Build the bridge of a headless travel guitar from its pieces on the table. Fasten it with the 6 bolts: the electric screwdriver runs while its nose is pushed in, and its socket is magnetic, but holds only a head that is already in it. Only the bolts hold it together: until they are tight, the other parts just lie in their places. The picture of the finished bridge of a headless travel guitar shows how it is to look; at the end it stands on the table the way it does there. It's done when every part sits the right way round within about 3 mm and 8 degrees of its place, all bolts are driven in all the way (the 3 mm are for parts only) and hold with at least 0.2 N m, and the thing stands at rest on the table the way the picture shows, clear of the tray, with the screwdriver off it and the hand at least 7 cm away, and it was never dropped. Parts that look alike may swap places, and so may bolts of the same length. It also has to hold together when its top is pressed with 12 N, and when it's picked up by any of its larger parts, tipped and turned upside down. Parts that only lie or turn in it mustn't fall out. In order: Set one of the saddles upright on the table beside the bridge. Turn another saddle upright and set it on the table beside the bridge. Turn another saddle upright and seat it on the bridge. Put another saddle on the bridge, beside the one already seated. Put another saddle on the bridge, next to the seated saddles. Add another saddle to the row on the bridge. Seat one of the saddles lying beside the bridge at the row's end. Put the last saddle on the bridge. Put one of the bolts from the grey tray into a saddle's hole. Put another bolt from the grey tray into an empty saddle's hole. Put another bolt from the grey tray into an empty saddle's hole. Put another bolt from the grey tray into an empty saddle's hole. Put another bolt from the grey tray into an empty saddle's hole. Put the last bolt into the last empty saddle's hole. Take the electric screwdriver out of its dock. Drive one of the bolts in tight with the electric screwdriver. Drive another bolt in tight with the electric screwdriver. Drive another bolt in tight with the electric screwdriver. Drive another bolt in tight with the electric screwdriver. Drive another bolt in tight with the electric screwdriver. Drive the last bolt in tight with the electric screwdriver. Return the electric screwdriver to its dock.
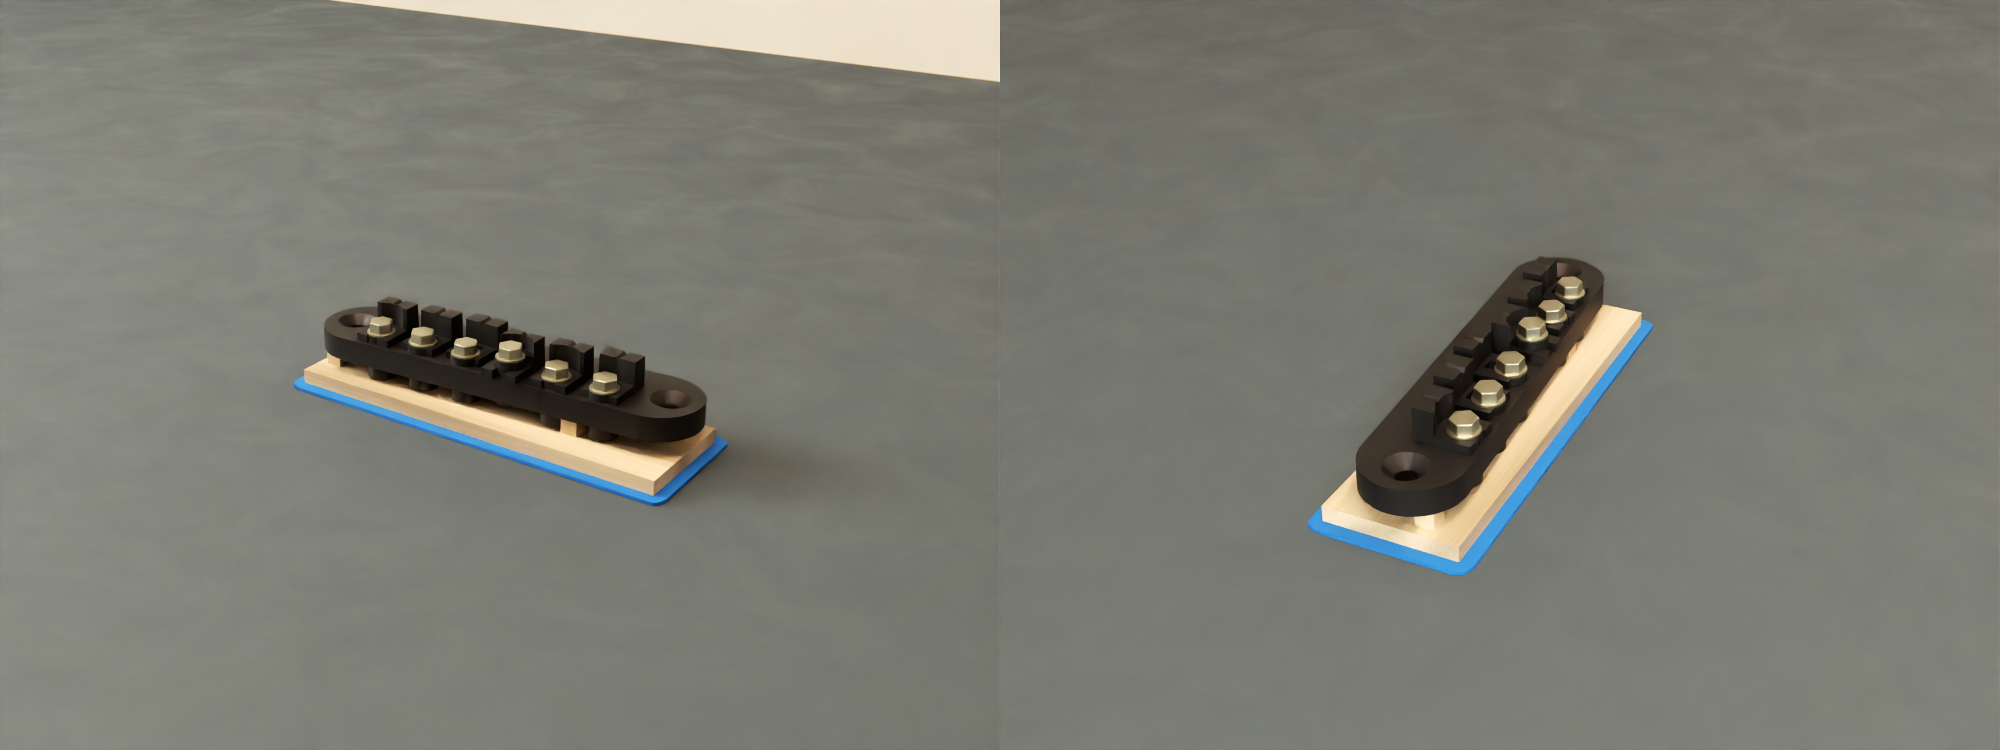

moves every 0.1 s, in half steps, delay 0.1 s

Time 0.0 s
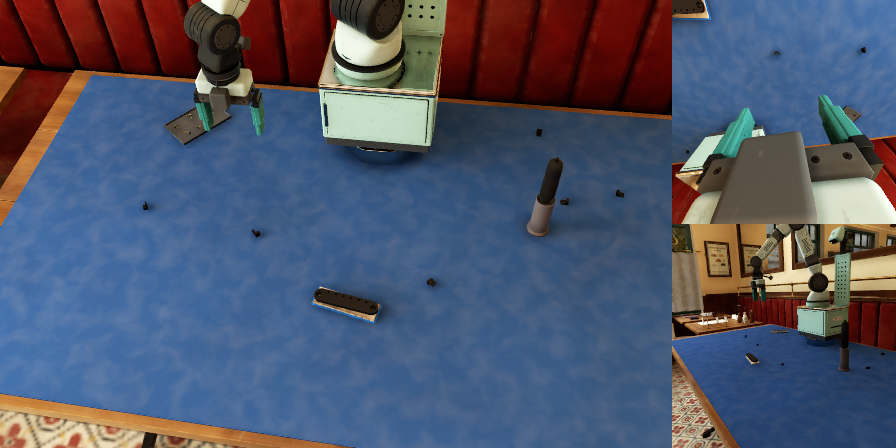C551 R435733500500600500401500516094e480623544

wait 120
R498502501500502500460
R496504501500504500460
R486512502500510500460
R468526506500522500460
R449542510500536500460
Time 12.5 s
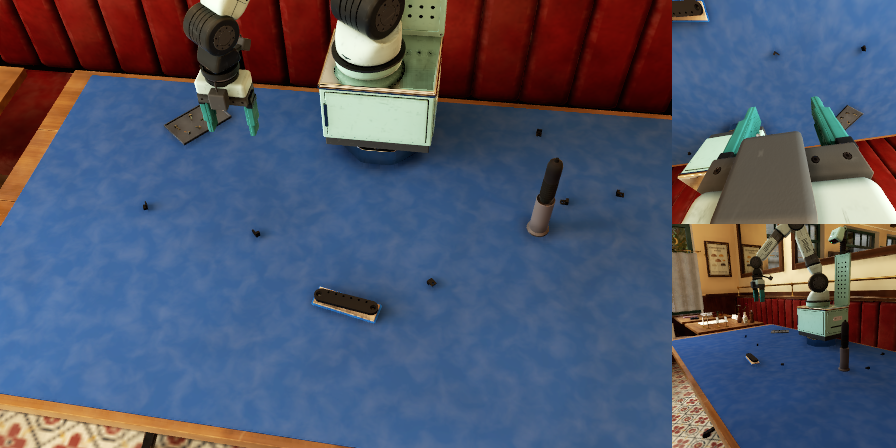C551 R434735500500600500402500519067e479623543

R434554509500546500474
R423562510500550500500
R419566510500550500500
R415568511500548500500
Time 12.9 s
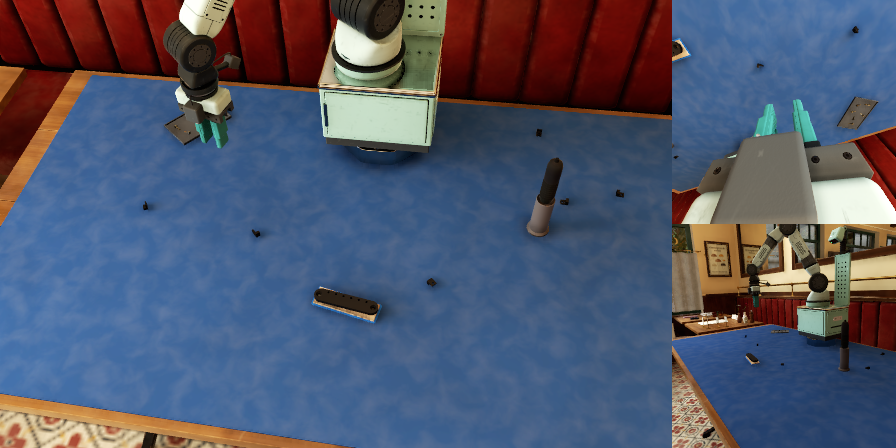C551 R421745502501600500412500548027e468629536

R413570511501546502500
R415570511499542503500
R415568511499538503500
R417566510500536500500
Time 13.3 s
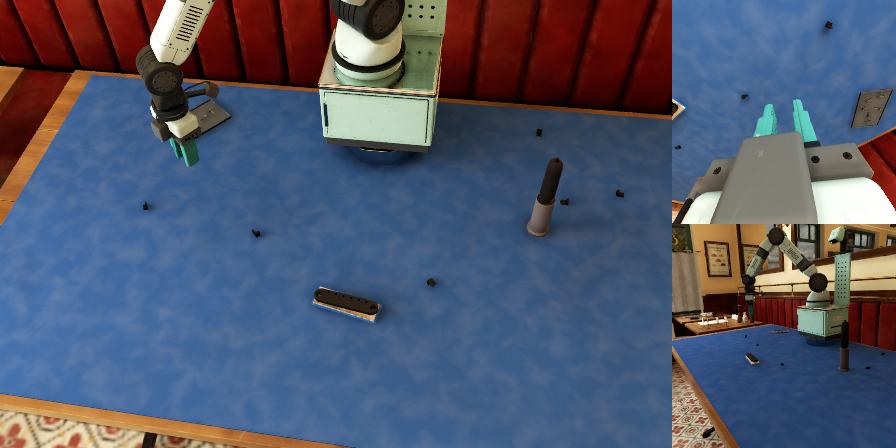C551 R403760504501600500433500574027e453641528

R421566511500532500500
R420570511500530500500
R421568509499526503500
R419568510499522503500
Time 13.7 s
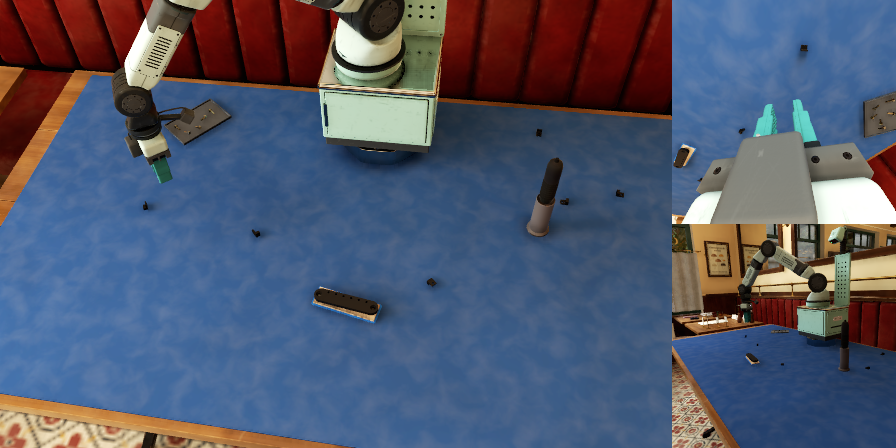C551 R386774506501600500452500588027e439656524

R421566509501518502500
R427562509500514500500
R445554505498510501500
R463542504
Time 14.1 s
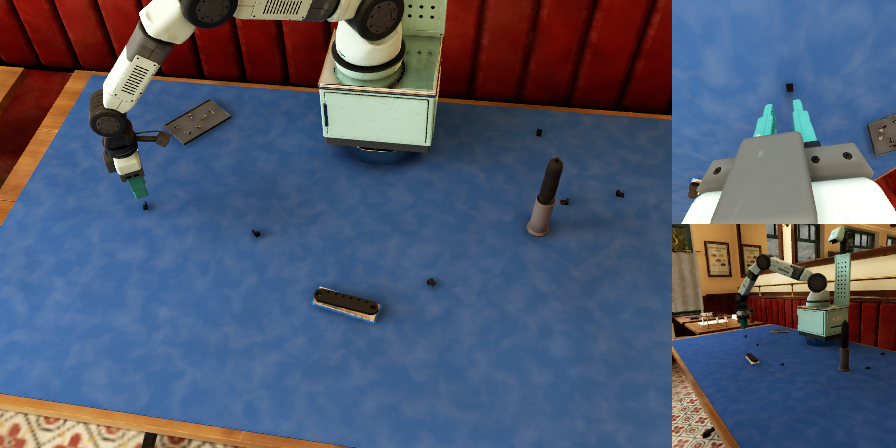C551 R370788508501600501465500594027e428674523

R480526498501502502500
R491510499
R497502499
hold
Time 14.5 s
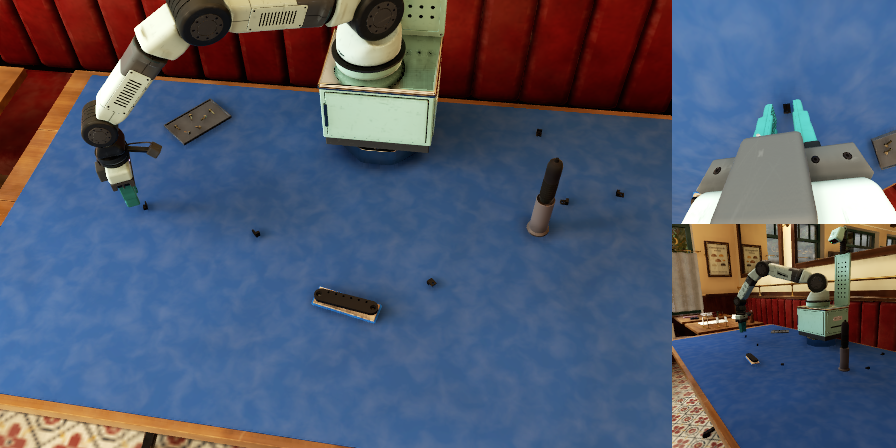C551 R365794508500600501468500595027e424681524

hold
hold
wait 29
R500500500500500500497
R500502500499500498508
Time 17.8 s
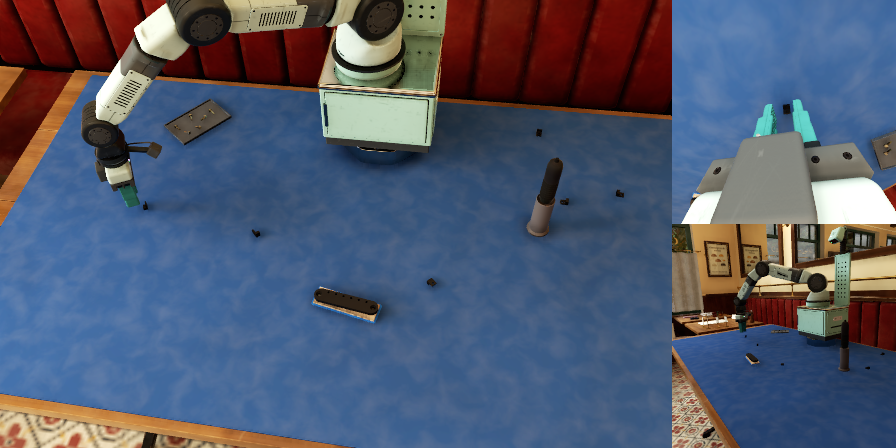C551 R365794508500600501468500595027e424681524

R501504502501502496497
R503510501502504487500
R503520501505506477500
R503528503509508470500
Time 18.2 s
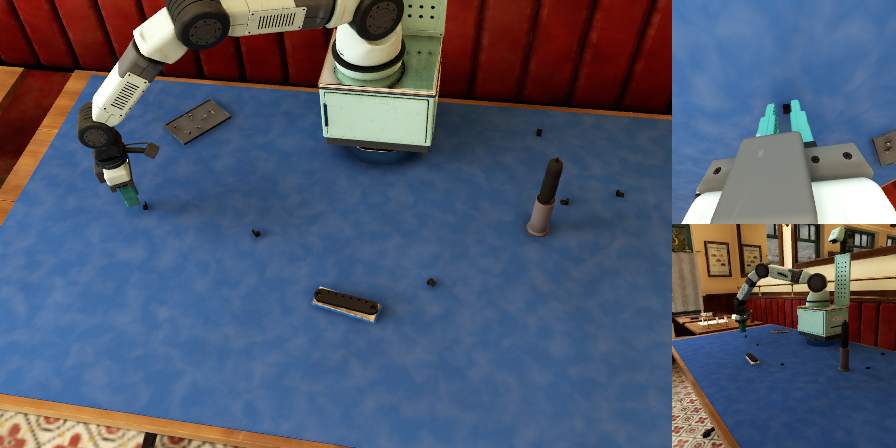C551 R365795509507600501470501595021e423684524

R503528503509508470500
R503524503508506474500
R506518504505504484503
R507514502
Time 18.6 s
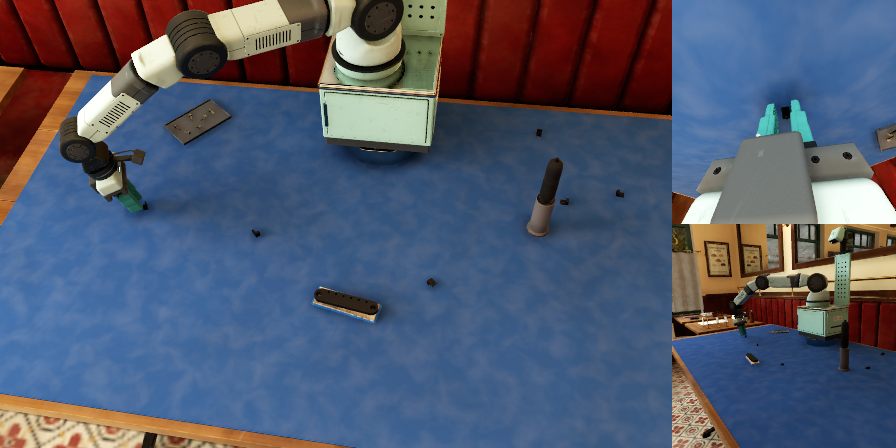C551 R366801509526596507474500597021e419702526

R507512502499500498500
R504510501
R503506501500500500497
hold
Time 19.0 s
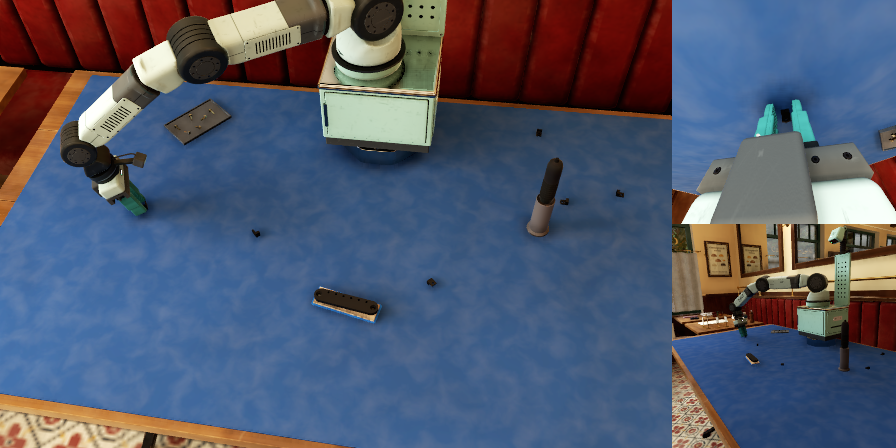C551 R367803510528596507475500597024e418706526

R502502499
R500502500500500500497
R500500500
R500500500500500500497
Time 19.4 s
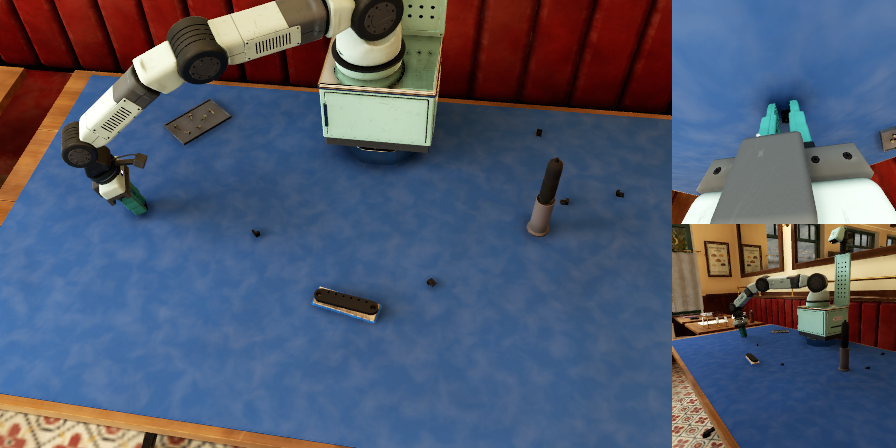C551 R367803510528596507475500597018e418706526

hold
R500500500500500500497
hold
R500500500500500500497
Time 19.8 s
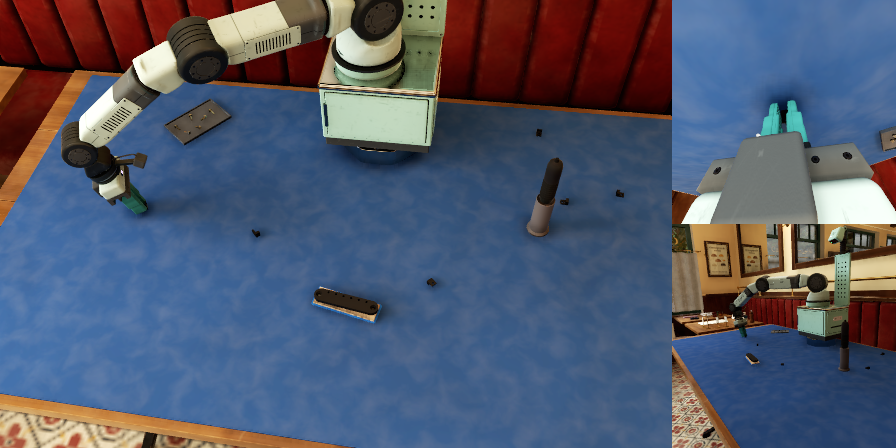C551 R367803510528596507475500597012e418706526

hold
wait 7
Re496500508
hold
hold
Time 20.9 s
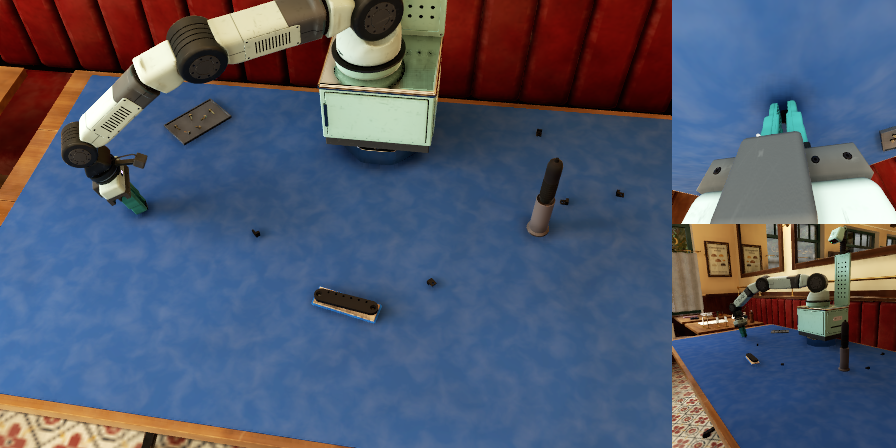C551 R367803510528596507475500597012e418706527

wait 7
R500496500
R500492500
R502482499
R505472496
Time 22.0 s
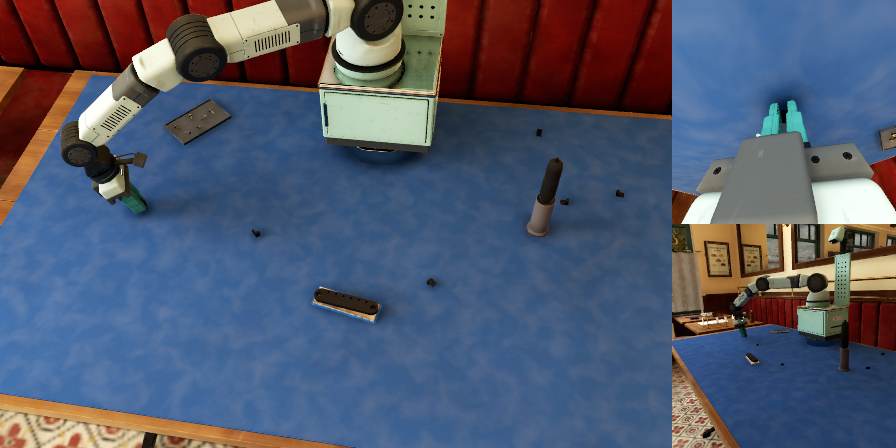C551 R367802510528596507475500597012e418705527

R515470487501498502500
R534480474501496504500
R552488460500494506500
R565494447497494509500
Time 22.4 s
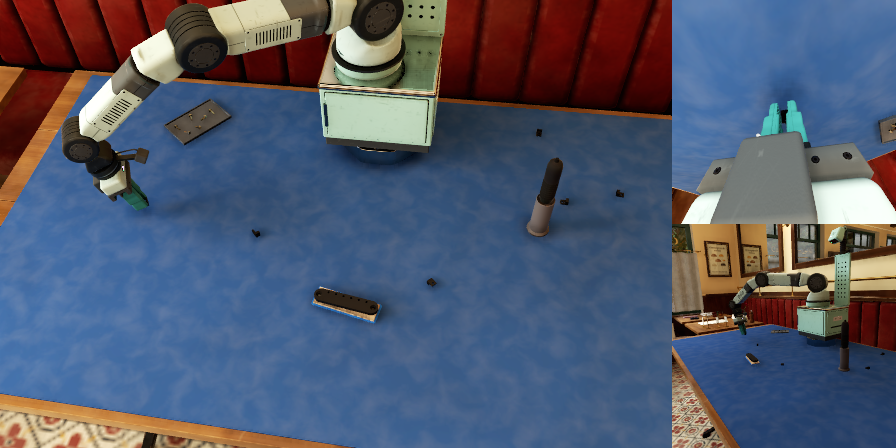C551 R371797507527596508473499596012e420697524

R575496440495492512500
R586498434495490512500
R586498436493488511500
R587498432491486511500
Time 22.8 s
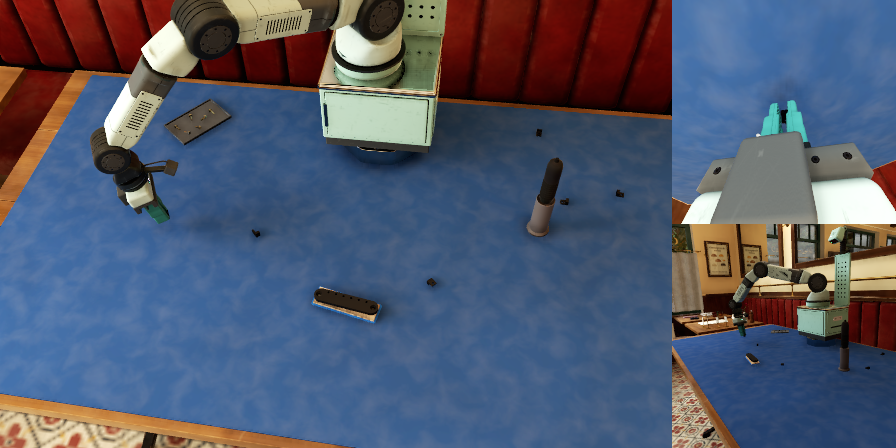C551 R386797495518598507468500595012e429682515

R583498433489486512500
R586496434489486512500
R586496436487484513500
R587496438485482513500
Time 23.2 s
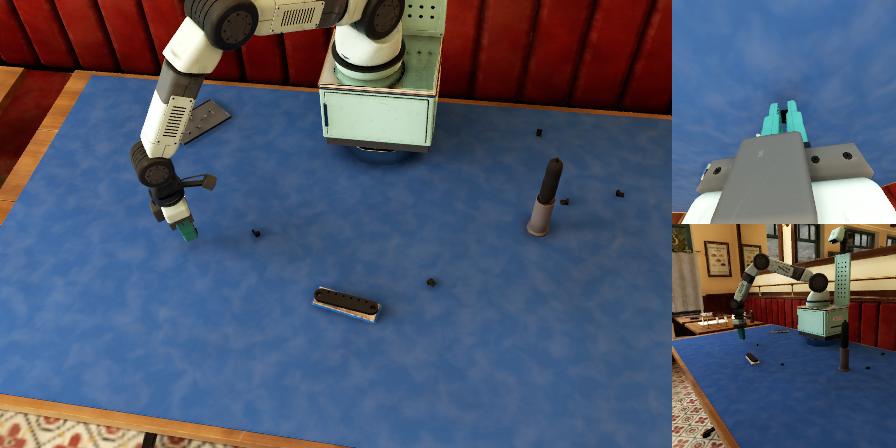C551 R404796482510600501459503591012e439672508

R584498441483482514500
R585498439482480514500
R585498437480478515500
R585496437480478515500
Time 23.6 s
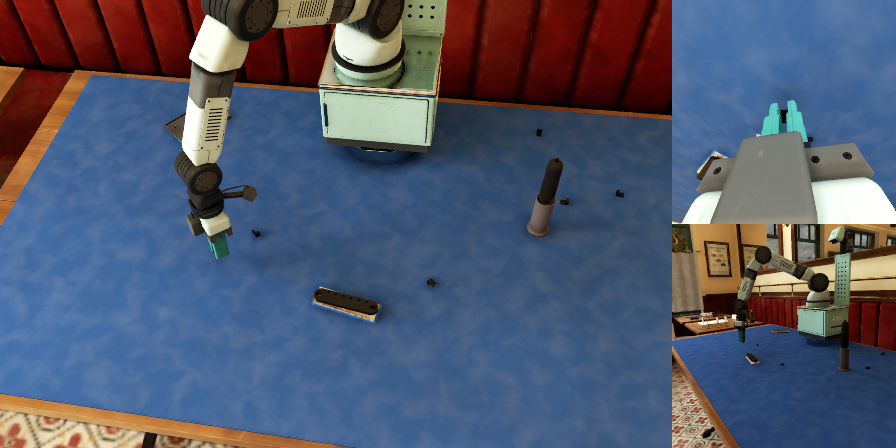C551 R422796469500599490446509584012e449666504

R586494434478476516500
R582496435476476518500
R583498433475476521500
R585498432476474523500
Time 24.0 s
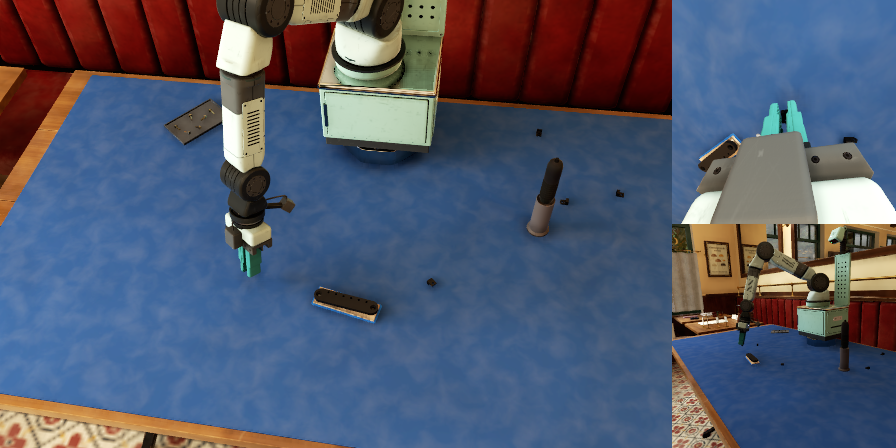C551 R440795455491596473431514571012e456663500

R586498434474474523500
R585500439473474526500
R587500438471472526500
R583498437471472528500
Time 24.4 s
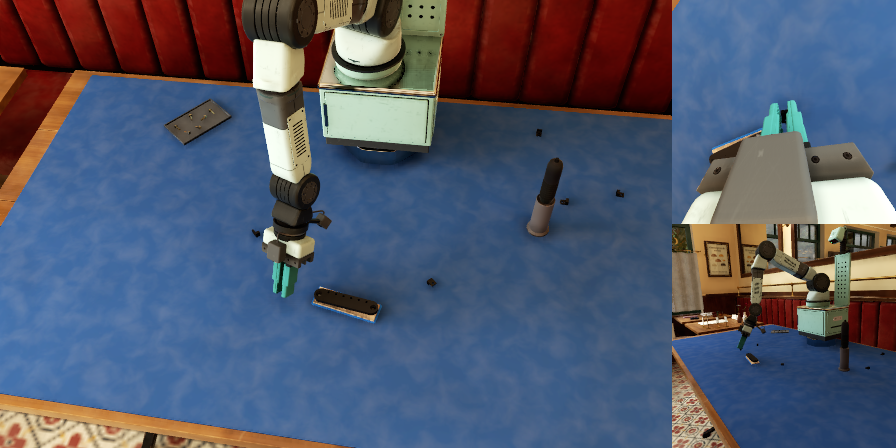C551 R458795442482587453417512554012e467665492

R574502442474476530500
R562510452477480526500
R544520467482486521500
R524524482489494512500
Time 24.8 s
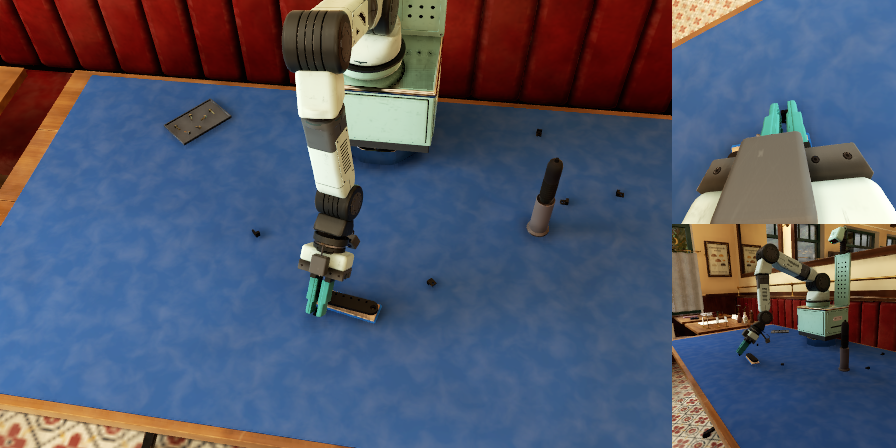C551 R474795430477572435407503537012e482673483

R512524492
R502518499498498501500
R500512500
R501508502500500500500
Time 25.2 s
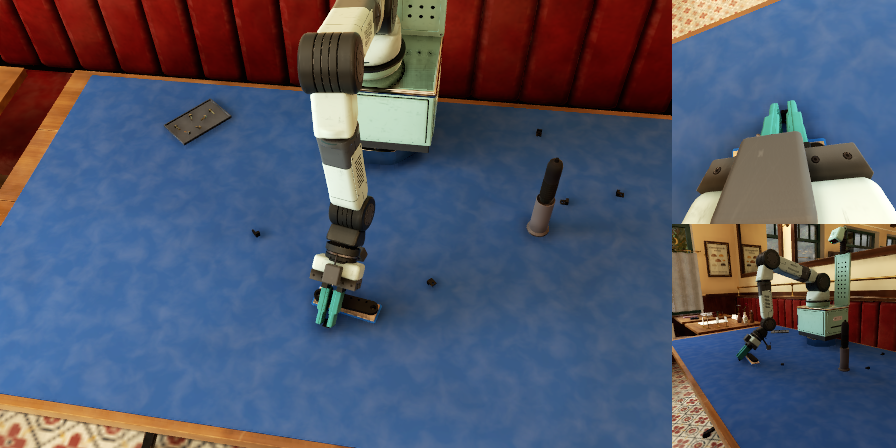C551 R477800427475567430406500534012e486680479

hold
hold
R500502500500500500506
hold
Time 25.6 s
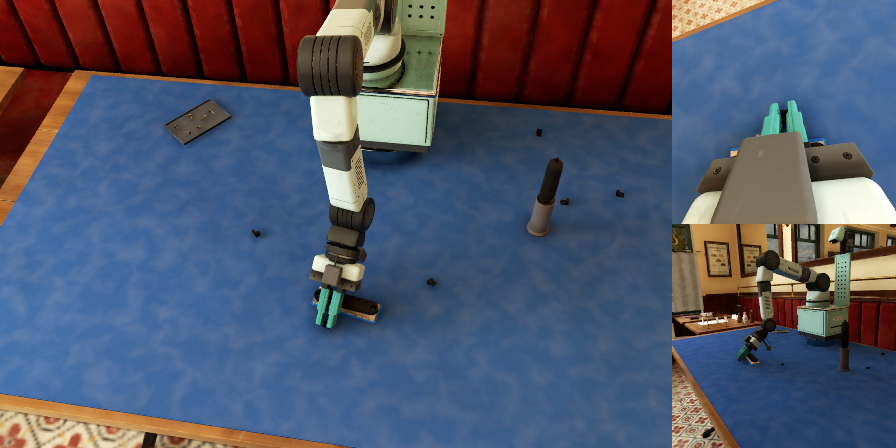C551 R477801427475567430406500534012e486681479

hold
R500502500
hold
hold
hold
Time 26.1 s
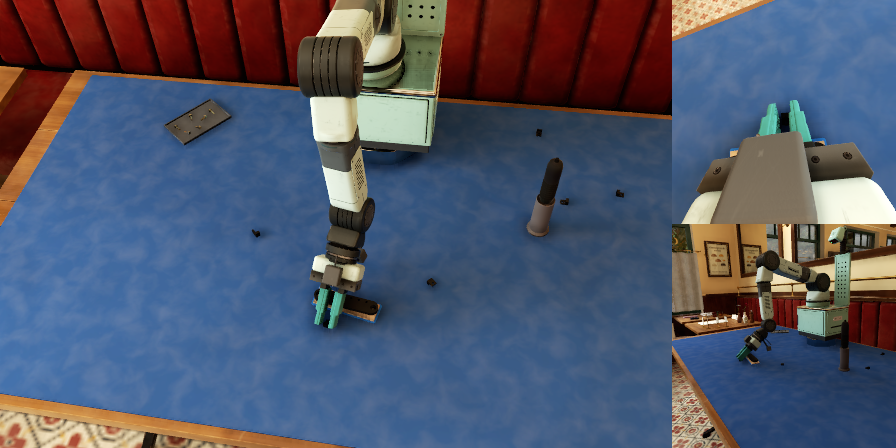C551 R477801428475567430406500534018e486681479

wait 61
R500498500
R500492500
R503484501502500499500
R505474503503498501500
R514470504508492506508
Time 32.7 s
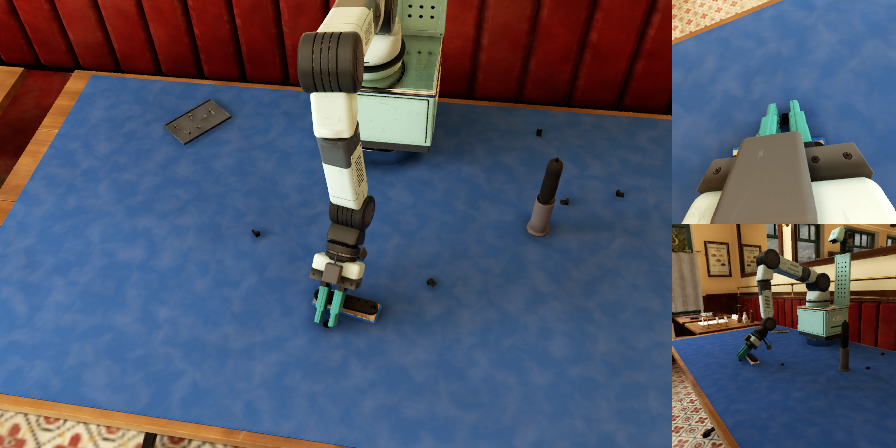C551 R477799428475567430406500534018e486679479

R531476511519482513500
R550486517530470520500
R571490525540458525500
R584492532546450525500
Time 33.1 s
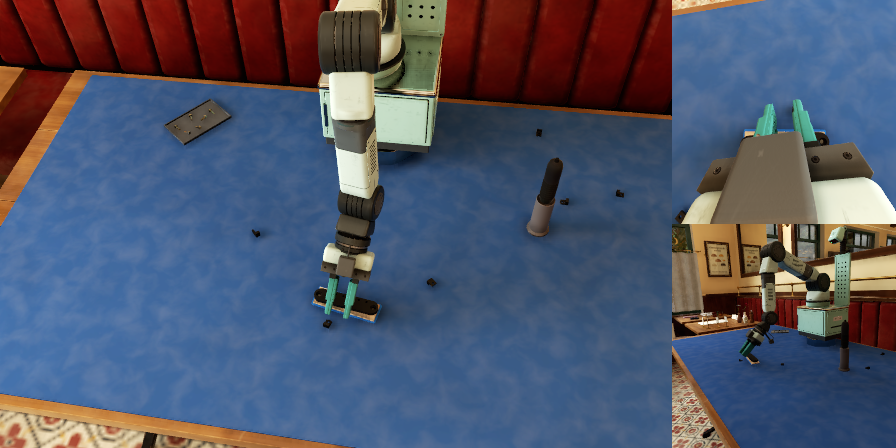C551 R485794430478575438402485517026e494671482

R589494534549450520500
R591496534547450516500
R593496535545454510500
R591496534542458505500
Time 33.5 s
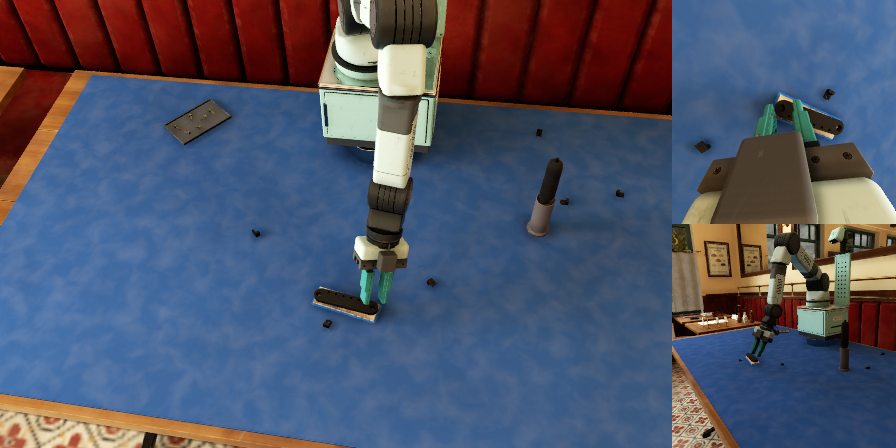C551 R503793438486590459407473474026e515663486

R593494535542460499500
R589494534539466496500
R586496531538472494500
R581500528534476493500
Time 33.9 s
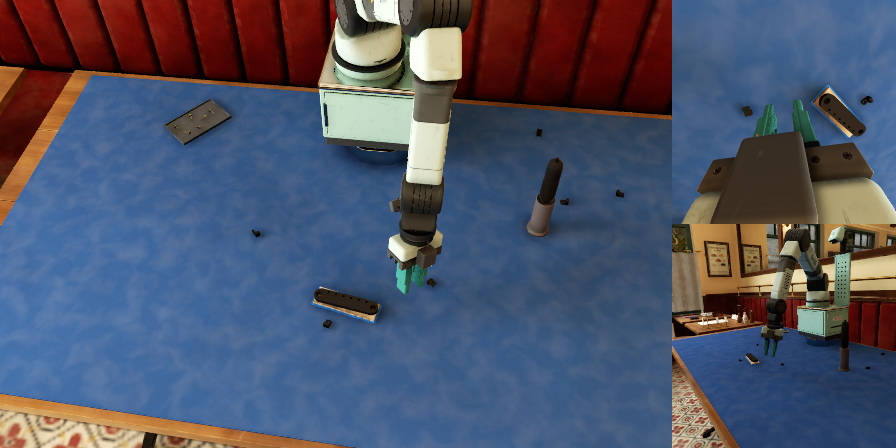C551 R522792445494598483418486444026e528661491

R562506522527484491500
R544510517519492494500e510518492
R521510508510498497500
R509506503503498497500
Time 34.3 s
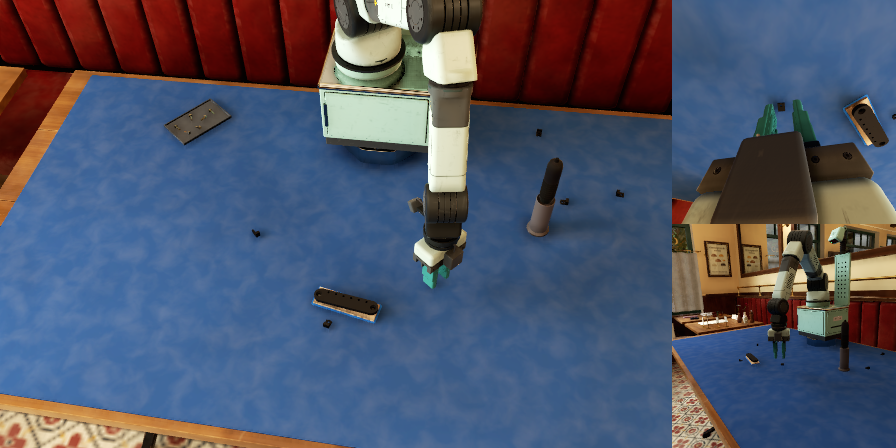C551 R534793449499600500424499435026e531664491

hold
R500502500500500500500
hold
R500500500
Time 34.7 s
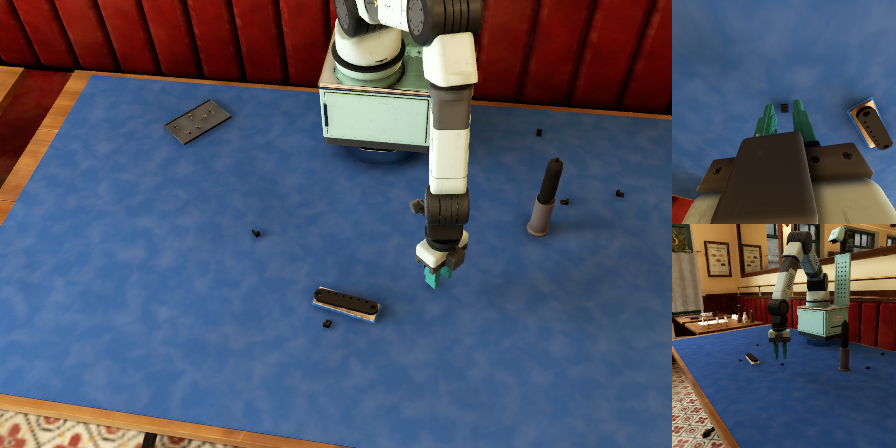C551 R534794449500600501424500435026e531665490

hold
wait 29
R500502500500500500497
R500504500503502501496
R498508501508504504500
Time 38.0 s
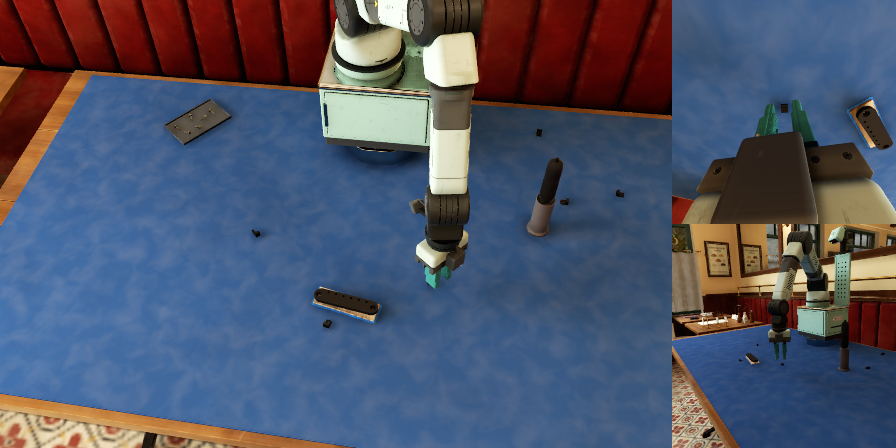C551 R534794449500600501424500435022e532665490

R499516503516508511500
R497524505523512518500
R498528507526512521500
R496526506523512518500
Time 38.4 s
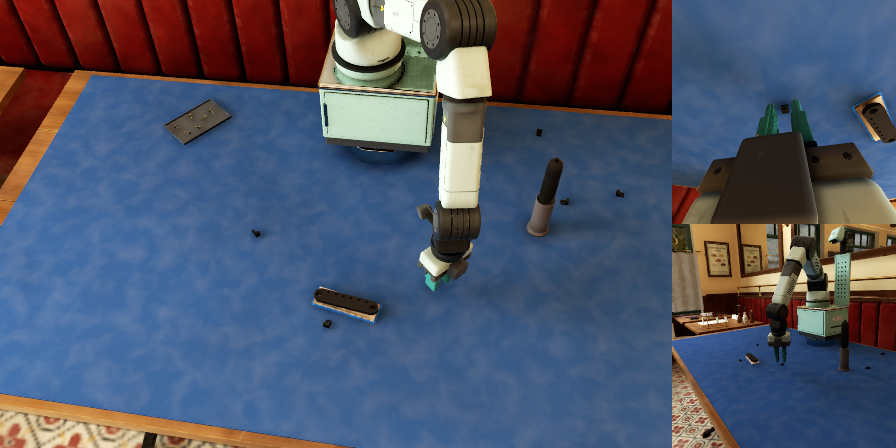C551 R534797450491599514420501440022e537671489

R496522506517508513503
R495516504509504508500
R496512506503502503500
R497510505500502500497
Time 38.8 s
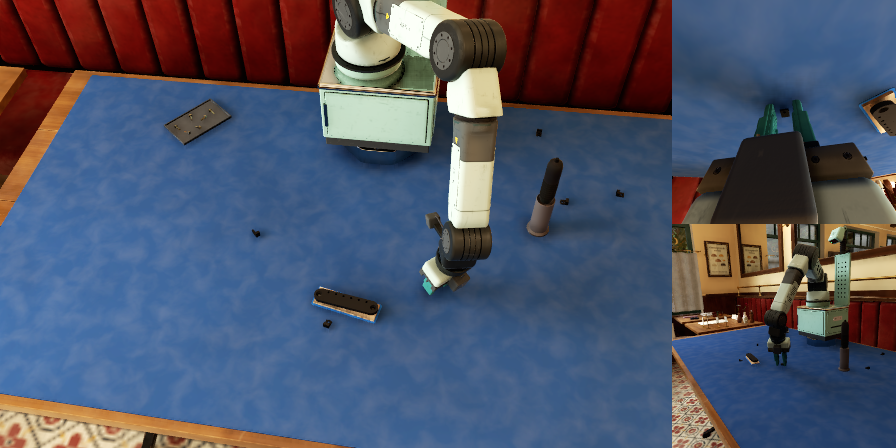C551 R533802451484596524417500444025e542681487

R497508505
R499504503500500500500
hold
R500500500500500500497
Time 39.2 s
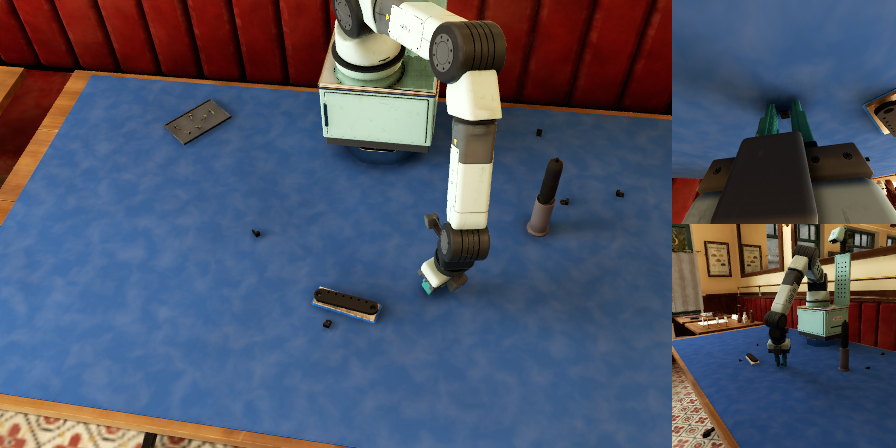C551 R533803452484596524417500445022e542682487

R500500500500500500496
R500500500500500500497
hold
R500500500500500500497
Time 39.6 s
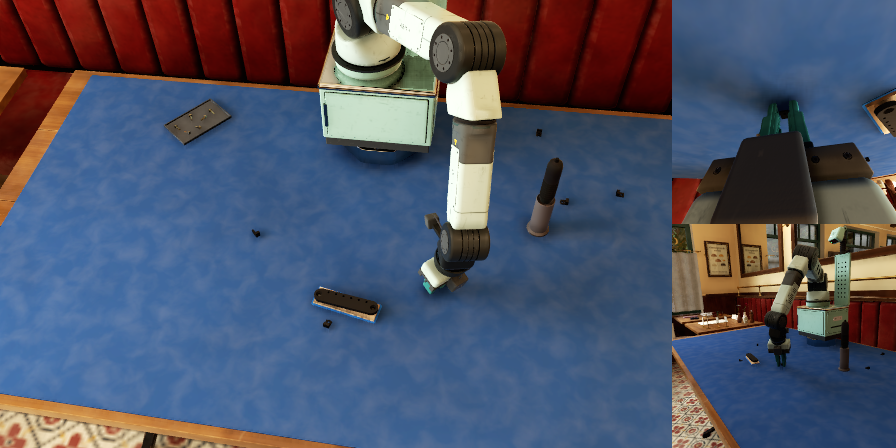C551 R533803452484596524417500445016e542682487

hold
R500500500500500500497
hold
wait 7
Re447488479
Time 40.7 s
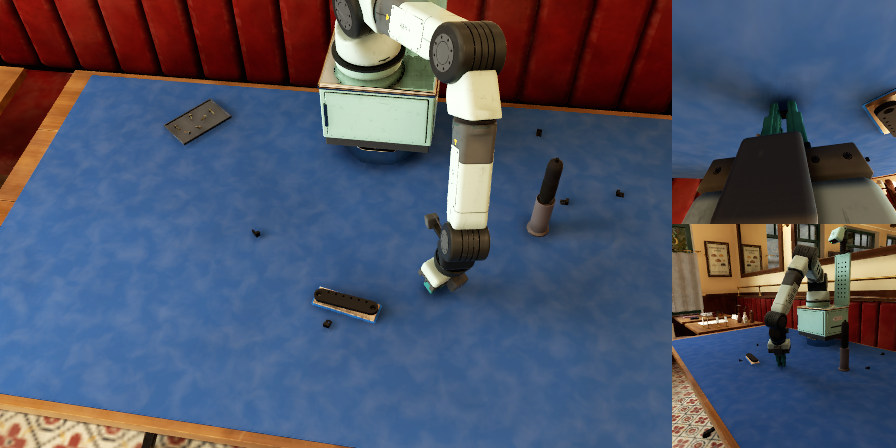C551 R533803452484596524417500445012e542682487

hold
R499500498
hold
hold
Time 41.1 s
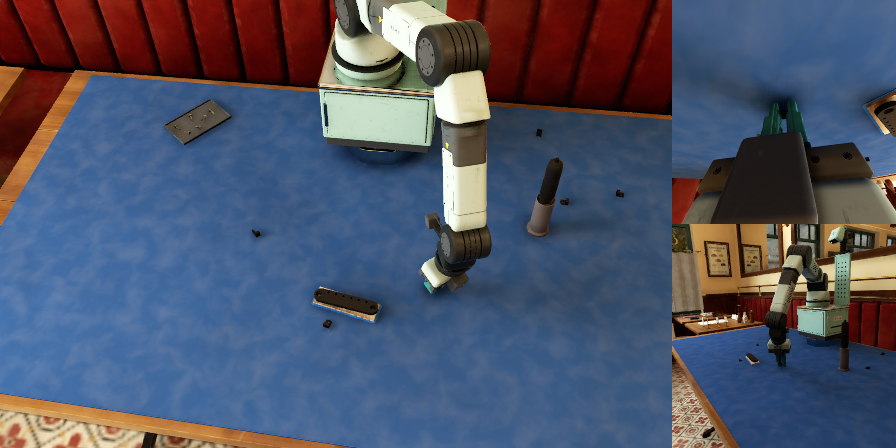C551 R533803452484596524417500444012e536680485

hold
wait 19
R500496500
R500490500
R499480498
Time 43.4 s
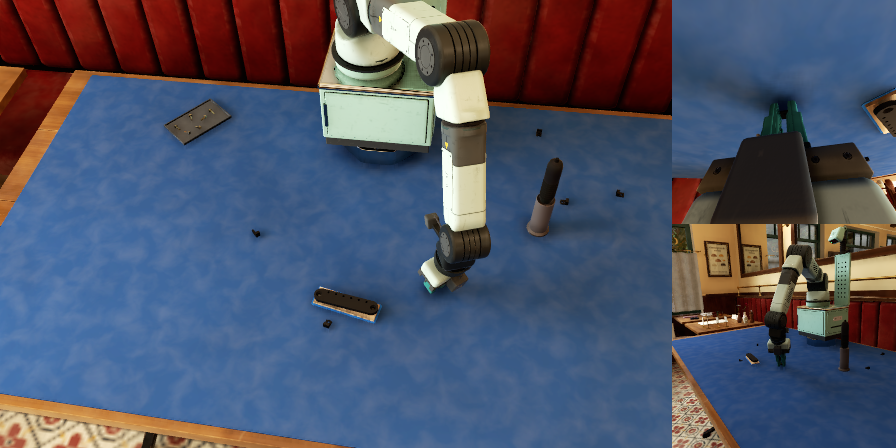C551 R533802452484596524417500445012e535680484

R495470497
R486470490497504497500
R472480480491508492500
R458490467485512492500
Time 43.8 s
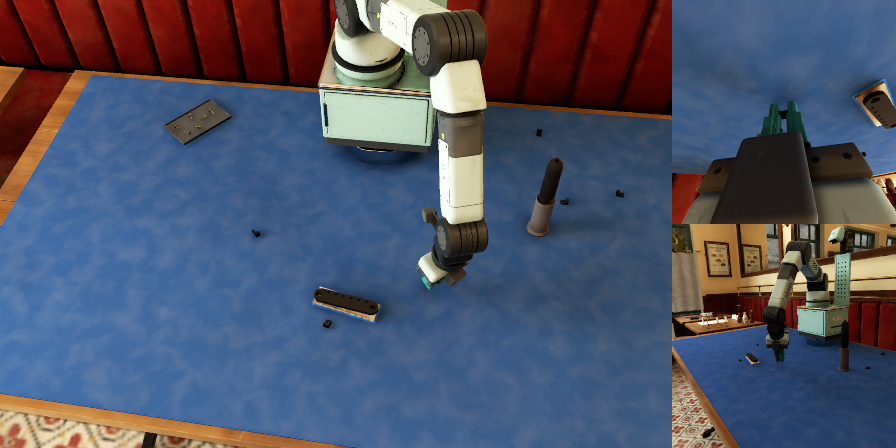C551 R531797450486596523416500446012e534676485

R445496461480516492500
R440496457473522494500
R436496453467526496500
R436496453461530498500
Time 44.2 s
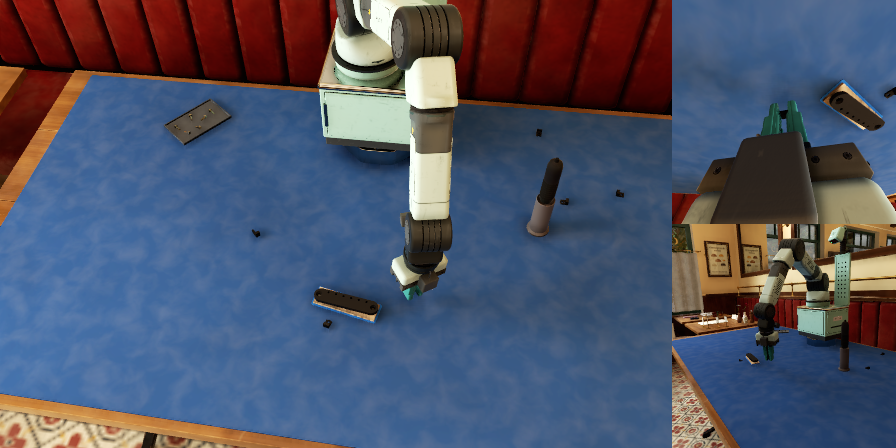C551 R520796442493599508409497458012e524672484

R435496454458536501500
R437496455452540501500
R442498458446542501500
R438496457439546501500
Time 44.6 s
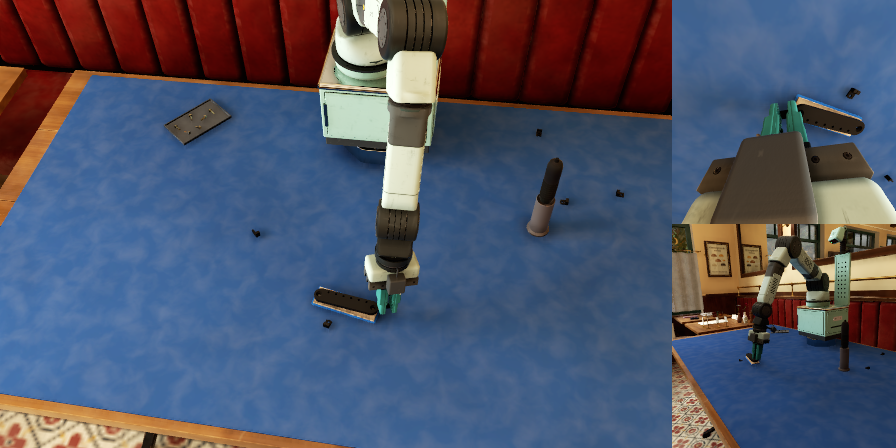C551 R506795432491597479402488486012e519668485

R437496455434546498500
R442500458432544497500
R451508466437540495500
R467518477452528495500
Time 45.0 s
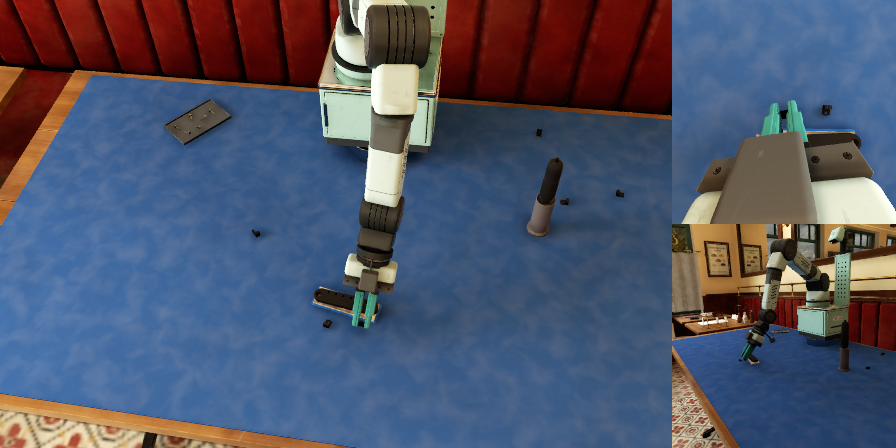C551 R494795423480579442403492523012e512670482

R481524487469516495500
R496524493
R499520498496502499500
R501512497
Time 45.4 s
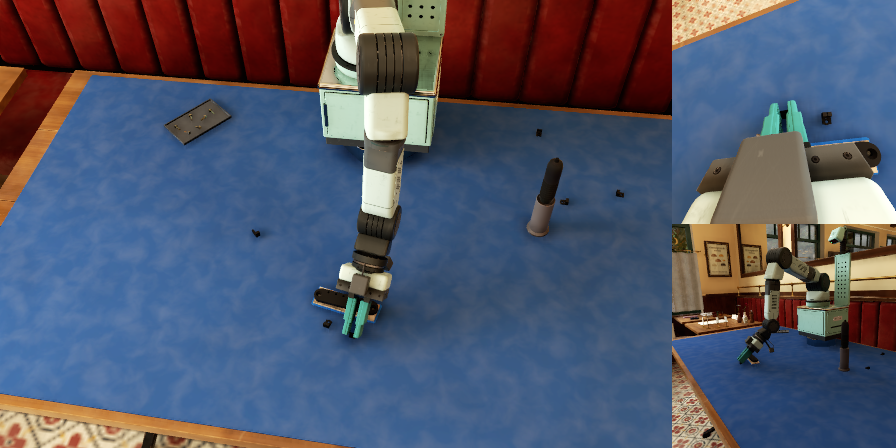C551 R490800421475567431406500534012e509680478

hold
R501504497
R501504497500498500506
hold
R501504497500500500500
hold
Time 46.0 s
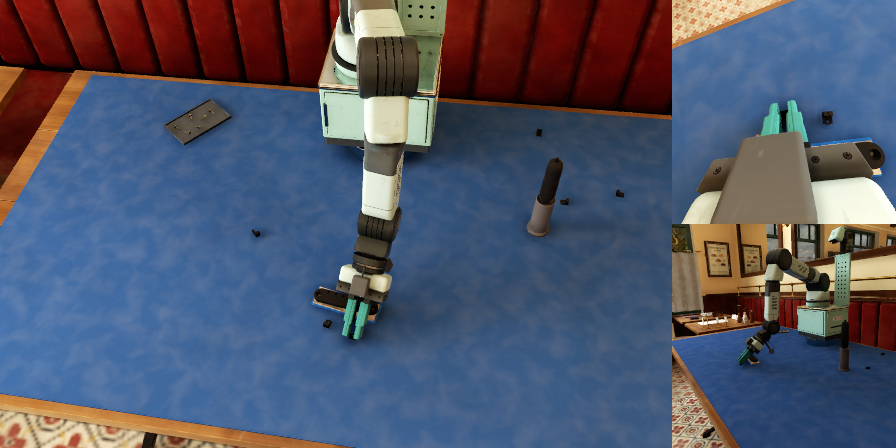C551 R490801421475567430406500534015e508681478

hold
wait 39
R500496500
R500492500
R500482500
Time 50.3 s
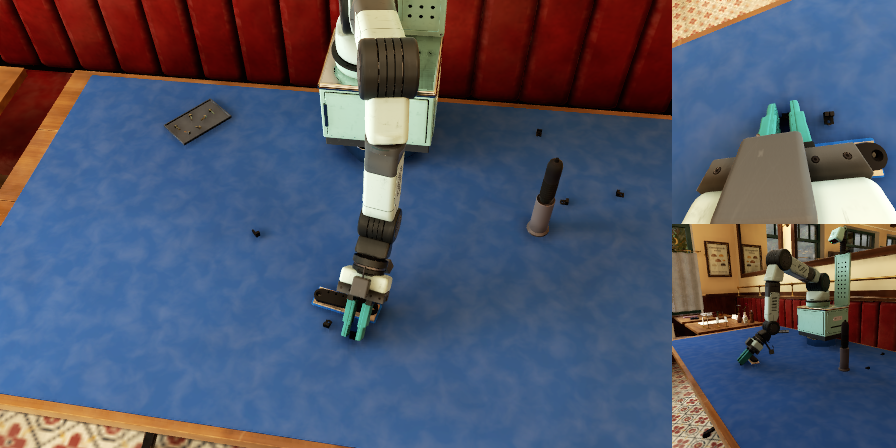C551 R490801421475567430406500534018e509681478

R497472499502500499500
R497472497510500497508
R497482497521500493500
R496490495532500488500
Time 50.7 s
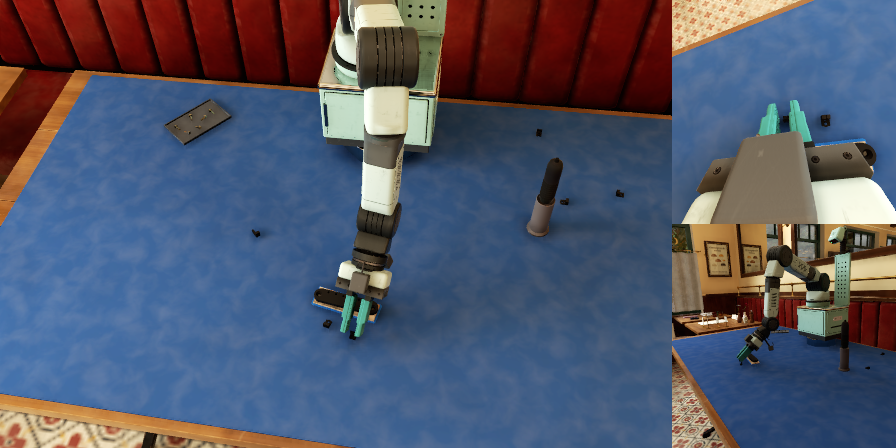C551 R490796420475569432406500534018e508676479

R496496495541500484500
R496496495547500483500
R500496494551500481500
R500496494549500482500
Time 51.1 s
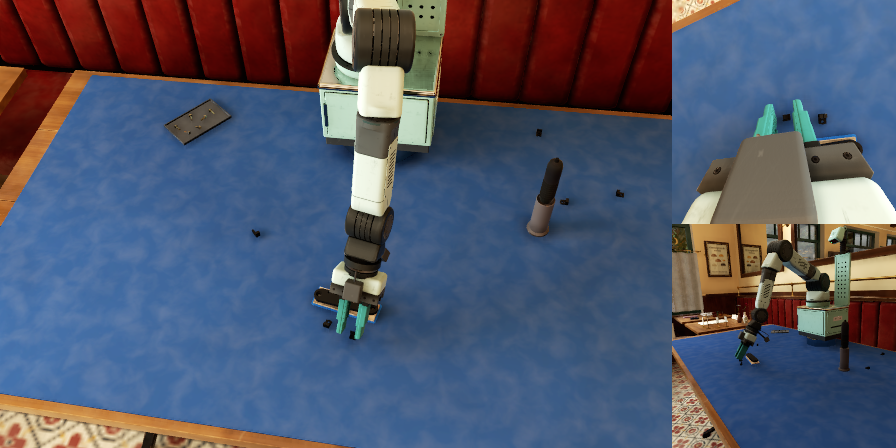C551 R489795419483587453406500534026e507670482

R498498494549500482500
R497500497545500483500
R499498496539500485500
R500500500530500488500
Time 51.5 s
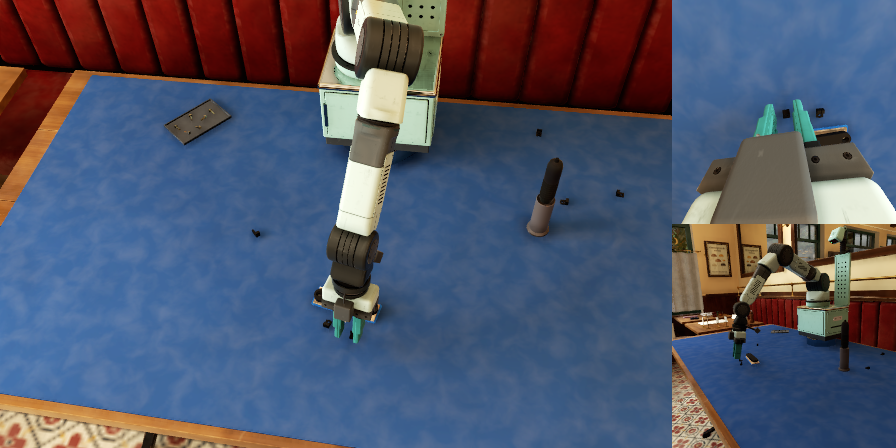C551 R489794418495599485406500534026e509676479

R500500500517500494500
R498500501508500498500
hold
hold
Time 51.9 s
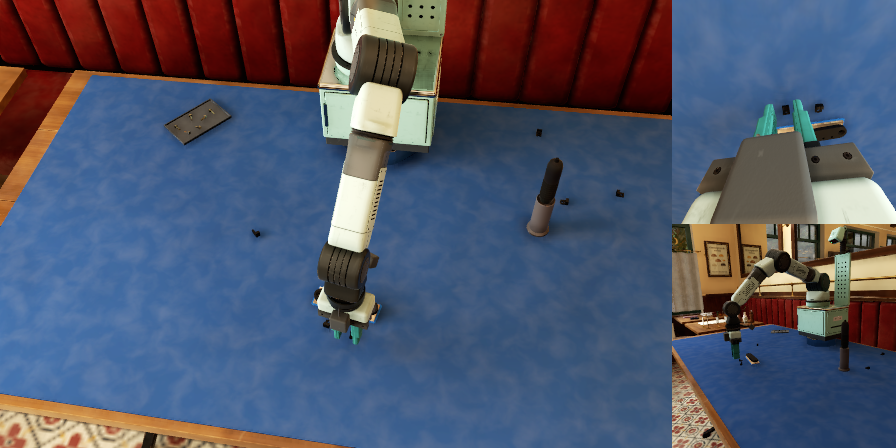C551 R489794417500600500406500534026e507682477

hold
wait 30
R500500500500500500497
R501502502502500499508
R503506501506500498500
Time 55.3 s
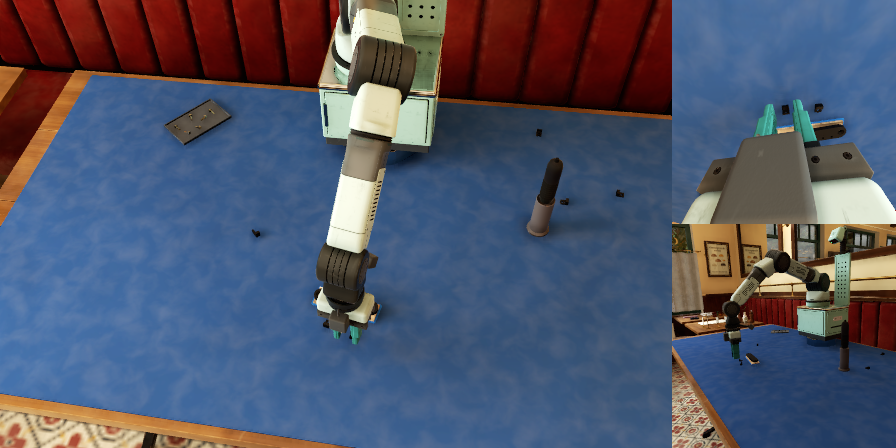C551 R489794417500600500406500534026e506682477

R503514501515500495497
R503522503524500490500
R502528506530500488500
R502528506530500488500
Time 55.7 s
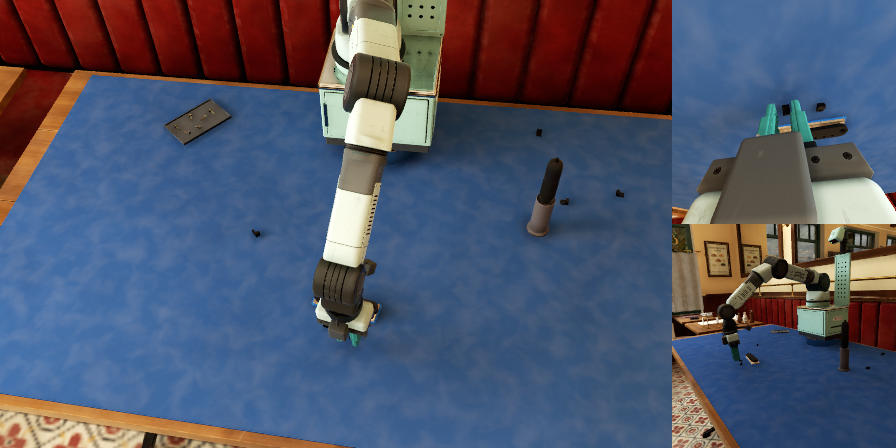C551 R489797418505599513406500534021e504689475

R502524506523500493500
R502520506515500495500
R504514505
R502512506
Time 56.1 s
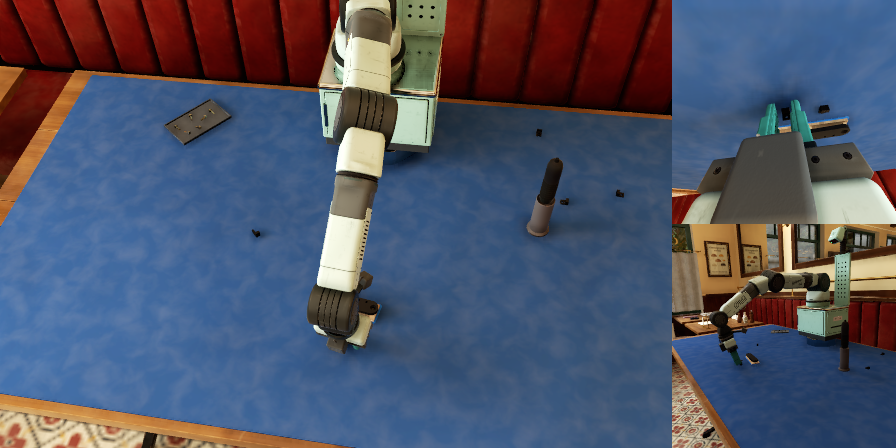C551 R490802419510596528406500534021e499705473

R502508506
R501504504
hold
R500500500500500500497
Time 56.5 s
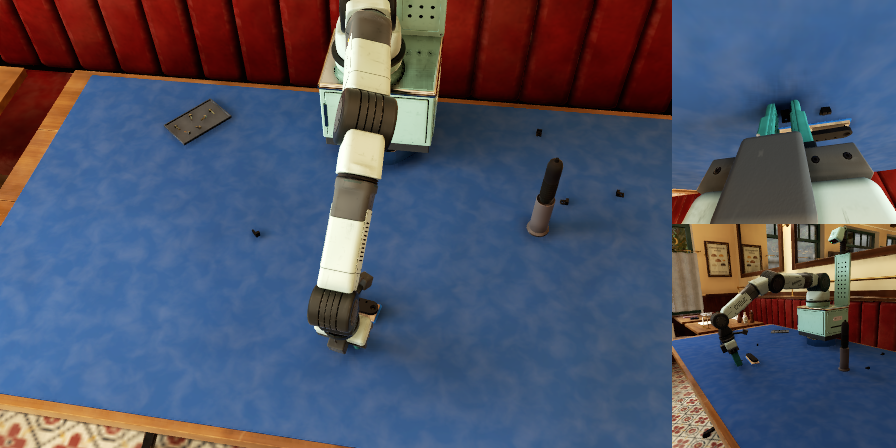C551 R490803420510596528406500534021e499706473

R500500500500500500496
R500500500500500500497
hold
R500500500500500500497
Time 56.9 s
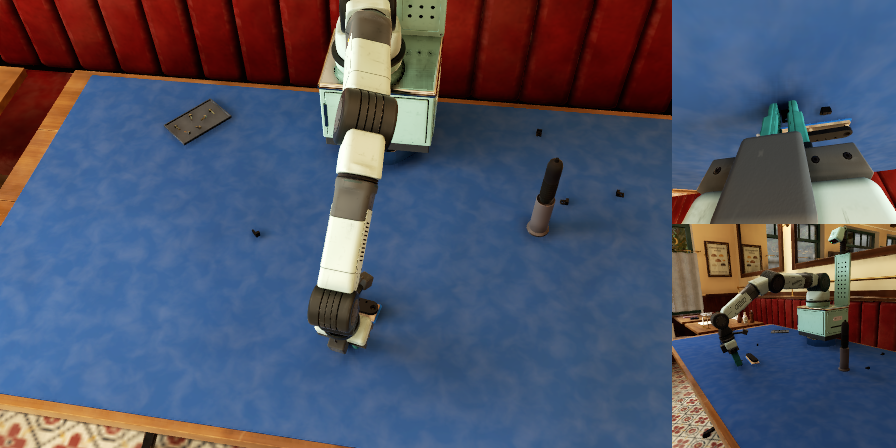C551 R490803420510596528406500534015e499706473

hold
R500500500500500500497
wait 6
Re475496502
hold
hold
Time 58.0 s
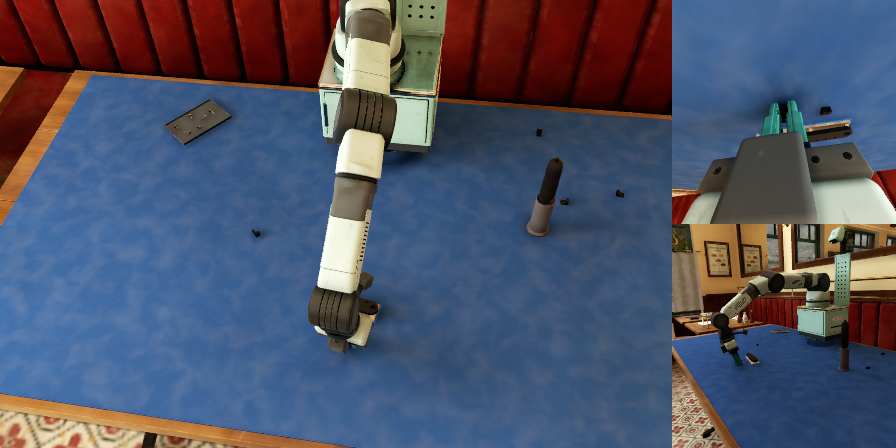C551 R490803420510596528406500534012e497705473

hold
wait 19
R500498500
R500494500
R500484500
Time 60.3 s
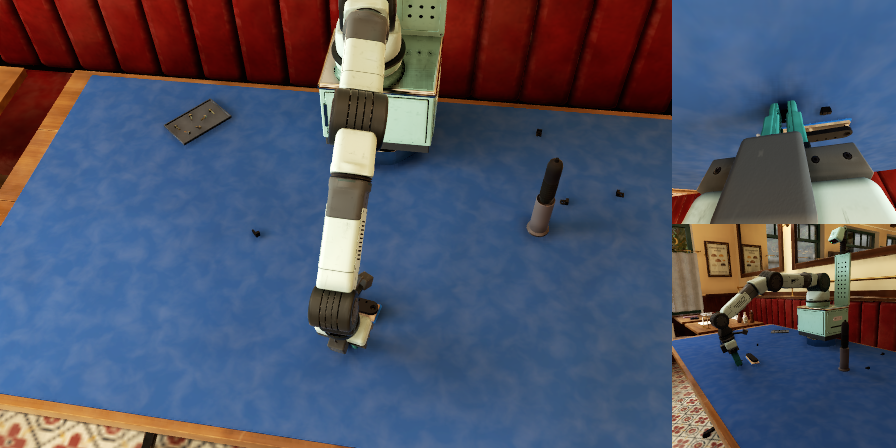C551 R490803420510596528406500534012e496705473

R500472500498500501500
R500470500492500502500
R498476501483500506500
R497486503474500511500
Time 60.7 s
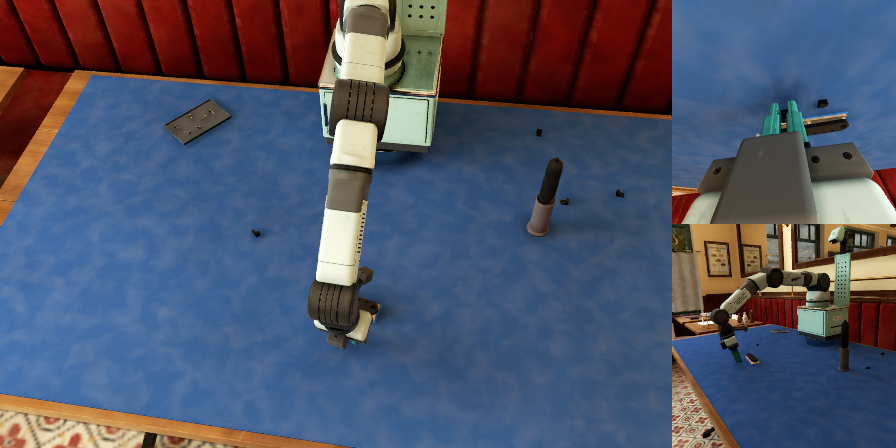C551 R490798420509596525406500534012e497699474

R496492506464500514500
R496496506457500516500
R496496508453500517500
R494496508453500517500
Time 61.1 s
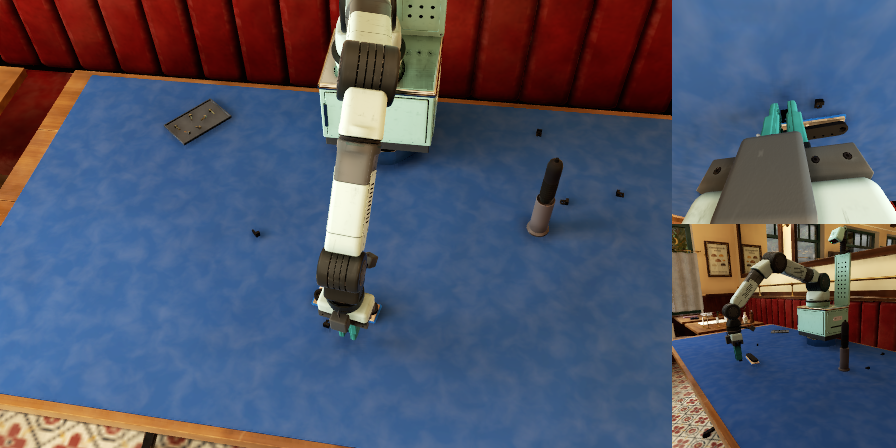C551 R489797421501600502406500534012e501681477

R494494508451500518500
R492496507451500518500
R494496506453500517500
R493496504453500517500
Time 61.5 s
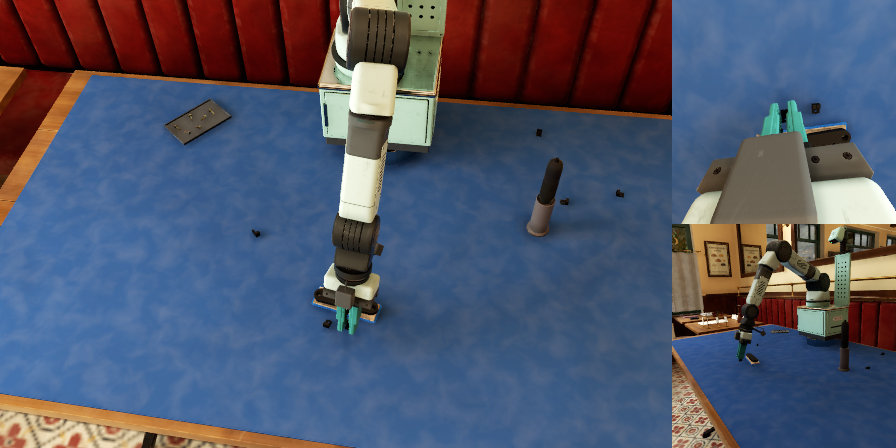C551 R488796423489594468406500534012e505670482

R495498504453500517500
R495502504457500516500
R497508503464500514500
R497514503473500509500
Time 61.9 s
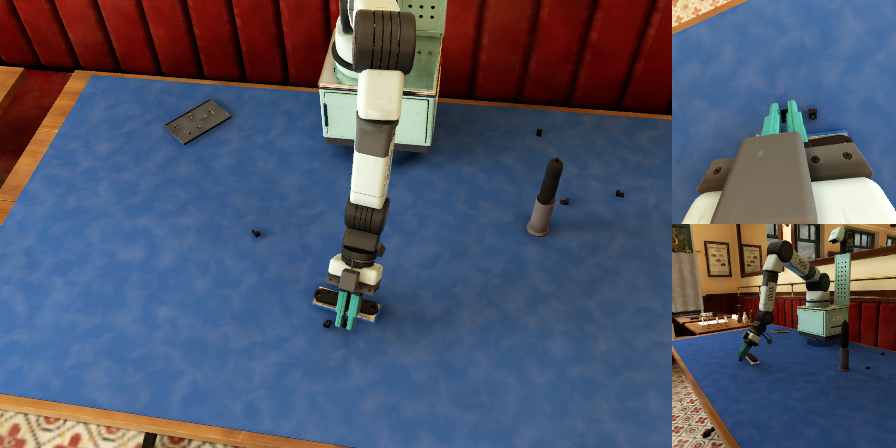C551 R487796424478577440406500534012e508672481

R499520503485500505500
R498522501492500502500
R502520499
R500512500
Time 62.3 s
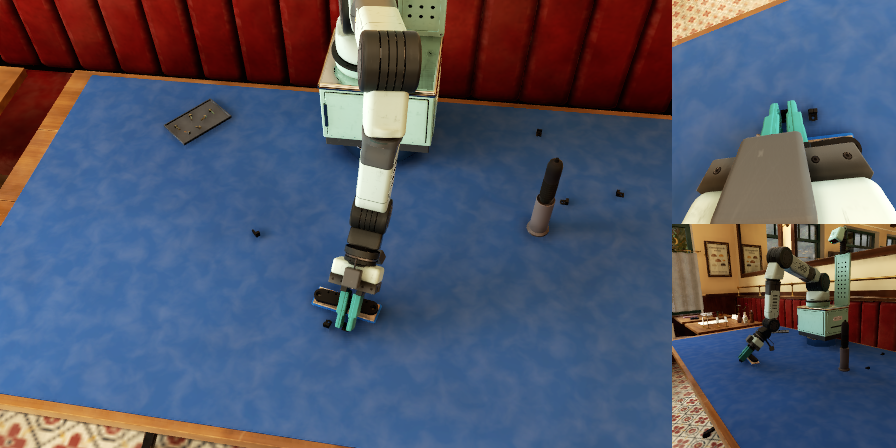C551 R487799424475567430406500534012e509680478

R500506500
R498504501
hold
R498504501500500500506
hold
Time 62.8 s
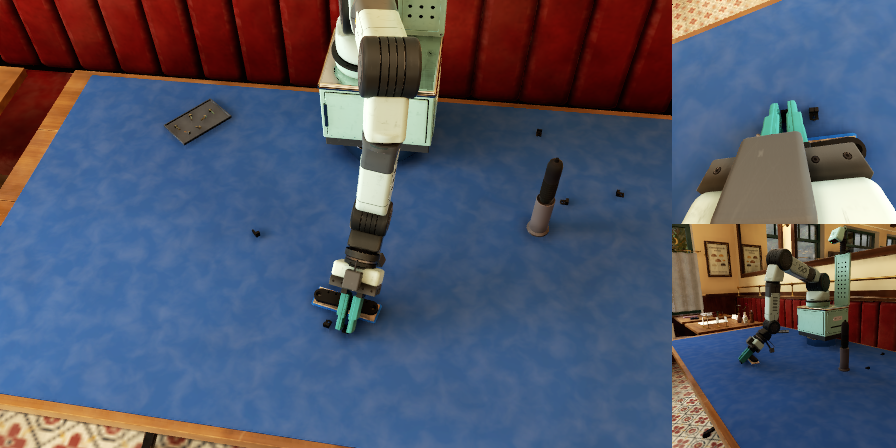C551 R487801424475567430406500533012e509681478

hold
hold
hold
hold
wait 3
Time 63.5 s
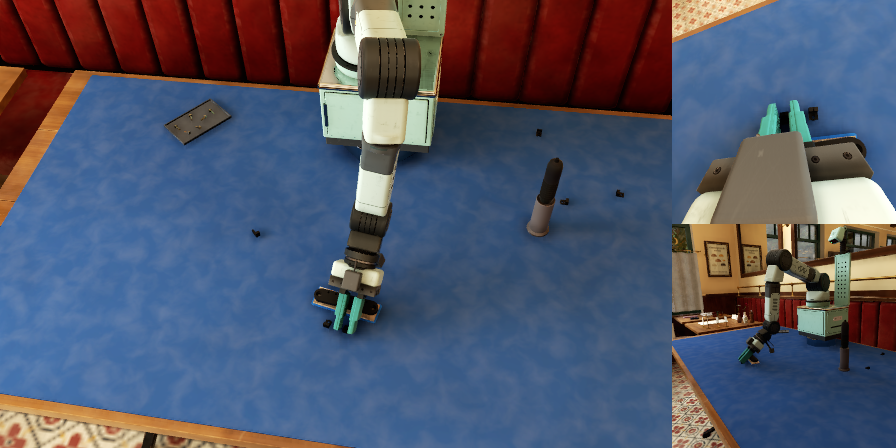C551 R486801424475567430406500533018e509682477

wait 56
R500498500
R500494500
R498484501502500499500
R495472504501502497500
R488470514504506492500
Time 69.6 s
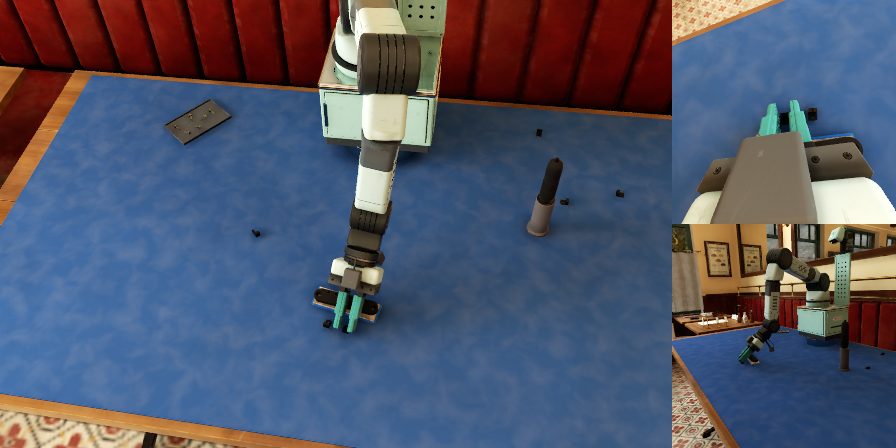C551 R486799425475567430406500534018e509680478

R473478534508512485500
R456488552512516479500
R440496568519522473500
R432498577521526468500
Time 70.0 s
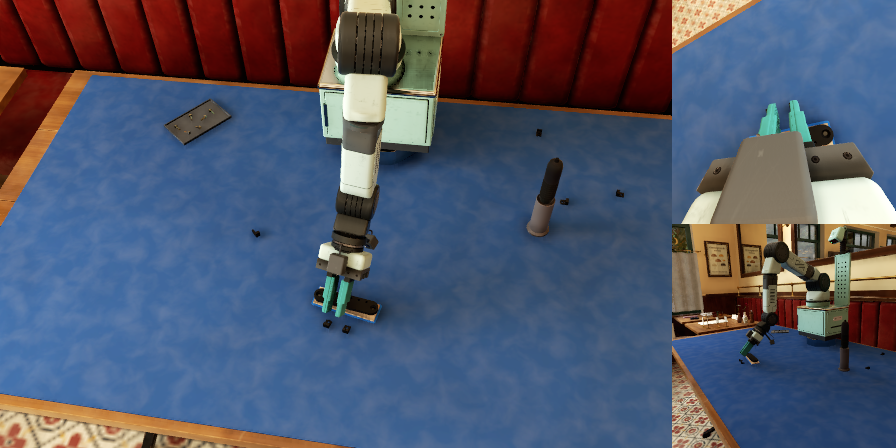C551 R479795433477574437410508542018e501672481

R427498580524528469500
R425496581524528471500
R424492582525526475500
R424492584528524476500
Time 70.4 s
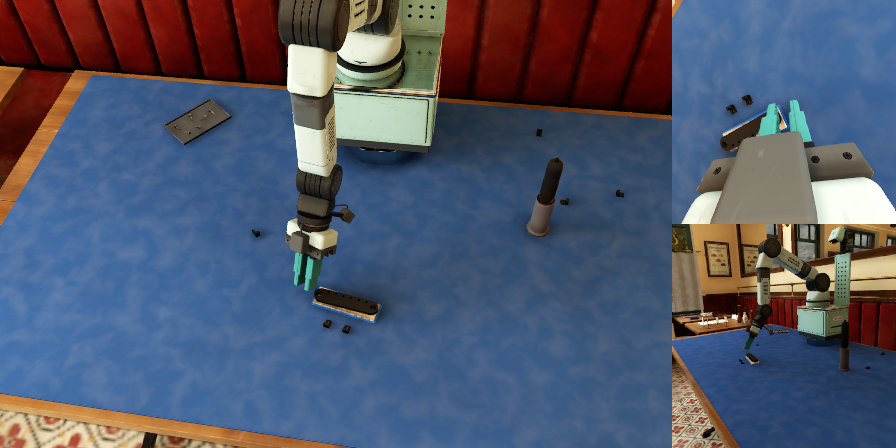C551 R464794449484588455423518562018e480663488

R429494584529522478500
R430494582528520482500
R426494583529518484500
R425494581529516486500
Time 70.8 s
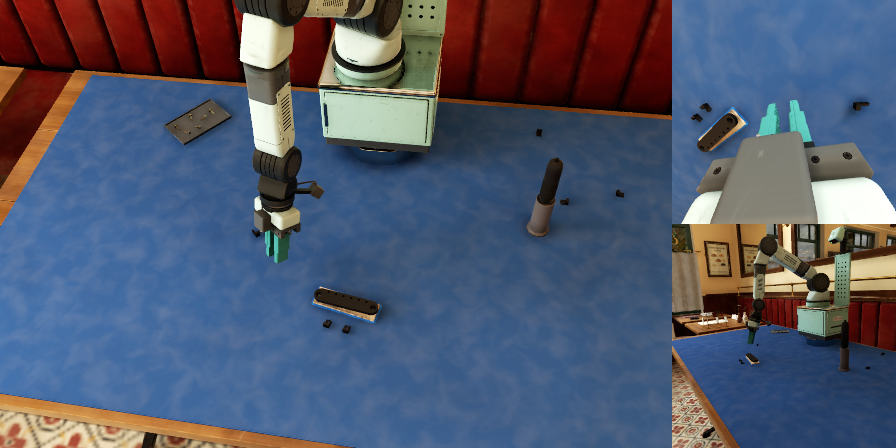C551 R449793466491596475436514576018e463657500

R425496581531514486500
R437498571528512489500
R448504555523508493500
R467508536515504495500
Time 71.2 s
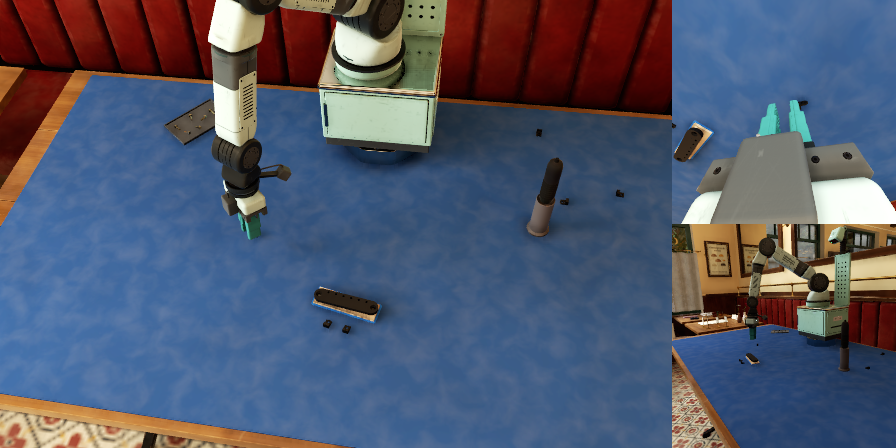C551 R435792482499600495445503583018e453656508

R483510518
R496506506
R500504500
hold
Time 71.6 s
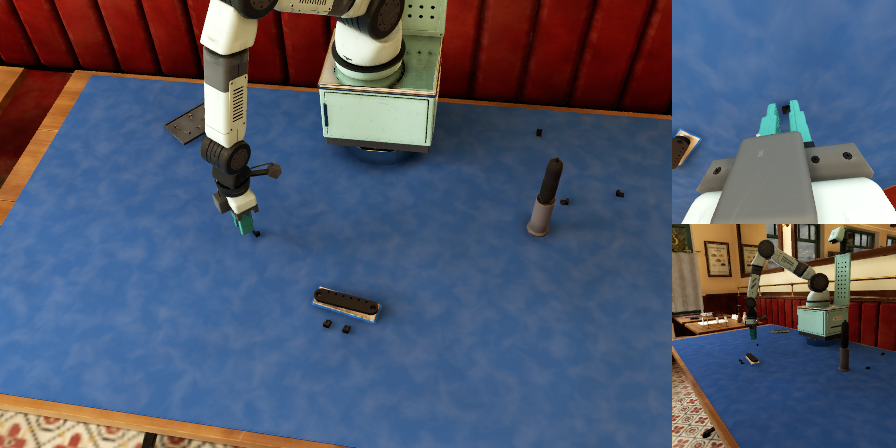C551 R432793485500600500446500584018e450658508

hold
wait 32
R501500502500500500497
R503502503499500503508
R510508505497498505500
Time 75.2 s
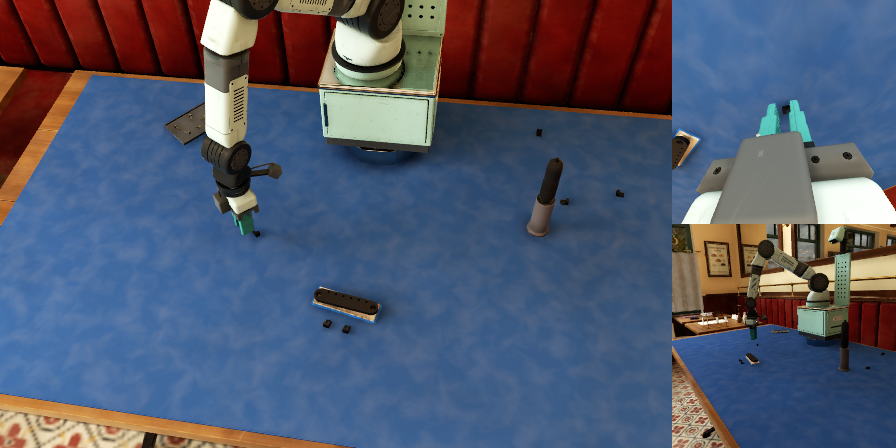C551 R432794486500600500446500584018e450659508

R523518512494494508500
R530524515491492511500
R533528519490492514500
R531526517490492514500
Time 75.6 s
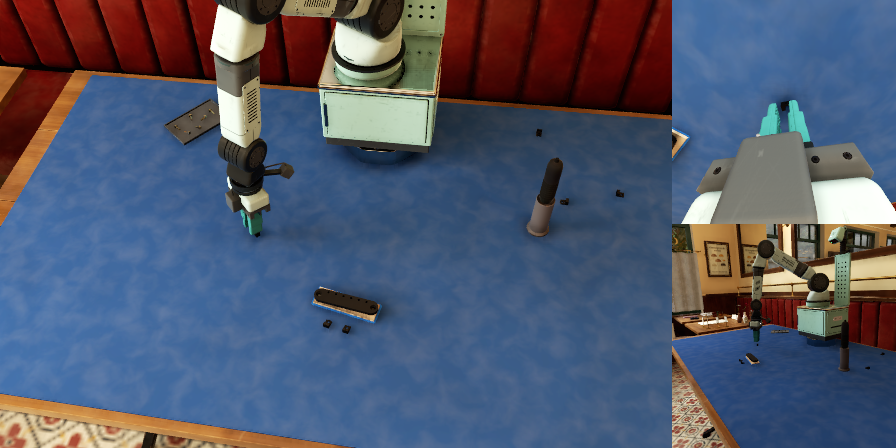C551 R437797488493600495442500582016e453659505

R523522513493494511500
R511516507496496508503
R503514501
R497512497
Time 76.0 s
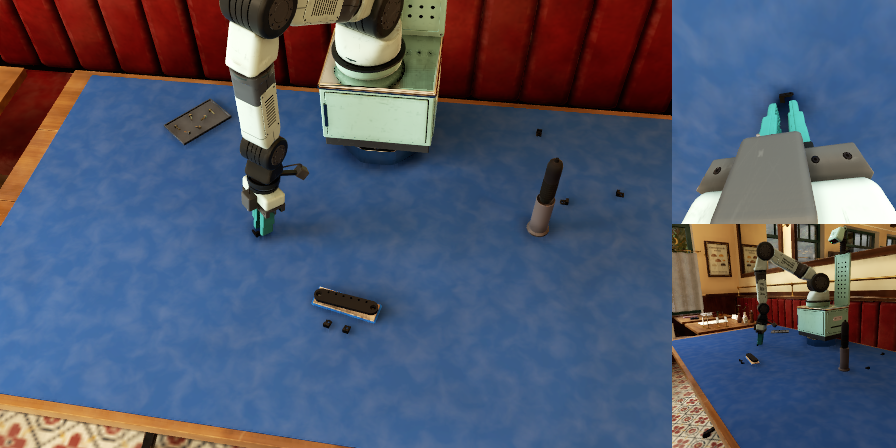C551 R441802491487599490439500579016e457662500

R494508496498502501497
hold
R500502500500500500500
R500502500500500500497
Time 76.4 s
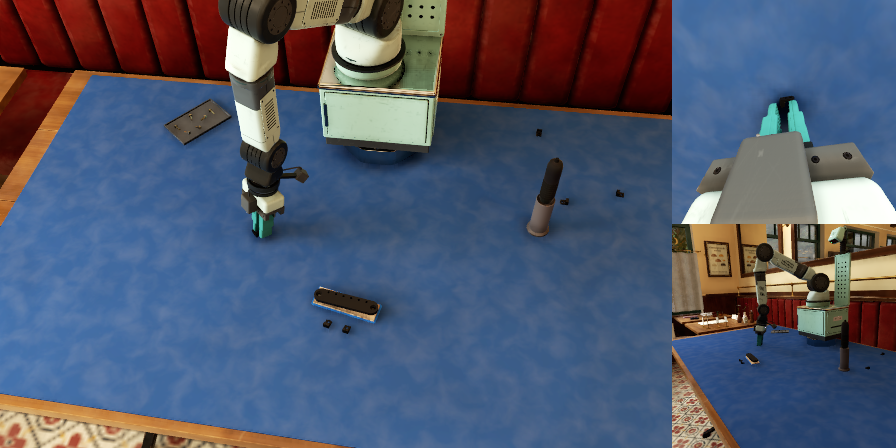C551 R440803490486599489440500580016e456664499

hold
R500500500500500500497
hold
R500500500500500500497
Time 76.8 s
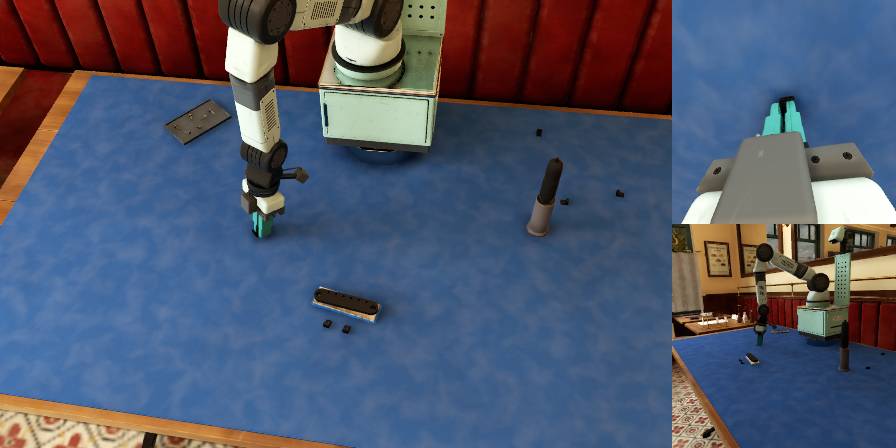C551 R440803490486599490440500580009e456664499

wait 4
R500500500500500500508
hold
hold
hold
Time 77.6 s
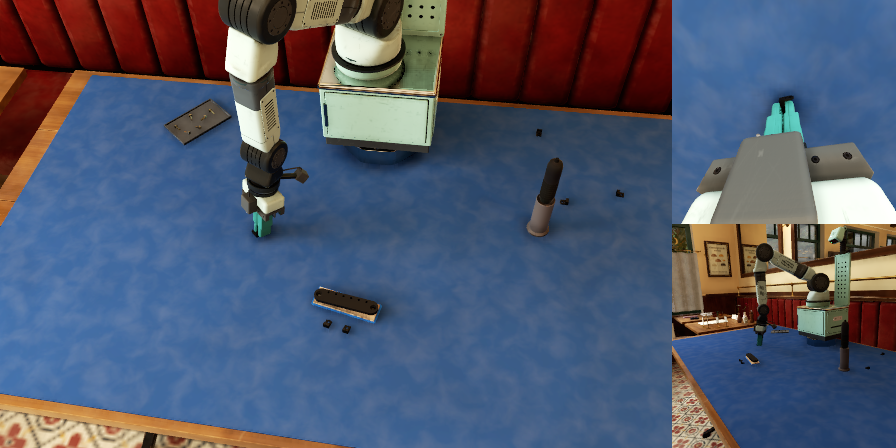C551 R440803490486599489440500580006e456664499

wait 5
Re494498506
hold
hold
hold
hold
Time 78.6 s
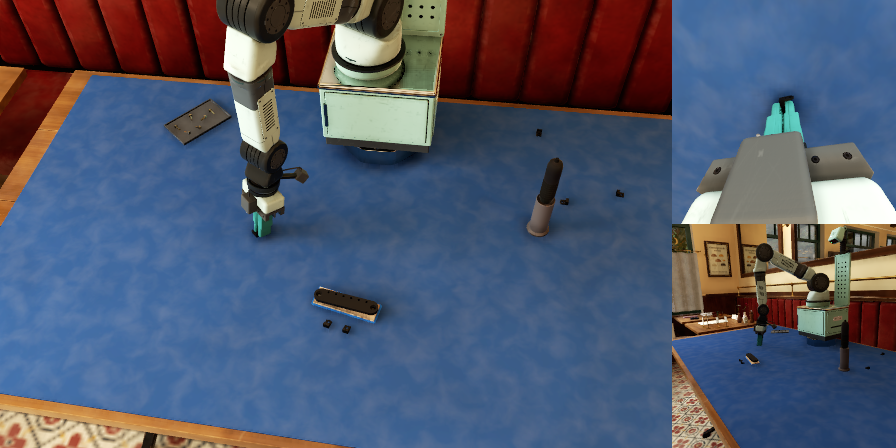C551 R440803490486599489440500580006e455664500

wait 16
R500498500
R501494502
R502488499
R501476497502502499500
R503468491502506499500
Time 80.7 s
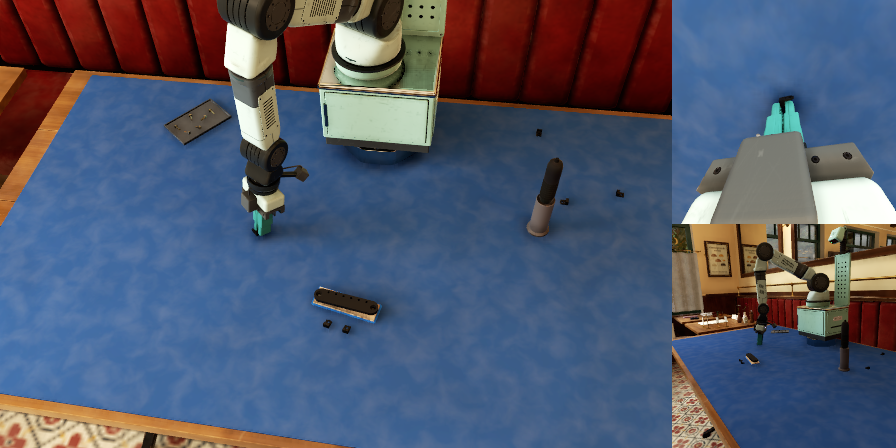C551 R440802490487599490440500580006e455663500

R510474478501518497500
R519484462501530496500
R528492443501542491500
R534492430502548487500
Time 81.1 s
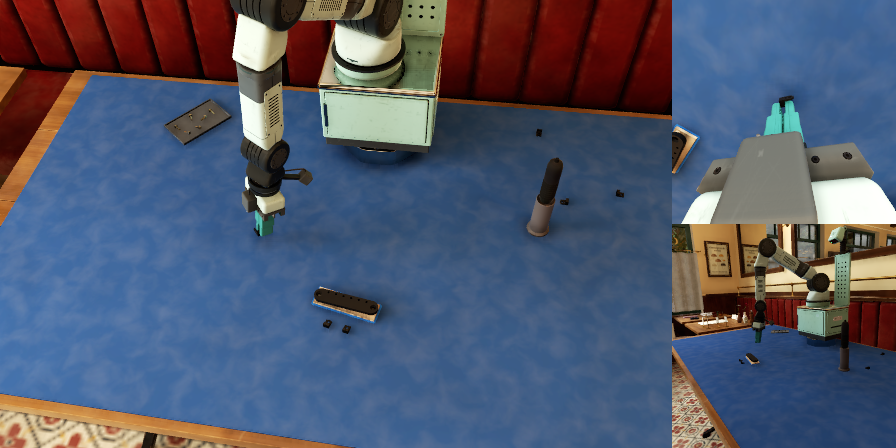C551 R443797484488599493453501588006e461659499

R538494424502550480500
R540496424498548475500
R538496424496544470500
R538494422496540463500
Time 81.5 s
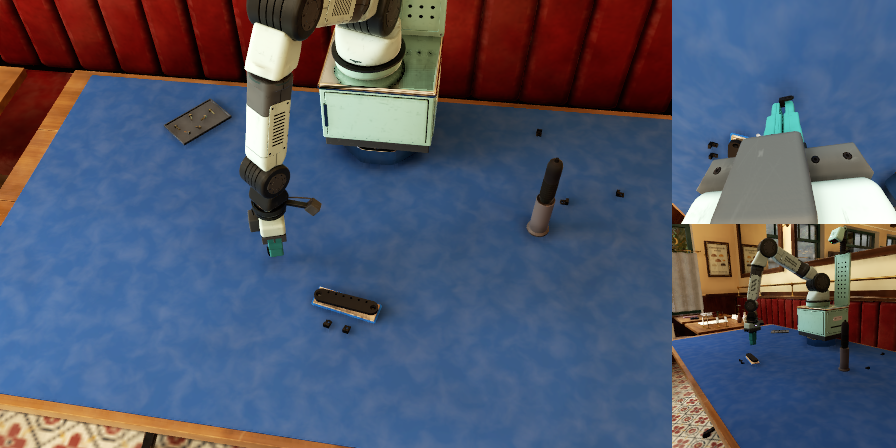C551 R451796468501600496487504599006e468660495

R537494421496538455500
R536496423495534451500
R536496423492528444500
R540496422490524438500
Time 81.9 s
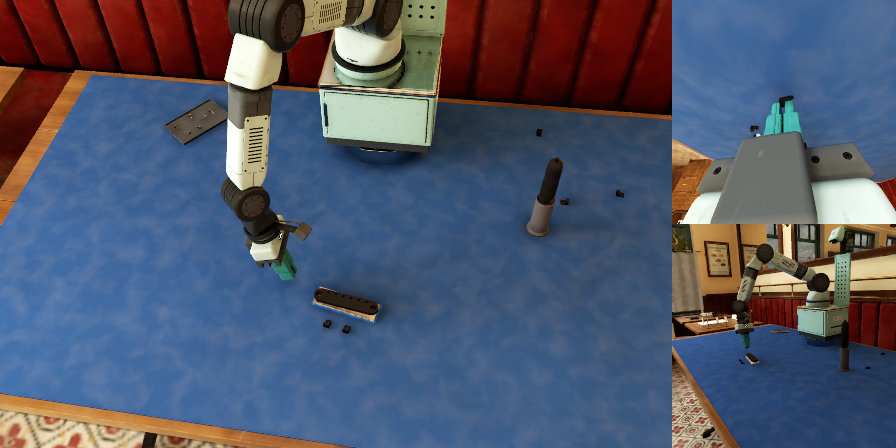C551 R459795452530595490516506599006e460667495

R538496424488520432500
R537498425485518429500
R528506438486512437500
R522514451487508447500
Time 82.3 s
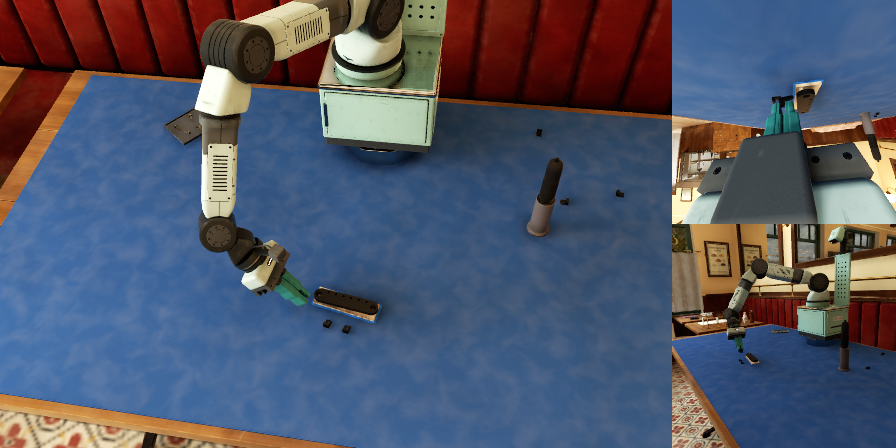C551 R467794436568570477531501595006e444685497

R514522472491504467500
R506524487494502483500
R503520497
R500516500
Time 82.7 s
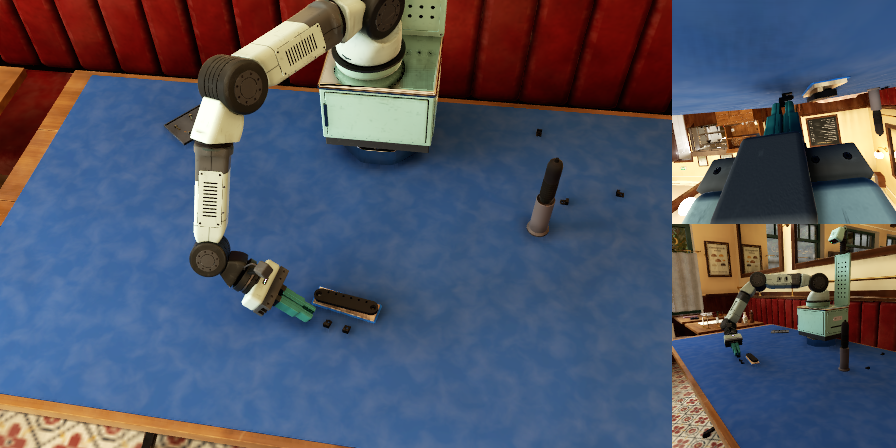C551 R470798431580553472533499594006e439704498

R500510500
R500506500
hold
R500504500500502500514
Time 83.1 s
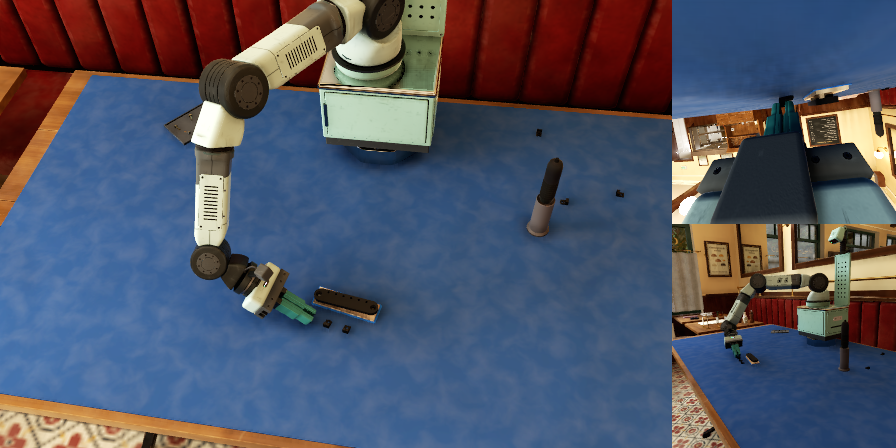C551 R470800431580553472533499594006e439706498

R500504500498502501506
hold
R500500500500500500497
hold
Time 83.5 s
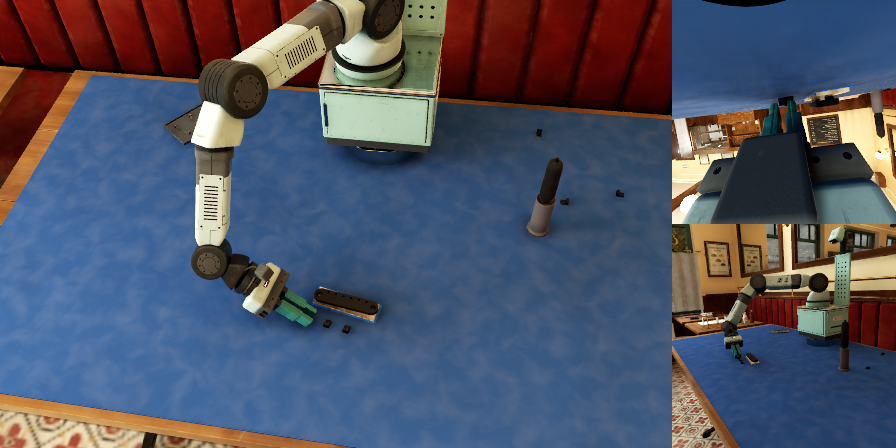C551 R470800431580552471534500594012e439706498

R500500500500500500497
hold
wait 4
R500500500500500500503
hold
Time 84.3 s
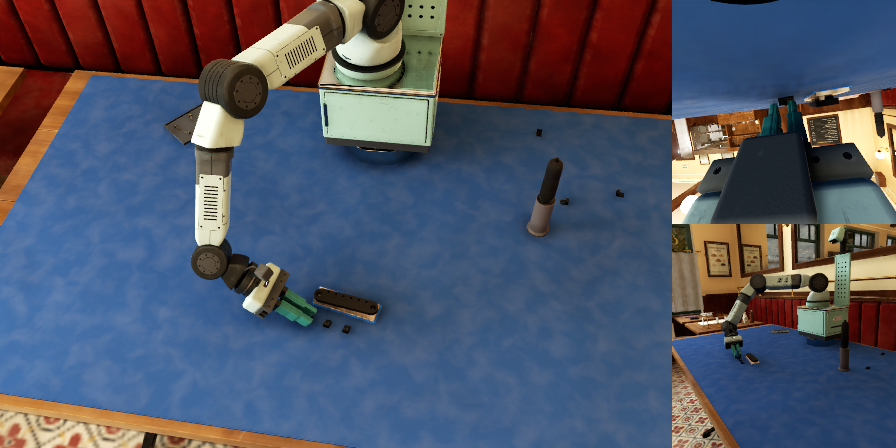C551 R470800431580552471534500594013e439706498

hold
R500500500500500500497
hold
hold
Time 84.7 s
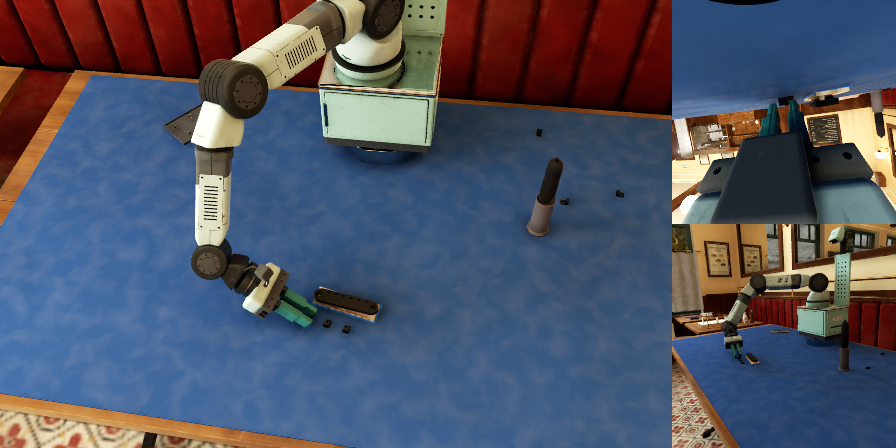C551 R470800431580552471534500594014e439706498

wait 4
R500500500500500500503
hold
hold
R500500500500500500497
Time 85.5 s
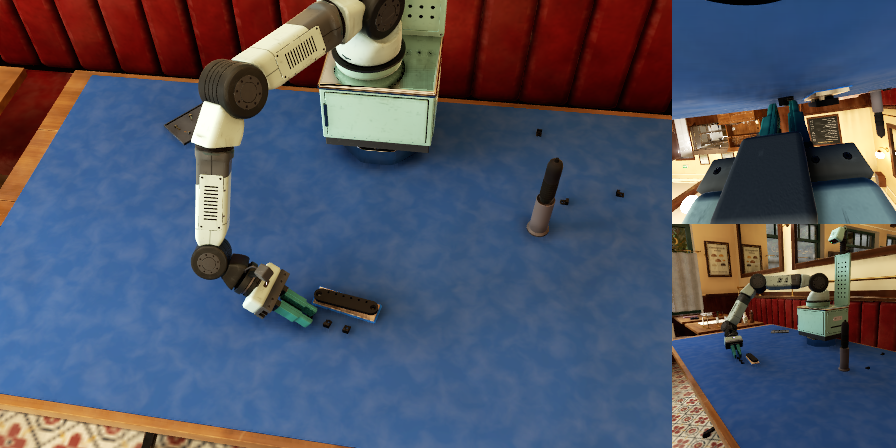C551 R470800431580552471534500594016e439706498

hold
hold
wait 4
R500498500500500500503
hold
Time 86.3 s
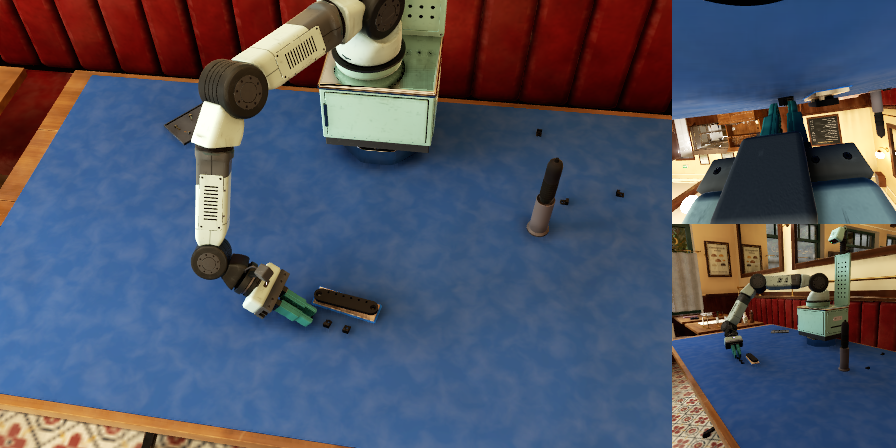C551 R470800431580552471534500594013e439706498

R500500500
R500500500500500500497
hold
R500500500
R500500500500500500496
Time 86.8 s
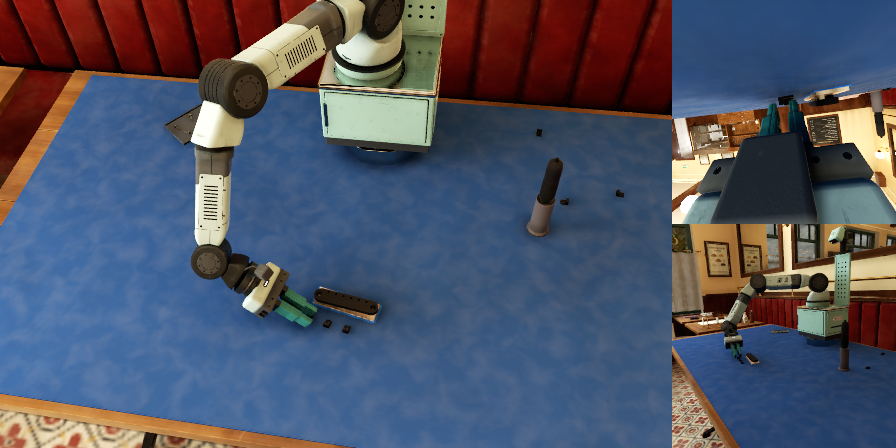C551 R470800431580552471534500594016e439706498

R500500500500500500508
hold
hold
hold
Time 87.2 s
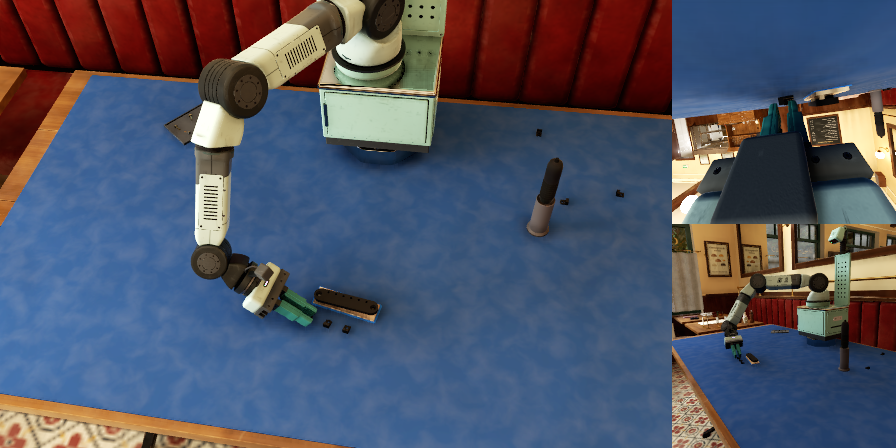C551 R470800431580552471534500594014e439706498

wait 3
R500500500500500500503
hold
hold
R500500500500500500497
hold
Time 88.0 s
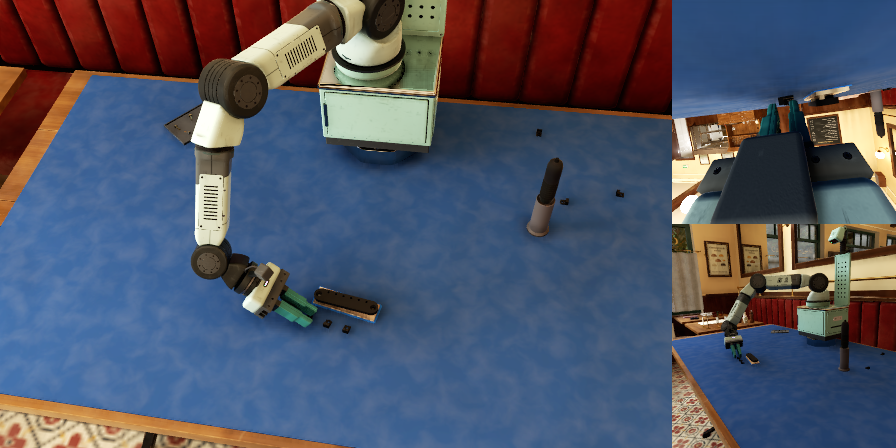C551 R470800431580552471534500594017e439706498

hold
R500500500500500500497
hold
hold
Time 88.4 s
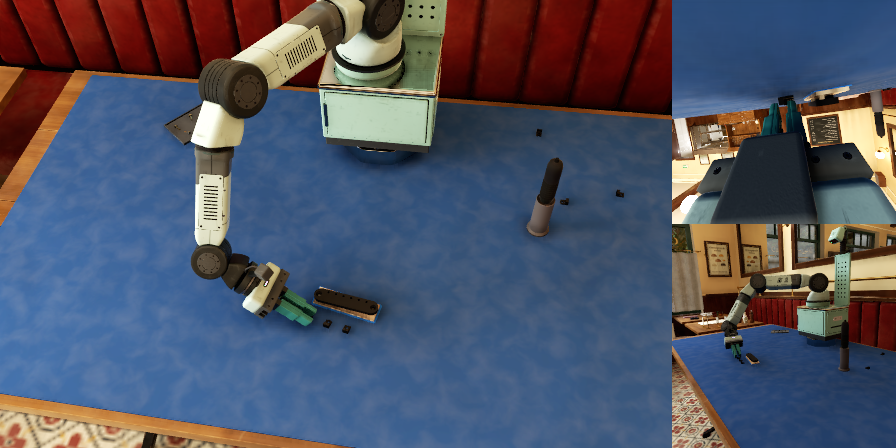C551 R470800431580552471534500594012e439706498

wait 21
R500494500
R501488502501500502500
R498476501502500506500
R498472501504500513500
R498478501513498534500
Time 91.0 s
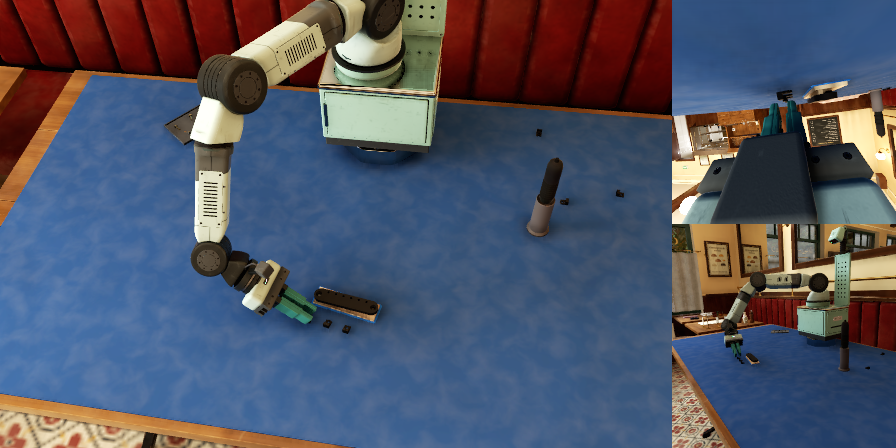C551 R470797431579554471534500594012e439703498

R497490503522498554500
R495498504527500571500
R491504505530500579500
R490502503527500575500
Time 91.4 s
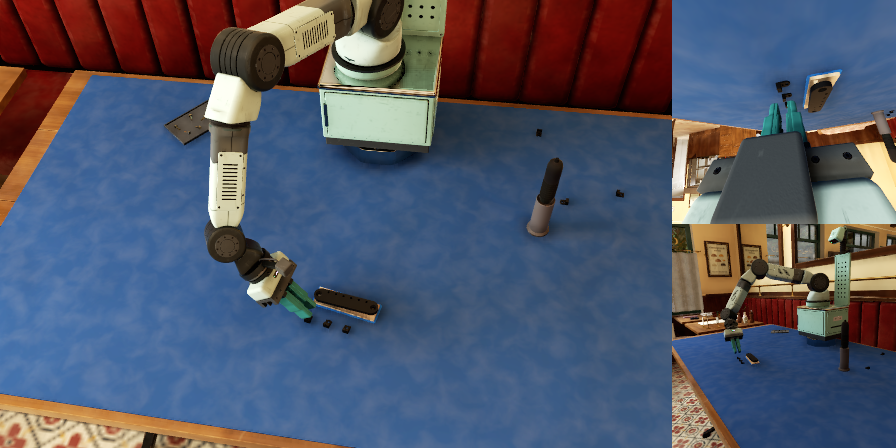C551 R469795432556581481534499594012e452684492

R490502501524500568500
R488502502520500555500
R490502501516500541500
R489504504509500529500
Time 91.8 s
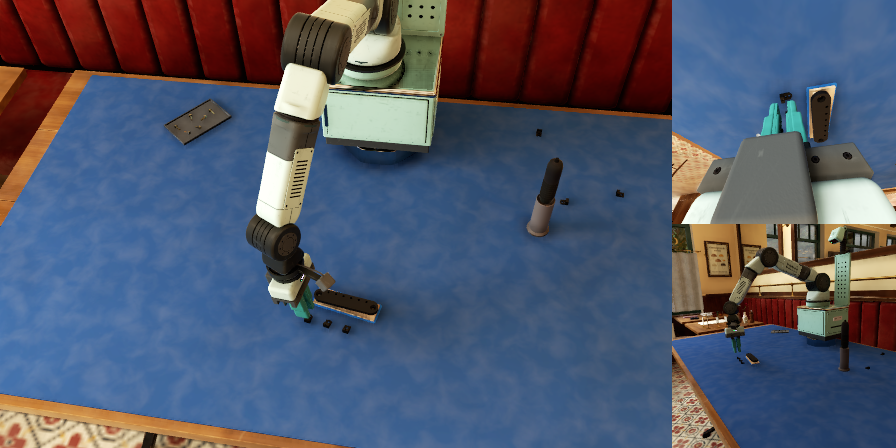C551 R467795433512599496534499594012e483674482

R490506503506500517500
R490504503
R494502502500498500500
R497500503499498496500
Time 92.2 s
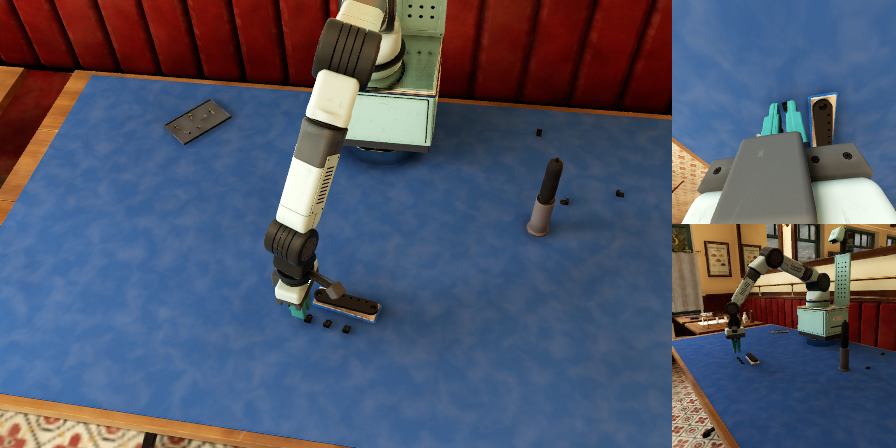C551 R465796433498600501534500594012e492676480

hold
hold
hold
hold
hold
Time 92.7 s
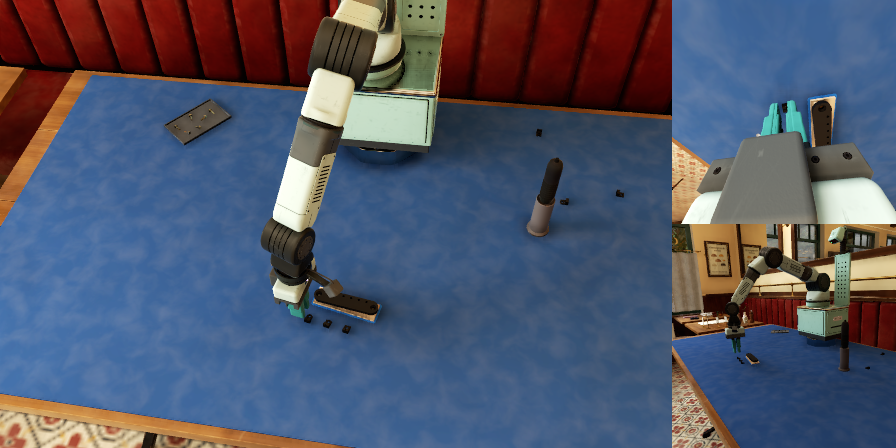C551 R465796433500600500533500594012e491676480

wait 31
R502504499
R501510497
R505520496
R507528496500498500500
R507528496
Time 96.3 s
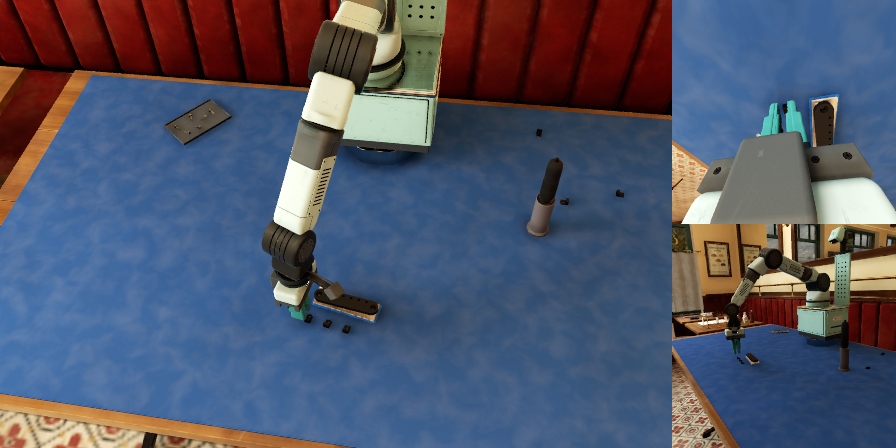C551 R465798433500600500533500594012e491677479

R503524497500498500500
R500516500
hold
R500502500
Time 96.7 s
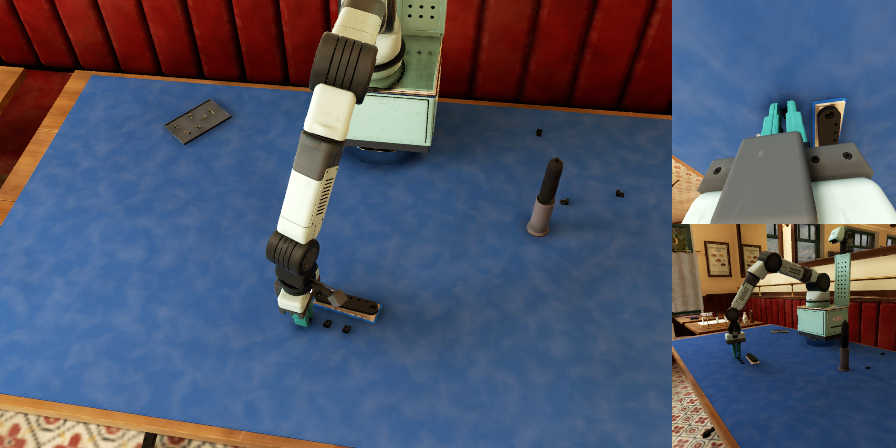C551 R466803432500600501532500595012e491681478

R500500500500500500497
hold
R500500500500500500497
hold
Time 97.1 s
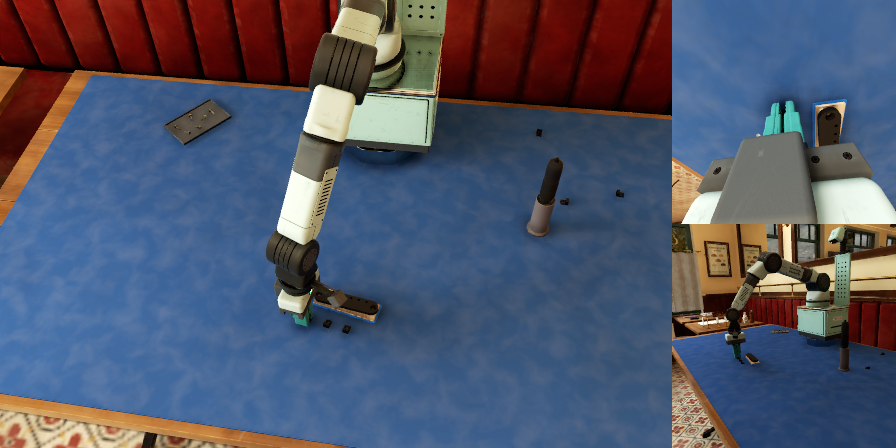C551 R466803432500600500532500595007e491681478

hold
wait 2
R500502500500500500508
hold
hold
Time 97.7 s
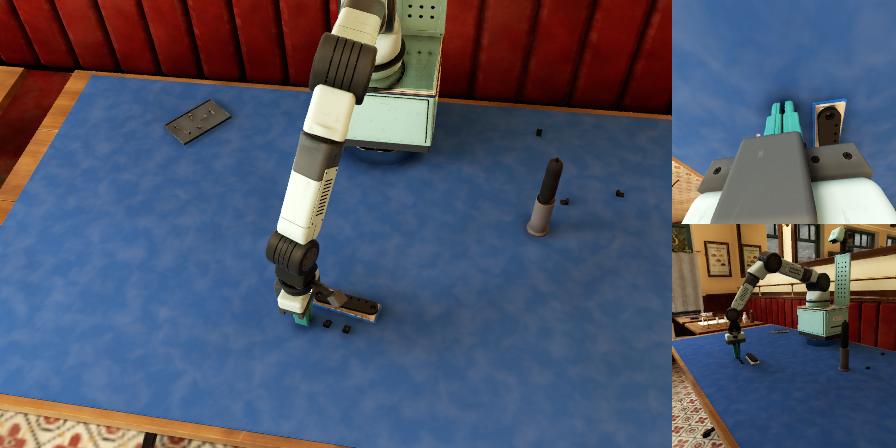C551 R466803432500600500532500595006e491681478

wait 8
R500498500
R500494500
R502482499
R504468501
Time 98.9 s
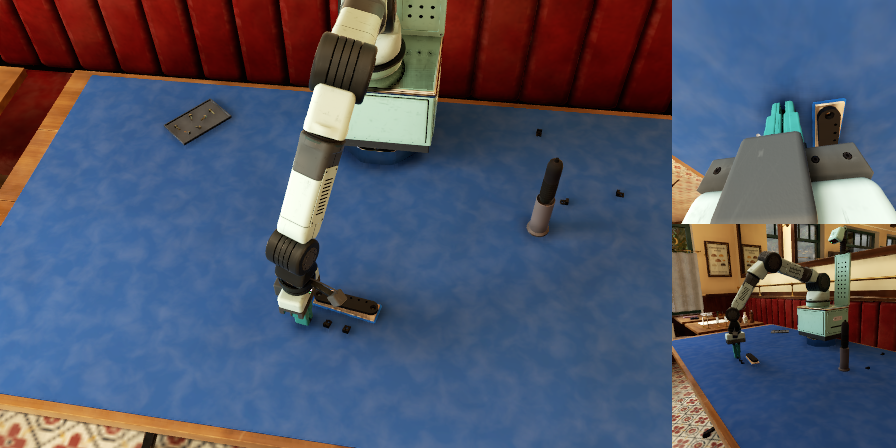C551 R466802432500600500532500595006e491681478

R516462505
R533470512
R555480520
R572486527500502500500
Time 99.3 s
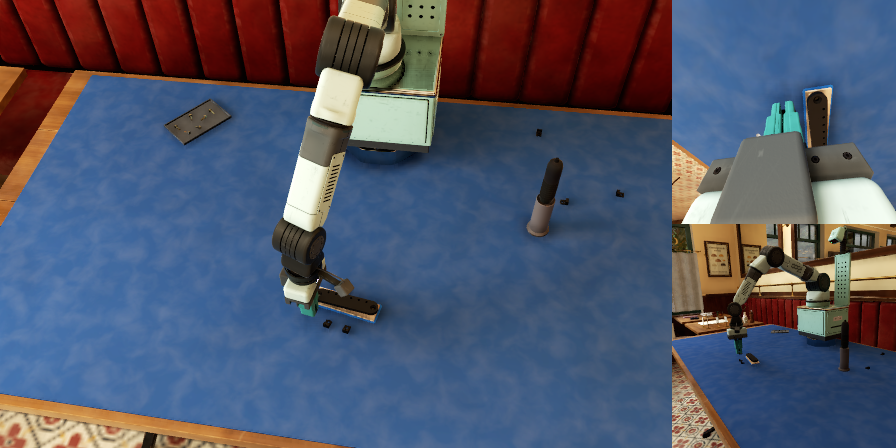C551 R471796434500600500532500595006e494675480

R574492528
R567498525502502499500
R547502516
R528504508
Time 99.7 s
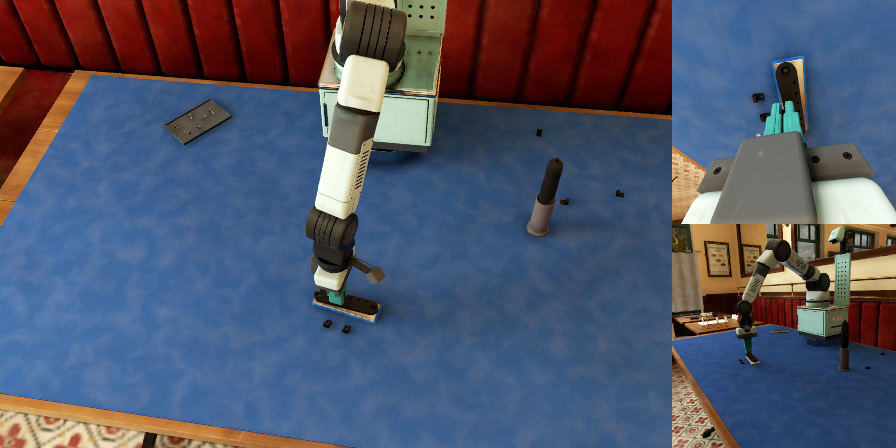C551 R485794439500600501533499594006e503669482

R511504503
hold
hold
hold
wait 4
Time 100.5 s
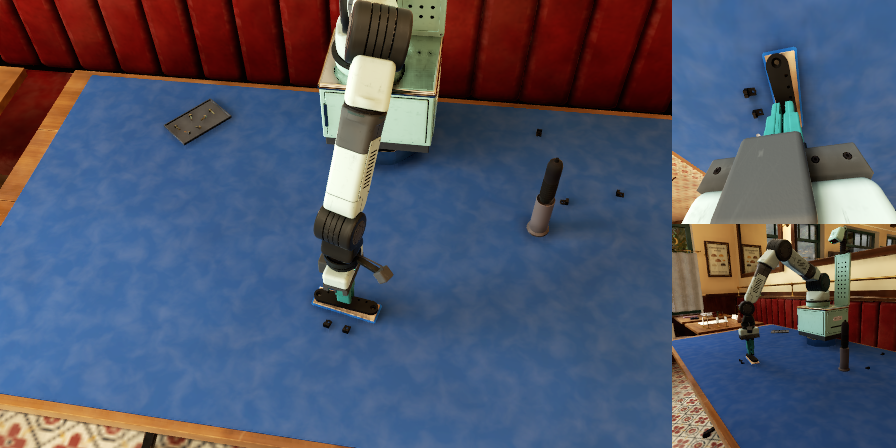C551 R487795440500600501533499594006e505669482

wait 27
R500502500
R500508500
R501512502
R499510503
R499508503
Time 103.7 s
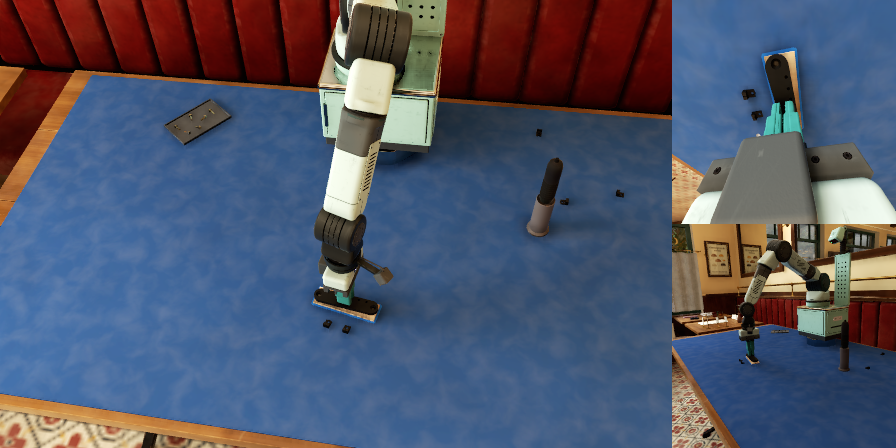C551 R487797440500600501533499594006e505670482

R500506500
hold
R500502500
R500502500
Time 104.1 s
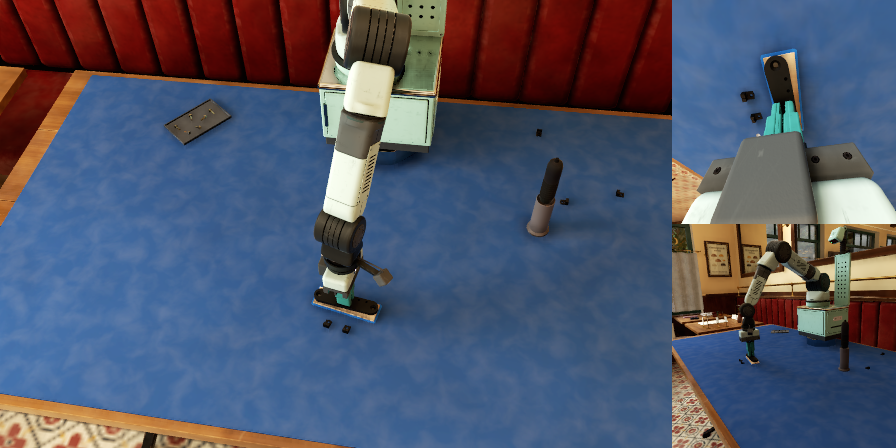C551 R487798440500600501533499594006e505671481

R500504500
hold
hold
R500500500498500501515
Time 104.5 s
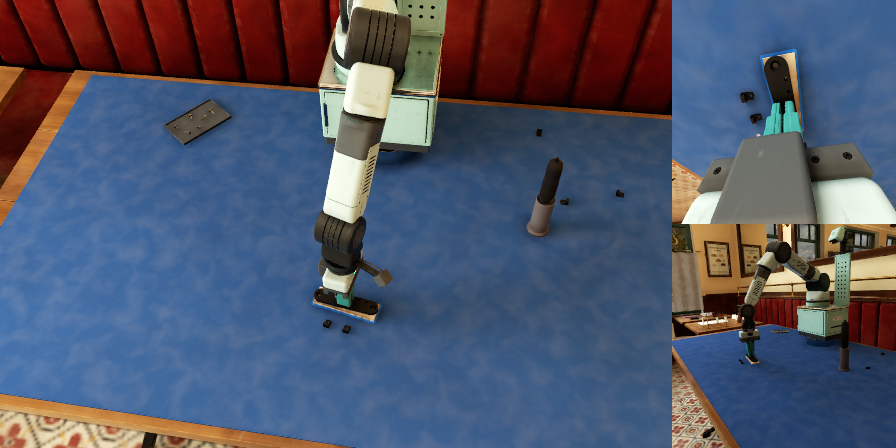C551 R487798440500600501533499594006e504671481

R500500500498500501506
hold
hold
hold
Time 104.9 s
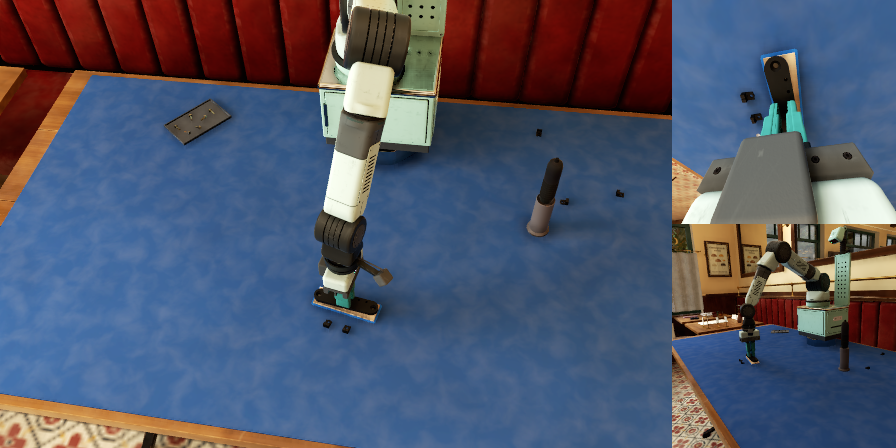C551 R487798440500600500533500594012e504671481

hold
hold
hold
hold
Re512504498
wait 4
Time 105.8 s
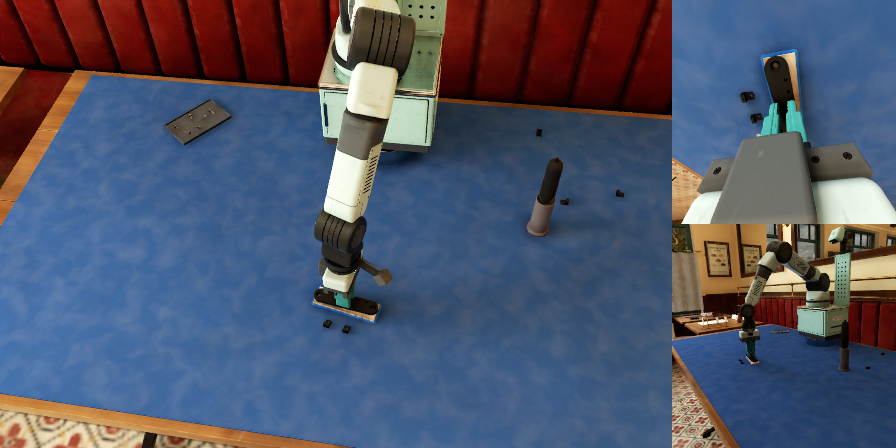C551 R487798440500600500533500594012e506671481

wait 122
R500496500
R499490498
R503482501
R504472505500498500500
R513472519502494499500
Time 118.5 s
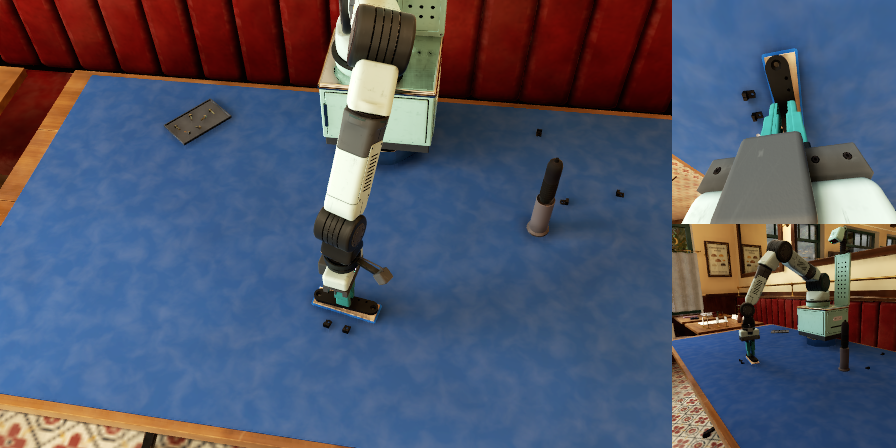C551 R487796440500600500533500594012e506670482

R523480537502488499500
R538492557500480500500
R548498575500474500500
R555500585500470500500
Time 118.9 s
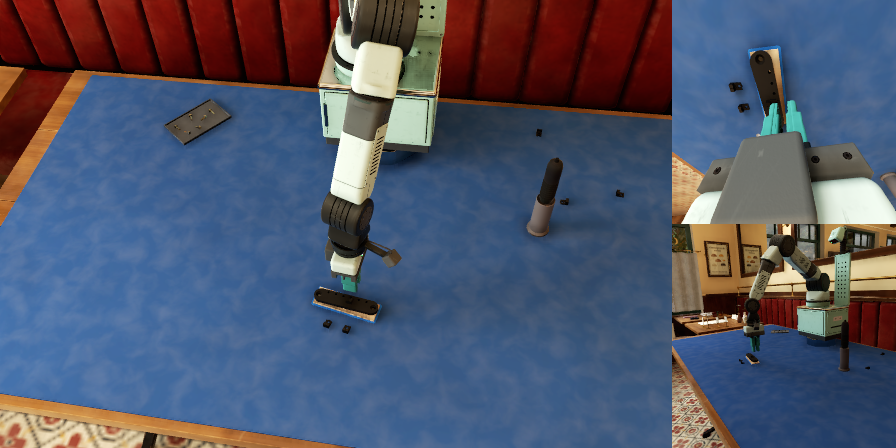C551 R492792448500600500525500597012e508663486

R561498590500470500500
R563498589500470500500
R565498588502470499500
R566498588502468499500
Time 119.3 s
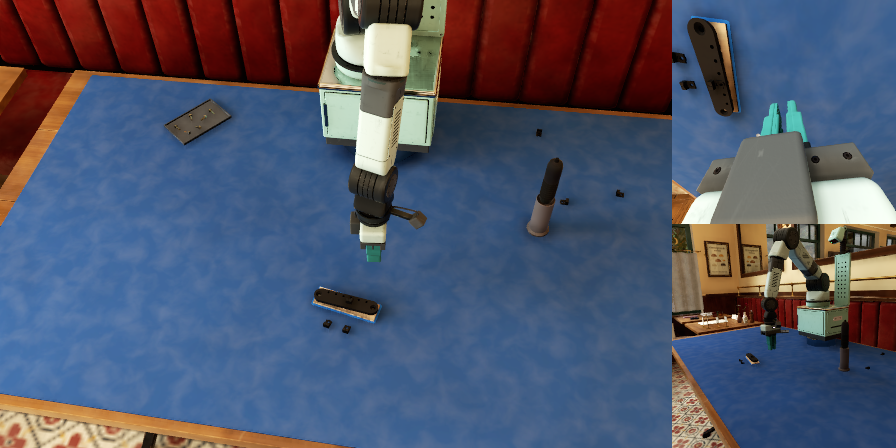C551 R504792465500600500504500600012e510656491

R568496585500468500500
R568496581500470500500
R568496579502470499500
R574498579502468499500
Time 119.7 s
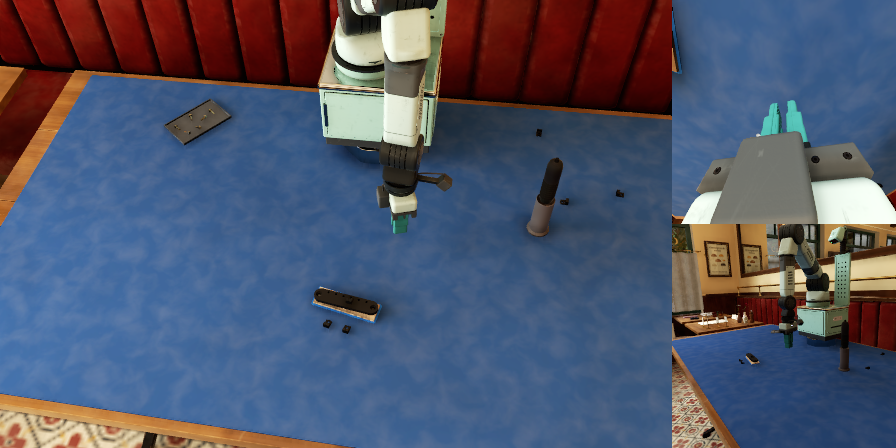C551 R518791483500600500482500598012e516652495

R576498572500470500500
R582498570500470500500
R585498567500470500500
R586500564500470500500
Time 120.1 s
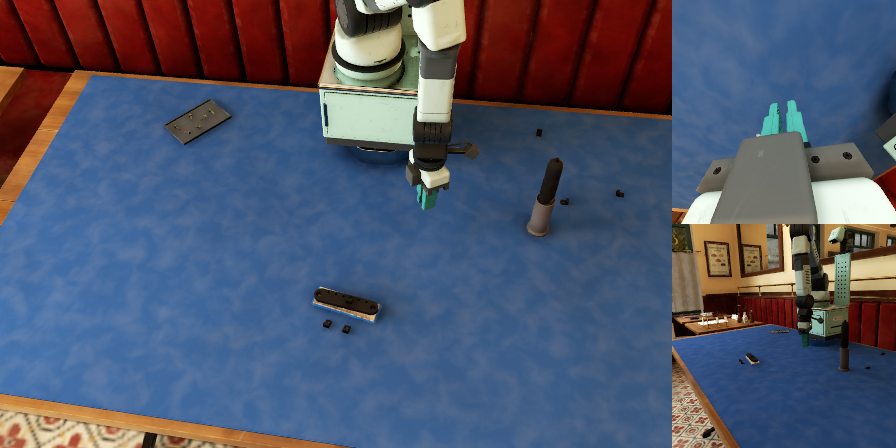C551 R534791499500600500460500592012e529650500

R585498561502470499500
R591498552502470499500
R595498545500470500500
R600498537500468500500
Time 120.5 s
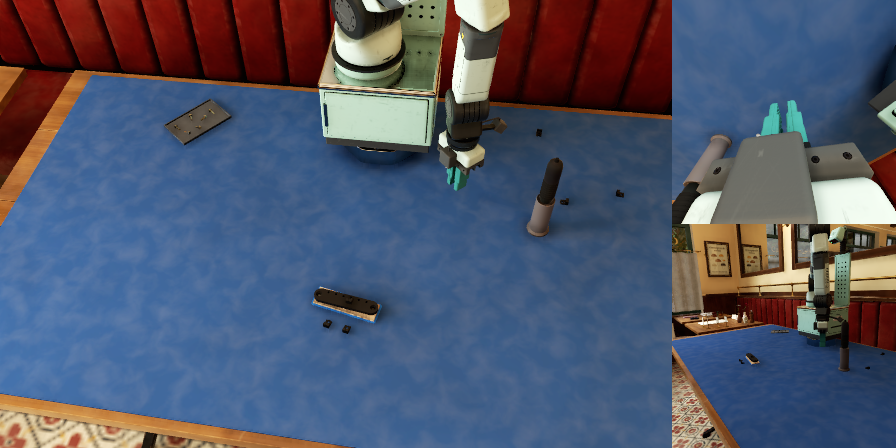C551 R552790512500600500441499581012e547650511

R602500528500468500500
R609500517500468500500
R607502507500470500500
R608502494499470498500
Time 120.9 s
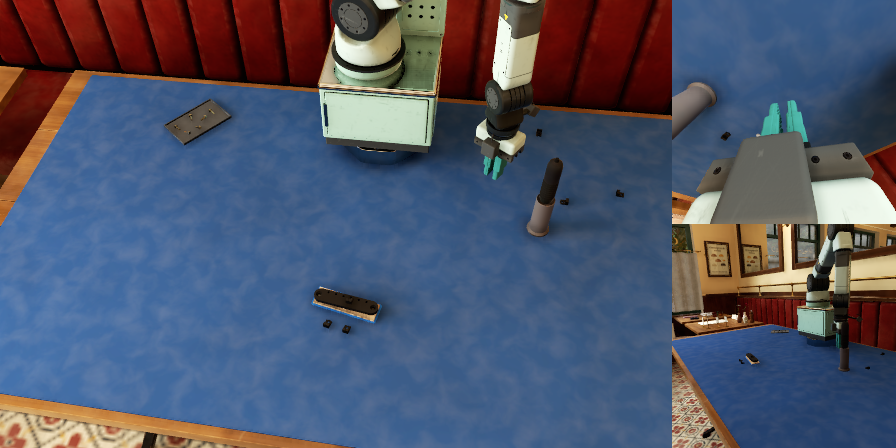C551 R573790518499600500424499565012e564651529

R608504484499470498500
R604500470500470500500
R597496462500470500500e525532505
R587494457500472500500
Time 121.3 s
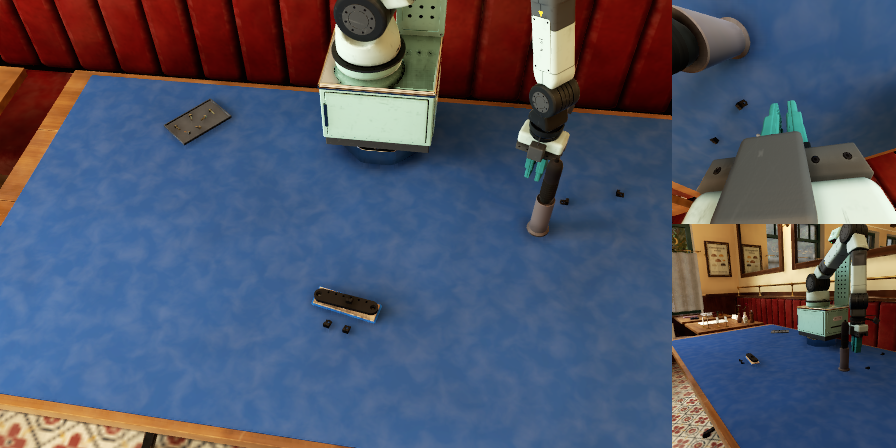C551 R595791515499600500412499547012e573657539

R570496456499478498500
R546498468499484498500
R525498481500490500500
R512498492
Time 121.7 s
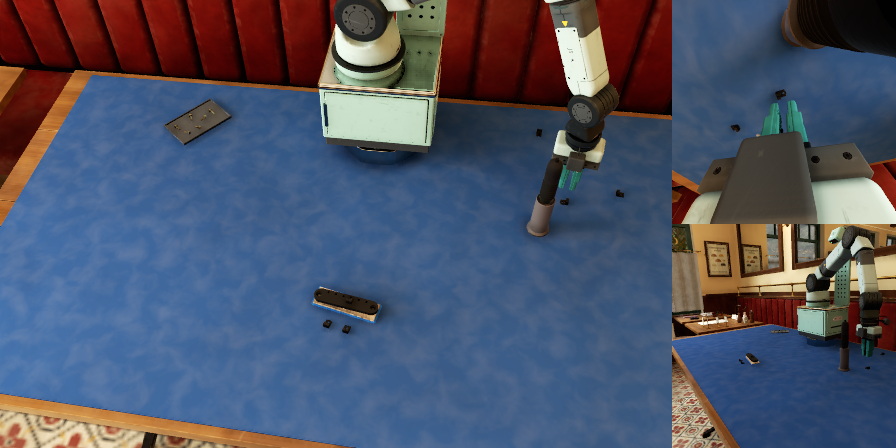C551 R610790507499600500405499532012e576663537

hold
hold
hold
hold
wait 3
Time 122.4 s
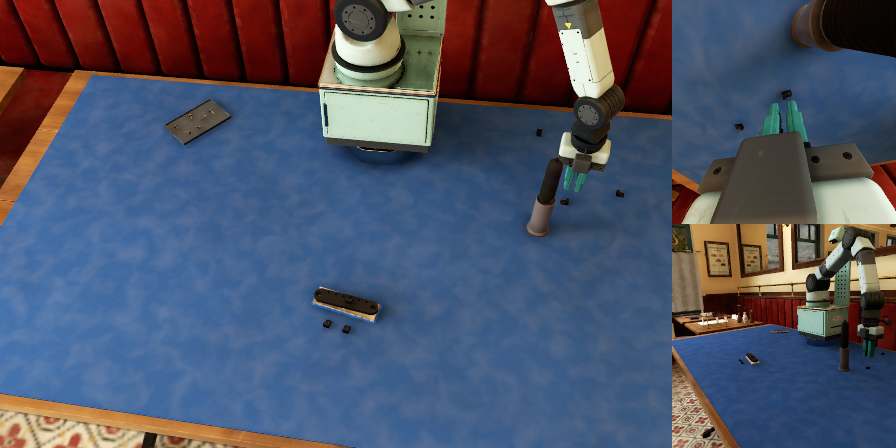C551 R612790506499600500405499530012e577664537

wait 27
R501504502
R501510502500498500500
R502522506499496498500
R502534506501494497500
R502542508502494499500
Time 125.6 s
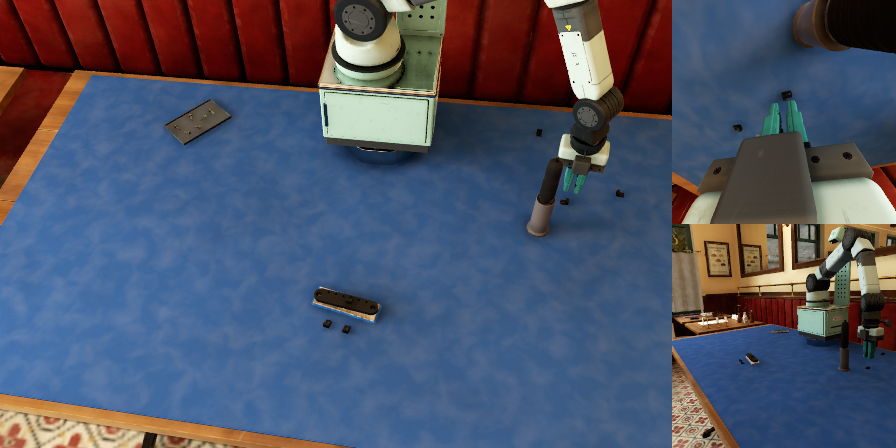C551 R612792507500600500404500528012e577665536

R502544508500492500500
R502538508
R499528504499496498500
R501518502
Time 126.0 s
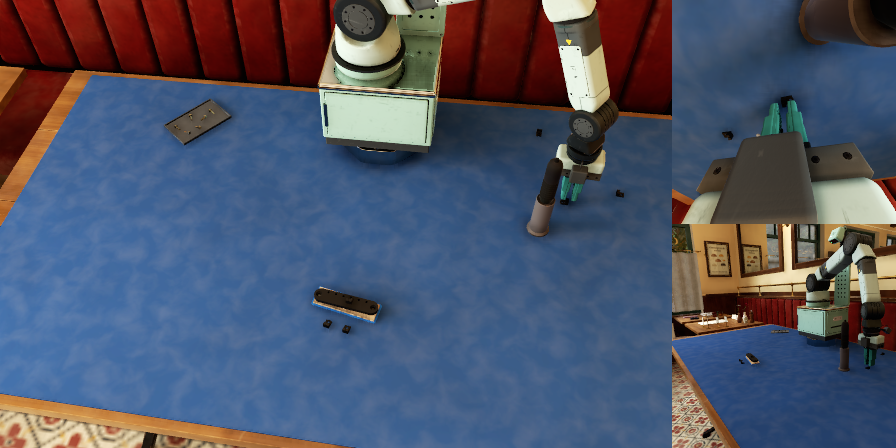C551 R612800508500600500403500524012e580672534

R500510500
hold
R500500500500500500497
hold
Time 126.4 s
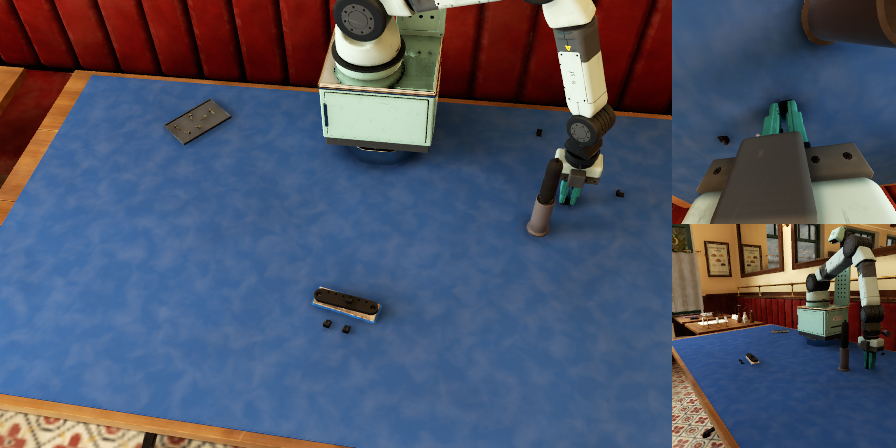C551 R612803508501600500403501523012e580673533

R500500500500500500508
R500500500500500500497
hold
hold
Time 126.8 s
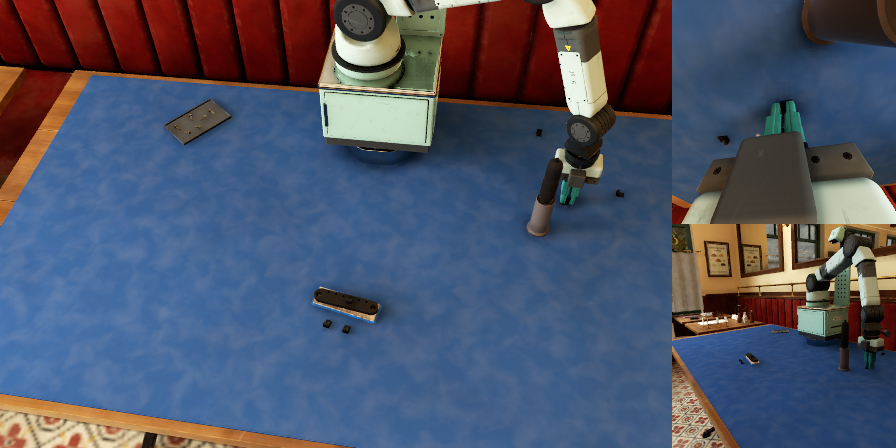C551 R612803508501600500403501523008e580673533

hold
hold
hold
R500500500500500500508
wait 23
R500496500
R500490500
R500476500
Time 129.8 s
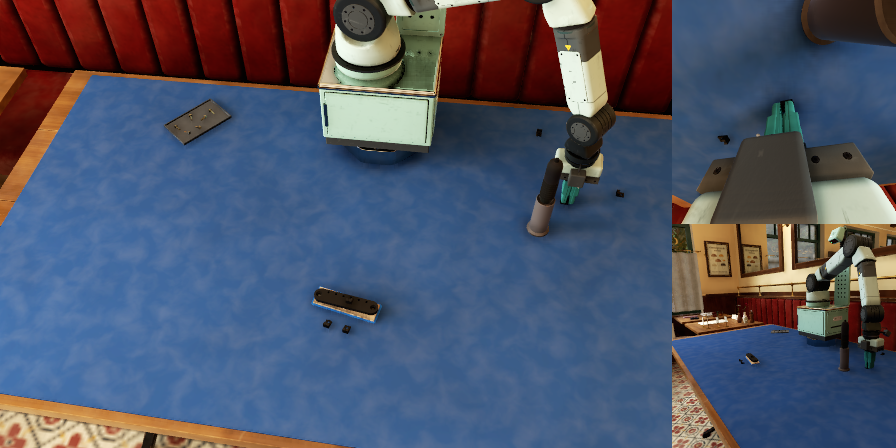C551 R612803508501600500403501523005e580673534

R499456503
R499436503
R502426499
R502422499
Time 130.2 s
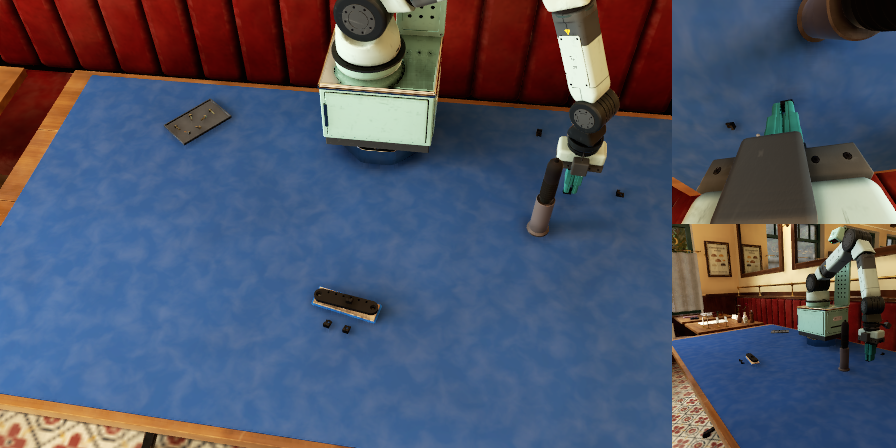C551 R612792509501600500403501523005e578666536

R500424500
R500422500
R498420501
R500424500
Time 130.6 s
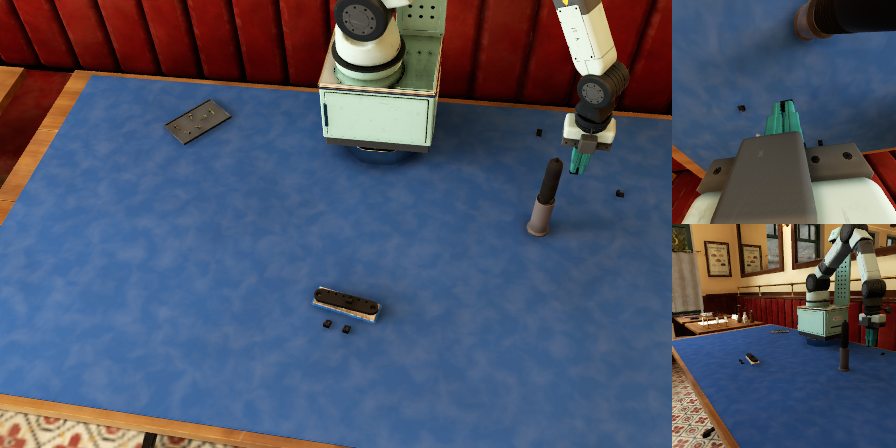C551 R612776509501600500403501523005e572655540

R501426496502502499500
R504442486501506496500
R505460471501510489500
R506480454503516484500
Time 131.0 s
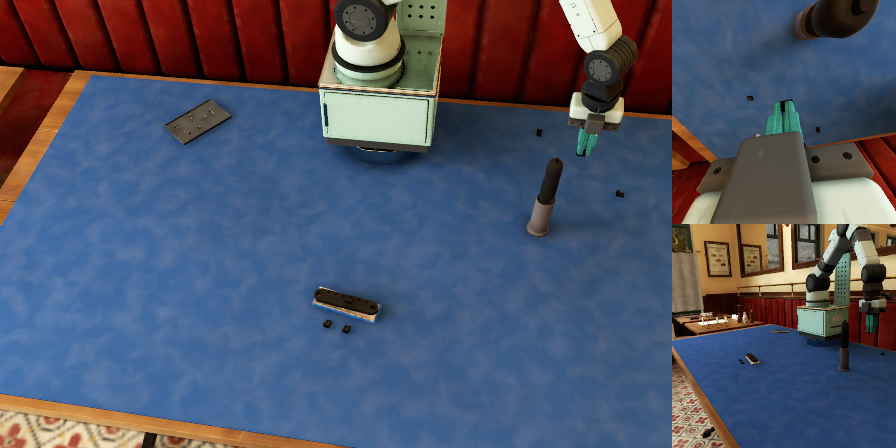C551 R613762507503600500403503526005e565647543

R504492436501522479500
R500498422499524477500
R494498411496526476500
R487498403494528477500
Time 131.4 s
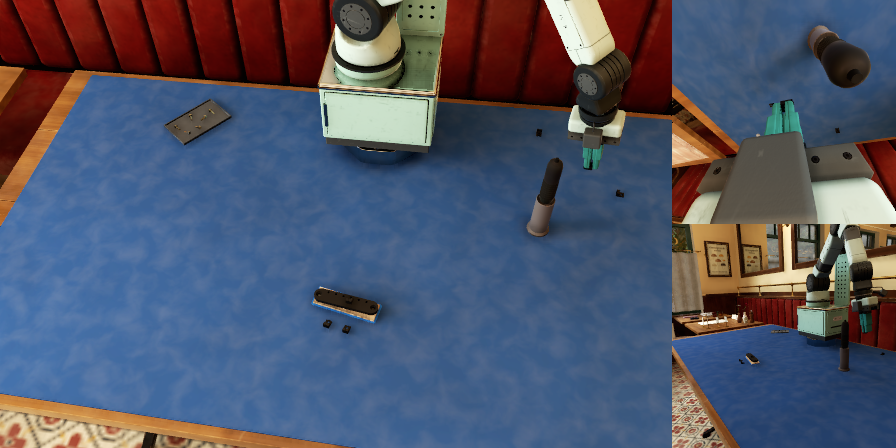C551 R613760493518598499410516540005e560646534

R479496402493530479500
R470496400491532484500
R461496401489532487500
R448496399490532489500
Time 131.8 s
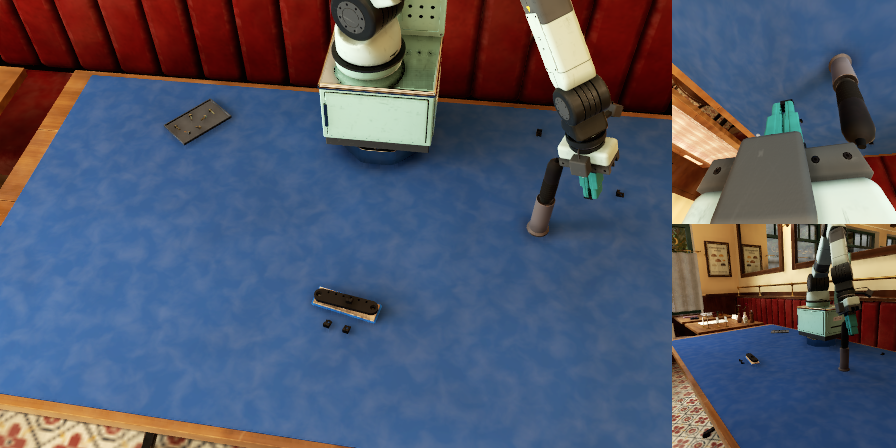C551 R608760472529595489424530557005e554646524

R436496399489532491500
R428496401490532495500
R422496408491534497500
R413496413491536499500
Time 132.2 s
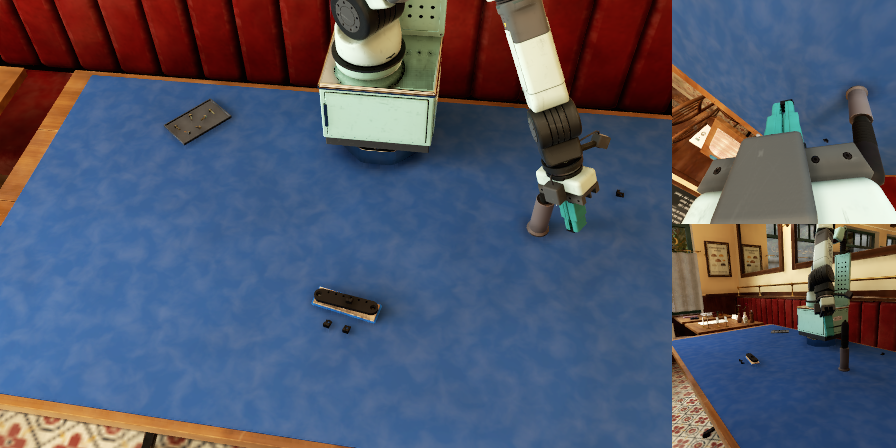C551 R595759451531592475441539571005e548647516

R406500423492534501500
R397500428493534504500
R389500435496536506500
R388498446500536506500
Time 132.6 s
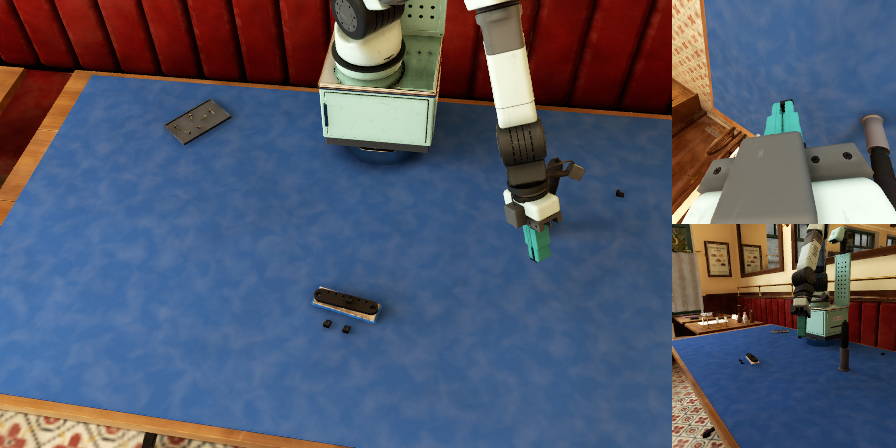C551 R575759435522591464460542581005e543647511

R384500454502534508500
R378498462505534509500
R377500473507534508500
R383500483511532507500
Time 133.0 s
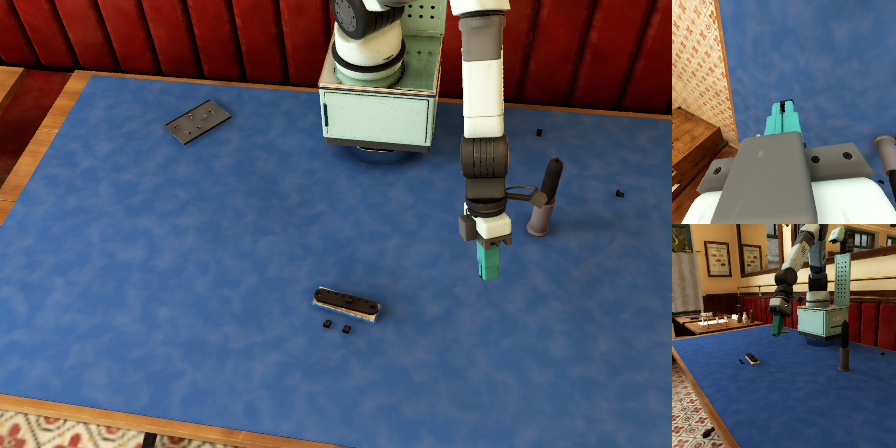C551 R550758426508592462479539590005e541649508

R382504492513532506500
R385504502516532505500
R392502512518530503500
R395500520519530500500
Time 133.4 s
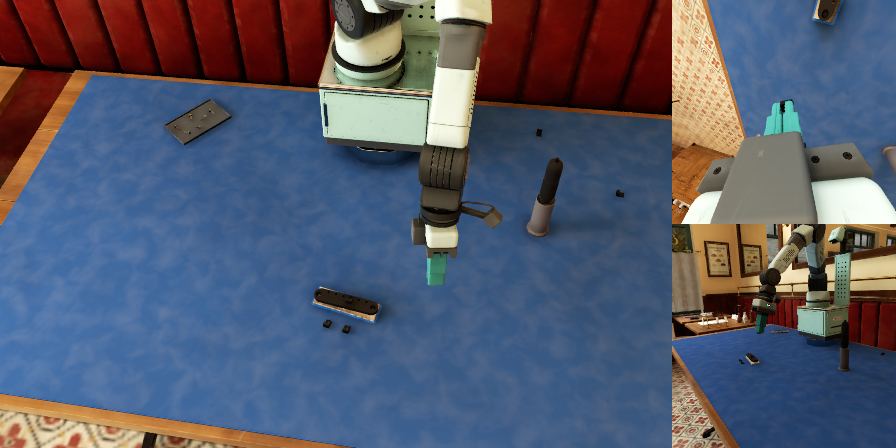C551 R526759425496596471500529596005e538650505

R400498530520530498500
R411498537522528495500
R418498539523526493500
R432504537522522491500
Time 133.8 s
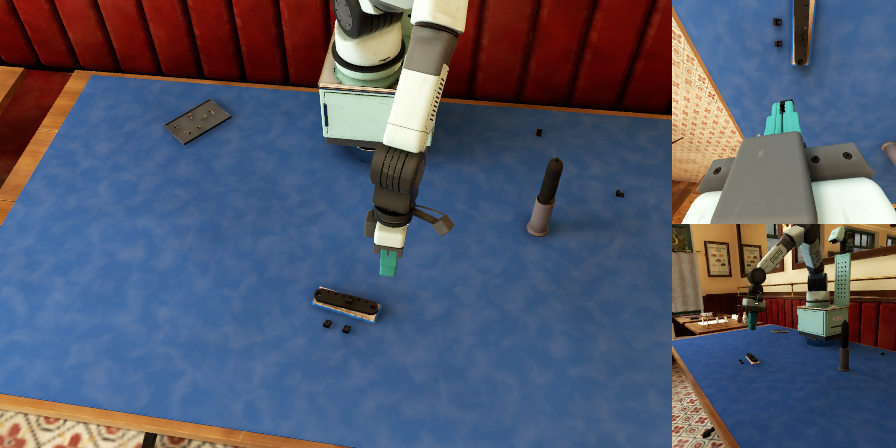C551 R506759431494599486520515597005e532651501

R444510535520518489500
R462524527514514491500
R476542516509508495500
R490558508504504499500
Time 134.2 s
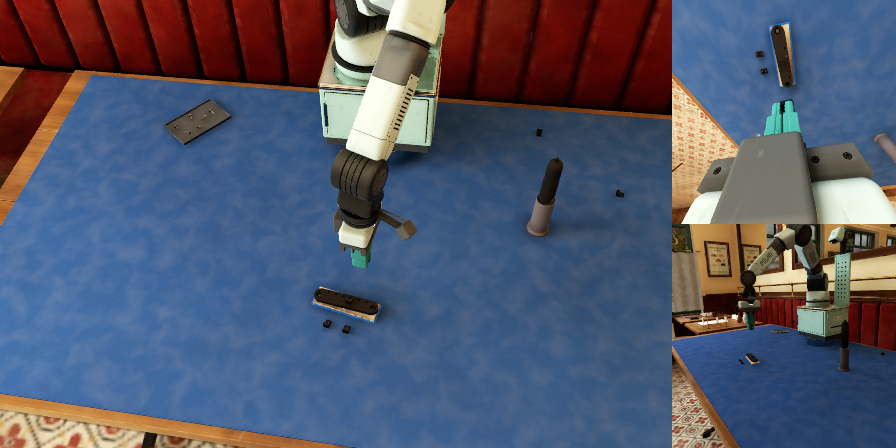C551 R496762438500600499533501594005e524652497

R497568503e501540470
R500570500
R500572500
R499572498
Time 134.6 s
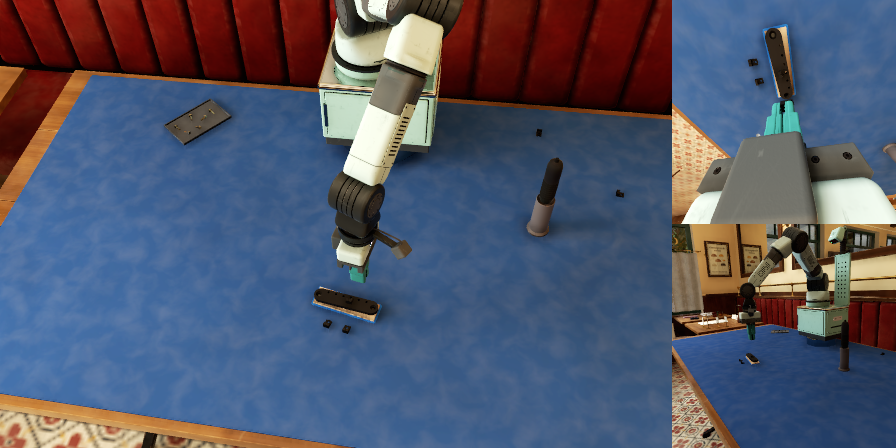C551 R495776438500600500534500594005e524660491

R499572496
R501566496
R500558500
R500542500
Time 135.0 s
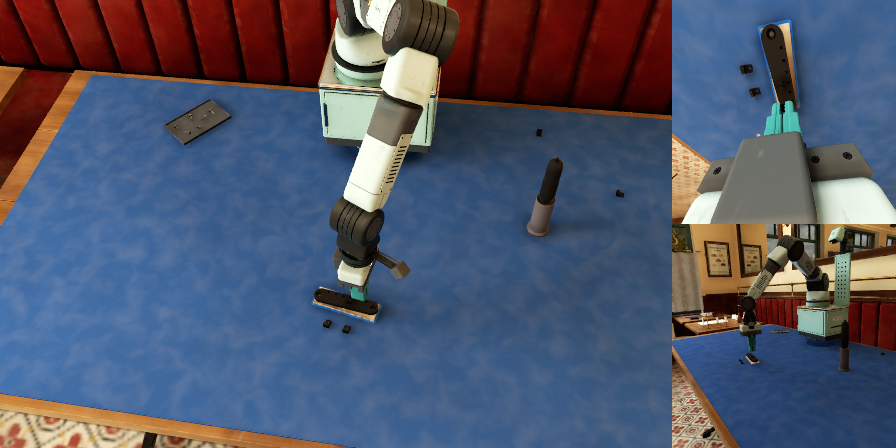C551 R495791438500600500534500594005e522669485

R500524500
R500510500
hold
hold
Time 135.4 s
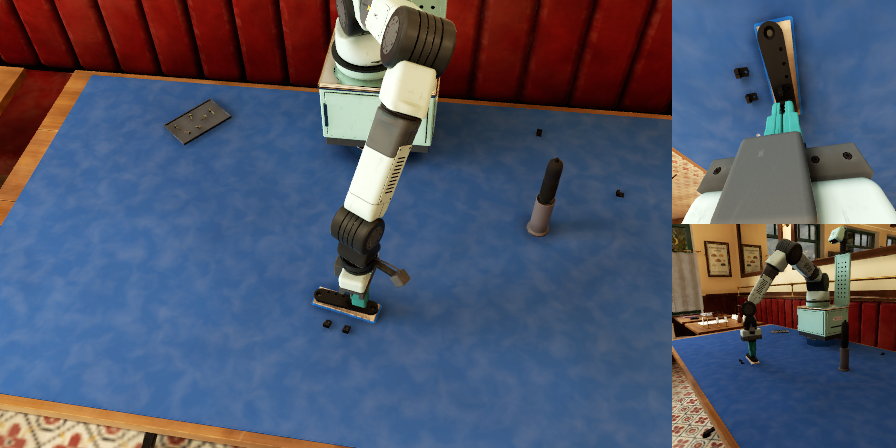C551 R495795438500600500534500594005e521673482

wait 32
R500504500
R498508501
R499512503
R499510503
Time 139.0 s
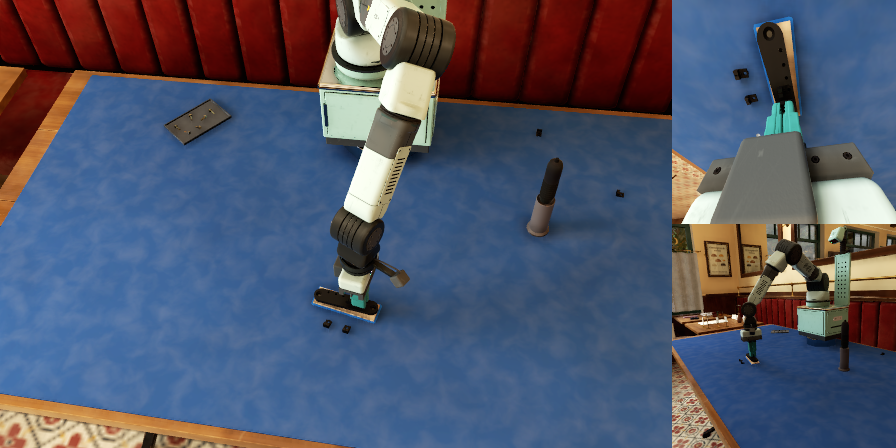C551 R494796438500600500534500594005e521674482

R501508502
R500504500
R500504500
hold
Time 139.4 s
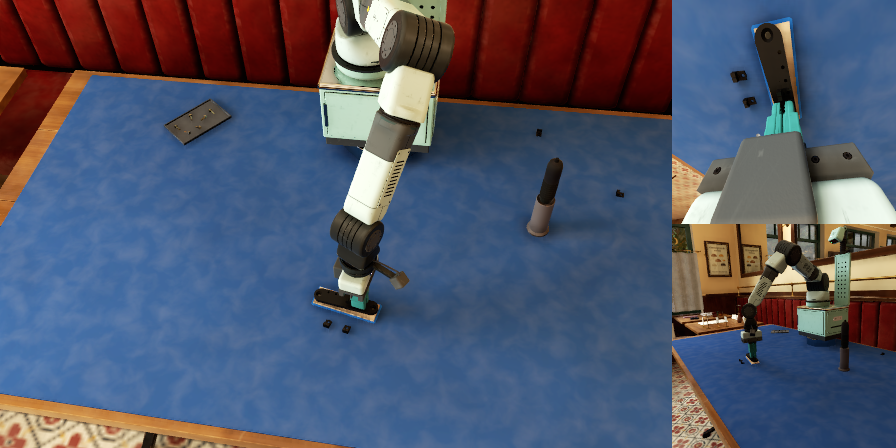C551 R494798438500600500534500594005e520675482

R502502499
R502502499
hold
R500500500500500500514
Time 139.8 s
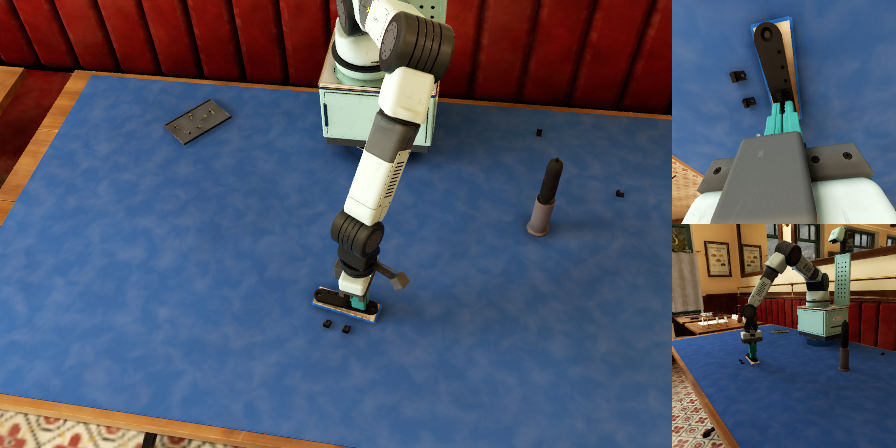C551 R495798438500600500534500594005e520675482

R500500500500500500507
hold
hold
hold
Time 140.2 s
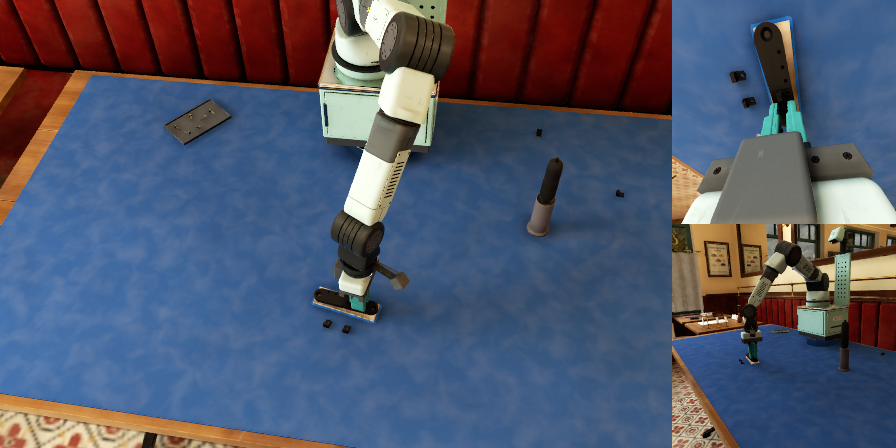C551 R495798438500600500534500594012e520675482

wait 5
Re481494500
hold
hold
R500500500
hold
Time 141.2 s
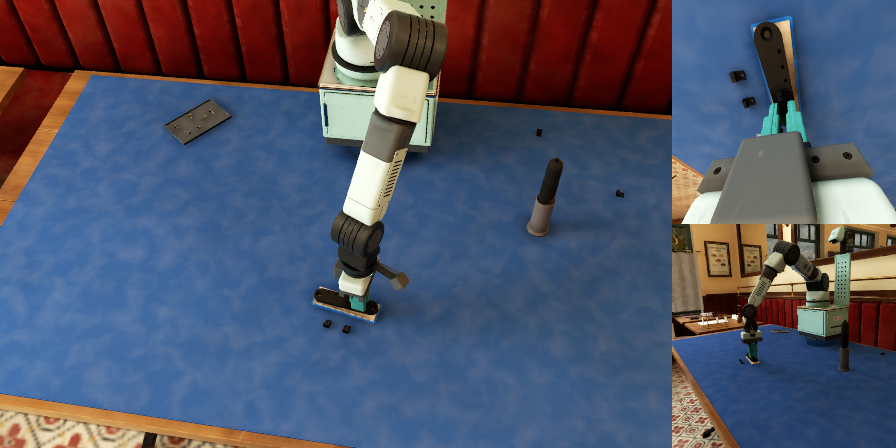C551 R495798438500600500534500594012e518674481

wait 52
R500498500
R500494500
R500484500500498500500
R503474503500496500500
R511472513500490500500
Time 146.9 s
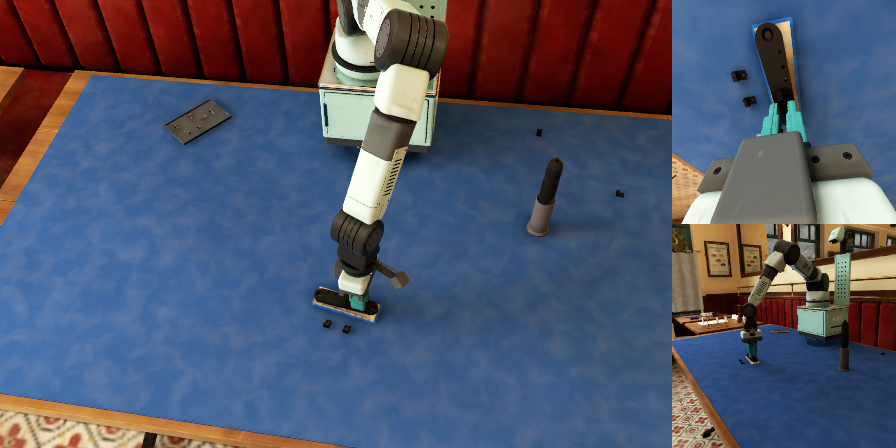C551 R494797438500600500533500594012e518673482

R526480529500480500500
R543492547500466500500
R558500561500454500500
R567502569502446499500
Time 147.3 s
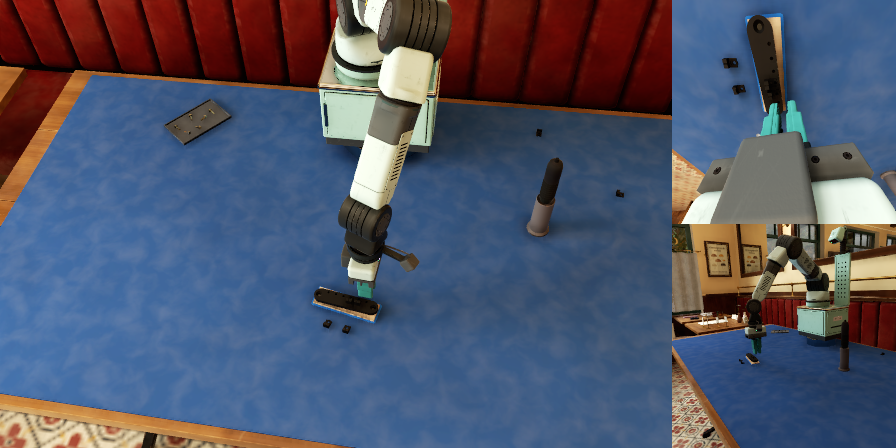C551 R500793444500600499519500598012e520666486

R572502571503442501500
R570502574501440502500
R569504576500442500500
R572502578502442499500
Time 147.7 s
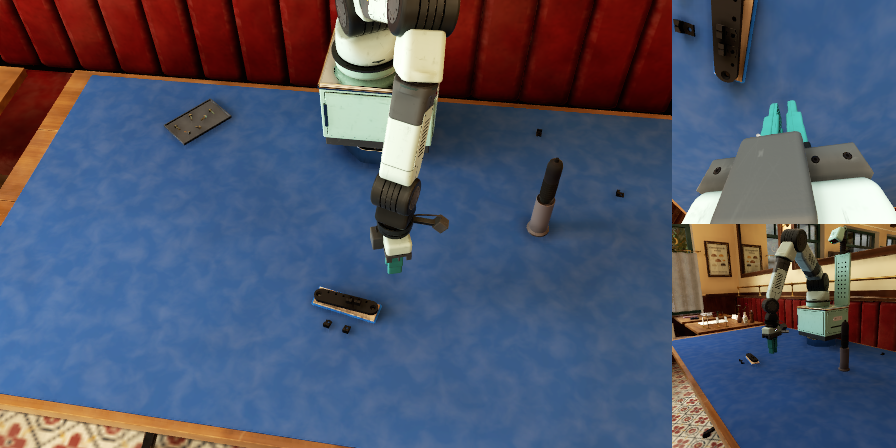C551 R514793459499600500479500598012e523660490

R572502580502440499500
R572504580500440500500
R570504578500442500500
R572502578502442499500
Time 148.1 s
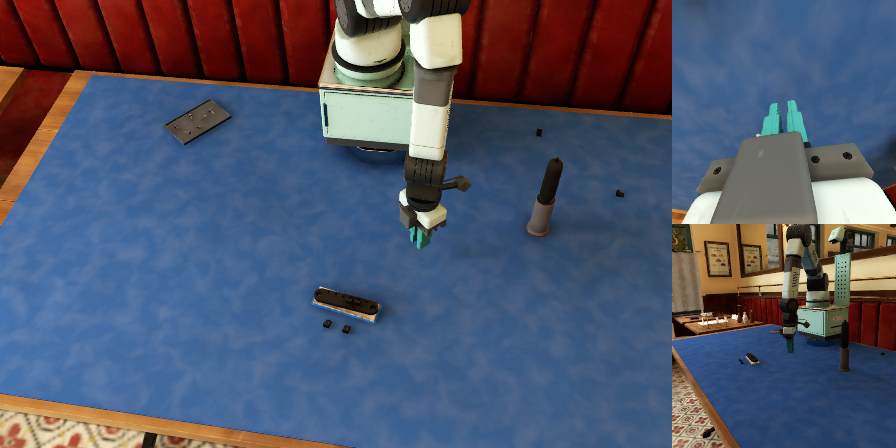C551 R528794475500600500440500580012e528656495

R572502578502440499500
R571504576500440500500
R572502578500442500500
R575500581500440500500
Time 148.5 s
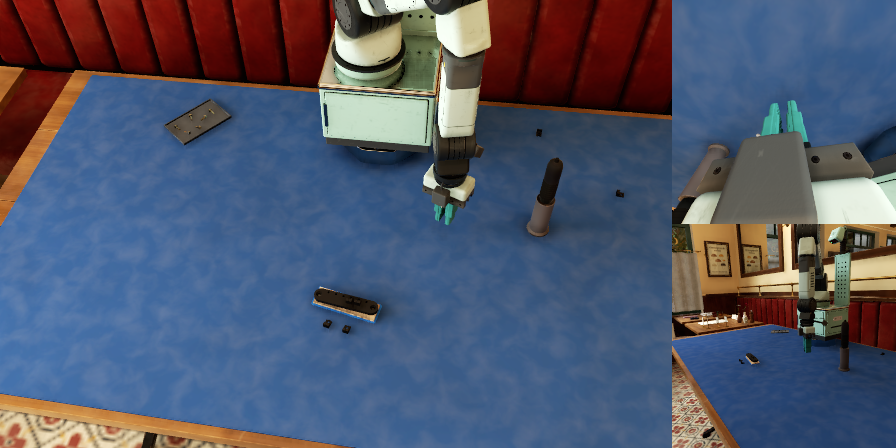C551 R543794491500600500412500548012e539655501

R572500580500442500500
R572500580502442499500
R573500577502442499500
R572500573500442500500
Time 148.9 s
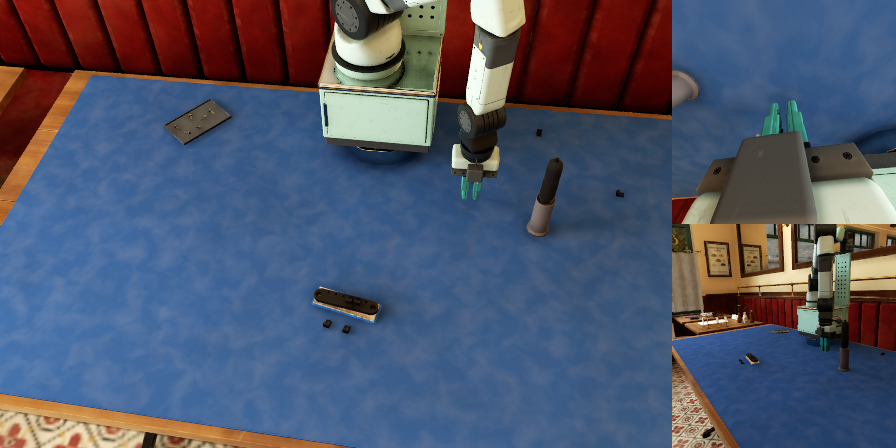C551 R558794508500600500400500506012e553654512

R573502577500440500500
R572502578500440500500
R572502578500442500500
R577500580500440500500
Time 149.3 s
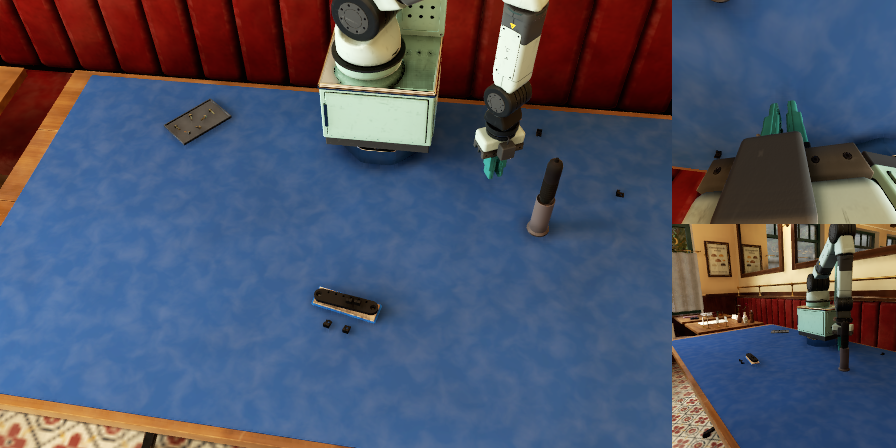C551 R573795524499600500406499465012e566655528

R573500577500442500500
R572500578502442499500
R572504578502442499500
R572504578500442500500
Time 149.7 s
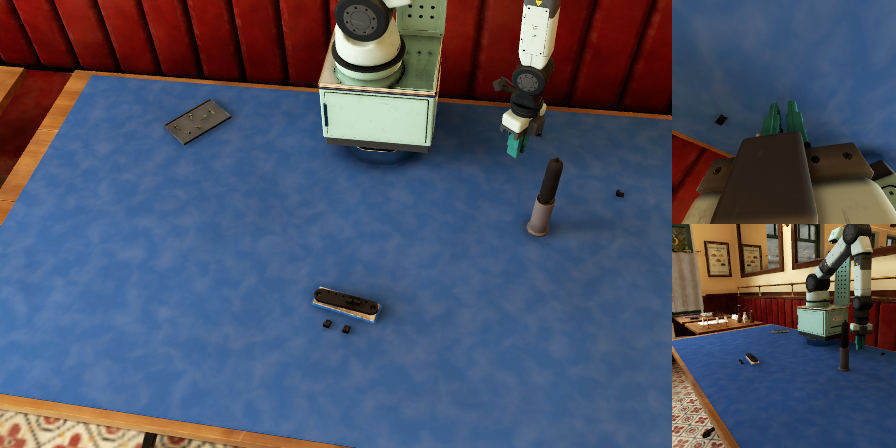C551 R588795540499600500430499429012e574656546

R572502580500442500500
R565500571500446500500
R557500559500454500500
R541502543500468500500
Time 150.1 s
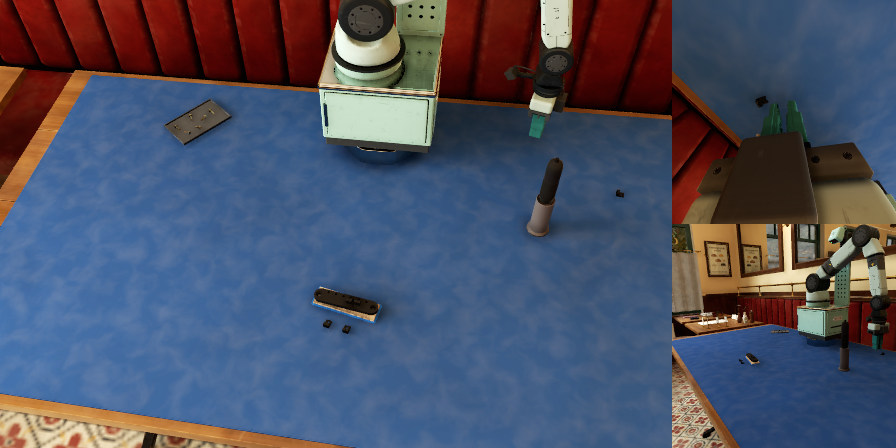C551 R603795556499600500465499406012e578659560

R523504524499482498500
R510502511501492497500
hold
hold
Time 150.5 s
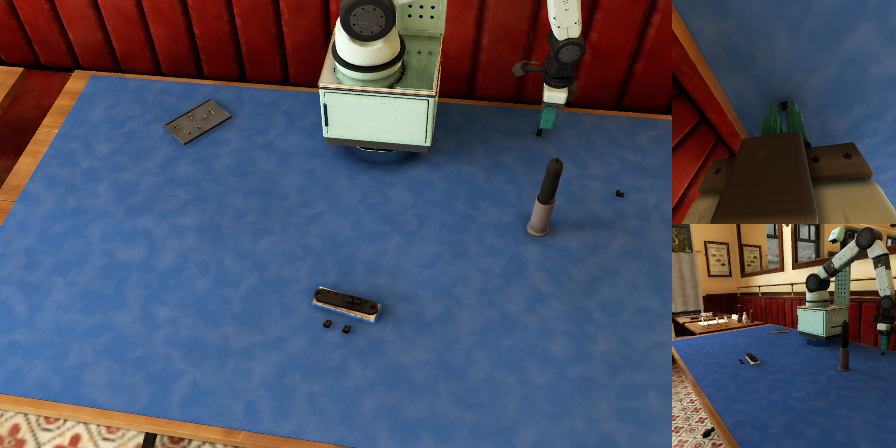C551 R609796563500600499480499402012e580661564

R500500500500500500500
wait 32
R500504500
R498508501
R496518501500504500500
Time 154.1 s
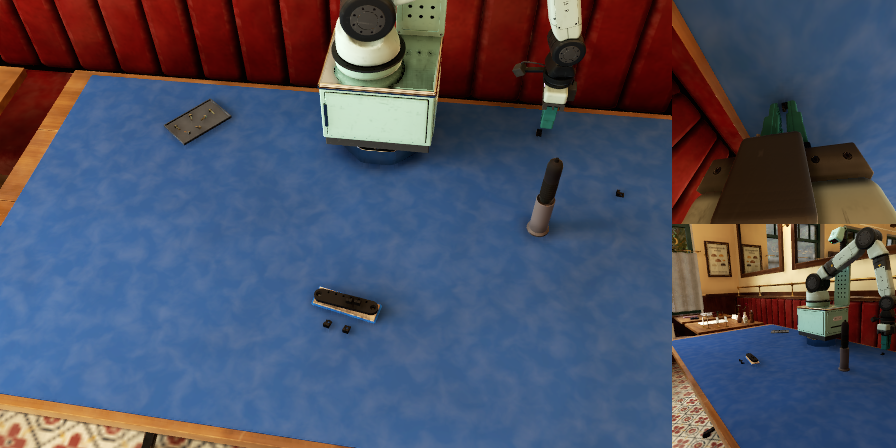C551 R609796563500600500481500402012e580661563

R494526502501506502500
R495528504
R499522503500504500500
R498514501
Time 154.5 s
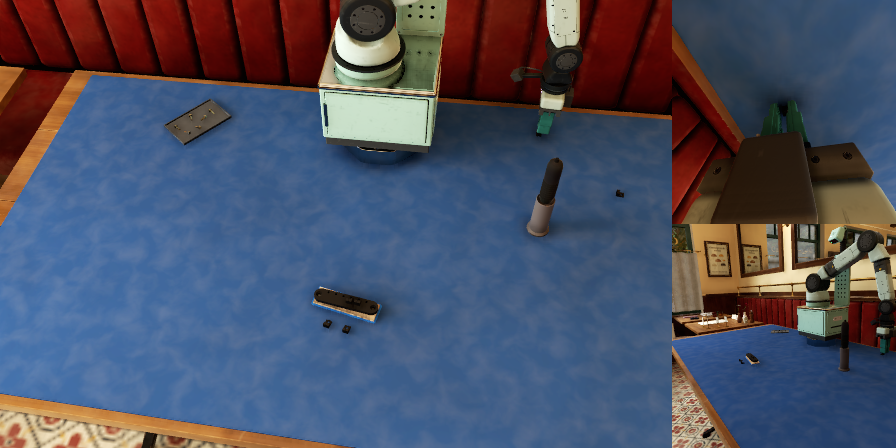C551 R608801563499600500478500402012e582665564

R500506500
R500502500
R500502500500500500497
hold
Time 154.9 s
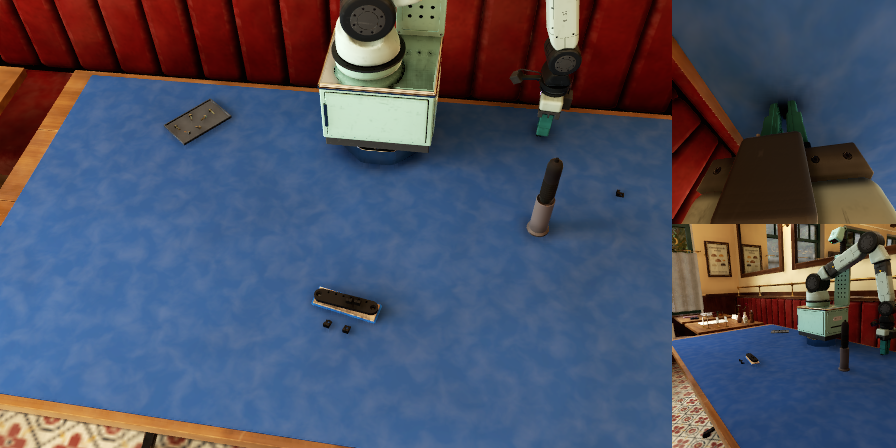C551 R608803563499600500477500403012e583666564

R500500500500500500497
hold
hold
hold
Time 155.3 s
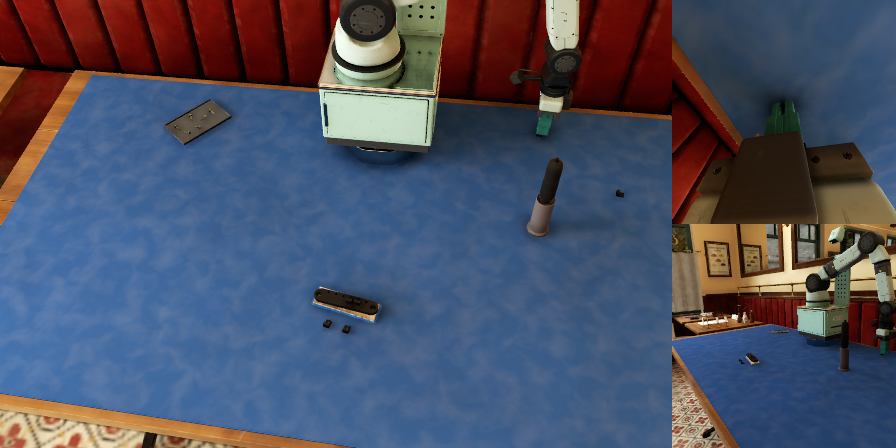C551 R608803563499600500477500403005e583666564

hold
R500500500500500500508
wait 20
R500496500
R500490500
R497480497
R496466495
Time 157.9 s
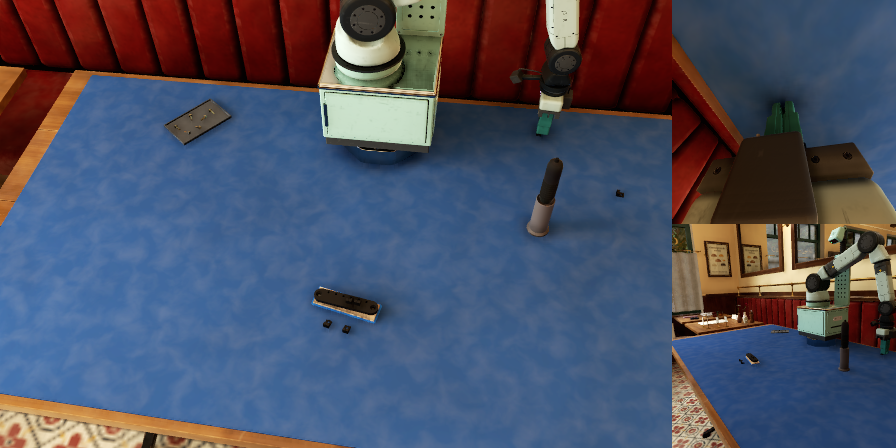C551 R608802563499600500477500403005e582666564

R485464486500504500500
R468474473500508500500
R449488453500514500500
R433496438500518500500
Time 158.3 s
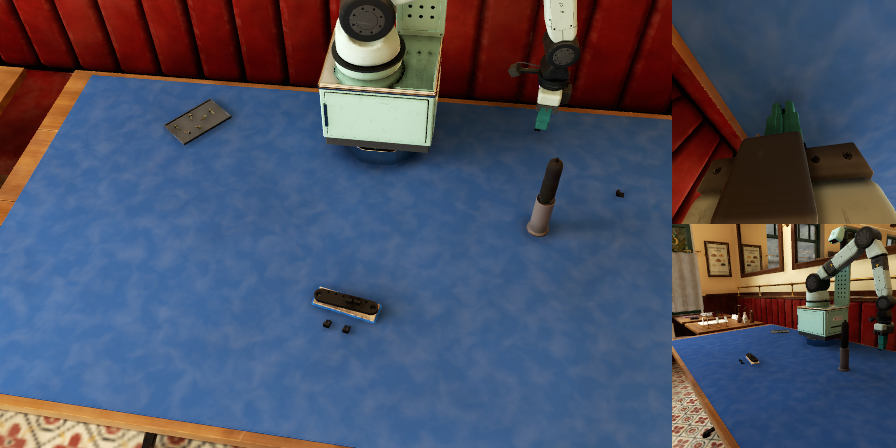C551 R604796560499600500474500403005e579659562

R424498428500524500500
R420498421501528502500
R420496421499530503500
R420496421498532501500
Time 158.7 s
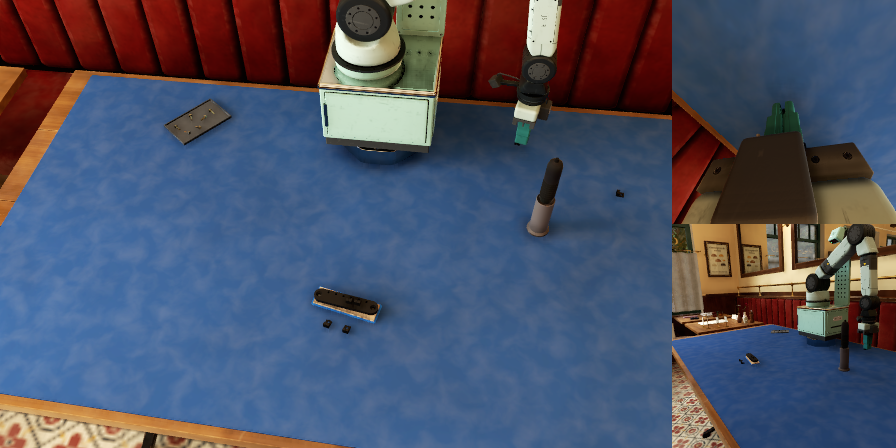C551 R590795546500600500459500409005e575656549

R421498425500536500500
R423502426500538500500
R423502424500542500500
R421500425500544500500
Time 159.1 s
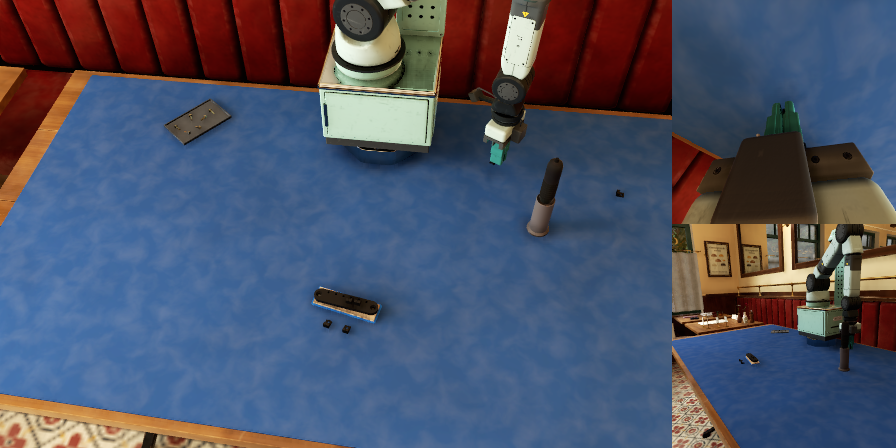C551 R573794530499600500437500422005e568654533

R421500427500546500500
R421500427499548503500
R421498425499552503500
R420496423500554500500
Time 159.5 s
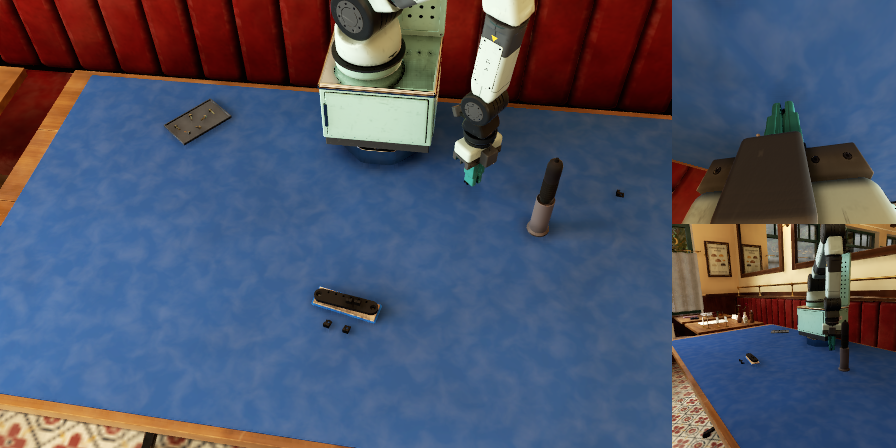C551 R557795515499600500415500447005e556654515

R420496423500556500500
R421496425500558500500
R421498425498562501500
R422500422498566501500
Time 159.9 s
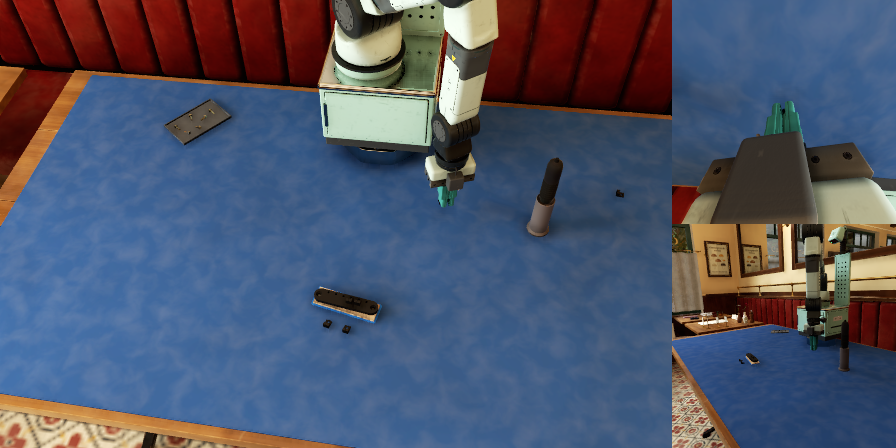C551 R540794499499600501401500485005e538654502

R423500420500568500500
R421498420500570500500
R421496420500574500500
R425498424498574501500
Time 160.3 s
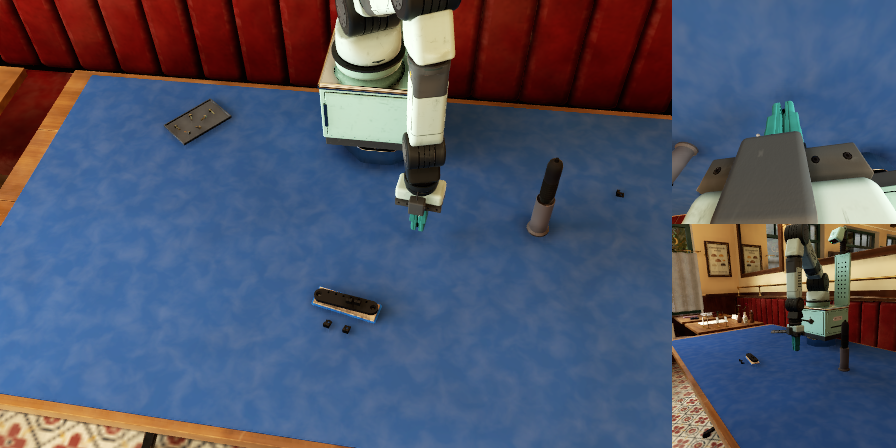C551 R524794482500600501406499533005e522654494

R422500422498578501500
R421500425500582500500
R423498424500584500500
R425500424500586500500
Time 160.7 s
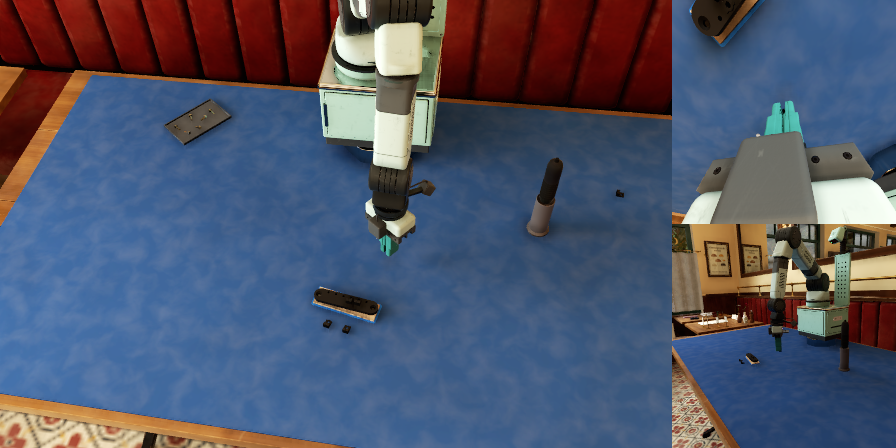C551 R508793466500600501438499579005e512657490

R425500424498588501500e482530478
R423500424498590501500
R433502436498580501500
R448504452500564500500
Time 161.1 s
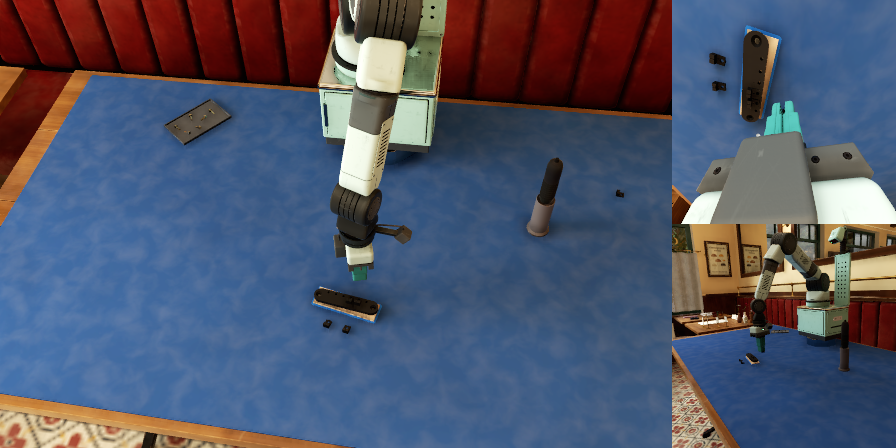C551 R492793450500600501498499600005e509663486

R464506466500546500500
R482506483498524501500
R492504494498510501500
hold
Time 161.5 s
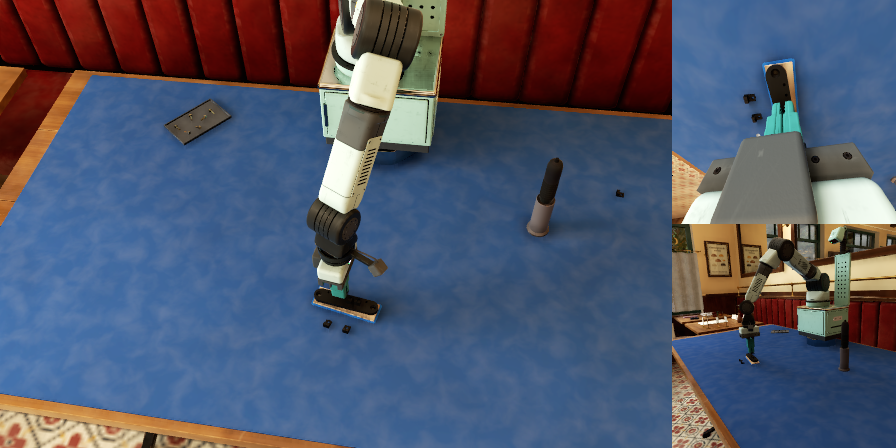C551 R484794442500600500532500595005e508669483

R500500500
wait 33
R500502500
R498506501
R498512501
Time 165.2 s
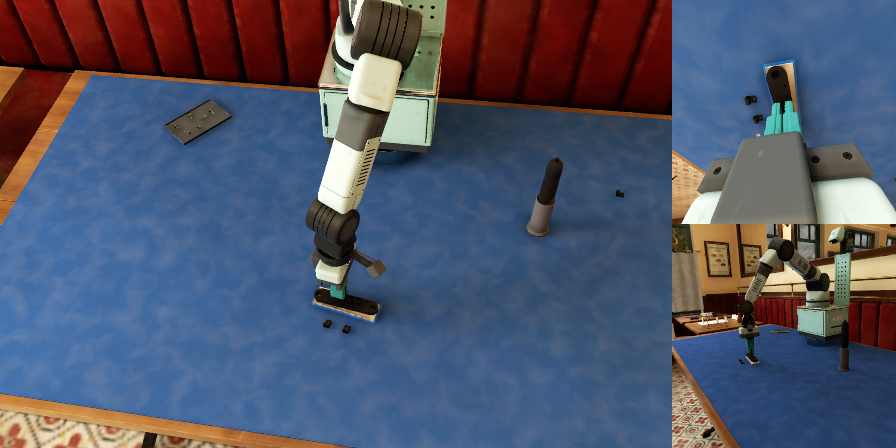C551 R484794442500600500533500594005e508669483

R498512501
R498510501
R497506499
R500506500
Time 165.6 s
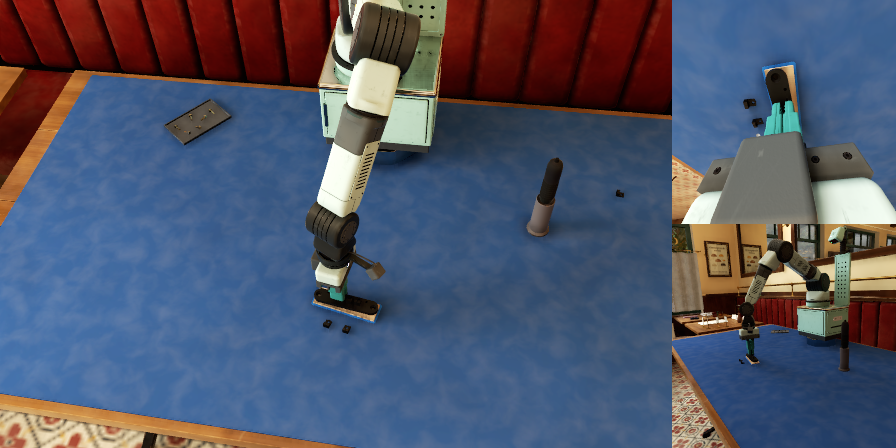C551 R484797443500600500533500594005e507670482

R500504500
hold
R500502500
R500502500
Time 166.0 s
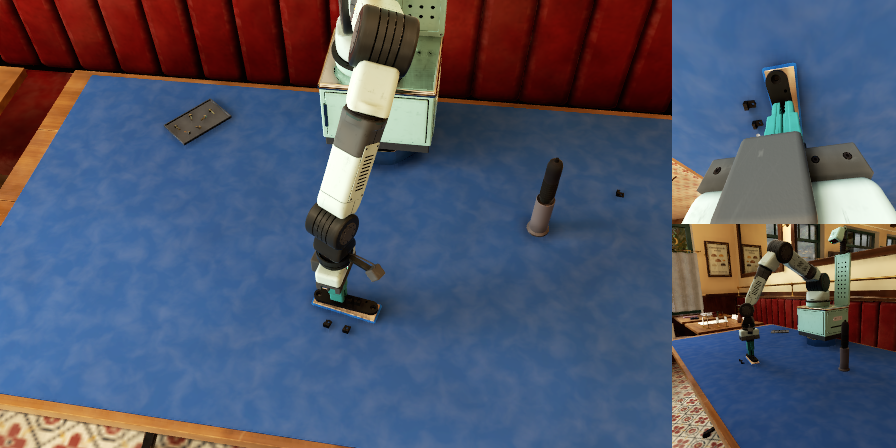C551 R484798443500600500533500594005e507671481

hold
R500500500500500500514
R500500500500500500507
hold
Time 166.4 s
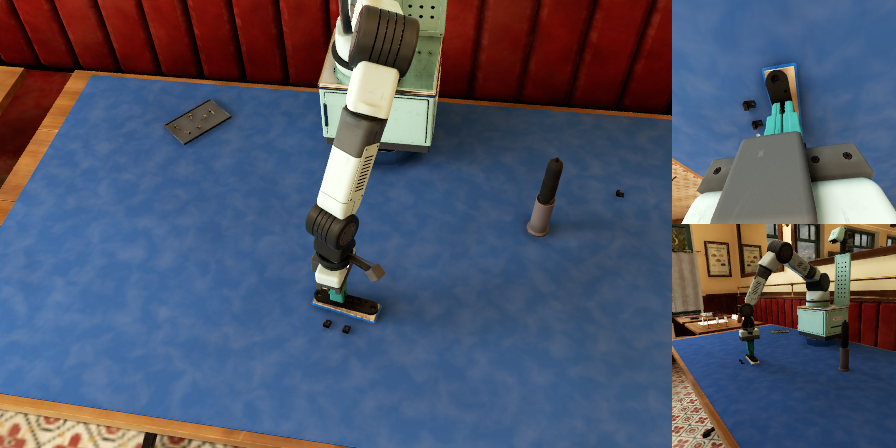C551 R484798442500600500533500594005e507671481

hold
R500500500500500500497
hold
hold
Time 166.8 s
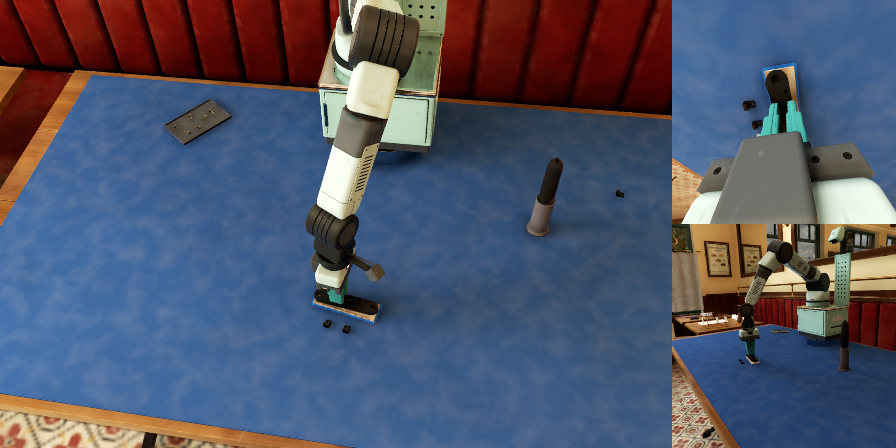C551 R484798442500600500533500594012e507671481

R500500500500500500497
hold
hold
hold
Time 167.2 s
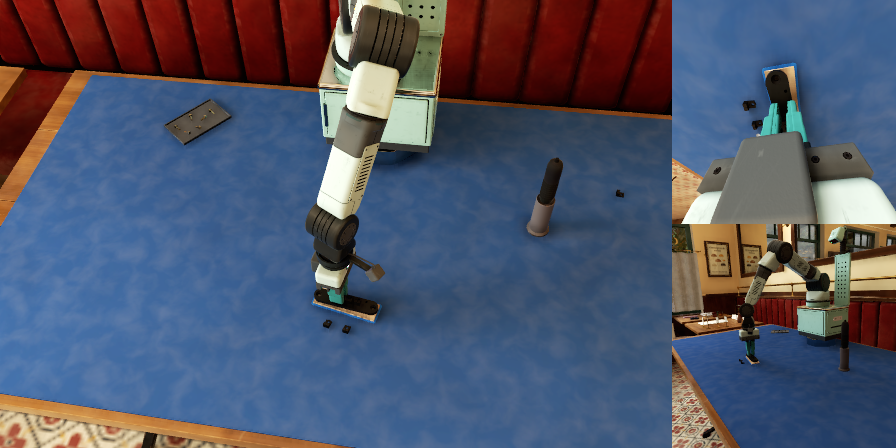C551 R484798442500600500533500594012e507671481

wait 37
R500496500
R502488499
R506478498
R510470497500498500500
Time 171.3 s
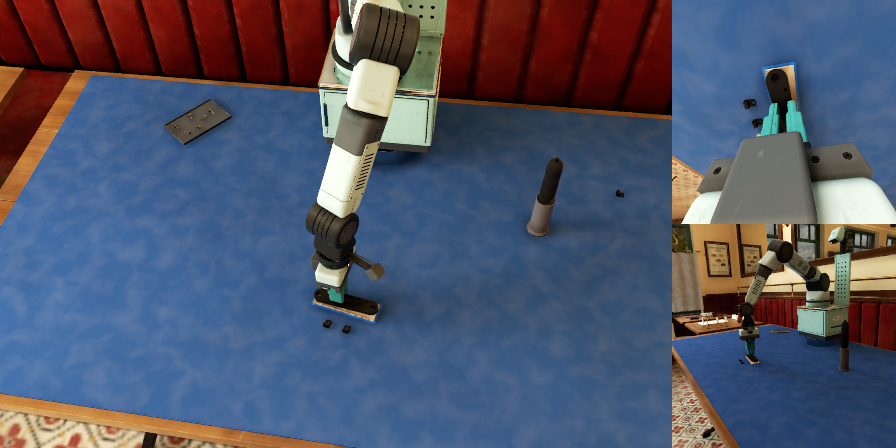C551 R484796442500600500533500594012e507671482

R528478489500492500500
R551490481502486499500
R579498477502480499500
R594498473501476502500
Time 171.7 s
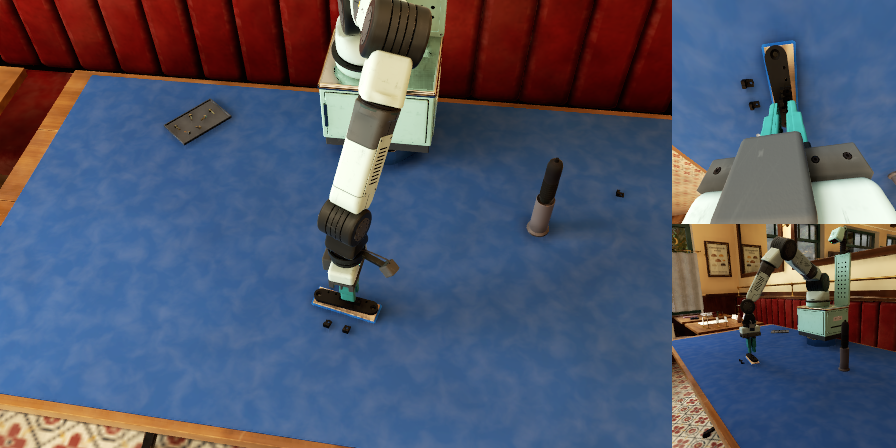C551 R491792440501600501526499596012e512668483

R607500474500474500500
R608502475500474500500
R606502478500474500500
R610500483500472500500
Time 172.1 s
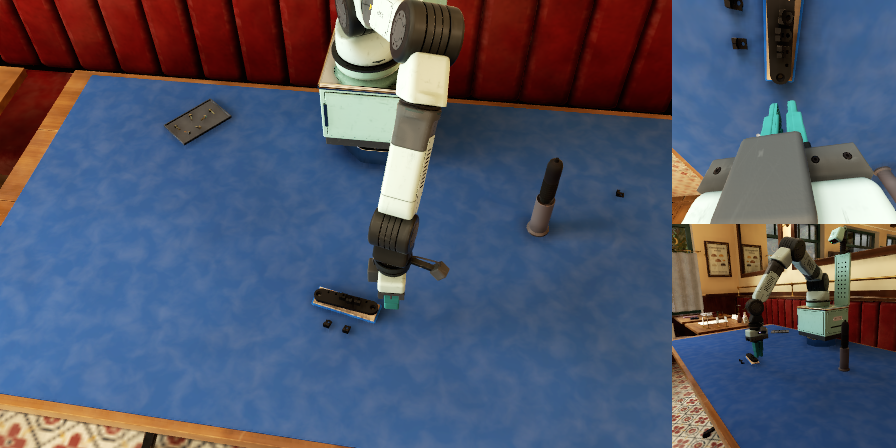C551 R513793435500600501508499600012e524671485

R611502487500472500500
R611502493500472500500
R611504498497474499500
R612504501499472498500
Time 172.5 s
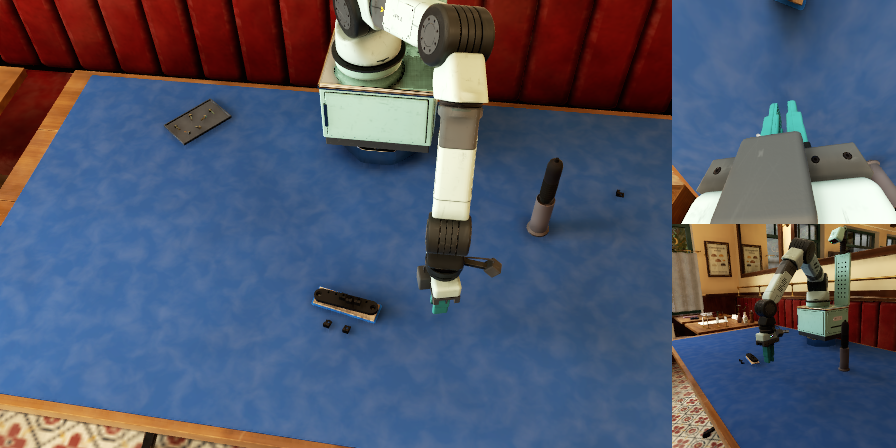C551 R536793432500600501488499599012e537674487

R609504506500472500500
R613500512500472500500
R605502520500474500500
R607504526500474500500
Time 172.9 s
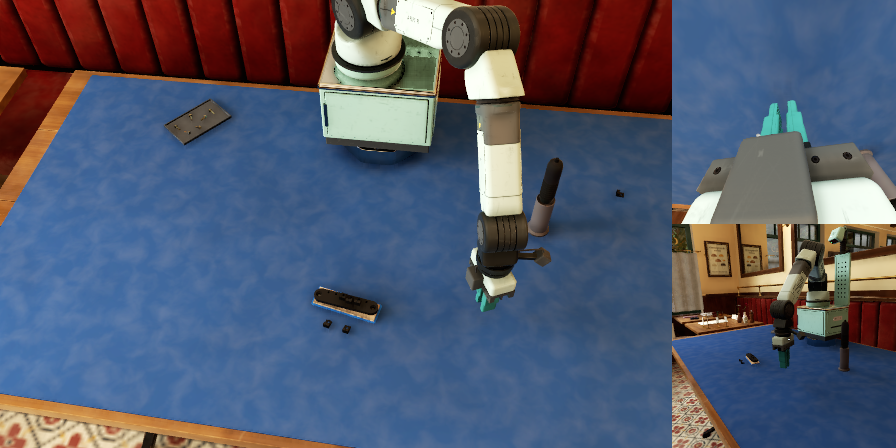C551 R559793434500600501469499595012e548678492

R603504534500474500500
R603504540500472500500
R603502546500472500500
R598502548500474500500
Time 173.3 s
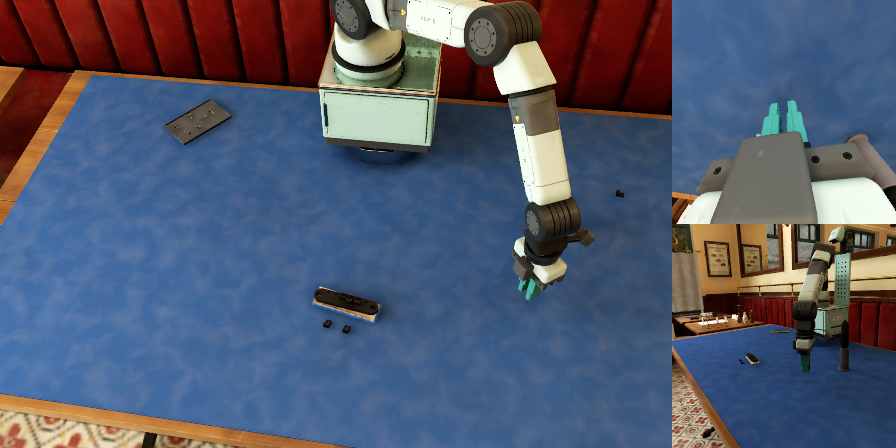C551 R581794442499600501450499587012e558681498

R592502556499474498500
R591502565499472498500
R587500573500472500500
R586502577500472500500
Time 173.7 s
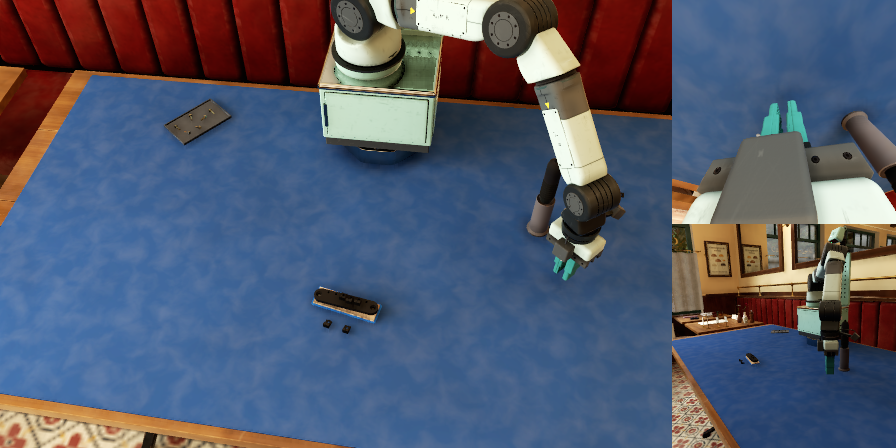C551 R600794454500600500435500576012e567683506

R584504582500472500500
R576504578500474500500
R575504583500474500500
R570504585500474500500
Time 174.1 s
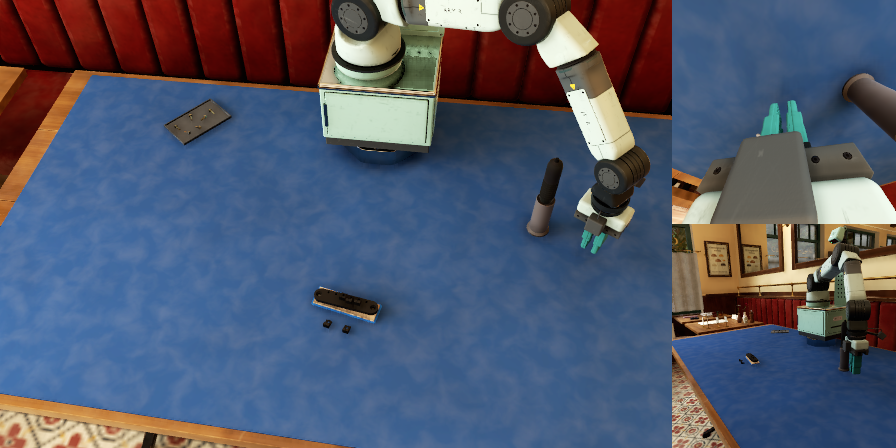C551 R617795471499600500421499561012e575683516

R567504590500472500500
R563502591500472500500
R563500595500472500500
R557500591500474500500
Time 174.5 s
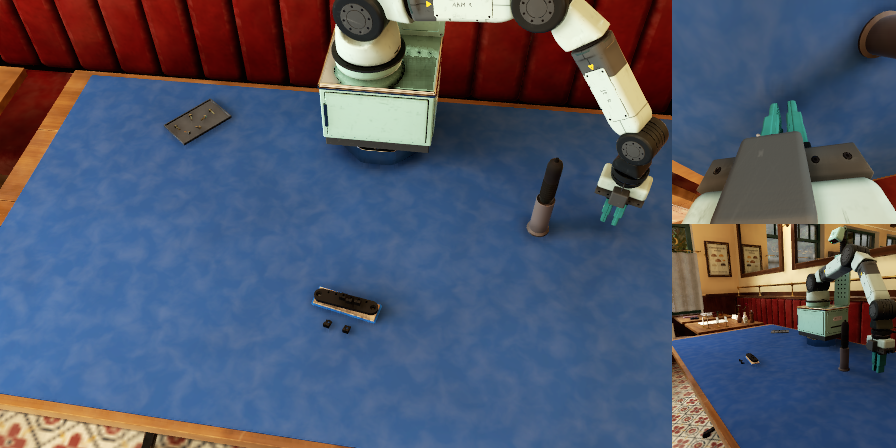C551 R630796490499600500410499545012e581684526

R549500587502476499500
R535500569502482499500
R524500549500486500500
R514500529
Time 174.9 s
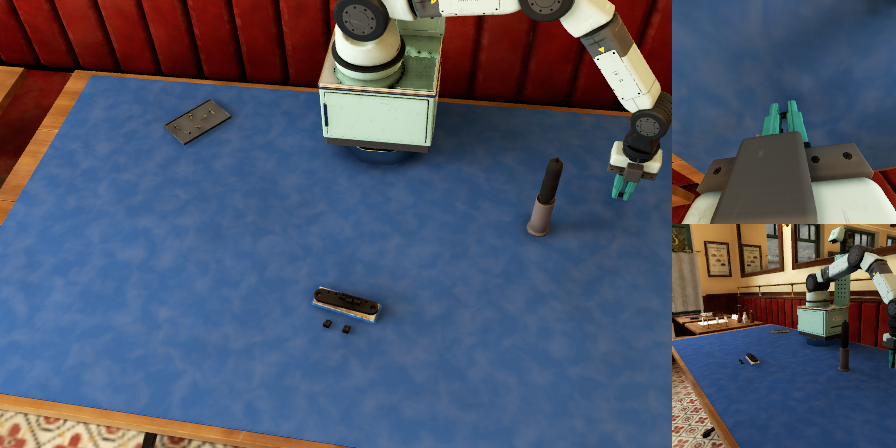C551 R640796506499600500405499530012e585685536

R503500510
R501500504
hold
hold
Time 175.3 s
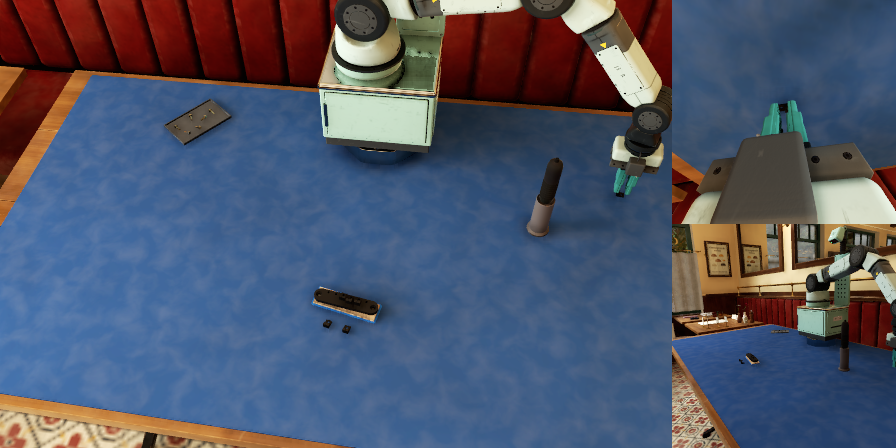C551 R641796509499600500404499528012e586685538

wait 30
R500502500
R499506504
R501510510
R504520520
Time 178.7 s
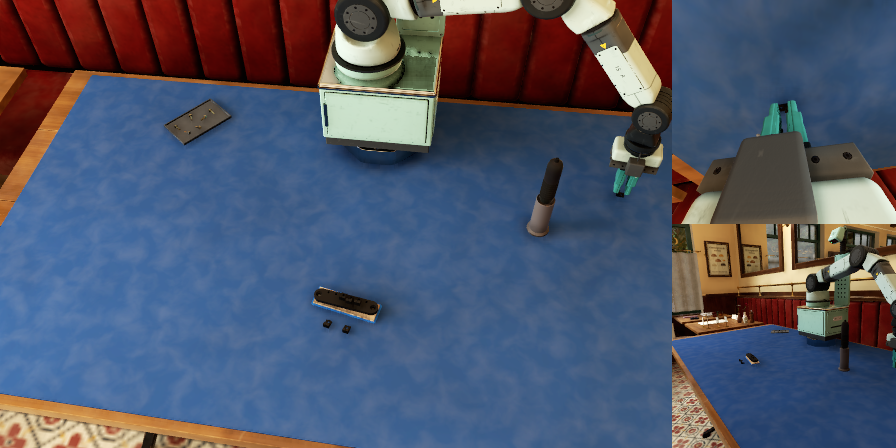C551 R641797509499600500404499528012e586685538

R506528523501500497500
R505530522
R502522512
R502514506
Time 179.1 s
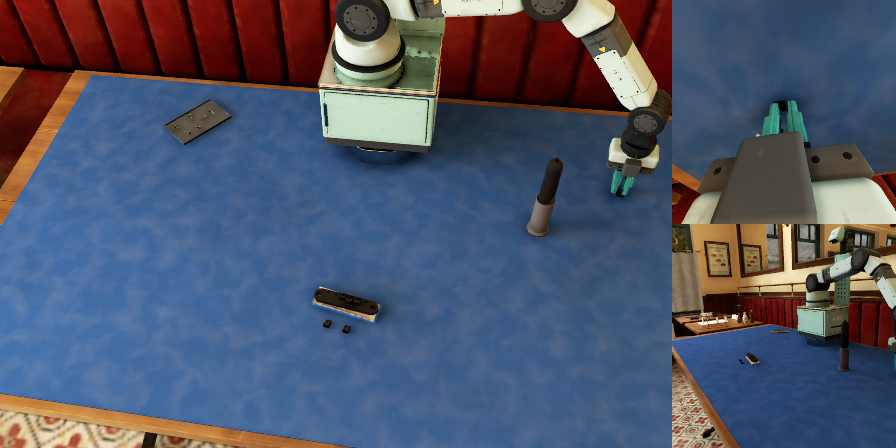C551 R642802513500600500404500528012e587688540

R501508502
hold
R500500500500500500497
hold
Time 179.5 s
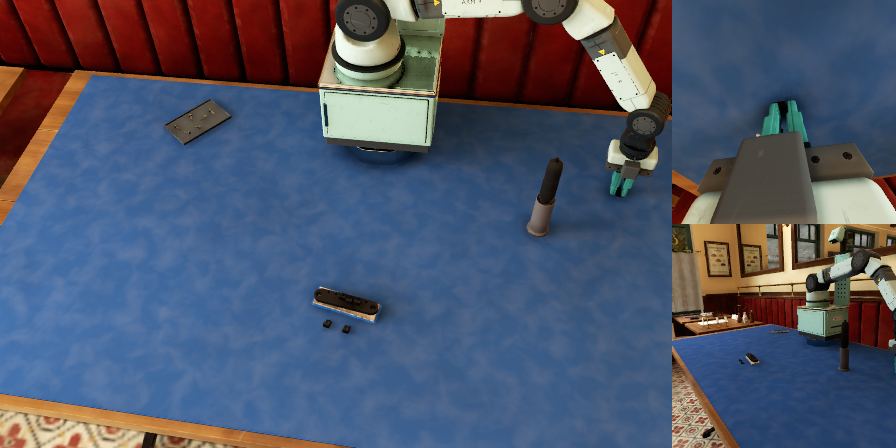C551 R642803514500600500404500528012e588689540

R500500500500500500496
R500500500
R500500500500500500497
hold
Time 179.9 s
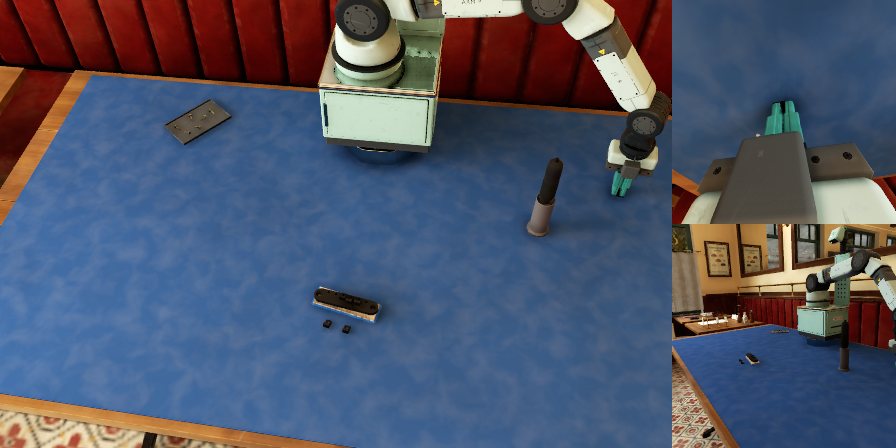C551 R642803514500600500404500528006e588689540

hold
R500500500500500500508
hold
hold
hold
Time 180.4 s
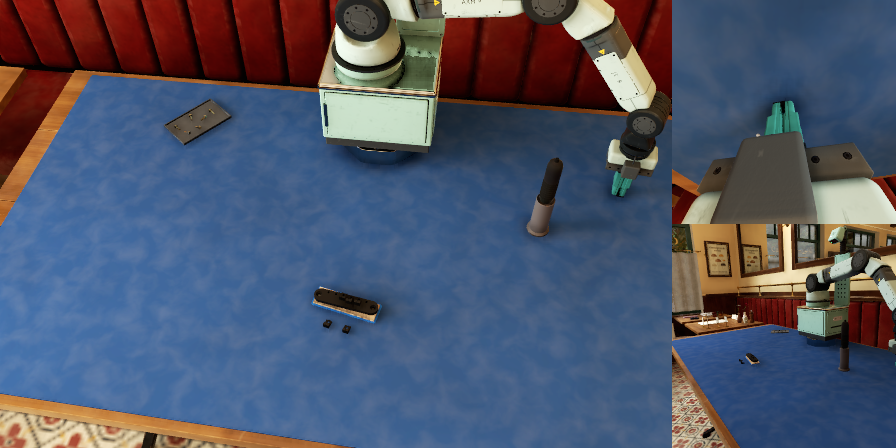C551 R642803514500600500404500528006e588689540

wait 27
R500498500
R500494500
R500486500
R502466499
R502444499
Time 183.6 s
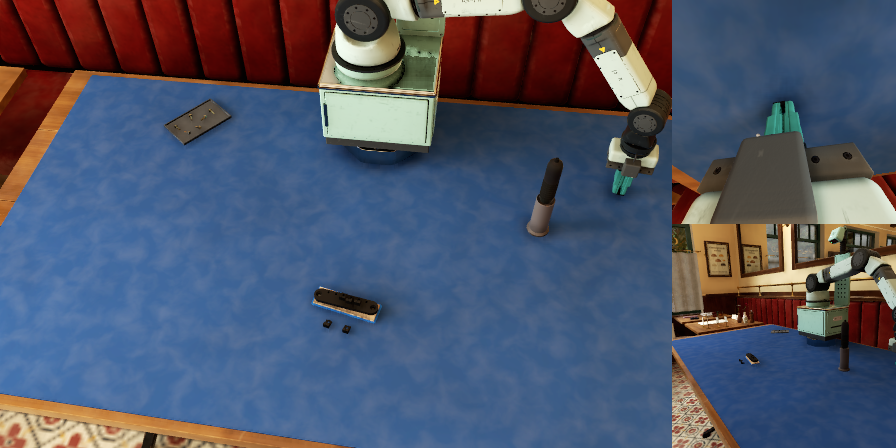C551 R642801514500600500404500528006e588688540

R500428500
R498422501
R499420503
R501418502
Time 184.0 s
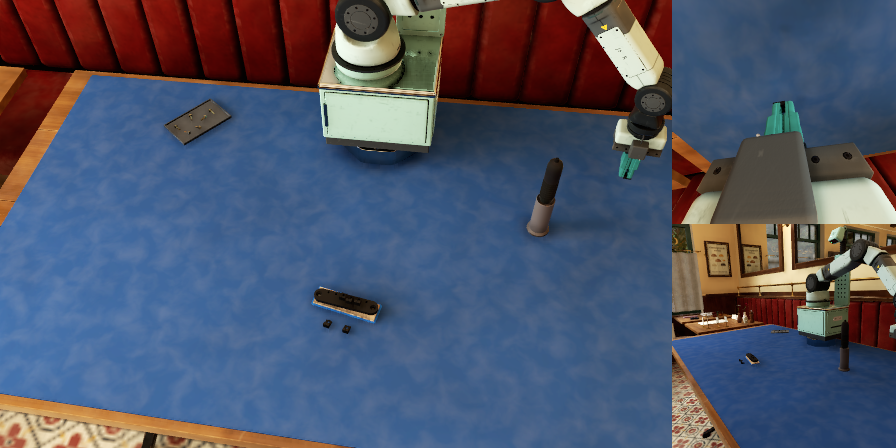C551 R642786514500600500404500528006e585678542

R500418500
R499416498
R498424494501498502500
R495432485500496500500
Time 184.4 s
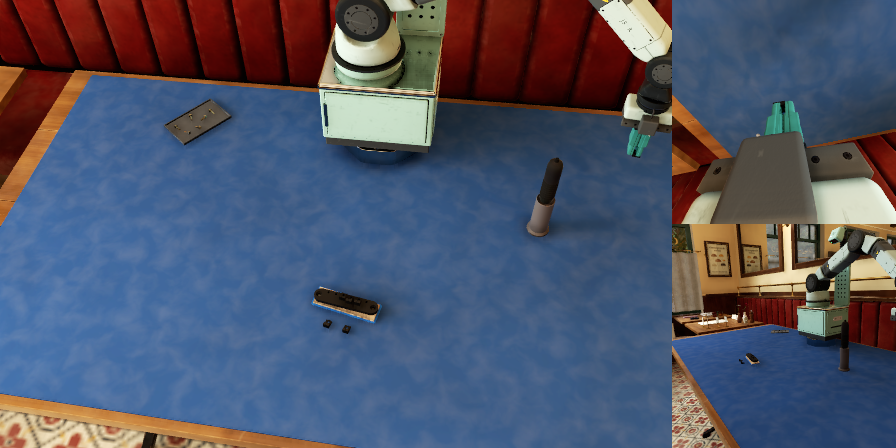C551 R642769514500600500404500528006e581667544

R486454464500492500500
R476474445500488500500
R463490426500482500500
R454496412500478500500
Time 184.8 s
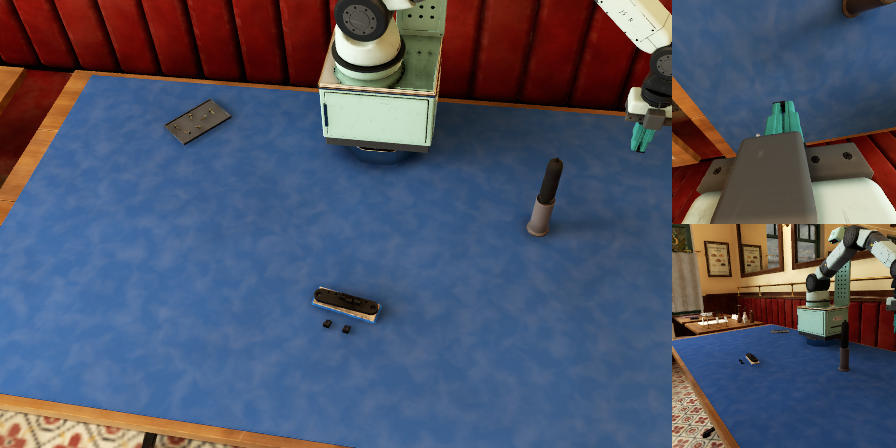C551 R638761505500600500402500521006e576662540

R449498401500476500500
R449496403500478500500
R446496406500478500500
R441498410498476501500
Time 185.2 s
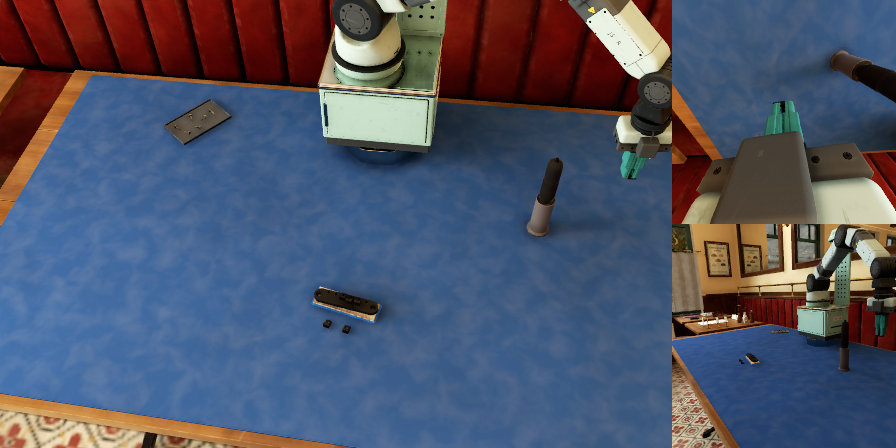C551 R628760485500600501400500505006e571661528

R435498412498476501500
R432496415500476500500
R429496418500476500500
R427498419500476500500
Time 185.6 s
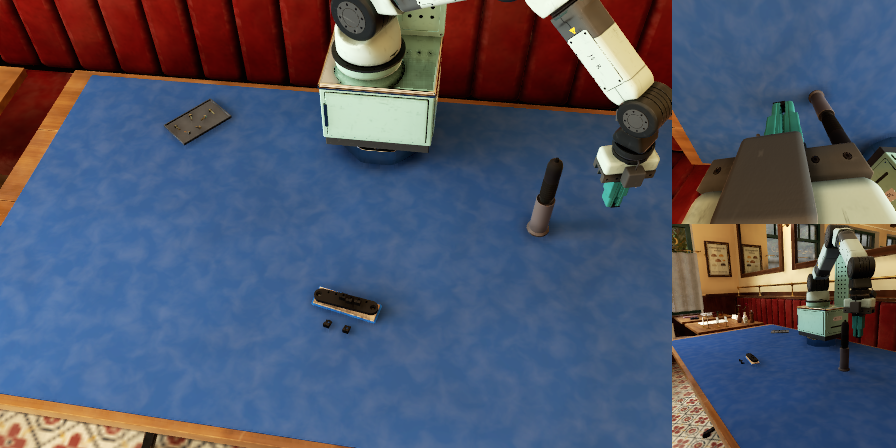C551 R614759467500600500401500487006e564661517

R423500426500478500500
R415502427500478500500
R409500433500476500500
R409500439500476500500
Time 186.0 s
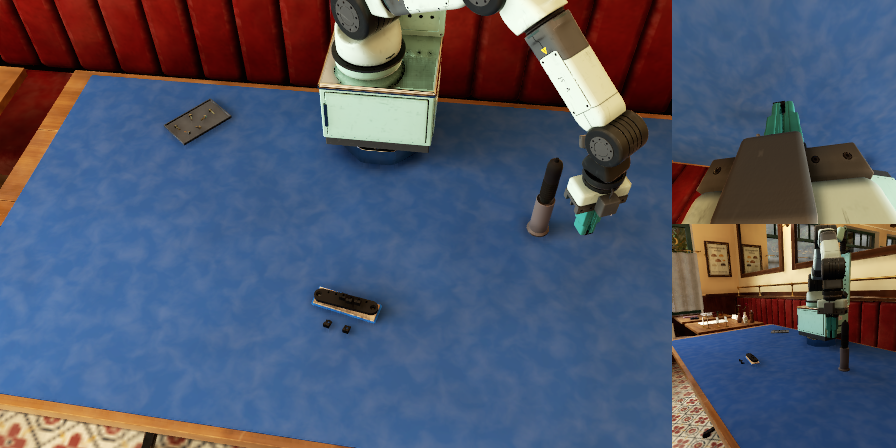C551 R598759451500600501404501471006e554660507

R403500441498476501500
R405502447500476500500
R403504454501476502500
R398504459501478502500
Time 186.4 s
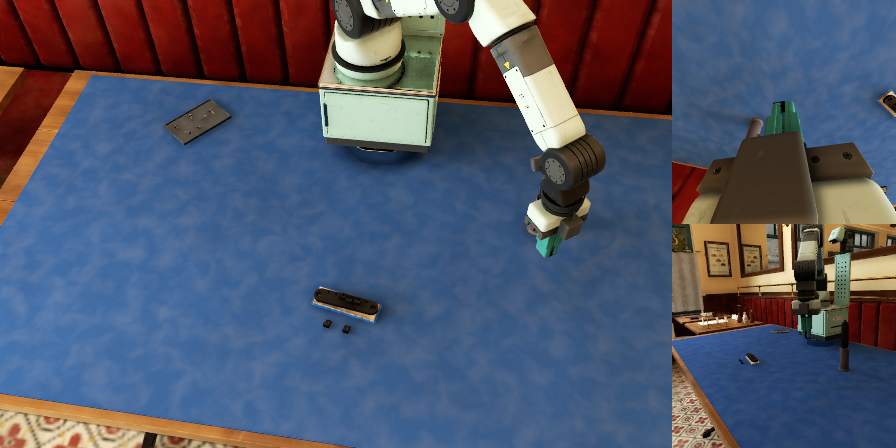C551 R578760440500600501411500454006e543659500

R395500469500476500500
R393498476500476500500
R393498480500476500500
R394502486500478500500
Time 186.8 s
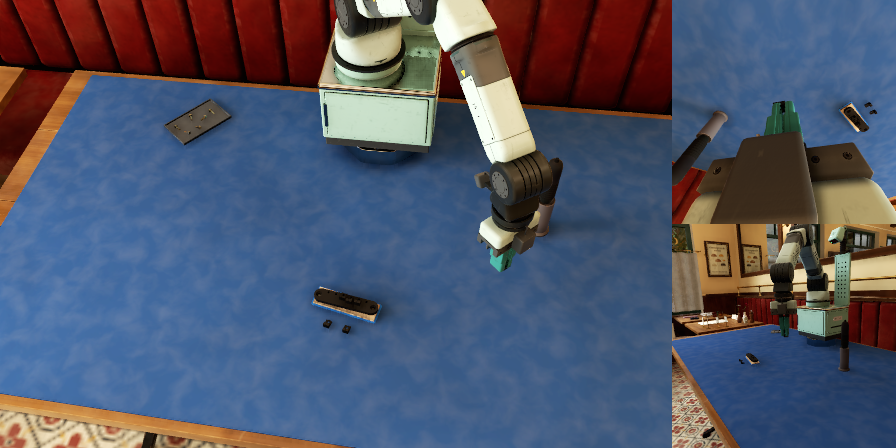C551 R556760433500600501420500440006e530656495

R390500492500478500500
R390498498500476500500
R389496502500476500500
R389498507500476500500
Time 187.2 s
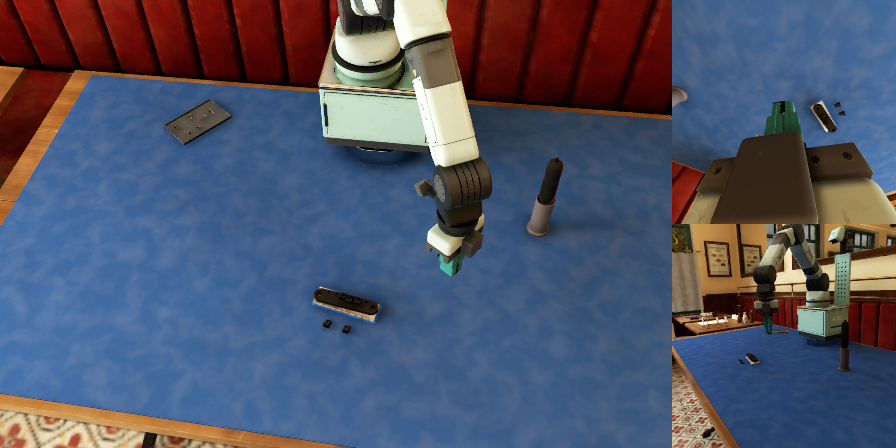C551 R533759432500600500432500427006e516652494

R390500513500476500500
R392500516501476502500
R394500522501478502500
R395498526500478500500
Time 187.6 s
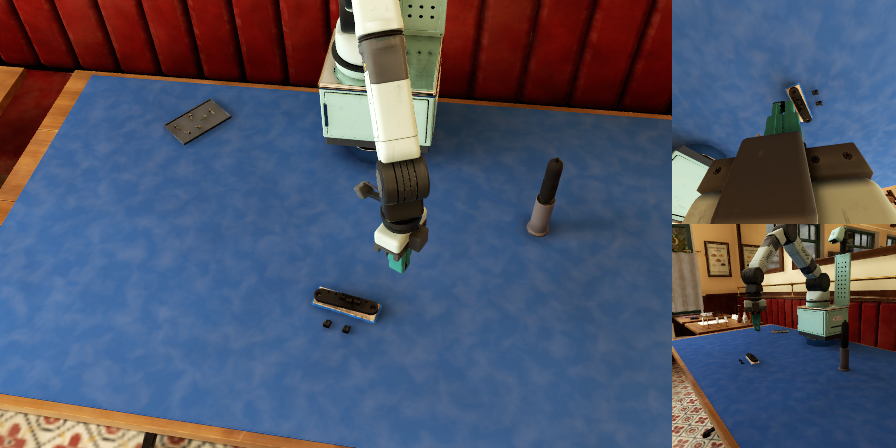C551 R511759434500600501445501416006e502649496

R395498528500476500500
R400498528500476500500
R410504527500480500500
R428514525500484500500
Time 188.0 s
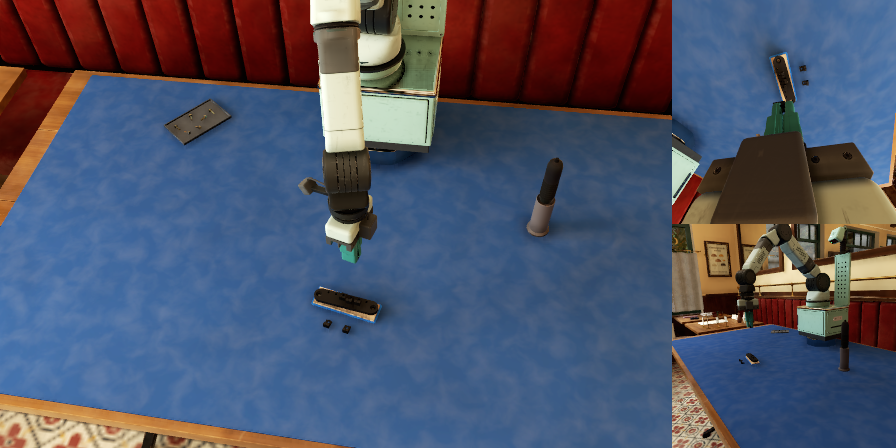C551 R489759440500600500460500408006e489646500

R449534519500488500500
R469550508
R488562502501498502500
R496568501
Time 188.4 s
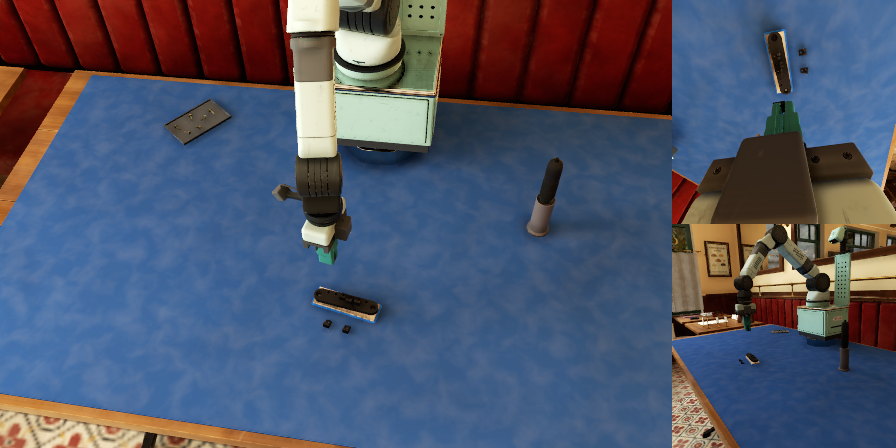C551 R480767443500600500467501406006e481648500

R502570499
R500570500
R500570500
R501568502e503544470
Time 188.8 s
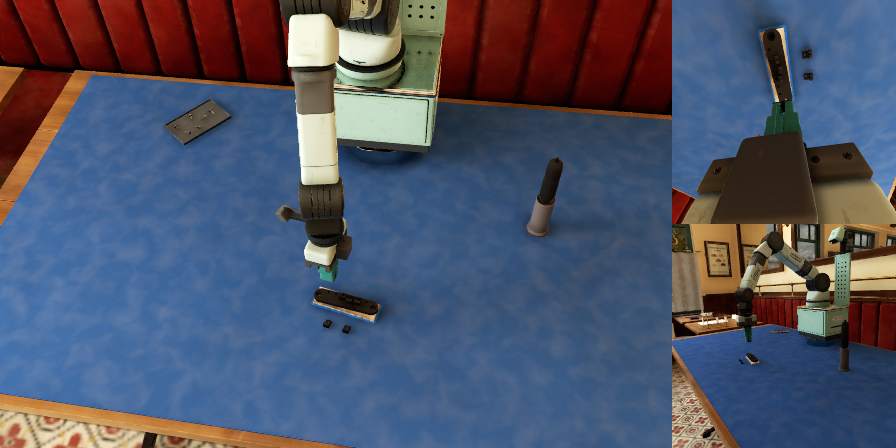C551 R480782443500600501467501406006e481656493

R501562502
R500552500
R499534498
R500518500
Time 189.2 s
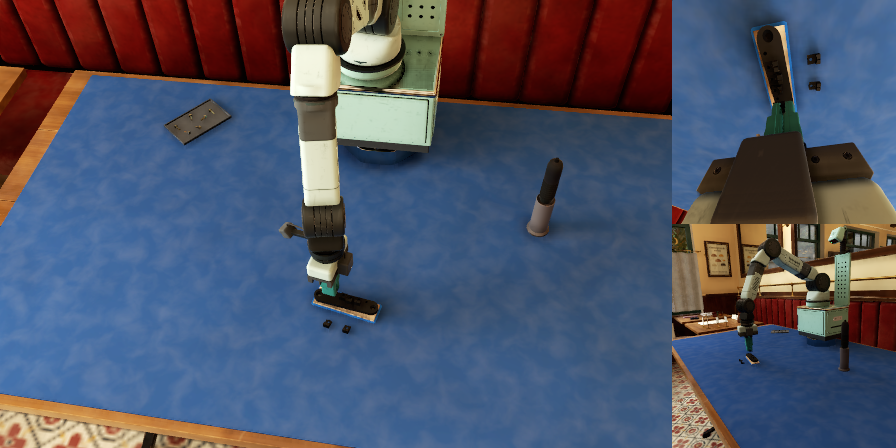C551 R480794443500600501467501406006e481665487

hold
R500502500
hold
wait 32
R500504500
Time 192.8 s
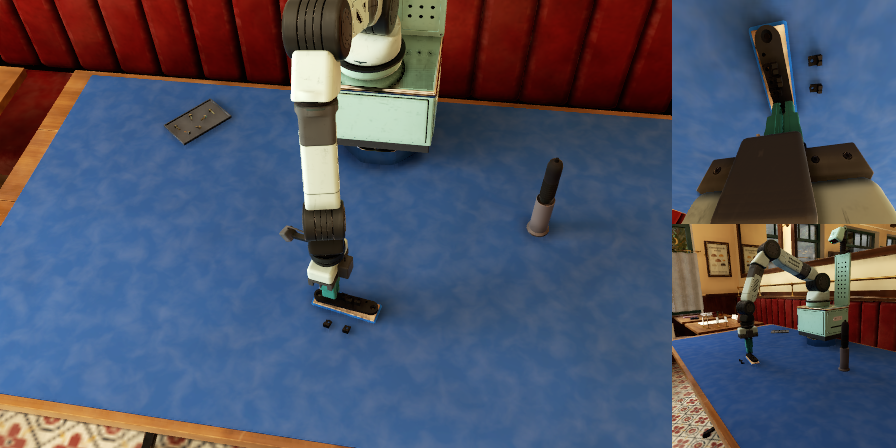C551 R480795443500600500467500406006e481667486

R500510500
R500512500
R500510500
R500508500
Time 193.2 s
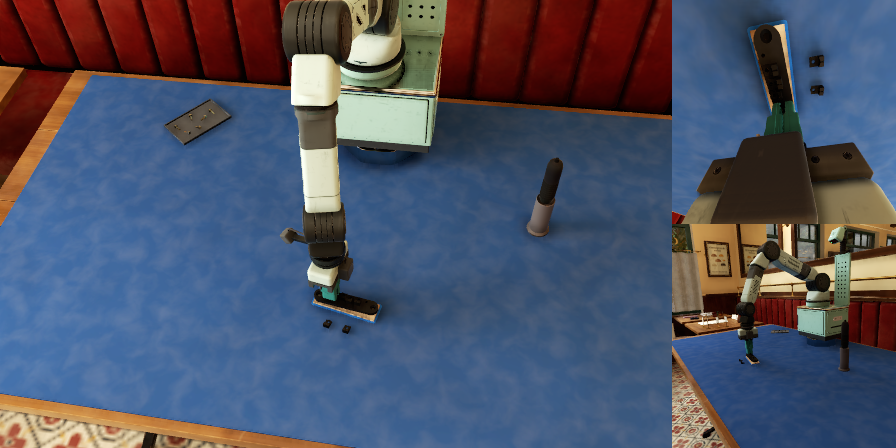C551 R480797443500600500467500406006e481668485

R498506501
R498504501
R500504500
hold
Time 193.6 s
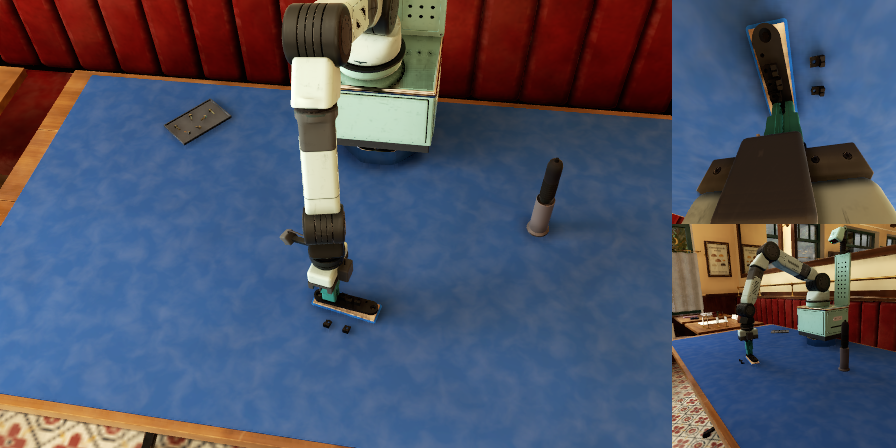C551 R480798443500600500467500406006e481669485

R500502500
hold
R500502500499500498514
R500502500500500500507
R500502500500500500500
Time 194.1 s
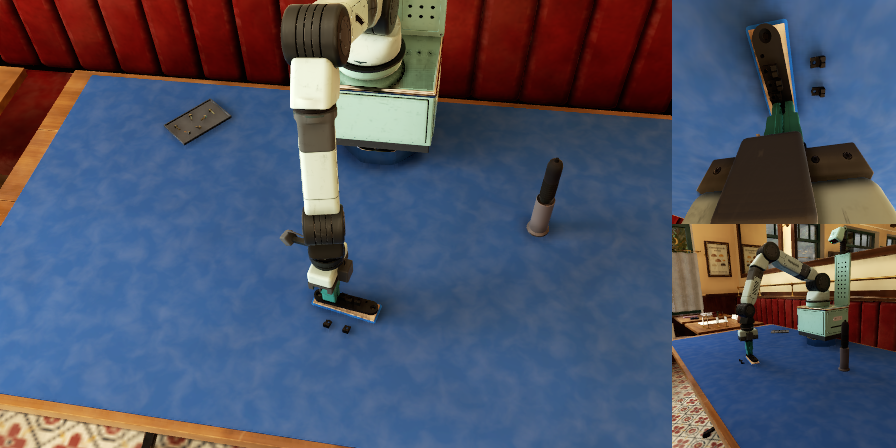C551 R480799443500600500467500406011e480670485

hold
hold
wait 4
Re486502502
hold
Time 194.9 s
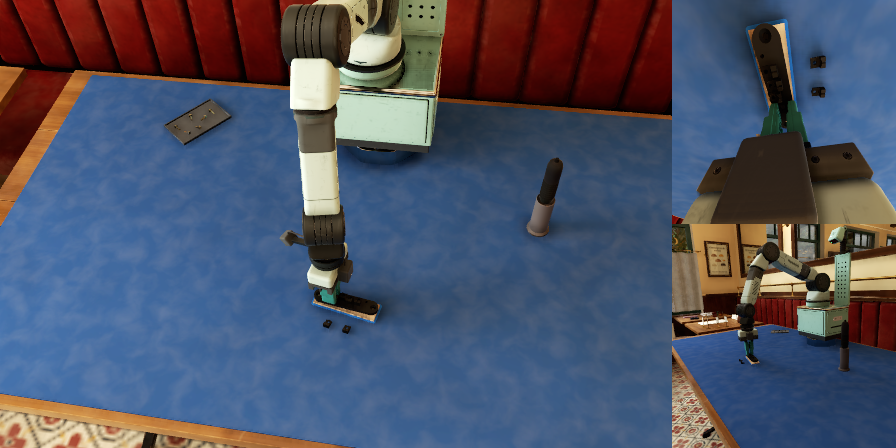C551 R480799443500600500467500406013e480670485

hold
hold
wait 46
R500498500
R500492500
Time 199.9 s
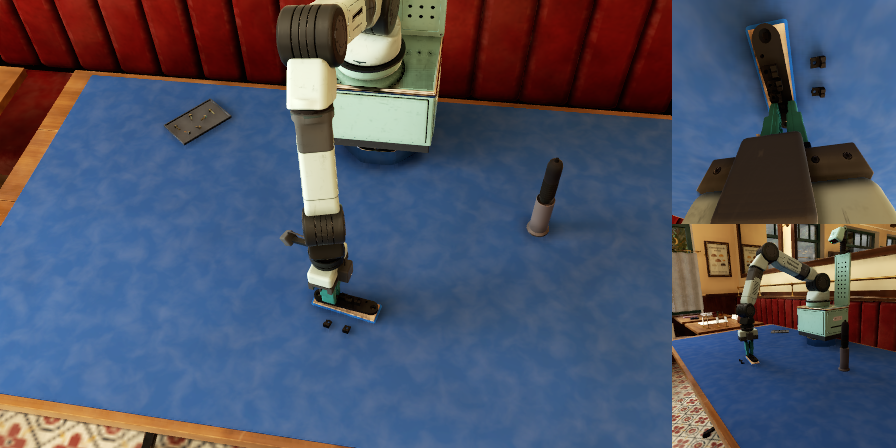C551 R480799443500600500467500406013e479670485

R502484499
R501474496
R501474483500504500500
R500488462500508500500
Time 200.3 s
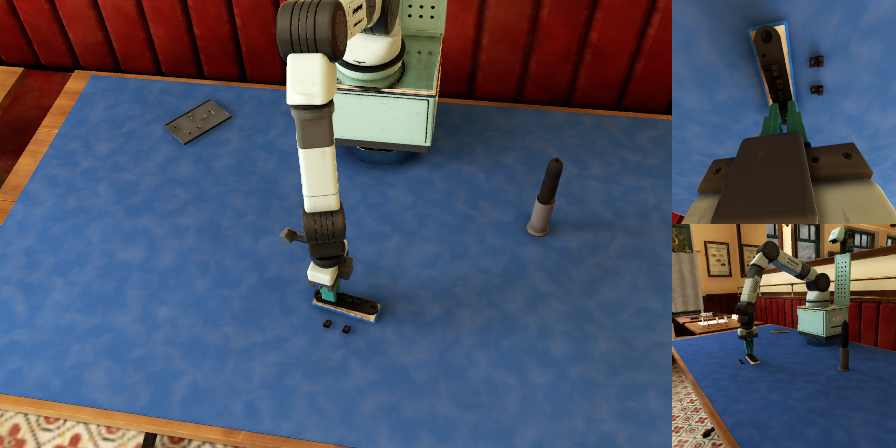C551 R480796443500600500467500406013e479668486

R502504447500510500500
R501510439500510500500
R500510443500510500500
R500508462
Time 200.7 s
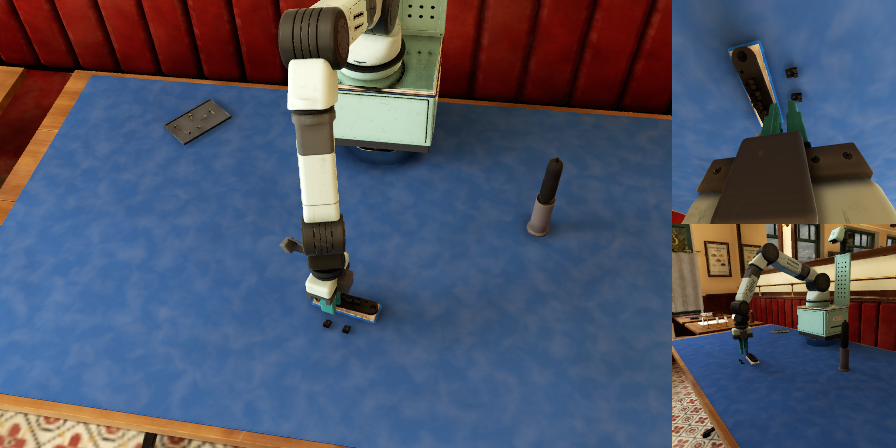C551 R480795433500600500461500408013e480672484

R500504481500504500500
hold
hold
hold
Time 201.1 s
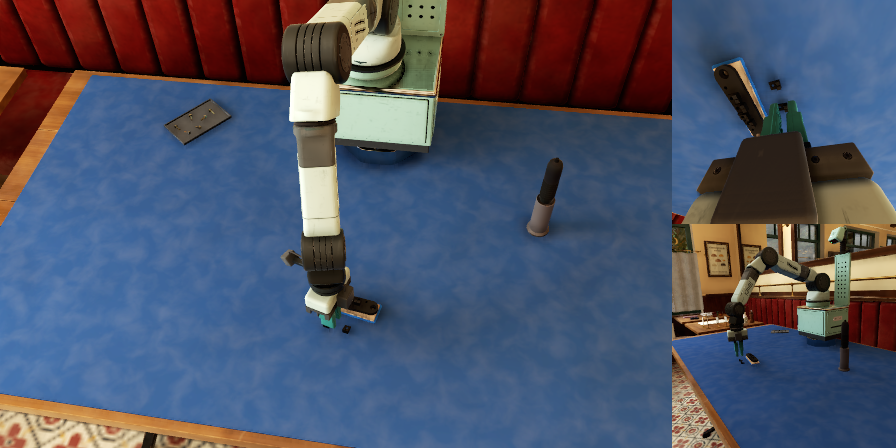C551 R480796428500600501458501409013e480676482

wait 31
R500502500
R496506501
R492510502
R483518506
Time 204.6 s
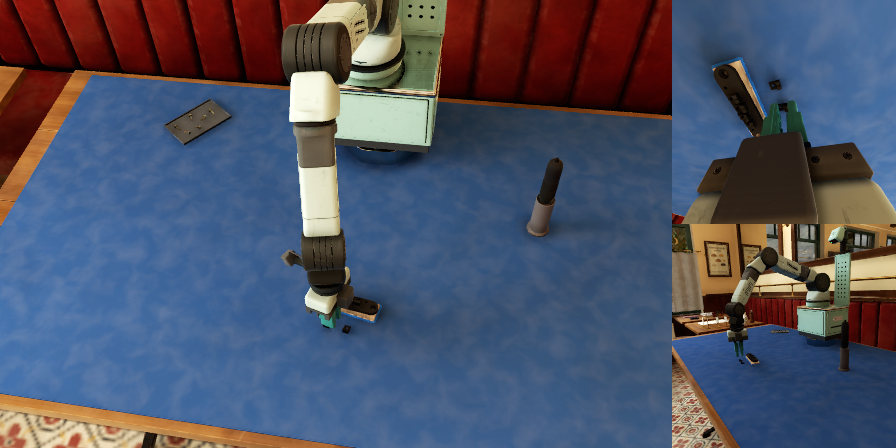C551 R480796428500600501458501409013e480677482

R480526509
R480528509
R487524506
R494516502
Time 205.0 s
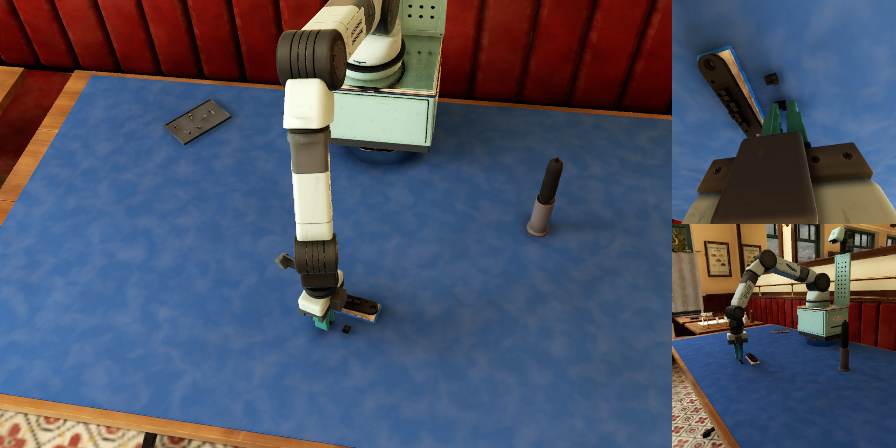C551 R476801429500600501458501409013e478680481

R498508501
hold
R500500500498500501497
hold
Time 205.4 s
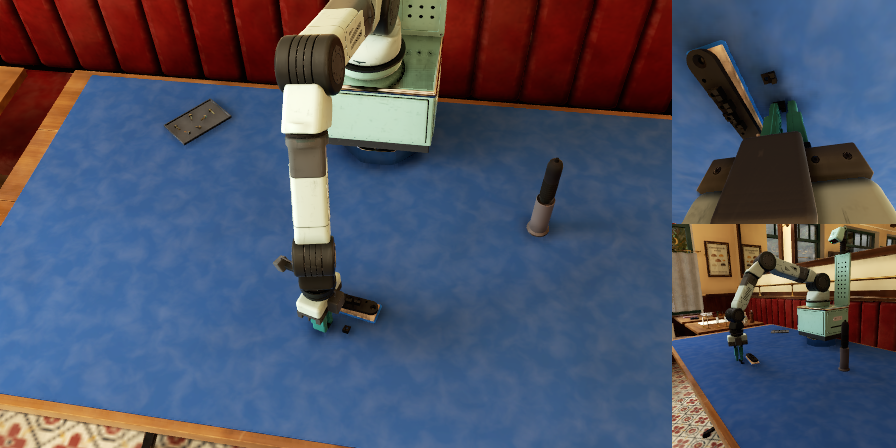C551 R476803430500600501458501409013e477681481

R500500500500500500496
hold
R500500500500500500497
hold
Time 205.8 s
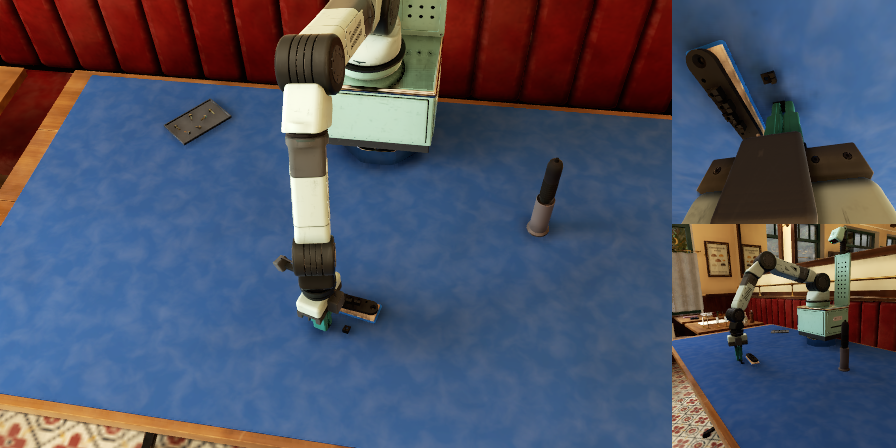C551 R476803430500600500458500409006e477681481

hold
R500500500500500500508
hold
hold
hold
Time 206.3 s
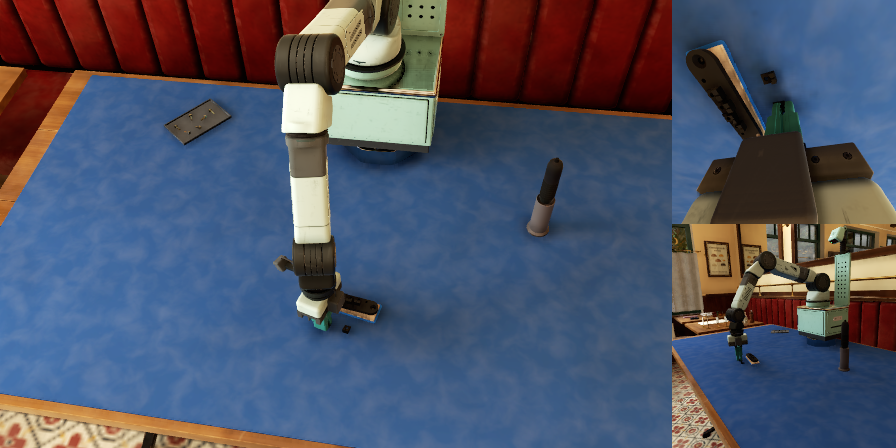C551 R476803430500600500458500409005e477681481

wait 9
R500496500
R502490499
R502472499
R501456502
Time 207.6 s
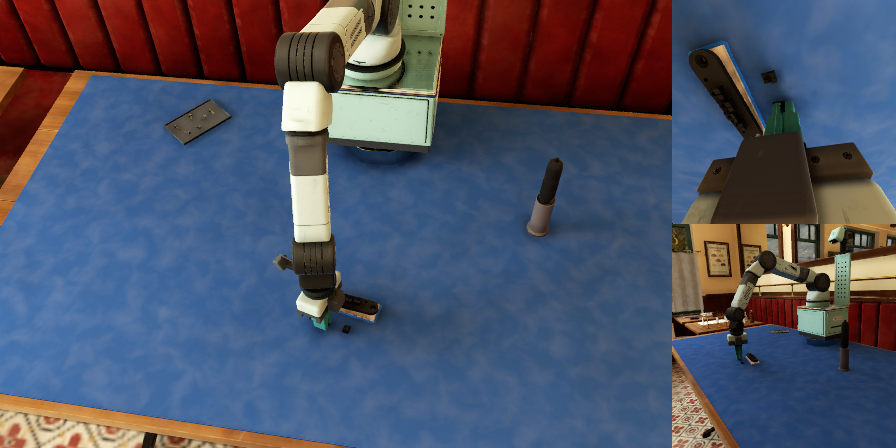C551 R476802429500600500458500409006e477680481

R499444509500498500500
R500446519502496499500
R501458535503494501500
R502474552502490499500
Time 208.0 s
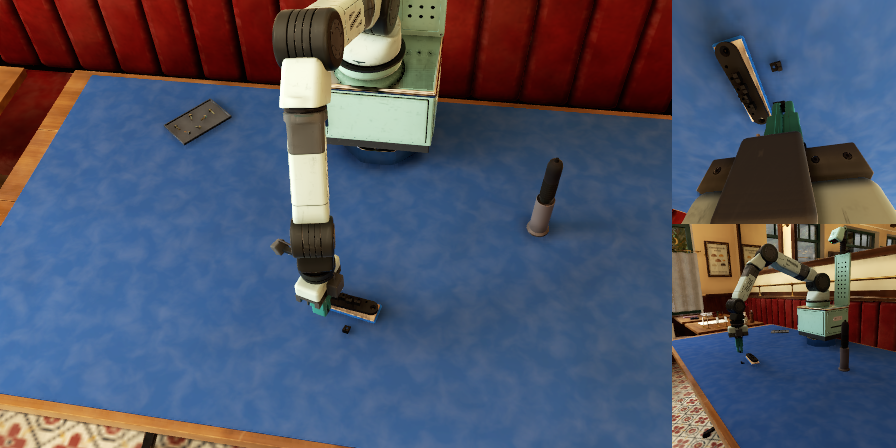C551 R476791432500600500459500409006e477672485

R502494558500488500500
R500510552500490500500
R500524534500494500500
R498532520502496499500
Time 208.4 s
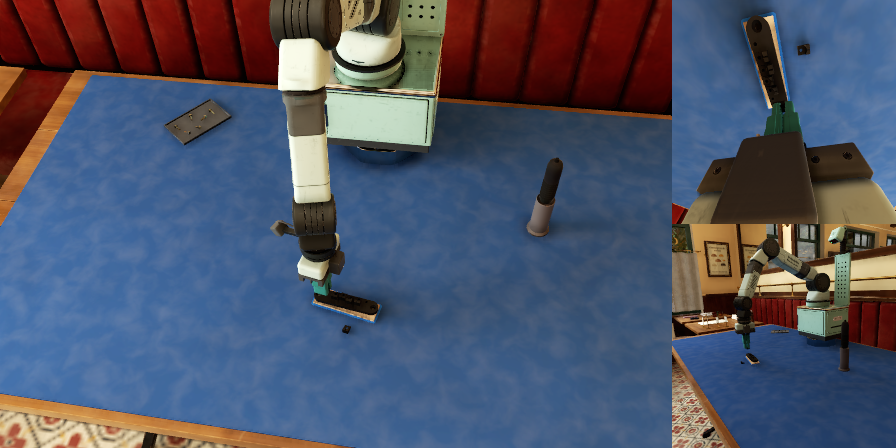C551 R476790443500600500466500406006e477664489

R498526507
R498516501
hold
hold
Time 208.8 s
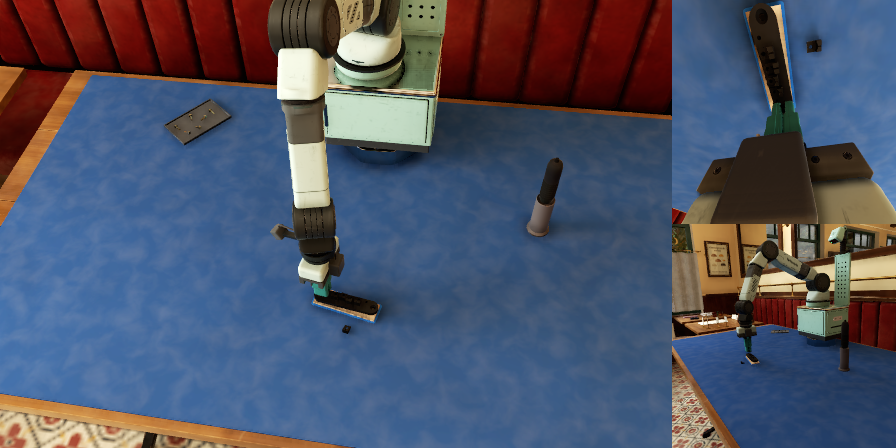C551 R476795444500600501467501406006e476667487

R500500500498500501500
hold
hold
hold
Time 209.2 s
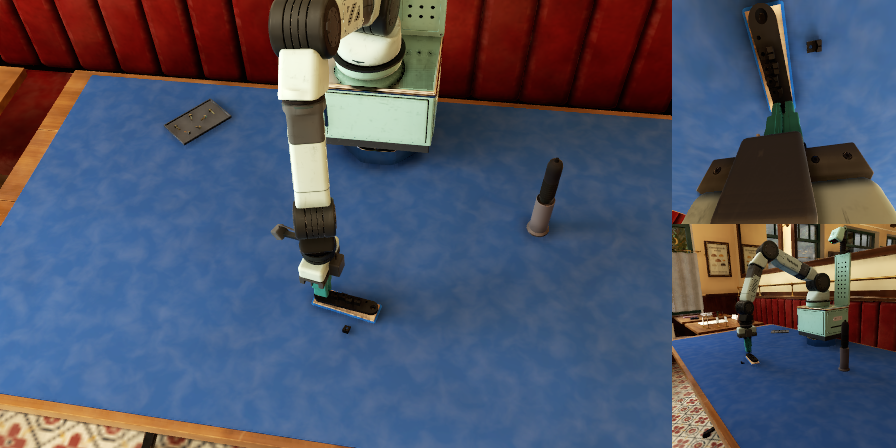C551 R476795444500600500467500406006e476667487

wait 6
R500504500
R500510500
R499512498
R499508498
R500506500
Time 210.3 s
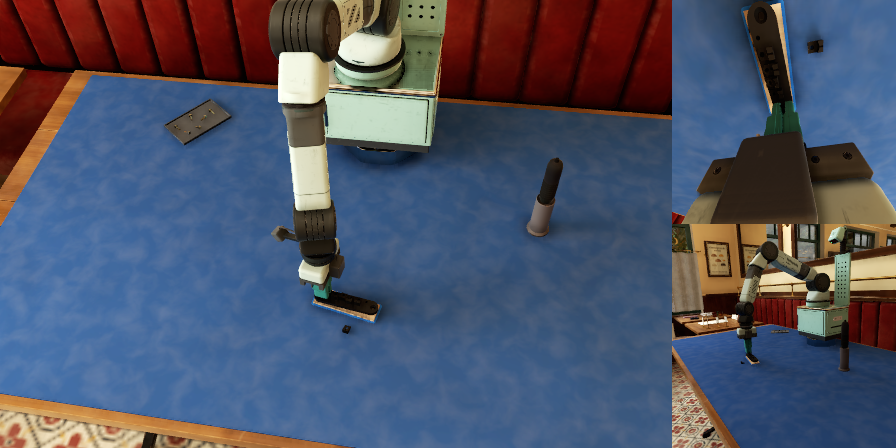C551 R476797444500600500467500406006e476668487

R500506500
hold
R500502500
R500502500
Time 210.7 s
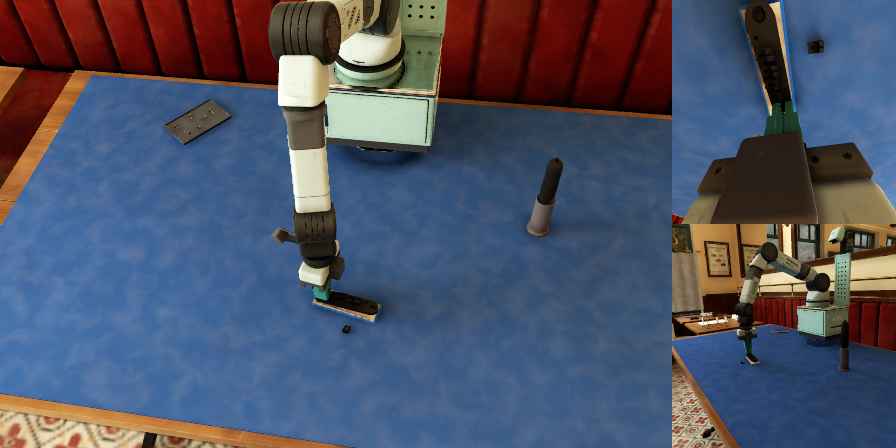C551 R476798444500600500467500406006e476669486

hold
hold
R500500500500500500514
R500500500500500500507
hold
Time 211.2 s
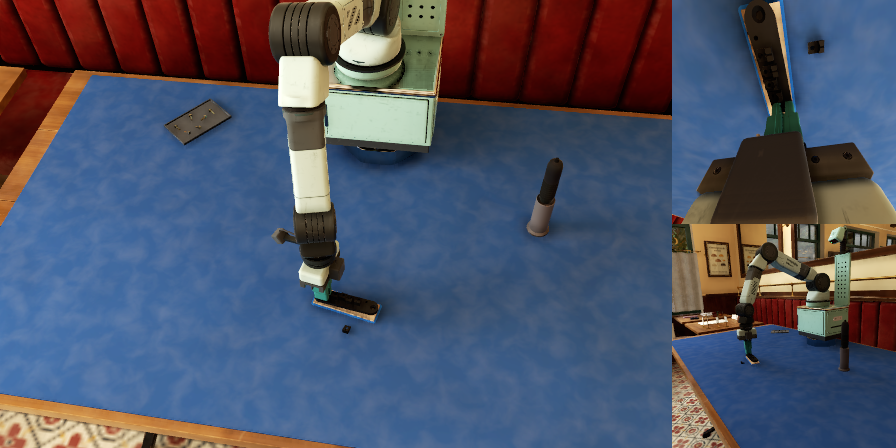C551 R476798444500600500467500406006e476670486

hold
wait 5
Re484504503
hold
hold
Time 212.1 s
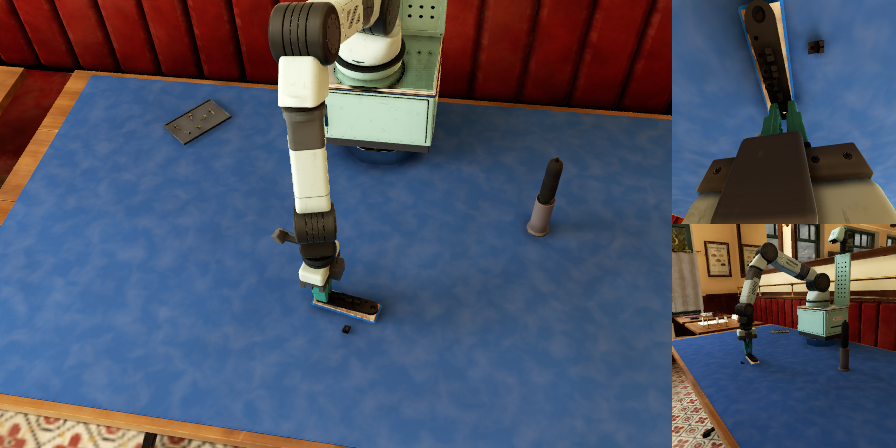C551 R476798444500600500467500405013e475670486

hold
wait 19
R500498500
R500494500
R501486497
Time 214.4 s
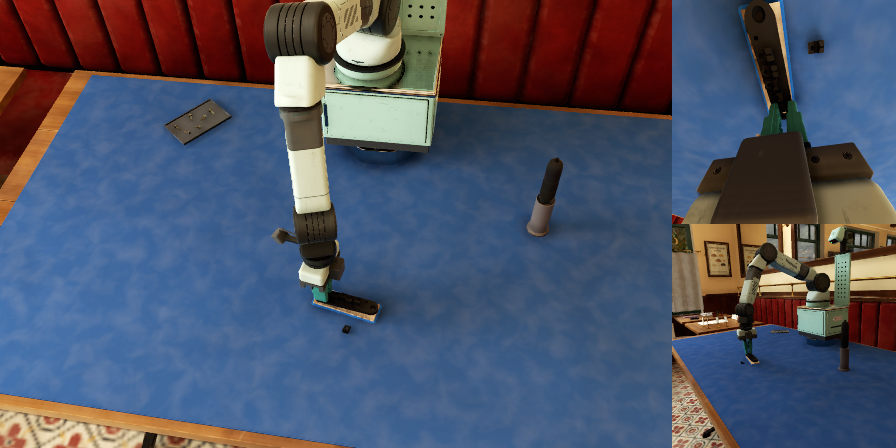C551 R476798444500600500467500406013e474670487

R503476495
R509474489
R519484475
R534496455
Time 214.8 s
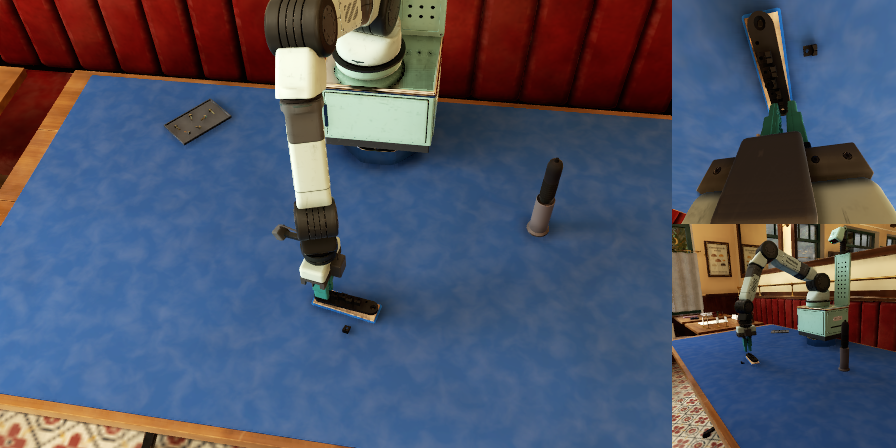C551 R477794443500600500467500406013e474667488

R547508438502502499500
R552512433
R547514438500502500500
R533510453
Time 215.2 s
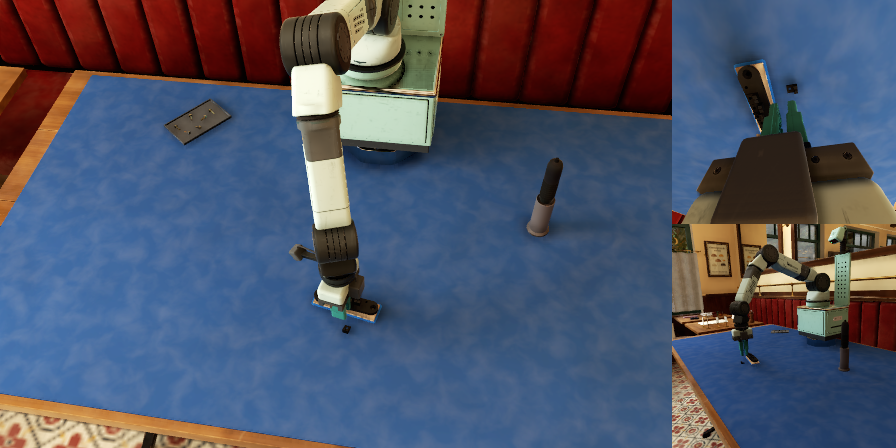C551 R486795430500600501466501406013e480673483

R520506470
R510502486
R503502495
hold
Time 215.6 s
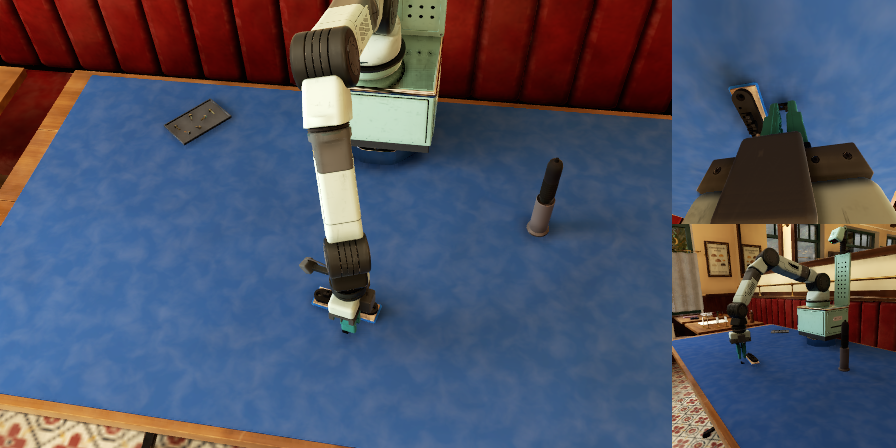C551 R490796425500600501466501406013e484678480

hold
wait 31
R498502501
R498506501
R496514501
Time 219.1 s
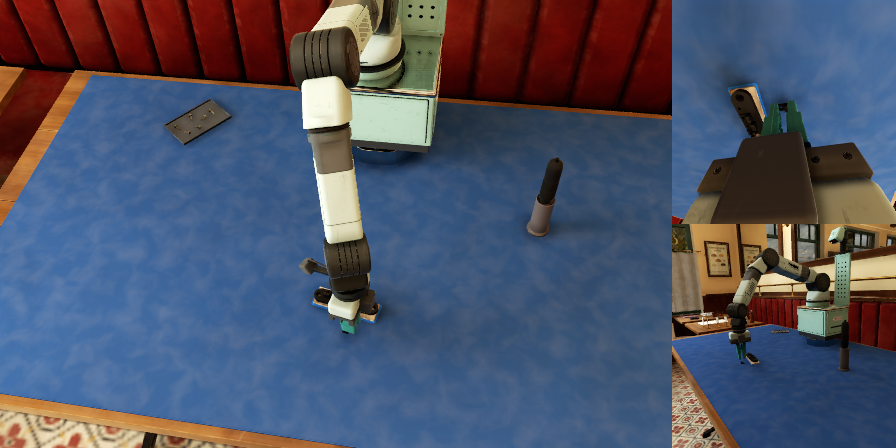C551 R490797425500600501466501406013e484678480

R494524500
R492528501
R494524500497500499500
R498516501
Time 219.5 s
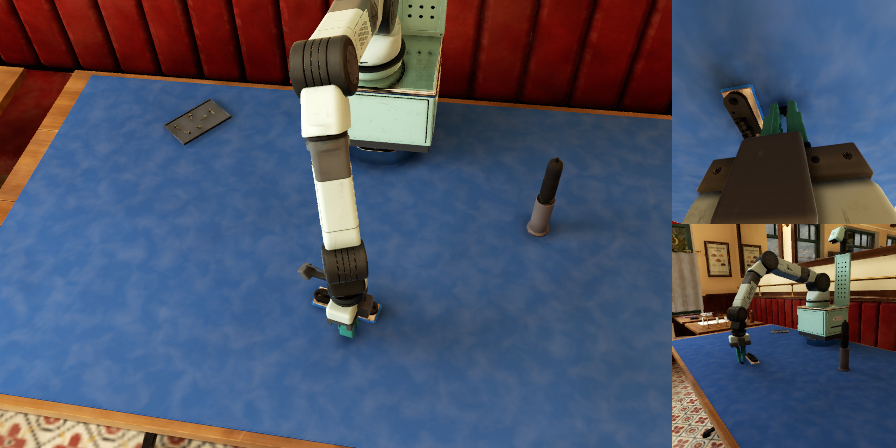C551 R489801425500600501466501406013e483682479

R499510503500500500500
R500504500
R499500498500500500497
R500500500
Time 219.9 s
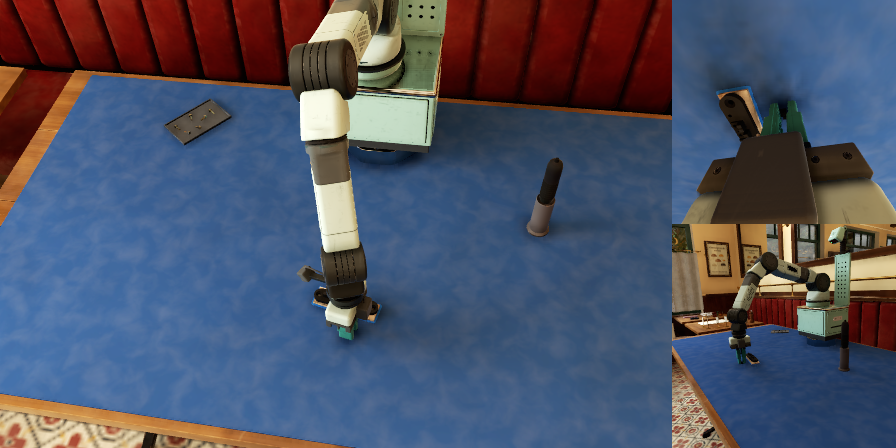C551 R489803425500600500466500406013e483683479

hold
R500500500500500500497
hold
hold
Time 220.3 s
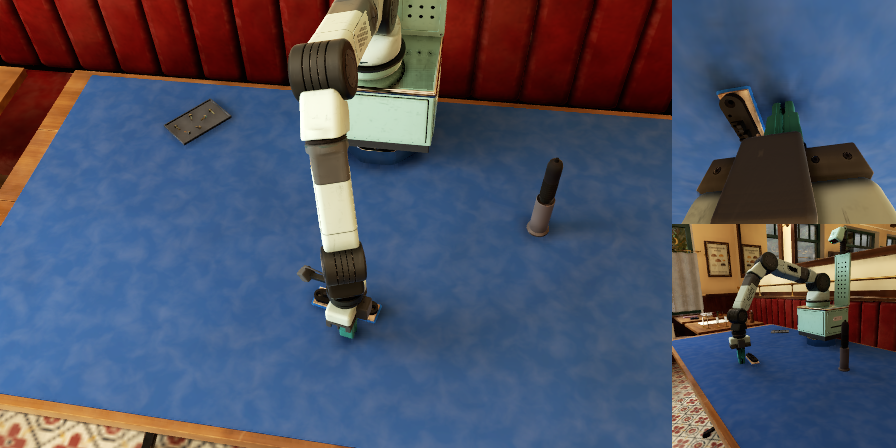C551 R488803425500600500466500406006e482683479

hold
hold
R500500500500500500508
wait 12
R500498500
R501494502
R501482502
R500464500
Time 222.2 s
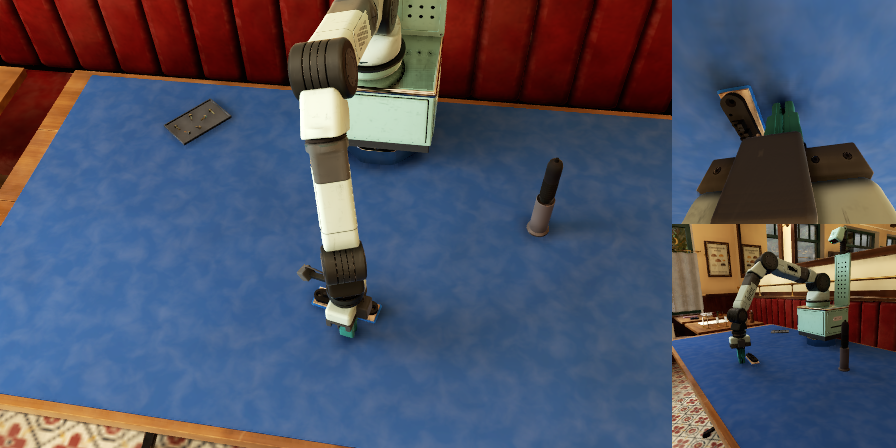C551 R489802425500600500466500406006e482683479

R501448502
R506444511
R516450522
R529466537
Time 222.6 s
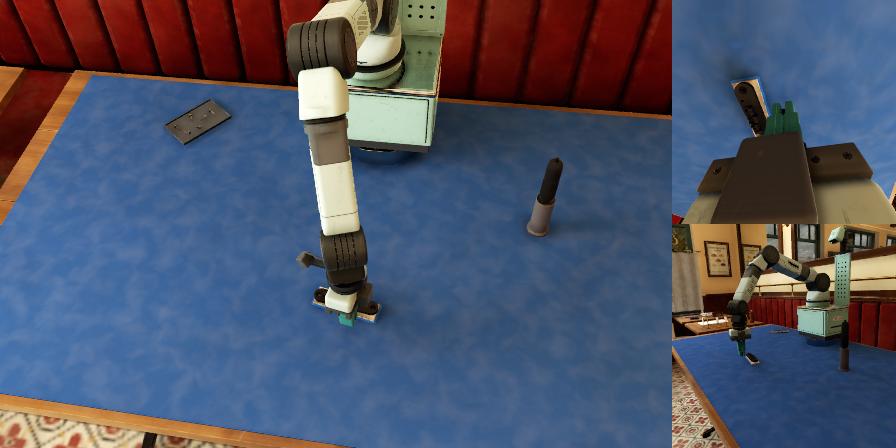C551 R489792427500600500466500406006e482675482

R538484545502498499500
R538502545
R533516536
R522528522
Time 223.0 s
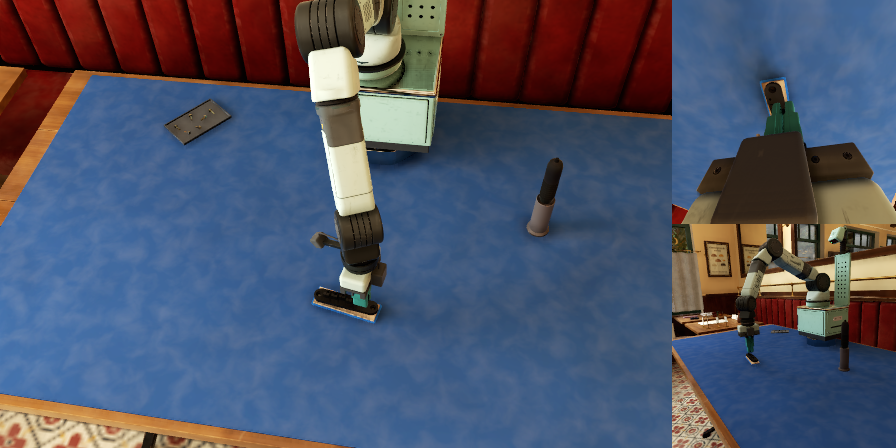C551 R496789435500600500467500406006e486667485

R510530511
R503522503
R500510500
R500506500
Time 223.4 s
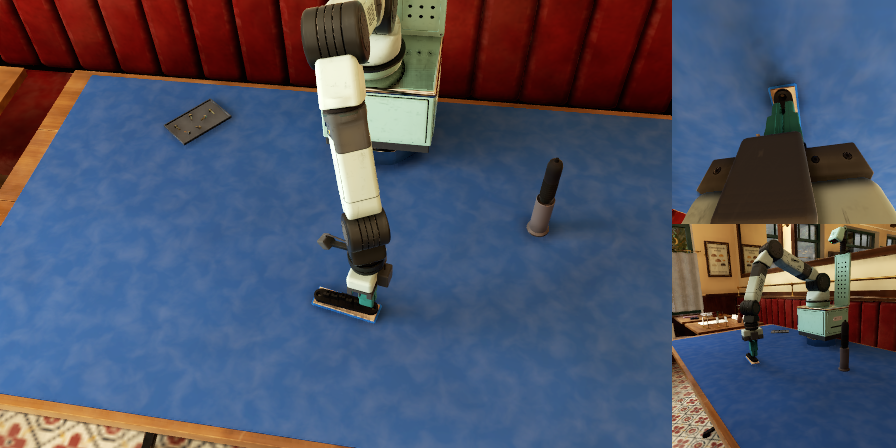C551 R498794437500600501467501406006e488669483

R500502500
hold
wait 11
R500502500
R499506498
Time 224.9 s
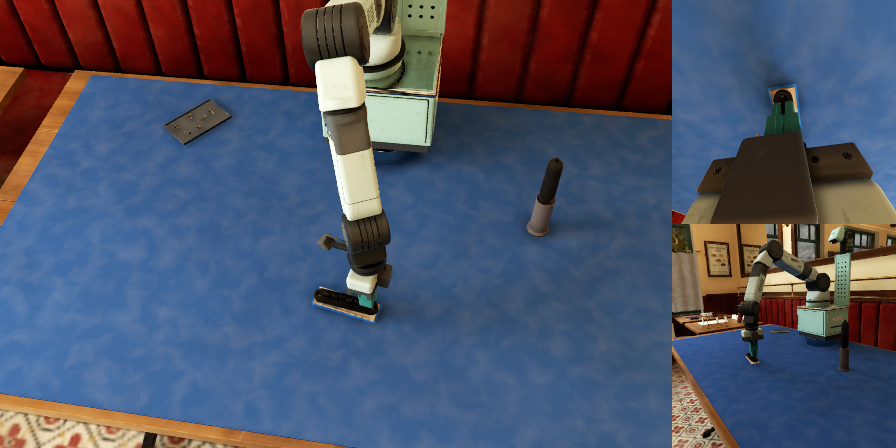C551 R498795437500600500467501406006e488669483

R499510498
R500512500
R500510500
R500508500
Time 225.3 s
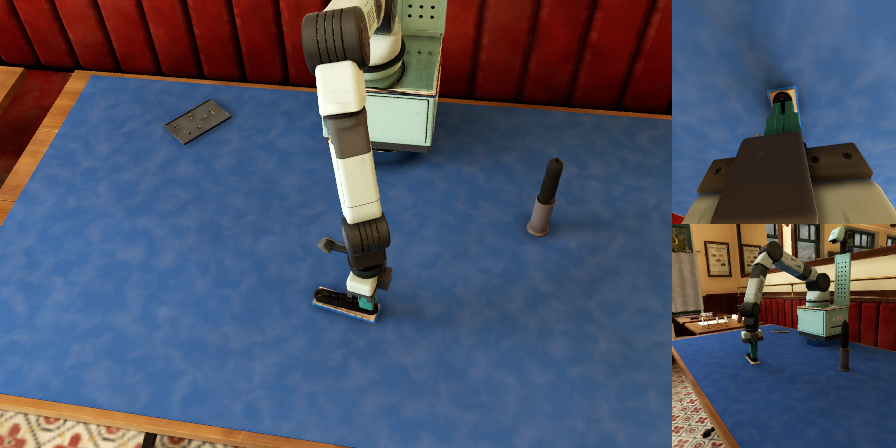C551 R498797437500600500467501406006e488671482

hold
R500504500
hold
hold
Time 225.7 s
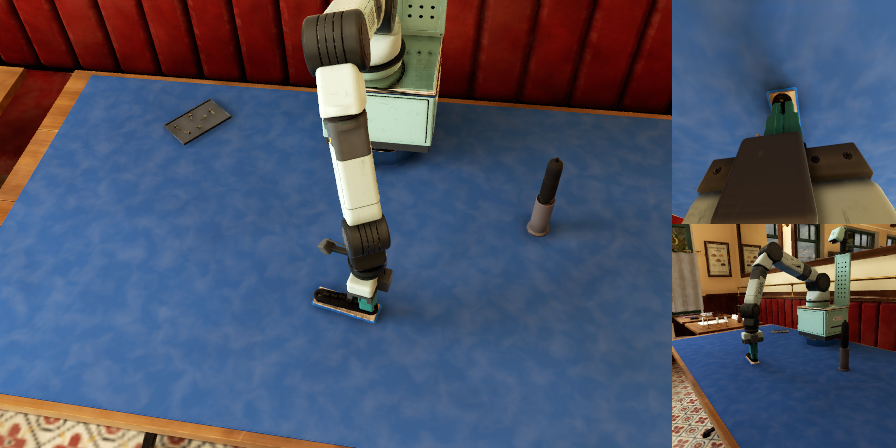C551 R498798437500600500467501406006e489672482

R500502500
hold
R500502500500500500514
R500502500500500500507
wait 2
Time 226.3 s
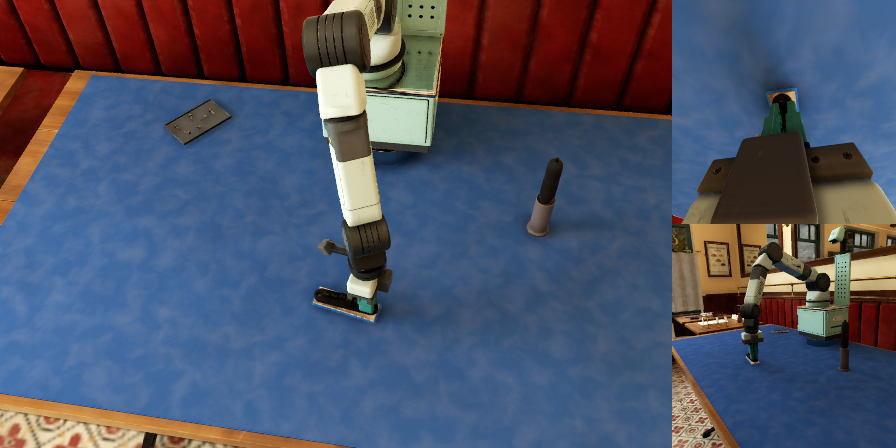C551 R498798437500600501467501406013e489672482

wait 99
R500496500
R500492500
R497486499
R494476502
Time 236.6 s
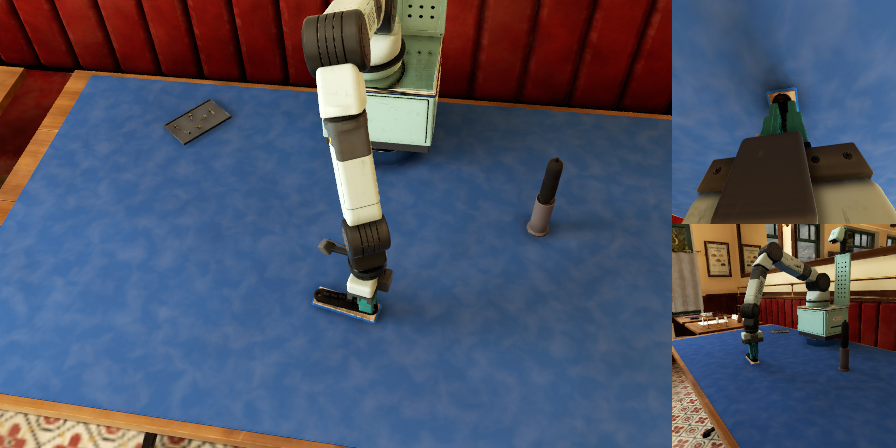C551 R498798437500600500467501406013e489672482

R484472507
R465480516498502501500
R444492527497504499500
R424498537499504498500
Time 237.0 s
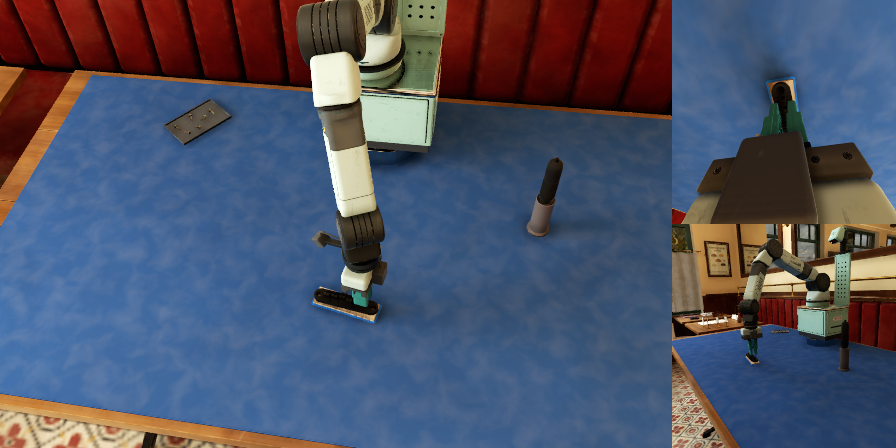C551 R495793438500600500466500406013e486667484

R412500546499504498500
R404500554499506498500
R403500559499506498500
R407502562499506498500
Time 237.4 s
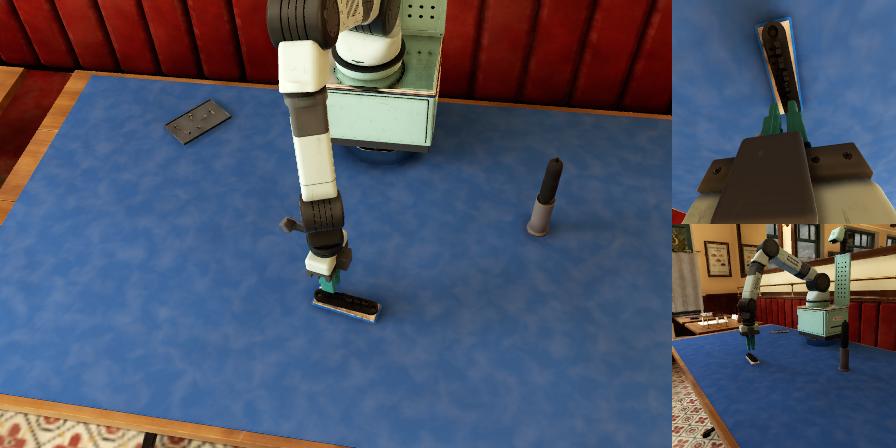C551 R477793447502600499463500407013e474664490

R410500565499506498500
R414498566497506499500
R415498570
R419500573499504498500
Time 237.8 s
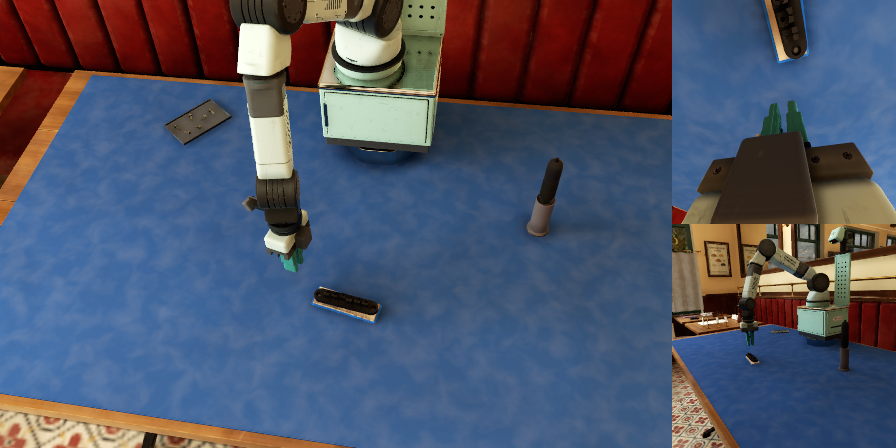C551 R458793461503600498459499409013e459661499

R420502577499506498500
R419502581499508498500
R422502584499506498500
R427502585499506498500
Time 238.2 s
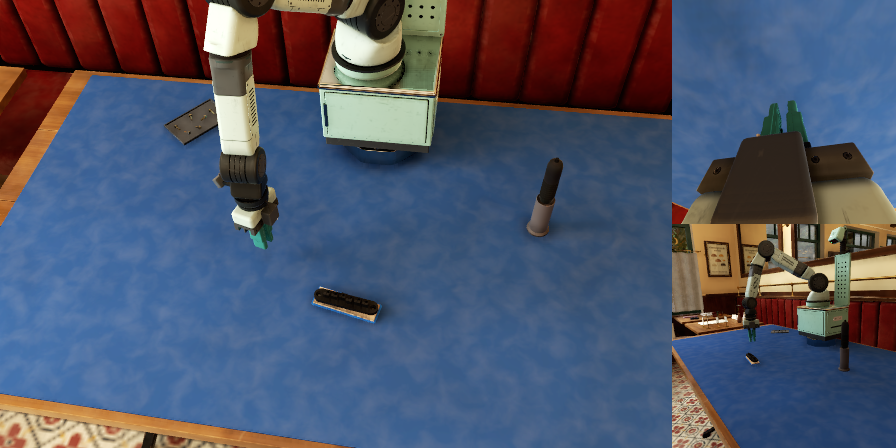C551 R441793476504600497456499410013e446660511

R431502586499506498500
R434500587499504498500
R437500590499504498500
R441500591499506498500
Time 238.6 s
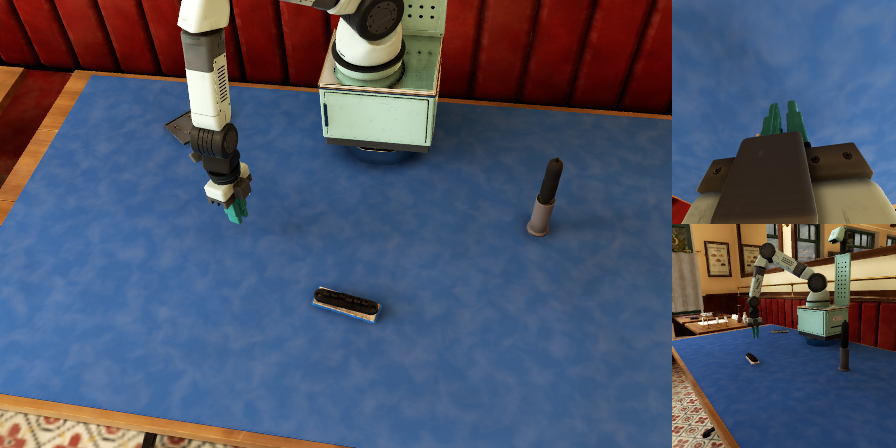C551 R427793494506600496452499412013e435659526

R443502590499506498500
R446500591499506498500
R447498595499506498500
R453496595499506498500
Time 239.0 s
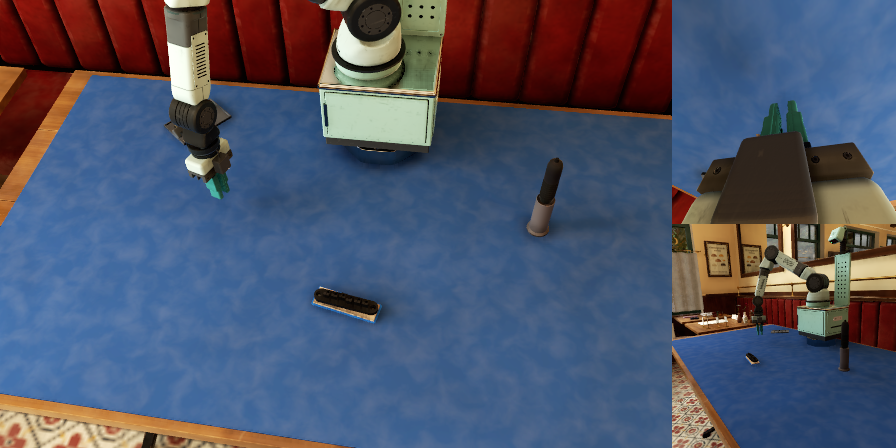C551 R414793513507600495449499414013e427660544

R457496594499506498500
R459500595499506498500
R462500597499506498500
R466500595499506498500
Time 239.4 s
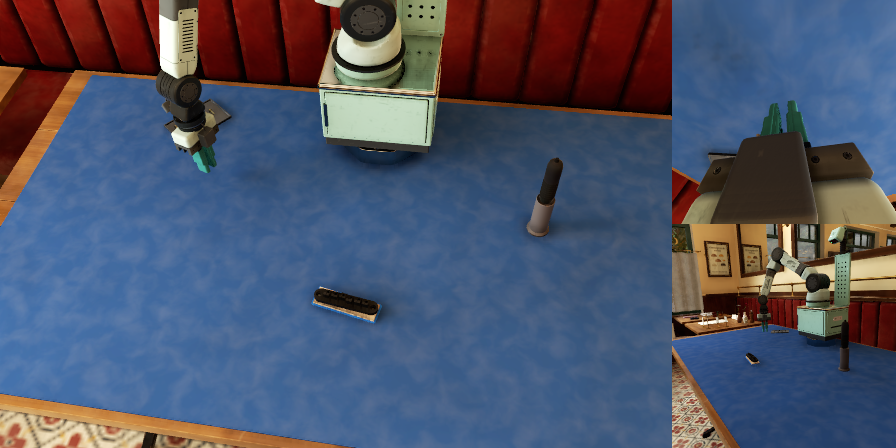C551 R405793533508599494445499416013e424661563

R466498597499506498500
R468500597499504498500
R472502595499504498500
R477502592499506498500
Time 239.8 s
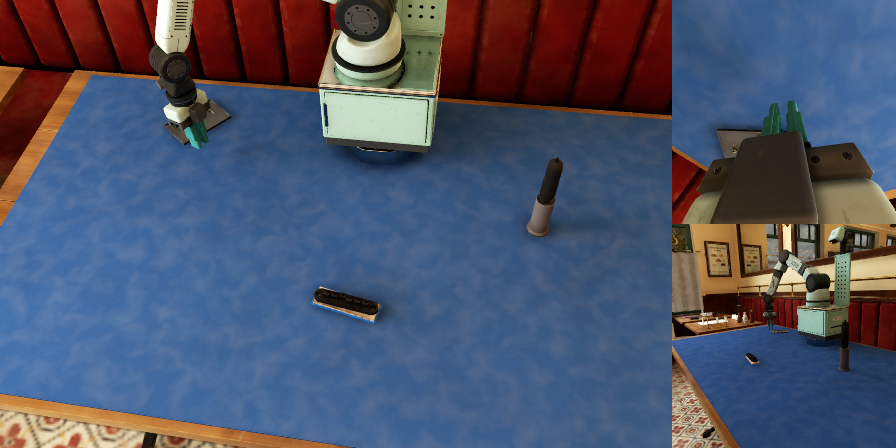C551 R398792553510599493442500419013e424663581

R484504581499506498500
R490506566499504498500
R494508546
R497508528
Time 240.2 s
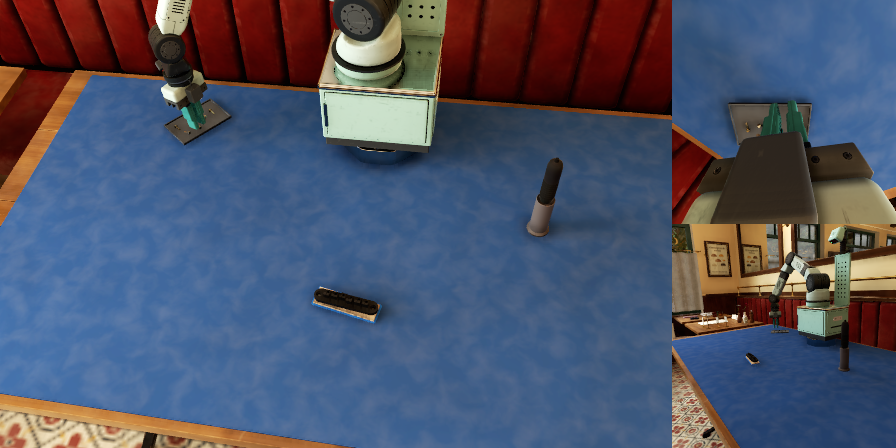C551 R394793569511599492439500421013e426666594

R499506511
hold
hold
R500500500
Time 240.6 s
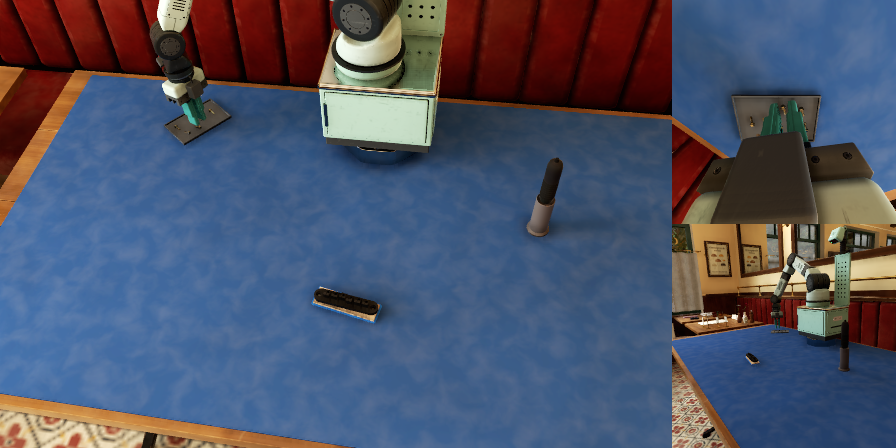C551 R394795573511599492439500421013e426667597

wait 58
R500500500500502500500
R499500503500506500500
R496500506500516500500
R489500512502534499500
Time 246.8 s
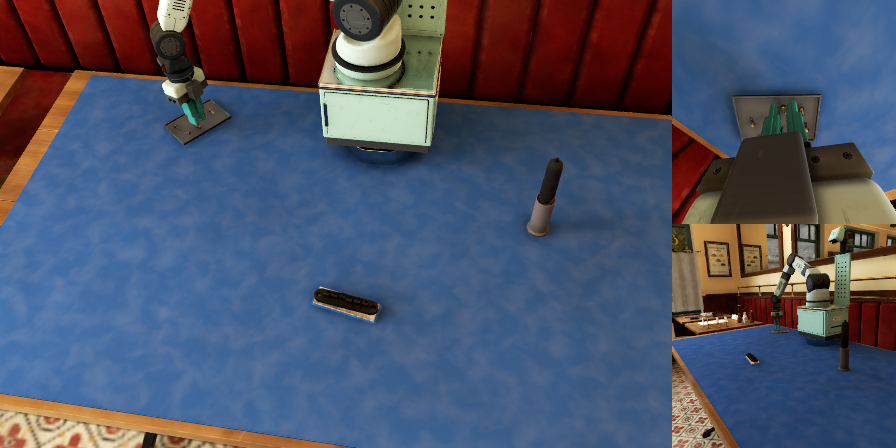C551 R394795573511599491437500423013e426667596

R485500518502550499500
R478500524500558500500
R476500529500558500500
R477500526498546501500
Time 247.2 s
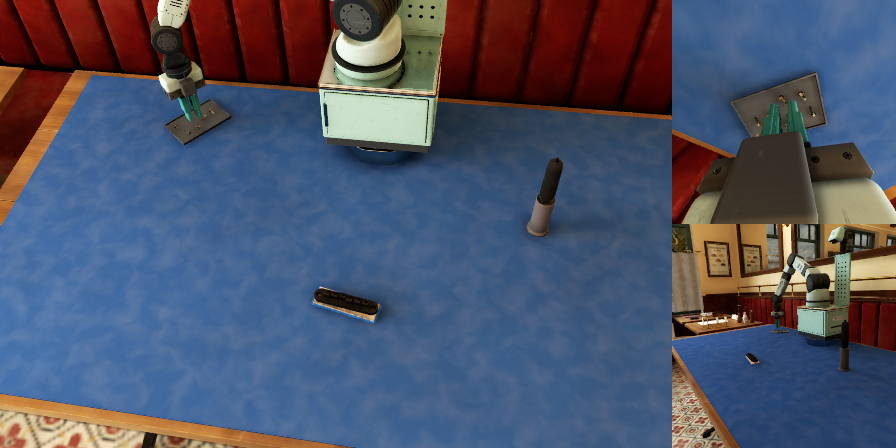C551 R390795577507599489414501450013e427667597

R483500520498528501500
R490500514498514501500
R496500508500506500500
R499500503
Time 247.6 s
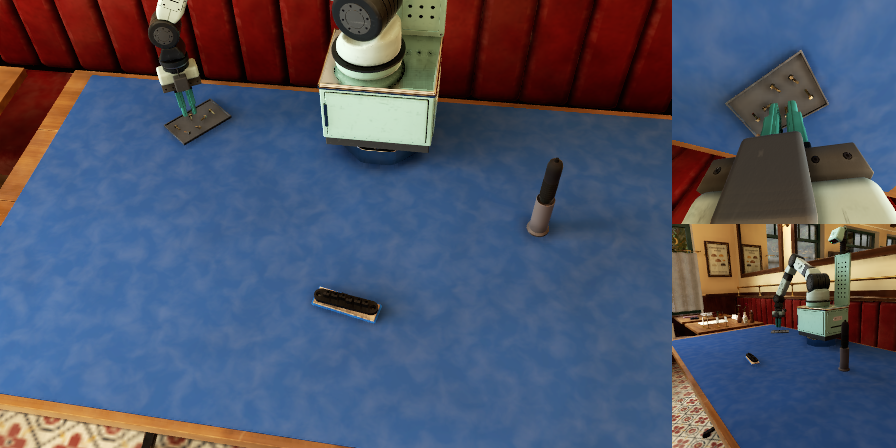C551 R387795581505599487406500467013e427668599

hold
hold
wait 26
R500500500497500499500
R498502501491500499500
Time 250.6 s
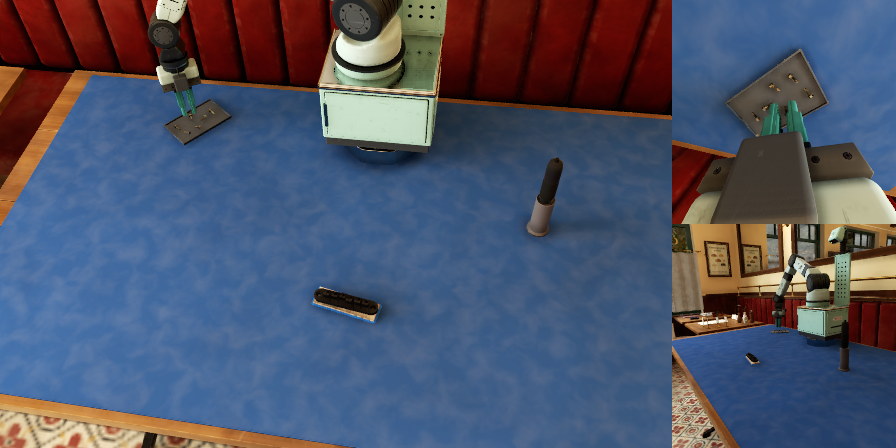C551 R387795581505599487406500467013e427668599

R499504503482500495500
R497506505474500492500
R498506507469500489500
R498506507467500488500
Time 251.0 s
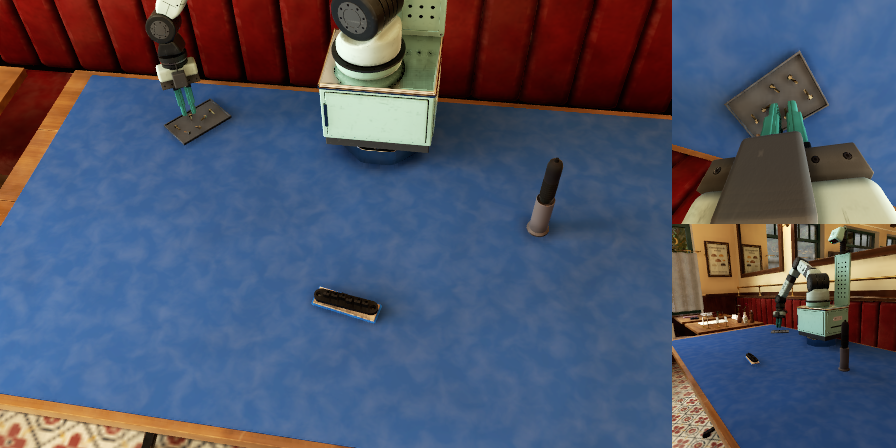C551 R387795582509596473406500467013e429673608

R498504507467502488500
R497506505467500490500
R497506505467500490500
R499506504467500490500
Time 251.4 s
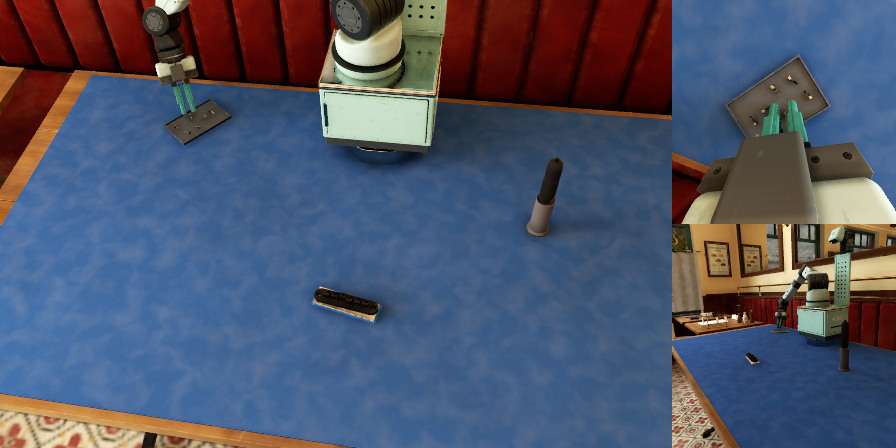C551 R386796583517586451406500467013e433687621

R500506506467500490500
R497506505470500491500
R499508504479500492500
R499510503485500494500
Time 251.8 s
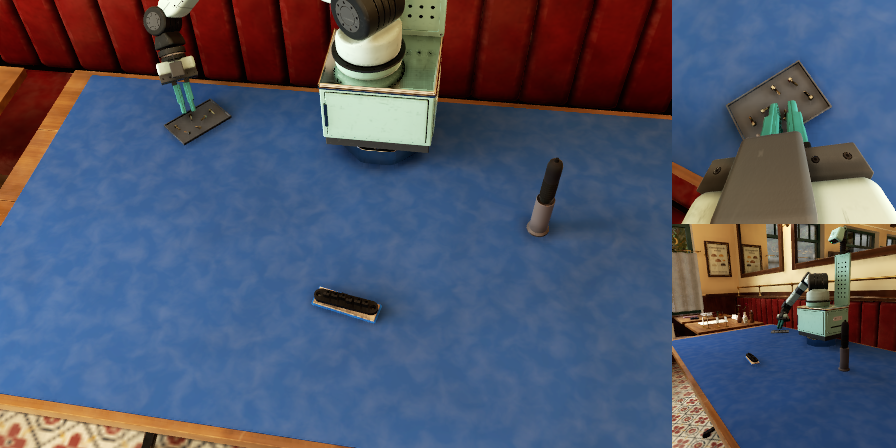C551 R386798584523571434406499467013e434701627

R501514502
R500514500
R499512498
hold
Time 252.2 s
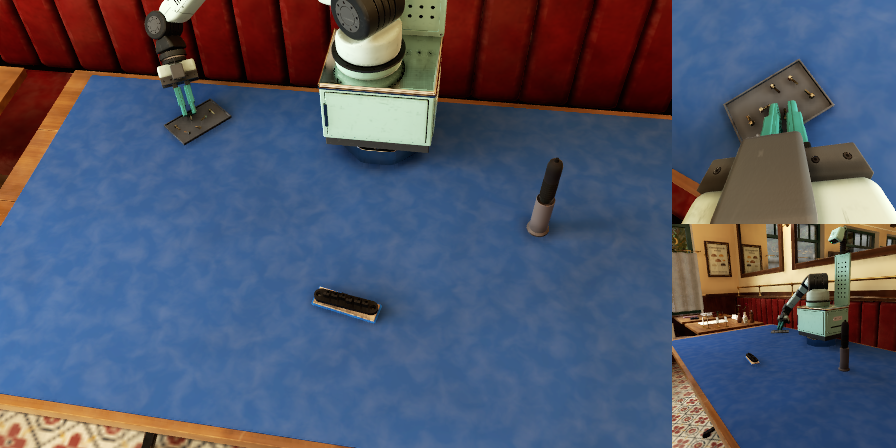C551 R386800585524568431406500467013e434707627

hold
R501500502500500500497
R501500502500500500505
hold
R500500500500500500505
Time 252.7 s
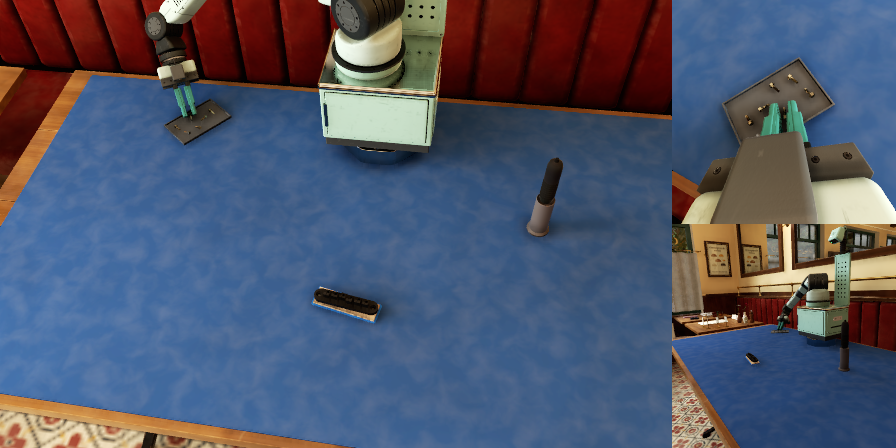C551 R386801585524568431406500467012e434708627

R500500500500500500505
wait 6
Re489484487
hold
hold
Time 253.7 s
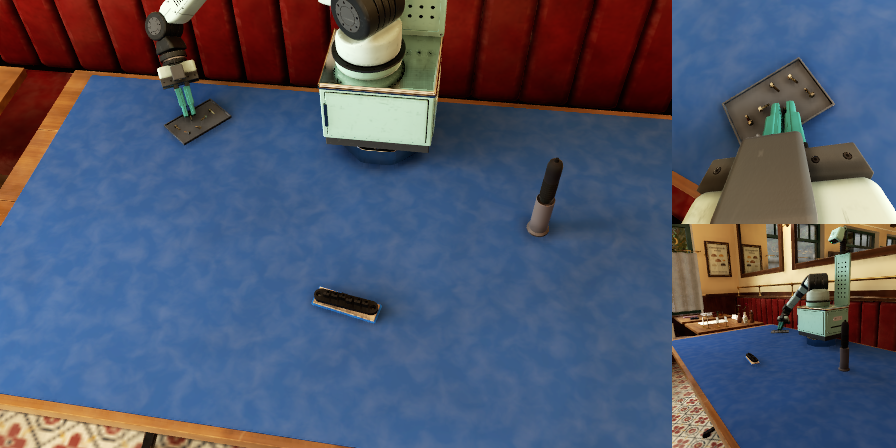C551 R386801585524568430406500467009e433707626

hold
hold
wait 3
R500496500
R502488499
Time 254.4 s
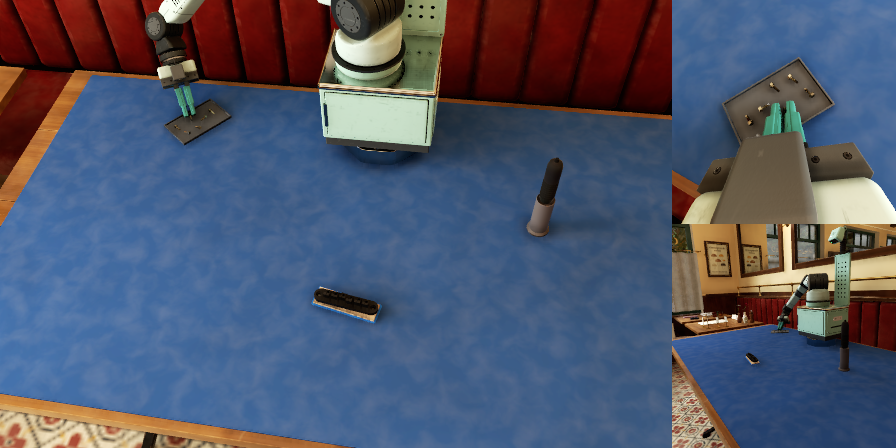C551 R386801585524568431406500467009e432706625

R503474497503500501500
R506462492
R513464477508498506500
R527476460516494510500
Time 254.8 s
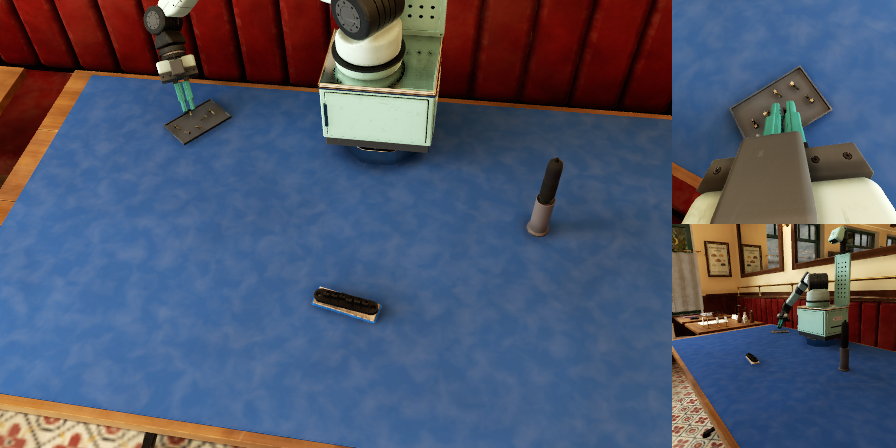C551 R387795584523569432406500467009e433701626

R543486438522490516500
R554496421525486519500
R559500416526482521500
R561500411526480521500
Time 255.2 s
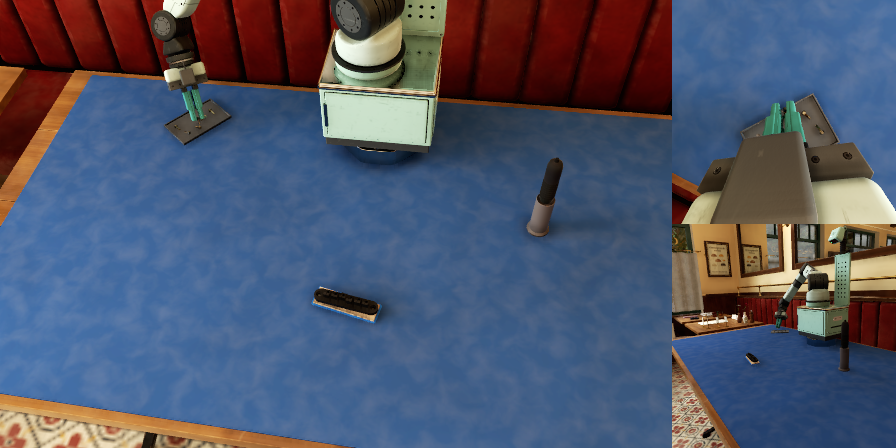C551 R396793570519582446409494459009e434684622

R560500413524478522500
R563498410521476520500
R563498410519472519500
R563498410517470520500
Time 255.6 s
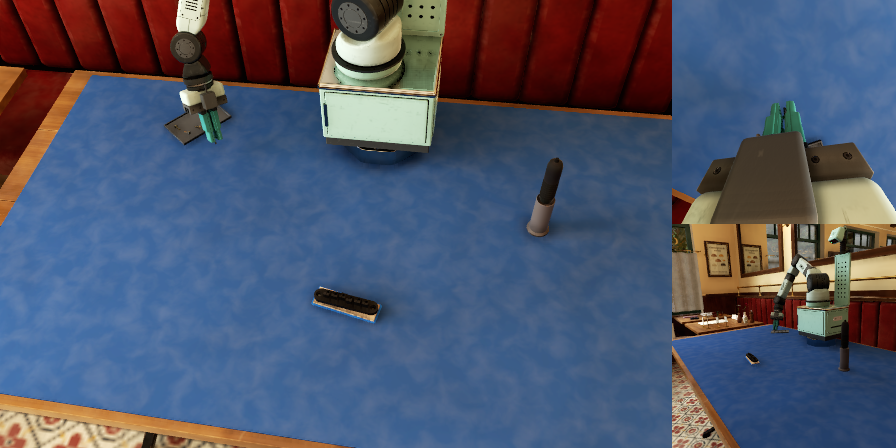C551 R409793551513592463418489443009e429669605

R561498409515468520500
R562500406513464519500
R559500411510462518500
R560500407508460518500
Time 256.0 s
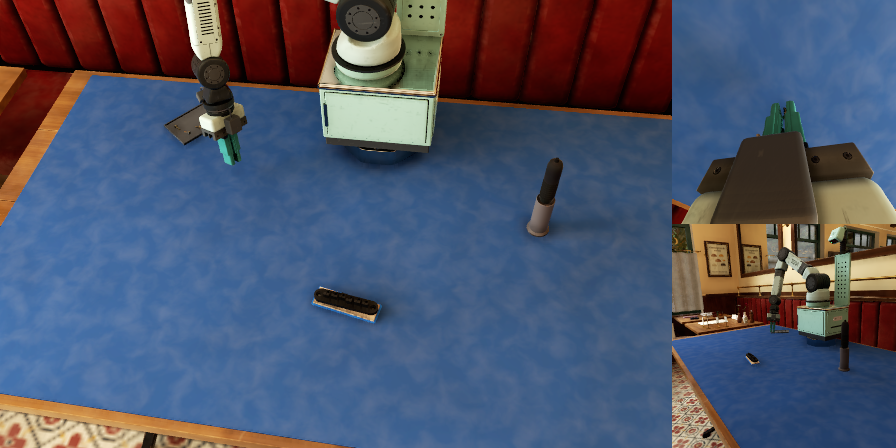C551 R422793532508596475437485424009e425659575

R559500409506460517500
R561500411506456517500
R559498411503454516500
R562498406501450516500
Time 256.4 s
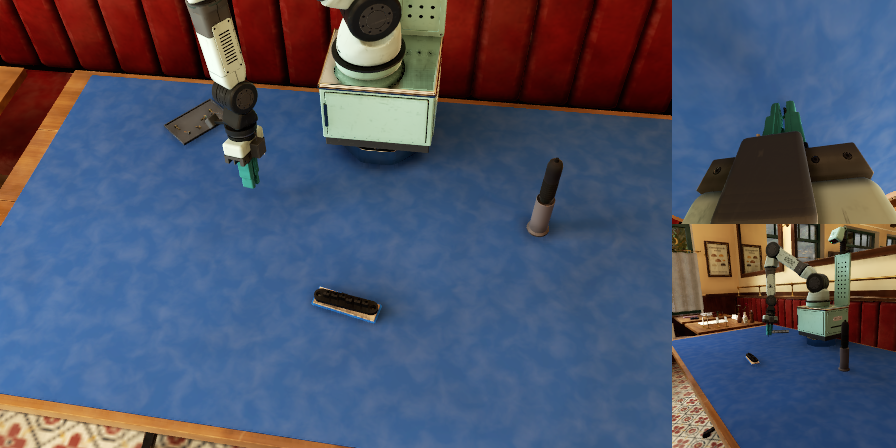C551 R435793514502598480465482408009e431655542

R561498409499448517500
R565498409499446517500e580498392
R568500411497444518500
R570500410494442519500
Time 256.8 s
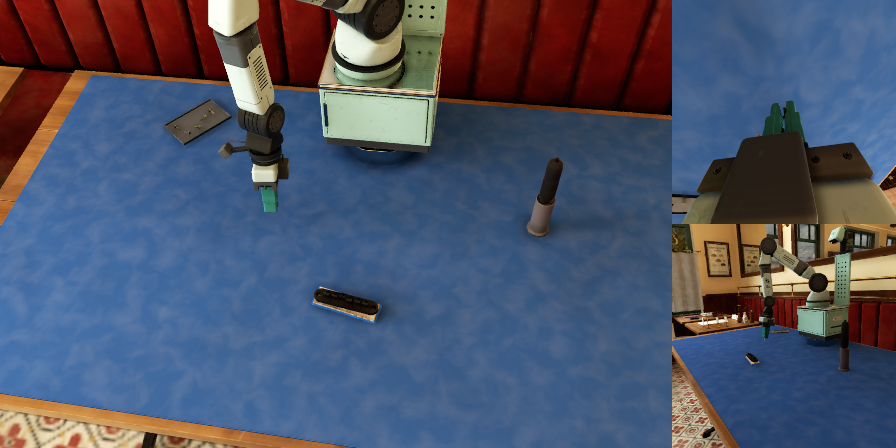C551 R448792495498598480503480402009e446653517

R566500413492440520500
R564502412490438522500
R562502413489436525500
R562500413489434525500
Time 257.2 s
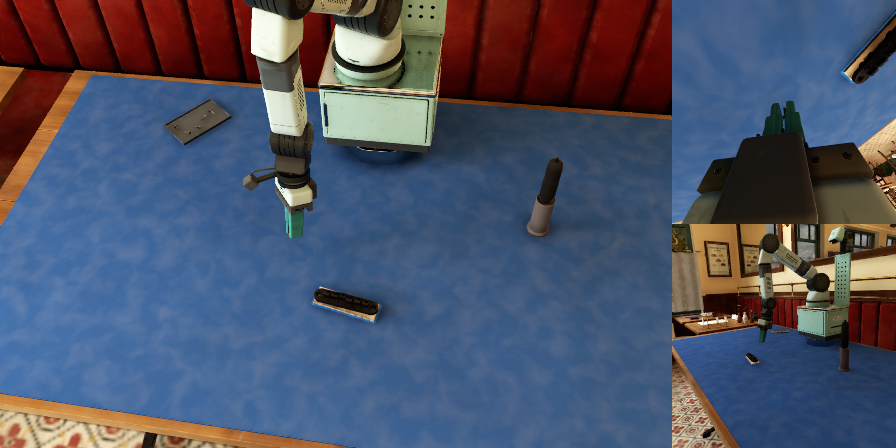C551 R462793477494596472548478415009e466655500

R560498413488434527500e600514457
R560498413485432530500
R559502416483434533500
R554504421483440533500
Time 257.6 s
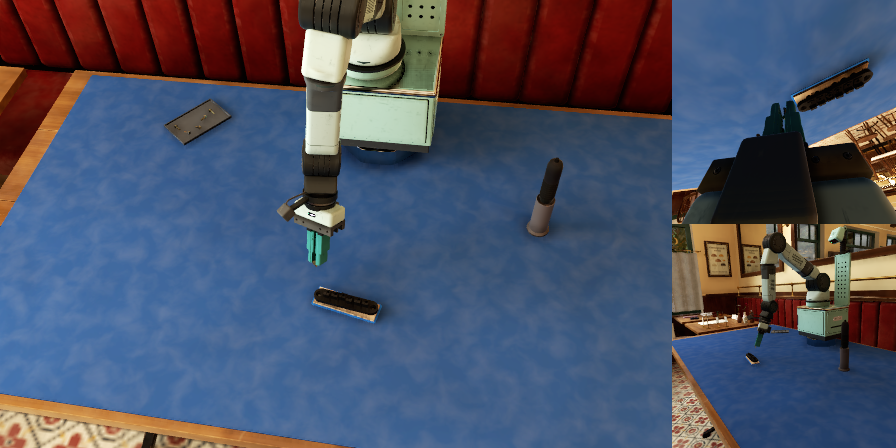C551 R474792459491591459585486450009e488658490

R543510438486452528500e603540473
R529518455490466520500e587544478
R513518477493484511500
R506512492497494505500e533524491
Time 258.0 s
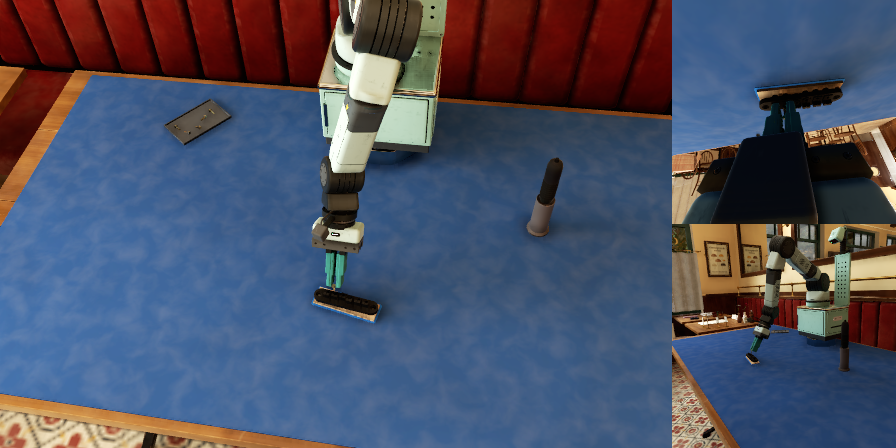C551 R482795447490585449598499480009e508666484

hold
R500502500
hold
hold
hold
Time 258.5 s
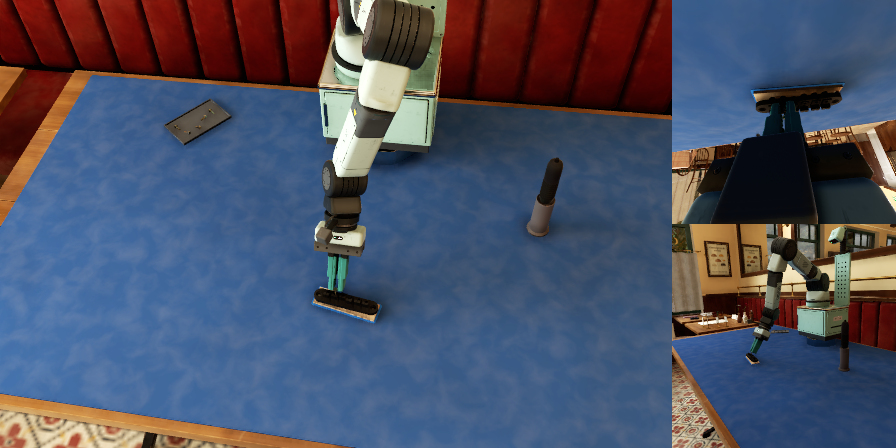C551 R483796447490585448598500481009e513669483

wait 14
R500500500499502503500
R500500500499506504500
hold
hold
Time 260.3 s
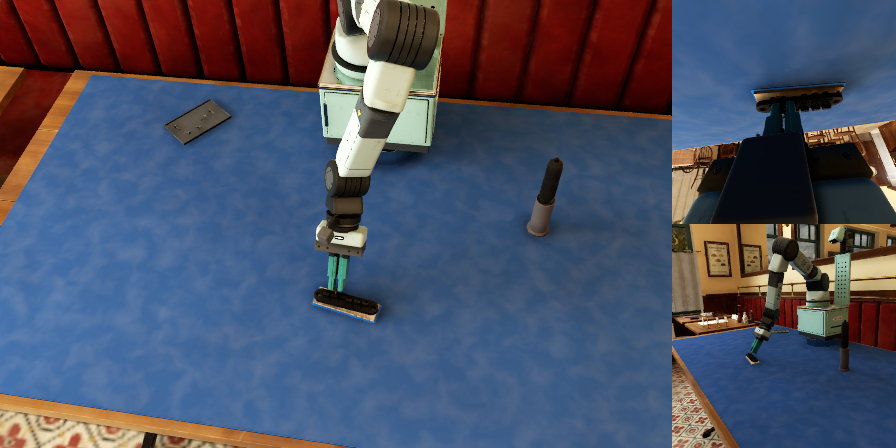C551 R483796447487584448598502478009e515669483

R501500502
R501502502
hold
hold
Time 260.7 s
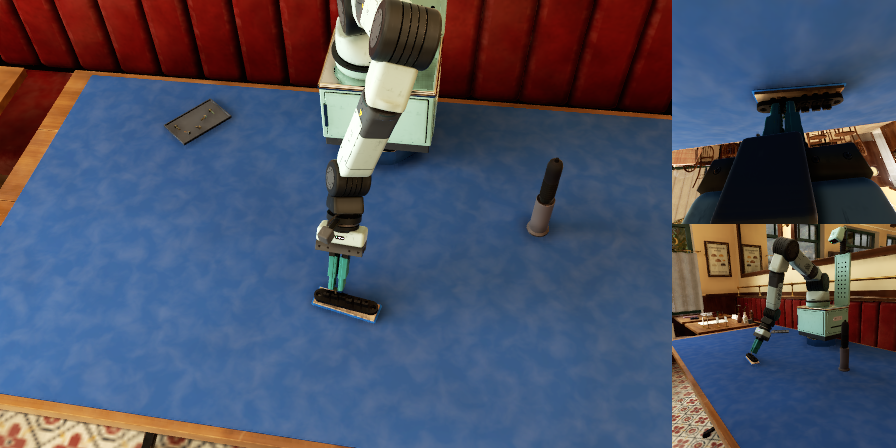C551 R483796447487584448598502478009e516669483

hold
R500502500
hold
R500504500
hold
R500502500
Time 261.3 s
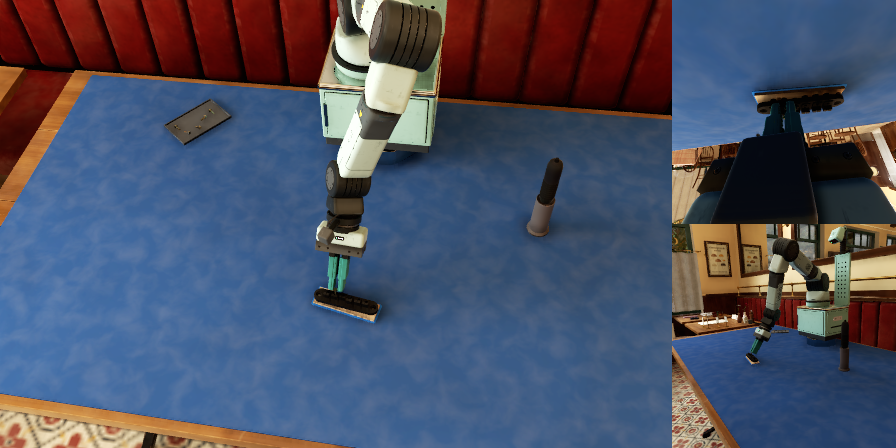C551 R482797447487584448598502478009e516670483

R500502500497498499500
R500504500
R501504502497496499500
R500504500497496499500
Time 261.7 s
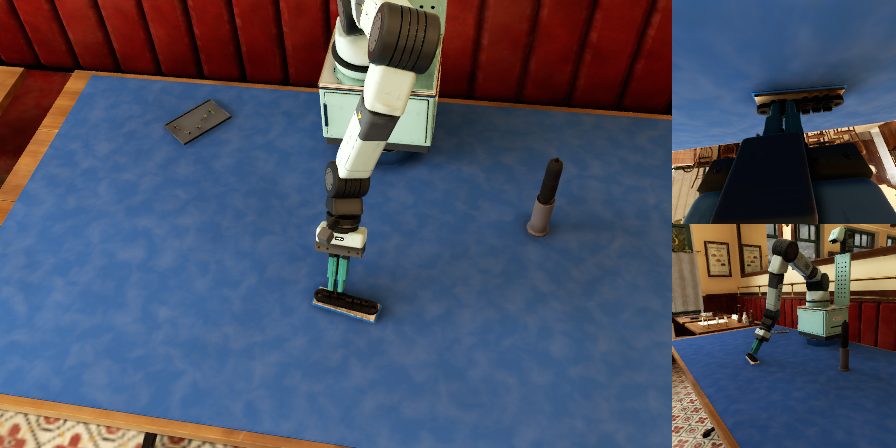C551 R482798447488584447598501479009e515671482

R498504501497496497500
R498504501497496497500
R501504502496496499500
R501504502496496499500
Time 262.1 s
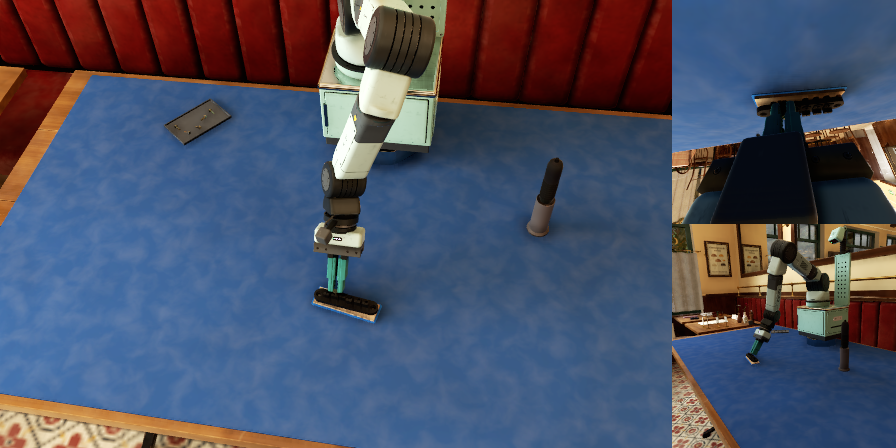C551 R482798447491583445598499482009e513672482

hold
hold
hold
hold
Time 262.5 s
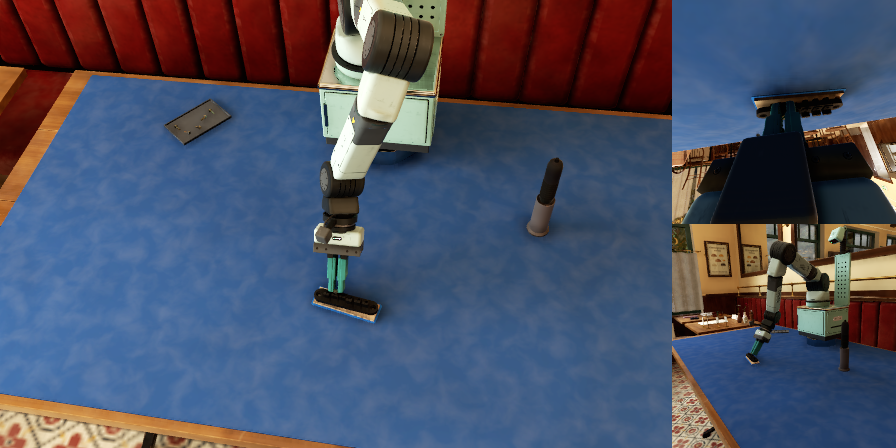C551 R482799447492582443599498484009e513673481

Re604544504
hold
R504498499501498502515
R496500499500500500505
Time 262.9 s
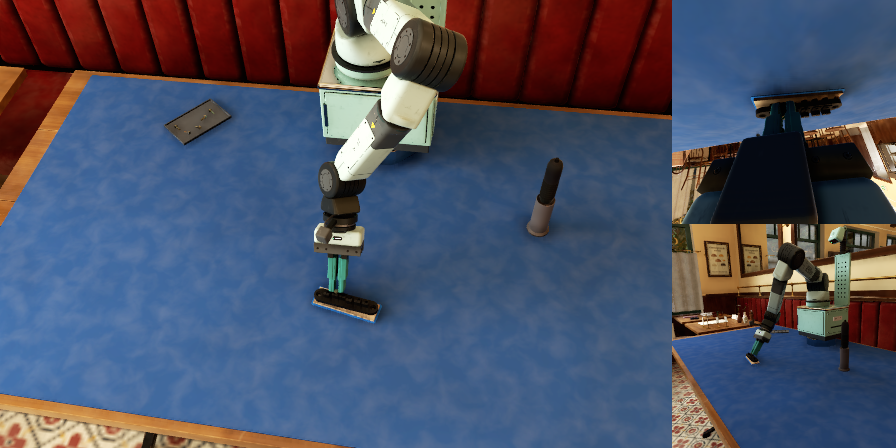C551 R482799447492582443599498484009e526679482

R500500500500500500500
R500500500500500500495
hold
R500500500
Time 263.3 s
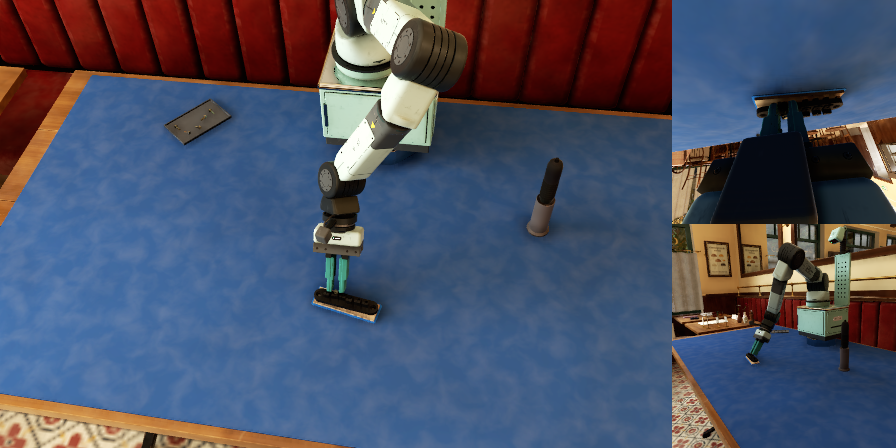C551 R482799447492582443599498484019e526679482

R500500500500500500495
hold
hold
hold
hold
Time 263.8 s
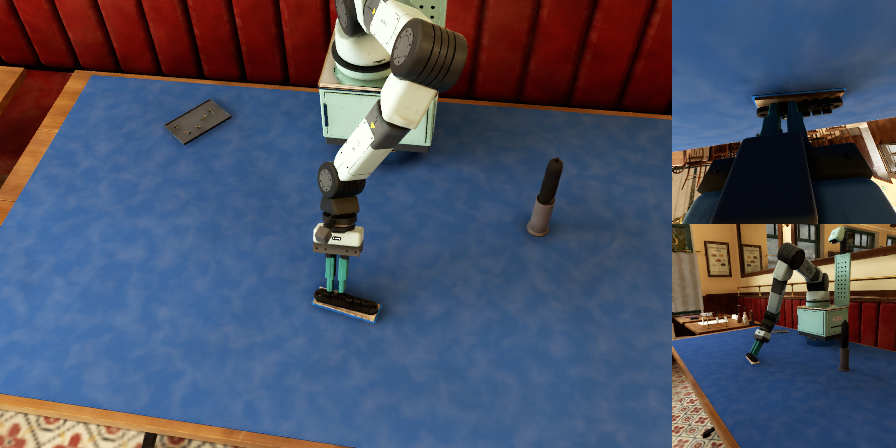C551 R482799447492582443599498484014e525679481

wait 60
R500496500
R500490500
R499480503
R497472505502502499500
R490476516505506496500
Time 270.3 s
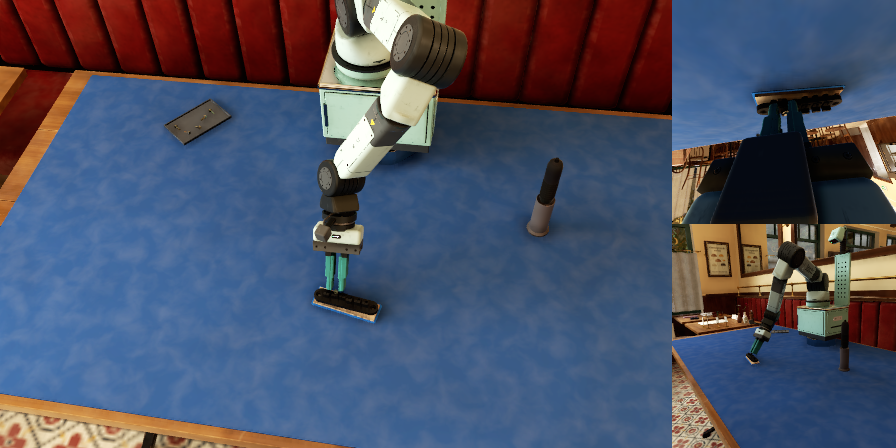C551 R482797447492582443599498484014e525677482

R480486528508510493500
R466496543513514487500
R456498552516518484500
R450500558516524484500
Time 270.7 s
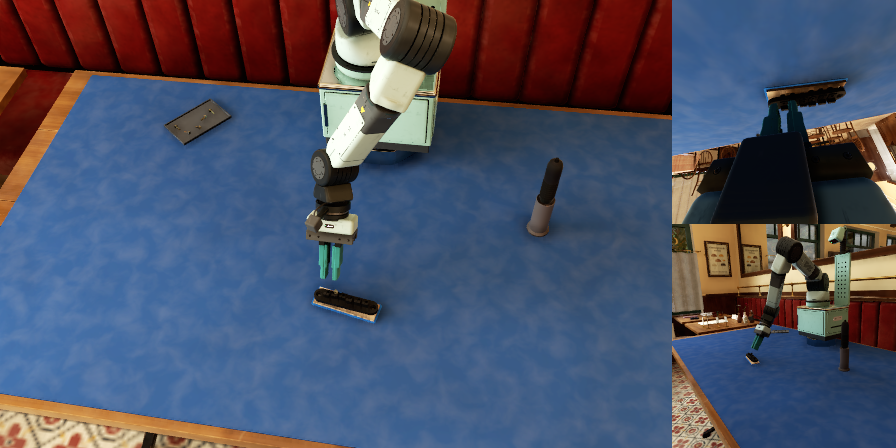C551 R478793452493585448597495478014e519670484

R452500560516526484500
R453500562515530482500
R453500562515532482500
R451500562514534485500
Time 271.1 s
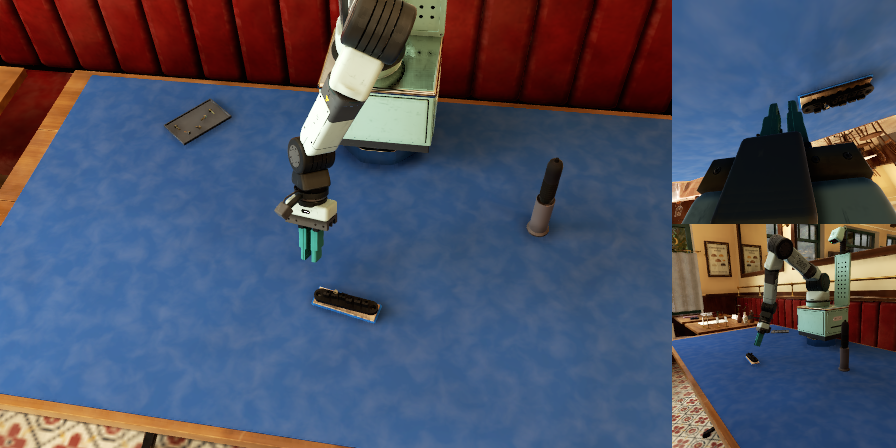C551 R468793465495591459590487459014e503664485

R450502560514536485500
R454502559514538485500
R450500560514542485500
R452500560512546486500
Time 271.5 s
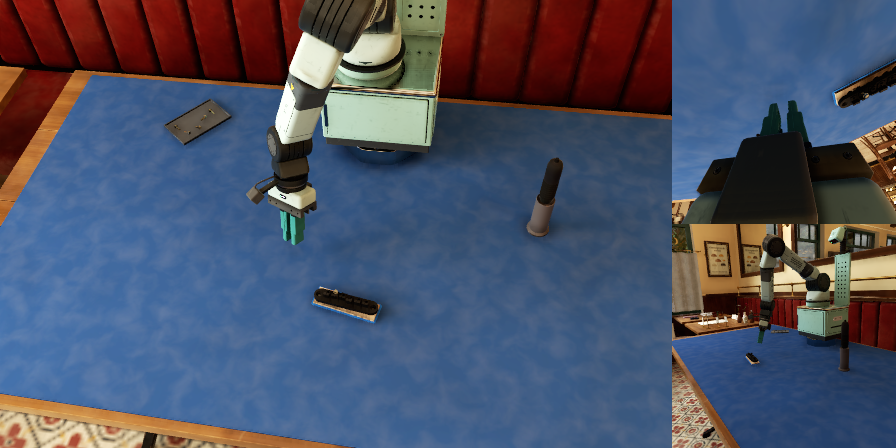C551 R458793477496595470575483436014e487661488

R453500557512548486500
R454502559512550486500
R455502557511552488500
R454502559510554491500
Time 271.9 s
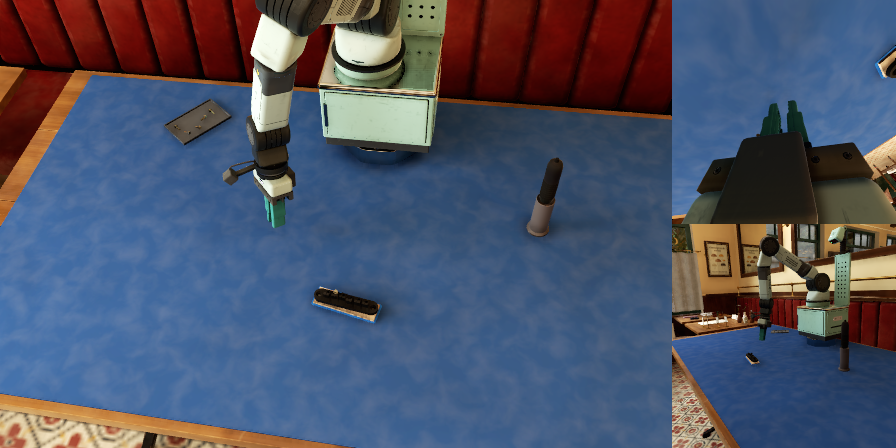C551 R448793490497598480546483413014e470657496

R451502562510558491500
R453500562510560491500
R455500563508562493500
R453500564508564493500
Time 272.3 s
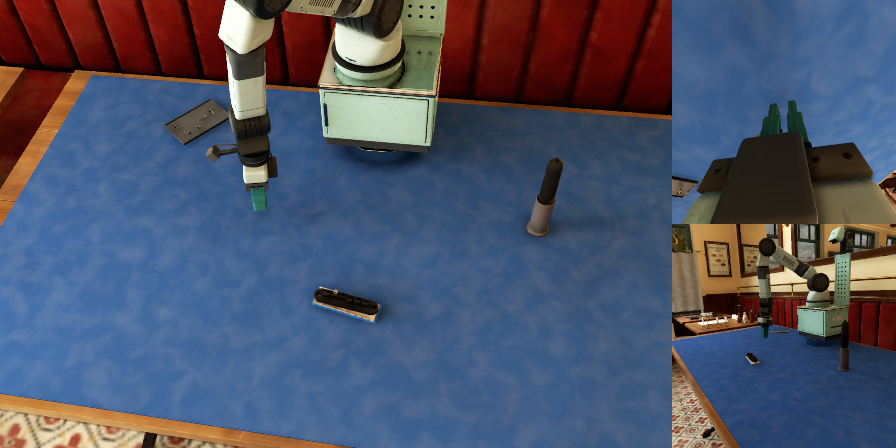C551 R438794502497599488506488401014e455655507

R453500562508568493500
R450498560507572496500
R454498559506572498500
R452498560506574498500
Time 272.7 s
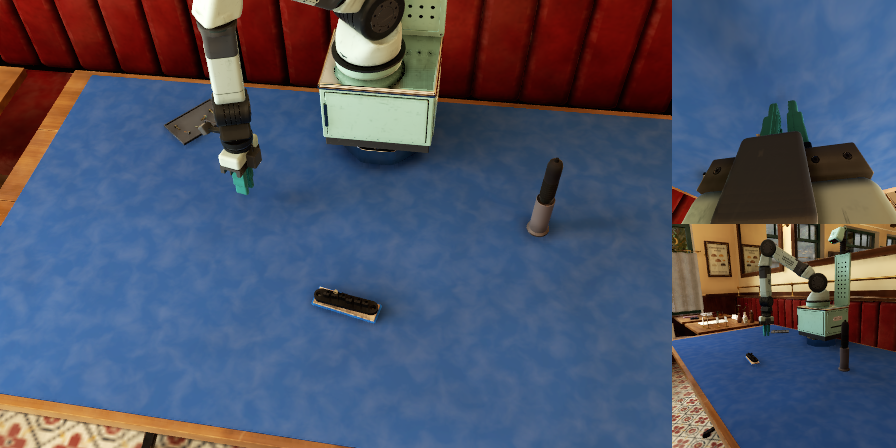C551 R428794515497600494458494409014e441654523

R454498559504576499500
R453500562504582499500
R453502557503582501500
R450502560501586504500
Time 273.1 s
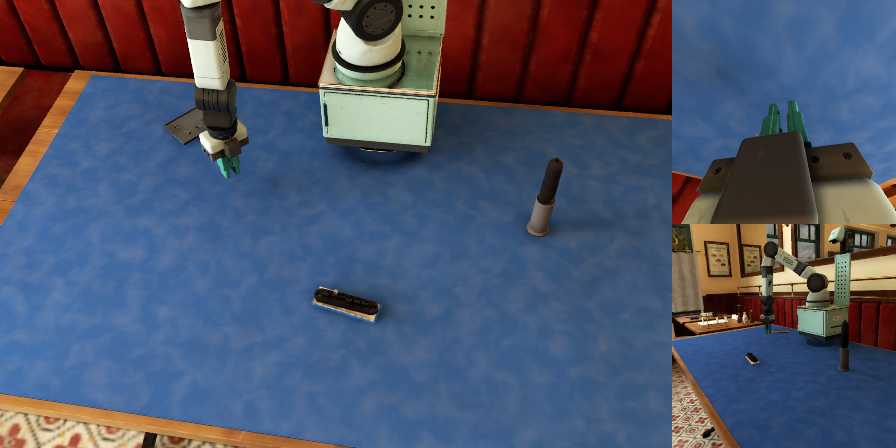C551 R418793528496600499416497445014e433654537

R450500560501586504500
R449498563499590504500
R450498560500592506500
R452498560498594507500
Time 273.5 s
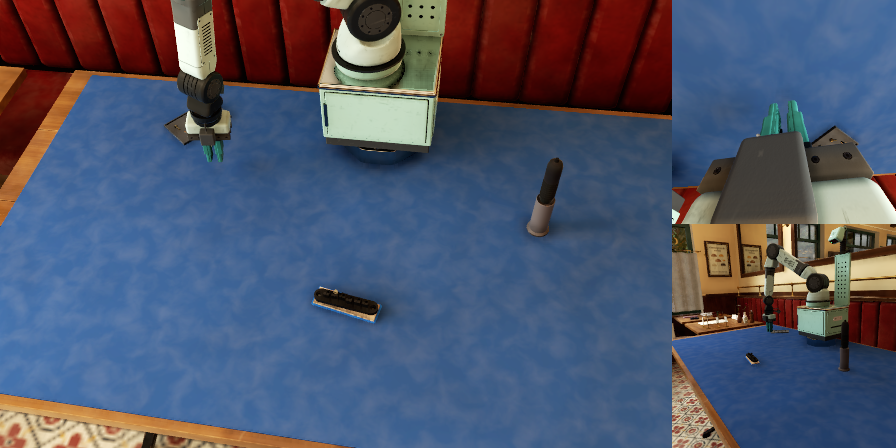C551 R408793540495600503400495506014e429656546

R453498562496596508500
R453500562496598508500
R450500560495602510500
R450500560493604511500
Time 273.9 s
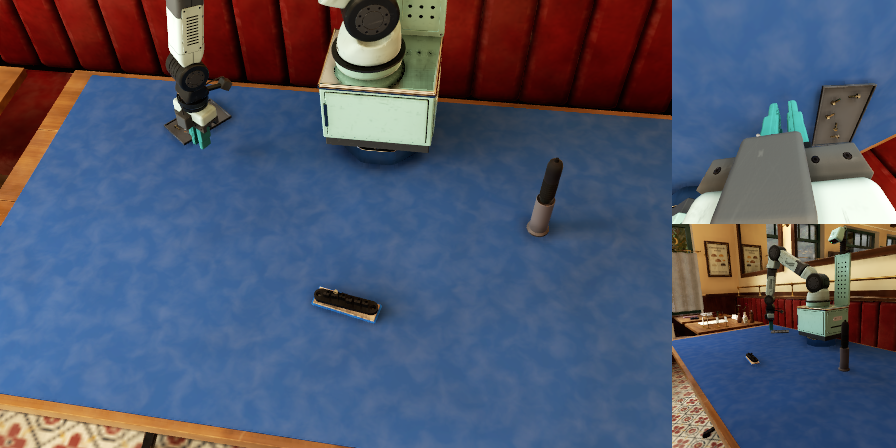C551 R398793553493600505428491568014e427657553

R453500562491604511500
R457500560490602509500
R458502558490602509500
R463504548490588509500
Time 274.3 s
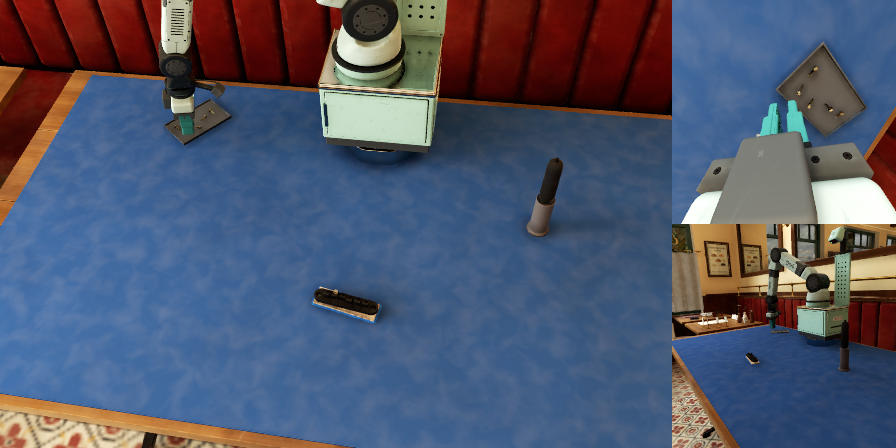C551 R388793565490599506495493600014e425659559

R471506535492566509500
R482506521496538506500
R492506509499518503500
hold
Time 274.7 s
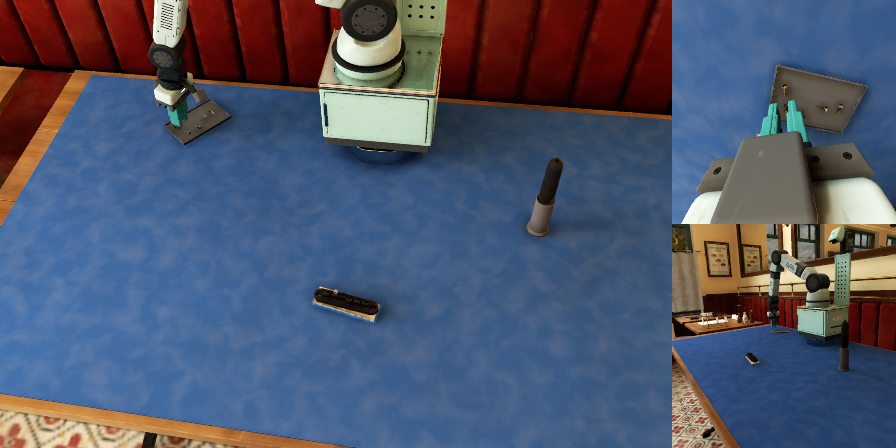C551 R382794573488599507545500590014e423662562

hold
R500500500500500500500
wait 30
R500500500501500502500
R502502499502500508500
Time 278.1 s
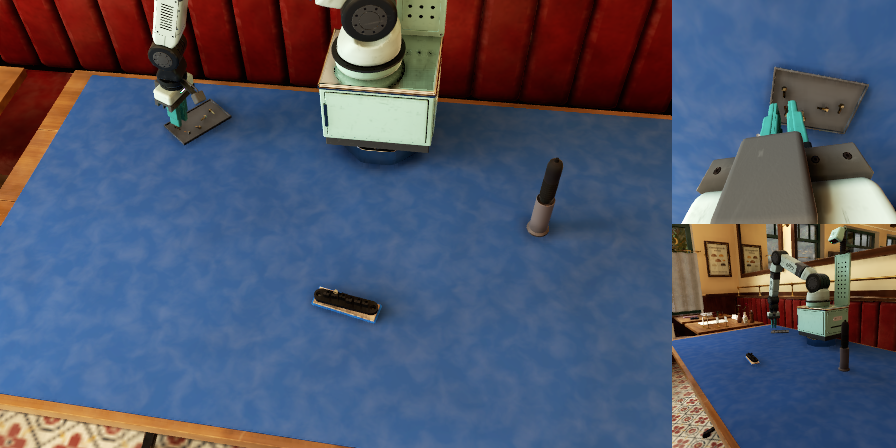C551 R382795573487599507547500588014e423662562

R504502499507500515500
R503504497511500522500
R503506497516500529500
R505506496517498532500
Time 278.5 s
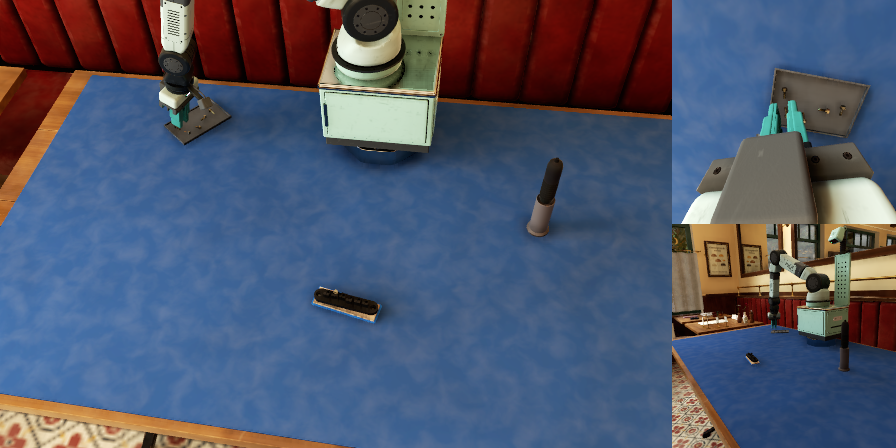C551 R382795573476596512547500588014e423662558

R506506498516498530500
R506506498516500530500
R505506496519500532500
R505504496519500532500
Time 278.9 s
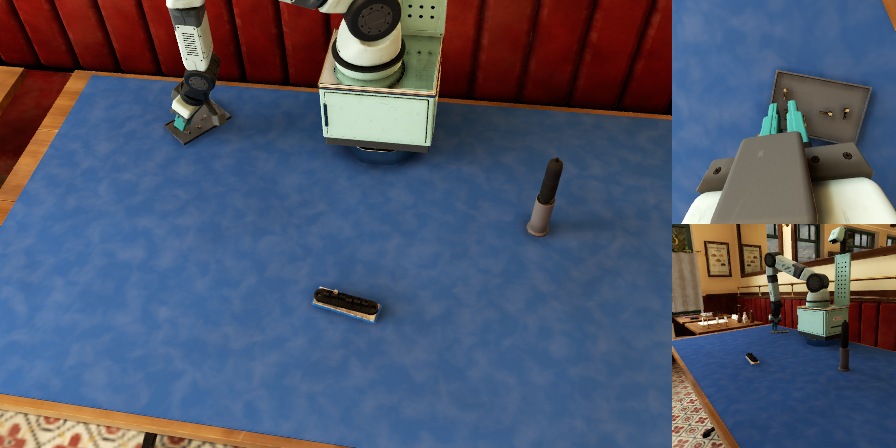C551 R383797572455586523546500589014e423666546

R505506496516500530500
R506508498516500529500
R504506499511500522500
R504508499506500513500
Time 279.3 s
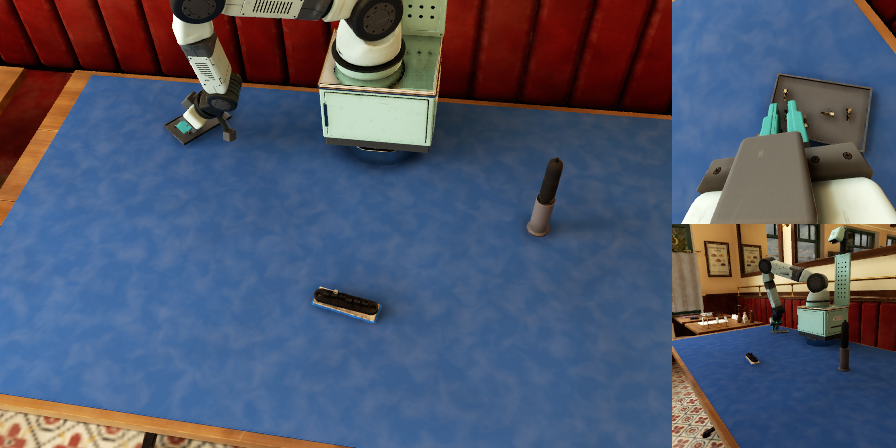C551 R384798572438572532546500589014e422676533

R502512499
R500516500501500502500
R498512501
R500506500
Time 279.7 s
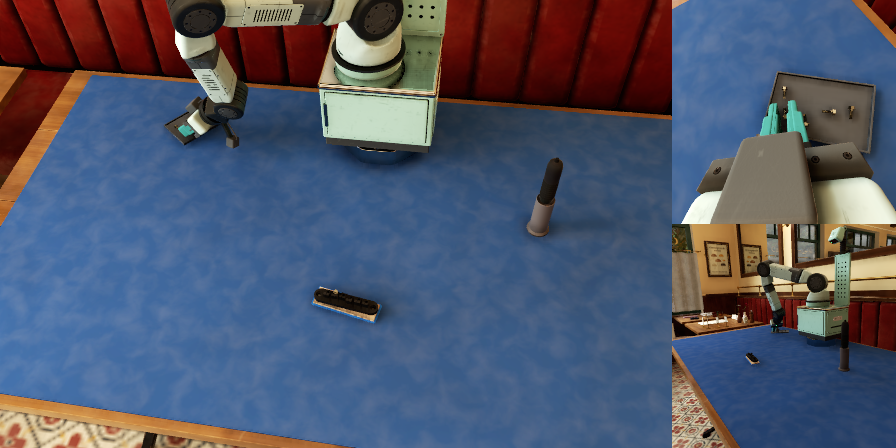C551 R385800572435569533546500589014e421681530

R500502500
R500502500500500500496
hold
hold
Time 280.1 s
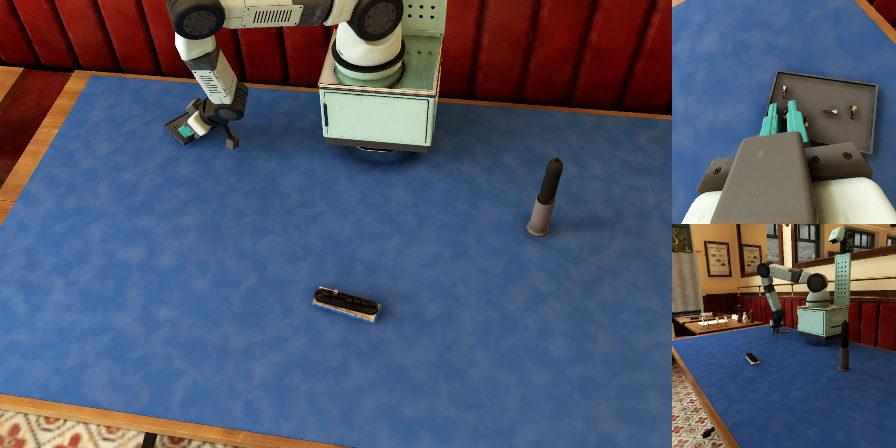C551 R385801572435569533546500589014e421682530

R500500500500500500497
hold
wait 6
Re509506476
hold
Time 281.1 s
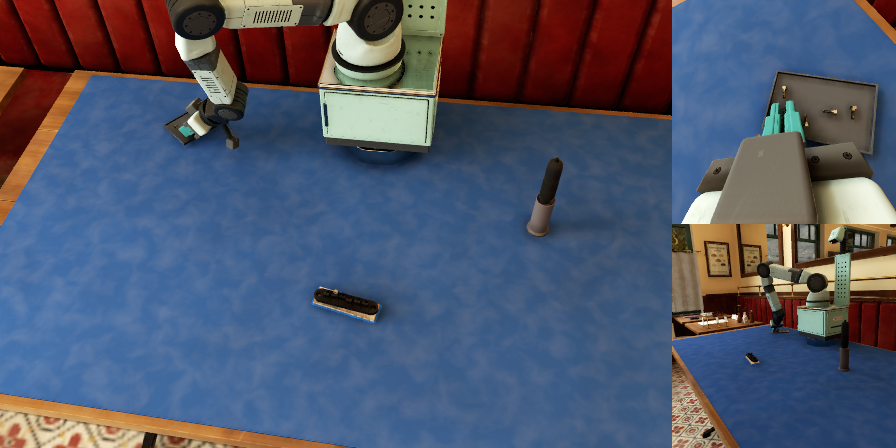C551 R384801572435569533546500589008e421682530

R501500497
hold
R500500500
hold
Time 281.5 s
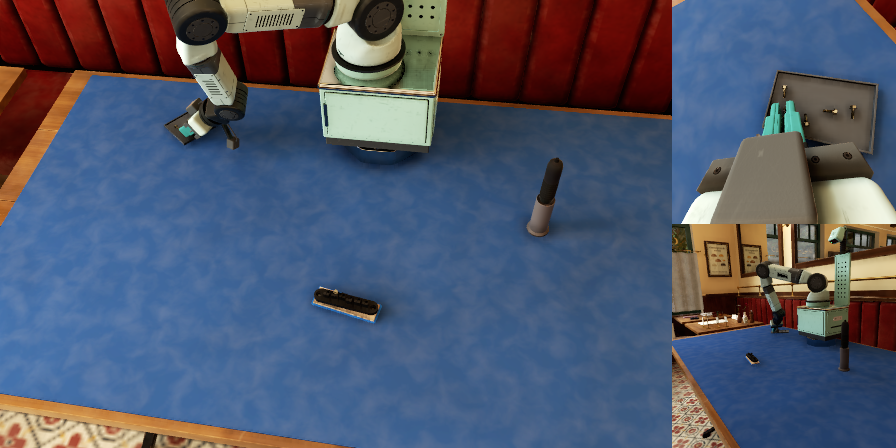C551 R385801572435569533546500589008e422683527

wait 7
R500496500
R500488500
R500470500
R502452499
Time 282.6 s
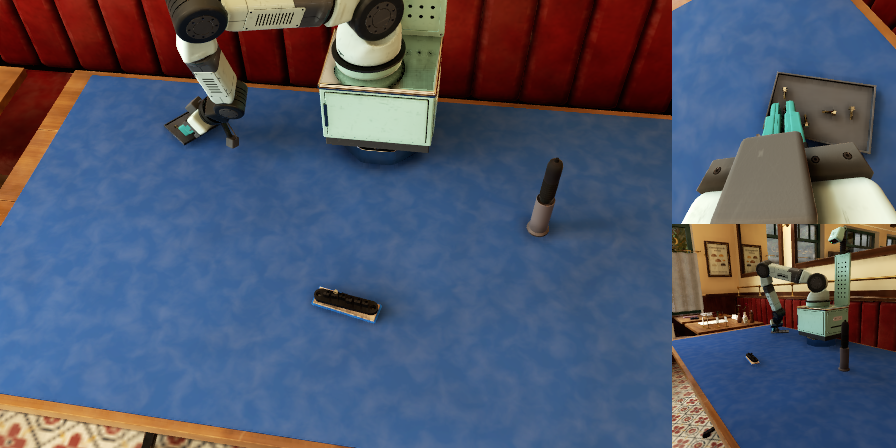C551 R385799572435569533546500589008e422682527

R504442492497500499500
R511446484495502497500
R524460465486506496500
R540480443477510493500
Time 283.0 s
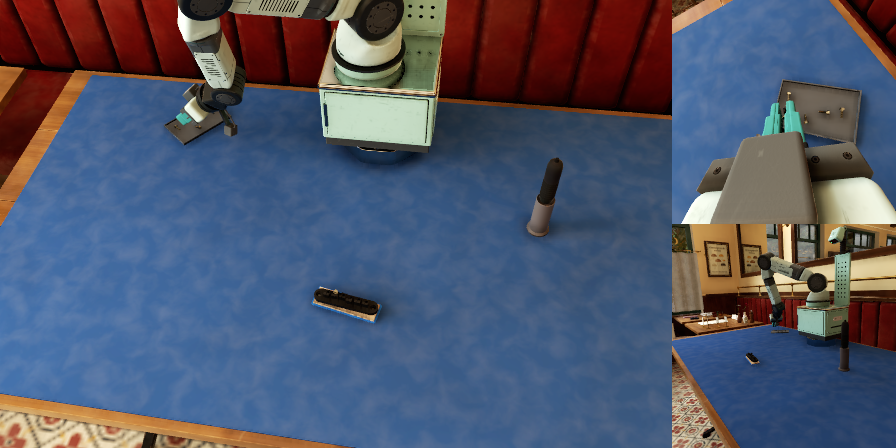C551 R386788569436570532547502588008e427670527

R554494426472514490500
R561500415469516489500
R564502412468516487500
R564500412470516487500
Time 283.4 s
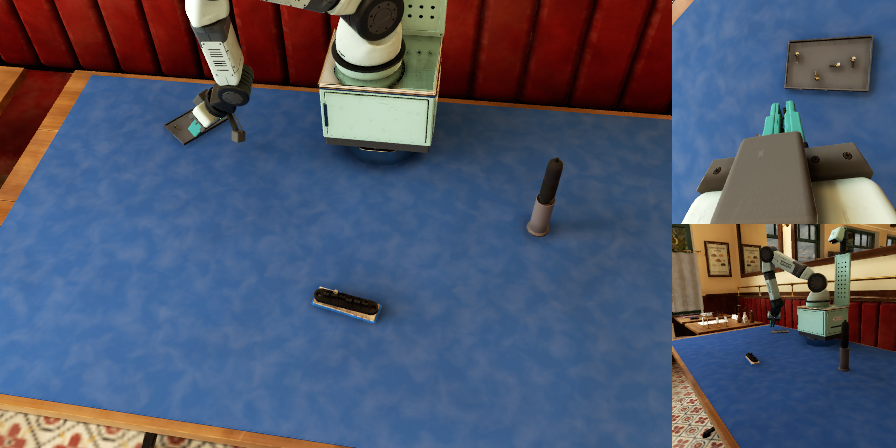C551 R398787554444580522556516581008e433660528

R564500414472516486500
R566502413472516484500
R570502410469514483500
R570500410471514482500
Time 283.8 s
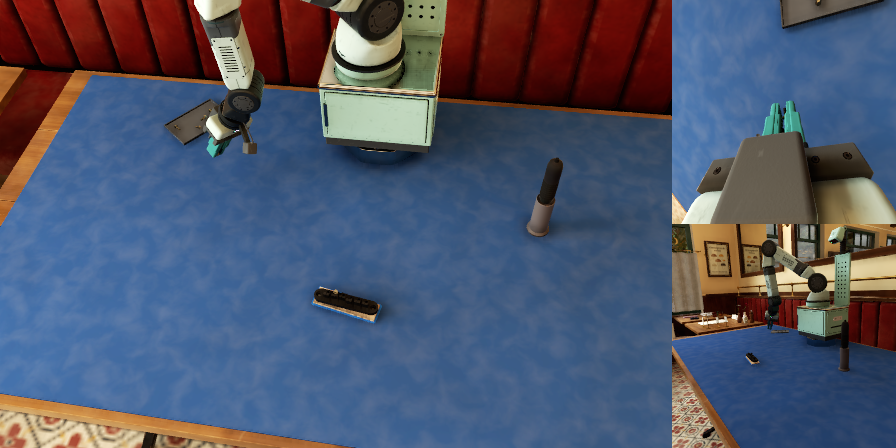C551 R412787536455589511567525570008e439654527

R570498410473514481500
R569498414475514481500
R566498418475514481500
R563498416477512480500
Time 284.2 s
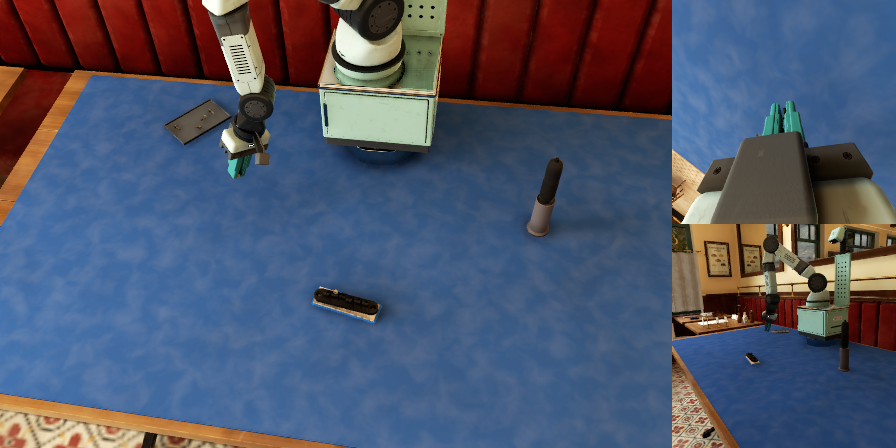C551 R426786518468595498577528557008e443650527

R564498412477512480500
R565496407477512480500
R566496407477510480500
R567498409479508480500
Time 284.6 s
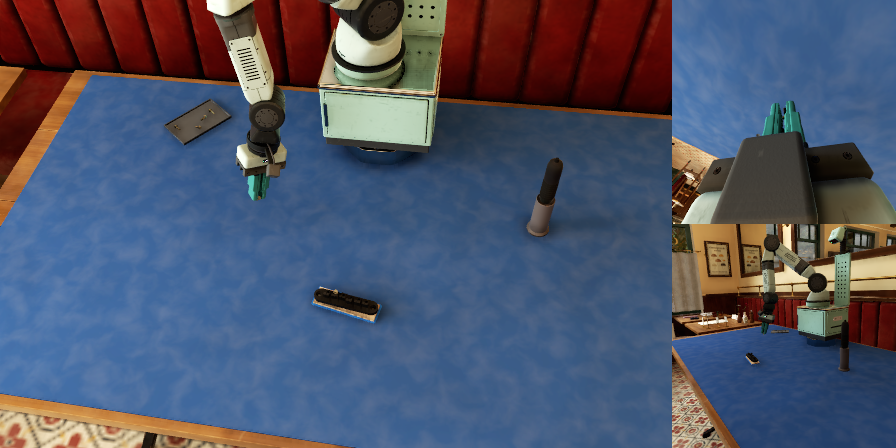C551 R440786499480597484586525545008e444649526

R569498408478508478500
R563498410481508479500
R563500408481508479500
R566504411481506479500
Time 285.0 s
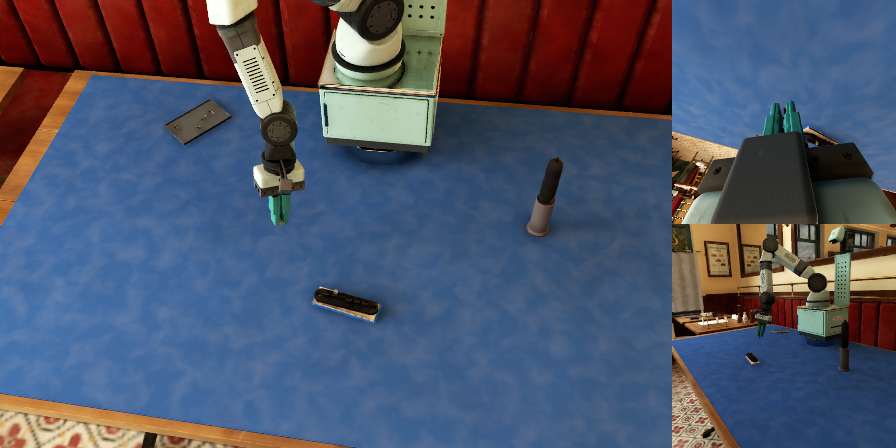C551 R454785480493596471591518537008e442653524

R568504413480506477500
R566502411480504477500
R562502413481504479500
R561504415481502481500
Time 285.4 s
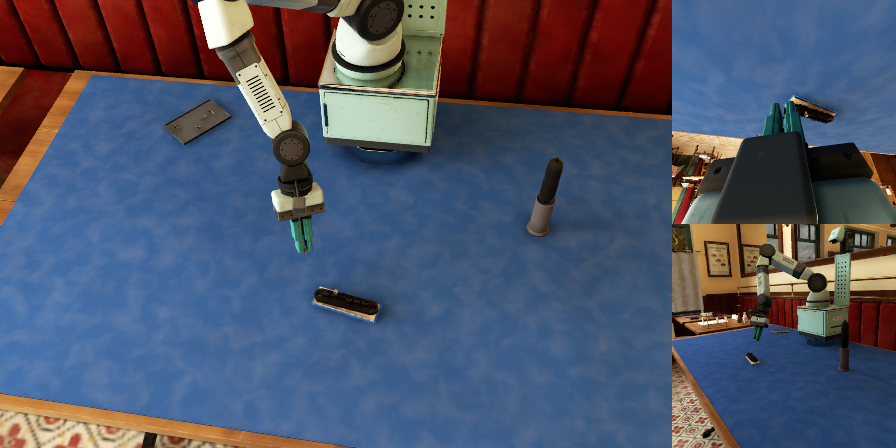C551 R468786462507591459595507532008e436662520

R552514428484502484500
R540526447487500487500
R524538469491500492500
R508542491
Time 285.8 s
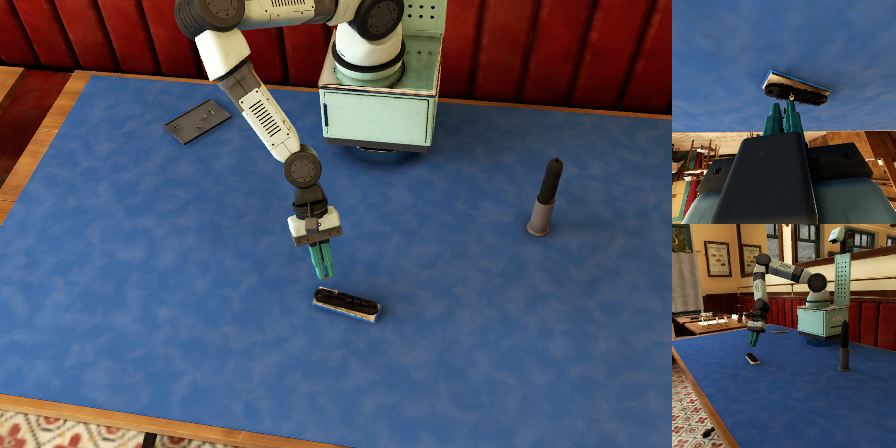C551 R478790448516585450595500530008e431676516

R500536500
R496522501
R498510501
hold
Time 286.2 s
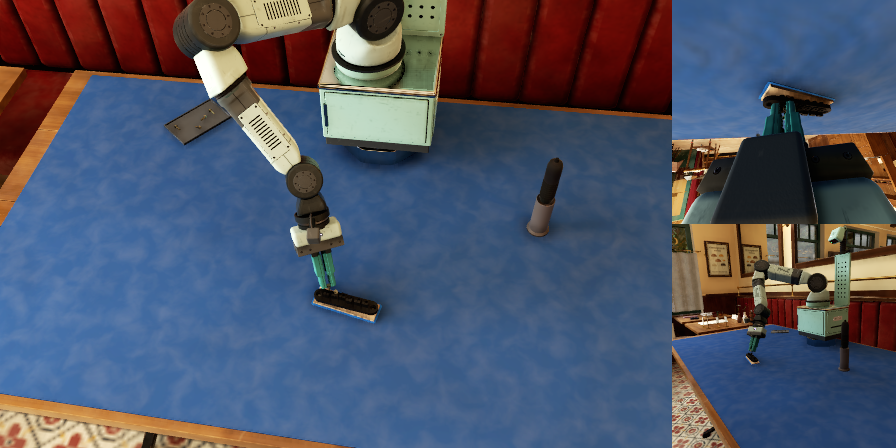C551 R478796448516585449595500530008e428685515

hold
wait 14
R500500500503500501500
R500500500509502503500
R500500500512502505500
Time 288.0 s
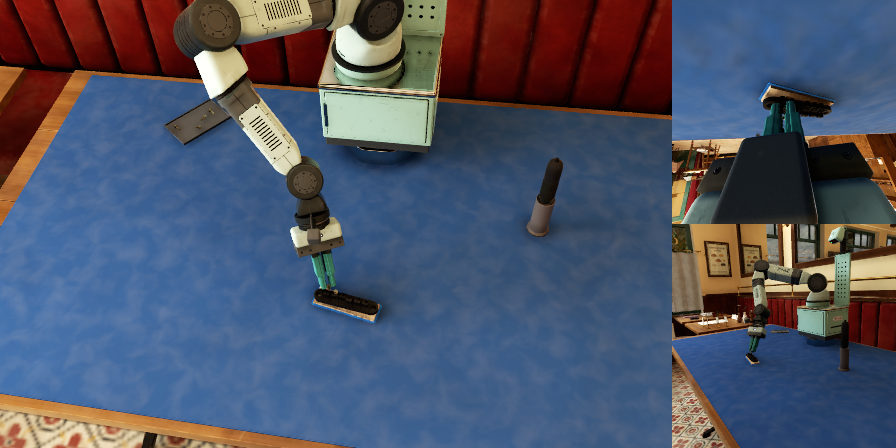C551 R478796448516585450595500530008e429685514

R497500499
hold
R500502500502500499500
R500502500
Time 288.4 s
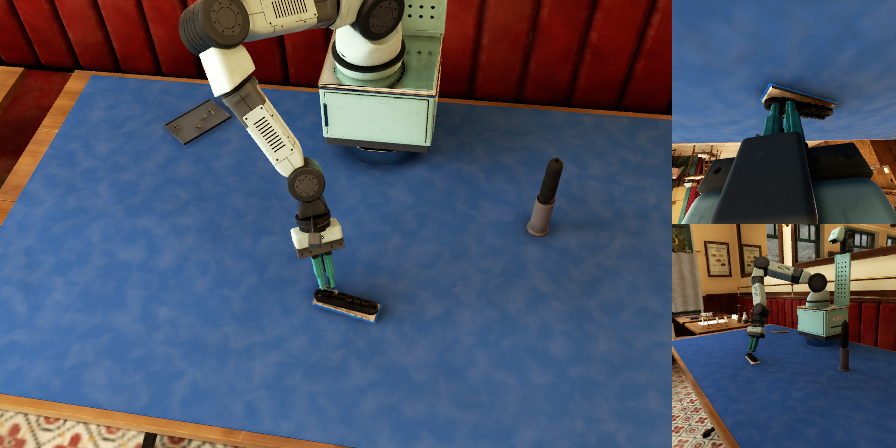C551 R478796448514588454596500529008e433681510

R499502498
R497502499
hold
R500502500
R500502500
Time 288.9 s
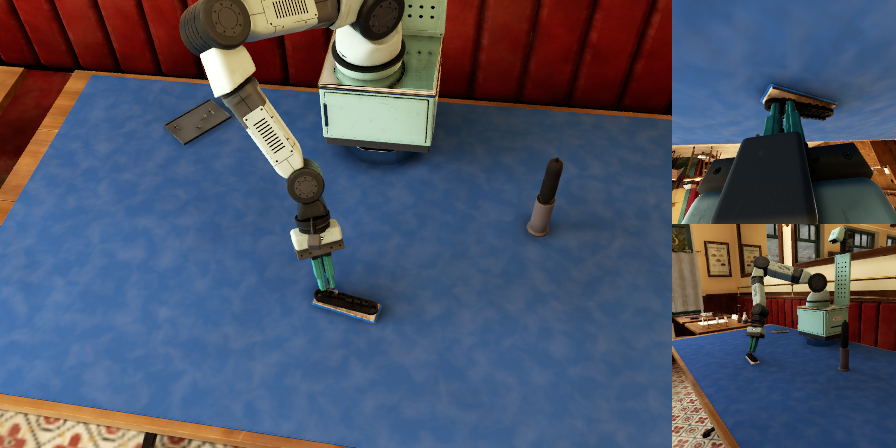C551 R478797448514588455596500529008e434681510

R500502500
R500502500
R500504500
hold
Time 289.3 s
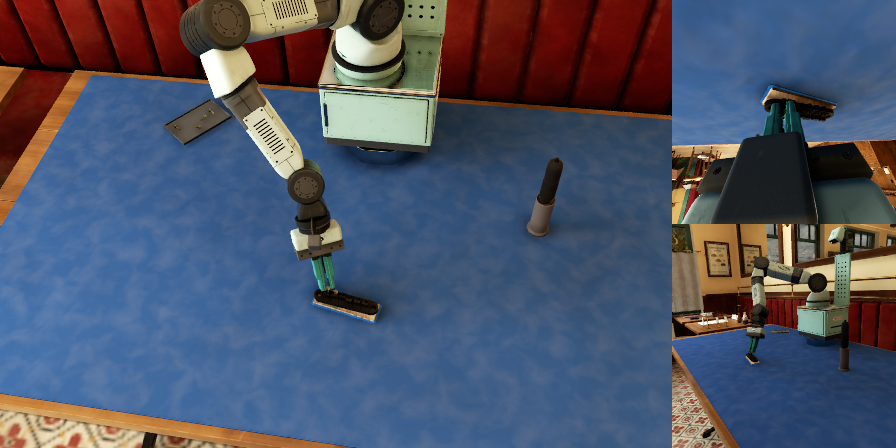C551 R478797448514588455596500529008e434681510

R500500500
hold
hold
hold
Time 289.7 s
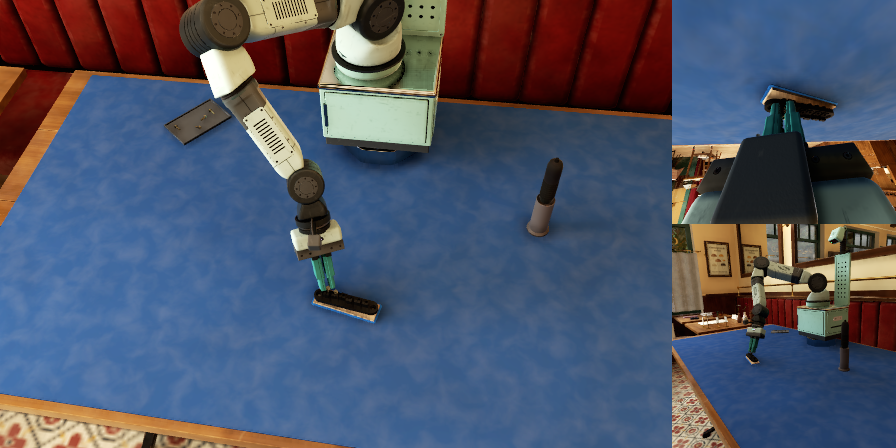C551 R478797448514588455596500529008e433681510

hold
hold
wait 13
R500498500
hold
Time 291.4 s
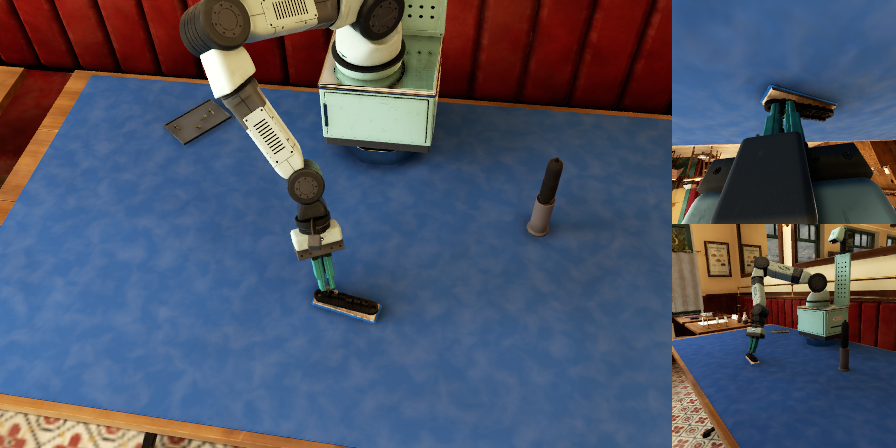C551 R478797448514588455596500529008e434681510

R500498500497500499500
R500498500496500499500
R500500500496500499500
hold
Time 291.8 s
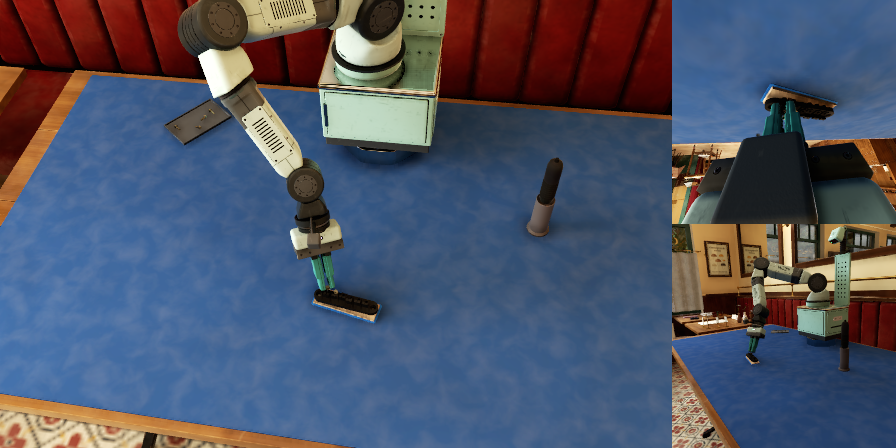C551 R478796448514587453596500529008e432682511

R500500500
hold
R499500498
hold
R500502500
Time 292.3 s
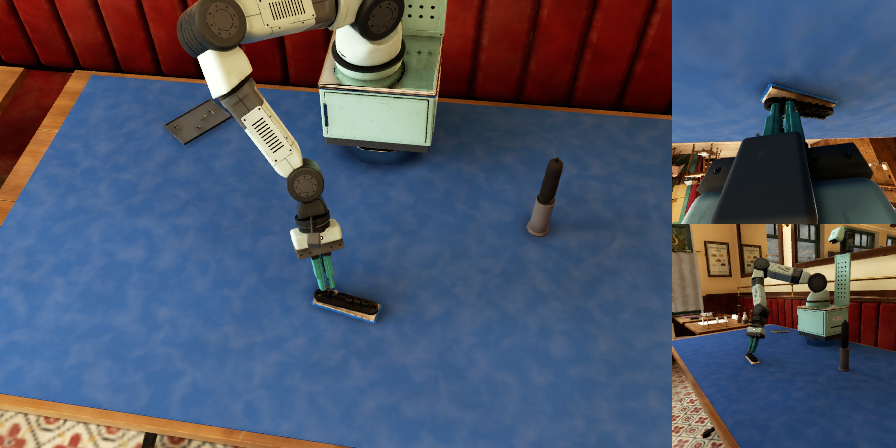C551 R478797447514587452596500529008e432683512

hold
R500504500
hold
R500504500
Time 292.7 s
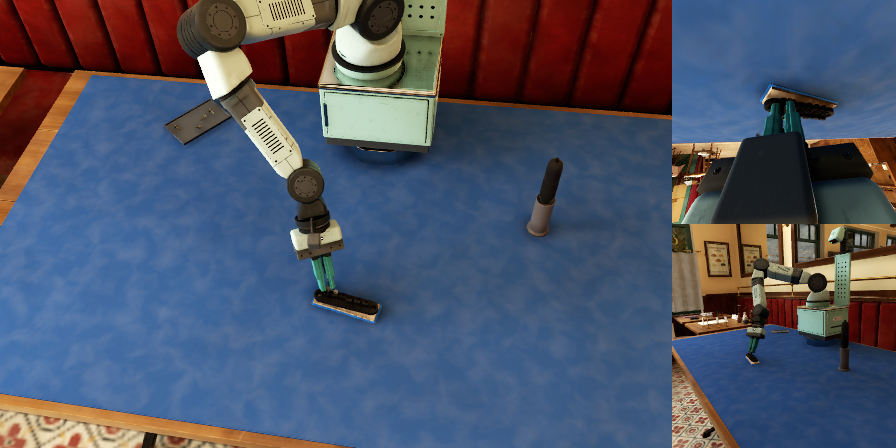C551 R478797448514587453596500529008e431683511

hold
R500502500
R498502501497498499500
hold
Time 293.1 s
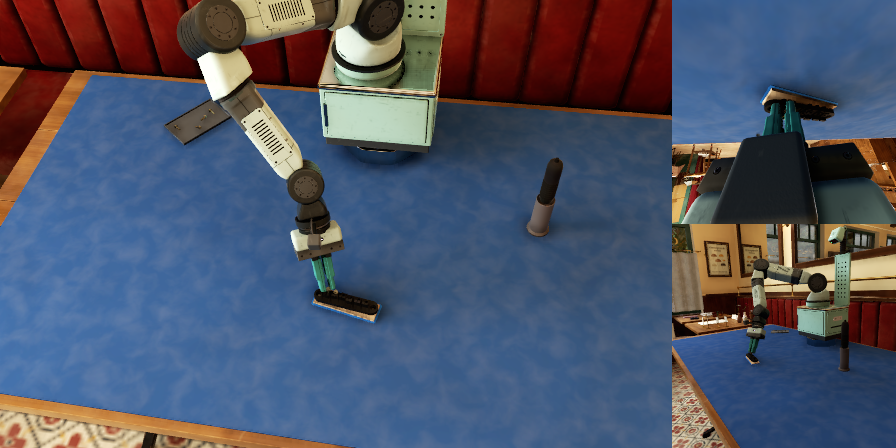C551 R478798448514587452596500529008e431684511

R501502502
R503502501
hold
hold
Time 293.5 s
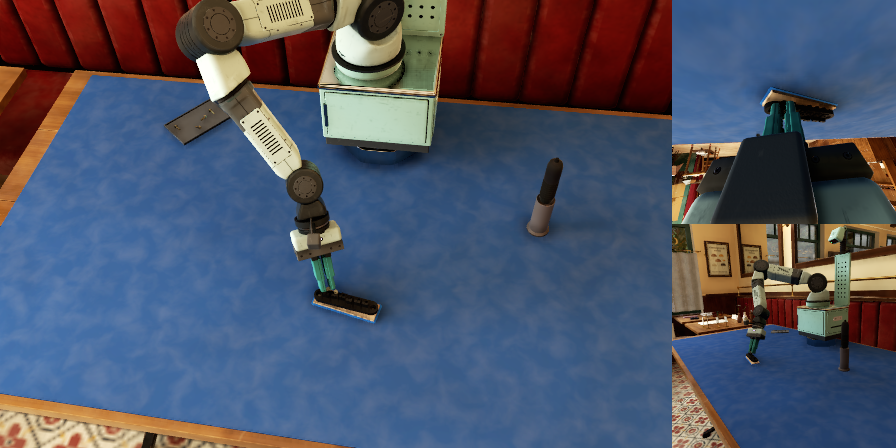C551 R478798448515586452595500530008e430685512

hold
hold
hold
R500500500500500500505
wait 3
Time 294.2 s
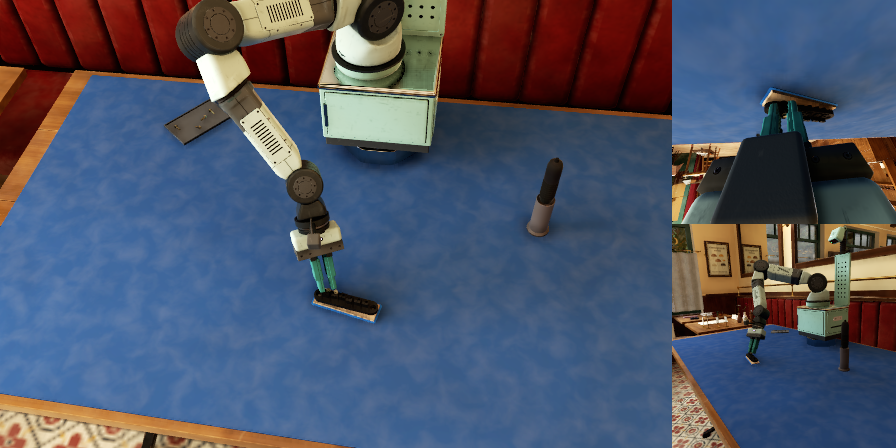C551 R478798448515586452595500530013e430685512

hold
hold
hold
hold
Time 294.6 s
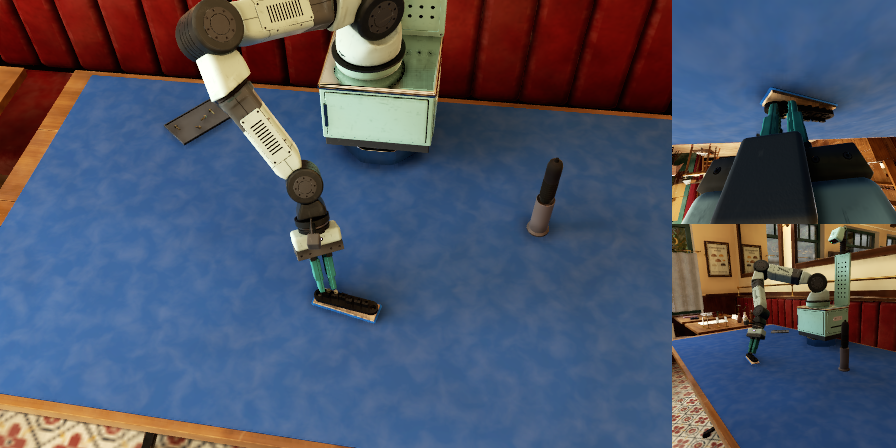C551 R478798448515586452595500530013e430685512

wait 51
R500498500
R500494500
R501486502
R497476503
R489472512503498501500
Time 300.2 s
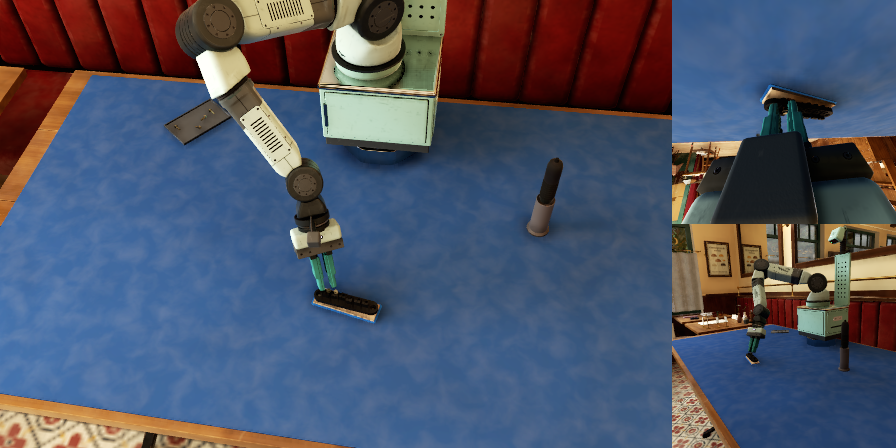C551 R478796448515586452595500530013e430684513

R478480530506492506500
R468490550511488509500
R455498569514484512500
R445502583517480513500
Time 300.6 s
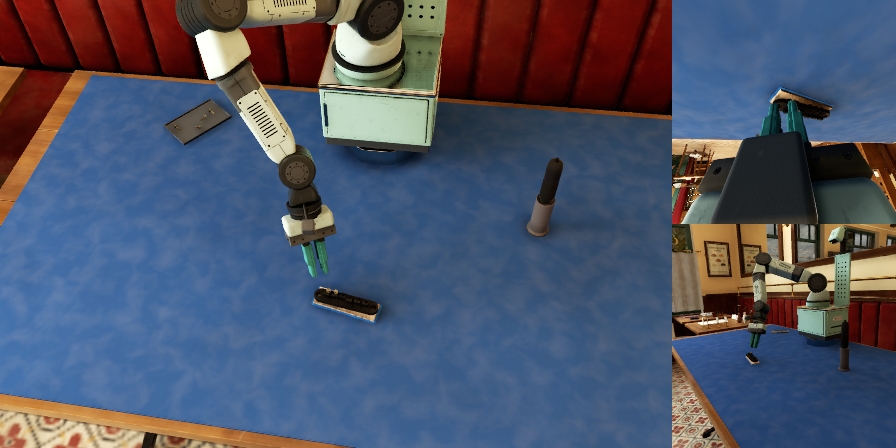C551 R472792455514589457593503536013e433675515

R439504589520480515500
R440502587519480513500
R437500586517480513500
R439498589516480511500
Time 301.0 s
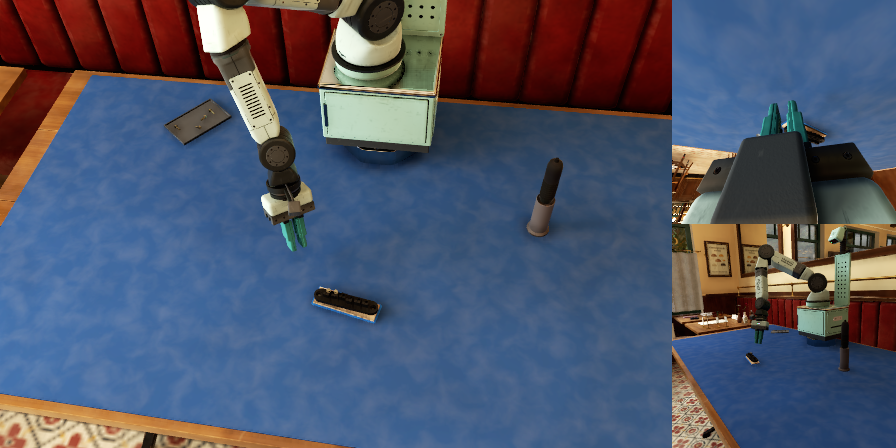C551 R460793473510595470587506550013e437663518

R439500591516482511500
R439502591516482510500
R439502591516482510500
R441502591516484510500
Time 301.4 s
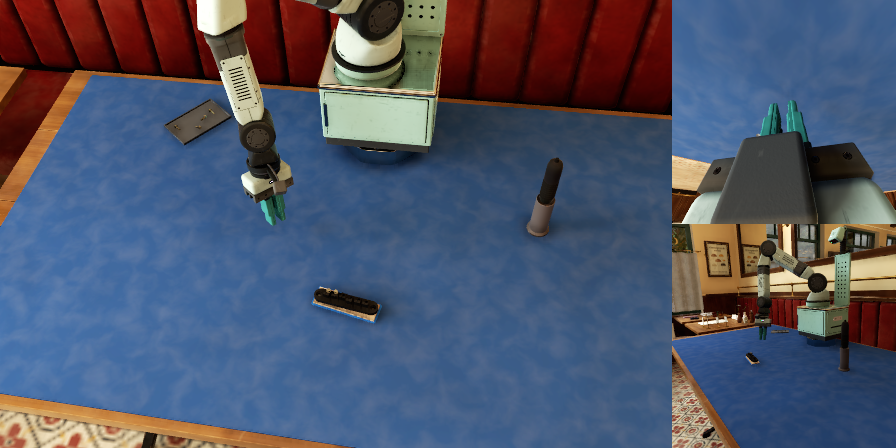C551 R447793492506598482579507561013e439657522

R442502588515484508500
R442502588515484508500
R441502591513486506500
R441502591511486507500
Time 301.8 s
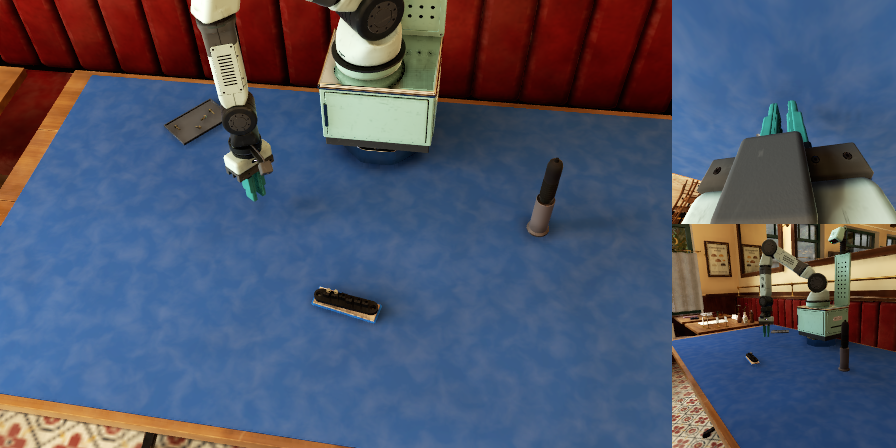C551 R435793511502600492570504571013e439654526

R439500589511488507500
R440500587511488507500
R440502587510488505500
R441504589509488503500
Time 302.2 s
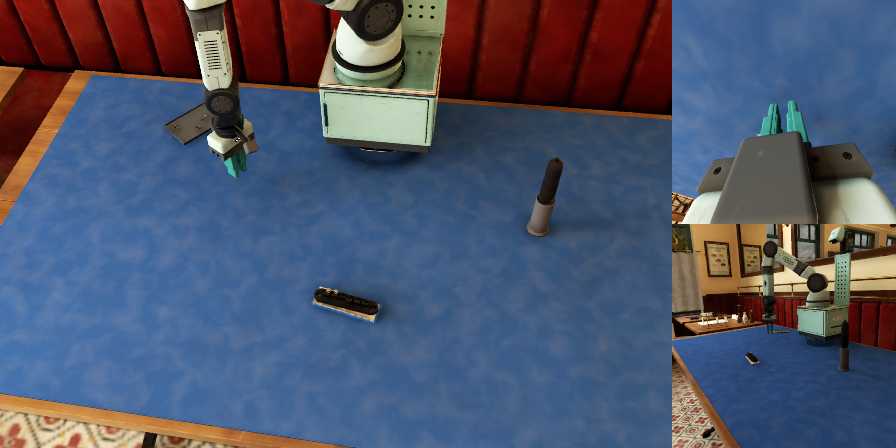C551 R422793529498600499564502577013e435654534

R436502588508490506500
R434500589508492506500
R437498586506492504500
R438498587506492504500
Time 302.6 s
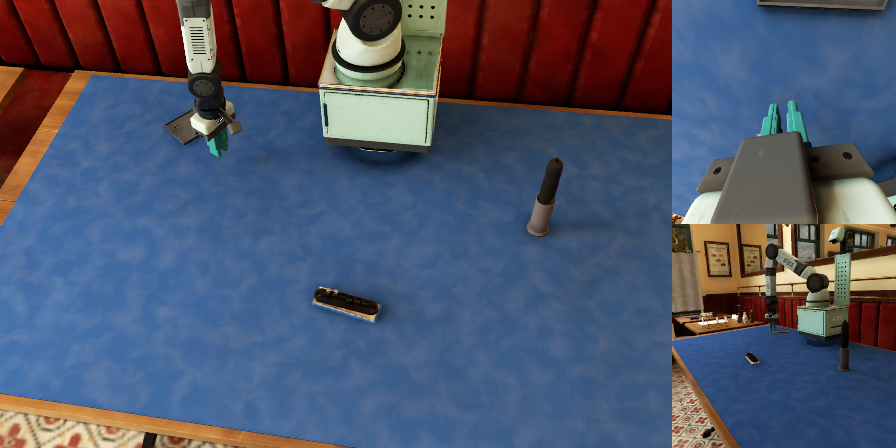C551 R409794547494600504558500582013e431655543

R440500587504492505500
R441502584504492505500
R441502582504494505500
R447502576503496503500
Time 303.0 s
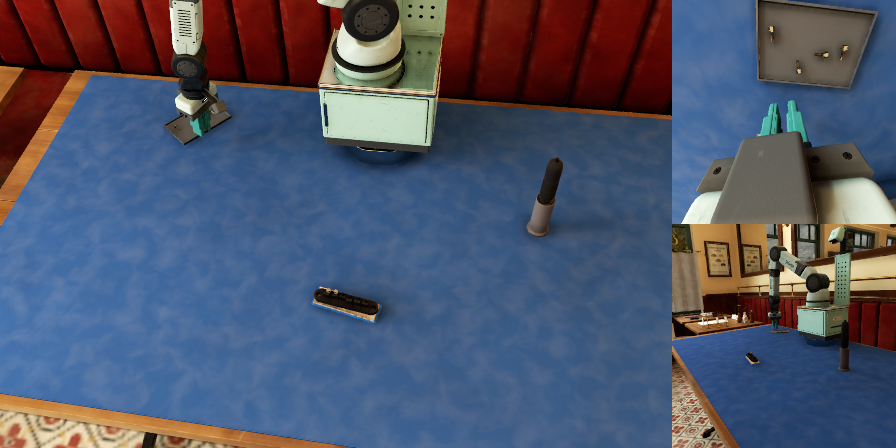C551 R397794565491599506553499585013e426657555

R458504564501496504500
R471506547
R485506524
R492504509
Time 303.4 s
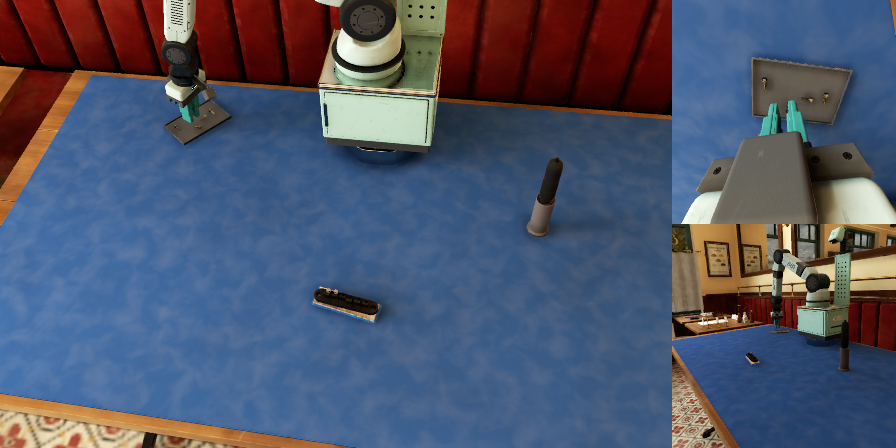C551 R388795577489599507551500586013e424660566

hold
hold
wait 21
R500500500501500504500
R502500499504500507500
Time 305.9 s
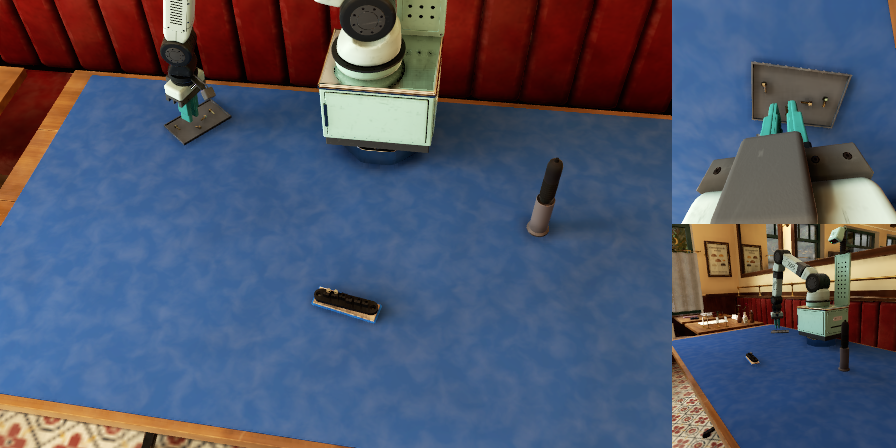C551 R388795578489599507551500586013e423661567

R504502499509498516500
R504504499514498523500
R506506498518500528500
R507506496518500530500
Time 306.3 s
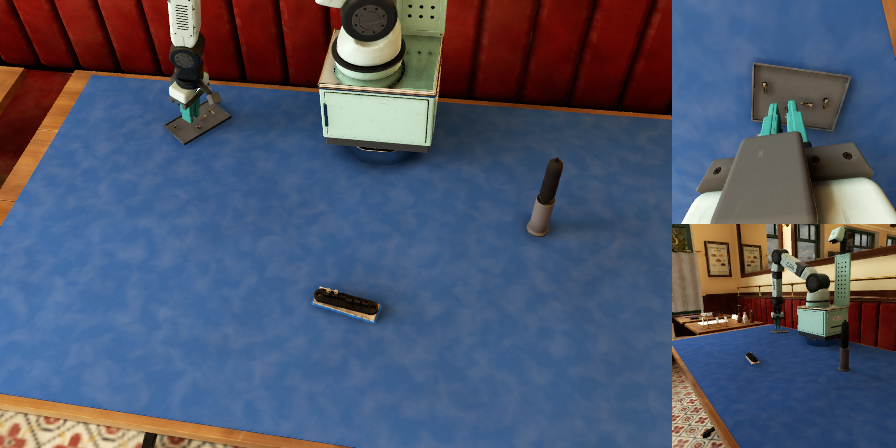C551 R388796578479597513550500586013e424661560

R507504496519500532500
R506504498519500532500
R506506498518500530500
R506504498518500530500
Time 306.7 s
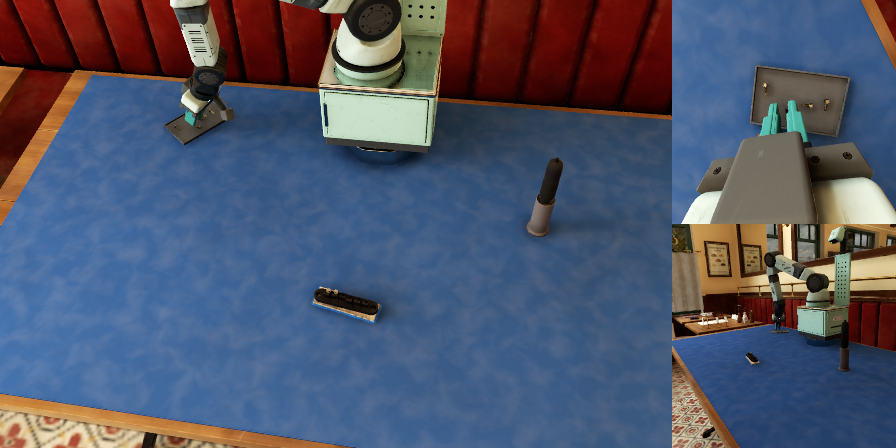C551 R390797577458587524550500586013e423666543

R506504498518500530500
R506504498518500528500
R504506499513500521500
R502510499508500512500
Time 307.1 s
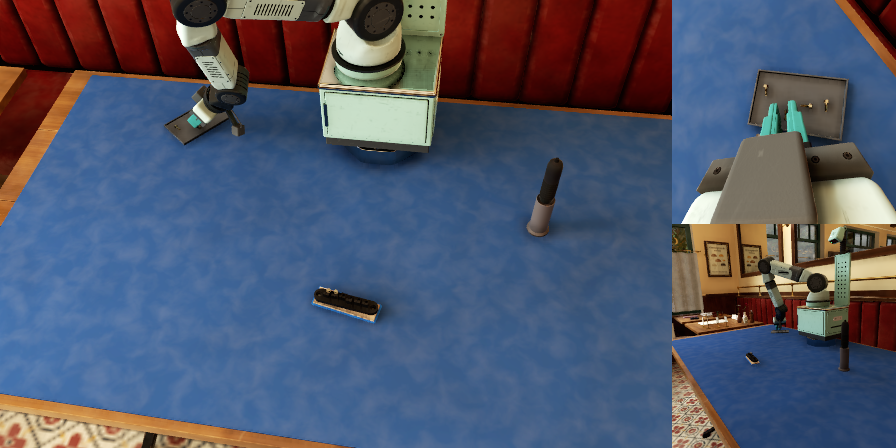C551 R391797577441573534550500586013e423678529

R502514499504500505500
R499514498
R500510500
R500506500
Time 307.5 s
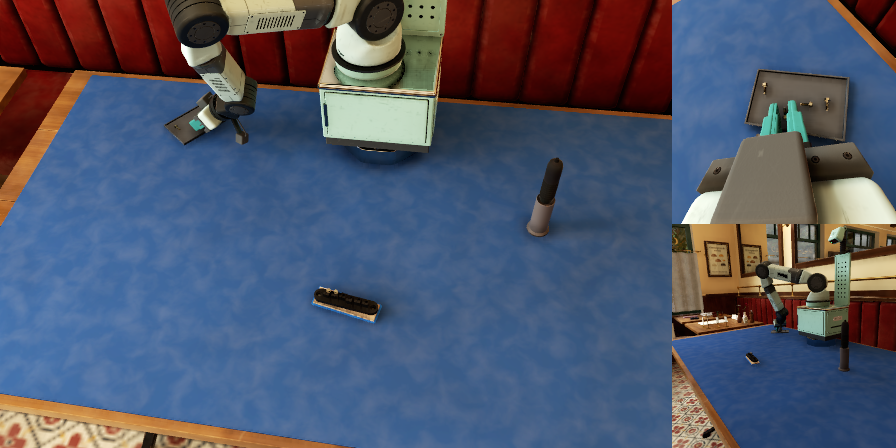C551 R391800576437568537550499587013e423684525

hold
R500502500500500500496
hold
hold
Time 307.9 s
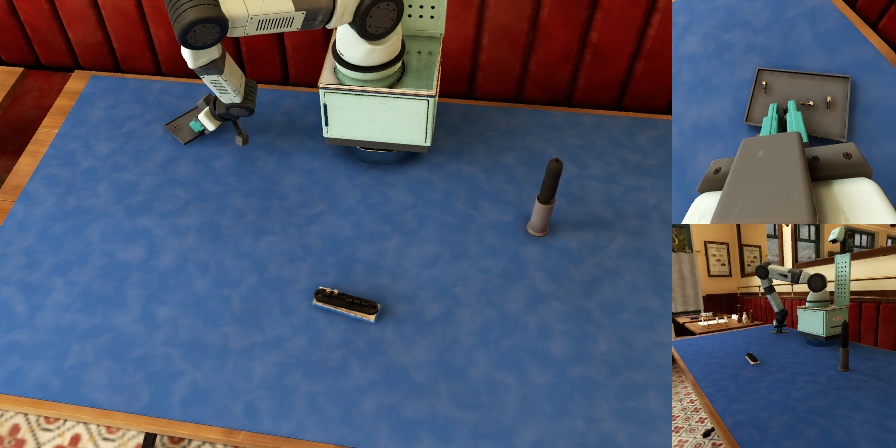C551 R391801576437568537550499586013e423685525

R500500500500500500497
hold
hold
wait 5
Re506506485
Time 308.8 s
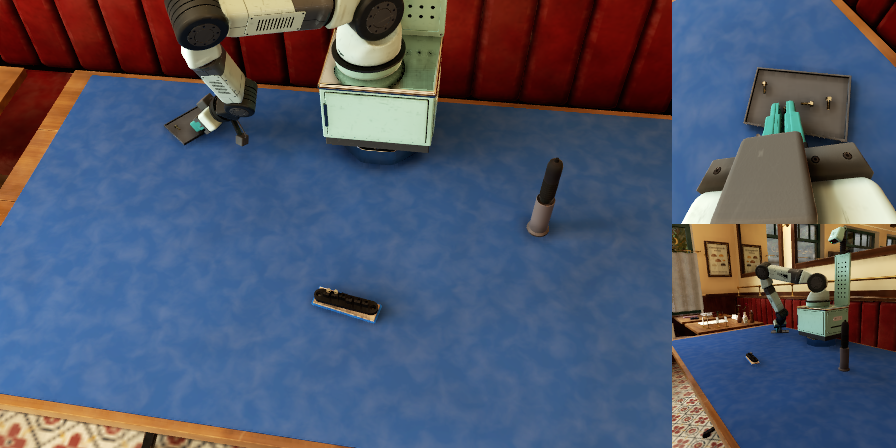C551 R391801576437568537550499586008e423685525

hold
hold
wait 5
R500496500
R500490500
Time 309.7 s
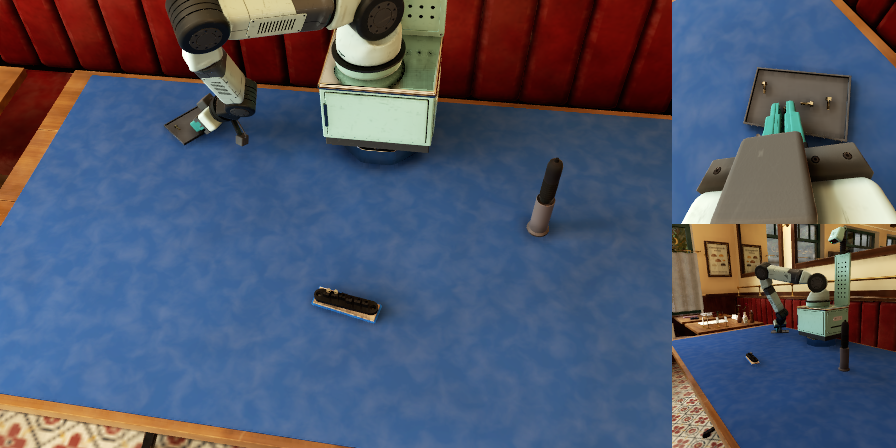C551 R391801576437568537550499586008e423686523

R501476497502498499500
R503462495503494497500
R508464485512484486500
R520474470524468471500
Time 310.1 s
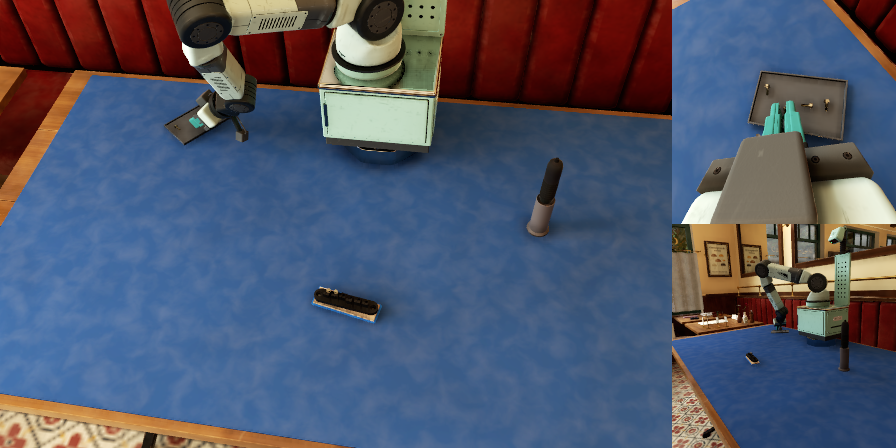C551 R391796576437568537549498587008e425681523

R531488452534448457500
R542494440541430447500
R548498434543420444500
R550498429540414443500
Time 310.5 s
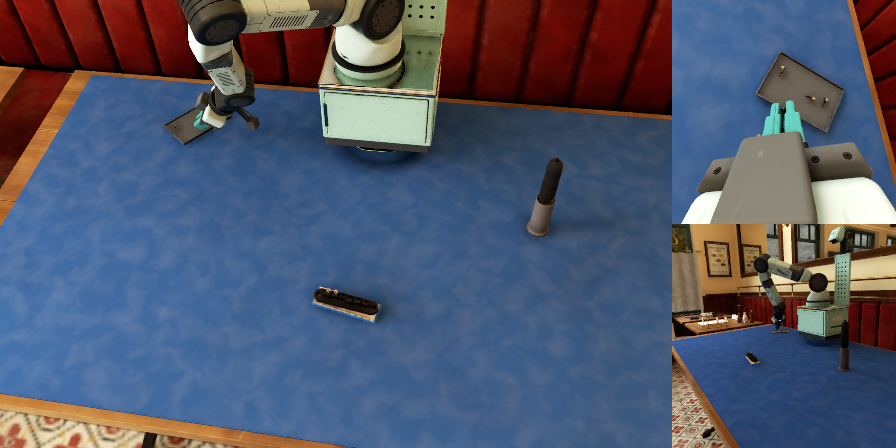C551 R397793567445577533512468594008e435674512

R551498431536414448500
R553498430533414452500
R554500432528414455500
R553500430522412459500
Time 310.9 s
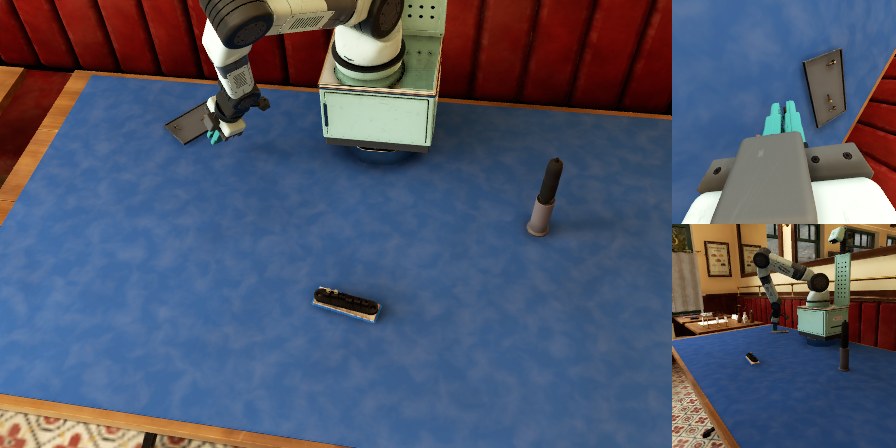C551 R408792553459588525443454568008e447668503

R552498428520414464500
R551498431517416467500
R551498431512418471500
R550500429508418474500
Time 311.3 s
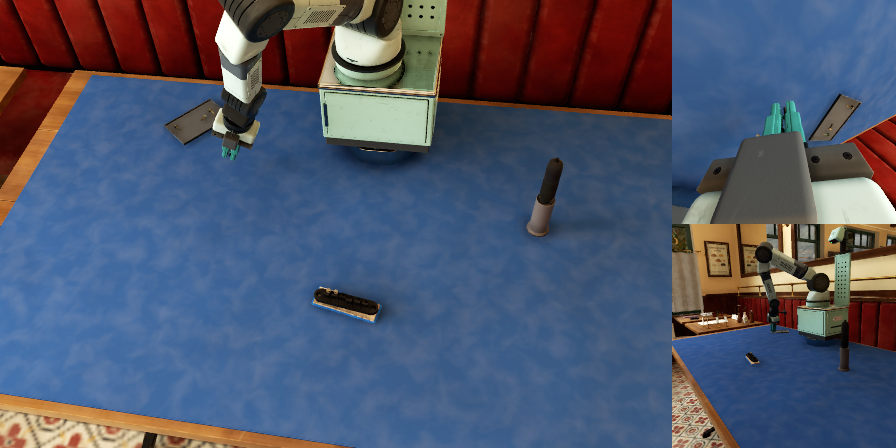C551 R419792538471594517406469511008e456662500

R552502428508422479500
R552500428505422482500
R553500430503426484500
R551500431502426487500
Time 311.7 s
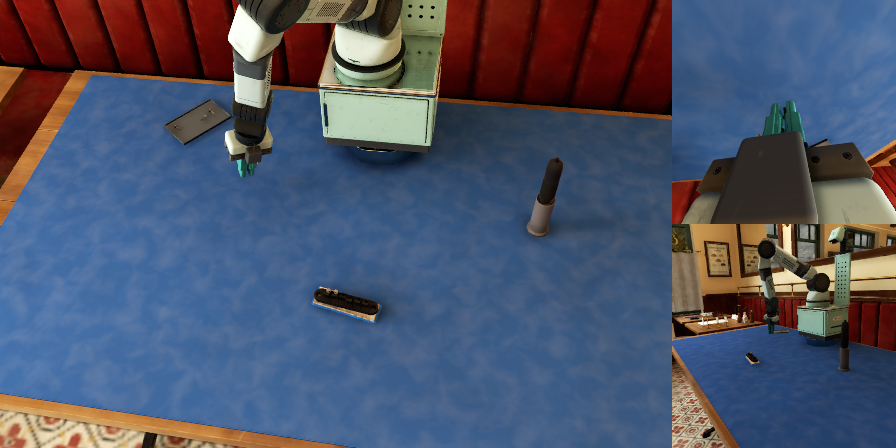C551 R430792523479597508412485455008e463658499

R550500429499428492500
R550500427498430494500
R550500429499436496500
R549500430497438499500
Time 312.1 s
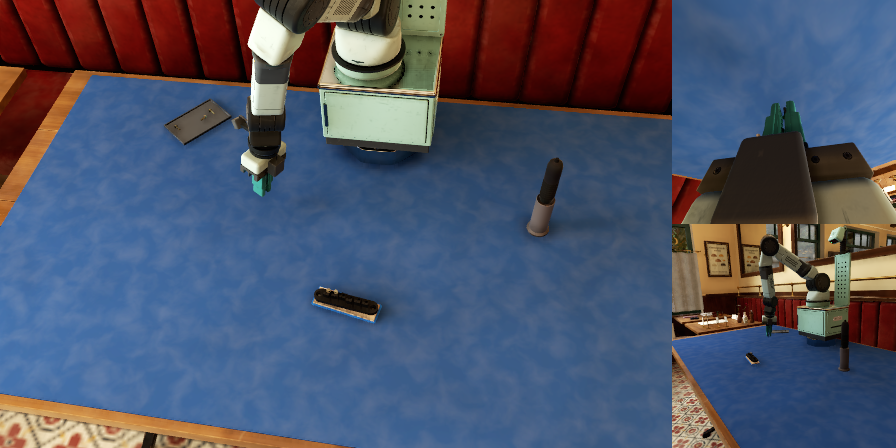C551 R441792509484599499446491416008e473657495

R550498429497438503500
R550498429496440506500
R550498429494446508500
R551500431495450510500
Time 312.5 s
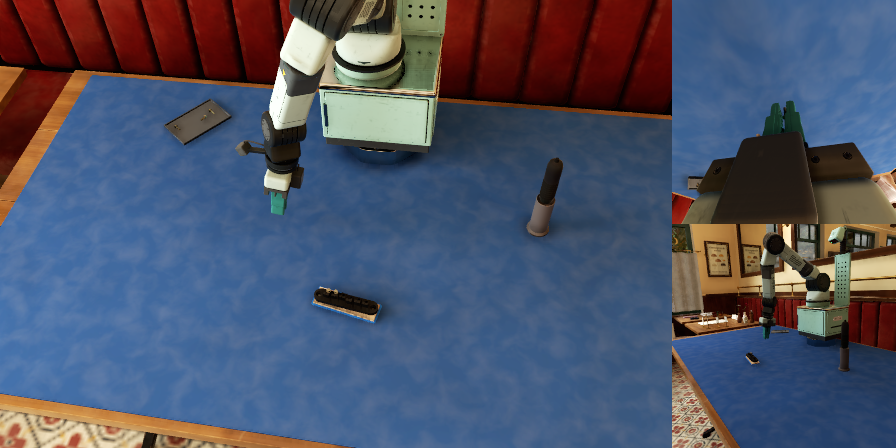C551 R452791494485598490488489401008e488657490

R552502428495450512500
R549502431496454514500
R550502429496456514500
R553502430495460516500
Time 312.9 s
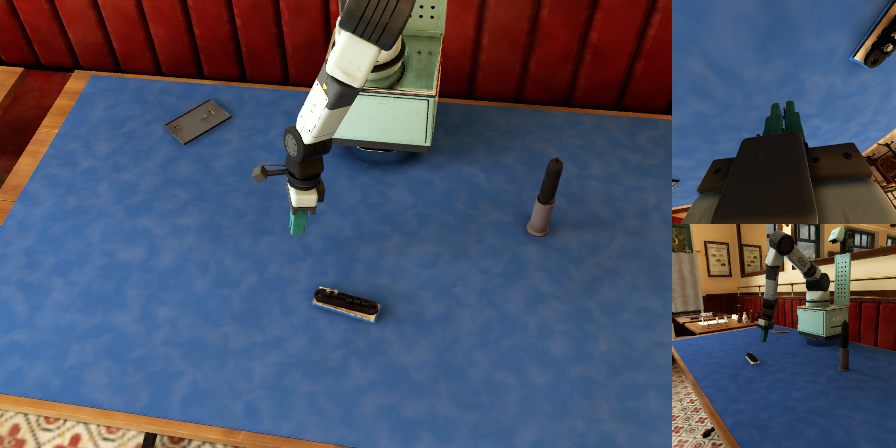C551 R462792479482597482525486404008e507661487

R554500428496462520500
R553500430496466520500
R551498431497470522500
R552498428495472523500
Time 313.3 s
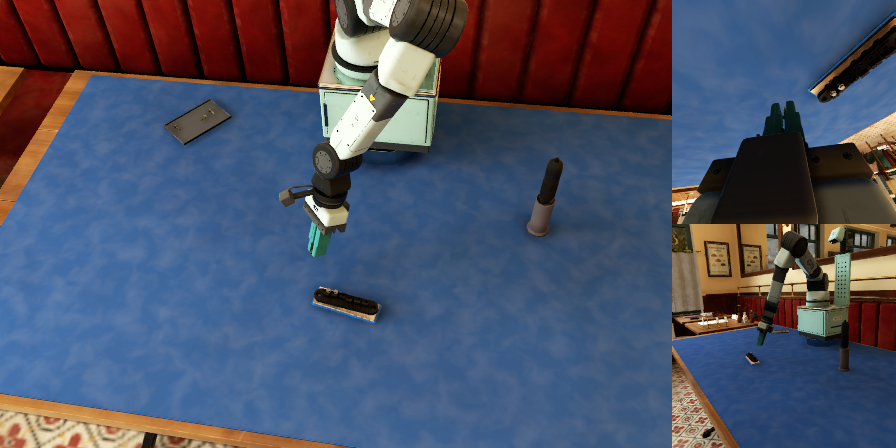C551 R473792465476593473551489415008e527666488

R551500431495474525500
R547502436495478523500
R538510450495484518500
R526516464498490513500
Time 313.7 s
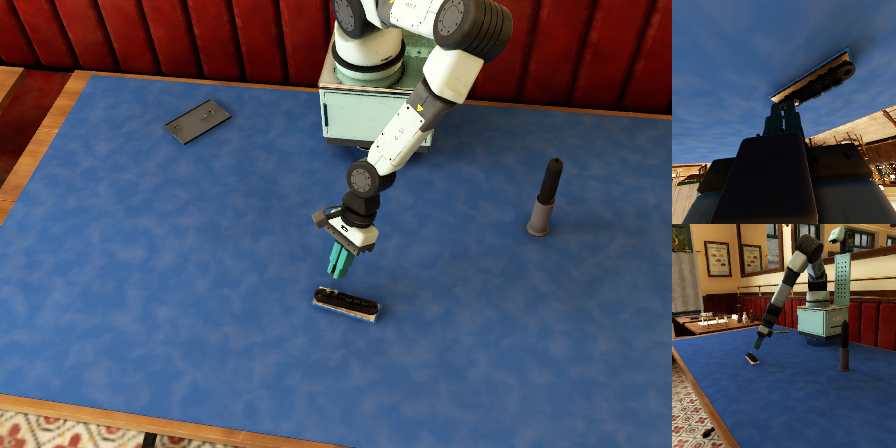C551 R484792451467588465568497426008e546674492

R514518479499496509500
R505514490
R499508498
hold
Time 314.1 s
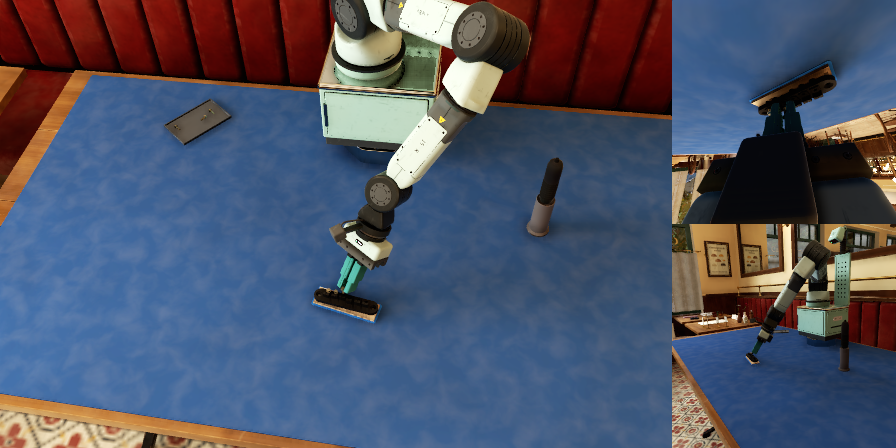C551 R487795445462585463571500429008e552681494

hold
hold
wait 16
R500500500503498497500
R500500500506496492500
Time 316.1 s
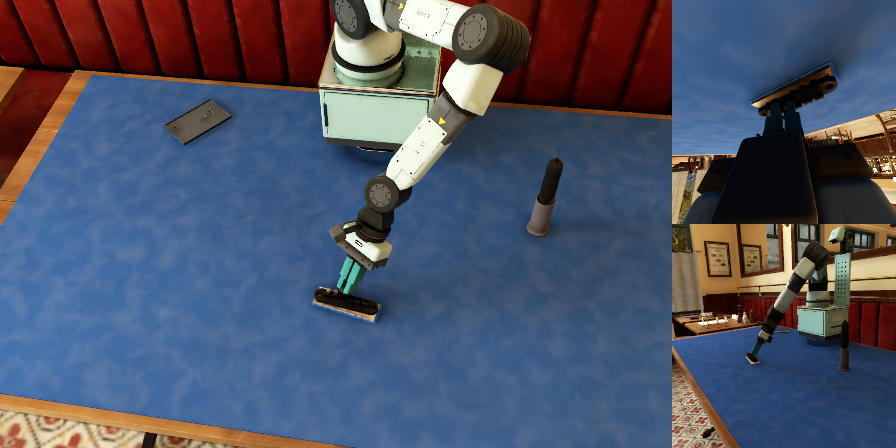C551 R487795445463585463571500429008e553681494

R499500498
R501500497
R502502499502500499500
hold
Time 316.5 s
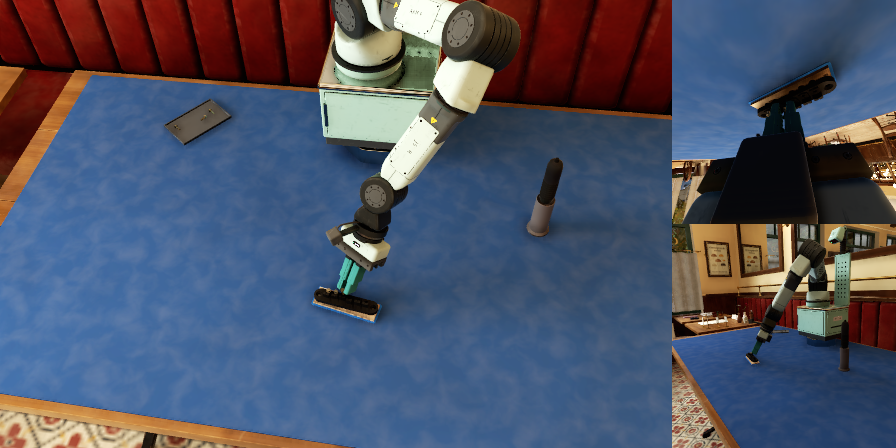C551 R487795445466587464572500431008e548678492

hold
R502502499
hold
R500502500
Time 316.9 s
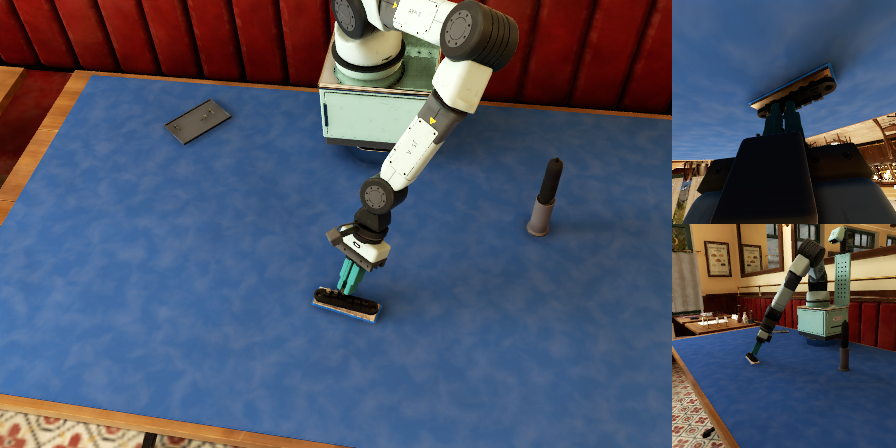C551 R487796445466587465572500430008e547678491

R500502500
R500504500
hold
R500502500
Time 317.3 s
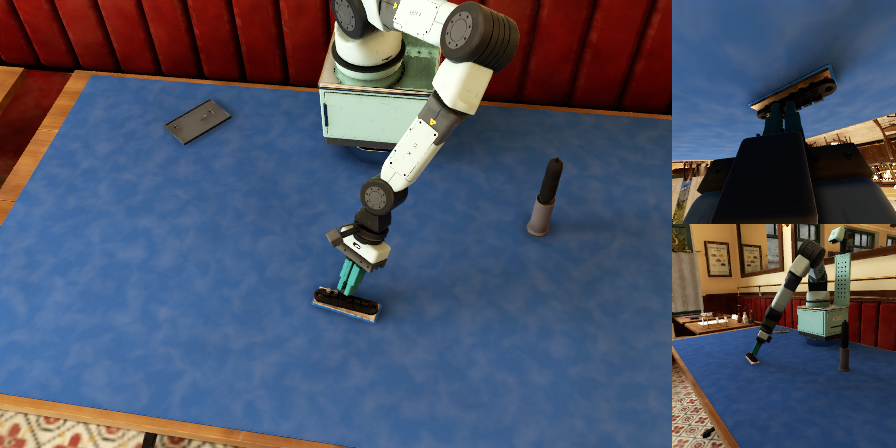C551 R487796445466587465572500430008e547678491

R500502500
hold
R500502500501502502500
R500504500
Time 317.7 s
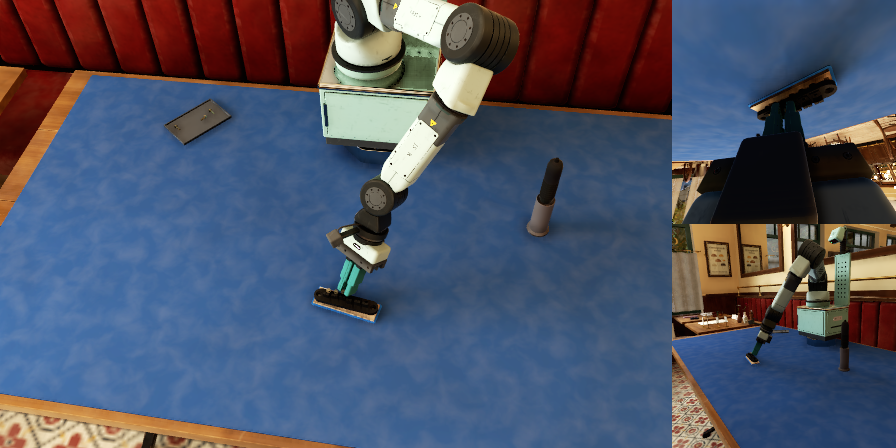C551 R487797445466587465572500430008e547679491

R500504500501502502500
hold
R500502500
R500502500501502502500
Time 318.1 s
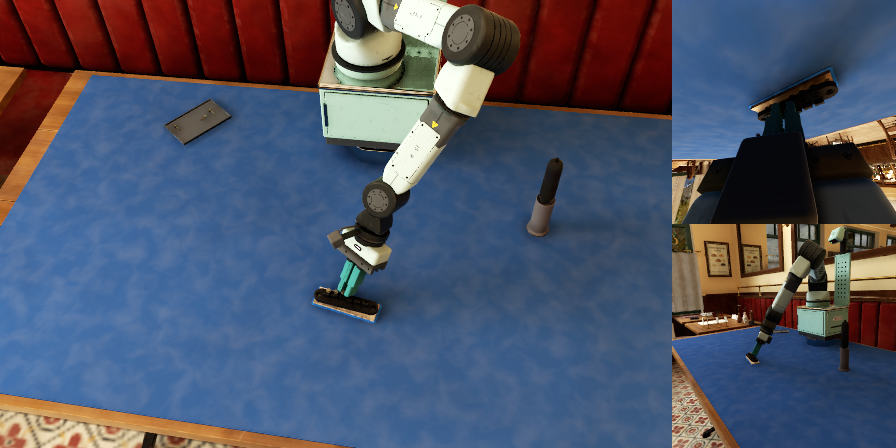C551 R487797445465587466571501429008e548680491

R500502500
hold
hold
hold
Re509506503
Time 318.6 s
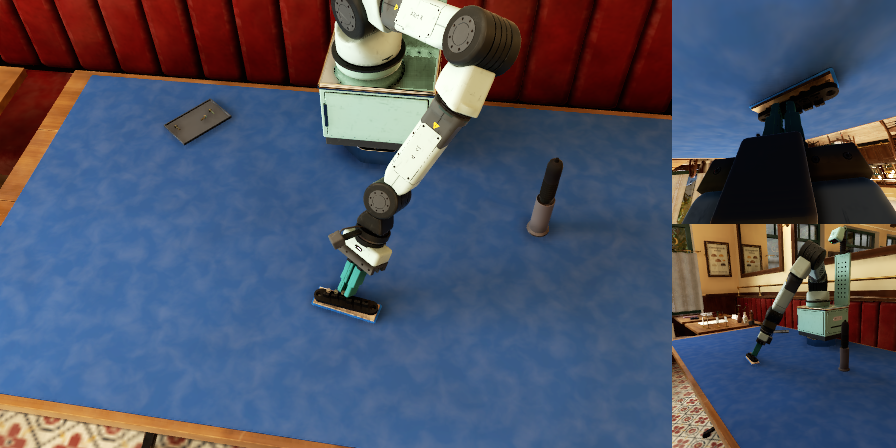C551 R487798445464587466570502429008e548680491

hold
hold
hold
R500498500
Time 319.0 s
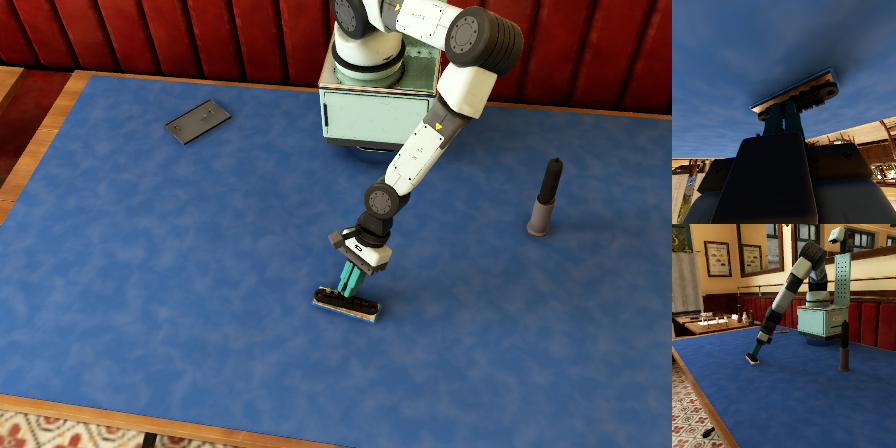C551 R487798445464587466570502429008e549681492

hold
hold
hold
hold
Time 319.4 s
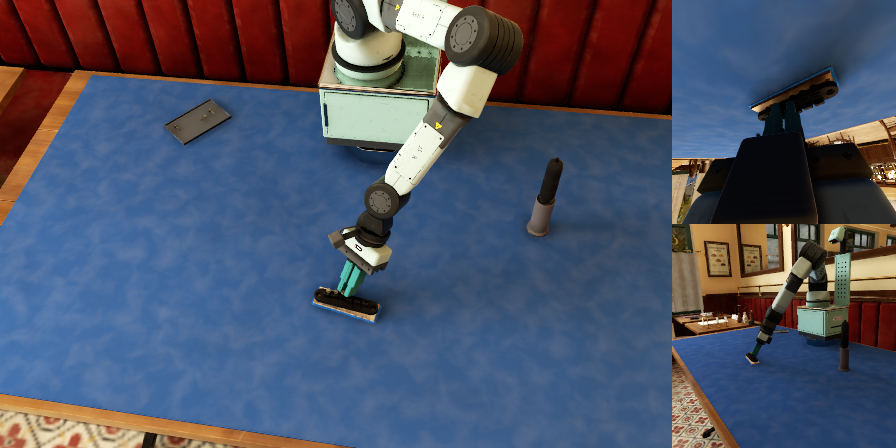C551 R487797445464587466570502429008e549681492

hold
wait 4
R500498500
hold
hold
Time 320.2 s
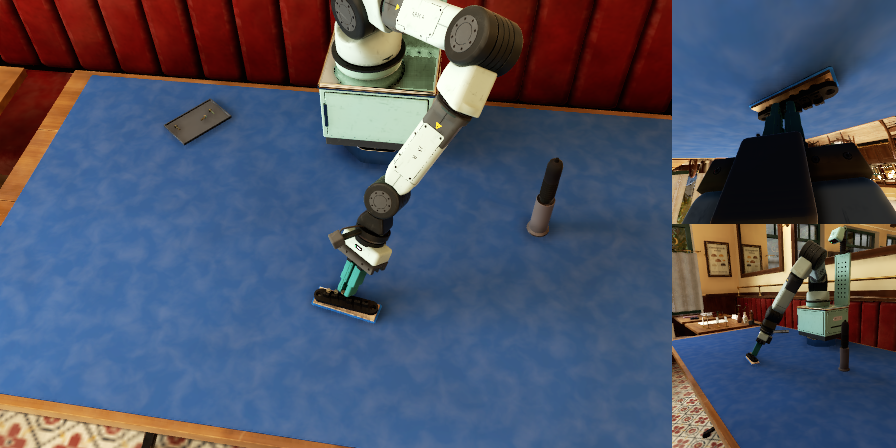C551 R487797445464587466570502429008e549681492

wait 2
R500500500498500501505
hold
R500500500500500500500
hold
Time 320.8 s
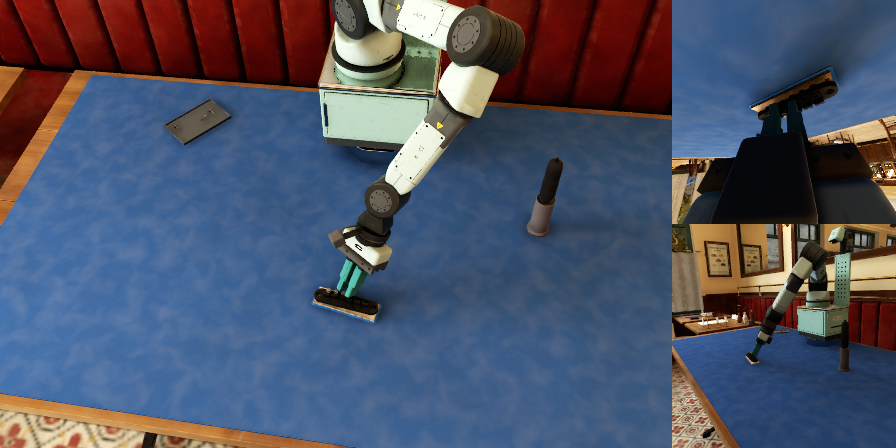C551 R487797445463586466570501429013e550681492

hold
hold
hold
hold
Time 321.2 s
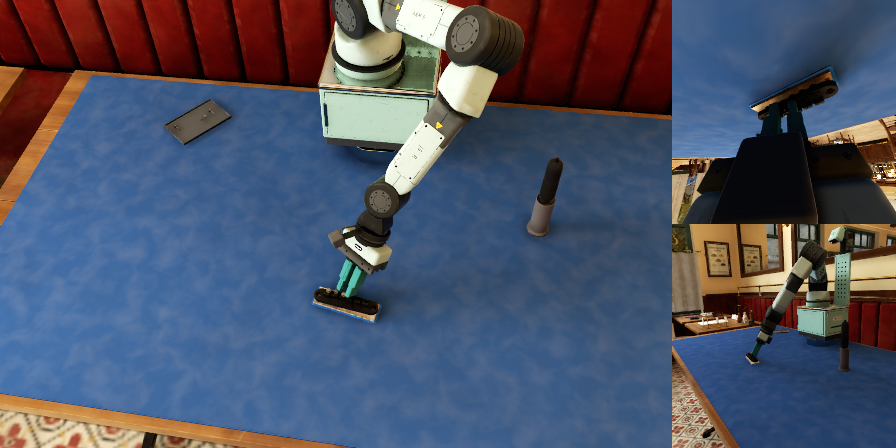C551 R487797445464587466570502429013e550681492

hold
hold
hold
hold
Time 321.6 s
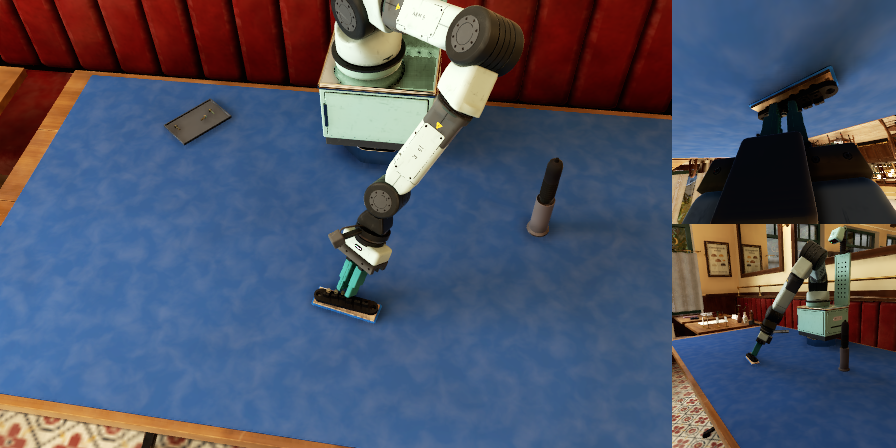C551 R487797445464587466570502429013e550681492

hold
hold
hold
hold
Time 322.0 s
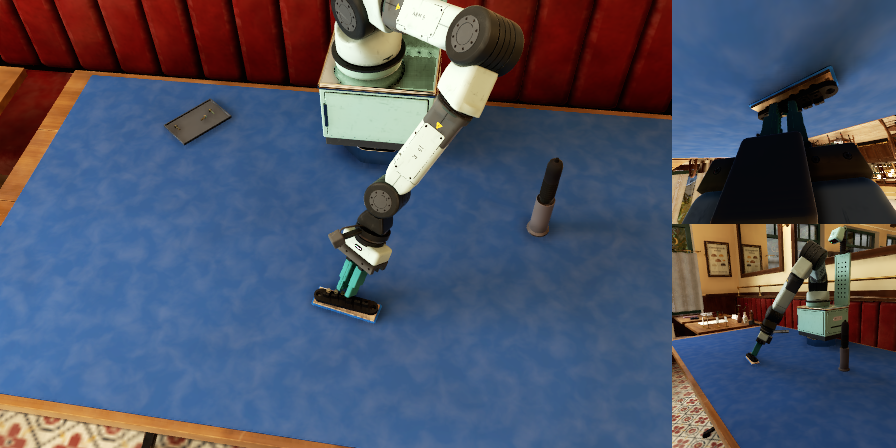C551 R487797445464587466570502429013e550681492

hold
hold
hold
hold
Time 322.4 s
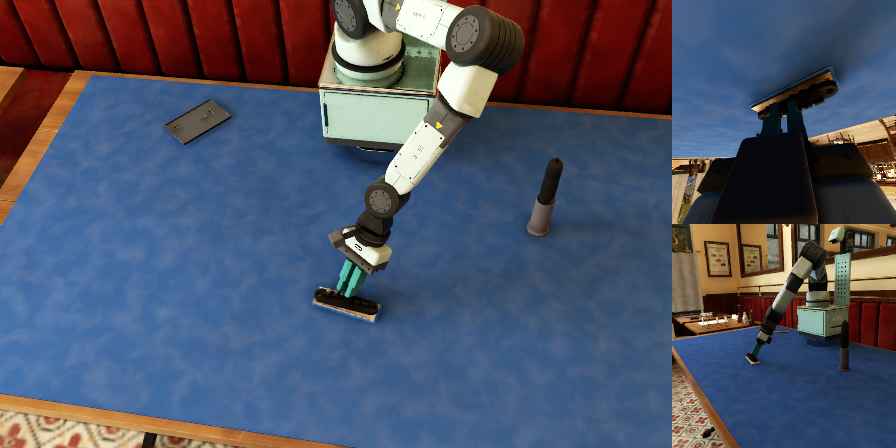C551 R487797445464587466570502429013e550681492

hold
hold
hold
hold
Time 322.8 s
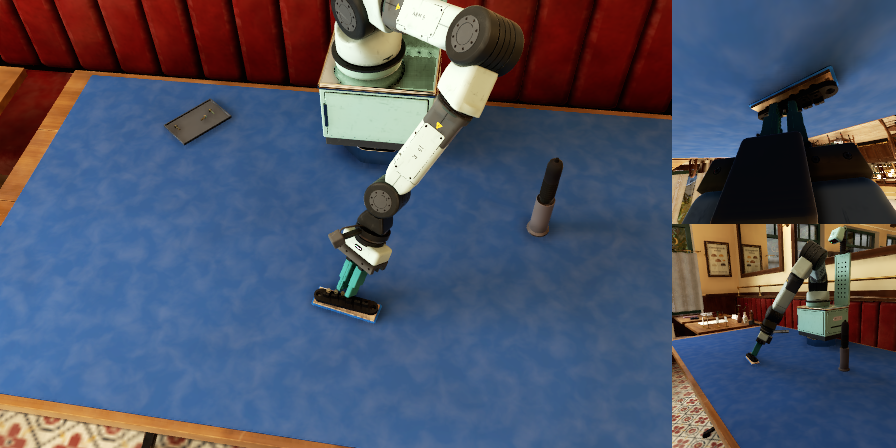C551 R487797445464587466570502429013e550681492

hold
hold
hold
hold
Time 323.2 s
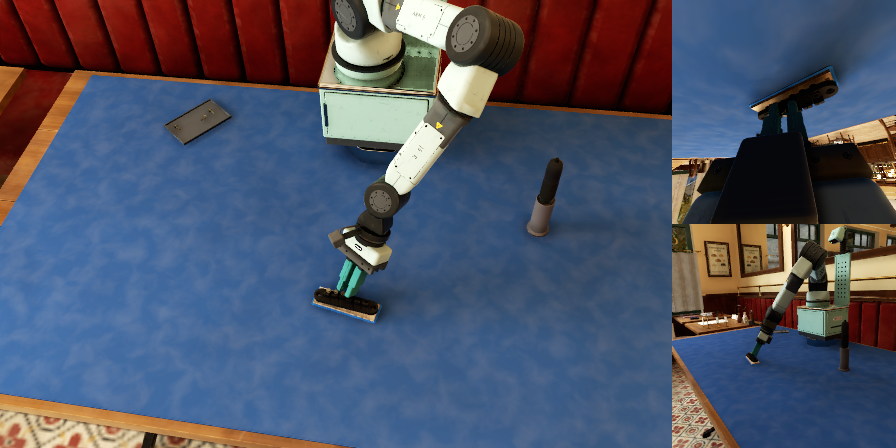C551 R487797445464587466570502429013e550681492

hold
hold
hold
hold
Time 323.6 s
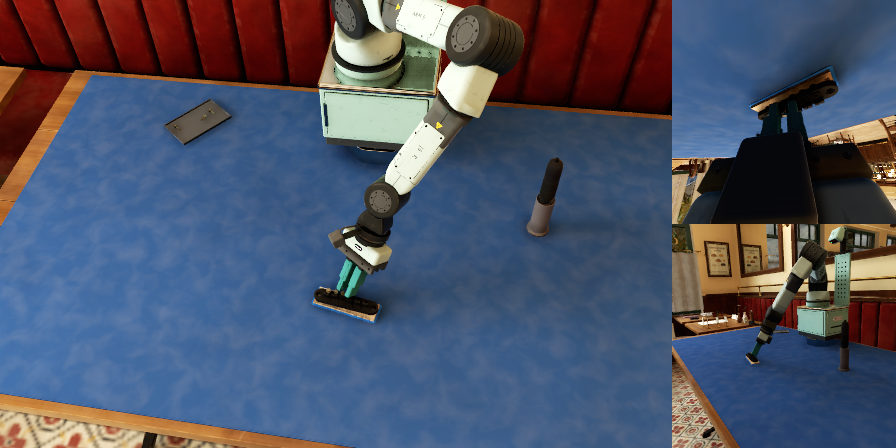C551 R487797445464587466570502429013e550681492

hold
hold
hold
hold
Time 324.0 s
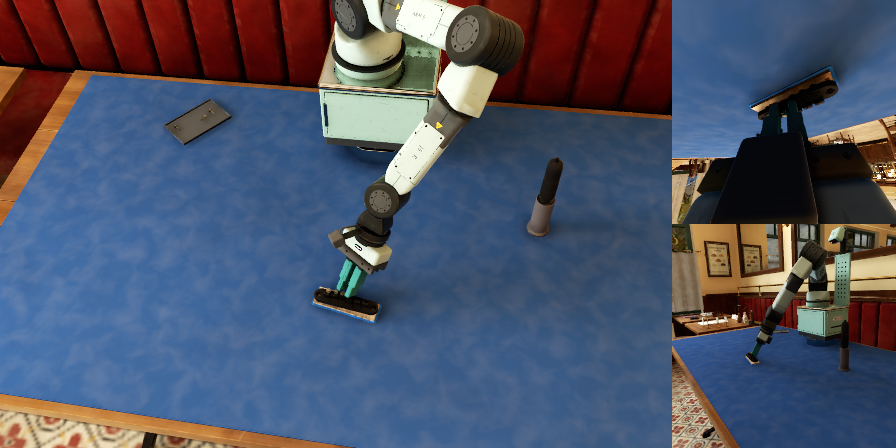C551 R487797445464587466570502429013e550681492

hold
hold
hold
hold
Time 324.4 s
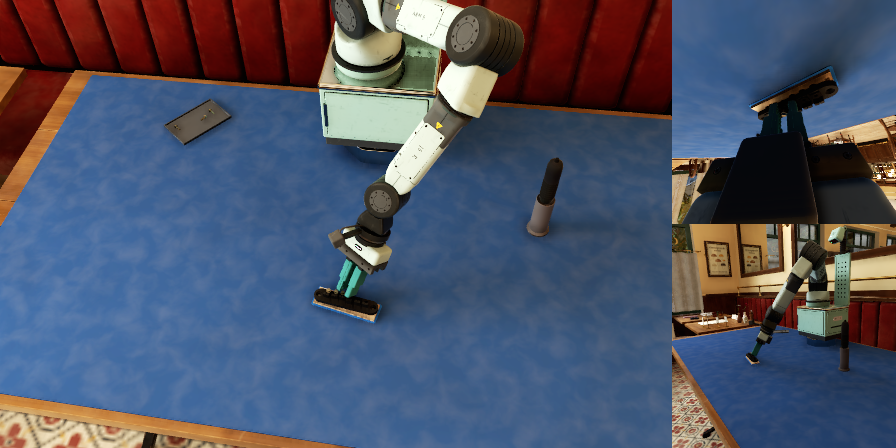C551 R487797445464587466570502429013e550681492

hold
hold
hold
hold
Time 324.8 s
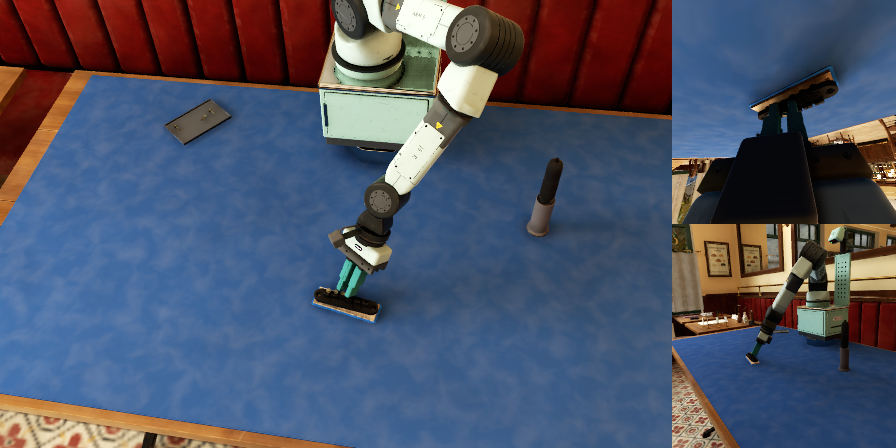C551 R487797445464587466570502429013e550681492

hold
hold
hold
hold
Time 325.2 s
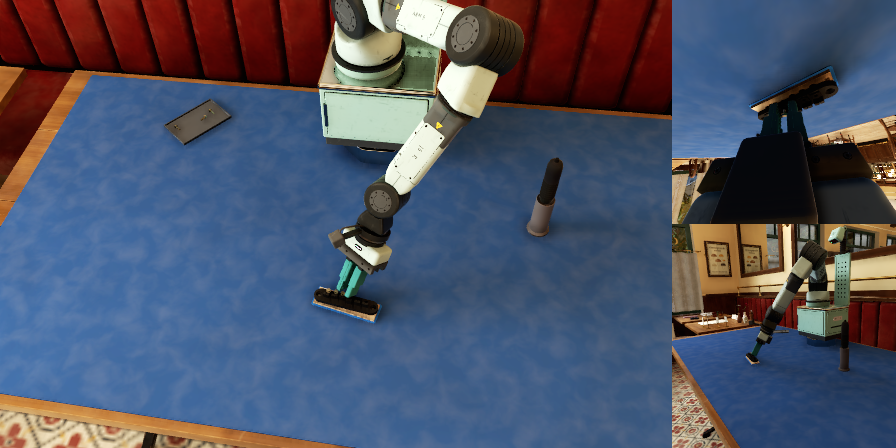C551 R487797445464587466570502429013e550681492

hold
hold
hold
hold
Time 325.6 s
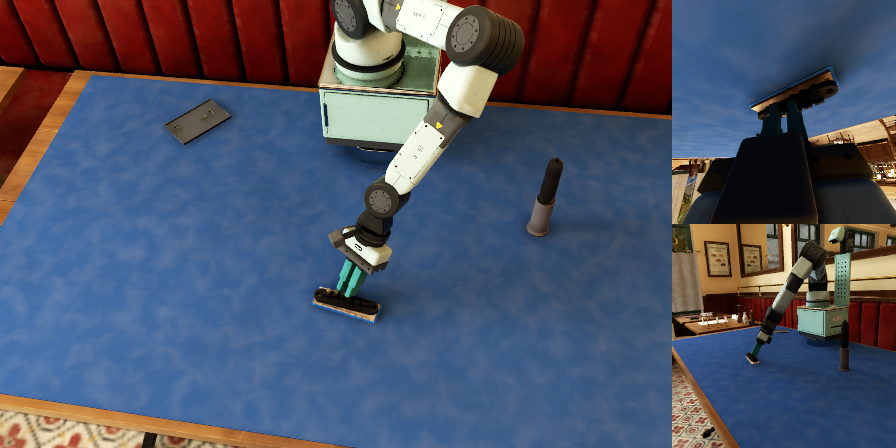C551 R487797445464587466570502429013e550681492

hold
hold
hold
hold
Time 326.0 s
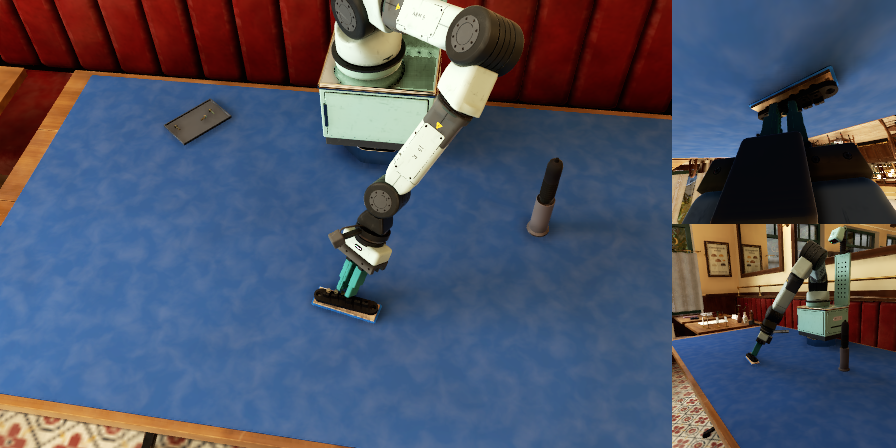C551 R487797445464587466570502429013e550681492

hold
hold
hold
hold
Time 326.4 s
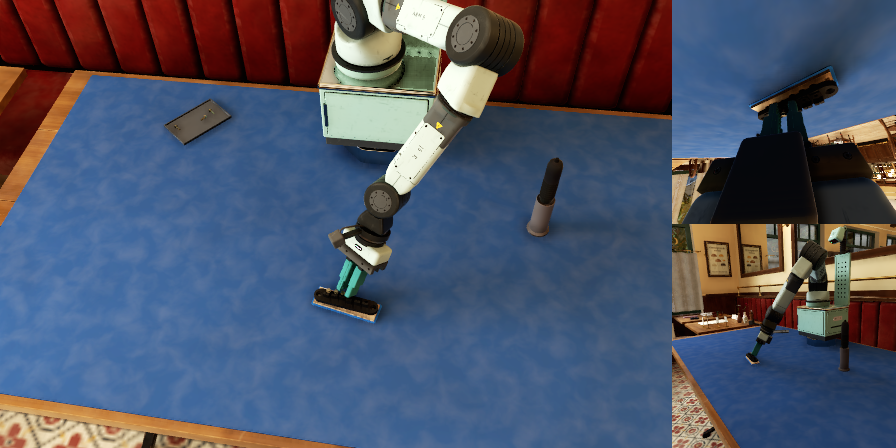C551 R487797445464587466570502429013e550681492

hold
hold
R500494500
R501486502
R497476505499502498500
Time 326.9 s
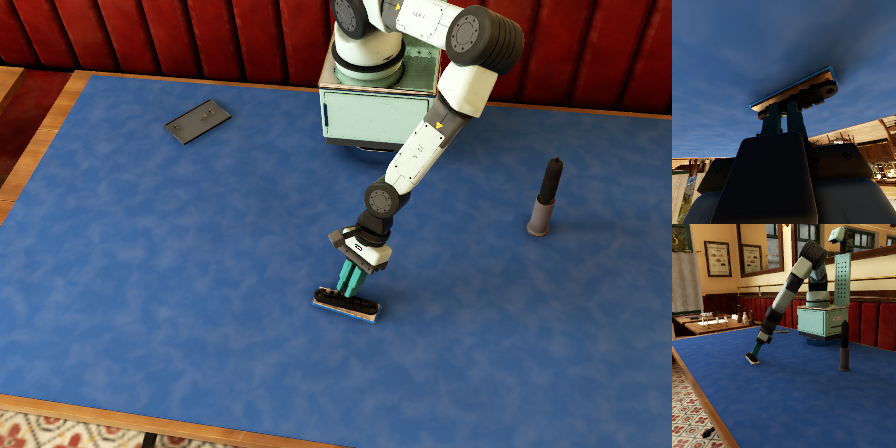C551 R487797445464587466570502429013e550680492

R492472513500506494500
R480482534501516489500
R467494555501524483500
R457502575501532477500
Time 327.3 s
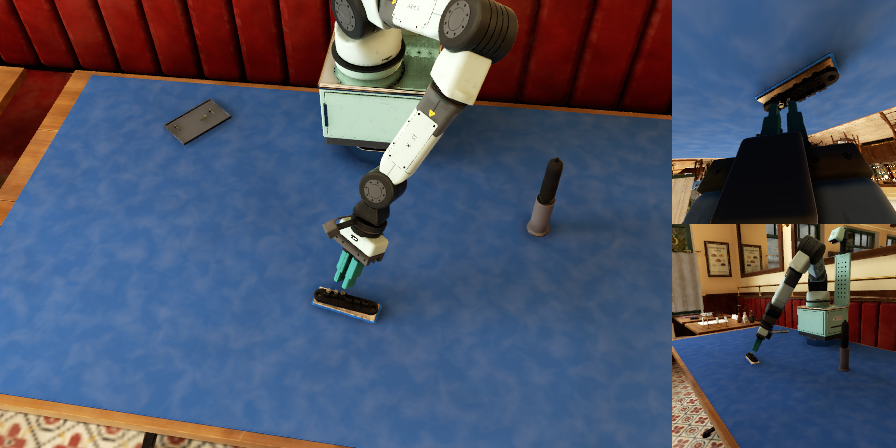C551 R485792448465588468566499425013e545673492

R447500589500538475500
R444500594502540474500
R439500596502540474500
R442502594503538476500
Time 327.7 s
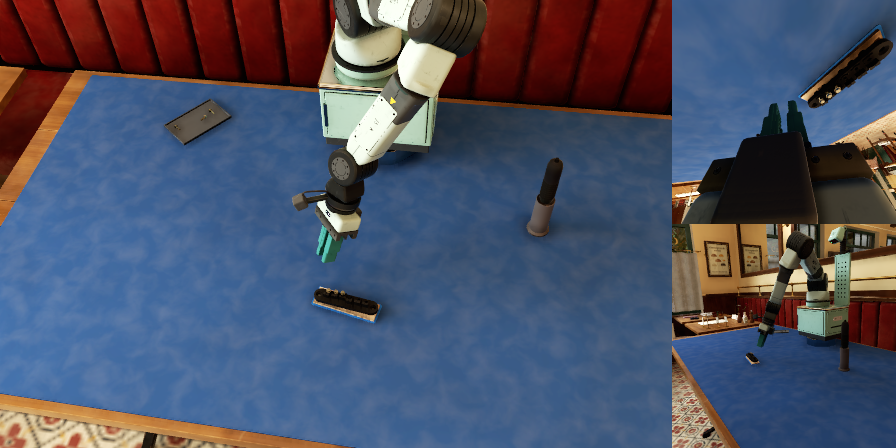C551 R475792466474593476544490411013e530666489

R440502600505540477500
R443502596506538479500
R441502597505536482500
R444502594505534484500
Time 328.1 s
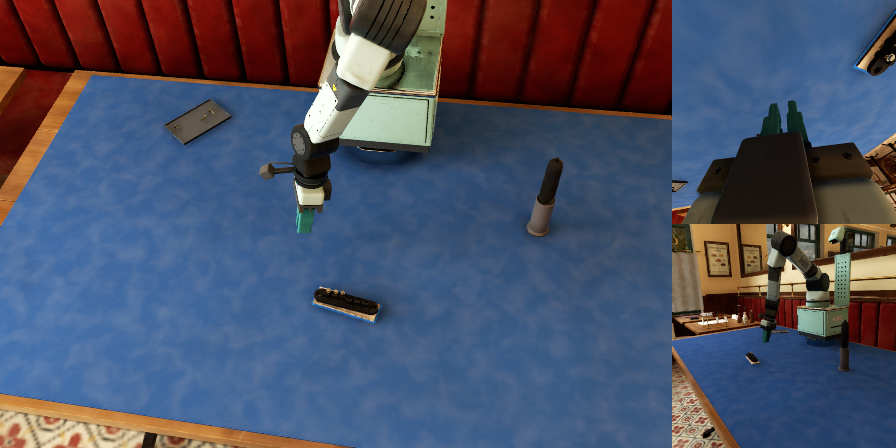C551 R463792486484597484516487402013e506661486

R442502594506534485500
R441500597506532485500
R443500596504530486500
R441500597505530488500
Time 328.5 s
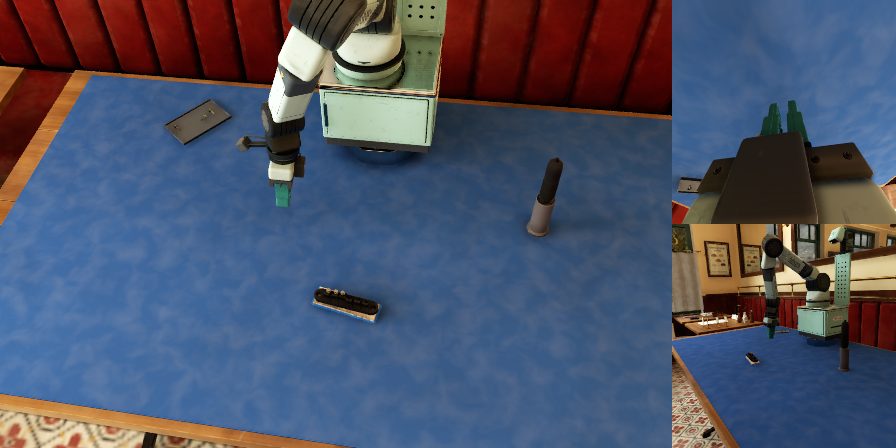C551 R451793505492599491490490401013e482660490

R443500596505528490500
R440500600505528490500
R442500599503526491500
R445500596503524491500
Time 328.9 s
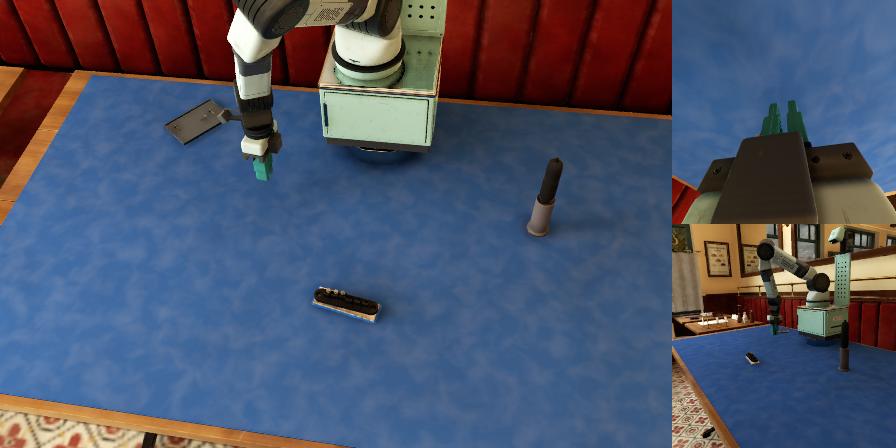C551 R439793526498600495469494405013e459660500

R447500595503522491500
R444502594502520493500e431516558
R442502594500520494500
R441502595500520494500
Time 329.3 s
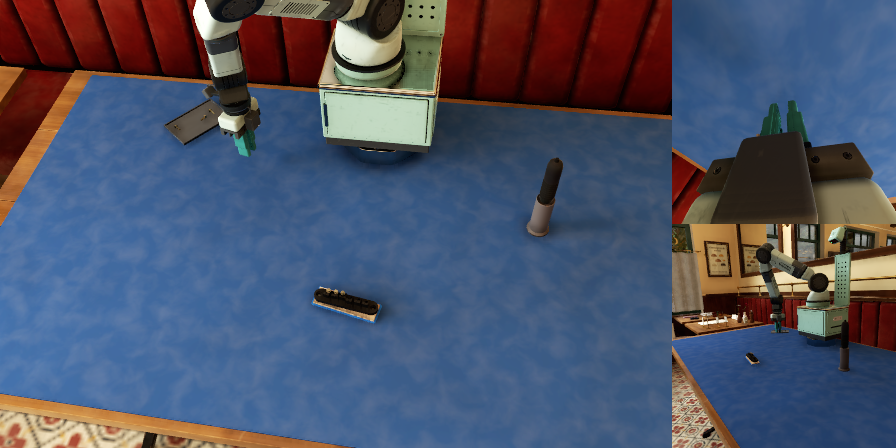C551 R427793546504600496454498411013e442662513

R441502595500518494500
R444502592501516496500
R442500594499514496500
R444500594497512497500
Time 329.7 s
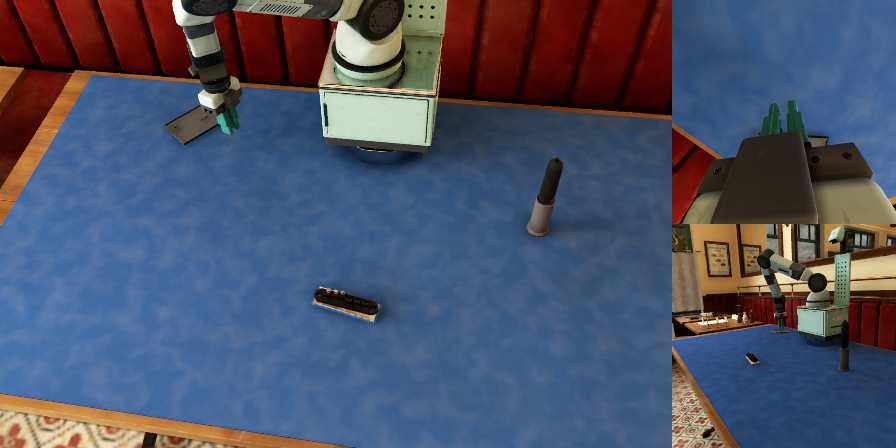C551 R415793565508600495443500418013e429668526

R447502589497512497500
R456506573497508497500
R467508559497506499500
R480508534
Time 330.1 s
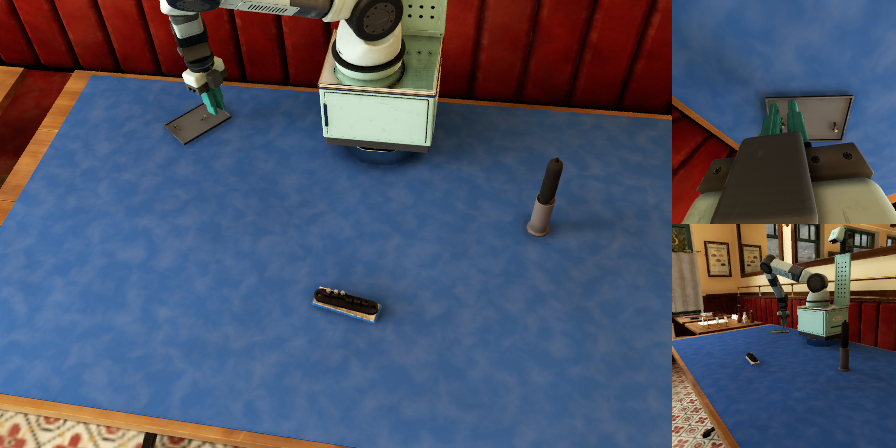C551 R404794583510599492436500423013e421675538

R490504514500502500500
R497502503
hold
hold
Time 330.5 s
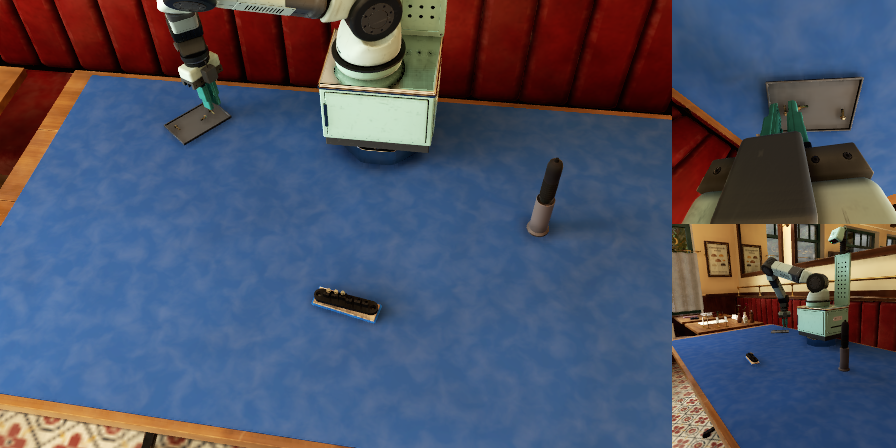C551 R401795588511599491435500424013e418678542

hold
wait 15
R500500500497500499500
R500502500497500497500
R499504503491500490500
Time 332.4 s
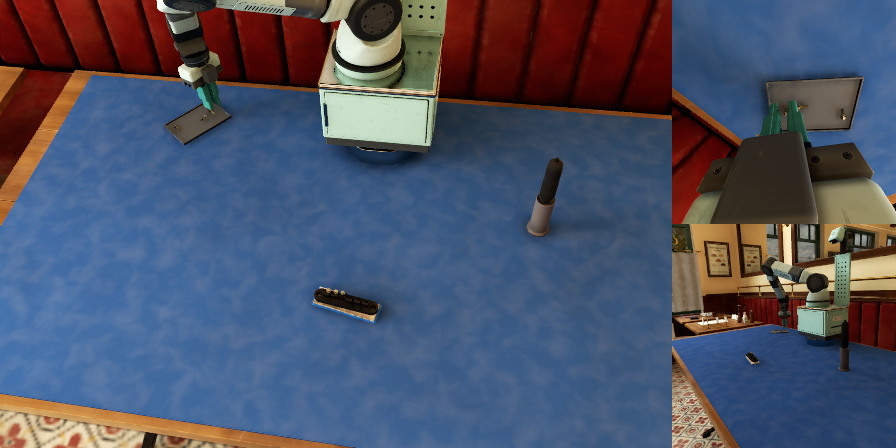C551 R401795588511599491435500424013e418678542

R497504503486500482500
R495504504479498475500
R497504503477498474500
R497506505477500474500
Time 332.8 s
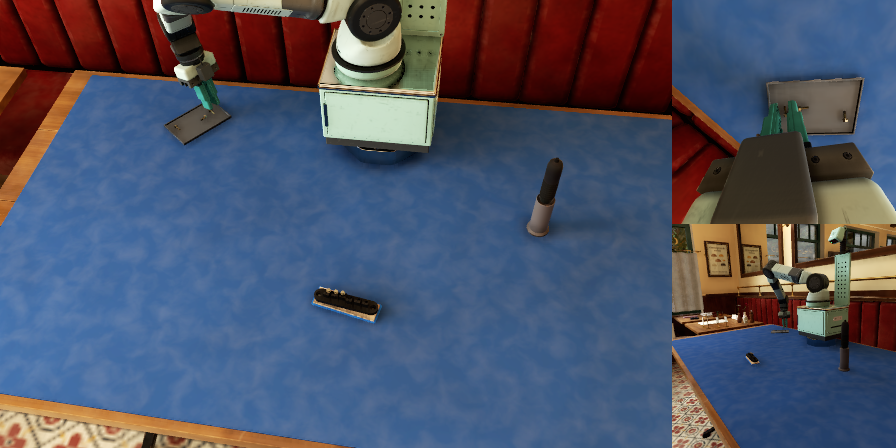C551 R401796588522596482435500424013e415683547

R497506503477500474500
R496506501477500474500
R497506503476500472500
R497506505477500474500
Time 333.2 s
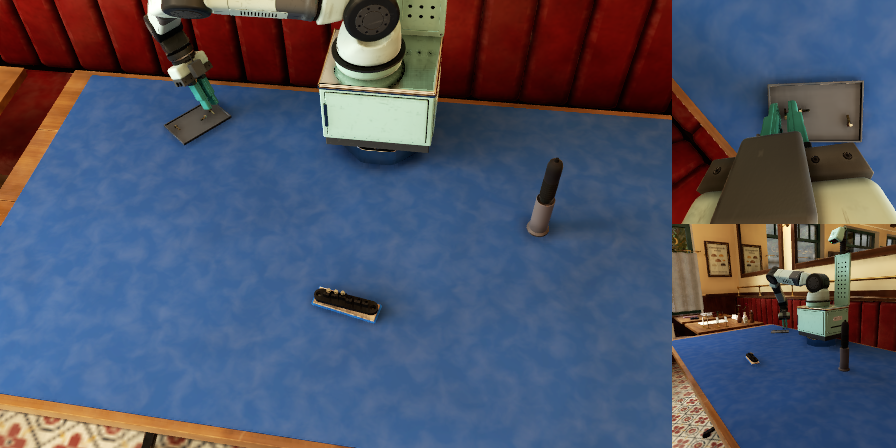C551 R400797589540586467436500423013e411693558

R497506503477500476500
R496506501483500480500
R499508503489500487500
R500512500494502494500
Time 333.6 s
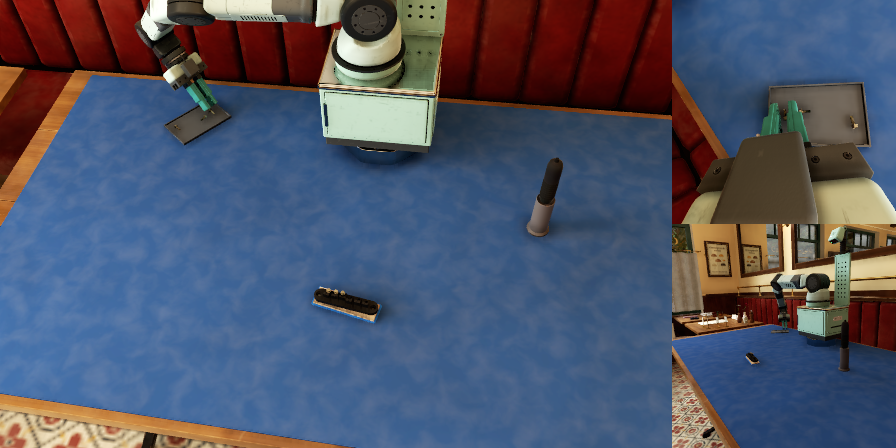C551 R399798590554571455436500423013e410705568

R500514500
R500512500
R500508500500500500500
hold
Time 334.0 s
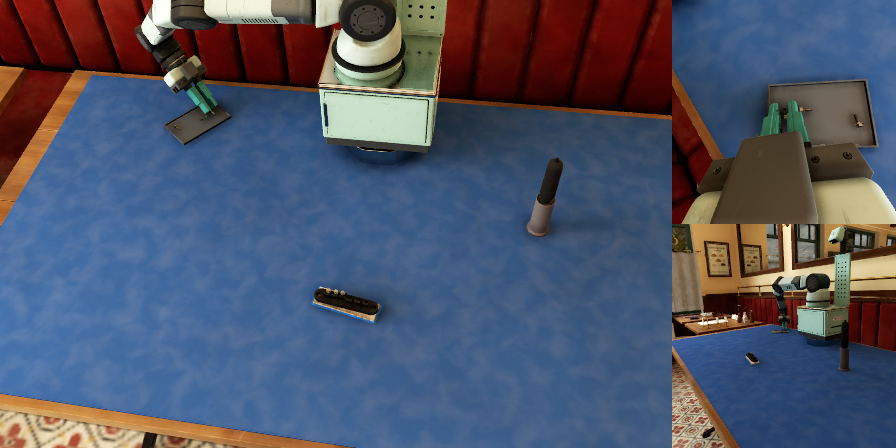C551 R399800590556568453435500424013e410709571

R500502500500500500496
hold
hold
R500500500500500500497
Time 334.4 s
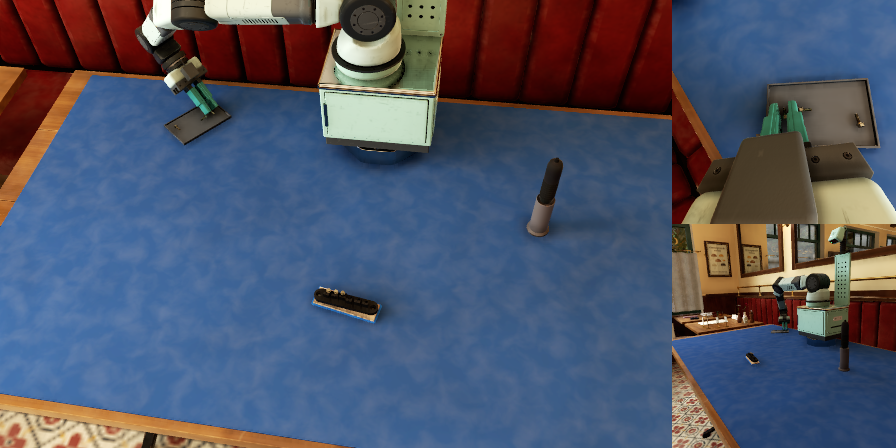C551 R399801590556568453435500424011e410709571

hold
hold
R500500500500500500497
hold
hold
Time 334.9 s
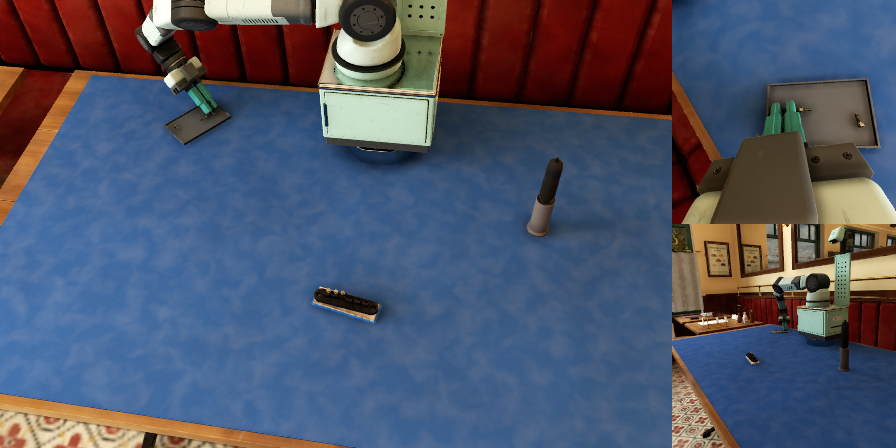C551 R399801590556568453435500424008e410709571

hold
hold
Re499510490
hold
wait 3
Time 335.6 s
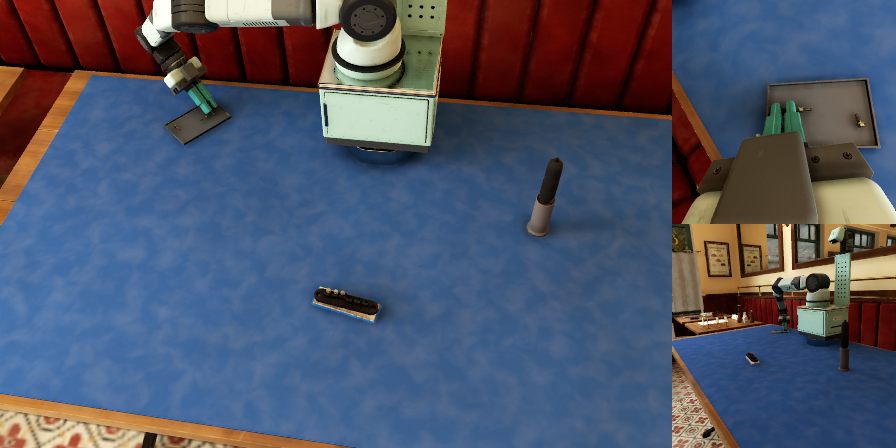C551 R399801590556568453435500424008e410711570

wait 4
R500494500
R500486500
R503472497501498502500
R507462489501498504500
R518466471507498508500
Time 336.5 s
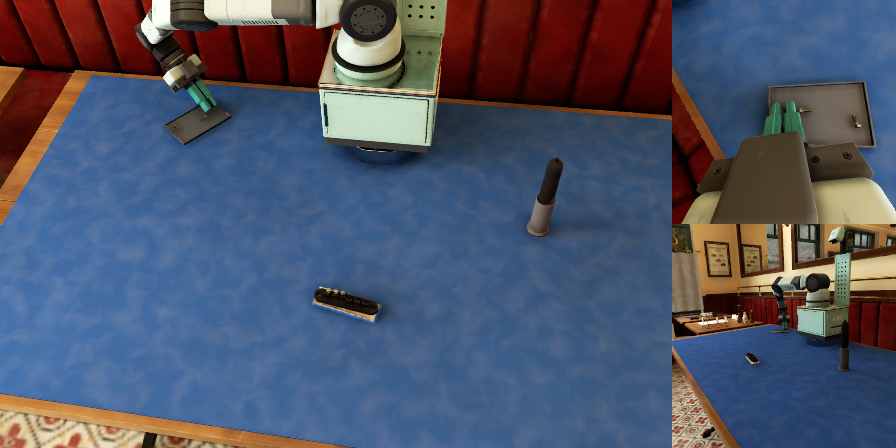C551 R400798589556569453435500424008e410708569

R529478453511496513500
R542488428513494521500
R552496414516492524500
R558500406517490526500
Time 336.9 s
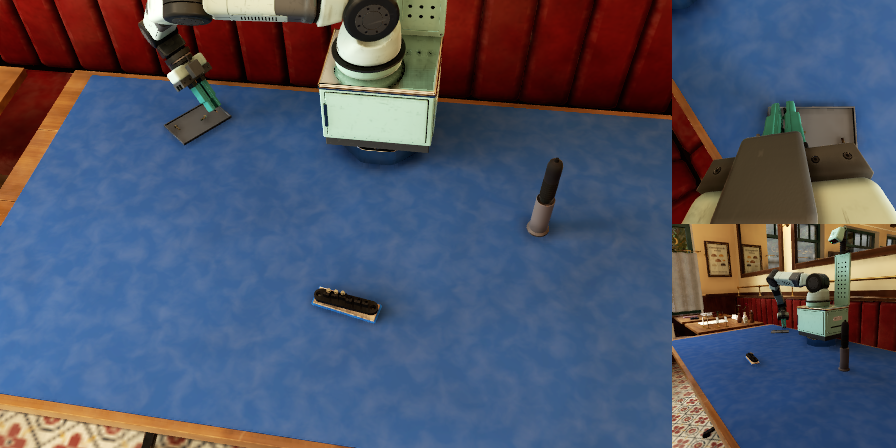C551 R405793580549577459437498422008e412694554

R558500407515488527500
R559500405513486527500
R560502407512486525500
R559500405510486524500
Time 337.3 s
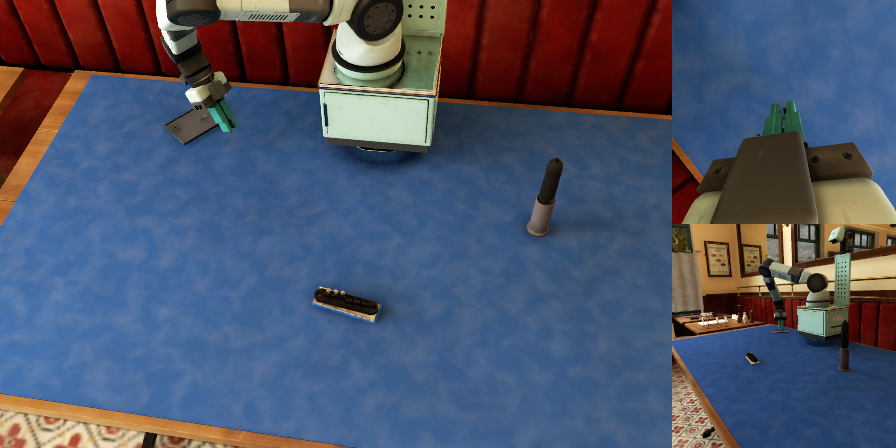C551 R417793561536589471445495417008e422678532

R559498403508484525500
R559498405508482525500
R558498406508482525500
R556498408506480523500e586464434
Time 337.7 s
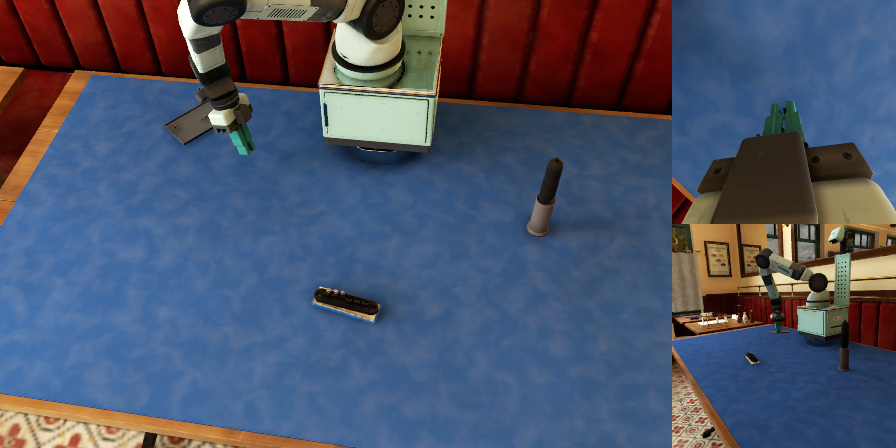C551 R430793541521596481456492411008e437666516

R560496407504478524500
R561498409504478524500
R558498407503478522500
R561500402501476523500e631496430
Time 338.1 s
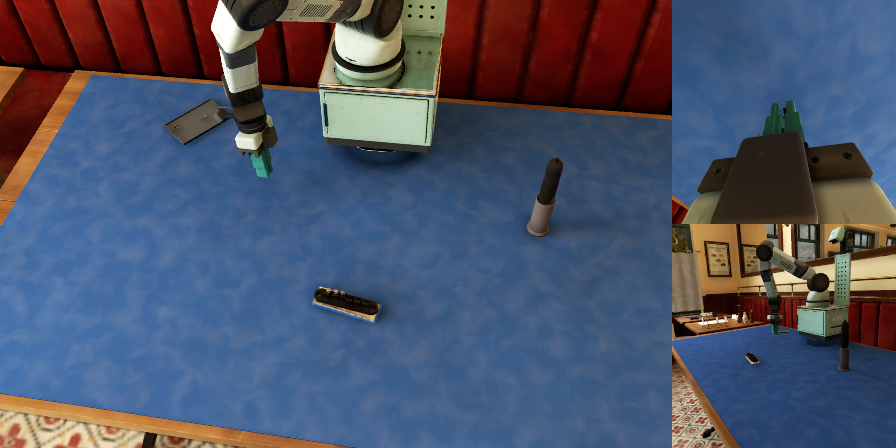C551 R442792522507599486471489405008e456660502

R560500407501474523500
R562502406501472523500
R562500406499470523500
R560498407499470521500
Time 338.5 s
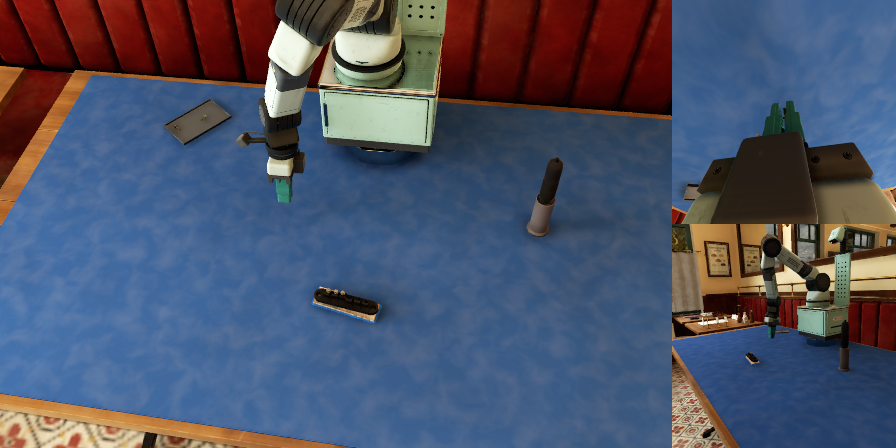C551 R455793502493599488492487401008e484659490

R557498404499470521500
R556498406499470521500
R556500408499468523500
R556500408497464524500
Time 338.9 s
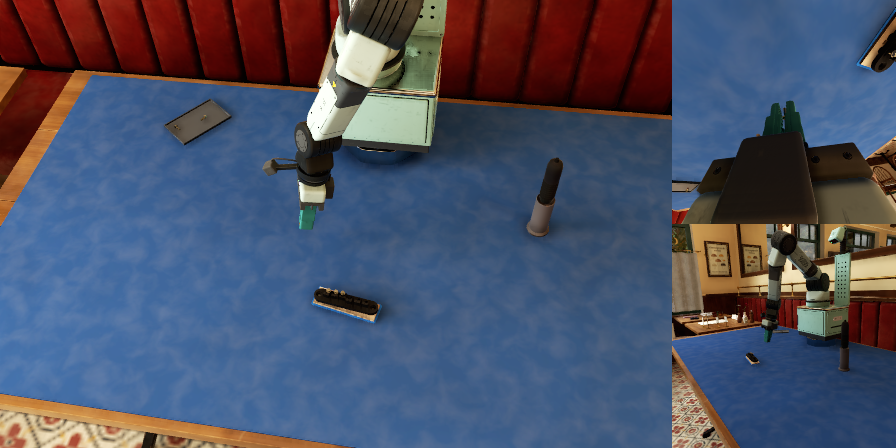C551 R467792483481597484515487402008e511661487

R556500408497464524500
R556500408497464524500
R557500404498464526500
R554502409498464526500
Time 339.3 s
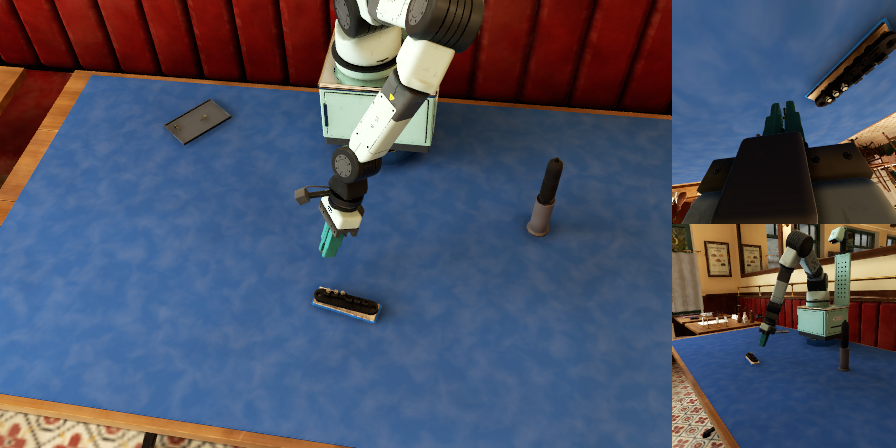C551 R479792464469592477542491410008e534667490

R551504418497466524500
R540510436498474520500
R528518457498482513500
R513518477498490507500
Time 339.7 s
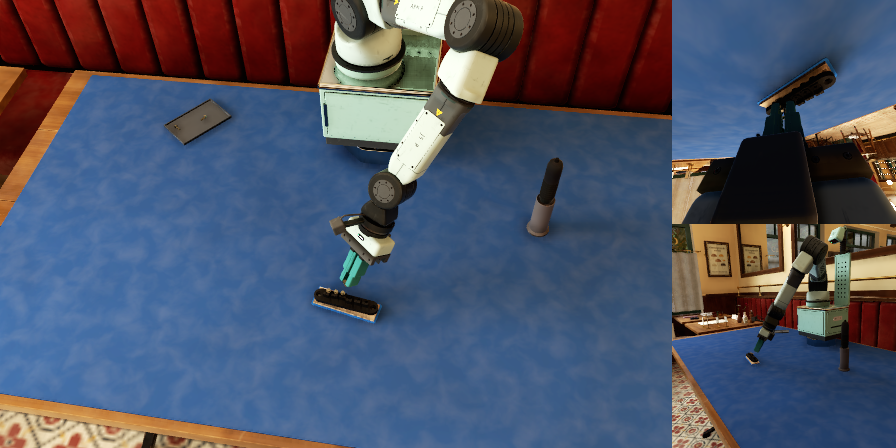C551 R489793447461586467563499422008e550676494

R505514490
hold
hold
hold
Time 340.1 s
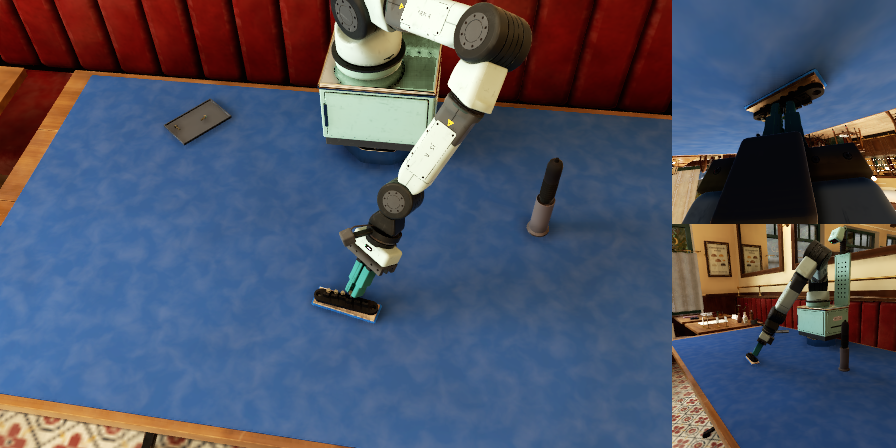C551 R491796443460585465566500425008e553681494

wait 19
R500502500
R500502500502500499500
R500502500
hold
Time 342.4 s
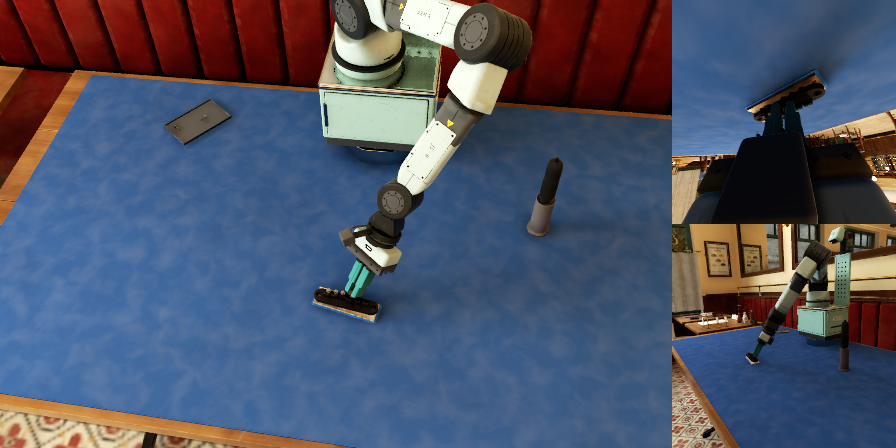C551 R491796444460585465566501425008e553681494

R500502500
R500502500
R500502500
R500502500
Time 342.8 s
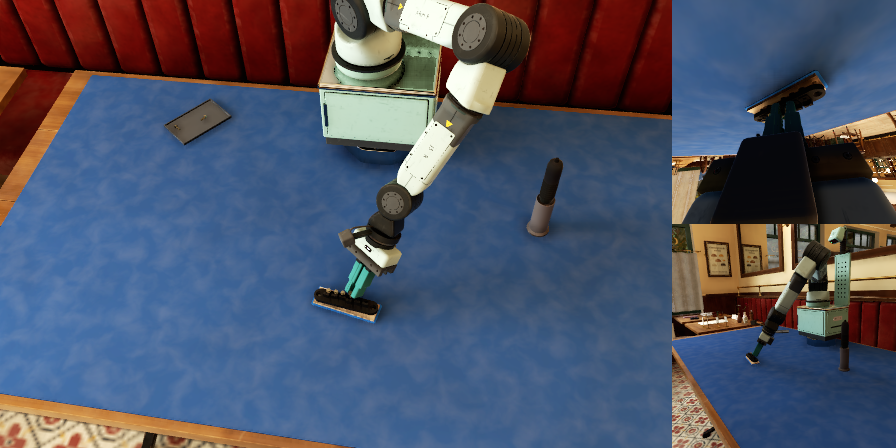C551 R491797444460585466566501425008e553681494

R500502500
R500502500
R502502499
R500502500
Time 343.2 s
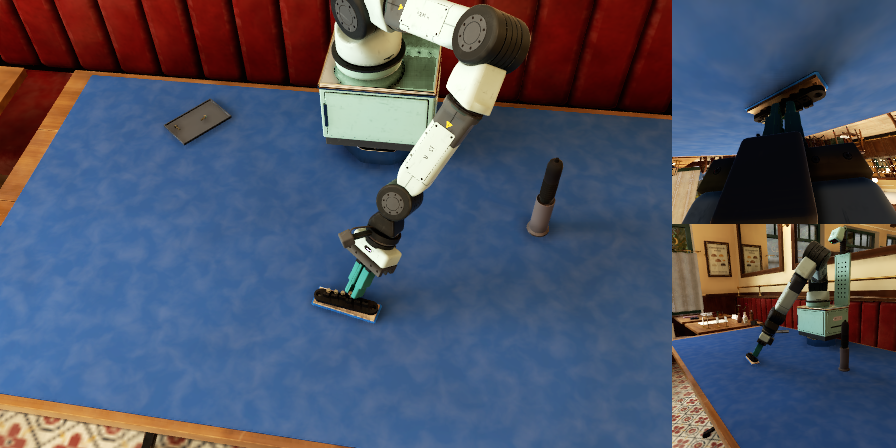C551 R491797444460585466566501425008e553681494

R500502500501498497500
R500500500500496494500
R500500500500496494500
hold
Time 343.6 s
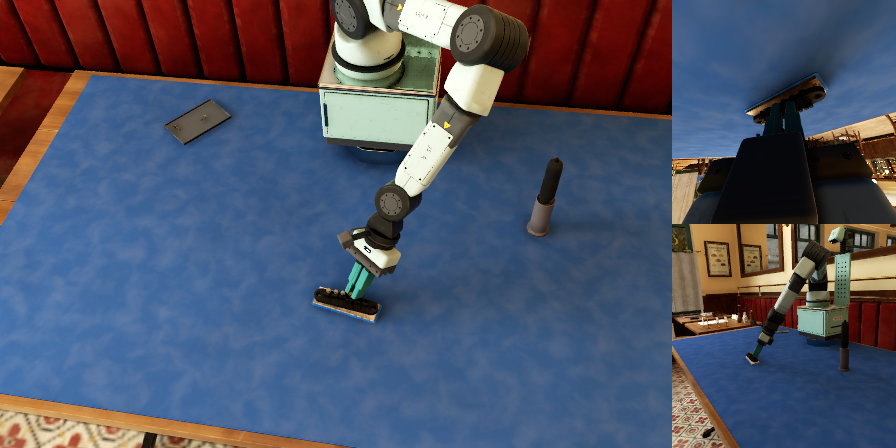C551 R491798444462586465567500426008e551681493

hold
hold
hold
Re507504502
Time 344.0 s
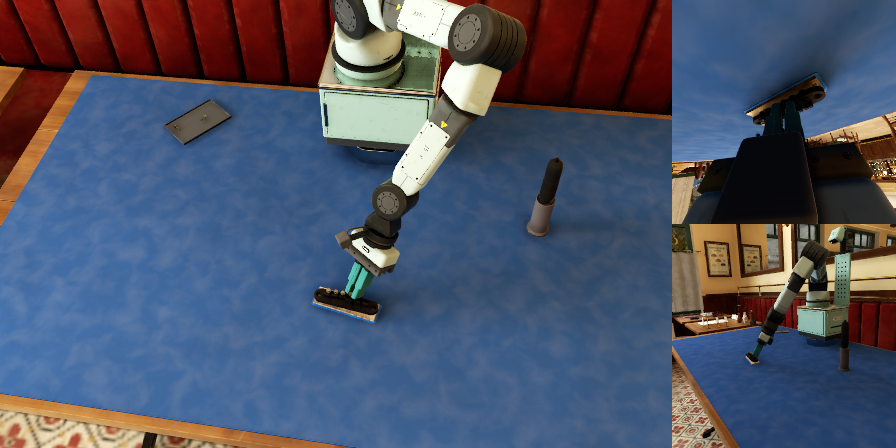C551 R491798444464586465568499426008e551681493

R500500500500500500505
hold
hold
hold
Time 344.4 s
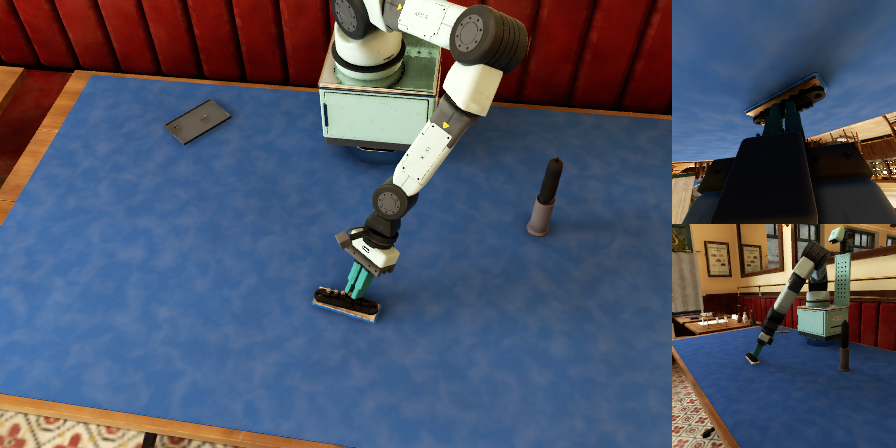C551 R491798444464586465568499426014e551681493

hold
hold
hold
hold
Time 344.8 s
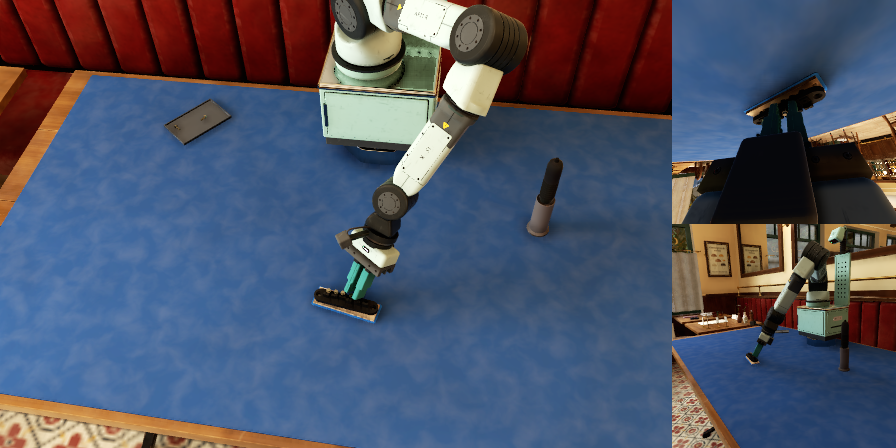C551 R491798444464586465568499426013e551681493

hold
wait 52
R500496500
R500490500
R499482503
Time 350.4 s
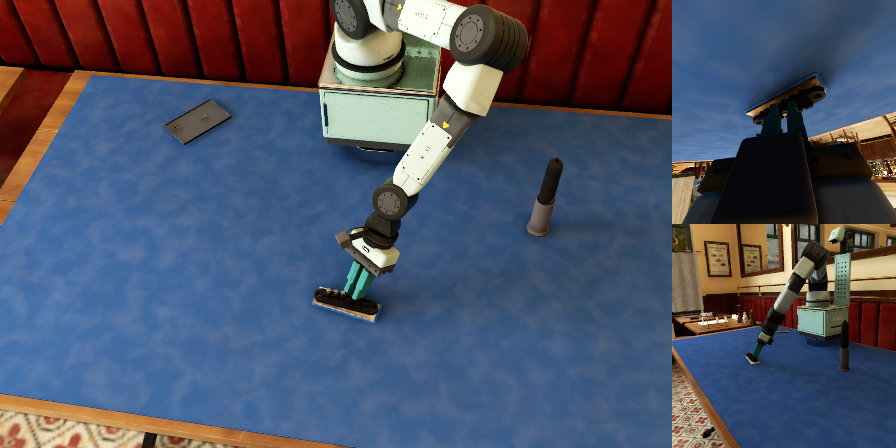C551 R491797444464586465568499426013e551681493

R497474505499504498500
R489474516497516490500
R476486535494532481500
R461494555491550471500
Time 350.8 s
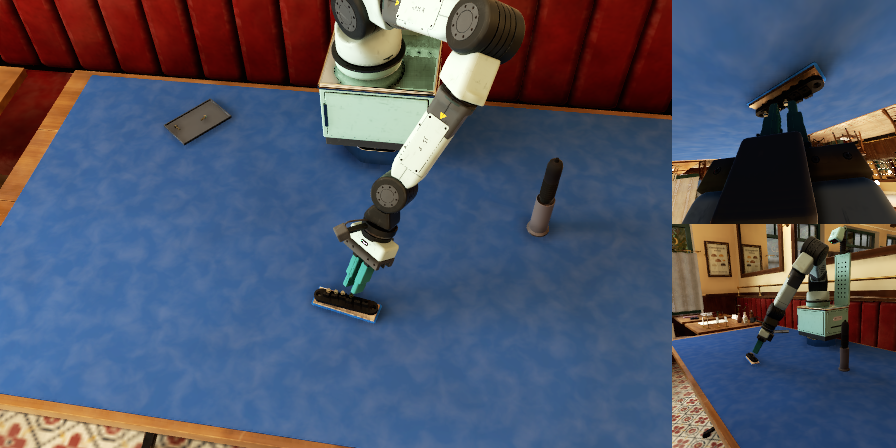C551 R490793445464587466564496423013e549675494

R450498571489566466500
R439498583490578461500
R436502586490580463500
R435502584491578467500
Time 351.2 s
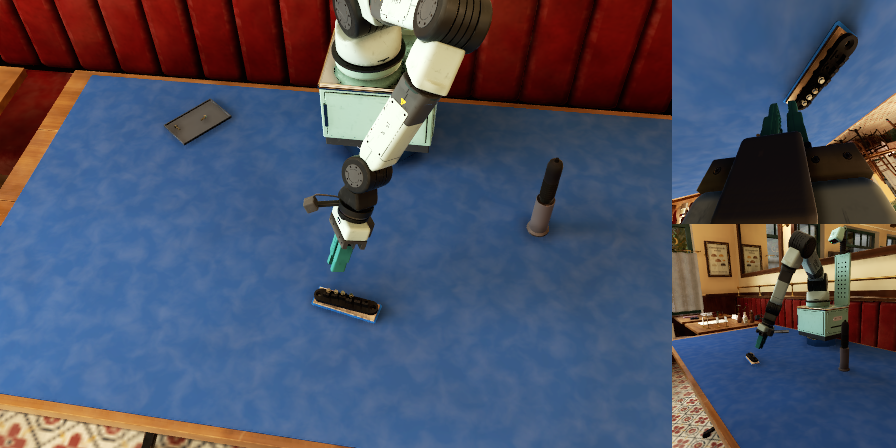C551 R480792459472592474522479405013e531666490

R434502587494578468500
R436500586496576470500
R438500587498572473500
R439502591499572477500
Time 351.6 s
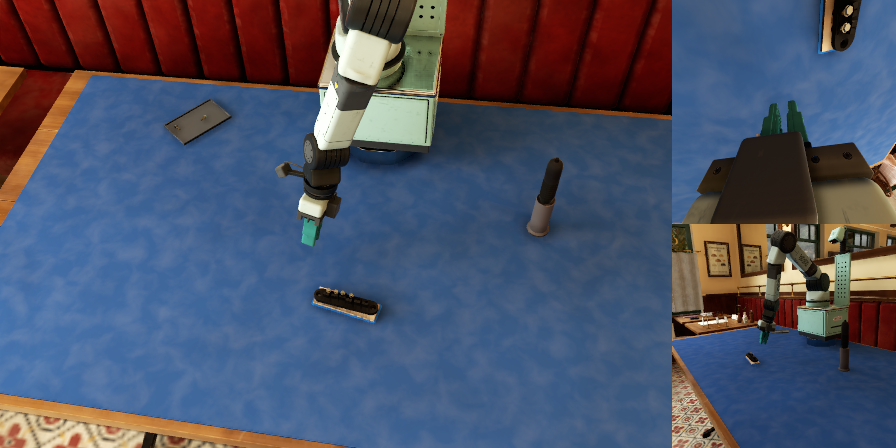C551 R467792477481597482463476410013e503658489

R437504592500570479500
R439504589499566484500
R440502587499564485500
R440502587502562487500
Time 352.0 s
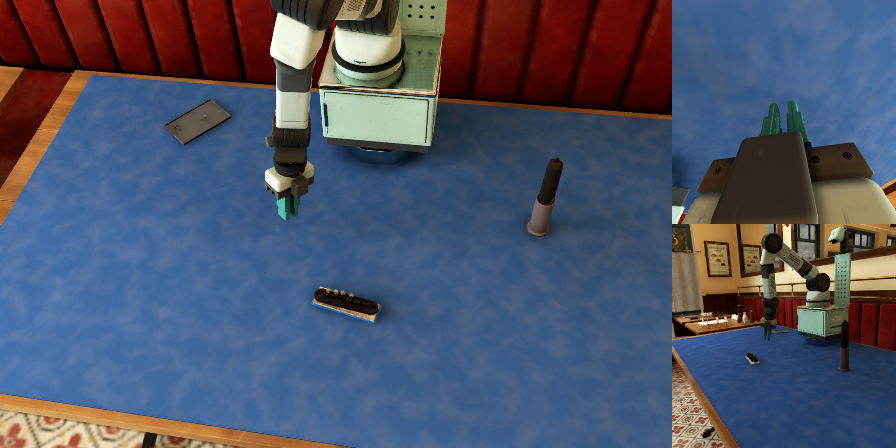C551 R454793496488599489421484441013e475655495

R436500586502560487500
R434500587501558489500
R432500587501556491500
R436500586500552494500
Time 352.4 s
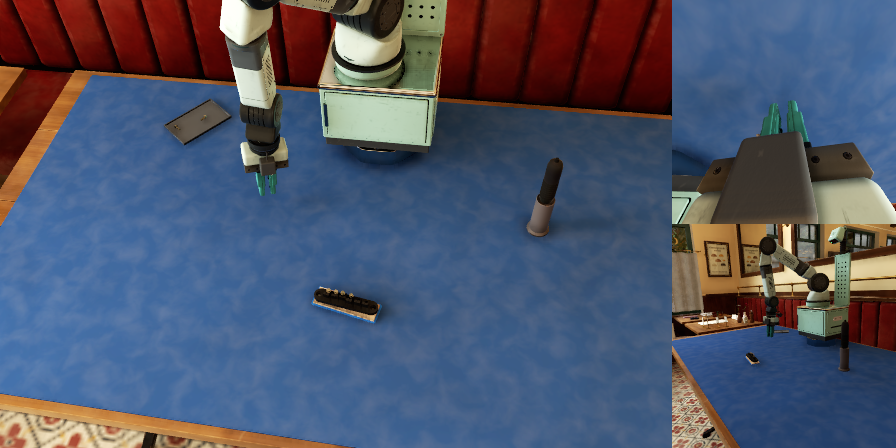C551 R441793514493600493402492480013e452654511

R434500589500550494500
R436500586501546496500
R434500589501546496500
R439500585499542498500
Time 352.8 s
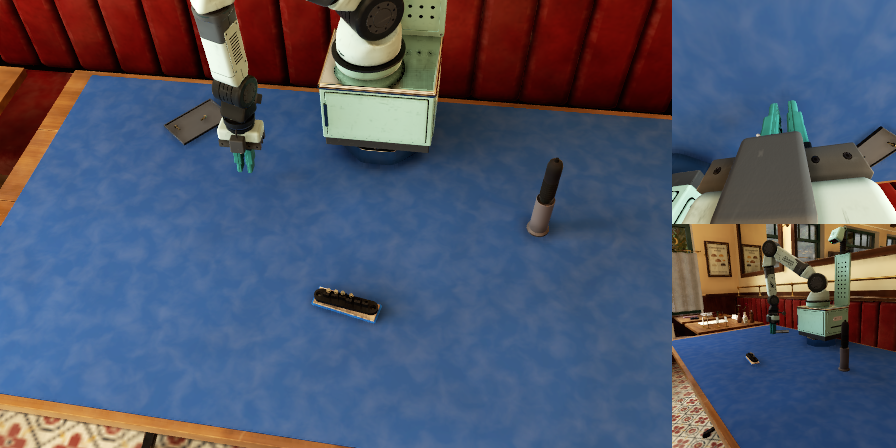C551 R427793532496600496401496517013e436653533

R440500587497540499500
R442500586497536499500
R437498590496536501500
R437498586496530501500
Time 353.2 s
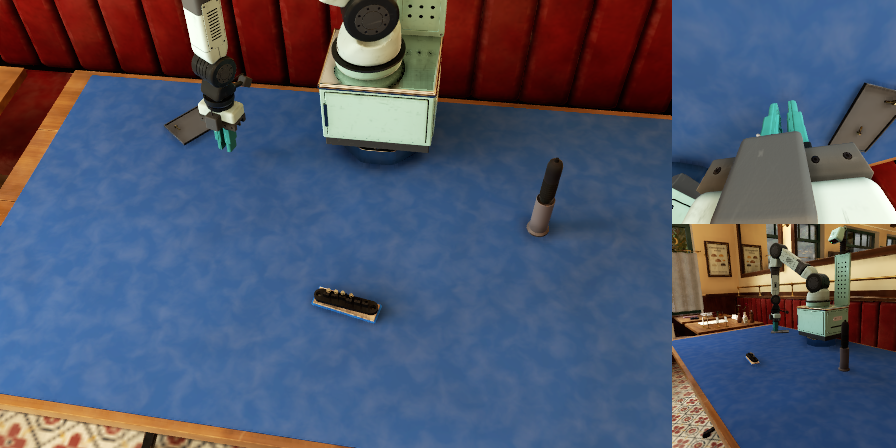C551 R414793550496600496411498545013e429654557

R437500586496528501500
R439500585494526502500
R438500587493524504500
R447502576493520504500
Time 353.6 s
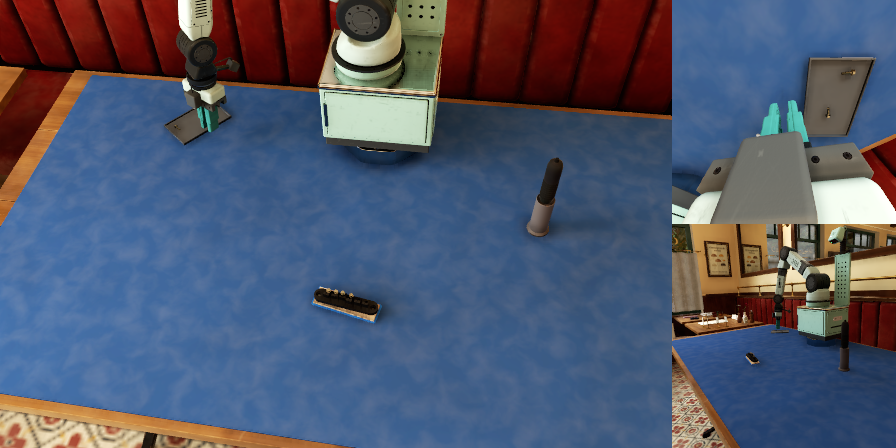C551 R401793567494600493422499562013e428657581

R457506560495514504500
R473508538497508503500
R485506520499504503500
hold
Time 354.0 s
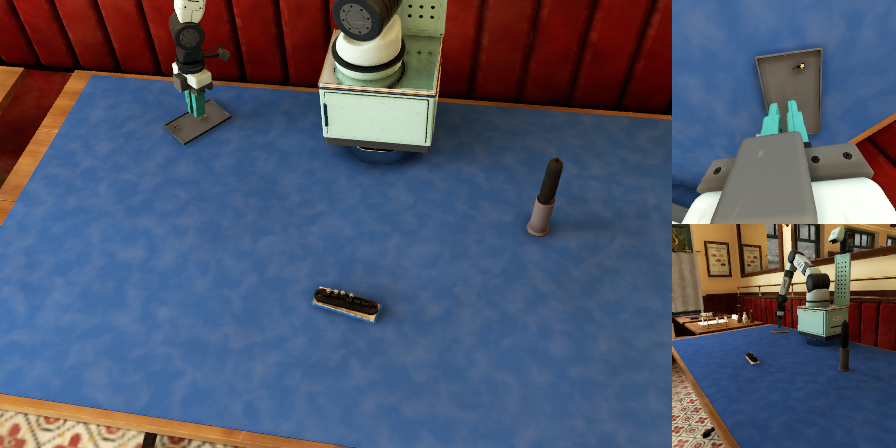C551 R392794580491599490429500570013e430662597

R499502503
hold
R500500500
hold
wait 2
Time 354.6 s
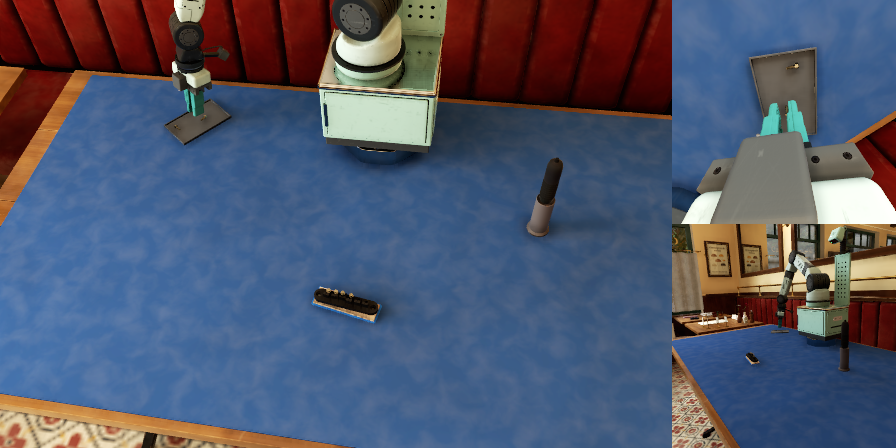C551 R391794581490599490430500571013e430662597

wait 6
R500500500498500501500
R500500500496500501500
R503502501492500507500
R503504501486500515500
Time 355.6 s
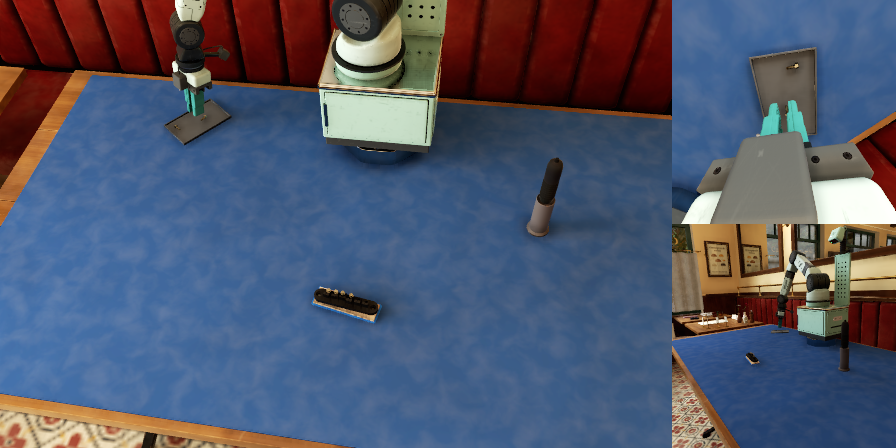C551 R391794581489599489430501571013e430662599

R504506505480500521500
R504506505476500525500
R504506505475500525500
R504506505475500525500
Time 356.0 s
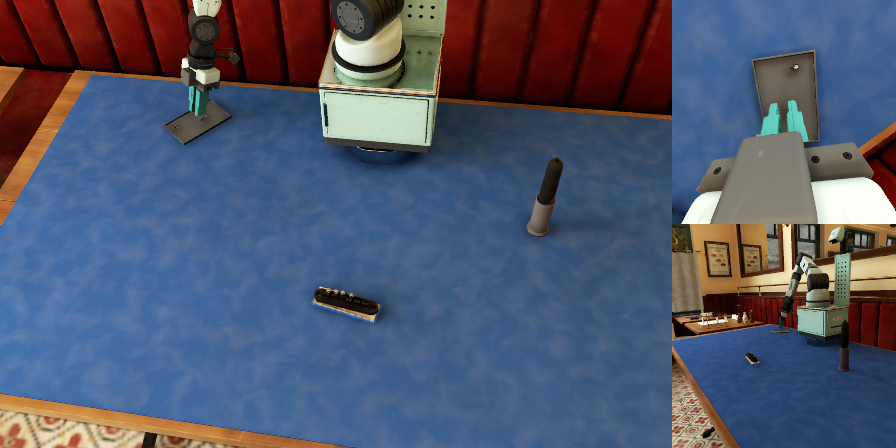C551 R392796582475593475430500571013e435666611

R504506505475502525500
R505506503475500525500
R506506504475500525500
R504506505476500525500
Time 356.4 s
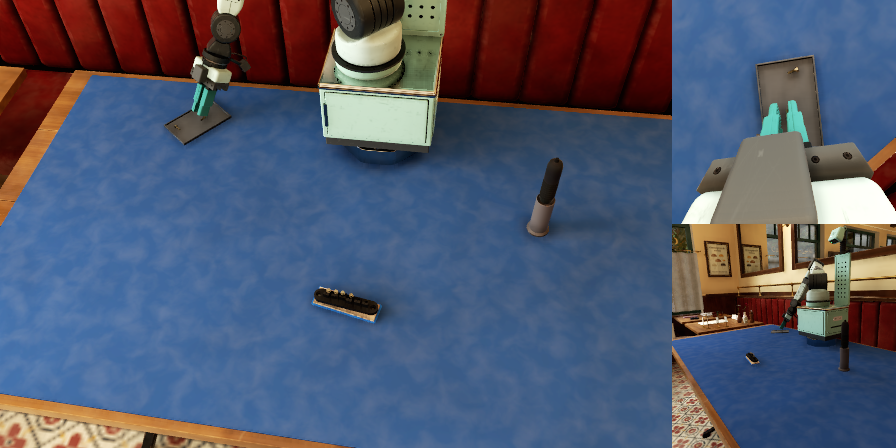C551 R393797583459582459430501571013e447677632

R504508505480500521500
R501508504484500516500
R501510502490500509500
R500512500
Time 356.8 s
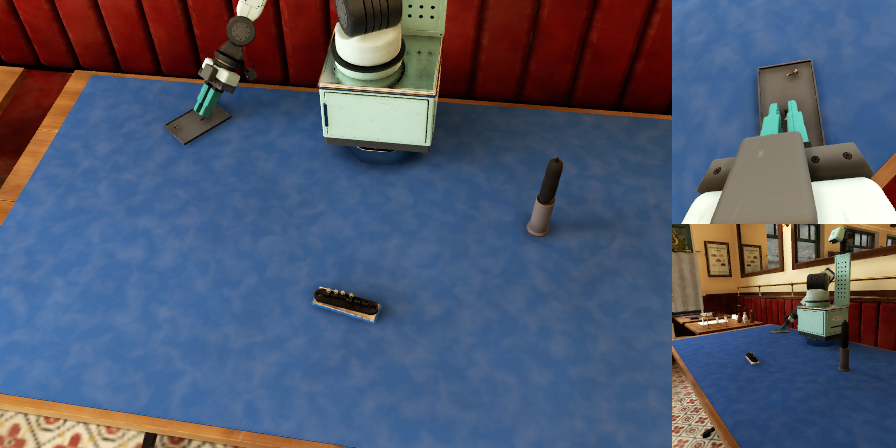C551 R393798584449569449430501571013e465696648

R500514500
R500510500
R500506500
hold
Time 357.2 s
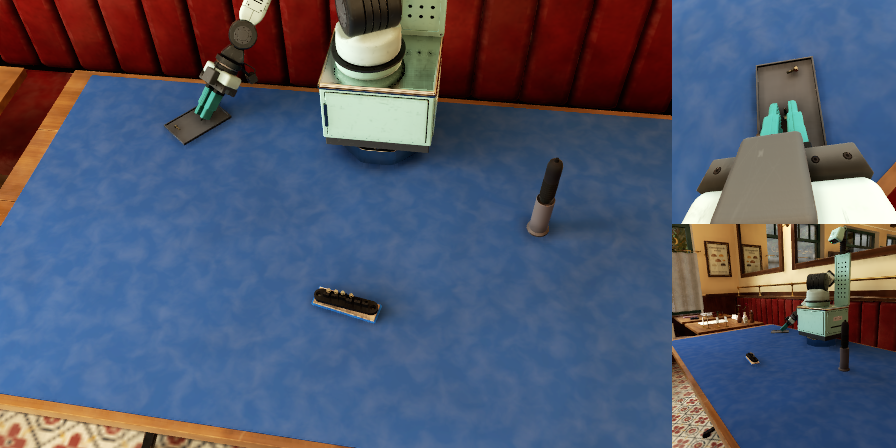C551 R393801584449568448429501571013e467701649

R500500500500502500496
hold
R502500499500500500497
hold
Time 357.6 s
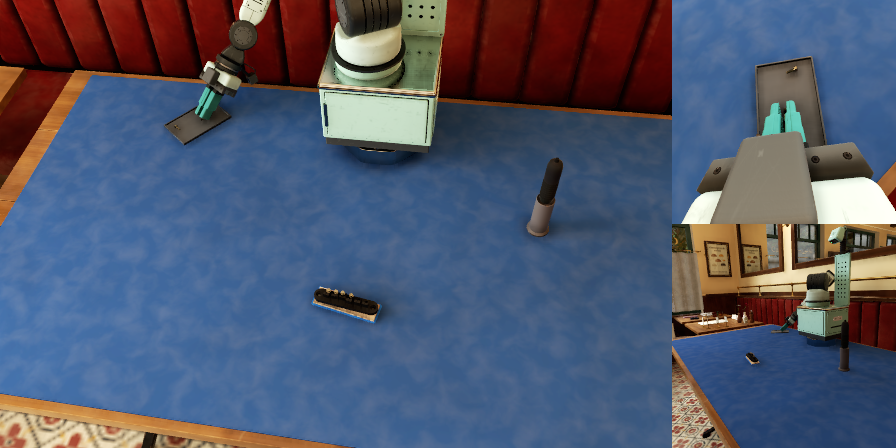C551 R393801584448568449430501571009e466700649

hold
R500500500500500500497
hold
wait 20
R500494500
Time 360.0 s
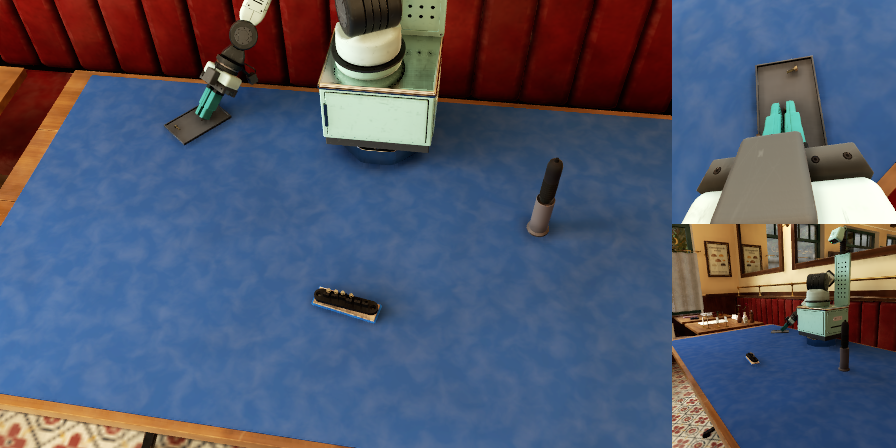C551 R394801584448568448430501571008e466700649

R500482500
R500462500
R501448497500498500500
R504442486502494499500
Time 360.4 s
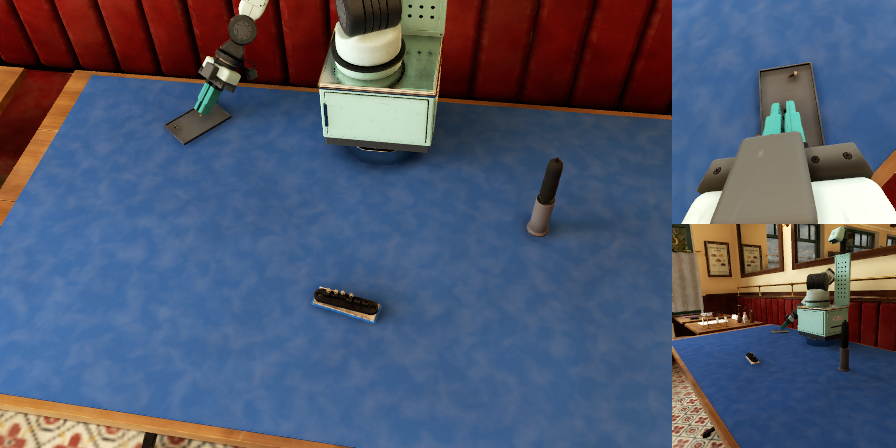C551 R394795584448568449430501571008e467697649

R509448470506488500500
R516468440511476501500
R525488414515464499500
R531494395519454500500
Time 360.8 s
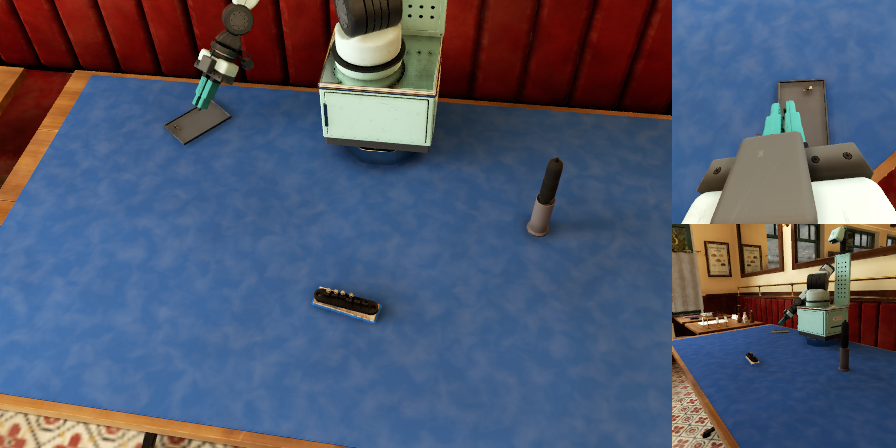C551 R396787575455571446422497562008e464685645

R538496391523450501500
R544498395523450501500
R548498400524450503500
R550500408525448505500
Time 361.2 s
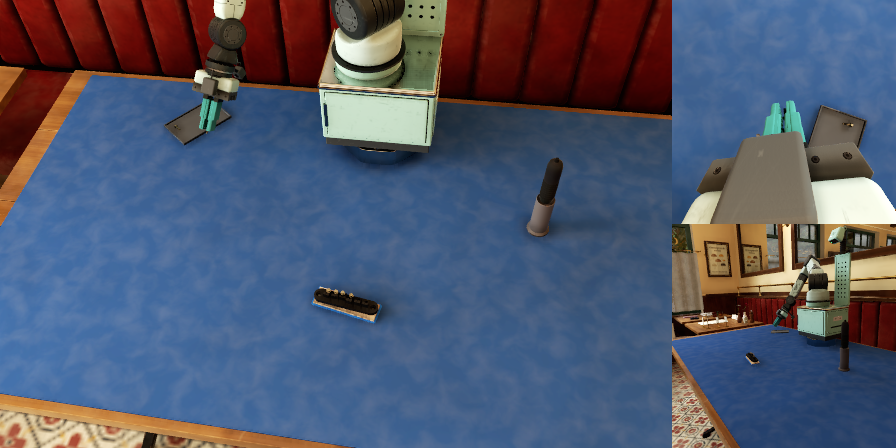C551 R405786553473580446405489530008e443671625

R550500414525448507500
R552500416525448507500
R553500418526450508500
R554502419526450510500
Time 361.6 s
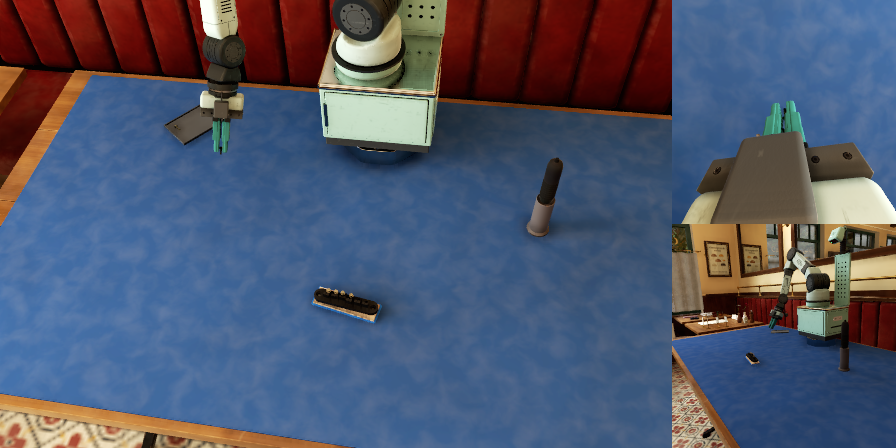C551 R415786535488588454402482491008e430659593

R554500421525450511500
R553500424525448513500
R550500429523450513500
R550500429524448515500
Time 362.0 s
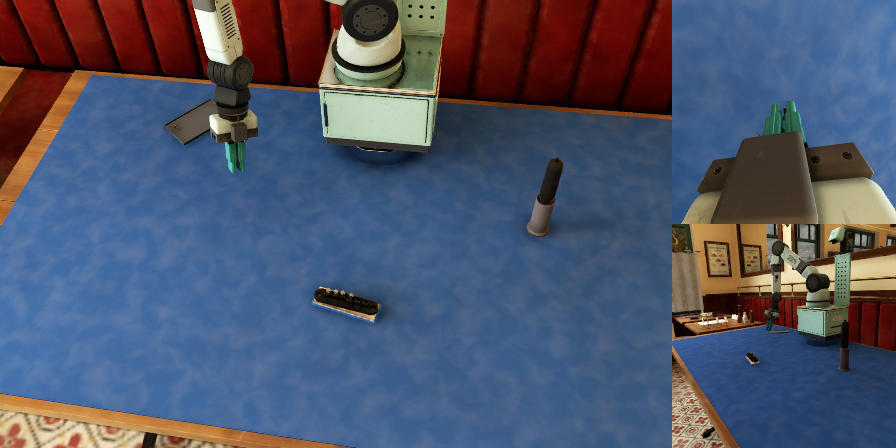C551 R426786520494594468414479453008e431651556

R549500436522450516500
R548498434521450518500
R548498434519450519500
R548500428518450522500
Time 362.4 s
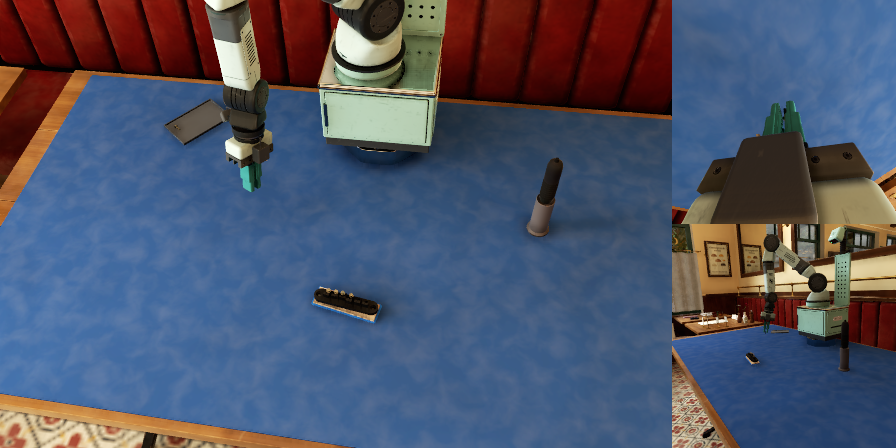C551 R436786506492598480440479423008e446648526

R547500426518450522500
R549500423516450522500
R552500420514448523500
R556500419511450522500
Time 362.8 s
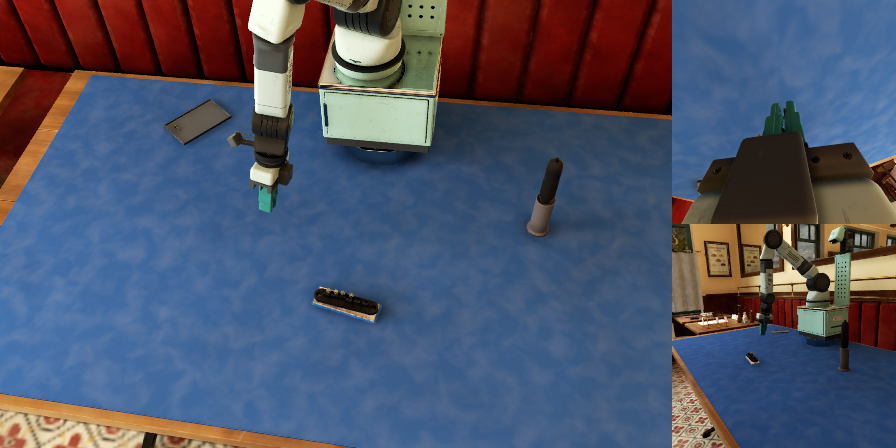C551 R446786491483598487474483405008e470649503

R557500418509450522500
R561498417507450523500
R565498416506450523500
R571498416504450524500
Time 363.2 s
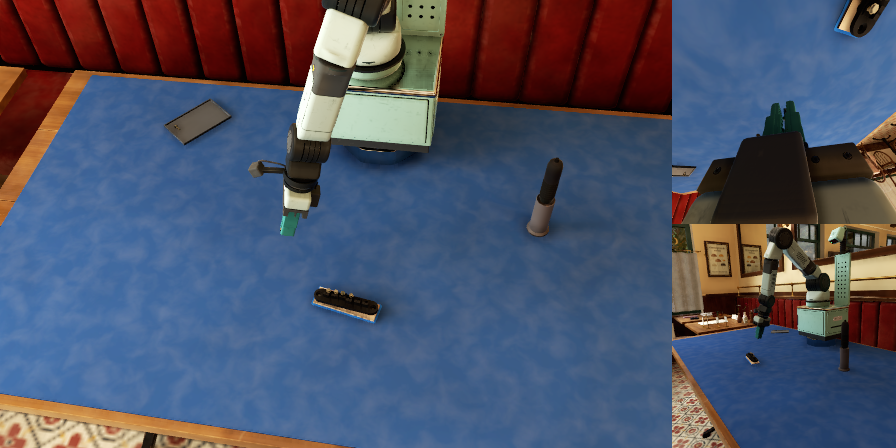C551 R458786474472595485512488402008e498653492

R580502415504450524500
R588502417501450523500
R590502422500452521500
R596502427498452520500
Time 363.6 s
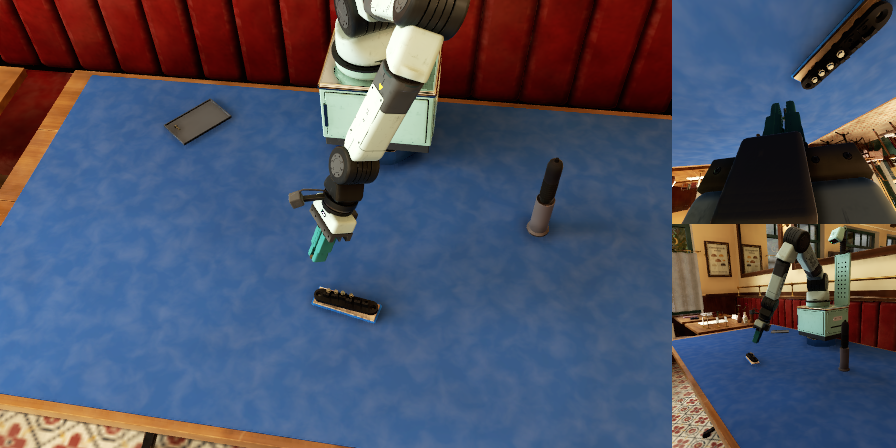C551 R475786457464590475548495412008e526660491

R596506433497456516500
R576518448495466512500
R551530464497478509500
R528540482497488505500
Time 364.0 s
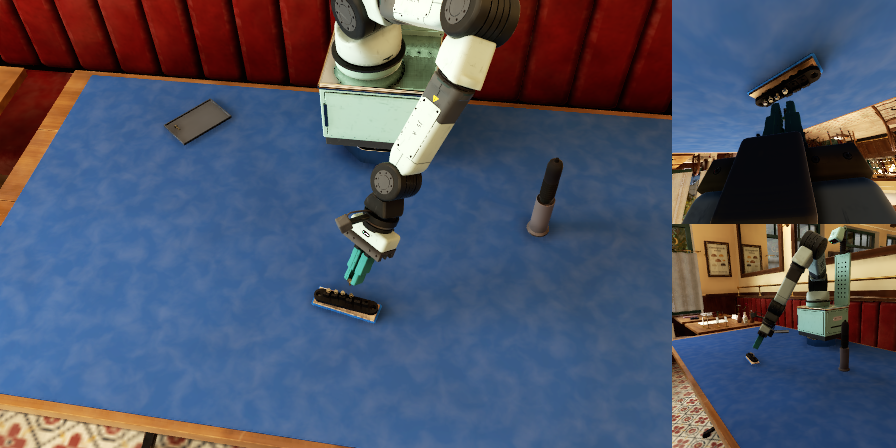C551 R492788444463585463571500429008e547669496

R511540494
R502530499500498500500
R500516500
R500506500
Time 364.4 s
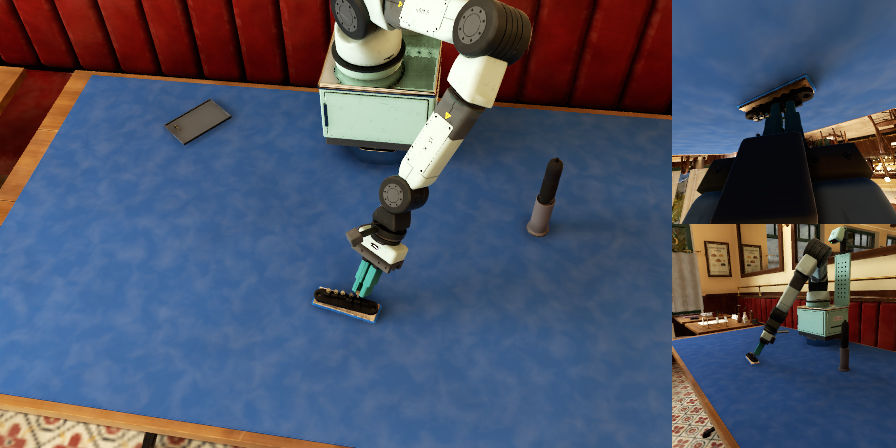C551 R495795443463585461573501432008e553678495

hold
hold
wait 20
R500502500502502499500
R500502500504506499500
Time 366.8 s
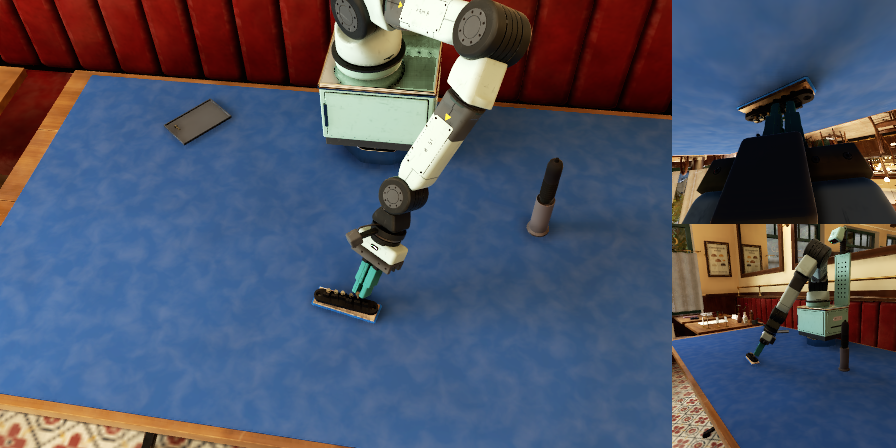C551 R495796443463585462573501432008e553679495

hold
R502500499503504501500
R502502499
R502502499500500500500
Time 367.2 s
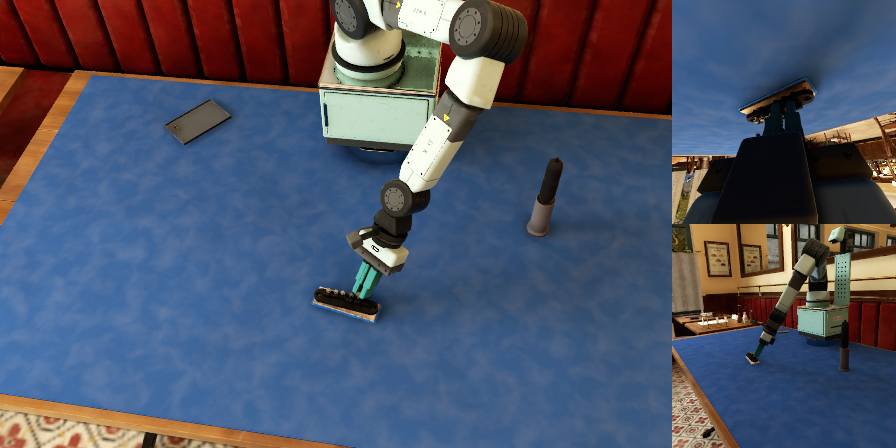C551 R495796443462585465571502430008e551678494

hold
R500502500
R500502500
R500502500
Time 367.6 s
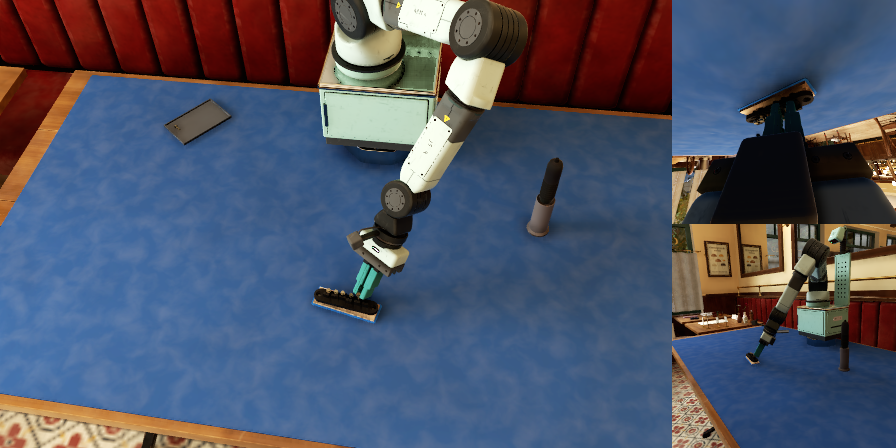C551 R495796443462585464571502430008e551678494

R500502500
R500502500
R500502500
R500504500
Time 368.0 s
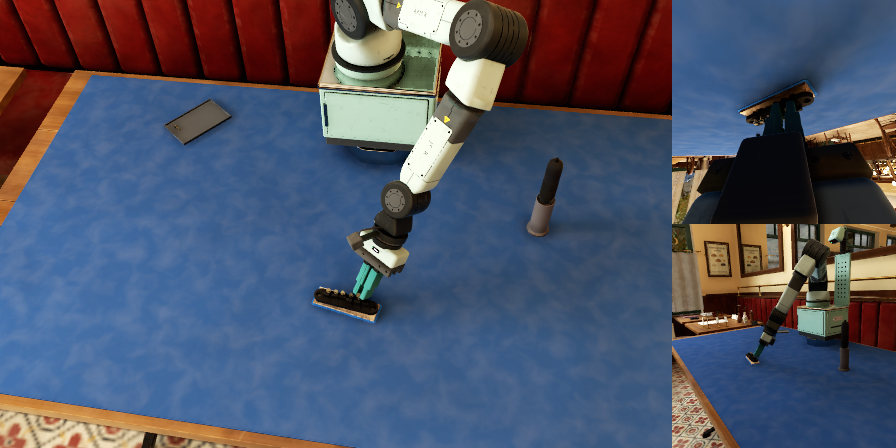C551 R495797443462585464571502430008e551679494

hold
R500502500
R500502500499498498500
R500502500499496498500
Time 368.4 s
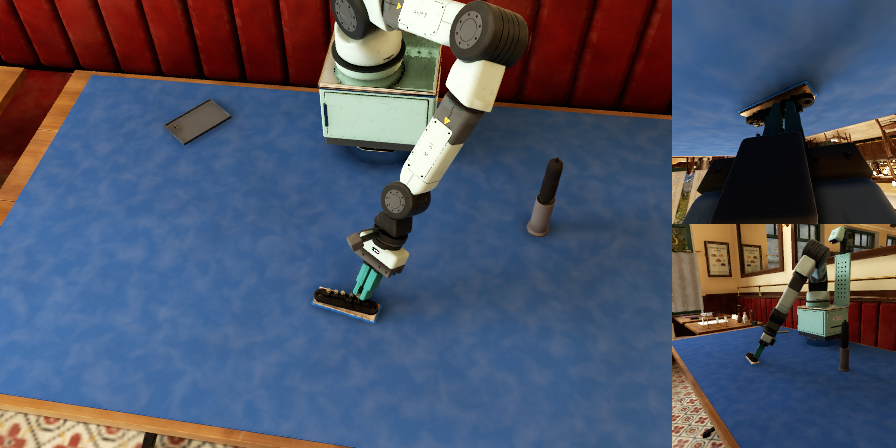C551 R495797443463585464571502430008e551679494

R500502500499494496500
R498502501499494496500
hold
hold
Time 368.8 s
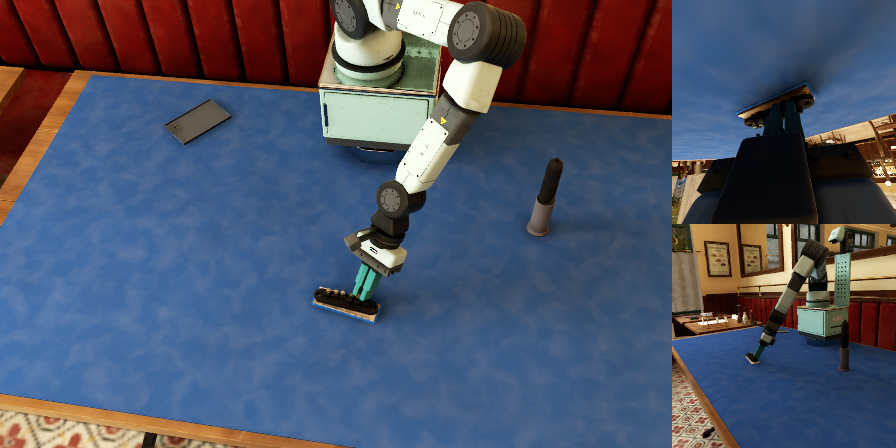C551 R495798443466586462574500433008e550679493

hold
hold
hold
hold
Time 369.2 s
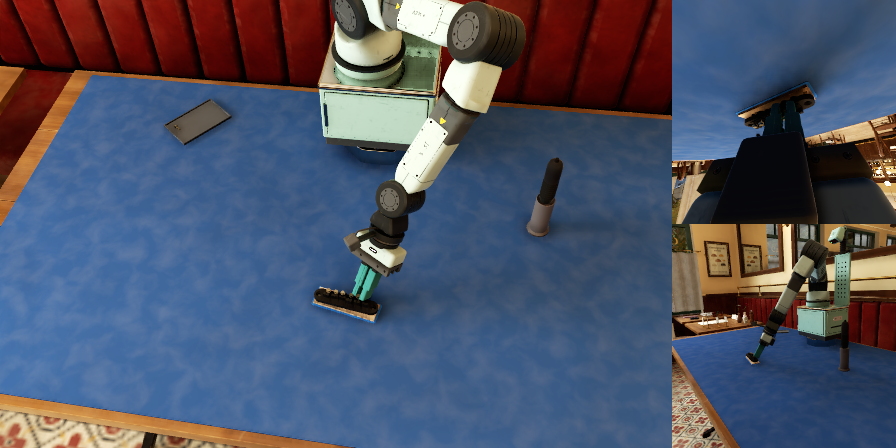C551 R495798443466586462574500433008e550679493

hold
R502500499
R502498499
R502498499
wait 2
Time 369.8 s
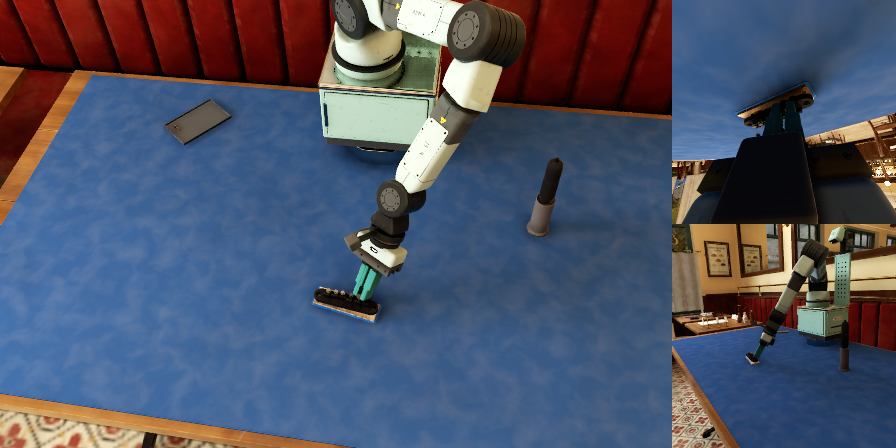C551 R495798443466586462574500433008e550679493

hold
hold
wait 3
R498498501
hold
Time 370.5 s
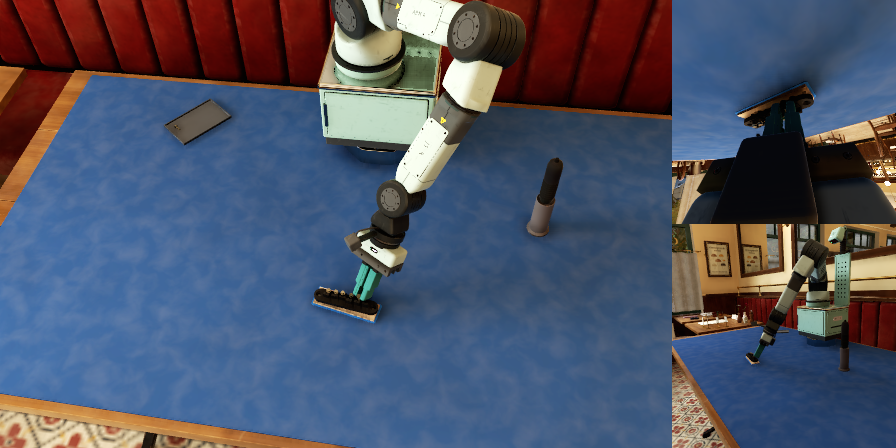C551 R495798443466586462574500433008e550679493

hold
hold
hold
hold
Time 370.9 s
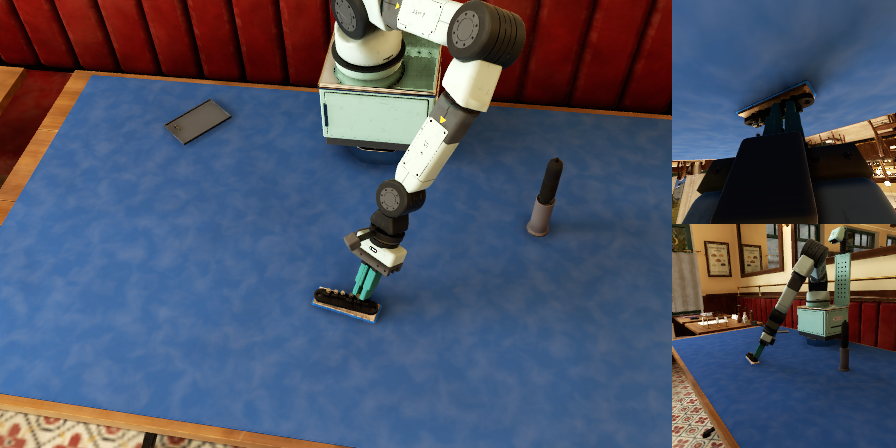C551 R495797443466586462574500433008e550679493

R500500500500498500505
hold
hold
hold
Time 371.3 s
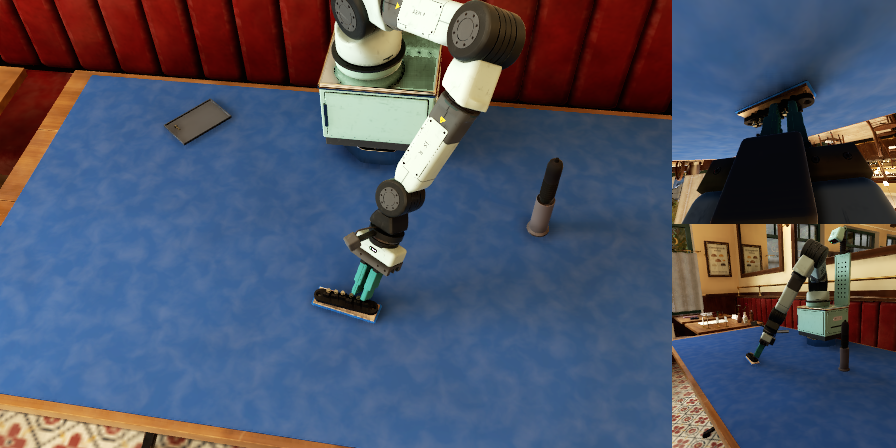C551 R495797443466586462574500433013e550679493

hold
hold
hold
hold
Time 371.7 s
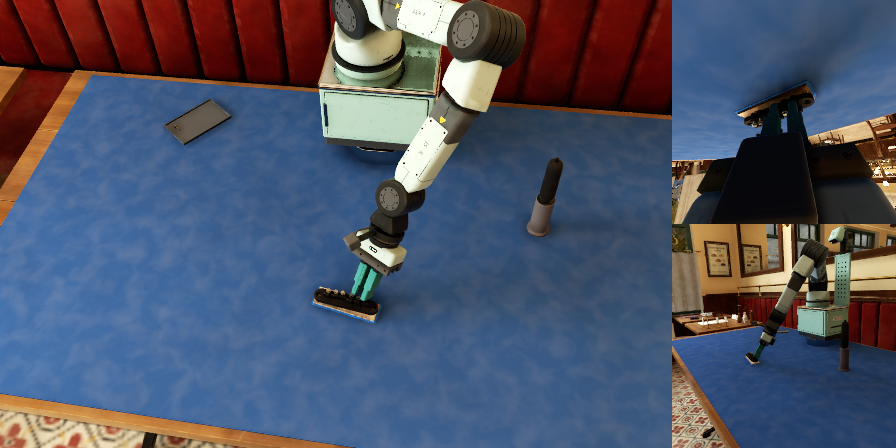C551 R495797443466586462574500433013e550679493

hold
hold
hold
hold
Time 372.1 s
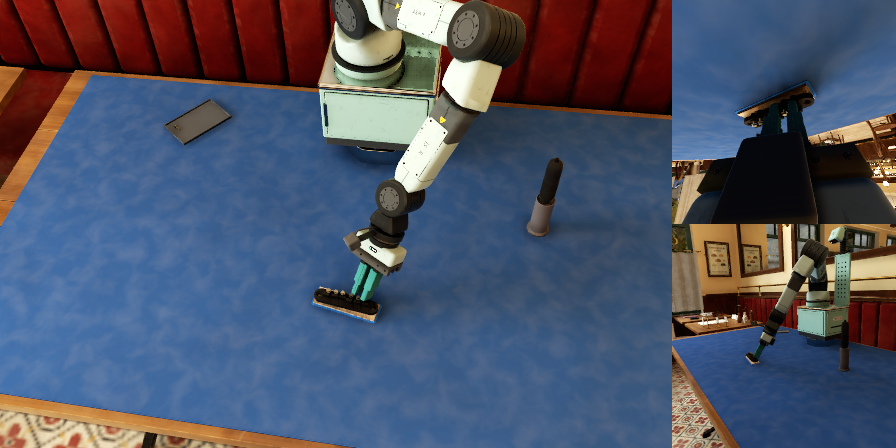C551 R495797443466586462574500433013e550679493

hold
hold
hold
hold
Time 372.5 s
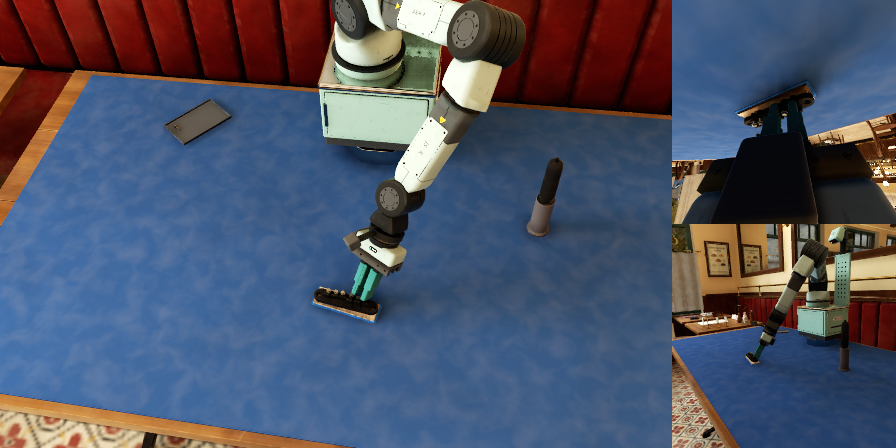C551 R495797443466586462574500433013e550679493

hold
hold
hold
hold
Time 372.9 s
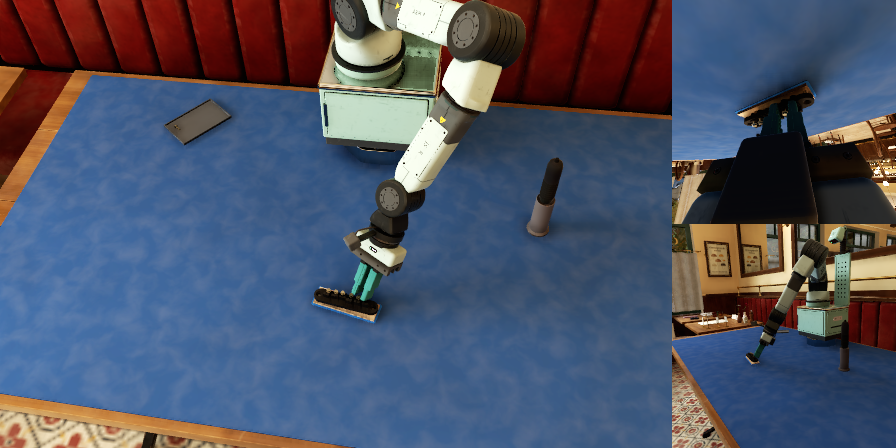C551 R495797443466586462574500433013e550679493

hold
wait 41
R500496500
R500490500
R499480503499502498500
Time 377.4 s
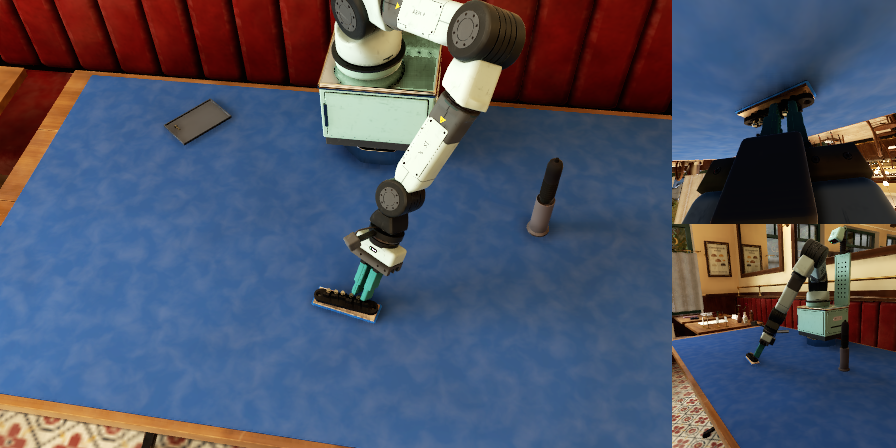C551 R495797443466586462574500433013e550678493

R496472506499504498500
R483476520500510494500
R466486538502518487500
R449494557502526480500
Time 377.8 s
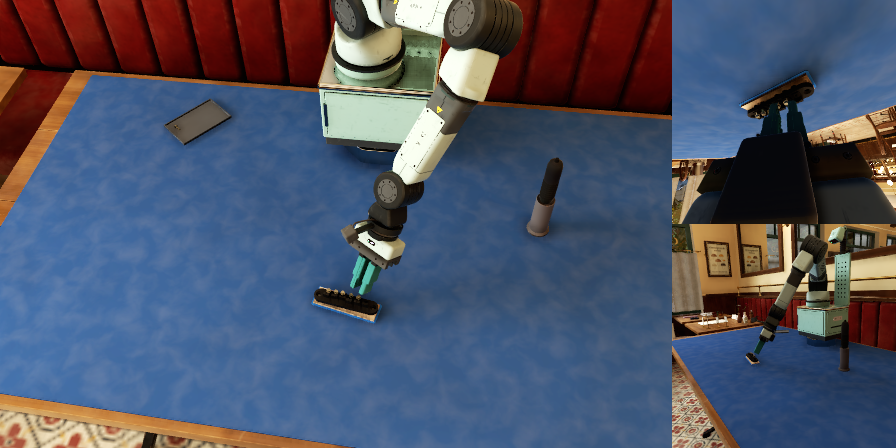C551 R494792445467587463572498431013e547673494

R437498571503534476500
R432500581504538473500
R429500584504538473500
R430502582505538477500
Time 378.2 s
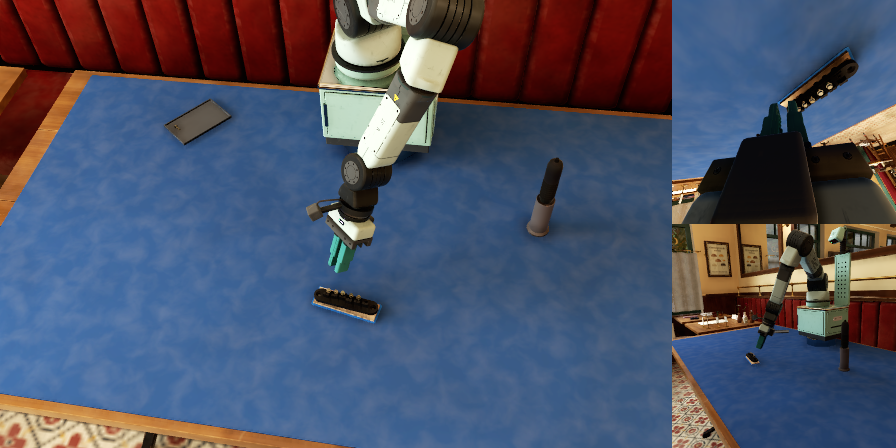C551 R481792459474592471553489416013e529664490

R426504583506538479500
R426504583506536479500
R430502582506534481500
R428502582507534483500
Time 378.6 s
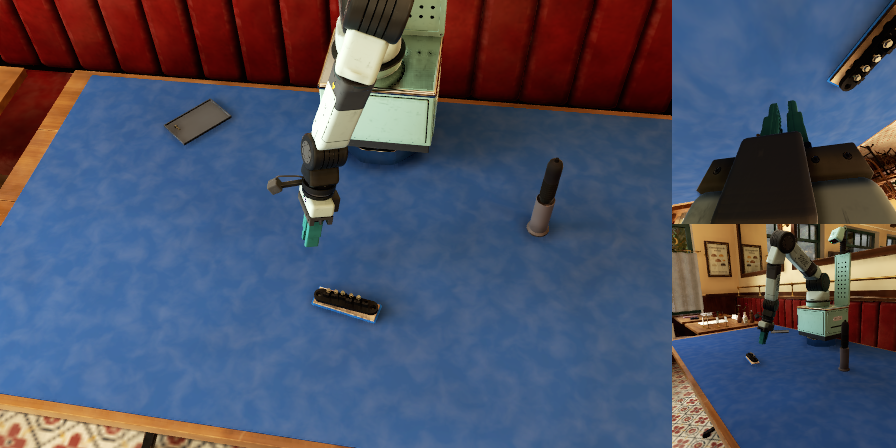C551 R466792476482596480527485405013e502658488

R429500580505534484500
R432498581506532485500
R430498584506532485500
R432498581506530487500
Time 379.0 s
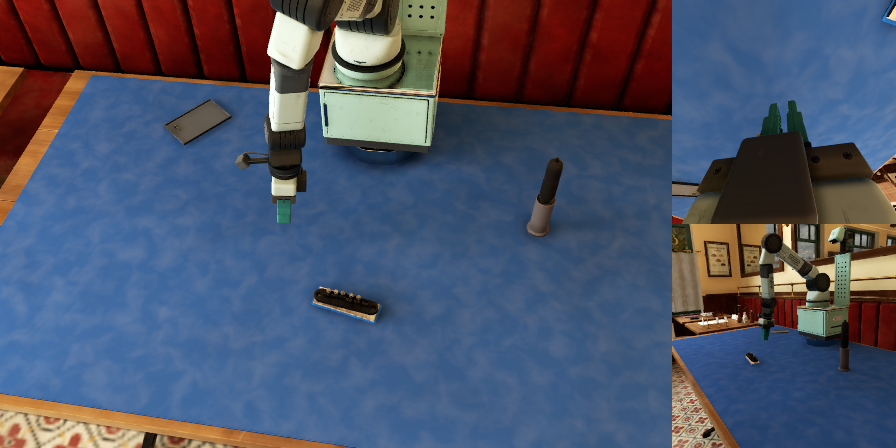C551 R451792493490599488501488401013e475655496

R428498582505528488500
R431498577505526490500
R438500569504522492500
R441500565504520492500
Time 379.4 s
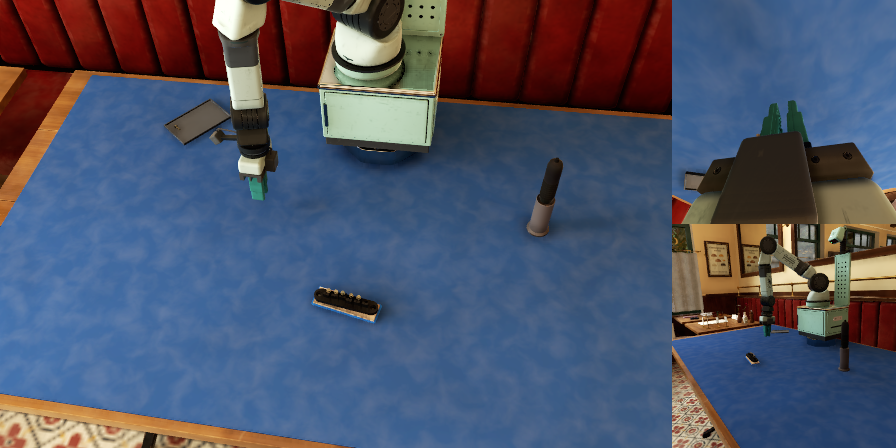C551 R437792509497600493480492402013e450653514

R442502567504520492500
R439502572502522493500
R434502580502522493500
R430502584502520493500
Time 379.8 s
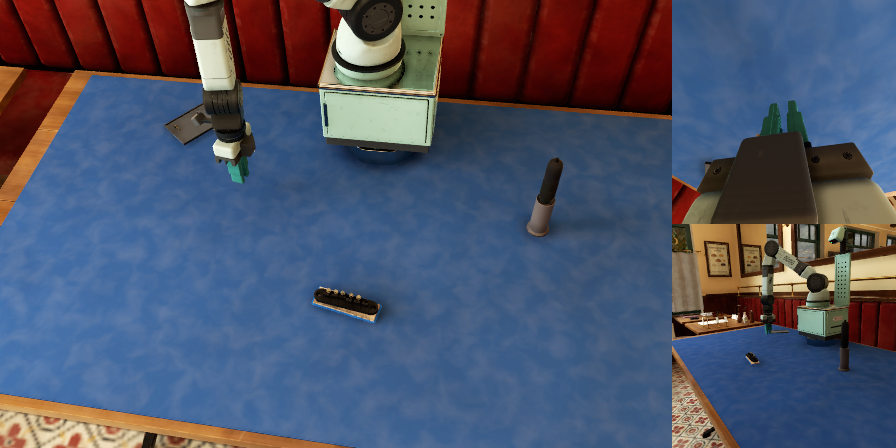C551 R425792523501600495466496406013e432654541

R427502587502520493500
R427502587500520494500
R427502585500518494500
R427502585500516494500
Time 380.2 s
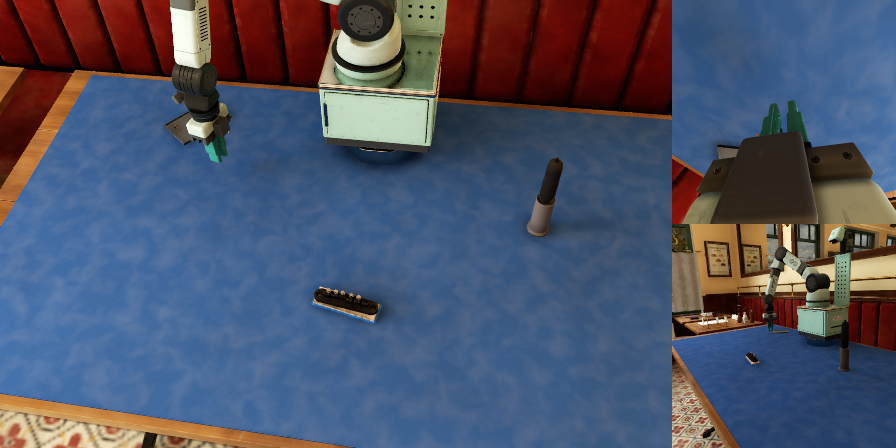C551 R410792541505600496452499412013e425660572

R429504584498516494500
R434506580499514496500
R434506580497512497500
R431506579497510497500
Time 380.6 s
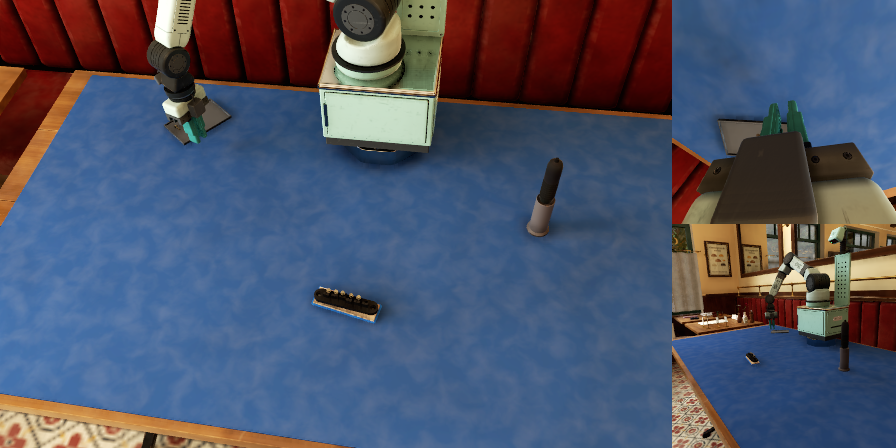C551 R395793558509599494443501418013e424667592

R443506569497508497500
R456506552497506499500
R474506531
R486506515
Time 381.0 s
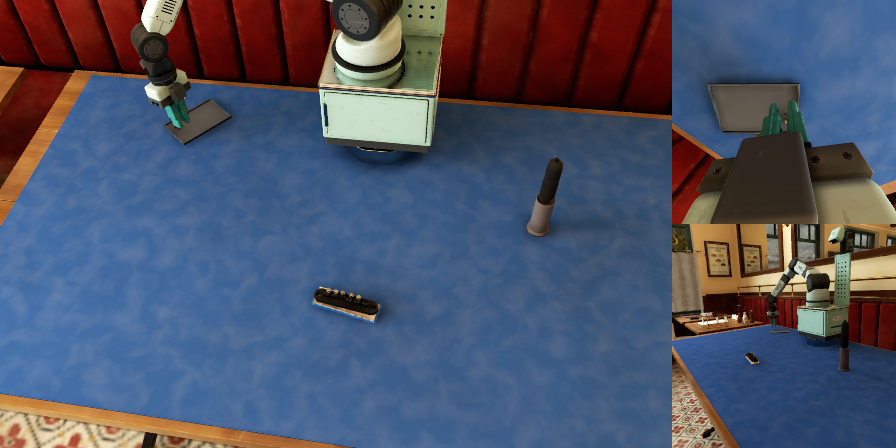C551 R383794572511599491438500422013e425676603

hold
R498500501500502500500
hold
hold
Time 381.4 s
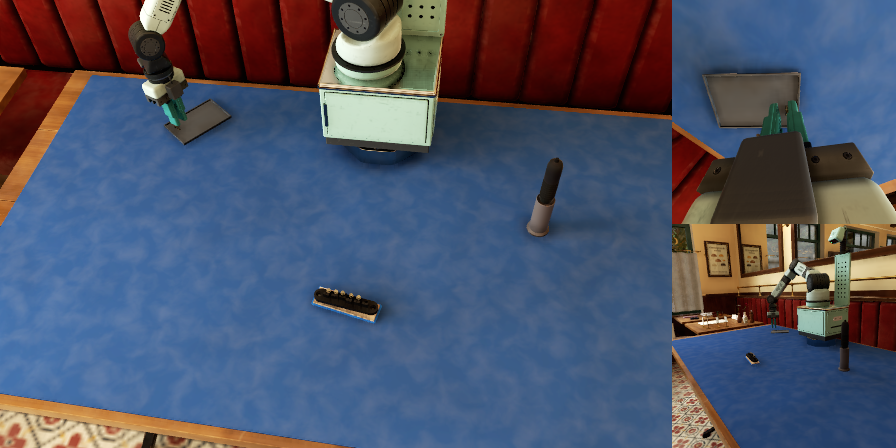C551 R382795574511599491437500422013e425677604

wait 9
R500500500500500500503
R500502500497500499500
R500502500496500495500
R499502503489500487495
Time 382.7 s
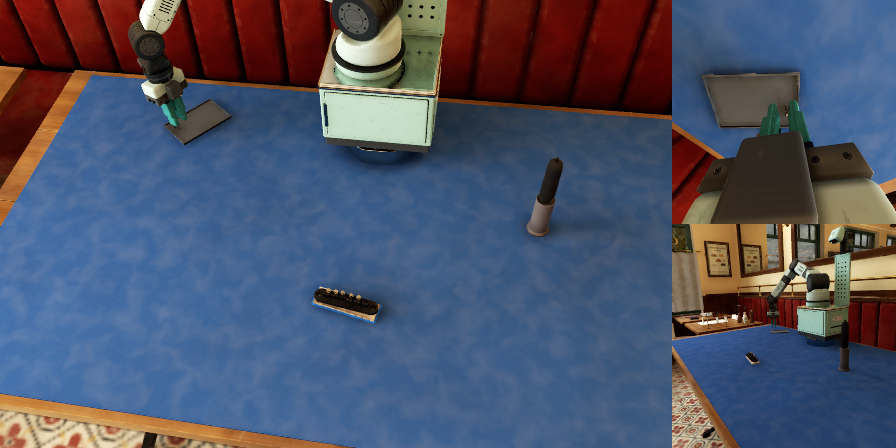C551 R381795574511599490437500422016e425677604

R497504503485500480500
R495506504479500475500
R496506501479500473500
R497506503479500473500
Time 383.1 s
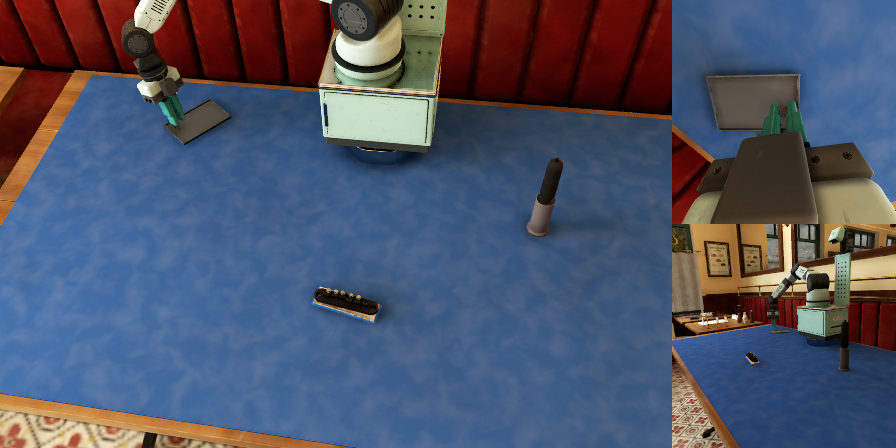C551 R381796574524595481437500422011e424687609

R494506502476498472500
R495506504476500472500
R496506501479500473500
R496506501479500473500
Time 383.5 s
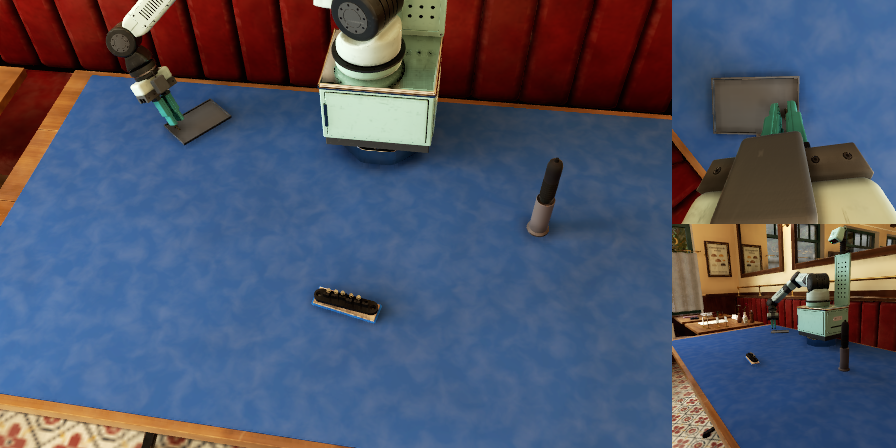C551 R380797575542584466437500422011e421702609

R496506501481500475500
R497506503486500482500
R498508501490500489500
R500512500
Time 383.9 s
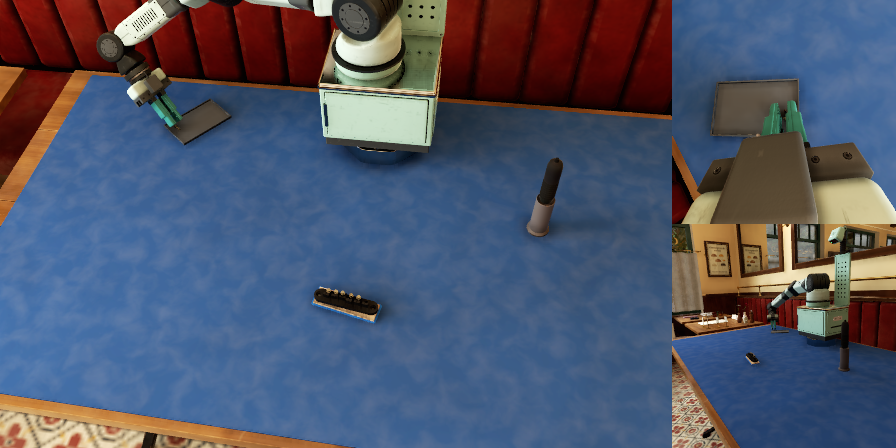C551 R379798575555571456437500422011e418718603

R500516500
R500512500
R500508500
hold
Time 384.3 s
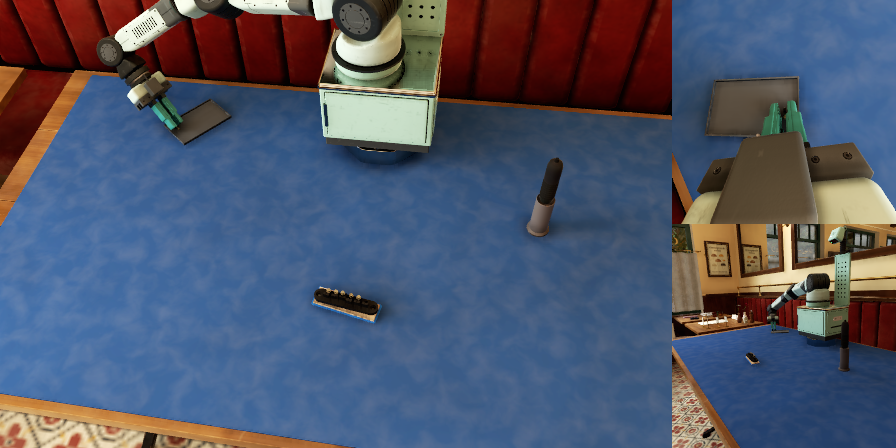C551 R379800575557568454437500422011e418723600

R500502500500500500497
hold
R500500500500500500497
hold
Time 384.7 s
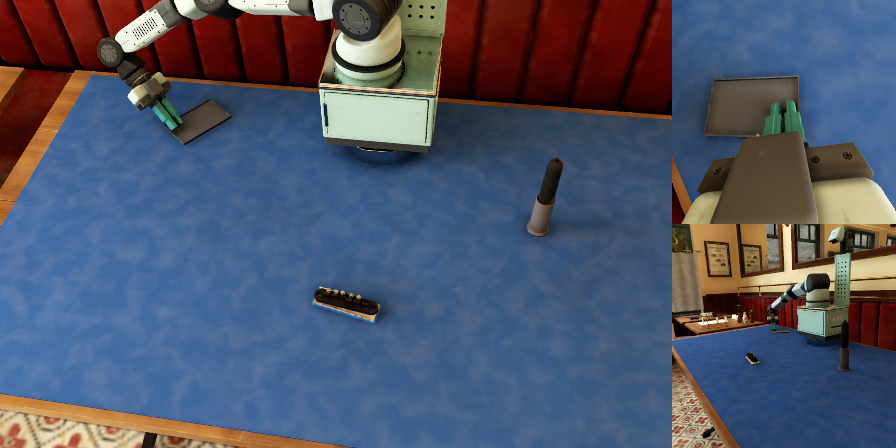C551 R379801575557568454437500422009e418723600

hold
R500500500500500500497
hold
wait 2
Re489482478
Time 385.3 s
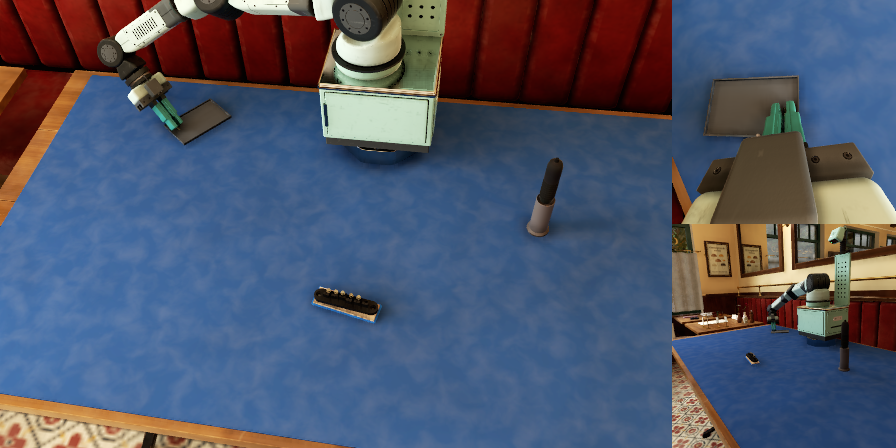C551 R379801575557568454437500422008e418723600

hold
hold
hold
hold
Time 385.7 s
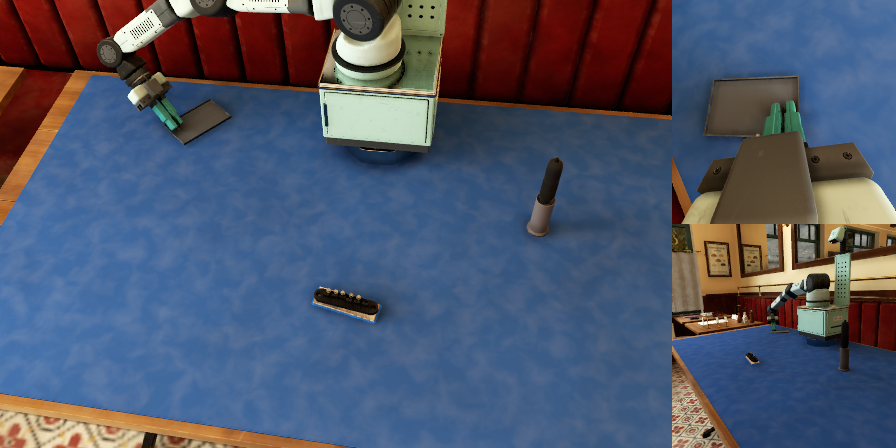C551 R379801575557568454437500422008e416721597

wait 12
R500496500
R500490500
R498474501
R497456499
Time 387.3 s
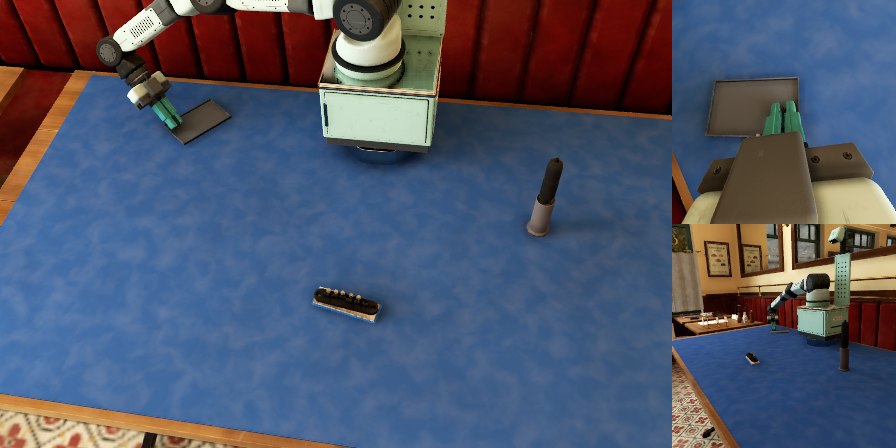C551 R379800575557568454437500422008e416720598

R501444496503500501500
R509444489503498503500
R523456474505496509500
R540476455509496514500
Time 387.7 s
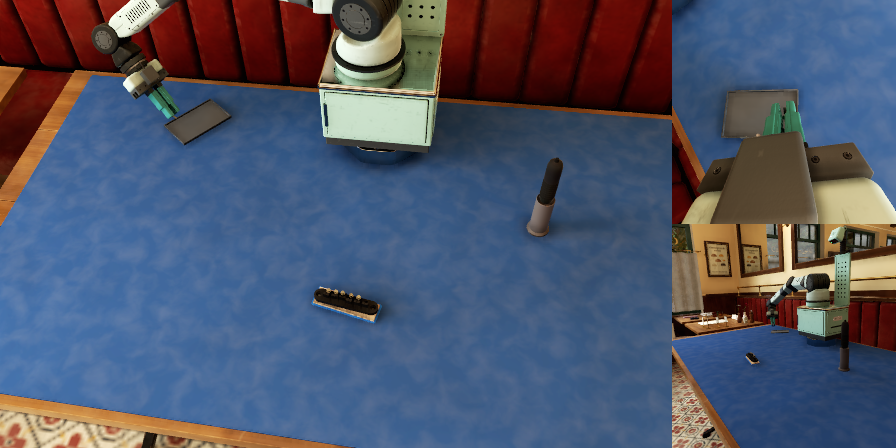C551 R380789574556570456438500422008e417708601

R555490438513496519500
R564496426514494523500e523398501
R569496423514492525500
R575496421514490525500
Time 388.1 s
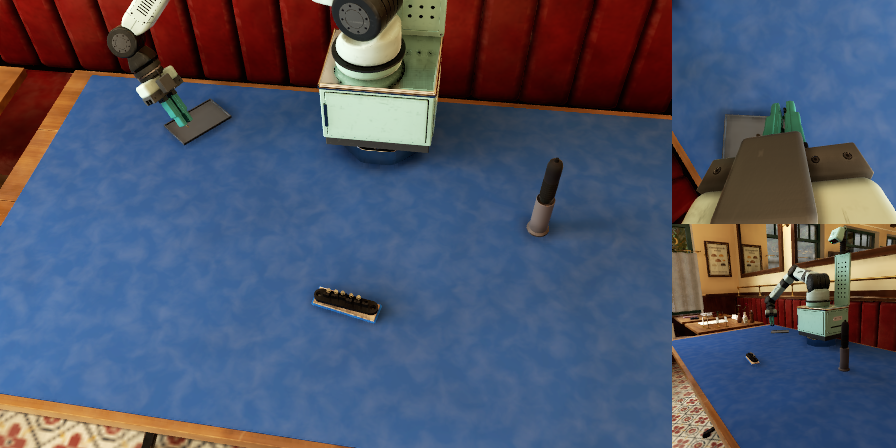C551 R392787560546581464441498419008e421687603

R575498421512488525500
R575500421511488526500
R573500420508488525500
R573498420507488523500
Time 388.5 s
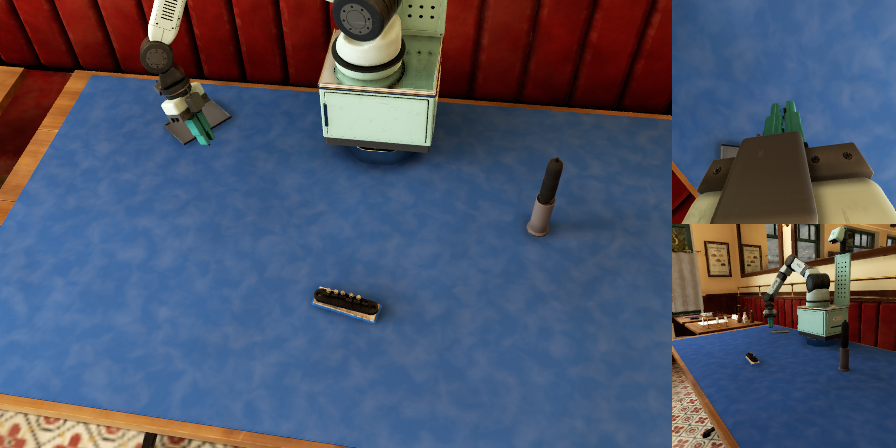C551 R407787544533591475449495414008e424670594

R571500420507486523500
R572500418507484523500
R570500418506484523500
R570500418505484522500
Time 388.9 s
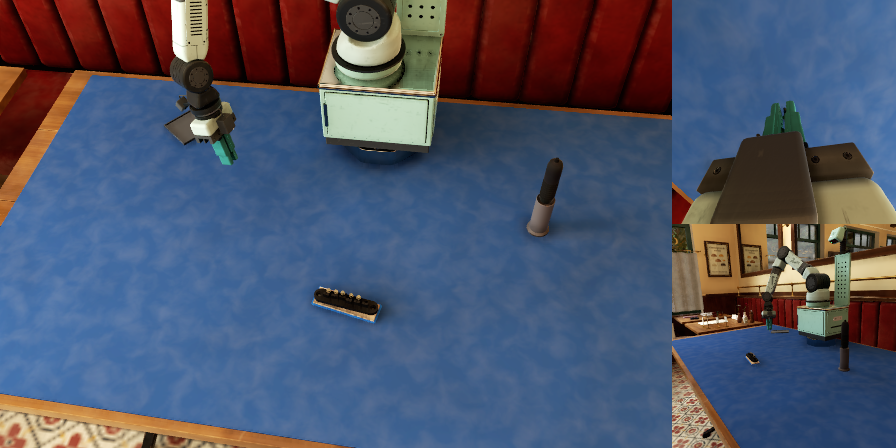C551 R422787527519597483459492409008e426658573

R570500418505482522500
R567502421502482520500
R562502427502482520500
R566500426502480520500
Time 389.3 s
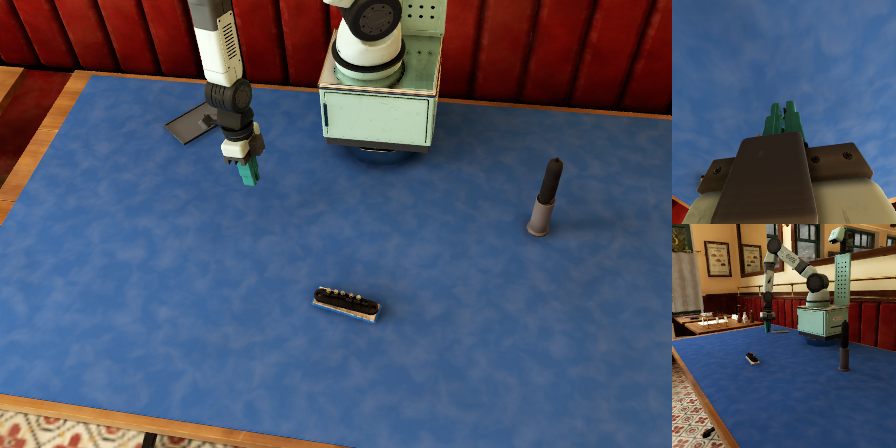C551 R436787511506599487472489405008e435650541

R568498423502478520500
R568498423502478520500
R568496423502476520500
R571496422500474521500
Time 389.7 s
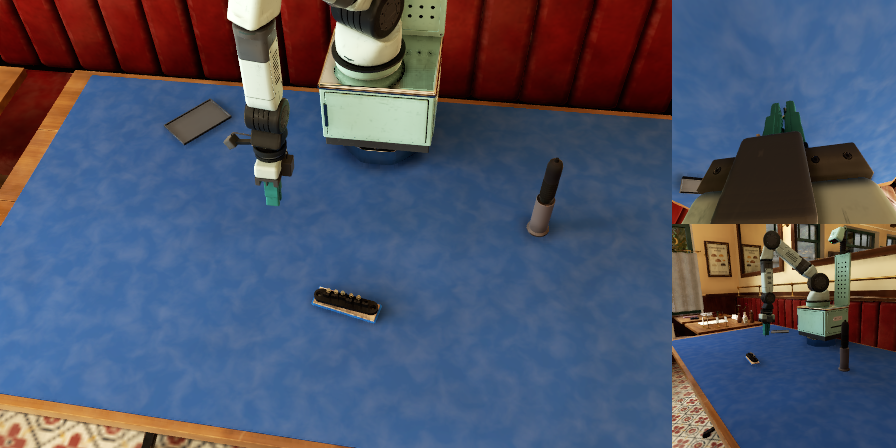C551 R450787496493599488488488401008e459648512

R571498422500474521500e640508431
R575500421500474521500
R575500421500472521500
R574502417500470521500
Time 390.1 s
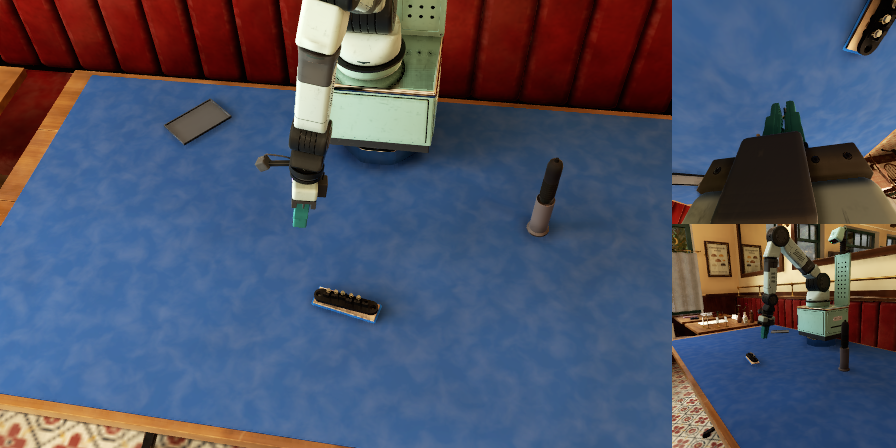C551 R465786480481597486509488401008e488649497

R571502416500470521500
R570500418499470521500
R574500417499468521500
R571500422499468523500
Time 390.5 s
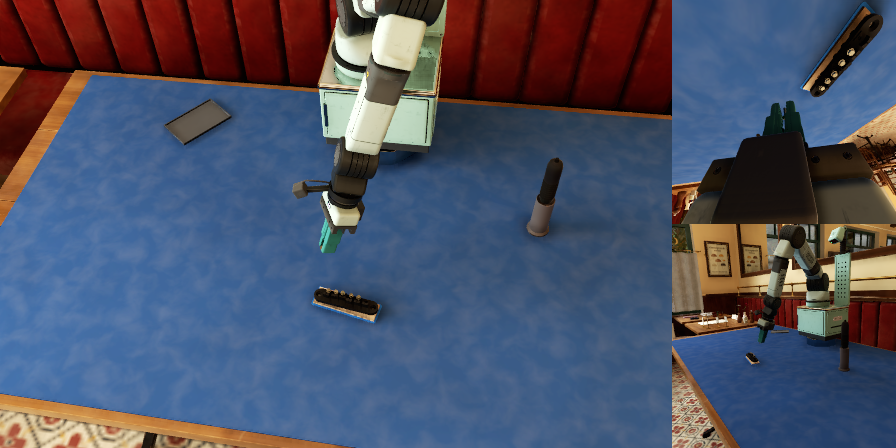C551 R480786463470593481531491406008e518655493

R572500424499468523500
R568500425499470523500
R558506433498474520500
R546520447499478515500
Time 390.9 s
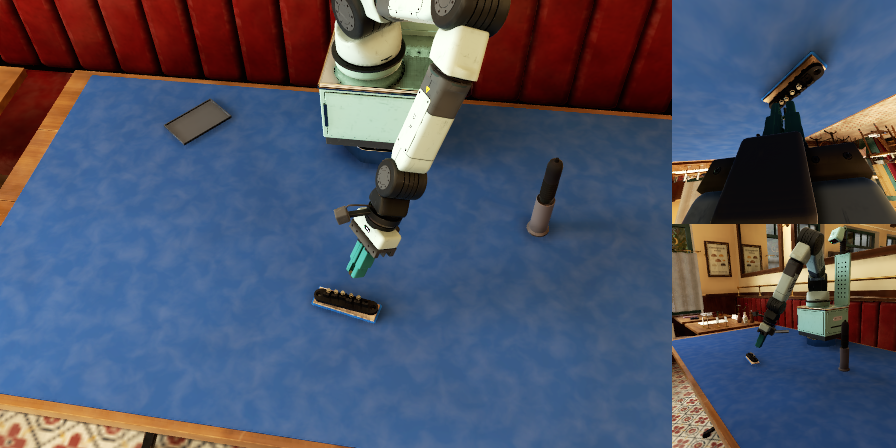C551 R494786447460588473553497415008e543664496

R529532465499484511500
R515542482
R506540494499498503500
R499528498
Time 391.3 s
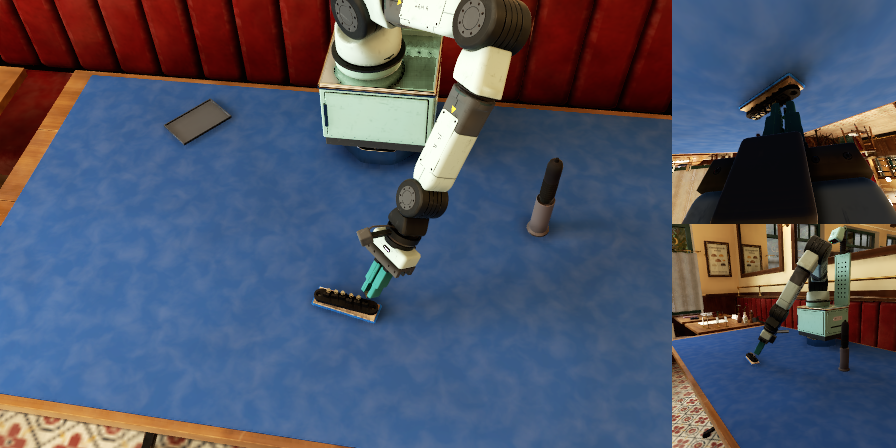C551 R499793441457585469560501420008e552675496

R499514498
hold
hold
hold
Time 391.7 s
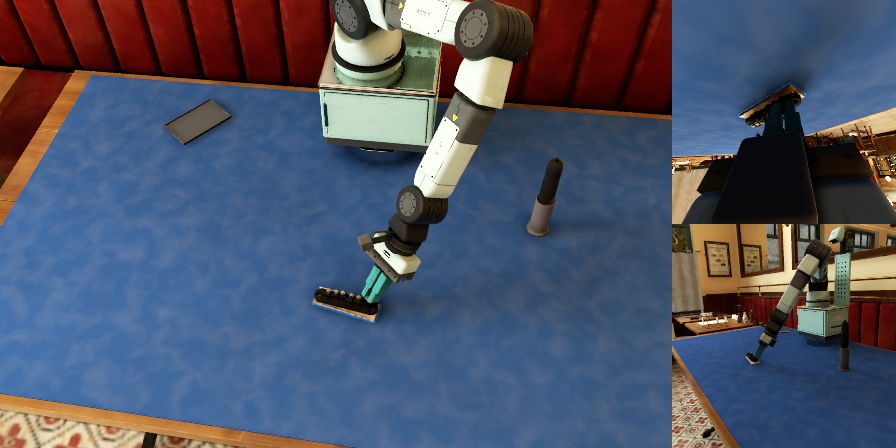C551 R499796440457585468560501420008e554679495

hold
hold
hold
R500502500
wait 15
R500500500502500499500
R501500502504502499500
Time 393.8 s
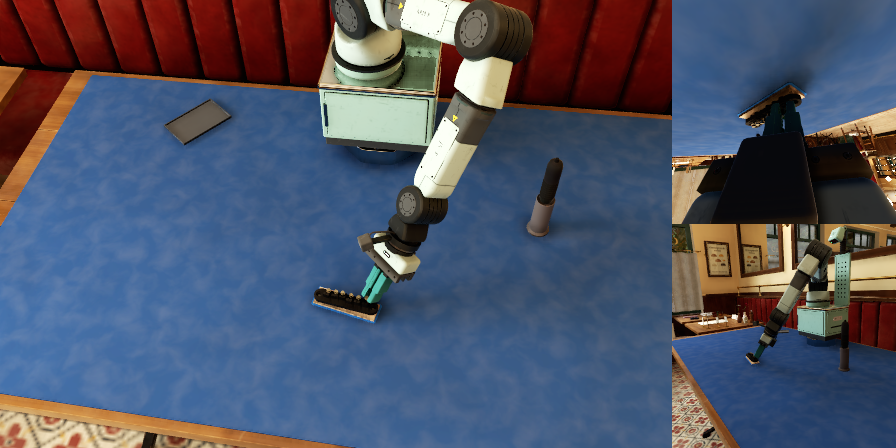C551 R499796440457585468560501420008e554679495

R498500501
R498502501
hold
R501502502
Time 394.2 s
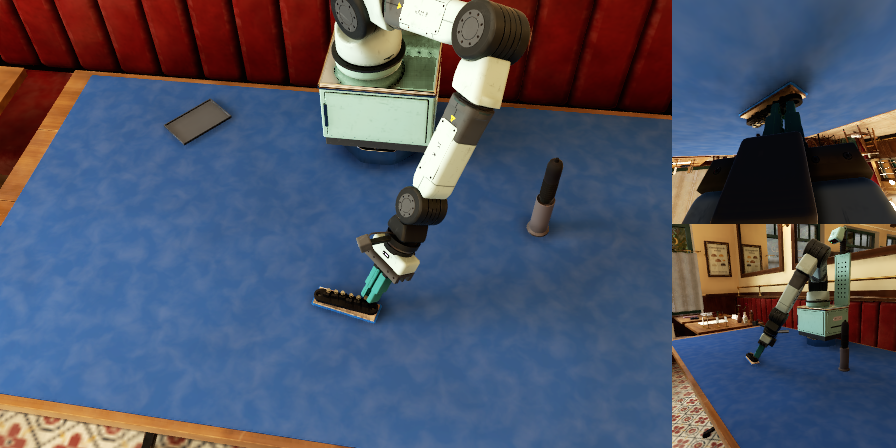C551 R499796440457585470559502420008e552679494

hold
R500502500
R500502500
R500504500
hold
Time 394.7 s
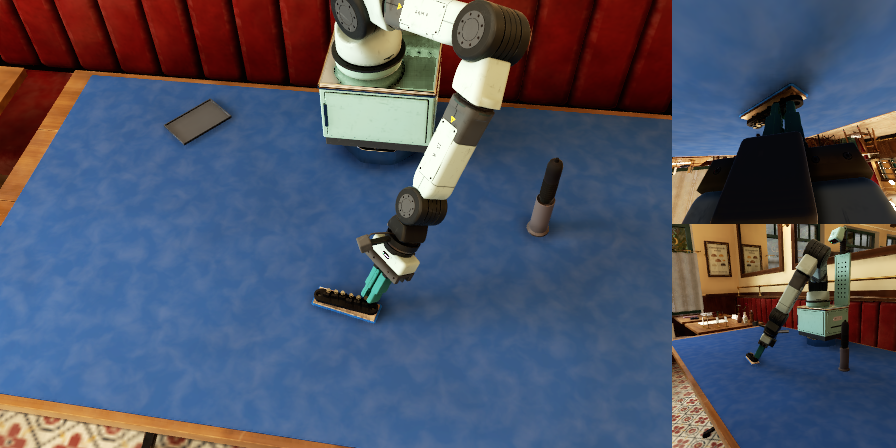C551 R499797441457585470559502420008e552679494

hold
R500502500
R500504500499500498500
R500504500501498496500
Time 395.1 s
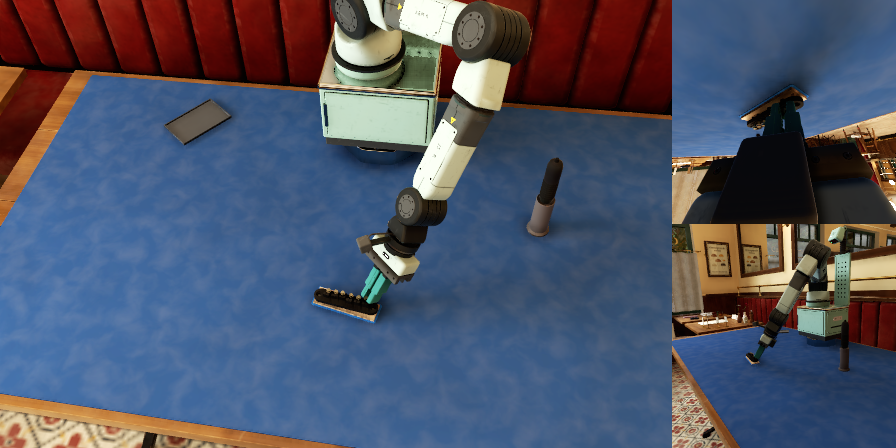C551 R499797441457585470559502420008e552680494

R500502500503498495500
R501502502503498495500
R499502503503496495500
hold
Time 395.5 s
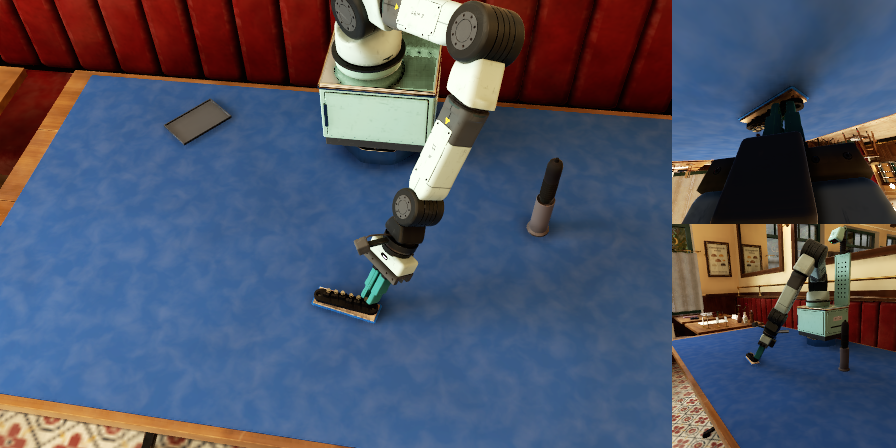C551 R499798441460587471560501420008e549678493

R498500501
hold
hold
hold
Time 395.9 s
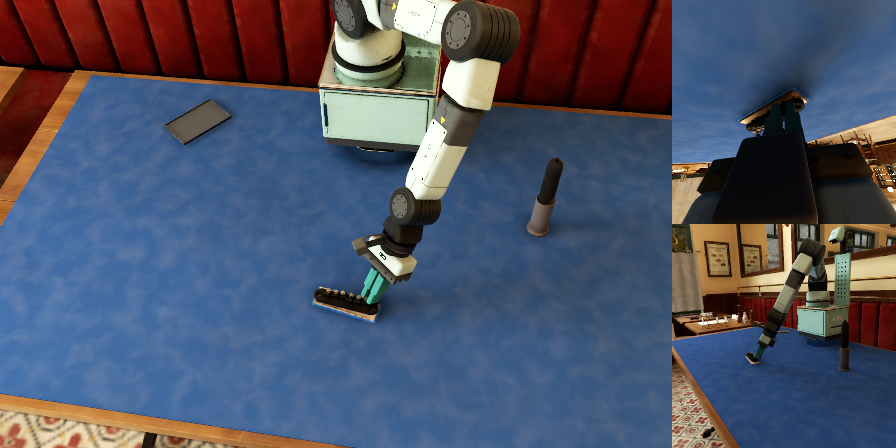C551 R499798441462588471562500421008e547677492

hold
hold
R500498500
hold
hold
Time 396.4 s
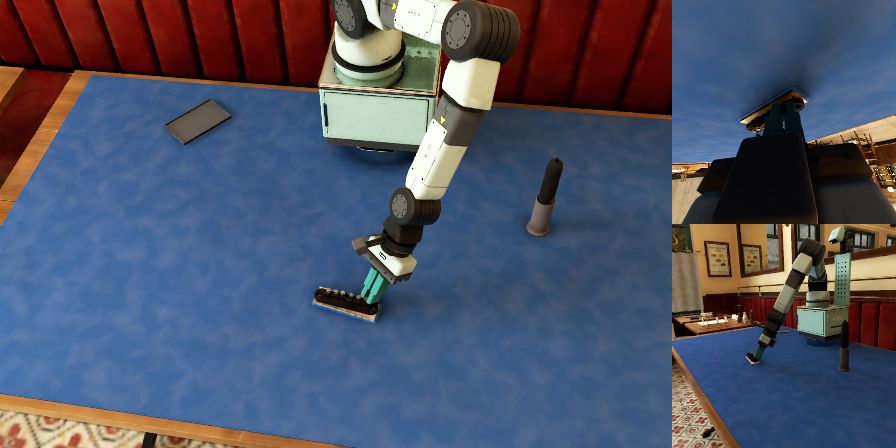C551 R499798441462588471561500421008e547677492

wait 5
R500500500500500500505
hold
hold
hold
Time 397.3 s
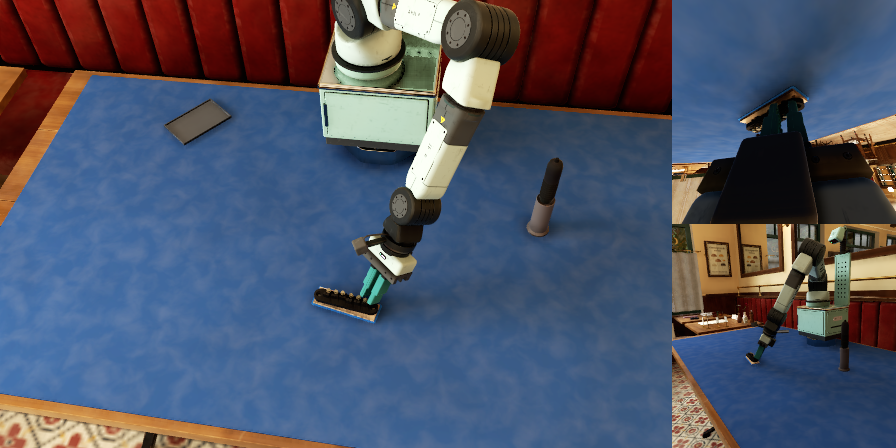C551 R499798441462588471561500421013e547677492

hold
hold
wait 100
R500496500
R500492500
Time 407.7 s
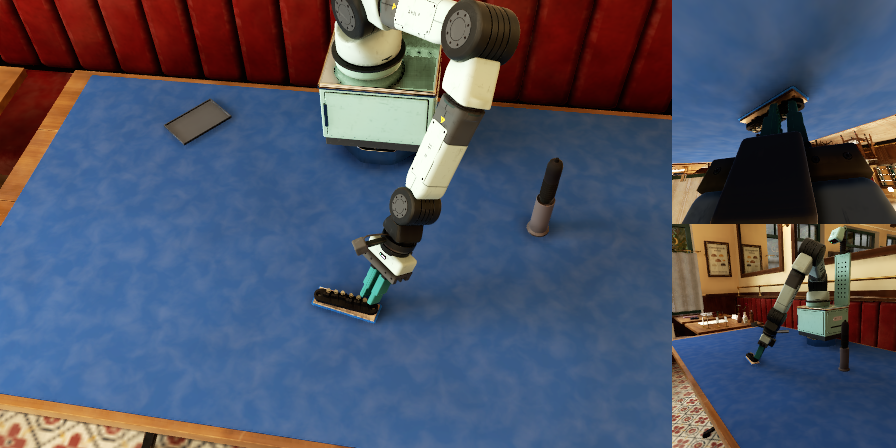C551 R499798441462588471561500421013e547677492

R500484500
R505474503501500497500
R515466508505498496537
R532466515510494492500
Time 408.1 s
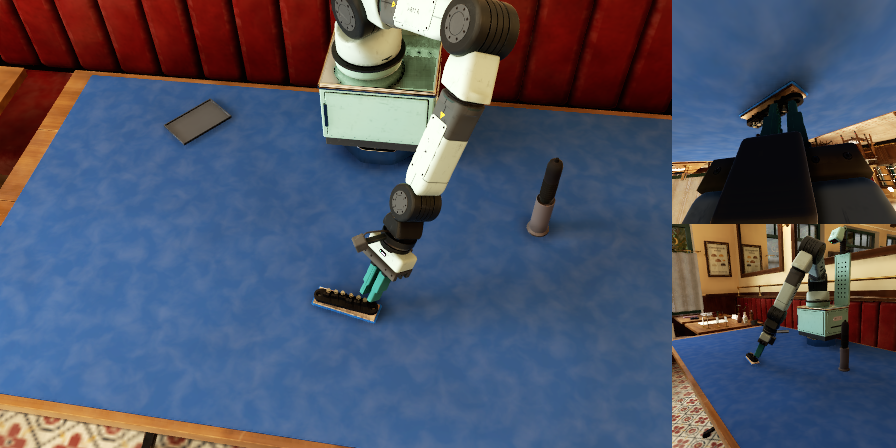C551 R499795441463588471561500421013e547673493

R552466525515490489500
R569462537518488484500
R581458541520486483500
R583456542520486483500
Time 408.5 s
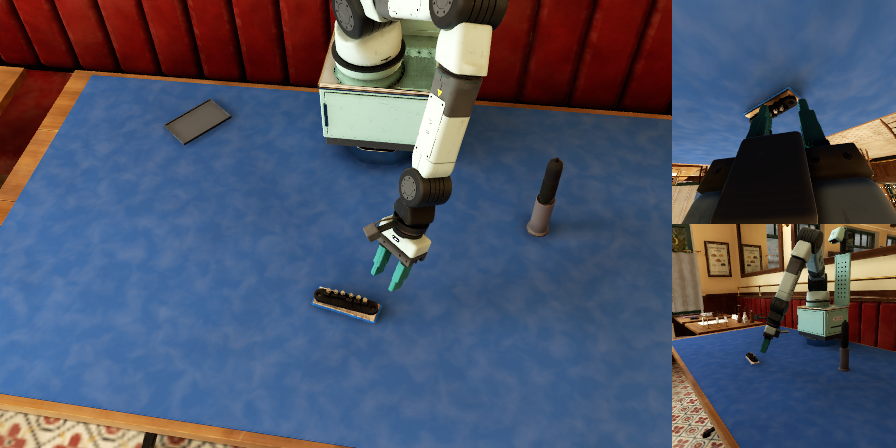C551 R510787446471593478566503425048e540661497

R588456543520486483500
R587458541518486484500
R589456540516486484500
R585456542514488485500
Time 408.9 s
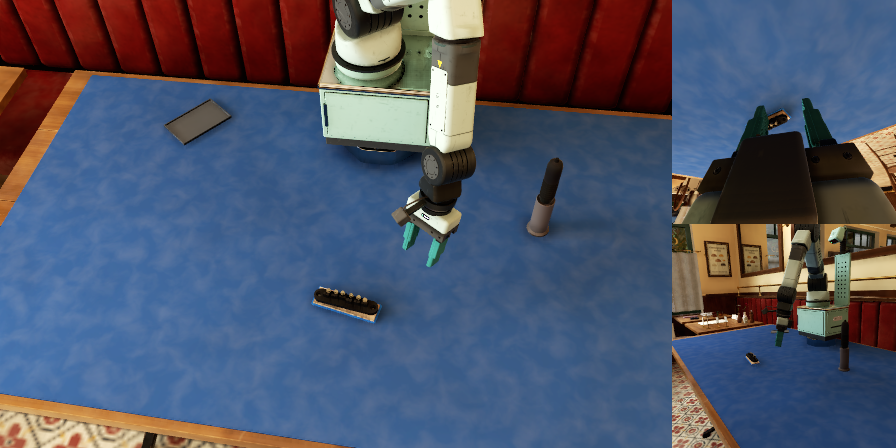C551 R527778455484598488574504433050e533650503

R583458542511490488500
R586456544511488488500
R589456547509488489500
R587456547508490491500
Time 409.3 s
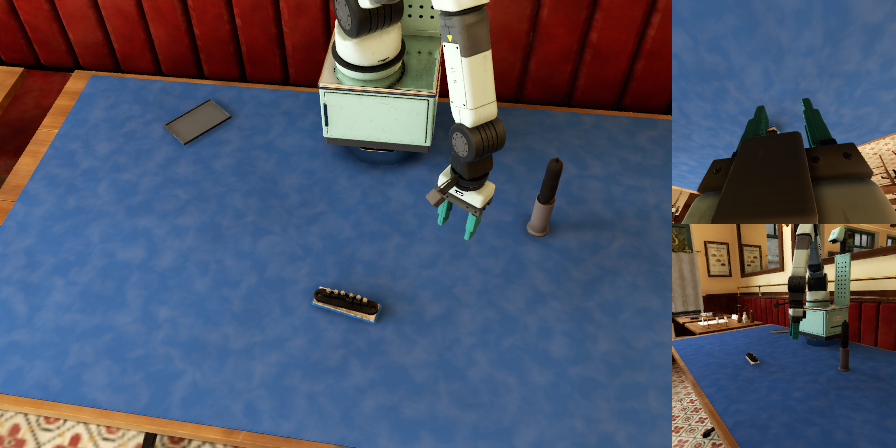C551 R545769464494600495580502440050e531642509

R591456548508492493500
R589454547506492494500e519480538
R586454544504492494500
R590452544503492495500
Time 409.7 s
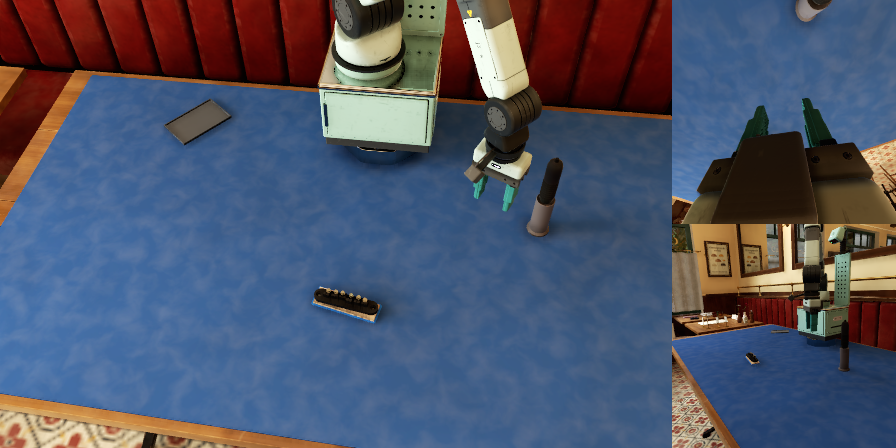C551 R563759474499600500584501445050e533638516

R591452542501494497500
R587454541500496500500
R578458538500496500500
R565464531500496500500
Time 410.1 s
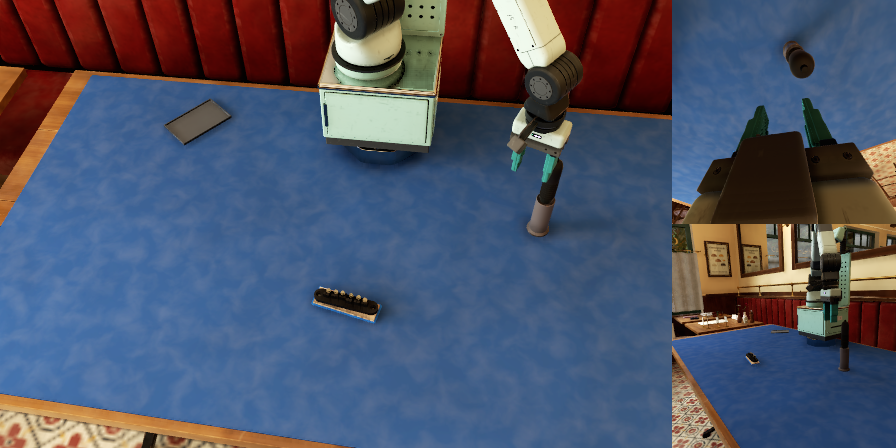C551 R581750483501600501586500449050e538635524

R544478519
R527488512
R511496507
R503498503498500501500
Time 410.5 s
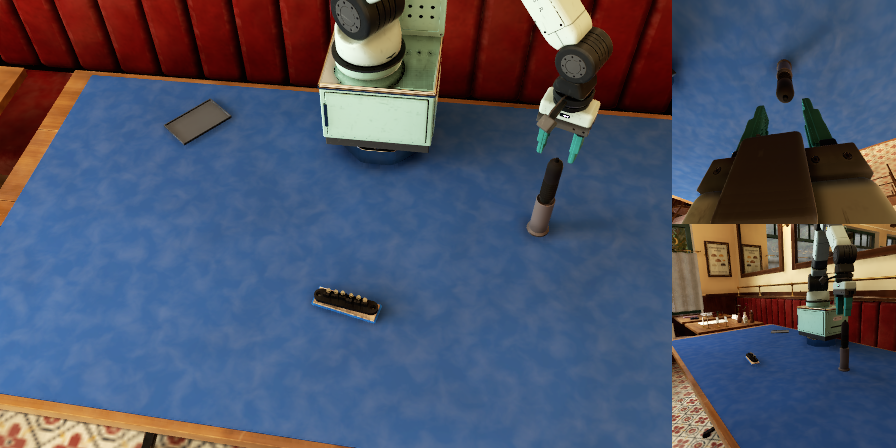C551 R591744488500600501587500451050e541635527

hold
hold
hold
hold
hold
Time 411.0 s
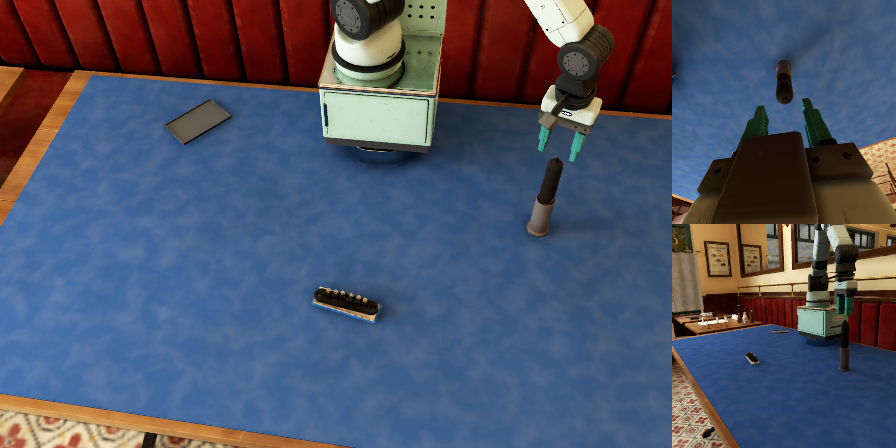C551 R592744488500600500587500451050e541635528

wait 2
R502504499
R503510501
R503520501501498502500
R503532501
R503544501
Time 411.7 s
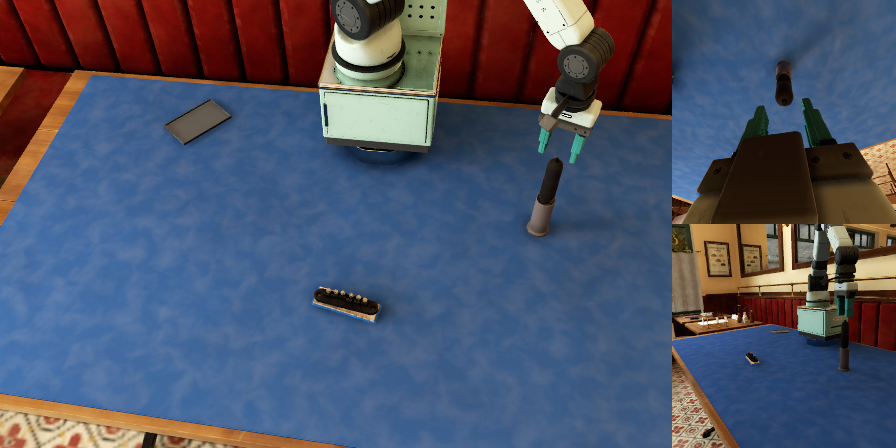C551 R592746488500600500587500451050e542636527

R502556499
R500560500
R500564500
R500556500
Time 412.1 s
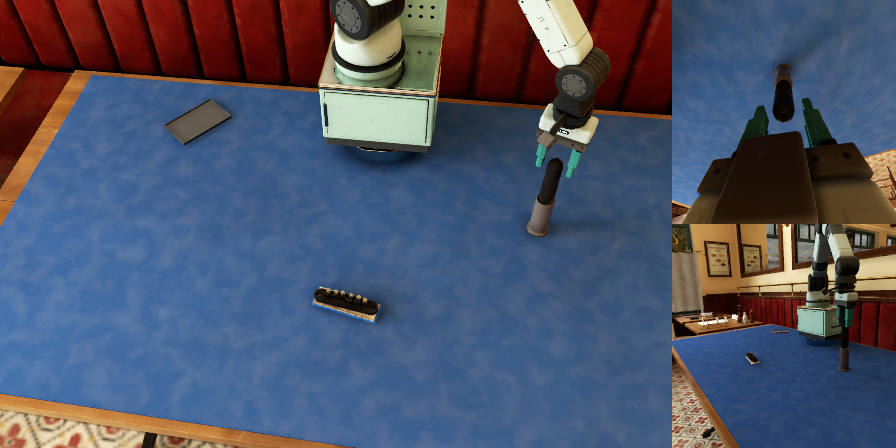C551 R593757488499600500587501451050e546641523

R500544500
R500528500
R500514500
R500506500
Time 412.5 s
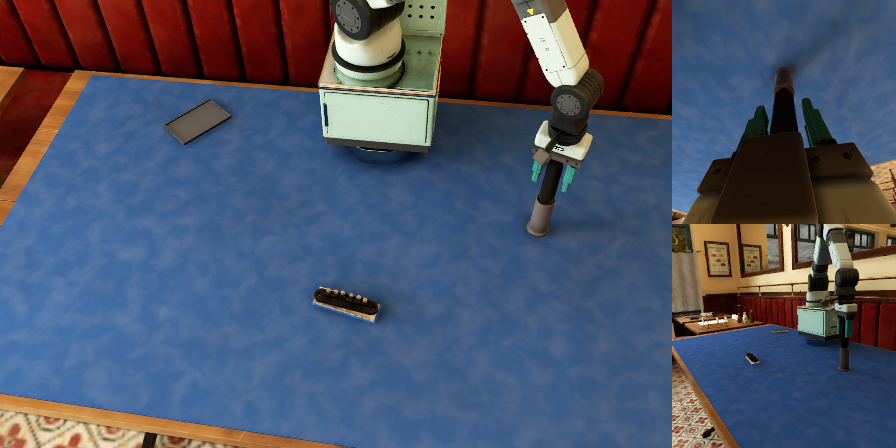C551 R593766489499600500587501451050e550646520

R500502500500500500460
R500500500500500500460
R500500500500500500460
R500500500500500500460
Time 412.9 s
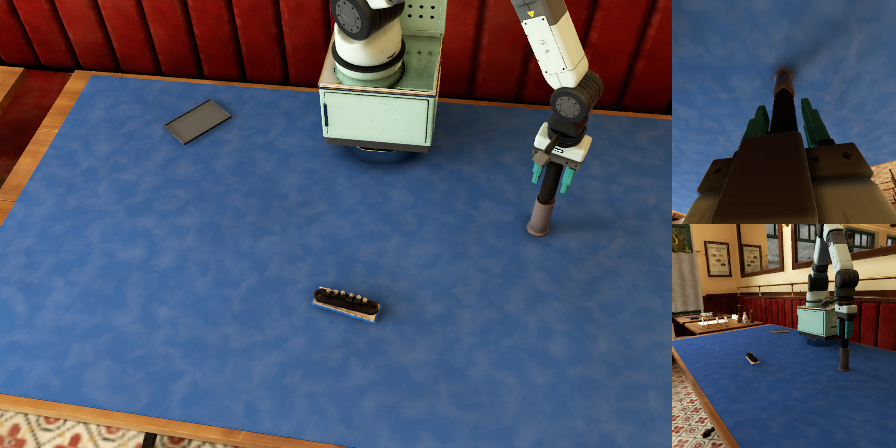C551 R593767488499600500587501451041e550646519

hold
hold
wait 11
Re466506461
hold
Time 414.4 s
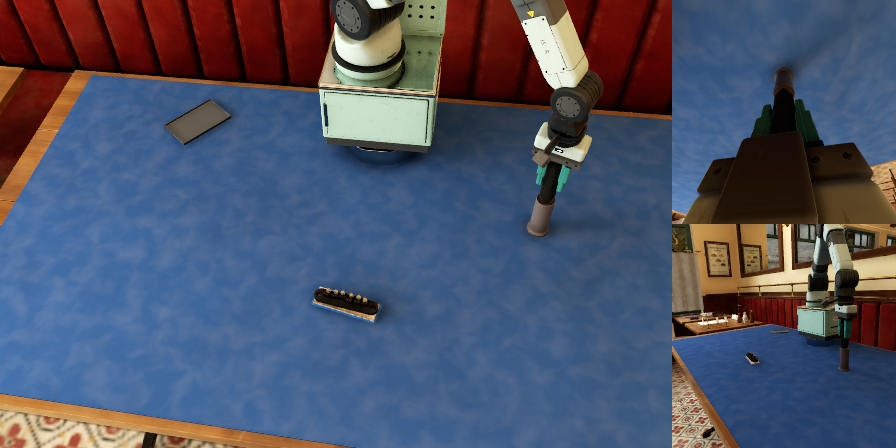C551 R593767489499600500587501451032e550646519

hold
R500496500
R500488500
R500466500
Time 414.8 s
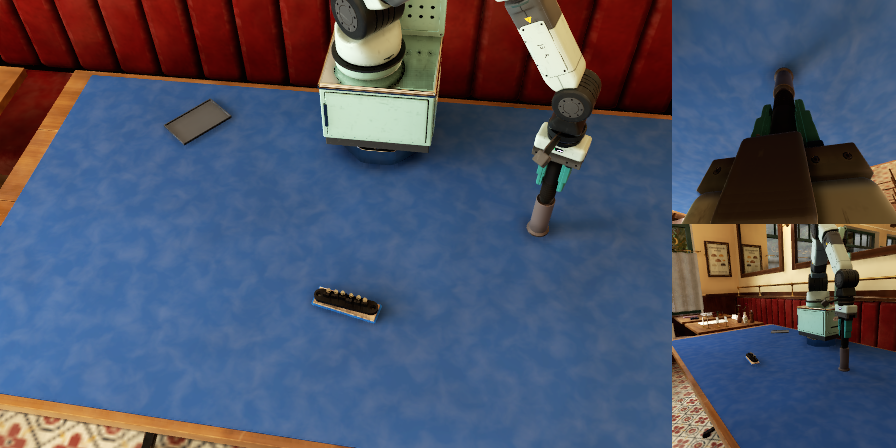C551 R593767489499600500587501451032e546647514

R501444502
R501426502
R501422502
R499420498
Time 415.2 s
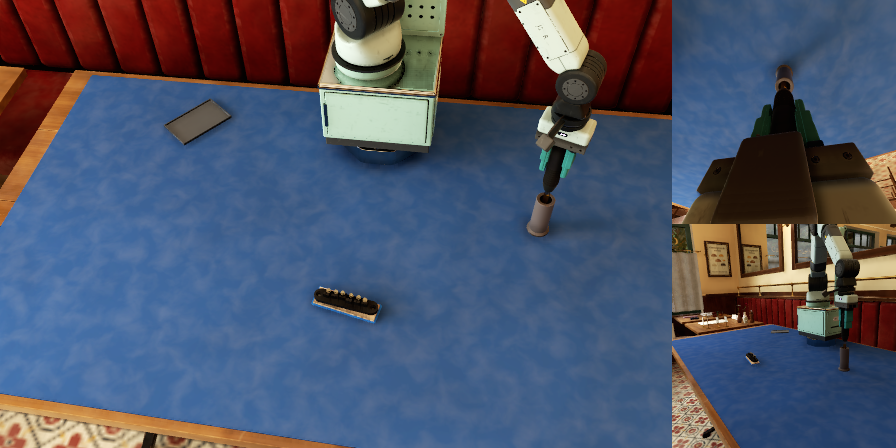C551 R593755489499600500587501451032e542642518

R497422497500502500500
R486440490500510500500
R472460484500520500500
R451484472502534499500
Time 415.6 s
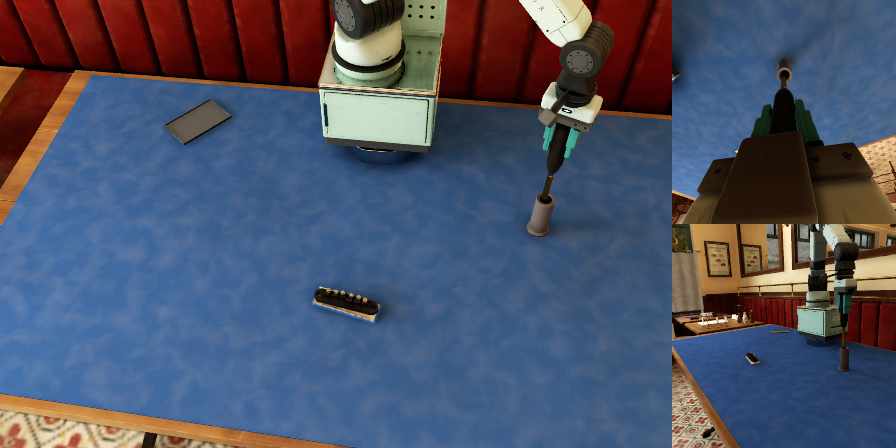C551 R591741487499600500585501447032e536635523

R430500460500546500500
R416514449500552500500
R410516443500556500500
R409518441500554500500
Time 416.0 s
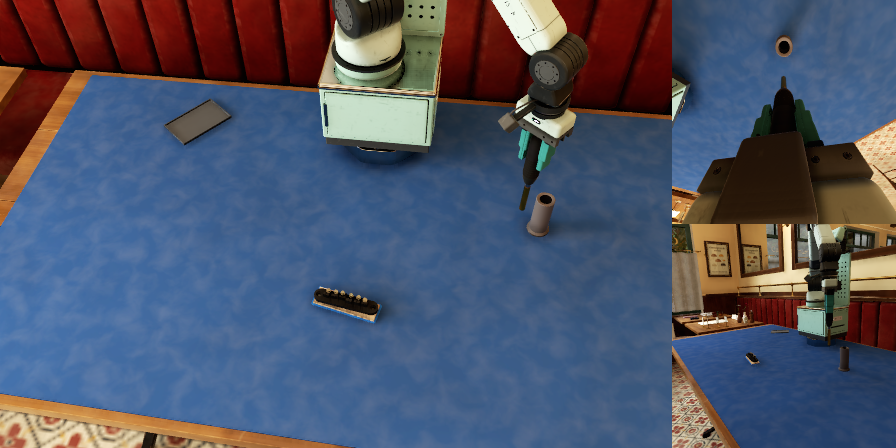C551 R576742479500600501563501423032e530633523

R407516442498552501500
R409516446500548500500e480504483
R409516448500544500500
R406518444501542502500
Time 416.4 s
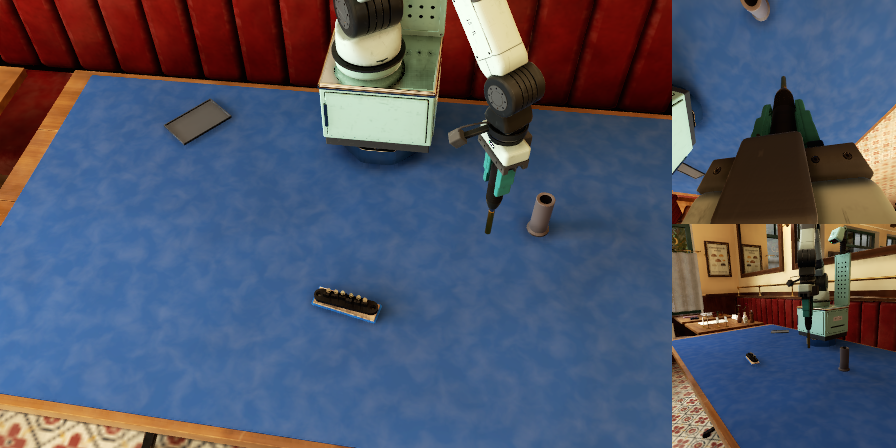C551 R557746467500600501531501405032e524633519

R411516445500538500500
R409516446500536500500
R402518446498534501500
R407518448498528501500
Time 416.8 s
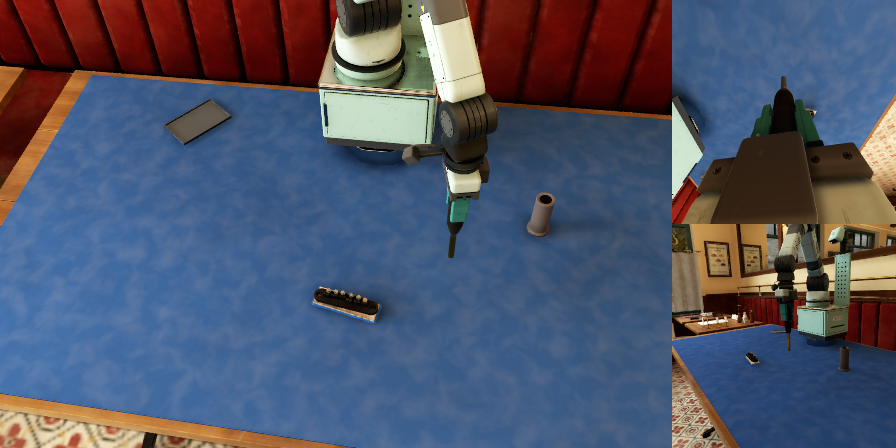C551 R538750455500600501504501400032e519635513

R409516448500526500500
R411516447500524500500
R413518446500520500500
R421516452500514500500
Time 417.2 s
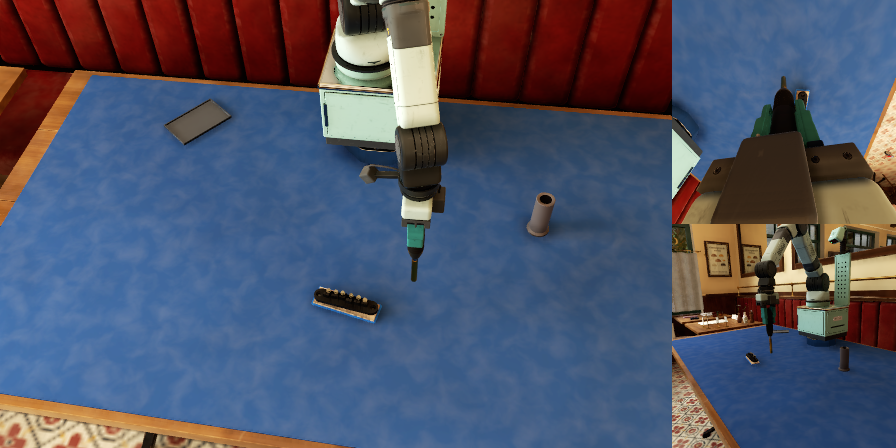C551 R519754444500600500485500401032e511640505

R435512460500512500500
R458506474
R479500486
R492498494498502501500
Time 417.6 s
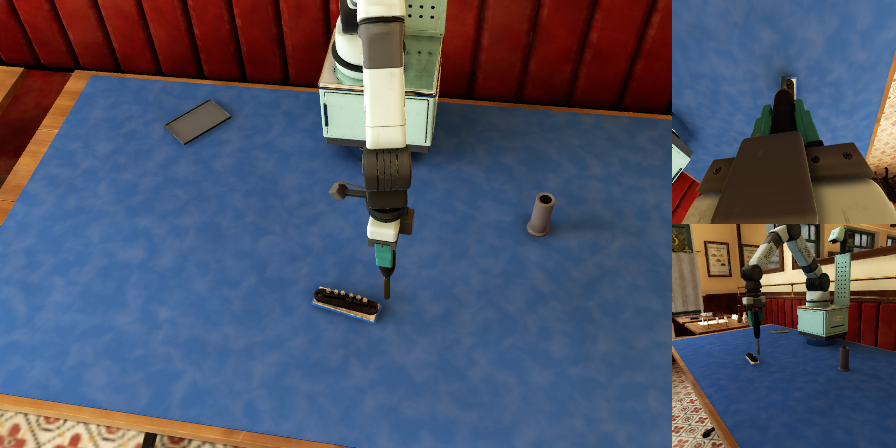C551 R507756437501600501479501402032e505645499

hold
hold
hold
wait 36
R497498499500498500500
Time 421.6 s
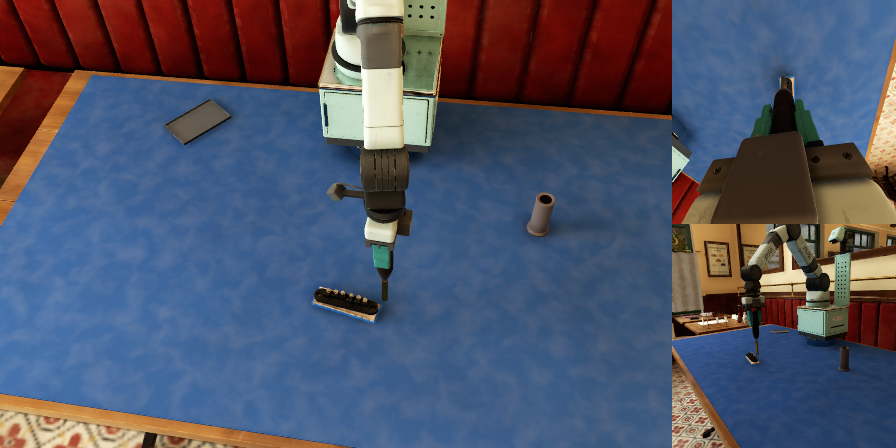C551 R506756437500600500478500403032e505645499

R496498499502496499500
R492500501501492497500
R488502502501486496500
R480502504499478492500
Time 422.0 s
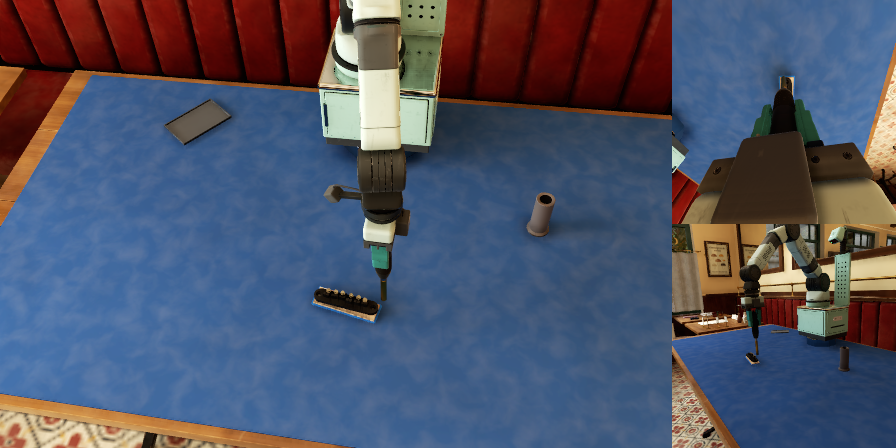C551 R505756437501600501482501402032e504645499

R476502504499472490500
R470504504497468490500
R470506504497466490500
R468504506498466488500
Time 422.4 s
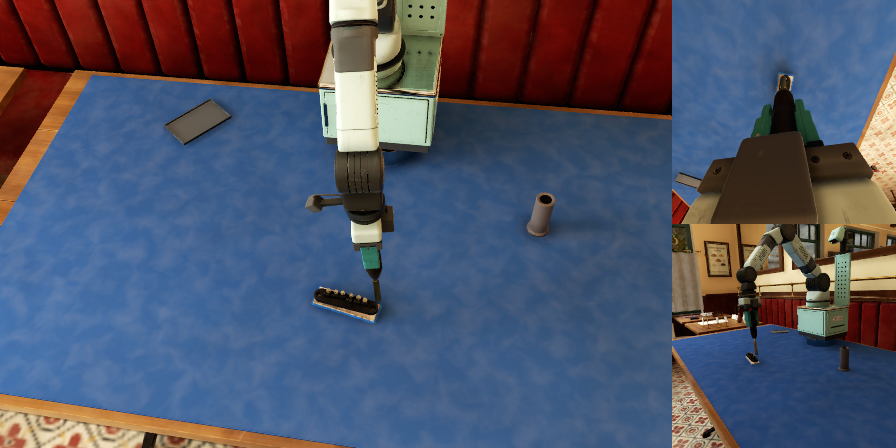C551 R500757437508600500503500400032e496645499

R468504506498466488500
R466504505496464489500
R470504504494466489500
R470504504494470489500
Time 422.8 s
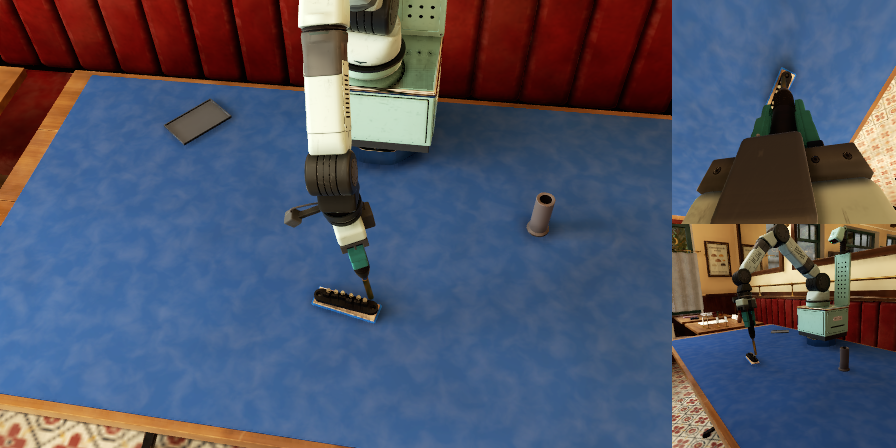C551 R493758438516599502528497404032e485647499

R478504503495474491500
R484502503496480493500
R488502502497488497500
R494502500499494498500
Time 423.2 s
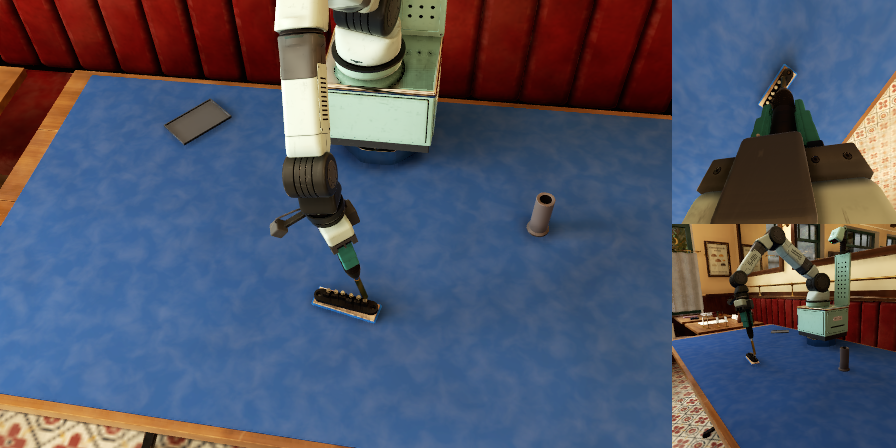C551 R489759439522598501544492410032e477649500

R498504501
R500506500
R498506501
hold
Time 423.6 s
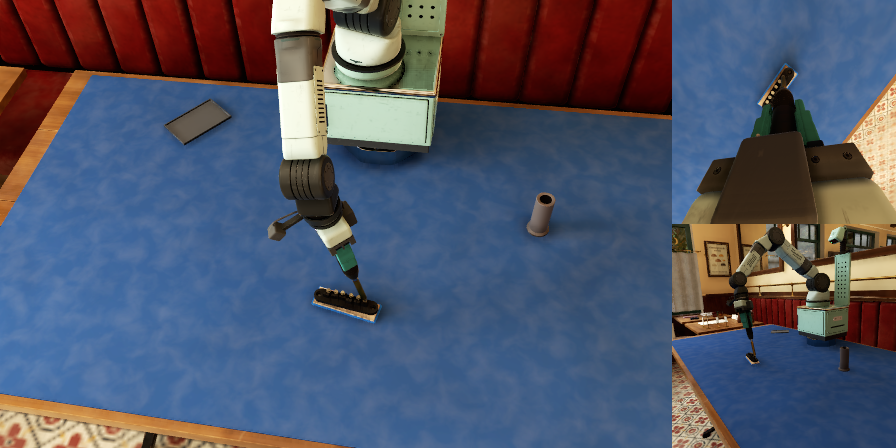C551 R488761439522598502545491411032e476650500

R500500500
hold
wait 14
R503500501
hold
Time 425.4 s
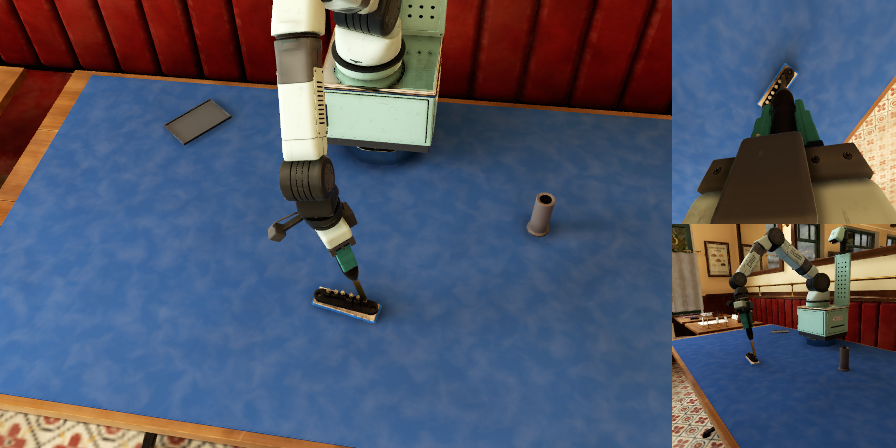C551 R488761439522598502545492411032e476650500

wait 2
R500500500
hold
R500502500
hold
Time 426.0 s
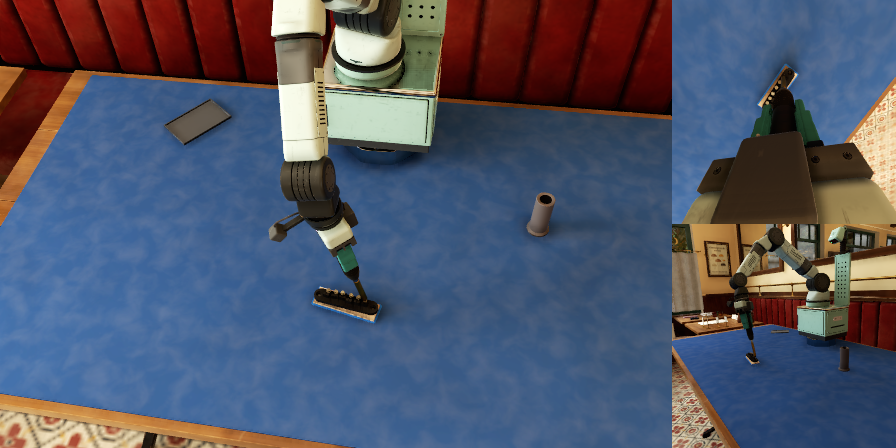C551 R489762439522598502545492411032e476650499

R500500500
R500500500
R500502500
hold
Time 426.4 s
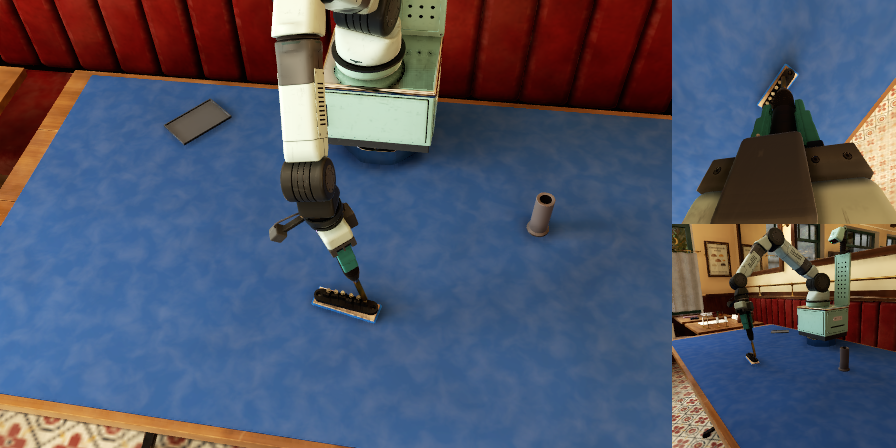C551 R489762439522598502545491411032e476650499

R500502500
R500502500502508499500
R501502502504522499500
R501502502506534500500
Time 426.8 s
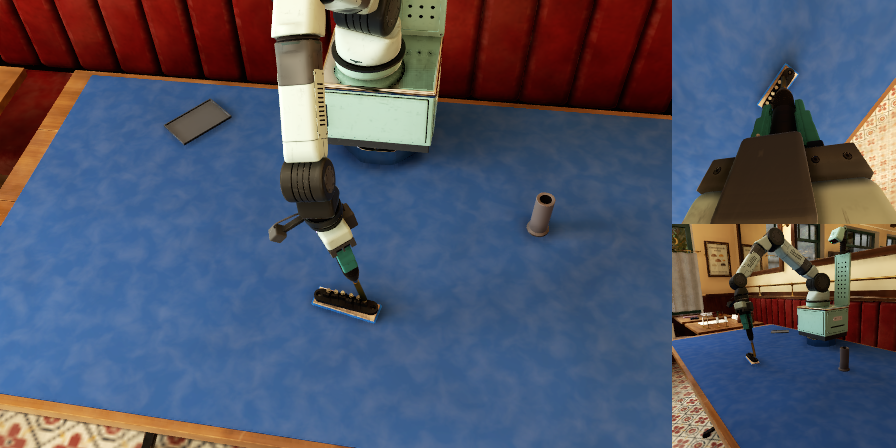C551 R489762439522598502543492410032e476650499

R503502501508538499500
R502502499508536499500
R502502499508536499500
R503502501509538501500
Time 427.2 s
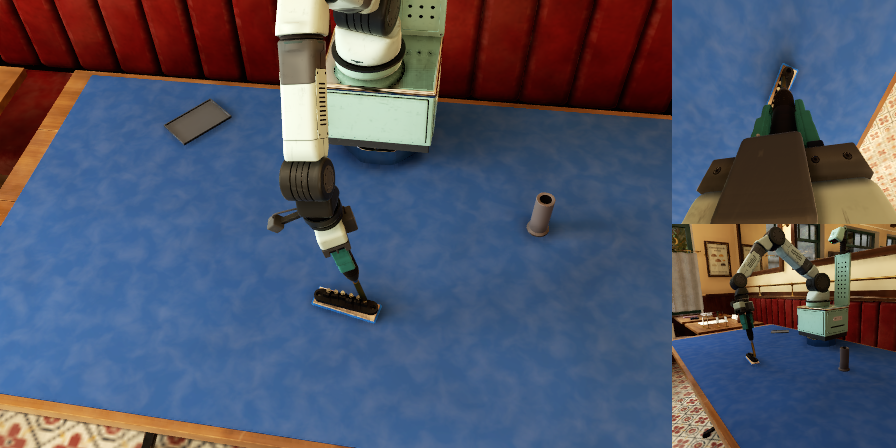C551 R489762439522598501519497402032e478650499

R503502501508538499500
R501502502508538499500
R500502500508538499500
R500500500508530499500
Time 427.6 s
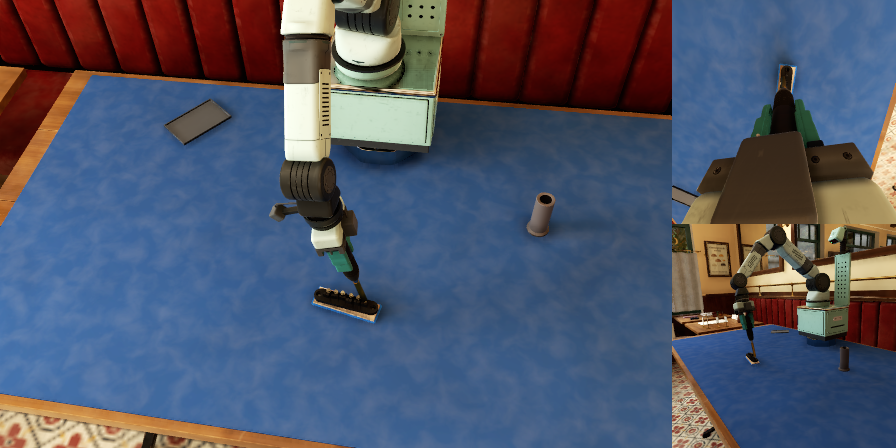C551 R489762439522598501492503400032e481649498

hold
R500498500500504500500
hold
hold
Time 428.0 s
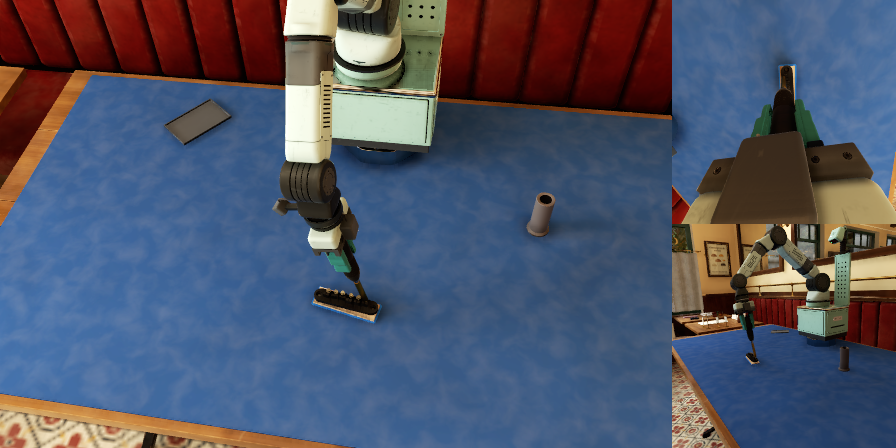C551 R489763439522597501479506402032e482649498

hold
hold
hold
hold
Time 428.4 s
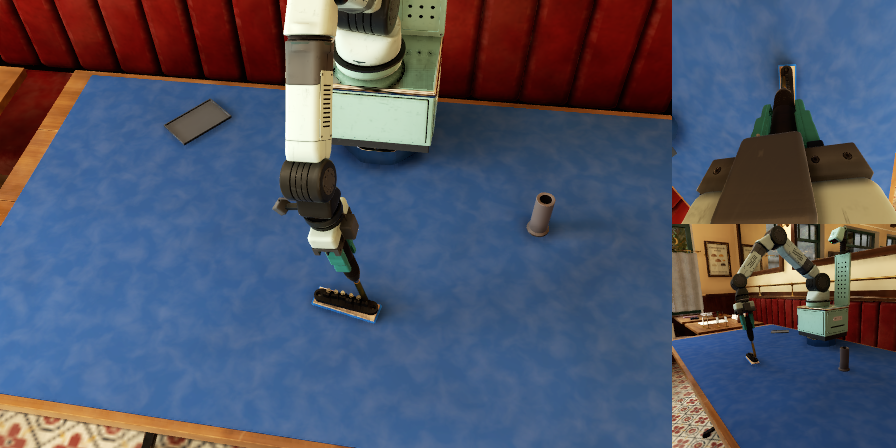C551 R489763440522597501479506403032e482649498

hold
hold
hold
hold
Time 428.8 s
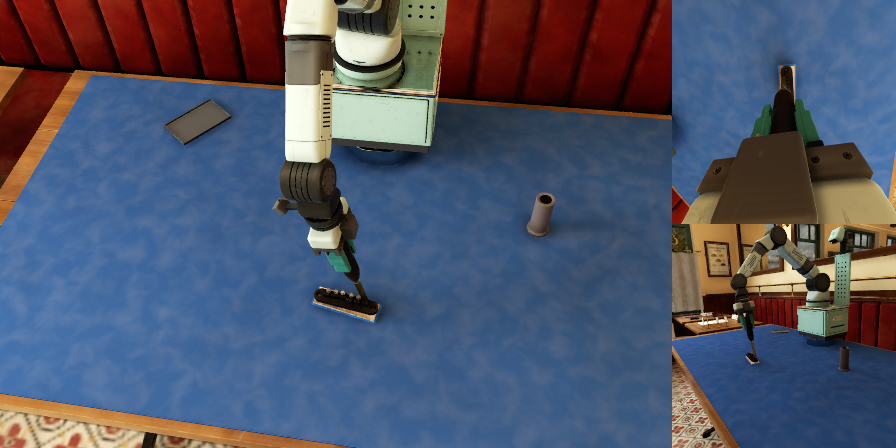C551 R489763440522597501479506402032e482649498

hold
R500498500499500503500
R502498499
R506498500500500506500
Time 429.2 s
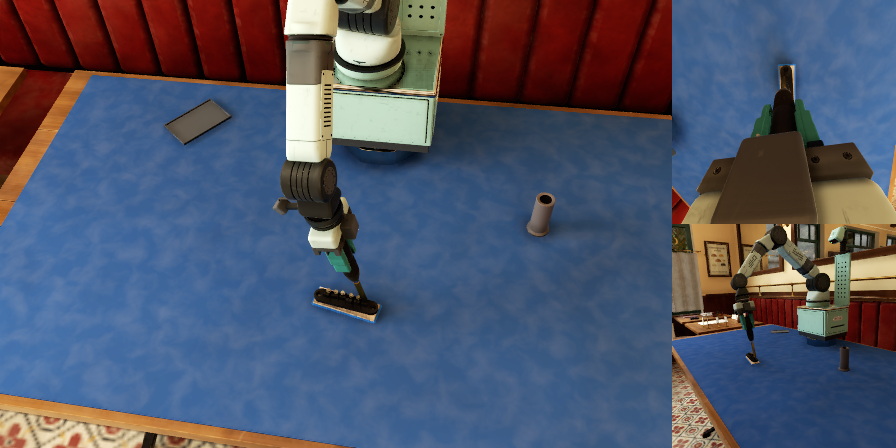C551 R489763439521598501479505402032e482649498

R513498500501500508500
R517496501500500513500
R519496500499500515500
R519496500499500515500
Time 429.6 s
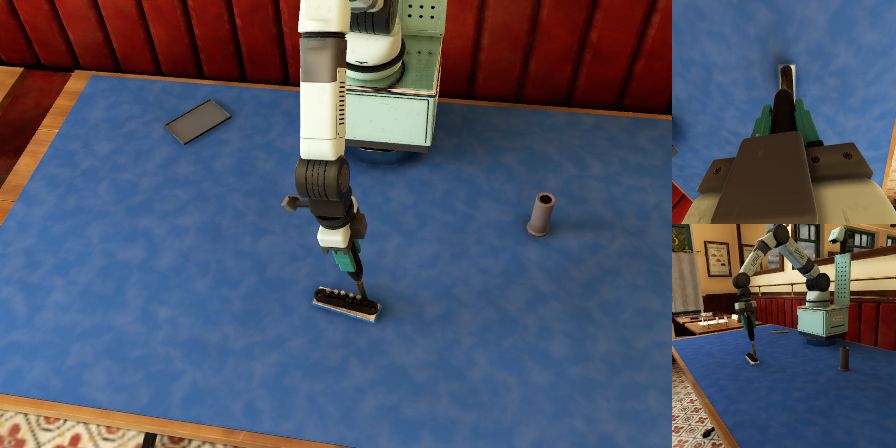C551 R492762440515599501478504402032e487648498

R519496500499500515500
R517496501498500513500
R516496499500500513500
R512496498499500511500
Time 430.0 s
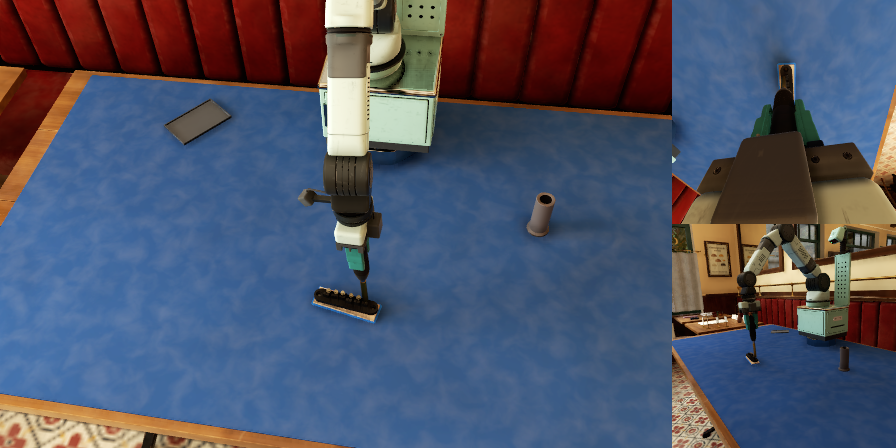C551 R495762440504600500478501402032e495646498

R510498499
R504498501499500504500
R503498501
hold
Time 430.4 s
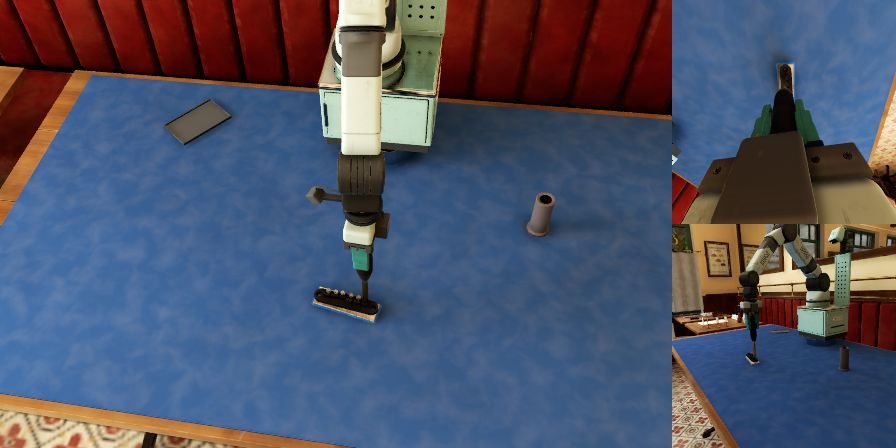C551 R497761440499600500478500402032e500646498

hold
hold
Re475502500
hold
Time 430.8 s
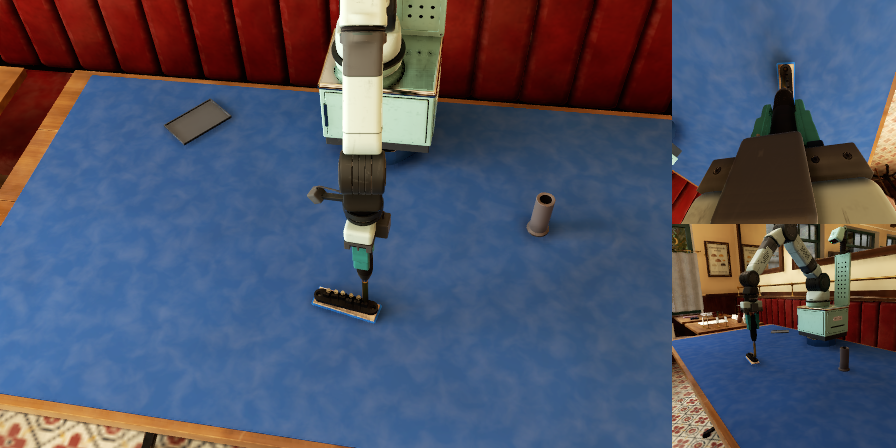C551 R497761440499600500478500402032e500646498

hold
hold
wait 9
R501498502
hold
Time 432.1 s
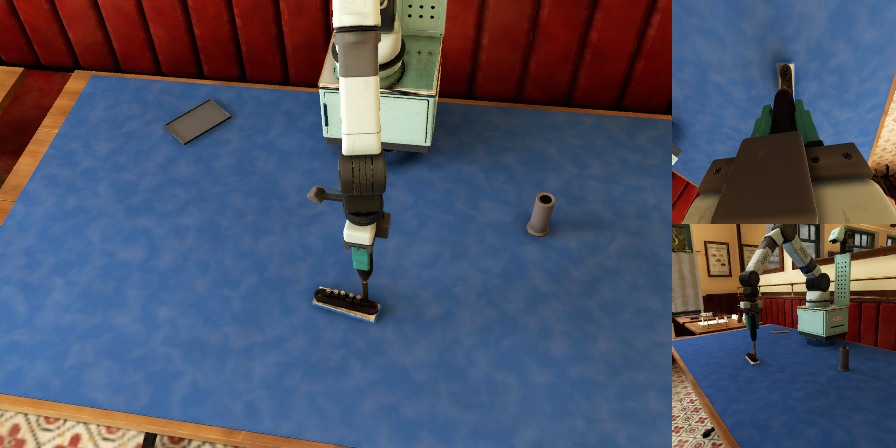C551 R497761440499600500478500402032e497646498

R503498501
hold
hold
R500500500
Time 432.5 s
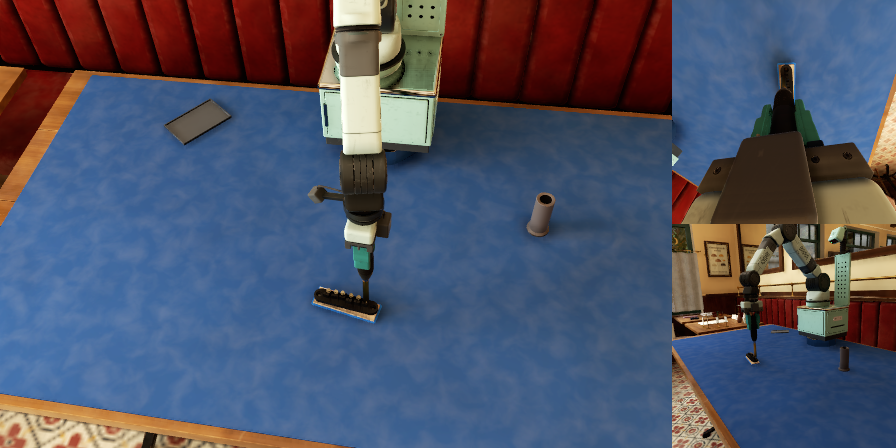C551 R498761440499600500478500402032e497646499

R500502500
hold
R500502500
hold
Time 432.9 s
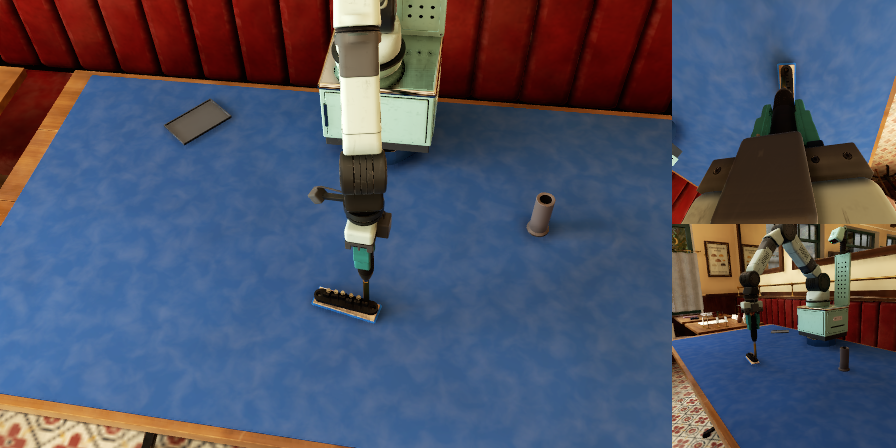C551 R498762440499600500478500402032e497646498

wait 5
Re477504499
hold
hold
R500504500
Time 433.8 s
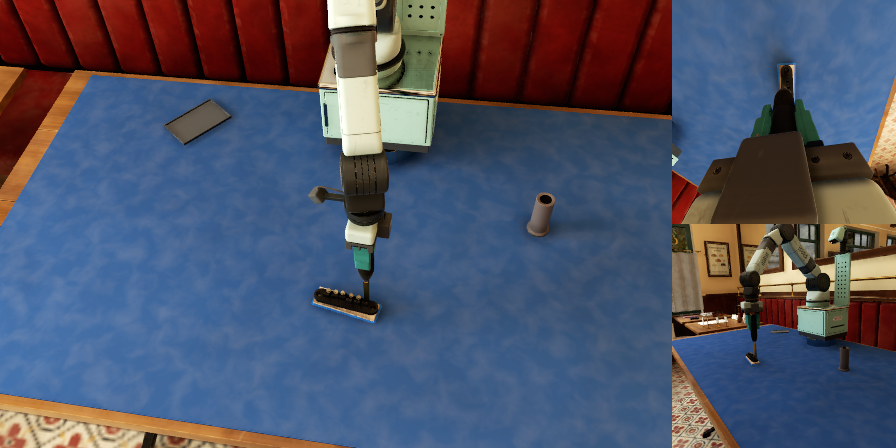C551 R498762440499600500478500402032e494646498

hold
R500506500
hold
R500506500
R500506500
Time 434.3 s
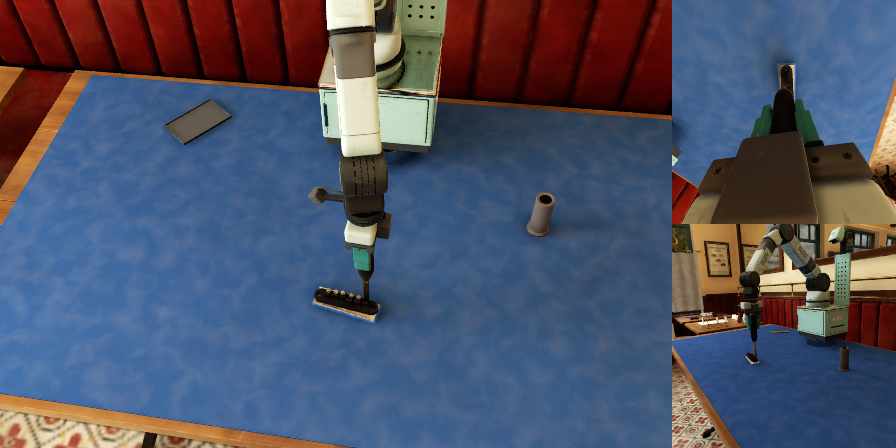C551 R498762440499600500478500402032e494646498

hold
R500506500
hold
hold
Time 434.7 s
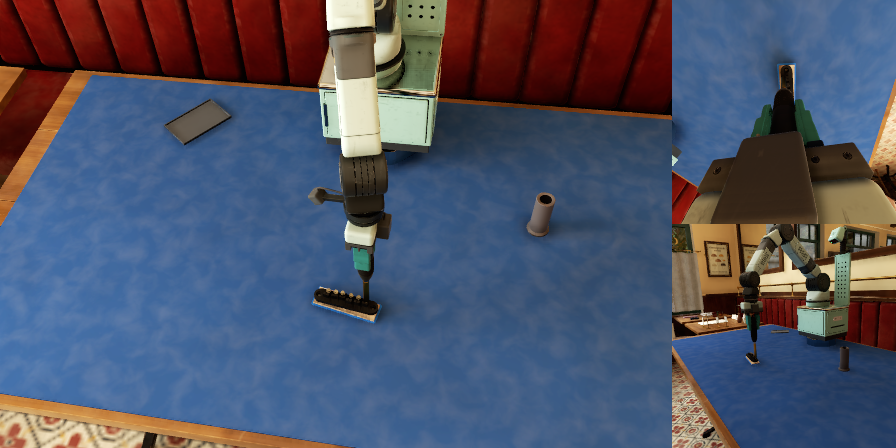C551 R498762440499600500478500402032e494646498

R500502500
R500500500
R500500500
R500500500
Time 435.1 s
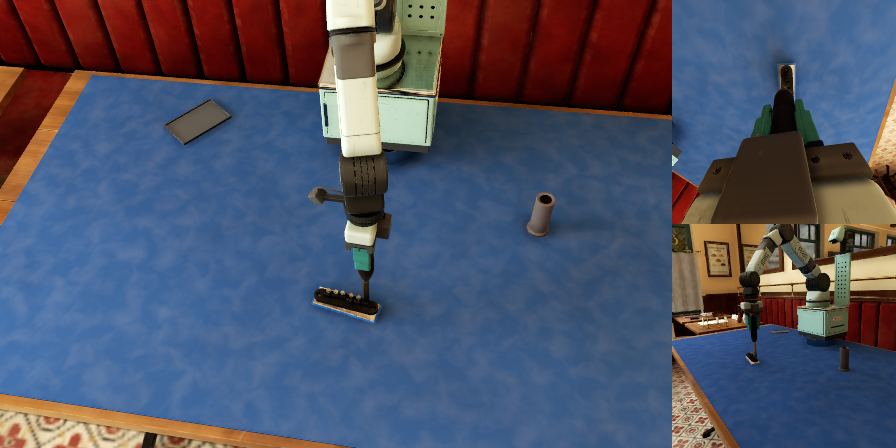C551 R498762440499600500478500402032e494646498

hold
hold
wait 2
Re483504499
hold
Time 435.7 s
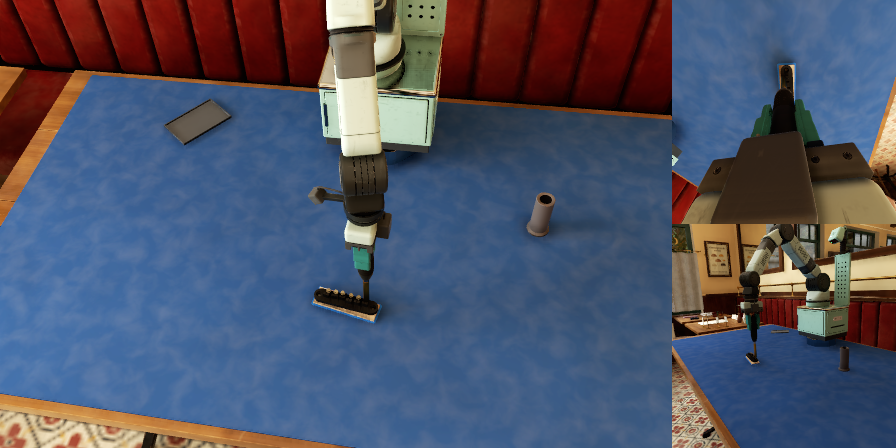C551 R498762440499600500478500402032e494646498

R498502501
hold
R500504500
R500506500
R500506500
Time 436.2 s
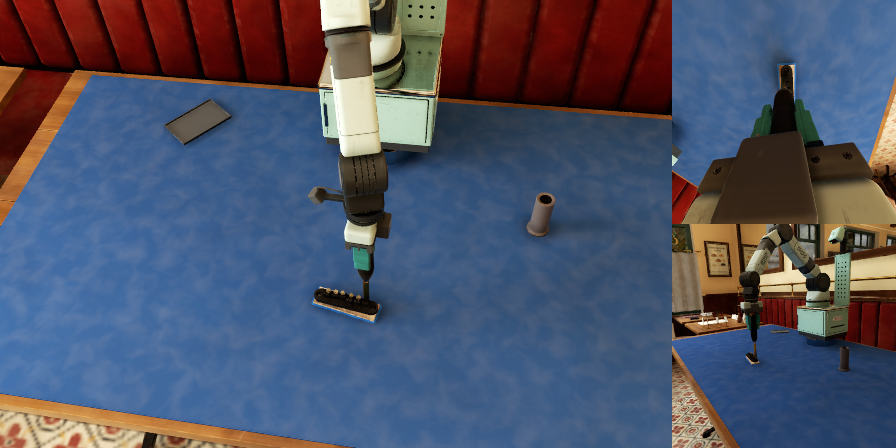C551 R498762440499600500478500402032e492647498

R500506500
R500506500
hold
R500506500
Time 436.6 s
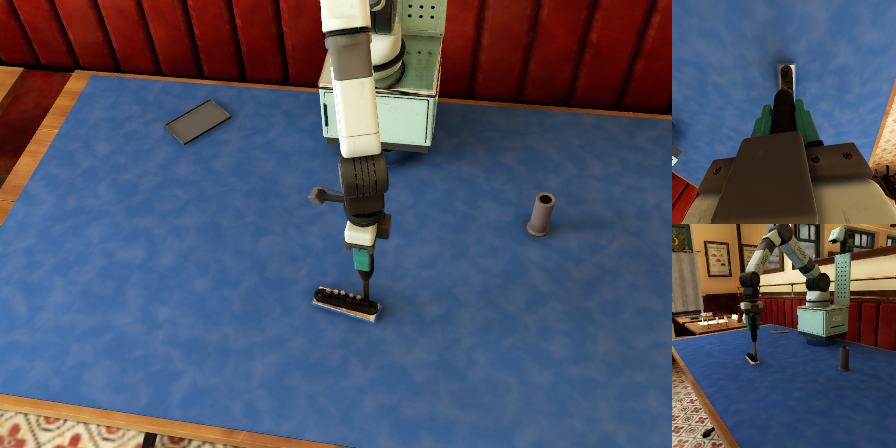C551 R498762440499600500478500402032e492647498

hold
hold
R500506500
hold
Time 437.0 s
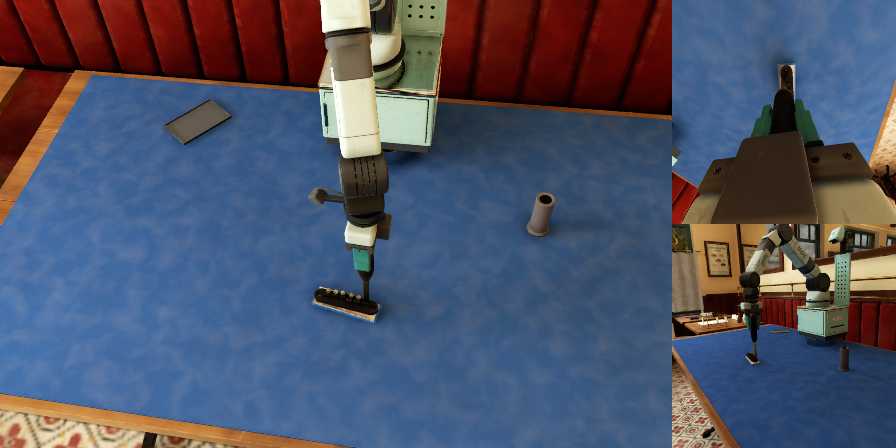C551 R498763440499600500478500402032e492647498

hold
hold
R500506500
hold
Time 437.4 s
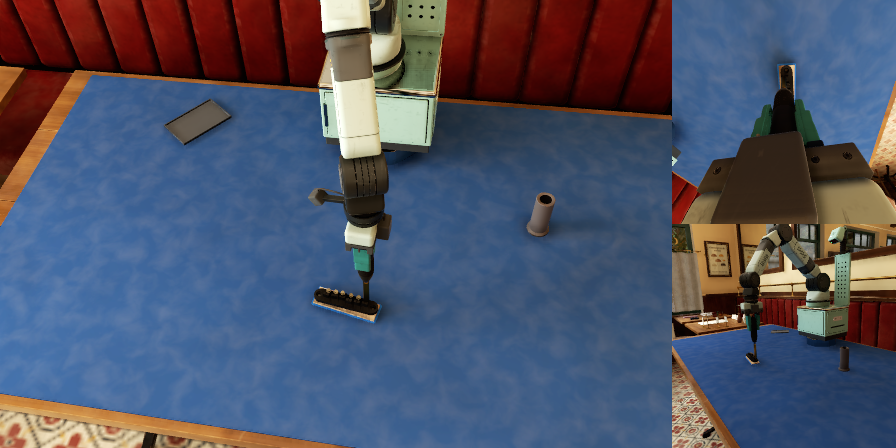C551 R498763440499600500478500402032e492647498

hold
hold
hold
hold
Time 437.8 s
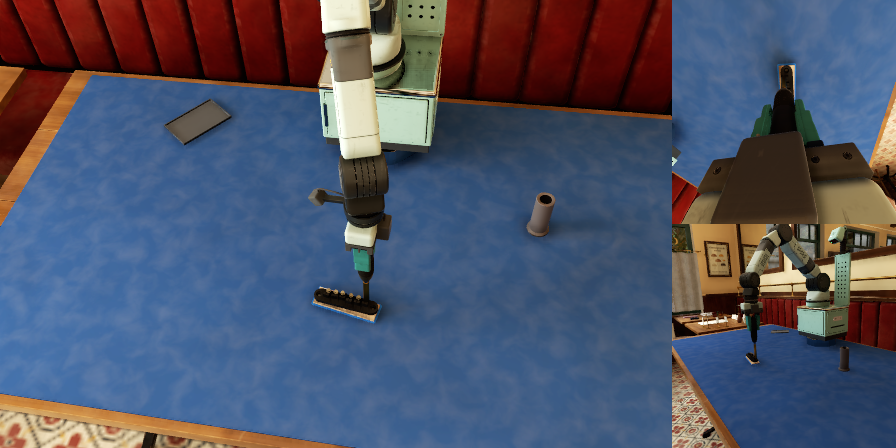C551 R498763440499600500478500402032e492647498

hold
hold
Re485504499
hold
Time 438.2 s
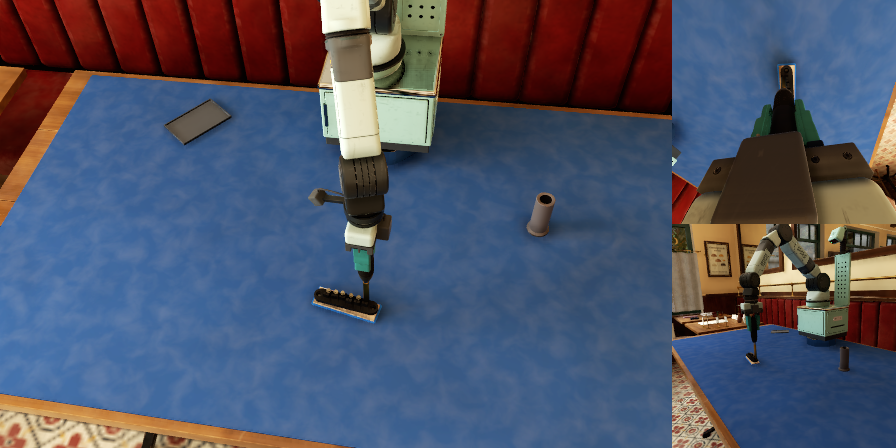C551 R498763440499600500478500402032e492647498

R498504501
hold
hold
hold
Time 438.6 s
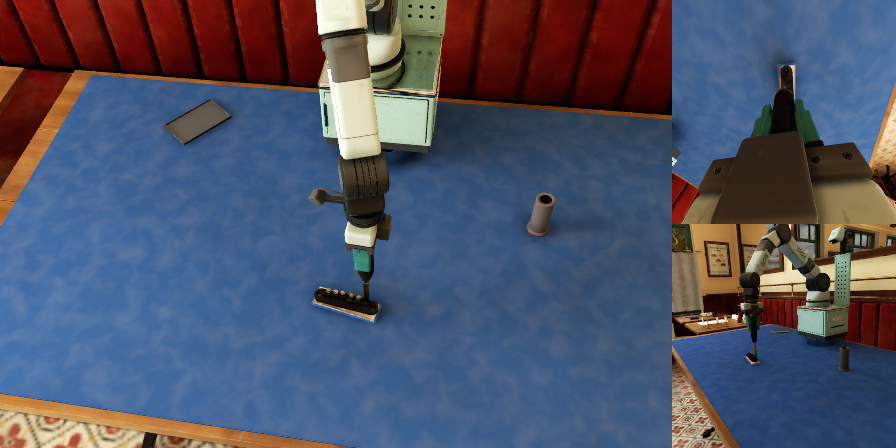C551 R498763440499600500478500402032e490647498

hold
hold
hold
hold
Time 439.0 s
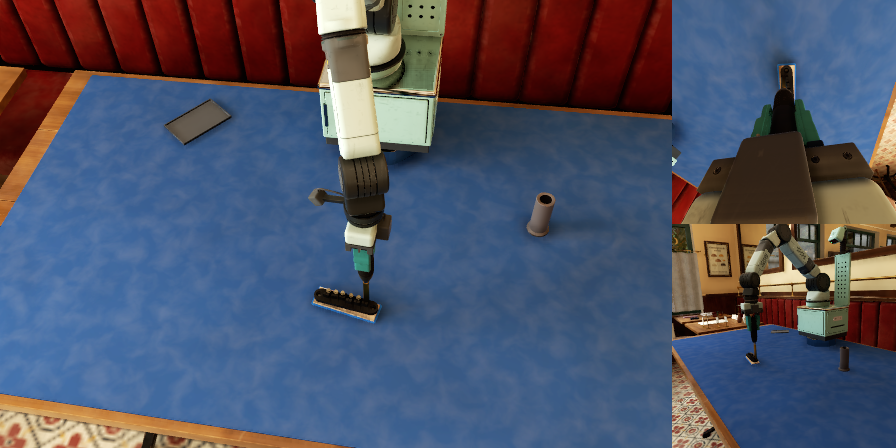C551 R498763440499600500478500402032e490647498

hold
hold
hold
hold
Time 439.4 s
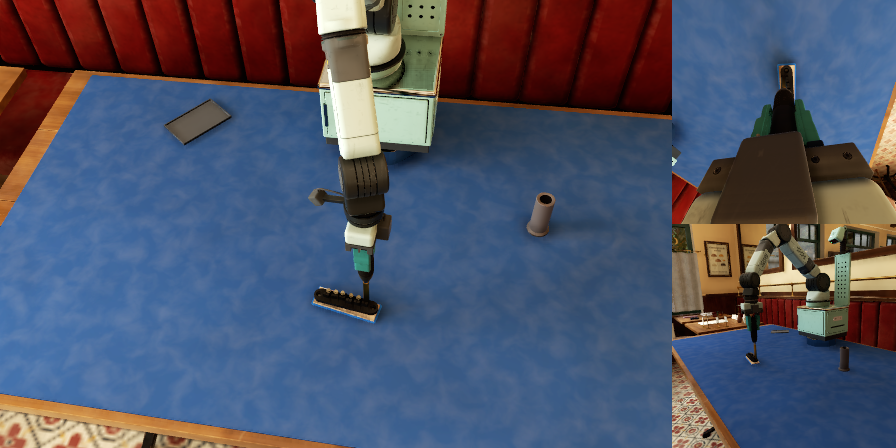C551 R498763440499600500478500402032e490647498

hold
R500506500
hold
hold
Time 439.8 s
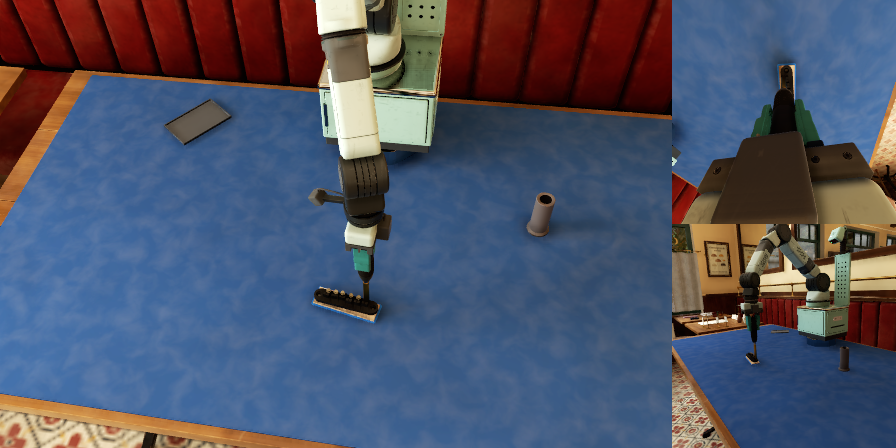C551 R498763440499600500478500402032e490647498

R498506501
hold
hold
R500506500500500500500
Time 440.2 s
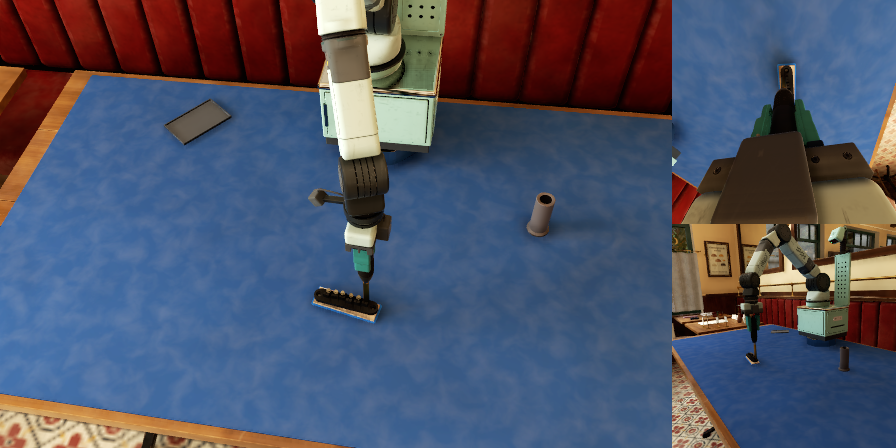C551 R498763440499600500478500402032e490648498

hold
hold
R500506500
hold
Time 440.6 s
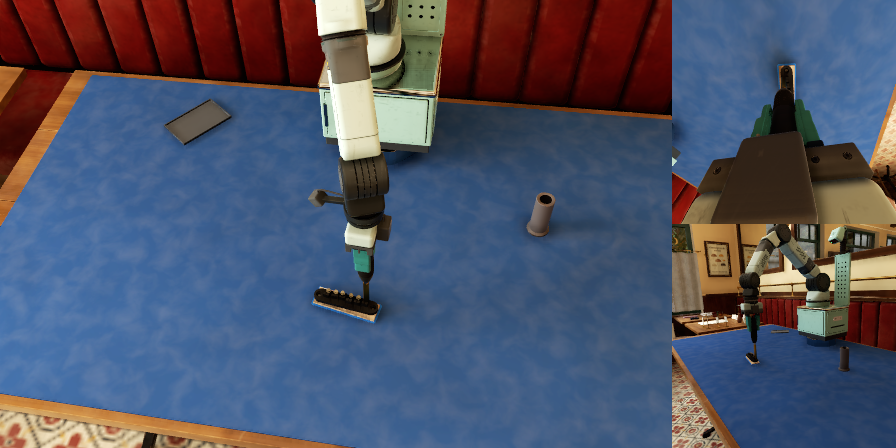C551 R498763440499600500478500402032e490648498

R498506501
hold
hold
hold
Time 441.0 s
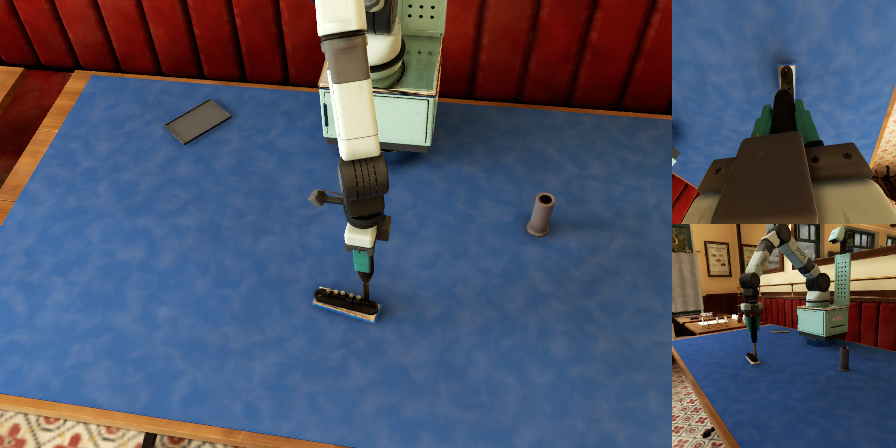C551 R498764440500600500478500402032e490648498

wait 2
R500496500
R500468500
R500450500
R500458500
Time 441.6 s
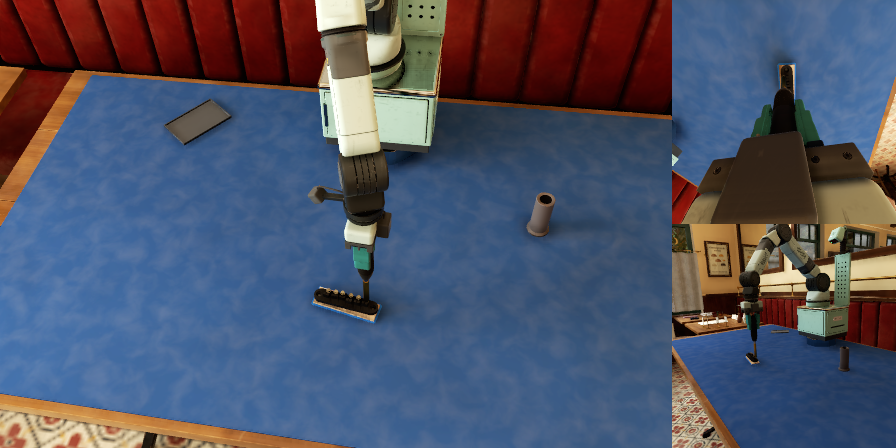C551 R498760440499600500478500402032e490647499

R500484500
hold
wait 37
R500498500500498500500
R500500500500494500500
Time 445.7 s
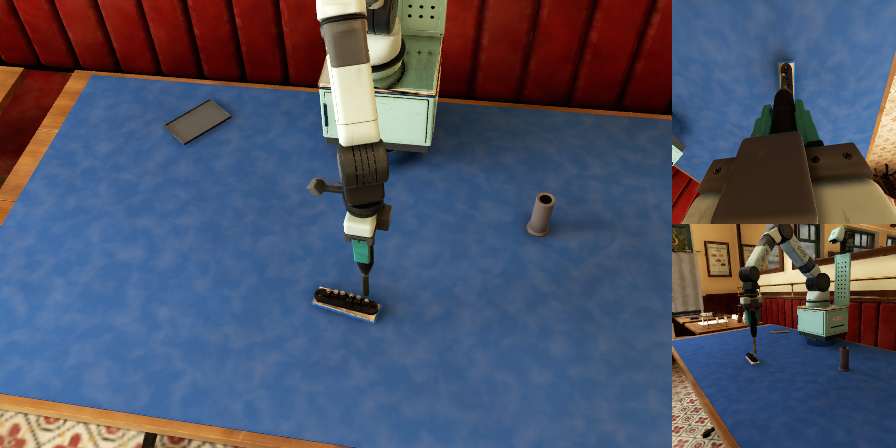C551 R498756440499600500478500402032e490644501

R498500501500488500500
R496500501500480500500
R494500502500476500500
R494502502500470500500
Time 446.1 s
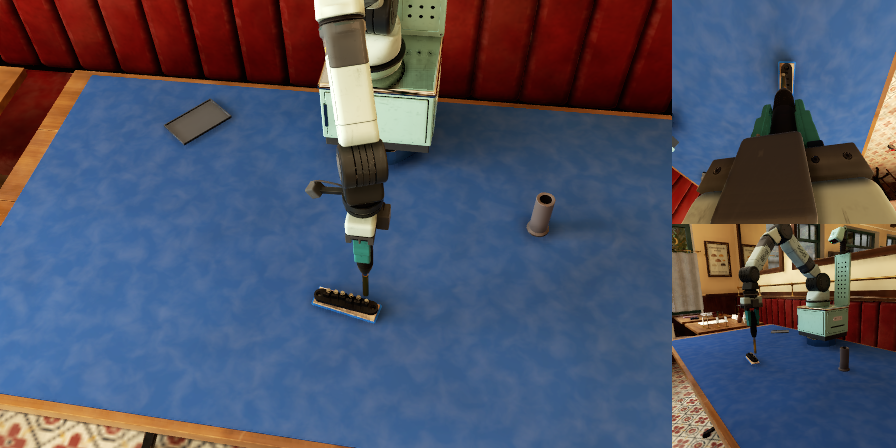C551 R497757440499600500487500401032e489644501

R492502502500466500500
R492502502500464500500
R492502502500462500500
R492502502500464500500
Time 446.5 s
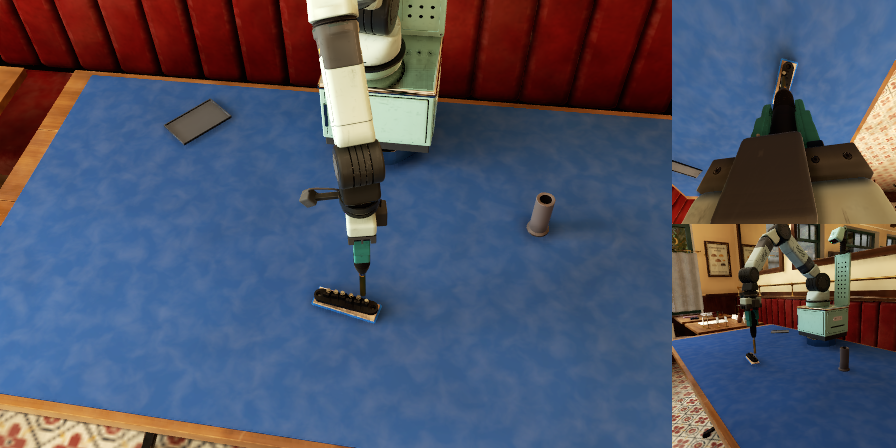C551 R496757441500600500510500400032e486645501

R492502502500466500500
R492502502502468499500
R496502501502472499500
R496500499500480500500
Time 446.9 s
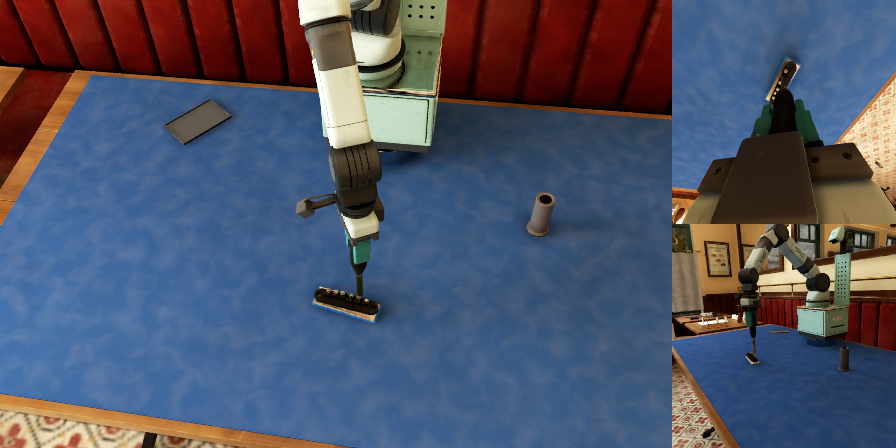C551 R494758441500600500535500406032e482646501

R497500499499486498500
R498502501500492500500
R498504501500496500500
R500504500
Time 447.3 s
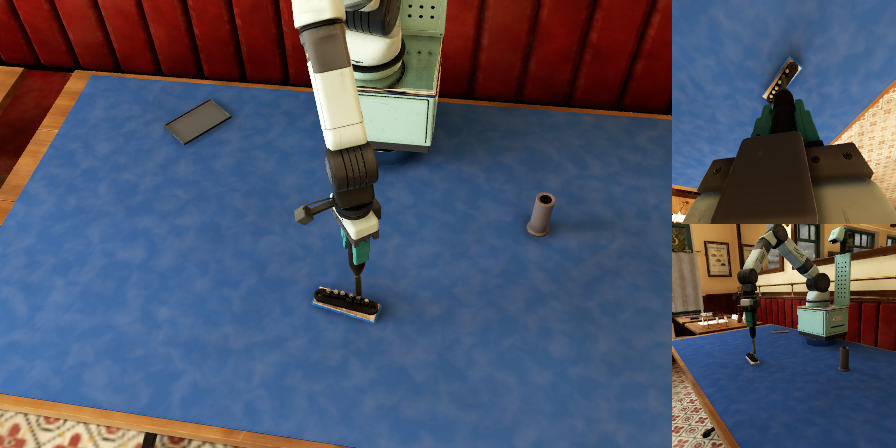C551 R494759441500600501545500411032e480647501

R498504501
R500504500
hold
hold
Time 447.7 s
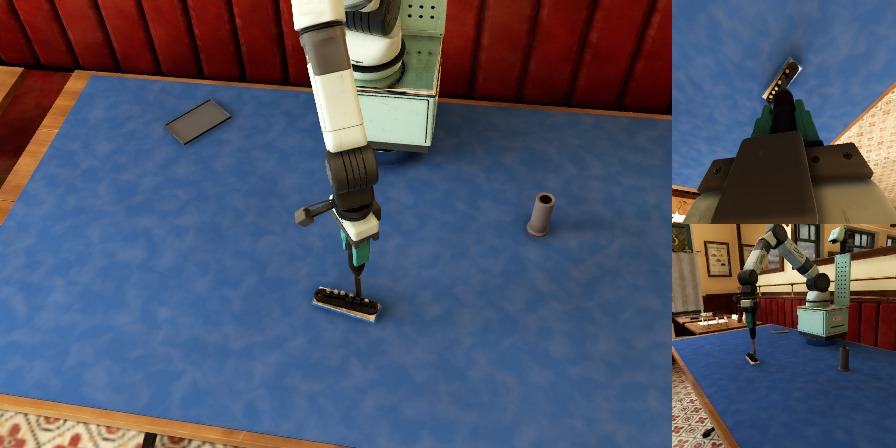C551 R493760441500600500546500411032e480647501

hold
hold
hold
Re488504502
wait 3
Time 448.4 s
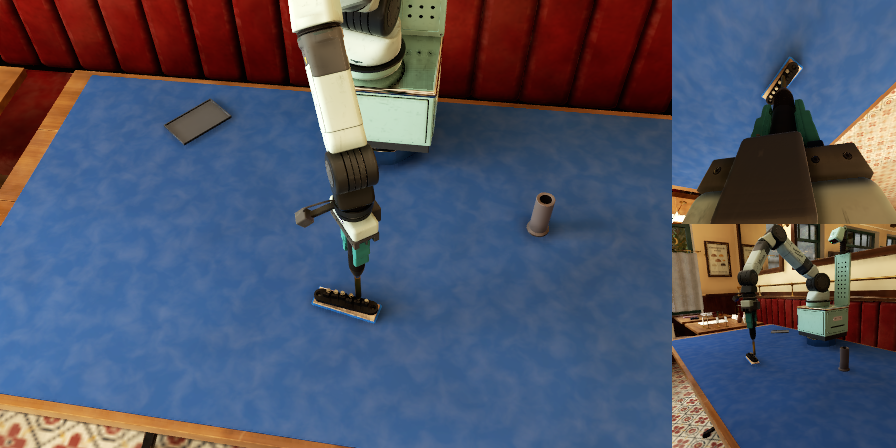C551 R493760441500600500546500411032e479648501

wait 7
R501500502
hold
hold
hold
hold
R500500500
hold
R500502500
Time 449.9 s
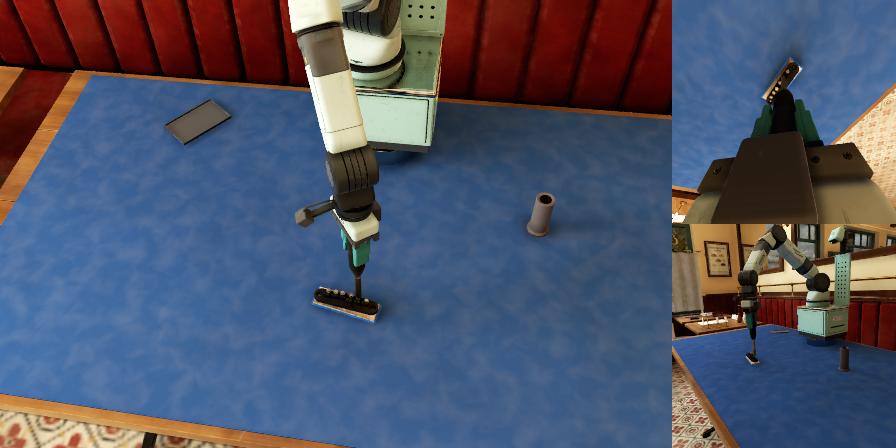C551 R494760441500600500546500411032e479648501

R500502500500508500500
R501502502500524500500
R501500502500534500500
R500500500500538500500
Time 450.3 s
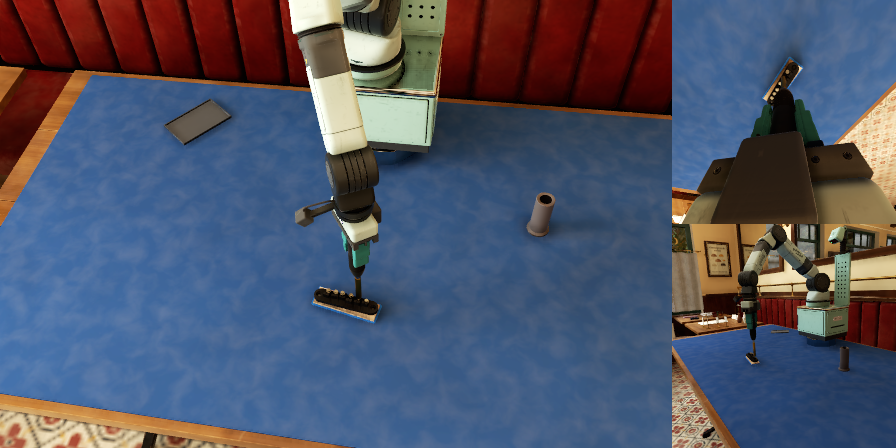C551 R494761441500600500539500408032e479648500

R500500500500538500500
R500500500500538500500
R500500500500538500500
R500500500500538500500
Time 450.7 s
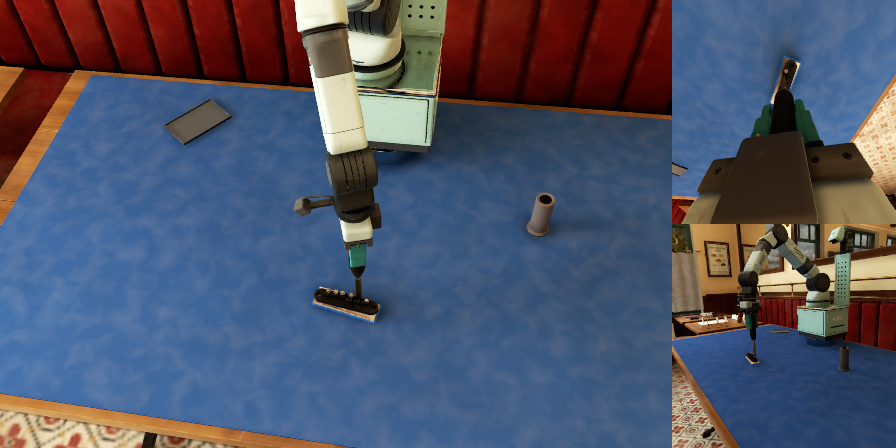C551 R494761441500600500512500401032e482647500

R500498500500538500500
R503498501501538502500
R501498502501530502500
R500498500500516500500
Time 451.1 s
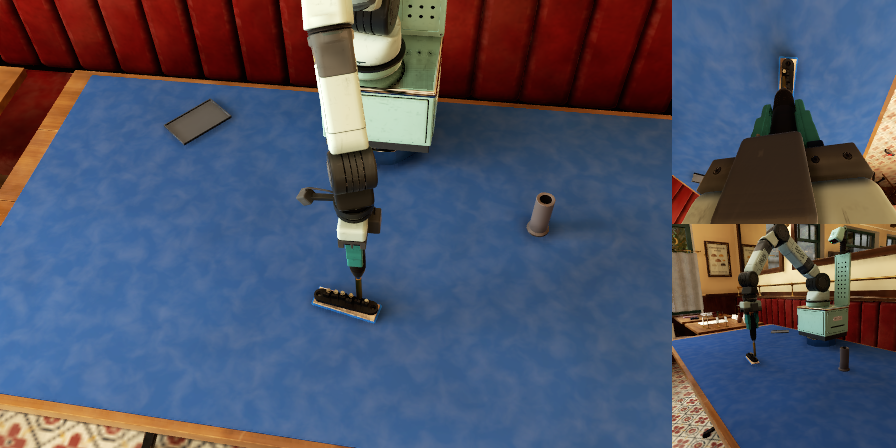C551 R494762442500600500485500401032e485646500

hold
hold
hold
hold
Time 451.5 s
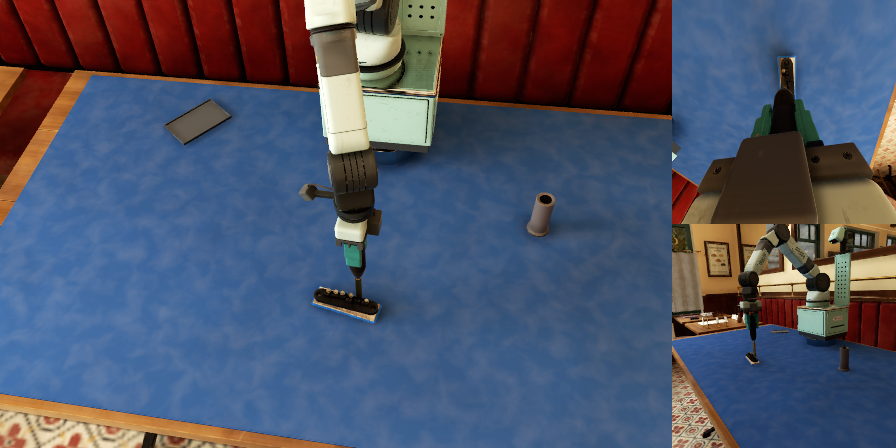C551 R494762442500600500478500403032e486646500

hold
hold
hold
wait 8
R499498498
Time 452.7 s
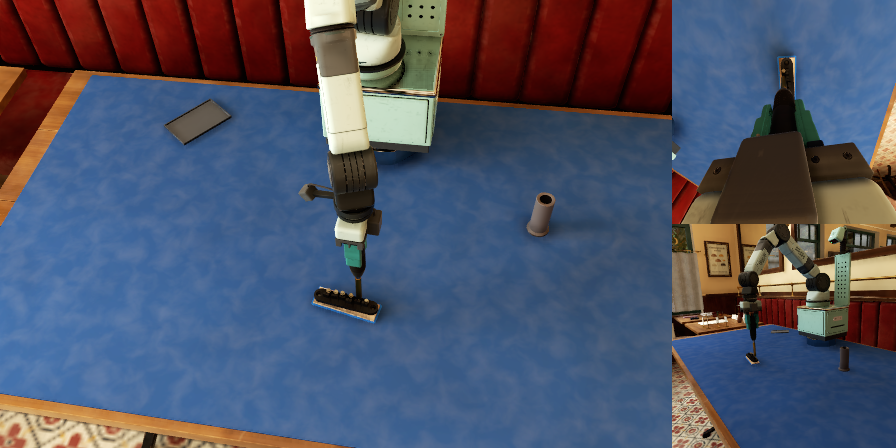C551 R494761442500600500478500402032e486646500

hold
hold
hold
R499498498
hold
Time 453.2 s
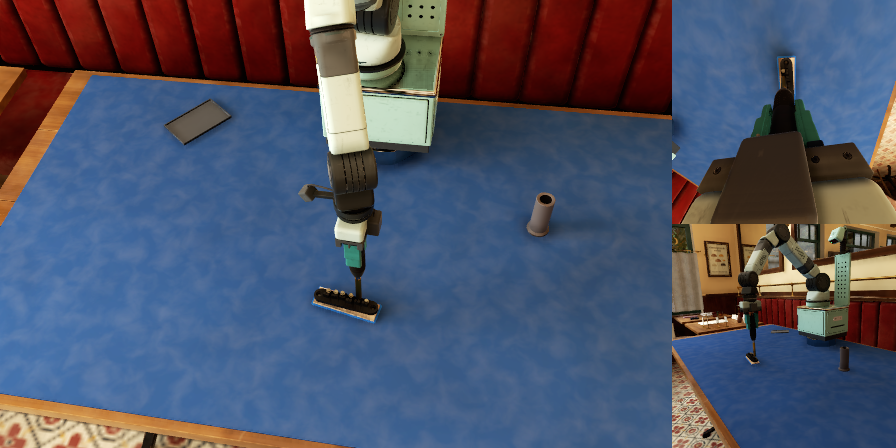C551 R494761441500600500478500402032e486646500

hold
R499500498
hold
hold
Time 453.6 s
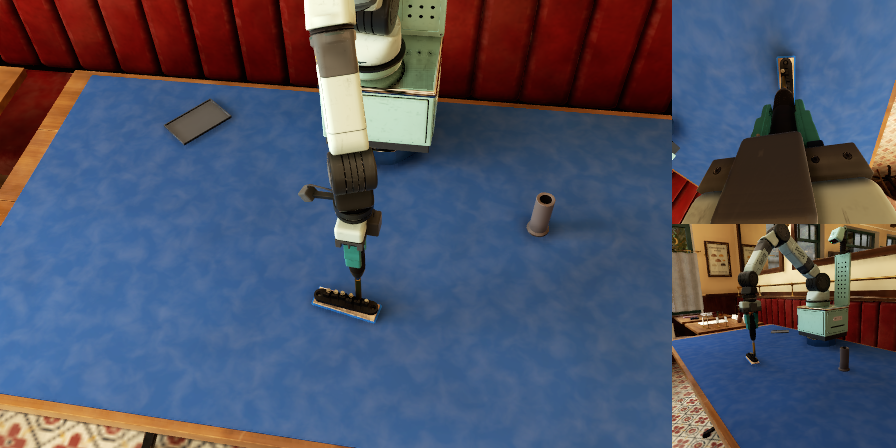C551 R493762441500600500478500402032e486647500

R500500500
hold
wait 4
Re492502501
hold
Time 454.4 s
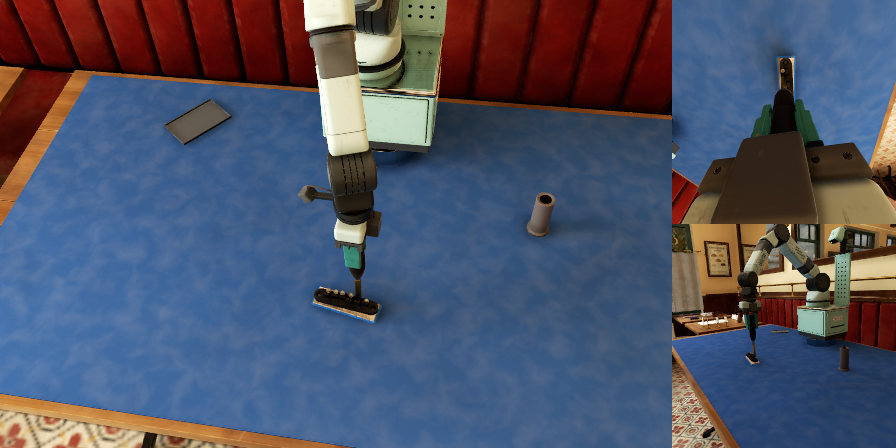C551 R493762441500600501478501402032e486647499

hold
R500502500
hold
R500504500
R500506500
R500508500
hold
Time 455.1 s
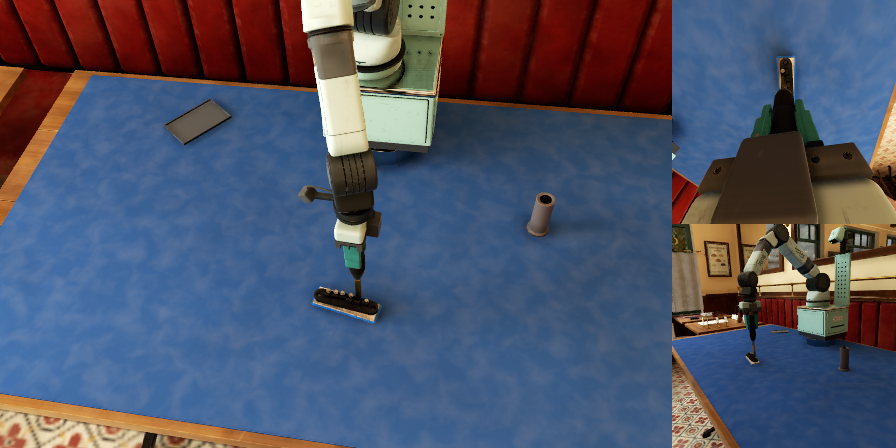C551 R493762441500600501478501403032e484647499

hold
R500506500
hold
hold
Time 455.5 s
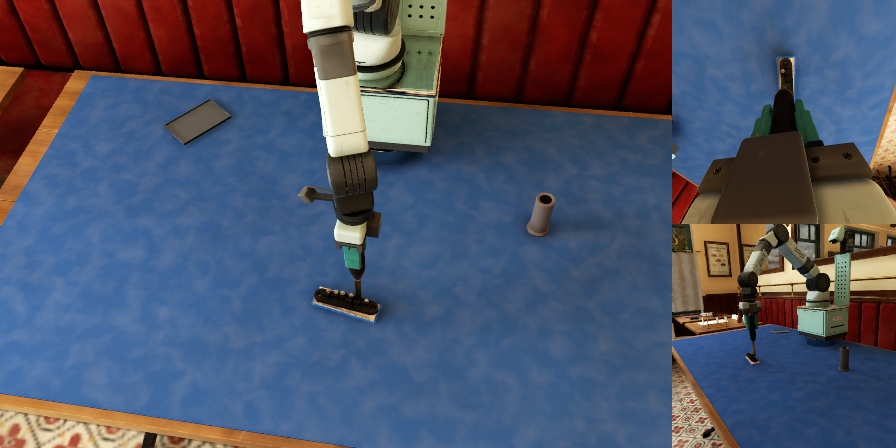C551 R493762441500600501478501402032e484647499

R500506500
hold
R500508500
hold
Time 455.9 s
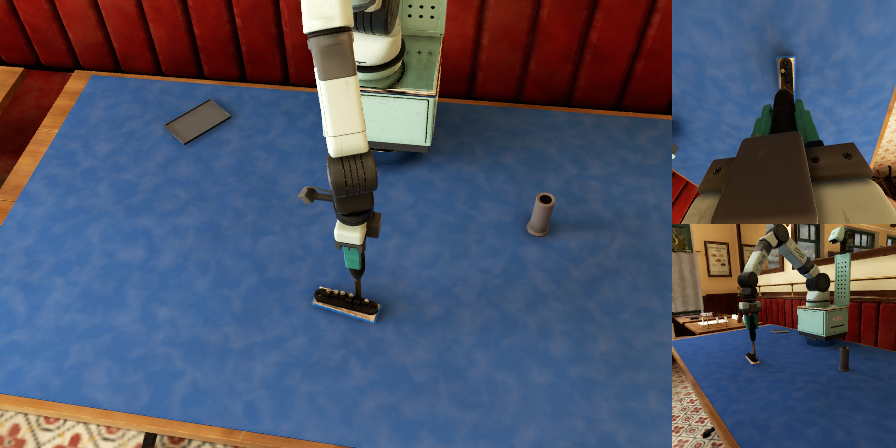C551 R493762441500600501478501402032e484647499

hold
hold
hold
hold
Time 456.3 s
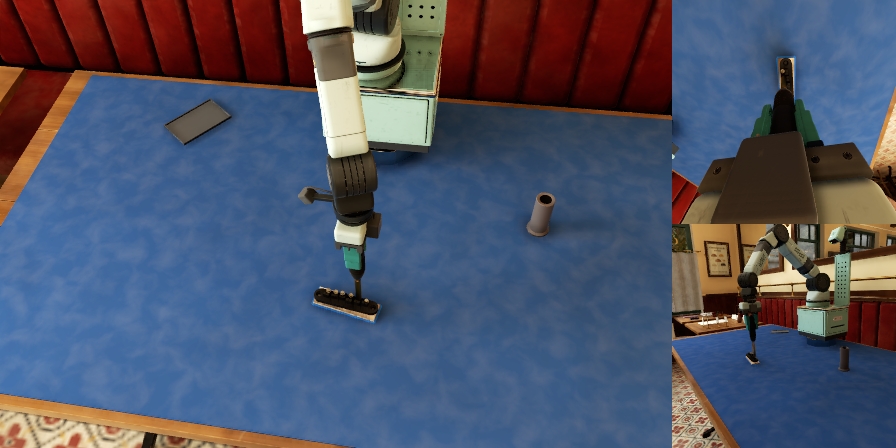C551 R493763441500600501478501402032e484648499

R500506500
hold
hold
R500506500
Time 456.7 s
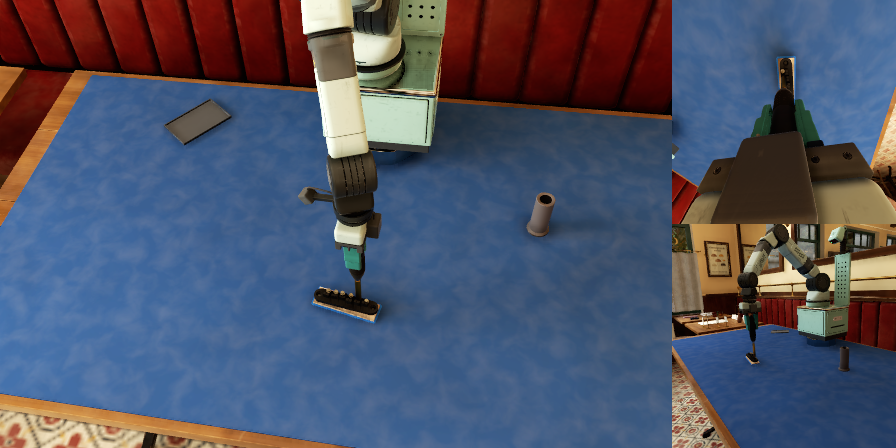C551 R493763441500600501478501402032e484648499

hold
hold
hold
hold
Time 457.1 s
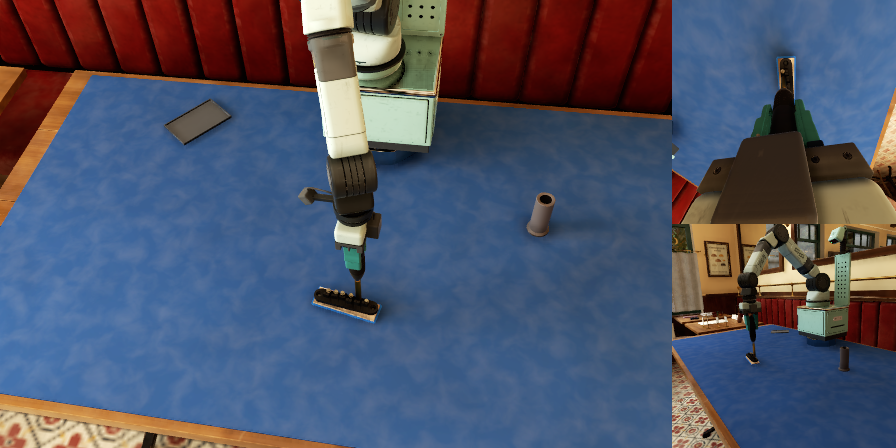C551 R493763441500600501478501402032e484648499

hold
hold
hold
hold
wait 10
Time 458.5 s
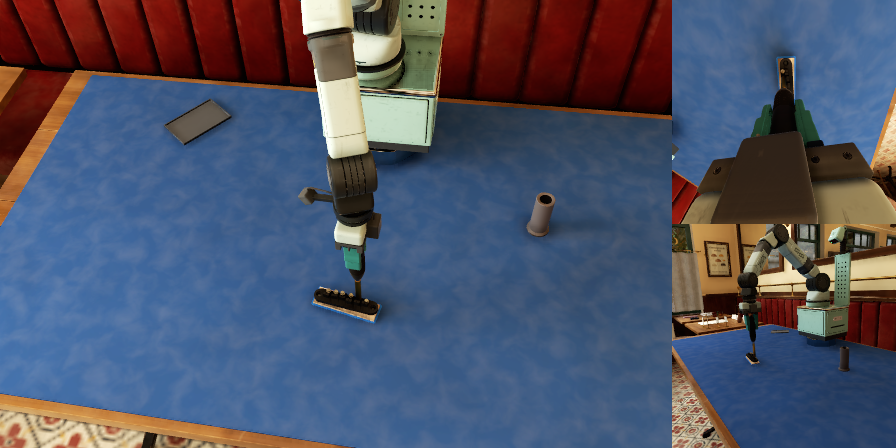C551 R493763441500600501478501402032e484648499

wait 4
R500506500
R500508500
hold
hold
hold
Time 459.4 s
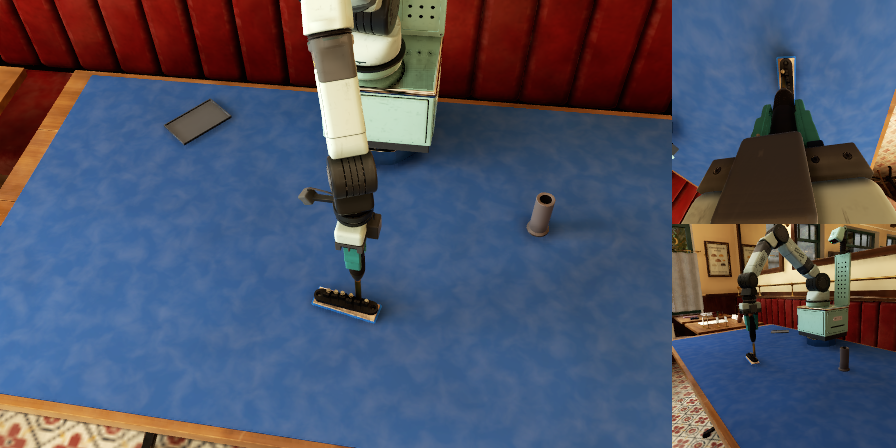C551 R493763441500600501478501402032e484648499

R500508500
hold
hold
hold
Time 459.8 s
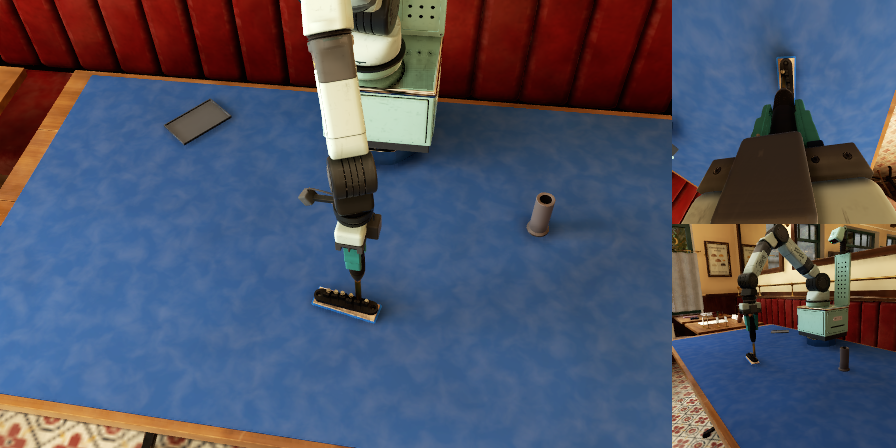C551 R493763441500600501478501402032e484648499

hold
hold
hold
hold
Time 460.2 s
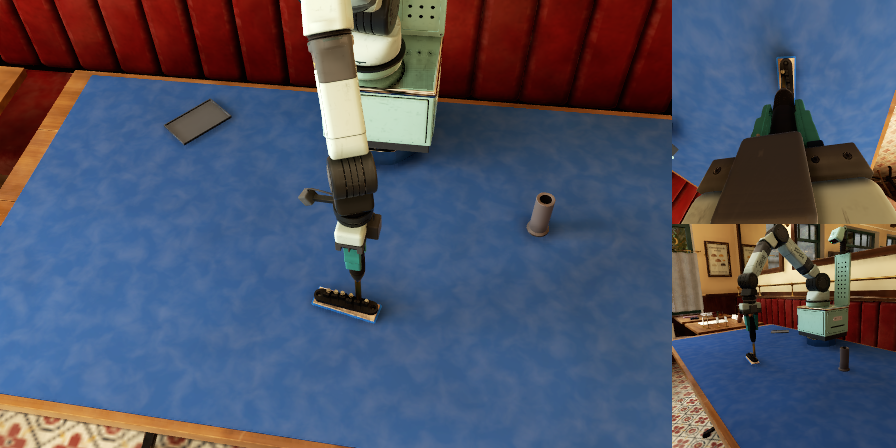C551 R493763441500600501478501402032e484648499

hold
R500506500
hold
hold
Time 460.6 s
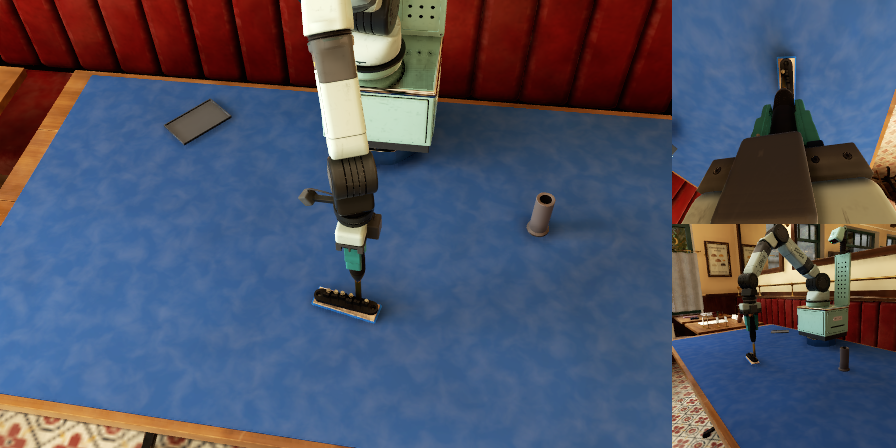C551 R493764441500600501479501402032e484648499

R500504500
R500480500
R500450500
R502452499
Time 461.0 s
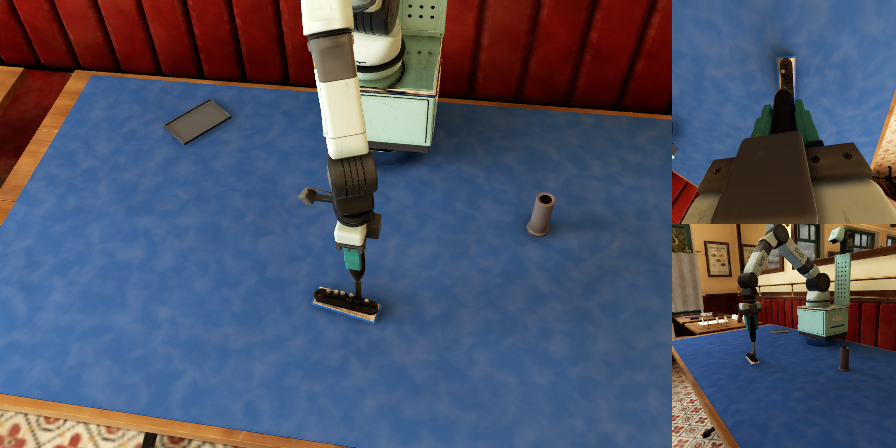C551 R493762441500600501478501402032e484647499

hold
R500494500
hold
hold
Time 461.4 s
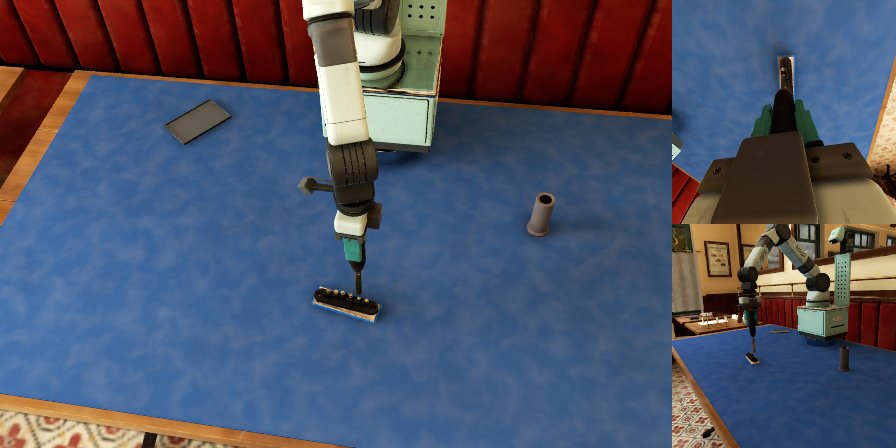C551 R494756441500600500478500402032e485644502

hold
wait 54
R498500501500498500500
R498500501500492500500
R498500501500486500500
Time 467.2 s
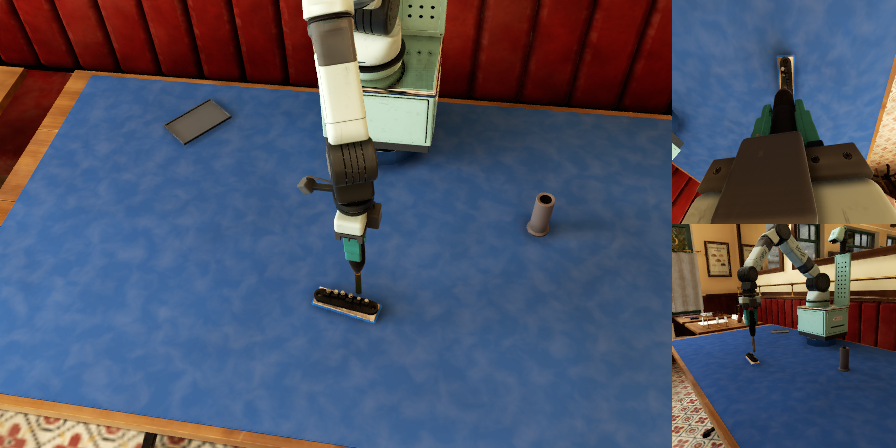C551 R494756441500600500478500402032e485644502

R496500501500480500500
R494502502500474500500
R492502502500468500500
R492502502500466500500
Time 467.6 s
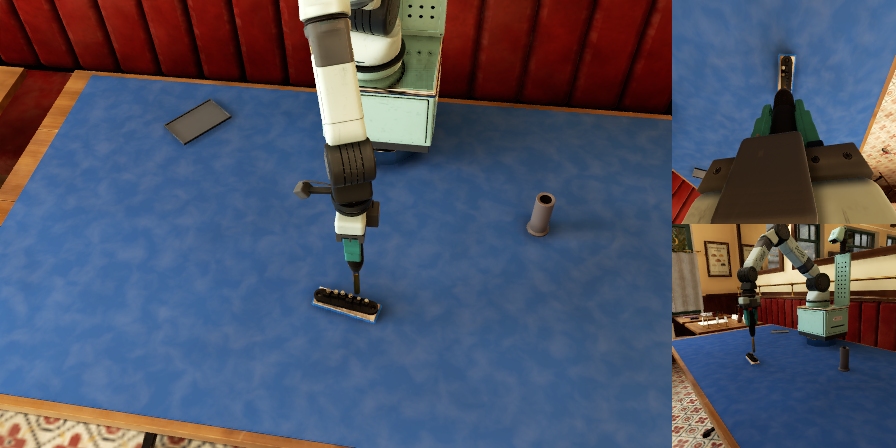C551 R493757441500600500492500400032e483645502

R492502502500464500500
R492502502500462500500
R492502502500462500500
R492502502500466500500
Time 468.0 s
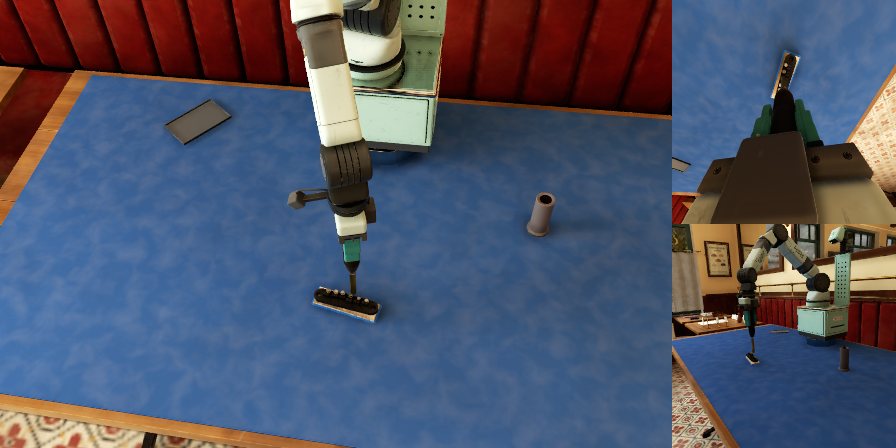C551 R491757442500600500518500402032e479646502

R492502502500468500500
R494502502500474500500
R496500501500480500500
R498500501499488498500
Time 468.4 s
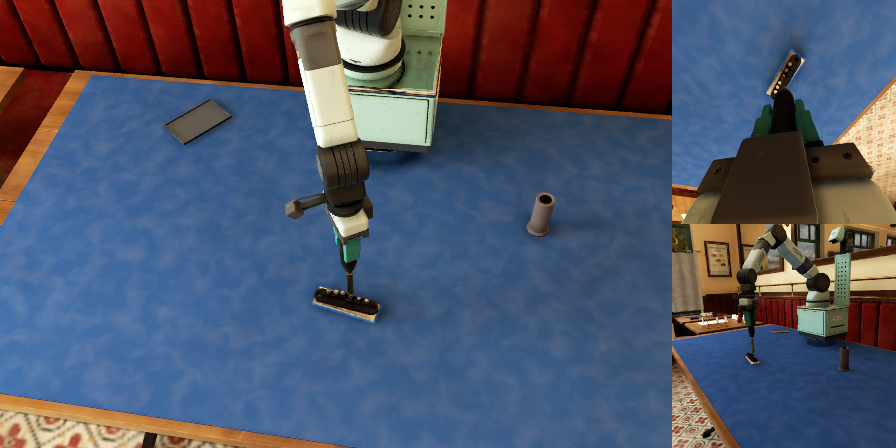C551 R489758442500600500540500408032e477646503

R498504501500494500500
R500506500
R502504499
R499504498
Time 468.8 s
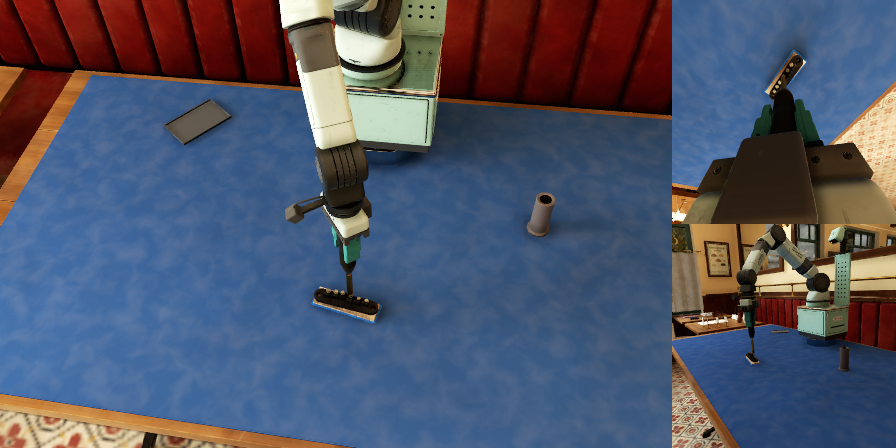C551 R489759442500600500545500411032e476647502

hold
hold
hold
hold
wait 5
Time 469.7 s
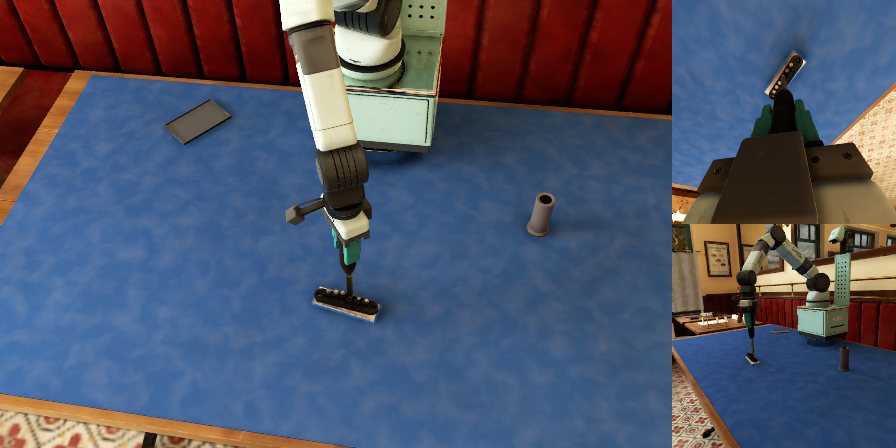C551 R489760442500600500545500411032e476647502

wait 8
R501500502
hold
hold
R502500499
hold
hold
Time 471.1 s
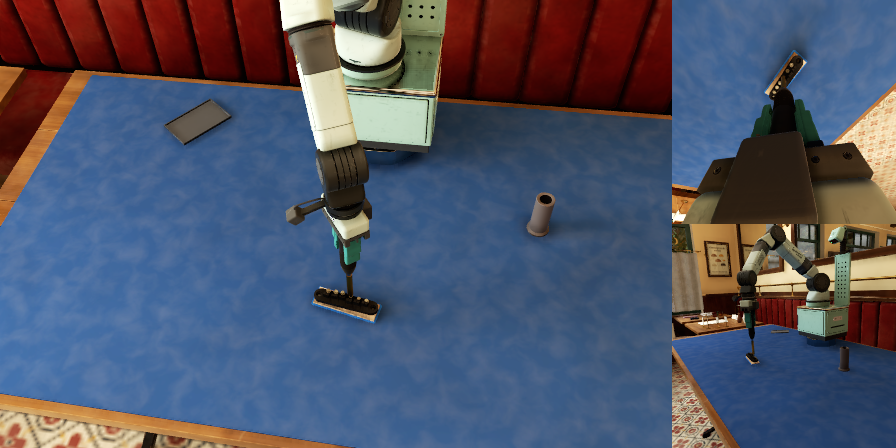C551 R490760442500600500545500411032e476648502

R500500500
R500502500
hold
R500500500500508500500
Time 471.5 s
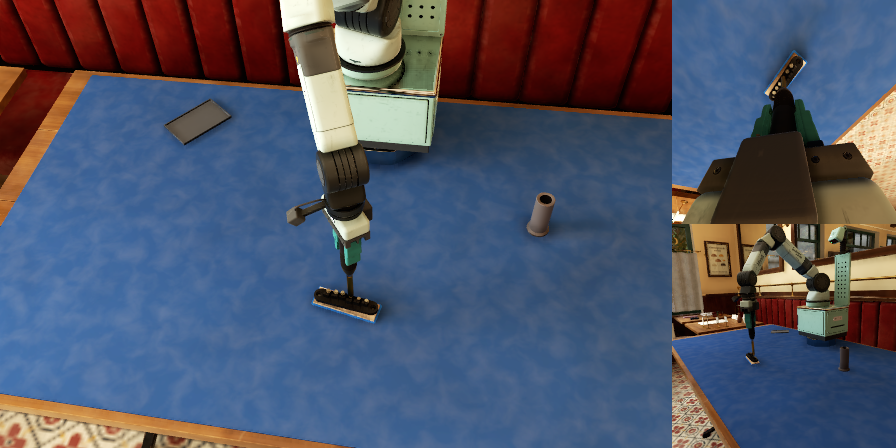C551 R490761442500600500545500411032e476648502

R500500500498522501500
R500500500498534501500
R501500502500538500500
R501502502500538500500
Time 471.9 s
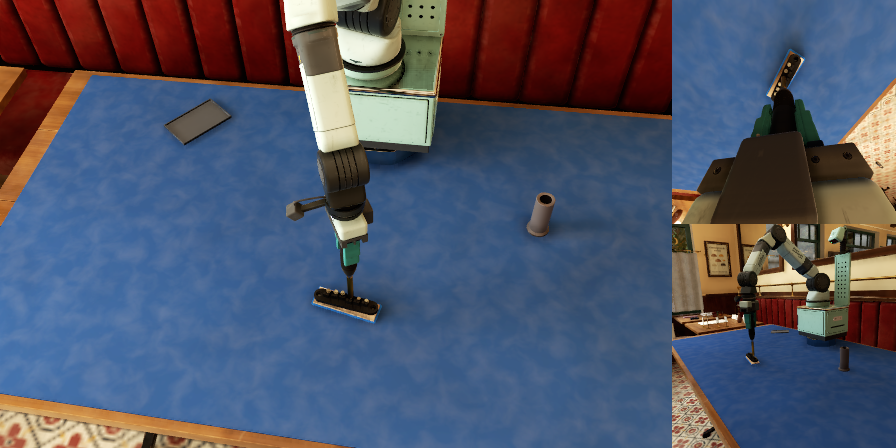C551 R490761442500600500529500404032e477647501

R500502500500538500500
R500500500500538500500
R500498500500538500500
R501498502500540500500
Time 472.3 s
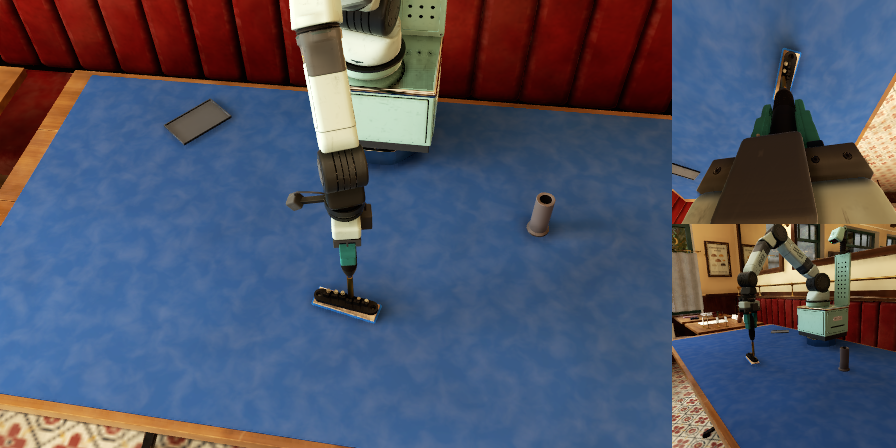C551 R490762442500600500502500400032e480647501

R500498500500538500500
R500498500500530500500
hold
hold
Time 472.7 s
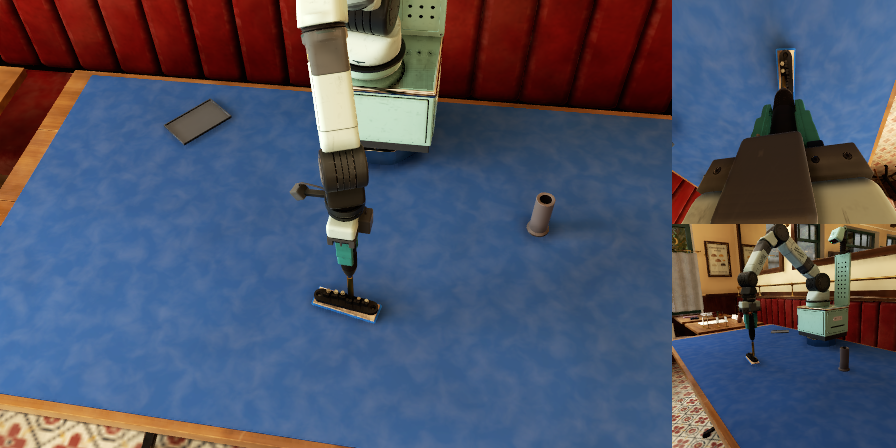C551 R490762442500600500478500402032e483646501

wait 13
R500500500
hold
hold
hold
hold
hold
hold
hold
R500502500
hold
R500504500
R500506500
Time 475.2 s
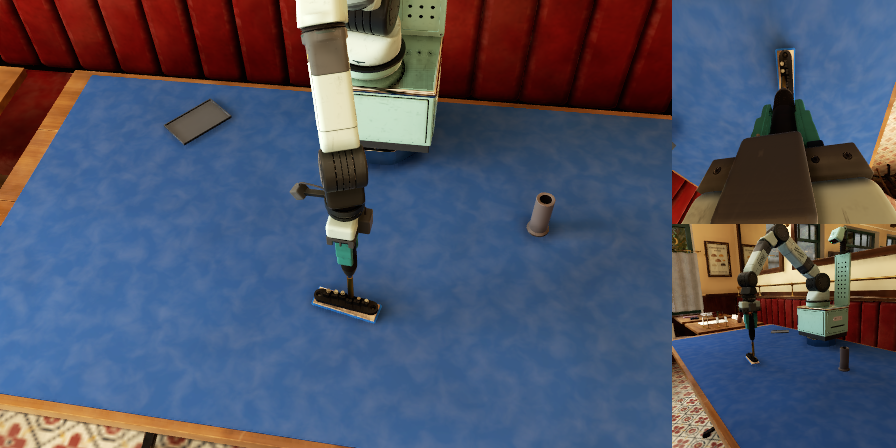C551 R490762442500600500478500402032e483646501

R500508500
hold
hold
R501506502
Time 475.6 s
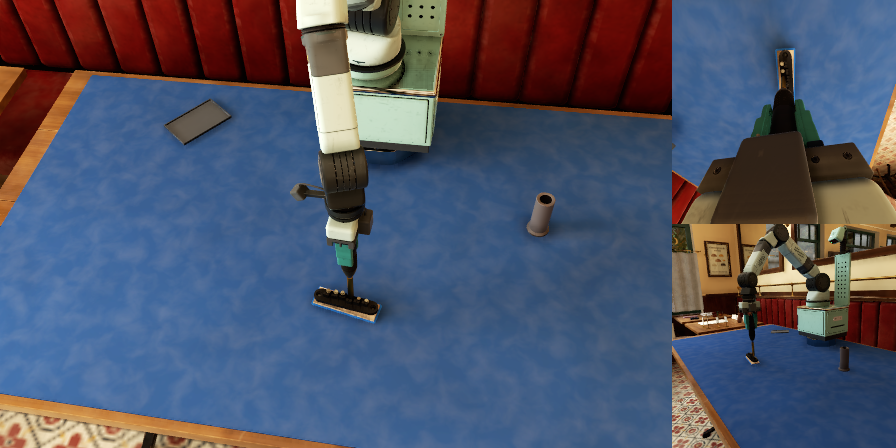C551 R490762442500600500478500402032e483646500

hold
R500506500
R500506500
hold
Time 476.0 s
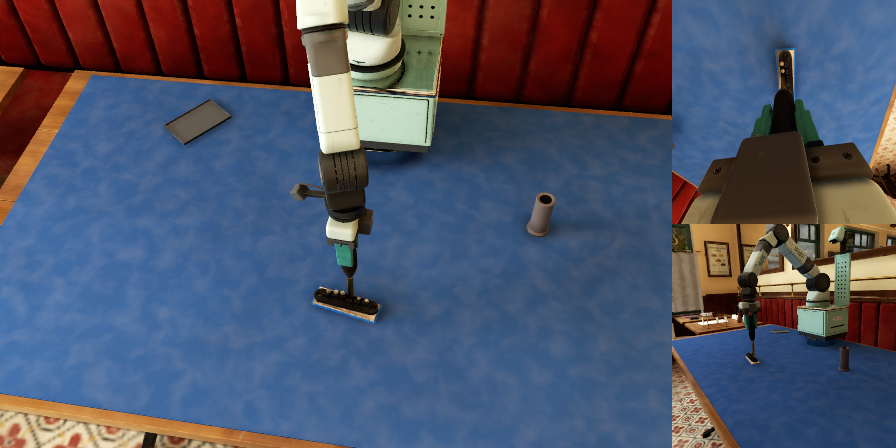C551 R490762442500600500478500402032e483646500

hold
R500506500
hold
R500506500
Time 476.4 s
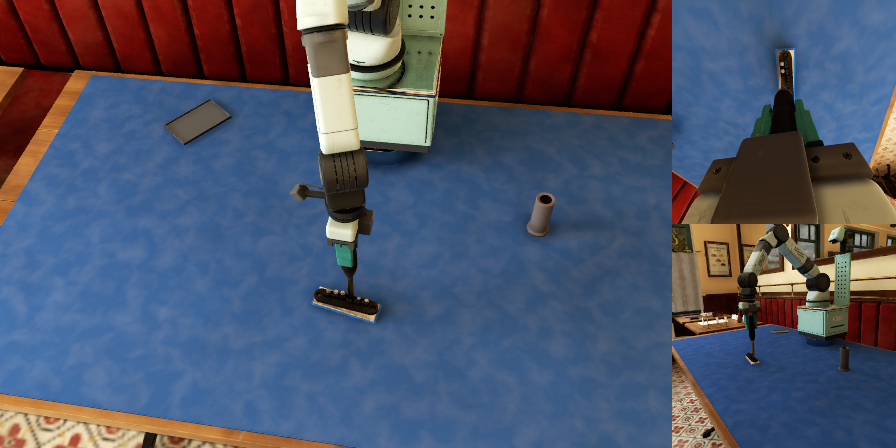C551 R490763442500600500478500402032e483647500

hold
R500506500
hold
R500506500
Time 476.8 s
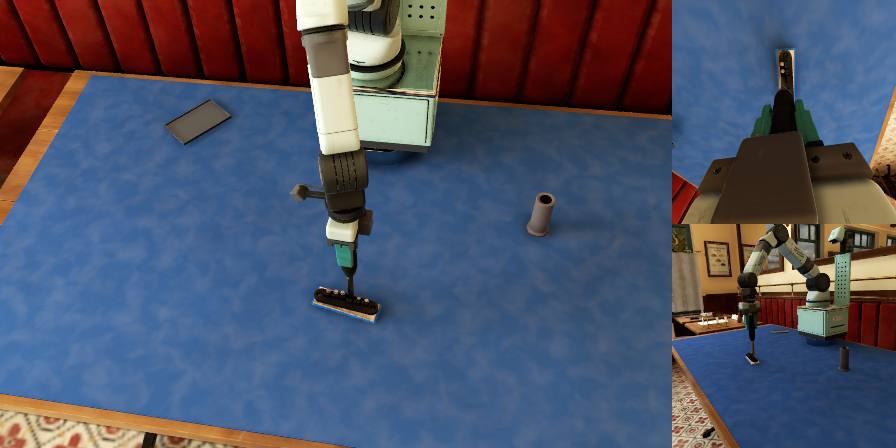C551 R490763442500600500478500402032e483647500

hold
hold
hold
hold
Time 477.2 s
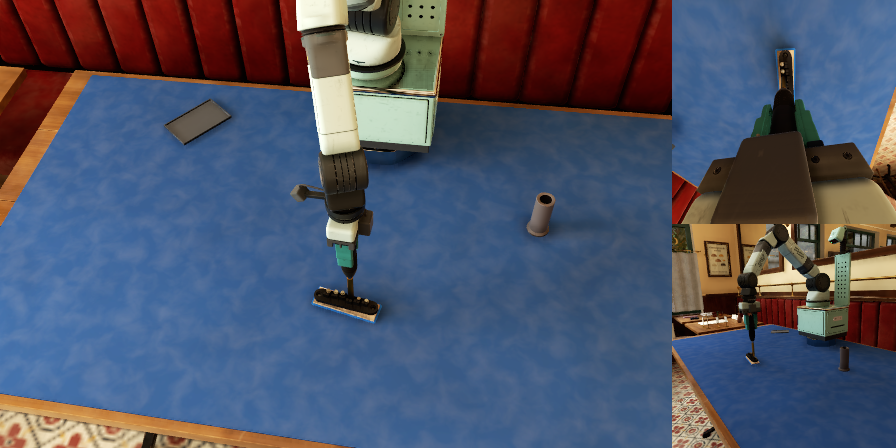C551 R490763442500600500478500402032e483647500

hold
hold
hold
Re489504499
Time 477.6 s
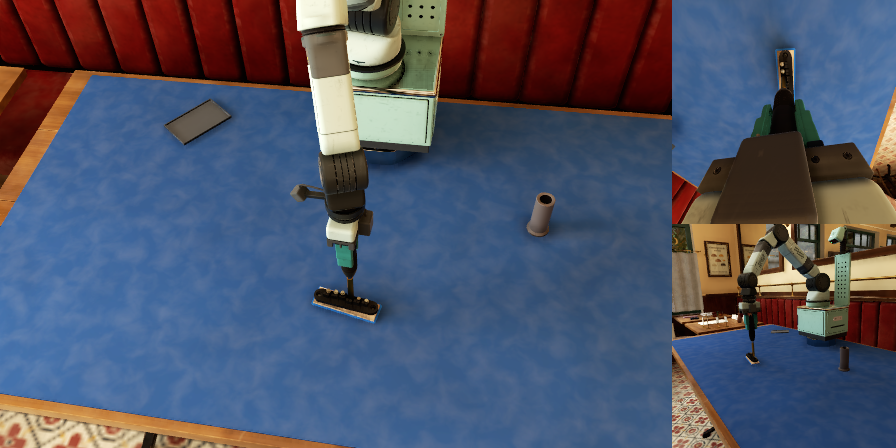C551 R490763442500600500478500402032e483647500

hold
hold
hold
hold
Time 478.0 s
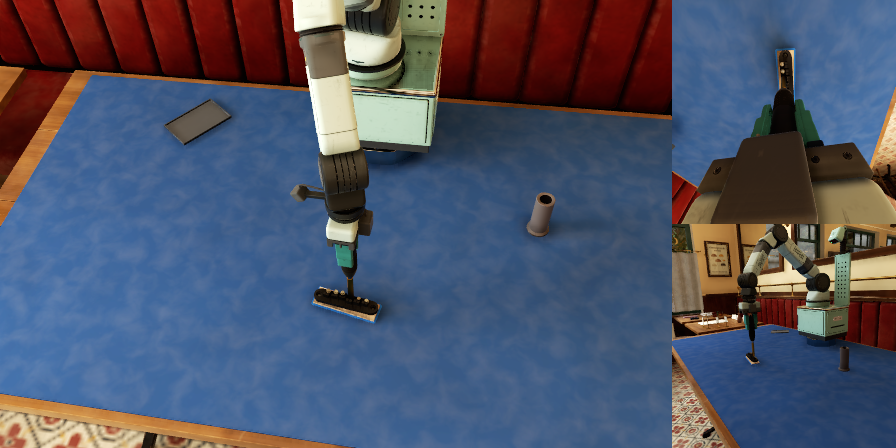C551 R490763442500600500478500402032e481647500

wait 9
R501506502
R501508502
R500508500
R500508500
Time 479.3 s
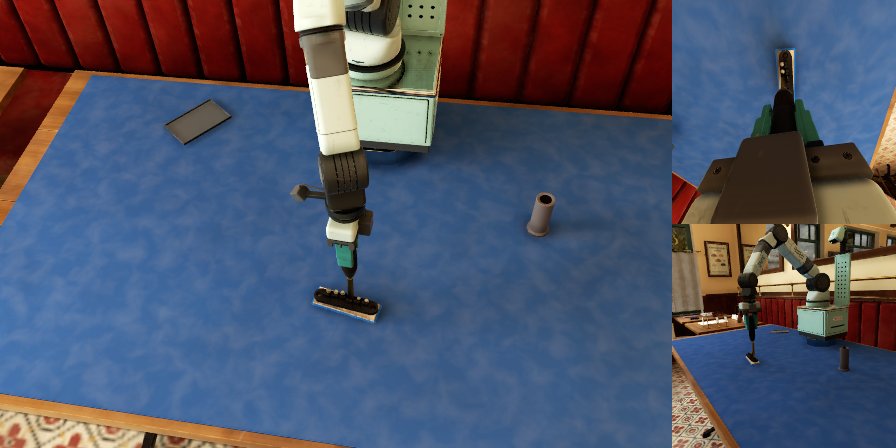C551 R490763443500600500478500402032e482647500

hold
hold
hold
hold
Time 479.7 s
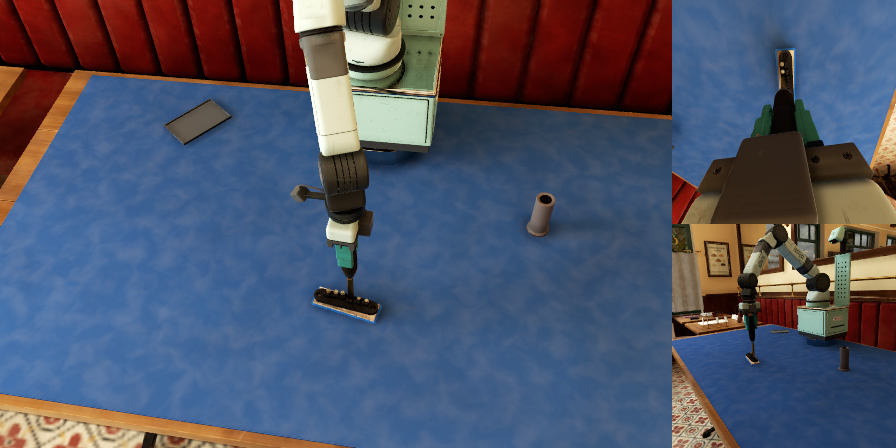C551 R490763442500600500478500402032e481647500

R500508500
hold
hold
hold
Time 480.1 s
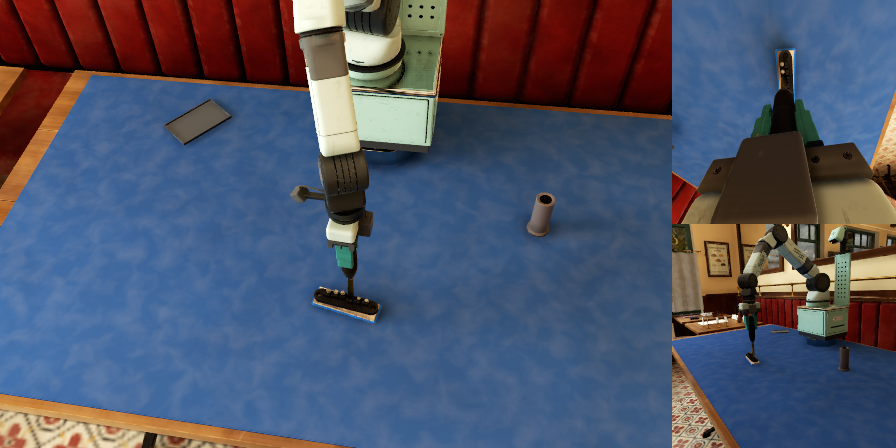C551 R490764442500600500478500402032e481647500

hold
hold
hold
hold
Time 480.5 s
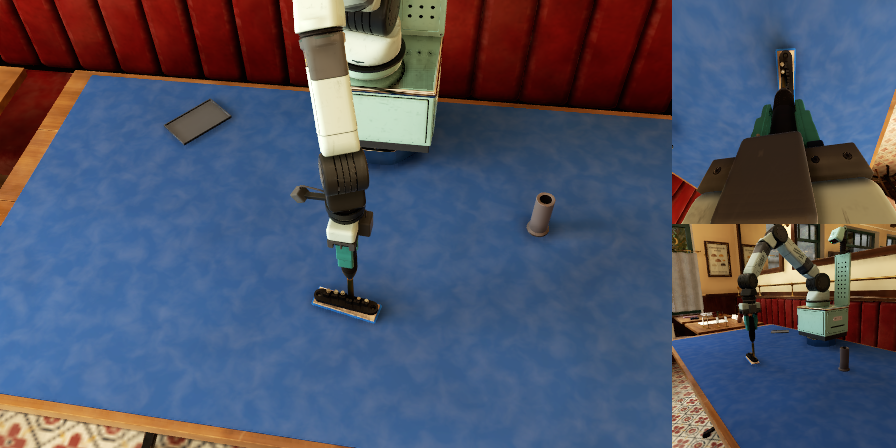C551 R490764442500600500479500402032e481647500

hold
hold
R499484503
R497456503
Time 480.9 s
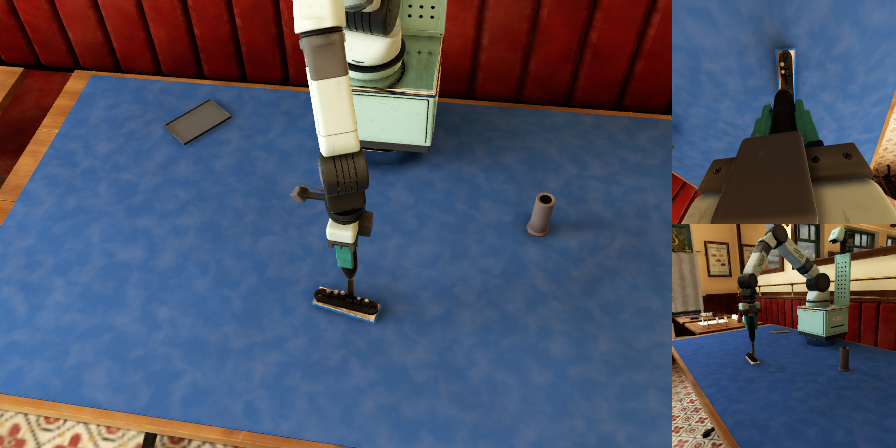C551 R490763442500600500478500402032e481647500

R497454503
R500474500
hold
hold
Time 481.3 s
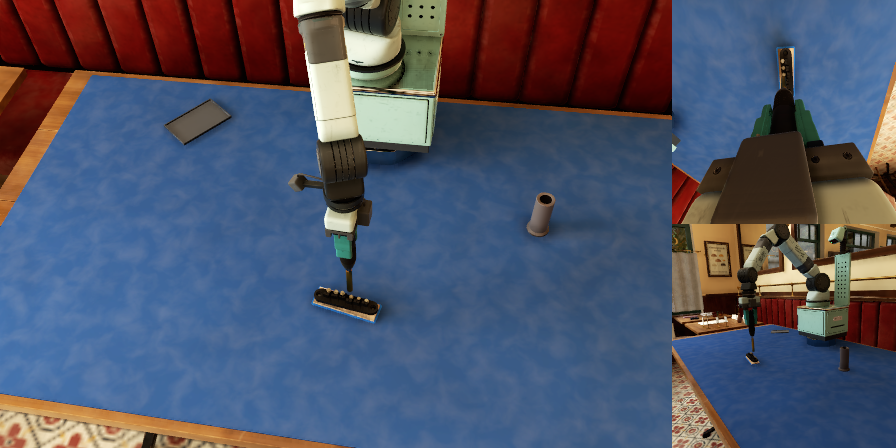C551 R489757443500600500478500402032e482644504

hold
hold
hold
hold
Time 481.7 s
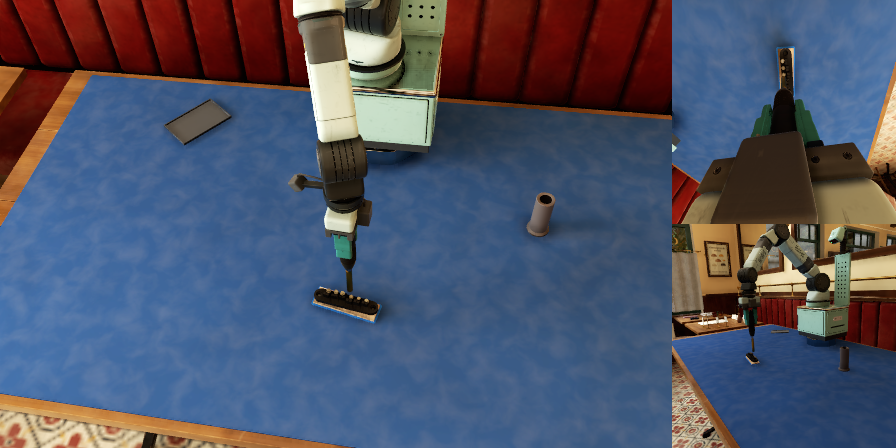C551 R489757443500600500478500402032e482644504

hold
hold
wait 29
R500498500500498500500
R497498499499494498500
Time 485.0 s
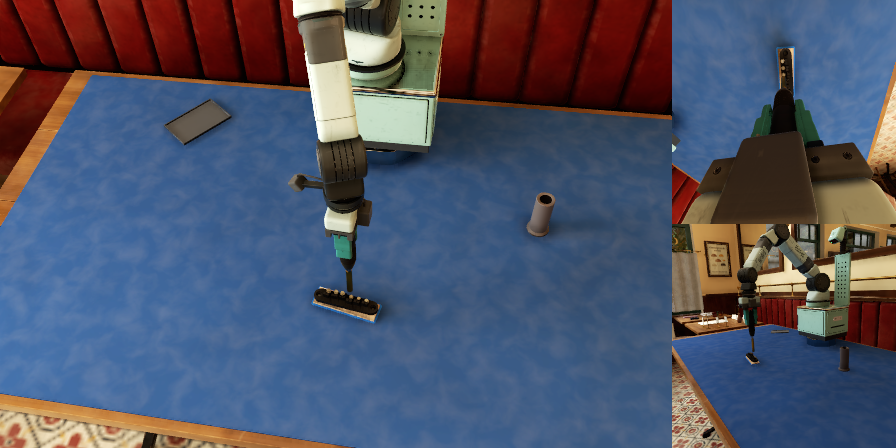C551 R489757443500600500478500402032e482644504

R494500500499490498500
R492500501499482498500
R492500502499474496500
R488502502498468494500
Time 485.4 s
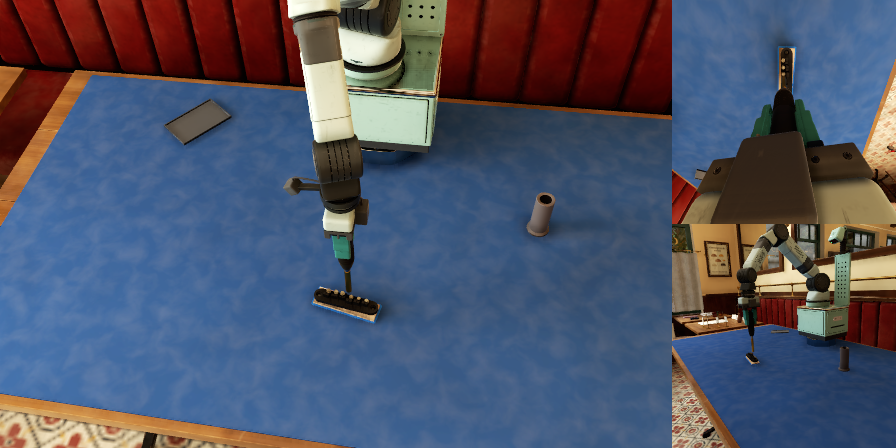C551 R488757443501600500488500401032e480644504

R484502503498464494500
R484502503496462495500
R484502503496464495500
R484502503496462495500
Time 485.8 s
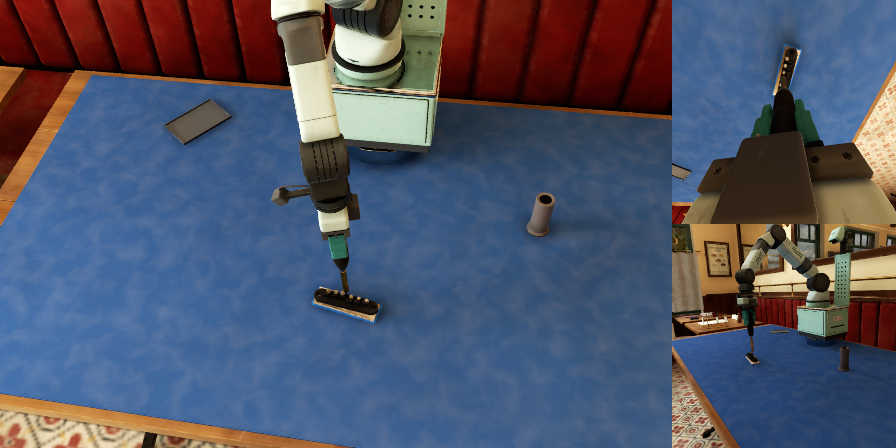C551 R485758443505600498514497401032e473645505

R484502503496464495500
R486502502496468495500
R489502504496474495500
R494500502497482497500
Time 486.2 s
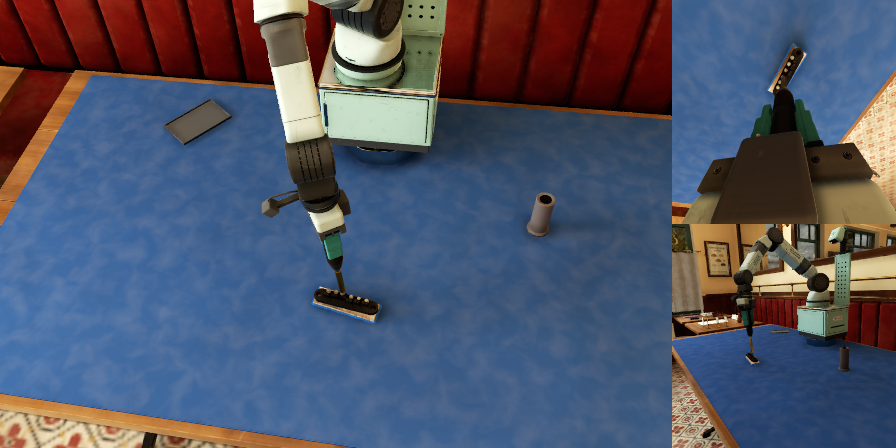C551 R482759444510600498538494408032e466647507

R496500501497488499500
R497502499500492500500
R498504501
hold
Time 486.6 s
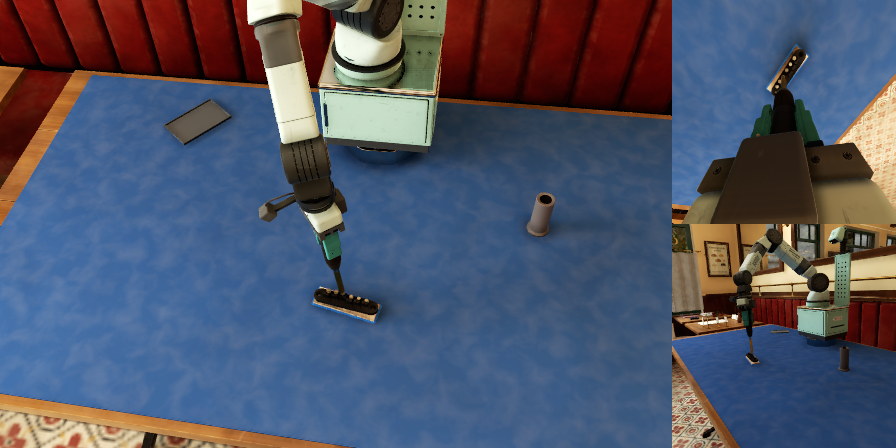C551 R481759444511599498545493411032e464648508

R500502500
hold
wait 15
R503500501
hold
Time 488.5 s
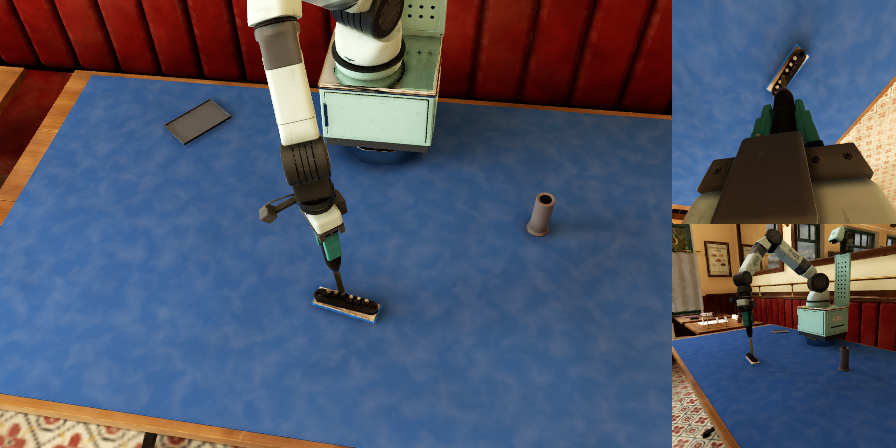C551 R481760444511599498545493411032e464649507

hold
hold
R500500500
hold
R500500500
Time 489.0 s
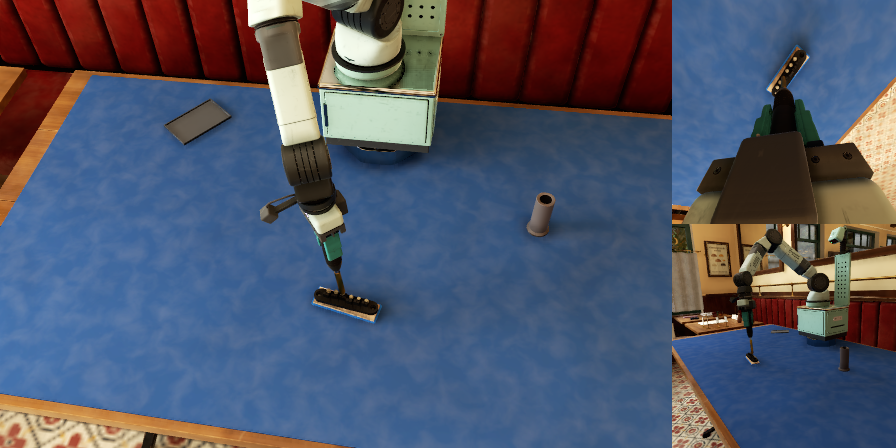C551 R482760444511599498545493411032e464649507

R500500500
R500502500
hold
R500500500
R500500500
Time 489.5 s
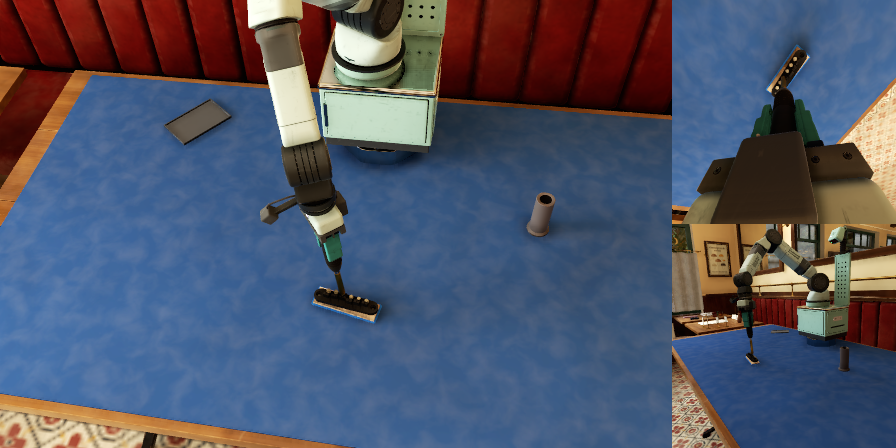C551 R482761444511599498545493411032e464649507

R500502500
R500500500499510498500
R500500500502526499500
R500498500504536499500
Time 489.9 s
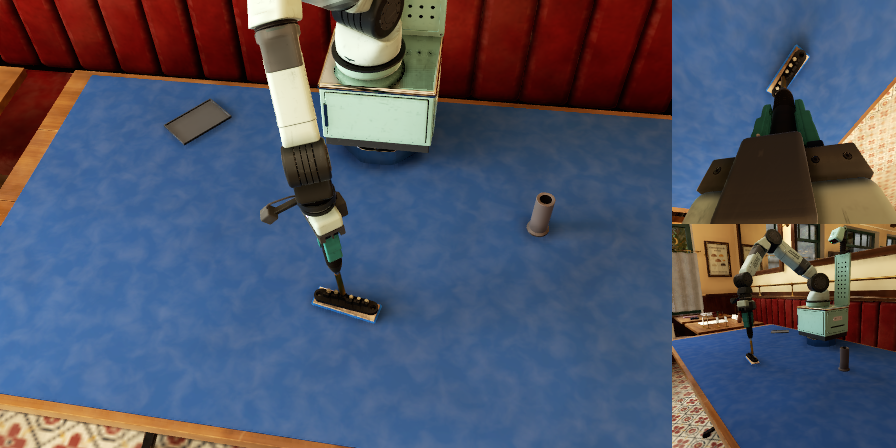C551 R481761445511599497541493409032e464649507

R500498500504538499500
R500498500504538499500
R500498500504538499500
R500498500504538499500
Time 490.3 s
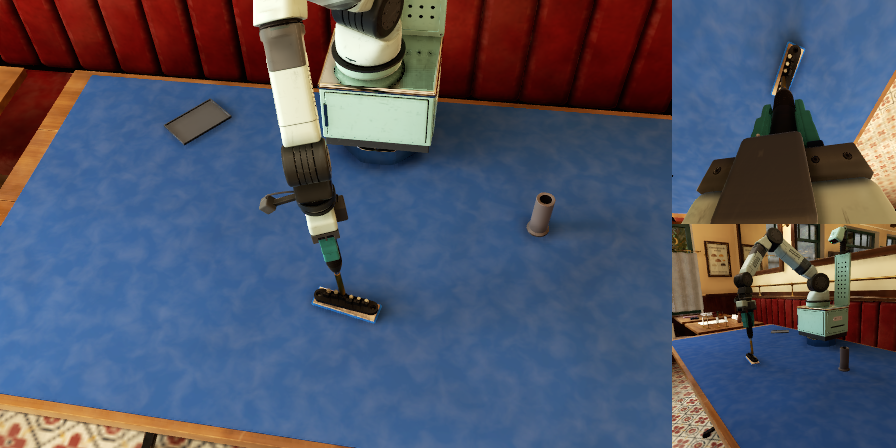C551 R481761445511599497514496401032e466648506

R500498500504538499500
R500498500504538499500
R501498502504538499500
R501498502504528499500
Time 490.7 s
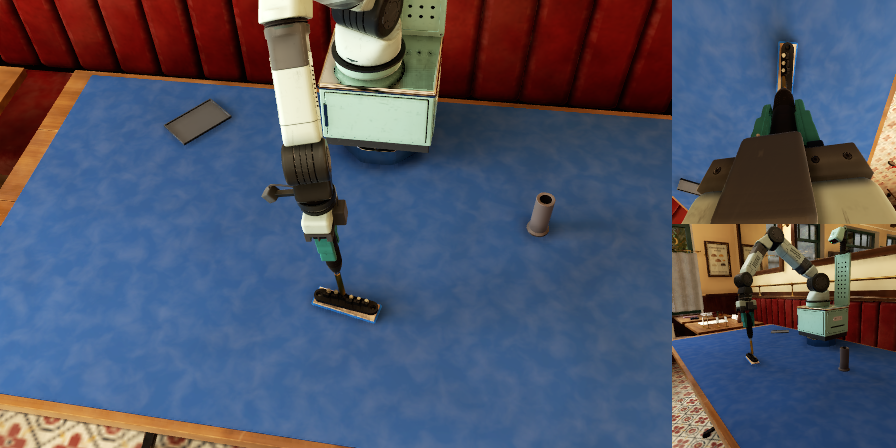C551 R482761445511599497487499401032e469647506

R500498500
hold
R500498500500500500500
hold
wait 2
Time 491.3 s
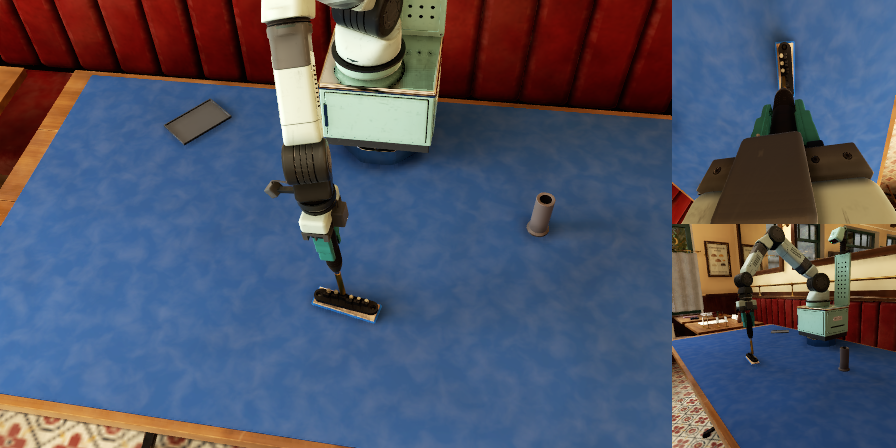C551 R482761445511599497477500403032e471646505

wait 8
R502500499501500502500
R504498499
R508498498502500506500
R511498496503500510500
R517498494502500512500
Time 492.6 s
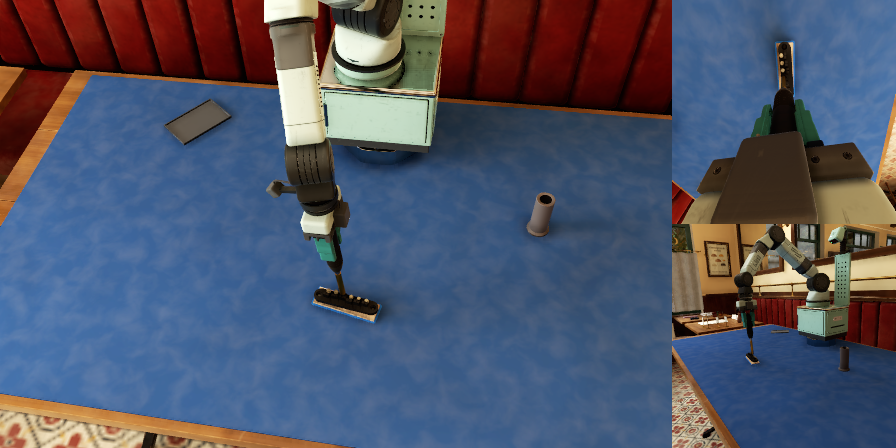C551 R482761445509600498477500403032e472646505

R515496495502500512500
R511496496503500510500
R506498498
R502500499501500502500
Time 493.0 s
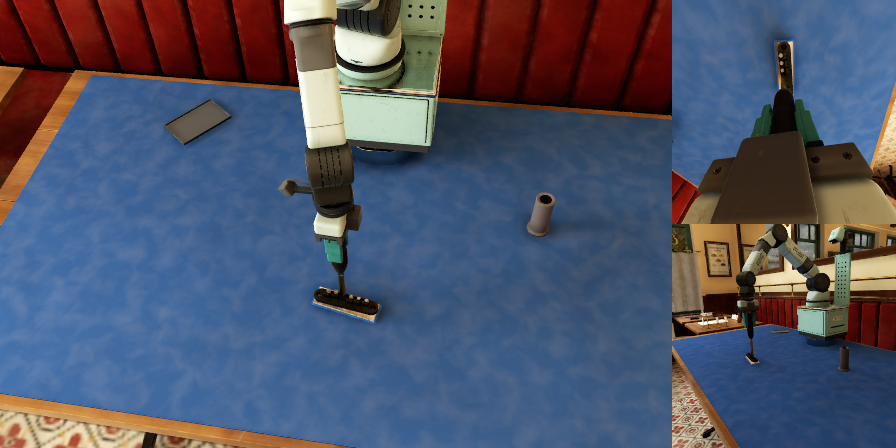C551 R485761444500600500477500403032e479646502

hold
hold
hold
hold
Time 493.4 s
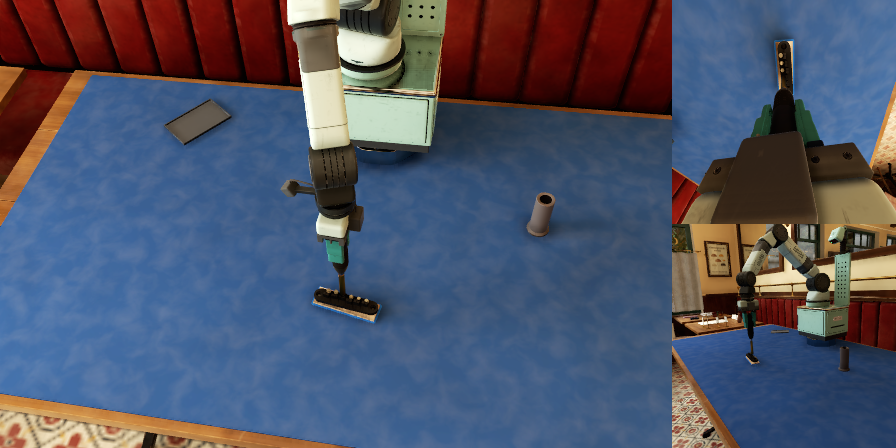C551 R486761443500600500477500403032e480646502

hold
hold
hold
hold
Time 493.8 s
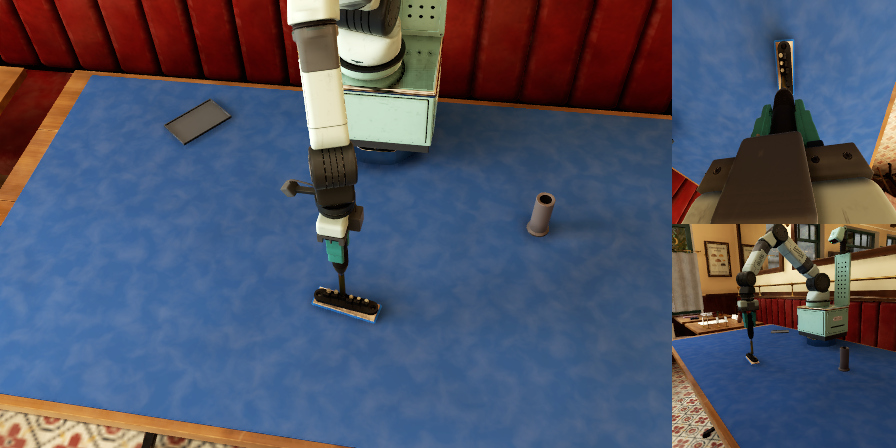C551 R486761443500600500477500403032e480646502

hold
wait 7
R503498501
hold
hold
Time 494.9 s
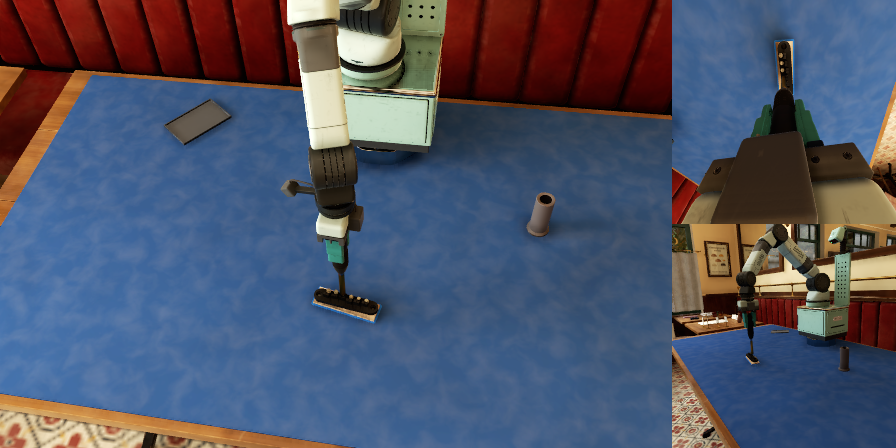C551 R486761444500600500477500403032e480646502

hold
R500500500
hold
hold
R500500500
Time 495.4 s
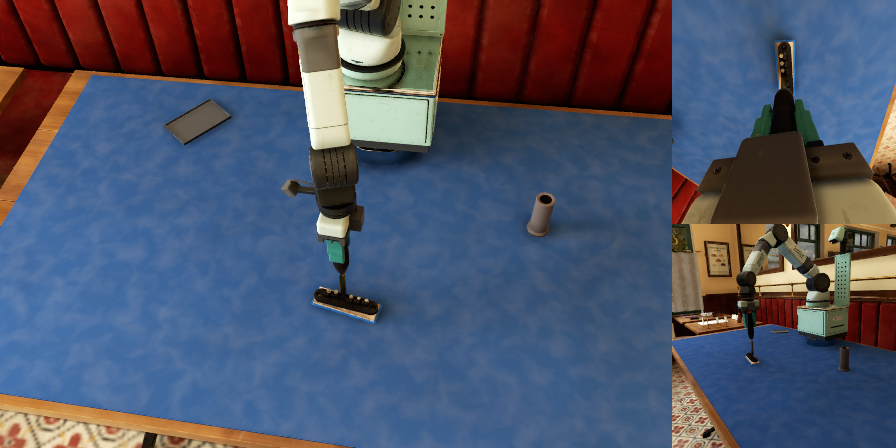C551 R486761444500600500477500403032e480646502

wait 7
R500502500
hold
R500504500
R501506502
hold
R500506500
R500506500
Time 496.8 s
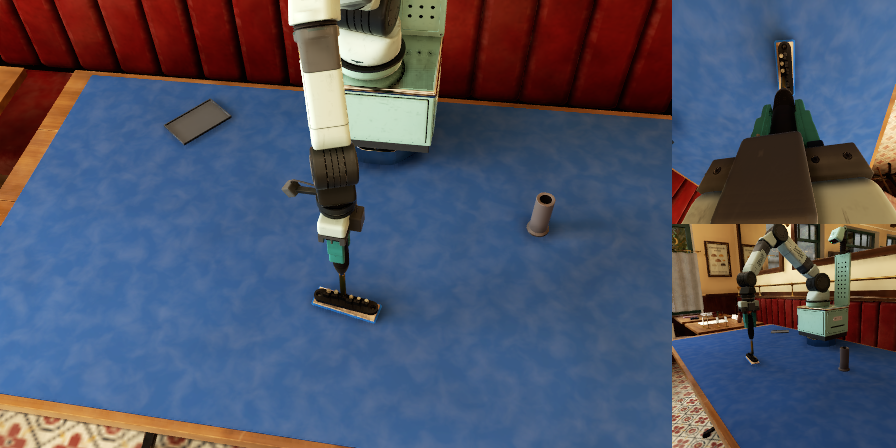C551 R486761444499600500477500403032e480646502

hold
R501506502
hold
R500506500
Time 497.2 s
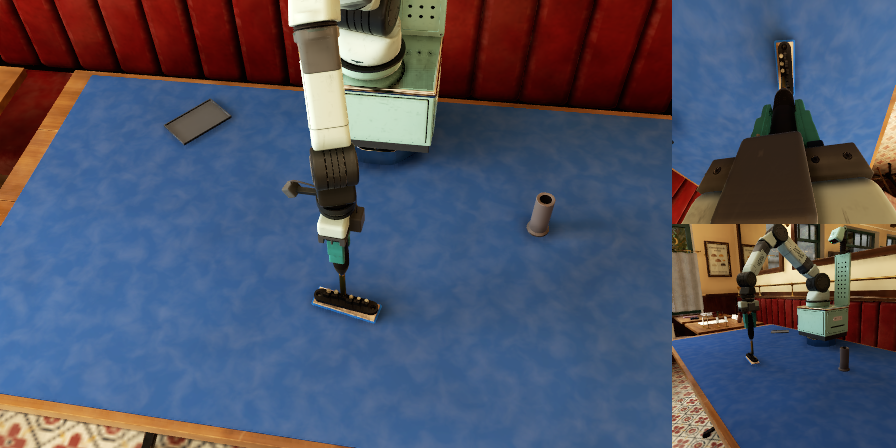C551 R486762444499600500477500403032e480646502

R500506500
hold
hold
R501506502
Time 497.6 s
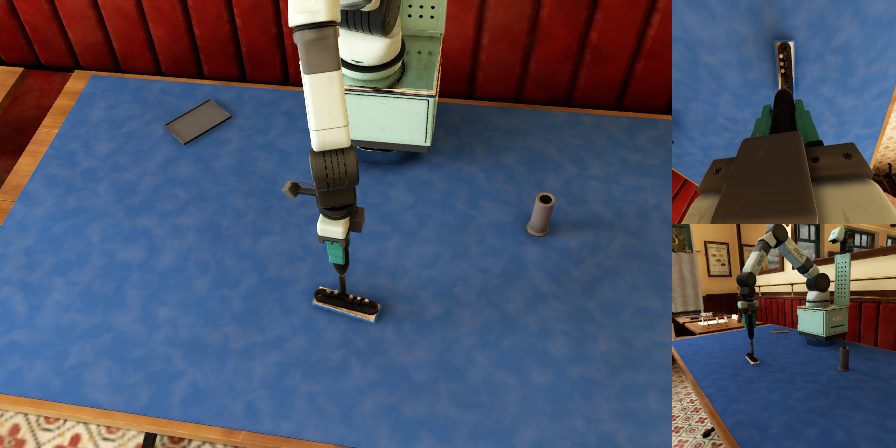C551 R486762444499600500478500403032e480646502

hold
R500506500
R500508500
hold
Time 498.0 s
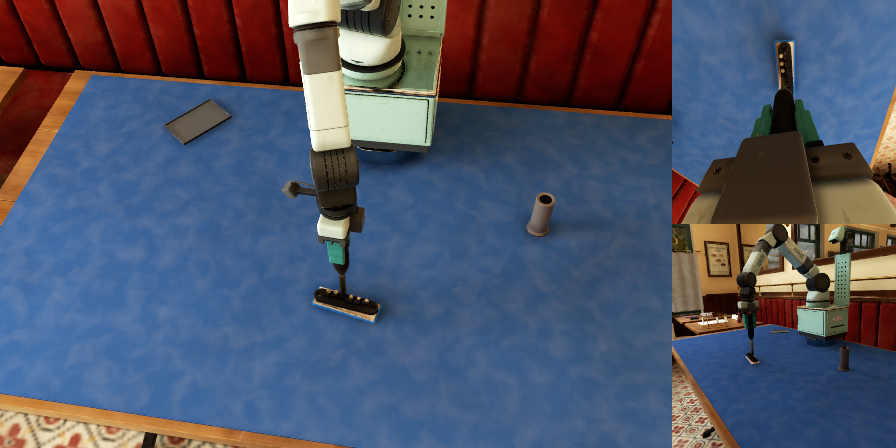C551 R486762444499600500478500403032e480646502

hold
hold
hold
hold
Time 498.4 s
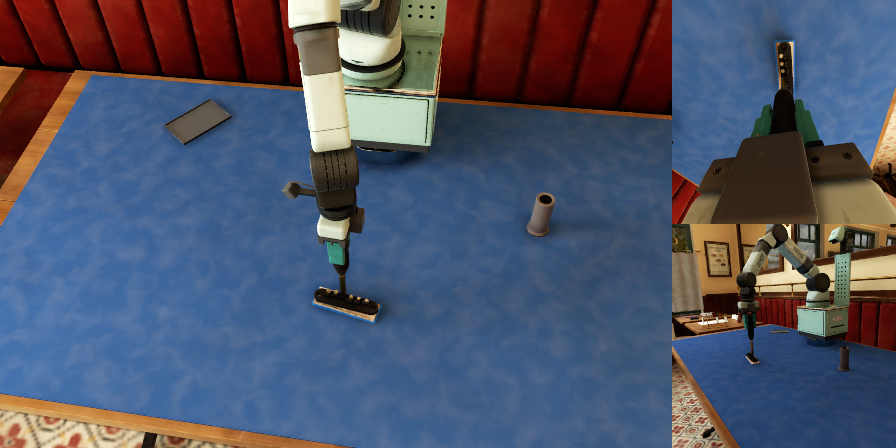C551 R486762444499600500478500403032e480646501

hold
hold
hold
hold
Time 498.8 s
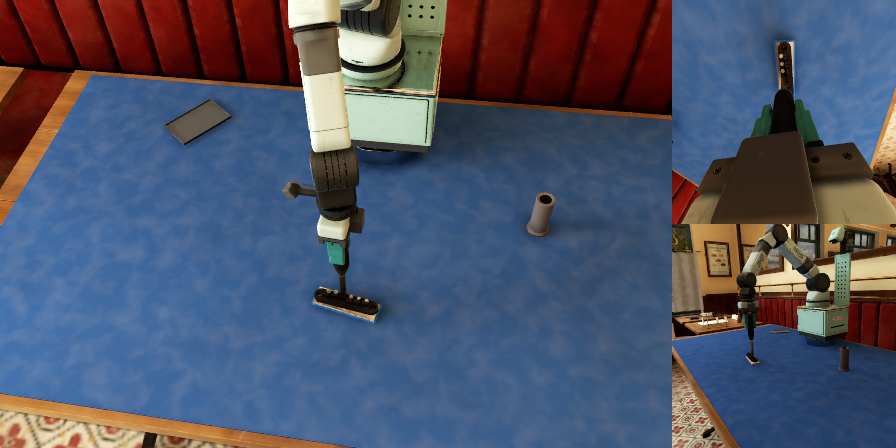C551 R486762444499600500478500403032e480646501

hold
hold
hold
hold
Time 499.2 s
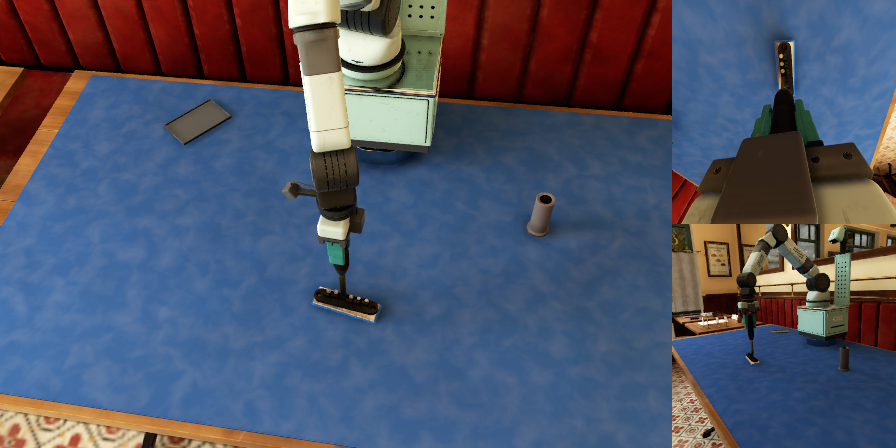C551 R486762444499600500478500403032e480646501

hold
hold
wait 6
R500506500
hold
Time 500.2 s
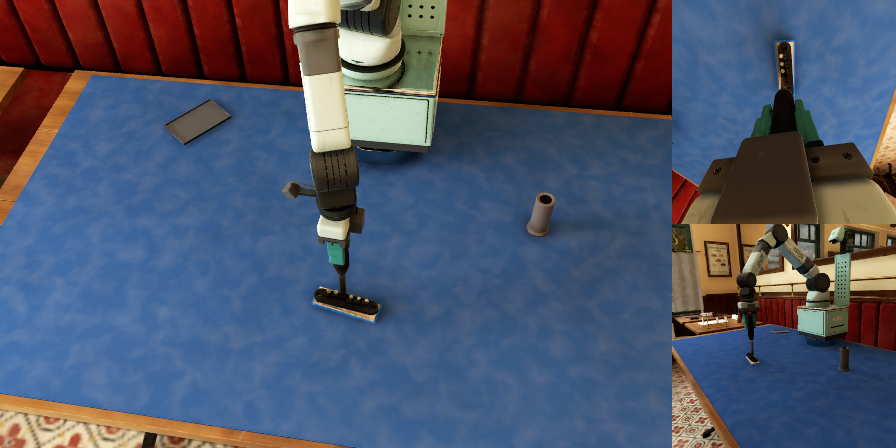C551 R486762444499600500477500403032e480646501

hold
R501506502
hold
hold
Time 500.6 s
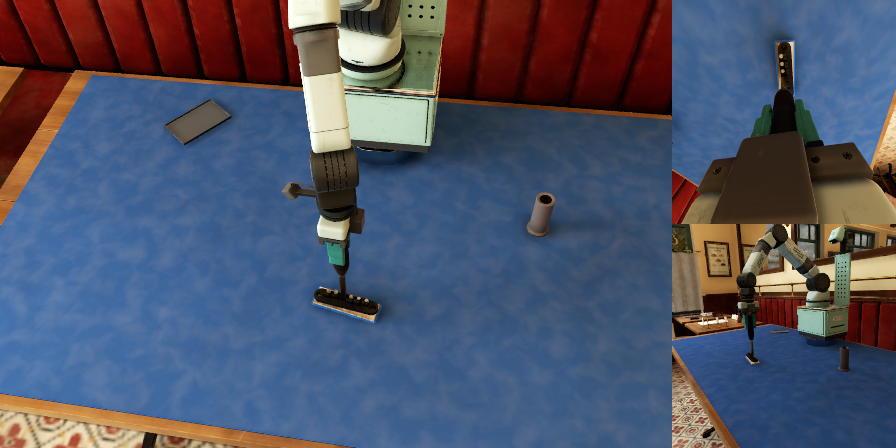C551 R486763444499600500478500403032e480647501

R500506500
hold
hold
hold
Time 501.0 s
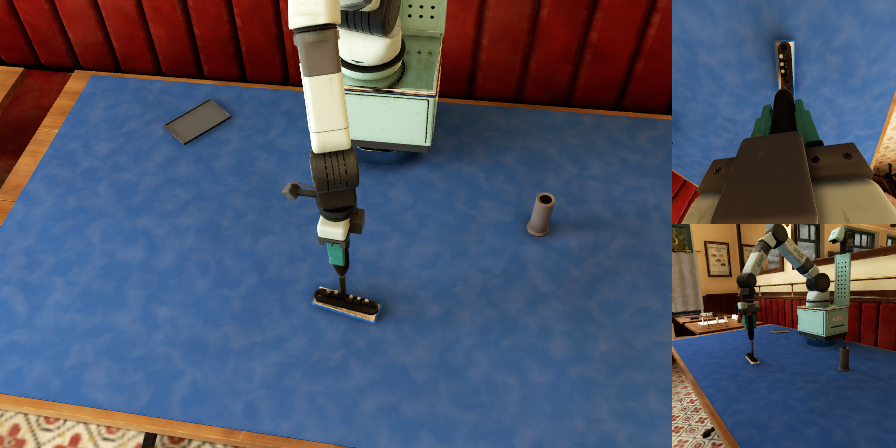C551 R486763444499600500478500403032e480647501

hold
hold
R500506500
hold
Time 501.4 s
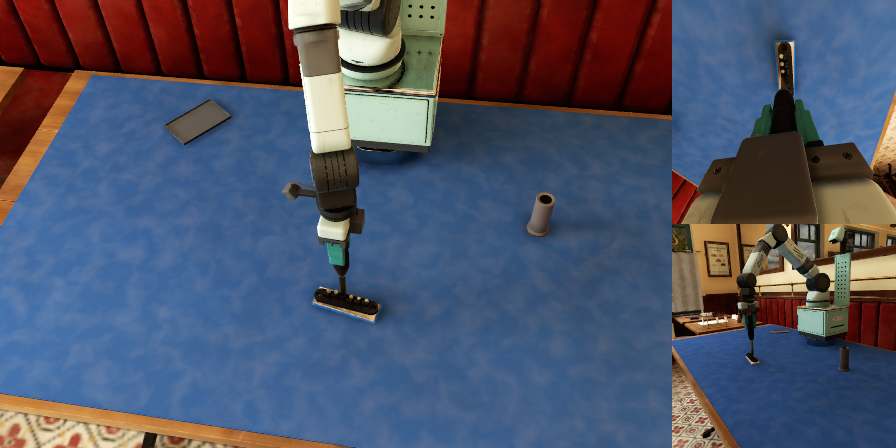C551 R486763444499600500478500403032e480647501

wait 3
R501486502
R501456502
R499450503
hold
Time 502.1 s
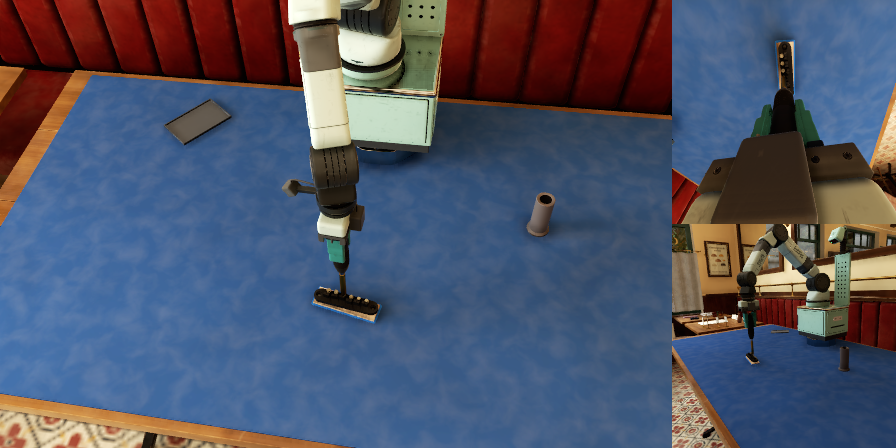C551 R486759444500600500478500403032e480645503

R500492500
hold
hold
hold
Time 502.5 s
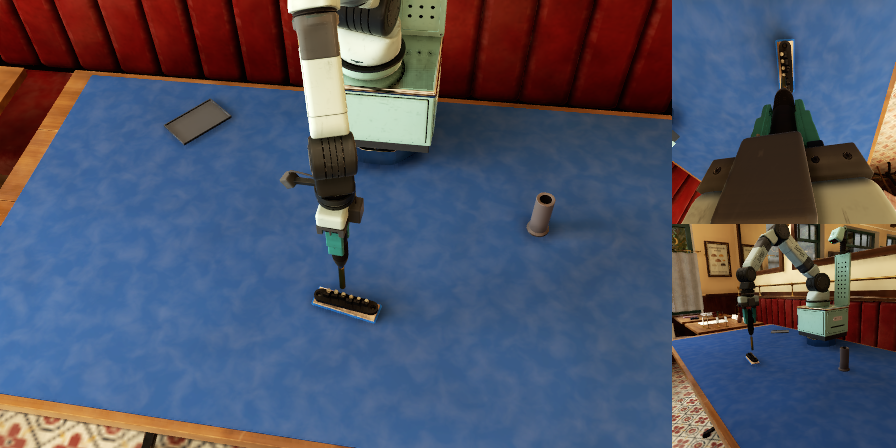C551 R486756444500600500477500403032e480643505

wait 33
R500498500500498500500
hold
R500500500500494500500
R498500501500490500500
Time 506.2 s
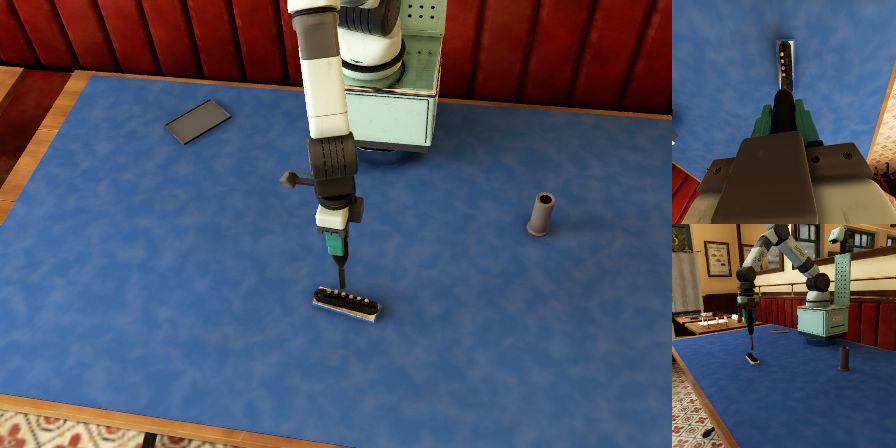C551 R486756444500600500478500402032e480643505

R496502501500482500500
R494502502500474500500
R494504500500466500500
R494504500500464500500
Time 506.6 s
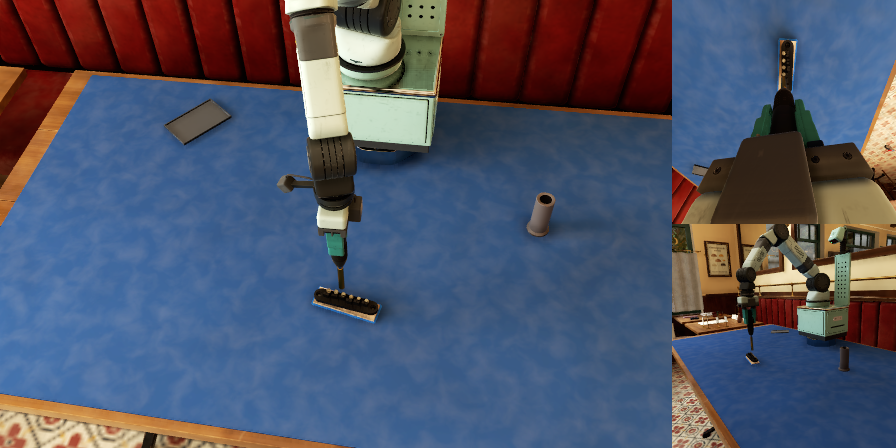C551 R485756444500600500491500400032e479643505

R492504501500462500500
R494504502500462500500
R494504502500462500500
R494506500500462500500
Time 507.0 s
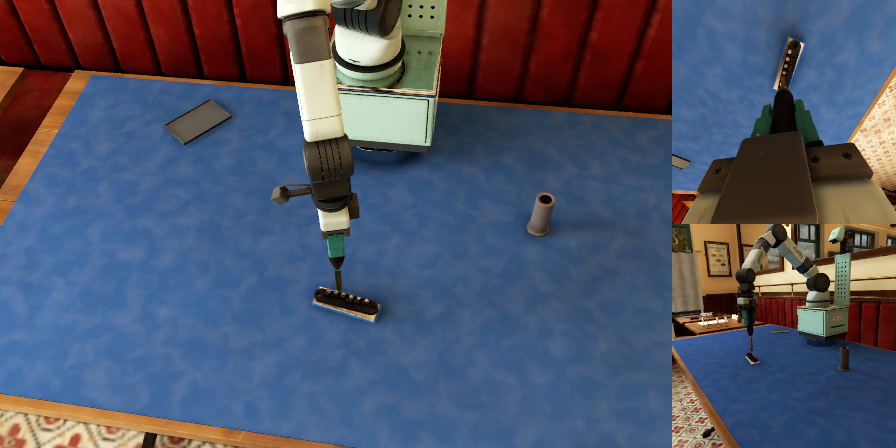C551 R484757444500600500517500402032e475645505

R492504501500466500500
R494502502499474498500
R496502501499482498500
R498502501500488500500
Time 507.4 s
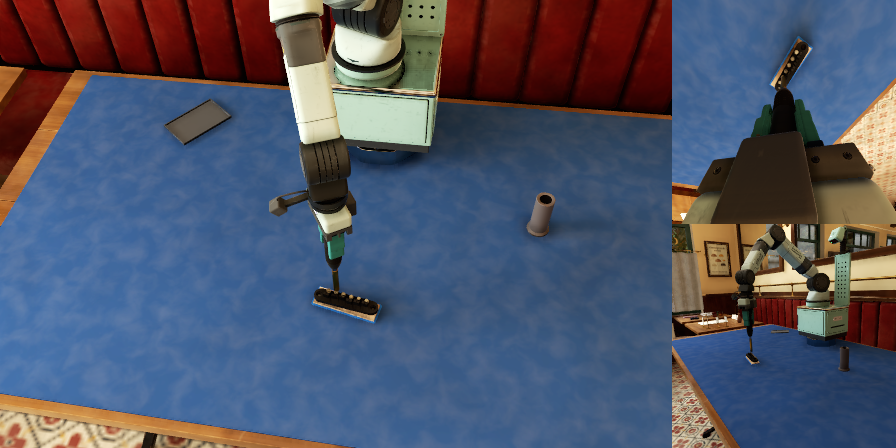C551 R482759444500600500540500409032e472646505

R500502500
R500504500500496500500
hold
R500502500500500500500
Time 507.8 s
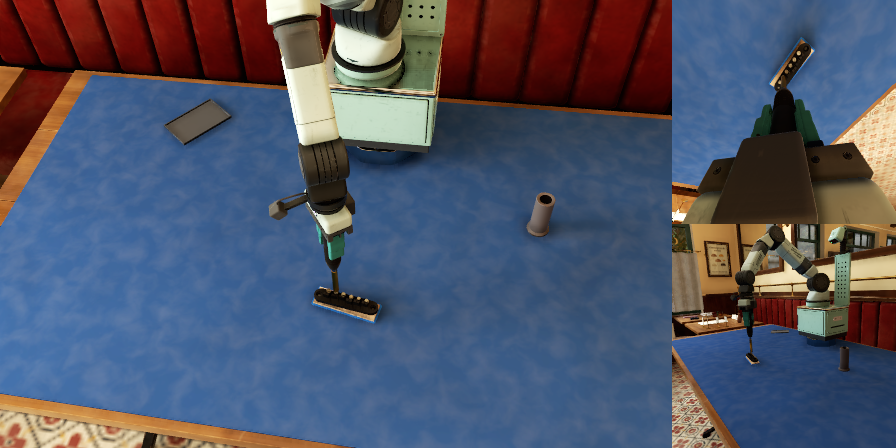C551 R482760444500600500546500411032e471647505

hold
hold
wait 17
R501500502
hold
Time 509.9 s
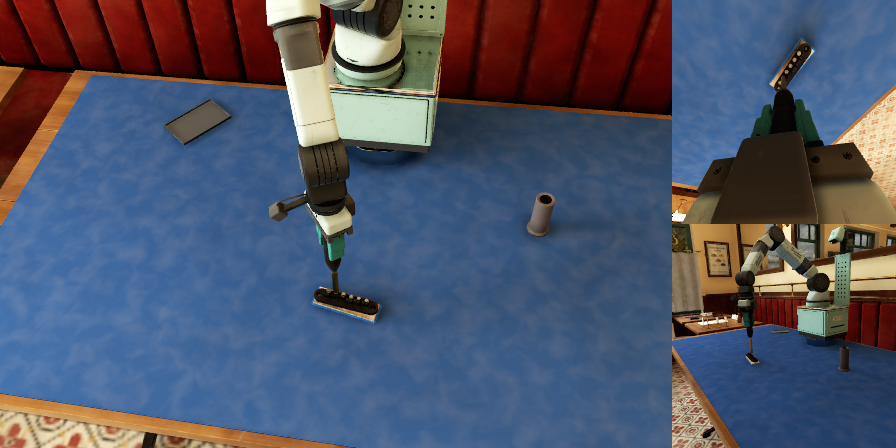C551 R482760444500600500546500411032e471647505

R500502500
hold
R500500500500508500500
R500500500500524500500
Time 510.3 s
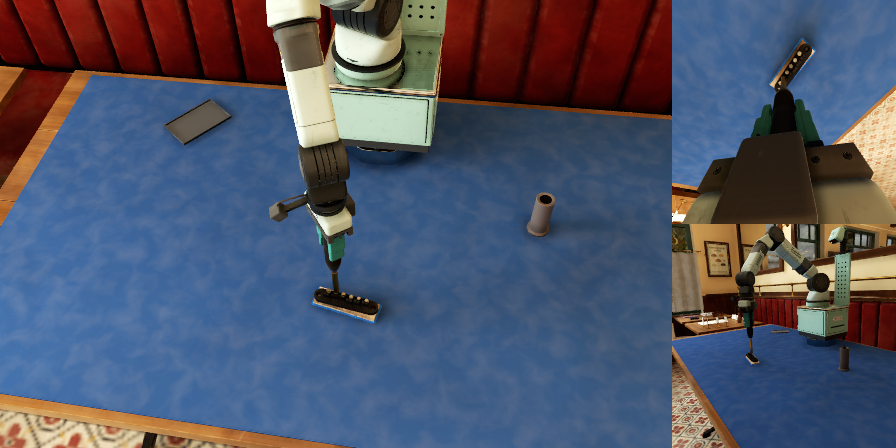C551 R482761445500600500546500411032e471647504

R500502500500534500500
R500502500500538500500
R501500502500538500500
R501500502500540500500
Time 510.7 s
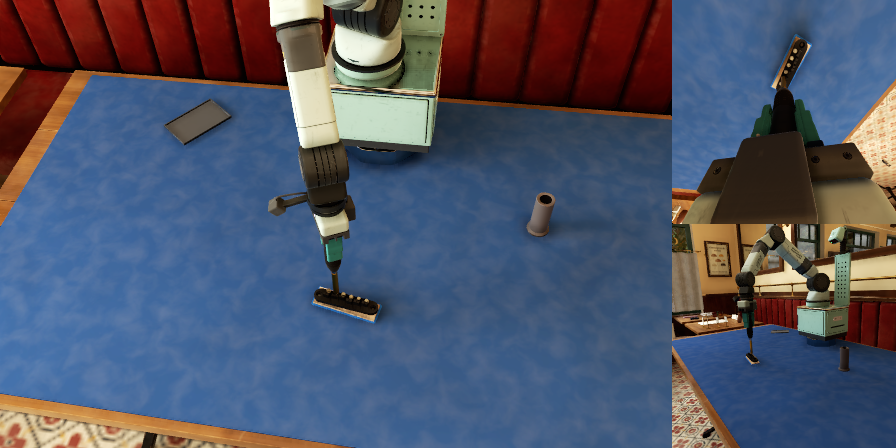C551 R482761445500600500527500404032e473647504

R500500500500538500500
R502500499500538500500
R500498500500538500500
R500498500500538500500
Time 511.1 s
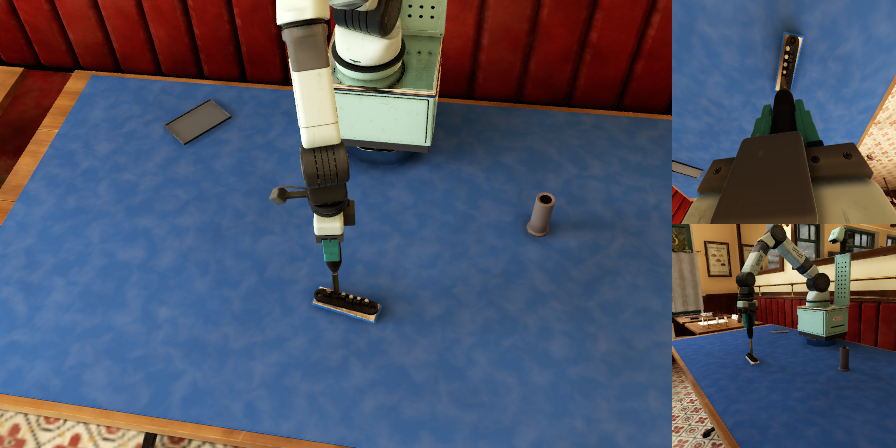C551 R482762445500600500498500400032e476646503

R500498500500530500500
hold
hold
hold
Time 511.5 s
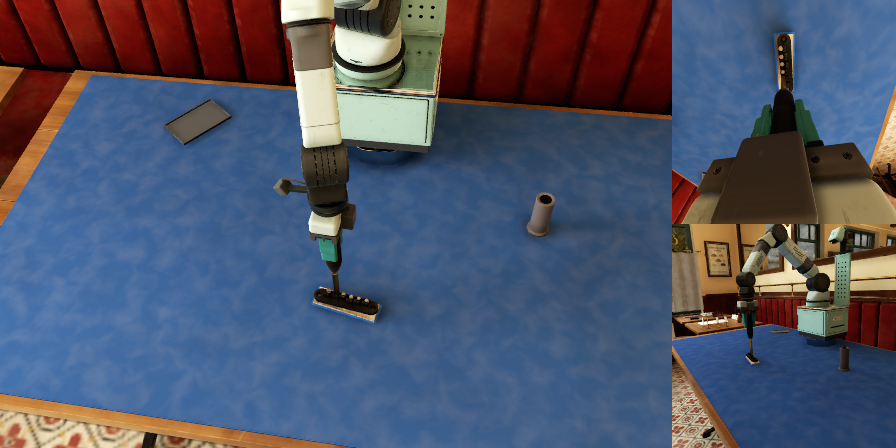C551 R482761445500600500478500402032e478645503

hold
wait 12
R498498501
hold
hold
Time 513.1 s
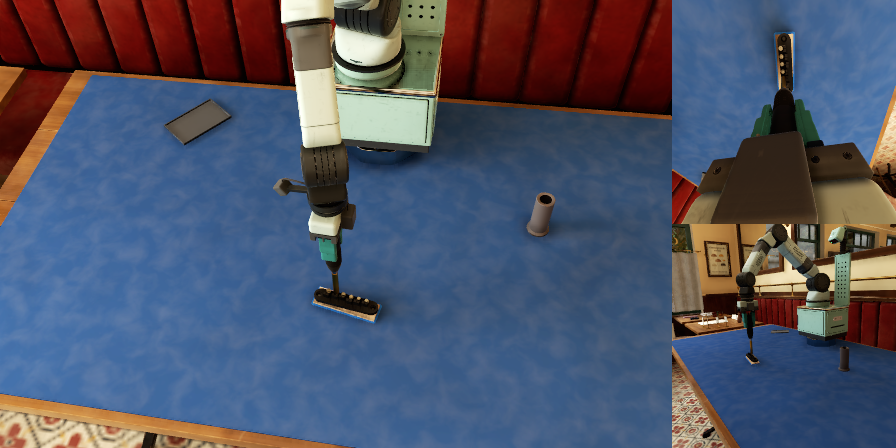C551 R482761445500600500478500402032e478645503

hold
R498498501
hold
hold
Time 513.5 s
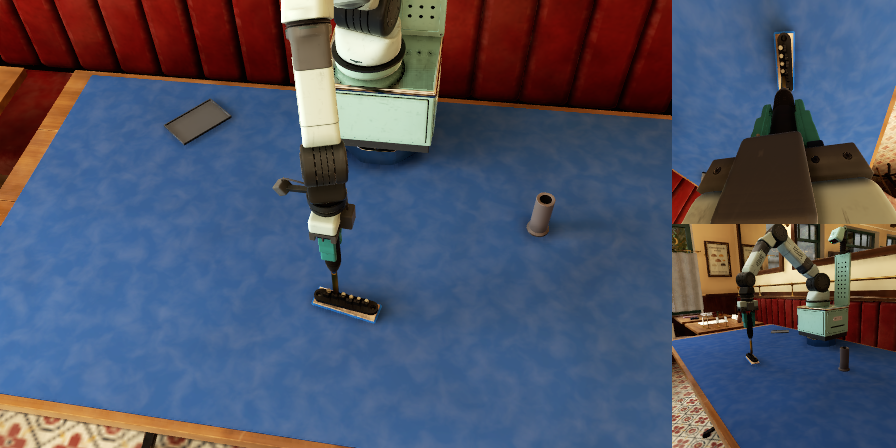C551 R482761445500600500478500402032e478645503

R500500500
R500502500
hold
hold
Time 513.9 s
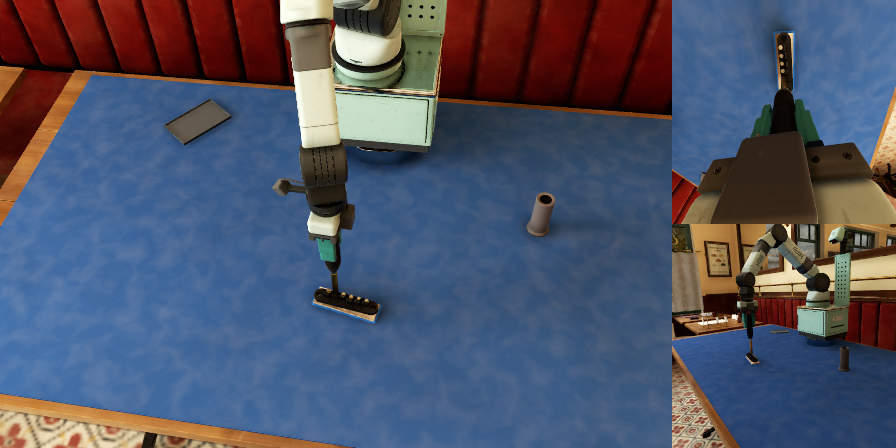C551 R482762445500600500478500402032e478645503

hold
hold
R500500500
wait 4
R500502500
R500504500
R500506500
hold
R500506500
hold
R501506502
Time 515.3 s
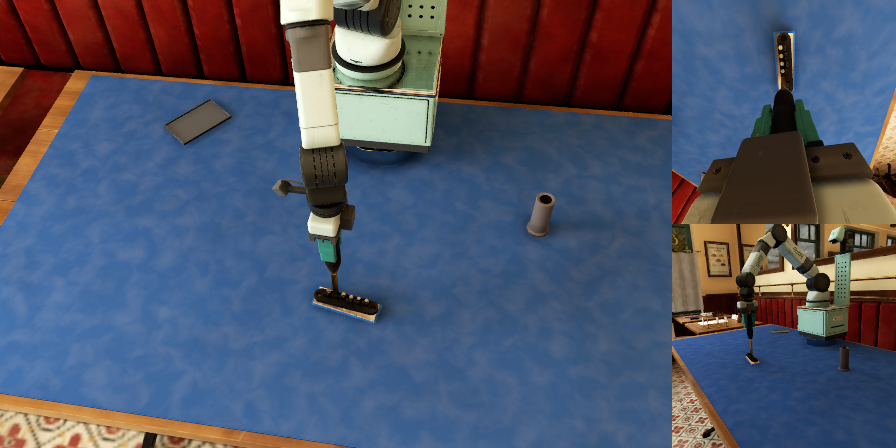C551 R482762445500600500478500402032e478646503

hold
R500506500
R500506500
hold
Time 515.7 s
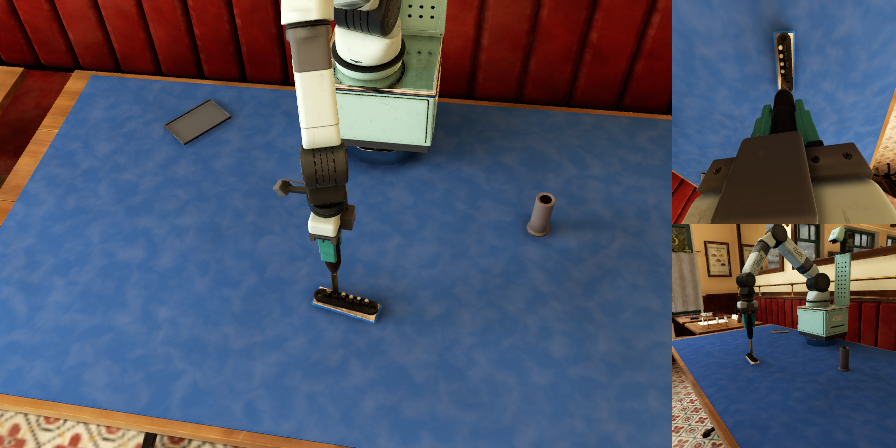C551 R482762445500600500478500402032e478646503

hold
R500506500
hold
R500508500
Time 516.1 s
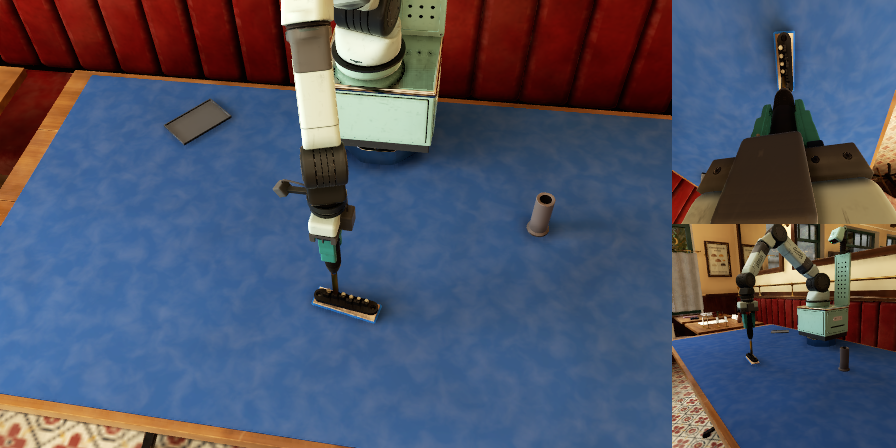C551 R482762445500600500478500402032e478646503

hold
hold
hold
hold
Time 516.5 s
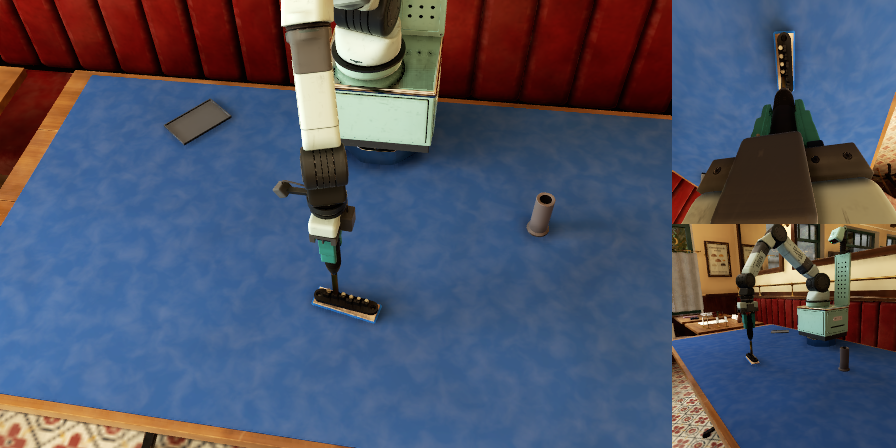C551 R482763445500600500478500402032e478646502

hold
hold
hold
hold
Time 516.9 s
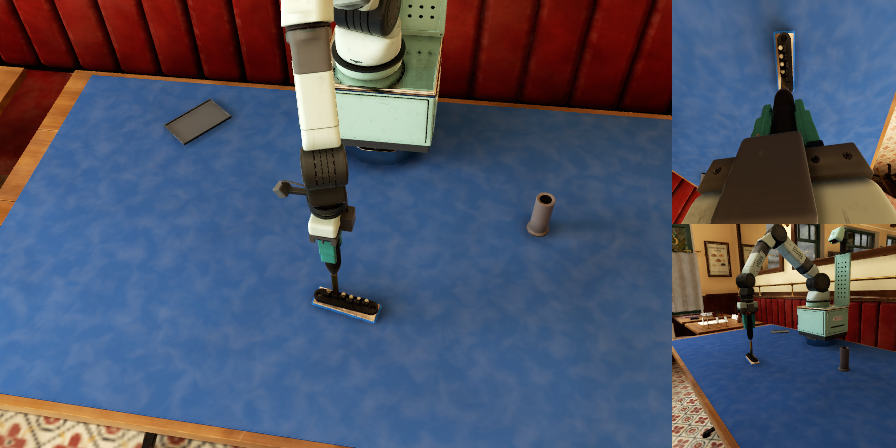C551 R482763445500600500478500402032e478646502

hold
hold
hold
hold
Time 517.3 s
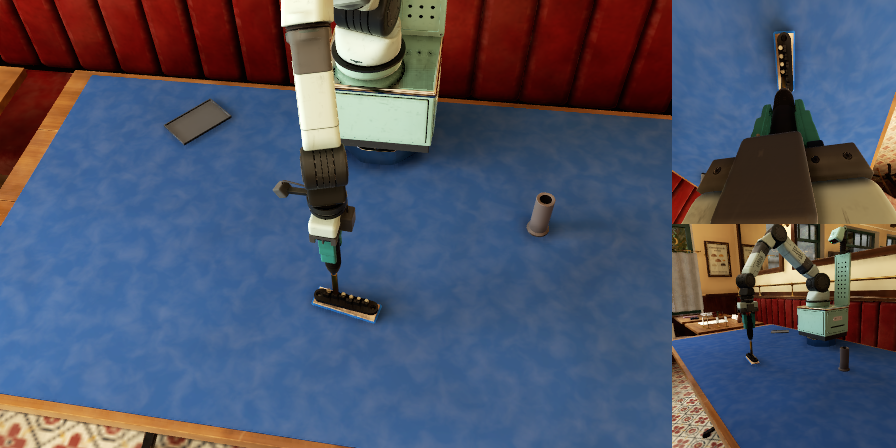C551 R482763445500600500478500402032e478646502

hold
hold
hold
hold
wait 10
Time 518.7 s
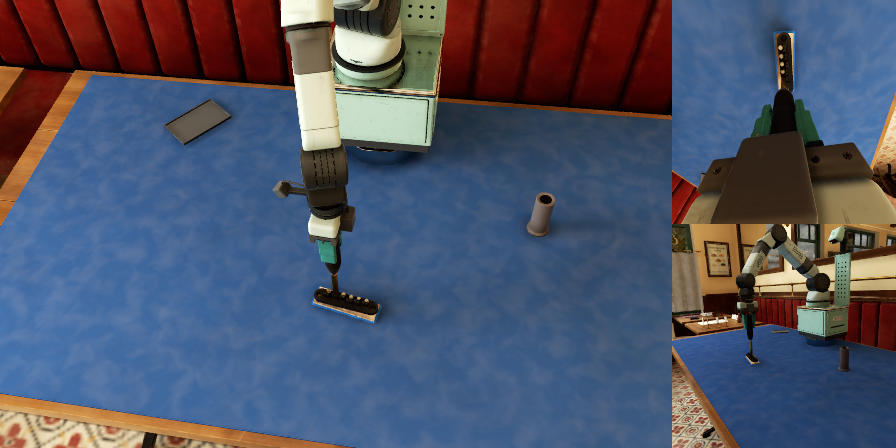C551 R482763445500600500478500402032e478646502

R498506501
hold
R501506502
R501506502500500500500
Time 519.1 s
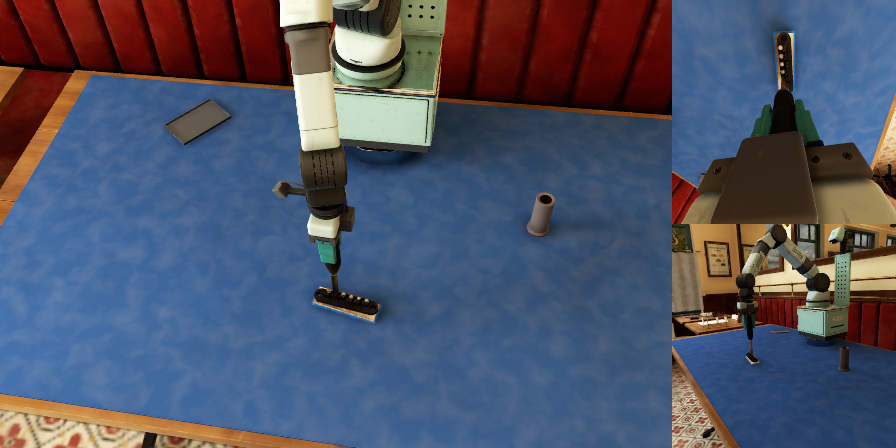C551 R482763445500600500478500402032e478646502

hold
R500506500
hold
R500506500
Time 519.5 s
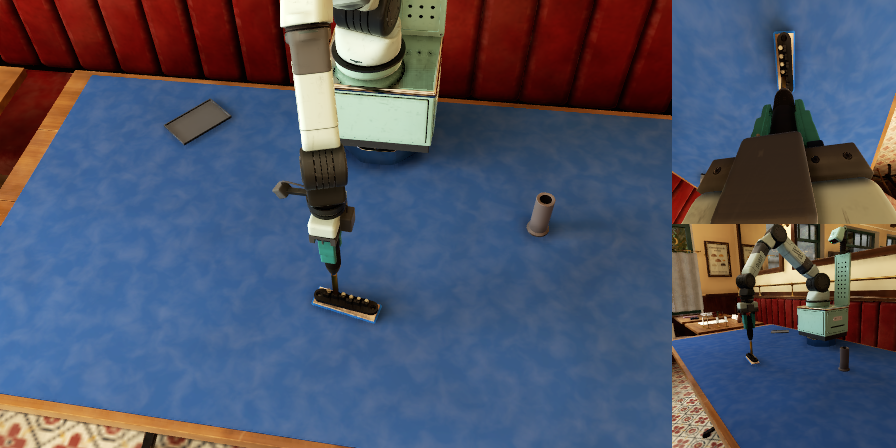C551 R482763445500600500478500402032e478646502

hold
R501506502
R501506502
hold
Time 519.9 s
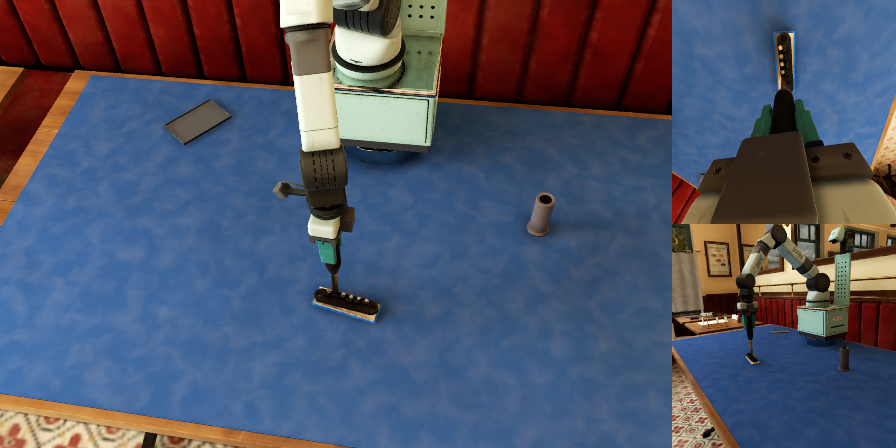C551 R482764445500600500478500402032e478646502

hold
hold
hold
hold
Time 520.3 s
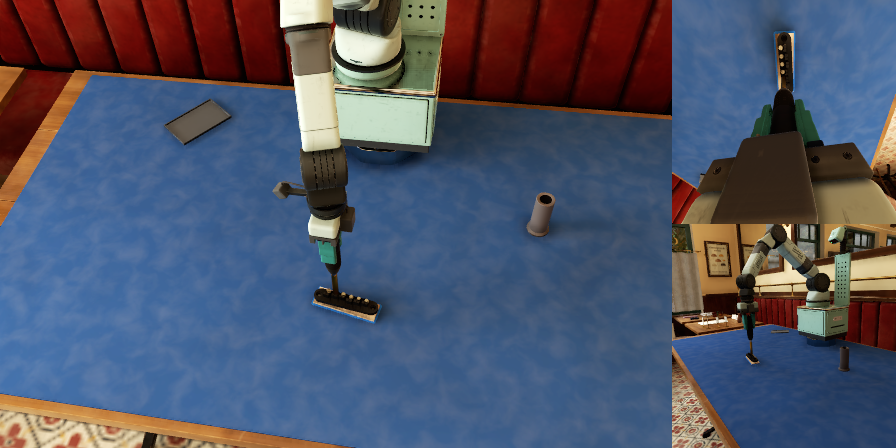C551 R482764445500600500479500402032e478646502

hold
R500504500
R500480500
R500450500
R500452500
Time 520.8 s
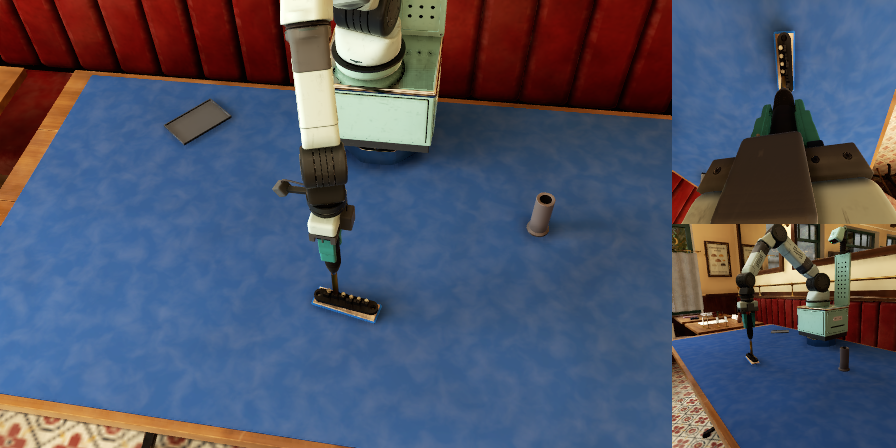C551 R482761445500600500478500402032e478646503

R500476500
hold
R500498500
hold
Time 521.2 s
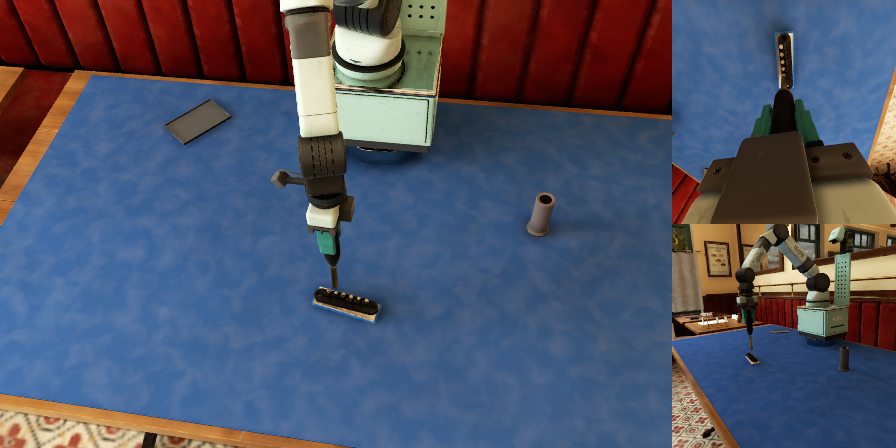C551 R482756445500600500478500402032e478643506

hold
hold
hold
hold
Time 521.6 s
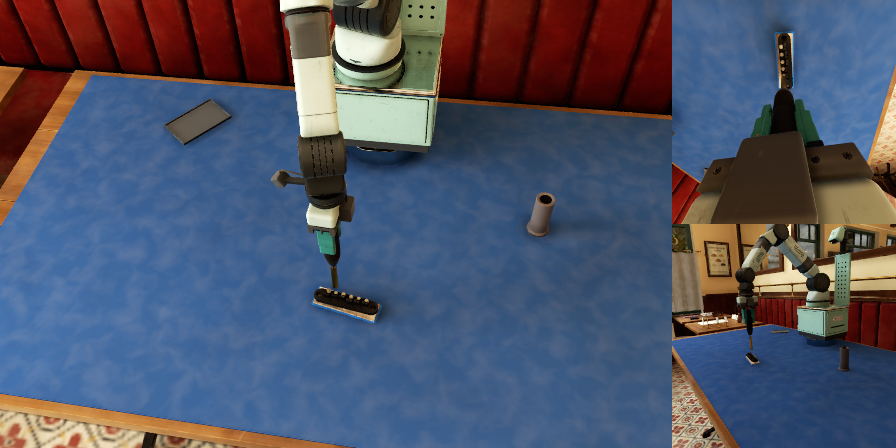C551 R482756445500600500478500402032e478643506

hold
hold
hold
hold
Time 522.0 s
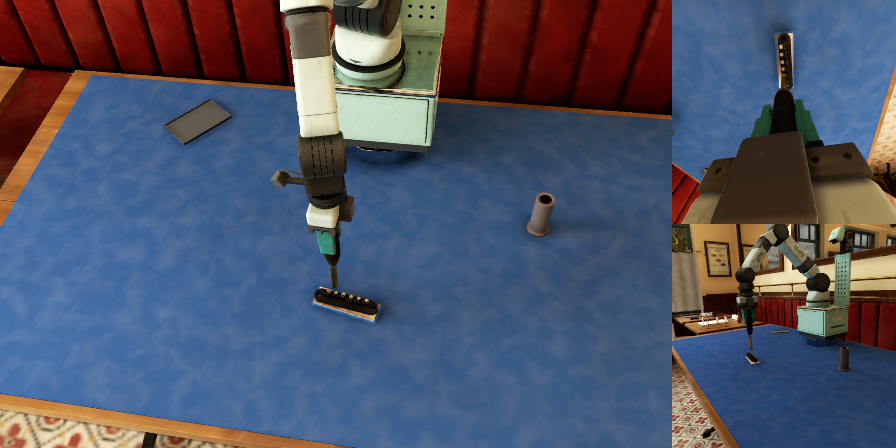C551 R482756445500600500478500402032e478643506

hold
hold
hold
hold
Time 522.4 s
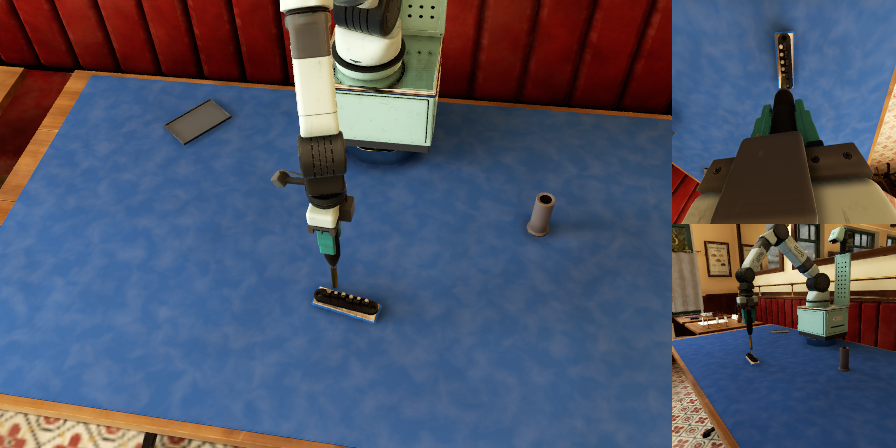C551 R482756445500600500478500402032e478643506

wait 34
R500498500500498500500
R499498498500494500500
R501500497503490501500
R501502497503482503500
R501504497504474505500
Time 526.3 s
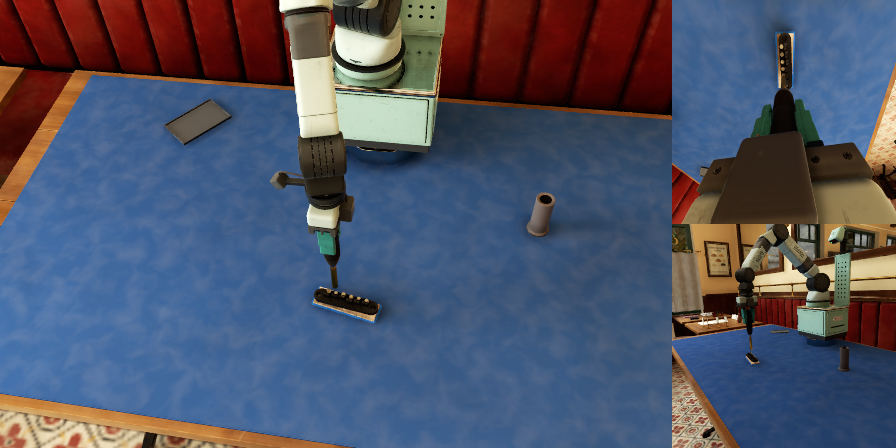C551 R482756445500600501482501402032e478643505

R501504496506468504500
R502504493506464504500
R502502493506464504500
R503504495506464504500
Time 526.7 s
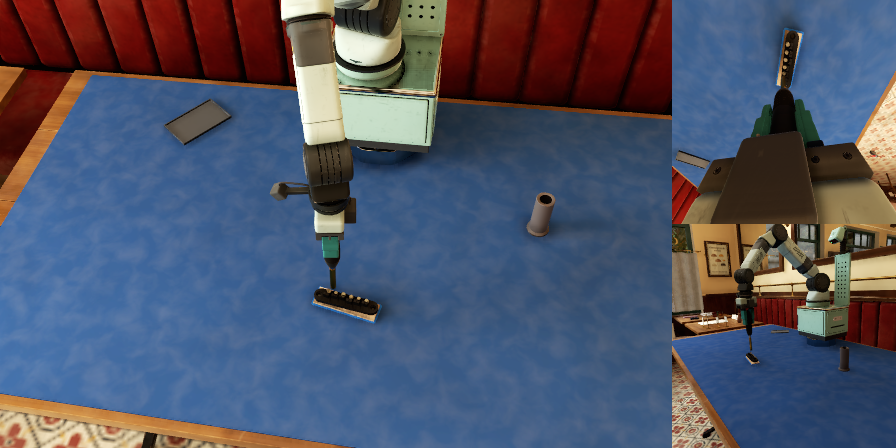C551 R482757444496600504504504400032e478645503

R500504494508462504500
R500504494508464504500
R503504495508468504500
R503502497505474503500
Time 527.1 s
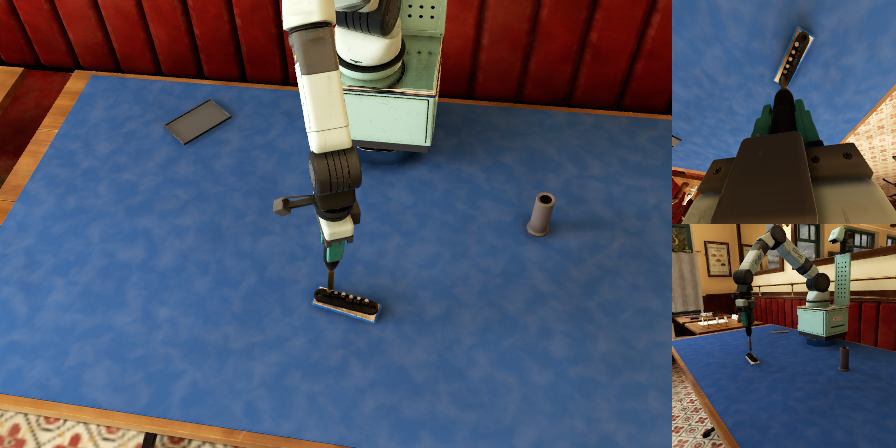C551 R482759443492599507530510405032e477648501

R499502498505480503500
R499502498503486501500
R501504497
R500504500
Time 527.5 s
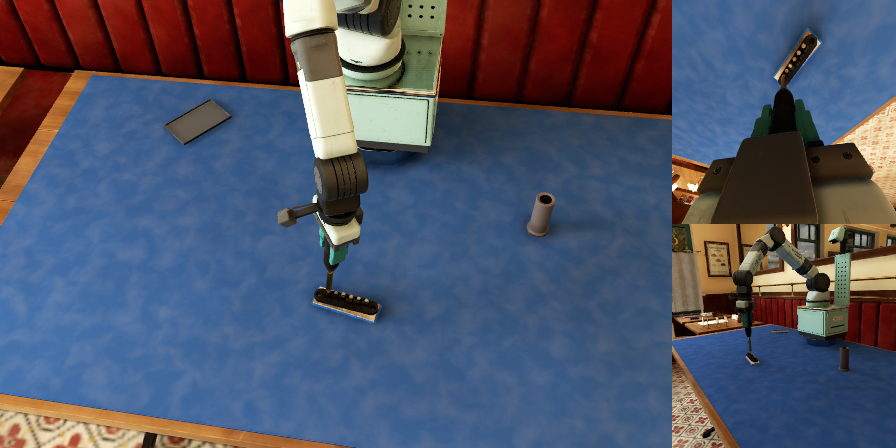C551 R482759442489599509544513411032e478650499

hold
R500500500
hold
hold
hold
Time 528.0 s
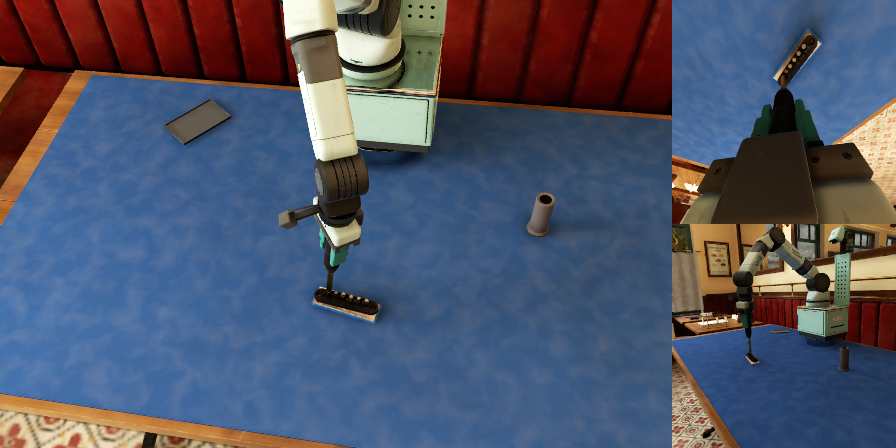C551 R482760442489599509544513411032e478650499

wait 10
R500500500
hold
R499500503
hold
R498500501
R500500500
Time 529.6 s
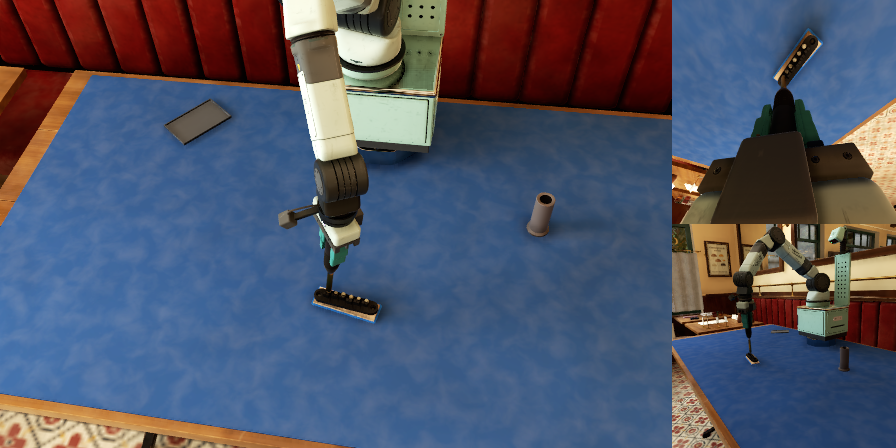C551 R482761442489599509545513411032e478650499

R500502500
hold
hold
R500500500
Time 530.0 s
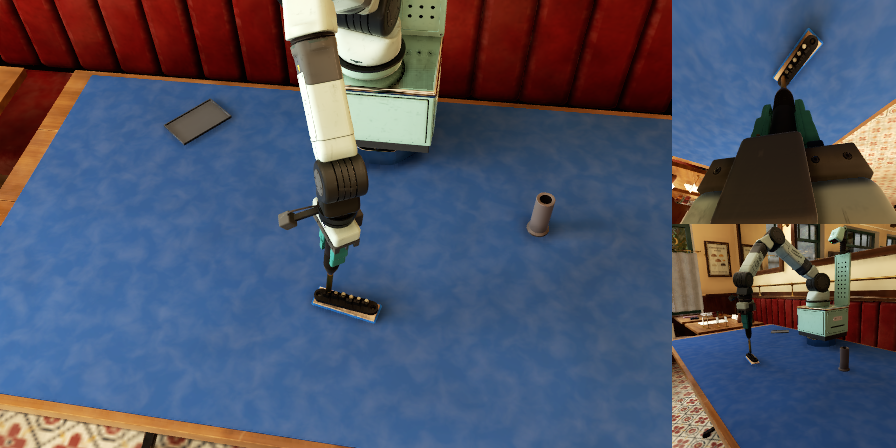C551 R482761442489599509545513411032e477650499

hold
R500502500
hold
R500502500
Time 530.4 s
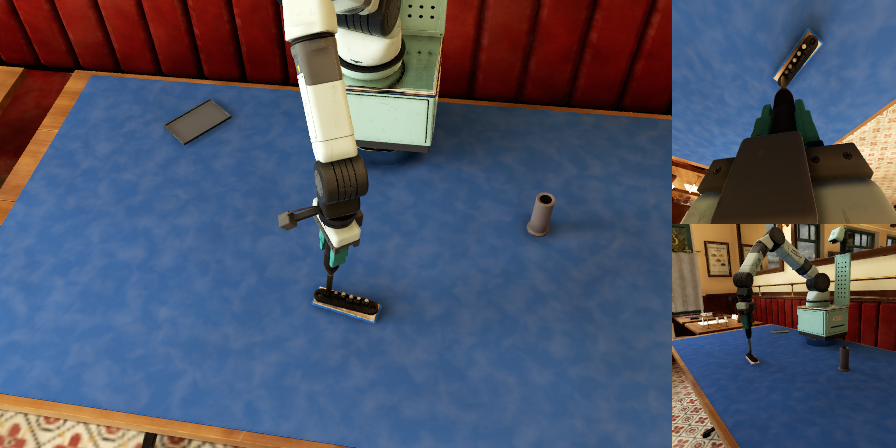C551 R482761442489599509545513411032e477650498

R500504500
R501504502500508500500
R501504502499522503500
R501504502497534503500
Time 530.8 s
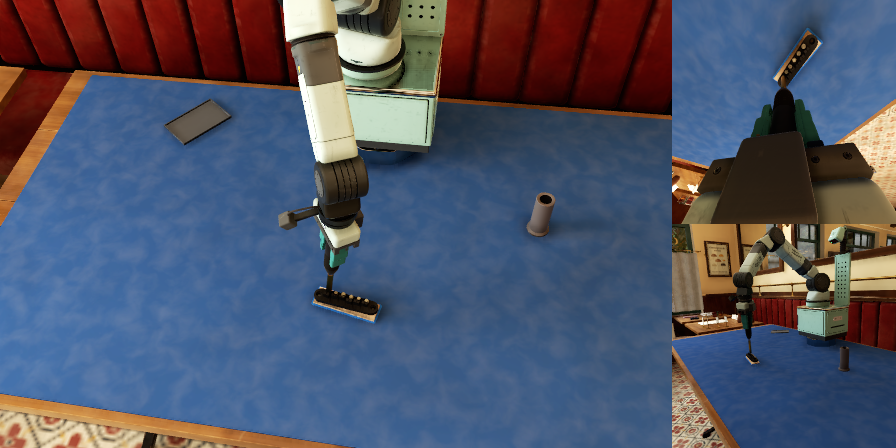C551 R482761442489599509541513410032e478651498

R498502501495538504500
R498502501495538504500
R500502500495538504500
R500504500495540504500
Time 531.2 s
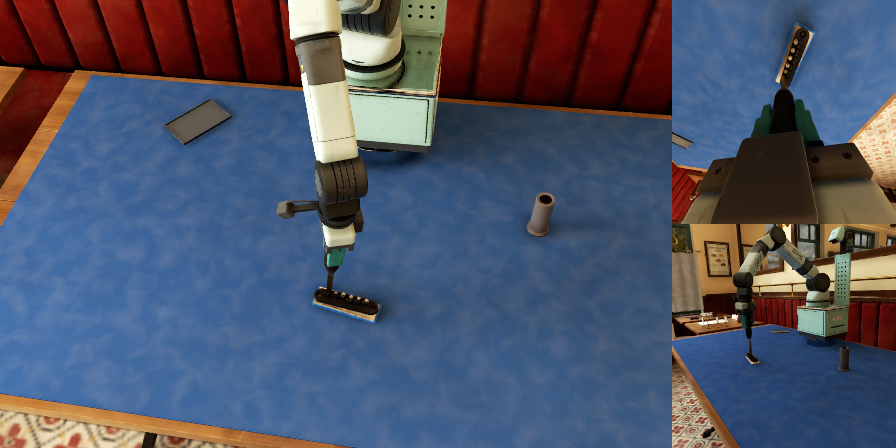C551 R482761443489599510516511402032e480650498

R500504500495540504500
R500502500495538504500
R500502500495538504500
R500504500495530504500
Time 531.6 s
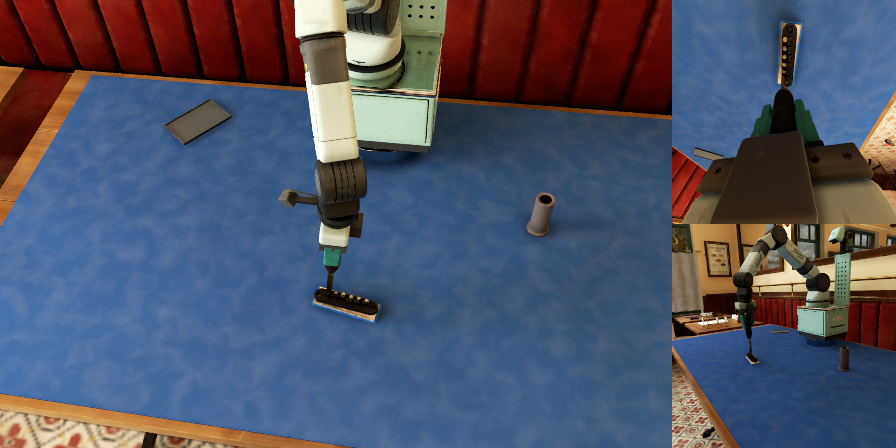C551 R482761443489599510488508401032e483649498

R500504500496516501500
hold
R500502500
hold
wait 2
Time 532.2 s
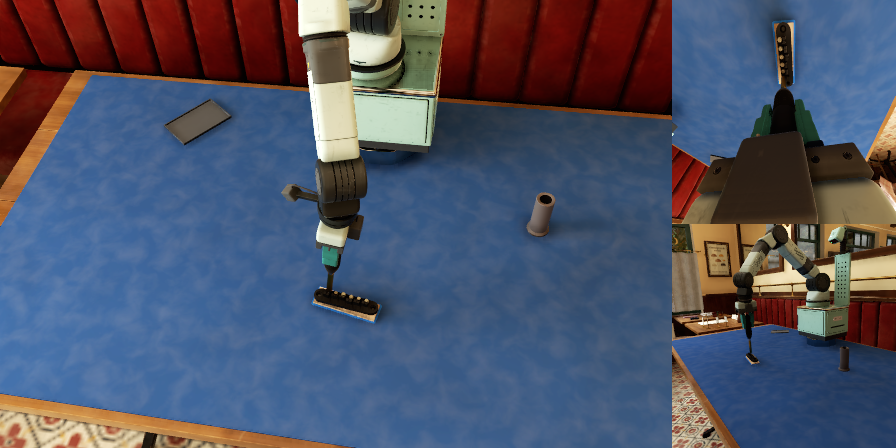C551 R482761443489599510477507403032e484649498

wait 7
R500502500
R500496500
R500494500
R499494498
hold
hold
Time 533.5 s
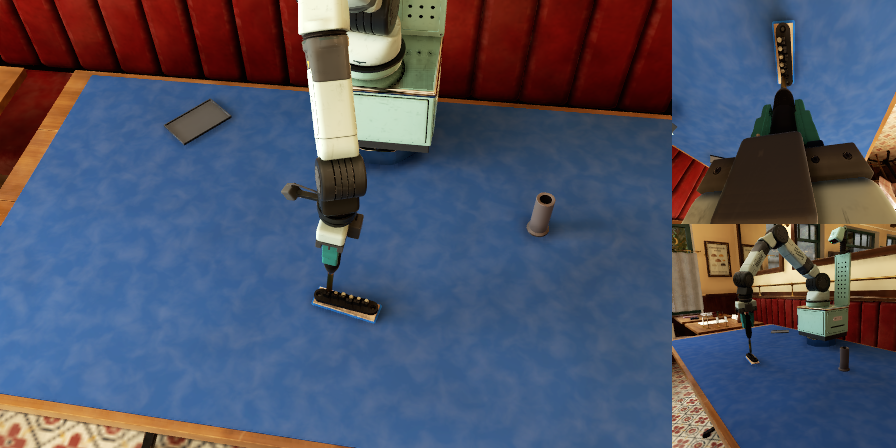C551 R482761443489599509477506403032e484648498

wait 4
R499500498
hold
R500502500
hold
hold
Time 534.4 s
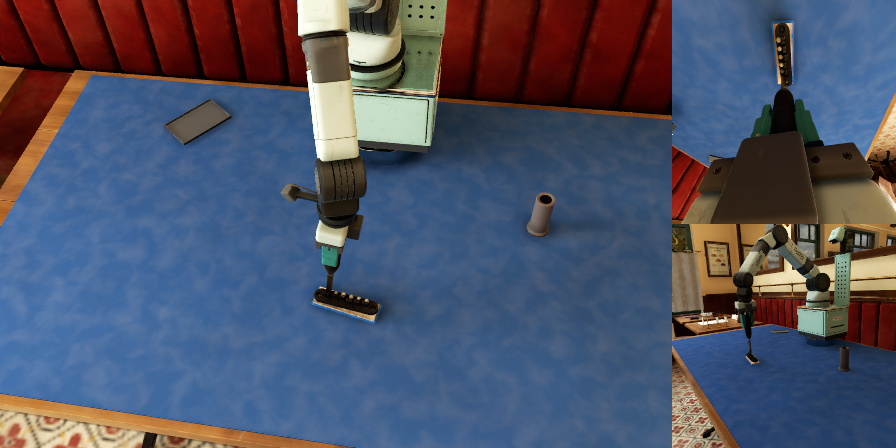C551 R482761442489599509477506403032e484649498

R500502500
hold
hold
R500504500500494500500
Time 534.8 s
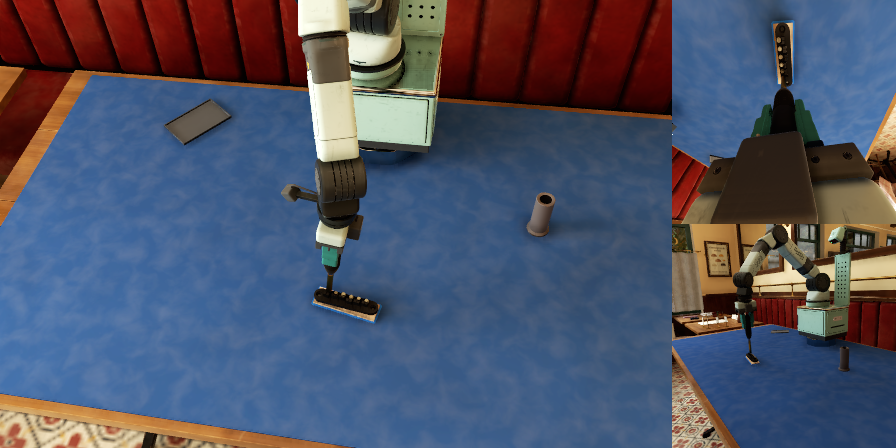C551 R482761442489599509477506403032e484649498

R500504500501480497500
R500504500503468497500
R500502500505464496500
R500502500505462496500
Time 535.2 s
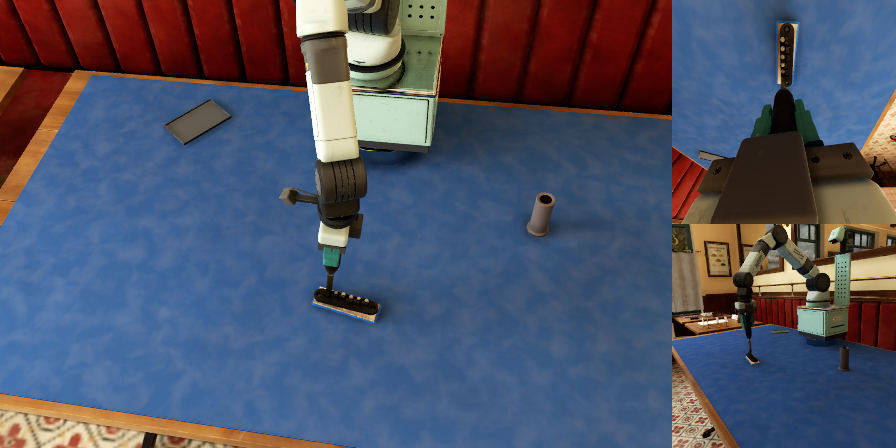C551 R482761442489599509490508401032e483649498

R497504499503460495500
R499504498503462497500
R499502498503462497500
R499502498503460497500
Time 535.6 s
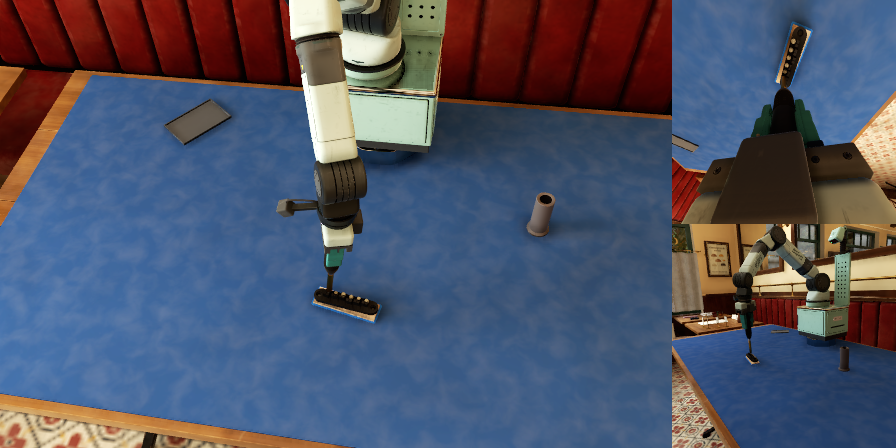C551 R482762442489599510517512402032e480650498

R497502499503462495500
R497504499503468497500
R500504500499482498500
hold
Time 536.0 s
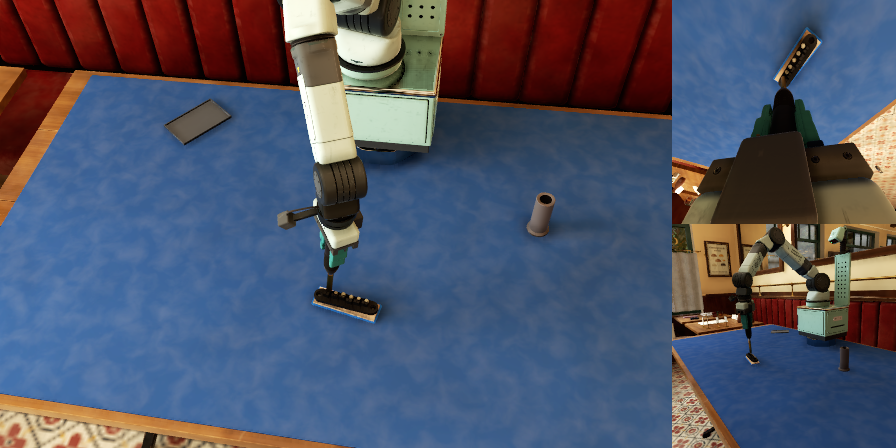C551 R482761442489599510542514410032e478651498

hold
R499502498
hold
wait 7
R499502498500494500500
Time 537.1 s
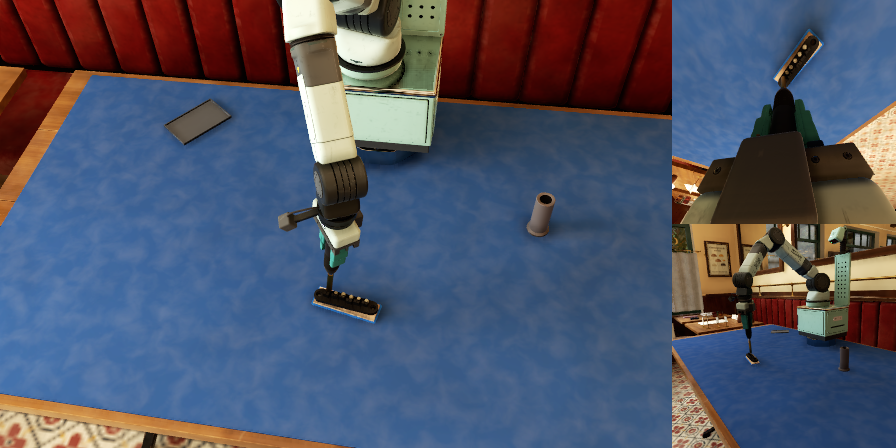C551 R482761442489599510545514412032e477651498

R499502498501482497500
R499504498501468497500
R500504500503462495500
R500502500503462495500
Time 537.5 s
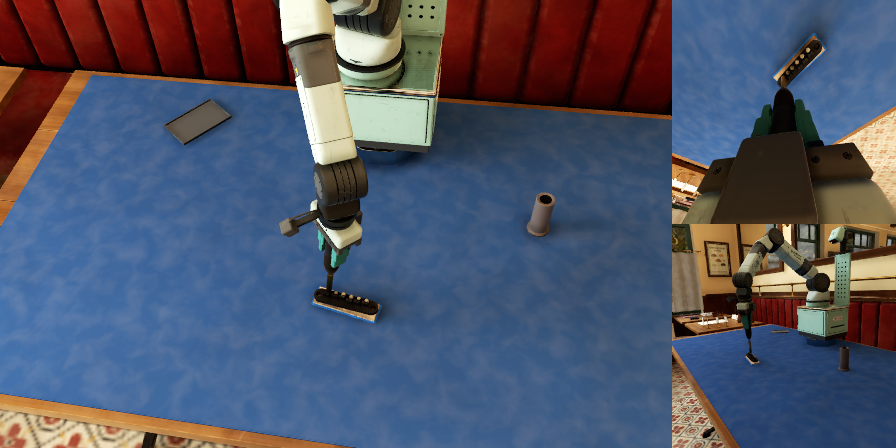C551 R482762442489599510558515420032e476651498

R499502498503462495500
R499504498503466497500
R499504498501480497500
hold
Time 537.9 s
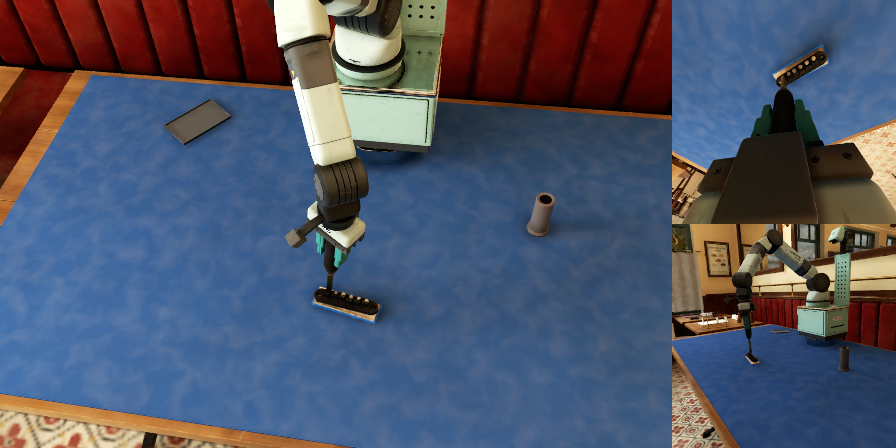C551 R482762442489599511576515437032e474653498

R500502500
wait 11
R500502500
R500500500
R500496500
R500492500
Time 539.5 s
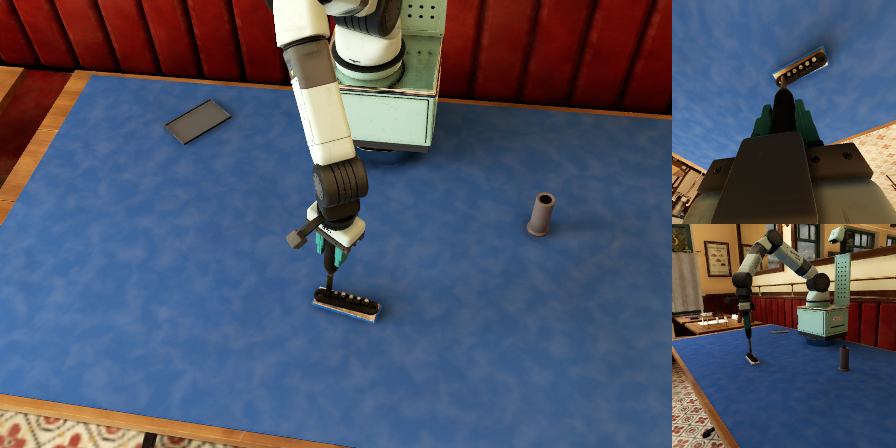C551 R482761442489599510577515438032e473653498

R500488500
R500488500
R500492500498504501500
R500494500498508501500
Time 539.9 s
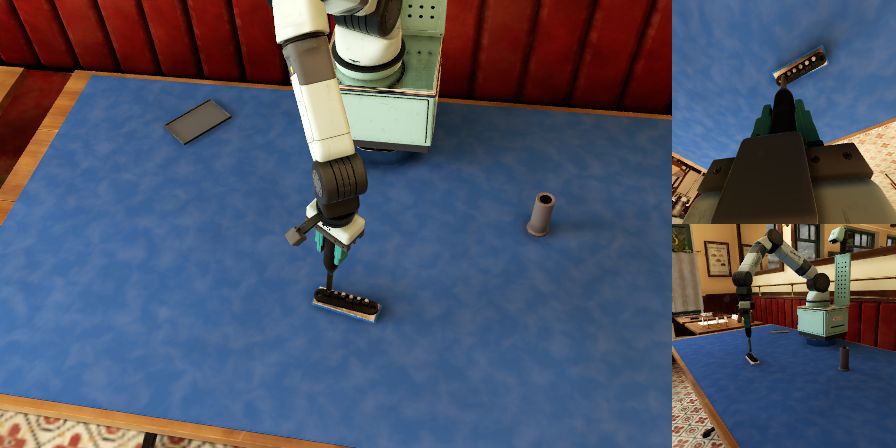C551 R482760442489599510577514438032e473652499

R501496502498514501500
R501496502496518499500
R501496502496524499500
R499496503496530499500
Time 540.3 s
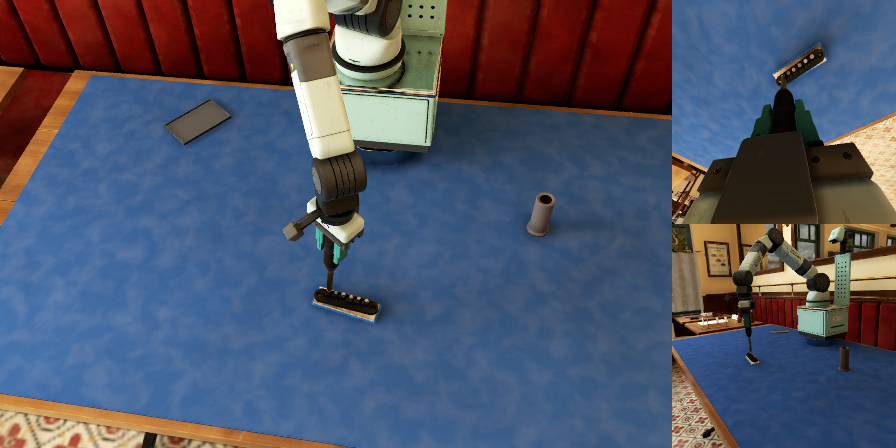C551 R482759442490599508571513431032e474650500

R501496502494536500500
R501496502494536500500
R501496502494536500500
R499496503494538500500
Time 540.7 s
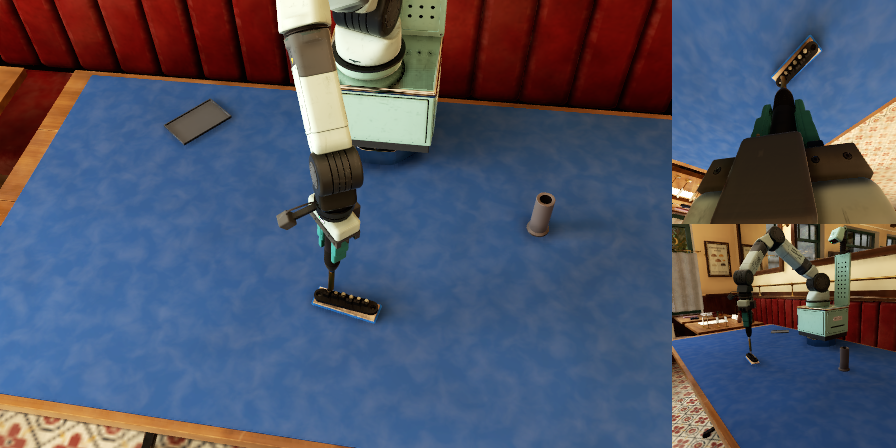C551 R482759443492599506553510416032e475649501

R499496504496538499500
R499496504495536497500
R501496504495536497500
R499496503496538499500
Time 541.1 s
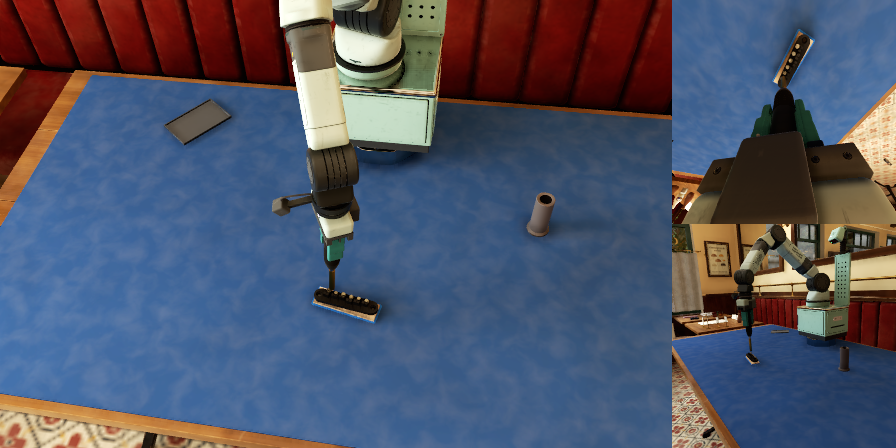C551 R482758443495600504528506404032e476647502

R501496502496536499500
R499496504495536497500
R499496504497536497500
R499496503497532497500
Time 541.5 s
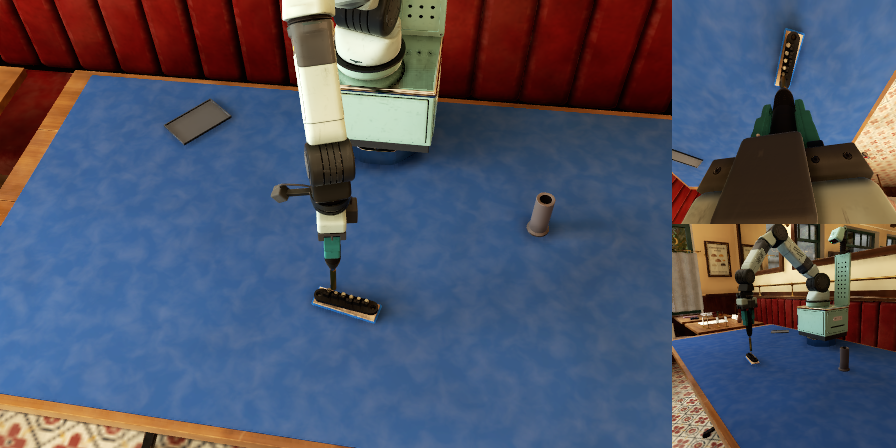C551 R482758444496600502502502400032e478645504

R501496502497526497500
R501496502497522499500
R500498500499516498500
R500498500500508500500
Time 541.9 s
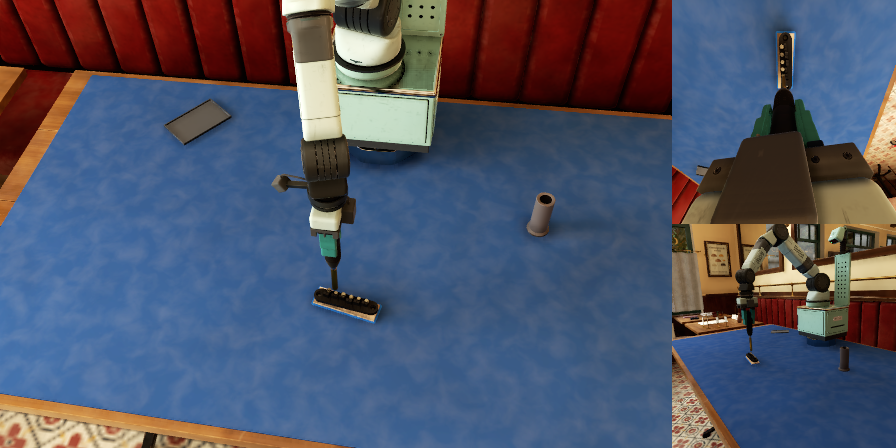C551 R482757445499600500482500402032e479644505

R500498500500504500500
hold
hold
hold
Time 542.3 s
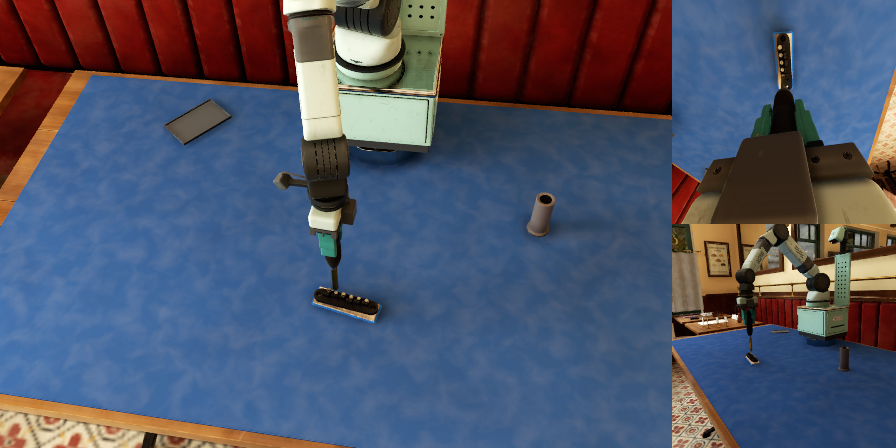C551 R482757445499600500478500403032e479643505

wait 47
R499498503500498500500
R499500503500496500500
R500500500500492500500
R503500501499486503500
R501500502499478504500
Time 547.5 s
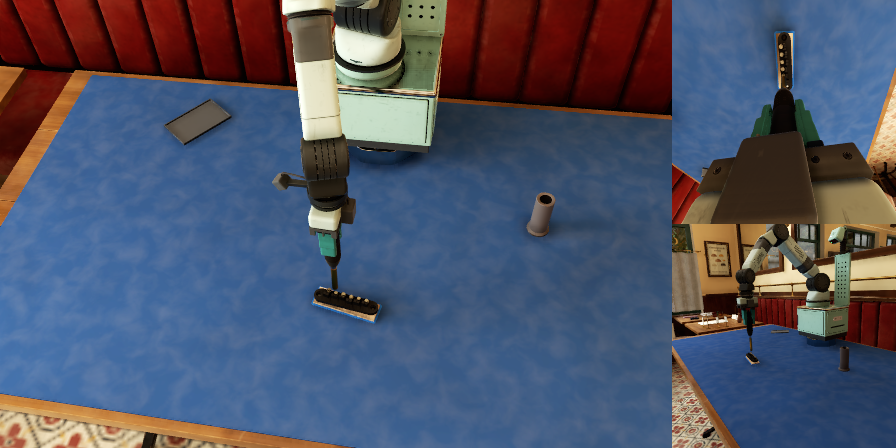C551 R482758445499600500481500402032e479644505

R501500504499470504500
R501502504500466506500
R502502506500464506500
R502502506500462506500
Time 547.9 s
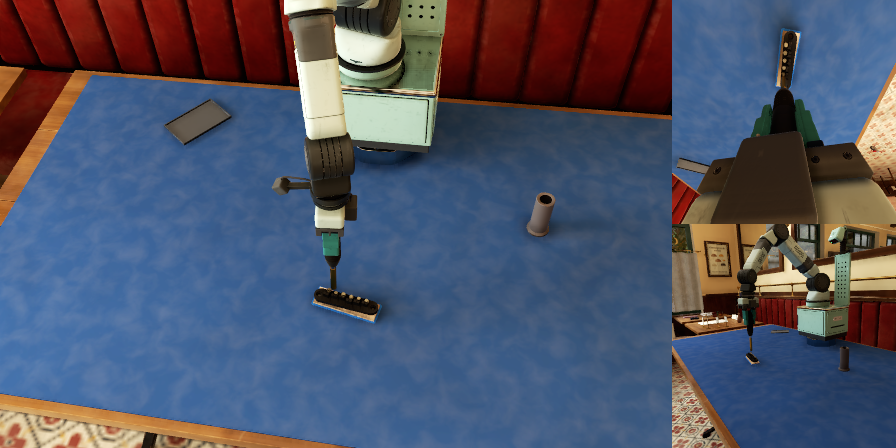C551 R482758446495600499500499400032e479643505

R499502504500460506500
R499502504502462508500
R501502504502466508500
R501500504502470506500
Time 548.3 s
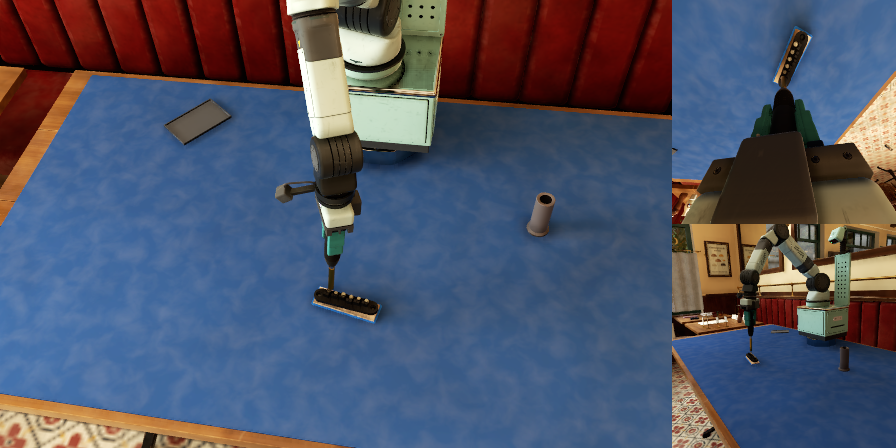C551 R482759447491600498528500404032e479643505

R501500504501476504500
R499500503501484502500
R501502502501490502500
R500504500
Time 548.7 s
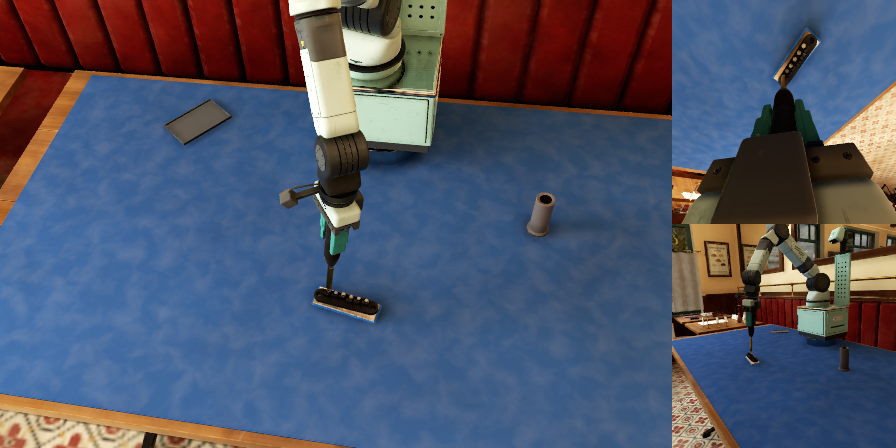C551 R482759447488599497544502410032e479643505

hold
R500502500
hold
hold
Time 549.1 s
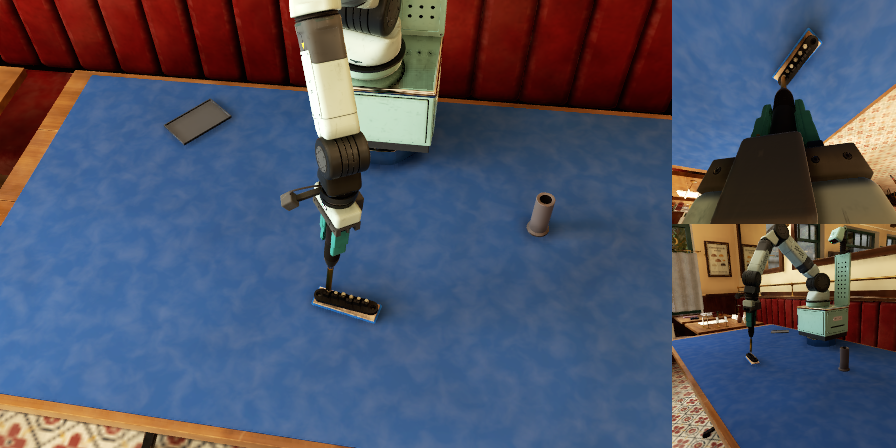C551 R482760447488599497546503411032e479643505

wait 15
R502500499
hold
hold
hold
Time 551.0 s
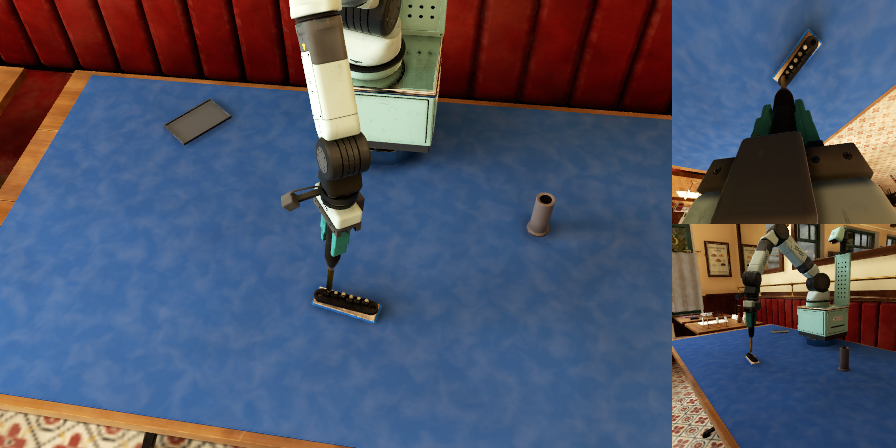C551 R483761447488599497546503411032e479643505

R500500500
hold
R500502500
hold
R500502500
hold
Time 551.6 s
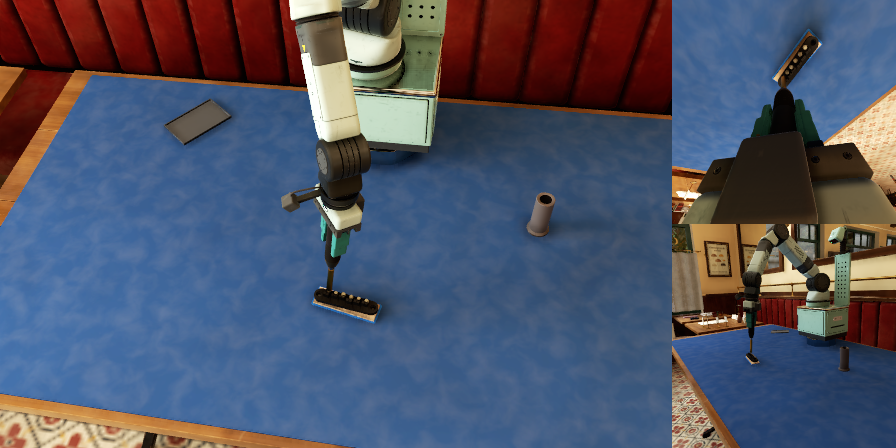C551 R483761447488599497546503411032e479644504

R500500500
R500500500
R500502500
R500500500498506501500
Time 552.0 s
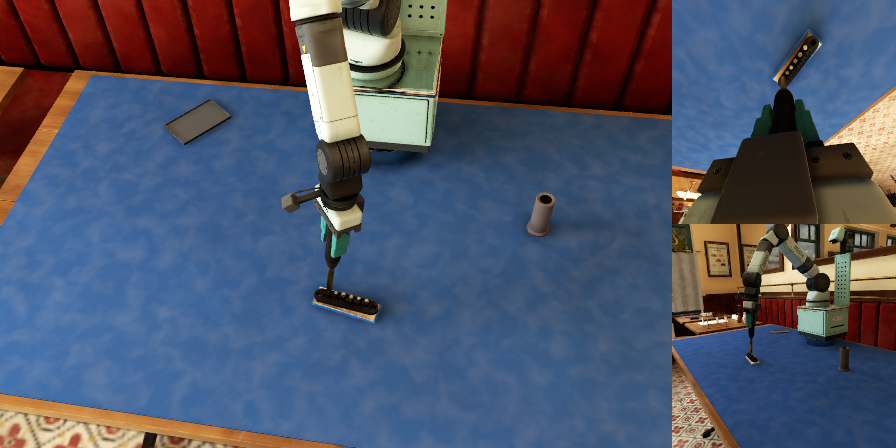C551 R483762447488599497546503411032e479644504

R500498500497522499500
R500498500496534499500
R500498500496538499500
R501498502496538499500
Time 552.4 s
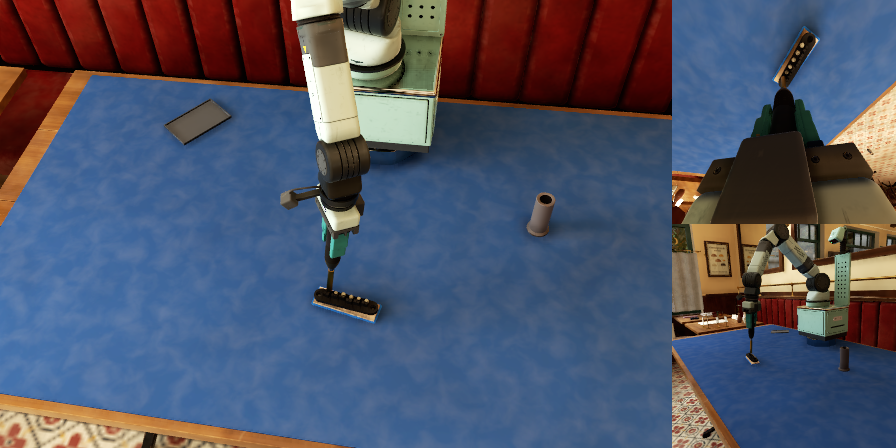C551 R483762447488599497534501406032e481644504

R501498502495538497500
R501500502495538497500
R500498500496538499500
R502498499496536499500
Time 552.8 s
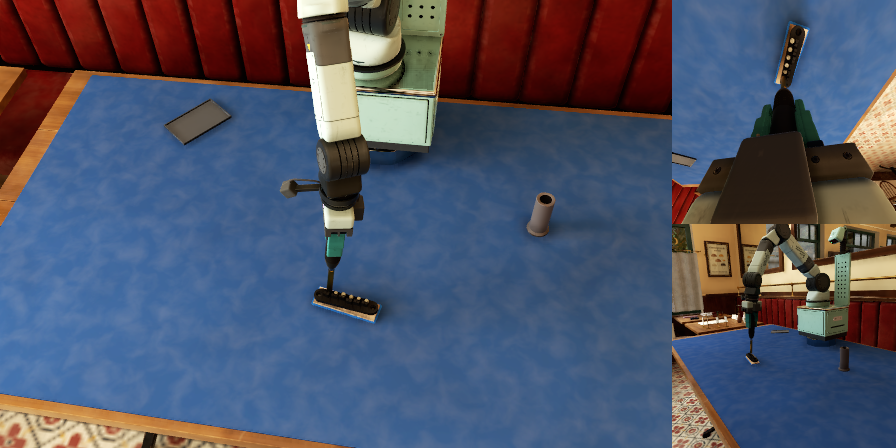C551 R483762447488599497506497400032e484643504

R502498499496538499500
R500498500496532499500
hold
hold
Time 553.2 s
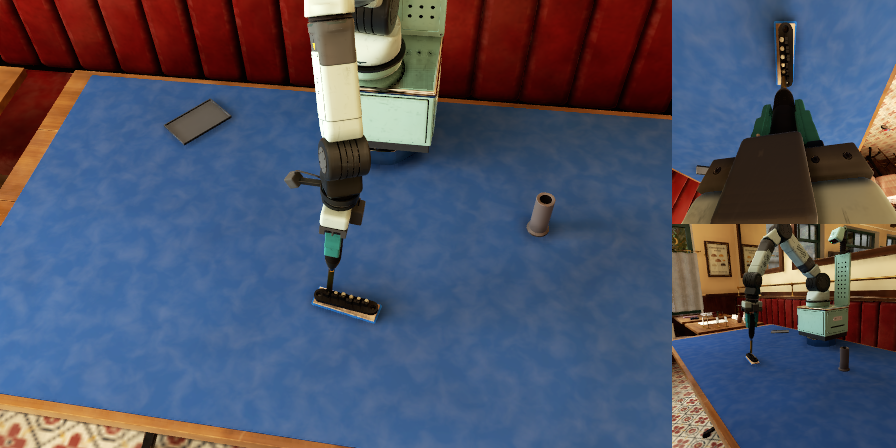C551 R483762447487599497480494402032e487642504

hold
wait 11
R498498501501500497500
R496498499
R491498497502502493500
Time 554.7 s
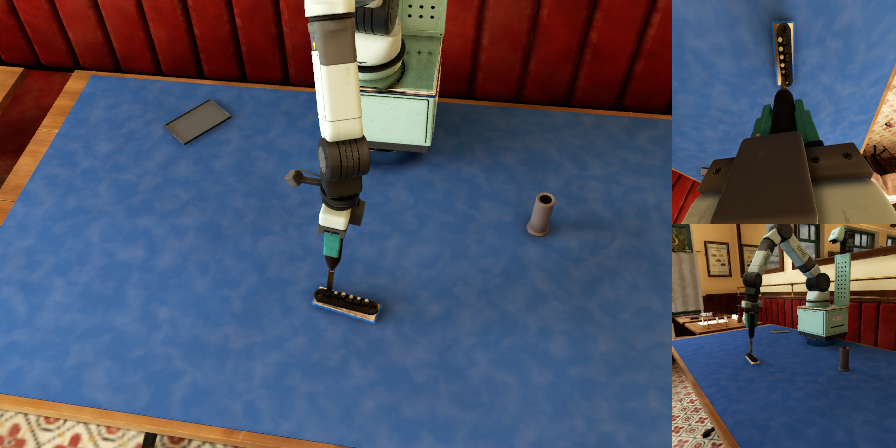C551 R483762447488599497479494402032e486642504

R486498496503502489500
R480498496504500486500
R482498495505500488500
R486500496503500491500
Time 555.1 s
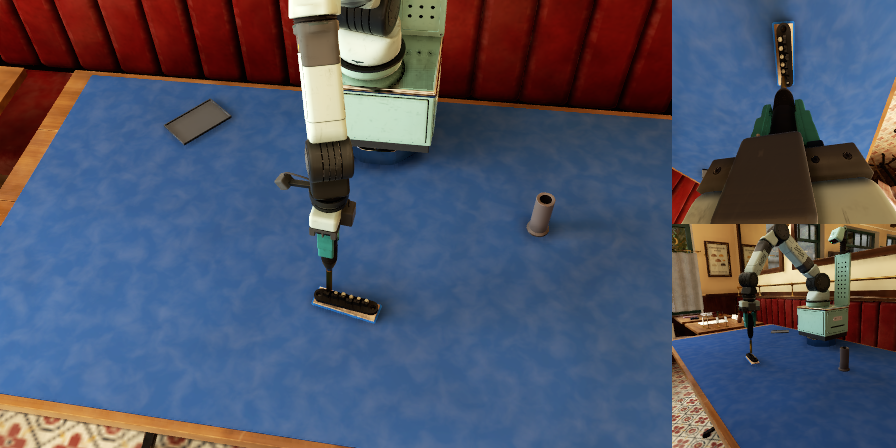C551 R480762447495600499478498402032e480644504

R491498497502500493500
hold
hold
hold
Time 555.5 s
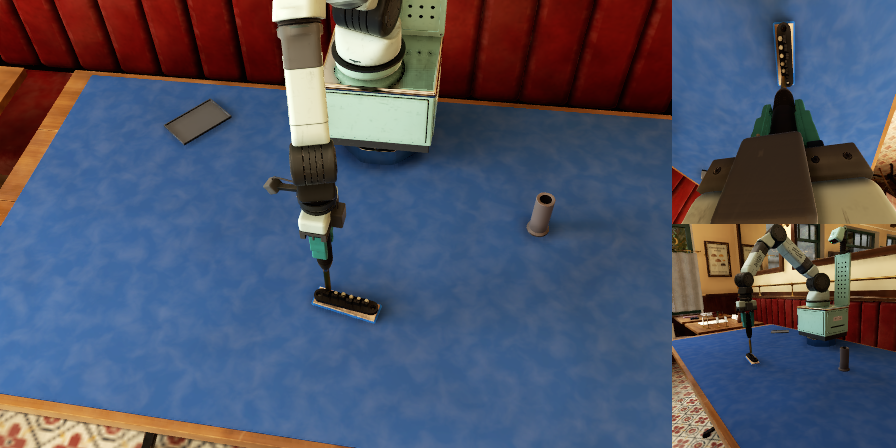C551 R478761446500600501478501403032e475646504

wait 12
R499500498
hold
hold
R500498500
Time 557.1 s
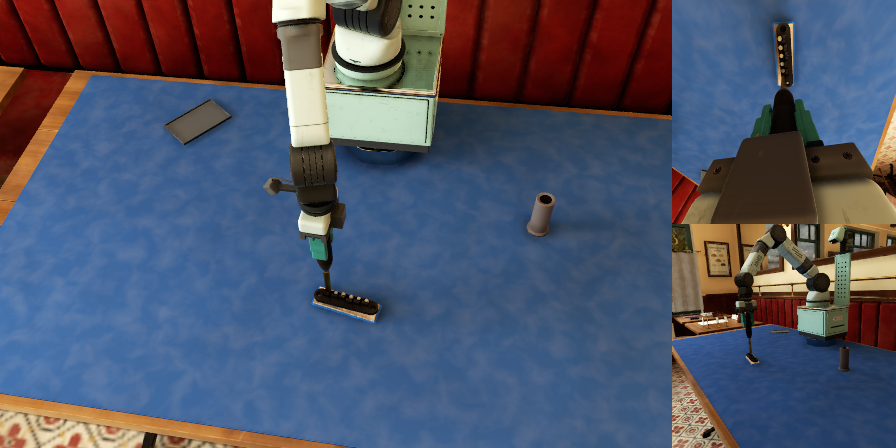C551 R478762446500600501478501402032e475646504

hold
hold
R500500500
hold
R500502500
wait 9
R500504500
R500506500
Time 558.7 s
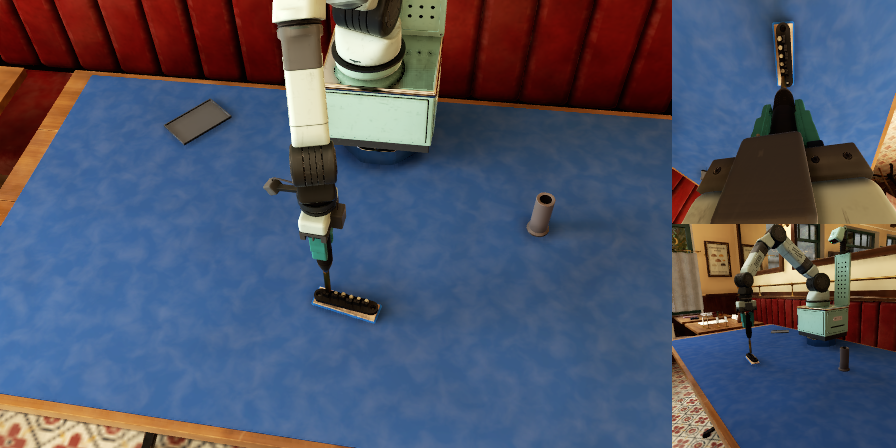C551 R478762446500600501478501402032e475646504

R500506500
R500506500
R500508500
hold
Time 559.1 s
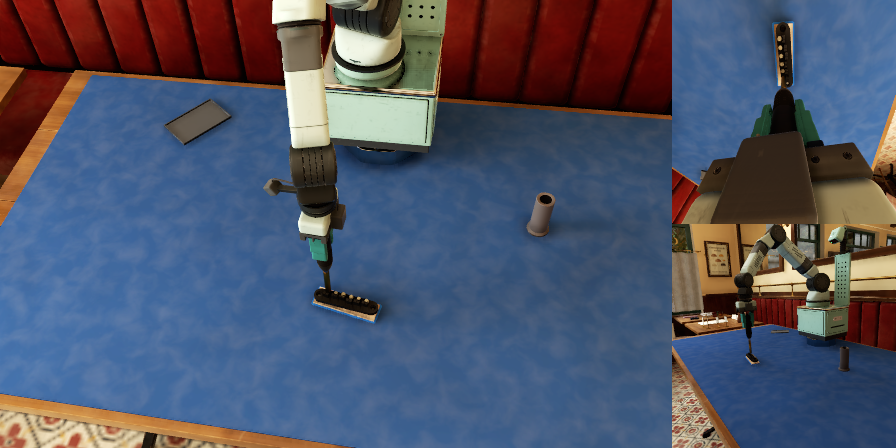C551 R478762446500600501478501402032e475646503

hold
hold
R500506500
hold
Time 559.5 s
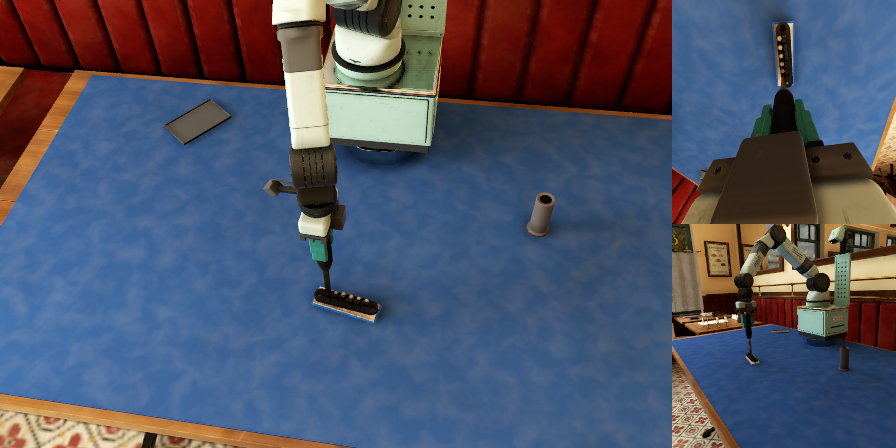C551 R478762446500600501478501402032e475646503

hold
R500506500
hold
R500506500
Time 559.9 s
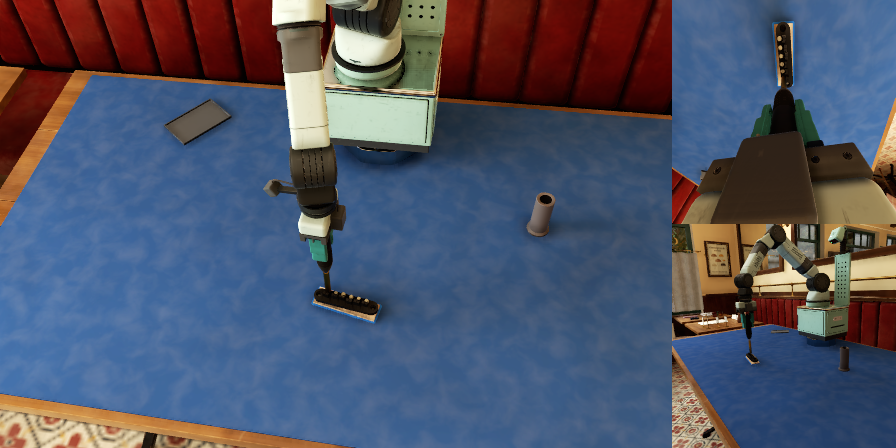C551 R478763446500600501478501402032e475646503

hold
R500506500
hold
R500506500
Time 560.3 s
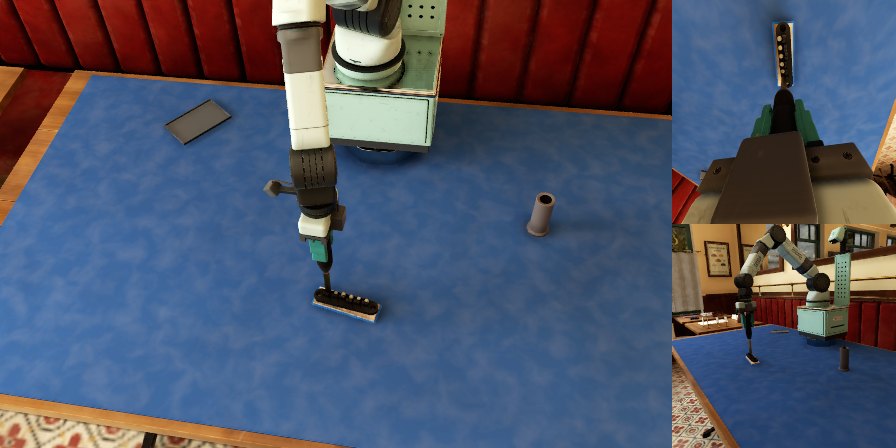C551 R478763446500600501478501402032e475646503

hold
R500506500
hold
hold
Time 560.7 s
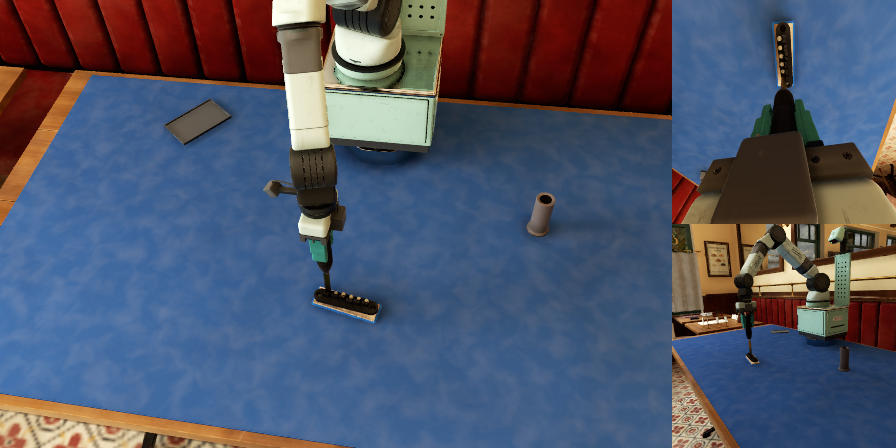C551 R478763446500600501478501402032e475647503

hold
hold
hold
hold
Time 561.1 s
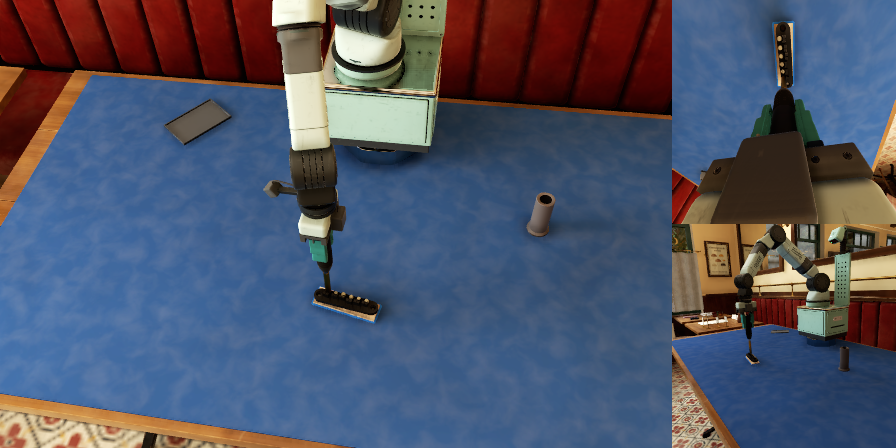C551 R478763446500600501478501402032e475647503

hold
hold
hold
hold
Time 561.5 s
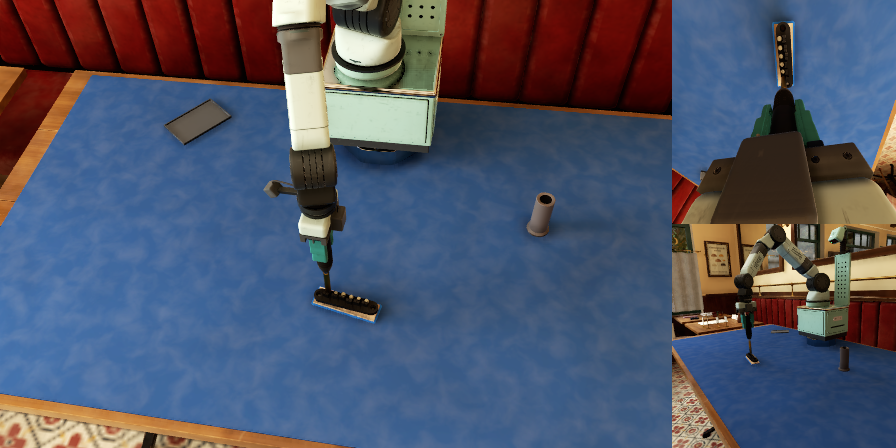C551 R478763446500600501478501402032e475647503

hold
hold
hold
hold
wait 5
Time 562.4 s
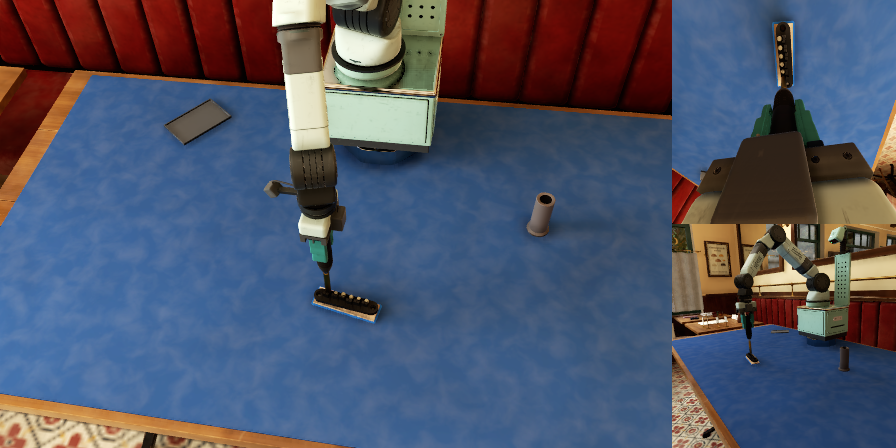C551 R478763446500600501478501403032e475647503

hold
R500484500
R502454499
R503448503
R505468509
R504494511
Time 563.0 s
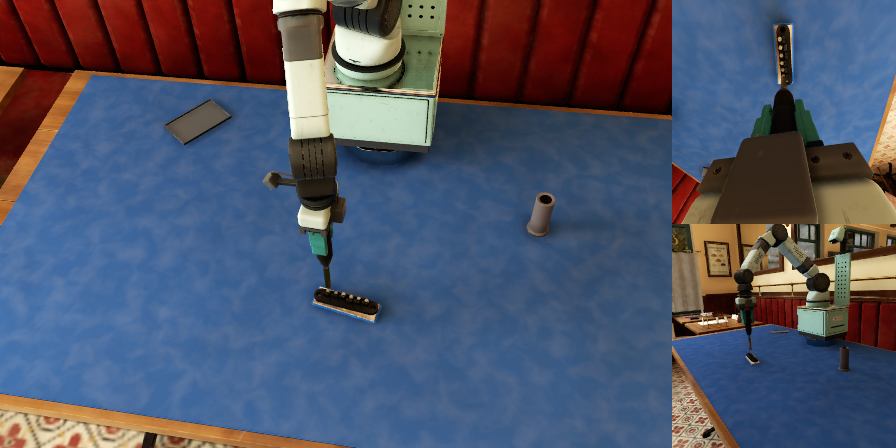C551 R478756446500600501478501402032e476643506

hold
hold
hold
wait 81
R496500495
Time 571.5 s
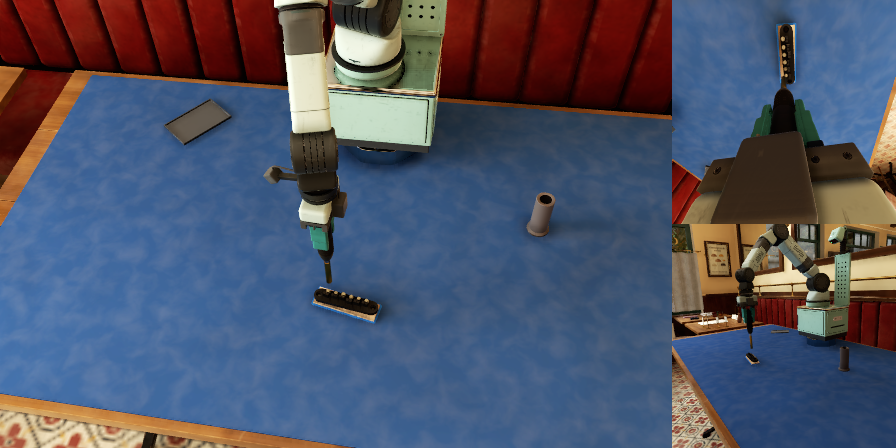C551 R479756447500600501478501402032e476642507

R494504489
R489510478
R486512471498500501500
R488512475
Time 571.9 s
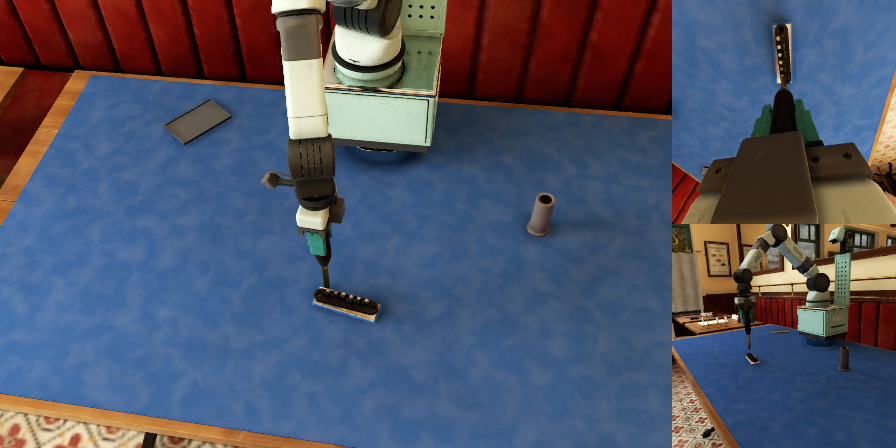C551 R477757444500600501478501402032e476644506

R493512484
R495514491
R499514496
R500510500
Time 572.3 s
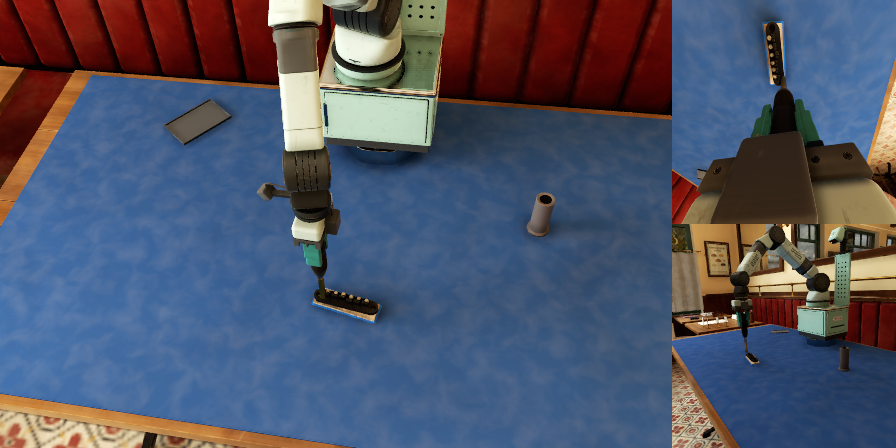C551 R475760441500600500478500402032e474647503

R500506500
R500502500
hold
hold
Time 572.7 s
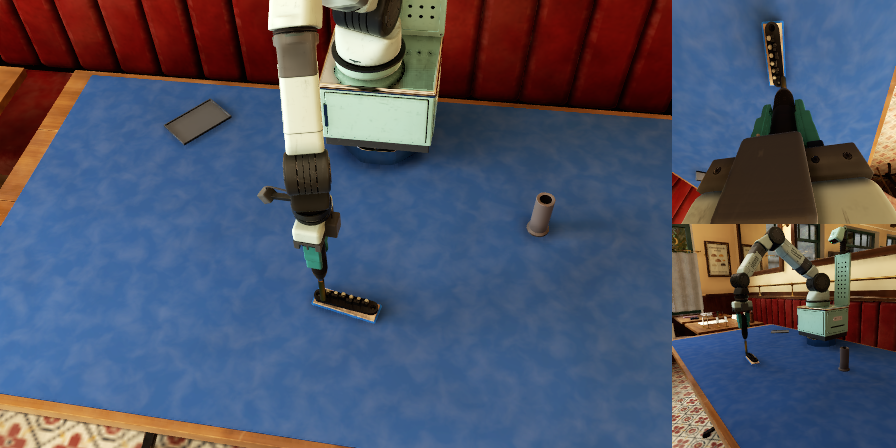C551 R475762441500600500478500402032e474648502

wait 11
R501498502
R501498504
R502498506
R504498507
hold
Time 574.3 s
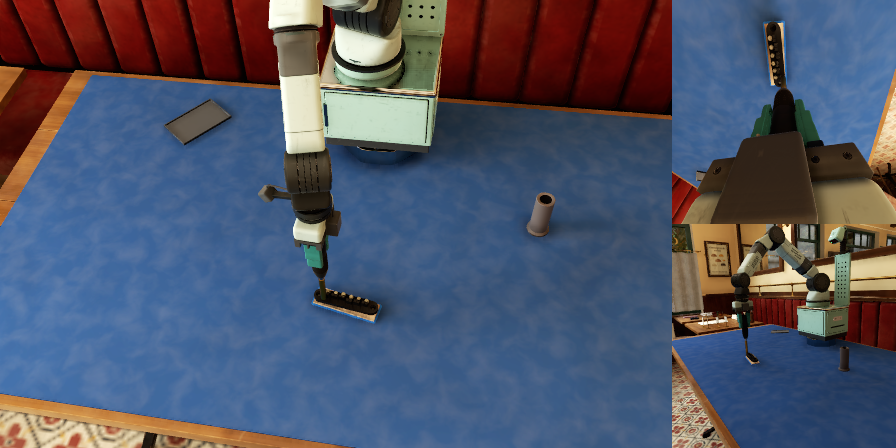C551 R476762442500600500478500402032e474648502

hold
R497500497
R496500493
hold
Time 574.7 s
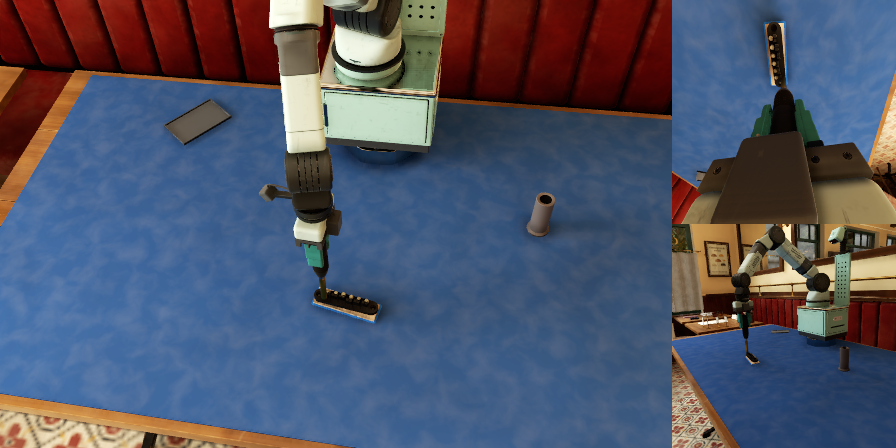C551 R476762442500600500478500402032e475648502

hold
hold
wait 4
R500492500
R500488500
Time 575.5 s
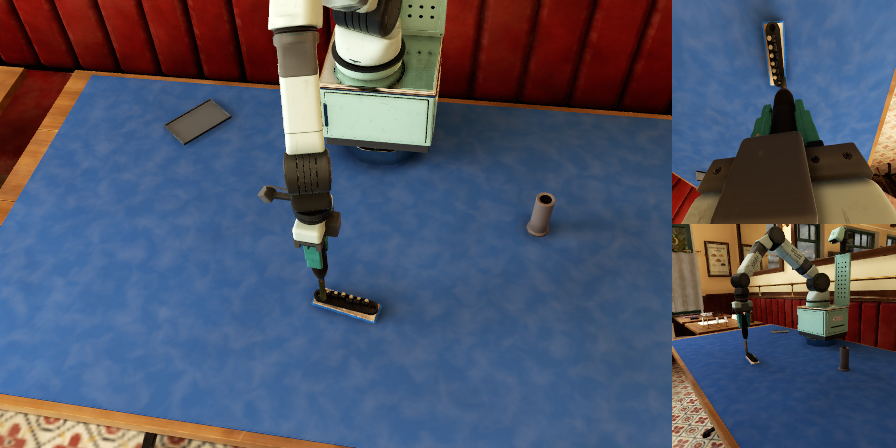C551 R476762441500600500478500402032e474648502

R500482500
R501480502
R506482511
R511488520
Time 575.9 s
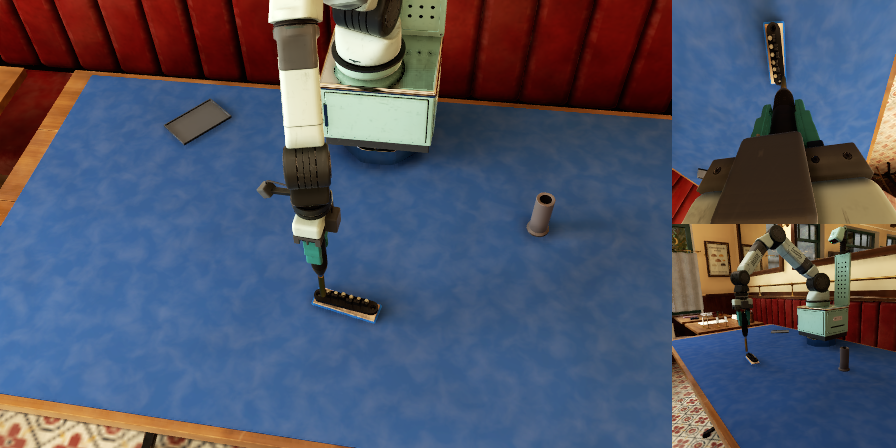C551 R476759442500600500478500402032e475647503

R513490527
R513490527
R509492520
R504496511502500499500
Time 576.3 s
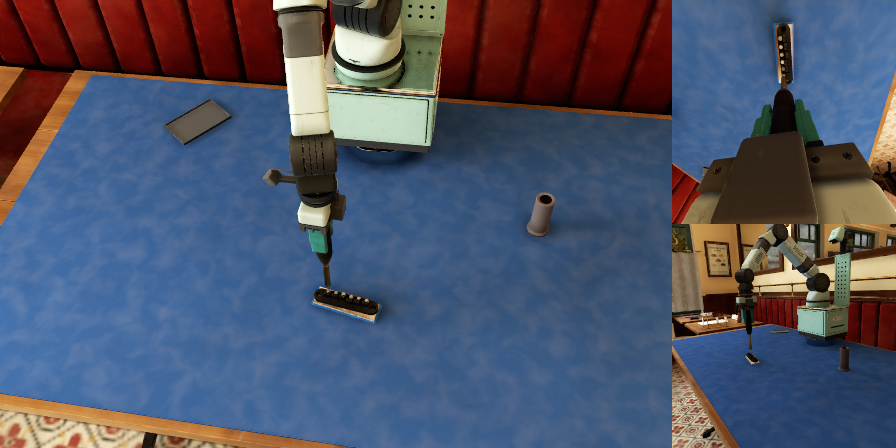C551 R478757447500600500478500402032e476643507

hold
hold
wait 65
R499500498
R498504494
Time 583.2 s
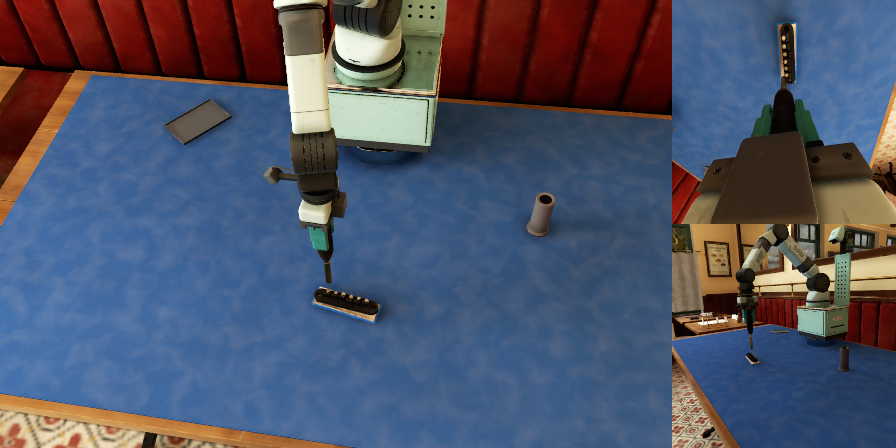C551 R478757448500600501478501402032e476642507

R497510490
R497512490
R498512494
R499510496498500501500
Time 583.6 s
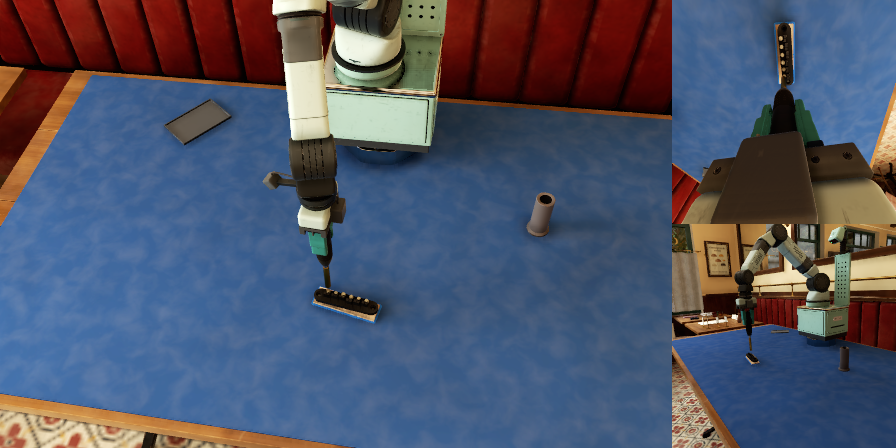C551 R478759446500600501478501402032e476644506

R501508497
R502504499
hold
hold
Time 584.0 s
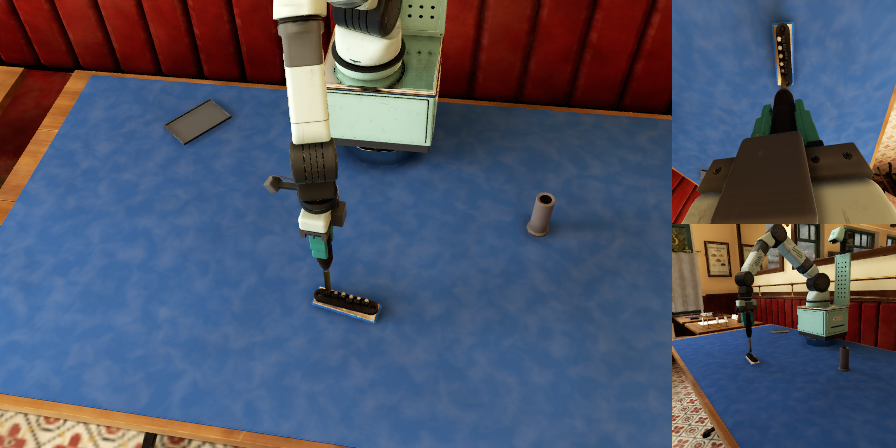C551 R478761446500600500478500402032e476645505

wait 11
R500500500
hold
R498500501
R498500501
hold
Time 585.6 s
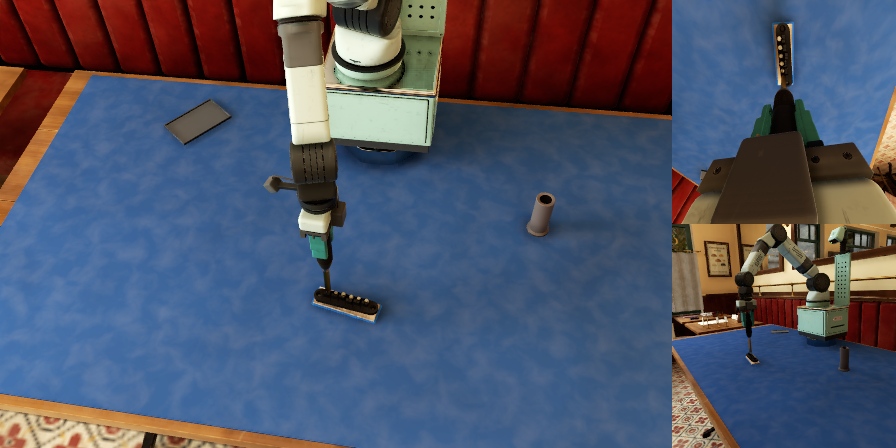C551 R478761446500600500478500402032e476645504

R500500500
R500504500
R500506500
R500506500
R500506500
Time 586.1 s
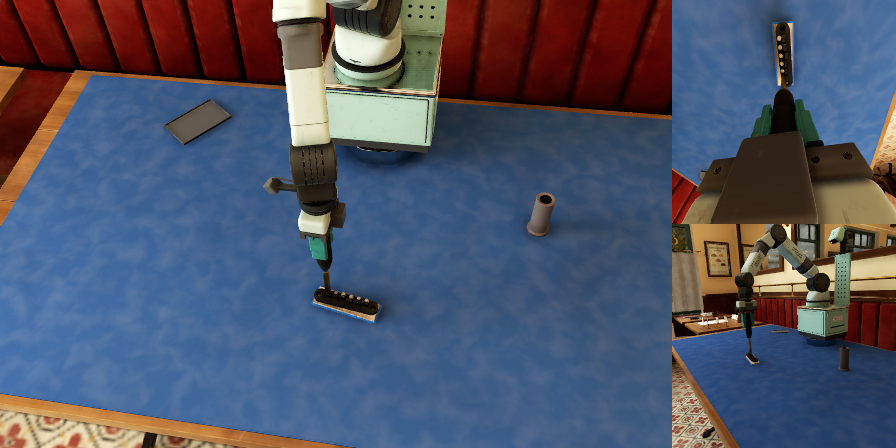C551 R478762446500600500478500402032e476645504

R500508500
R500508500
R500508500
R500510500
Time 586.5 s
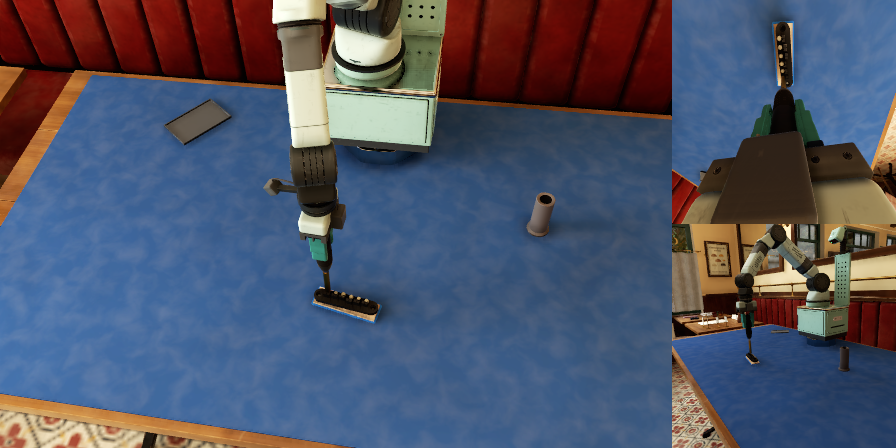C551 R478762446500600500478500402032e475646504

hold
R498506501
R498506501
R500508500
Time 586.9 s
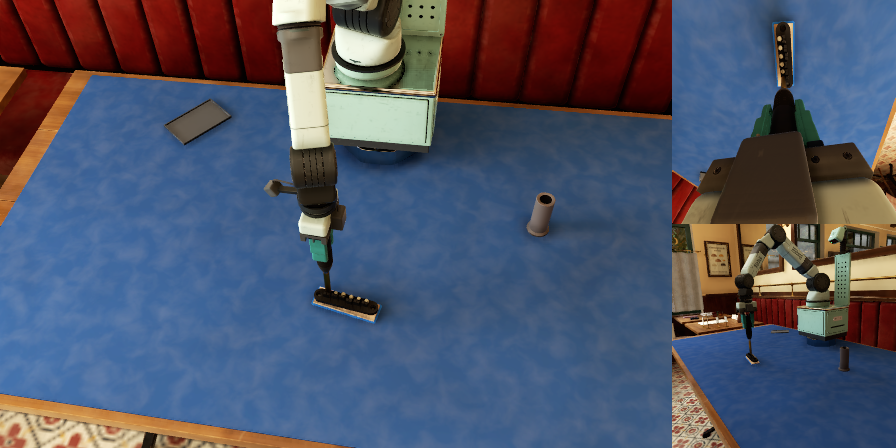C551 R478763446500600500478500402032e475646503

hold
hold
R498506501
hold
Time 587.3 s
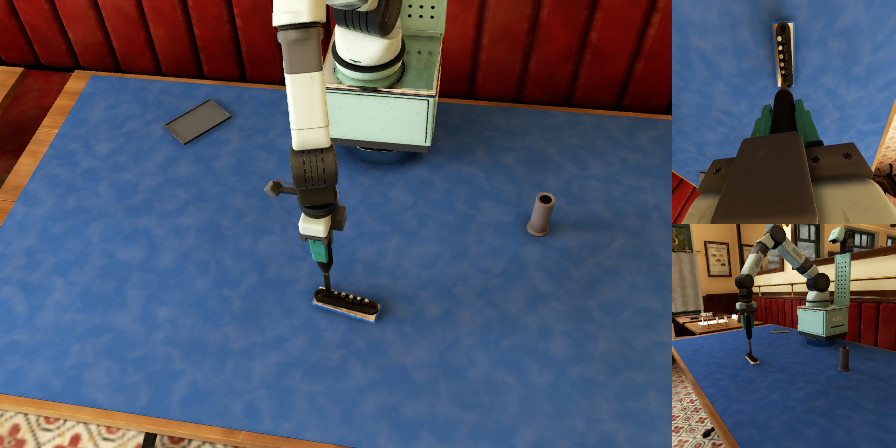C551 R478764446500600500478500402032e475646503

hold
hold
hold
hold
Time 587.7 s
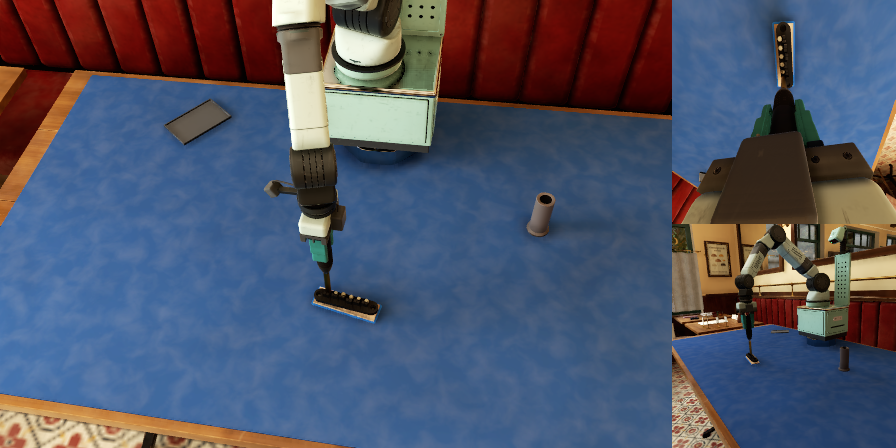C551 R478764446500600500478500402032e475647503

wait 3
R499498498
R499472498
R499450498
R499458498
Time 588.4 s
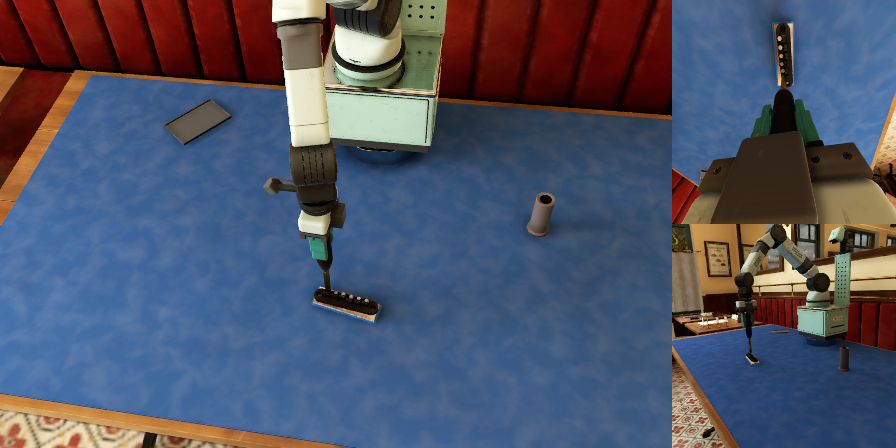C551 R478760446500600500478500402032e475646504

hold
hold
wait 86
R501494502
R503488501
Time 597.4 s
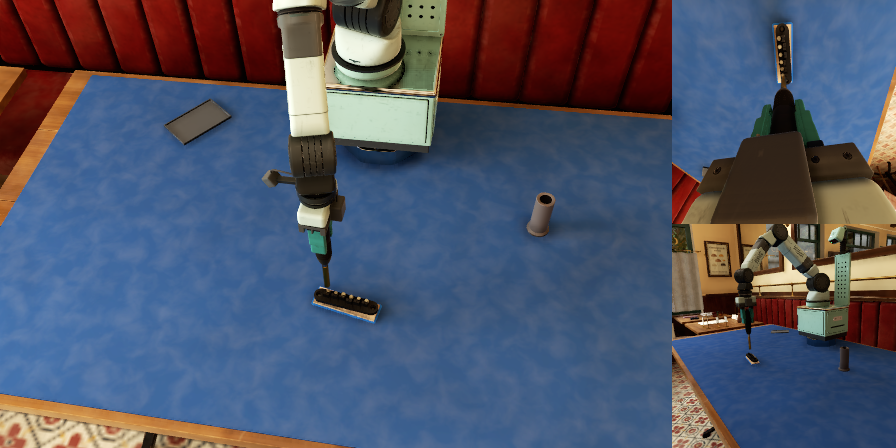C551 R478757446500600500478500402032e476643506

R505480503500502500500
R515476506500504500500
R536478514500506500500
R560484523500510500500
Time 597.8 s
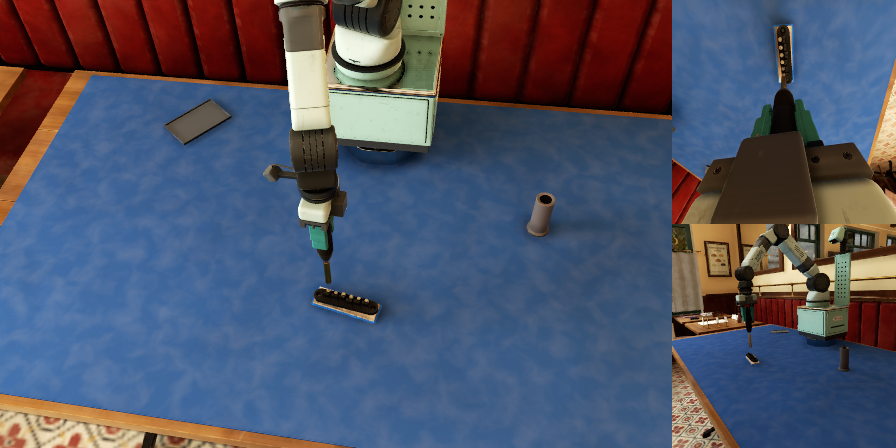C551 R479753447500600500476500403032e477641508

R581488530500514500500
R595488532502516499500
R604486536502518499500
R603484538500518500500
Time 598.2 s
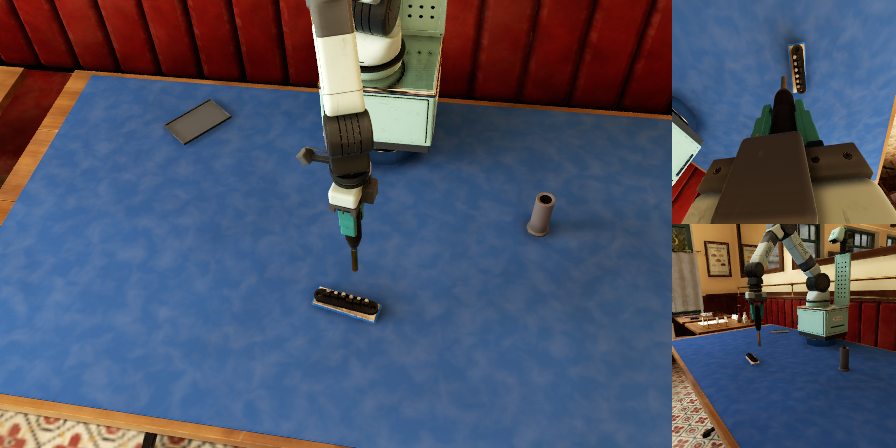C551 R495751452500600500468500405032e486636511

R602484541500516500500
R606484541500514500500
R603484538502514499500
R602482536501514497500
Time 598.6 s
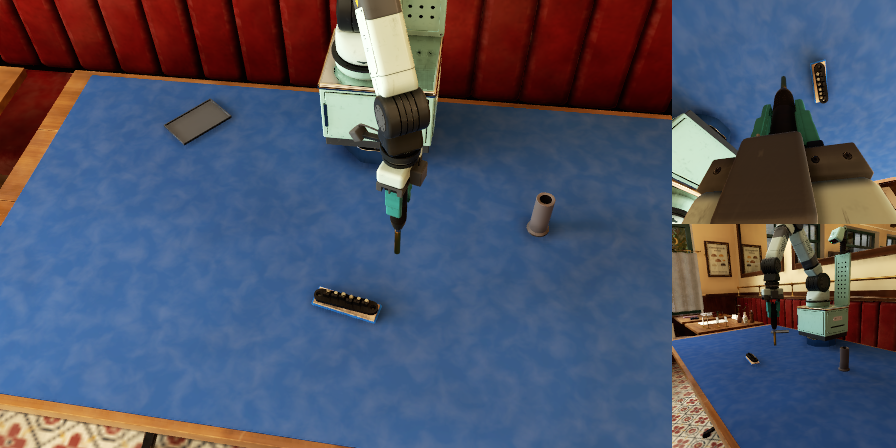C551 R516748461499600500456500410032e498632516

R603482538499512498500
R603484540500512500500
R601484539500512500500
R602484536500510500500
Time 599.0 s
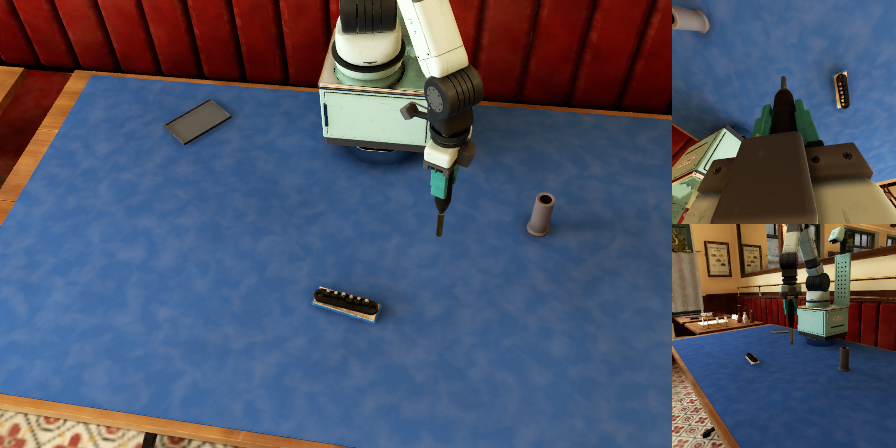C551 R538744469500600500448500415032e508629520

R605484537500510500500
R602486536502508499500
R605486537501508497500
R603486538499508498500
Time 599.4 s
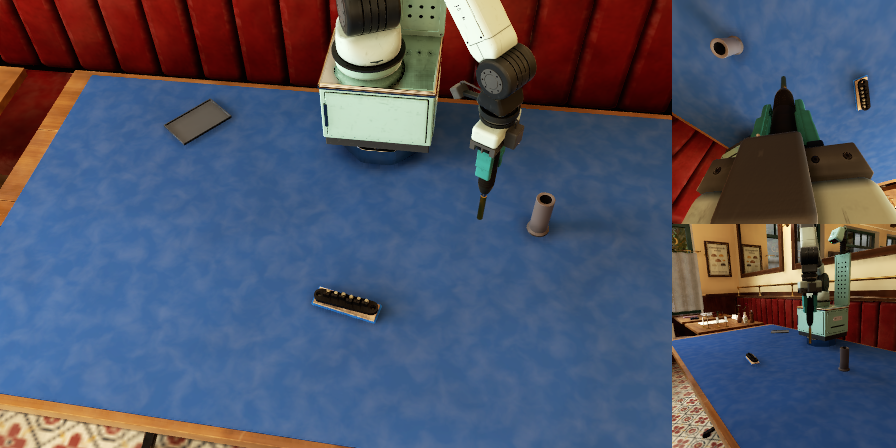C551 R559741476500600500442500418032e517630522

R603484538500506500500
R600486537500506500500
R592488531
R578496525499504498500
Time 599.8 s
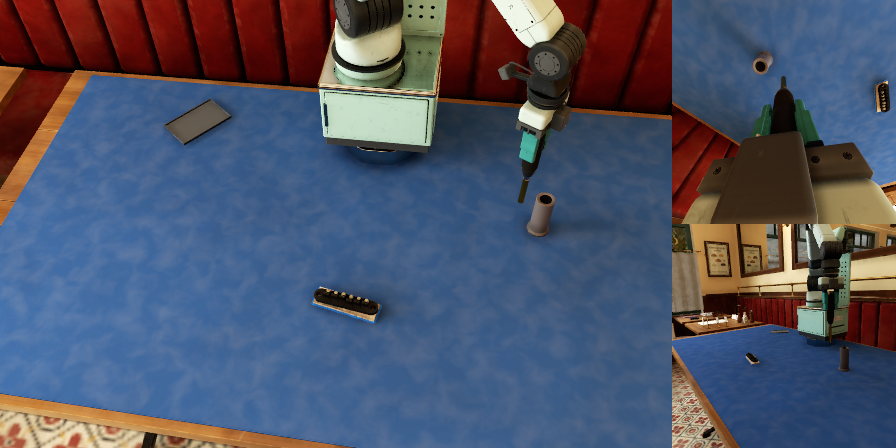C551 R580739485500600501438500422032e527632523

R552512517
R528532510
R512552505
R503562503
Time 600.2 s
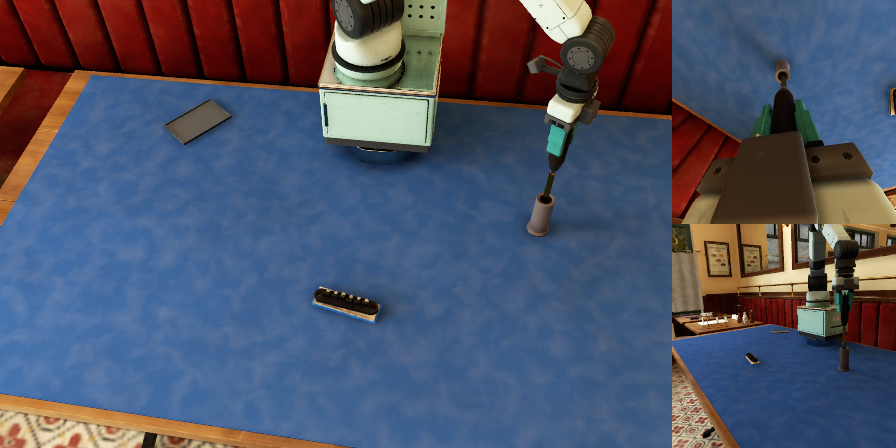C551 R592741488500600500436500423032e535635522

R497564499
R497564497
R497562499
R500556500
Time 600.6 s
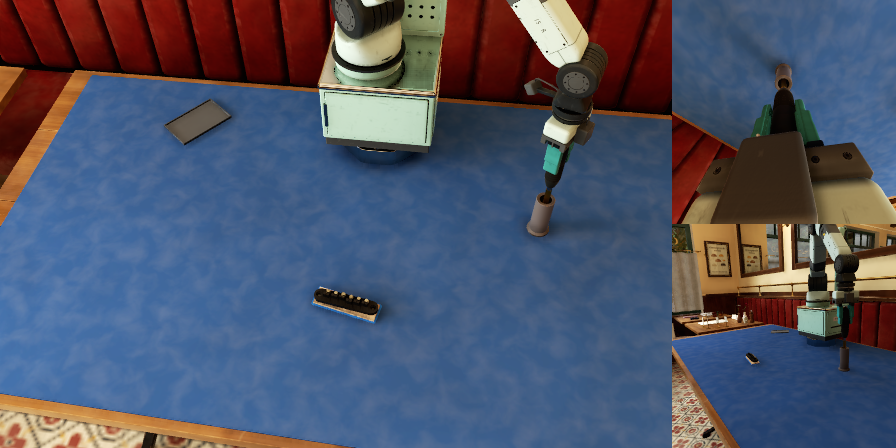C551 R592755488500600500437501423032e540641517

R502542499
R500530500
R500518500
R501512502
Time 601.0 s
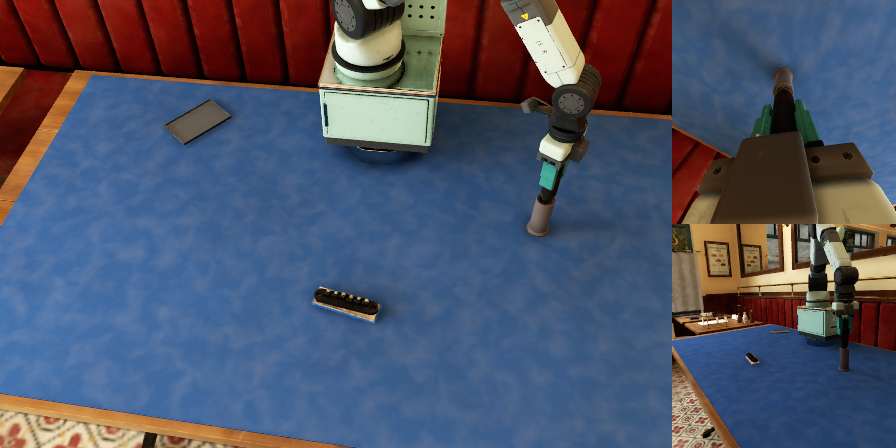C551 R593765488500600500437500423032e544646514

R502508499
hold
hold
hold
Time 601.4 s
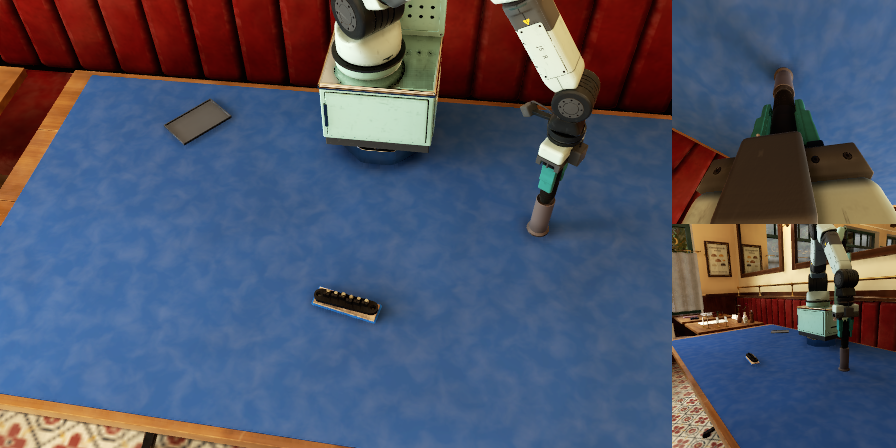C551 R592767489500600501437501423032e545647513

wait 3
R501502497497500499519
hold
hold
R501500497
R501500502500500500500
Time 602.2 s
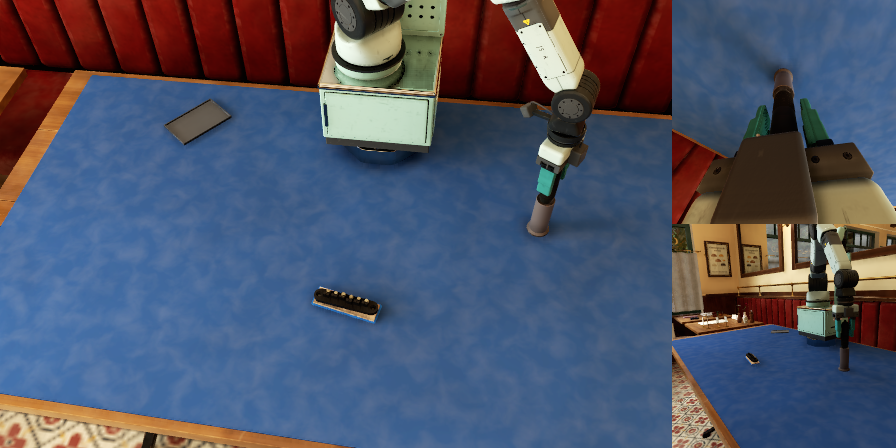C551 R593767488500600500437500423051e545647513

hold
R500498500
R500494500
R500486500
R498468501
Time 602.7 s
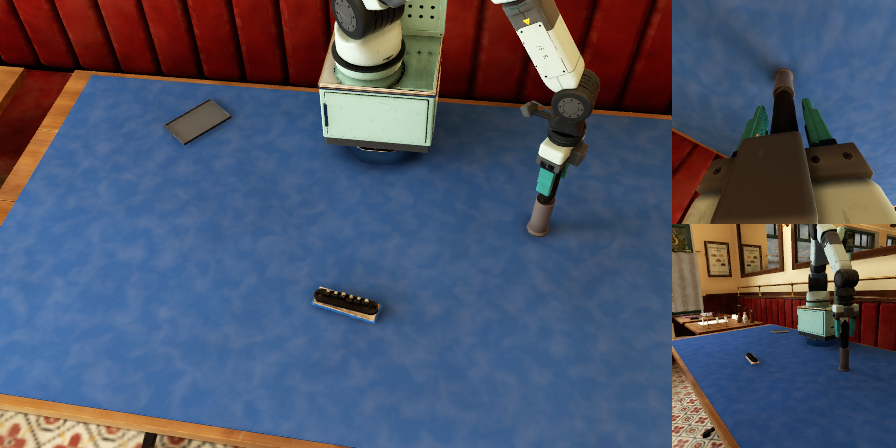C551 R593767489500600501436500423051e545647513

R496448501
R498432501
R501426497
R501432497
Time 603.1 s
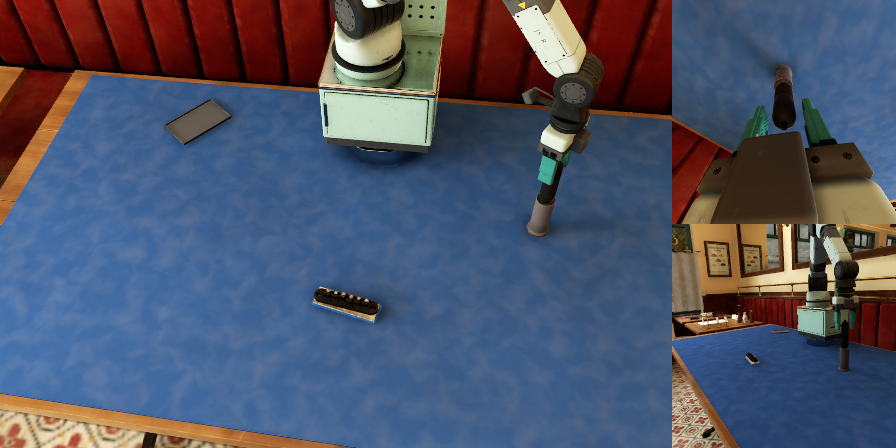C551 R592757489500600500437500423051e540641516

R500444500
R500466500
R500484500
hold
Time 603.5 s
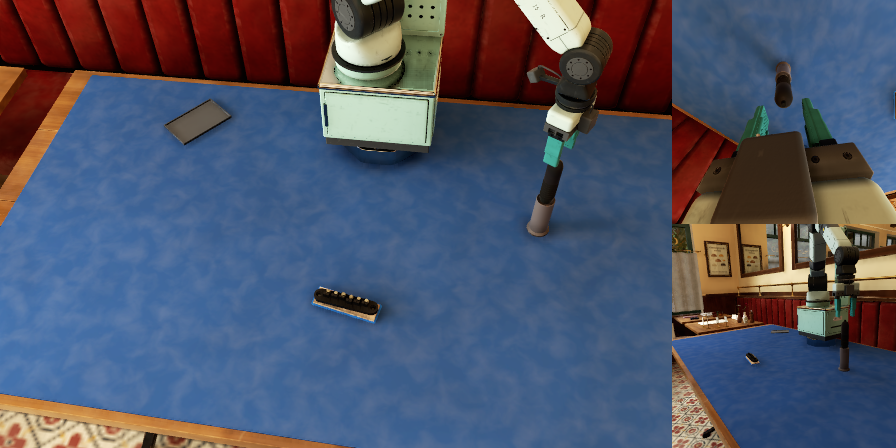C551 R592745488500600500437500423051e536637520

hold
hold
hold
hold
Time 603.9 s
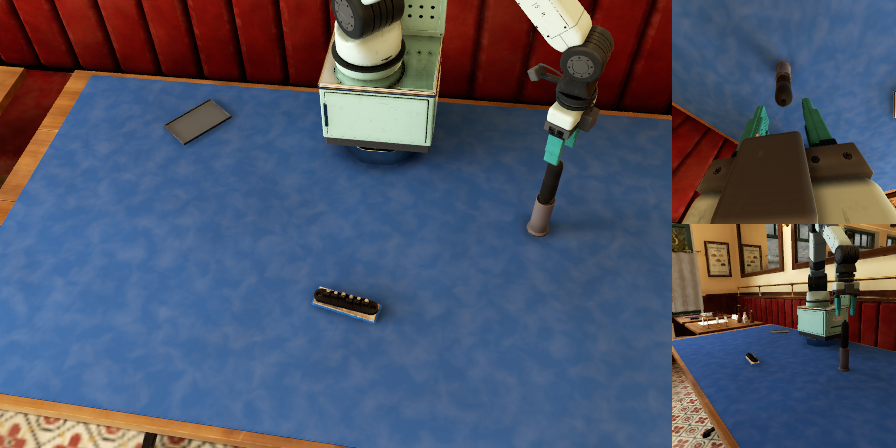C551 R592745488500600501437500423051e536636520

hold
hold
hold
hold
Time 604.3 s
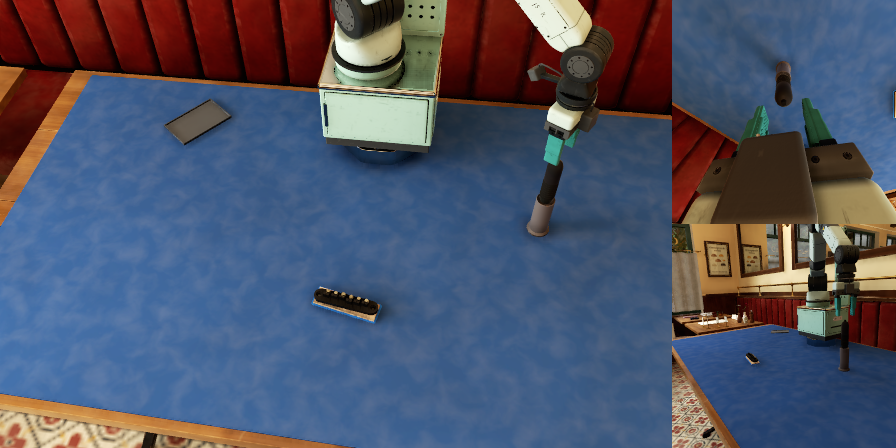C551 R592745488500600501437500423051e536636520

hold
hold
hold
hold
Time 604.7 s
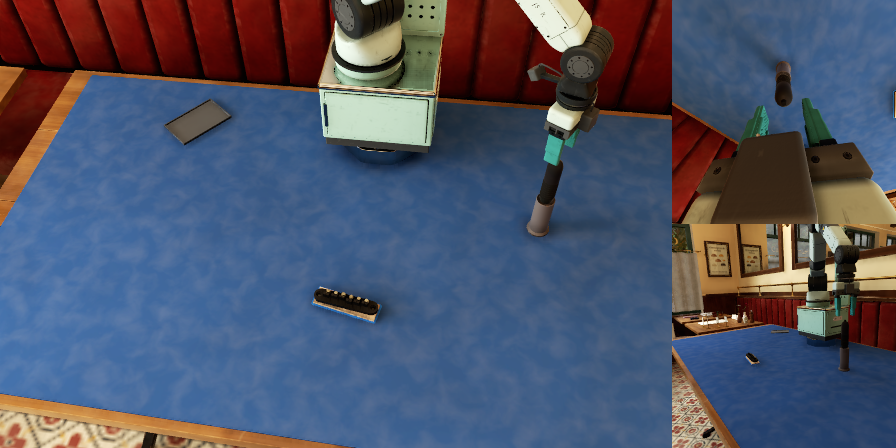C551 R592745488500600501437500423051e536636520

done
